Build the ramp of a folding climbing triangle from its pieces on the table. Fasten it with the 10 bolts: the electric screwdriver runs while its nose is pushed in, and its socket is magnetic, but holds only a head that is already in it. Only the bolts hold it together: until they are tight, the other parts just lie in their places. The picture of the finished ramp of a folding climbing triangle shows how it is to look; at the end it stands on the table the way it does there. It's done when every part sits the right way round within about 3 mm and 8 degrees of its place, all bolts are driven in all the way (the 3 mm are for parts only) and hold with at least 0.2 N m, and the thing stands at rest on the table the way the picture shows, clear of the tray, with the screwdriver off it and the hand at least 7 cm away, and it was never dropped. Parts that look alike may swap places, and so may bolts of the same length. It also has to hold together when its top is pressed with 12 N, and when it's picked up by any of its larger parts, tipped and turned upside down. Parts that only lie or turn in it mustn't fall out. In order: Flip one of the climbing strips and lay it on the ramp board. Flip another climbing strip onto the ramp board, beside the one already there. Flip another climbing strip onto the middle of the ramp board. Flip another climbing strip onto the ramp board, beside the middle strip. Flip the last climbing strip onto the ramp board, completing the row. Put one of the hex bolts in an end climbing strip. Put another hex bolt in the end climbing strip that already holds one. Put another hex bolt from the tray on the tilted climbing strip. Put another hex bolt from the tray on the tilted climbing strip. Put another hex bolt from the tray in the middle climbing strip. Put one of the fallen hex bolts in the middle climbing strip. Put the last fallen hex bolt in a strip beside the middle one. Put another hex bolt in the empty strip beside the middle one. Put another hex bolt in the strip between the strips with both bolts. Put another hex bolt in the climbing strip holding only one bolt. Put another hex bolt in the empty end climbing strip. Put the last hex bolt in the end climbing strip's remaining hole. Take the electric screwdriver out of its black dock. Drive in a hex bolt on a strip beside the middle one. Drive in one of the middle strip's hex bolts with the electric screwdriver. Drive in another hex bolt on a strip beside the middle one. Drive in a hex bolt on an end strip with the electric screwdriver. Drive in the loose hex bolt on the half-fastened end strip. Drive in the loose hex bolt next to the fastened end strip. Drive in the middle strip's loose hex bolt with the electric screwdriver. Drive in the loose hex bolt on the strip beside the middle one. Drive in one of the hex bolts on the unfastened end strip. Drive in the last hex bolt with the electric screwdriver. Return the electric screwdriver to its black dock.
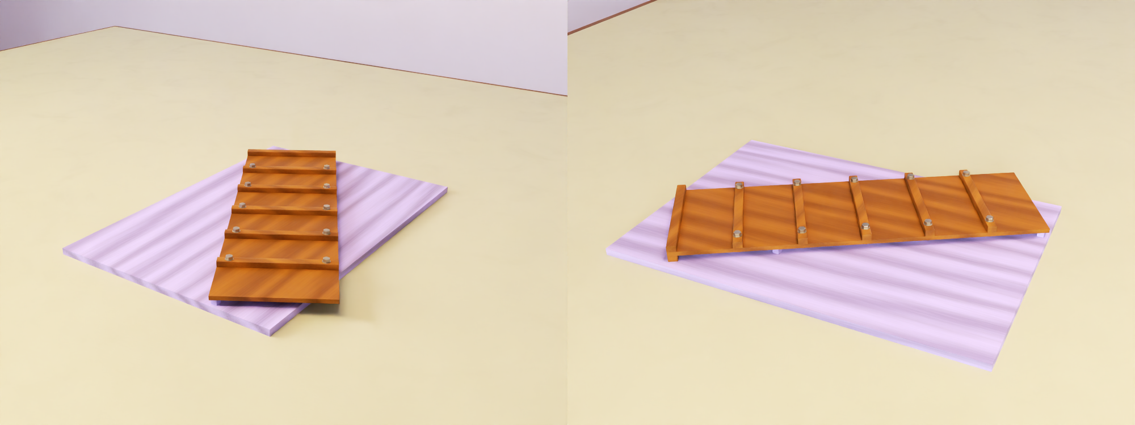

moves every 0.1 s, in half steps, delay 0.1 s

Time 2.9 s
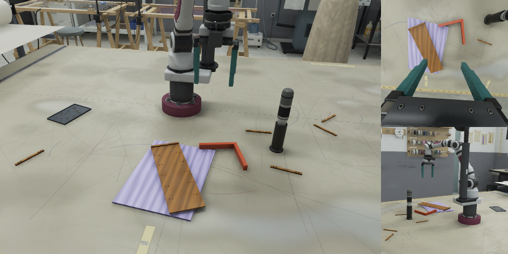C531 R514575432500600500599500484080

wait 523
R506502501500502500460
R522510499502506496460
R536518498505512493460
R544520499505520489460
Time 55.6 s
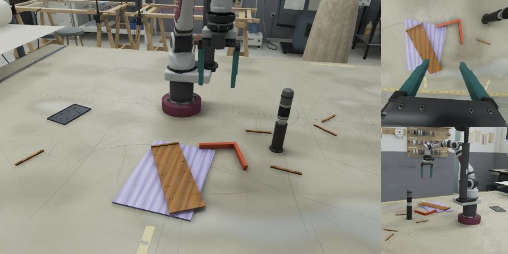C531 R518577432503600502598498479059

R548520502508526483465
R548522502510530481500
R548524502510532481500
R546528502508532481500
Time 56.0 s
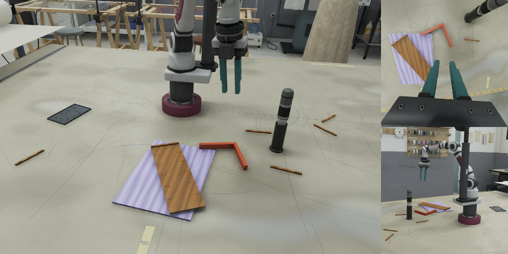C531 R529582433516599506590488458024

R544532501508530481500
R542534501510530481500
R540534503511532479500
R538536503511532479500
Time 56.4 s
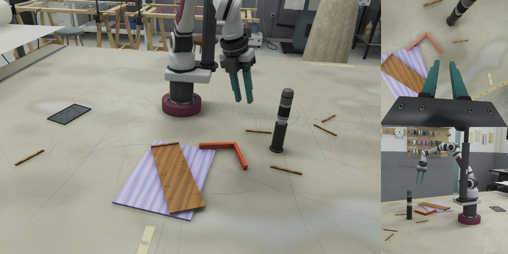C531 R538590433531595508576481438024

R536536502508532481500
R534538502508532481500
R532540502510532481500
R532540500510530481500
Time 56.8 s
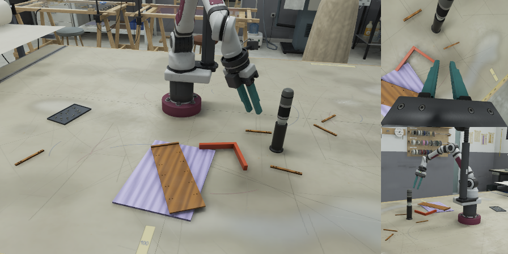C531 R546599434545589506556477420024

R531542498508530481500
R529542497508532481500
R528542499510532481500
R526544501510532481500
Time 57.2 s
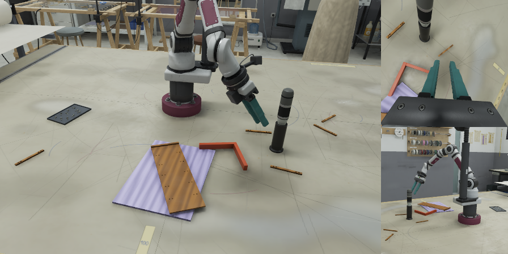C531 R553608434558581501532478408024

R526544503508532481500
R524544503508530481500
R524544503510530483500
R524546501510532483500
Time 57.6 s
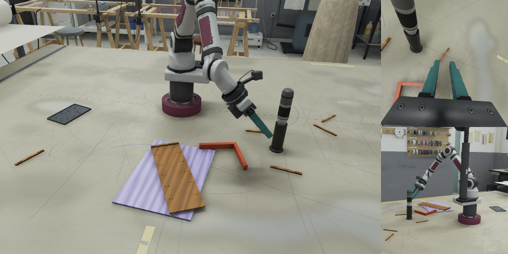C531 R558618434568573492507482402024

R526548501508532481500
R524548501508532481500
R522546501510530483500
R520544498510530483500
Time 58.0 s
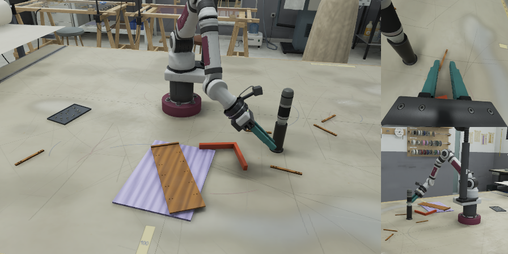C531 R564628434574565481482491402024

R516542498508530485500
R510538497506526487500
R508534497505518489500
R504532499503510494500
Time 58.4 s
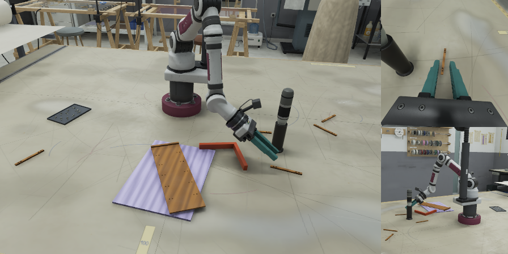C531 R567637434576558470464499407024

R502526500500506498500
R502514500
hold
hold
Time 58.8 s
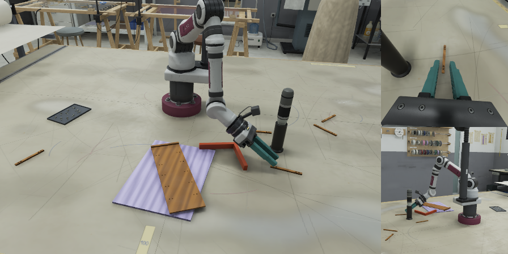C531 R567640434576557469462500408024

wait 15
R500502500500500500493
R500508502
R500512502
R500514500
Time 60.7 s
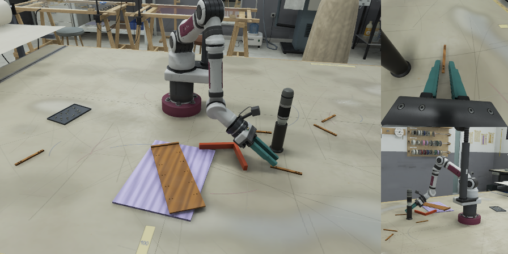C531 R567641434576557468462500408017

R502514500
R502514500
R500510500
R500506500
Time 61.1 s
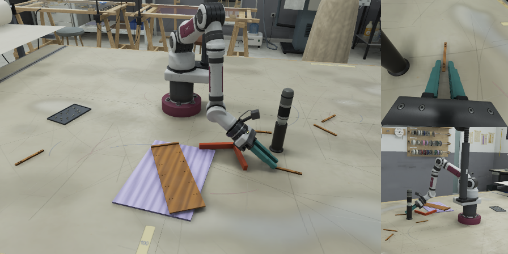C531 R568644434576557469462500408017

R500504500
R500504500
hold
hold
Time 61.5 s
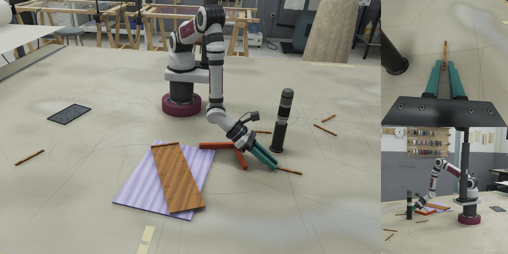C531 R568645434576557469462500408017

R500502500500500500483
hold
hold
hold
hold
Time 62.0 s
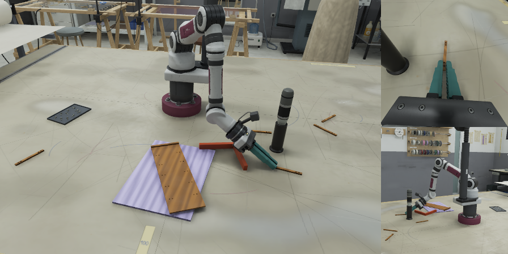C531 R567645434576557469462500408007

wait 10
R498500500
R490484501501498508500
R476464501504496517500
R449454506505496525500
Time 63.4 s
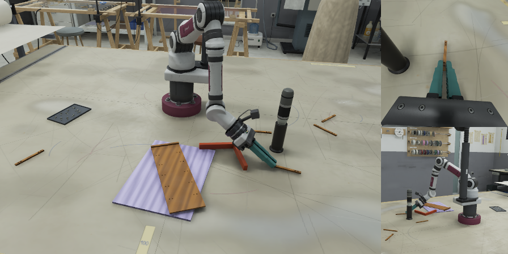C531 R565641434573562470463499407007

R424454511506496531500
R411458515508496535500
R409464517508494537500
R409466515508494537500
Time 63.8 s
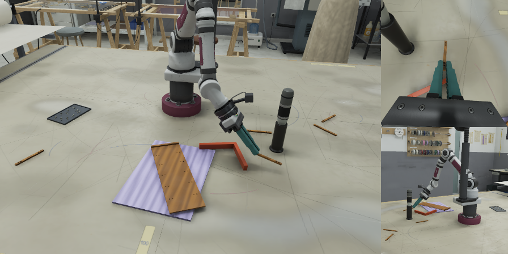C531 R547632438557579476467494406007

R410466513508494537500
R410466513508496537500
R410468511507496539500
R408472511507496539500
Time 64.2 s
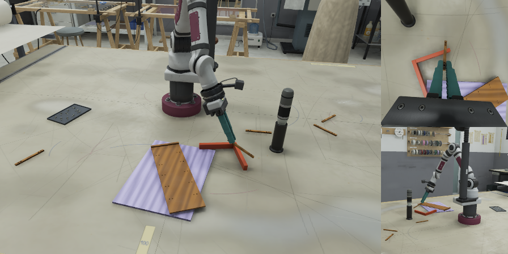C531 R528624440535592481473491404007

R404476510507496539500
R400476512509496539500
R398476512509496539500
R395480515507496541500
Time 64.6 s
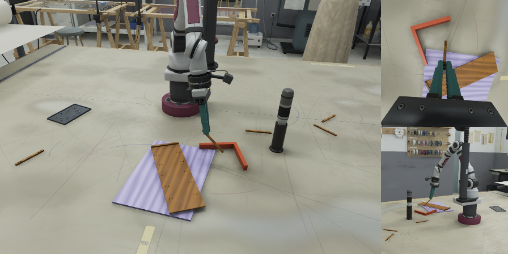C531 R507618443509599487479489403007

R397486518507494541500
R397490518507494539500
R395492517507496539500
R397498518507496539500
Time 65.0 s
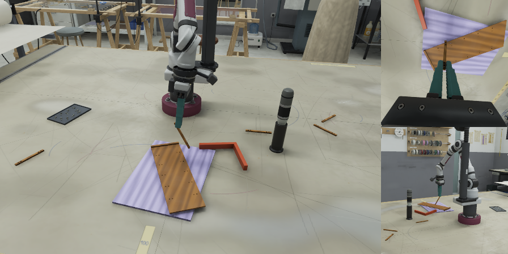C531 R484616447483598491486489402007

R401502516509496539500
R399506516507496541500
R399508518507496541500
R399512518507496539500
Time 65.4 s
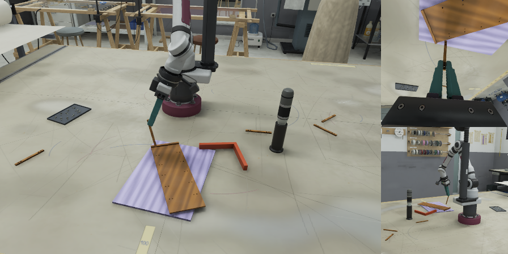C531 R463617450456590496492492401007

R399514516507494539500
R399514518507494539500
R399514520505494539500
R403516518505494539500
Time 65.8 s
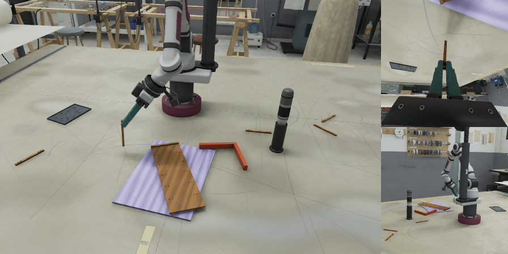C531 R440621454434575498498496400007

R413516516506496537500
R446520513505496529500
R485526510503496523500
R517524506
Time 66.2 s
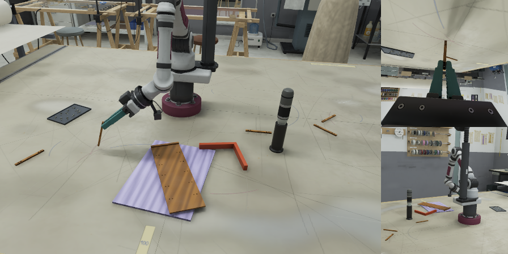C531 R429625457419559498501499400007

R538518503
R540512501500500496500
R534508498501500492500
R527508497502500486500
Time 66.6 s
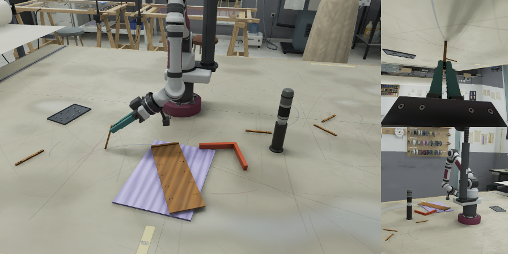C531 R437628457420559498502500400007

R518508498500500482500
R516508502500500482500
R516508502500500482500
R516510502500500480500
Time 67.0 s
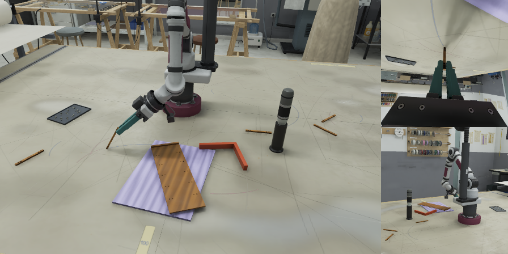C531 R441630457428569499502500400007

R516510502500500480500
R514510502500500480500
R512510499500500480500
R512512499500500482500
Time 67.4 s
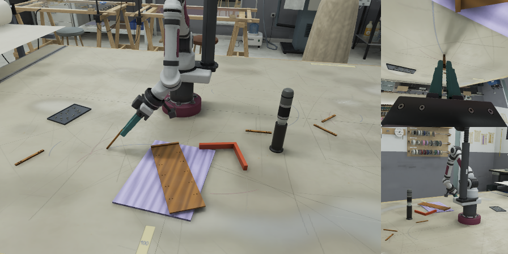C531 R444632457439579499502500400007

R512512499500500482500
R510512501500500480500
R510512501500500480500
R510514499500500482500
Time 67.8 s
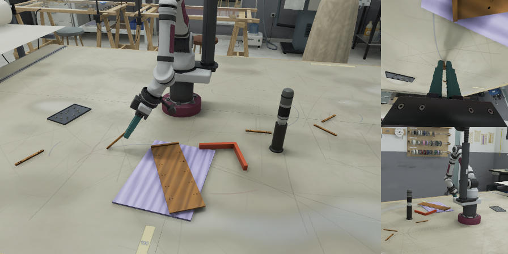C531 R446634457450587499502500400007

R510514499500502482500
R510514499500500482500
R508512501500500482500
R508512501500500480500
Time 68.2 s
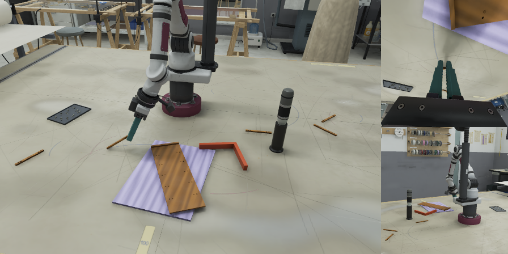C531 R449637457462592499502499400007

R510514501500500480500
R510514501500500482500
R508514501500500482500
R506514501502500482500
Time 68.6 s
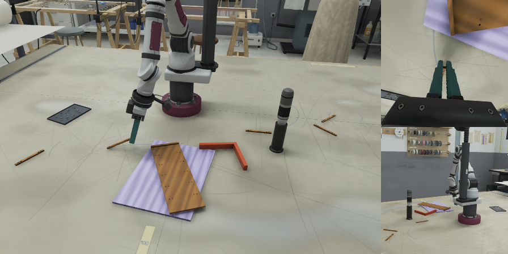C531 R451639457475597499502499400007

R504514500500500482500
R504514500500500482500
R504512500500500482500
R506512501500500482500
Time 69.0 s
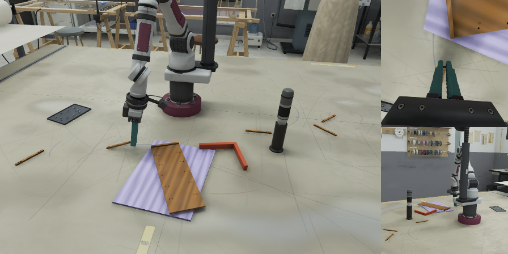C531 R451642458489599500502500400007

R506514499500500482500
R504518500500500486500
R502522500499500490515
R500514500499500496507
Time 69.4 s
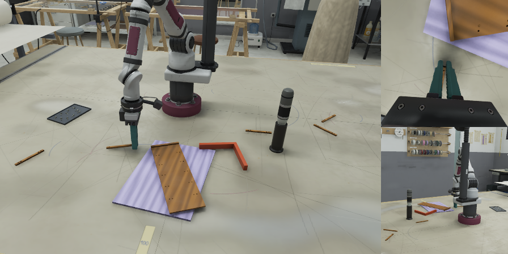C531 R452646457499600500501500400007

hold
R500500500500500500500
hold
hold
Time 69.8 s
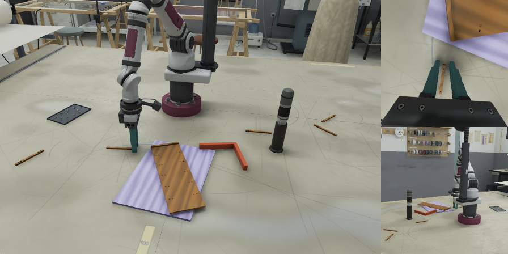C531 R452647457500600499501499400022

hold
hold
hold
R496500501
R488498503
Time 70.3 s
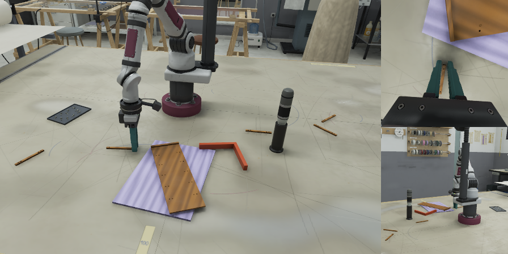C531 R452647457500600499501499400014

R476496501
R466498500
R460500499
R460498499
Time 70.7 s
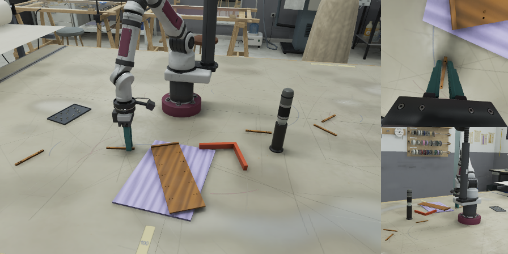C531 R445646458500600499501499400014

R466498498
R478502499
R488504501
R494504499
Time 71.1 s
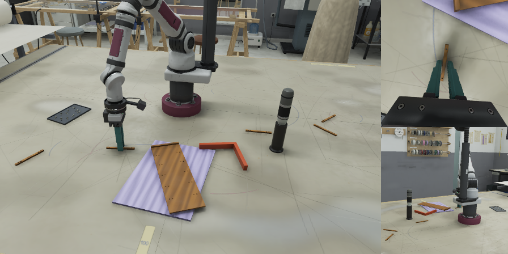C531 R440647458500600499502499400014

hold
hold
hold
R500500498500500500486
hold
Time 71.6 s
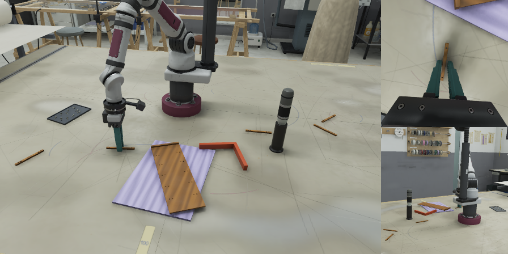C531 R440647457500600499501499400008

R500500500
hold
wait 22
R502496500
R506480499500498500500
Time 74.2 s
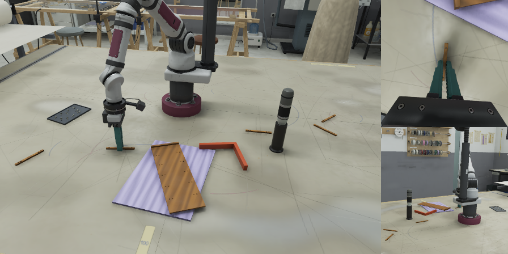C531 R440647457500600499501499400007

R517462496500496500500
R544456489502492498500
R567460482502488498500
R581470478500486498500
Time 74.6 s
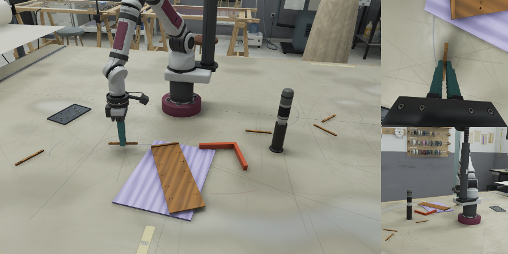C531 R446639455499600500506500400007

R589480479500484498500
R589488479500484498500
R585494478500486496500
R579502480499488496500
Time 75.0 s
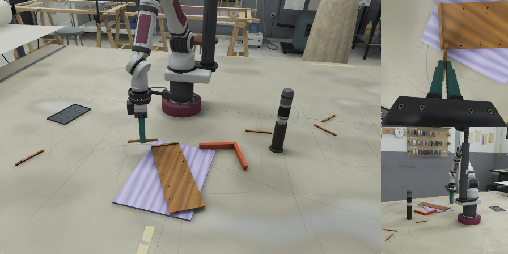C531 R465635451499600500517500402007

R571508481498488498500
R559514483500490498500
R544518487500492498500
R523520493
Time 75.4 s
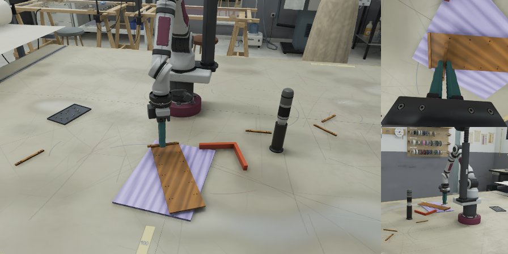C531 R479636447499600500525500403007

R507520495
R502512498
R500504500
hold
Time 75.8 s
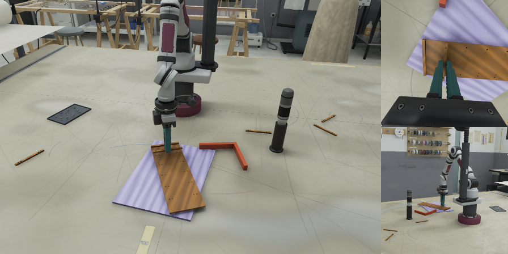C531 R481640446500600500526500404007

hold
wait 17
R500502500
R502506500
R502508500
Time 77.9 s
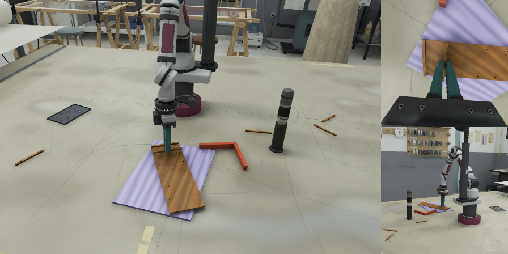C531 R481640446500600500526500404007

R502508500
R500508502
R500506502
R500504500
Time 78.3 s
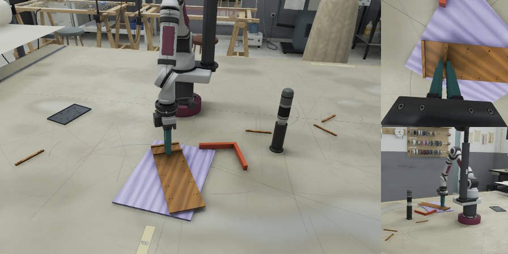C531 R481642446500600500526500404007

R500502500
R500502500
R500504500
hold
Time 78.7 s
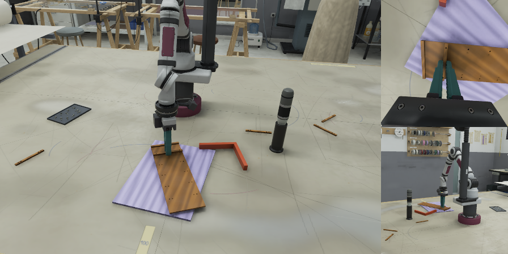C531 R481643446500600500526500404007

hold
R500502500
R500504500
hold
R500504500
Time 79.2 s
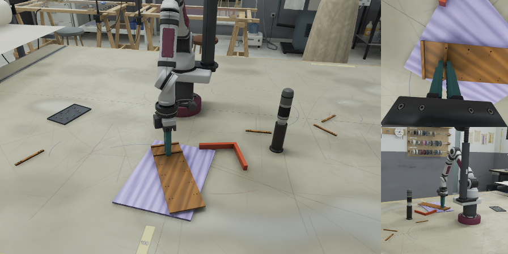C531 R481643446500600500526500404007

R500506500
hold
R500500500
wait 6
R500500500500500500514
R500500500500500500510
hold
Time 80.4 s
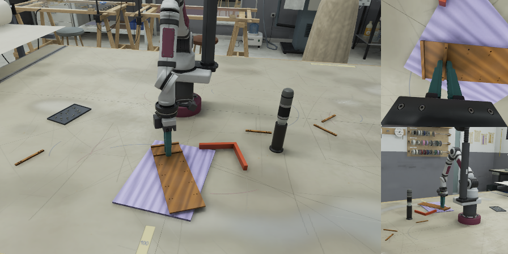C531 R481643446500600500526500404021

hold
R500500500
hold
hold
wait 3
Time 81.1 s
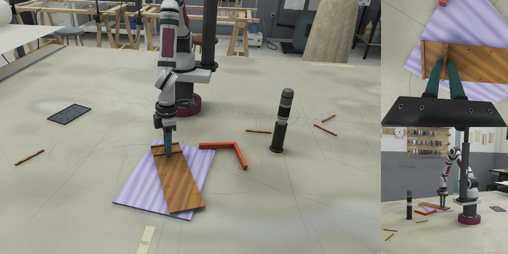C531 R481643446500600500526500404017

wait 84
R504496502500500500507
R515480508500500496500
R532466518503502490500
R558464533504504480500
R579468544506504470500
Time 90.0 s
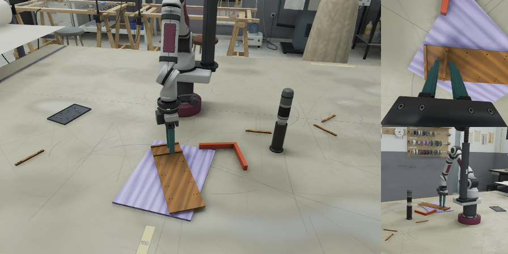C531 R486638449505600501525499403024

R587476549506504466500
R591482549508506465500
R591484549508506465500
R591484549506504465500
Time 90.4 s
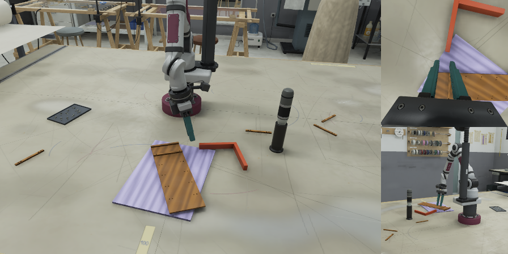C531 R505633460528596504521498402024

R588490551506504465500
R588494553508506465500
R588500551508506465500
R589504547506504465500
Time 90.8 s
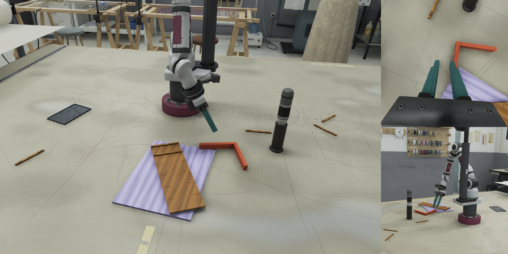C531 R525631471550586507517498402024

R589506545506504466500
R587508545506506466500
R583510546506506466500
R573514545506504470500
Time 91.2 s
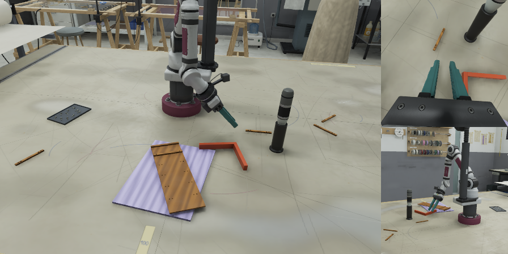C531 R544633481570571509513499401024

R560520540505504474500
R545524530505504478500
R524528517502502486500
R509526507
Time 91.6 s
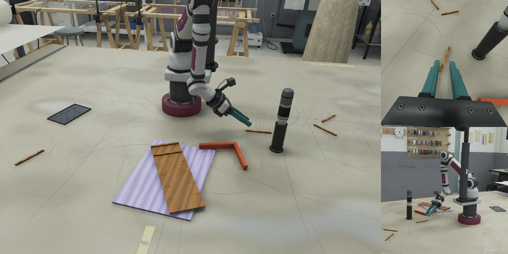C531 R556638489581559509511500401024

R502516502
R500506502
hold
hold
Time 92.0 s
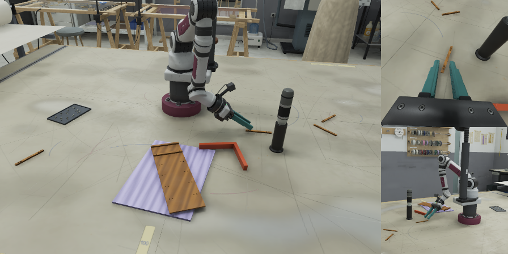C531 R557641489581557509511500401024

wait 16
R500502500500500500496
R500506500
R500510500
R500512500500500500506
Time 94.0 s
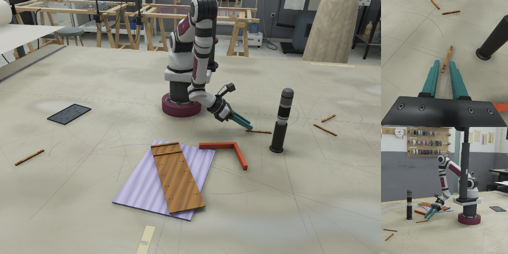C531 R557642489581557509511500401024

R500512500
R500512500500500500514
R498510502
R498508502500500500487
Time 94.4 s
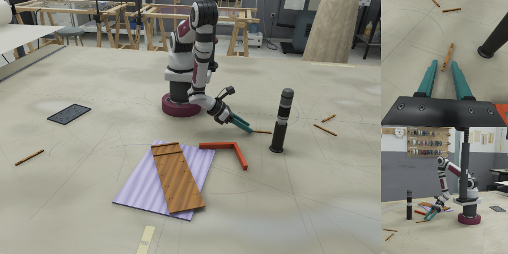C531 R556645489582557509511500401034

hold
R500502500
R500502500
R500502500500500500480
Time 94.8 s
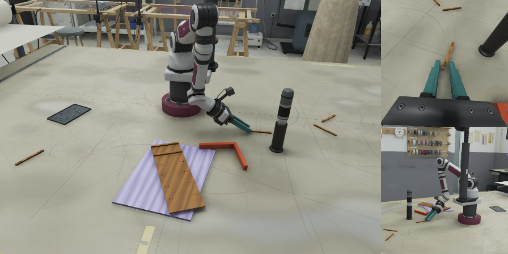C531 R556645489582557509511500401020

hold
hold
hold
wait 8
R500500500500500502500
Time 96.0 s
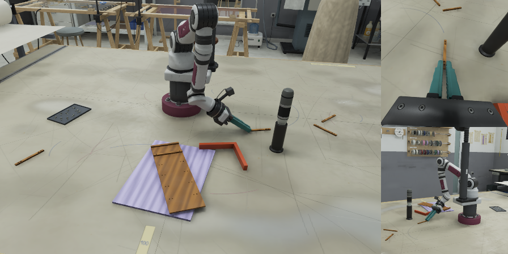C531 R556645489582557509511500401007

R500486496497498508500
R497468492492496513500
R490460481486492518500
R484458468483488524500
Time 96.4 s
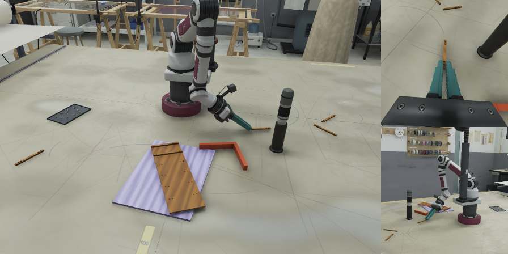C531 R556641488577563508513496401007

R481458461482488528500
R479460457480490528500
R478462453480490528500
R476462449480488530500
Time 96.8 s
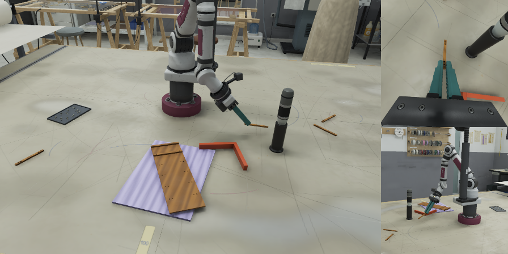C531 R551632479562579504524486404007

R476464447480488530500
R478466447480490530500
R476470447480490530500
R475474444480488530500
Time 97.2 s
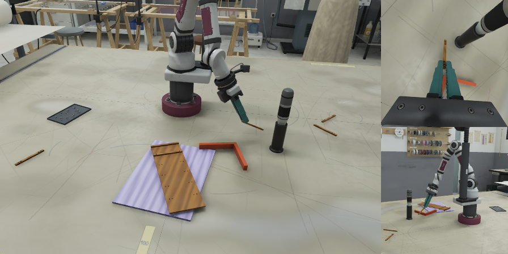C531 R546624468543590496535479409007

R473482444480488530500
R472488446480490530500
R475490444480490530500
R473492442480490530500
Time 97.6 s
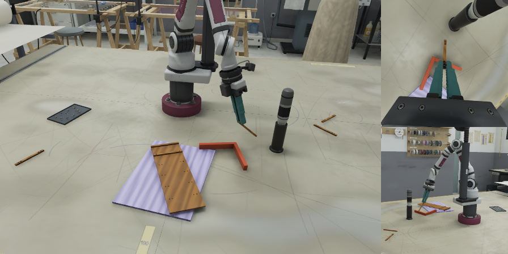C531 R540619456524596485548475416007

R471494442480488530500
R469496442480488532500
R469500442480490532500
R469502440480490532500
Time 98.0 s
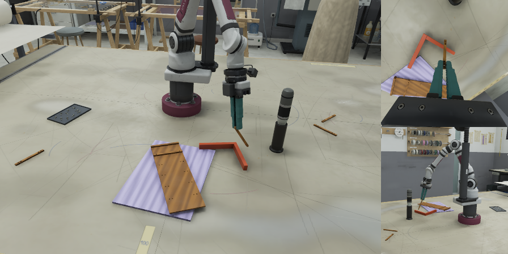C531 R534618443504596472560475424007

R467506440478488530500
R467510442478488530500
R467512443480490532500
R469512442480490532500
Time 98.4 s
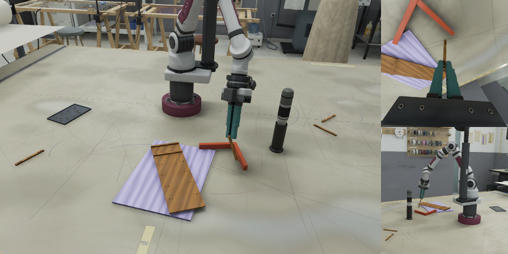C531 R527619430487590458571479433007

R469512440478490532500
R469510440478488532500
R469508442480488532500
R471510442480490530500
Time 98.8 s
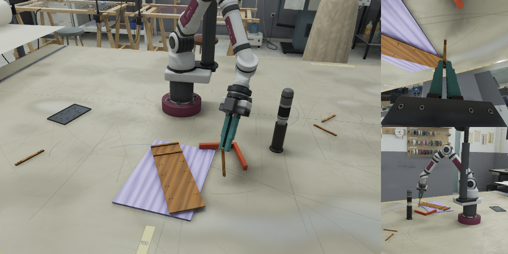C531 R521621417472578444580487442007

R471514442480490530500
R472516446480490528500
R487518472483490522500
R503522504488492517500
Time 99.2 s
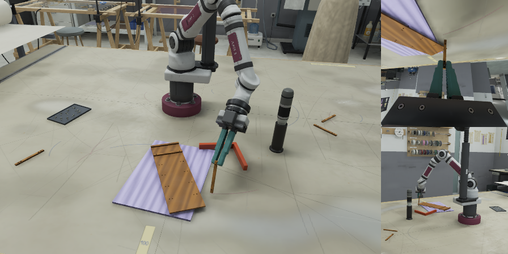C531 R516624405463563432586496449007

R513520528493496511500
R516516536
R516514534504500499500
R512514530511502495500
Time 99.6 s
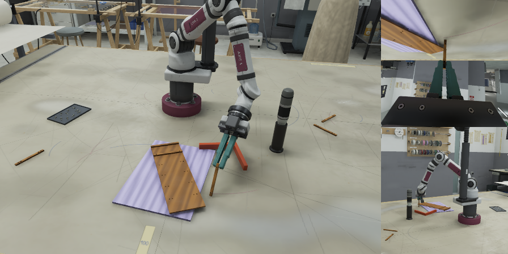C531 R519627411461557428588499452007

R509512523515502494500
R510508519517500492500
R508506517517500492500
R508508515517500492500
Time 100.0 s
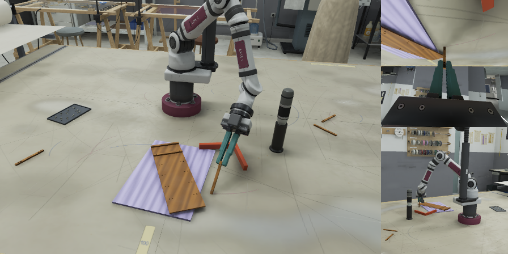C531 R521629416464566434587500452007

R506508513517500490500
R506510513517500490500
R506510513517500492500
R507508511515500492500
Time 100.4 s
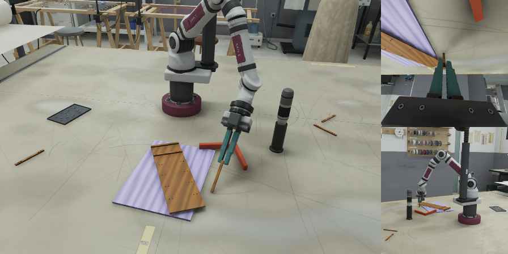C531 R523631419468576443587500451007

R507508511515500490500
R507510511517500490500
R507512511517500490500
R507510511515500490500
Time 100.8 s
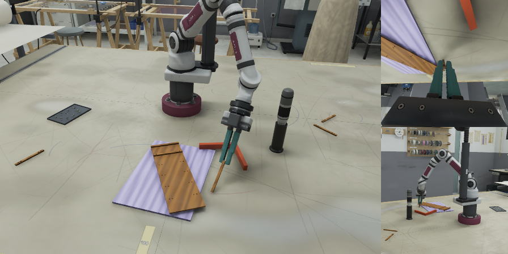C531 R524633421474584453587500451007

R505510511515500490500
R505512511517500492500
R505512509517500492500
R505512507515500490500
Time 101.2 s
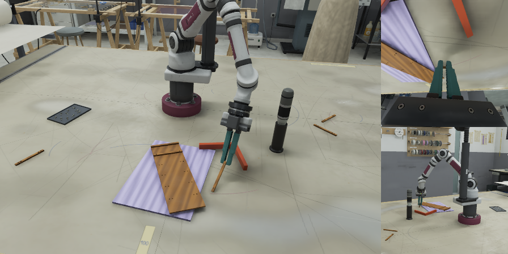C531 R526635423479591463587500451007

R505514507515500490500
R505514507515500492500
R505512507515500492500
R505512507515500490500
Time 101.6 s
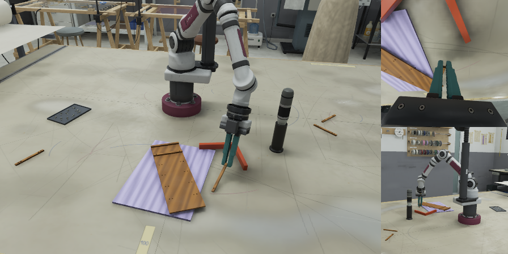C531 R527638425486595474587500451007

R501514506517500490500
R501514506517498492500
R503512504515500492500
R503512504515500492500
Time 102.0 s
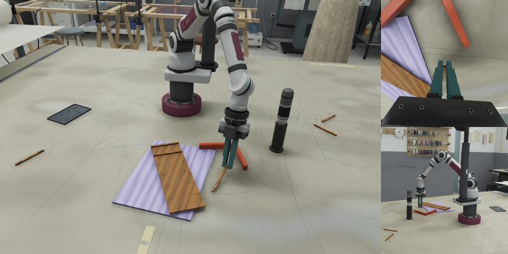C531 R527641426492599486587500451007

R501514504515500492500
R502516502515500490500
R502520502513500492500
R500522502507500495514
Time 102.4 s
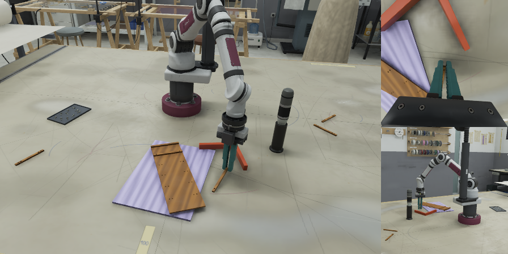C531 R528644427499600497587500451007

R500516500502500498507
hold
hold
hold
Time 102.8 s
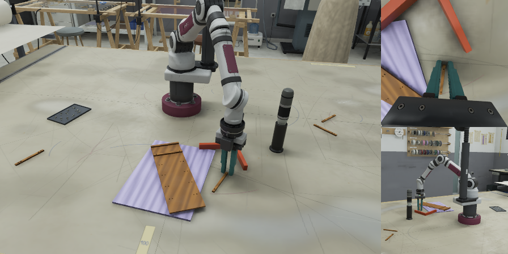C531 R528647427500600500587500451014

R499500496
R495498489
R489498478
R484496470
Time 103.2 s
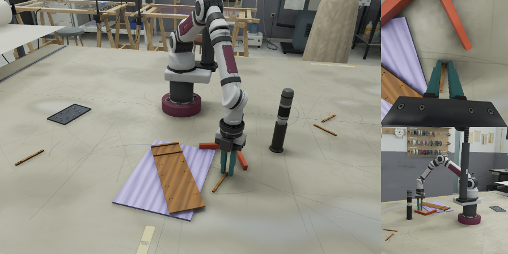C531 R527646424500600500587500451014

R482498468
R482500470
R483502474
R488504480
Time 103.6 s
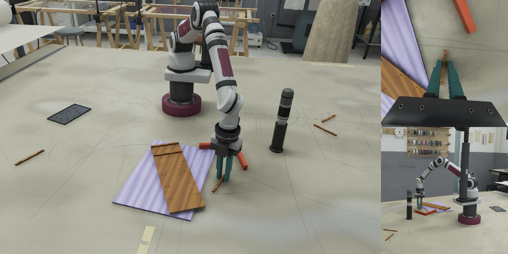C531 R523646418500600500587500451014

R494504487
R495504493
hold
hold
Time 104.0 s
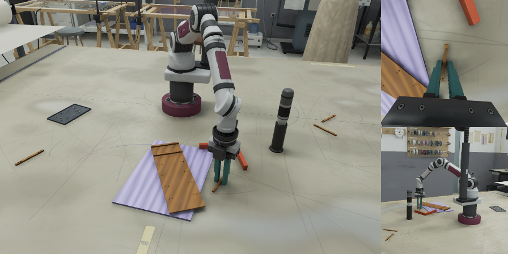C531 R522647416500600500587500451014

R498502498500500500486
hold
hold
hold
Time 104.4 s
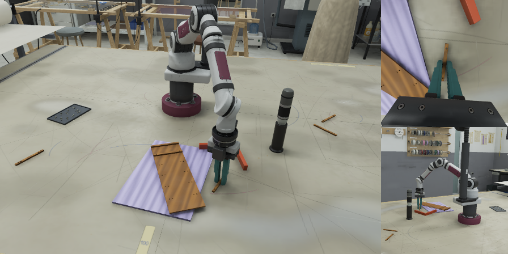C531 R522647416500600500587500451007

hold
hold
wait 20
R498494502500502500500
R493476505500506500500
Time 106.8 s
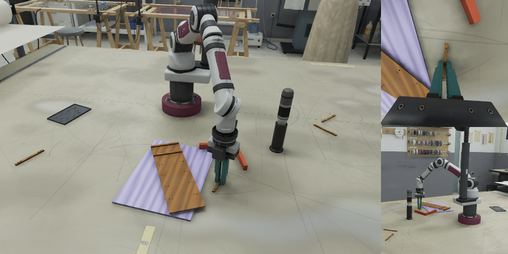C531 R521646416500600500587500451007

R481462510500516500500
R462462517500526500500
R449468524500532500500
R442474525502536500500
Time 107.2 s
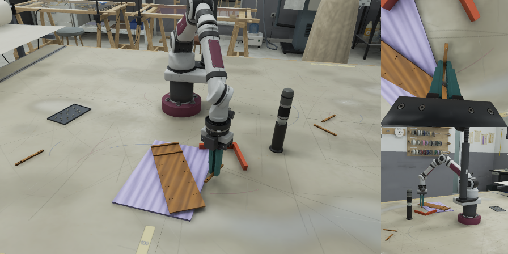C531 R514639420501600499577498436007

R440480527502536500500
R440484529502536502500
R440488529502536502500
R440492531502536500500
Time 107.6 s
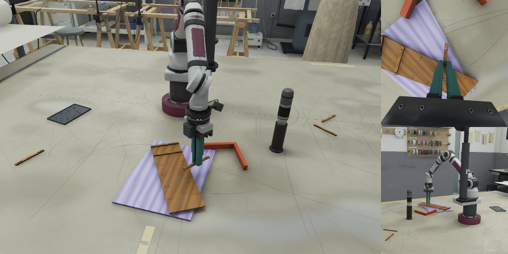C531 R501635426501600499557499418007

R440496529502536500500
R442504527502534502500
R449510524502530502500
R459514519502524502500
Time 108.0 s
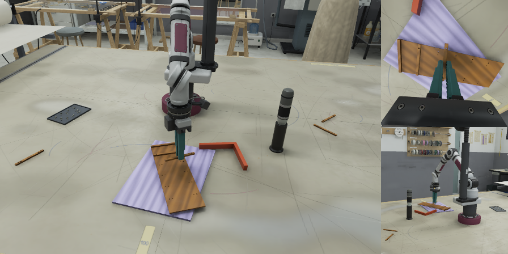C531 R489635432501600499534499406007

R472518515502518500500
R483522508500508500500
R492518503
R498510502
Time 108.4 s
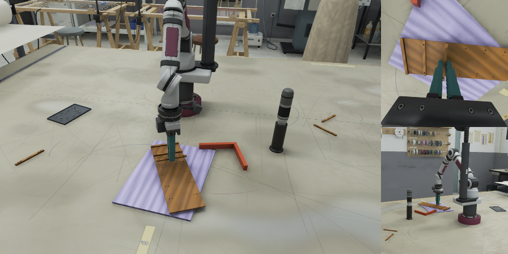C531 R485640434501600500527500404007

hold
hold
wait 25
R500504500
R500506500
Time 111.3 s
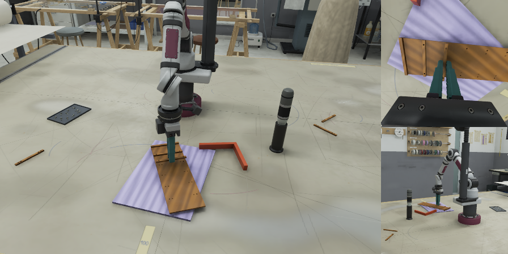C531 R485640434501600500527499404007

R500506500
R500506502500500502500
R502506502
R502506500
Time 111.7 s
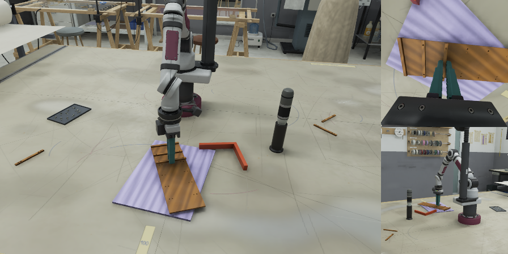C531 R485641434500600499527500404007

R500504500
R500504500
R500504500
hold
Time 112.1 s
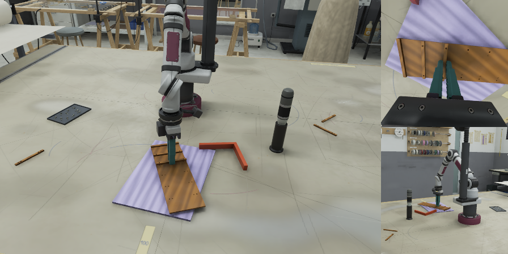C531 R485643434500600500527500404007

R500502500
hold
R498502500
R498504500
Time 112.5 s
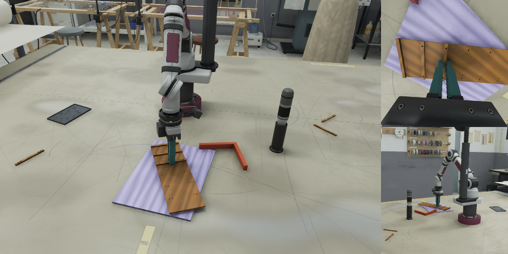C531 R485643434500600500527500404007

R500504500
R500504500
R500506500
R500508500
R500500500
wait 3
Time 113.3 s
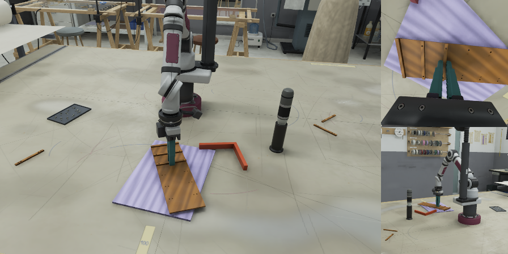C531 R485643434500600500527500404007

hold
hold
hold
R500500500500500500514
R500500500500500500510
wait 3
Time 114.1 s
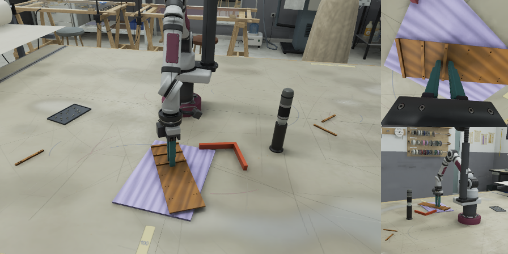C531 R485643434500600500527500404017

hold
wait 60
R498496500500502500507
R488482501498506498500
R478470501495510495500
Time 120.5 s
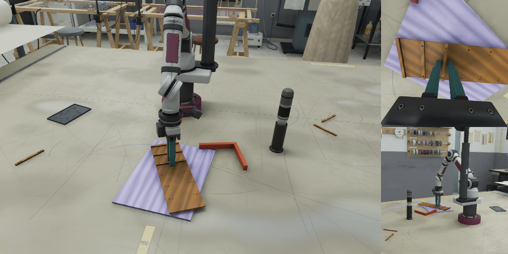C531 R484642434500600499526499403024

R463474506491520493500
R450484510489528493500
R446488512487532490500
R449488508487532490500
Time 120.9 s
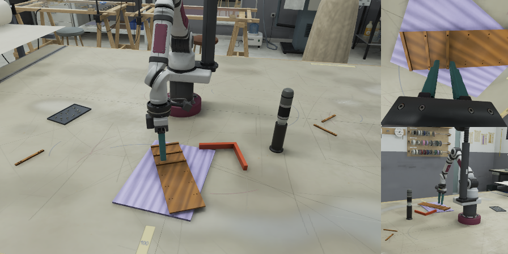C531 R475637436505599491509491401024

R447488504487532490500
R445486503485532490500
R443486503485532490500
R443488505487532492500
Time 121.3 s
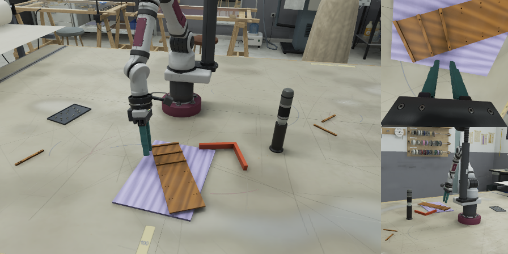C531 R463634437510597478484480403024

R441490507487532492500
R442492509487532490500
R444490509485532490500
R444490511485532490500
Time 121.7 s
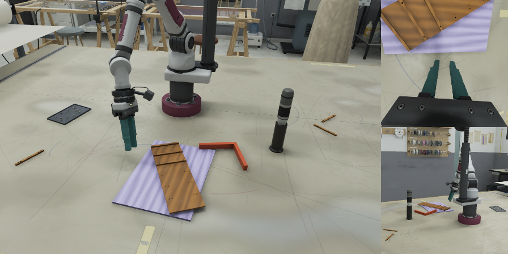C531 R451632438510593466459473413024

R442494511487532490500
R440496509487532492500
R442496509487532492500
R444496509485532490500
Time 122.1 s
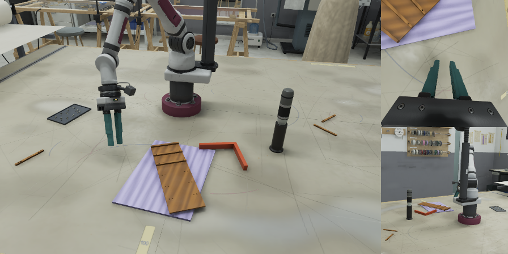C531 R438631441507588454437468429024

R444498509485532490500
R444498511487532490500
R444498509487532492500
R447498508485532492500
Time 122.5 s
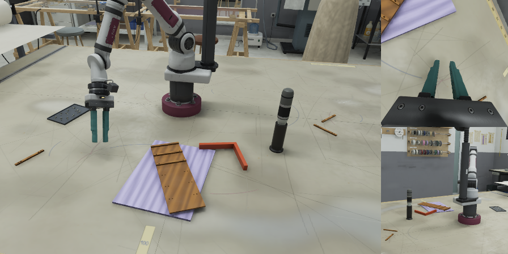C531 R426630443502582443420468450024

R444498509485532490500
R442500509487532490500
R443502507487534490500
R443504507485534492500
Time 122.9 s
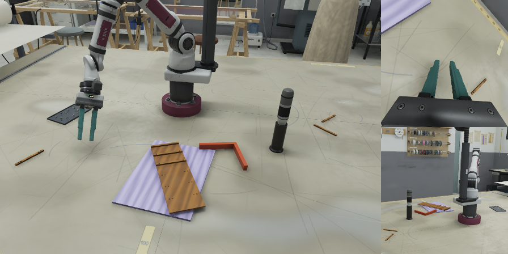C531 R413630445493576435408470475024

R443506507485532492500
R444506509487532490500
R444506509487532490500
R445508507485532490500
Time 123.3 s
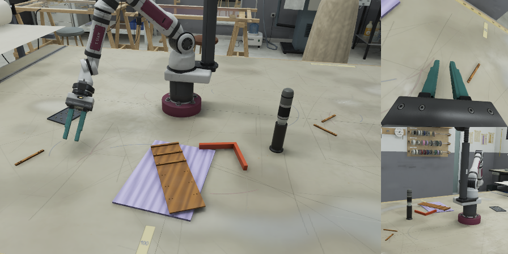C531 R401632447483570430403476501024

R443506505485534490500
R443506507485534490500
R443508507487532492500
R445510505487532492500
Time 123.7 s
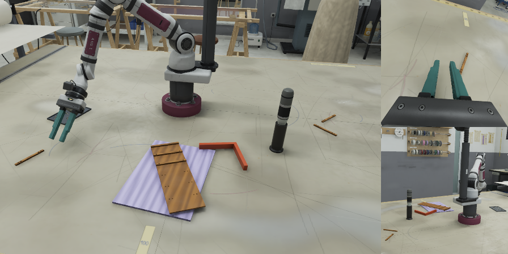C531 R389633448470563429405486527024

R449510508487532490500
R452510510487530490500
R461514507489526493500
R468518502491522495500
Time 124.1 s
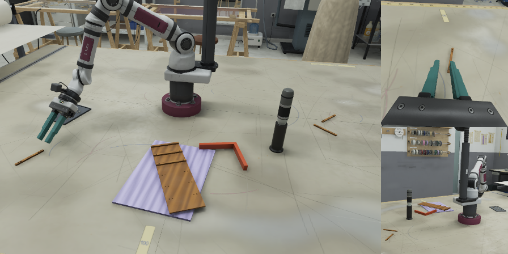C531 R377636450459559431413496549024

R480524500494514497500
R490526499
R498516498
hold
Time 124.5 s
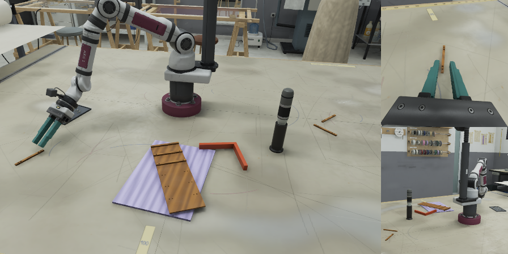C531 R373641450454557432417500556024

hold
R500500500
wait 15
R500500500500500500493
R502504498
R502510496
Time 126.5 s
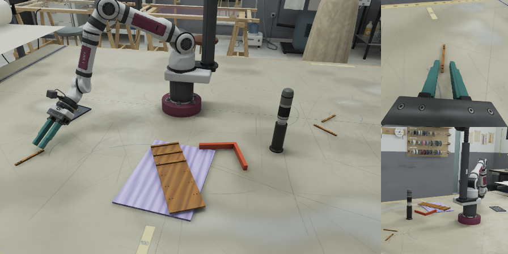C531 R374641450454557432417500556021

R502512496
R502514498
R502514500
R500510500
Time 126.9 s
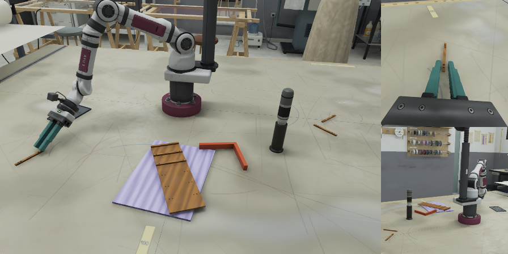C531 R374644450454557432417500556017

R500508500
R500508500
hold
hold
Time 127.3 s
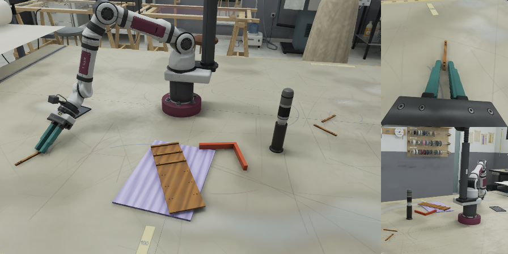C531 R374645450454557432417500556017

R500504500500500500483
hold
hold
hold
hold
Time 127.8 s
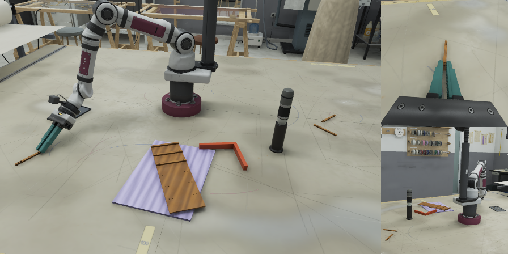C531 R374645450454557432417500555007

hold
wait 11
R498500502504498499500
R498490500510492499500
R502482498514486500500
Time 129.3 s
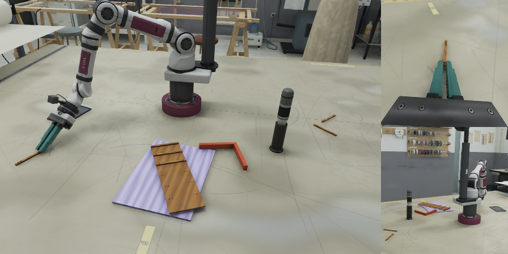C531 R374644450456560433415498553007

R508476497520480498500
R512476497524476499500
R514476500526474499500
R516478502526474499500
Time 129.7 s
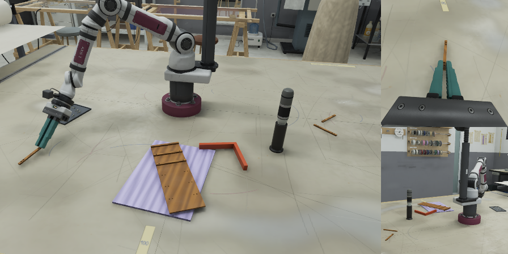C531 R377639449468571437408491537007

R518482500528476499500
R522484501528476499500
R524484503528476499500
R526484505530478500500
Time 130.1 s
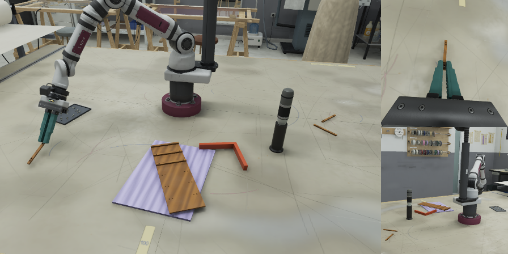C531 R381635450478583449403485517007

R530484504530478500500
R530484504530478500500
R530482506530480500500
R530482506532480500500
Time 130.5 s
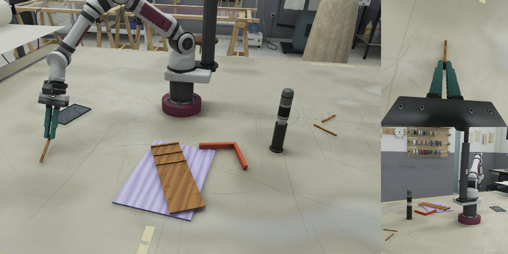C531 R387631450484592465402482498007

R528484505532480500500
R527484507532482500500
R529486508534482502500
R530488506534484502500
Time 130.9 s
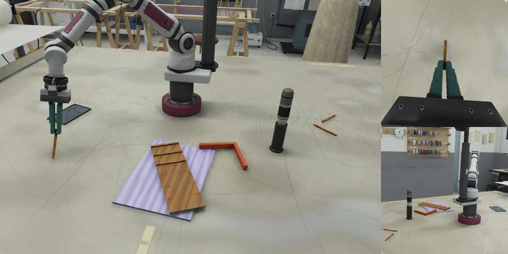C531 R393627452486598487404483479007

R532490506534484502500
R535490506534484502500
R535490506534486504500
R535490506534488506500
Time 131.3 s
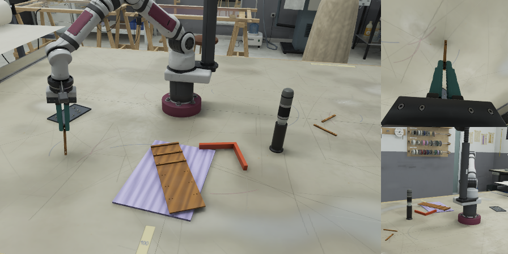C531 R400625453483598510407488465007

R535492506535488506500
R534494506535490506500
R535498508535492508500
R537500507535492508500
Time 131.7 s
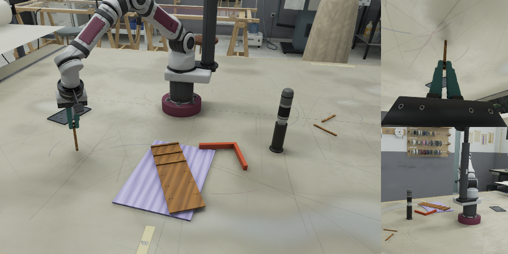C531 R407623455476591533411493455007

R540500505535492510500
R540500503535494512500
R538502499533496512500
R537502494533498512500
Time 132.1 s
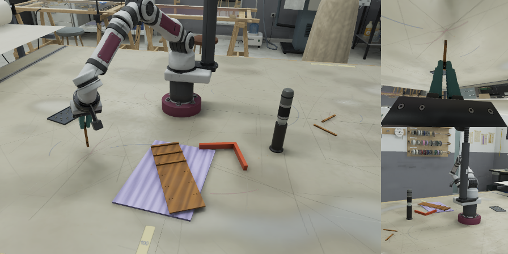C531 R416623455466577554414498450007

R532504488533498514500
R526508483529498514500
R523512481523498513500
R519514476515500510500
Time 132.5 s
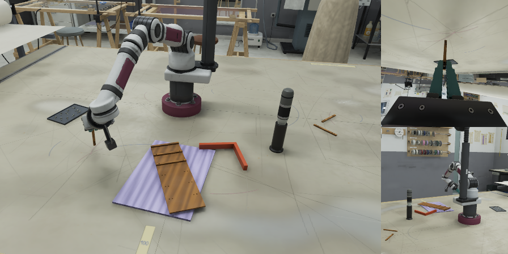C531 R422625451459560568414500448007

R520514468
R523514464498500500500
R520512466495498495500
R513510473491498493500
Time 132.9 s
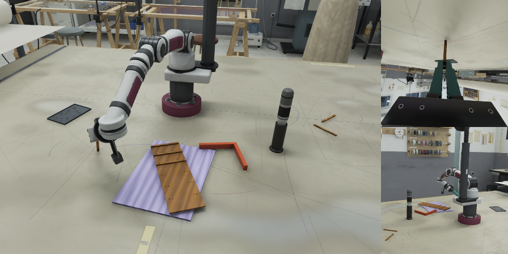C531 R427627444458559569414500448007

R508510481487500492500
R508510483485500492500
R508512485483500490500
R508512487483500490500
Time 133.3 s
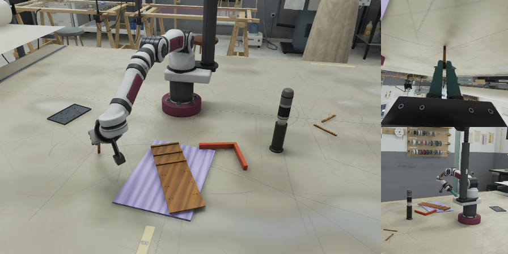C531 R429629440462568563414500448007

R507510489483500490500
R507510489483500490500
R508510487483500490500
R508510487483500490500
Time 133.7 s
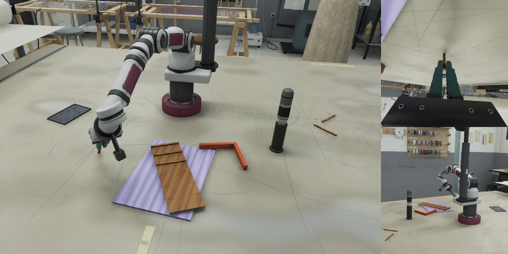C531 R431631438467577554414499448007

R508508487483500490500
R505508489483500490500
R505510489483500490500
R505512491485500490500
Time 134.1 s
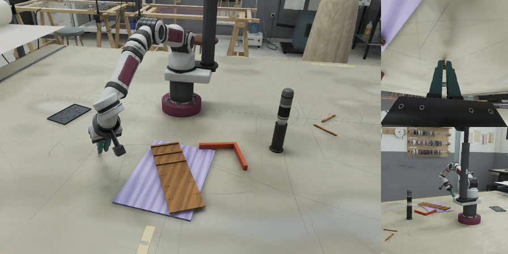C531 R432633435473586544414499448007

R505512491485500490500
R505512491483500490500
R505512491483500490500
R505512493483500490500
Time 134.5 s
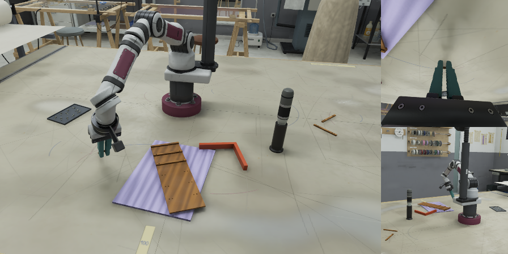C531 R434636433479592534414499448007

R505512493485500490500
R505512493485500490500
R503512494483500490500
R502512496483500490500
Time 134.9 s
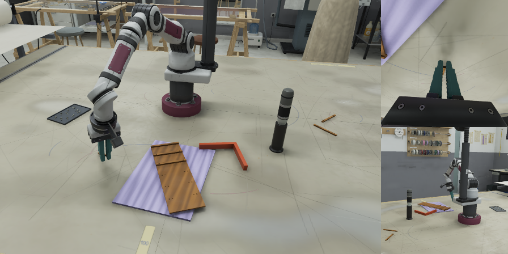C531 R434639432486596522414499448007

R503514494485500490500
R503514494485502490500
R502514496485500490500
R502514496485500490500
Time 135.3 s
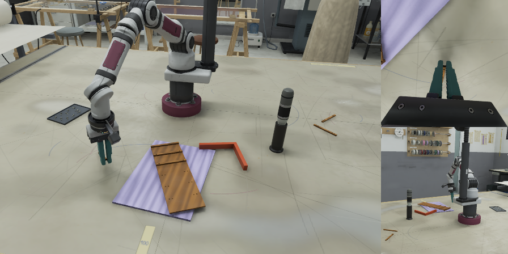C531 R435642431493599511414500448007

R502514496485500490500
R502514496485500492500
R500518498489500495500
R498518500493500495514
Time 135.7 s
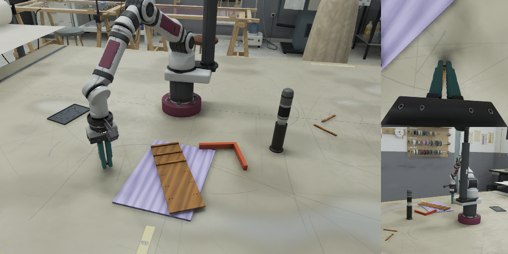C531 R435645430499600501414499449007

R498510500496500498507
hold
hold
hold
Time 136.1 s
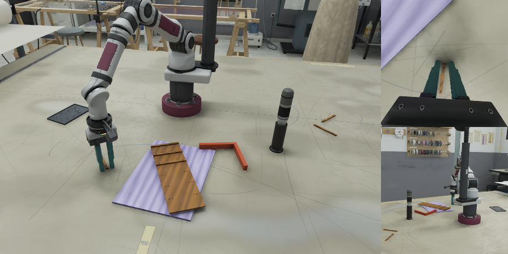C531 R435646430500600500414499449014

hold
R500500502
R497498508
R492496515
R487498525
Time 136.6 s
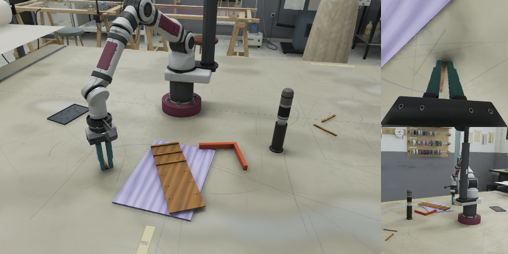C531 R434646432500600499414499448014

R482500530
R482500534
R482500532
R487502523
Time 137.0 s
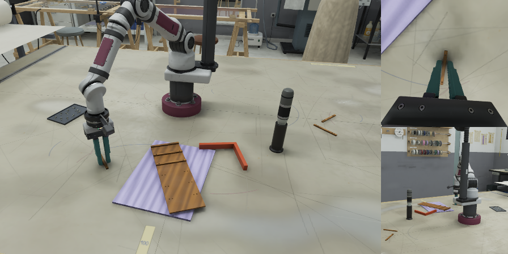C531 R431646439500600499414499449014

R492502515
R497504510
hold
hold
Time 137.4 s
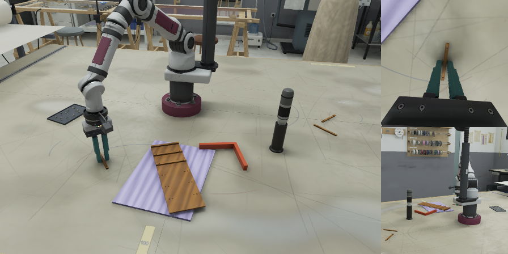C531 R429647441500600499414499449014

R500500500500500500486
hold
hold
hold
hold
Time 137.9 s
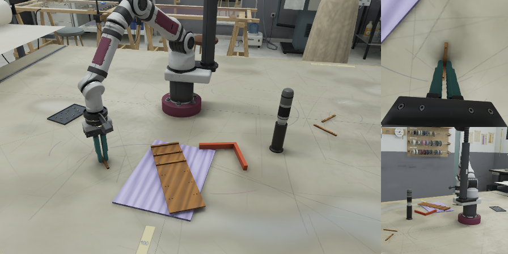C531 R429647441500600499414499449007

hold
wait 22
R504486499500498500500
R511470495500492500500
R525464493500482500500
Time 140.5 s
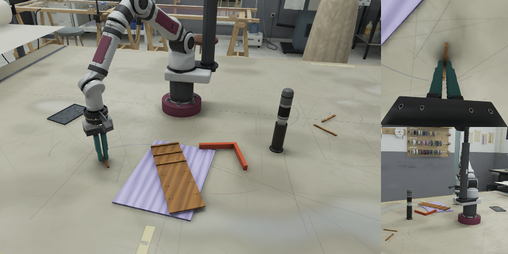C531 R430643440499600499416499446007

R540466489502472498500
R548474486502468498500
R551480482500466498500
R553486480500464498500
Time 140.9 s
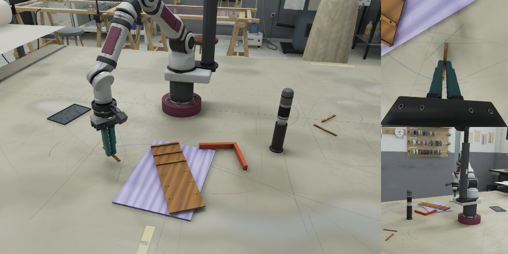C531 R440637437499600500430499428007

R555488483500466498500
R557490483500466500500
R557490483500466500500
R554490485500466498500
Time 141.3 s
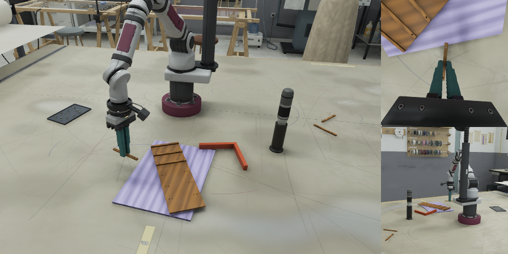C531 R452635433499600500452499412007

R554490485500466498500
R555492483500464498500
R555494483500464498500
R557498483498466498500
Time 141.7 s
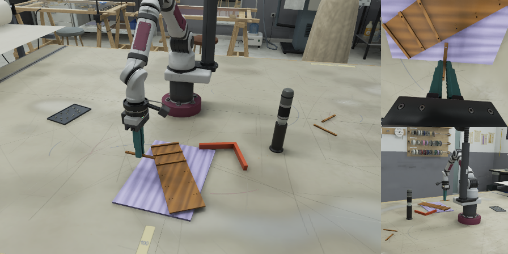C531 R464633430499600500477500403007

R559500481498466498500
R557502481500466498500
R555504481500466500500
R555508483500468500500
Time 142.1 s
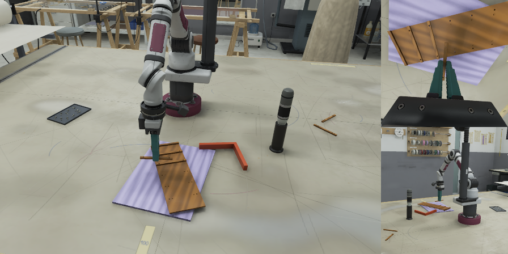C531 R477633425499600500503500400007

R552510484500470498500
R542510487498474498500
R531514492498478498500
R521518495500486498500
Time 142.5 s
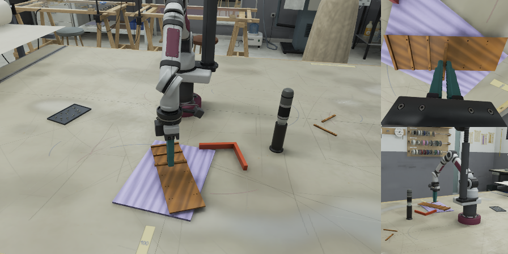C531 R486636423500600500523500403007

R511522495
R504518497
hold
R500502500
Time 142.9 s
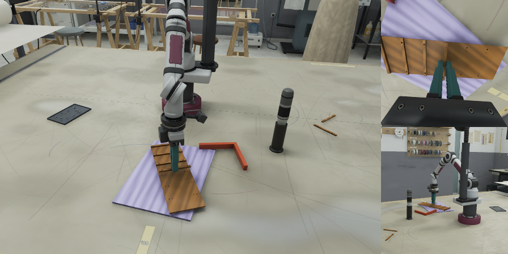C531 R488639422501600500526500403007

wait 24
R500502500
R500506500500500502500
R500508500
R498508502
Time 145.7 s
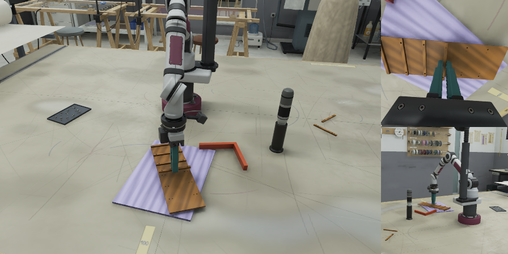C531 R488640422500600500525500403007

R498506502
R500506500
hold
R502502500
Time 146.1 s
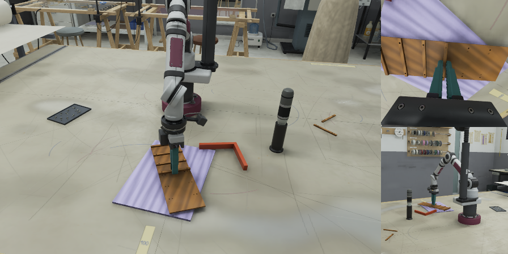C531 R488642422500600500525500403007

R502502500
R500504498
hold
R498502498
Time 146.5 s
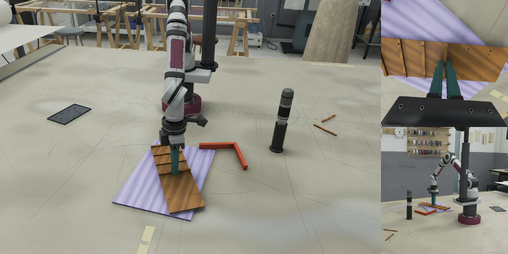C531 R488643422500600500526500403007

hold
R500504500
R500506500
hold
R500508500
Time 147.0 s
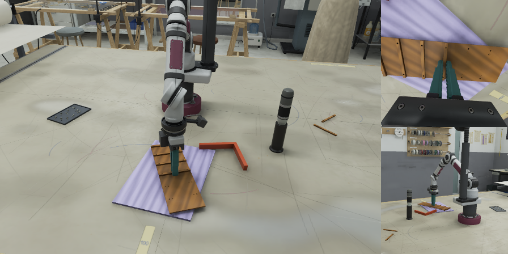C531 R488643422500600500526500403007

R500500500
hold
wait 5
R500500498500500500514
R500500498500498500510
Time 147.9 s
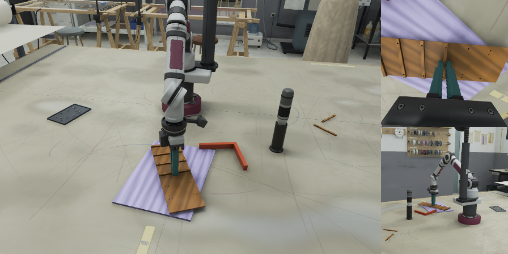C531 R488643422500600500526500403007

hold
hold
hold
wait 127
R502498502500500500507
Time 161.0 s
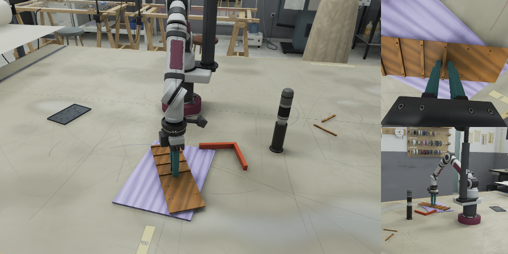C531 R488643421500600500526500404017

R509482511
R519466523
R537462543
R551466561
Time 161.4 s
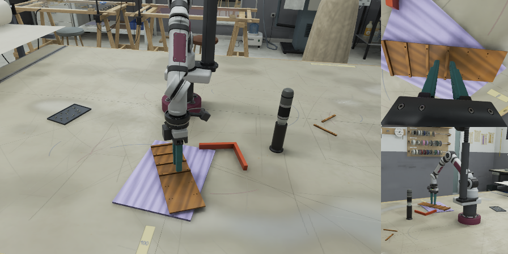C531 R492637427500600499526499404024

R558472572
R561476576502498498500
R561478578502496498500
R561480578502496498500
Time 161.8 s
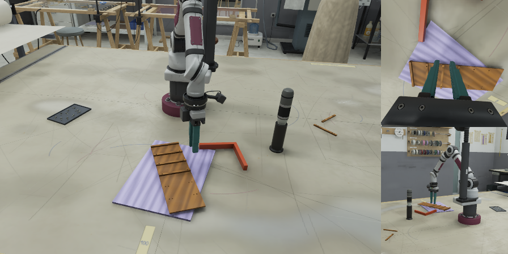C531 R505631443500600499528499404024

R563482576502496498500
R565484575504494499500
R566486573504494497500
R566488571505496495500
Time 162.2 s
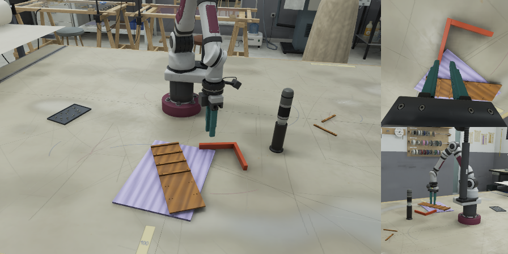C531 R519628459500600499531499405024

R570492569505494495500
R574494568505494495500
R577496566505494495500
R579498566505494493500
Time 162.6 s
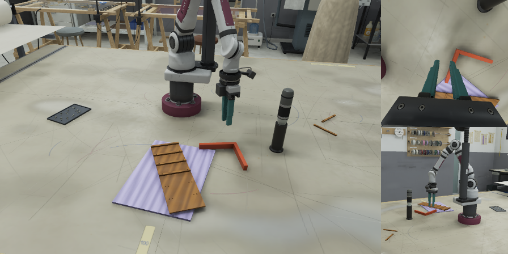C531 R535626473502600501535500406024

R581498560505492491500
R586500555505492489500
R588504551507494489500
R591508547510494487500
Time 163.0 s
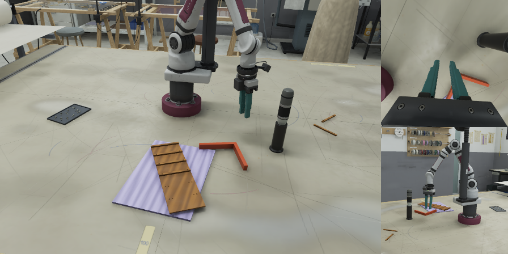C531 R553626486508600504540500408024

R595510544510492485500
R600510541508492483500
R600508537508492481500
R601506533510492481500
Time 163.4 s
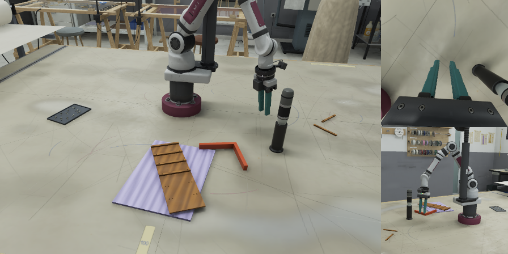C531 R574628494517598510545501411024

R601506529513492479500
R602506525513492475500
R603506527515492474500
R605508529516494472500
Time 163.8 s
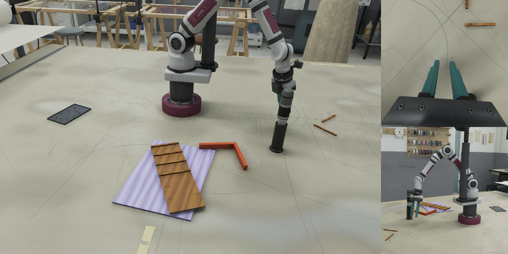C531 R596630500530593521551503414024

R603510527518494468500
R600510520518494466500
R599508518518494466500
R592510519518494466500
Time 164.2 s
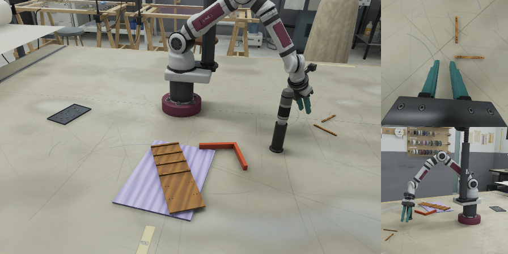C531 R617633506548581534556502417024

R582514518520494466500
R572516517518496468500
R559516513516498472500
R545516510513498475500
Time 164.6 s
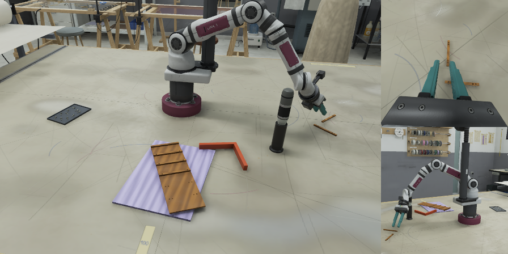C531 R633636510561564546559501420024

R532520506508500485500
R518524502505500493500
R506516499
R502506498
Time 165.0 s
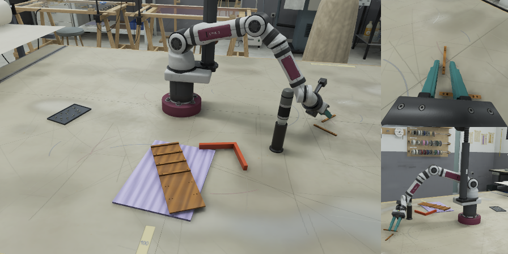C531 R637640510565557550560500420024

hold
hold
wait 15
R498502500500500500493
R498506500
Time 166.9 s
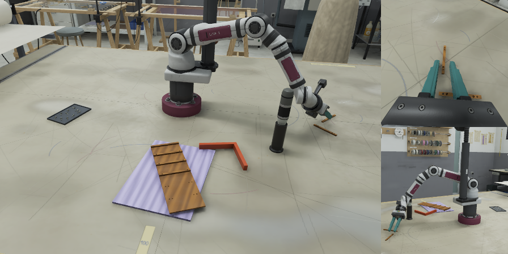C531 R637640510565557549560500420024

R498512500
R498514500
R498514500
R500514500
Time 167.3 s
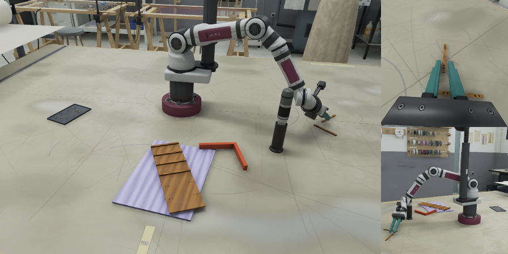C531 R637643510565557549560500420017

R500510500
R500508500
R500508500
hold
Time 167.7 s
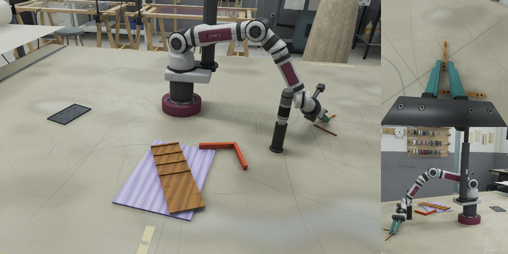C531 R637645510565557549560500420017

R498502500
R498502500500502500483
hold
hold
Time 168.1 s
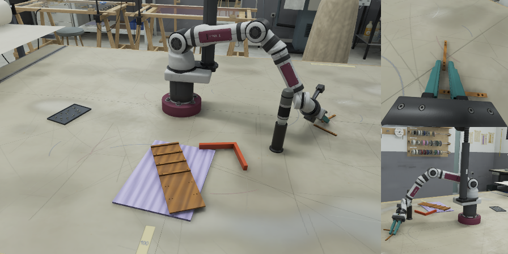C531 R637645510566557549559500420017

hold
hold
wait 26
R500500500498498500500
R498484502494496499500
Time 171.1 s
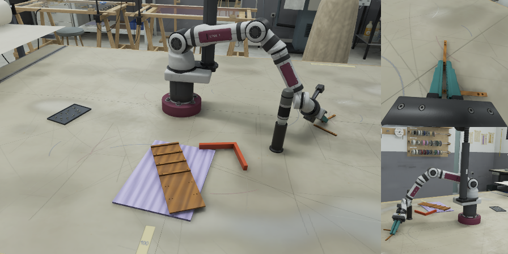C531 R637645510566557549559500420007

R496460501488492497500
R496440501481486494500
R496430501475480491500
R500428502473478491500
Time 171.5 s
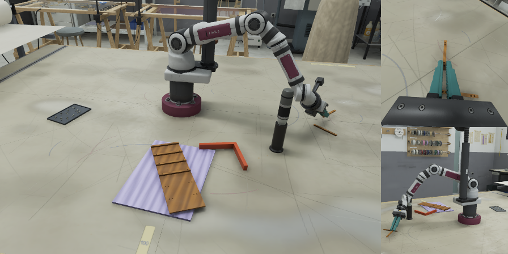C531 R636636510565560547565488425007

R502428502473478491500
R502428500471480490500
R502426498471480490500
R500426498473480491500
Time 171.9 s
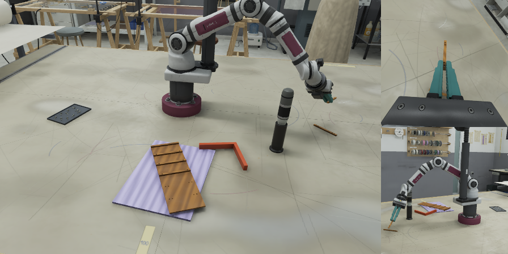C531 R636620510562566543574468441007

R500426500473478491500
R496428498471478490500
R491430489471480490500
R487436476473480491500
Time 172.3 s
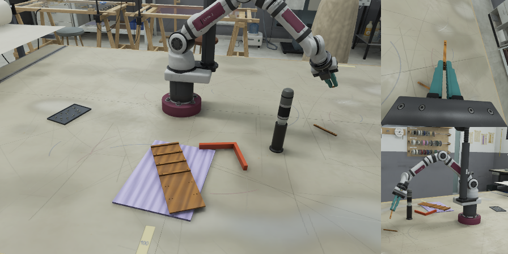C531 R635604509561570537579452462007

R482440466473480491500
R473450458473480491500
R463460453471480490500
R460468449471480490500
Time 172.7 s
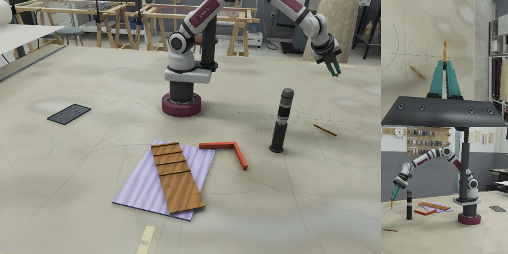C531 R630591501561573531579440486007

R458474445471480492500
R457480442471480492500
R455484442471480492500
R455490440473480491500
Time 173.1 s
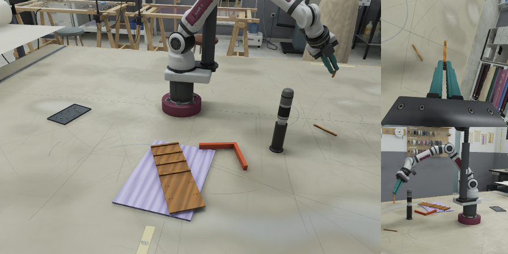C531 R621585489562574524574434512007

R453496436473480491500
R453500436471480492500
R453502436471480492500
R455504436471480490500
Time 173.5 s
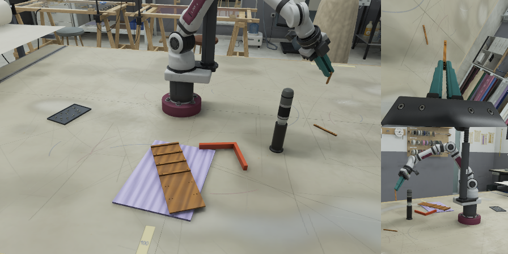C531 R610584475564574518565434537007

R460506435471480490500
R460510435471482492500
R457512436471482490500
R459516439471480490500
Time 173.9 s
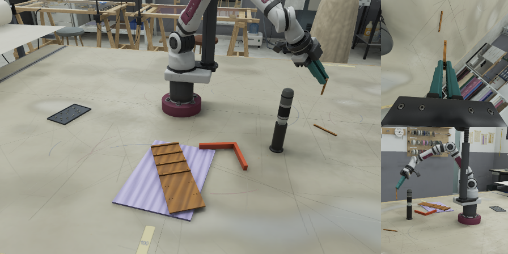C531 R601585461568573512553440560007

R461520441471480490500
R463528443471482490500
R464536445471482490500
R466546449471480492500
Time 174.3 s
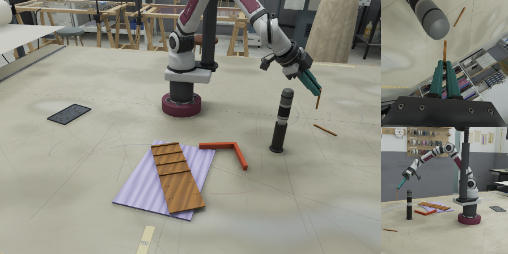C531 R593591448572569507538452579007

R469554458469480492500
R479564473469482490500
R490570487471482490500
R493572493471480490500
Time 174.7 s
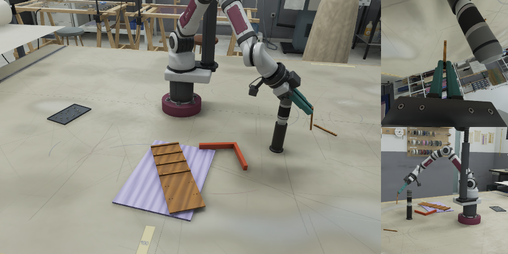C531 R587603440576565504522469593007

R491574495471480490500
R484572496471482490500
R480568496473482493500
R472554497477486493500
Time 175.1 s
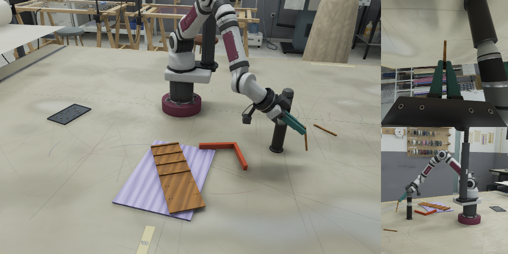C531 R585619439580560502506489599007

R464536500482488496500
R460520501490492499500
R458514501
R460512499500500504500
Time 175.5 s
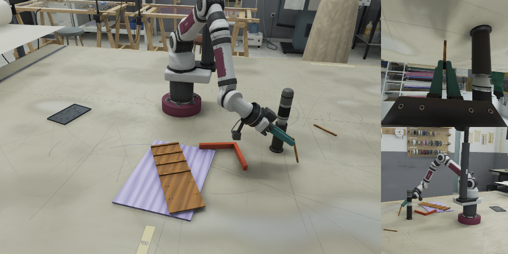C531 R576626439582557501498500600007

R466512498499500508500
R476510501500500514500
R482508502500500518500
R484508500500500518500
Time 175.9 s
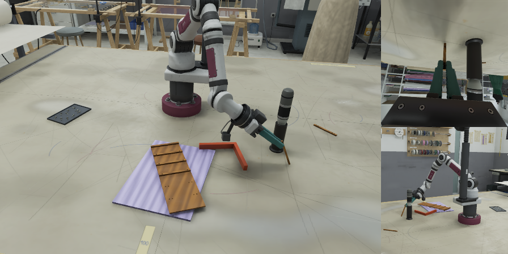C531 R570629439578563501499500600007

R484508500500500518500
R484508500500500520500
R484508498500500520500
R484508498500498520500
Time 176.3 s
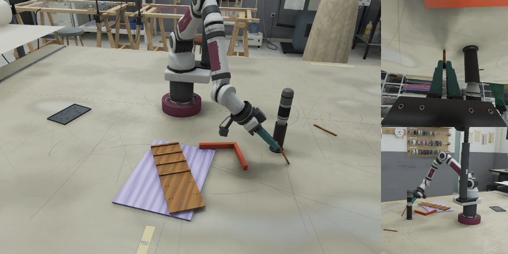C531 R566630439568573501499500600007

R484510498500500520500
R486510500500500518500
R486510500500500518500
R486510500500500520500
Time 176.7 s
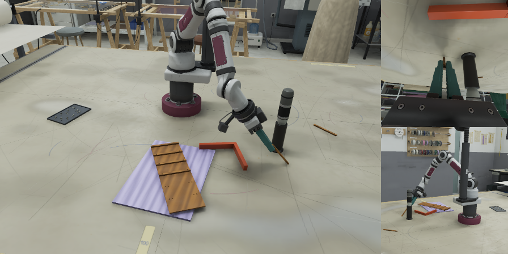C531 R563632439558582501498500600007

R488512501500500520500
R490512503500500518500
R492512501500500518500
R492514501500500518500
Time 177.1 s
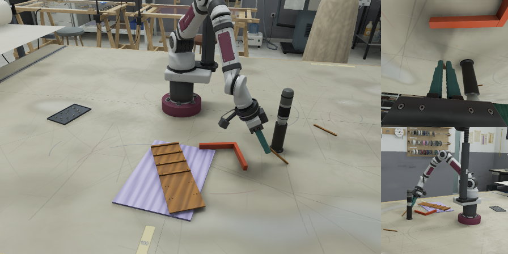C531 R560634439546589501499500600007

R490514501500500518500
R490514501500500518500
R492514501500500520500
R494514501500500520500
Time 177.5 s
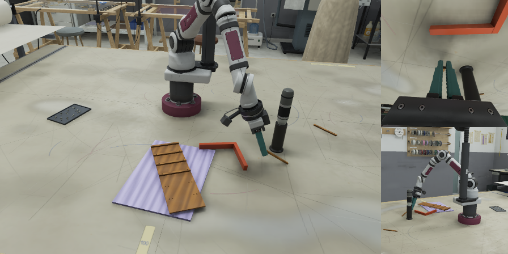C531 R558637439533594501499500600007

R494514499500500518500
R494514499500500518500
R494514499500500518500
R494512499500500518500
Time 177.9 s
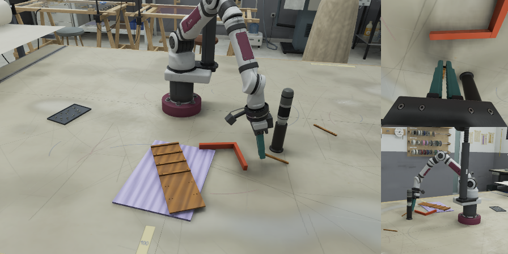C531 R557640439520598500499500600007

R494512501500500518500
R496514501500500518500
R496514500498500518500
R496518500498500514500
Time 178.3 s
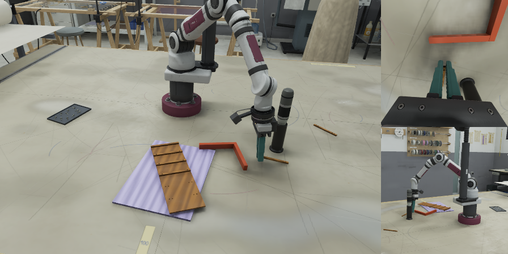C531 R556643439506600500499500600006

R496524500499500510500
R498518500499500506500
hold
hold
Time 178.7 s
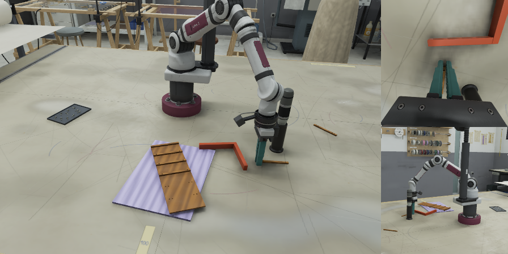C531 R555647439500600500499500600006

hold
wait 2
R500500500500500498514
R500500500500500498508
hold
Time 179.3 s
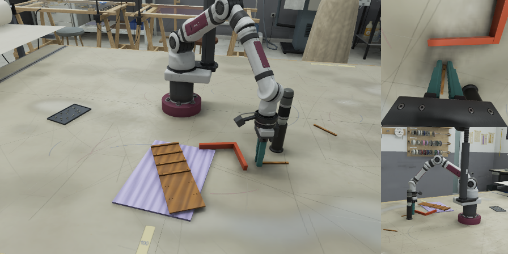C531 R555647439501600500499500600020

hold
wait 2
R502500500
R508498501
R518496500
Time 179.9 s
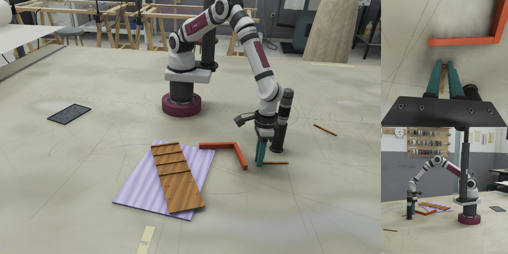C531 R556647439501600500499500600014

R528496499
R536498500
R540500503
R536500502500500500500
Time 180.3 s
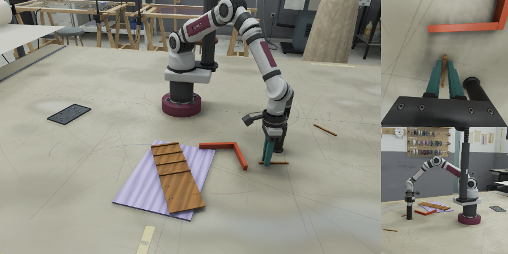C531 R563646439500600500499500600014

R528502499
R518502498
R510502499
R504504500
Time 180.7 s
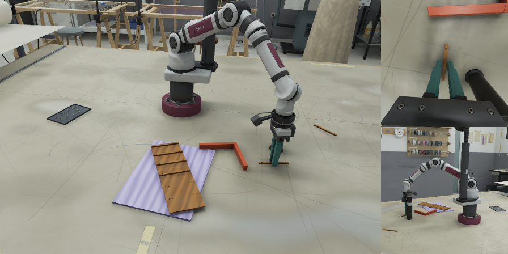C531 R568646439500600500499500600014

hold
hold
R500498500500500500486
hold
R500500500
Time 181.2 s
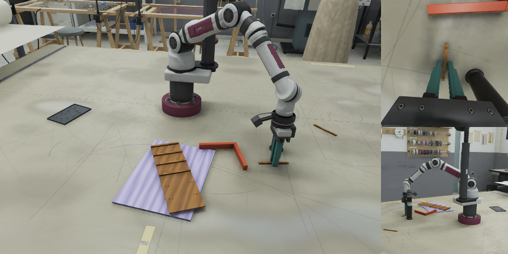C531 R568647439500600500499500600008

hold
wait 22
R496496498
R485478494500498500500
R469464488500496500500
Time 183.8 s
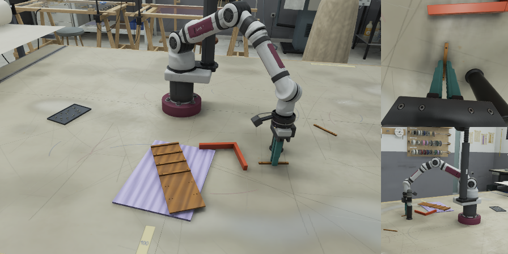C531 R567646439500600500498500600007

R444462479500494500500
R425464473502492500500
R417470468502492502500
R416476465500492502500
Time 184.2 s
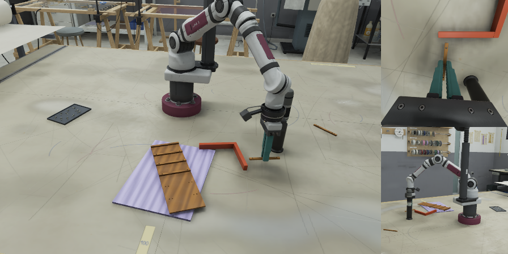C531 R554637434501600500493500600007

R414482465500492502500
R412484463500492502500
R408488464500492504500
R407492466500492504500
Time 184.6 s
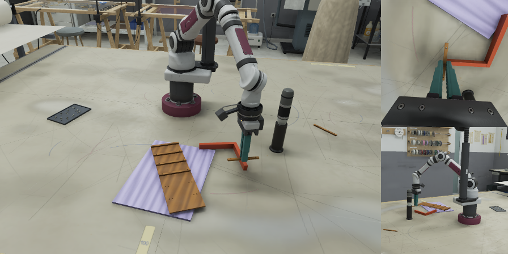C531 R535633426501600500487500599007

R410494463500490502500
R412498461500490502500
R412502461498492502500
R410508463498492502500
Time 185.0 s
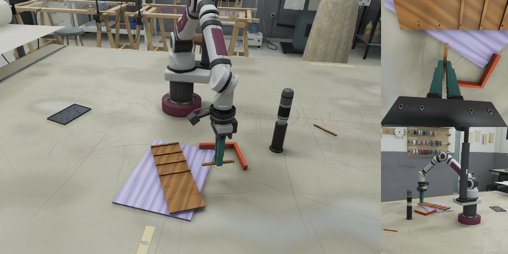C531 R516633418501600501481500598007

R411512467500492502500
R419514472500492502500
R432516476498494502500
R448518481498496502500
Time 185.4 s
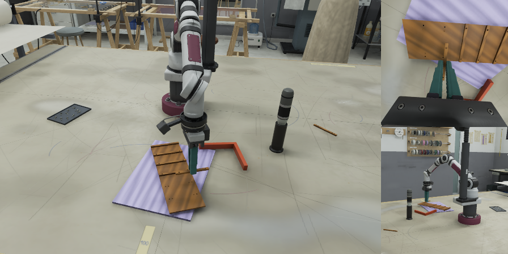C531 R497635412501600501475500597007

R469522486
R487522492
R496512498
hold
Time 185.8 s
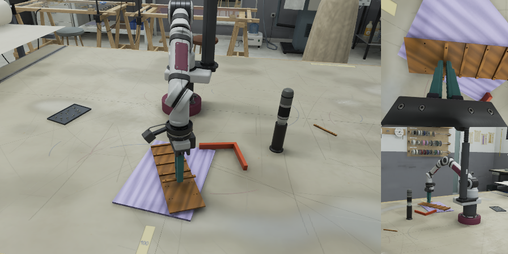C531 R492639409500600500474500596007

hold
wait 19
R500504500
R500506498
R500506498
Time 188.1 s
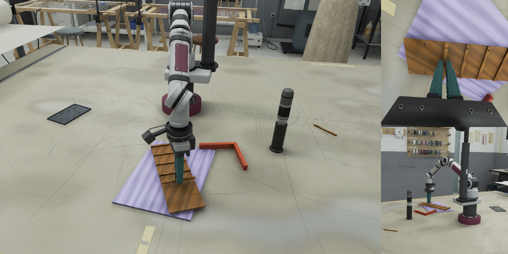C531 R492640409500600500474500596007

R500506500
R500506500
R500506500
hold
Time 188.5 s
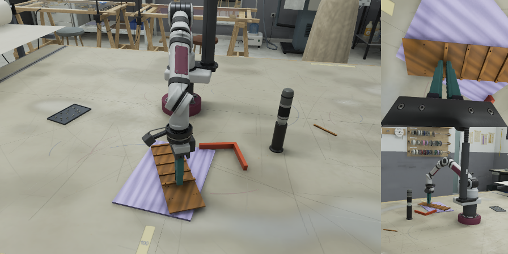C531 R492641409500600500474500596007

R500502500
R500502500
R500502500
R500502500
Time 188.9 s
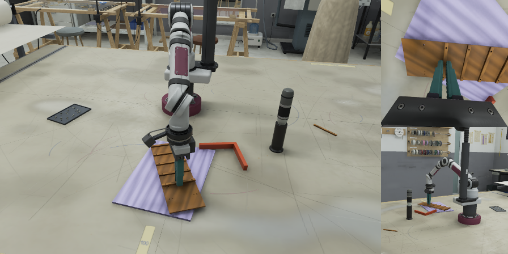C531 R492642409500600500474500596007

hold
R500502500
R500504500
R500504500
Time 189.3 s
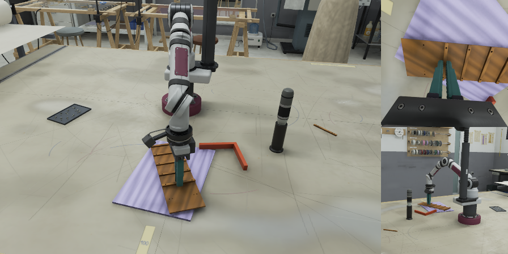C531 R492642409500600500474500596007

R500504500
R500504500
R500504500
R500506500
R500508502
R500500500
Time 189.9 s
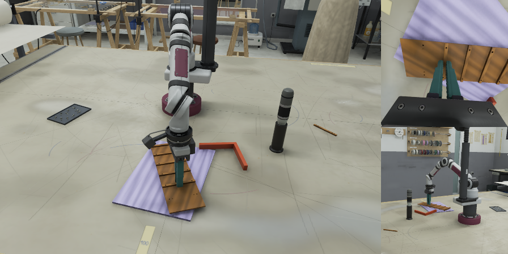C531 R492643409500600500474500596007

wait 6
R500500500500500500514
R500500500500500500510
hold
hold
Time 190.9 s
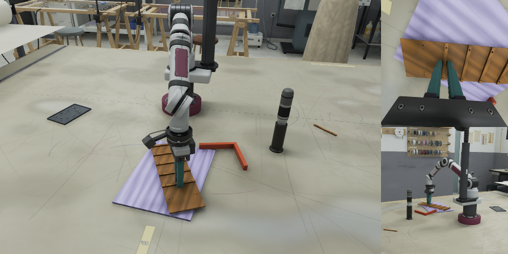C531 R492643409500600500474500596020

hold
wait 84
R500498502500500500483
R505480511
R513460526500502500500
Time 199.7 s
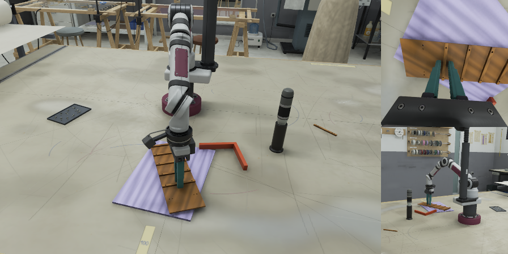C531 R492642409500600500474500596009

R526450548502504500500
R538448567502506500500
R543450578502508500500
R544454582502508498500
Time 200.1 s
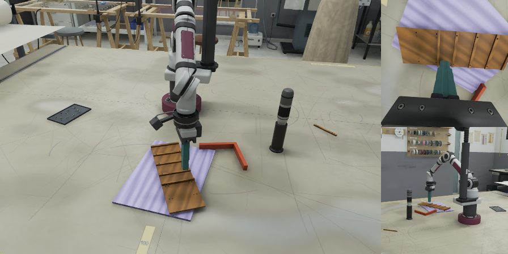C531 R498631421500600499477501597000

R544458584502508498500
R546460584504510500500
R546460582504510500500
R545458580502508498500
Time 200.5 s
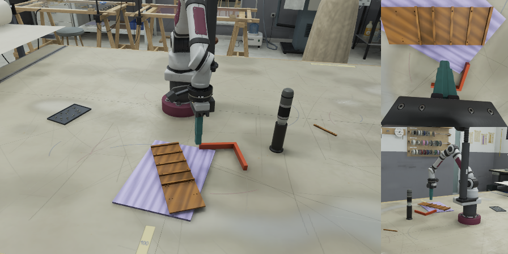C531 R508622439499600499484501599000

R547462578502508498500
R549466577504510499500
R553470577506514499500
R561474580506518501500
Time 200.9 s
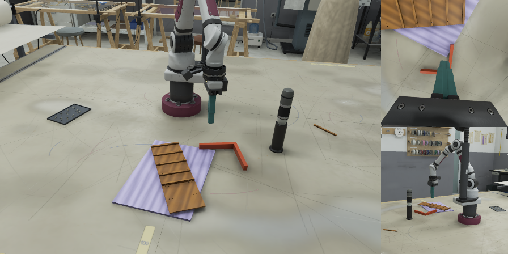C531 R518614455500600499491501600000

R567478579508524501500
R569484575510530501500
R568490567512534501500
R565496558514536500500
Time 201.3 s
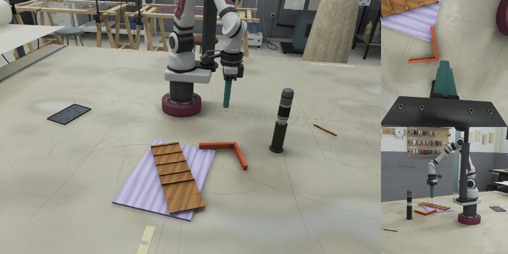C531 R533610472498600503511497599000

R564504550514536500500
R567508545512536501500
R566508538512536501500
R563508532512536499500
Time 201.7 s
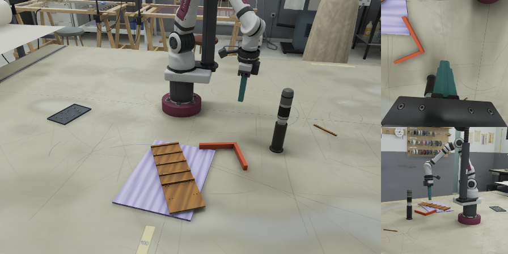C531 R547611482498599512537490592000

R559510525512536499500
R558512521512536501500
R556512519512536501500
R554512519512536501500
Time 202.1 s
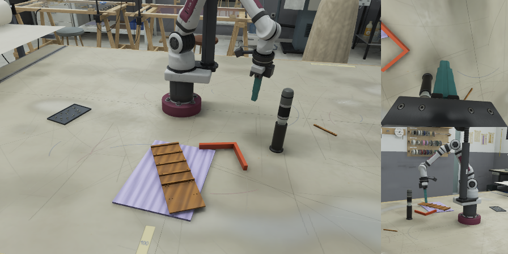C531 R559613487500598520560484578000

R552512519512536501500
R552512517510536499500
R553512515510536499500
R551514514512536501500
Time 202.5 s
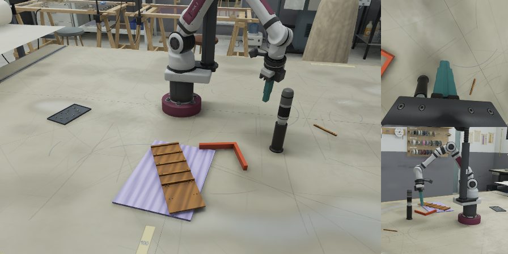C531 R570616491505596527579480558000

R551514514512536501500
R551514512512536501500
R549514510512536501500
R547514510512536501500
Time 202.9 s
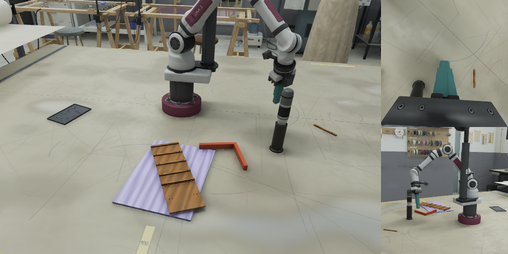C531 R581619494510594534592478533000

R545514510510536501500
R545516510510536501500
R545516510512536501500
R545516510512536501500
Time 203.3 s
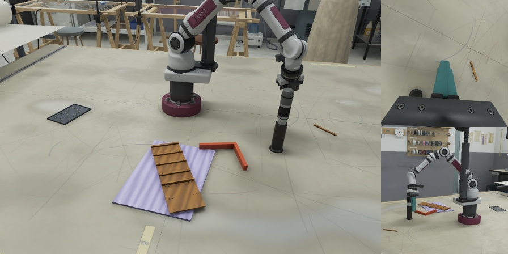C531 R590622496517591538598479506000

R545516510510536501500
R545516510510536501500
R543514509512536501500
R543514509512538501500
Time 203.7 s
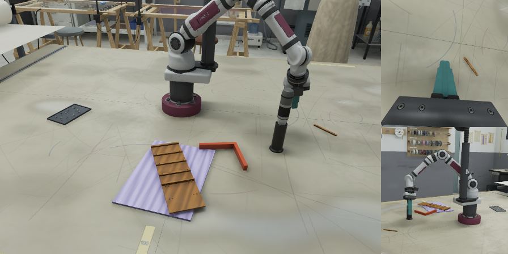C531 R600626498525588539596482479000

R543514507510538501500
R543516507510536501500
R545518508512536501500
R547518510512536501500
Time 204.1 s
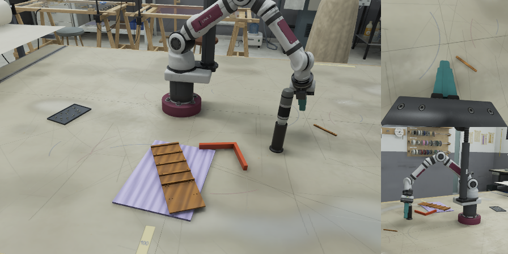C531 R609629500534586538587487452000

R547516512510536501500
R547516512510536501500
R547518510512536501500
R545520508510534501500
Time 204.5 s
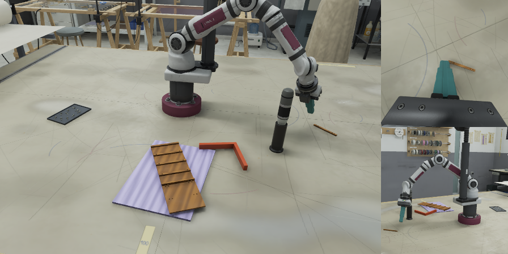C531 R619633503542584535572493430000

R541520507508530501500
R534520504508524501500
R522524501504516500500
R514528502502510500500
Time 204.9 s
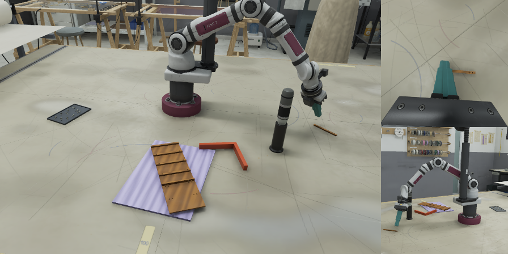C531 R627638504547582532556500417000

R508518501
hold
hold
hold
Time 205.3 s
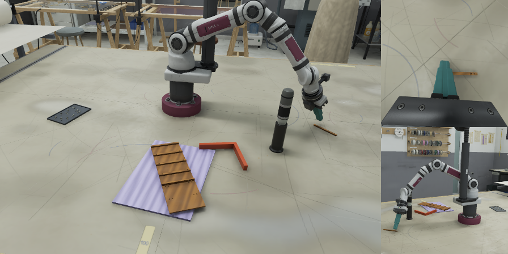C531 R628641504548582531554500416000

hold
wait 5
R500506500
R500514498
R500516498
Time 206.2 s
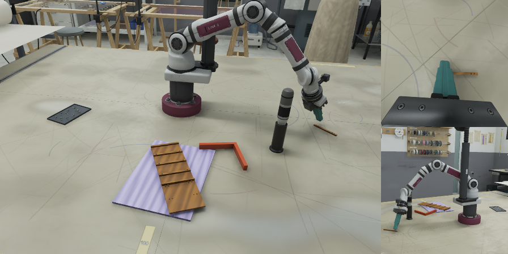C531 R629642504548582531554500416000

R500514500
R498514500
R498512500
R500508500
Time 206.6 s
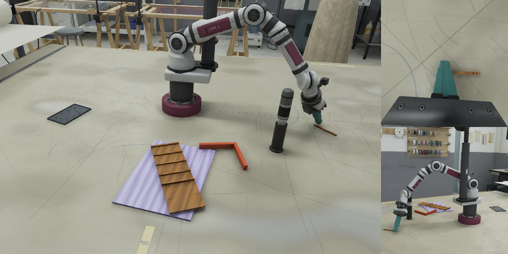C531 R628645504548582531554500416000

R498504500
R493502495
R489500493500502498500
R489500491503510494500
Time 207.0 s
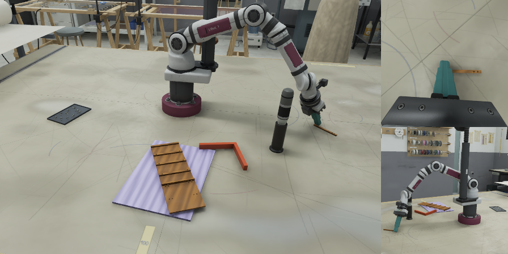C531 R627646503549582531553500415000

R489500489505518493500
R488500484505520491500
R488500484505522491500
R488502484505522491500
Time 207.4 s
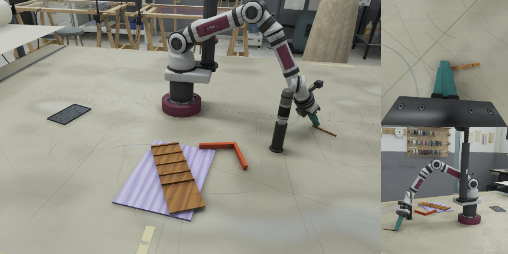C531 R625645500559577526540500408000

R488502484503522490500
R488502484503522490500
R488502482503522490500
R490502483503522492500
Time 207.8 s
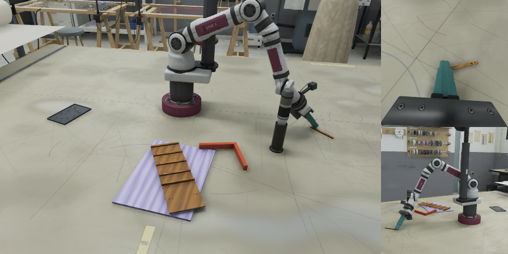C531 R623645497569570517524499403000

R490504483503520492500
R492504481501520492500
R492504481501522492500
R494504481501524492500
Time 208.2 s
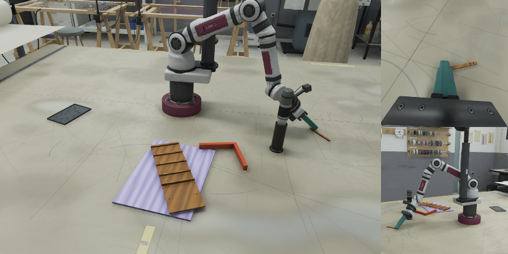C531 R621645493577564507509500400000

R495504479501522492500
R497504477501522492500
R498504480499520492500
R499502490499512496500
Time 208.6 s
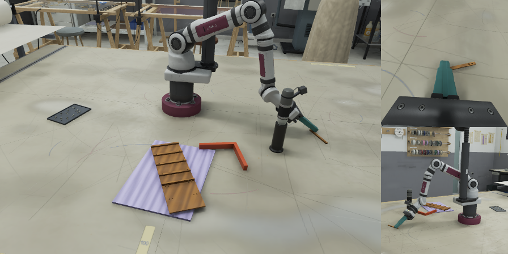C531 R620645489582557495493500400000

R500498498500506500524
R502488500
R500482496
R493482491
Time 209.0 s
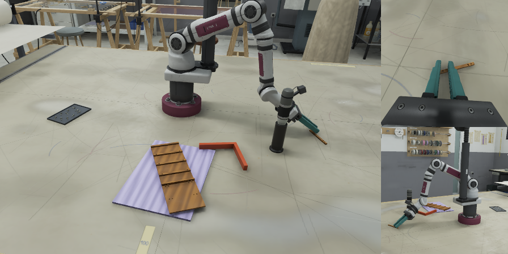C531 R620643488582557492491500400024

R488486486
R488490486
R490494487
R493498491
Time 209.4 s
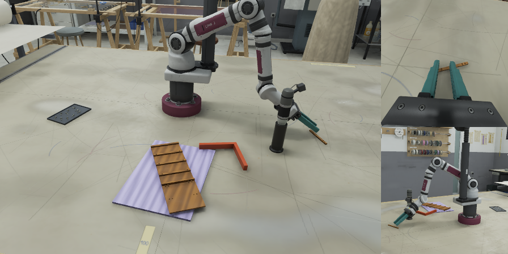C531 R618640485582557493491500400024

R495500495
hold
hold
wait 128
R498498502498496502500
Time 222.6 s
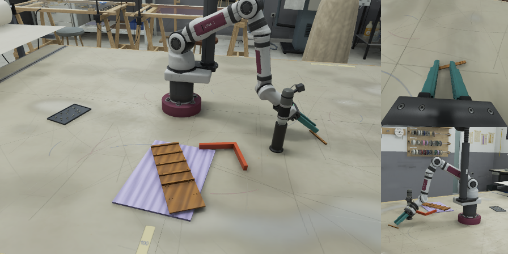C531 R617640484582557493491500400024

R491488505494490503500
R485480506491482507500
R481474508487474510500
R477470509484470512500
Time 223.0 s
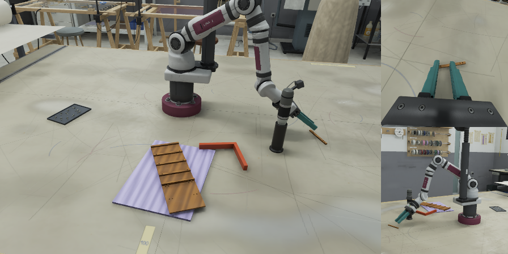C531 R614636486579561499504493400024

R474470511484470512500
R474472511484468512500
R475472509484468512500
R475472507484468512500
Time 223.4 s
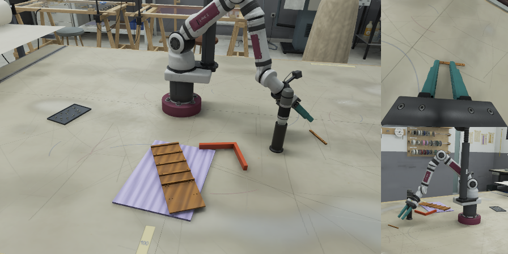C531 R608630488573568508528482406024

R477472507484468512500
R479472509484468512500
R479472509484468512500
R479470507484468512500
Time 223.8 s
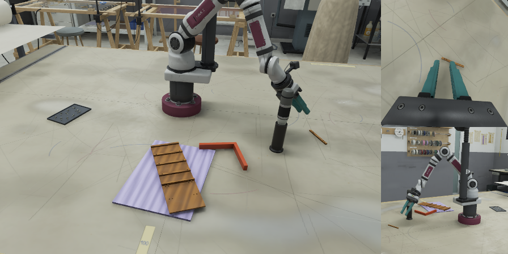C531 R603623489563576516551474418024

R477470505484468512500
R480478502484468514500
R495492495484468514500
R509506491484468512500
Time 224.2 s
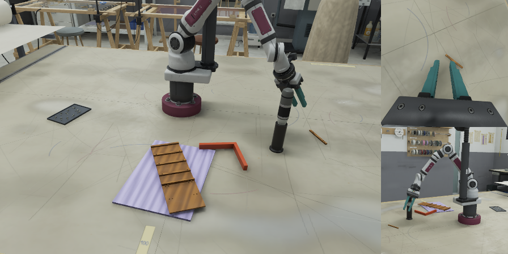C531 R600619489551584519571471436024

R518518488484468512500
R522524489484468512500
R524528489484470512500
R526528489482470512500
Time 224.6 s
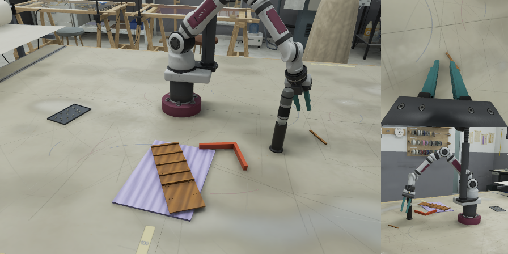C531 R604624487538590520587473459024

R528528489483470510500
R526528487483470510500
R524528487482470512500
R524528487484470512500
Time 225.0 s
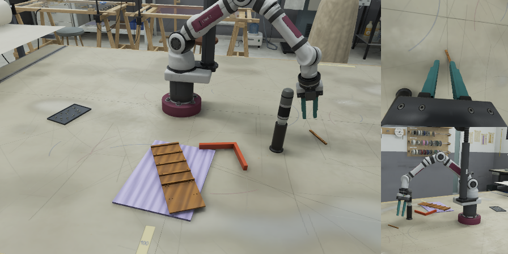C531 R610630484525596516596477484024

R524530489485468510500
R524528489483468510500
R524526489483470510500
R522526489485474508500
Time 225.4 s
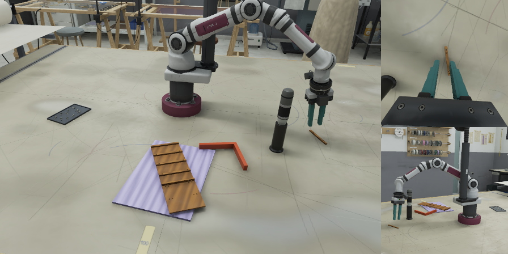C531 R615636481513599509599486510024

R517522490487476506500
R515520492489482507500
R513518496493488505500
R508514497496492501500
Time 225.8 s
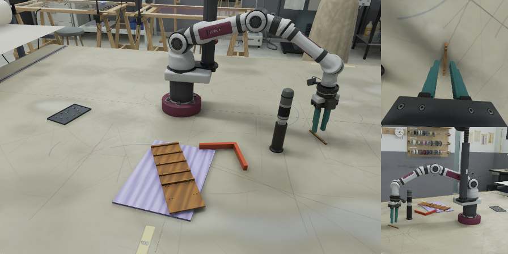C531 R618641480507600503597493525024

R504508499
hold
hold
hold
hold
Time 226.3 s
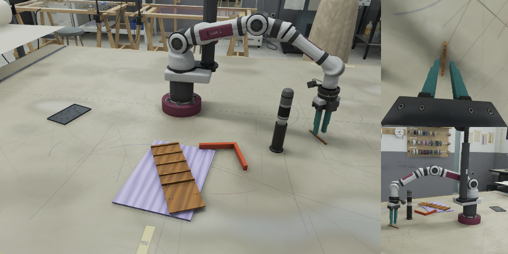C531 R619642479507600502596493526024

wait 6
R500500500500500500492
R500504500
R500510498
R500514498
R500516500
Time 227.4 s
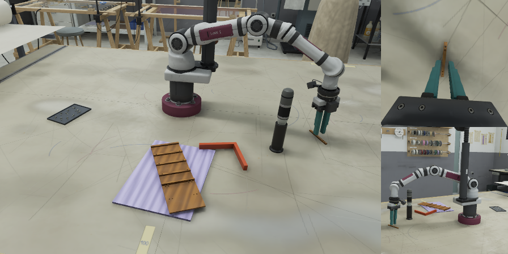C531 R619643479507600502596493526016

R500514500
R498512500
R498508500
R500506500
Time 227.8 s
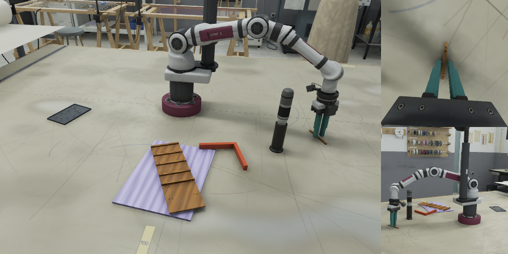C531 R618646479507600502596493526016

R500506500
R500504500
R500504500500500500484
hold
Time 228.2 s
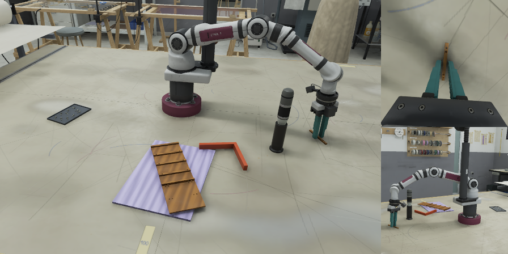C531 R619647479507600502596493526016

hold
hold
hold
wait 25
R498494500500502500500
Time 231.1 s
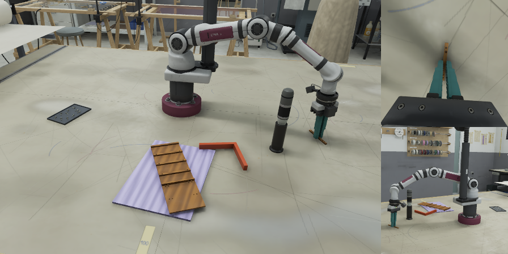C531 R618647479507600502596493526007

R495474495500508500500
R486454482500516500500
R476444467502526500500
R469440456502534502500
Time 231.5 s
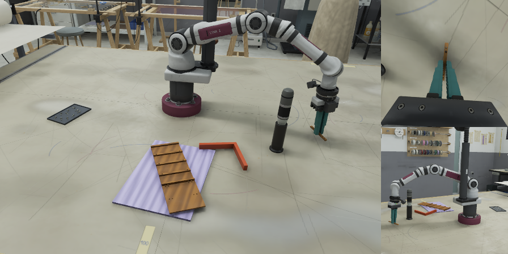C531 R615638475508600502599492514007

R465442453501536504500
R465444455500536504500
R465444453500538502500
R462444449502538502500
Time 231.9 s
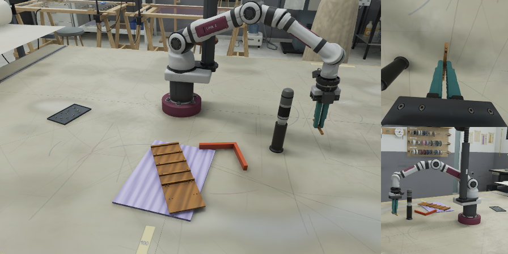C531 R608625465507600500599493486007

R460444447502536502500
R458446446500536504500
R455454444500538504500
R451466442502538502500
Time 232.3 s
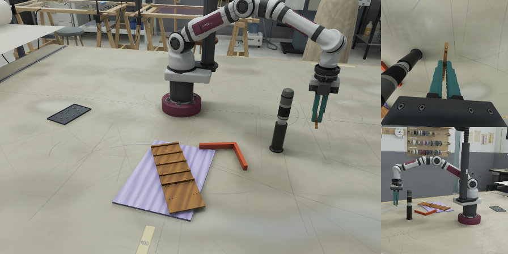C531 R598614453505600499591495459007

R447476443502536502500
R443488443500536502500
R443502443500538502500
R440516446500538504500
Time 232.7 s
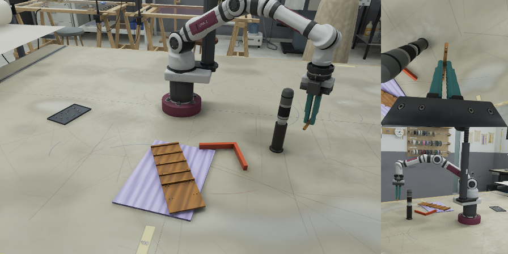C531 R586611441505600499576496435007

R439528454500536504500
R441540458500536502500
R445546459500538502500
R446550461500536502500
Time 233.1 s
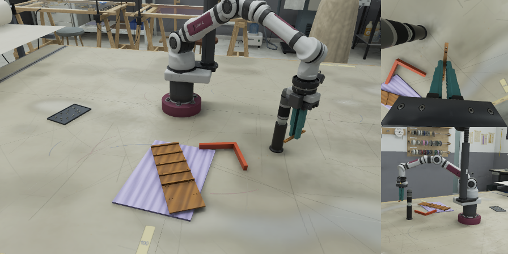C531 R573619431503600499554498416007

R448554461500536502500
R452556464500536502500
R456560468500536502500
R459560471500534502500
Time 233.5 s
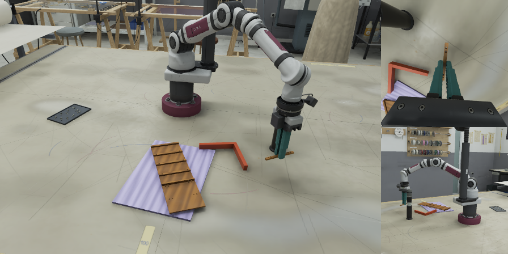C531 R563632423501600500529500404007

R465554474500532502500
R472548478500524500500
R482542484498514500500
R489536491498506500500
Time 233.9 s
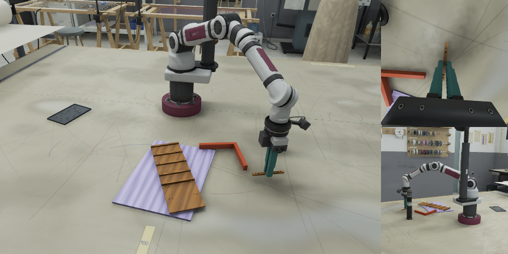C531 R556643419500600500511500401007

R494526497
R498514500
R500506500
R500502500500500500515
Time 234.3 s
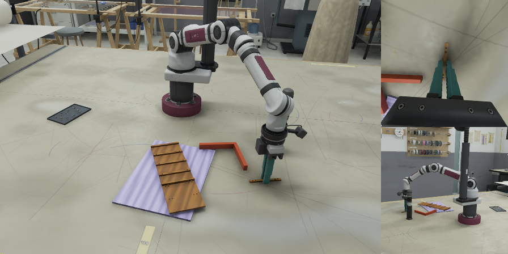C531 R556647418501600500510500401007

R500502500500500500511
hold
hold
hold
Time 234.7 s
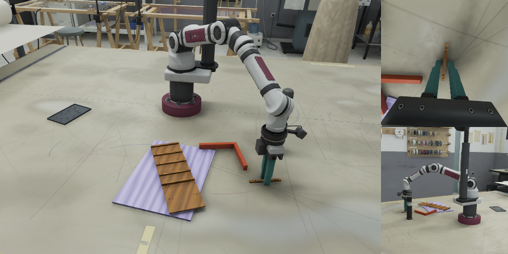C531 R556647418501600500510500401018

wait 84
R500498500500500500506
R498488500500500496500
R496476500501500490500
R496476500503500478500
R494484501504500470500
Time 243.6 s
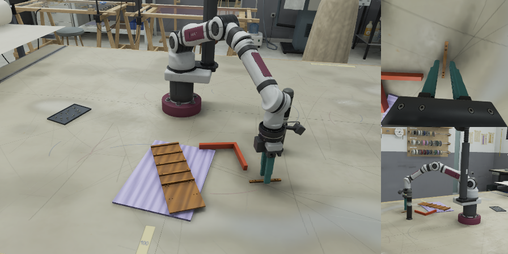C531 R555643418509600501510500401024

R492486501504500466500
R490488499504500464500
R488488497505500462500
R488488499504500464500
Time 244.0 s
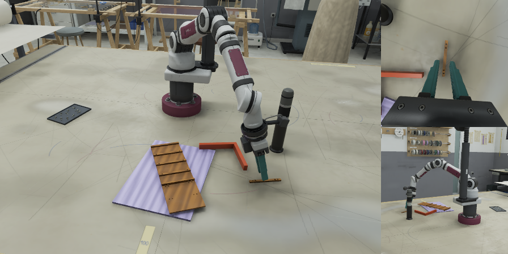C531 R553640418535594503510500401024

R490486499504500464500
R490486499504500464500
R488488497504500464500
R488490497504500464500
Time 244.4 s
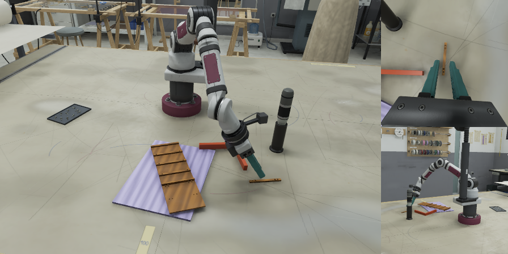C531 R550637417559581506510500400024

R488494499504500464500
R488496499504500466500
R490500499502500470500
R492506499501500476500
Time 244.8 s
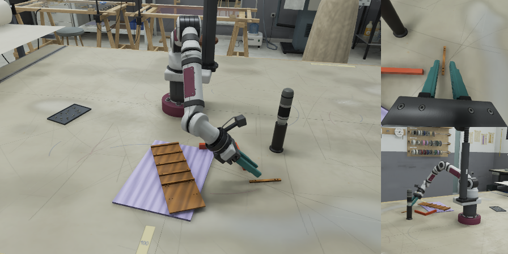C531 R548637417577563507510499400024

R496516501502500484500
R498522502
R498516502
R500506500500500500500
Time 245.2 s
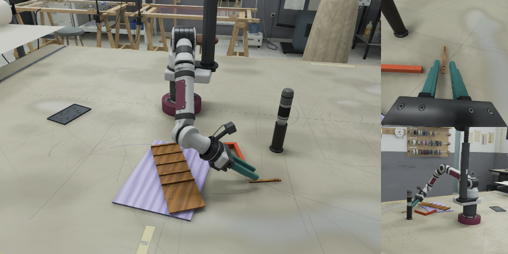C531 R547640417581558508510500401024

R500502500
hold
R500500500
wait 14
R500504500500500500493
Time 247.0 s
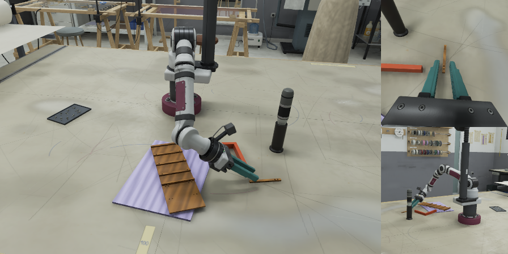C531 R547640417581558508510500401024

R500510500
R500514500
R500516500500500500504
R502516500
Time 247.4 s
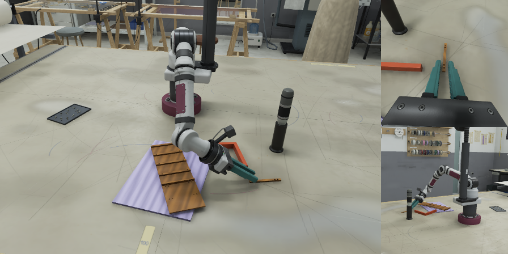C531 R547643417581558508510500401017

R502514500
R500510500
R500508500
hold
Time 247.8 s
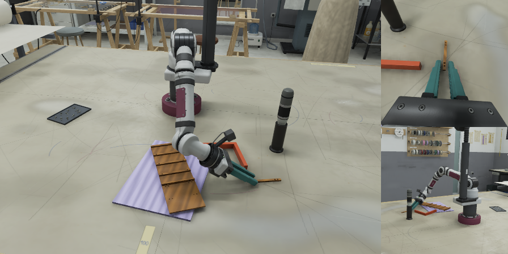C531 R547645417581557508510500401017

R502506500
R502506500500500500483
hold
hold
hold
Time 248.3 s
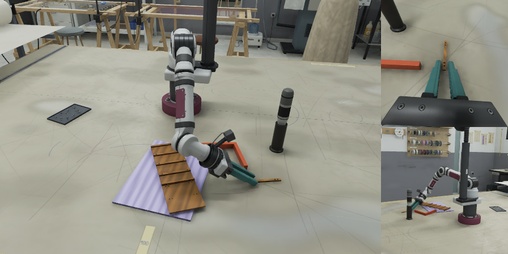C531 R547645417582557509510500401008

R502506498
hold
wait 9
R502504498498500504500
R502494498495498509500
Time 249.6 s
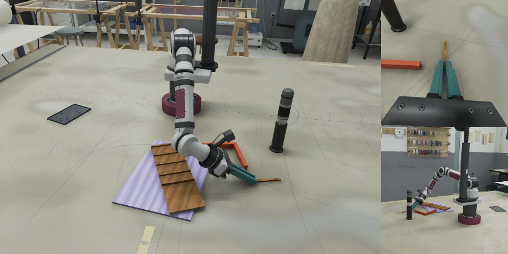C531 R547645417582557509510500401007

R502484498490494515500
R496474498485490522500
R493470495483490526500
R491472495482488528500
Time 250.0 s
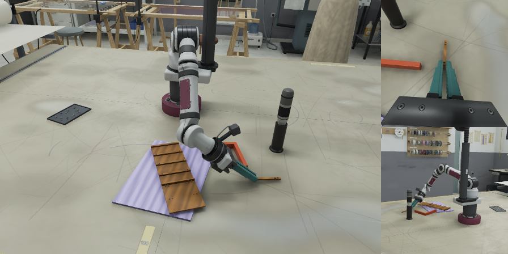C531 R547641417573568507516493402007

R489474495482488530500
R485476492482488530500
R483476490480488530500
R483476488480488530500
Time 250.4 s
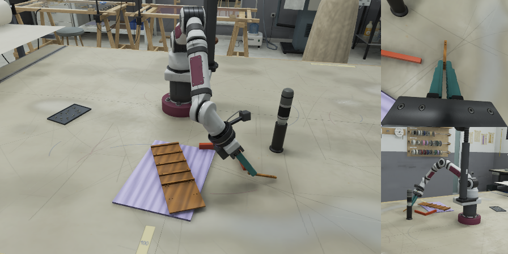C531 R544636415556583501527484405007

R483476490482490528500
R481476490482490528500
R481478490480488530500
R481480490480488530500
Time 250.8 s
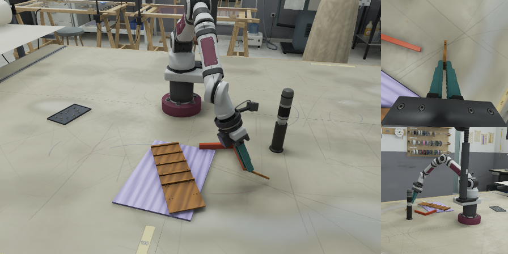C531 R540630413537593492539477411007

R479480489482490530500
R479480489482490530500
R477480487480490530500
R475484487480488530500
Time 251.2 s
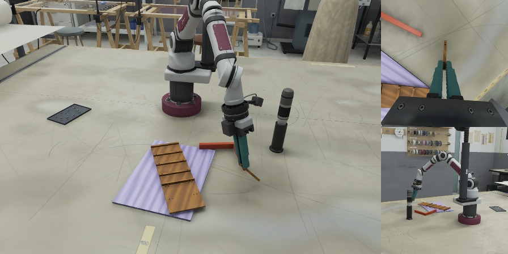C531 R535626410517597481551475418007

R476486485480488530500
R474488485482490530500
R473488487482490530500
R471490486480490530500
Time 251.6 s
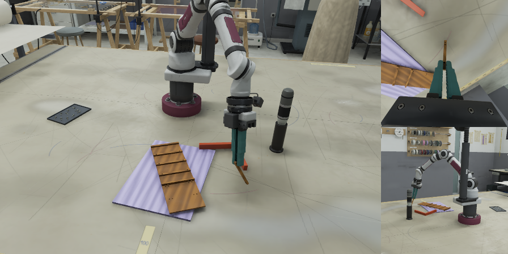C531 R530623407498595468564476427007

R469494486480490530500
R467498486480490530500
R467502488480490530500
R469506486480490530500
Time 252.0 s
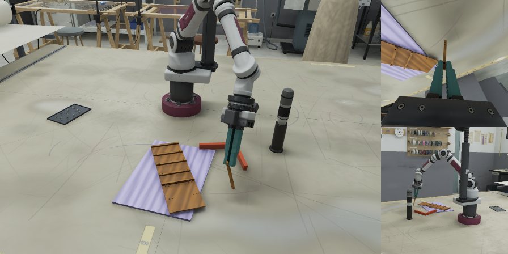C531 R523621404481586453574481436007

R469508486482490530500
R469508490482490530500
R470512496480490530500
R481516508480490528500
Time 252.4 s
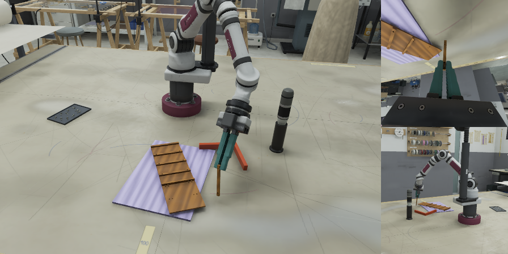C531 R517623402468573440582490444007

R494516517483490526500
R504512521485492520500
R511510524490494515500
R516510532
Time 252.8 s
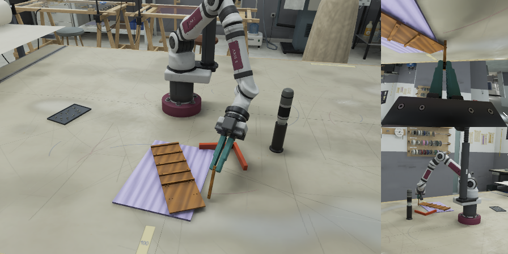C531 R516626405461559429587498451007

R520512537
R520512535506500499500
R515510528511500495500
R511510522513500492500
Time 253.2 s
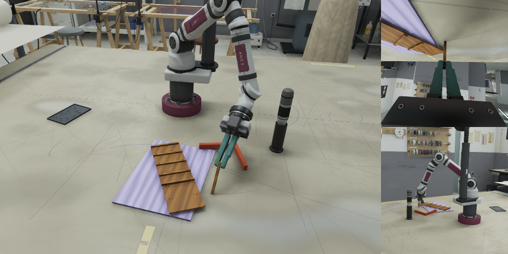C531 R520628413461559429588500452007

R508510517517500490500
R508508515517500490500
R508508515517500492500
R506506513517500492500
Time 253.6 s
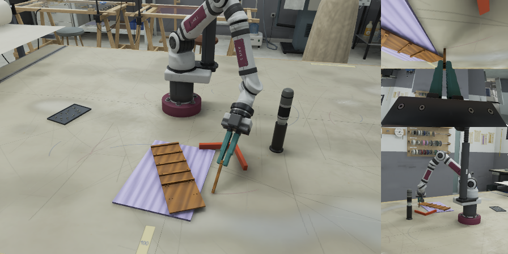C531 R522630416465569437587500451007

R506508513517500490500
R508510513517500490500
R508508513515500490500
R506510513515500490500
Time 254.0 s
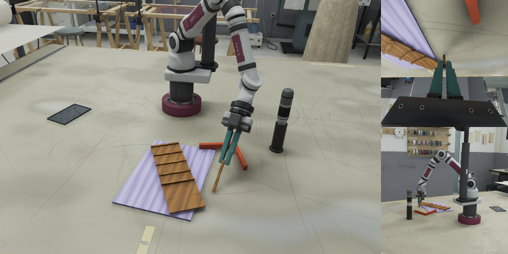C531 R524632419470579446587500451007

R504512513517500492500
R505512511517500492500
R505512509517500490500
R503512510517500490500
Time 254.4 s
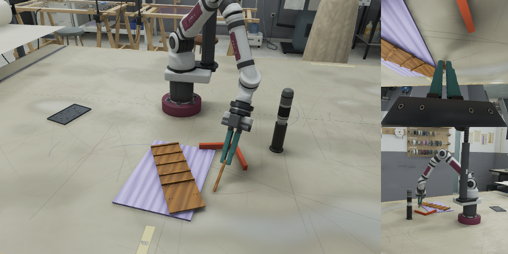C531 R525634422475586456587500451007

R503512510515500492500
R503514508515500492500
R503514506517500490500
R503514508517500490500
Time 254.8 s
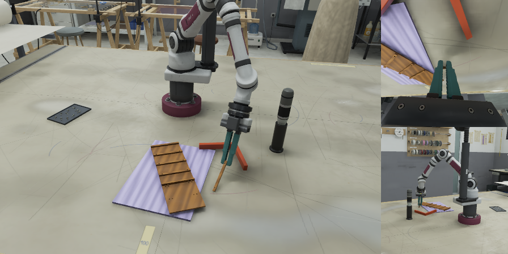C531 R526636424482592466587500452007

R503512508515500492500
R503514506515500492500
R503514504515500492500
R503514506517500492500
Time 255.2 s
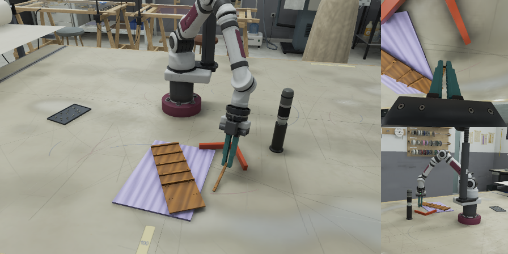C531 R527639425488597477587500451007

R503514506517500490500
R501514504515500490500
R501514504515500492500
R501514504515500492500
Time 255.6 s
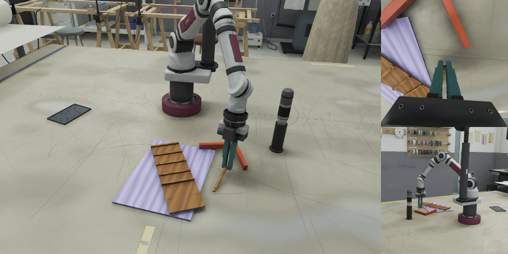C531 R527642427494599489587500451007

R501514504513500492500
R502518502511500493500
R502522500507500495514
R502514500502500496507
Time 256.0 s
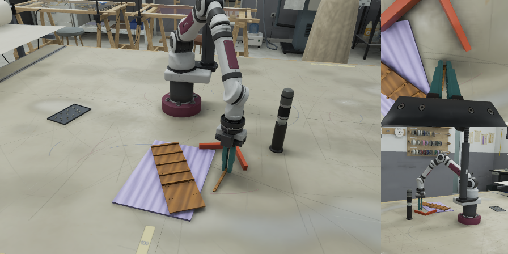C531 R528646427499600499587500451007

R500504500
R500500500500500500500
hold
R500502500
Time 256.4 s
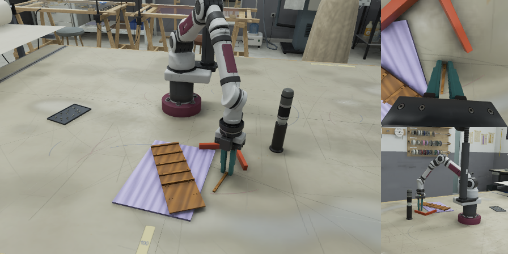C531 R528647427501600499587499451014

R498500498
R497500494
R495498489
R488496480
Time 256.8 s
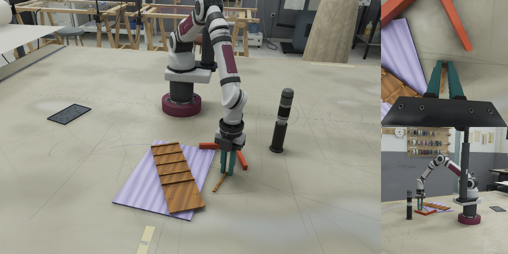C531 R527647426501600499587499451014

R483496472
R482498466
R482502468
R485504474
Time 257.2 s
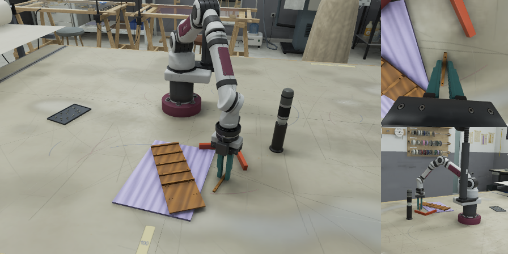C531 R523646419501600500587499451014

R490504483
R493502489
R497504496
hold
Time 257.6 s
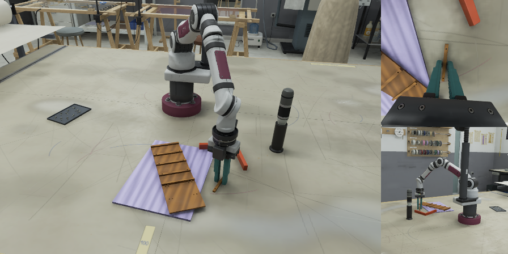C531 R522647417501600500587499451013

R500504500500500500486
hold
hold
hold
hold
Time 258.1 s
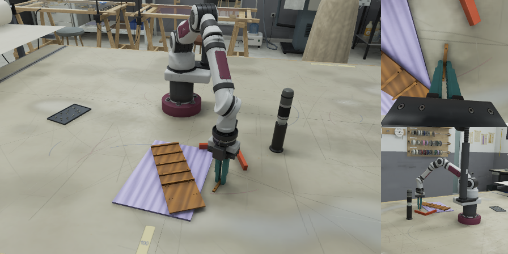C531 R522647417500600500587500451007

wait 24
R500494498500496500500
R496480498500490500500
R492474497500480500500
R489480495500472500500
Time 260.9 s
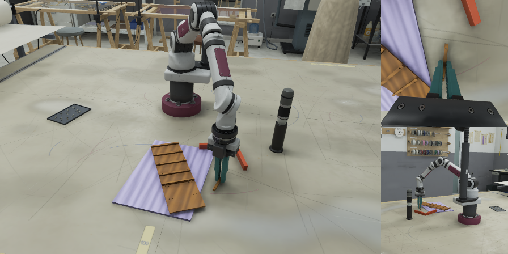C531 R521643416500600500591500459007

R487488490500466500500
R487492490500464500500
R487492492500464500500
R487492492500464502500
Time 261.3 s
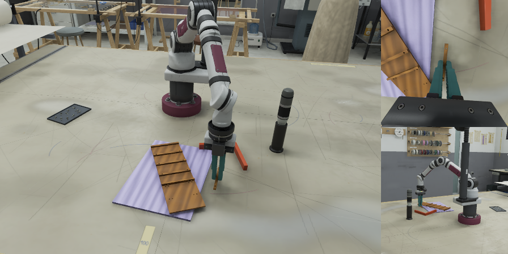C531 R518641414501600500599499484007

R485494490500464502500
R485496488500464500500
R485494488500464500500
R485494492500464500500
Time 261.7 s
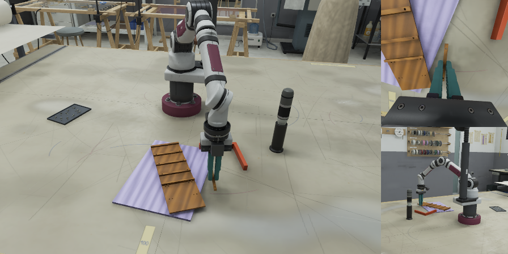C531 R515640412500600500599500512007

R485494490500464500500
R485494488500464500500
R487496490500466500500
R487496488498464502500
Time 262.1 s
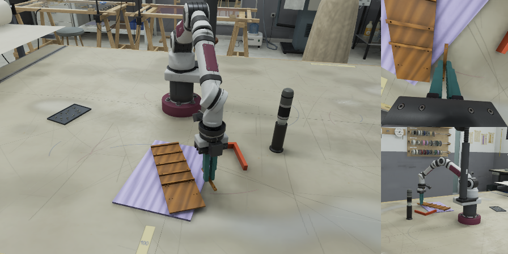C531 R512639409500600500592500539007

R485496488500464502500
R485496490500464500500
R485498490500464500500
R485498490500464500500
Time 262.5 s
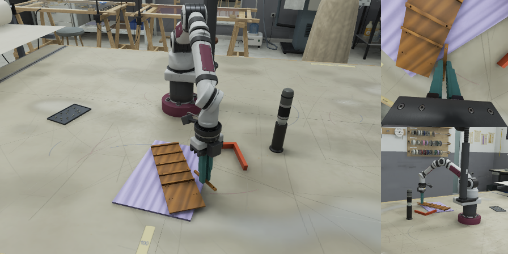C531 R509638407500600500578500563007

R485496490500464500500
R485496490500464500500
R485496490500466500500
R485498490498466500500
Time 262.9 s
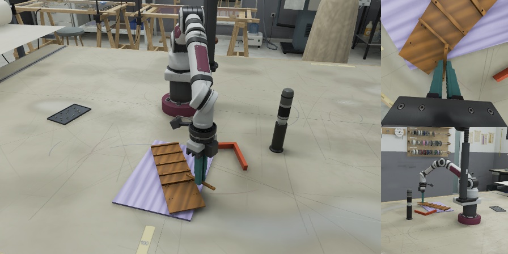C531 R505637405500600500558500582007

R485498490498464500500
R485498490500464502500
R487498488500464502500
R487500490500464500500
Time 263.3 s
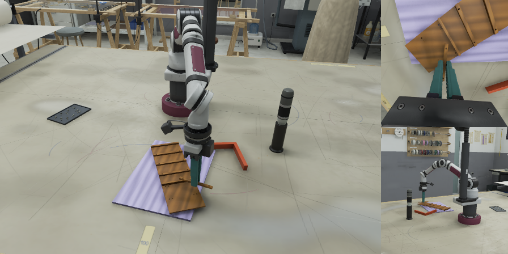C531 R502637403500600500533500594007

R485500488500464500500
R483500488500464500500
R483498488500464500500
R485498488498464500500
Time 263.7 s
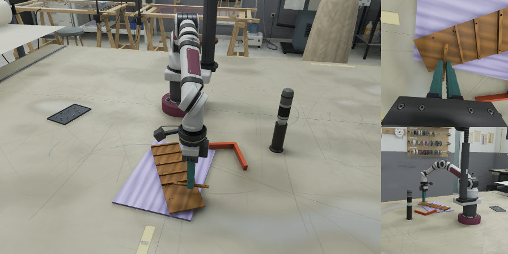C531 R499637400500600500505500600007

R485500490498466500500
R485502490500468500500
R487502490500472502500
R489504491500476502500
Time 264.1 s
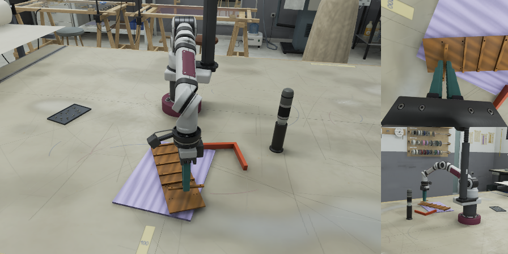C531 R496637398500600500481500598007

R493510493500484500500
R494518497
R496516498
hold
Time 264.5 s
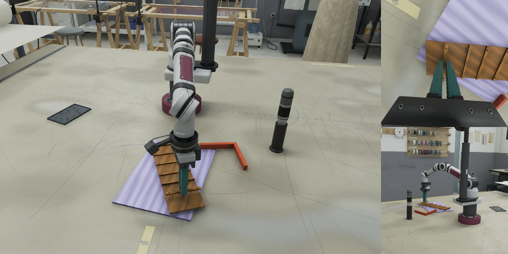C531 R495640397500600500474500597007

hold
hold
R500500500500498500500
hold
hold
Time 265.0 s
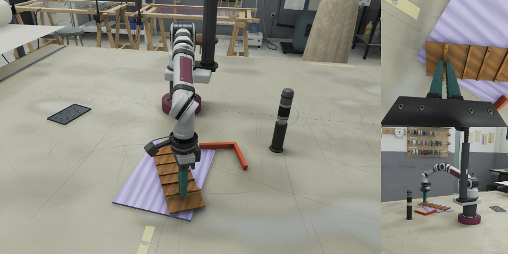C531 R495640397500600500473500596007

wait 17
R500502500
R500506502500502500500
R500508500
R500508500
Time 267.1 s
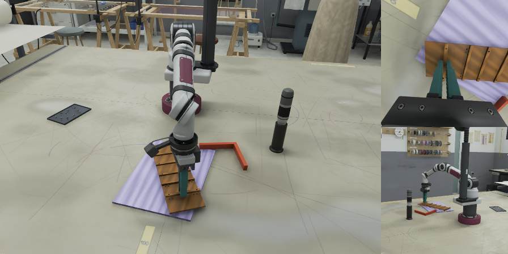C531 R495641397500600500474500597007

R500506500
R502504500
R502504498
hold
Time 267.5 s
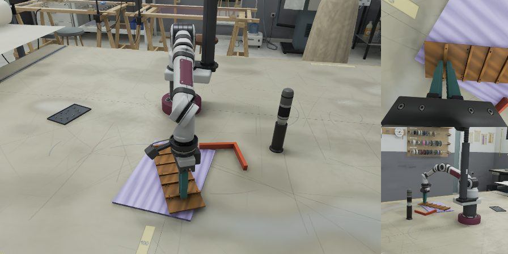C531 R495642397500600500474500597007

R500502500
R500502500
R500504500
hold
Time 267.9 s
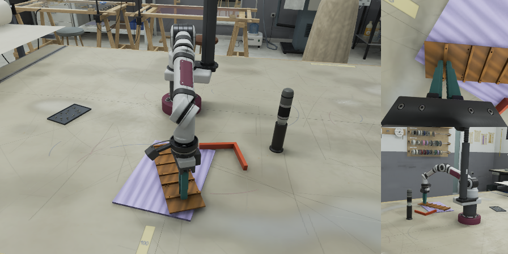C531 R495643397500600500474500597007

R500504500
hold
R500504502
R500504502
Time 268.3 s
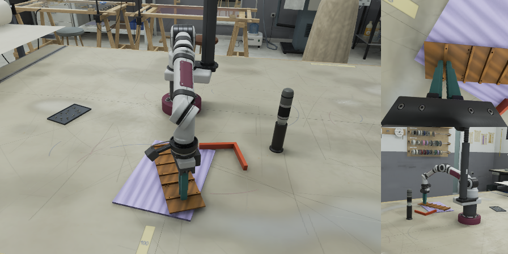C531 R495643397499600499474500597007

R500506502
R502508500
R502510500
R500500500
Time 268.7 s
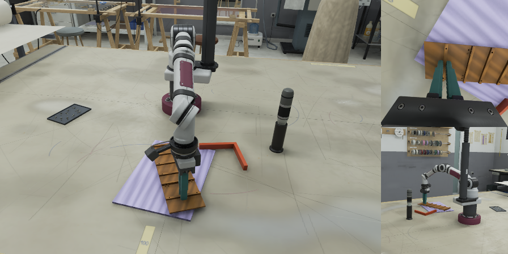C531 R495643397499600500474500597007

hold
hold
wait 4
R502500500500500500514
R502500500500500500510
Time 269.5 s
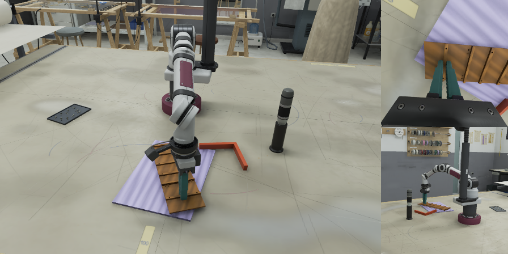C531 R495643397499600500474500597007

hold
hold
hold
hold
hold
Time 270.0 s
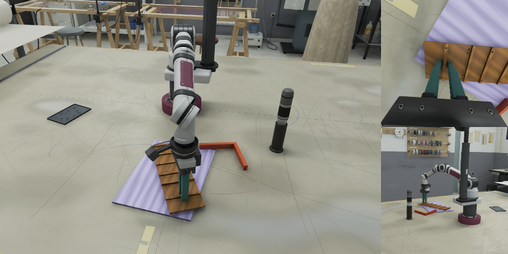C531 R495643397500600500474500597017

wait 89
R498498502500500500503
R489486511500504500500
R475470521500508500500
R457468539500514500500
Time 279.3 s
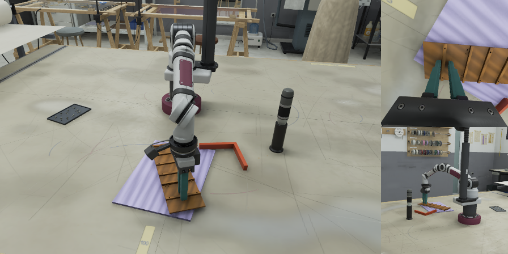C531 R493641398500600499476500597017

R439474555502520500500
R428478564502524500500
R423480567502526500500
R425484567502526500500
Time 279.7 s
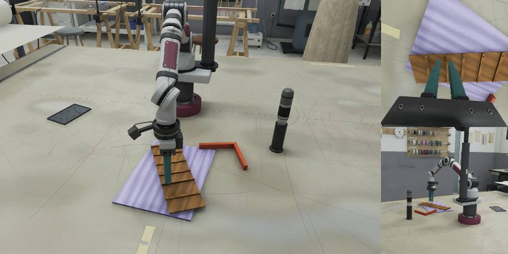C531 R480635410500600499492501600020

R427486568502526500500
R425488569504526502500
R421490569504526502500
R421494571502524500500
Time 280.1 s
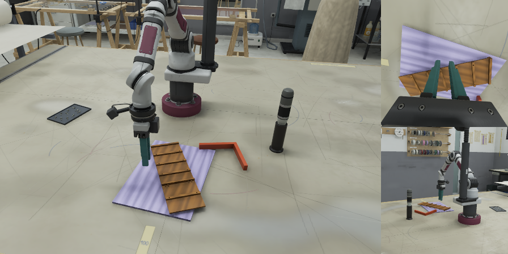C531 R463632425500600499511501599020

R425496571502524500500
R425494569502526500500
R423494567502526502500
R421496569504526502500
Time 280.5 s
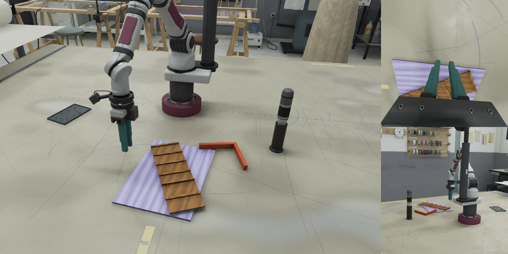C531 R446631440501600499530501595020

R419496569504526500500
R421498567502524500500
R424498563502524502500
R422500563502526502500
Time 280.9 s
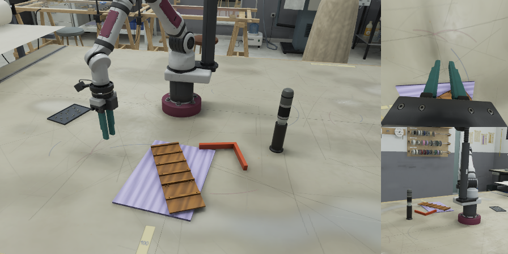C531 R429631455501600499547501588020

R421504565502526502500
R423508565502526502500
R427508566502526502500
R425504569502526502500
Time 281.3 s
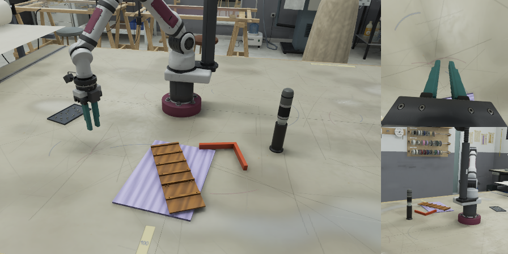C531 R413632469500600499564501577020

R421502571502526502500
R421504569502526500500
R421510567502524500500
R423512567502524502500
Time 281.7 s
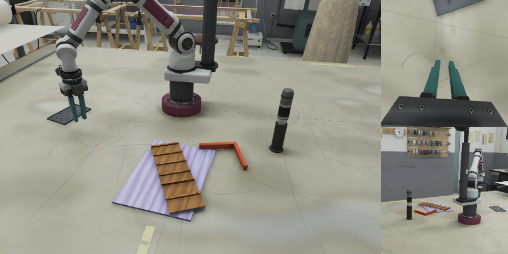C531 R396633484501600499577500563020

R427512568502526502500
R427512568502526502500
R427516566502524502500
R439518555502520502500
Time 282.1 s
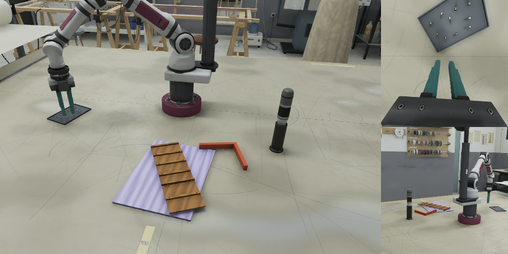C531 R380635498501600499588500548020

R450520542502516502500
R467524526502512502500
R482526512
R493518505
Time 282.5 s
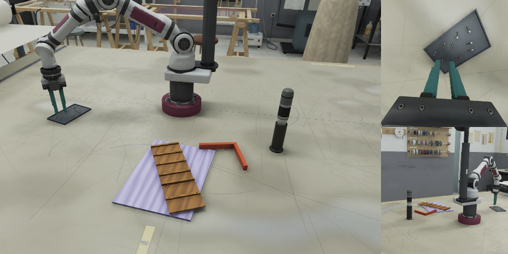C531 R371640506501600500593499538020

R498506502
hold
hold
hold
hold
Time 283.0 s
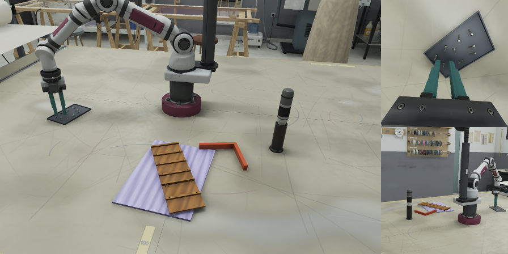C531 R371642507500600500593500538020

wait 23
R500500500500500500491
R498502498
R498506498500498500500
R500508498
R500508500
R500508500
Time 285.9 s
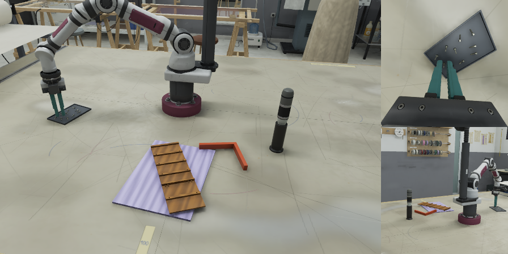C531 R371643506500600500592500539011

R498510500
R498508498500498500500
R500506498
R502506498
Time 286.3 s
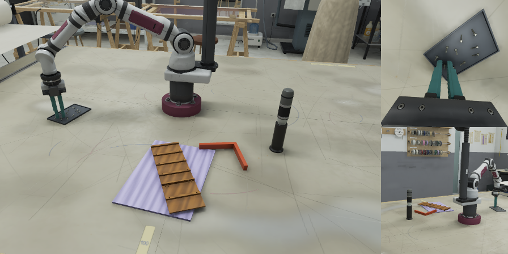C531 R370645506500600500592500540011

R502506500
R500506500
hold
R500502502
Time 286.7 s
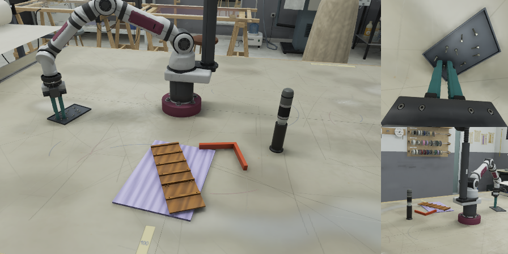C531 R371646506500600500592500540011

R500502502500500500489
hold
hold
hold
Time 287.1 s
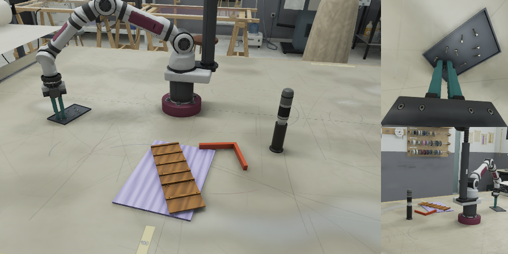C531 R370646506500600500592500540006

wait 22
R505494495500500502500
R514480484501496506500
R528470471505490511500
R544470457506484515500
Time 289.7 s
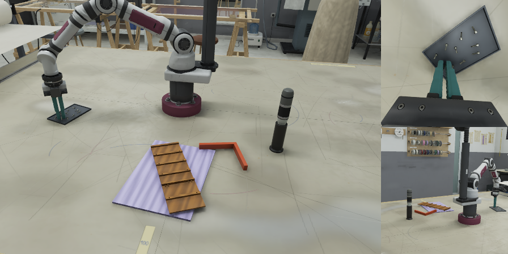C531 R373643504496600501591503542006

R555474446508480519500
R558476439509478521500
R560476437509478521500
R564476437507478521500
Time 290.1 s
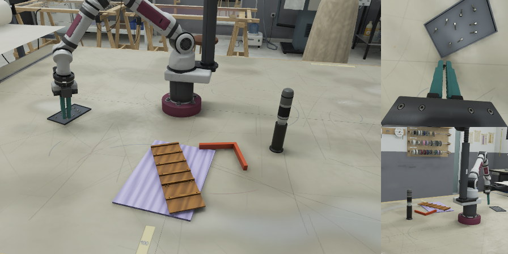C531 R384637492480598506582514555006

R566478436507476521500
R569482434507476521500
R569486432509476521500
R569488432509476523500
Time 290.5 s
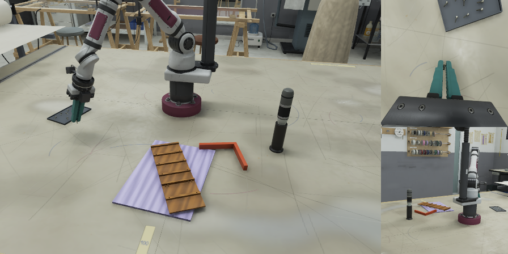C531 R399633477462592506568523570006

R569488432507476523500
R567490434507476523500
R566492436509476525500
R567492432509476525500
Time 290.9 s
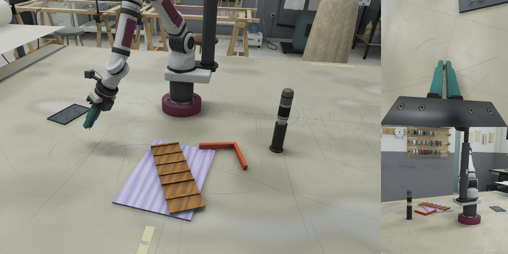C531 R415630463445583504549528582006

R567492428509476523500
R570492424509476523500
R572492422509476525500
R572492424507476525500
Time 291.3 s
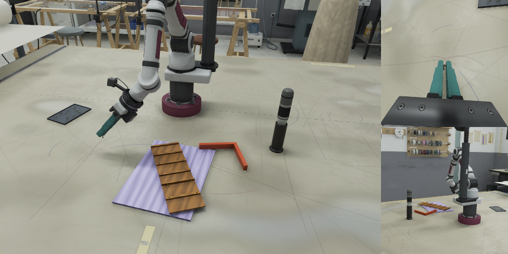C531 R430628447430571499528529592006

R571494428507474525500
R569496428509474525500
R570498426509476525500
R572500426509476525500
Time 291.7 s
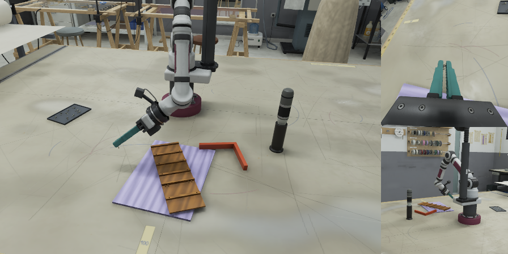C531 R446627431419557489505526597006

R572502426509474527500
R574506426509474527500
R574508424509474525500
R572508426509472525500
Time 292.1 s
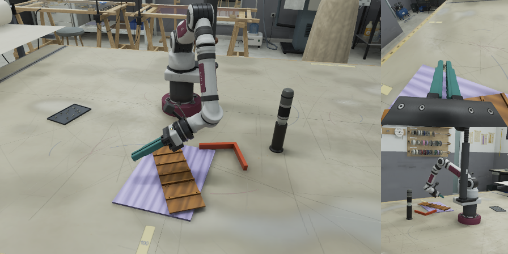C531 R462628415412541477483517597006

R571508430509472525500
R569508432507474525500
R562512437505478523500
R555518448506480519500
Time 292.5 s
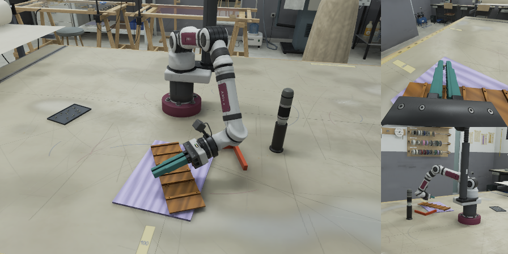C531 R478630400411527463463506593006

R541524463504484515500
R519528480
R505524493
R500512498
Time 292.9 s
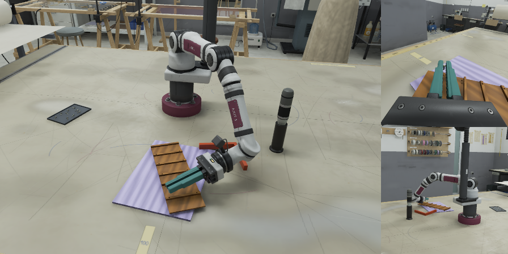C531 R485635393413520456455500589006

hold
R498502500502500500500
hold
hold
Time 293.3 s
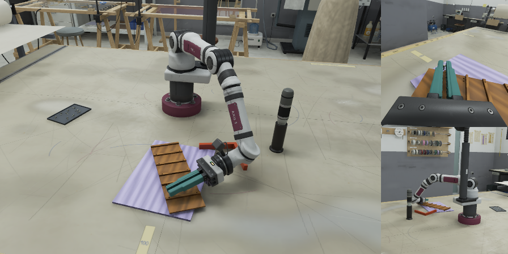C531 R485636393413521456455500589006

hold
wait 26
R500504502
R500506504498500500500
R500506504
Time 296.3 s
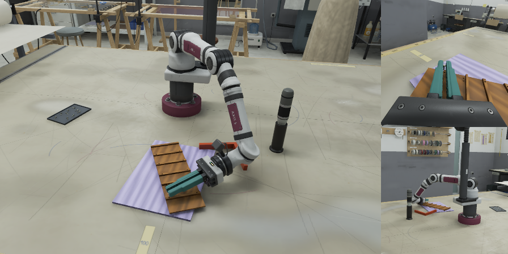C531 R485636394413520456455500589006

R498506504
R498506502
R500504500
R502502500
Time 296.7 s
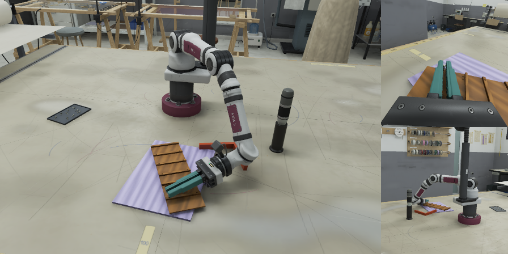C531 R485638394413520456455500589006

hold
R500502500
hold
hold
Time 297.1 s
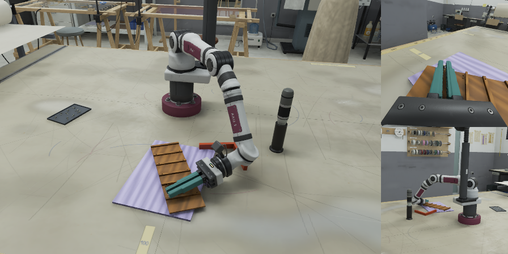C531 R485638394413520456455500589006

R500502500
hold
R500502500
R500502500
R502502500
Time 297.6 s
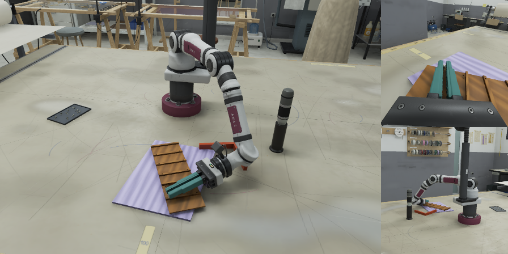C531 R485638394413520456455500589006

R502502498
R500504498
R500504500
hold
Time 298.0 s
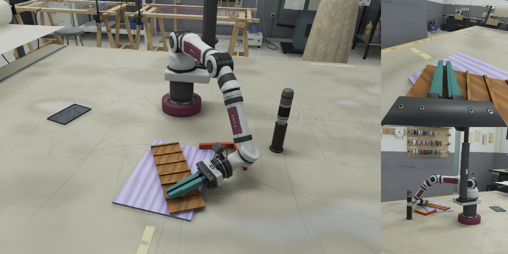C531 R485639394413520456455500589006

R500502500
R500504500
R500506500500500500515
R500504500500500500506
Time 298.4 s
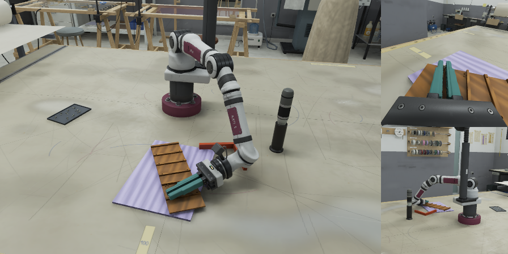C531 R485640394413520456455500589006

R500500500
hold
hold
hold
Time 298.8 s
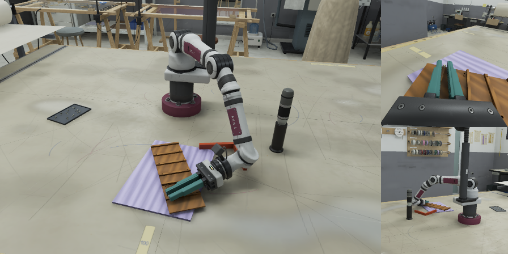C531 R485640394413520456455500589012

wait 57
R498498502500500500508
R493486509498504498500
R486476516495510493500
R479478526492518485500
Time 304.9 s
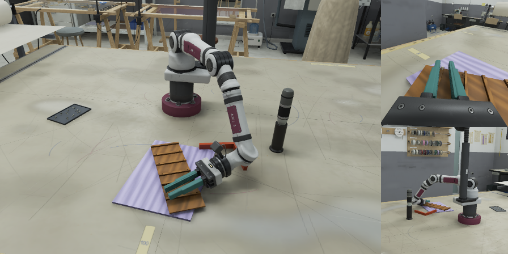C531 R483637396412522458458503591020

R474482533488524480500
R471486539489526478500
R471490543487528478500
R469492540487530478500
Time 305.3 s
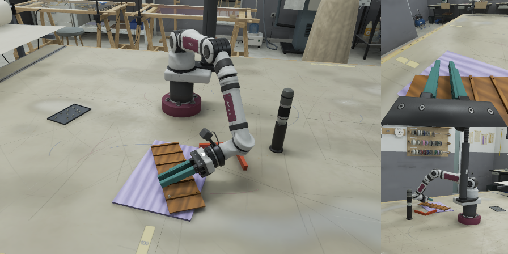C531 R477634404410533472476517596020

R467494538486530480500
R465494538486530480500
R467494538486530480500
R467494540486530480500
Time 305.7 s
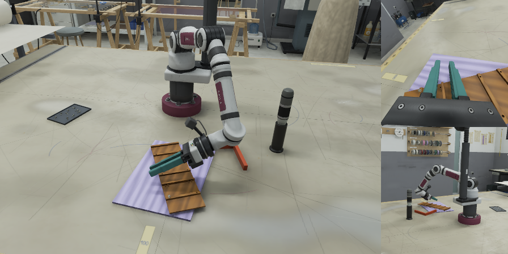C531 R470632412411544487501529596020

R467496540486530480500
R467496540484530482500
R471494543484530482500
R471494543486530482500
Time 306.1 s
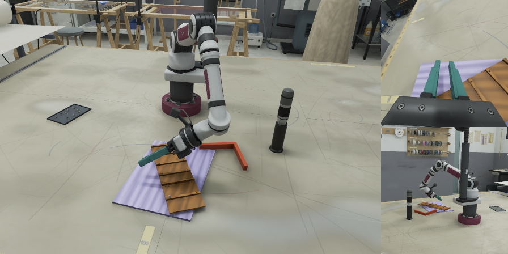C531 R463631421417556500526539588020

R467494542486530482500
R465494542486530484500
R465496542486532484500
R466498544486532484500
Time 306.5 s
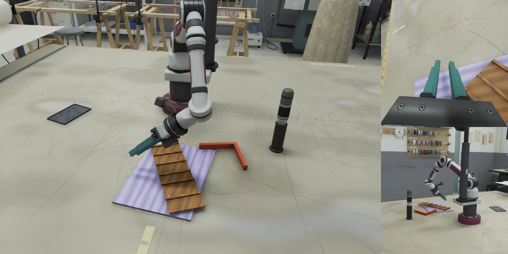C531 R455630430427567510550543575020

R466498546486530486500
R466496544486530486500
R467494542486532486500
R467494542485532488500
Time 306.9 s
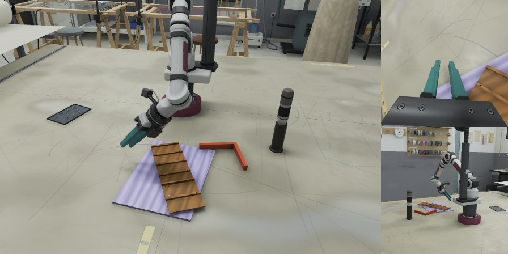C531 R447629440438576518570544556020

R467494542485532488500
R467494542485532488500
R467496542485532488500
R467498542485534490500
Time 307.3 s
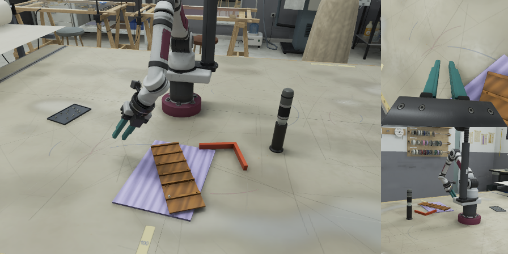C531 R440628449450584521585542532020

R467500540487534490500
R467500540487532490500
R467500542487532490500
R466502544487534492500
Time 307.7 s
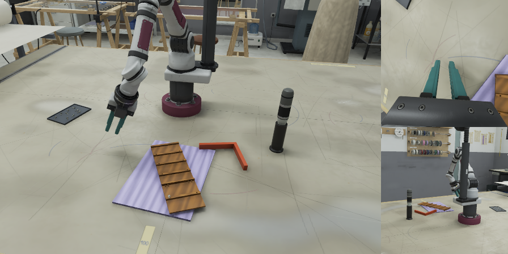C531 R432628459463590523593537504020

R466502544487534494500
R466502544487534494500
R466502544487532492500
R466502544489534493500
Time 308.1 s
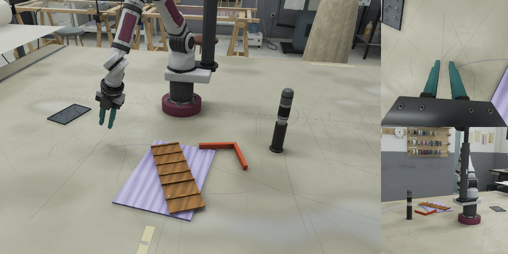C531 R425629469474594521592530477020

R466500544489534495500
R467502542488534497500
R467504542490534497500
R467502542490534497500
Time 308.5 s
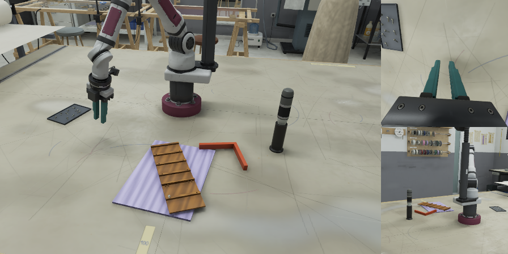C531 R417630478483597517584523451020

R467500542490536497500
R467500542490536497500
R467502542490534497500
R467504542492536497500
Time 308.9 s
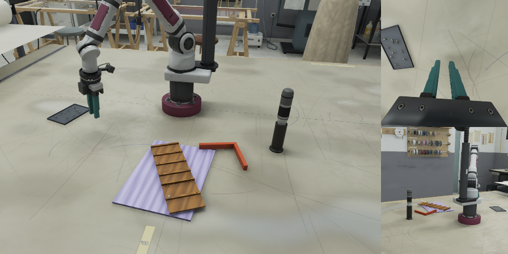C531 R410630488491599513568515428020

R465506542492536497500
R465508542492536499500
R465508542494536499500
R465508542494536499500
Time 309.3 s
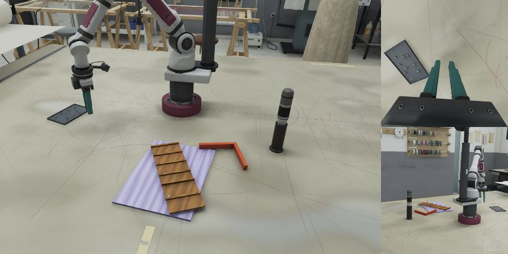C531 R402632497496600508546509411020

R465508542494536499500
R467508542496536500500
R469506540496536500500
R467506540496536501500
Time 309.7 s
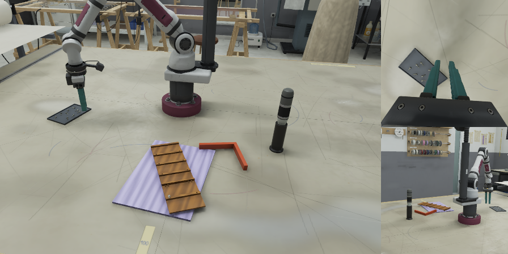C531 R395633507499600504519504402020

R467510540496536501500
R467508538498536502500
R467506538498538500500
R467506538498538500500
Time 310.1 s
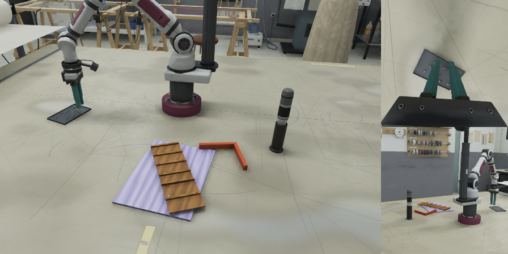C531 R388635515500600501491501400020

R467508538498536502500
R467510538500534502500
R471512537500534502500
R476514531500530502500
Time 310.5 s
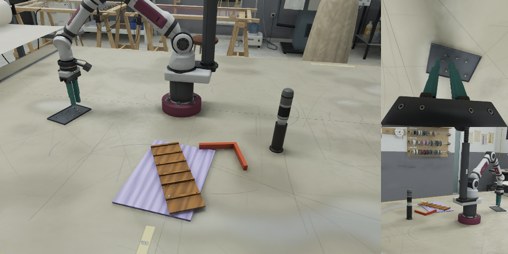C531 R381637524500600500465500406020

R481516526500524500500
R486520516500516500500
R493524509
R498516504502502502500
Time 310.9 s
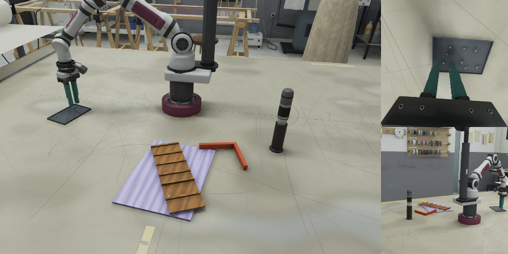C531 R378642528501600499453500412020

hold
R500500500
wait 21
R500500500500500500493
R500502500500498500500
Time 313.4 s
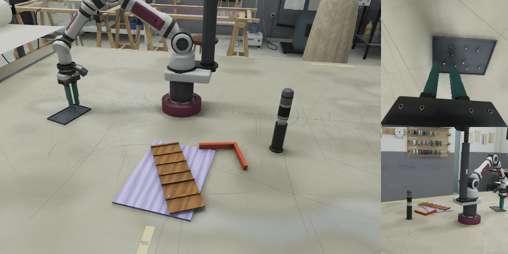C531 R378642528500600500453500412020

R500504500500494500500
R500506502500492500500
R500508502500492500500
R500508500500494500500
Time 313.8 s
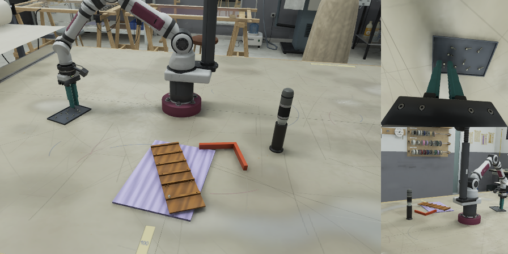C531 R378643528500600500457500410013

R500508500500496500500
R500508500
R500506500
R500506500
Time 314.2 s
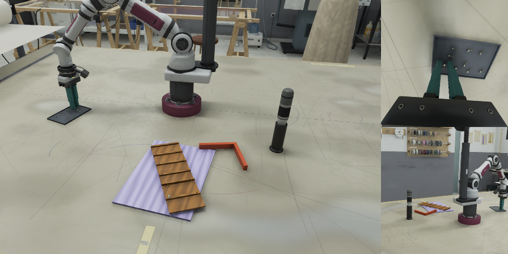C531 R378645528500600500459500409013

hold
R500504502
R500504502
R500504500
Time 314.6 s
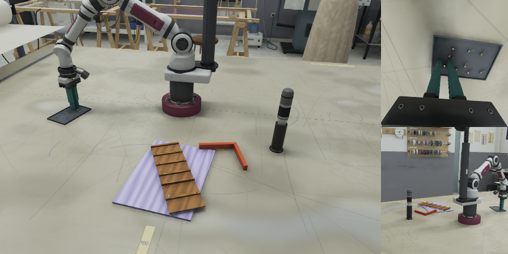C531 R378646528500600500459500409013

R500504500500500500487
hold
hold
hold
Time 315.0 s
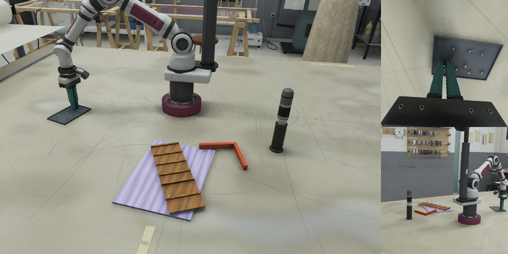C531 R378646528500600500459500409006

hold
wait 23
R507494493500496500500
R518480482500490500500
R534472466500482500500
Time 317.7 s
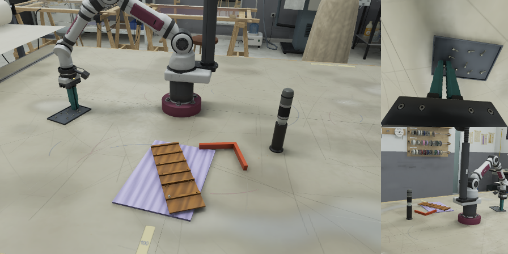C531 R379645527499600500461500408006

R550474452502472498500
R559478445502466498500
R561482447502464498500
R560484451504464500500
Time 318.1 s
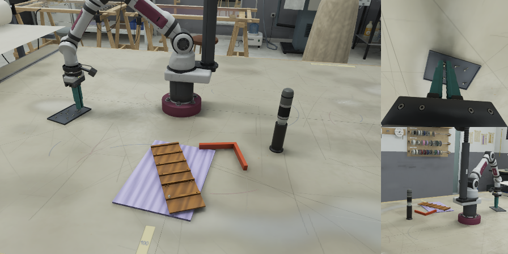C531 R390640517498600502482501402006

R560488453506464501500
R556490453508464499500
R554490452508464501500
R552490452508466501500
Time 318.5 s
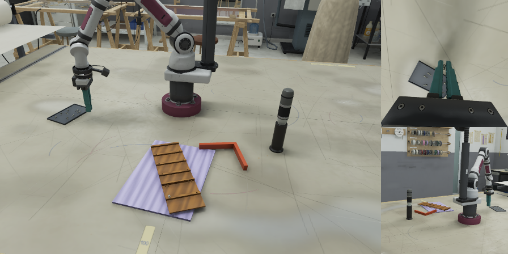C531 R402637506496600507509507401006

R548488452510466501500
R548488454510464503500
R548490454510464503500
R548492454512466503500
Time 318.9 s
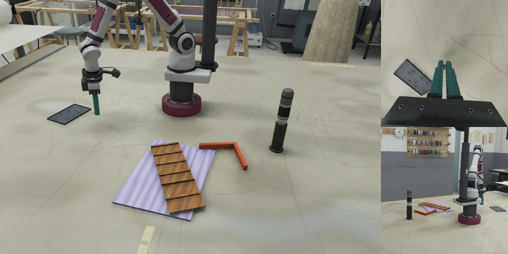C531 R413634496490599513534515407006

R548492454512468503500
R546494453512468503500
R542496457513466506500
R541496461513466506500
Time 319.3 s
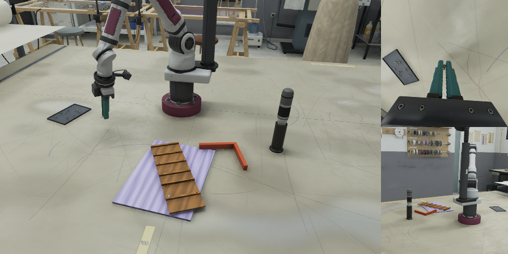C531 R423633486482597519555526421006

R541494461513468506500
R541494459515468506500
R543496459515468506500
R543496459515468508500
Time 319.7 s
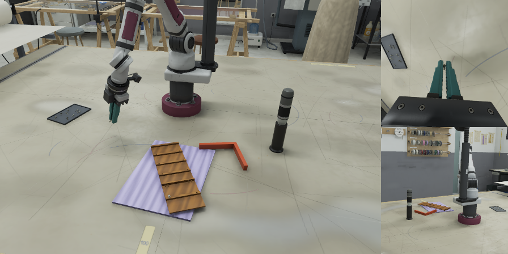C531 R432631477471593524571538440006

R539494459515468508500
R537494458515468508500
R537496460515470508500
R537496464515470508500
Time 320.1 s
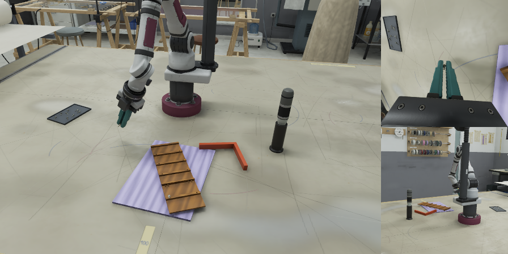C531 R441630468459587527580549464006

R535498464515468510500
R533498464515468510500
R533498462515470510500
R533498462517470510500
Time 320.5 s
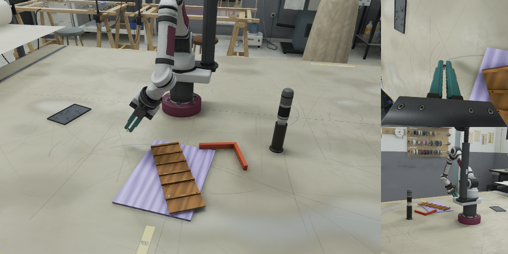C531 R449629460446580526581558489006

R531498463517470510500
R531498463515470512500
R531498463515470512500
R531500463517470512500
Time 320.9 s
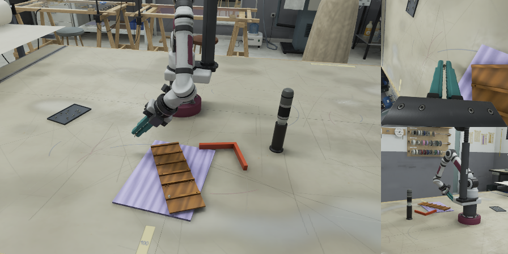C531 R456629452434572522575565515006

R529500461517470512500
R529500463517470512500
R530500465517470512500
R530498467514470514500
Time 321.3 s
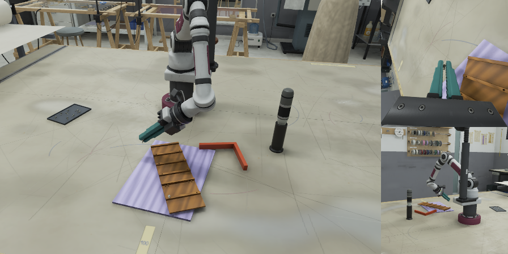C531 R463629443423562515562567540006

R530498465514472514500
R533500464516472514500
R533502464516470514500
R530502465516470514500
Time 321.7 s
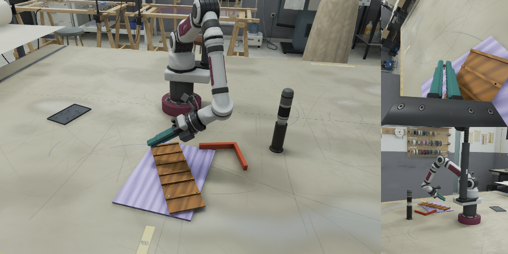C531 R470628436415552504544567560006

R528500467516470514500
R528500465516470514500
R531502463514470514500
R531502463514472514500
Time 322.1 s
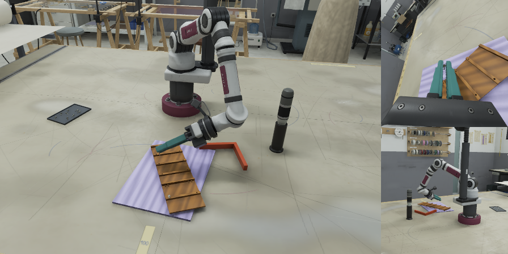C531 R476629428410543491522562576006

R531500463516472514500
R529500463516470514500
R529500463516470516500
R530500465516470516500
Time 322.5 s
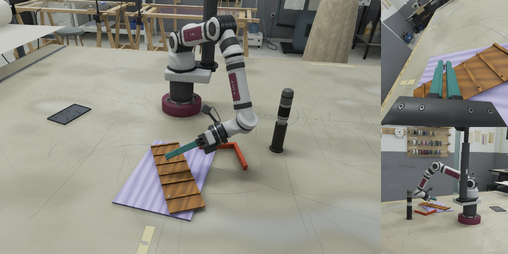C531 R483629420409535476498552585006

R530502469514470516500
R530506471514470516500
R532506470516472516500
R530506467516472516500
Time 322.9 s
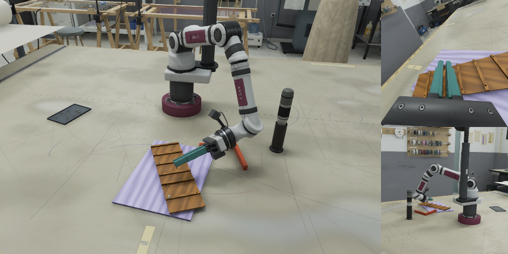C531 R490630413413528460473540587006

R530506467514470516500
R530504467514470516500
R530504467516472516500
R528504469516472516500
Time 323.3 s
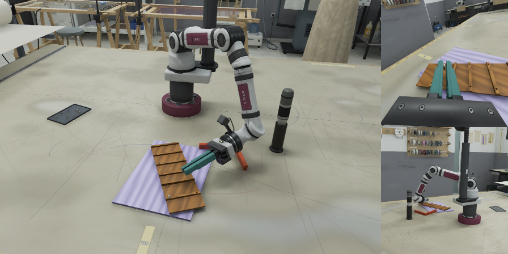C531 R497631406420523445450525583006

R526504473514472516500
R523508477512476514500
R519510478509480509500
R514516486505486507500
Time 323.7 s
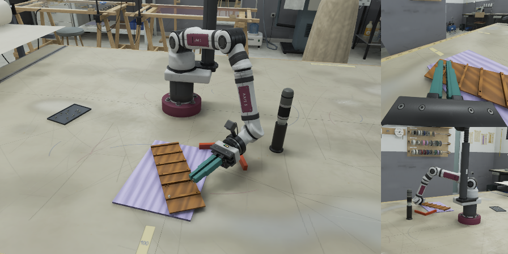C531 R502632400429520433433510574006

R507522493503494504500
R502518498
hold
hold
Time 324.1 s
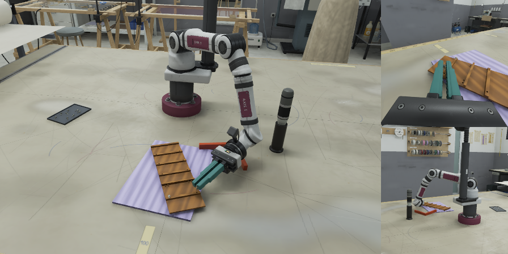C531 R504636399431520430430507571006

hold
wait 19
R500502500
hold
R502504500502498502500
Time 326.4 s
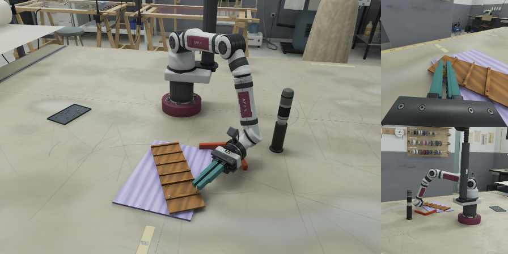C531 R504636399431520430430507571006

R502506500
R500506502502500500500
hold
R500502500
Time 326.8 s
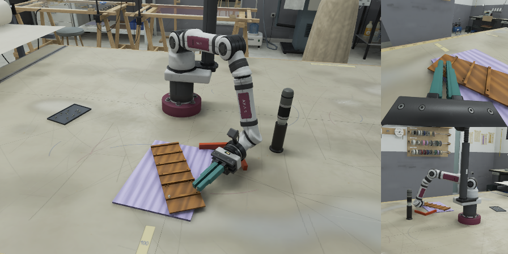C531 R504637399431520430430505571006

R500504500
hold
R500502500
R498502500
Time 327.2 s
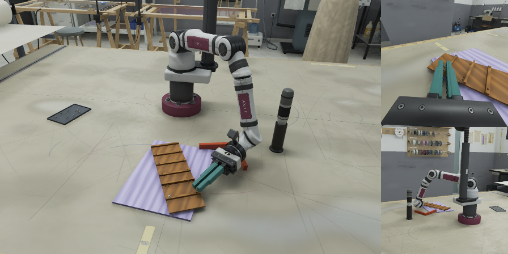C531 R504638399431520430430505571006

R498502500
R500502500
hold
hold
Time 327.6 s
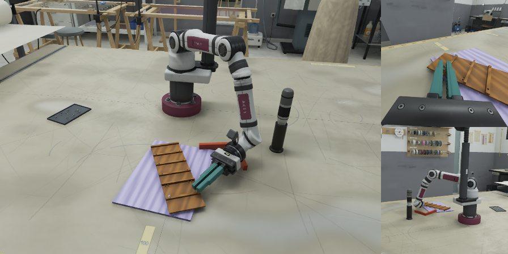C531 R504638399431521430430505571006

R502502500
hold
hold
hold
R500502500
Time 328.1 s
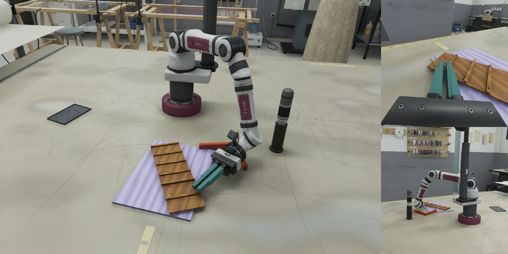C531 R504638399431520430430505571006

R500504500
R500504500
R500504500
R500504500500500500514
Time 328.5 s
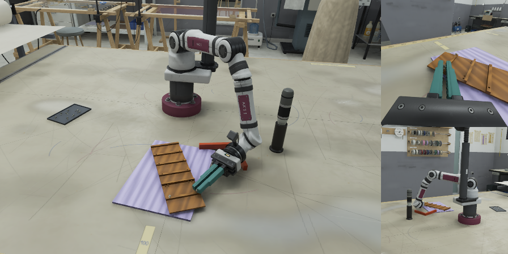C531 R504639399431520430430505571006

R500502500500500500506
hold
hold
hold
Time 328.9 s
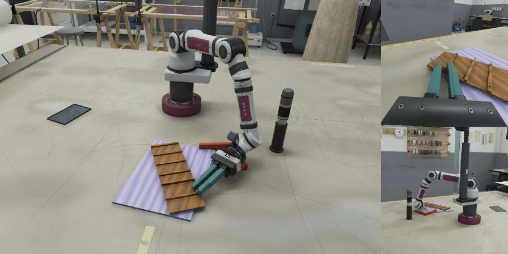C531 R504640399431520430430505571012

hold
hold
hold
hold
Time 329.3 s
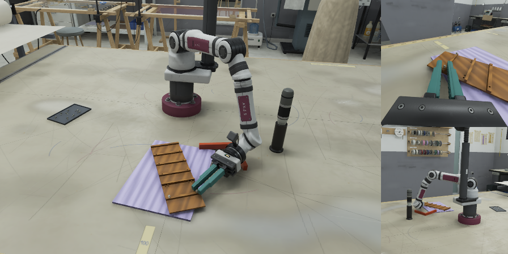C531 R504640399431520430430505571012

hold
hold
hold
hold
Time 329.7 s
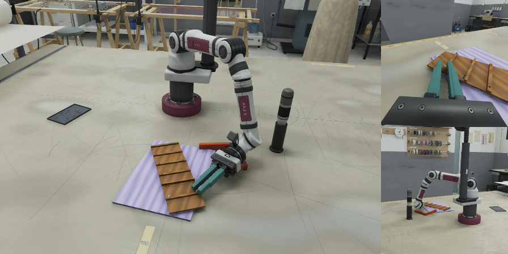C531 R504640399431520430430505571012

hold
hold
hold
hold
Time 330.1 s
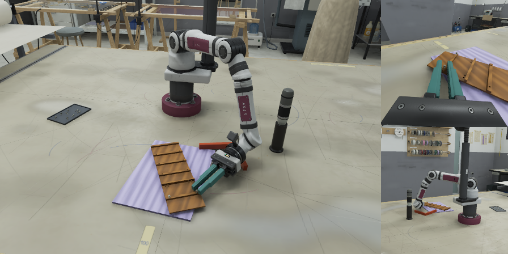C531 R504640399431520430430505571012

hold
hold
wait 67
R493492505498502500508
R484478514499506496500
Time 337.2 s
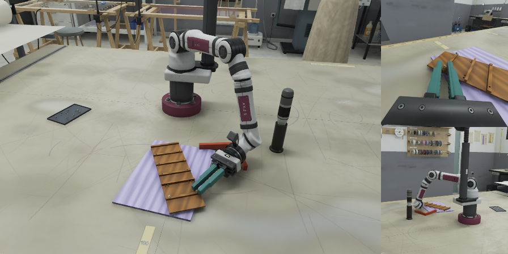C531 R504639399431520430430505571012

R471472527495512491500
R457476541492520485500
R447482550490526483500
R446488548488530480500
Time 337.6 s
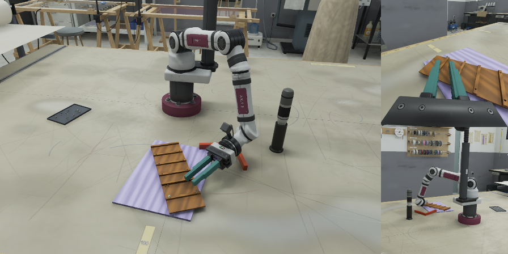C531 R496634406426524437438514577020

R444490547488530480500
R441490551488530480500
R443490551490530481500
R447492554490530481500
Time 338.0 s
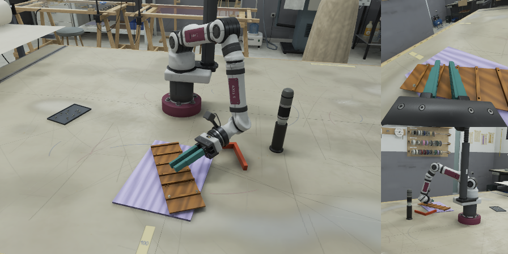C531 R484632417418531451459529586020

R449494556489530478500
R447494556489530478500
R443494555490530481500
R441494555490530481500
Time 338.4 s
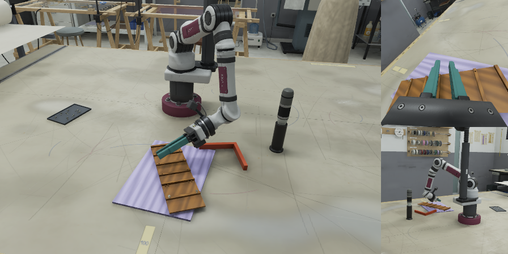C531 R472630429415541466484541590020

R443496553488530480500
R443498553488528480500
R443500553490528481500
R441500551490530481500
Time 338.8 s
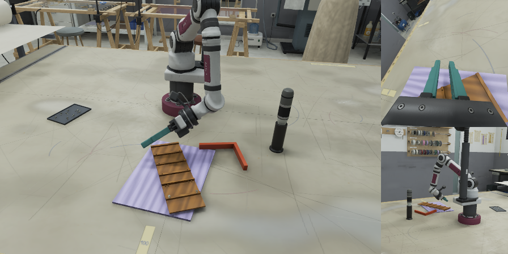C531 R460630441417551479509549587020

R439500551488530480500
R443500551488528480500
R447500552491528479500
R447500552491530479500
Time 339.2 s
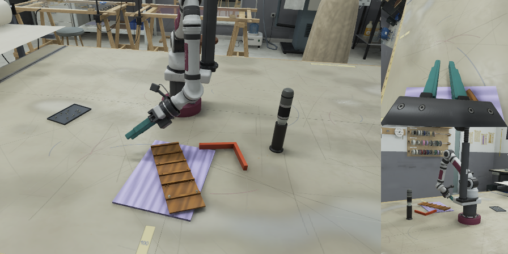C531 R447630452422563491534553578020

R445500552490528481500
R445502552490528481500
R445502554488528480500
R443502555488528480500
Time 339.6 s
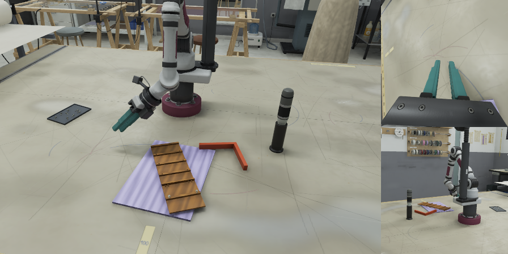C531 R435630463433574501558551564020

R443504557490528483500
R443506555490528483500
R443506553490528481500
R443506553490528481500
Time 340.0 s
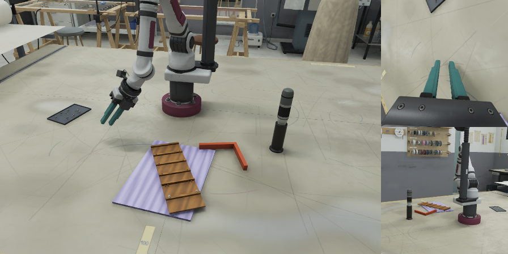C531 R422631476446584507577546545020

R443506553490528481500
R445504552490528481500
R446502550488528482500
R443502551490528483500
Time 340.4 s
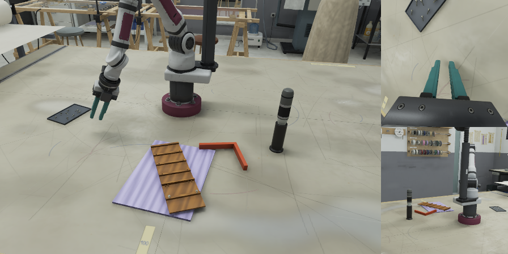C531 R410632487462592510590535524020

R443506551490526481500
R446508550490526481500
R446510550490528481500
R445510552490528481500
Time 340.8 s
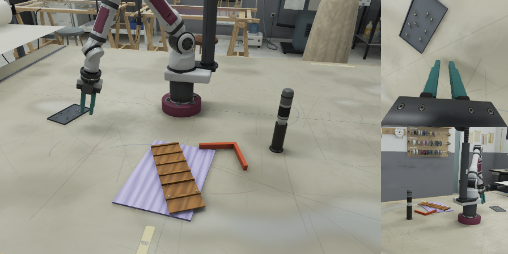C531 R398634499478597508598522502020

R445512552490526481500
R448514548490526483500
R454516543492524485500
R461518536494520487500
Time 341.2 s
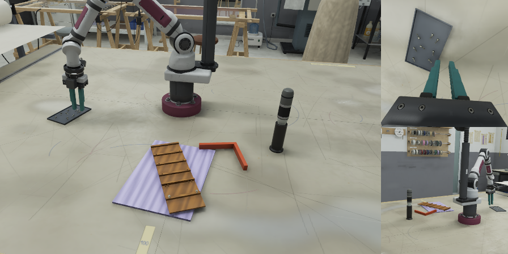C531 R387637510494600503598507481020

R471520525495514491500
R482524512499506496500
R492520503
hold
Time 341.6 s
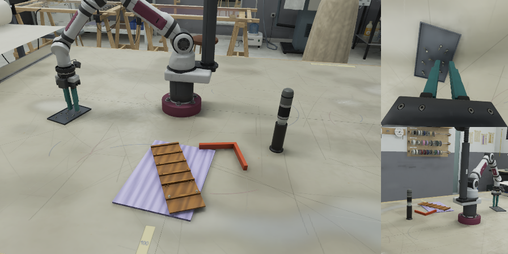C531 R381641514500600500596500472020

R500502500
hold
hold
hold
hold
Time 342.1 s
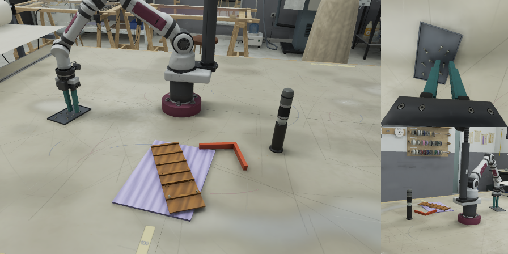C531 R381642514500600500596500473020

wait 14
R500500500498500500491
R500502500
R498504500
R498506498
R500508498500498500500
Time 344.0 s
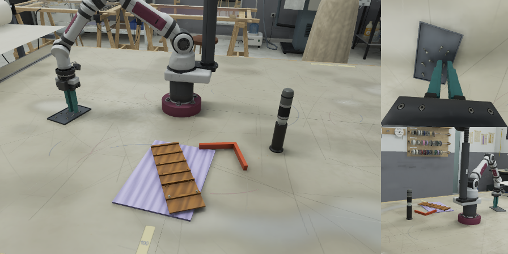C531 R381643514500600500596500473011

R500508500
R500508500
R500508500
R500506500
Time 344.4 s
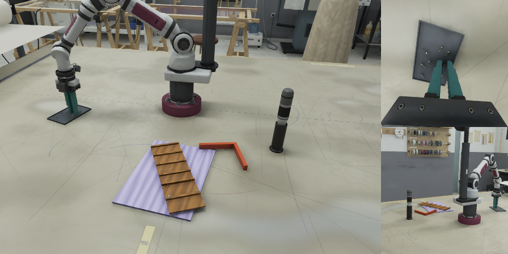C531 R381644514500600500596500473011

R500504500
R500504500
R500504500
R500506500
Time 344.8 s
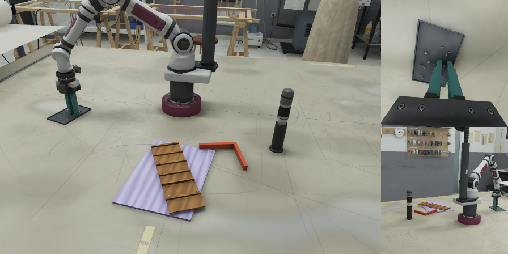C531 R381645514500600500596500473011

hold
R500502500
R498502500500500500489
hold
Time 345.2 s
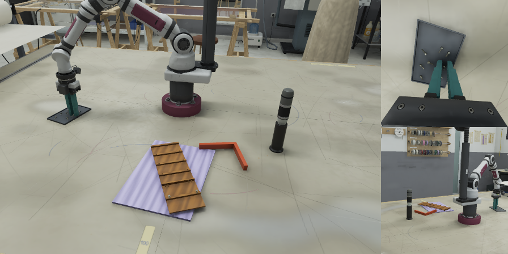C531 R381646514500600500596500473011

hold
hold
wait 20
R502502500
R509490491502502498500
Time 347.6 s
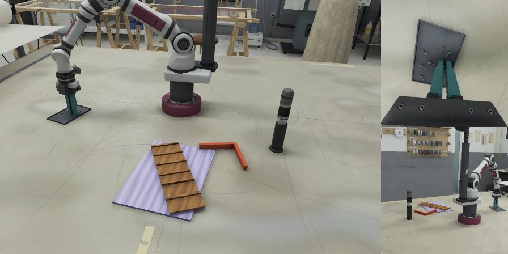C531 R381646514500600500596500473006

R521474478505506495500
R539468462508512487500
R557470449511520479500
R564474439513522475500
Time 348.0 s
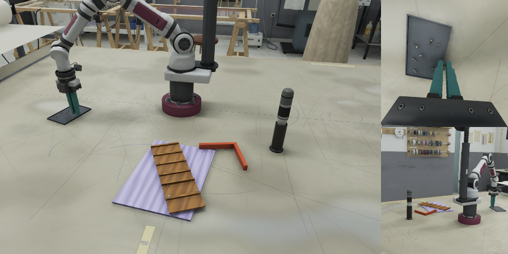C531 R389640506508600505593494464006

R565476433513524475500
R564480435513524475500
R564482437511524475500
R566482436511524475500
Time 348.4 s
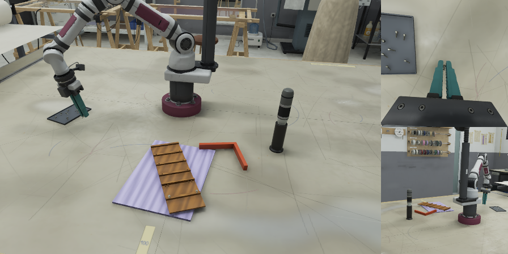C531 R403635492526596512584484448006

R571480434513524473500
R569480434513524473500
R564482435511524475500
R564484435511524475500
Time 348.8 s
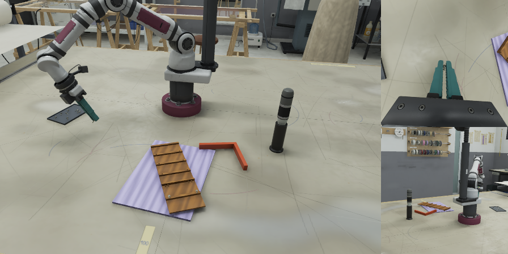C531 R417631478545588515569476432006

R565484433511526475500
R565486433513526475500
R563490433513524475500
R561492433511524475500
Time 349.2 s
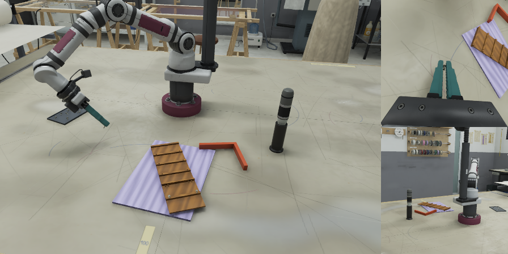C531 R431628464562577515551474418006

R561494433511526475500
R563494433513526475500
R563492433513526475500
R563496431511526475500
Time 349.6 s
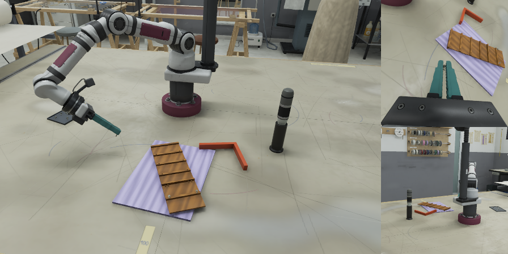C531 R445627450577563509531476408006

R563500431511526477500
R563504433511526477500
R561506433511526475500
R561506433513526475500
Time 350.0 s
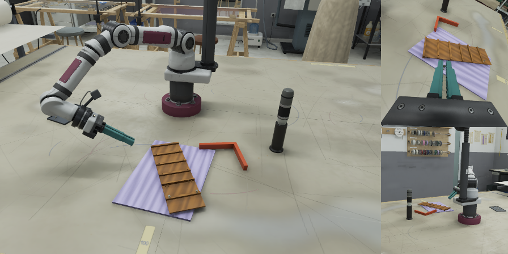C531 R459628435587548500510481402006

R563506433513526477500
R561510431511526477500
R557512430511526477500
R554512434513526477500
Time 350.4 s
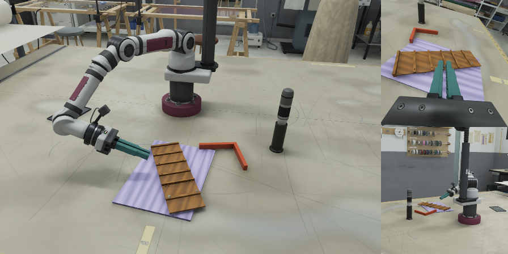C531 R472630420594534489491491401006

R552512440511524479500
R543514449508522481500
R533516458508518485500
R520520472505512491500
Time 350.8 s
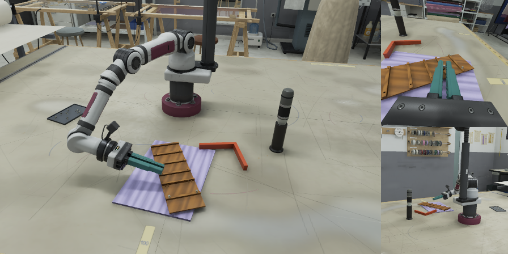C531 R482632409595522477477502403006

R508526487
R503518494
R500508498
hold
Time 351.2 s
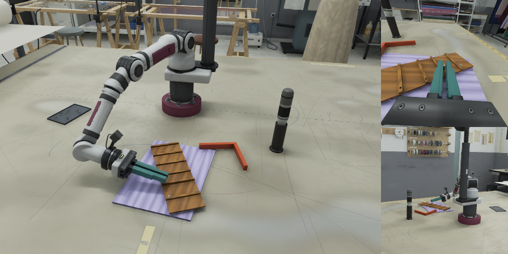C531 R483636408595520475474503403006

R500500500
hold
hold
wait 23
R500502500
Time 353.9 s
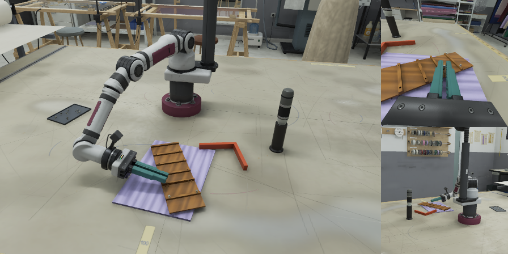C531 R483636408595520475474503403006

R500504498
R500506496
R500506498502500500500
hold
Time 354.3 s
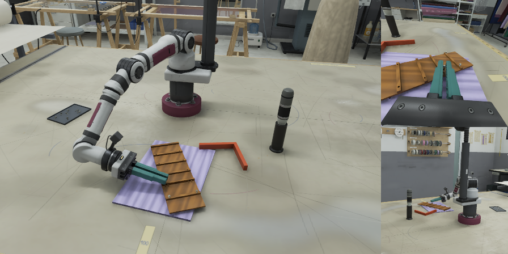C531 R483637407595521475474503403006

R500502498
hold
R500502500
hold
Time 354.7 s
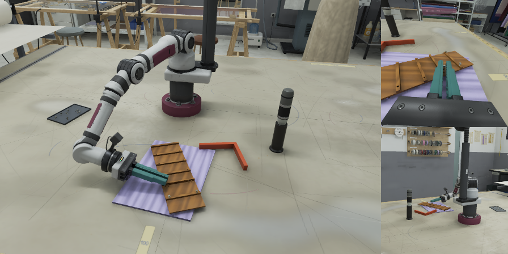C531 R483638407595521475474503403006

R500502500
hold
hold
R500502500
hold
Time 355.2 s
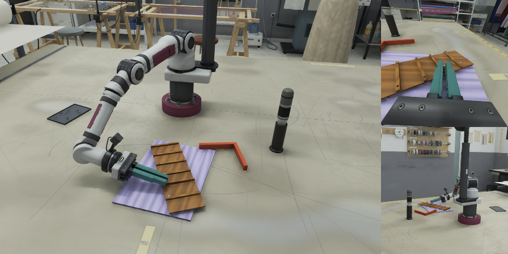C531 R483638407595521475474503403006

hold
R500502498
hold
hold
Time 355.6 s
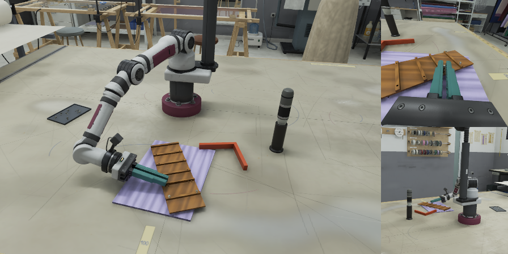C531 R483638407595521475474503403006

R500502502
R498504500
R498504500
R500506500500502500514
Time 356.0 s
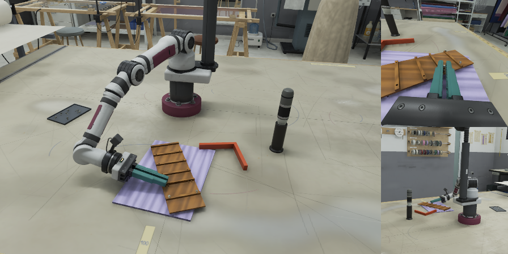C531 R483639407595521475474504403006

R500504498500502500506
hold
hold
hold
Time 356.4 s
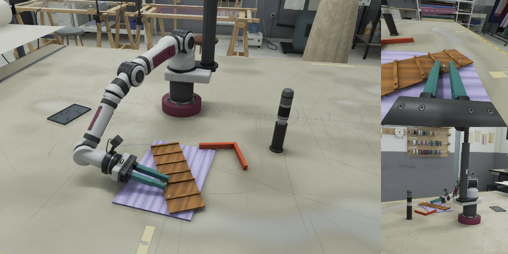C531 R483639407595521475473504404013

hold
hold
hold
hold
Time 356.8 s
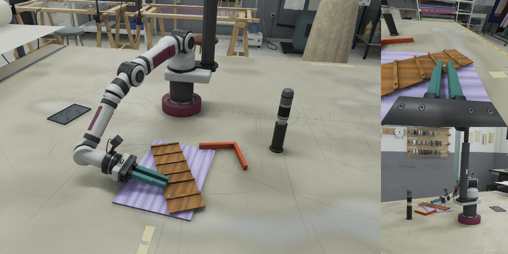C531 R483640407595521475473504404012

hold
hold
hold
hold
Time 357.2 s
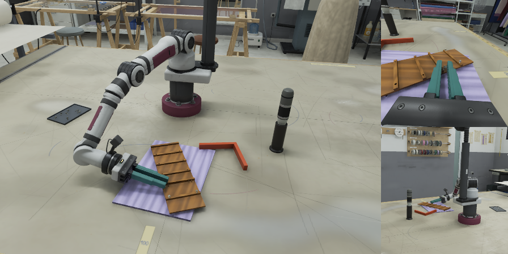C531 R483640407595521475473504404012

hold
hold
hold
hold
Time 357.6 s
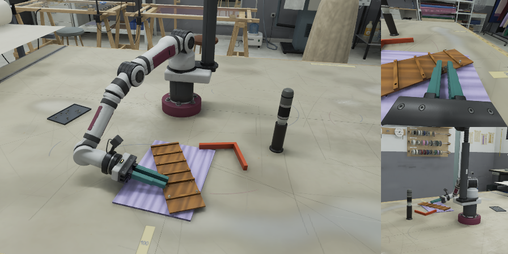C531 R483640407595521475473504404012

hold
hold
hold
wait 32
R500500502500500500508
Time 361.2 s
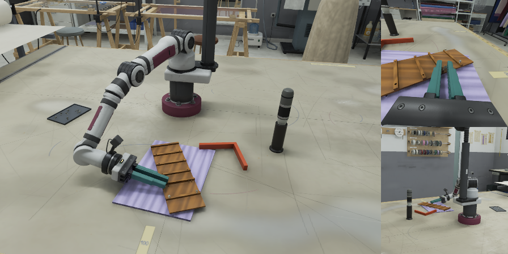C531 R483640407595521475473504404012

R491488511502500502500
R477472521503502504500
R459468539507506511500
R440472559512508518500
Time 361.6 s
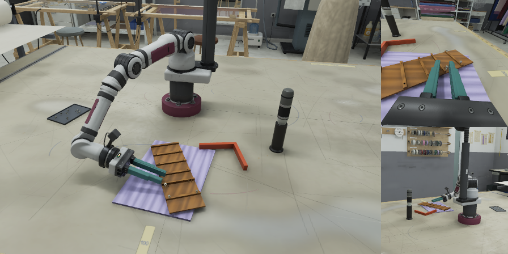C531 R478635412593525472470505405020

R433478570516508520500
R433482572516508520500
R431486572516510520500
R430490574518510520500
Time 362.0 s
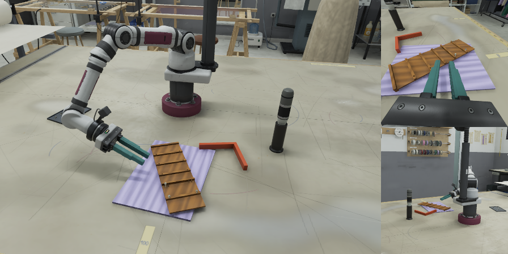C531 R463631427585542468461510409020

R432492576518508520500
R432492576518508520500
R432492574517510522500
R430494574517510522500
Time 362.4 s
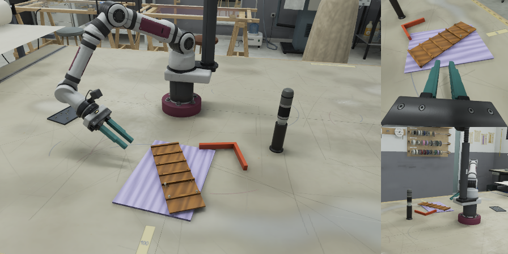C531 R448629443574558467451514414020

R428498576518510520500
R426502578518510520500
R424504577517510522500
R424504577517510522500
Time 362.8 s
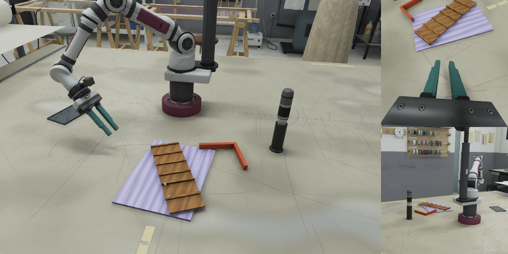C531 R432629460561573469441515421020

R426504580517510522500
R428502580517510522500
R430502576517510522500
R428504574519512523500
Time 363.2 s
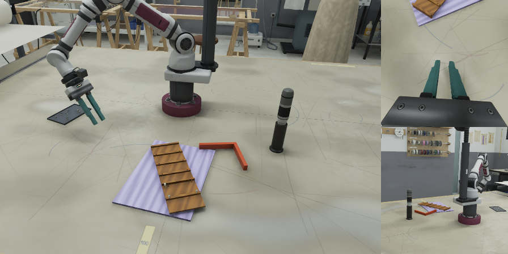C531 R417630477546584473433514427020

R426508574519512523500
R424510575517512524500
R424512577517512524500
R426514578519512523500
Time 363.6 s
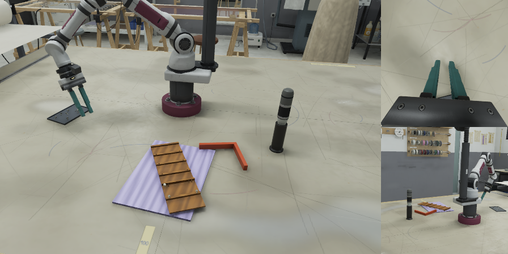C531 R401632493529594481424511436020

R426514578519512523500
R426514576517512524500
R424514573517512524500
R425516571517512522500
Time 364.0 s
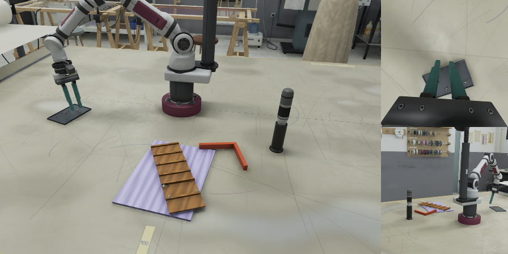C531 R385635509513599491417505444020

R434520564516510520500
R447526552514508518500
R466528534508506513500
R484528518
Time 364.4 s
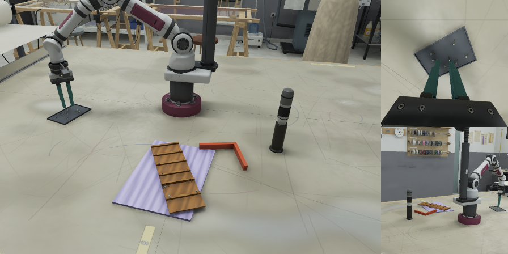C531 R374640520501600499414500450020

R493518507
R498506502502500502500
hold
R500500500
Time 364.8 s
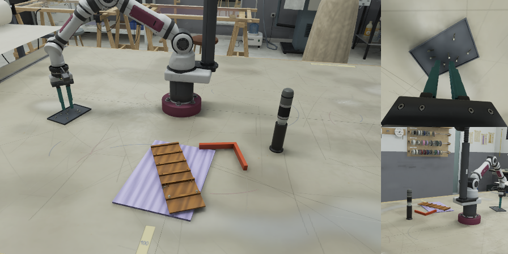C531 R373642521500600499414500450020

hold
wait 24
R500500500500500500493
R500502500
R500506500500502500500
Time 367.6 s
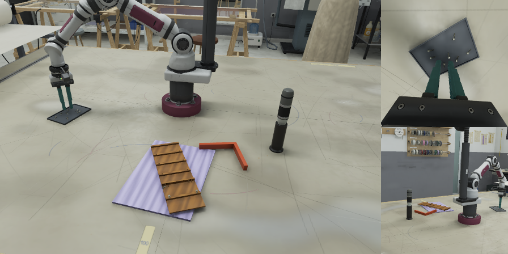C531 R373642521500600500414500450013

R498506502
R498506502
R500506502
R502506500
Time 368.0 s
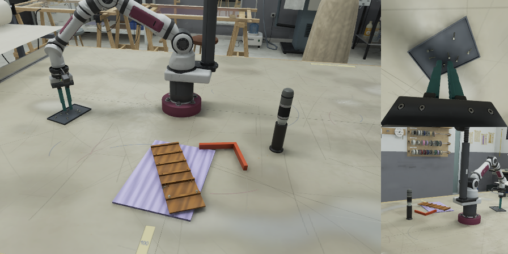C531 R373644521500600500413500451013

R502508500
R500508500
R500506500
R500504500
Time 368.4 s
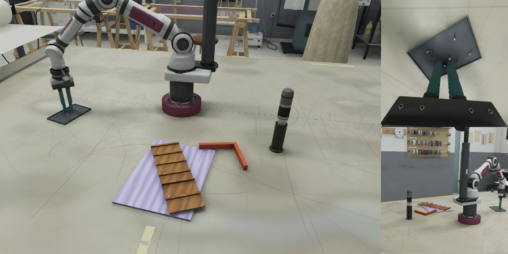C531 R373645521500600500413500450013

R500504500
hold
R500502500
R500502500500502500487
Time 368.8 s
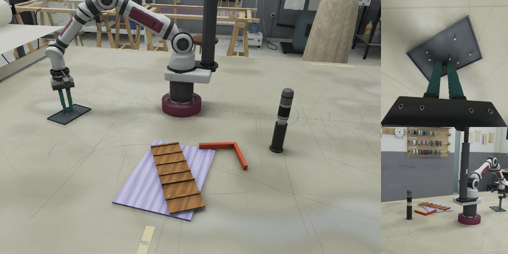C531 R373646521500600500413500450013

hold
R500502500500500500500
hold
hold
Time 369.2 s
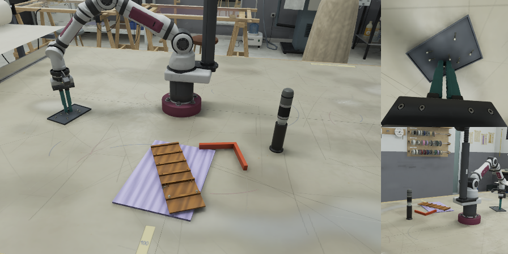C531 R373646521500600500413500451006

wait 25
R504492497500496500500
R513480490500490498500
R522476483501482494500
R531480478501472488500
R535486476502466486500
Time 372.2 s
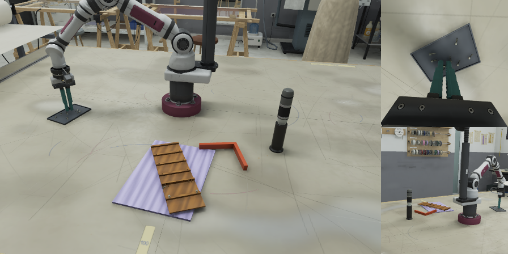C531 R377642519502600500418502442006

R537488474499466488500
R537488476501466488500
R537490476502466486500
R535490476504466486500
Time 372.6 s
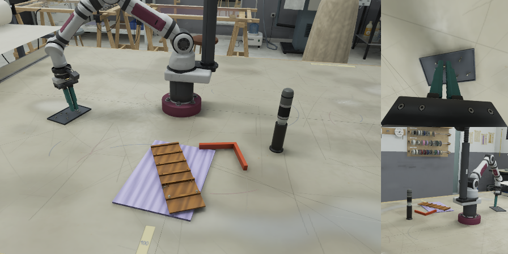C531 R385639513511599504437510423006

R533490476503464488500
R533492476503464488500
R535494476503466488500
R535494476505466489500
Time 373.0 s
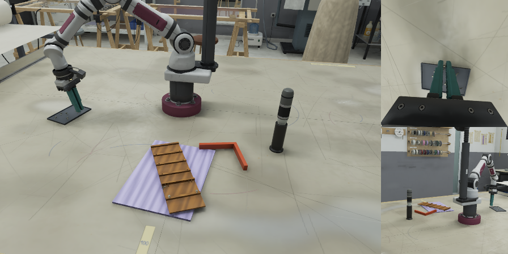C531 R392637508517598510461516409006

R535492478505466489500
R535490478505466489500
R533490478505466489500
R531492478505466489500
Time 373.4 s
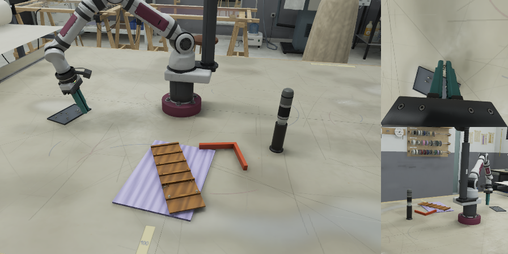C531 R400636503521596520488523403006

R533494480507466491500
R535494480507466491500
R533492480507466491500
R531492478509466491500
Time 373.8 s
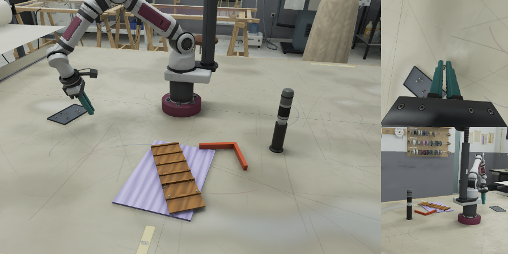C531 R407634498521593531515528405006

R529492477509466491500
R529494477509466491500
R531494478509466491500
R533494478509466493500
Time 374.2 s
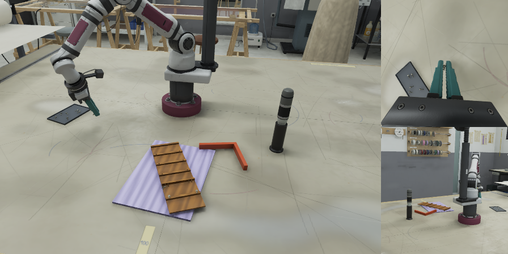C531 R413632493517589542541533415006

R531492478509466493500
R529492475509466493500
R529496475509468493500
R529496475511468495500
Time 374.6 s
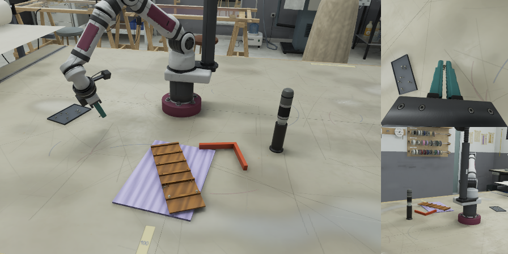C531 R420631488508585552563536432006

R529494475511466495500
R529492473511466495500
R528494471511466495500
R526496471511466495500
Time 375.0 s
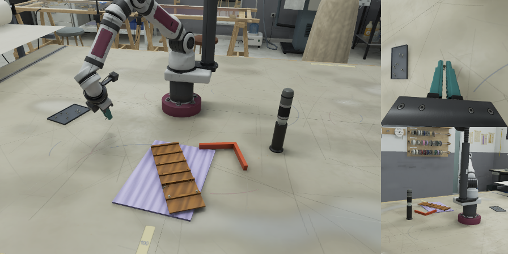C531 R427629482496580560580538454006

R528496471510466497500
R530496471510466497500
R529494473510466497500
R527496473512466499500
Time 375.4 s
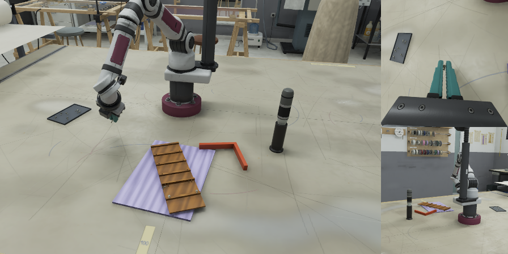C531 R433628475481575563590540480006

R528498471512466499500
R528498471510466499500
R530498469510466499500
R530498471512466499500
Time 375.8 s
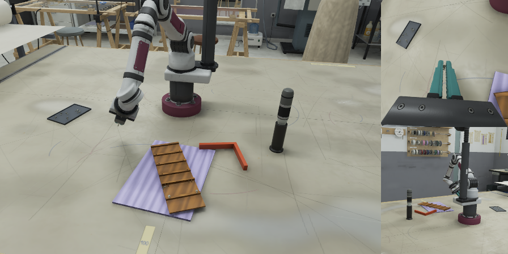C531 R439628469464569562591540508006

R526498473512466501500
R526498473510466501500
R528498471510466501500
R528498471512466503500
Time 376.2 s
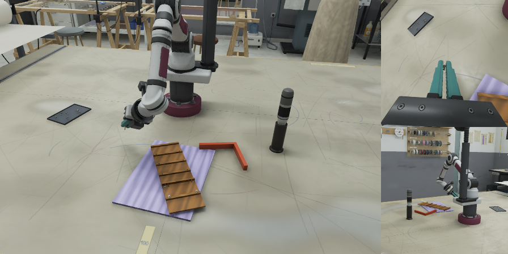C531 R446627462448564557585539535006

R528500471512466503500
R530500471510466503500
R530500469510466503500
R530500467510466503500
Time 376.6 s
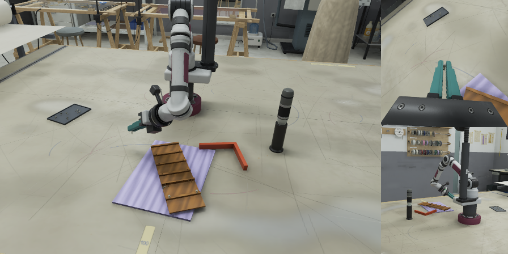C531 R452627456432557546571538559006

R532502468509464505500
R532502470509464505500
R530502469509466505500
R530502469509466505500
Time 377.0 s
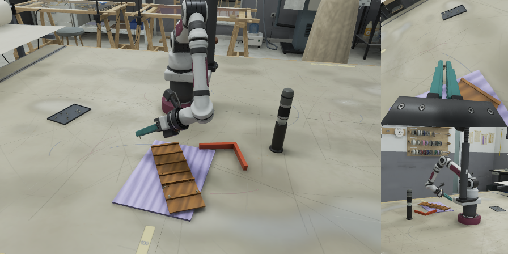C531 R459627449420551530551535579006

R530502469509466507500
R530500469509466507500
R530500469507466507500
R532500470507464507500
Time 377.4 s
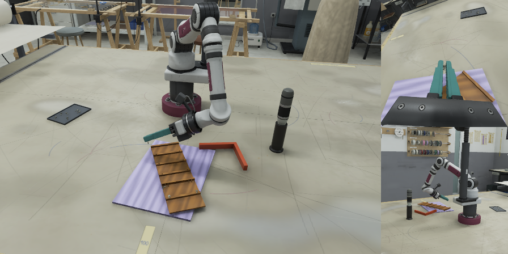C531 R466627442412545511527531591006

R534502470507464509500
R532504470507466509500
R530502467507466509500
R530502467507464509500
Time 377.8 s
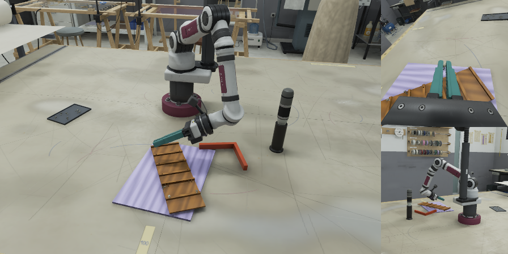C531 R473628435408539490500526597006

R532502466507464509500
R532502466505466509500
R534502468505464511500
R534502468505464511500
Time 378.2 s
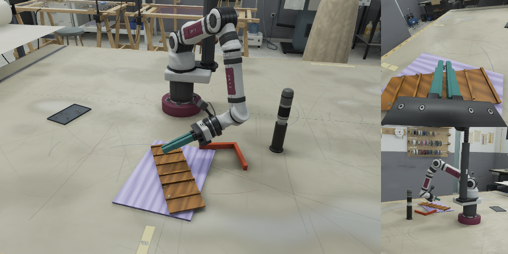C531 R481628428412533467473521594006

R534504470505466511500
R534504470503466510500
R534504468503464510500
R534504468503464510500
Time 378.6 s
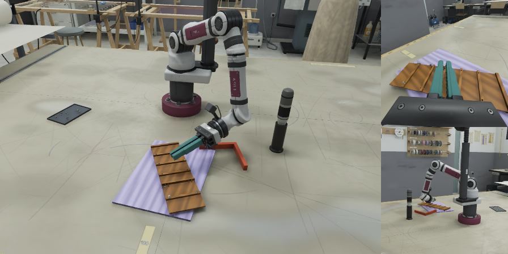C531 R488629421421527446448514584006

R536506470503464510500
R534506472503466510500
R531508474501468510500
R527510477501470508500
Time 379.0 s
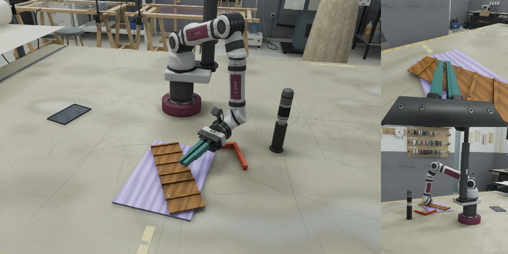C531 R496631415435523428427507568006

R525512481501474508500
R518516486499482506500
R509520493500492502500
R502516498
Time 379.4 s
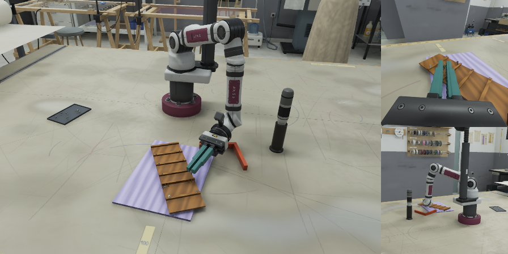C531 R500634411446520418417503555006

R500508498
hold
hold
hold
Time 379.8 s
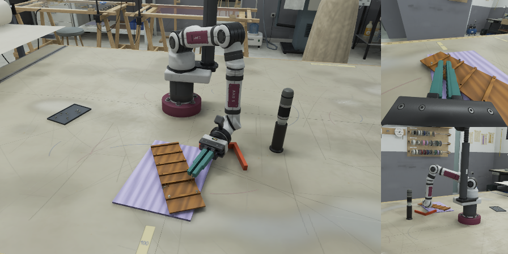C531 R501635411447520418417503555006

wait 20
R500502502
hold
R500504502498498498500
R500506500
R500506498500500500500
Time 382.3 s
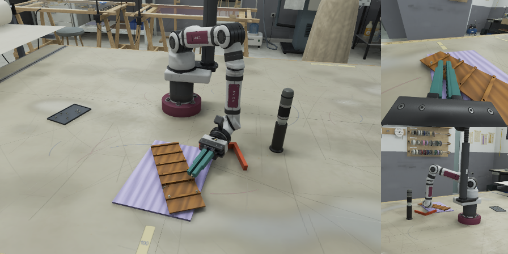C531 R500636411447520417416504554006

R500506498
R500504500
R500502502
R500502502
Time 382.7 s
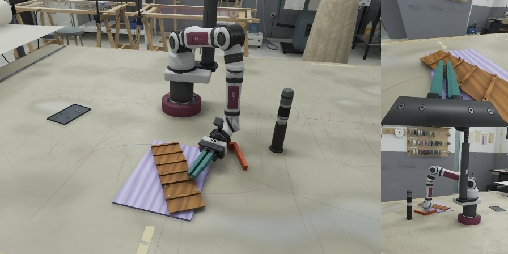C531 R500637411447520418416504555006

R500504500
hold
R500502500
hold
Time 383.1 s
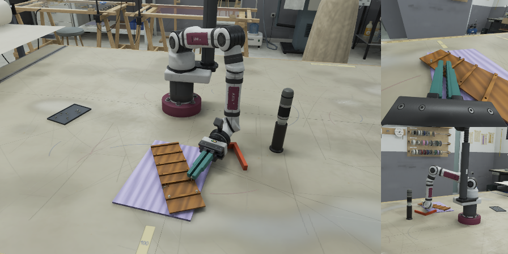C531 R500638411447520418416504555006

hold
R500502500
hold
R500502502
hold
R500502500
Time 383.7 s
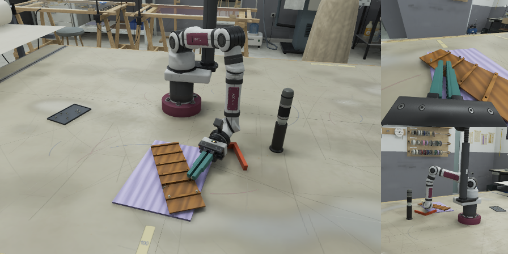C531 R500638411447520418416504555006

R500504500
R500504500
R502502498
R502502498
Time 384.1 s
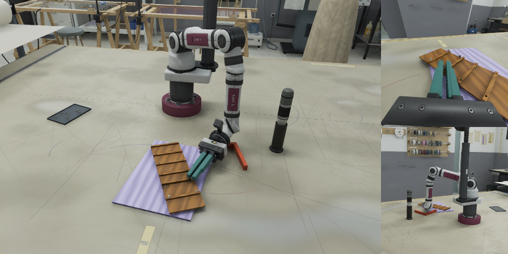C531 R500639411447520418416504555006

R500502500500500500515
R500502500500500500506
hold
hold
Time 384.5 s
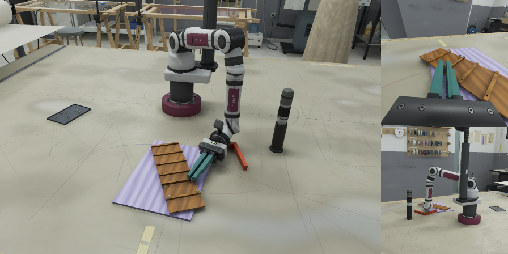C531 R501639411447520418416504555018

hold
hold
hold
hold
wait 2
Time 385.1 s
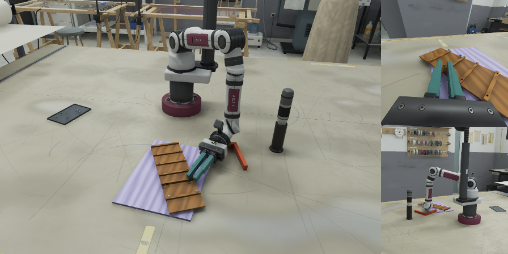C531 R501639411447520418416504555012

hold
hold
hold
hold
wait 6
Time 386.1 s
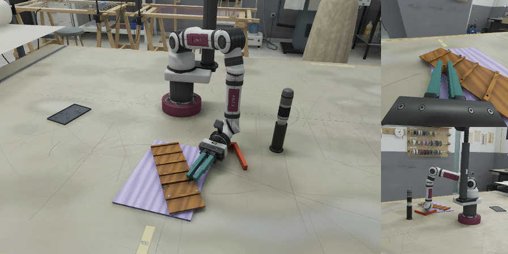C531 R501639411447520418416504555012

hold
hold
hold
hold
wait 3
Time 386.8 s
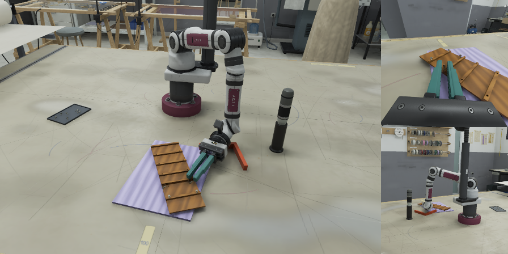C531 R501639411447520418416504555012

hold
hold
hold
hold
hold
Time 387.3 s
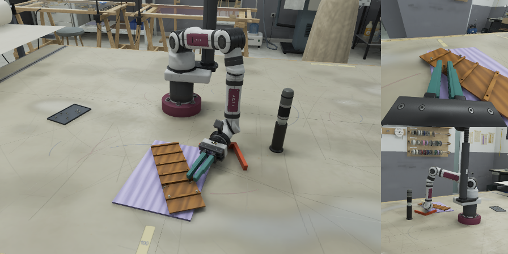C531 R501639411447520418416504555012

hold
hold
hold
hold
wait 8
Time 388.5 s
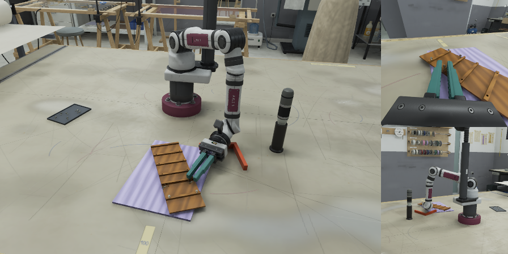C531 R501639411447520418416504555012

hold
hold
hold
hold
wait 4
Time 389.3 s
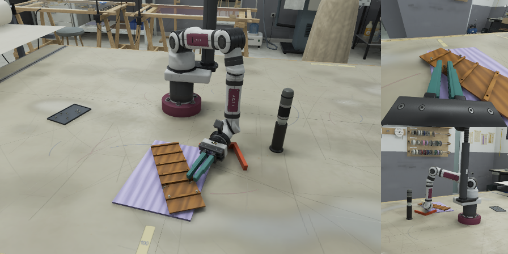C531 R501639411447520418416504555012

hold
hold
hold
hold
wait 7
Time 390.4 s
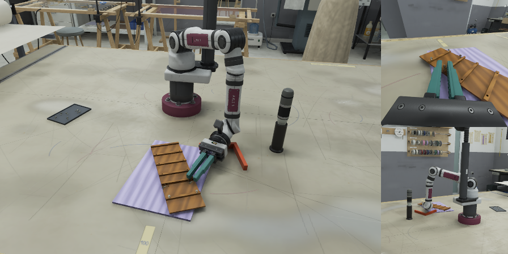C531 R501639411447520418416504555012

R498496502500500498508
R489478507500504496500
R476464511499508492500
R455462521500516486500
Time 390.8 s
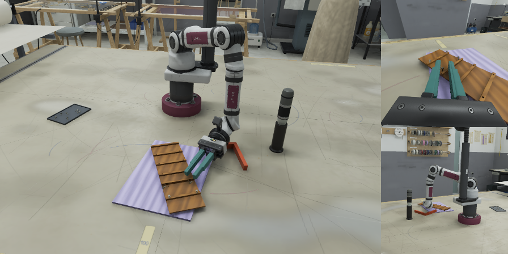C531 R498635413446522419418507557020

R438466529500524480500
R429470534499526476500
R425472537499528476500
R423474539499528476500
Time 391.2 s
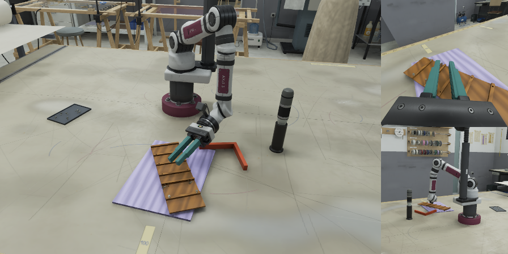C531 R483628420437532430432520570020

R421476539501528476500
R419478538501528476500
R418480540499528476500
R418484542499528476500
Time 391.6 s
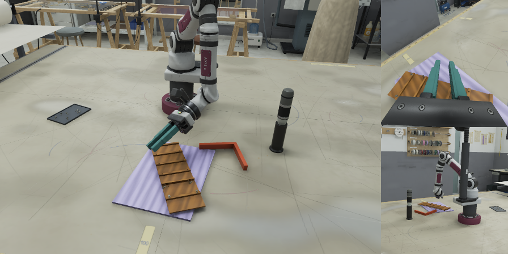C531 R466623428431545443452531582020

R420486545501526476500
R422486547501526478500
R424488547501528478500
R424488547501528476500
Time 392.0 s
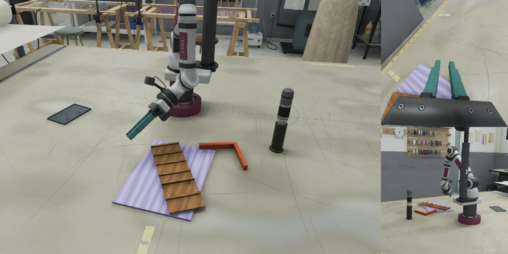C531 R449620438431558456475538589020

R425488549499528476500
R425492549499528476500
R425498551501526476500
R427500551501526476500
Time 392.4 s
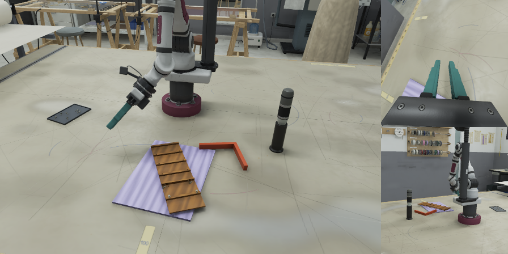C531 R432619449436570469501541591020

R429500554501528476500
R431502554501528478500
R433504554501526478500
R434506558501526476500
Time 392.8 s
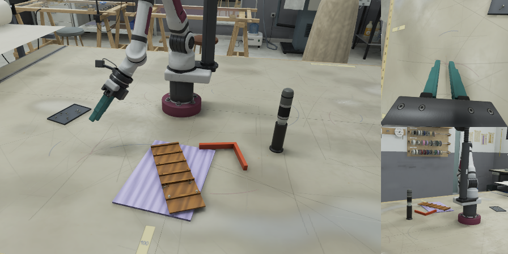C531 R417619461445582481526538589020

R434506560501526476500
R434512560501526476500
R434520560501526476500
R436522563501526478500
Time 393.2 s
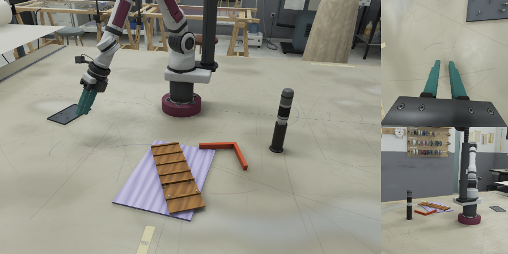C531 R403622474459591490549531581020

R438522565501526478500
R441526567503526476500
R445530568501526476500
R449530568501526476500
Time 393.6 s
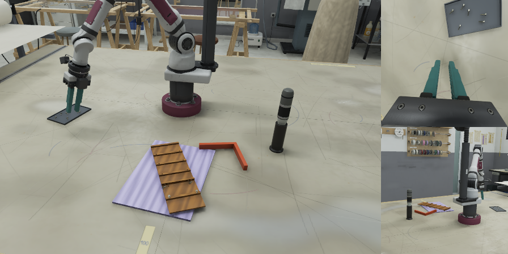C531 R390628489475597496569520570020

R451530567501526476500
R452532563501524478500
R457534557502522480500
R466536546502520482500
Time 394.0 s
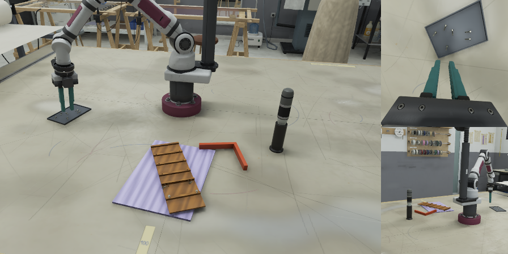C531 R380635502493600499583507556020

R476536535502516486500
R483534520501510492500
R491528507
R498516502
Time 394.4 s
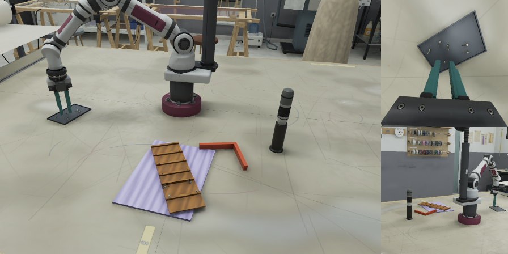C531 R376642507500600500587500549020

hold
hold
hold
hold
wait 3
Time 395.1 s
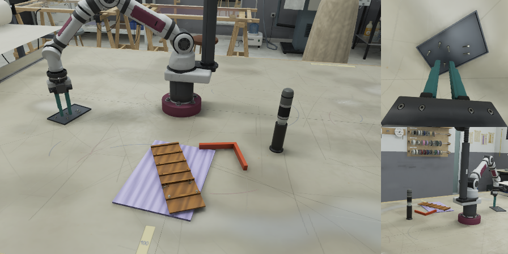C531 R376642507500600500587500549020

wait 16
R500500500500500500493
R500502500
R500504500500502500500
R500506500
R502506500500502500500
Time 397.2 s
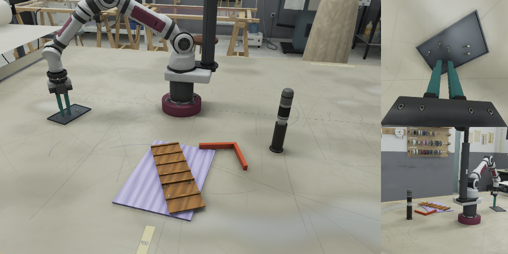C531 R376643507500600500588500548013

R502508500
R500508500
R500506500
R500506498
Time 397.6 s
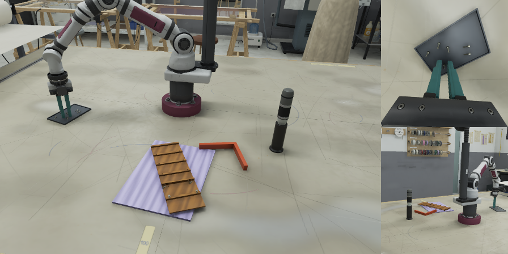C531 R376645507500600500588500548013

R500506498
R500506500
R500504502
R500504502
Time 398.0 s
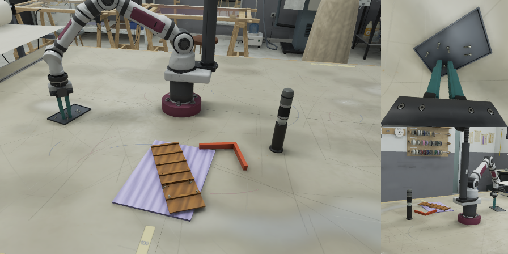C531 R376646507500600500588500548013

R500504500
R500504500
R500504500500500500487
hold
hold
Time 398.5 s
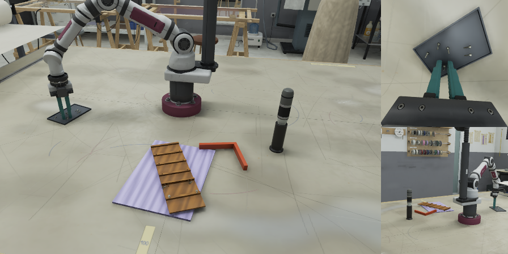C531 R376646507500600500588500548006

R500504500
hold
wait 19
R504496497
R514480488503498504500
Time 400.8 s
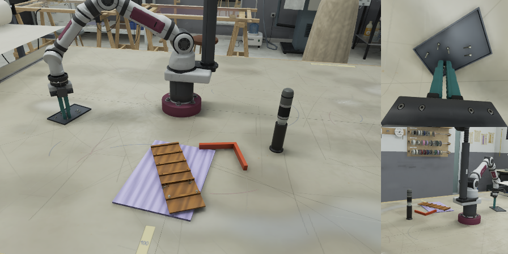C531 R376646507499600500588500548006

R527468475507492509500
R541468461510488515500
R550472452512484518500
R554478450512482520500
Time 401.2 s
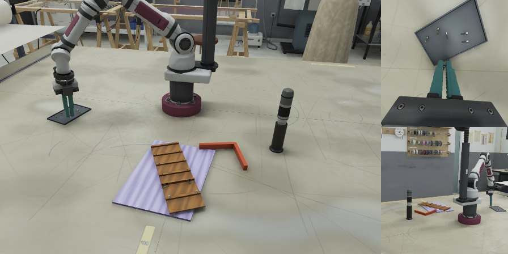C531 R385639499488599507583507555006

R556480451512484520500
R559476447512484520500
R559476445514482520500
R559480445514482520500
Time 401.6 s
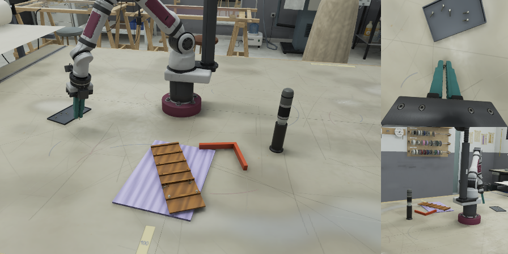C531 R398634488470595513573514567006

R561484445514484520500
R565486444514484520500
R564488441513482522500
R561488445511482522500
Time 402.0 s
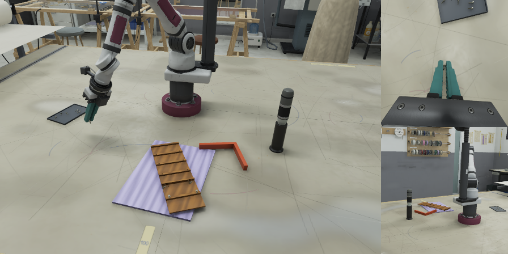C531 R412631475453586518561517577006

R561486445513482522500
R563486443513482522500
R566490442513482522500
R568492440513482522500
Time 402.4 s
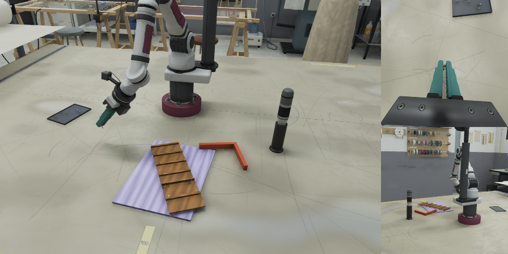C531 R426628463436575518547519586006

R570496440515482522500
R568498438515480524500
R568498436515480524500
R571498434515480524500
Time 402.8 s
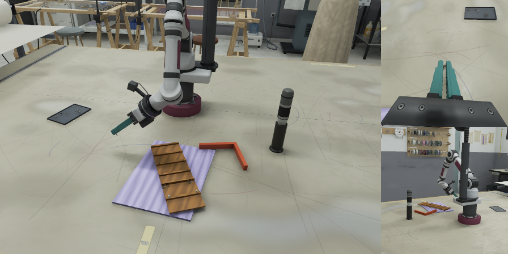C531 R441627449422560516530515594006

R573502434515480524500
R574506439515480524500
R574510441513480526500
R570512438513480526500
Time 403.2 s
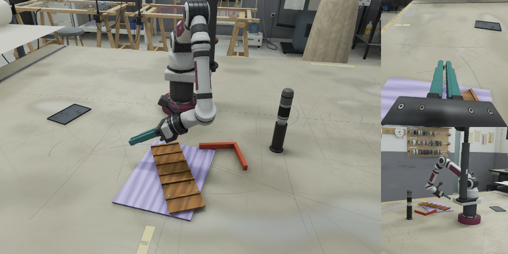C531 R458628435410543509514508599006

R566514438515480524500
R564518441515482522500
R559520447512482520500
R552518456510484517500
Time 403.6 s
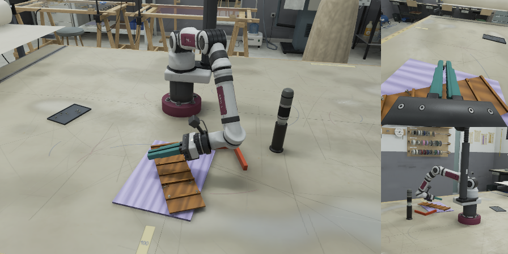C531 R472631423403526500500499600006

R538520468508488513500
R520524484
R507520495
R502510498500500500500
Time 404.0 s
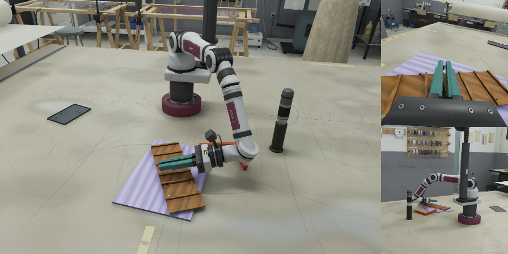C531 R477635418402520496495495600006

hold
hold
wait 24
R500502500
R500504502498500500500
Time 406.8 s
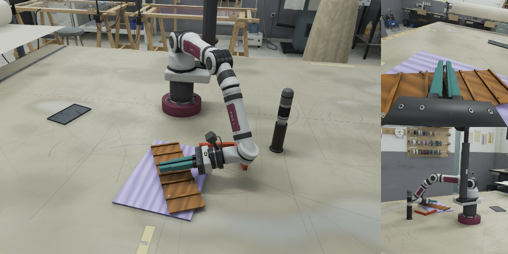C531 R477636418402520496495495600006

R500504502
R502504502498500500500
R502506502
hold
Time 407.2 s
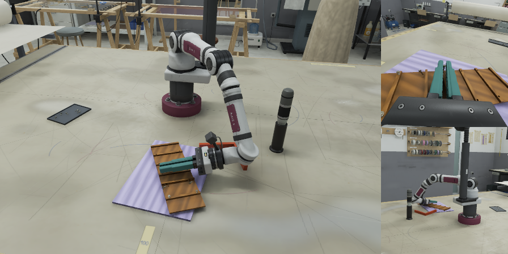C531 R478637419402520496495497600006

R500504500
R500504498
R502504498
hold
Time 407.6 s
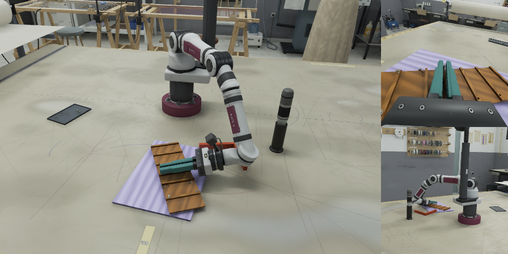C531 R478638418402520496495497600006

hold
R500502500
hold
hold
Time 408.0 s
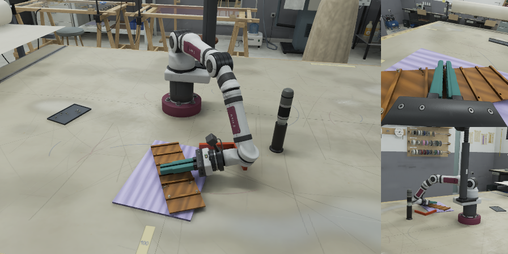C531 R478638418402520496495497600006

hold
hold
R500502500
hold
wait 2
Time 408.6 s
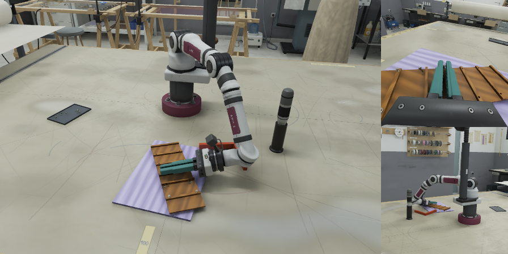C531 R478638418402520496495497600006

R500502500
R500504502
R500504502
R500504500498500500514
R500504500498500500506
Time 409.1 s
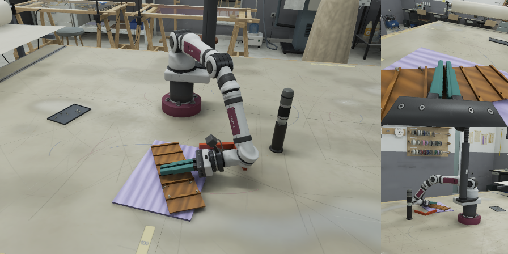C531 R478639419402520496495497600006

R500502500500500500500
hold
hold
hold
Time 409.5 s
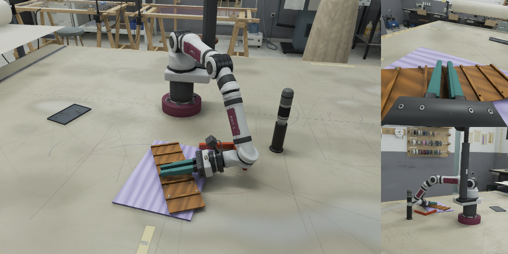C531 R478640419402520496495497600012

hold
hold
hold
hold
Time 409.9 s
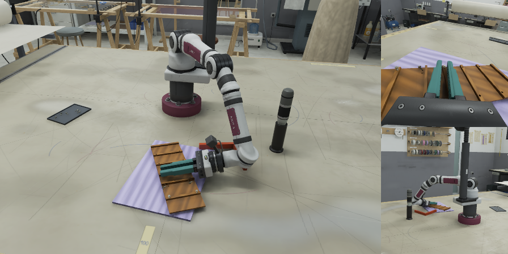C531 R478640419402520496495497600012

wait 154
R500500500500500500508
R500492498502498498500
R500478496503496492500
R501476492508492485500
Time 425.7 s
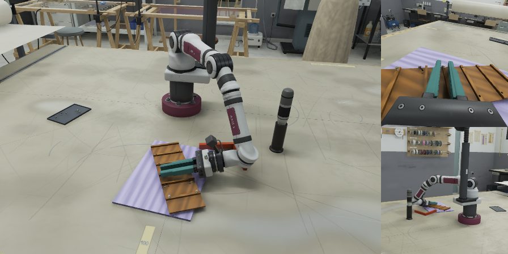C531 R478638418403522495494496600020

R501484490511488477500
R499490490514486471500
R499492488516484470500
R502492486514484469500
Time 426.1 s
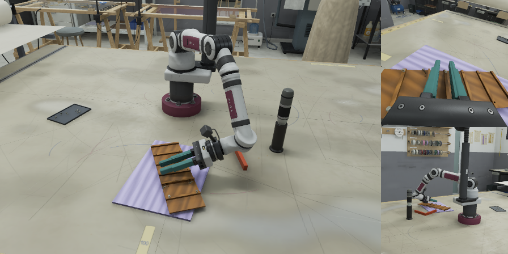C531 R478635416409540488483490598020

R502494486514486469500
R502496486516486470500
R502496486516484470500
R503496488514484469500
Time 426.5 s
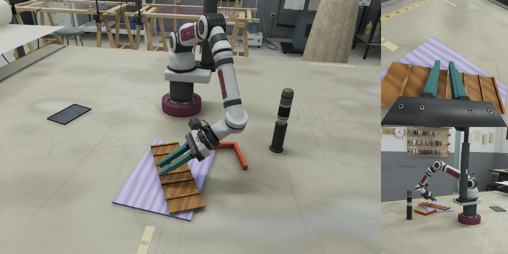C531 R478634413422561484468485594020

R501498488514484469500
R500500486514484469500
R502500484514484469500
R504498484514484469500
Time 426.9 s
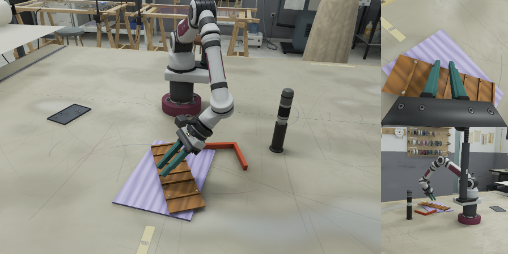C531 R479633410440578483453484587020

R504498486514484469500
R503500488514484469500
R502502486516484470500
R502502486516484470500
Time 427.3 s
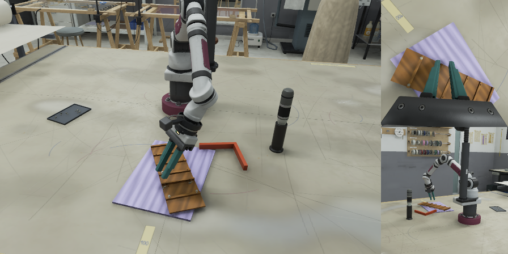C531 R480633407462591486440487579020

R502506486514484469500
R501508488514484471500
R501508490514484471500
R503508494511486473500
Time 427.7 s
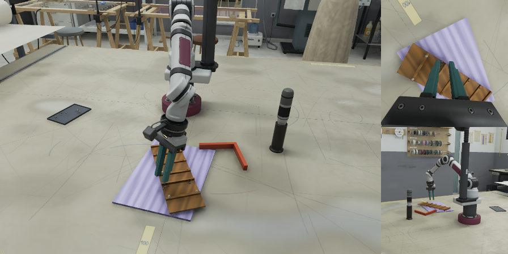C531 R480634404484599494429493570020

R502508496509488477500
R500512496506492485500
R498520498503496492500
R500518500
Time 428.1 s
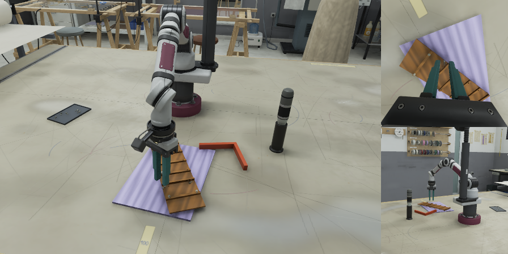C531 R480637403499600499423500564020

hold
R500502500
hold
hold
hold
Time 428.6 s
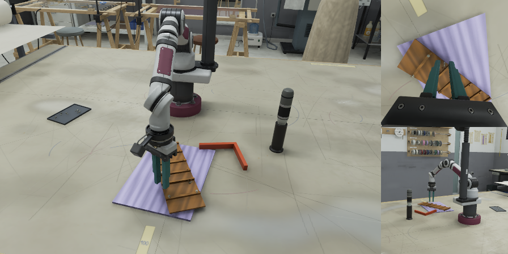C531 R480639404499600499423500564020

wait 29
R500500500500498500493
R500502498500496500500
R500506498500496500500
R500508502500496500500
R500510502500496500500
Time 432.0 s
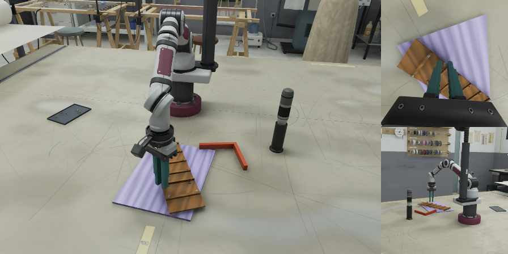C531 R480639403499600499422500562013

R500512500
R500512500500498500500
R500510500
R500508500
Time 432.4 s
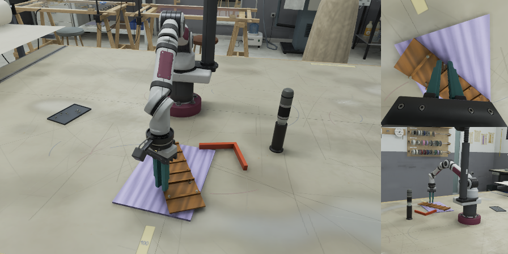C531 R480642404499600500420500560013

hold
R502504500
hold
R500502500
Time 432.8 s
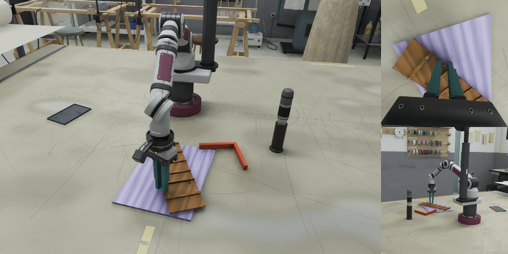C531 R480643404499600500420500560013

R500502500
R500502500500500500487
hold
hold
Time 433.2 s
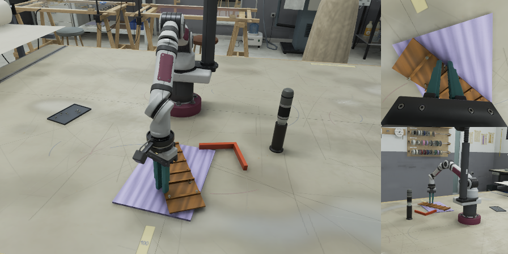C531 R480643404499600500420500560011

hold
hold
hold
hold
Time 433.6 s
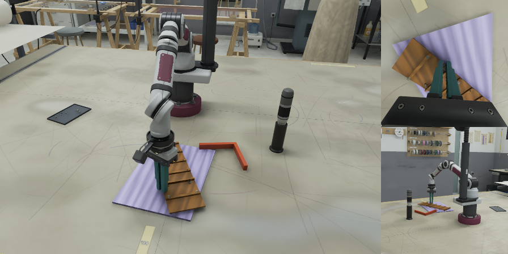C531 R480643404499600500420500560006

hold
hold
hold
hold
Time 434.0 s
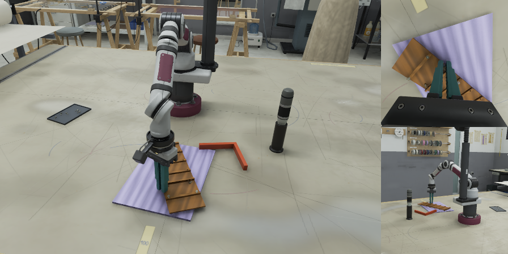C531 R480643404499600500420500560006

hold
hold
hold
hold
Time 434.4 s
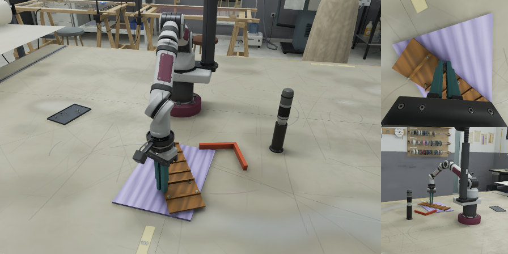C531 R480643404499600500420500560006

hold
hold
hold
hold
hold
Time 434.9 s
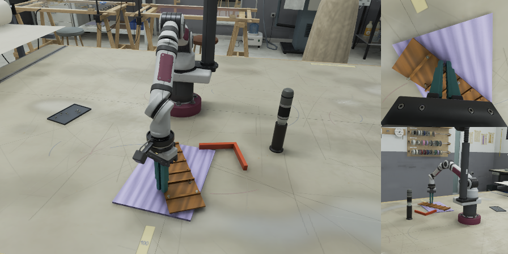C531 R480643404499600500420500560006

hold
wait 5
R502492502498500502500
R505480507493502505500
R507474509486504514500
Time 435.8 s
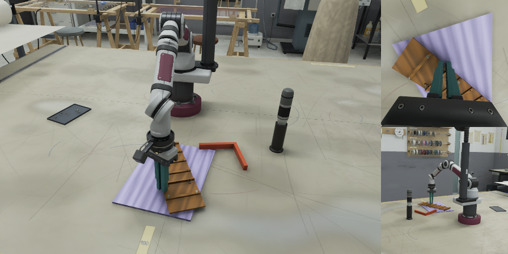C531 R481642404498600498420500561006

R508478513479504522500
R508484515475506523500
R512484516475506525500
R514486518475506525500
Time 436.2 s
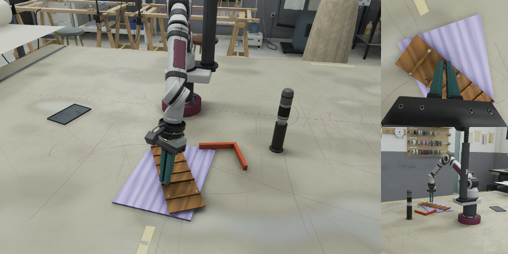C531 R482638407483597482423498564006

R516488518475508525500
R516490518475508525500
R514490516473506525500
R514490514473506525500
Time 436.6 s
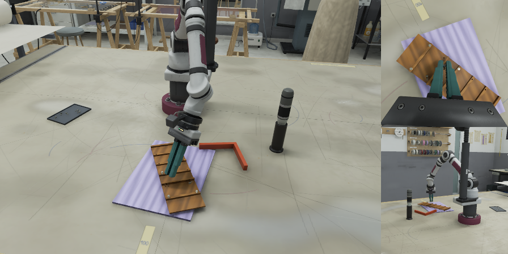C531 R486635411464586465426497568006

R516490516473508525500
R516490516473508525500
R516492518473506525500
R516492518473506525500
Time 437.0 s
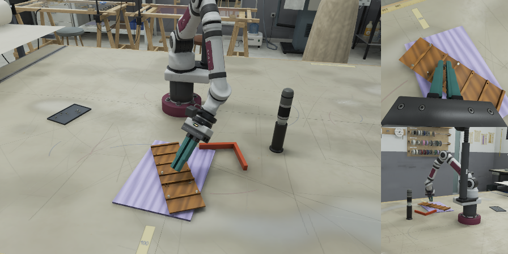C531 R490633415447569451430498572006

R516494518473506525500
R516496518473506525500
R516498520473508525500
R516500520475508523500
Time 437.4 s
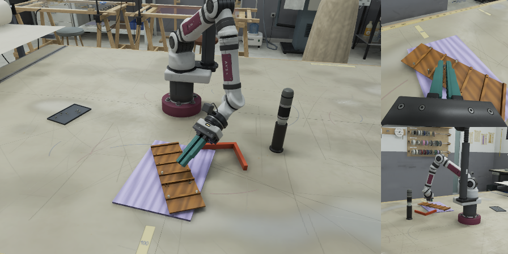C531 R493632419434547441434501575006

R516502518477506523500
R512506516479504520500
R509508511482504516500
R505514509489504511500
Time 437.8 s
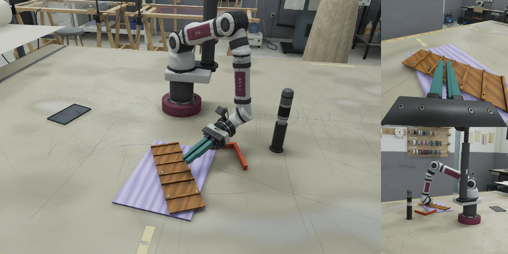C531 R496632423426525438437503577006

R503522504495500505500
R502518502
R502508500
hold
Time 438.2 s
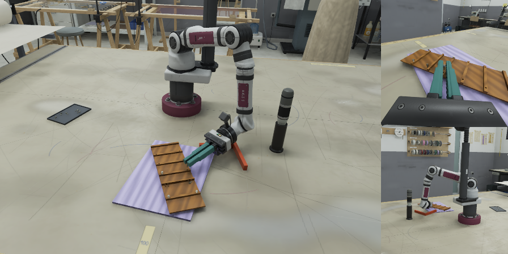C531 R497636424424520438437504578006

hold
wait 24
R500502500
R498504500
R498504500
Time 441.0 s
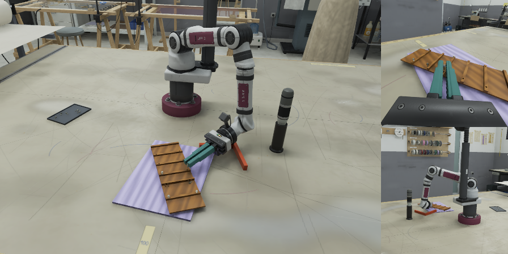C531 R497636424424520438437504578006

R498504498
R498504498
hold
R498502500
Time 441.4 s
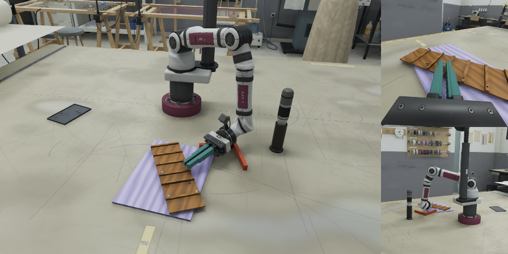C531 R497637423424520438437504578006

R500502500
R500502500
R500502500
R500502500
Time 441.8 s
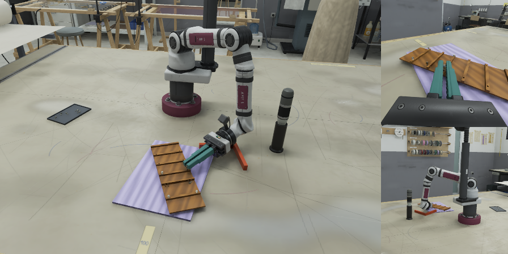C531 R497638423424520438437504578006

R502502498
R502502498
hold
R500502500
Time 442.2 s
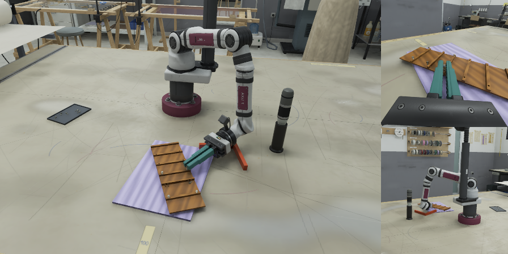C531 R497638423424520438437504578006

hold
R500502500
hold
R500504500
R500506500
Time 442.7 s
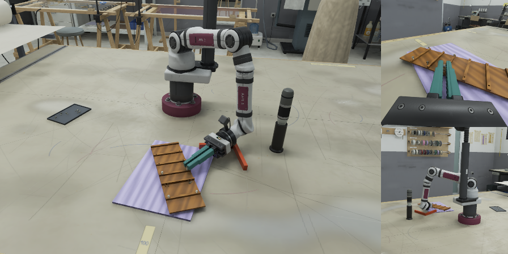C531 R497638423424520438437504578006

R500500500500500500500
hold
hold
hold
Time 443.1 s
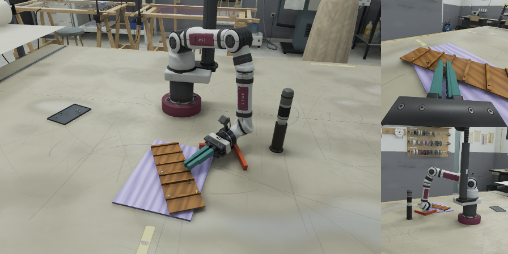C531 R497638423424520438437504578006

hold
hold
hold
hold
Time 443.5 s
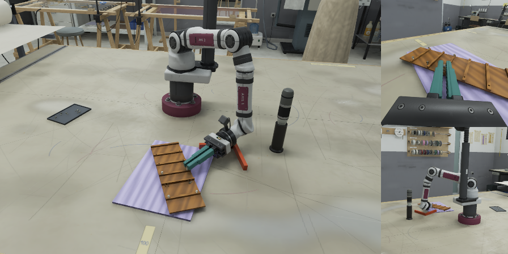C531 R497638423424520438437504578006

hold
hold
hold
hold
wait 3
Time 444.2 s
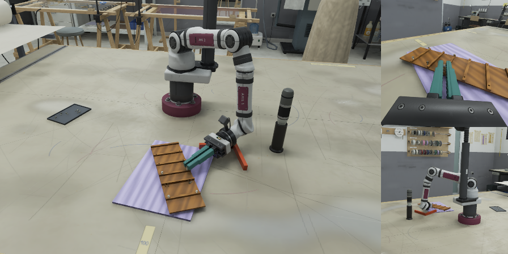C531 R497638423424520438437504578006

hold
hold
hold
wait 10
R500498500
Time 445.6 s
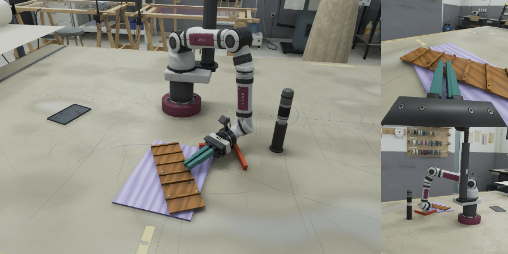C531 R497638423424520438437504578006

R500498500500500498500
hold
R500498502502500498500
R500498502502500496500
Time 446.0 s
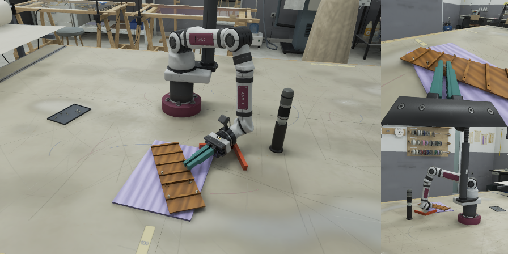C531 R497638423425521438437504578006

R500500500
R500502500
R500502500
hold
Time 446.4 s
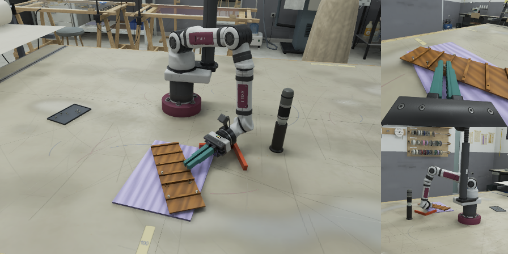C531 R497638423425522438437505578006

R500502500
R498502500
hold
R498502500
hold
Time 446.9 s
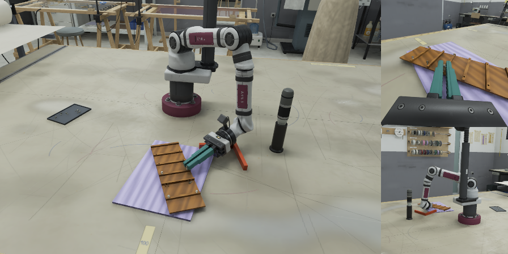C531 R497638423425522438437505578006

hold
R498504498
hold
R500500500
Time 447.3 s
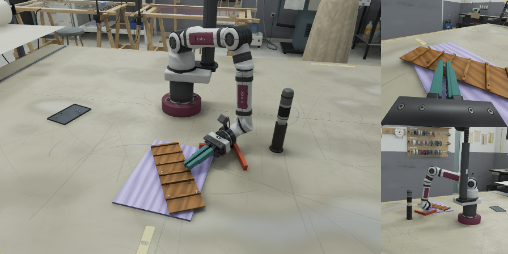C531 R497638423425522438437504578006

hold
hold
hold
hold
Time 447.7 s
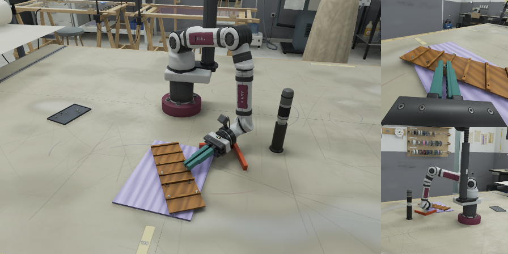C531 R497638423425522438437505578006

hold
hold
hold
hold
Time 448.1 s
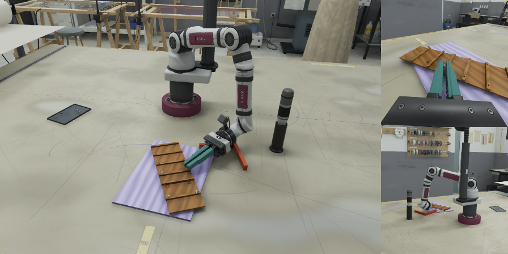C531 R497638423425522438437505578006

hold
hold
hold
hold
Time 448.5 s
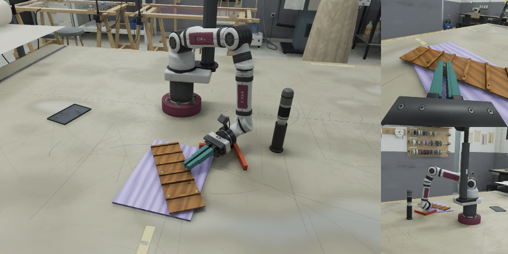C531 R497638423425522438437505578006

hold
hold
hold
hold
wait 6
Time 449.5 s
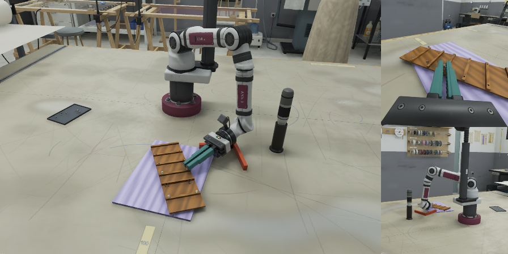C531 R497638423425522438437505578006

hold
hold
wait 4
R498498500
R498496500
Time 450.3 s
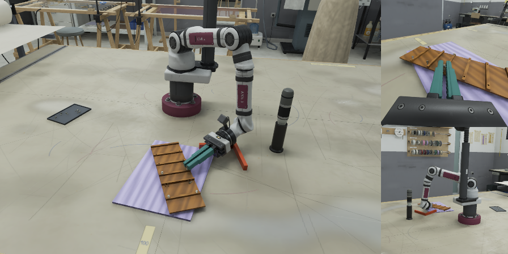C531 R497638423425522438437505578006

R500496500502502500500
R500498500504502500500
R500500500504500500500
hold
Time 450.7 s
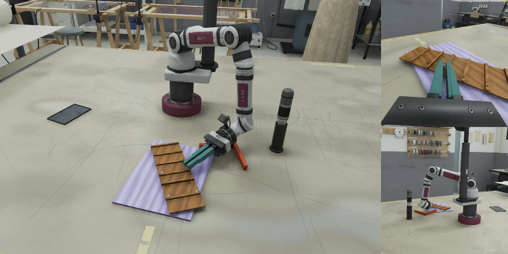C531 R497638423424524439438503578006

hold
hold
R502502500
hold
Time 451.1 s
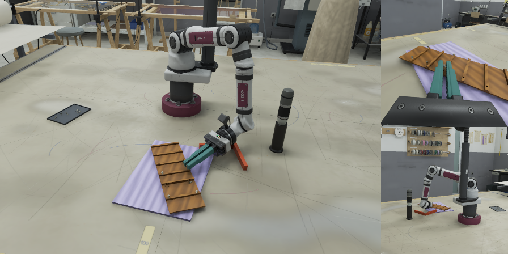C531 R497638423424524439438503578006

hold
R500502498
hold
hold
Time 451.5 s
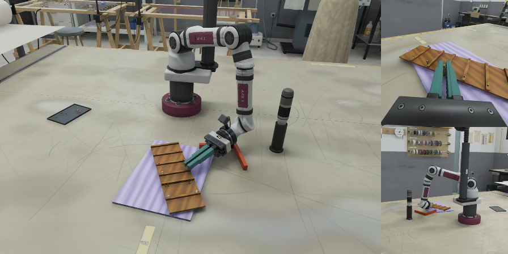C531 R497638423424524439438502578006

R502500502
R500502500
hold
R500502500
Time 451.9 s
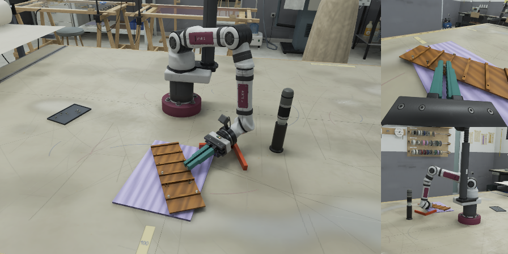C531 R497638423424524439438502578006

R500502500
R498502500
R498504502
R500504502
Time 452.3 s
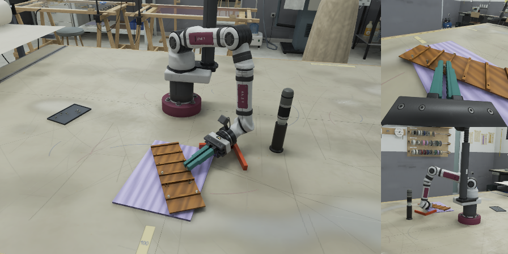C531 R497639423425524439438503578006

R500504500
R500504498502500500515
R500502500502500500506
R500500500
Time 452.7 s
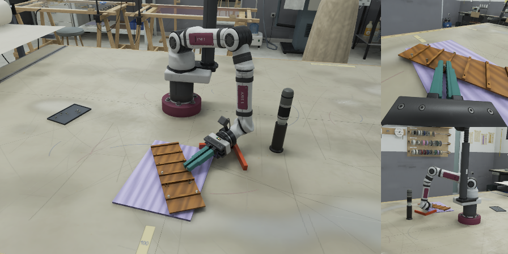C531 R497640423424524439438502578011

hold
hold
hold
hold
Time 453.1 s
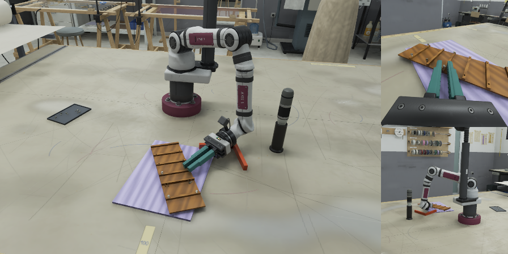C531 R497640423424524439438502578012

hold
hold
hold
hold
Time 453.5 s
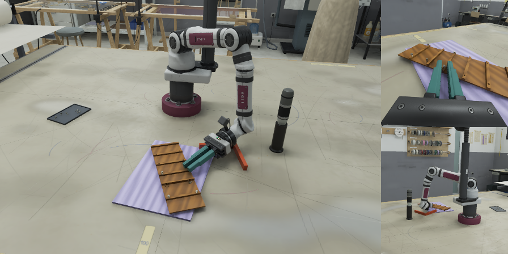C531 R497640423424524439438502578012

hold
hold
hold
hold
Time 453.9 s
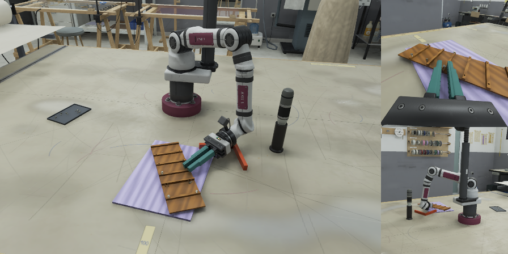C531 R497640423424524439438502578012

hold
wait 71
R500498500500498500508
R498486498502498498500
R499476494507496495500
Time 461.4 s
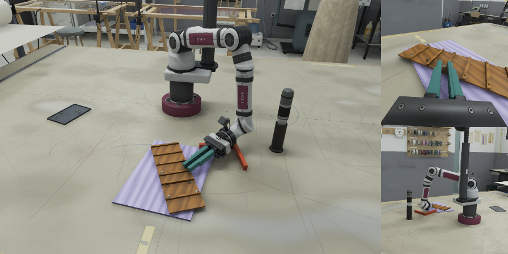C531 R497639423425524438437502578013

R499478492515492490500
R501484490524488487500
R501488488526486485500
R502492486526484483500
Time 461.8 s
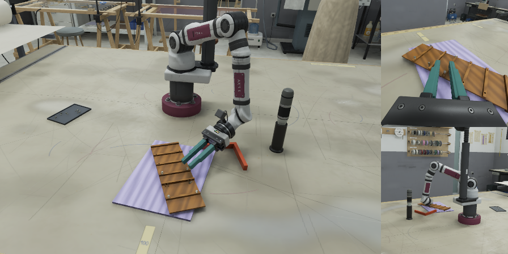C531 R497635421432539438432497573020

R504494484528484483500
R504496486528486483500
R502498486526486483500
R502498484526484483500
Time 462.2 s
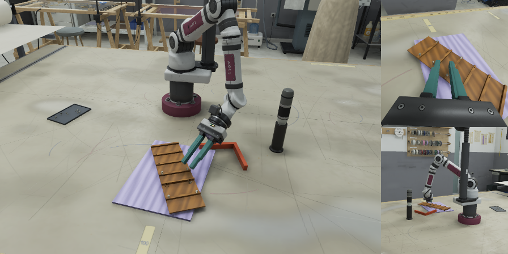C531 R497634418445559441423492563020

R504498484526484483500
R504496486526486483500
R502496486526486483500
R502498484527484481500
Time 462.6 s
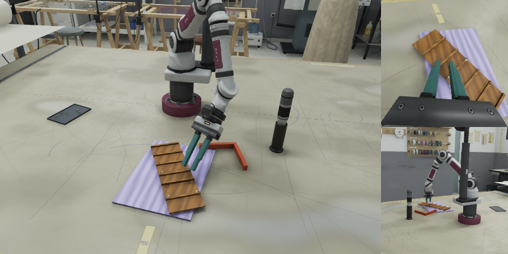C531 R498633415460576449415491552020

R502500484528484481500
R502500484526484483500
R502500486526484483500
R502502486526484483500
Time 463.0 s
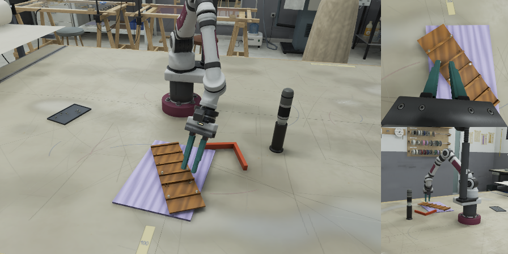C531 R498633411476590462409493540020

R501506488526486483500
R503510490524486485500
R503508492520486486500
R501508494518488488500
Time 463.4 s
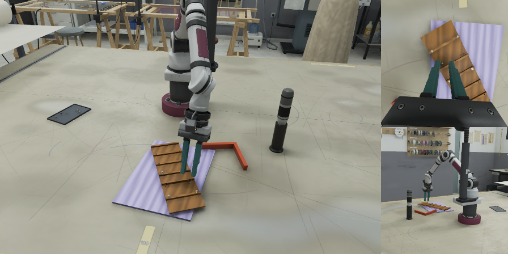C531 R499634409490597478404497530020

R500516496511494493500
R500520498504498497500
R500514500
hold
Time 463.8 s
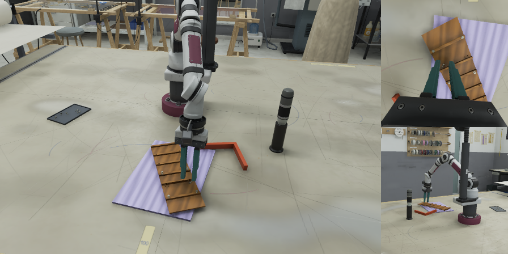C531 R499637408496599485403500525020

hold
hold
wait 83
R500500500500500500491
R500504500500498500500
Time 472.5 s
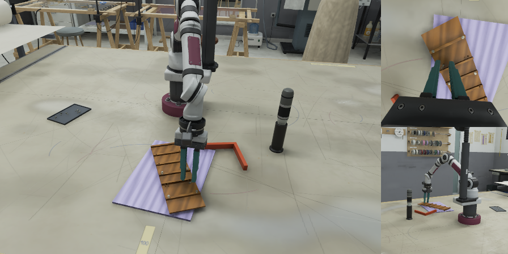C531 R499638408496599485403500525020

R502508502
R502510502500498500500
R500510502
R500510502
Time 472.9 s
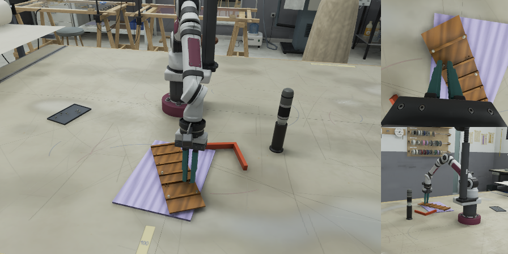C531 R499639408496599485403500524011

R502510500
R502508498
R500506500
R500506500
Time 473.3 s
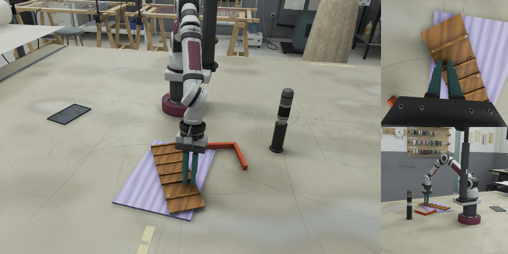C531 R499641408496599485403500524011

R500506500
hold
R500502502
R500504502
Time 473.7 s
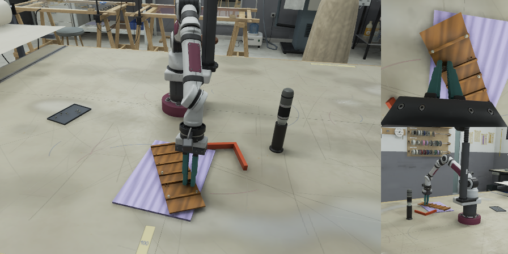C531 R499642408496599485403500524011

R500504500
hold
R500502498
R500502498500498500489
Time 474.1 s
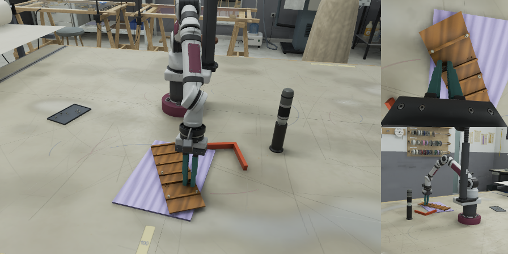C531 R499643408496599485403500524011

hold
hold
hold
hold
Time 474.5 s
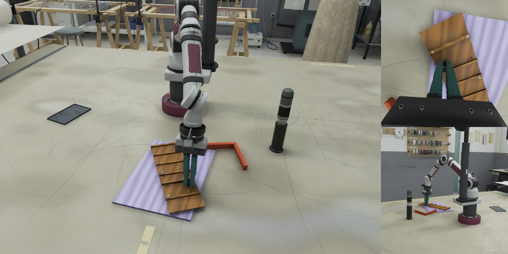C531 R499643408496599485403500523006

hold
hold
hold
hold
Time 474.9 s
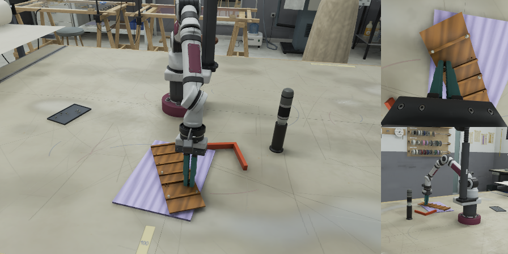C531 R499643408496599485403500523006

hold
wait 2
R500498500
R500496498
R500496496
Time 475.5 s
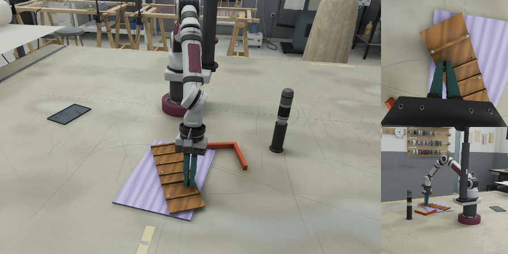C531 R499642408496599485403500523006

R499496494
R499498490
R497500488
R497502488
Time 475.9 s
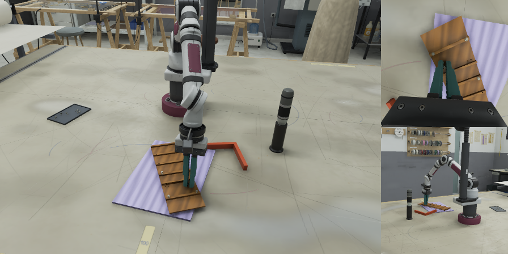C531 R499642406496599485403500523006

R499502492
R499502494
R500502496
hold
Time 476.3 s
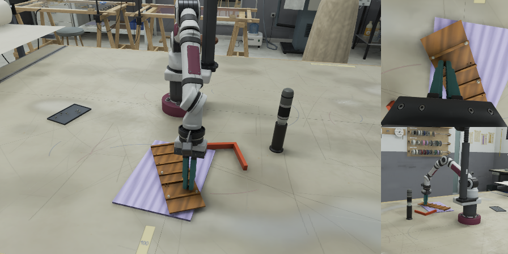C531 R499643405496599485403500523006

R500502500
R500502500500500500514
R500502500500500500507
hold
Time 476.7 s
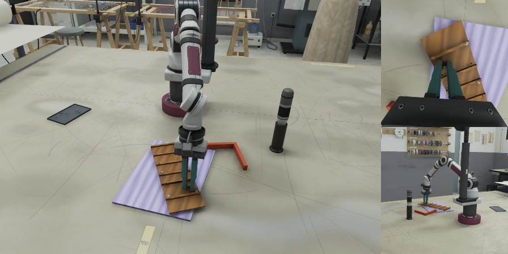C531 R499643405496599485403500523015

R500498500
R500494500
R498492500500506500500
R498490502502514498504
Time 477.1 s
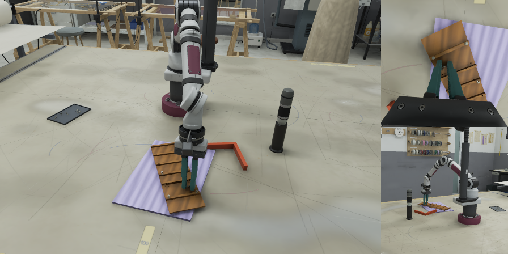C531 R498642405496599485403500525013

R498490502506522497500
R498492502511530495500
R500496502511534493500
R500500504511534493500
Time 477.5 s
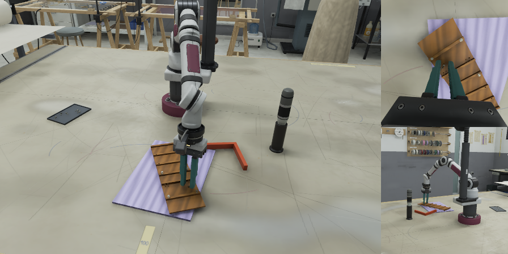C531 R498640405497600492411501545017

R500500504511532495500
R500500500508526497500
R500502500506518497500
R500500500504510499500
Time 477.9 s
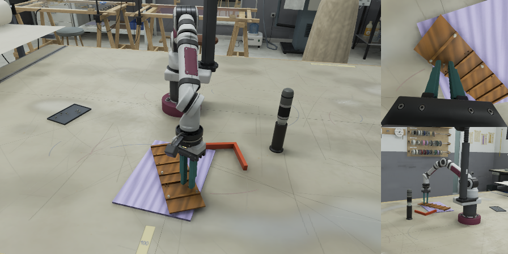C531 R498640405500600499421500562017

hold
R500500500500502500500
hold
hold
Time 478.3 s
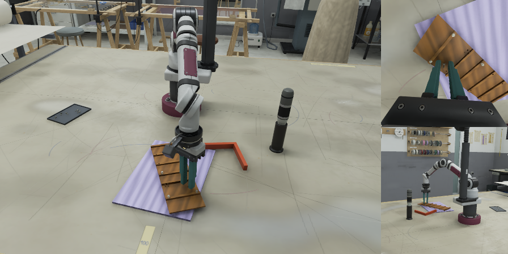C531 R498640405500600500423500563017

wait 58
R500500500500500500496
R500502500500498500500
R500504500500496500500
R502506500500496500506
R502506500500496500500
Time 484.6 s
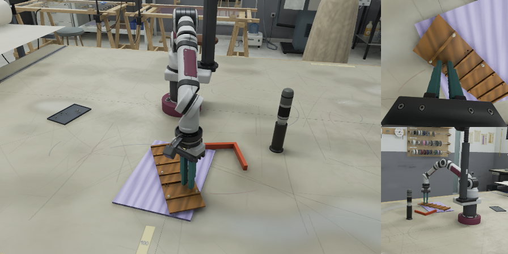C531 R498641405500600500421500562013

R500504500
R500502500
R500504500
R502506500
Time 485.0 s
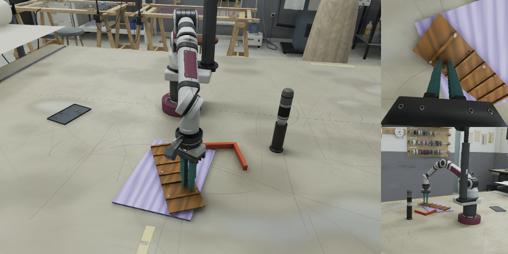C531 R498642405500600500421500561013

R500504500
R498504502
R498506502
R500504500
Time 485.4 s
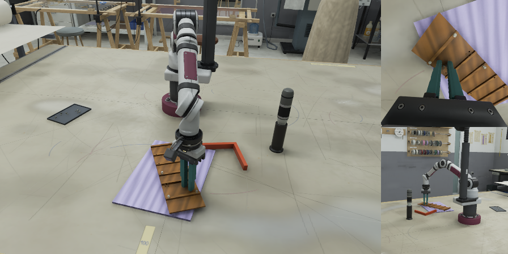C531 R498643405500600500421500561013

R500502500
R500504500
R500504500500500500487
hold
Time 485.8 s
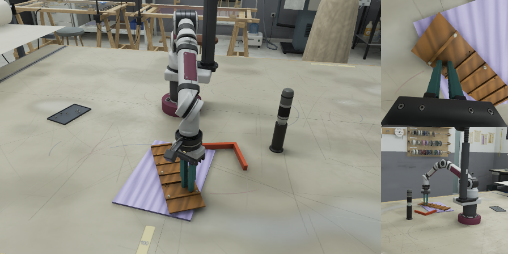C531 R498643405500600500421500561013

hold
hold
hold
hold
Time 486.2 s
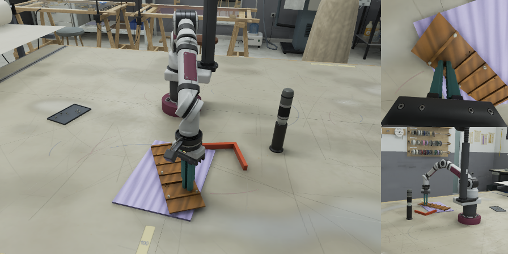C531 R498643405500600500421500561006

hold
hold
hold
hold
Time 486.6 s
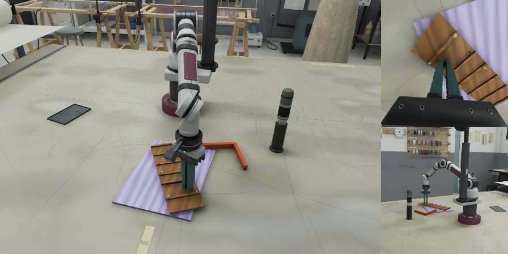C531 R498643405500600500421500561006

hold
hold
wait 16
R498494504498500502500
R493480507495502507500
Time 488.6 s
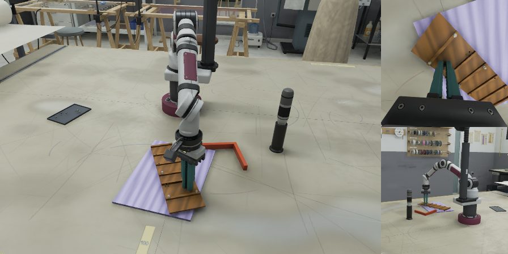C531 R498643406500600500421500561006

R489474511490506515500
R484478516485508522500
R479482520483510526500
R477486521482510528500
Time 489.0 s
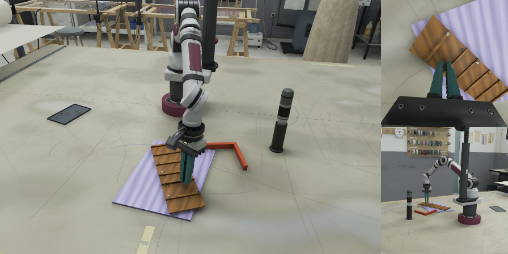C531 R495638408487599490424496565006

R477488521482512528500
R479490522482512528500
R481490520480510530500
R481490520480510530500
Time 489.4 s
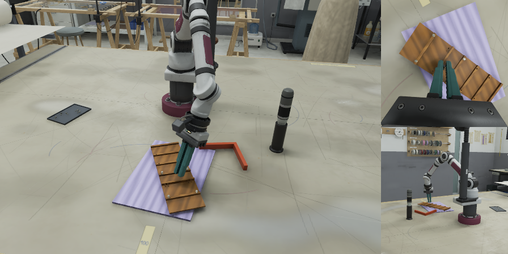C531 R490636413466592479431491572006

R479490520482512528500
R477490519482512528500
R479492520480512528500
R479492520480512528500
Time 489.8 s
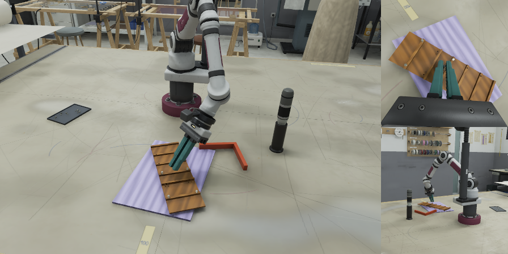C531 R486634418446579470439488578006

R479492520480512530500
R481492520480510530500
R481494520480510528500
R481494520480512528500
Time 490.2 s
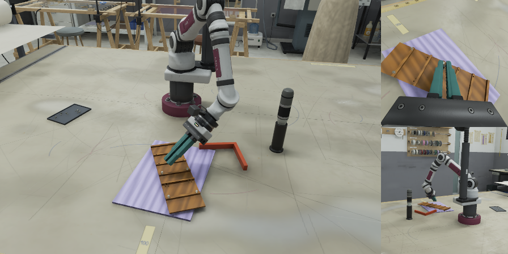C531 R482632422429560464448489585006

R481496520480512528500
R483498520480510528500
R483500520483510526500
R486504518483510524500
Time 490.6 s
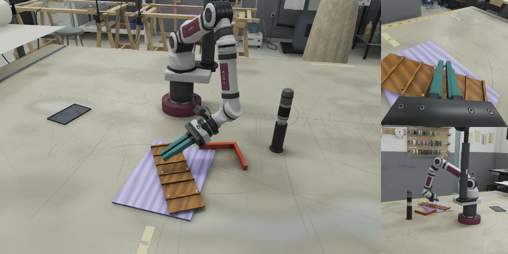C531 R478632426415539463457492590006

R488508517485508522500
R490508513488508519500
R495514509493506511500
R496522503
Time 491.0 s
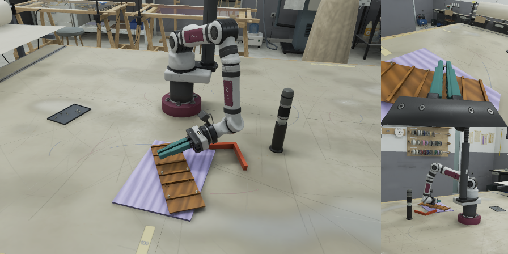C531 R475633429408521466464496593006

R496518501
hold
hold
hold
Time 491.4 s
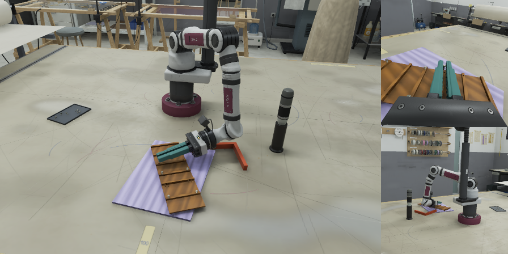C531 R475636430408521466464496593006

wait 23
R500502500
hold
R498504502
R498504502
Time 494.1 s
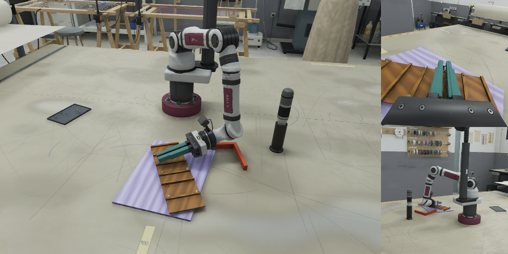C531 R475636430408521466465496593006

R500504502
hold
hold
R500502502
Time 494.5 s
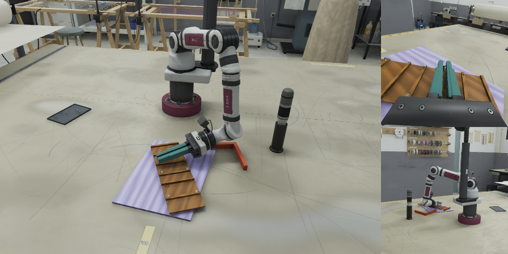C531 R475637430408521466465496593006

hold
R500502500
R500502500
hold
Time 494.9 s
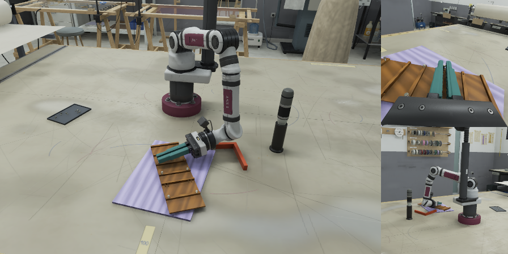C531 R475638430408521466465496593006

hold
R500502500
R500502502
R500502502
R500502500
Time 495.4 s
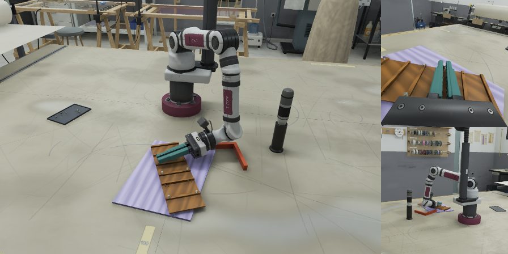C531 R475638431408521466464496593006

R500502498
R500502498
R500502500
R500504502
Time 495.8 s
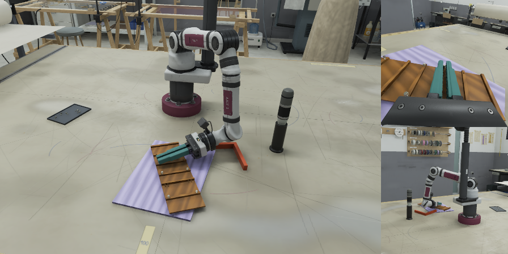C531 R475638430408521466465496593006

hold
R500504500
R500504500
R500502500500500502515
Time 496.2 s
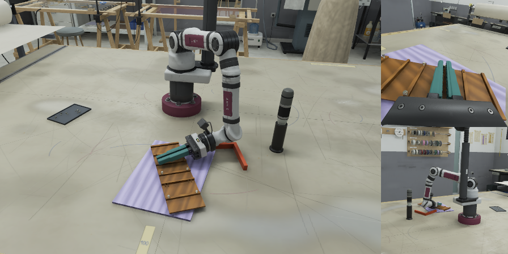C531 R475639431408521466465496593006

R500502500500500500506
hold
hold
hold
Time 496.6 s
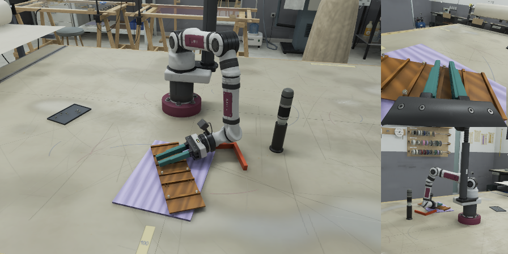C531 R475640431408521466465496593012

hold
hold
hold
hold
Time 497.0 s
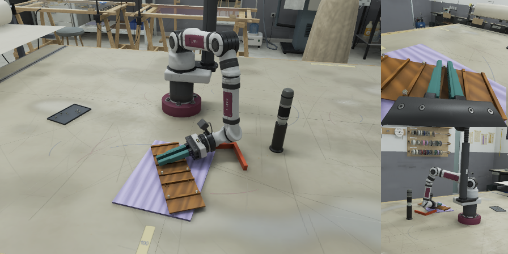C531 R475640431408521466465496593012

hold
hold
hold
hold
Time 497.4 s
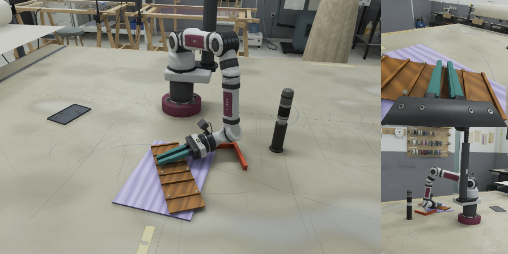C531 R475640431408521466465496593012

hold
hold
hold
hold
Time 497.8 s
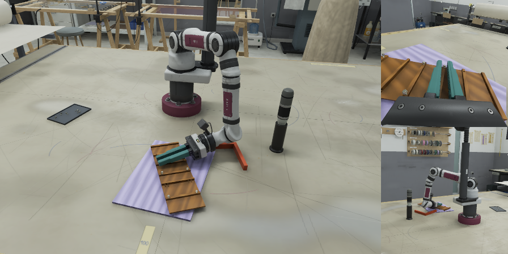C531 R475640431408521466465496593012

hold
hold
hold
hold
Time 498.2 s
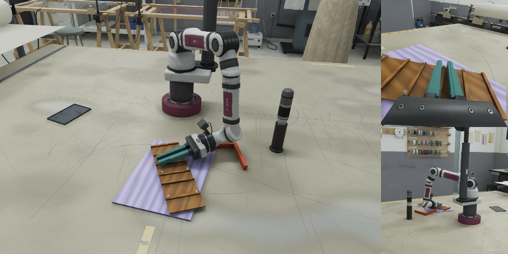C531 R475640431408521466465496593012

hold
hold
hold
hold
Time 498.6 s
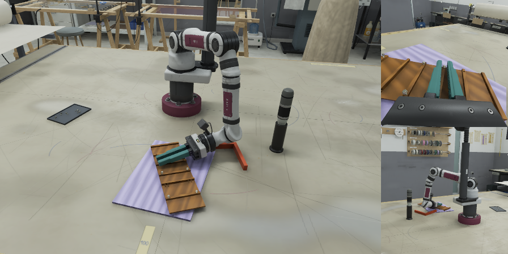C531 R475640431408521466465496593012

hold
hold
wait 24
R500494498500500500510
R505480495501500494500
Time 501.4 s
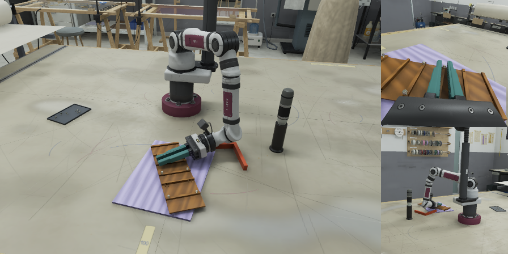C531 R475639430408521466465496593012

R509474491504500486500
R512480487507502477500
R514488484510504469500
R514492482510504465500
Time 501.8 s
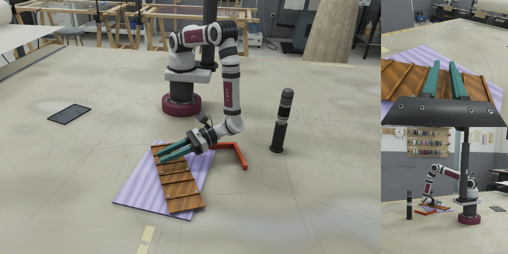C531 R477635428412534468465497594022

R513494479510502465500
R513498479510502465500
R514500482510504465500
R516498482510502465500
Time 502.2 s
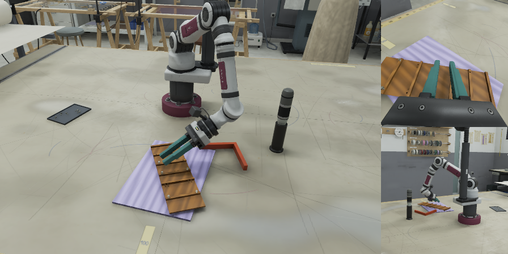C531 R480634424423558474467498594022

R516498482510502465500
R516498482510504465500
R516498482510502465500
R516500482510502465500
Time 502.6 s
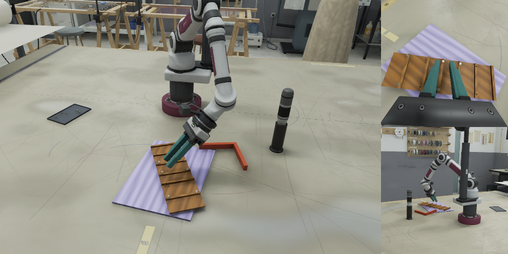C531 R483634420441578481469500595022

R514500482510502465500
R514500482510502465500
R515502480510504465500
R516504482510504465500
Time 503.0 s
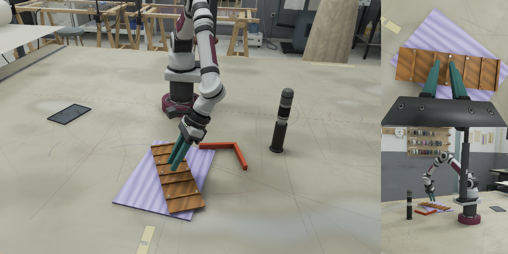C531 R487633416463592489470500595022

R516504484510502467500
R514506484508502467500
R514508484508502469500
R512510487507502473500
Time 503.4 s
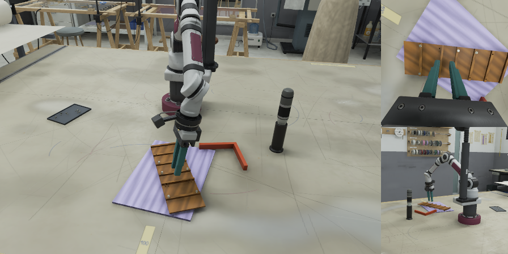C531 R490634412487599496473500596022

R509514491505502478500
R505522495503500488500
R502522496500500496500
hold
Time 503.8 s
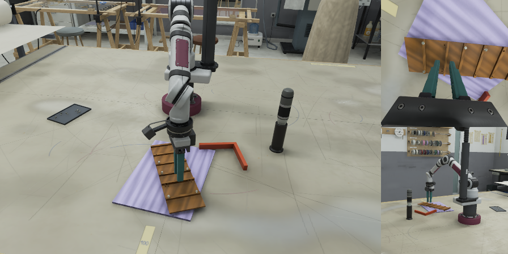C531 R492638410500600500473500596022

hold
R500500500
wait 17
R500502500
R500506500
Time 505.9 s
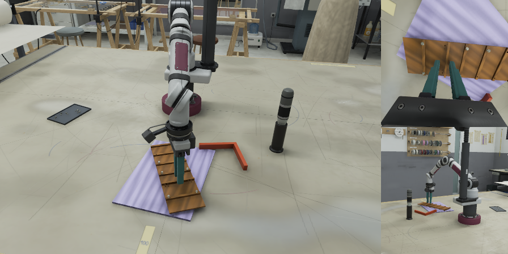C531 R492639410500600500473500596022

R498508500
R498510502
R500510500
hold
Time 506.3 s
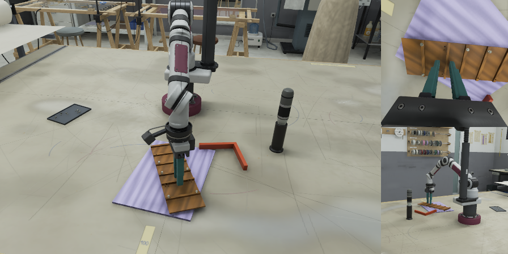C531 R491641410500600500473500596022

R500504498
R500502496
R500500496
R500500498
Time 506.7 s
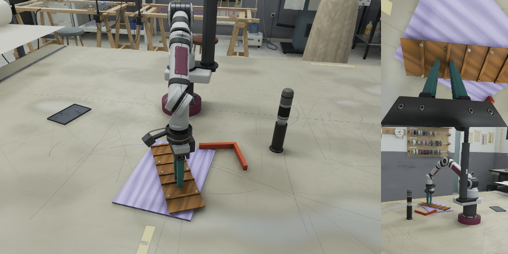C531 R492642409500600500473500596022

R500500498
R500500496
R500500496
R500498496
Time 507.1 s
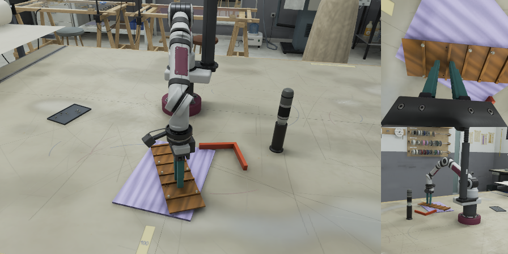C531 R492642409500600500473500596022

hold
R500498498
hold
R500500496
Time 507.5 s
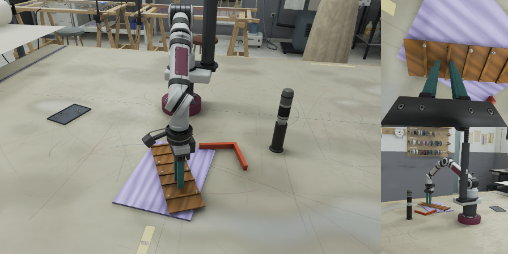C531 R492641408500600500473500596022

R501500494
hold
R500498498
R500496498
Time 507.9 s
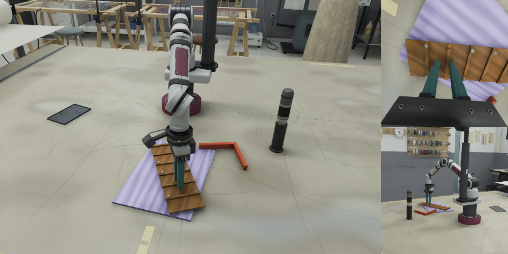C531 R492641407500600500473500596022

R500494500
R500494504
R499496508
R499496508
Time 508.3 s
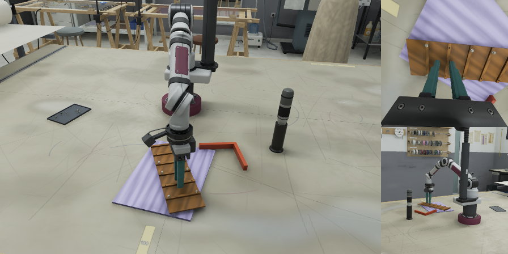C531 R492640408500600500473500596022

R499498506
R500498504
hold
hold
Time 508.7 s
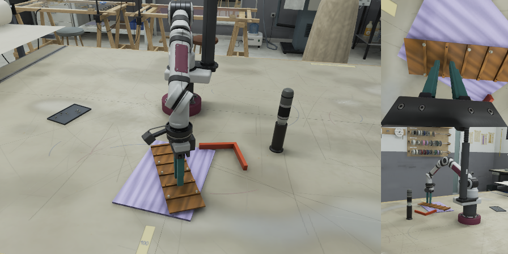C531 R492640409500600499473500596022

hold
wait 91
R498498504
R486488514500504500500
R471478527500510500503
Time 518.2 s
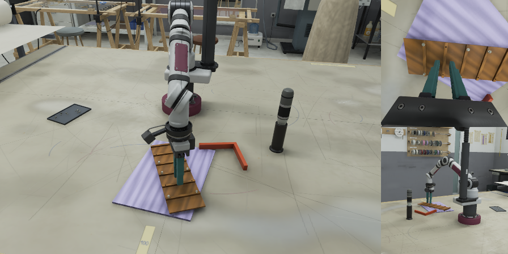C531 R490639410500600499475500597022

R451478540500516500500
R433484554502524500500
R426484559502528500496
R426484561502528500500
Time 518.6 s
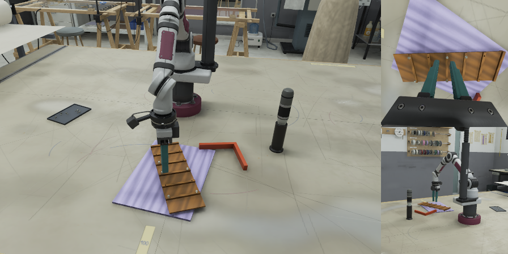C531 R477634421500600499491501600025

R424488563502528500500
R422490561502530500505
R420490559502530502500
R416490558504530502500
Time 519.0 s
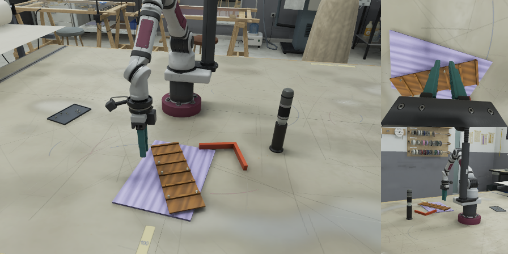C531 R460632434501600498513501599020

R418492560504530502500
R420496563502532502500
R422496563502532500500
R424494561502532500500
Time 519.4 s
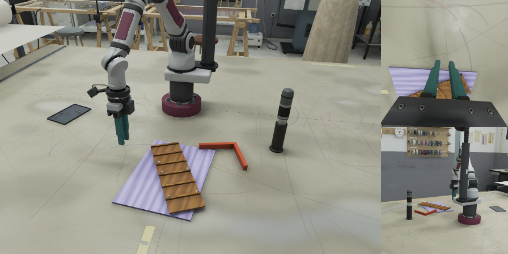C531 R442630447501600499536501593020

R424496561502532502500
R422498561504532502500
R420500563504532502500
R419504565502532502500
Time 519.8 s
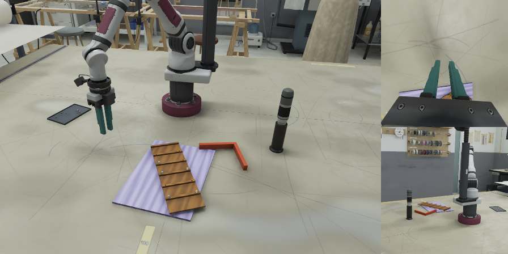C531 R426630461501600499557500582020

R422506563502534502500
R422506559502534502500
R420506559502534502500
R418506562502534502500
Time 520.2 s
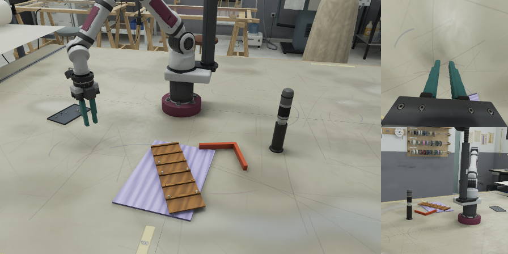C531 R409631474501600499576500565020

R420504563502536502500
R420502561502536502500
R418504562502536502500
R418508562502536502500
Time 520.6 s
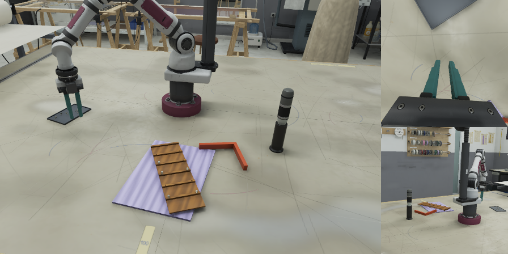C531 R391632488501600499591500542020

R422514561502536502500
R424518559502536502500
R428518558502534502500
R435518556502532502500
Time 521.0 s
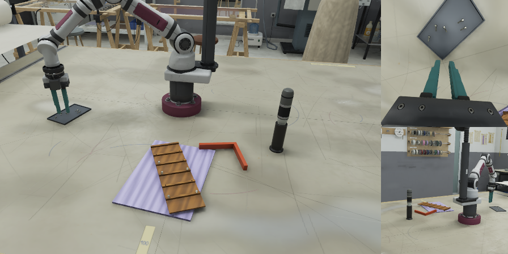C531 R375635501501600499599499517020

R444520547502530502500
R455520537502524502500
R471524523502514502500
R485528508
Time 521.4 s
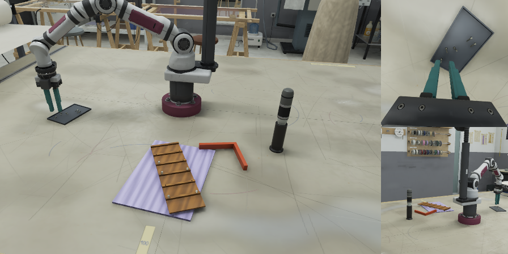C531 R365640509500600500600500499020

R494518501500502502500
R498506500
hold
hold
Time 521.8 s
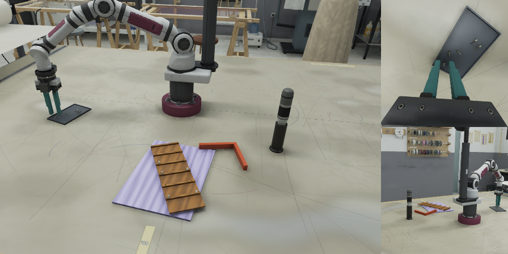C531 R365642509500600500600500499020

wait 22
R500500500500500500491
R500502500
R502504500
R502508500
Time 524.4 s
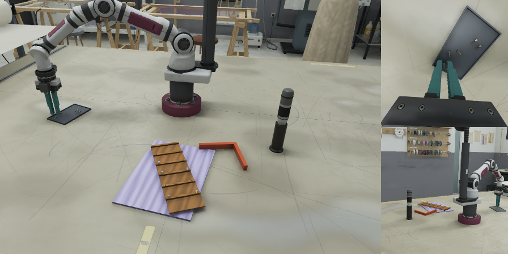C531 R365642509500600500600500499011

R498508500500502500500
R498508500
R498506500
R498506498
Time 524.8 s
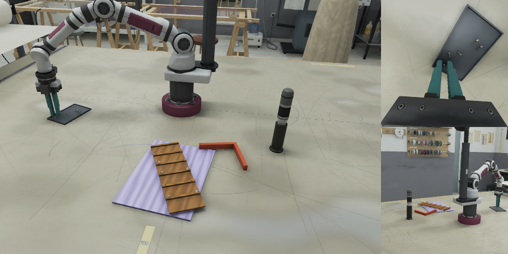C531 R365644509500600500600500498011

R498508498
R500506500
R500504502
hold
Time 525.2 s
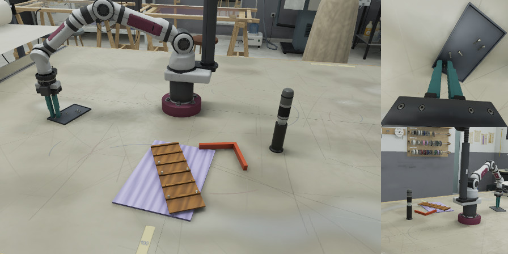C531 R364645509500600500600500498011

R500504500
hold
R500502500
R502502500500500500489
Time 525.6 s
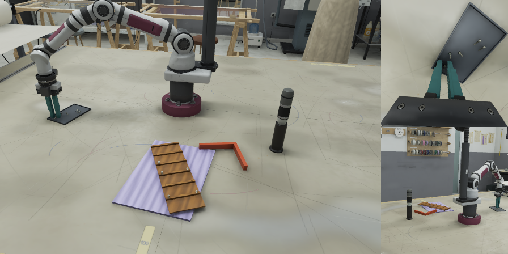C531 R364646509500600500600500498011

hold
hold
hold
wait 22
R504494497502502498500
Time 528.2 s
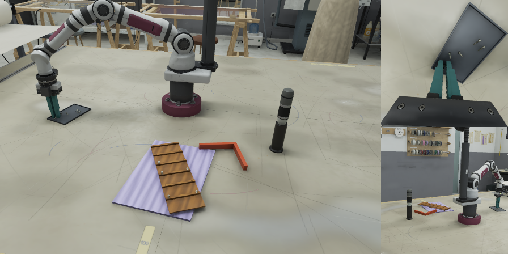C531 R365646509500600500600500498006

R518478486505506495500
R536468470507512491500
R556466456510518483500
R569470448513524477500
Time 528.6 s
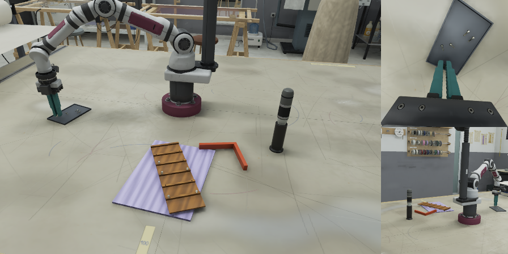C531 R372640503506600505599494489006

R573472445515526476500
R574474443515526476500
R572478438515526476500
R572480436515526474500
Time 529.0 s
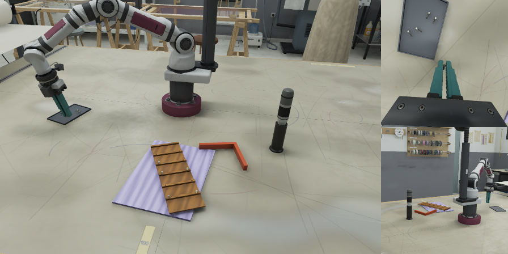C531 R388635490524596513593481469006

R574482437515526476500
R574484437515526476500
R576486437515528476500
R578488439515528476500
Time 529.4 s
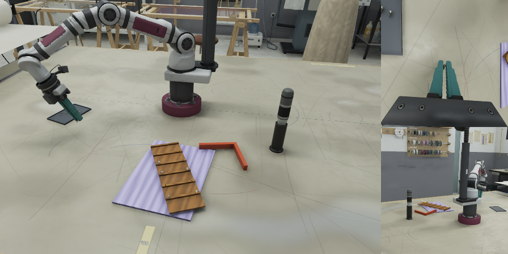C531 R404631477543588518581471448006

R578490439515526476500
R578492437515526476500
R579492435515528476500
R577492435515528476500
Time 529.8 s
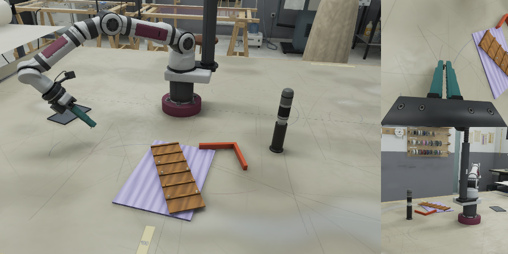C531 R421629463561577518563466430006

R575494435513528475500
R573494432513528475500
R571494432515528478500
R571496432515528478500
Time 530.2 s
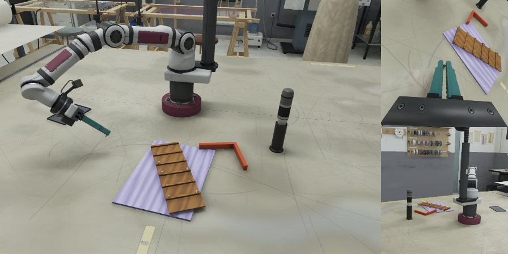C531 R437628449576564512542467416006

R571498434515528476500
R568500436515528476500
R568502436513528477500
R571504434513528477500
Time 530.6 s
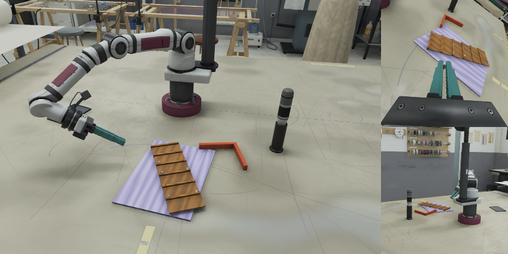C531 R452628435587549503519472406006

R571508432515528478500
R571510432515528478500
R570510436515530478500
R568510438515530478500
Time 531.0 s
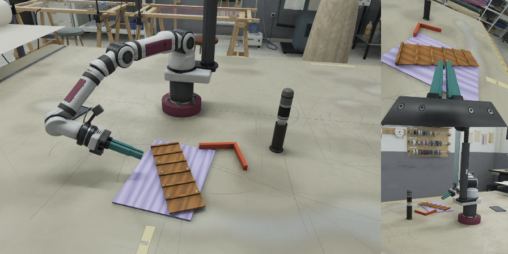C531 R468630421593534490496482402006

R564510439515528478500
R557512445512524481500
R546514453510522485500
R532518468507516489500
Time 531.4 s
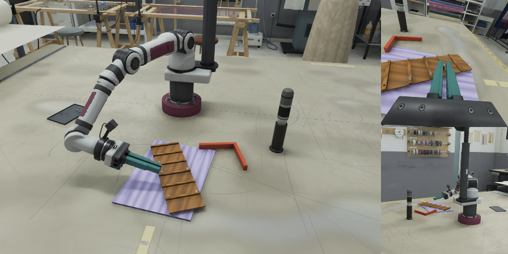C531 R481632410595523477478494403006

R518522482
R507522495500504498500
hold
hold
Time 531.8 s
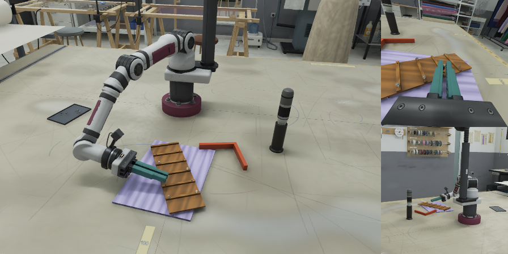C531 R483636407594520474474496404006

hold
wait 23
R502502498
R502504498502500500500
R500504498
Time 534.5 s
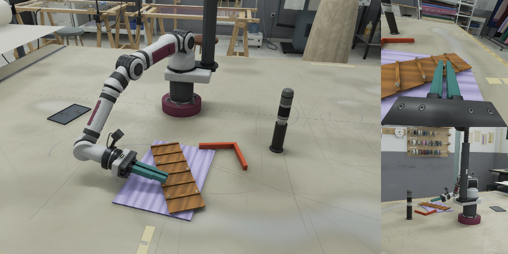C531 R483636407594520474474496403006

R499504496
R498504498
R500504498
R500504500
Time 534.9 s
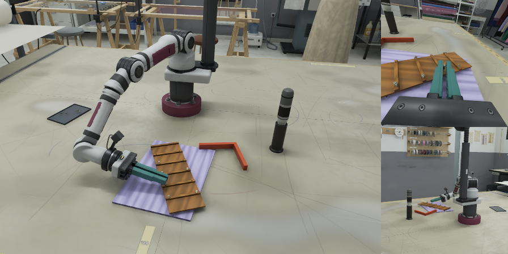C531 R483637407594521474474497403006

hold
R500502500
R500502500
R500502502
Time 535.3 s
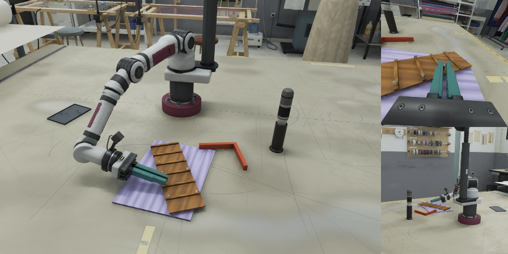C531 R483638407594521474474497403006

R498502500
R498502500
hold
hold
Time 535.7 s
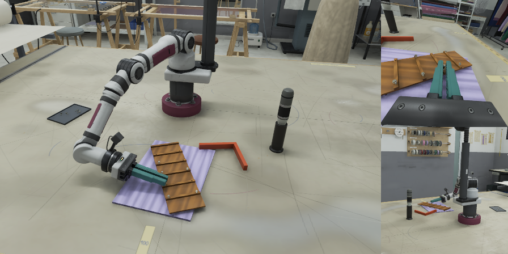C531 R483638407594521474474497403006

hold
R500502500
hold
R500502500
R500502500
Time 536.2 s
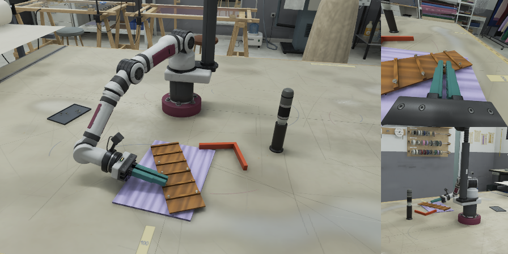C531 R483639407594521474474497403006

R500504500
R500504500
R500504500
R500504500
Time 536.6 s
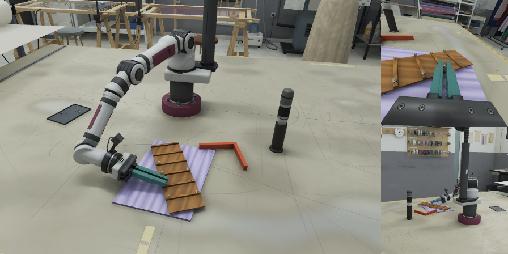C531 R483639407594521474474497403006

R500504500502500498514
R500502500502500498506
R500500500500500500500
hold
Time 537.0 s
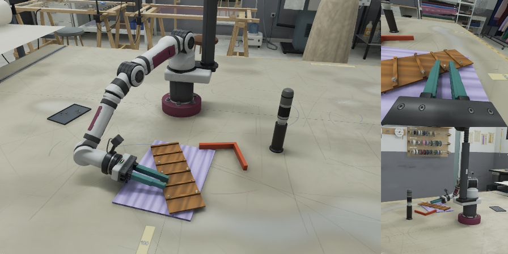C531 R483640407594520474474498403013

hold
hold
hold
hold
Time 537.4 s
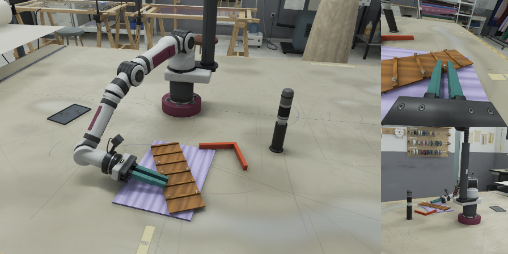C531 R483640407594520474474498403012

hold
hold
hold
hold
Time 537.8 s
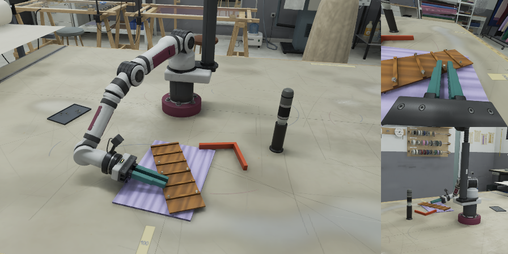C531 R483640407594520474474498403012

hold
hold
hold
hold
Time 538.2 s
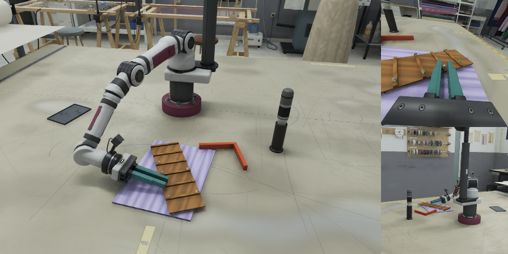C531 R483640407594520474474498403012

hold
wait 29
R498498502500500500508
R490484513500498504500
R478472528497496508500
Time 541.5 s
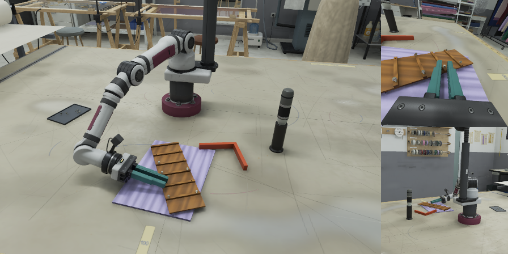C531 R482638408594521475475497403020

R462472546496490516500
R448478564495486522500
R439482573495484524500
R434486577495482526500
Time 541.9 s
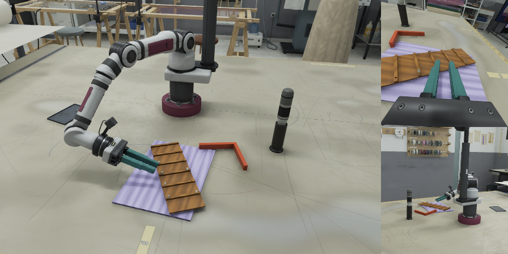C531 R471633421592534480483490402020

R434488577495480528500
R436490577495480526500
R436490579495480526500
R436488579495480528500
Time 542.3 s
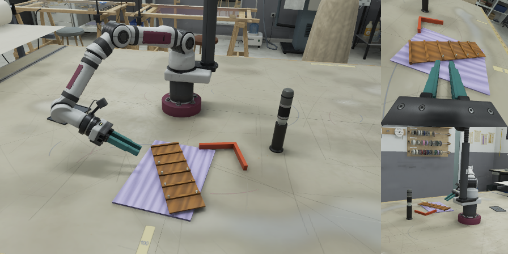C531 R457631437585551489497483401020

R436492579495480528500
R435496583495480526500
R435496583497482526500
R436496581497482528500
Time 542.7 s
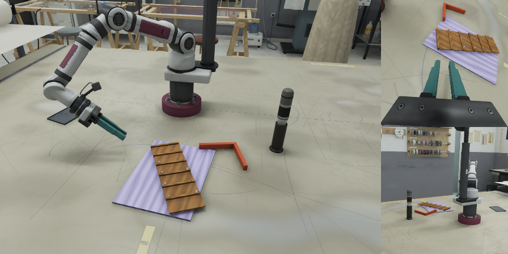C531 R443630455575567496513480403020

R436498581495480528500
R436500581495480526500
R434502579497482526500
R432504580497482528500
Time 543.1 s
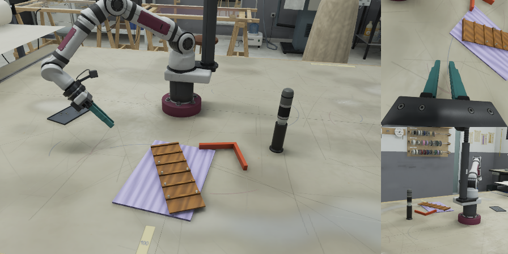C531 R429629472560580501529479407020

R433506582495482528500
R433504584495482528500
R433506582497482528500
R432508576497482528500
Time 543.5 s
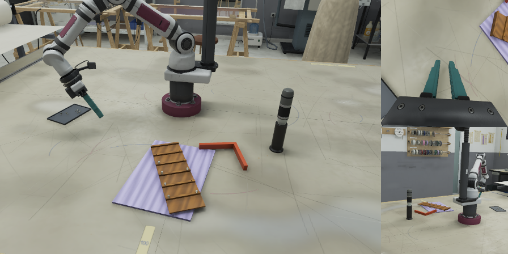C531 R414631490543590503545482412020

R430512576497482528500
R432516578495484528500
R434516580494484530500
R436516581496482530500
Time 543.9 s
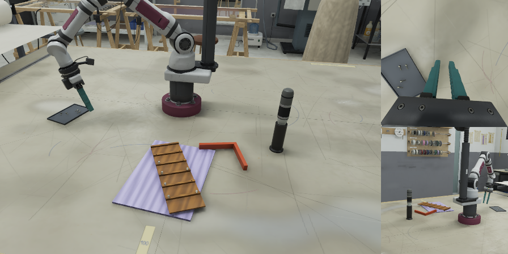C531 R400634506523597502558488419020

R438516579497484528500
R440518575497484526500
R450520562497486522500
R462522550498490518500
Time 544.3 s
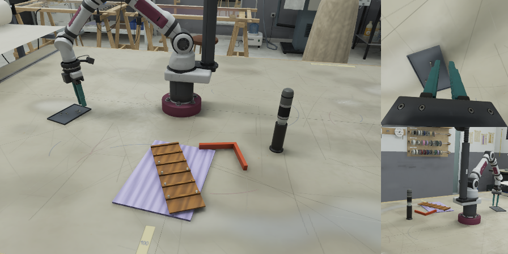C531 R387638522506600500568496427020

R476524531499494512500
R488524517
R495516507
hold
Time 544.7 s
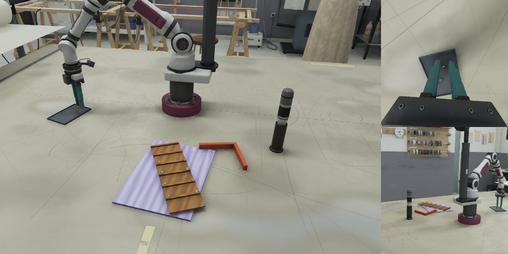C531 R384642526501600500570499428020

hold
R500500500500500502500
hold
hold
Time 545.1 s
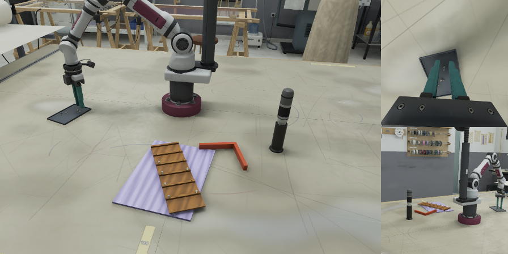C531 R384642527500600500570500428020

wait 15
R500502500500498500491
R498504500500496500500
R498506500500494500500
R500508500500494500500
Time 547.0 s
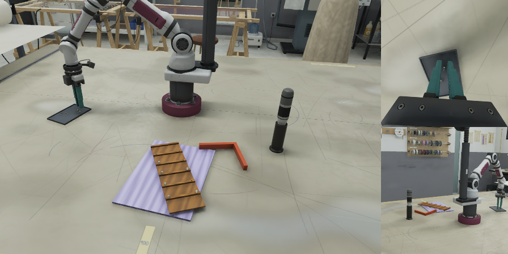C531 R384643526500600500572500430011

R500508500
R500508500500498500500
R500506500
R500506500
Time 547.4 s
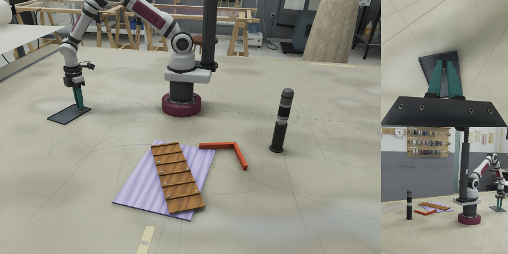C531 R384645526500600500573500432011

R500506500
R500504500
R500502500
R498502498
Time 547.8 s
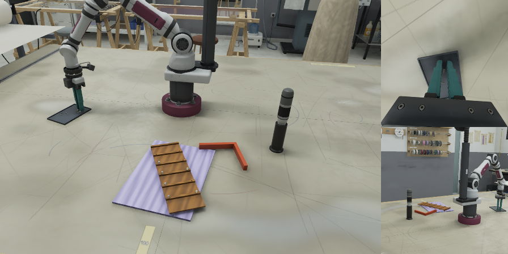C531 R384646526500600500573500432011

R495502495
R495500495
R495500495
hold
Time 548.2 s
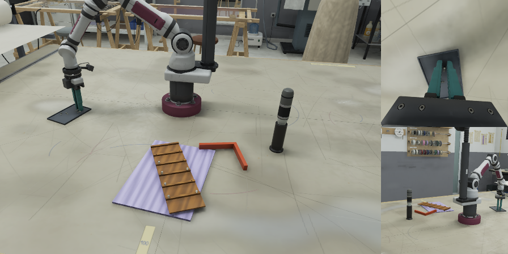C531 R383646525500600500573500432011

R497502496
hold
R498502498
hold
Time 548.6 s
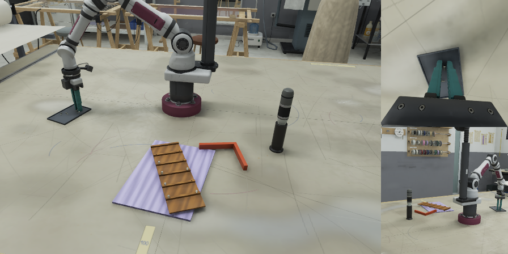C531 R382646525500600500573500432011

R500504498500500500489
hold
hold
hold
hold
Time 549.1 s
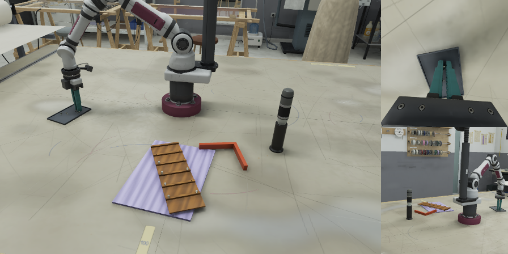C531 R382646525500600500573500432006

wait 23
R509494491502500498500
R523478479503502494500
R543468463503506488500
R559468449506510481500
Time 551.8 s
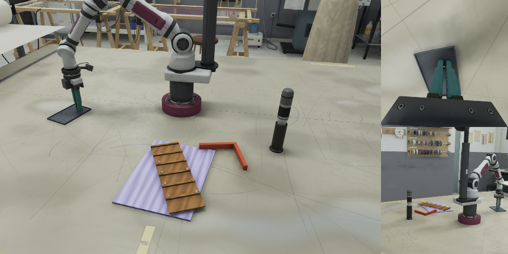C531 R386643521502600501572499431006

R570470440509512477500
R575472435509514475500
R577474433507514475500
R577478433507514475500
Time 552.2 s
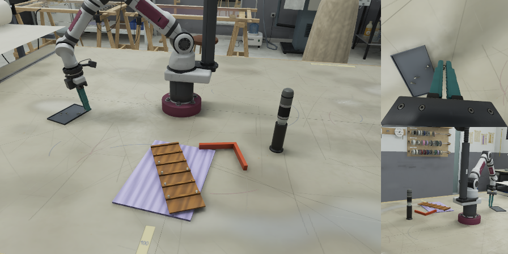C531 R401637508518598507565494424006

R575480433509514473500
R571482430509514473500
R571482430507514475500
R575482431507514475500
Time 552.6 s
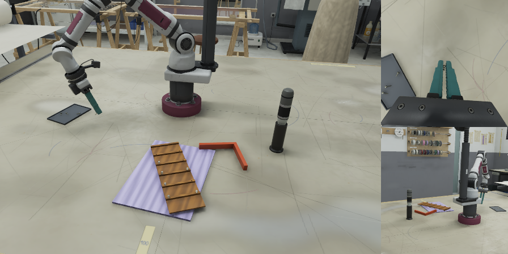C531 R416632493536593512555489417006

R575482431507514475500
R573482428507514475500
R575486429507514475500
R580492427507514475500
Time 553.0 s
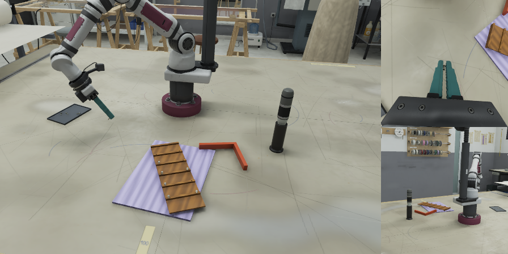C531 R433629478553584513545486412006

R577494429507514475500
R575496433509516473500
R575498431509516475500
R577500429507516475500
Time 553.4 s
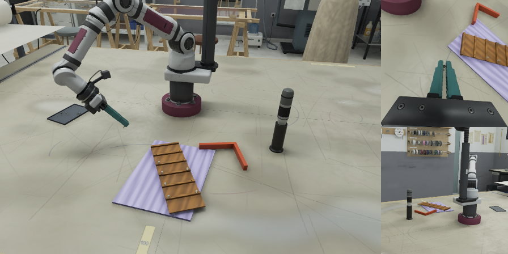C531 R449628463568572513533486407006

R577500429507516475500
R573500428507516475500
R573500428507516475500
R574500426507516475500
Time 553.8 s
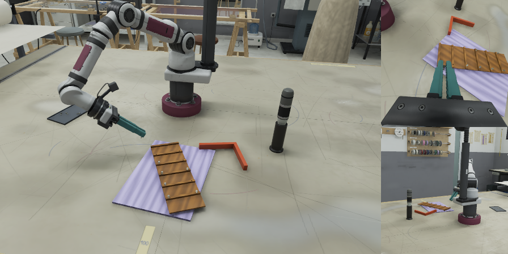C531 R466628448581558510521488403006

R572498426507516477500
R569498428509516477500
R571500430509516475500
R573504432507516475500
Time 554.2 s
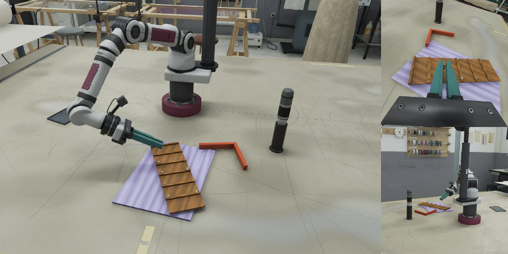C531 R482628432591542506510493401006

R571510432507516477500
R569514434507516479500
R559518445506514481500
R546520455506512485500
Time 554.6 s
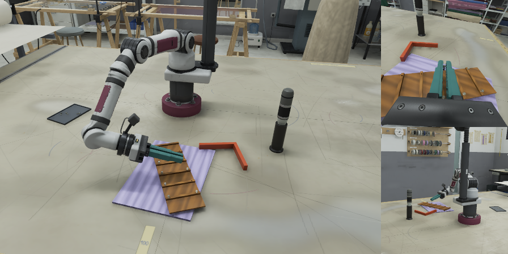C531 R497630418596526499500498400006

R528522471503510490500
R512526485
R503520494
hold
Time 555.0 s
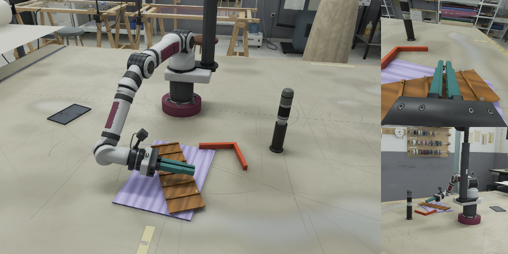C531 R502635413598520495495501400006

hold
hold
hold
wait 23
R498502498
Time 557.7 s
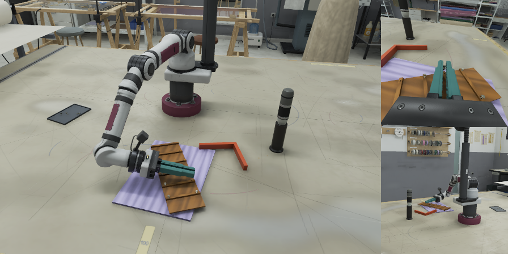C531 R502635413598521495495501400006

R496504498
R496504498
R498504498
R500506498502500498500
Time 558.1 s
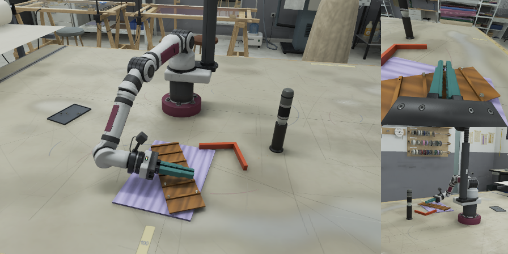C531 R502636412598521495495501400006

R500504498
R500502498500502500500
R500502500
R500504502
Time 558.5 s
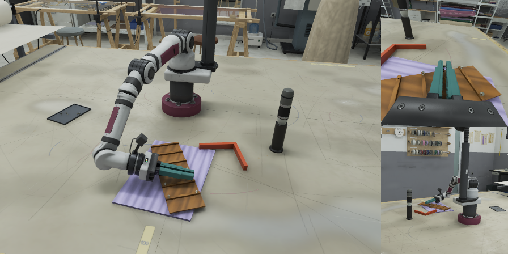C531 R502637412598520494494501400006

hold
R500502500
R500502498
hold
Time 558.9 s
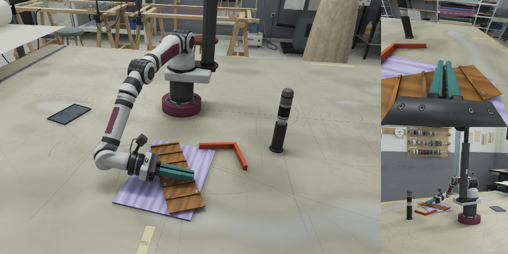C531 R502638412598520494494501400006

R500502500
R500502500
R500502500
R500502500
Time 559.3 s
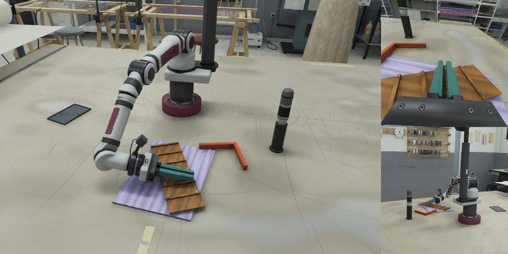C531 R502638412598520494494501400006

hold
R500502500
R500504500
R498504500
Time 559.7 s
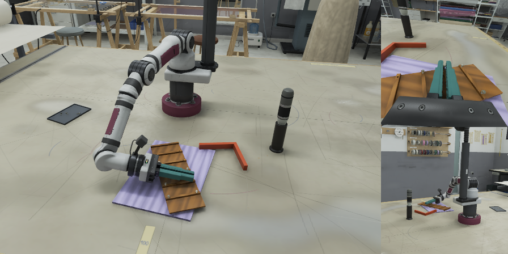C531 R502639412598520494494501400006

R498504500
hold
R500504500500500500514
R500504500500500500506
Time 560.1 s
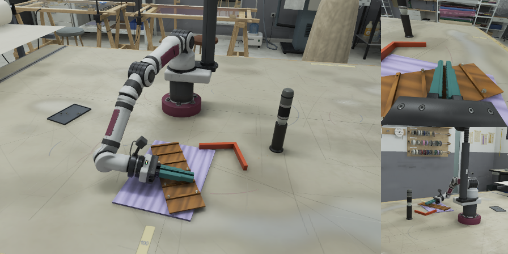C531 R502639412598520494494501400006

hold
R500500500
hold
hold
hold
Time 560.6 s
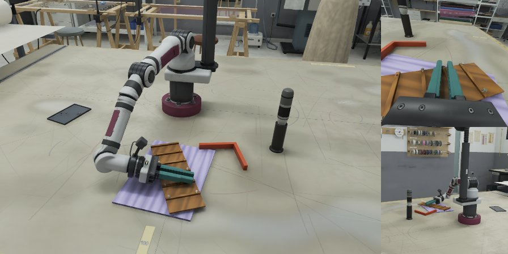C531 R502640412598520494494501400012

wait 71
R500500500500500500508
R491488507500500504500
R477472519499498506500
R457470537501498512500
R439476553500498520500
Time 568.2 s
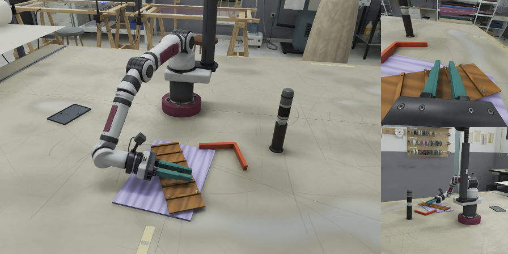C531 R498636415597523495494501400020

R430480564501496524500
R427484566501496524500
R425488567501494524500
R425490569501494526500
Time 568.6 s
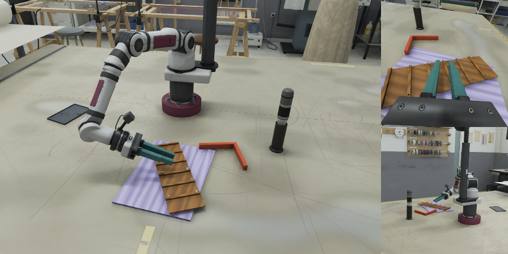C531 R483632428591540494494500400020

R425490569501496526500
R425492567501496526500
R425494567503494527500
R425496569503494527500
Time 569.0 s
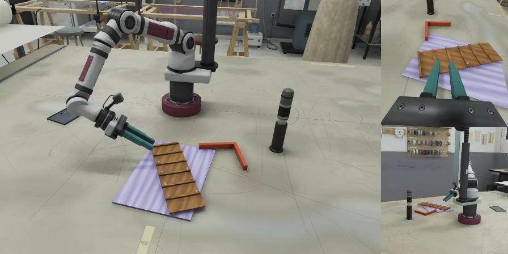C531 R466630443582557496496498400020

R423498571501496526500
R423500571501496526500
R421500571503496527500
R417502570503496527500
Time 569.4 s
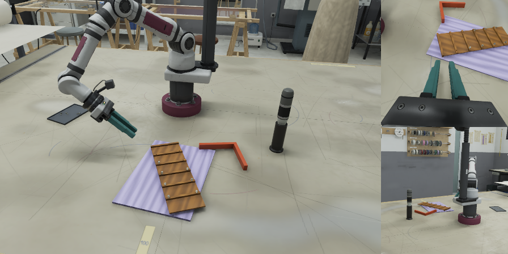C531 R450630458570572497498498400020

R417502570501496526500
R419502569501496526500
R419504569503496529500
R419506569503496529500
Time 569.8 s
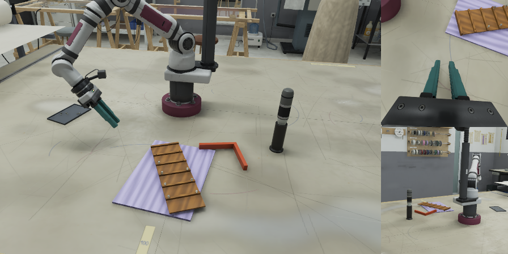C531 R432630473554584498500497400020

R417506568503496529500
R419506571503496529500
R422508573501498528500
R422512573501498528500
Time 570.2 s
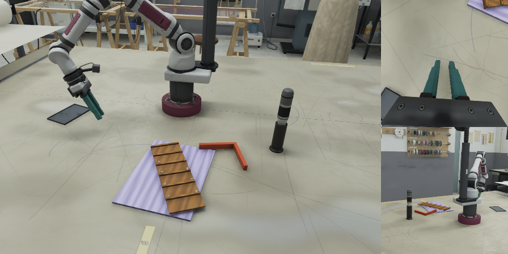C531 R414631489536593499502498400020

R421514571503498529500
R421518569503498529500
R423520567503496527500
R427518568501496526500
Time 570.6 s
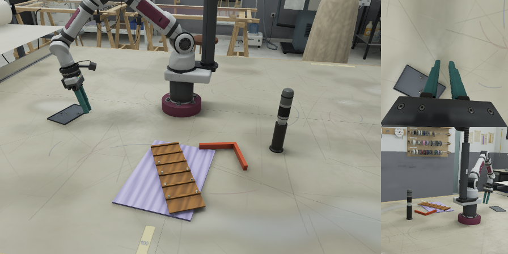C531 R397635504518598499504498400020

R436520561501498524500
R446522548501500522500
R462524532502500516500
R480526518
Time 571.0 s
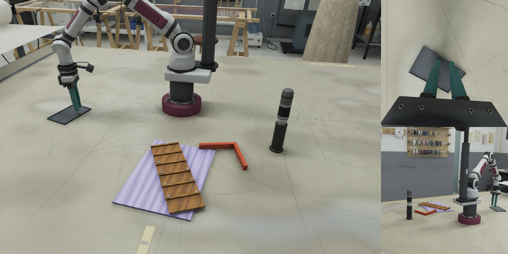C531 R384639516502600499505499400020

R491520507
hold
hold
R500500500
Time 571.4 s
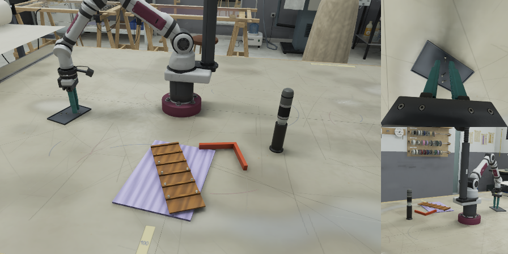C531 R383643517500600500505500400020

hold
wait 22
R500500500500498500489
R500502500500496500500
R500504498500496500500
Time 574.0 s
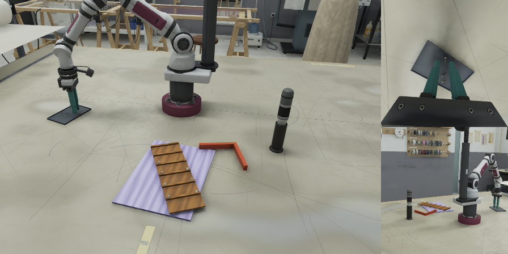C531 R383643517500600500506500400020

R500506498500496500500
R500506498500496500500
R500506500
R500508500
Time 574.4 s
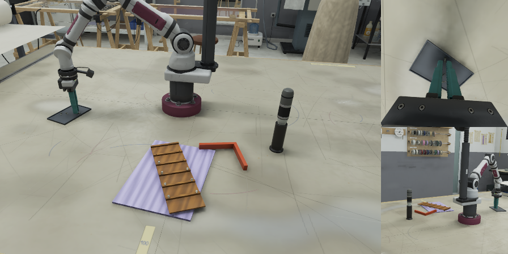C531 R383644517500600500509500400008

R500508500
R500506500
R500504500
R500504498
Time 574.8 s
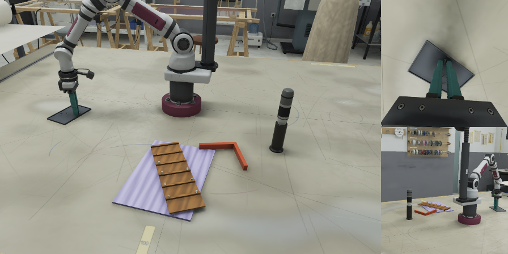C531 R383646517500600500509500400008

hold
R500502500
R498504500
R498504500500498500492
hold
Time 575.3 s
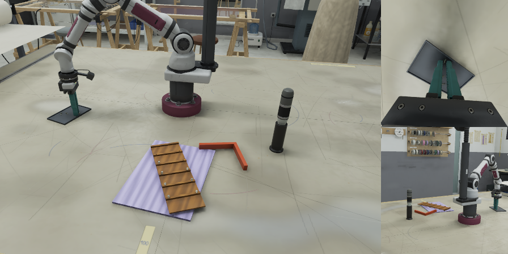C531 R383646516500600500509500400008

hold
hold
hold
hold
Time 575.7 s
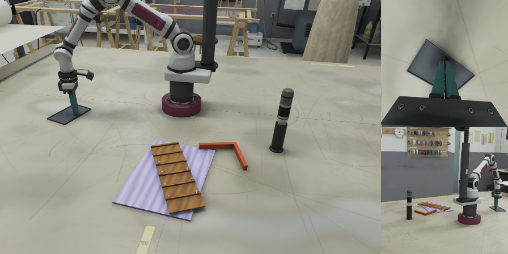C531 R382646516500600500510500400002

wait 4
R502502502
R502496502
R500490502
R494488503
R489492505
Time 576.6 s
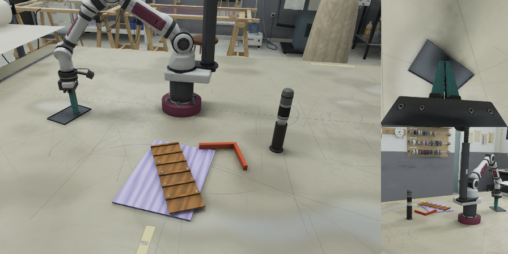C531 R382644517500600500510500400002

R485496504
R483498504
R490504503
R498512500
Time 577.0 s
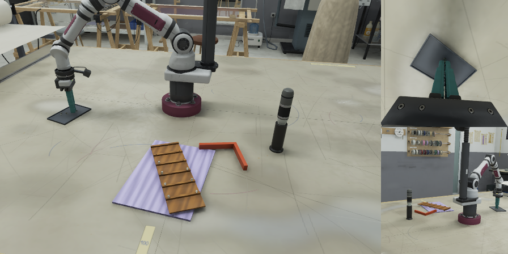C531 R379644518500600500510500400002

R500510498
R500506498500500500515
R500502500500500500510
hold
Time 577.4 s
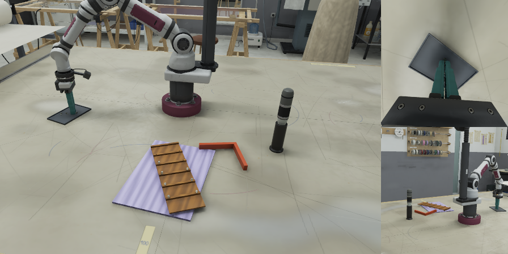C531 R379646517500600500510500400011

hold
hold
R504500500
R508498499
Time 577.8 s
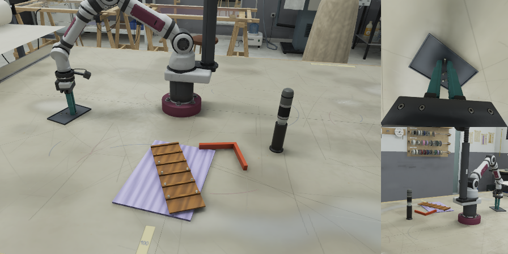C531 R380646518500600500510500400012

R512498499
R514500502
R512502501
R510500501
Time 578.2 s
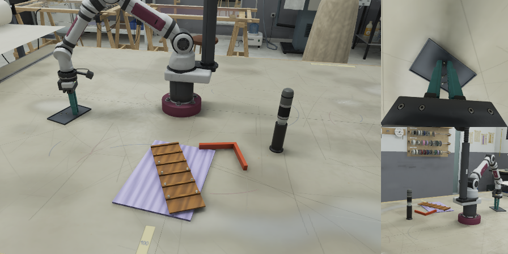C531 R382646518500600500510500400012

R506500501
R502502498
hold
R502502500
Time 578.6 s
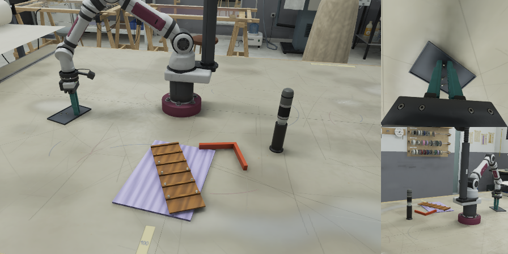C531 R383646517500600500510500400012

R500502502500500500488
hold
hold
hold
hold
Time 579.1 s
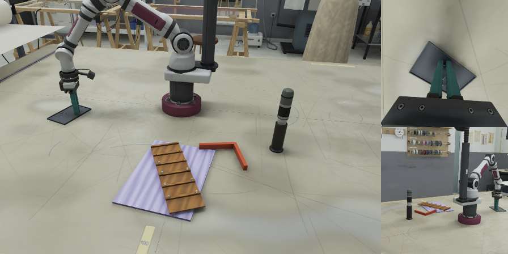C531 R383646518500600500510500400006

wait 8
R500502500500500500514
R500502500500500500505
hold
hold
hold
hold
hold
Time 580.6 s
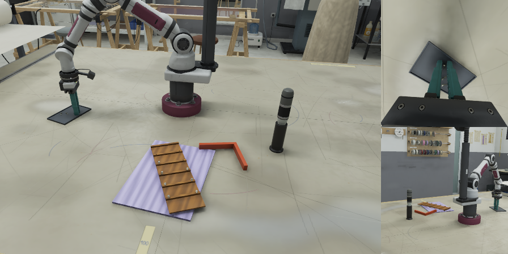C531 R383646518500600500510500400011

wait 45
R500500498500500500509
R500494498500502500500
R500484500500506500500
R496480503500506500500
R493484505500504500500
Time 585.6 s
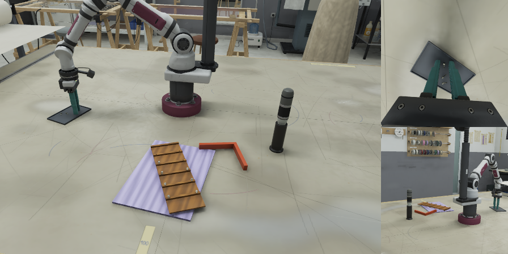C531 R383643518500600500507500400020

R496490503
R498494502500502500500
hold
hold
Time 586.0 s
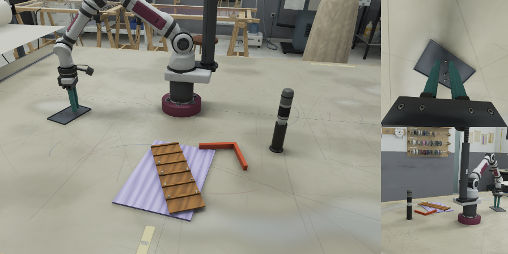C531 R382642518500600500505500400020

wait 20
R500502498500498500492
R502504498500496500500
R504506497500494500500
R504508497500494500500
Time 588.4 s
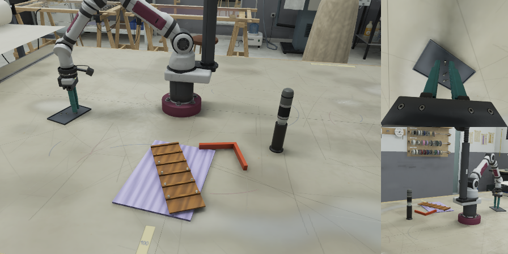C531 R383643518500600500508500400012

R504508499
R502508500500498500500
R502508500
R502508498
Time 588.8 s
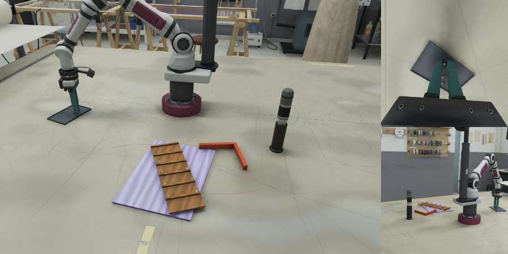C531 R383644518500600500510500400012

R500508500
R500506502
R500504500
R502504500
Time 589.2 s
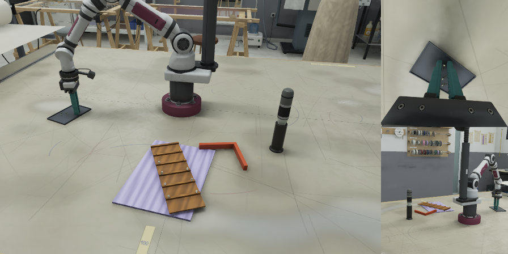C531 R383646518500600500510500400012

hold
R500502500
R500504500500500500488
hold
hold
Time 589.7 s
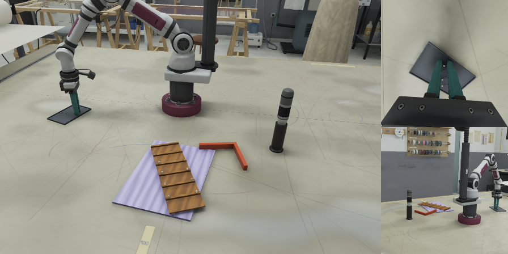C531 R383646518500600500510500400012

hold
hold
hold
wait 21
R502500498
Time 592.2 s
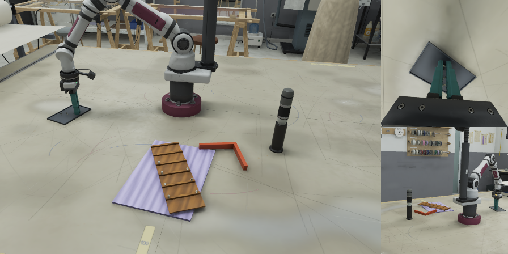C531 R383646518500600500510500400006

R513486490500500496500
R528468481501500492500
R552464468500500482500
R570468456501500474500
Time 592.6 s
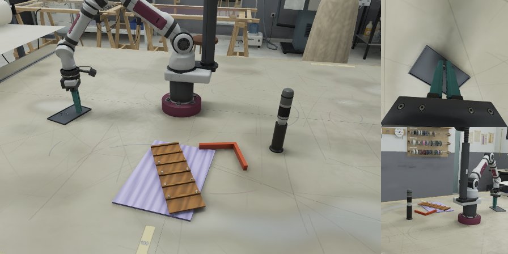C531 R390641514506600501510500400006

R577472447502500470500
R580474443502502470500
R580476441502502470500
R582478442500502468500
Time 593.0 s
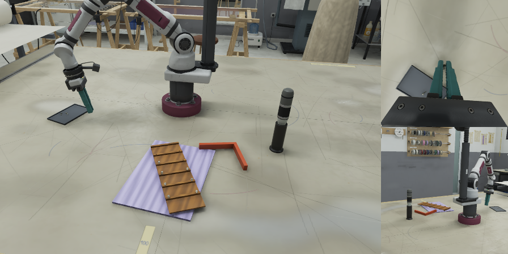C531 R407635502526597503509500400006

R582480442500502468500
R582480444500500470500
R580482441502500470500
R580484437502502468500
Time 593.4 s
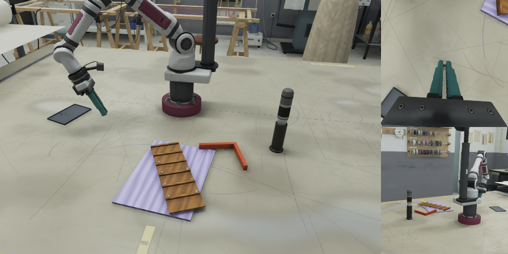C531 R424631489546589504509500400006

R582486438500502468500
R582486440500502470500
R582488438500502470500
R584490436502502468500
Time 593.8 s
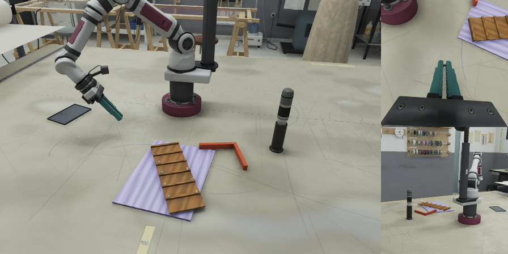C531 R442628476565576505508499400006

R582492436502502470500
R580494437500502470500
R580496439500504470500
R582500440502504470500
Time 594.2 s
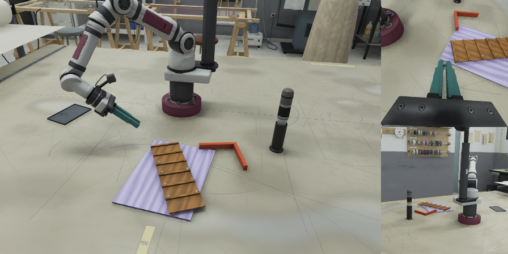C531 R460627462580560506507500400006

R582504442502502470500
R579506445500502470500
R577510445500504470500
R577512445501504472500
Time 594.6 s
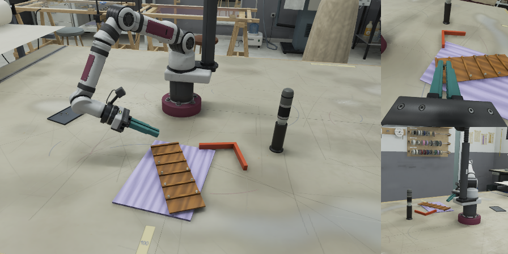C531 R477629450591541506507500400006

R571512448501504474500
R562514453501504476500
R551518460500504480500
R542518469500504484500
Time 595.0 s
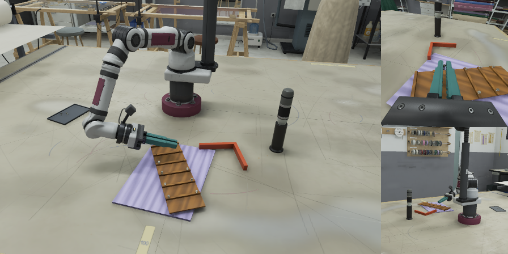C531 R491632440597525506506500400006

R525520481499502490500
R509522491
R502516498
R500506500
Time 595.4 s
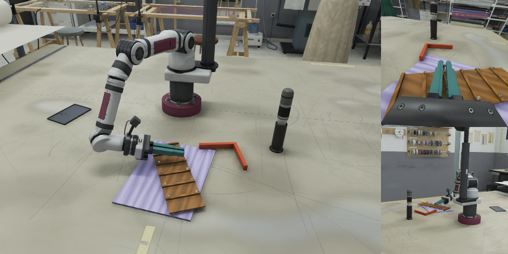C531 R495636437598520505505500400006

hold
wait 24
R500500498
R500502496
R502504496502500500500
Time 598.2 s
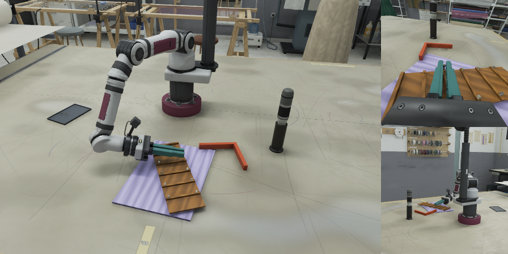C531 R495636437598520505505500400006

R502506498
R500506498
R500504498
R500502500
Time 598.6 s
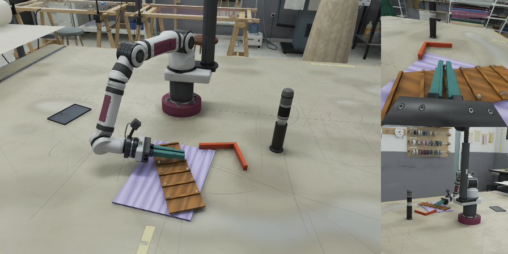C531 R495637437598520505505501400006

R500502500
R500504500
hold
hold
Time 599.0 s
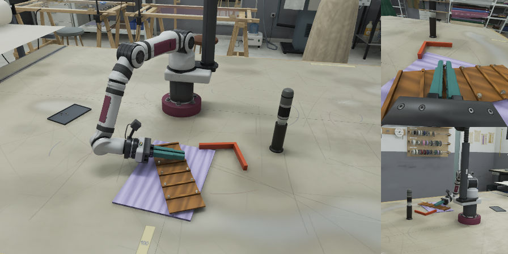C531 R495638437598520505505501400006

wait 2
R500502498
hold
R500502500
R500502500
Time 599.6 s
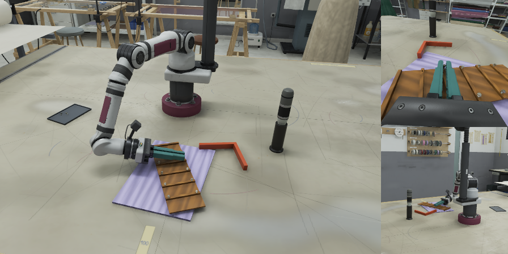C531 R495638436598520505505501400006

R502502500
R502504500
hold
R500500500500500500500
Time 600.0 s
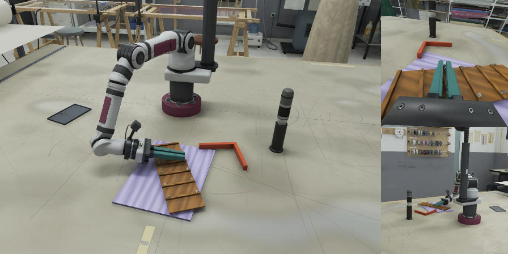C531 R495638436598520505505501400006

hold
hold
hold
hold
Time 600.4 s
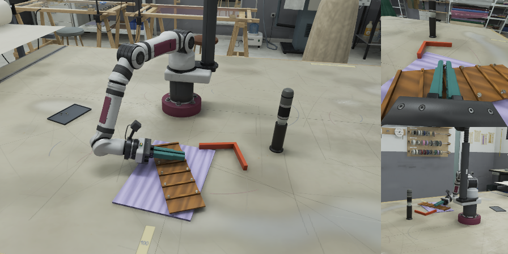C531 R495638436598520505505501400006

hold
hold
hold
hold
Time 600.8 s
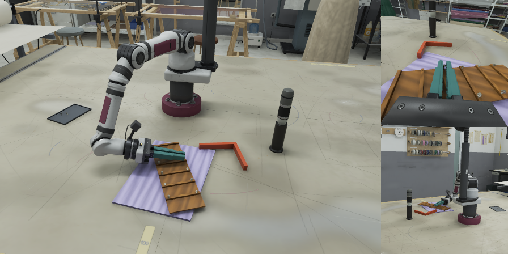C531 R495638436598520505505501400006

hold
hold
hold
hold
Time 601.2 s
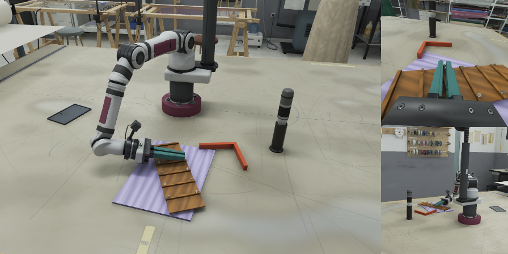C531 R495638436598520505505501400006

hold
hold
hold
hold
hold
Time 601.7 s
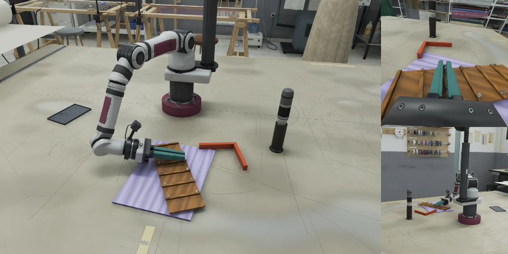C531 R495638436598520505505501400006

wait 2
R502500500
R502498500
R500496500
hold
R500498500502500502500
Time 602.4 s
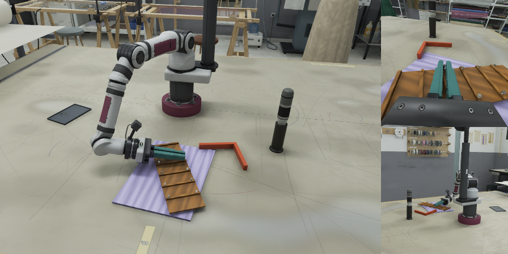C531 R495638436598520505505501400006

hold
hold
R500500502
R498502502
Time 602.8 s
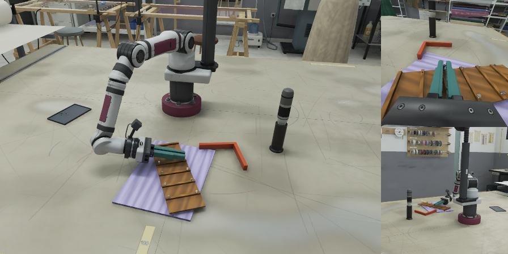C531 R495638436598521505505501400006

hold
R500502500
hold
hold
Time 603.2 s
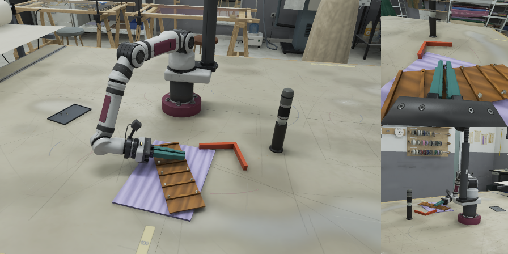C531 R495638437598521505505501400006

R500502500
hold
R498502498
R498502498
R500502500
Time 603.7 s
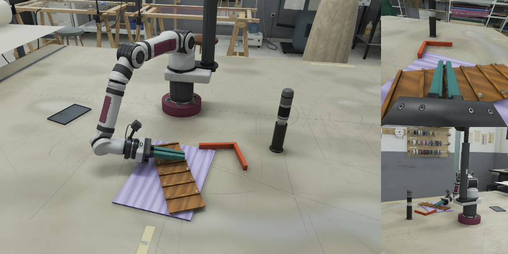C531 R495638436598520506505502400006

hold
R500504500
R500504500
R500504500
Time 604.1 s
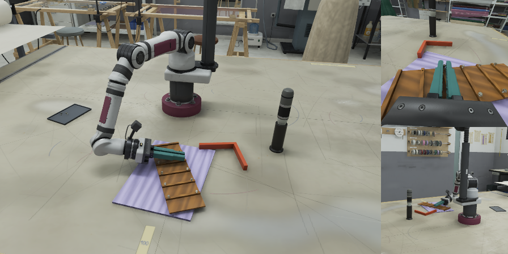C531 R495639436598521505505501400006

R500504500
R498504500
R498504500500500500514
R498504500500500500506
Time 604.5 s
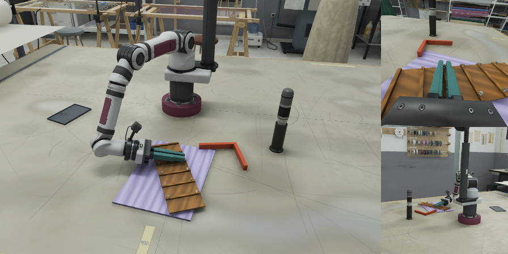C531 R495640437598521505505502400006

hold
R502498500
hold
hold
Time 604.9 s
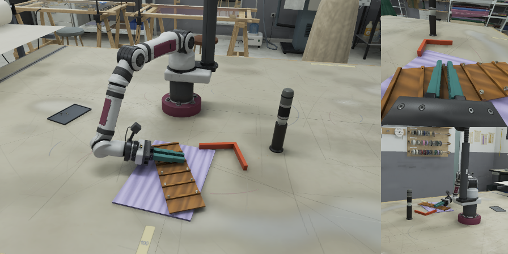C531 R495640437598521505505501400012

hold
hold
hold
hold
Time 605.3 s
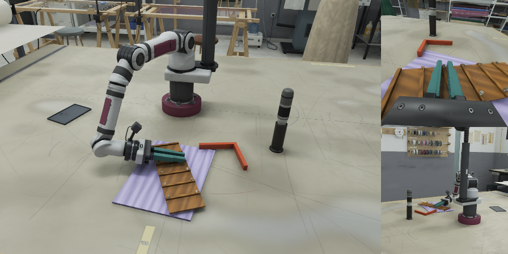C531 R495640437598521505505501400012

hold
hold
hold
hold
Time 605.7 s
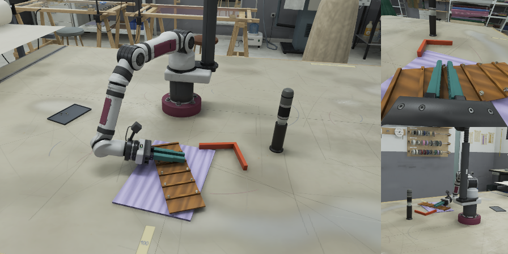C531 R495640437598521505505502400012

hold
hold
hold
hold
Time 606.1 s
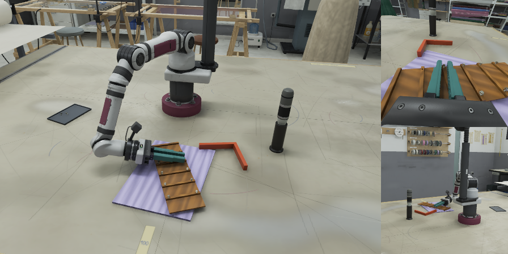C531 R495640437598521505505502400012

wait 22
R494494503500498500508
R483480510496496501500
R470472518491490505500
R450474532487482510500
R437482541482478512500
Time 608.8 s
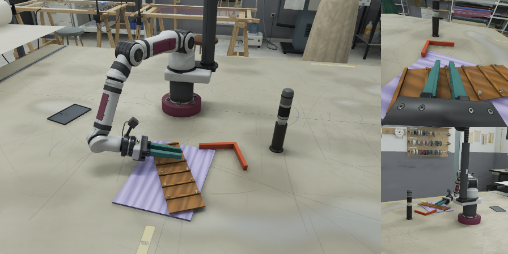C531 R490636440597524510510497401020

R430486542478474513500
R428488544478472513500
R426488545480472514500
R426490545480472516500
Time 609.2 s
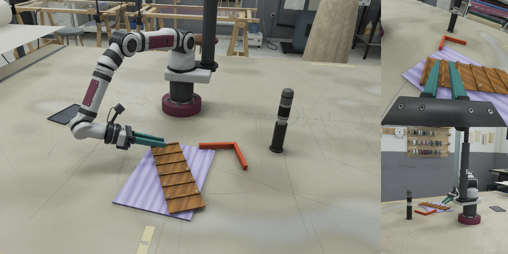C531 R474632449591536522529484406020

R428494546480472516500
R428494544480472514500
R429494540478474513500
R429496540478474515500
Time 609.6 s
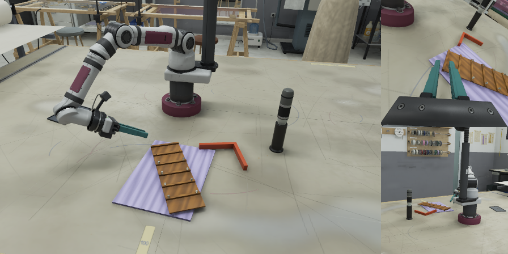C531 R458631458581550531548474417020

R428496544480472516500
R428496548480472516500
R428498548480472516500
R426500545480472516500
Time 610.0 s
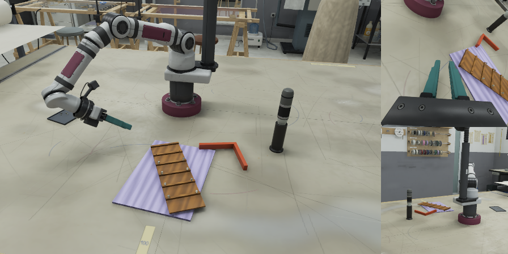C531 R443630468568564536566468432020

R424500541480474516500
R424500541480474516500
R426502545480472516500
R428504548480472516500
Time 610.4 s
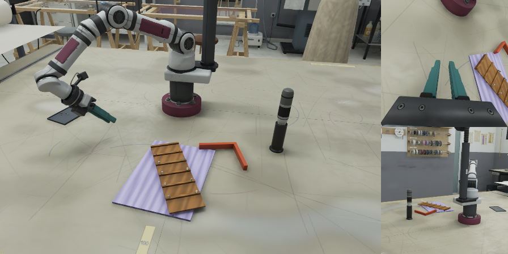C531 R426630477553576536581467452020

R428504544480474516500
R426504543480474516500
R424506545480472516500
R424510545478472515500
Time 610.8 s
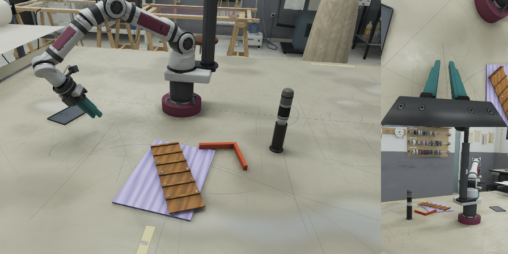C531 R411631487538587532592470473020

R422510545478474515500
R424512545480474516500
R426516547480474518500
R428516548480474518500
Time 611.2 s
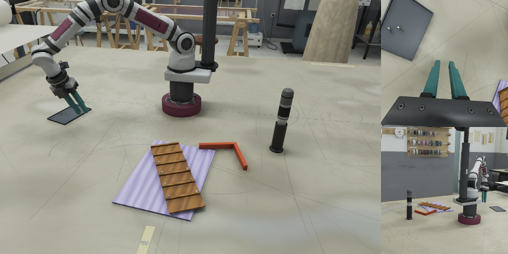C531 R394633497523594523597477496020

R424514545480474518500
R424514543478474515500
R430516542480476516500
R439516537482478516500
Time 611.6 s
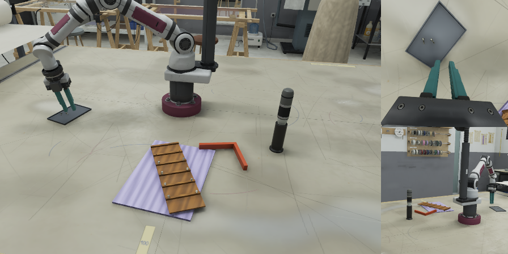C531 R378636507509599511598489517020

R448516530484480514500
R459518523489486511500
R476522513493492507500
R489520505
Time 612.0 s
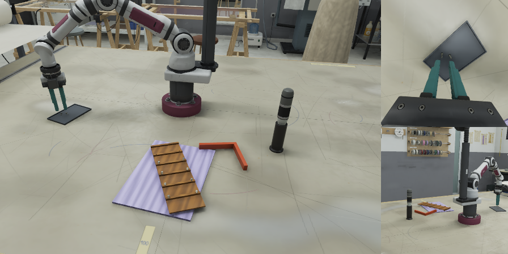C531 R369640513501600501595499530020

R496512500
hold
hold
hold
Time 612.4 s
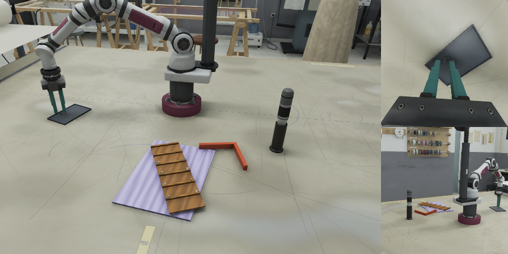C531 R368642513499600500595500531020

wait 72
R500500500500500500489
R500502500
R500504498500502500500
R500506498
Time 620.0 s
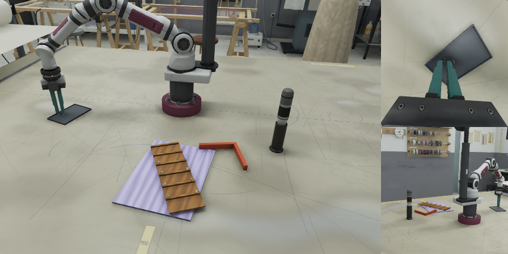C531 R368643513500600500595500530008

R500506498500502500500
R500506500
R500506500
R500508500
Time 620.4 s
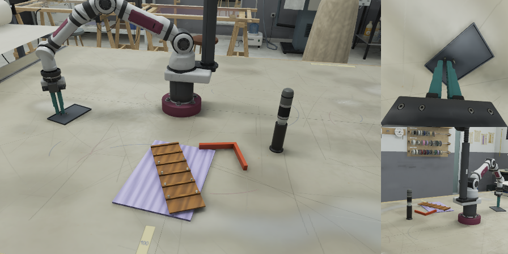C531 R368644512500600500596500529008

R500508500
R500506500
R500506500
R498504500
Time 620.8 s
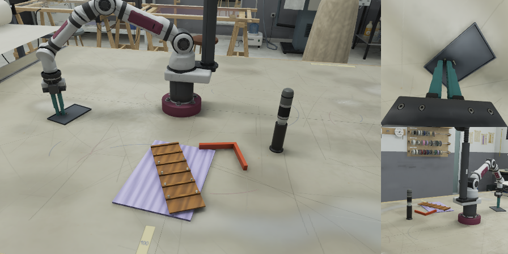C531 R368645512500600500596500529008

R498502500
R500502500
R500502500500502500492
hold
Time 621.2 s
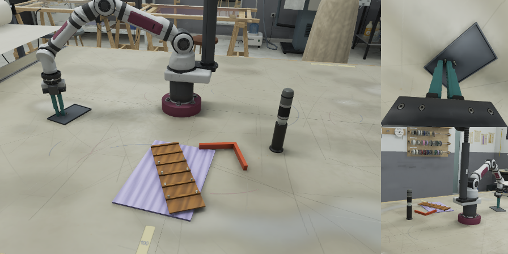C531 R368646512500600500596500529008

R500500500500500500500
hold
hold
hold
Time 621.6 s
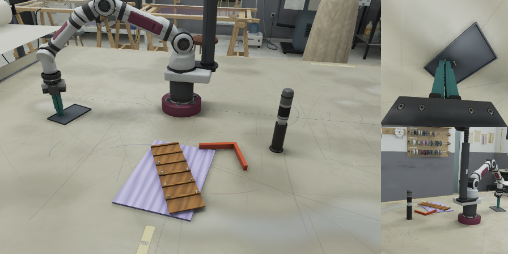C531 R368646512500600500596500529002

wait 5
R500496500
R502490498
R503488494
R501492490
R501496488
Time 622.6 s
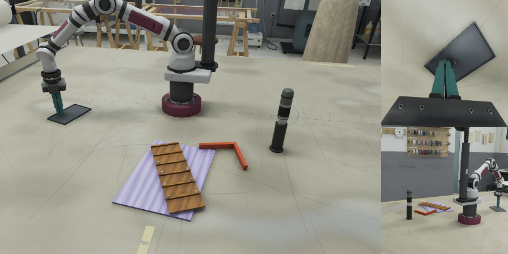C531 R368644512499600500596500529002

R502500486
R501504490
R500510496
R500512498
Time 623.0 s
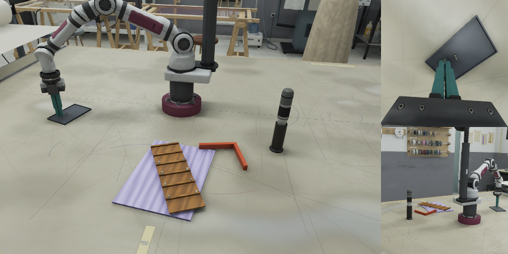C531 R368645509500600500596500529002

R500508500500500500514
R498502500500500500510
hold
hold
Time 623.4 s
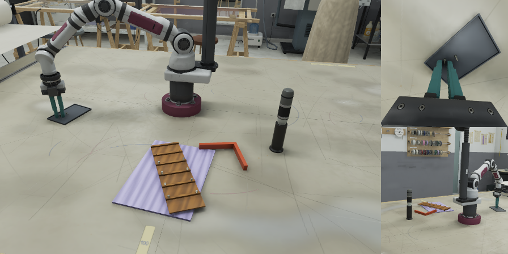C531 R368646509500600500596500529016

hold
R500498504
R499498508
R499498512
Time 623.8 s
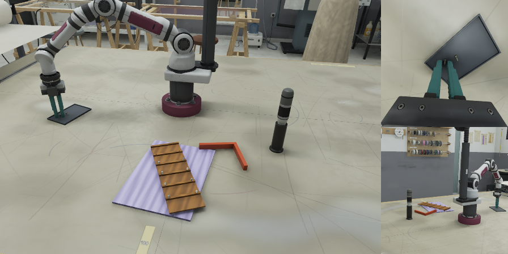C531 R368646510500600500596500529012

R496500514
R496500514
R497500512
R499500508
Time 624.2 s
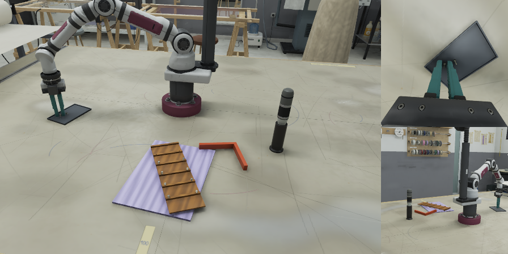C531 R367646513500600500596500529012

R500502504
hold
R500504500
R500504500500500500488
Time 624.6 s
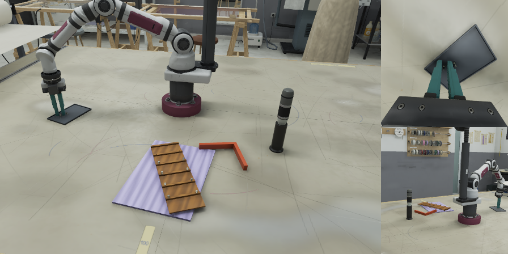C531 R367646513500600500596500529012

hold
hold
hold
hold
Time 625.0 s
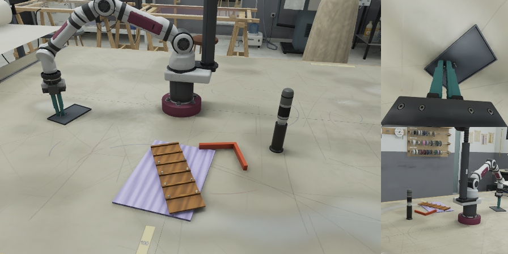C531 R367646513500600500596500529006

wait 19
R502498498
R511484491501496504500
R524470483505492509500
R540468471510488513500
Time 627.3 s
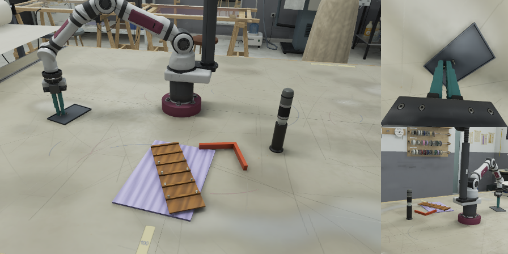C531 R370643511496600502595503532006

R549472460514484516500
R556474455516480518500
R560474455516480520500
R561474459514480520500
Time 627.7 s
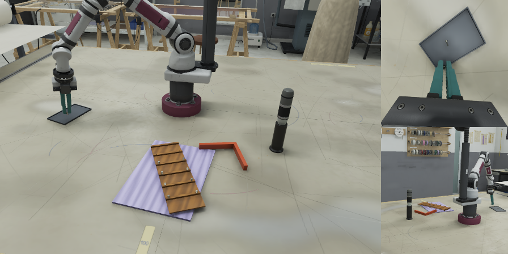C531 R382637502480597512588513545006

R561476459514480520500
R562480457516480520500
R564484457516480520500
R568486456516480520500
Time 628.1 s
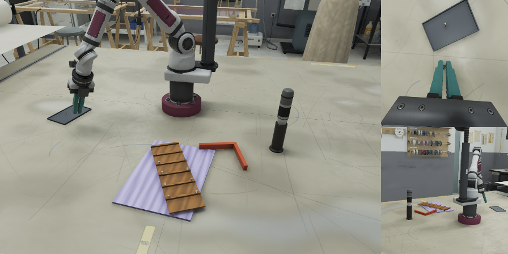C531 R396632493462591518577521560006

R568488456516480520500
R568488456516480520500
R568486456516480520500
R568490452517480522500
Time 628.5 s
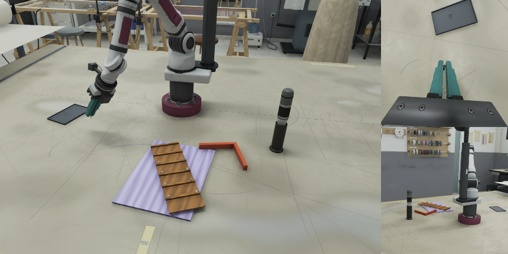C531 R411629483445581521563524574006

R569496450517480522500
R569494450515478522500
R571492450515478522500
R571496450517478522500
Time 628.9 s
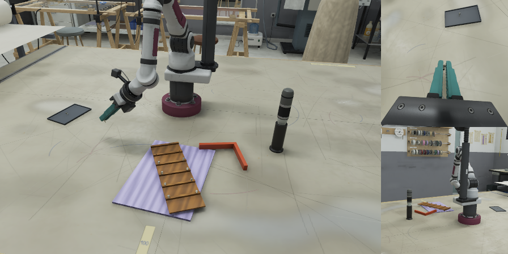C531 R427627472428567520546524586006

R571500448517478522500
R575502451517480522500
R576502453517480522500
R573504451517478522500
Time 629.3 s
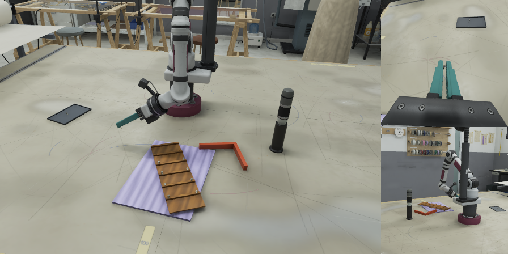C531 R443627461415550515527518594006

R569504450515478522500
R566506452515478522500
R568508454517478522500
R566512456515480522500
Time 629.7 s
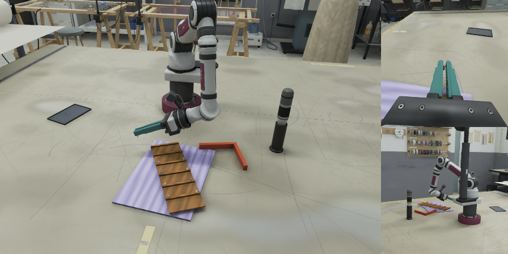C531 R458628451406534505509509599006

R561514459514482520500
R551518464512484518500
R538522472510486513500
R520526484505492507500
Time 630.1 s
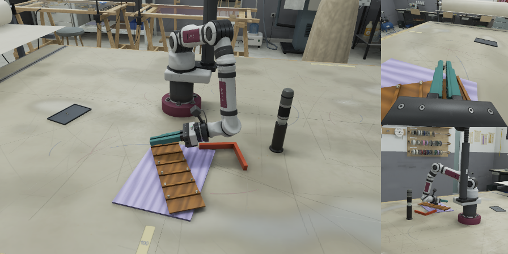C531 R470632443402521496496500600006

R509526493
R502516498
hold
hold
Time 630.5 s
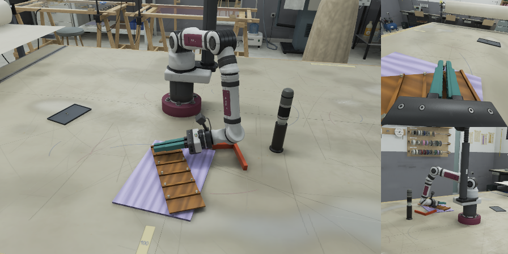C531 R471635442402520495495500600006

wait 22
R500500502
R500502504
R502504502
R502506502502500500500
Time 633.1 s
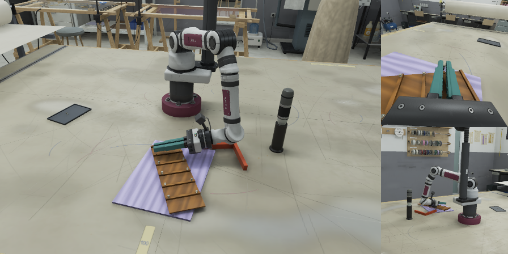C531 R471636443402520495495499600006

R500506502
R500506502
R500504500
R500504500
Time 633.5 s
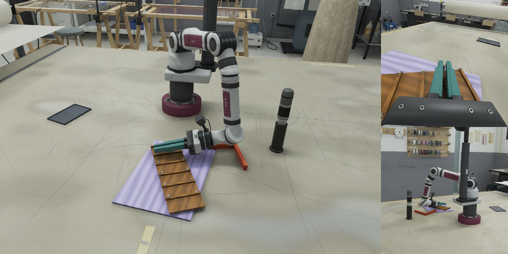C531 R471637443402520496495499600006

hold
R500502500
R500502500
R500502500
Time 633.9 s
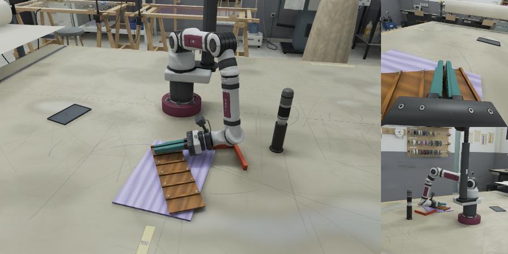C531 R471638443402520496495499600006

hold
hold
R500502500
hold
hold
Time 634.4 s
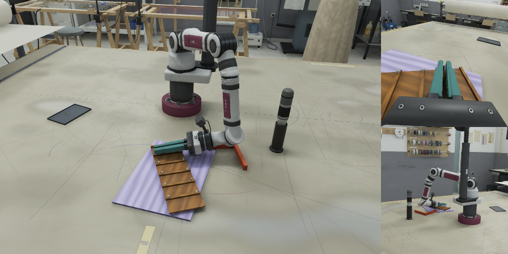C531 R471638443402520495495499600006

hold
R500504498
R500506498
R500500500
R500500500
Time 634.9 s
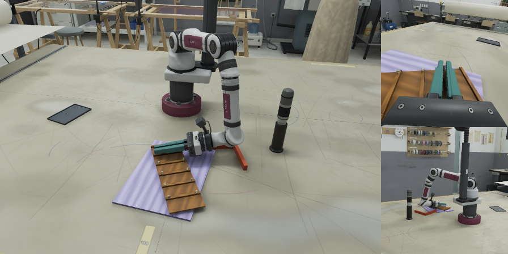C531 R471638443402519495495499600006

hold
hold
hold
hold
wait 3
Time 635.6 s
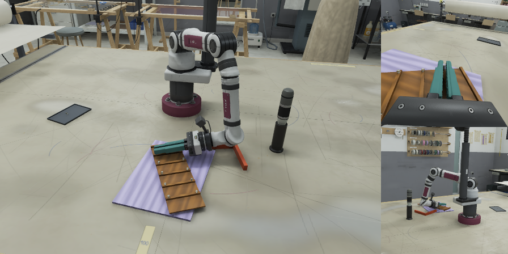C531 R471638443402520495495499600006

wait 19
R500498500
R500496500
R500496500498500500500
R500498500496500501500
R500500500494500501500
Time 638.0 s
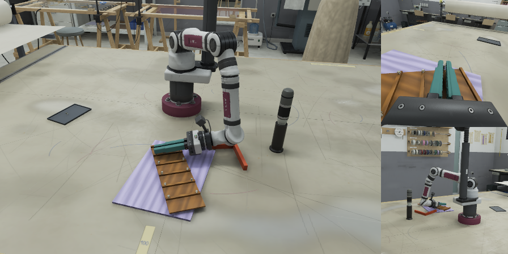C531 R471637443402519495495500600006

hold
R500500500498500500500
hold
R500502498
hold
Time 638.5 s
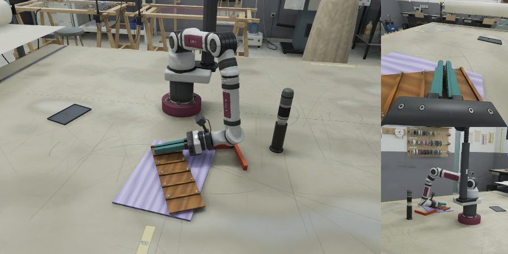C531 R471637443402519495495502600006

R500502500
hold
R500502500
R500502500
R500502500
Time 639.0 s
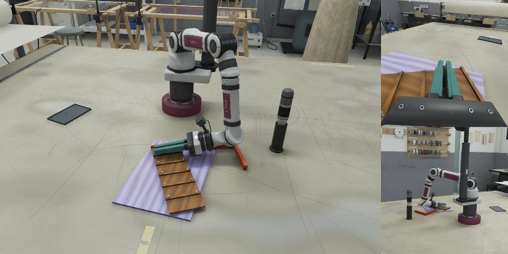C531 R471638443402519495495502600006

hold
R500504500
hold
R500500500
hold
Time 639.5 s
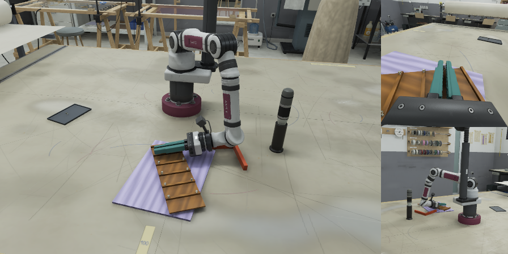C531 R471638443402519495495502600006

hold
hold
hold
hold
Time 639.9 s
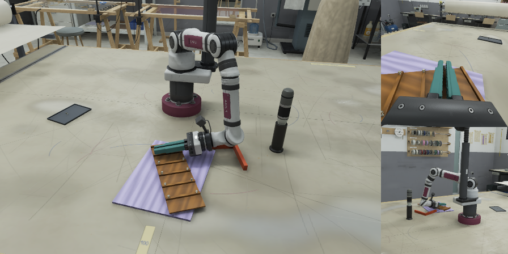C531 R471638443402519495495502600006

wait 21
R500498500
R500496500
hold
hold
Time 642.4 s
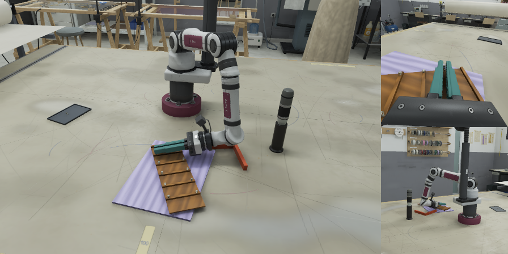C531 R471637443402519495495502600006

R500500500498500500500
hold
hold
R500502500
hold
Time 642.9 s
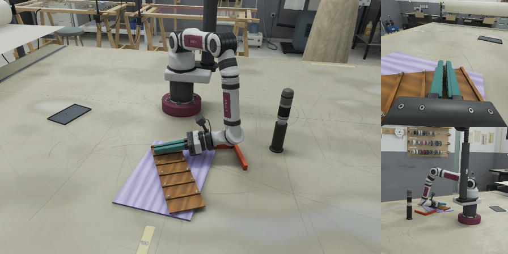C531 R471637443402519494495503600006

R498502500
hold
hold
R502500500
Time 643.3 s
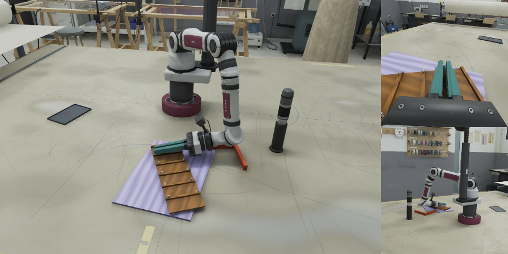C531 R471638443402519495495503600006

R502502500
hold
hold
R500504500500500500500
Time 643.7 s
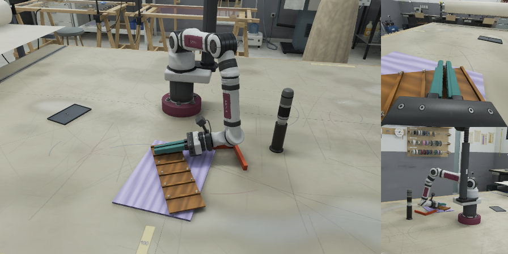C531 R471638443402519494495503600006

R502504500
R500500500
R500500500
hold
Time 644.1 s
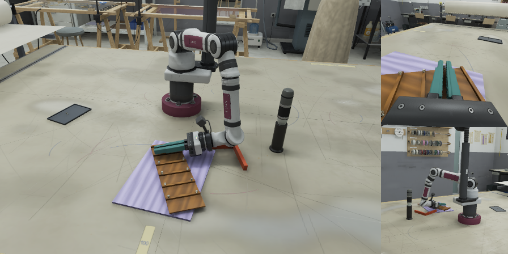C531 R471638443402519494495503600006

hold
hold
hold
hold
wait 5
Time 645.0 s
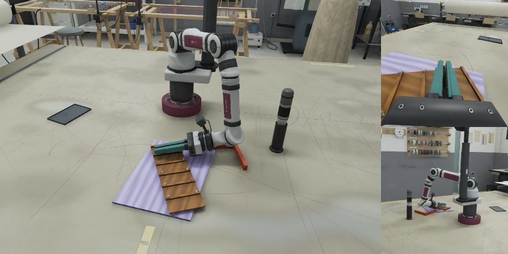C531 R471638443402519494495503600006

hold
hold
hold
hold
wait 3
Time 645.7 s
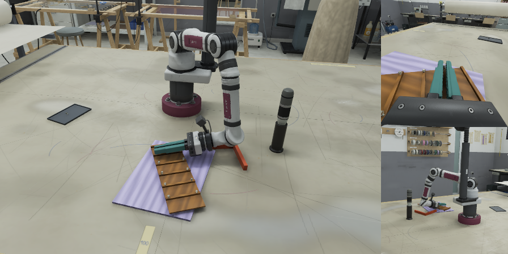C531 R471638443402519494495503600006

hold
hold
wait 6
R500498500
R500496500
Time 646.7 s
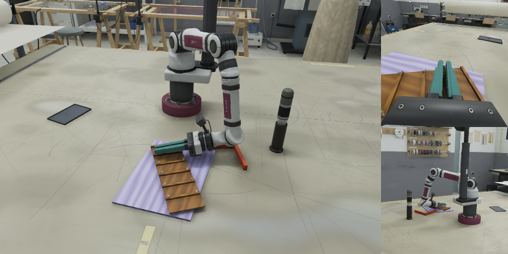C531 R471638443402519494495503600006

R500496502
hold
hold
hold
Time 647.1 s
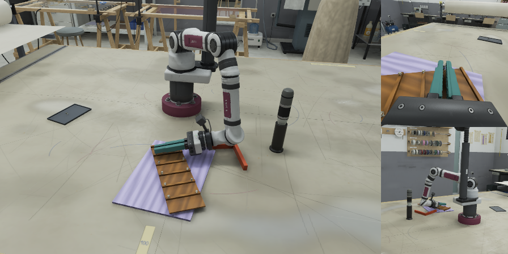C531 R471637443402519494495503600006

hold
R500502500
hold
R500502500
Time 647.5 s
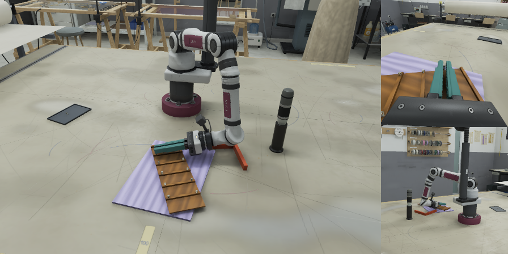C531 R471637443402519495495503600006

R500504500
hold
R500502500
hold
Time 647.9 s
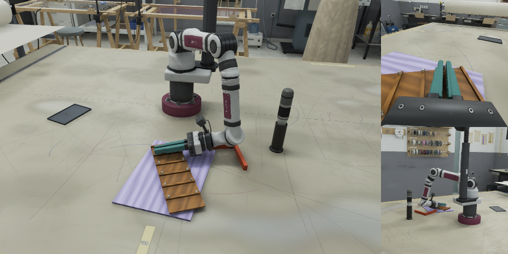C531 R471638443402519495495503600006

hold
R498502500
hold
R500502502
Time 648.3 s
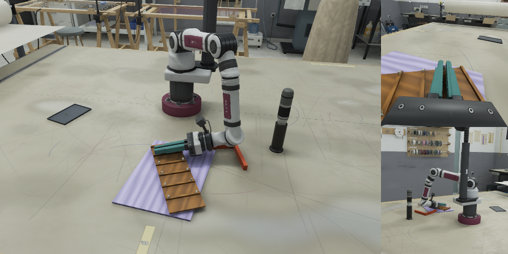C531 R471638443402519495495503600006

hold
R500502500
R500504500
R500504500
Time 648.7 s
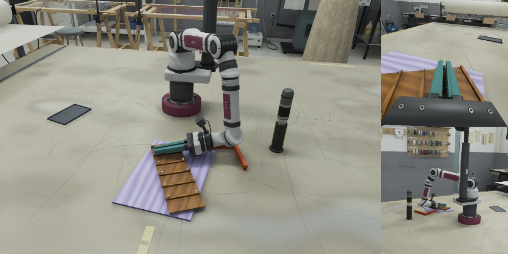C531 R471639443402519495495503600006

R500504500
R500504500500500500515
R500502500500500500506
hold
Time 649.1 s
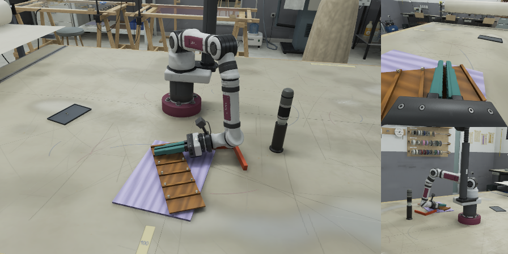C531 R471639443402519494495503600008

hold
hold
hold
hold
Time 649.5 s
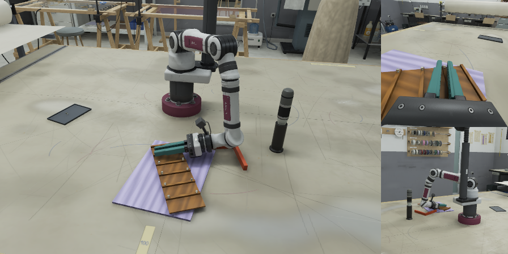C531 R471640443402519495495503600012

hold
hold
hold
hold
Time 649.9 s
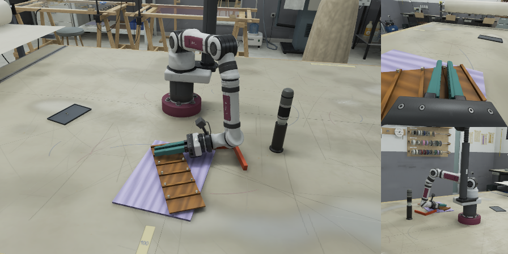C531 R471640443402519494495503600012

hold
hold
hold
hold
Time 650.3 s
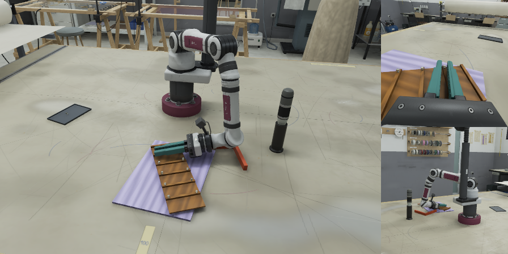C531 R471640443402519494495503600012

hold
hold
hold
hold
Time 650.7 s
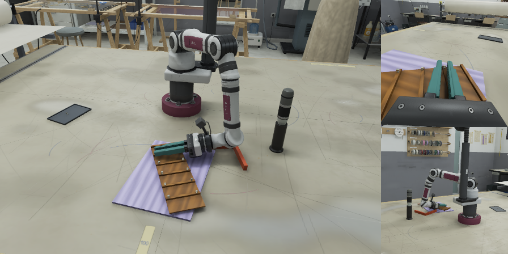C531 R471640443402519494495503600012

hold
hold
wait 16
R500500500498500500508
R491486509498502498500
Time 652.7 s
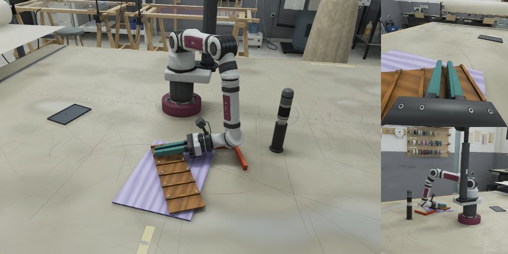C531 R471640443402519494495504600012

R477468519499504494500
R456466533496508483500
R436472545491510475500
R427480555491514473500
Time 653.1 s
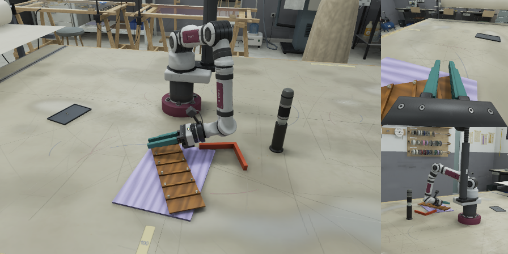C531 R462633450405531498500508600020

R424488561492516471500
R426490561492516471500
R428488558492514471500
R429488554492514471500
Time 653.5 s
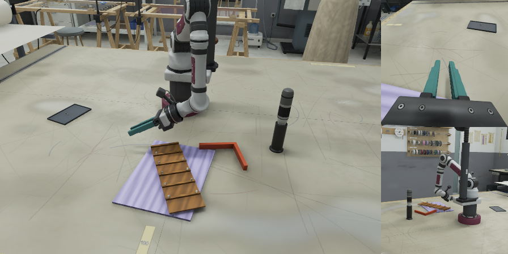C531 R445631463414551505513513598020

R429490552491514473500
R427494551491514473500
R425498551491514473500
R427500551491514475500
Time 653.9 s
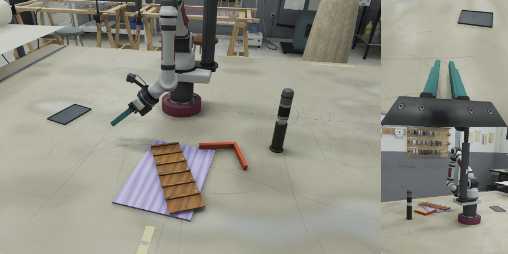C531 R429629474428569508526516595020

R429502552493512475500
R429502554493512475500
R429502554491512475500
R429504552491512475500
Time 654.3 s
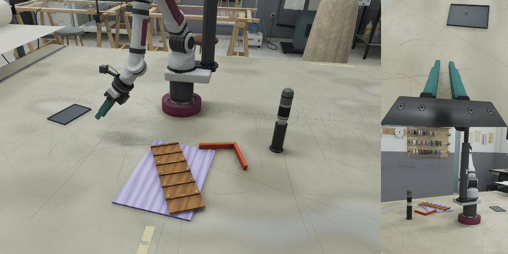C531 R414630485445583509538515591020

R431506550493512475500
R431506550493514475500
R432506548493512477500
R430506548493512477500
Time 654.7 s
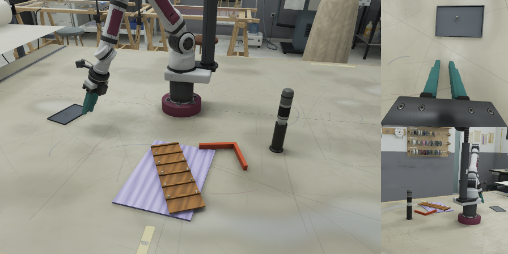C531 R399632496463593508549512586020

R429506550493512477500
R434510548493510477500
R436514547493510477500
R438516545493510477500
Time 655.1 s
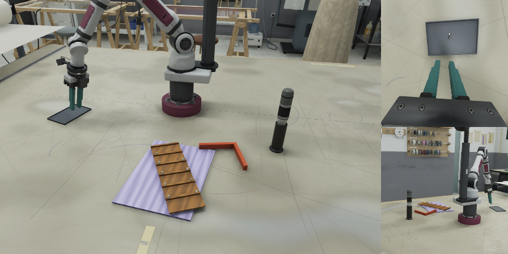C531 R384634507482598505558507581020

R440516543493510477500
R451518536494510481500
R462520532496508485500
R473524521497506492500
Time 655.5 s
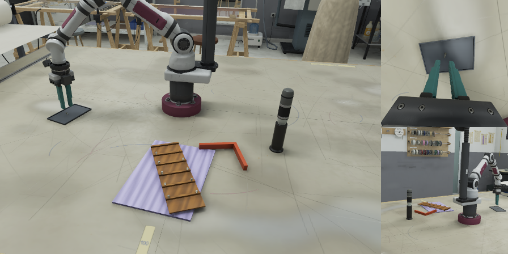C531 R374638515498600501564501577020

R485528510499502496500
R493522505
hold
hold
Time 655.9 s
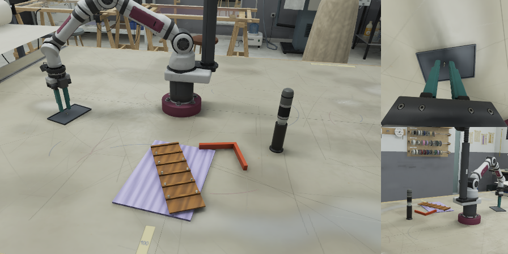C531 R372642517500600500565500576020

hold
hold
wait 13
R500500500500502500493
R500502500
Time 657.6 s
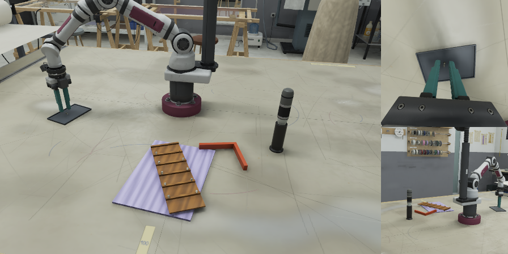C531 R372642517500600500565500576016

R500504500
R500506500500502500500
R500508500
R500508500
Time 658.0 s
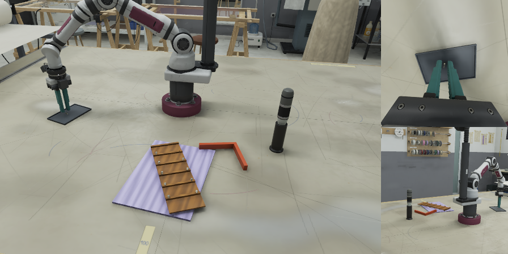C531 R372643517500600500566500575013

R500508500
R500508500
R500506500
R500506500
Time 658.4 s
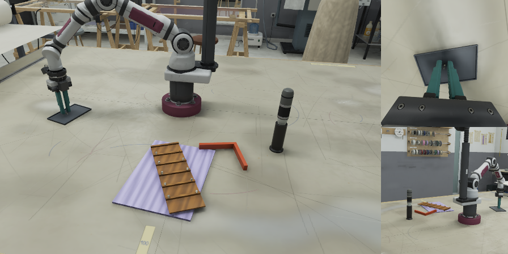C531 R372645517500600500566500575013

R500506500
R500504500
R500504500
hold
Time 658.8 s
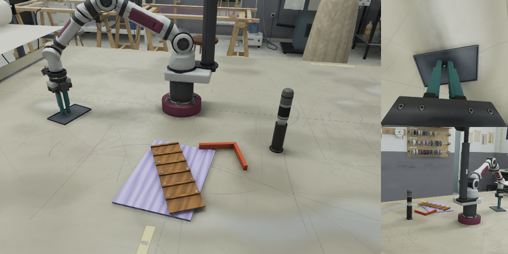C531 R372646517500600500566500575013

hold
R500502500500500500487
hold
hold
hold
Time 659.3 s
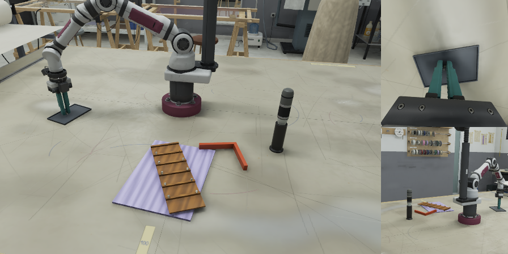C531 R372646517500600500566500575006

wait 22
R506492497500500502500
R517478490501498506500
R535468480505496511500
R556466469508494515500
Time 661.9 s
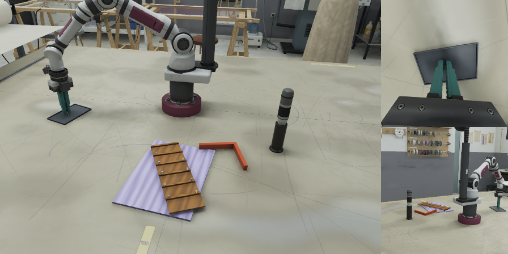C531 R374643515496600501565502576006

R567470460510492519500
R572472456512492520500
R574474457512492520500
R574478457510492519500
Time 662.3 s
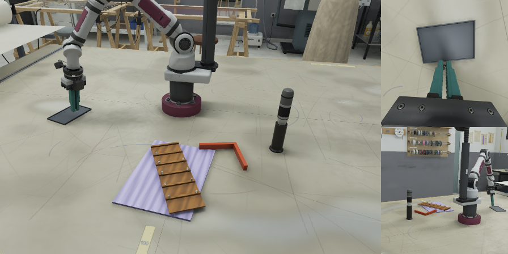C531 R389636506480598509560506579006

R574480459510492519500
R573482463511492522500
R571484460509492521500
R572486458509492521500
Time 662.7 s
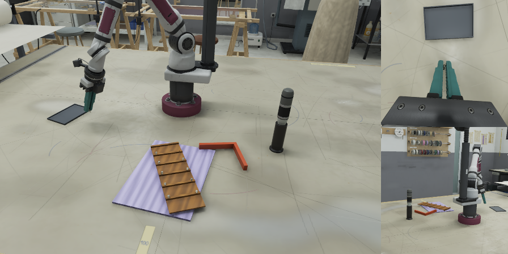C531 R405632497463592514554509584006

R572488456511492522500
R570488454511492522500
R572490454509492521500
R574494455509490521500
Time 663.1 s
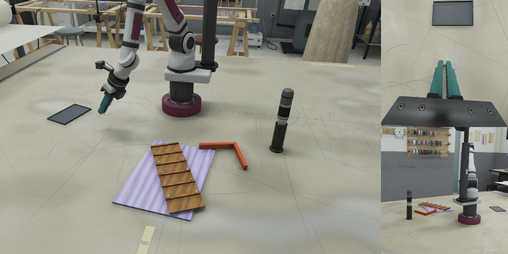C531 R421629488447582519547510588006

R574496455511490522500
R576496455511492522500
R576496453511492522500
R578498455511492522500
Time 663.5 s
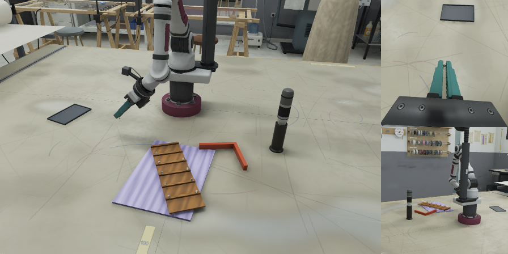C531 R438627478432570521538511592006

R578500457511492524500
R578502459511492524500
R578504457511492524500
R582508454511490524500
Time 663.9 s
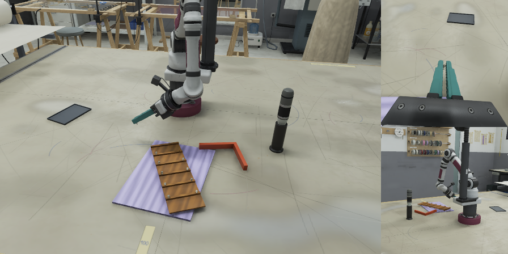C531 R455627469419554521531509595006

R585510450511490524500
R585508448511492524500
R583510450511492524500
R579516451511490524500
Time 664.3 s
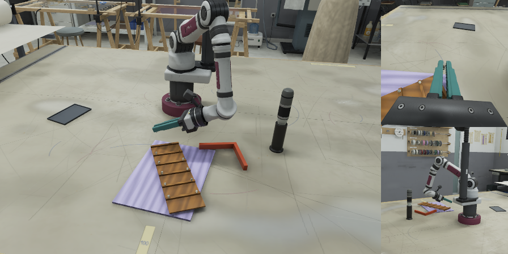C531 R474629458409536520523505597006

R568518458509490521500
R556518469508492517500
R539520479504496513500
R520524486501498506500
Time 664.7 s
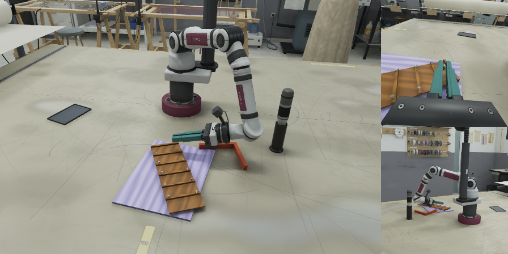C531 R488632450404521516517501599006

R507522493
hold
hold
hold
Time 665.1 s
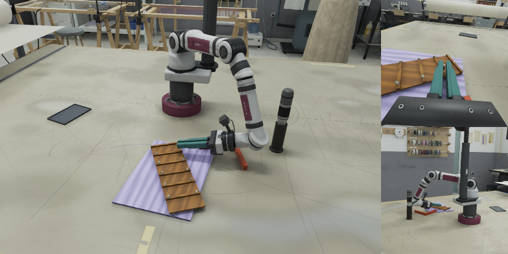C531 R489636448403520515516501599006

hold
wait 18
R500502498
R500504498
R500506500
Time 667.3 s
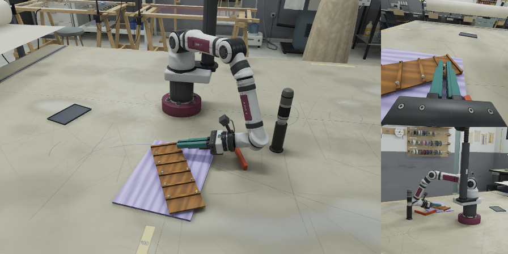C531 R489636448403520516516501599006

R500506500
R502506500
R502504500498500500500
R500504500
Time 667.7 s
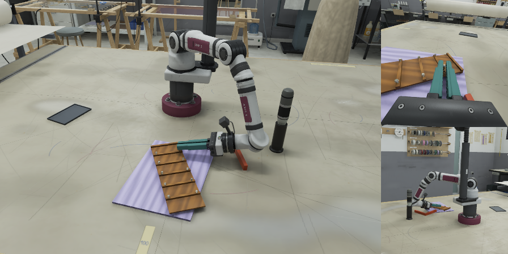C531 R490637448403520515516501599006

hold
R500502500
R500502500
R500502500
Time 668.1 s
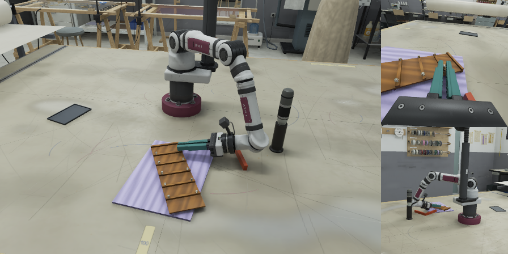C531 R490638448403520515516502599006

R500502500
R500502500
R500502500
hold
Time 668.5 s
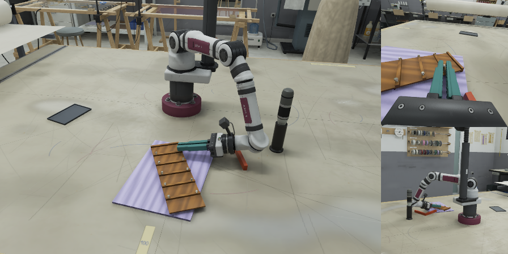C531 R490638448403520515516502599006

R500502500
hold
hold
R500504498
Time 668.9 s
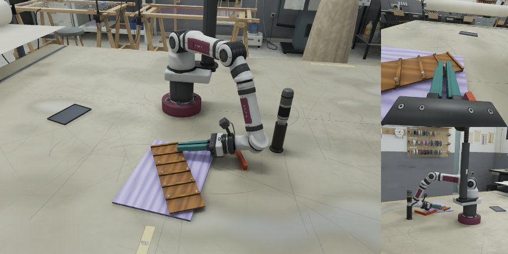C531 R490638448403520515516502599006

hold
R500498500
hold
hold
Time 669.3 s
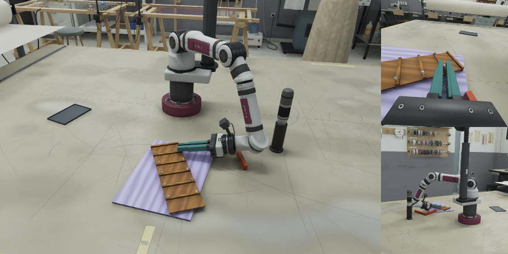C531 R490638448403520515516502599006

hold
hold
hold
hold
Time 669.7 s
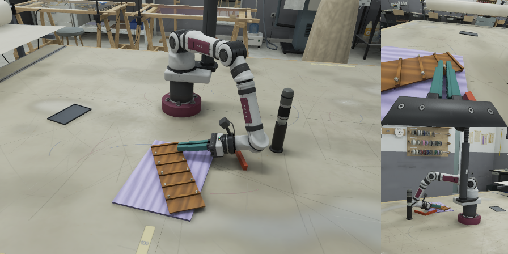C531 R490638448403520515516502599006

hold
hold
hold
hold
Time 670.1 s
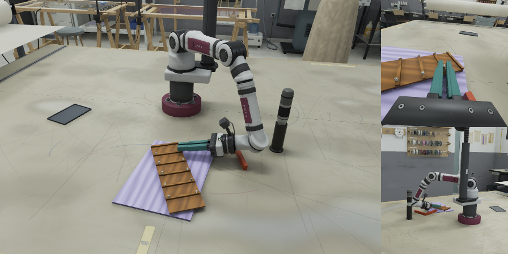C531 R490638448403520515516502599006

hold
hold
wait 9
R500500498
hold
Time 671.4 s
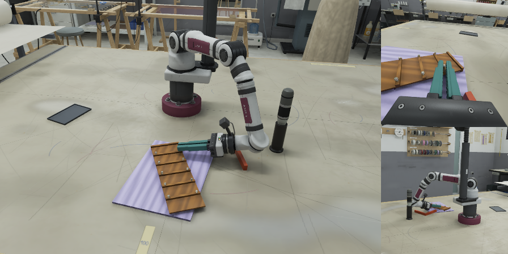C531 R490638448403520515516502599006

R500498500
hold
R500498500
R500498500500500502500
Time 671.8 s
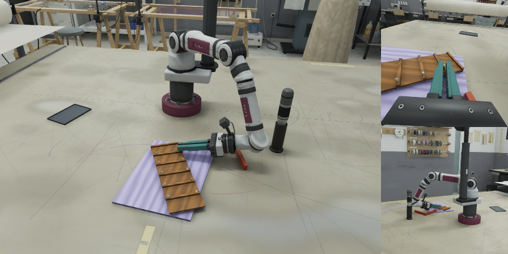C531 R490638448403520515516502599006

R500500502
R500502500
R498502500
R498502500
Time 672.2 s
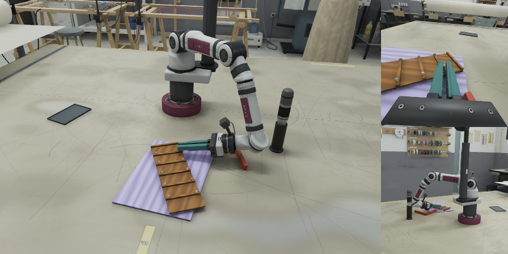C531 R490638448403519515516502599006

R500502500
hold
R500502500
hold
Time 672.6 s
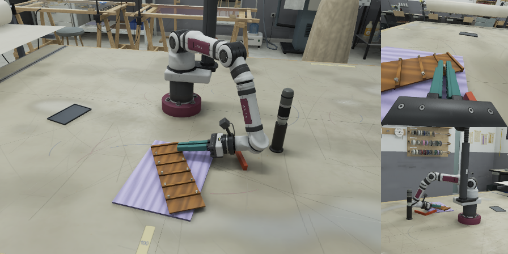C531 R490638448403519515516502599006

hold
R500504498
R500506498
R500500500
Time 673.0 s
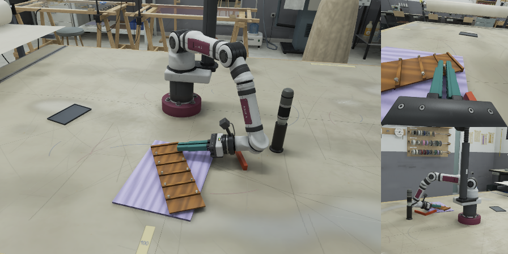C531 R490638448403518516516502599006

hold
hold
hold
hold
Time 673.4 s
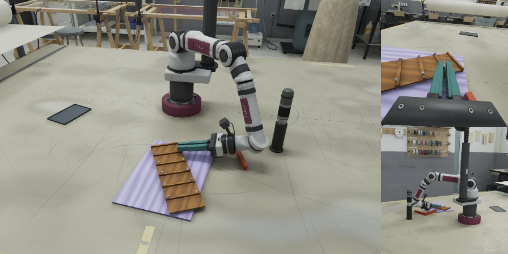C531 R490638448403519515516502599006

hold
hold
hold
hold
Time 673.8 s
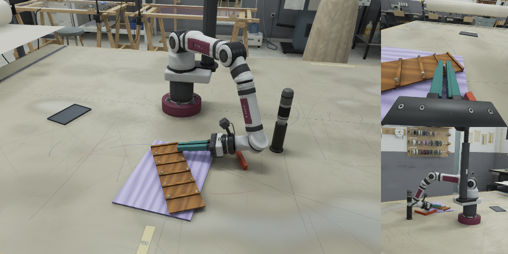C531 R490638448403519515516502599006

hold
hold
hold
hold
hold
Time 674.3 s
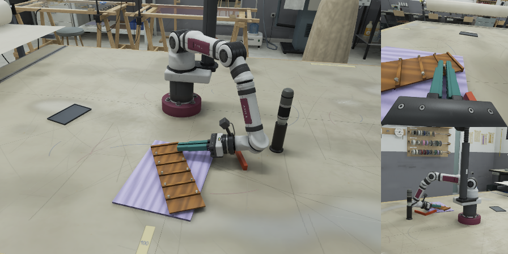C531 R490638448403519515516502599006

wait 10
R500500498
R502498498
R500496500
R500494502498500500500
hold
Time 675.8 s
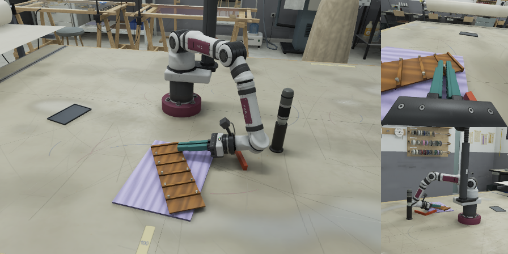C531 R490638448403519515516502599006

hold
hold
hold
R500502500
hold
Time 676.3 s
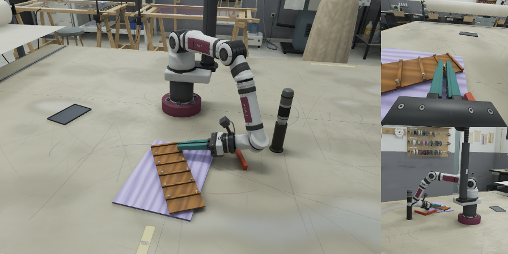C531 R490637448403519515516503599006

R500502502
hold
R500502500
R500504498
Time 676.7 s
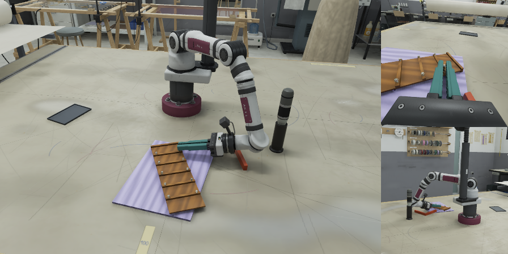C531 R490638448403519515516503599006

hold
R500502502
hold
hold
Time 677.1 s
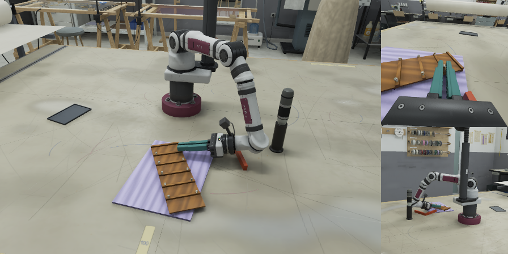C531 R490638448403519515516503599006

R498502500
hold
R498504500
R498504500
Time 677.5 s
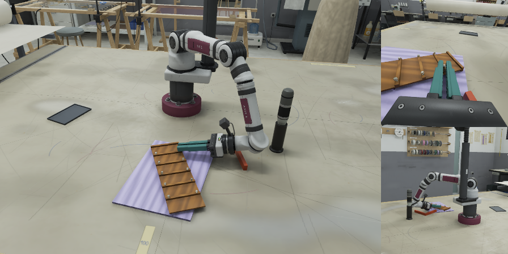C531 R490639448403519515516503599006

R498504500
R498506500
R498504500498500502514
R498502500498500500506
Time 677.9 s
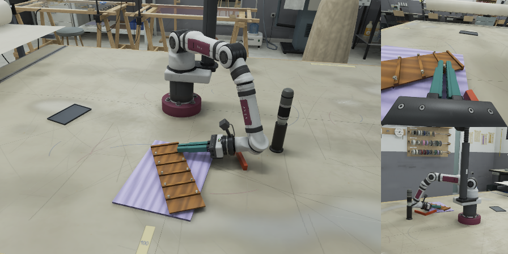C531 R490640448403519515516503599006

R498500500500500500500
R500500500
hold
hold
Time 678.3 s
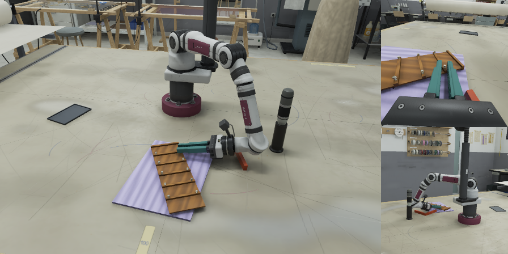C531 R489640448403519515516503599012

hold
hold
hold
hold
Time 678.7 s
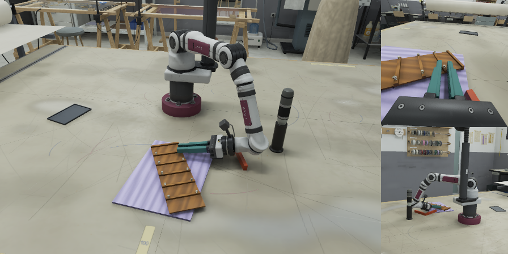C531 R490640448403519515516503599012

hold
hold
hold
hold
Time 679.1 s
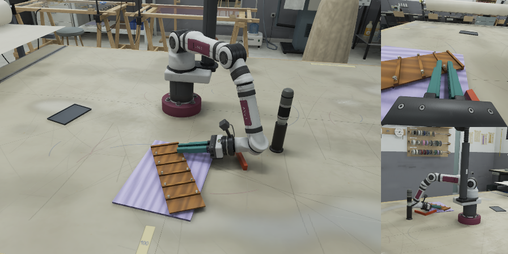C531 R490640448403519515516503599012

hold
hold
hold
hold
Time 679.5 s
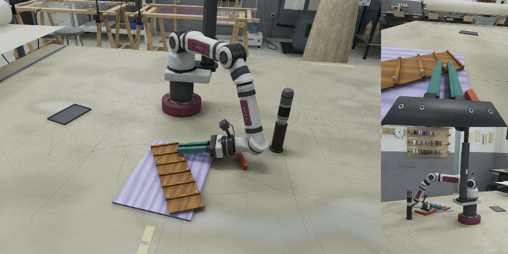C531 R490640448403519515516503599012

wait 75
R502496500500500498540
R506482501497502496540
R510472499491508491540
R518476500486514484540
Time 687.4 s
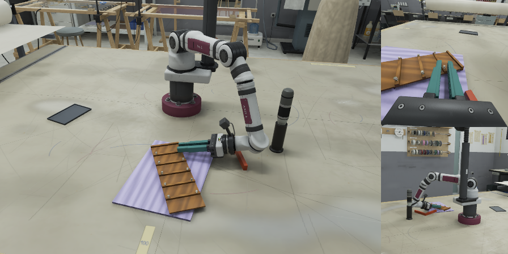C531 R490637448404522516517505598028

R522482503485520478531
R524484503483522476500
R524484501481522477500
R528484501483524478500
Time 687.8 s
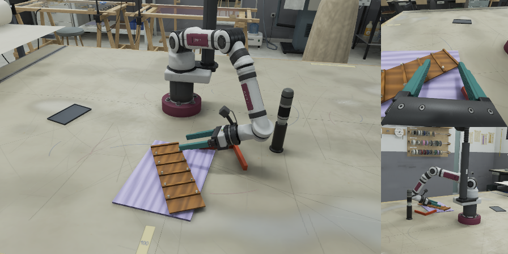C531 R495633449412540525533513594066

R532486502483524476500
R532486502483524478500
R532484502485526478500
R532482500487528478500
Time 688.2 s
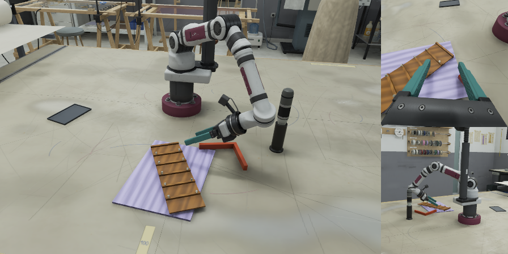C531 R502630449426558533552518584066

R534482498486528480500
R536484498488528480500
R538482499490530481500
R541480497490532481500
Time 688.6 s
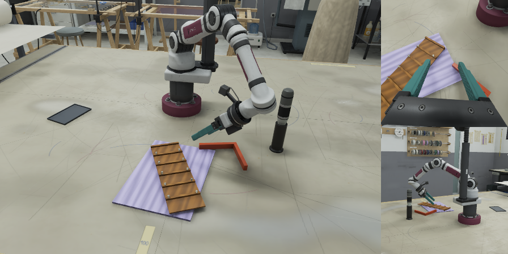C531 R510626449444572541571516569066

R539482497492532483500
R540482501494532483500
R544484503496532483500
R546486504500534484500
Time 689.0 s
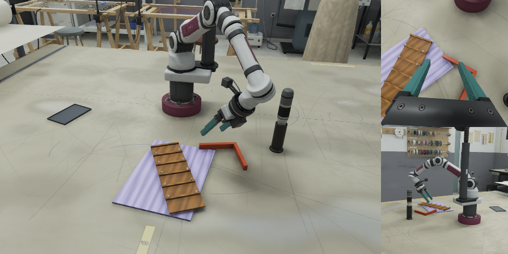C531 R519621448465581548587509549066

R548484502502536486500
R548484500504536486500
R548486500506534487500
R548486500507534489500
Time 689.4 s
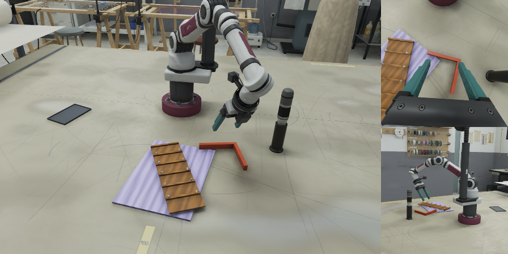C531 R529618449487582555597499524066

R546486500511534489500
R547486498513534490500
R547488496515534492500
R547490498517532492500
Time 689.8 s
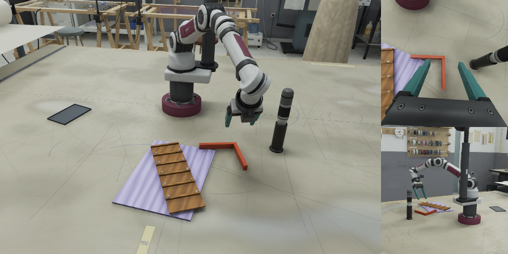C531 R540615448508578563600491499066

R546492500519532492500
R546494500521532493500
R544494501523530493500
R542494503523528493500
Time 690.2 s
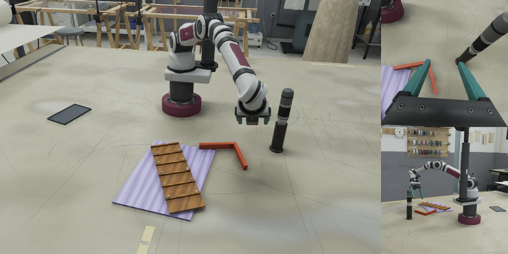C531 R550613448527567569596488474066

R540496505525528493500
R540496505527528493500
R538494503527526495500
R536494502527524495500
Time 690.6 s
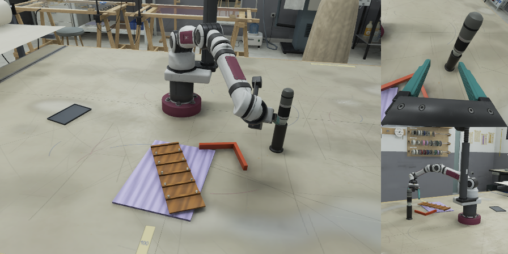C531 R559611449545552573588491453066

R532496504525522495500
R527498507521518495500
R525498509517514496500
R520502515510510497500
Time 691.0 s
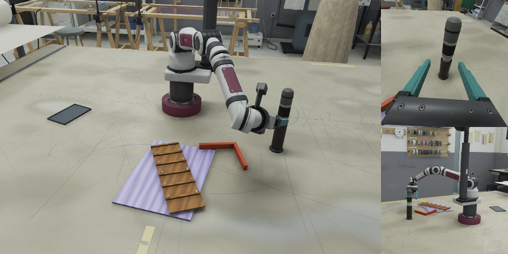C531 R566610451557537573580498439066

R516504516506504499500
R509502509
hold
hold
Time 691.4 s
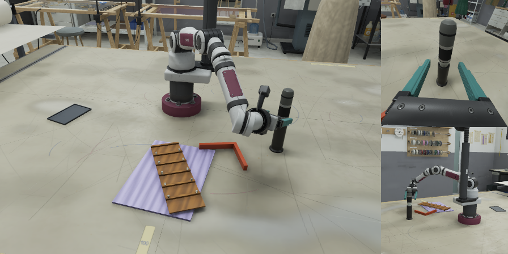C531 R569611453559534573578500437066

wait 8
R501500504
R509500511
R516500518500500500494
R519500523
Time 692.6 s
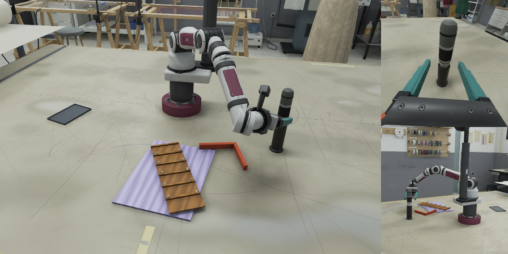C531 R570611455559533573578500437066

R521500523500500500488
R521500523
R517500522500500500496
R514500518
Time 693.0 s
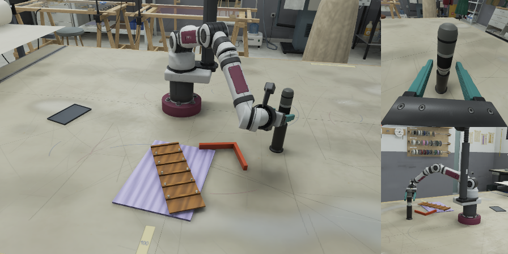C531 R575611460559534573578500437050

R510500513
R507500509
R505500507
hold
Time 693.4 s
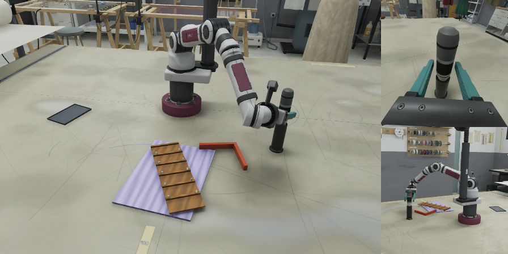C531 R577611463559533573578500437050

R502498502
R500498502500500500460
R500500500500500500460
R500500500500500500460
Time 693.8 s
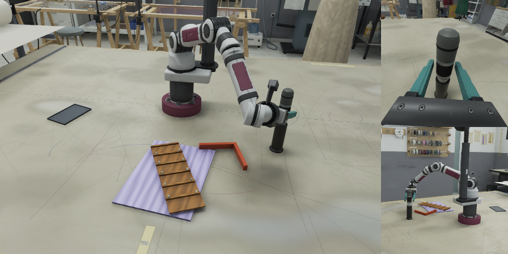C531 R577611463559534573578500437049

R500500500500500500460
R500500500500500500490
R500500500500500500490
R500500500500500500490
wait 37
R502498500
R502492500
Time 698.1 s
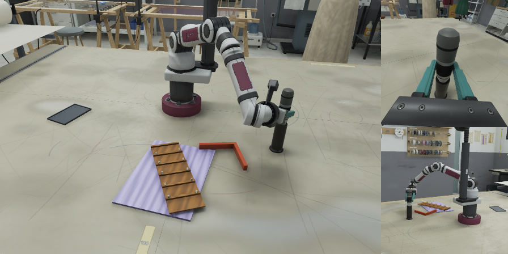C531 R577611463559534573578500437037

R502482500
R500470500
R498454498
R498438498
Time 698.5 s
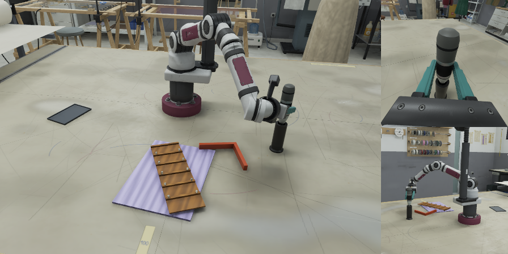C531 R577605463559534573578500437037

R498428498
R500422498
R502420498
R502424500
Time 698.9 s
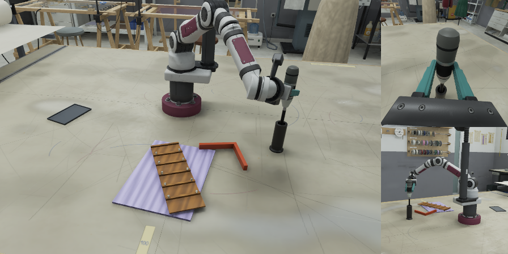C531 R577588462559534573578500437037

R486430496500504500500
R463438491500508500500
R441454485502512498500
R426474481502514498500
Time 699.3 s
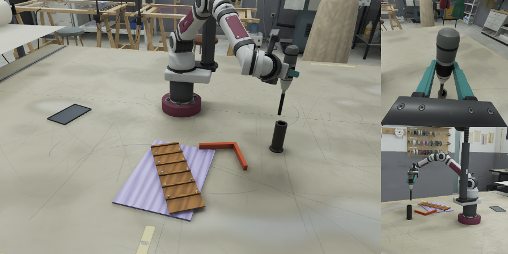C531 R570575461564534569573500432037

R416488478502512500500
R412492475500512500500
R411498473500512500500
R411504473500512500500
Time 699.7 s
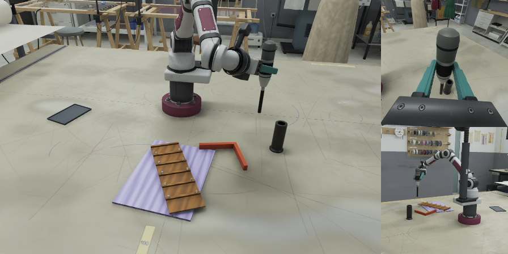C531 R551573455571534562566499424037

R413510473502514500500
R415516473502514500500
R413522473500512500500
R410526475500512502500
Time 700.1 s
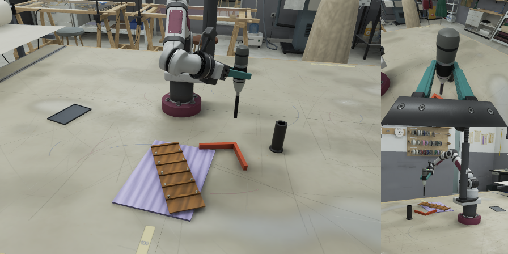C531 R532576449578533554557500418037

R412528477500514502500
R416530480500514500500
R416536478500514500500
R419544474500514500500
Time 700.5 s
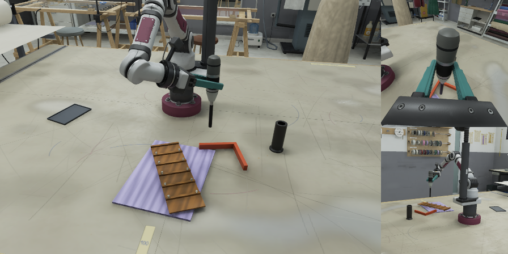C531 R513583444583533545548500412037

R427548475500514500500
R436548478500512500500
R454548482500510500500
R469550488500510502500
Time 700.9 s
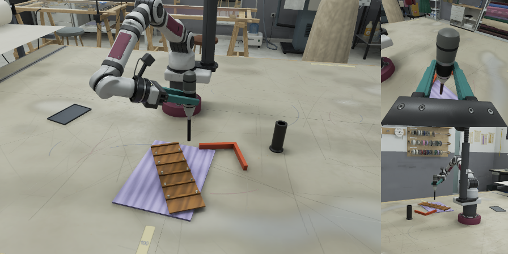C531 R499593439587533537540500408037

R483546494500508502500
R494534497500504500500
R498520498500502500500
hold
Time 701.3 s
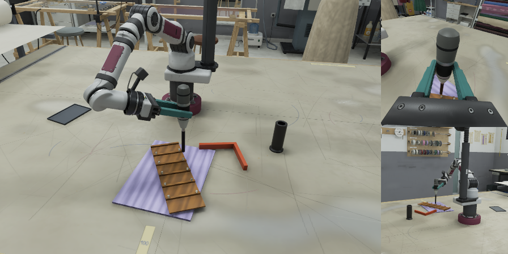C531 R497600438588533534536500407037

R500500500
hold
hold
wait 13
R500504500
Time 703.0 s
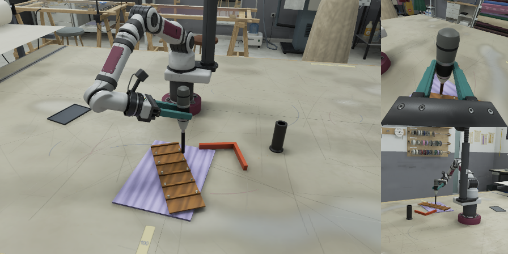C531 R497601438588533534536500407037

R502508498
R500508498
R500508500
R500510500
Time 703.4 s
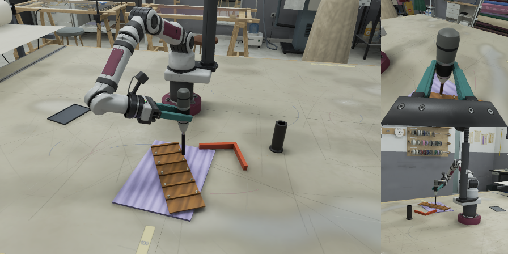C531 R497603438588533534536500407037

R500510500
R500508498
R500504498
R498502498
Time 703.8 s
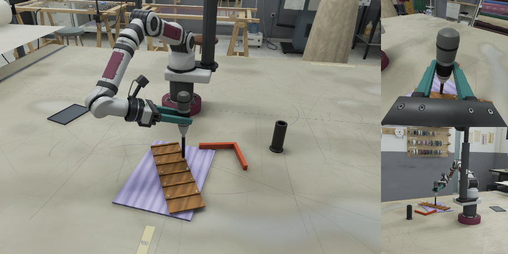C531 R497605438588533534536500407037

hold
R500500500
R500502502
R500502500
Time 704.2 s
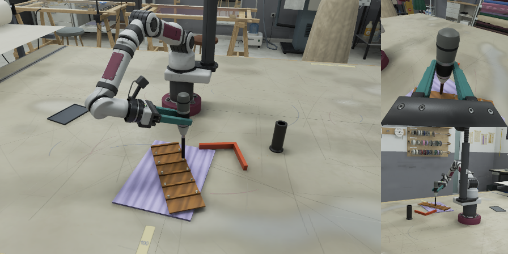C531 R497605438588533534536500407037

R500502500
R502504500
hold
R500506500
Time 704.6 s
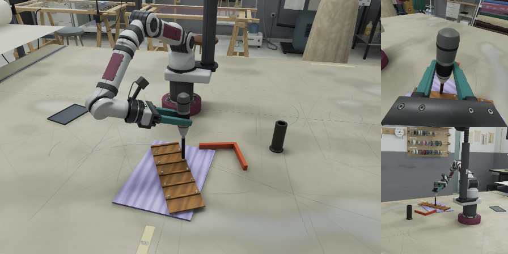C531 R497606438588533534536500407037

hold
R500506502
R502506502
R502506500
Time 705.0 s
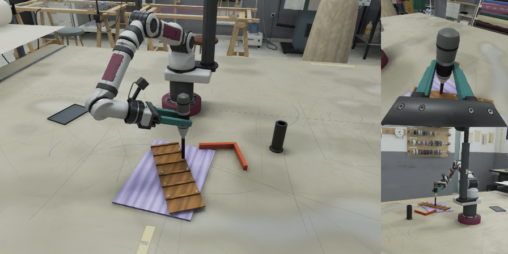C531 R497606438588533534536500407037

hold
R502506500
hold
hold
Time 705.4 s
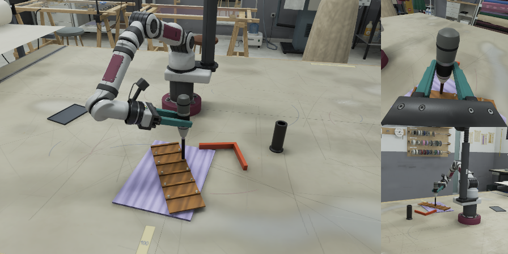C531 R497607438588534534536501407037

R500506502
hold
hold
R502504500
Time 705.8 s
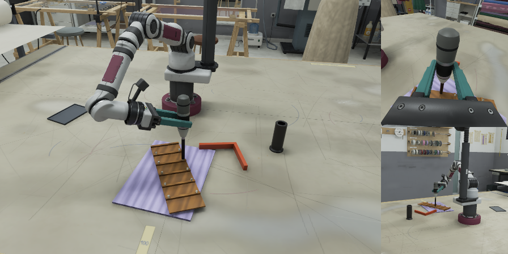C531 R497607438588533534536500407037

hold
R502506500
hold
hold
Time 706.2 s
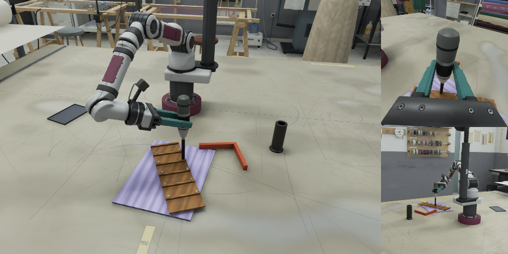C531 R497607438588533534536501407037

hold
hold
hold
hold
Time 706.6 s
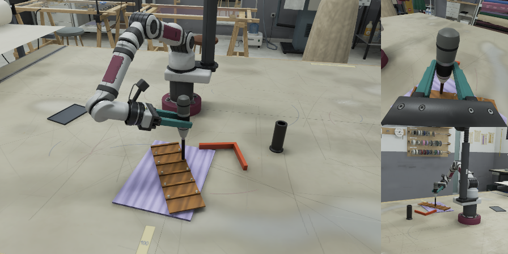C531 R497607438588533534536501407037

R500506500
R502506500
hold
hold
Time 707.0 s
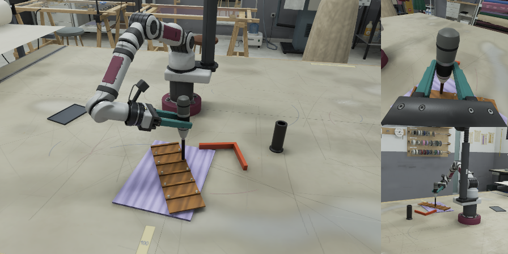C531 R497608438588533534536501407037

hold
hold
R500504500
hold
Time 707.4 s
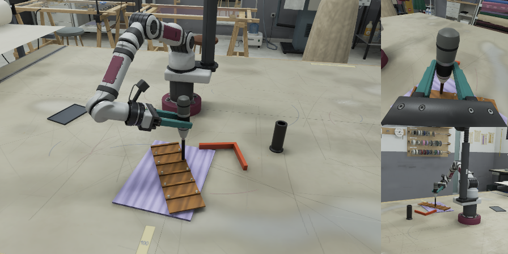C531 R497608438588533534536501407037

hold
hold
R500506502
hold
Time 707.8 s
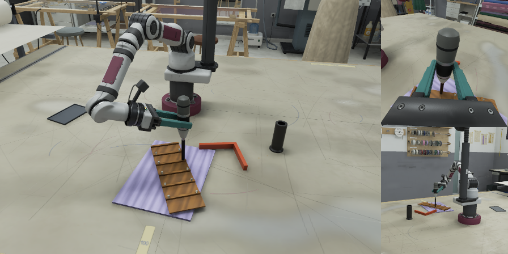C531 R497608438588533534536501407037

hold
hold
R502506500
hold
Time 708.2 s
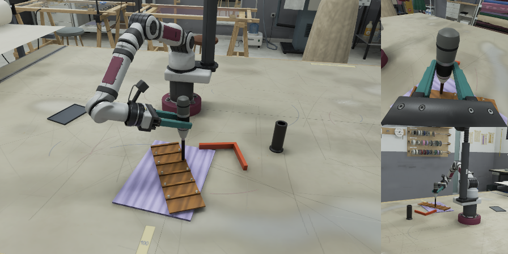C531 R497608438588533534536501407037

R502506502
R500506502
R500506500
hold
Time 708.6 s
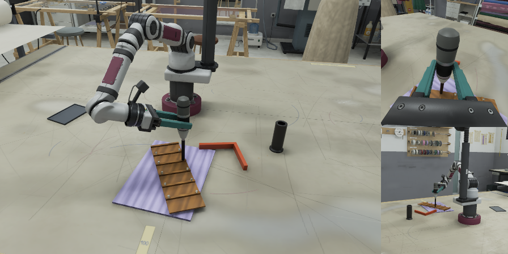C531 R497608438588533534536500407037

hold
hold
hold
R500506500498500500500
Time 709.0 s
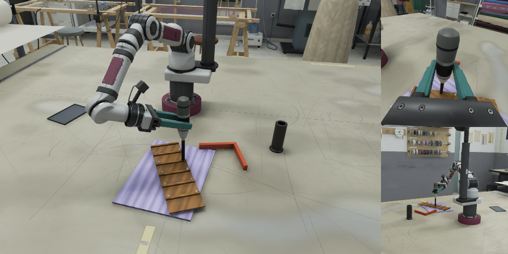C531 R497608438588533534536501407037

hold
hold
hold
hold
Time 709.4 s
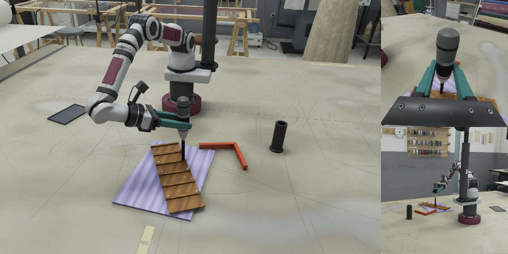C531 R497608438588533534536501407037

hold
hold
hold
hold
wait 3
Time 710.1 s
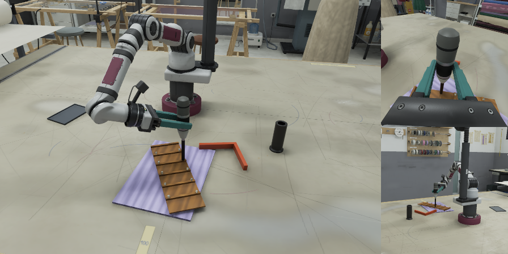C531 R497608438588533534536501407037

hold
hold
hold
hold
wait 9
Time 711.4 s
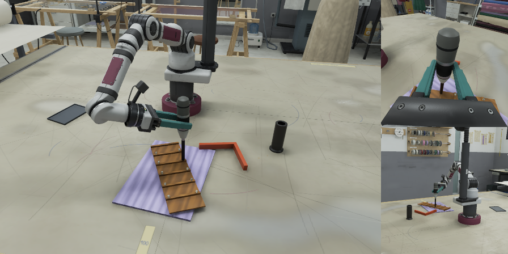C531 R497608438588533534536501407037

hold
hold
hold
hold
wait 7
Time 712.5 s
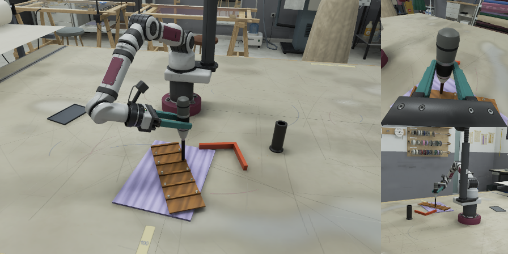C531 R497608438588533534536501407037

hold
hold
hold
hold
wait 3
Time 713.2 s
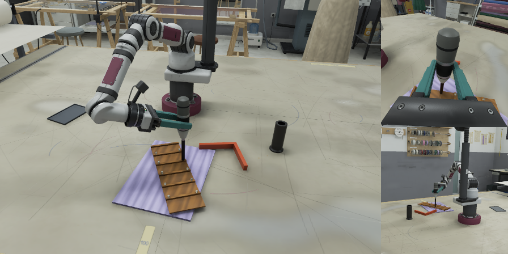C531 R497608438588533534536501407037

hold
hold
hold
hold
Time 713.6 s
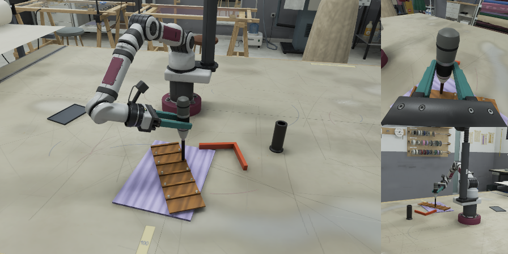C531 R497608438588533534536501407037

hold
hold
hold
hold
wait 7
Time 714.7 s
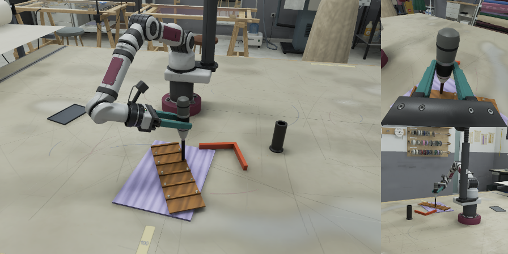C531 R497608438588533534536501407037

hold
hold
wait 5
R502502500
R504500499
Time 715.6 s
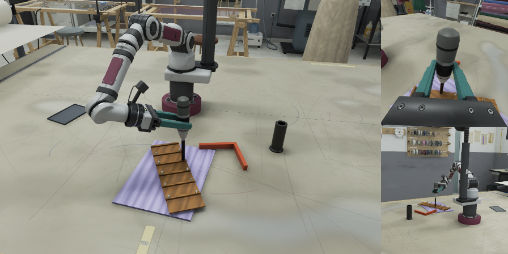C531 R497608438588533534536501407037

R509498493501500504500
R516498488507500509500
R525502479514500514500
R530504471520502519500
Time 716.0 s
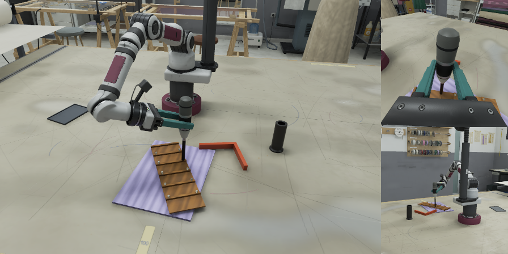C531 R500607436586537536536508407037

R534508470522502521500
R534510468521502523500
R530512465522502521500
R526512469520504519500
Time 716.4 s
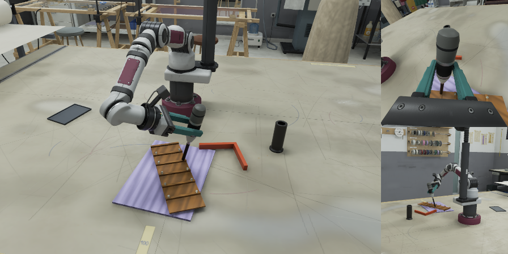C531 R506609429577545544533532411037

R516508482514504514500
R507500491507502507500
R500492498
R498488502498500498500
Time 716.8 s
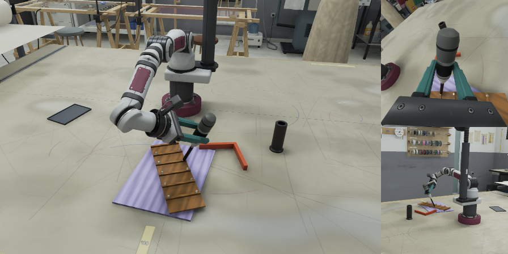C531 R509610426574548548528542414037

R496480503495502495500
R493472505489502491500
R488468501484504486500
R484468496480506481500
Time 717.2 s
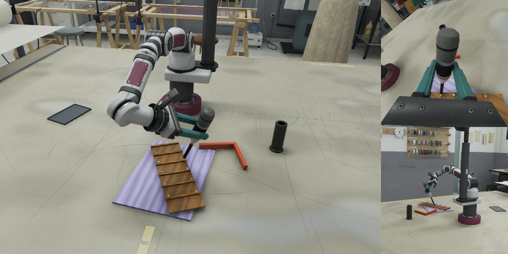C531 R508606427577546543529535411037

R482474496478506479500
R482480498478506479500
R482484498480506481500
R484486496482504482500
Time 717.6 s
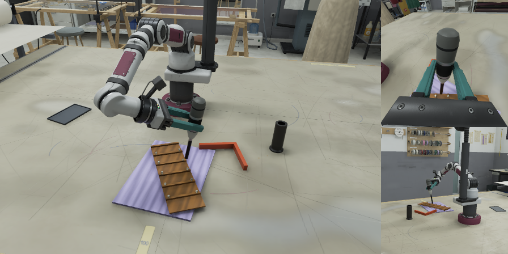C531 R504601426586540532528515405037

R486492498484504484500
R490500501487504488500
R492504499493502493500
R494508499497500496500
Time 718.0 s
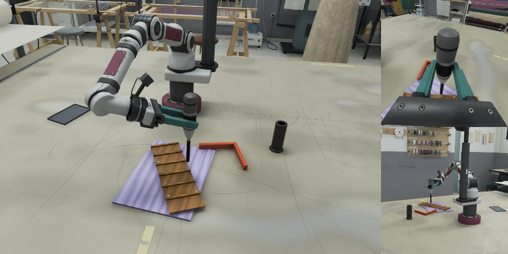C531 R501600425591534525526502403037

R498506500498500498500
hold
hold
hold
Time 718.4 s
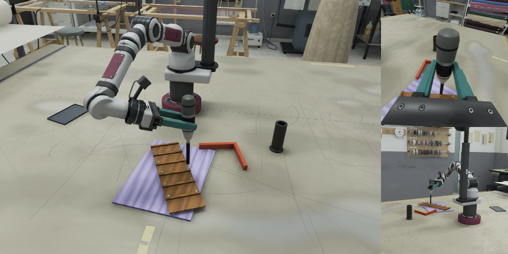C531 R501601425591533524526500403037

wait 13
R498502500
R498506500
R500508500
R500508500
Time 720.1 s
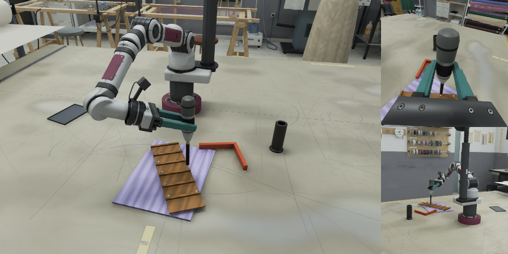C531 R501603425591533524526500403037

R500508500
R500508502
R500506502
hold
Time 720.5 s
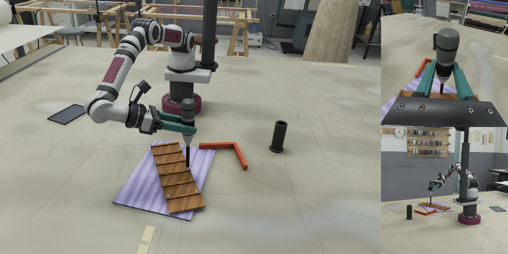C531 R501605426591533524526500403037

R500502500
R500502500
R500502498
R500502498
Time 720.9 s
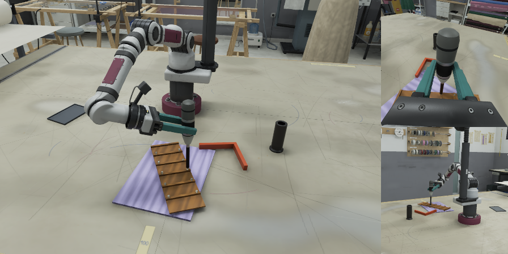C531 R501605425591533524526500403037

R500502500
R500502500
R500504500
R500506502
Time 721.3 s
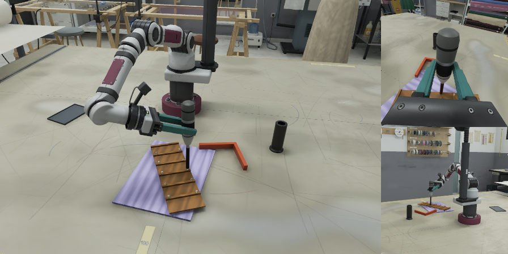C531 R501606425591533524526500403037

R500506502
R500506500
R500506500500500500500
R500506502
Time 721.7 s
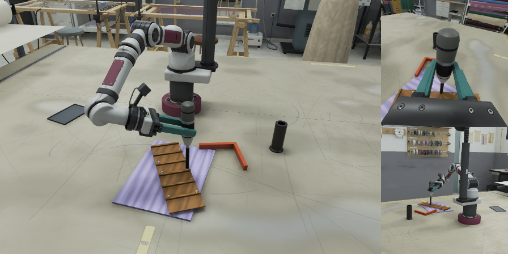C531 R501606425591533524526500403037

R502508502
R502508502
hold
R500506500
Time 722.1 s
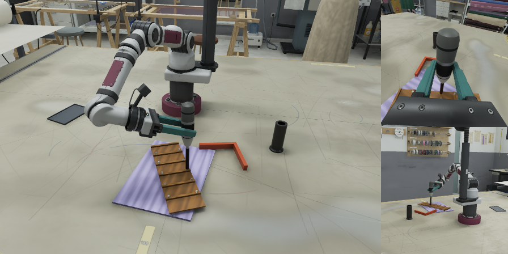C531 R501607425591533524526500403037

hold
hold
R502504500
hold
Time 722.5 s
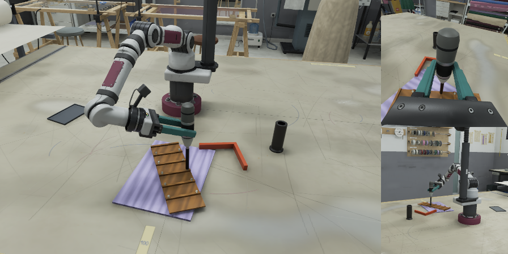C531 R501607425591533524526500403037

hold
R502506500
hold
hold
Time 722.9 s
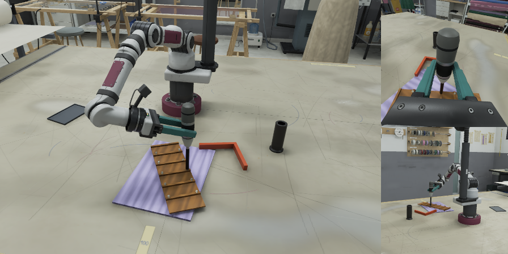C531 R501607425591534524526500403037

hold
hold
R500506500
hold
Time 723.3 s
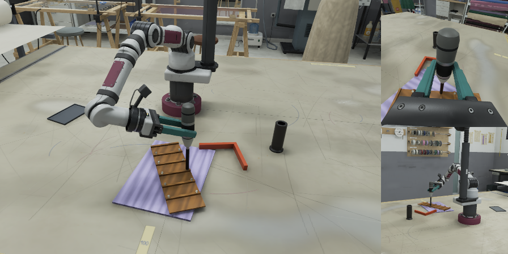C531 R501607425591533524526501403037

hold
hold
hold
R500504498
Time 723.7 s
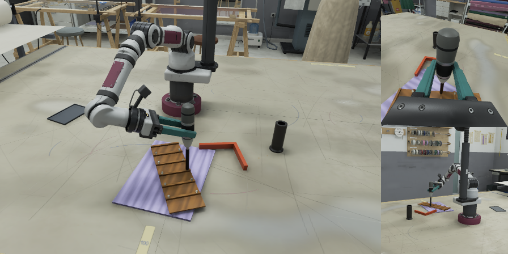C531 R501607425591533524526501403037

hold
R500506500
hold
hold
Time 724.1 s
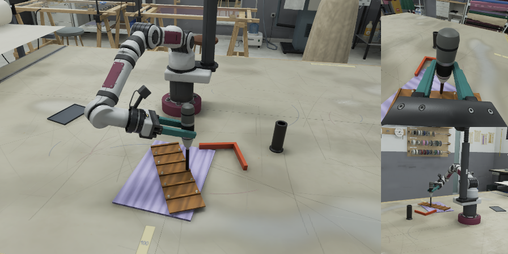C531 R501608425591533524526501403037

R502504500
R502506500
hold
hold
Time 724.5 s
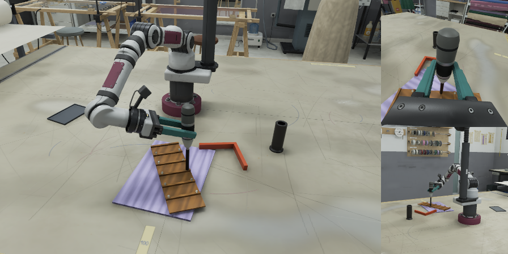C531 R501608425591533524526501403037

hold
R502504502
hold
hold
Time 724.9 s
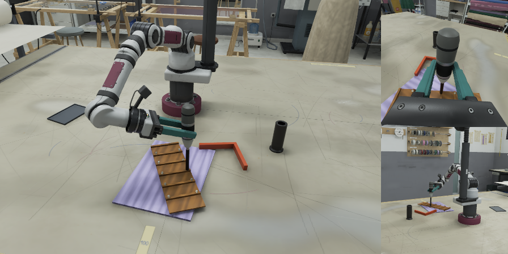C531 R501608425591534524526500403037

R502506500
hold
R502506500
hold
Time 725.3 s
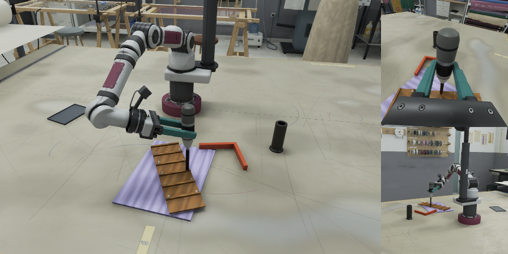C531 R501608425591534525527500404037

R500506500
hold
hold
hold
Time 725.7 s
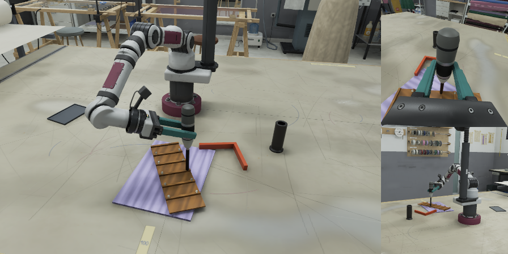C531 R501608425591533524526500403037

hold
hold
hold
hold
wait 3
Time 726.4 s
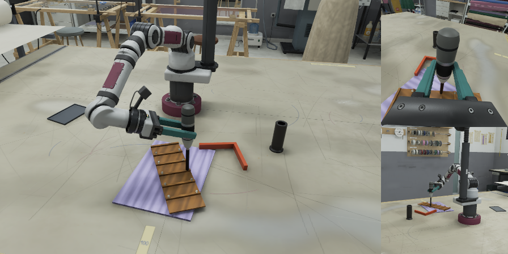C531 R501608425591533524526500403037

hold
hold
hold
hold
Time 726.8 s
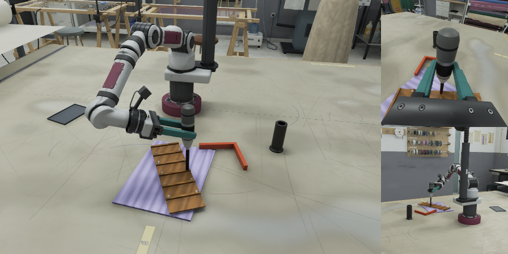C531 R501608425591533524526500403037

hold
hold
hold
hold
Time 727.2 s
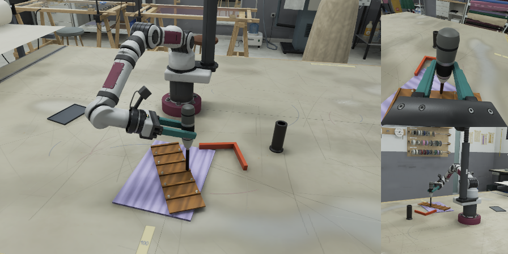C531 R501608425591533524526500403037

hold
hold
hold
hold
R500502500
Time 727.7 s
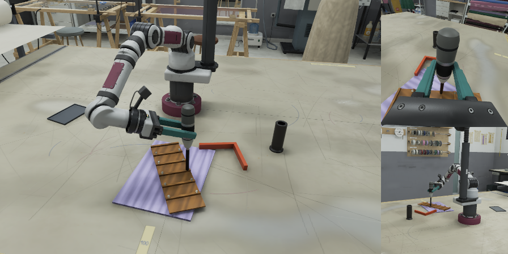C531 R501608425591533524526500403037

R502500500500500502500
R508500497501500506500
R519502490507500511500
R528504483512500520500
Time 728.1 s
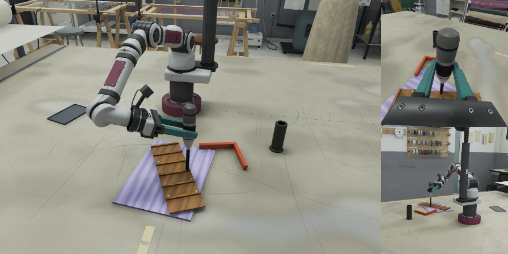C531 R503608424589537526526504404037

R537506480513502526500
R541510479515502528500
R541514477515502528500
R539516477515502526500
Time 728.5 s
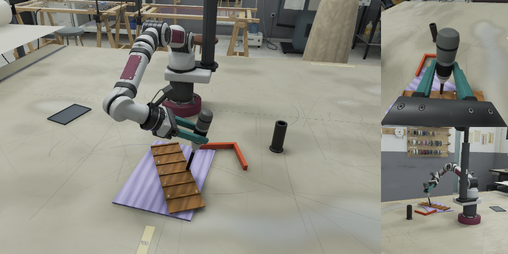C531 R511610420578554532523523405037

R533516478513502524500
R522508487508502513500
R509500493501502504500
R500494498
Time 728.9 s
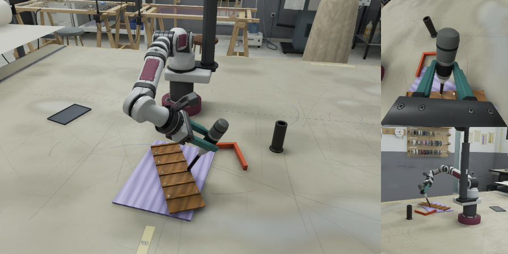C531 R515612417571561535519532407037

R496486501
R492476503497502494500
R488468501494502487500
R482466496488504480500
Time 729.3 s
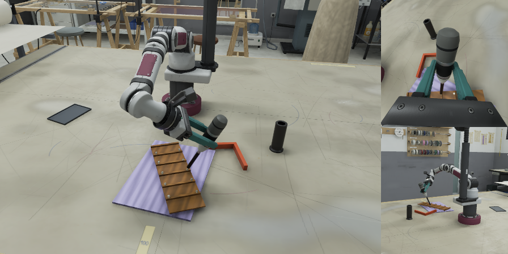C531 R514607417574558533519529406037

R477466491485506476500
R475470487485506474500
R477476487485506474500
R479482489485506476500
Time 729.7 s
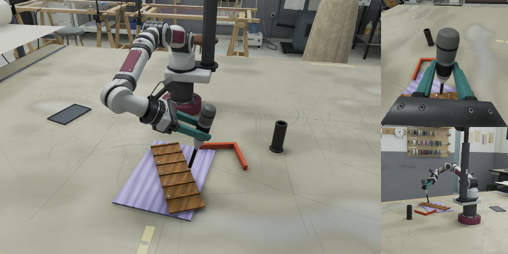C531 R509601415586546523518514403037

R481486490487506478500
R483492490488504482500
R487498492490504487500
R490504497493502489500
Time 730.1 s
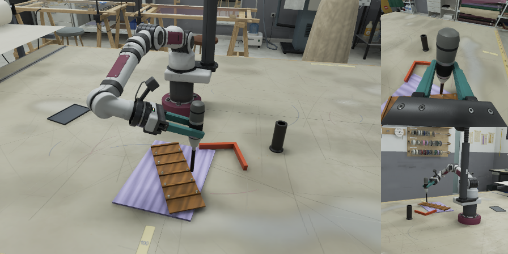C531 R505600413592536515516502401036

R494508501
R498506500
R500502500500502500500
hold
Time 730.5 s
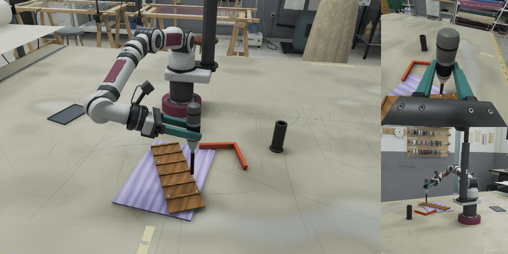C531 R505601413593534515515500401036

hold
hold
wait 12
R498500500
R498504500
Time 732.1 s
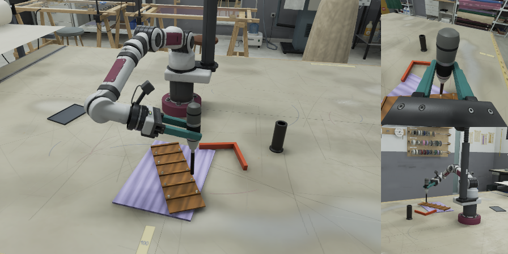C531 R504601413593534514515500401036

R498508500
R498510500
R498510500
R500508498
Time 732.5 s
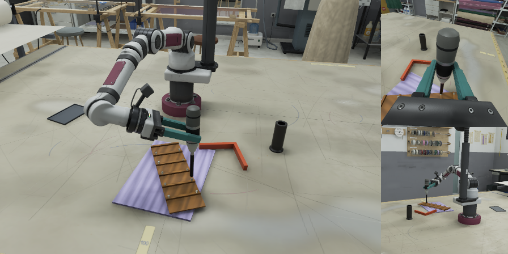C531 R504603413593534514515500401036

R500506498
R500504500
R500502502
R500502502
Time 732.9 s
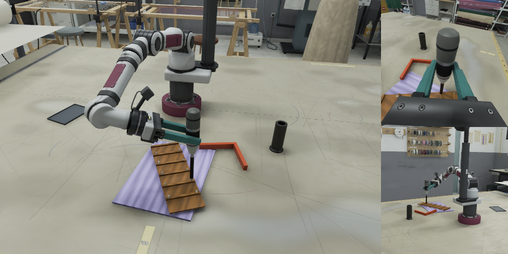C531 R504605413593534514515500401036

R500502502
R500504500
hold
R500502500
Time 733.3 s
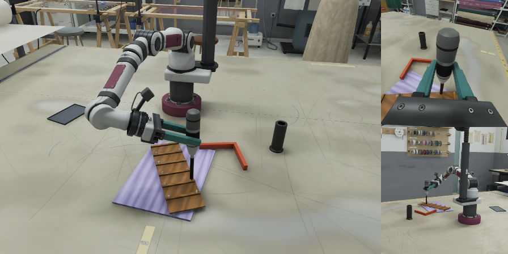C531 R504606413593534514515500401036

R500502500
R500502500
R500502500
R500504500
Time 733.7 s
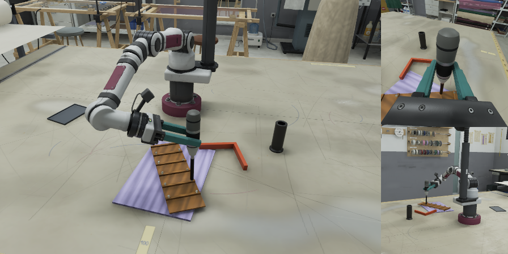C531 R504606413593534514515500401036

hold
R498504500
hold
R500504500
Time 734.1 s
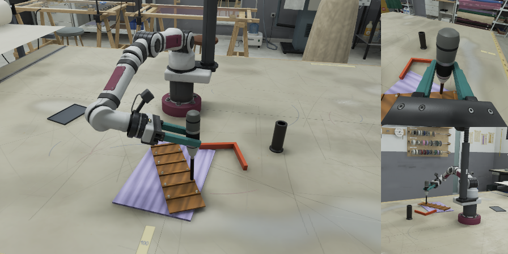C531 R504606413593533514515500401036

R500506500
R500508500
hold
hold
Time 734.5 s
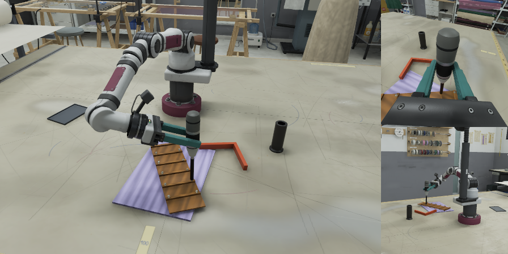C531 R504607413593533514515500401036

hold
R502506502
hold
R500506500
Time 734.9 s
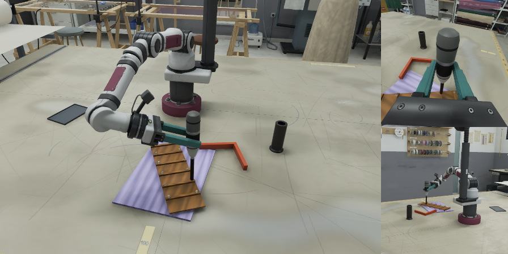C531 R504607413593534514515500401036

hold
hold
hold
hold
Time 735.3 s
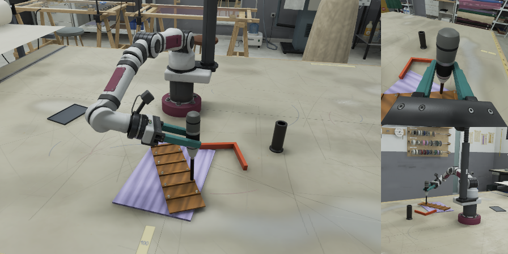C531 R504607413593533514515500401036

R500506500
hold
hold
hold
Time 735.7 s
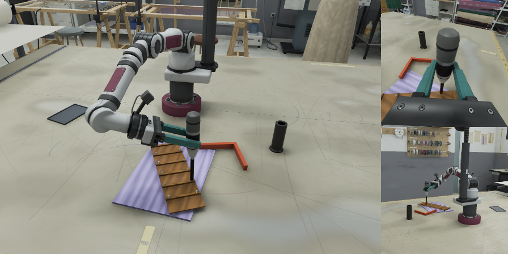C531 R504607413593533514515500401036

R500506502
R500508502
hold
R500506500
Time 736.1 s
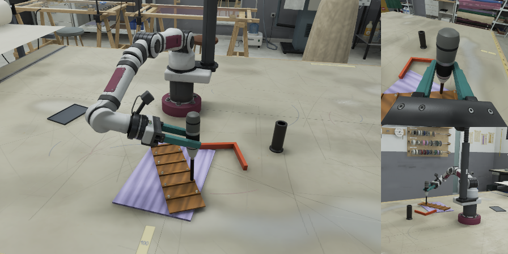C531 R504607413593533514515500401036

hold
R500508500
R500508498
hold
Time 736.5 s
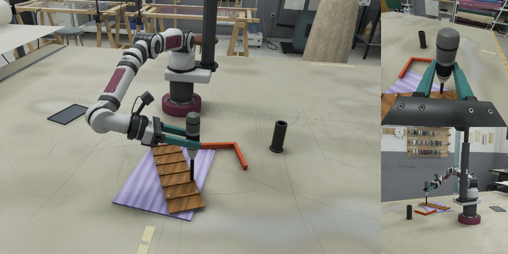C531 R504608413593533514515501401036

R500506500
hold
hold
hold
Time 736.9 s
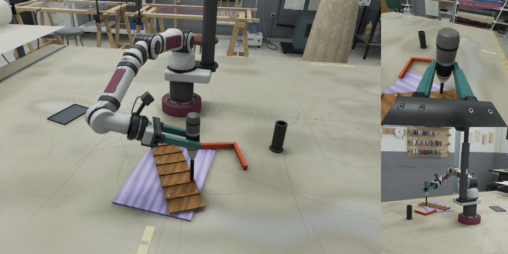C531 R504608413593533514515501401036

R500508502
hold
R500506500
hold
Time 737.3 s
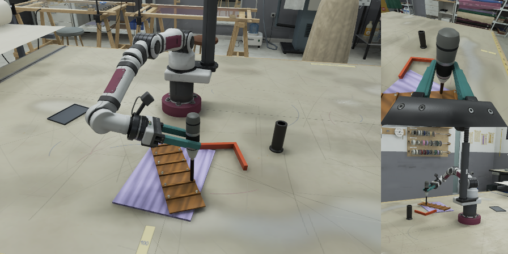C531 R504608413593533514515500401036

R502506500
hold
hold
hold
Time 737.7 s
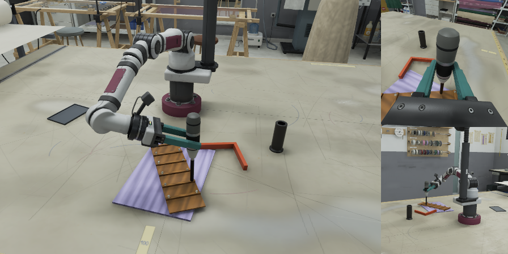C531 R504608413593534514515500401036

hold
hold
R500506500
hold
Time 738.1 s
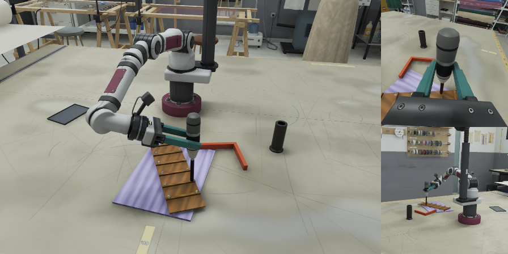C531 R504608413593534514515500401036

hold
hold
hold
hold
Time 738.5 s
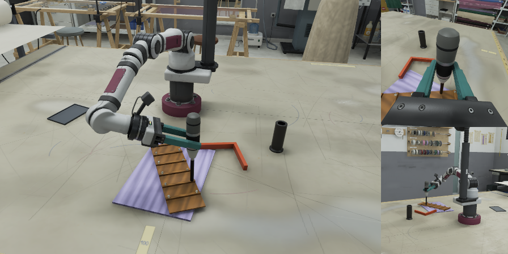C531 R504608413593534514515500401036

hold
hold
hold
hold
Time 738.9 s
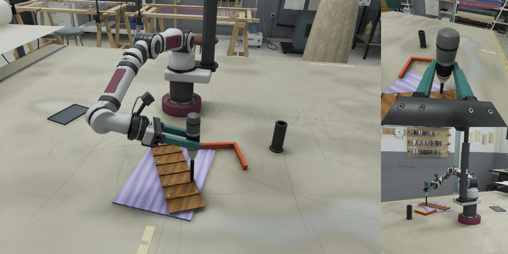C531 R504608413593534514515500401036

hold
hold
hold
hold
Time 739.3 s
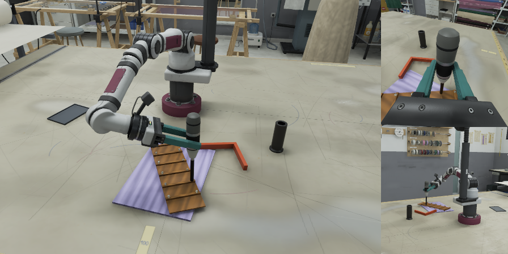C531 R504608413593534514515500401036

hold
hold
hold
R500502500
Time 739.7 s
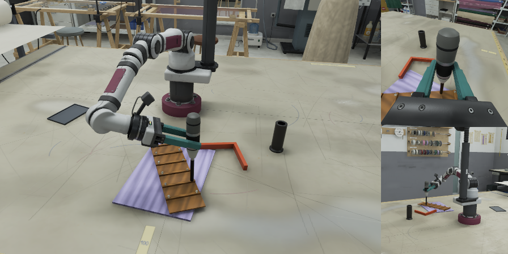C531 R504608413593534514515500401036

R502500500
R510500499501500506500
R521500496502500514500
R531504494505500523500
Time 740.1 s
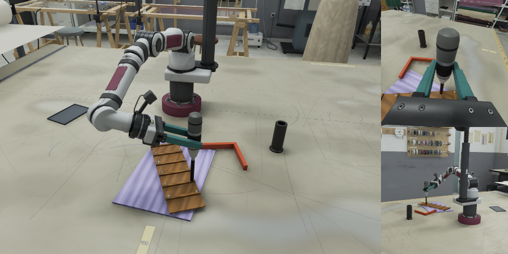C531 R506607412591539515515502401036

R539508491508500529500
R543512491508500531500
R543516491508502531500
R542518489508502531500
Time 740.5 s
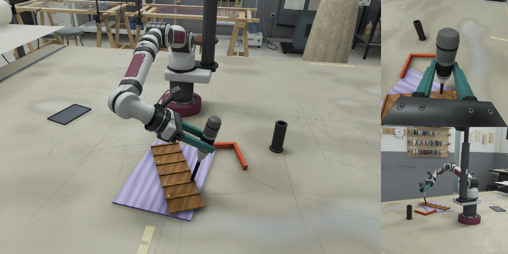C531 R515610410578560518514512402036

R535516492509502527500
R521508495504502515500
R508500497501502504500
R502492500502500500500
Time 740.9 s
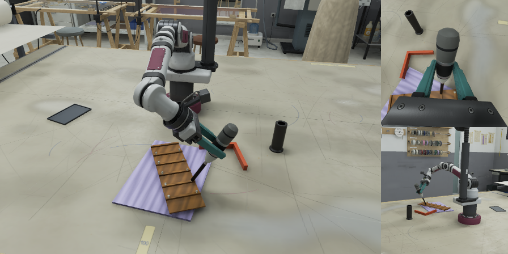C531 R520612409568570520510518402036

R496484500500500496500
R490476497497502492500
R487470492494506485500
R480466485493510479500
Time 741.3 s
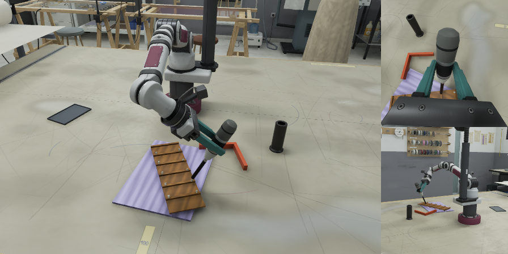C531 R518608408573566517509515402036

R474466479491512475500
R473470476490512470500
R475476477490514470500
R476482479489514472500
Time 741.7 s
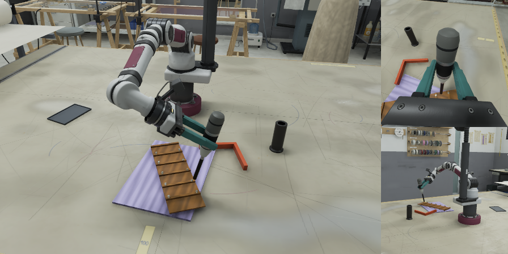C531 R513601403586550505502507400036

R478488481491512477500
R480494485492508481500
R483498488494506485500
R491504495497506490500
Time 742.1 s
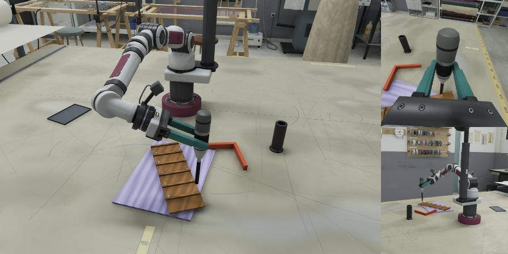C531 R508600400593536497496501400036

R494506497499504494500
R496504500
hold
hold
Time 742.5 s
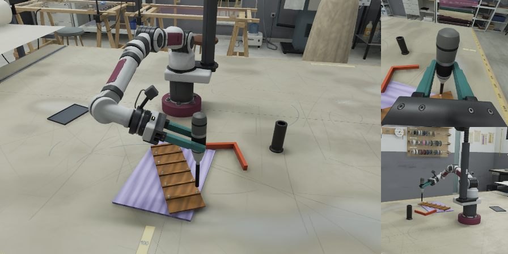C531 R508601400594534495494500400036

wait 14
R500500500
R502504498
R502508500
R500508502
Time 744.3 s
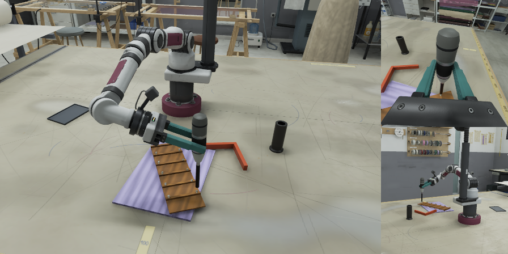C531 R508602400594534495495500400036

R498508502
R498510500
R500508500
R500506500
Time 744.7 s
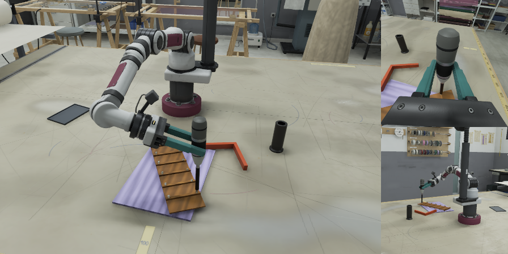C531 R508605400594534495494500400036

hold
R500500500
R500500500
R500502500
R500502500
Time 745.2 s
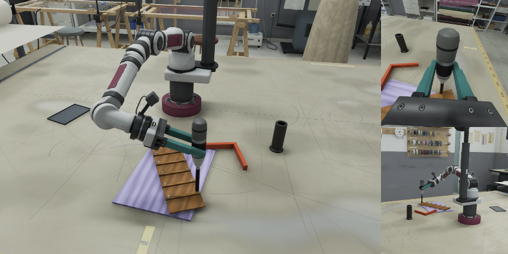C531 R508605400594534495494500400036

R500502500
R498504500
R498506500
R500506500
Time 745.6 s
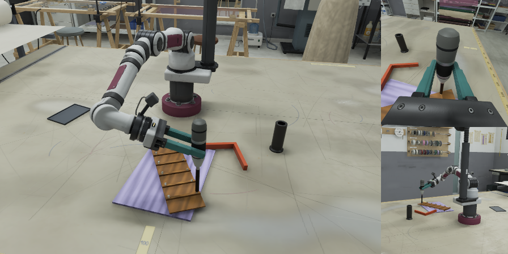C531 R508606400594533495494500400036

hold
R502506500
hold
R502506500
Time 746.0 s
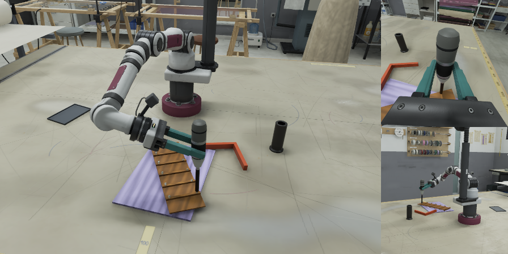C531 R508606400594534495494500400036

R502508500
hold
R500506500
hold
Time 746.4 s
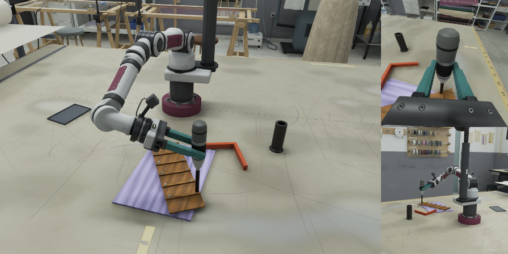C531 R508607400594534495494500400036

hold
hold
R500504500
hold
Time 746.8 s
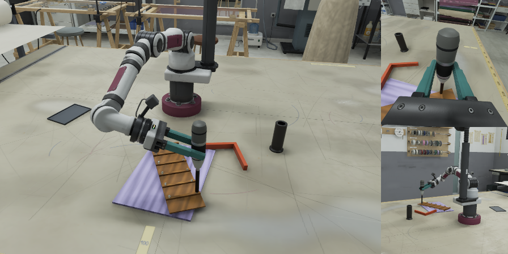C531 R508607400594534495494500400036

hold
hold
R500506500
hold
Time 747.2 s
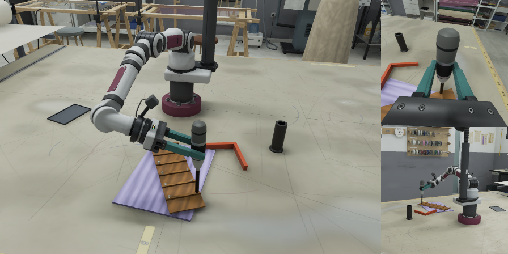C531 R508607400594534495494500400036

hold
hold
hold
R500506500
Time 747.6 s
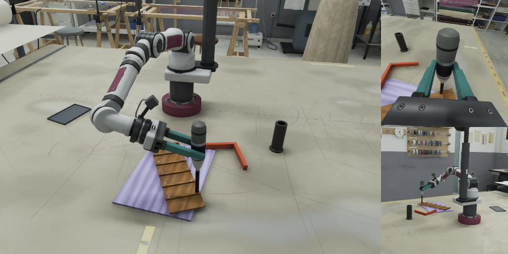C531 R508607400594533495494500400036

hold
R500506500
hold
hold
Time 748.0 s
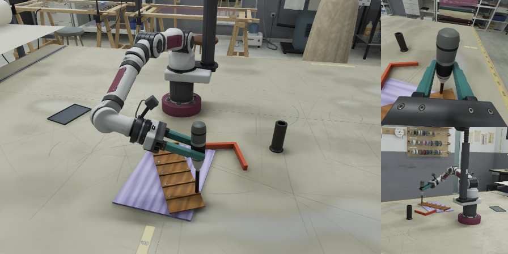C531 R508607400594533495494500400036

R502506498
hold
hold
hold
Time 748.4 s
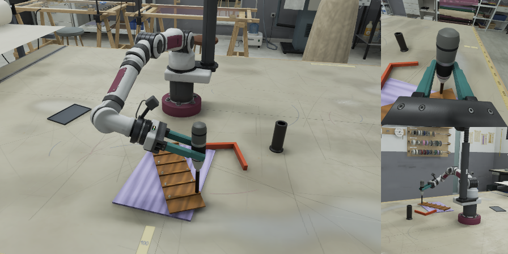C531 R508608400594534495494501400036

hold
hold
hold
R500506498
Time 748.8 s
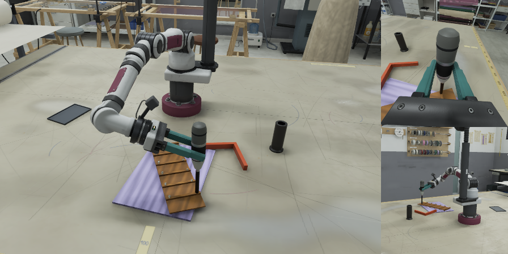C531 R508608400594534495494501400036

R500508498
R500508500
hold
R502506502
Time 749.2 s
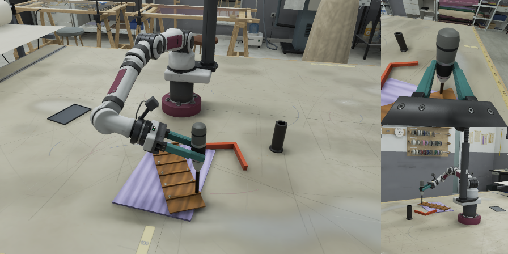C531 R508608400594533495494501400036

hold
hold
hold
hold
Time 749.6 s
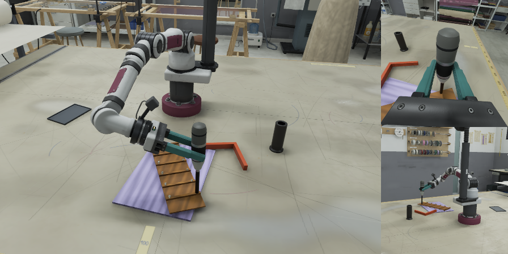C531 R508608400594534496495500400036

R500506500
hold
hold
hold
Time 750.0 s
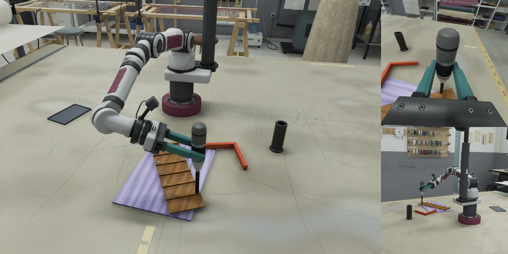C531 R508608400594534495494500400036

hold
hold
hold
hold
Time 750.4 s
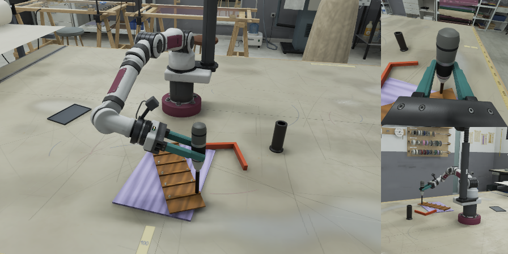C531 R508608400594534495494500400036

hold
hold
hold
hold
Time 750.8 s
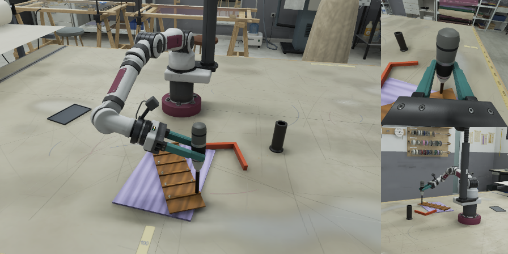C531 R508608400594534495494500400036

hold
hold
hold
hold
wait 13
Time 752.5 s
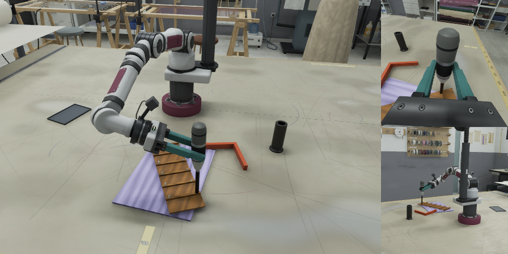C531 R508608400594534495494500400036

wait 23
R500504500
R500502500
R500500504496500500500
R499498512490500499500
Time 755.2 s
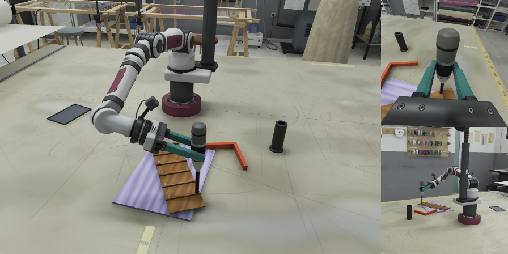C531 R508608400594533494494499400036

R495498524482500496500
R490500535473498493500
R489502541469498492500
R491504543467498492500
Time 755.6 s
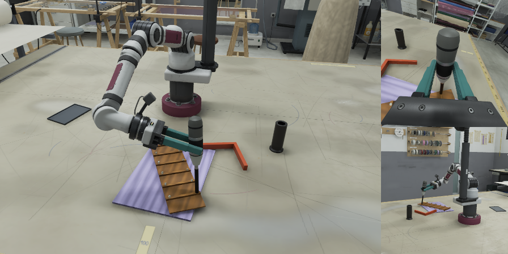C531 R506608407596526487492480402037

R491508543466496494500
R489510543468496494500
R492508533476496495500
R494502517488498497500
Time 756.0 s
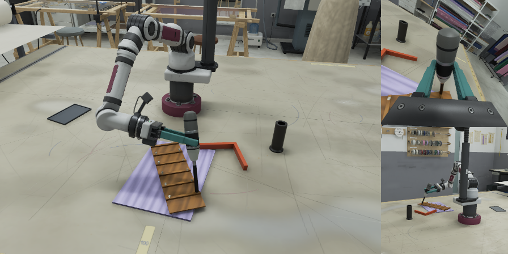C531 R504610415597517483491458410036

R497496506
R500490502
R499480496504500500500
R496472485510504501500
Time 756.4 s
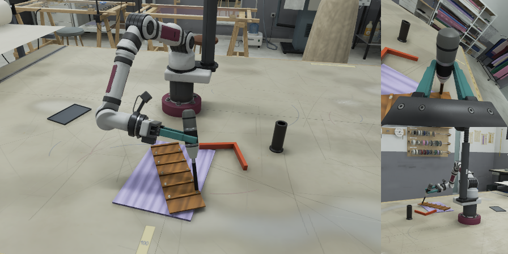C531 R503608416597517483492458410036

R487470472516508502500
R475472461524512503500
R467474454528514505500
R464478451530514506500
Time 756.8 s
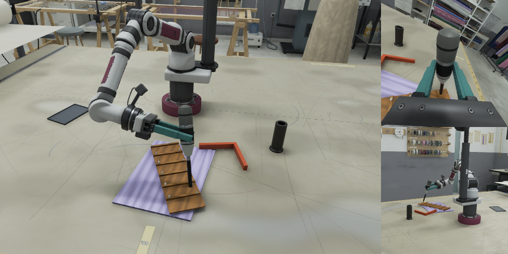C531 R499602408595523480486473405036

R466484451528514503500
R468492452526514503500
R471496458524514503500
R476496465520512502500
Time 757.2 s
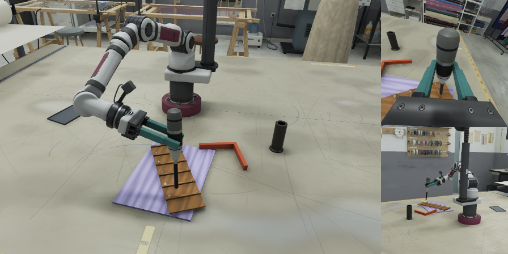C531 R492600398592531477478493403036

R481502473514508502500
R488508484508506501500
R493508491
hold
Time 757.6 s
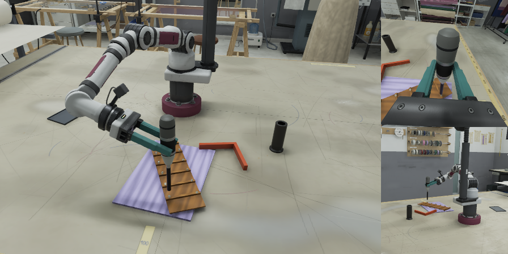C531 R489601394591533475474500403036

R500500500500500500500
hold
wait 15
R500500500
R500504498
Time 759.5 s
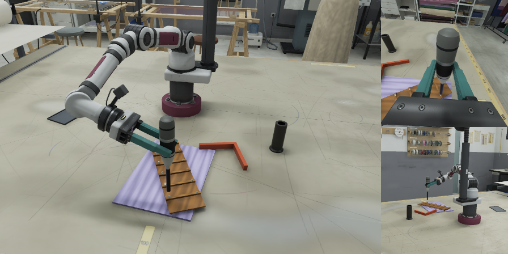C531 R489601394591534475474500403036

R500506498
R500508498
R502508498
R502506500
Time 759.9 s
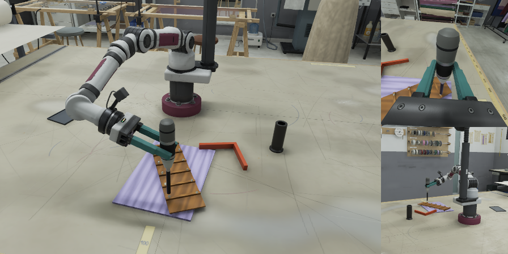C531 R489603394591533475474500403036

R502504500
R500504500
hold
R500502500
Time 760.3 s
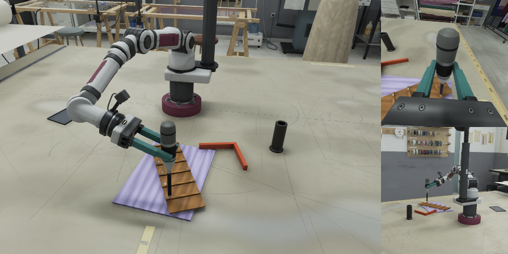C531 R489604394591533475474500403036

R500502500
R500504500
R498504500
R498504500
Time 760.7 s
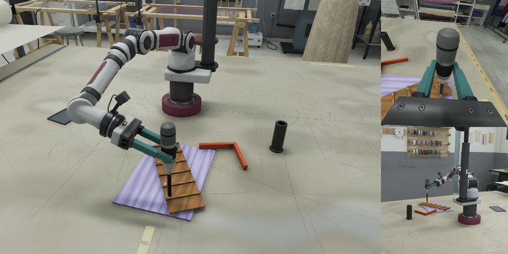C531 R489605394591533475474500403036

hold
R500504502
R500506500
R500508500500500500500
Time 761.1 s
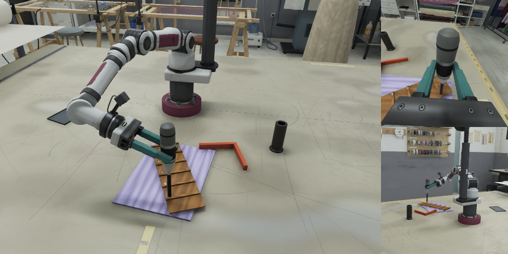C531 R489606394591533475474500403036

hold
R500506500
hold
R504506502
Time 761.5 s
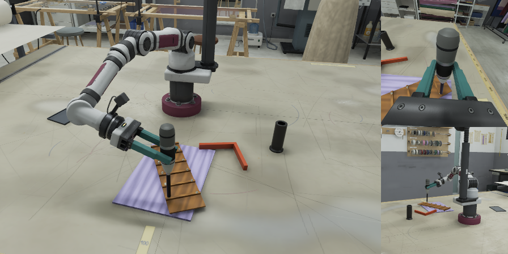C531 R489606394591533475474499404036

R504506502
R502508500
hold
hold
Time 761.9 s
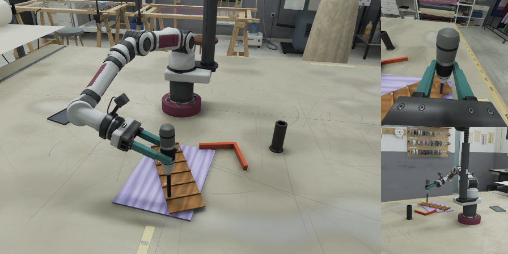C531 R489607394591533475474500403036

hold
R502506498
hold
hold
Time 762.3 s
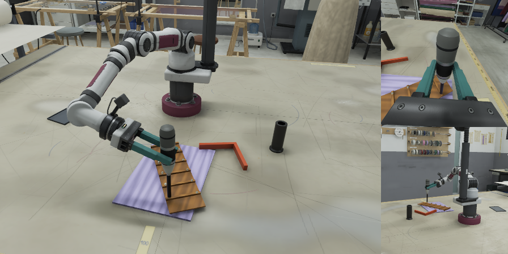C531 R489607394591533475474500403036

hold
R502506500
hold
hold
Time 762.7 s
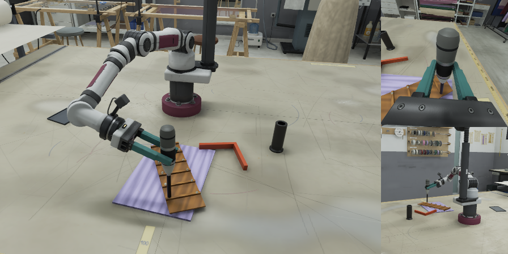C531 R489607394591533475474500404036

hold
hold
hold
hold
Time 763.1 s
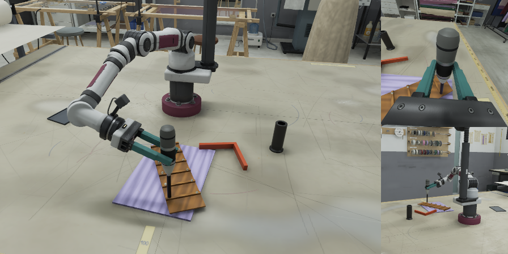C531 R489607394591533475474500403036

R500506498
hold
hold
R502506500
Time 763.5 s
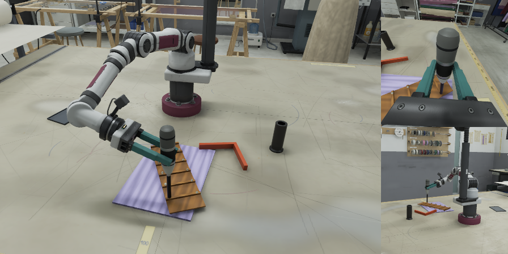C531 R489607394591533475474500403036

hold
hold
R502506498
hold
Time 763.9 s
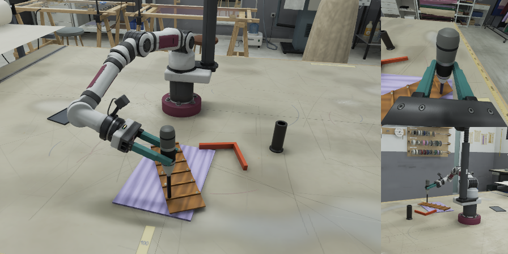C531 R489607394591533475474500403036

R502508498
hold
R502506500
R502506500
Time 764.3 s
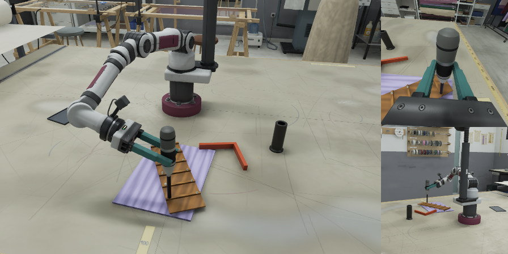C531 R489608394591533475474500403036

hold
hold
R500506500
R500508500
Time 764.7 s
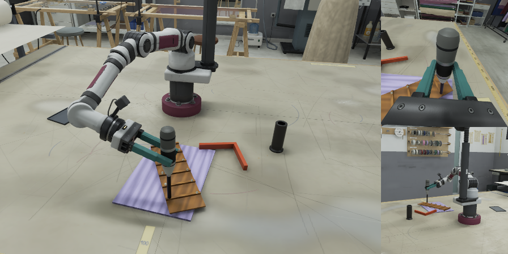C531 R489608394591533475474500403036

hold
R502506498
hold
R502506498
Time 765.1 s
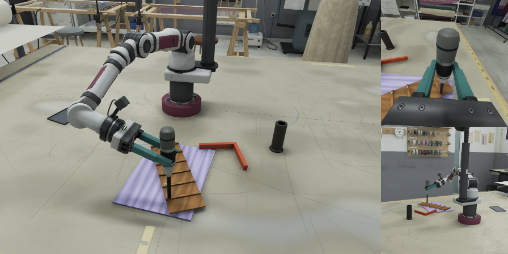C531 R489608394591533475474500403036

hold
hold
hold
hold
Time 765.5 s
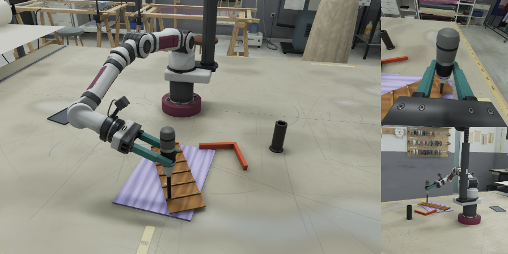C531 R489608394591533476474501403036

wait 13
R502504498
R502500500
R501498506492500499500
R502498514486500500500
R503500529478500499500
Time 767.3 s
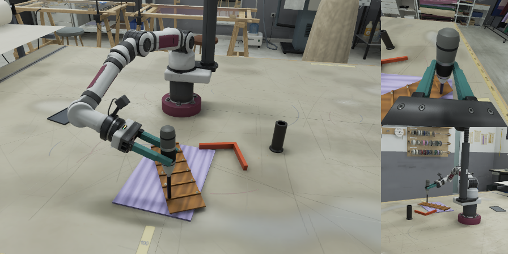C531 R489608395591532474474497404036

R501502542470498500500
R500504548466498500500
R500510548468498502500
R500512546468496502500
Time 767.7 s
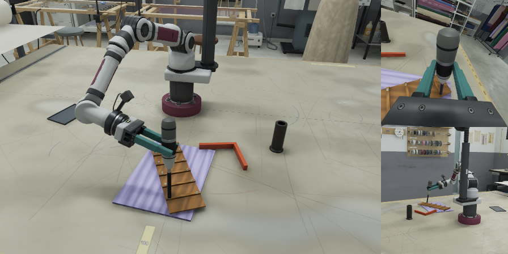C531 R489608403591524465472473408036

R501512542469496502500
R501508528482496502500
R499500512494498501500
R500494502
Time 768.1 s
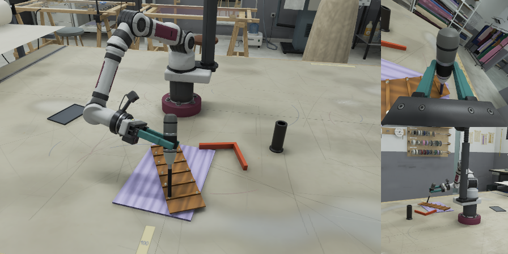C531 R489610411591518463474456414036

R500488498
R501478494506498499500
R499470492512500499500
R495470489518500500500
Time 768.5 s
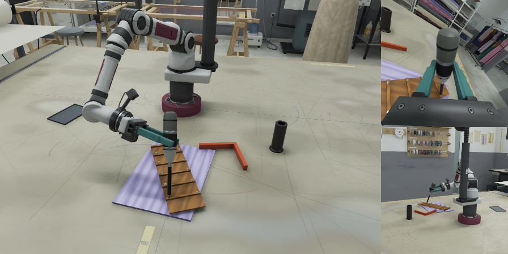C531 R489607410591519464474458413036

R492474487526500499500
R491476489530500500500
R491478491530502500500
R493482493526502499500
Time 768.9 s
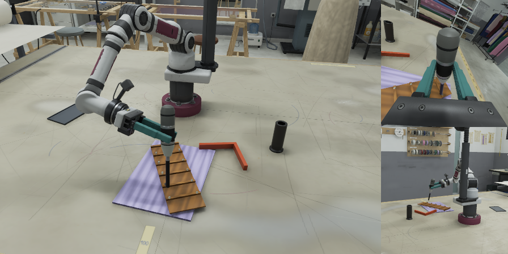C531 R488601408591526469474477406036

R493488495524502499500
R495494495522500499500
R495498495518500500500
R497504496512500499500
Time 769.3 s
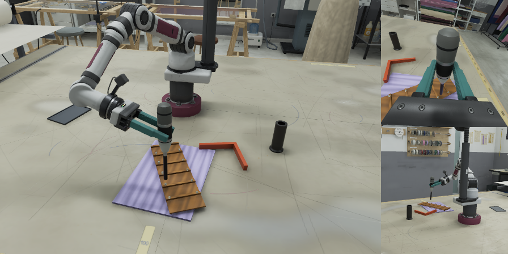C531 R486600407591532474474495404036

R499508496506500499500
R500506498
hold
hold
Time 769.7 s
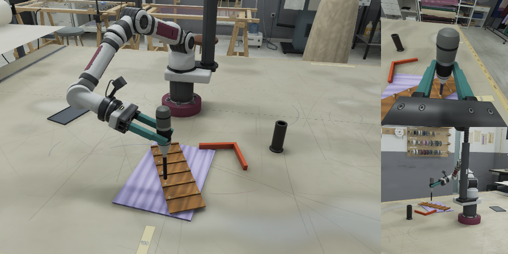C531 R486601406591533475474499403036

R500500500502500500500
hold
R500498500
hold
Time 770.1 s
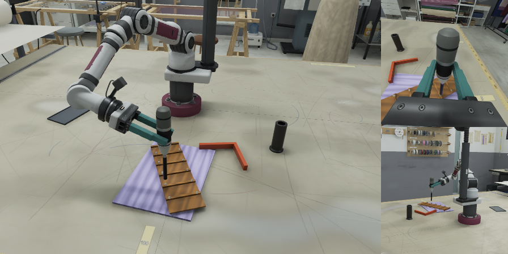C531 R486601406591533475474500403036

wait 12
R500500500
R500504500
R500508500
R500508500
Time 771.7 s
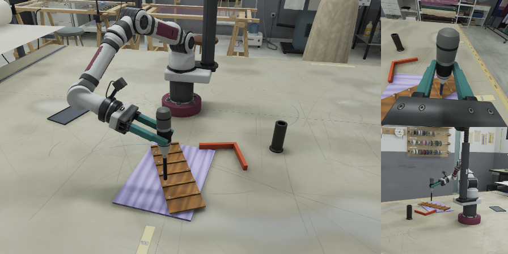C531 R486602406591533475474500403036

R500508498
R500508498
R500508500498500498500
hold
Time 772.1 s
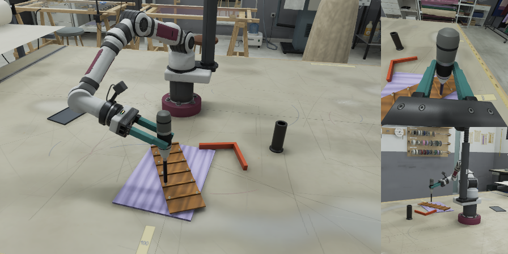C531 R486604406591533475474499403036

R500502500
R500502500
R500504500
hold
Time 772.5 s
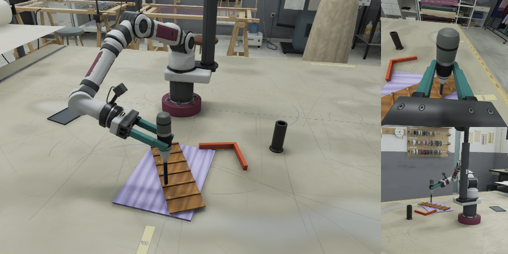C531 R486605406591532475474499403036

R498502502
hold
R500504500
hold
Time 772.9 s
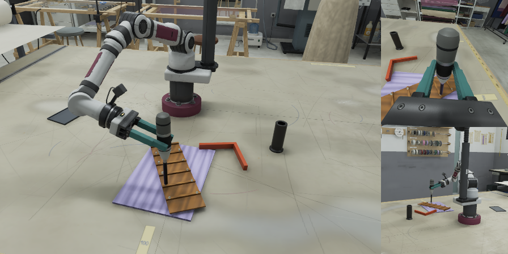C531 R486605406591532475474500403036

R502506500
hold
R502506500
R502506502502500500500
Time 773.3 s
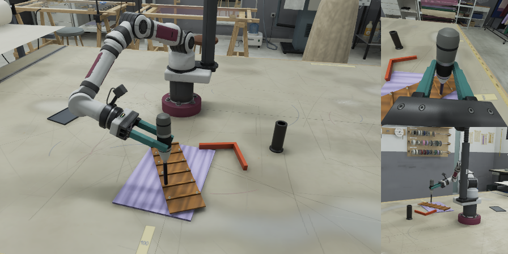C531 R486606406591532475474499403036

R502506502
R502506502
hold
R502506498
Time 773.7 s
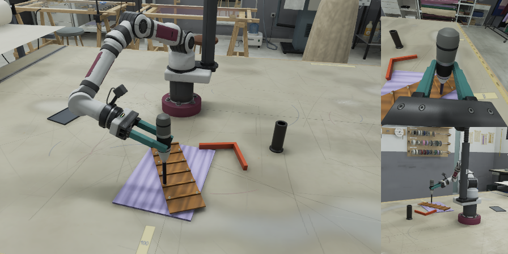C531 R486606406591533475474500403036

hold
R502508500
hold
hold
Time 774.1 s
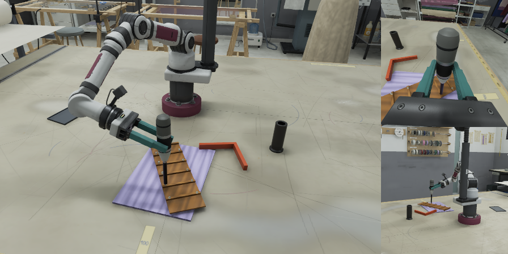C531 R486607406591532475474500404036

hold
hold
R500504498
hold
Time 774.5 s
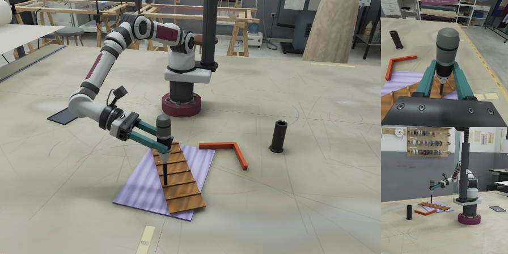C531 R486607406591532476474501403036

hold
R500506500
hold
R500506500
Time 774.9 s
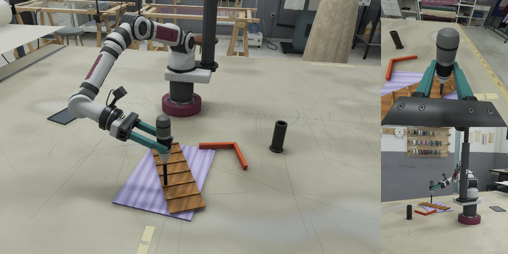C531 R486607406591532475474501403036

hold
hold
hold
hold
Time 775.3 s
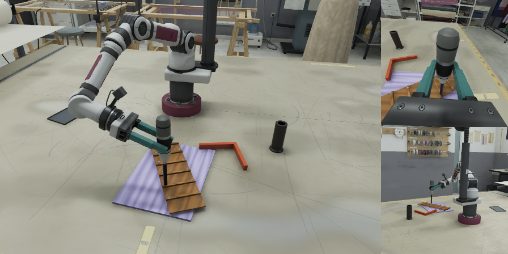C531 R486607406592532475474501403036

R502506500
hold
hold
hold
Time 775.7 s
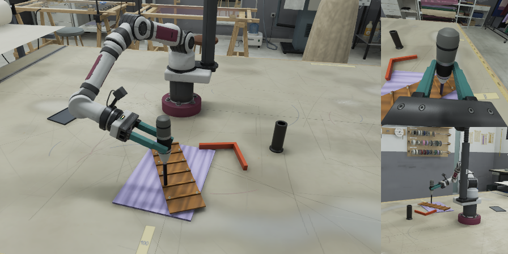C531 R486607406591532475474500403036

hold
R500506498
hold
R500506500
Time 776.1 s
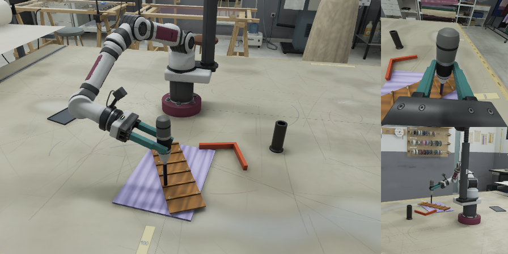C531 R486608406591532476474501403036

hold
hold
R502506500
hold
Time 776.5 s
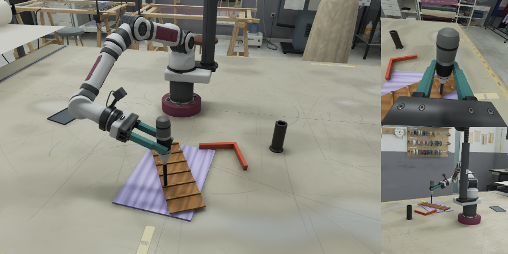C531 R486608406591532475474501403036

hold
R500506500
hold
R502506500
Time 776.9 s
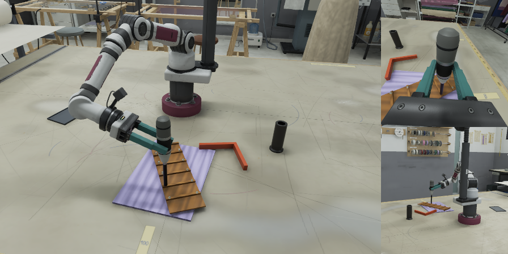C531 R486608406591532475474500403036

hold
hold
hold
hold
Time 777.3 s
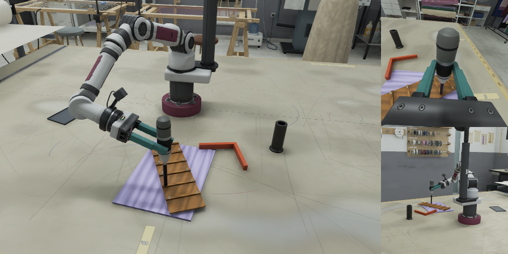C531 R486608406592532476475500403036

hold
hold
hold
hold
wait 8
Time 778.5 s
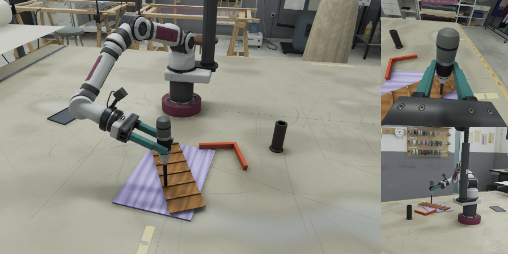C531 R486608406591532475474500403036

hold
R502504500
R502500500
R501498504496500500500
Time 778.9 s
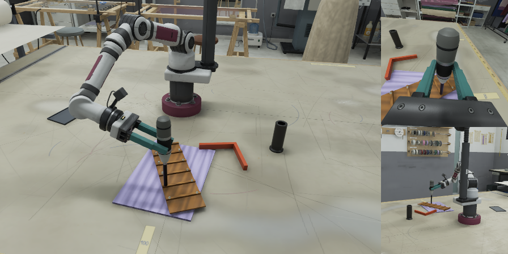C531 R486608406591532475474500403036

R501498510490500501500
R501500522482500500500
R500502536474500499500
R499504544468498500500
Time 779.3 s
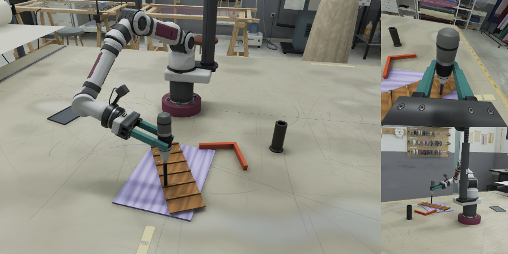C531 R486607411591528469472487405036

R498508548468496502500
R498512548468496502500
R498514546468498502500
R500512534476498501500
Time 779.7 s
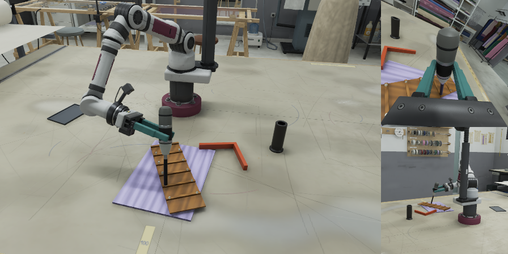C531 R486610421591518463472460413036

R500504518488496503500
R499496506
R500490498
R501484494504500499500
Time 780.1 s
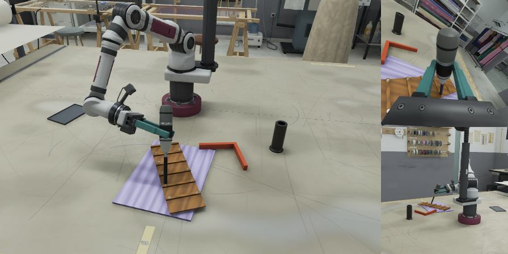C531 R486609423591517463474455415036

R499476492510500499500
R499472490516500500500
R497470492524500501500
R495472493528500499500
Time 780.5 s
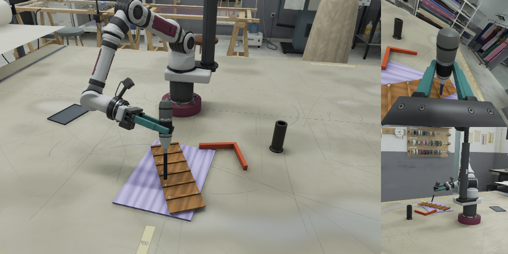C531 R485604421591522466474466409036

R493476493530502500500
R491482493528502499500
R493488493526500499500
R495492493522500499500
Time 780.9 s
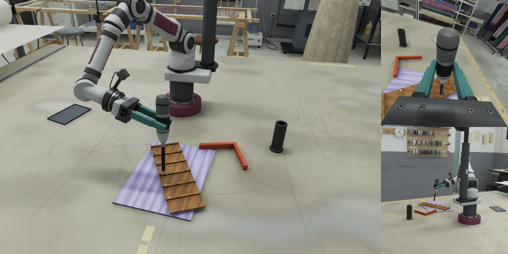C531 R484600419591529471474488404036

R495496493518500500500
R495502495514500500500
R496508498510502499500
R498508498
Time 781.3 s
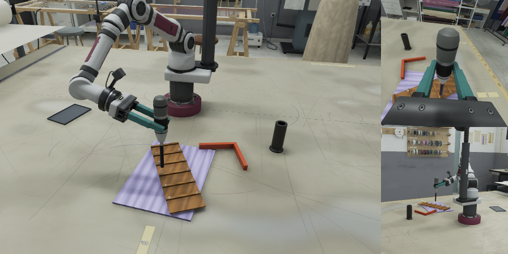C531 R483601418591532475474499404036

R498502498502500500500
hold
hold
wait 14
R500502500
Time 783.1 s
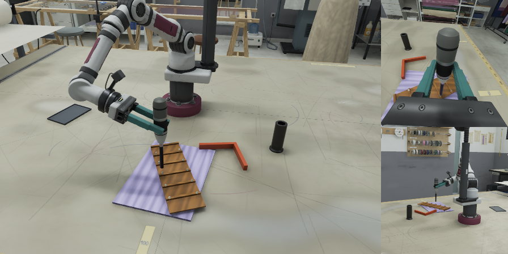C531 R483601418591533475474500404036

R500506500
R500508500
R500508500500500498500
R500508500
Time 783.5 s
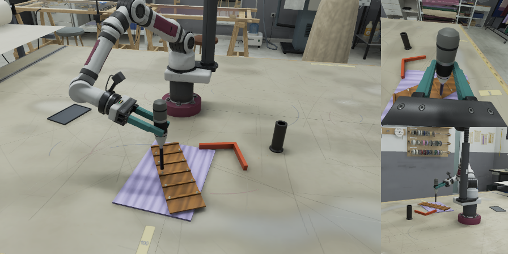C531 R483603418591532475474500404036

R500508500
R500508500
hold
R500502500
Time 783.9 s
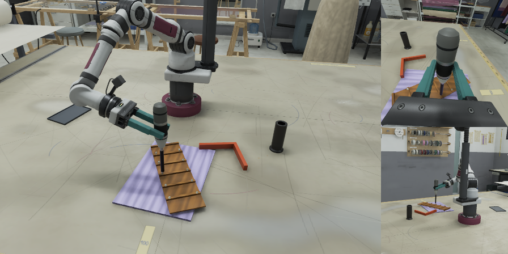C531 R483605418591532475474500404036

R498502500
R498502500
R500502502
R500502502
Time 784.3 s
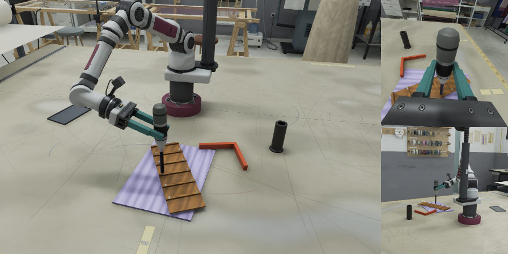C531 R483605418591532475474500404036

R500502500
R500502500
R500502500
R500504500
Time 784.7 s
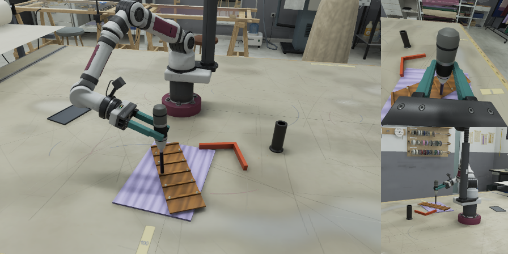C531 R482606418591532475474500404036

R502506500
hold
R500504500
R500504498
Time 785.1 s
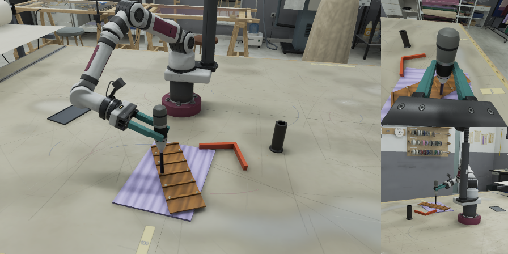C531 R482606418591532475474500404036

hold
hold
R502504500
hold
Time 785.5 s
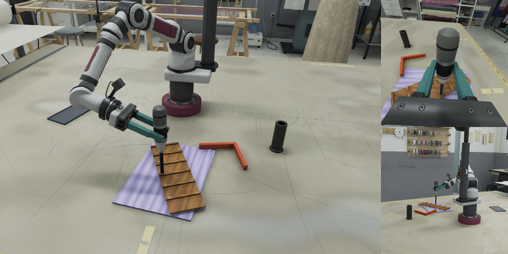C531 R482607418591532475474501404036

R500504500
hold
R502504500
hold
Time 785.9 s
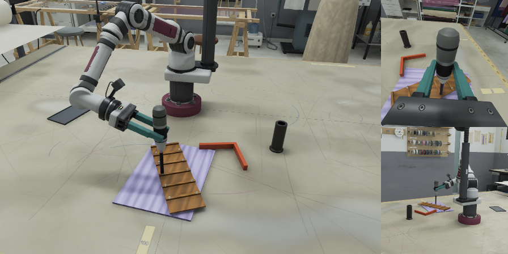C531 R482607418591532475474500404036

hold
hold
hold
R502504498
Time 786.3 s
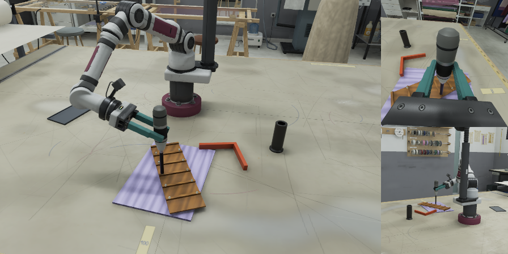C531 R482607418591532475474500404036

R502506498
hold
hold
R500504500
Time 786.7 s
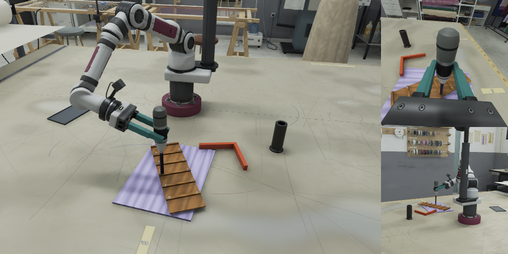C531 R482607418591532475474501404036

hold
R502506500
hold
hold
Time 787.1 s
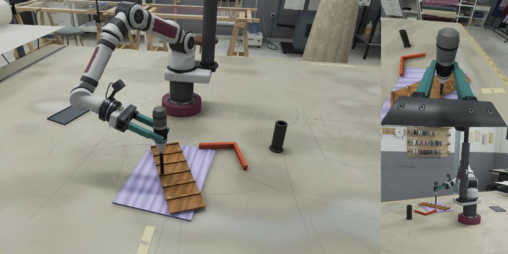C531 R482607418591532475474500404036

hold
hold
R502506500
hold
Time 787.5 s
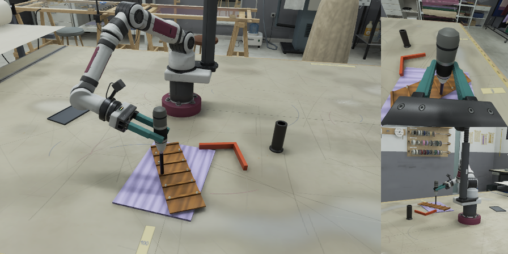C531 R482608418591532475474500404036

hold
hold
hold
R500506500
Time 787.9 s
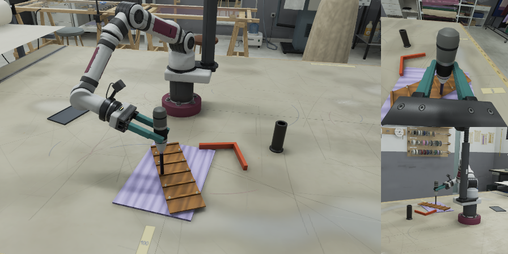C531 R482608418591532475474500404036

hold
hold
R502506500
hold
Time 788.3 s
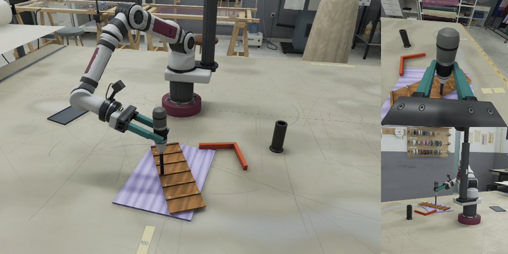C531 R482608418591532475474500404036

hold
hold
R502506500
hold
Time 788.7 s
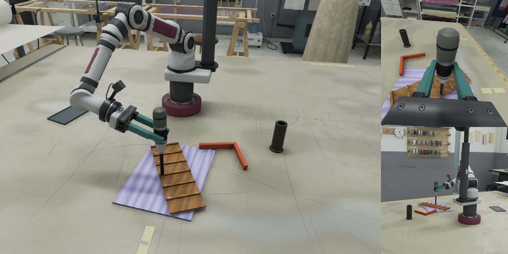C531 R482608418592532476474500403036

hold
hold
hold
hold
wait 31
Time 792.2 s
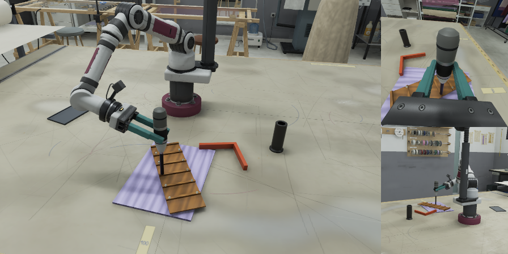C531 R482608418591532475474500404036

hold
hold
hold
hold
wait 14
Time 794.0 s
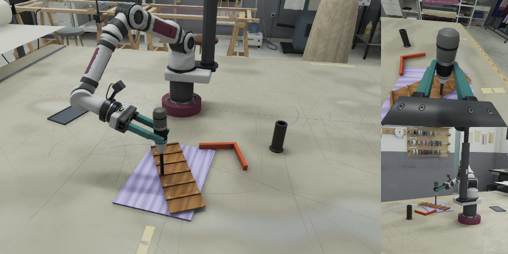C531 R482608418591532475474500404036

R502504500
R502502502
R501500508494500499500
R502498516488500499500
R503500529480498500500
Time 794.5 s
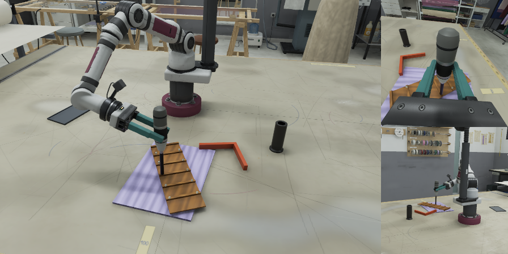C531 R482607420591531473473495404036

R501504538472498499500
R501506544470498498500
R500508548468498500500
R502510547468496500500
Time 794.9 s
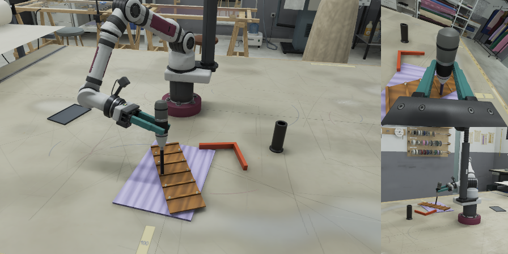C531 R482608429591522465472470409036

R503512543472496501500
R500508530482496500500
R500502514490498501500
R500494502
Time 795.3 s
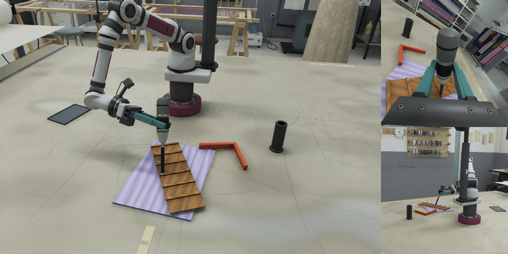C531 R483610435592516463473455415036

R498488498500498500500
R499480494506498499500
R499472490512500499500
R497470490518502500500
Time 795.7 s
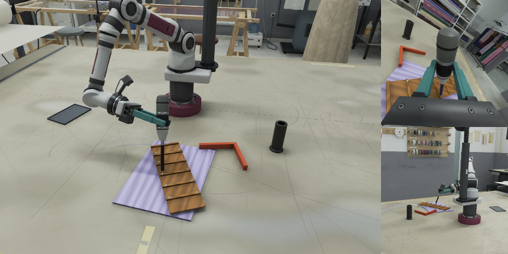C531 R482606434592518465474459412036

R495472489526500499500
R491474491530500500500
R491478491530500500500
R491484491528500499500
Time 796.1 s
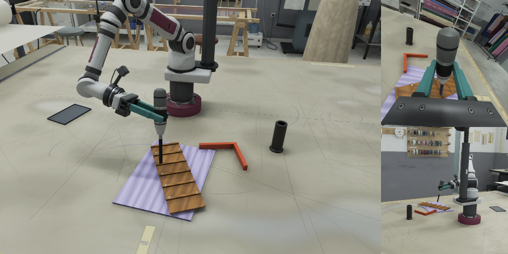C531 R481601432592526470474480406036

R493488493524502499500
R495492495520502500500
R497498496518500500500
R497504496514500500500
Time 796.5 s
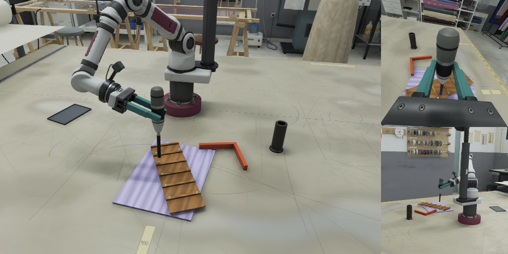C531 R480599431592531474474496404036

R496510498
R498508500502500500500
hold
hold
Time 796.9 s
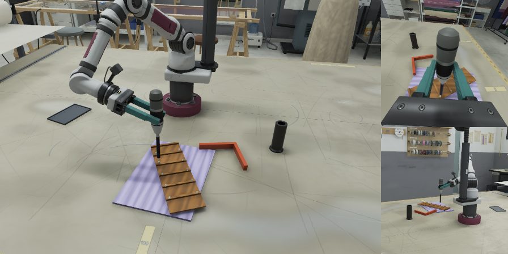C531 R479601430591532475474499403036

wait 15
R500500500
R498504500
R498506500500500498500
R500508500
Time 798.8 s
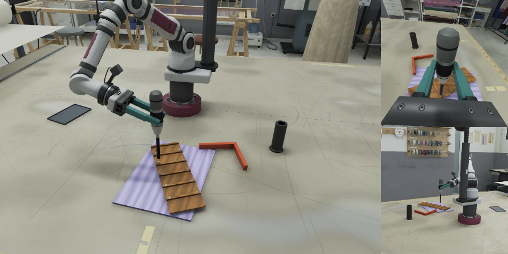C531 R479602430592531475474500403036

R502508500
R502508500
R500508500
hold
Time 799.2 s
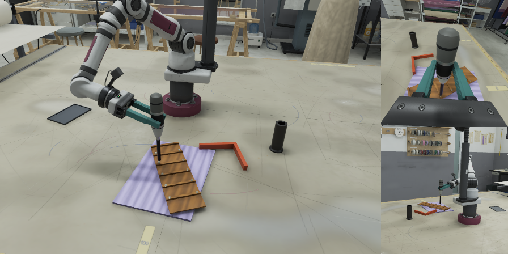C531 R479604430592531475474500403036

R498502500
R500502500
R500502500
R500502500
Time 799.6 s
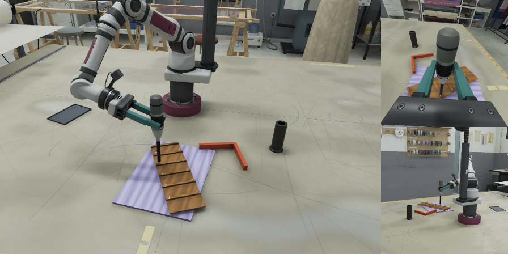C531 R479605430592531475474500403036

hold
R500502498
R500502498
R500504500
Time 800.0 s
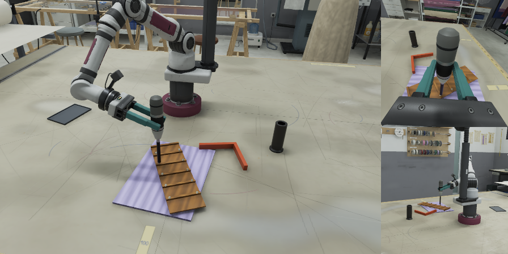C531 R479605430592531475474500403036

R500506502
R500506500
R500506500
hold
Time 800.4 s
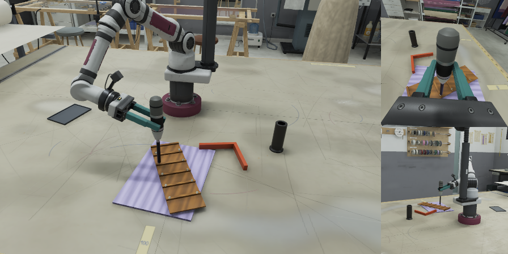C531 R479606430592531475474499403036

R500506502
hold
R502506498
hold
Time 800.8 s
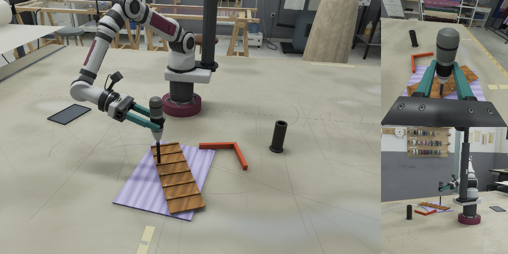C531 R479606430592531475474500403036

hold
R500504500
hold
R502506500
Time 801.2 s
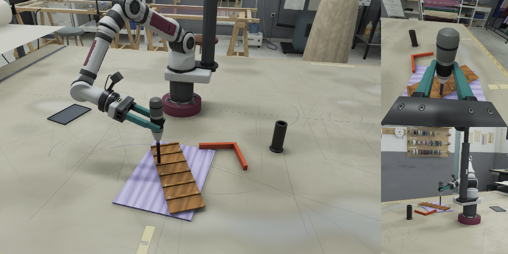C531 R479607430592531475474500403036

hold
R502504498
hold
R502506498
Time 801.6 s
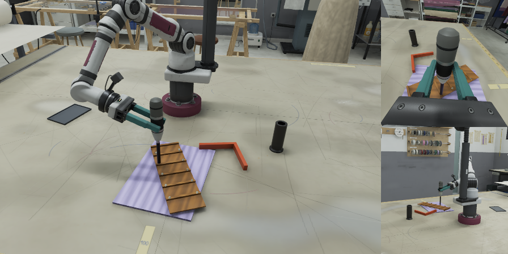C531 R479607430592532476474501403036

hold
hold
hold
hold
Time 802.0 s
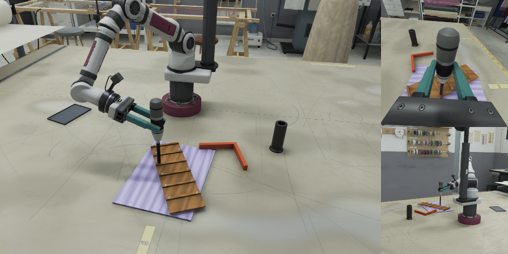C531 R479607430592532476474501403036

R500506500
hold
hold
hold
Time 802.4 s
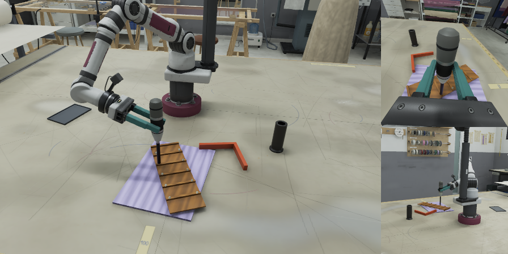C531 R479607430592531475474501403036

hold
hold
R502504500
hold
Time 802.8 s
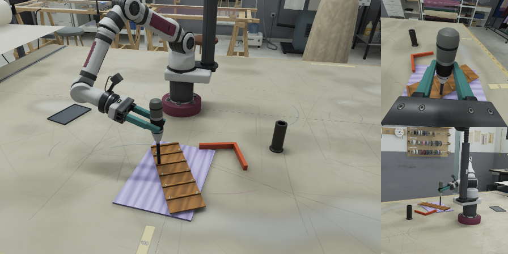C531 R479607430592531475474500403036

hold
hold
hold
hold
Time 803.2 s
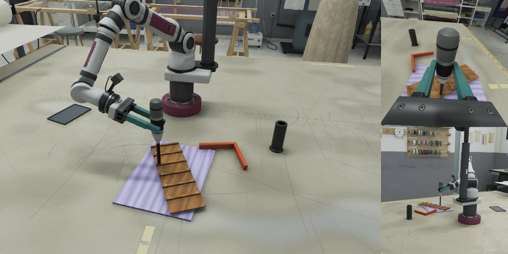C531 R479608430592531475474500403036

R502506498
hold
hold
R500504500
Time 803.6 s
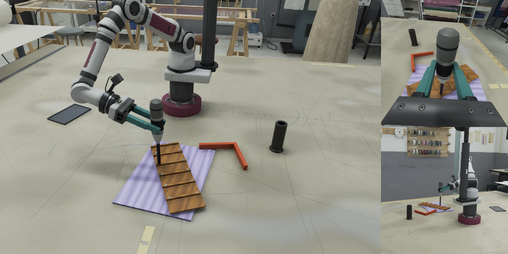C531 R479608430592532475474501403036

hold
hold
R502504502
hold
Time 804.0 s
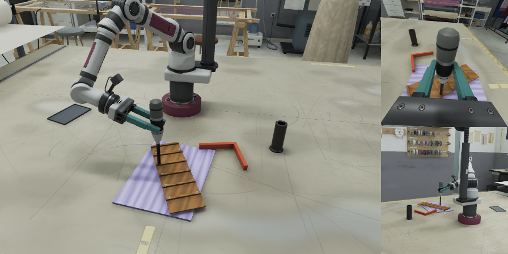C531 R479608430592531475474500403036

R502504500
hold
hold
hold
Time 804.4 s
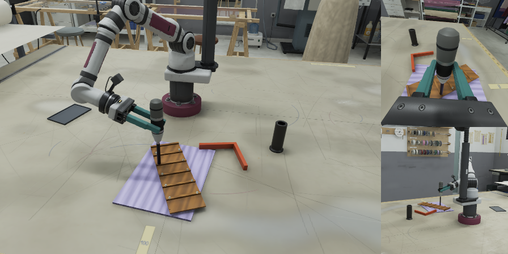C531 R479608430592531476475500403036

hold
hold
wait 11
R502500500
R501498506496500500500
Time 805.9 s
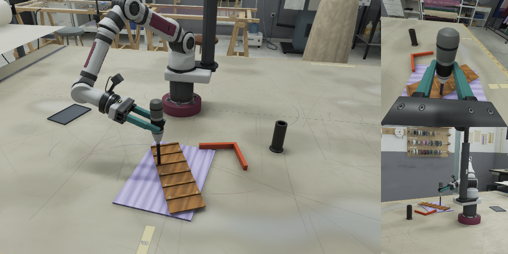C531 R479608430592531475474500403036

R501498512490500499500
R501498524482500500500
R503500539474500499500
R502504547468498498500
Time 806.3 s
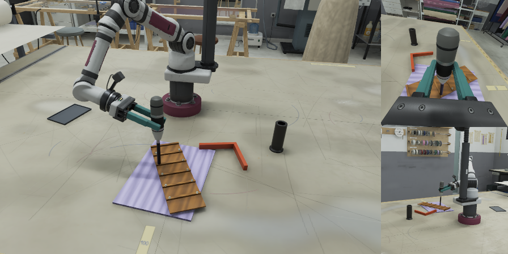C531 R479607434591528471473488404036

R500506548468496498500
R500510546470496500500
R501514544470496500500
R498510534478498499500
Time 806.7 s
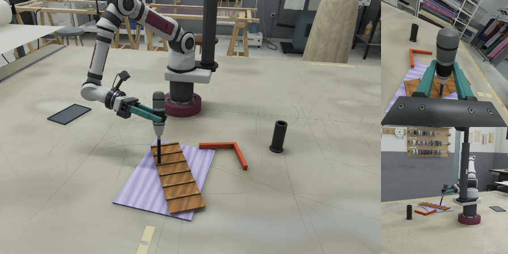C531 R479609444591519464473462411036

R498504516490498499500
R500496504496498500500
R500488498
R501480494504500500500
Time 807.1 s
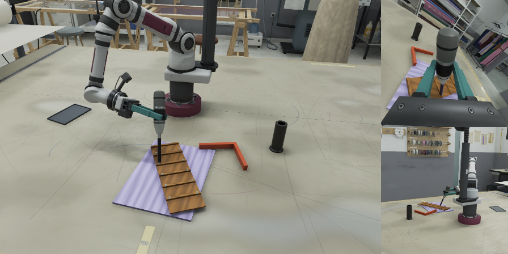C531 R479610448592516464474455415036

R501474492510500499500
R497470490518500500500
R493470489524500499500
R491472491528500499500
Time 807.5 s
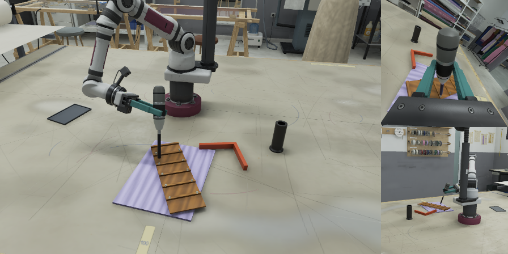C531 R479604446592520466474464410036

R493476491530500500500
R493484491530500500500
R493490493526502499500
R493496493522502499500
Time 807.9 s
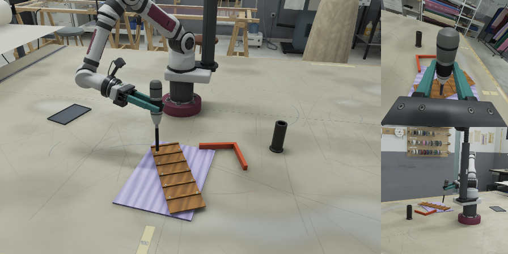C531 R477600444592527471474486404036

R493500493518500500500
R497502496514500500500
R498506498508500501500
R498506500504500500500
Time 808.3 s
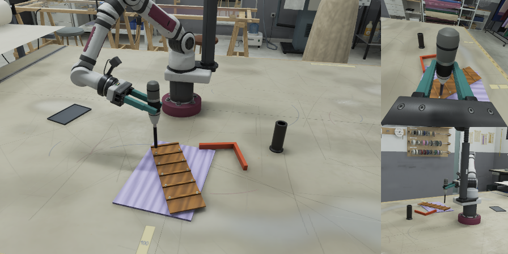C531 R476600443592531475474499403036

R500502500
hold
hold
hold
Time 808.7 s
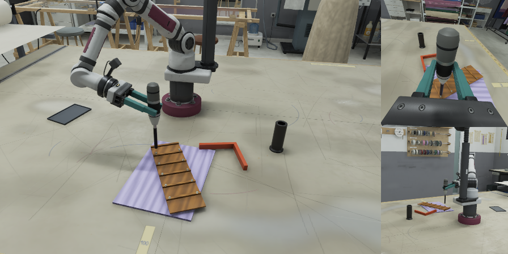C531 R476601443592531475474500403036

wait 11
R500500500
R500504500
R500508500
R500508500
R500508498
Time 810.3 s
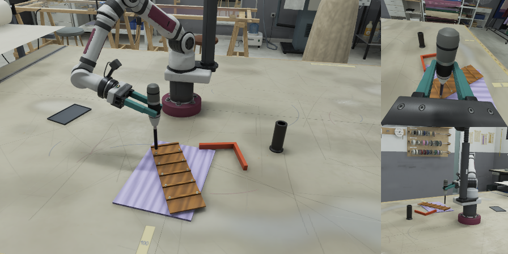C531 R476602443592531475474500403036

R498508498
R498508500
R500506500
R500504500
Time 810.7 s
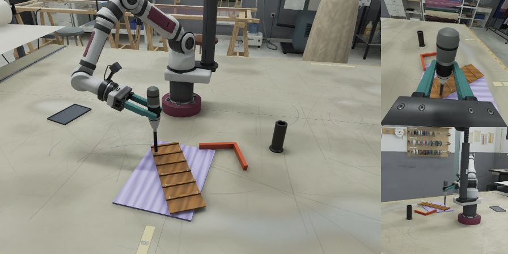C531 R476604442592531475474500403036

R498502500
R498502500
R500502500
R502502500
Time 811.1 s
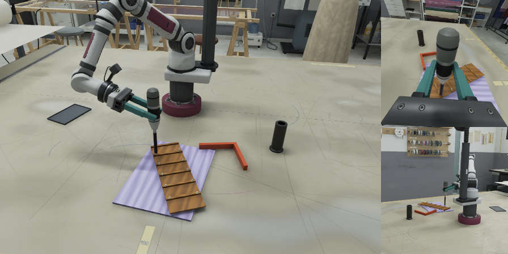C531 R476605442592531475474500403036

R500502500
R500504500
hold
R502506502
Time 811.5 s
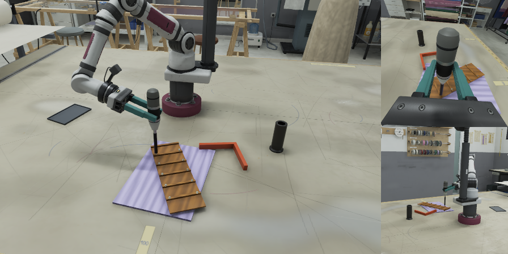C531 R476606442592531475474500403036

hold
R500504500
R500504498
R500506500
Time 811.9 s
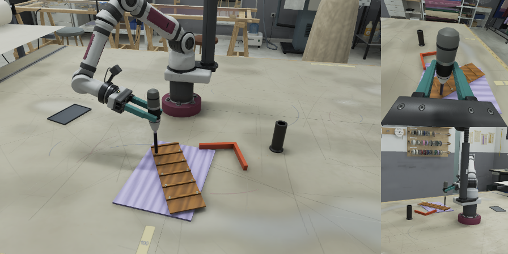C531 R476606442592531475474500403036

R502504500
R502506500
hold
R500504500
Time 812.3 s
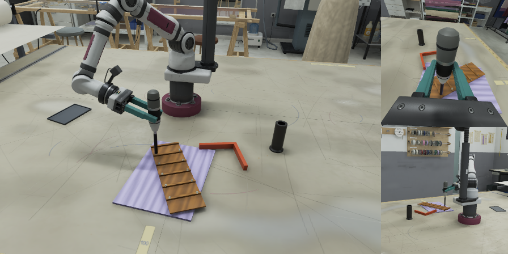C531 R476607442592532475474500403036

R500504500
R500506500
R502506500
hold
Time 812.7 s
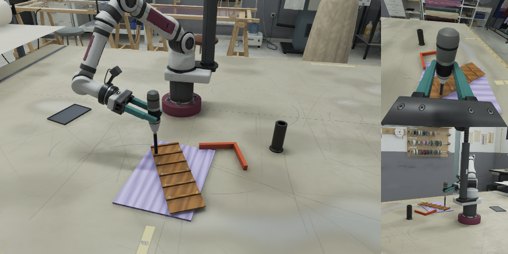C531 R476607442592531475474500403036

hold
hold
hold
hold
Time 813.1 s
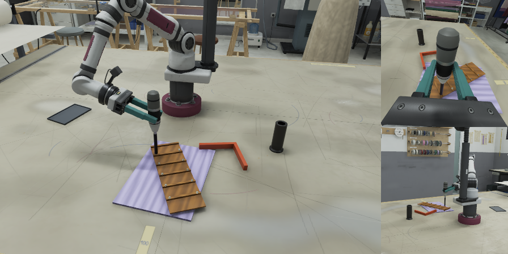C531 R476607442592531475474500403036

R502504500
hold
hold
hold
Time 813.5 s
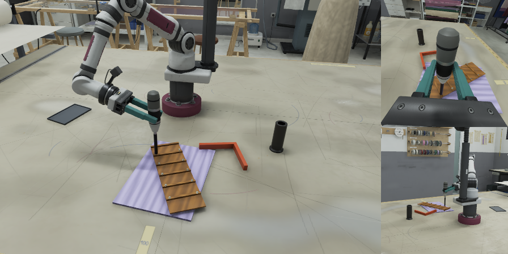C531 R476607442592532475474500403036

R502504500
hold
hold
R500504498
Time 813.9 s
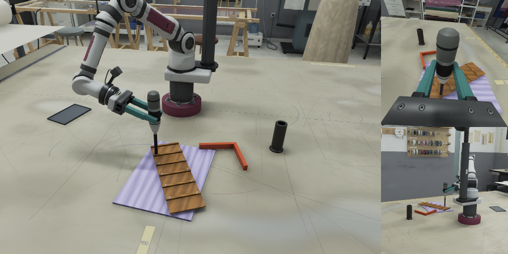C531 R476607442592532475474500403036

hold
R502504500
R502506500
hold
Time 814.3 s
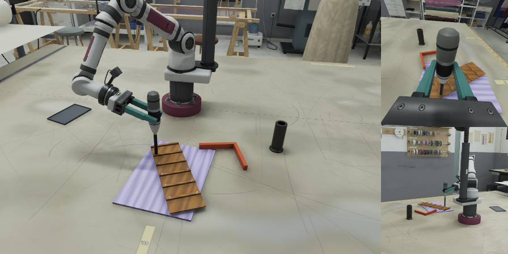C531 R476607442592532475474500403036

R500504500
R500504500
R500506500
R500506500
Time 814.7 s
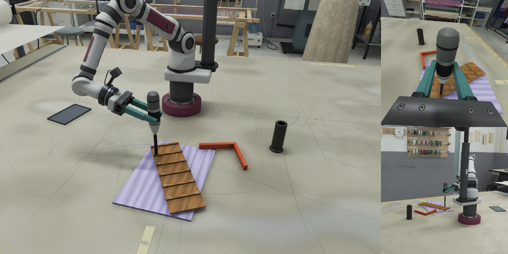C531 R476608442592531475474500403036

hold
hold
hold
hold
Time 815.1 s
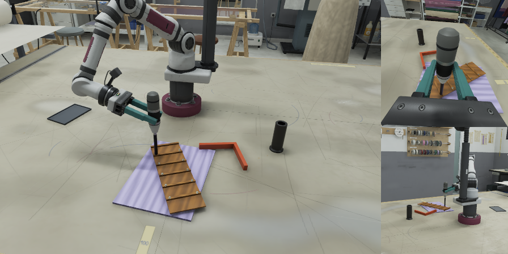C531 R476608442592531475474500403036

hold
hold
hold
hold
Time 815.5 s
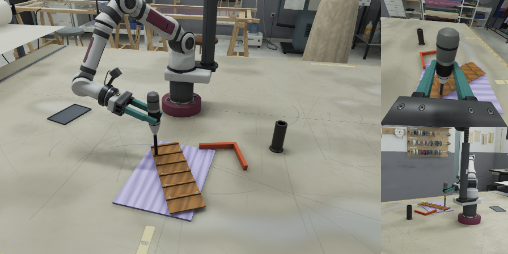C531 R476608442592531475474500403036

hold
hold
hold
R500506500
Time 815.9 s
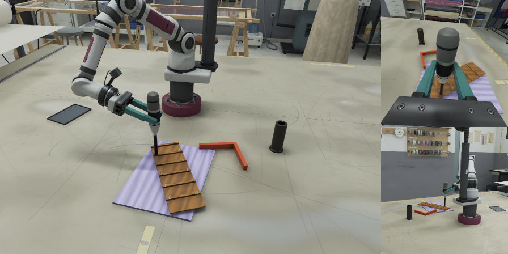C531 R476608442592531476475500403036

hold
hold
hold
hold
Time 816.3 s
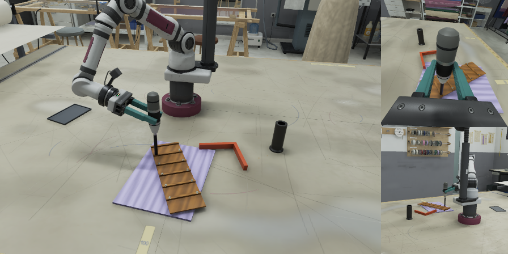C531 R476608442592531475474500403036

hold
hold
hold
hold
R502504500
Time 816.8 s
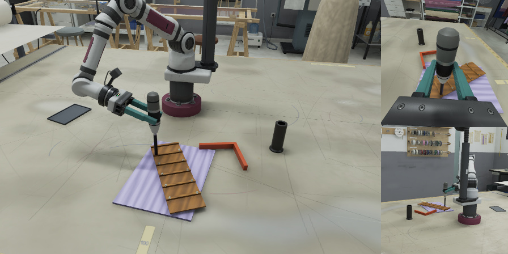C531 R476608442592531475474500403036

R500502500
R500500502
R505500507494500503500
R510500513489500507500
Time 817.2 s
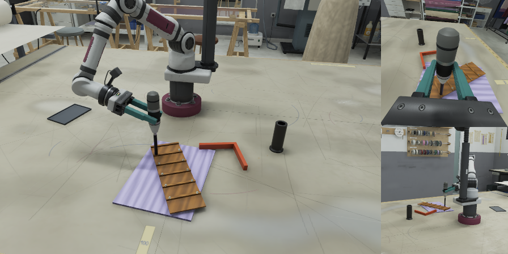C531 R476608443591532474474498404036

R515500524481500510500
R520502535474498515500
R521506539470498516500
R521510539470496516500
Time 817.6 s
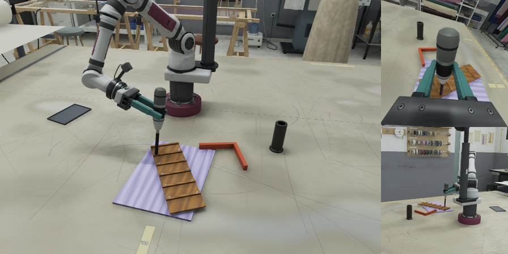C531 R480608450587536466474476406036

R522512537472496517500
R520514533474496515500
R513508522483496510500
R507500511491498505500
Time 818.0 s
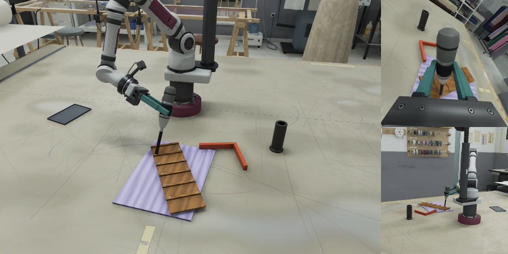C531 R484611456583539460479456413036

R502492502
R498486498500500498500
R499478494507498495500
R503472490511500493500
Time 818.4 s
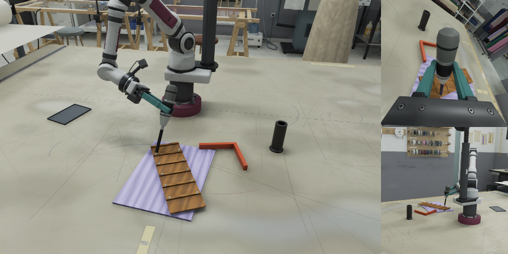C531 R484608456584538461479457412036

R514468488517500490500
R522468485524500485500
R527472481526500483500
R527478479526502483500
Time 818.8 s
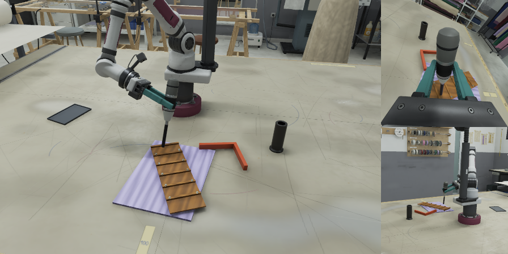C531 R488602452587537468476475406036

R525484481524502485500
R520488482522500487500
R516492486518500488500
R513498490515500492500
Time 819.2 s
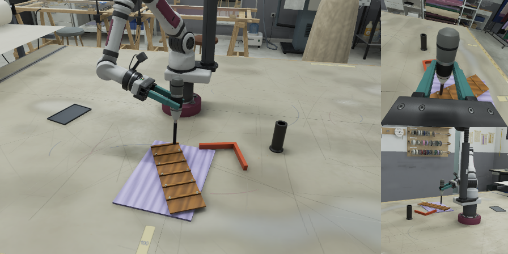C531 R493599449591532474475494403036

R509504493511502495500
R504508497504502497500
R502506498
hold
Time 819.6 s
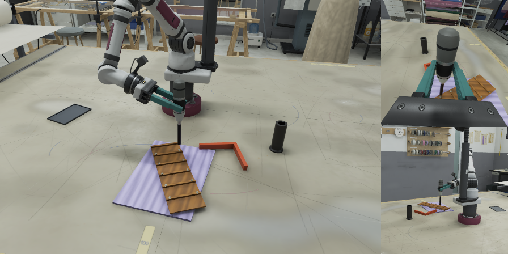C531 R494601447592531475474499404036

hold
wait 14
R500502500
R500506500
R500508500
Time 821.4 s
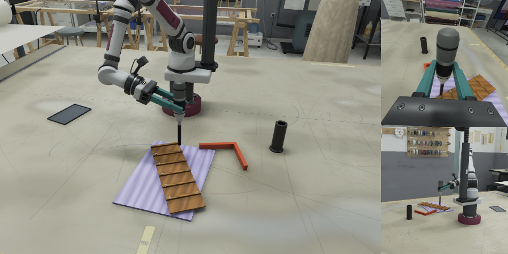C531 R494601447592531475474499404036

R500508500
R500508500
R500508500
R498508500
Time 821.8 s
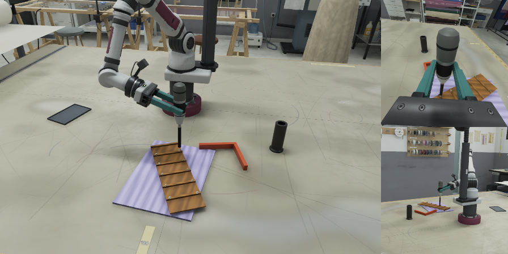C531 R495603447592531475474499404036

R498506500
R500504500
R500502500
R500502500
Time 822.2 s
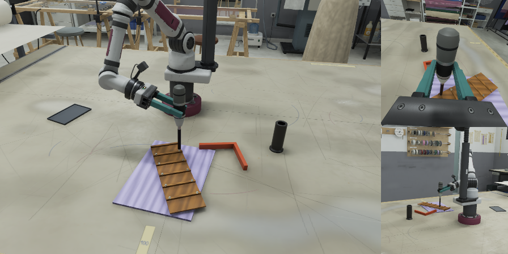C531 R494605447592531475474499404036

R500502500
R500502500
R500504500
R500506500
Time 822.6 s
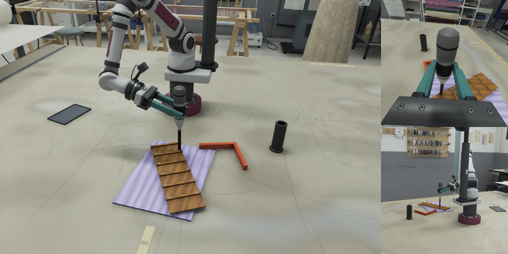C531 R494605447592531475474499404036

R500506500
R500506500
hold
R502506500
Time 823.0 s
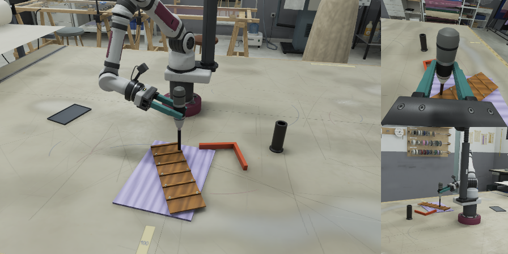C531 R494606447591531474473499404036

hold
R504504502
R502506502
hold
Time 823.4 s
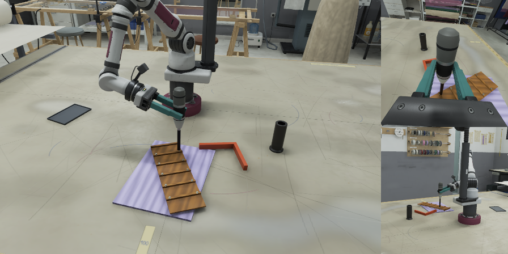C531 R494606447591532474473499404036

R504508500
R506508501
hold
R502498500
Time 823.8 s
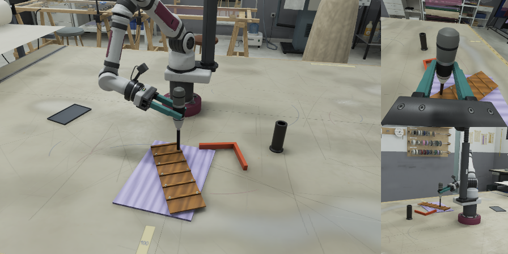C531 R494606447591532475473500404036

hold
R502502498
hold
R502502500500500500500
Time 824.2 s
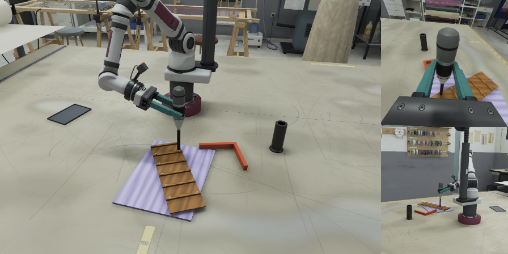C531 R494606447591532475474500404036

R502502500
hold
R504502499498500498500
R502498498
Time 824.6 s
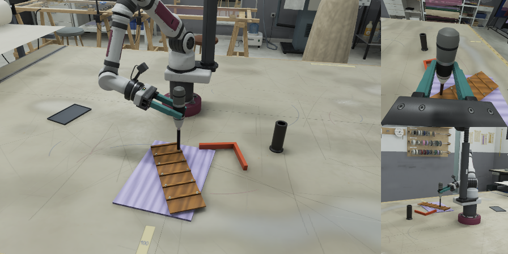C531 R494606447591532475474500404036

R501496494
hold
hold
hold
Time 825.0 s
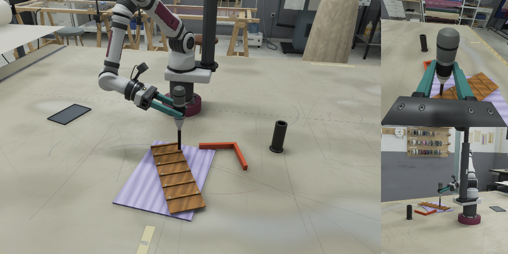C531 R494605447592531475474500404036

hold
hold
hold
hold
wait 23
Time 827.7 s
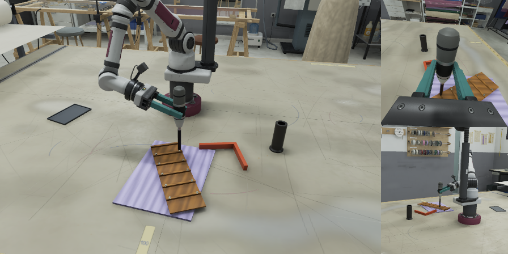C531 R494605447592531475474500404036

hold
hold
hold
hold
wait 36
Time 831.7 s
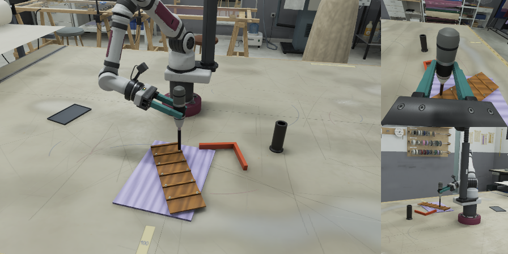C531 R494605447592531475474500404036

hold
hold
hold
hold
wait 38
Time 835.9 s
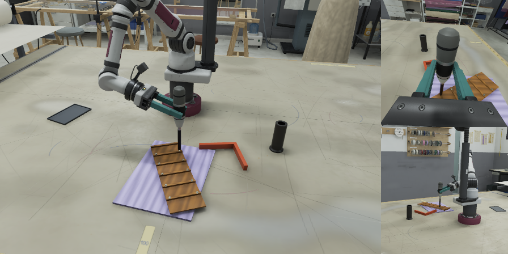C531 R494605447592531475474500404036

hold
hold
hold
hold
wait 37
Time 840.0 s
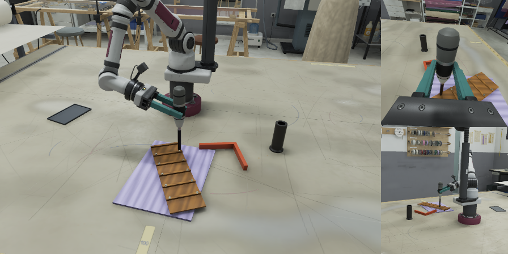C531 R494605447592531475474500404036

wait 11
R500500500
R500498500
R500498500
R502498502
R502498502500498498500
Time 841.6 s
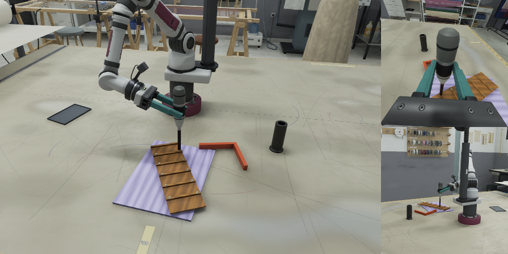C531 R494605447592531475474500404036

R500498502
hold
hold
R500500500
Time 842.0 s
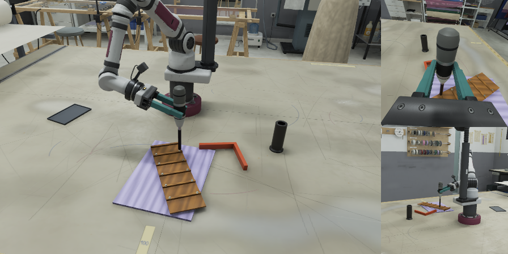C531 R494605448592531476474500403036

hold
R500502502
hold
R500504500500500500500
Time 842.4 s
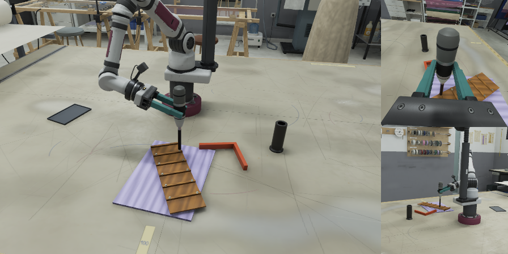C531 R494605448592531475474500403036

hold
R500504500
hold
R500504500
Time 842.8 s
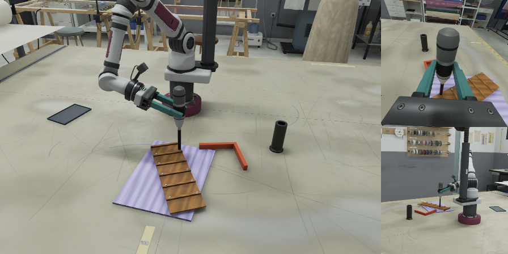C531 R494606448592531475474500403036

R500506500
hold
R502506500
hold
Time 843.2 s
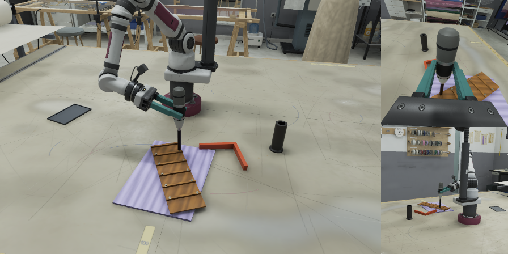C531 R494606448592531475474500403036

R500504500
R498506500
hold
R500506500
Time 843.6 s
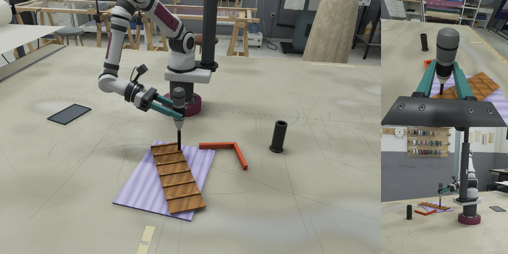C531 R494607448592530476474500403036

hold
hold
R502506500
hold
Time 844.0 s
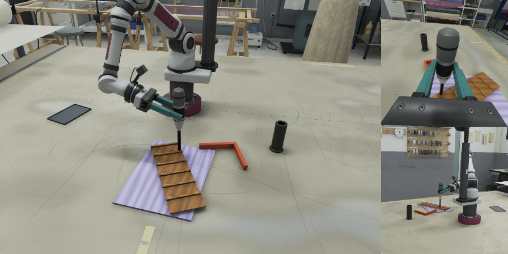C531 R494607448592530475474500403036

hold
hold
hold
R500506500
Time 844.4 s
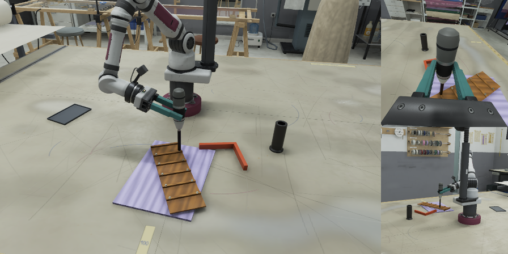C531 R494607448592531475474500403036

hold
hold
R500506498
hold
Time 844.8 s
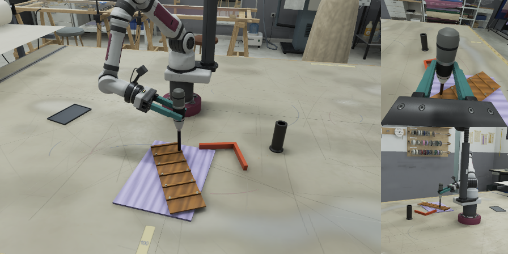C531 R494607448592530475474500403036

R502506500
R502506500
hold
hold
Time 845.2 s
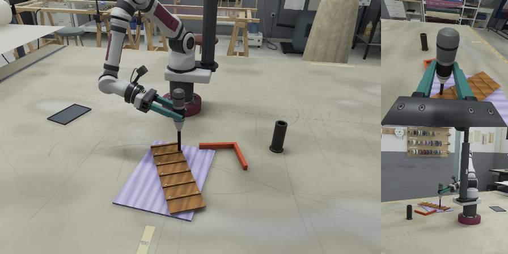C531 R494608447592531476474500403036

hold
hold
hold
hold
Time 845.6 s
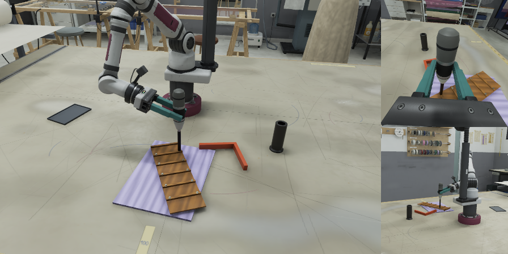C531 R494608447592531476474500403036

hold
hold
R502506500
hold
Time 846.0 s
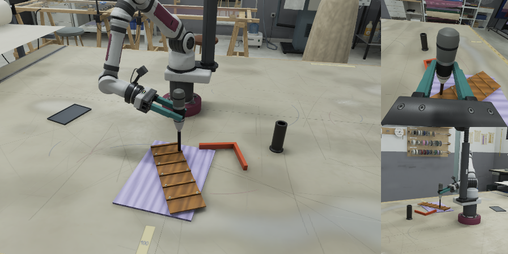C531 R494608447592531476474500403036

R500506500
hold
hold
hold
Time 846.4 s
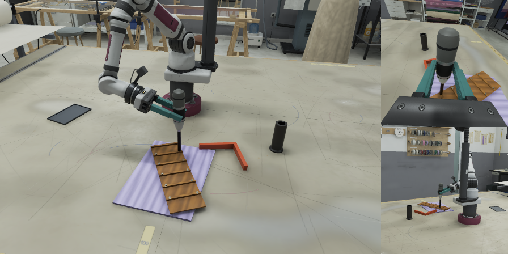C531 R494608448592530476474500403036

R502506500
hold
hold
hold
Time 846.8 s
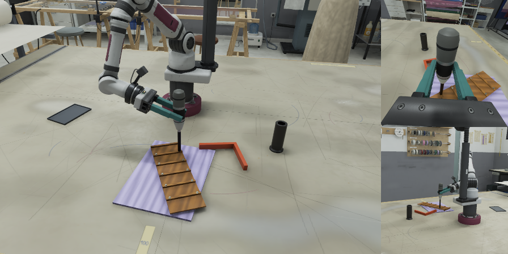C531 R494608448592531476475500403036

hold
hold
hold
hold
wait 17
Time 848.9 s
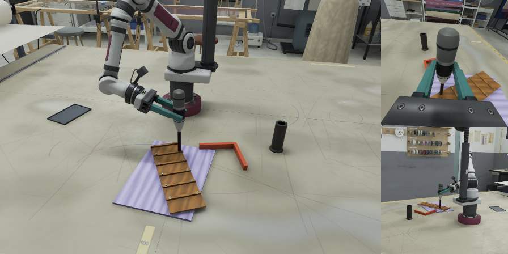C531 R494608448592531476474500403036

hold
hold
hold
hold
hold
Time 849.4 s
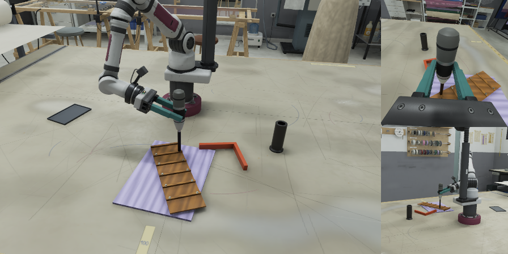C531 R494608448592531476474500403036

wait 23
R500504500
R500502500498500502500
R503500504493500505500
R511500511489500509500
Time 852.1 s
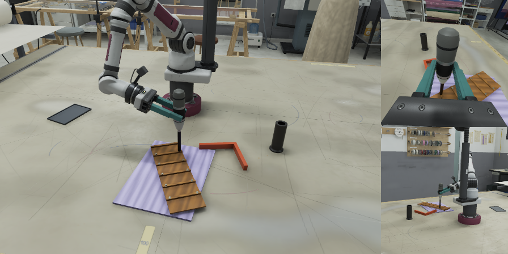C531 R495608448592531475474499403036

R517502522482500514500
R524506533476498517500
R528510536473498521500
R528512536473496521500
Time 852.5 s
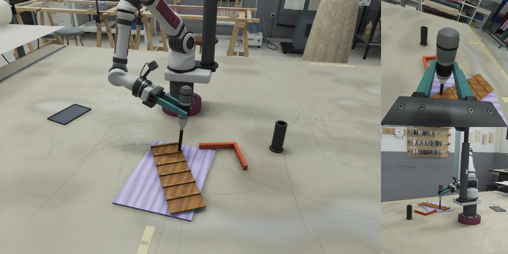C531 R499609454586538467474477406036

R526514535475496521500
R526514533475498519500
R519510525484496512500
R509504511495496505500
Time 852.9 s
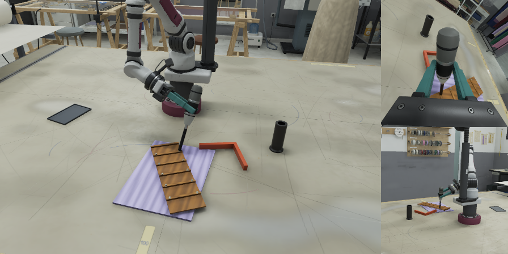C531 R504611460581544460480457412036

R502496502
R500488498
R502470498502494498500
R508452501506486499500
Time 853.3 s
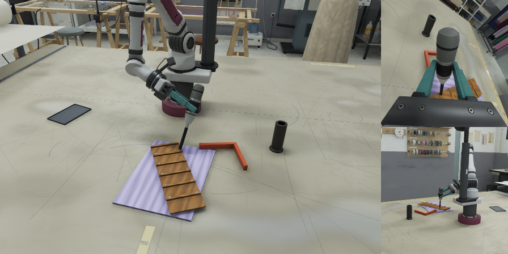C531 R505608461581545463482458411036

R528438505510478499500
R552428506512472497500
R566430504513468496500
R570438503513466496500
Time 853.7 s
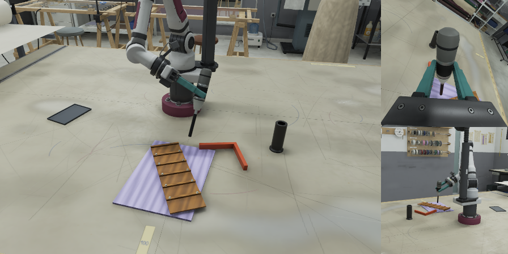C531 R514594462587548484501467406036

R574444503515466496500
R576448501515466496500
R576452501515468494500
R578456504515468494500
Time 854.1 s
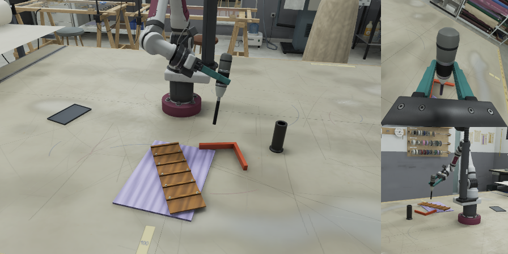C531 R531583462587547513526478406036

R584462504515468496500
R588466505515468496500
R590472503515468496500
R588478503515470496500
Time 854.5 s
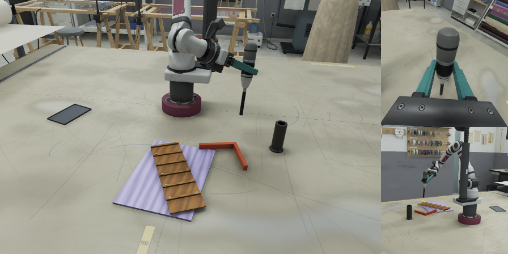C531 R550576463581543540549488414036

R588486503515472496500
R586494503513472496500
R582504502513474496500
R574510501513476496500
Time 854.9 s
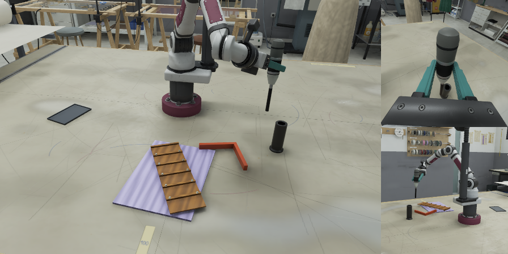C531 R568575464569537562568496426036

R559518499511480495500
R539526497508486497500
R519530496506490497500
R504528497502494496500
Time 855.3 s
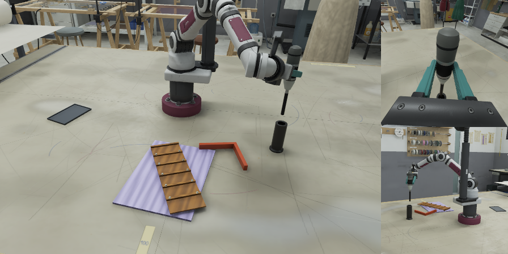C531 R577580464561532573577500436036

R498518498502498498500
R498506498
hold
hold
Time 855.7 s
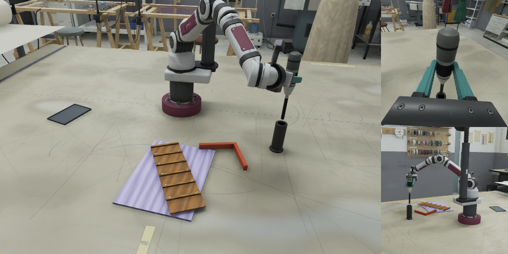C531 R577582463560531573577500437036

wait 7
R500502500
R500506498
R500512498
R498522498
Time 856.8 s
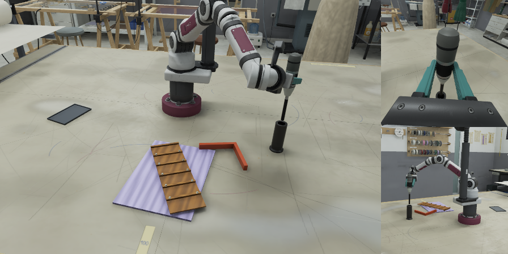C531 R577584463560531574577500437036

R498534498
R500544498
R500550500500500502500
R498552502
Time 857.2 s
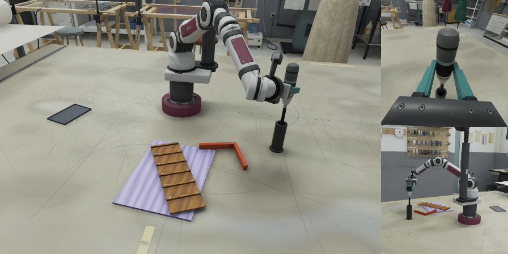C531 R577593463560531574577500437036

R498550500
R500548498
R500544500
R500538500
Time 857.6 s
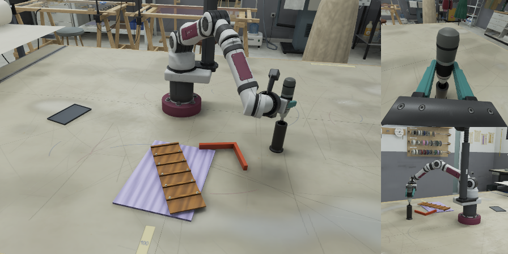C531 R577604463560531574578500437036

R500530500
R500522500
R498516498
R498510498
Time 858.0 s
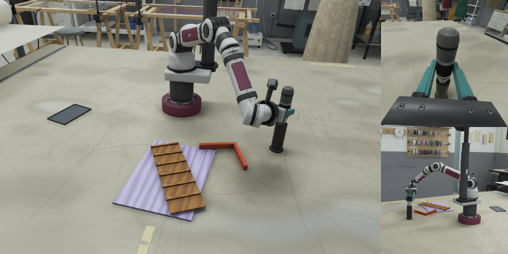C531 R577610463560531574577500437036

R498506500
R498504500
R498506500
R498504500500500502526
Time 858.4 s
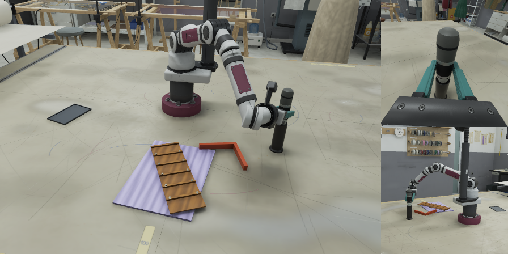C531 R577611463560531574577500437036

R498506500
hold
hold
hold
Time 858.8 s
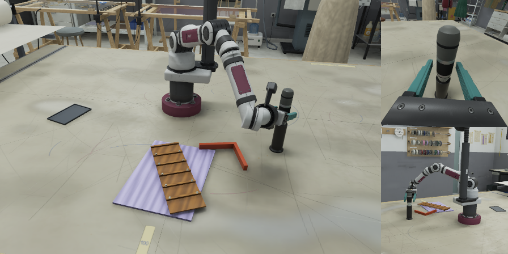C531 R577612463560531573577500437062

hold
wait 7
R495500493
R482498482
R472498468
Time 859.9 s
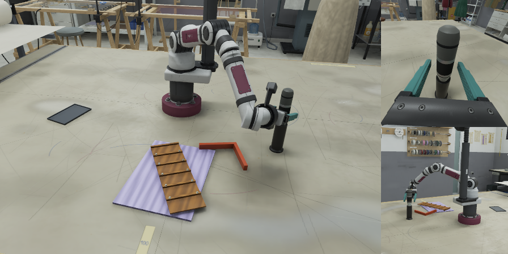C531 R576611462560531573577500437062

R467494460
R465488457
R469480460
R476476467
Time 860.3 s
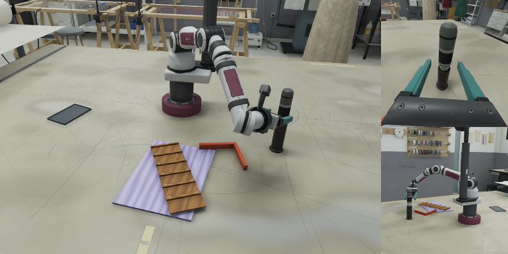C531 R568609453560531573577500437062

R483478476
R490484485
hold
R498498498
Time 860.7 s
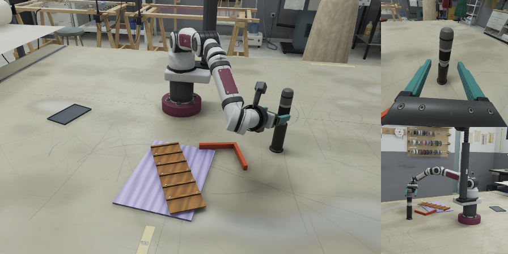C531 R565605448560531573577500437062

hold
hold
hold
hold
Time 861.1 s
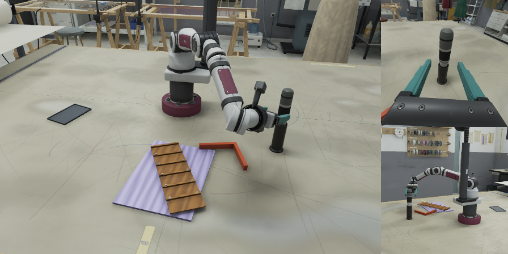C531 R565605448560531573577500437062

hold
hold
hold
hold
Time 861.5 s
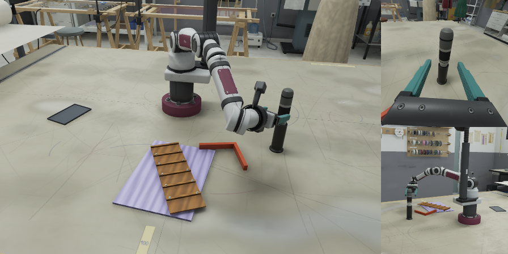C531 R565605448560531573577500437062

hold
hold
hold
hold
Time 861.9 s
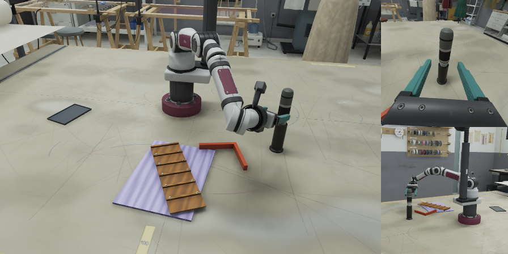C531 R565605448560531573577500437062

done
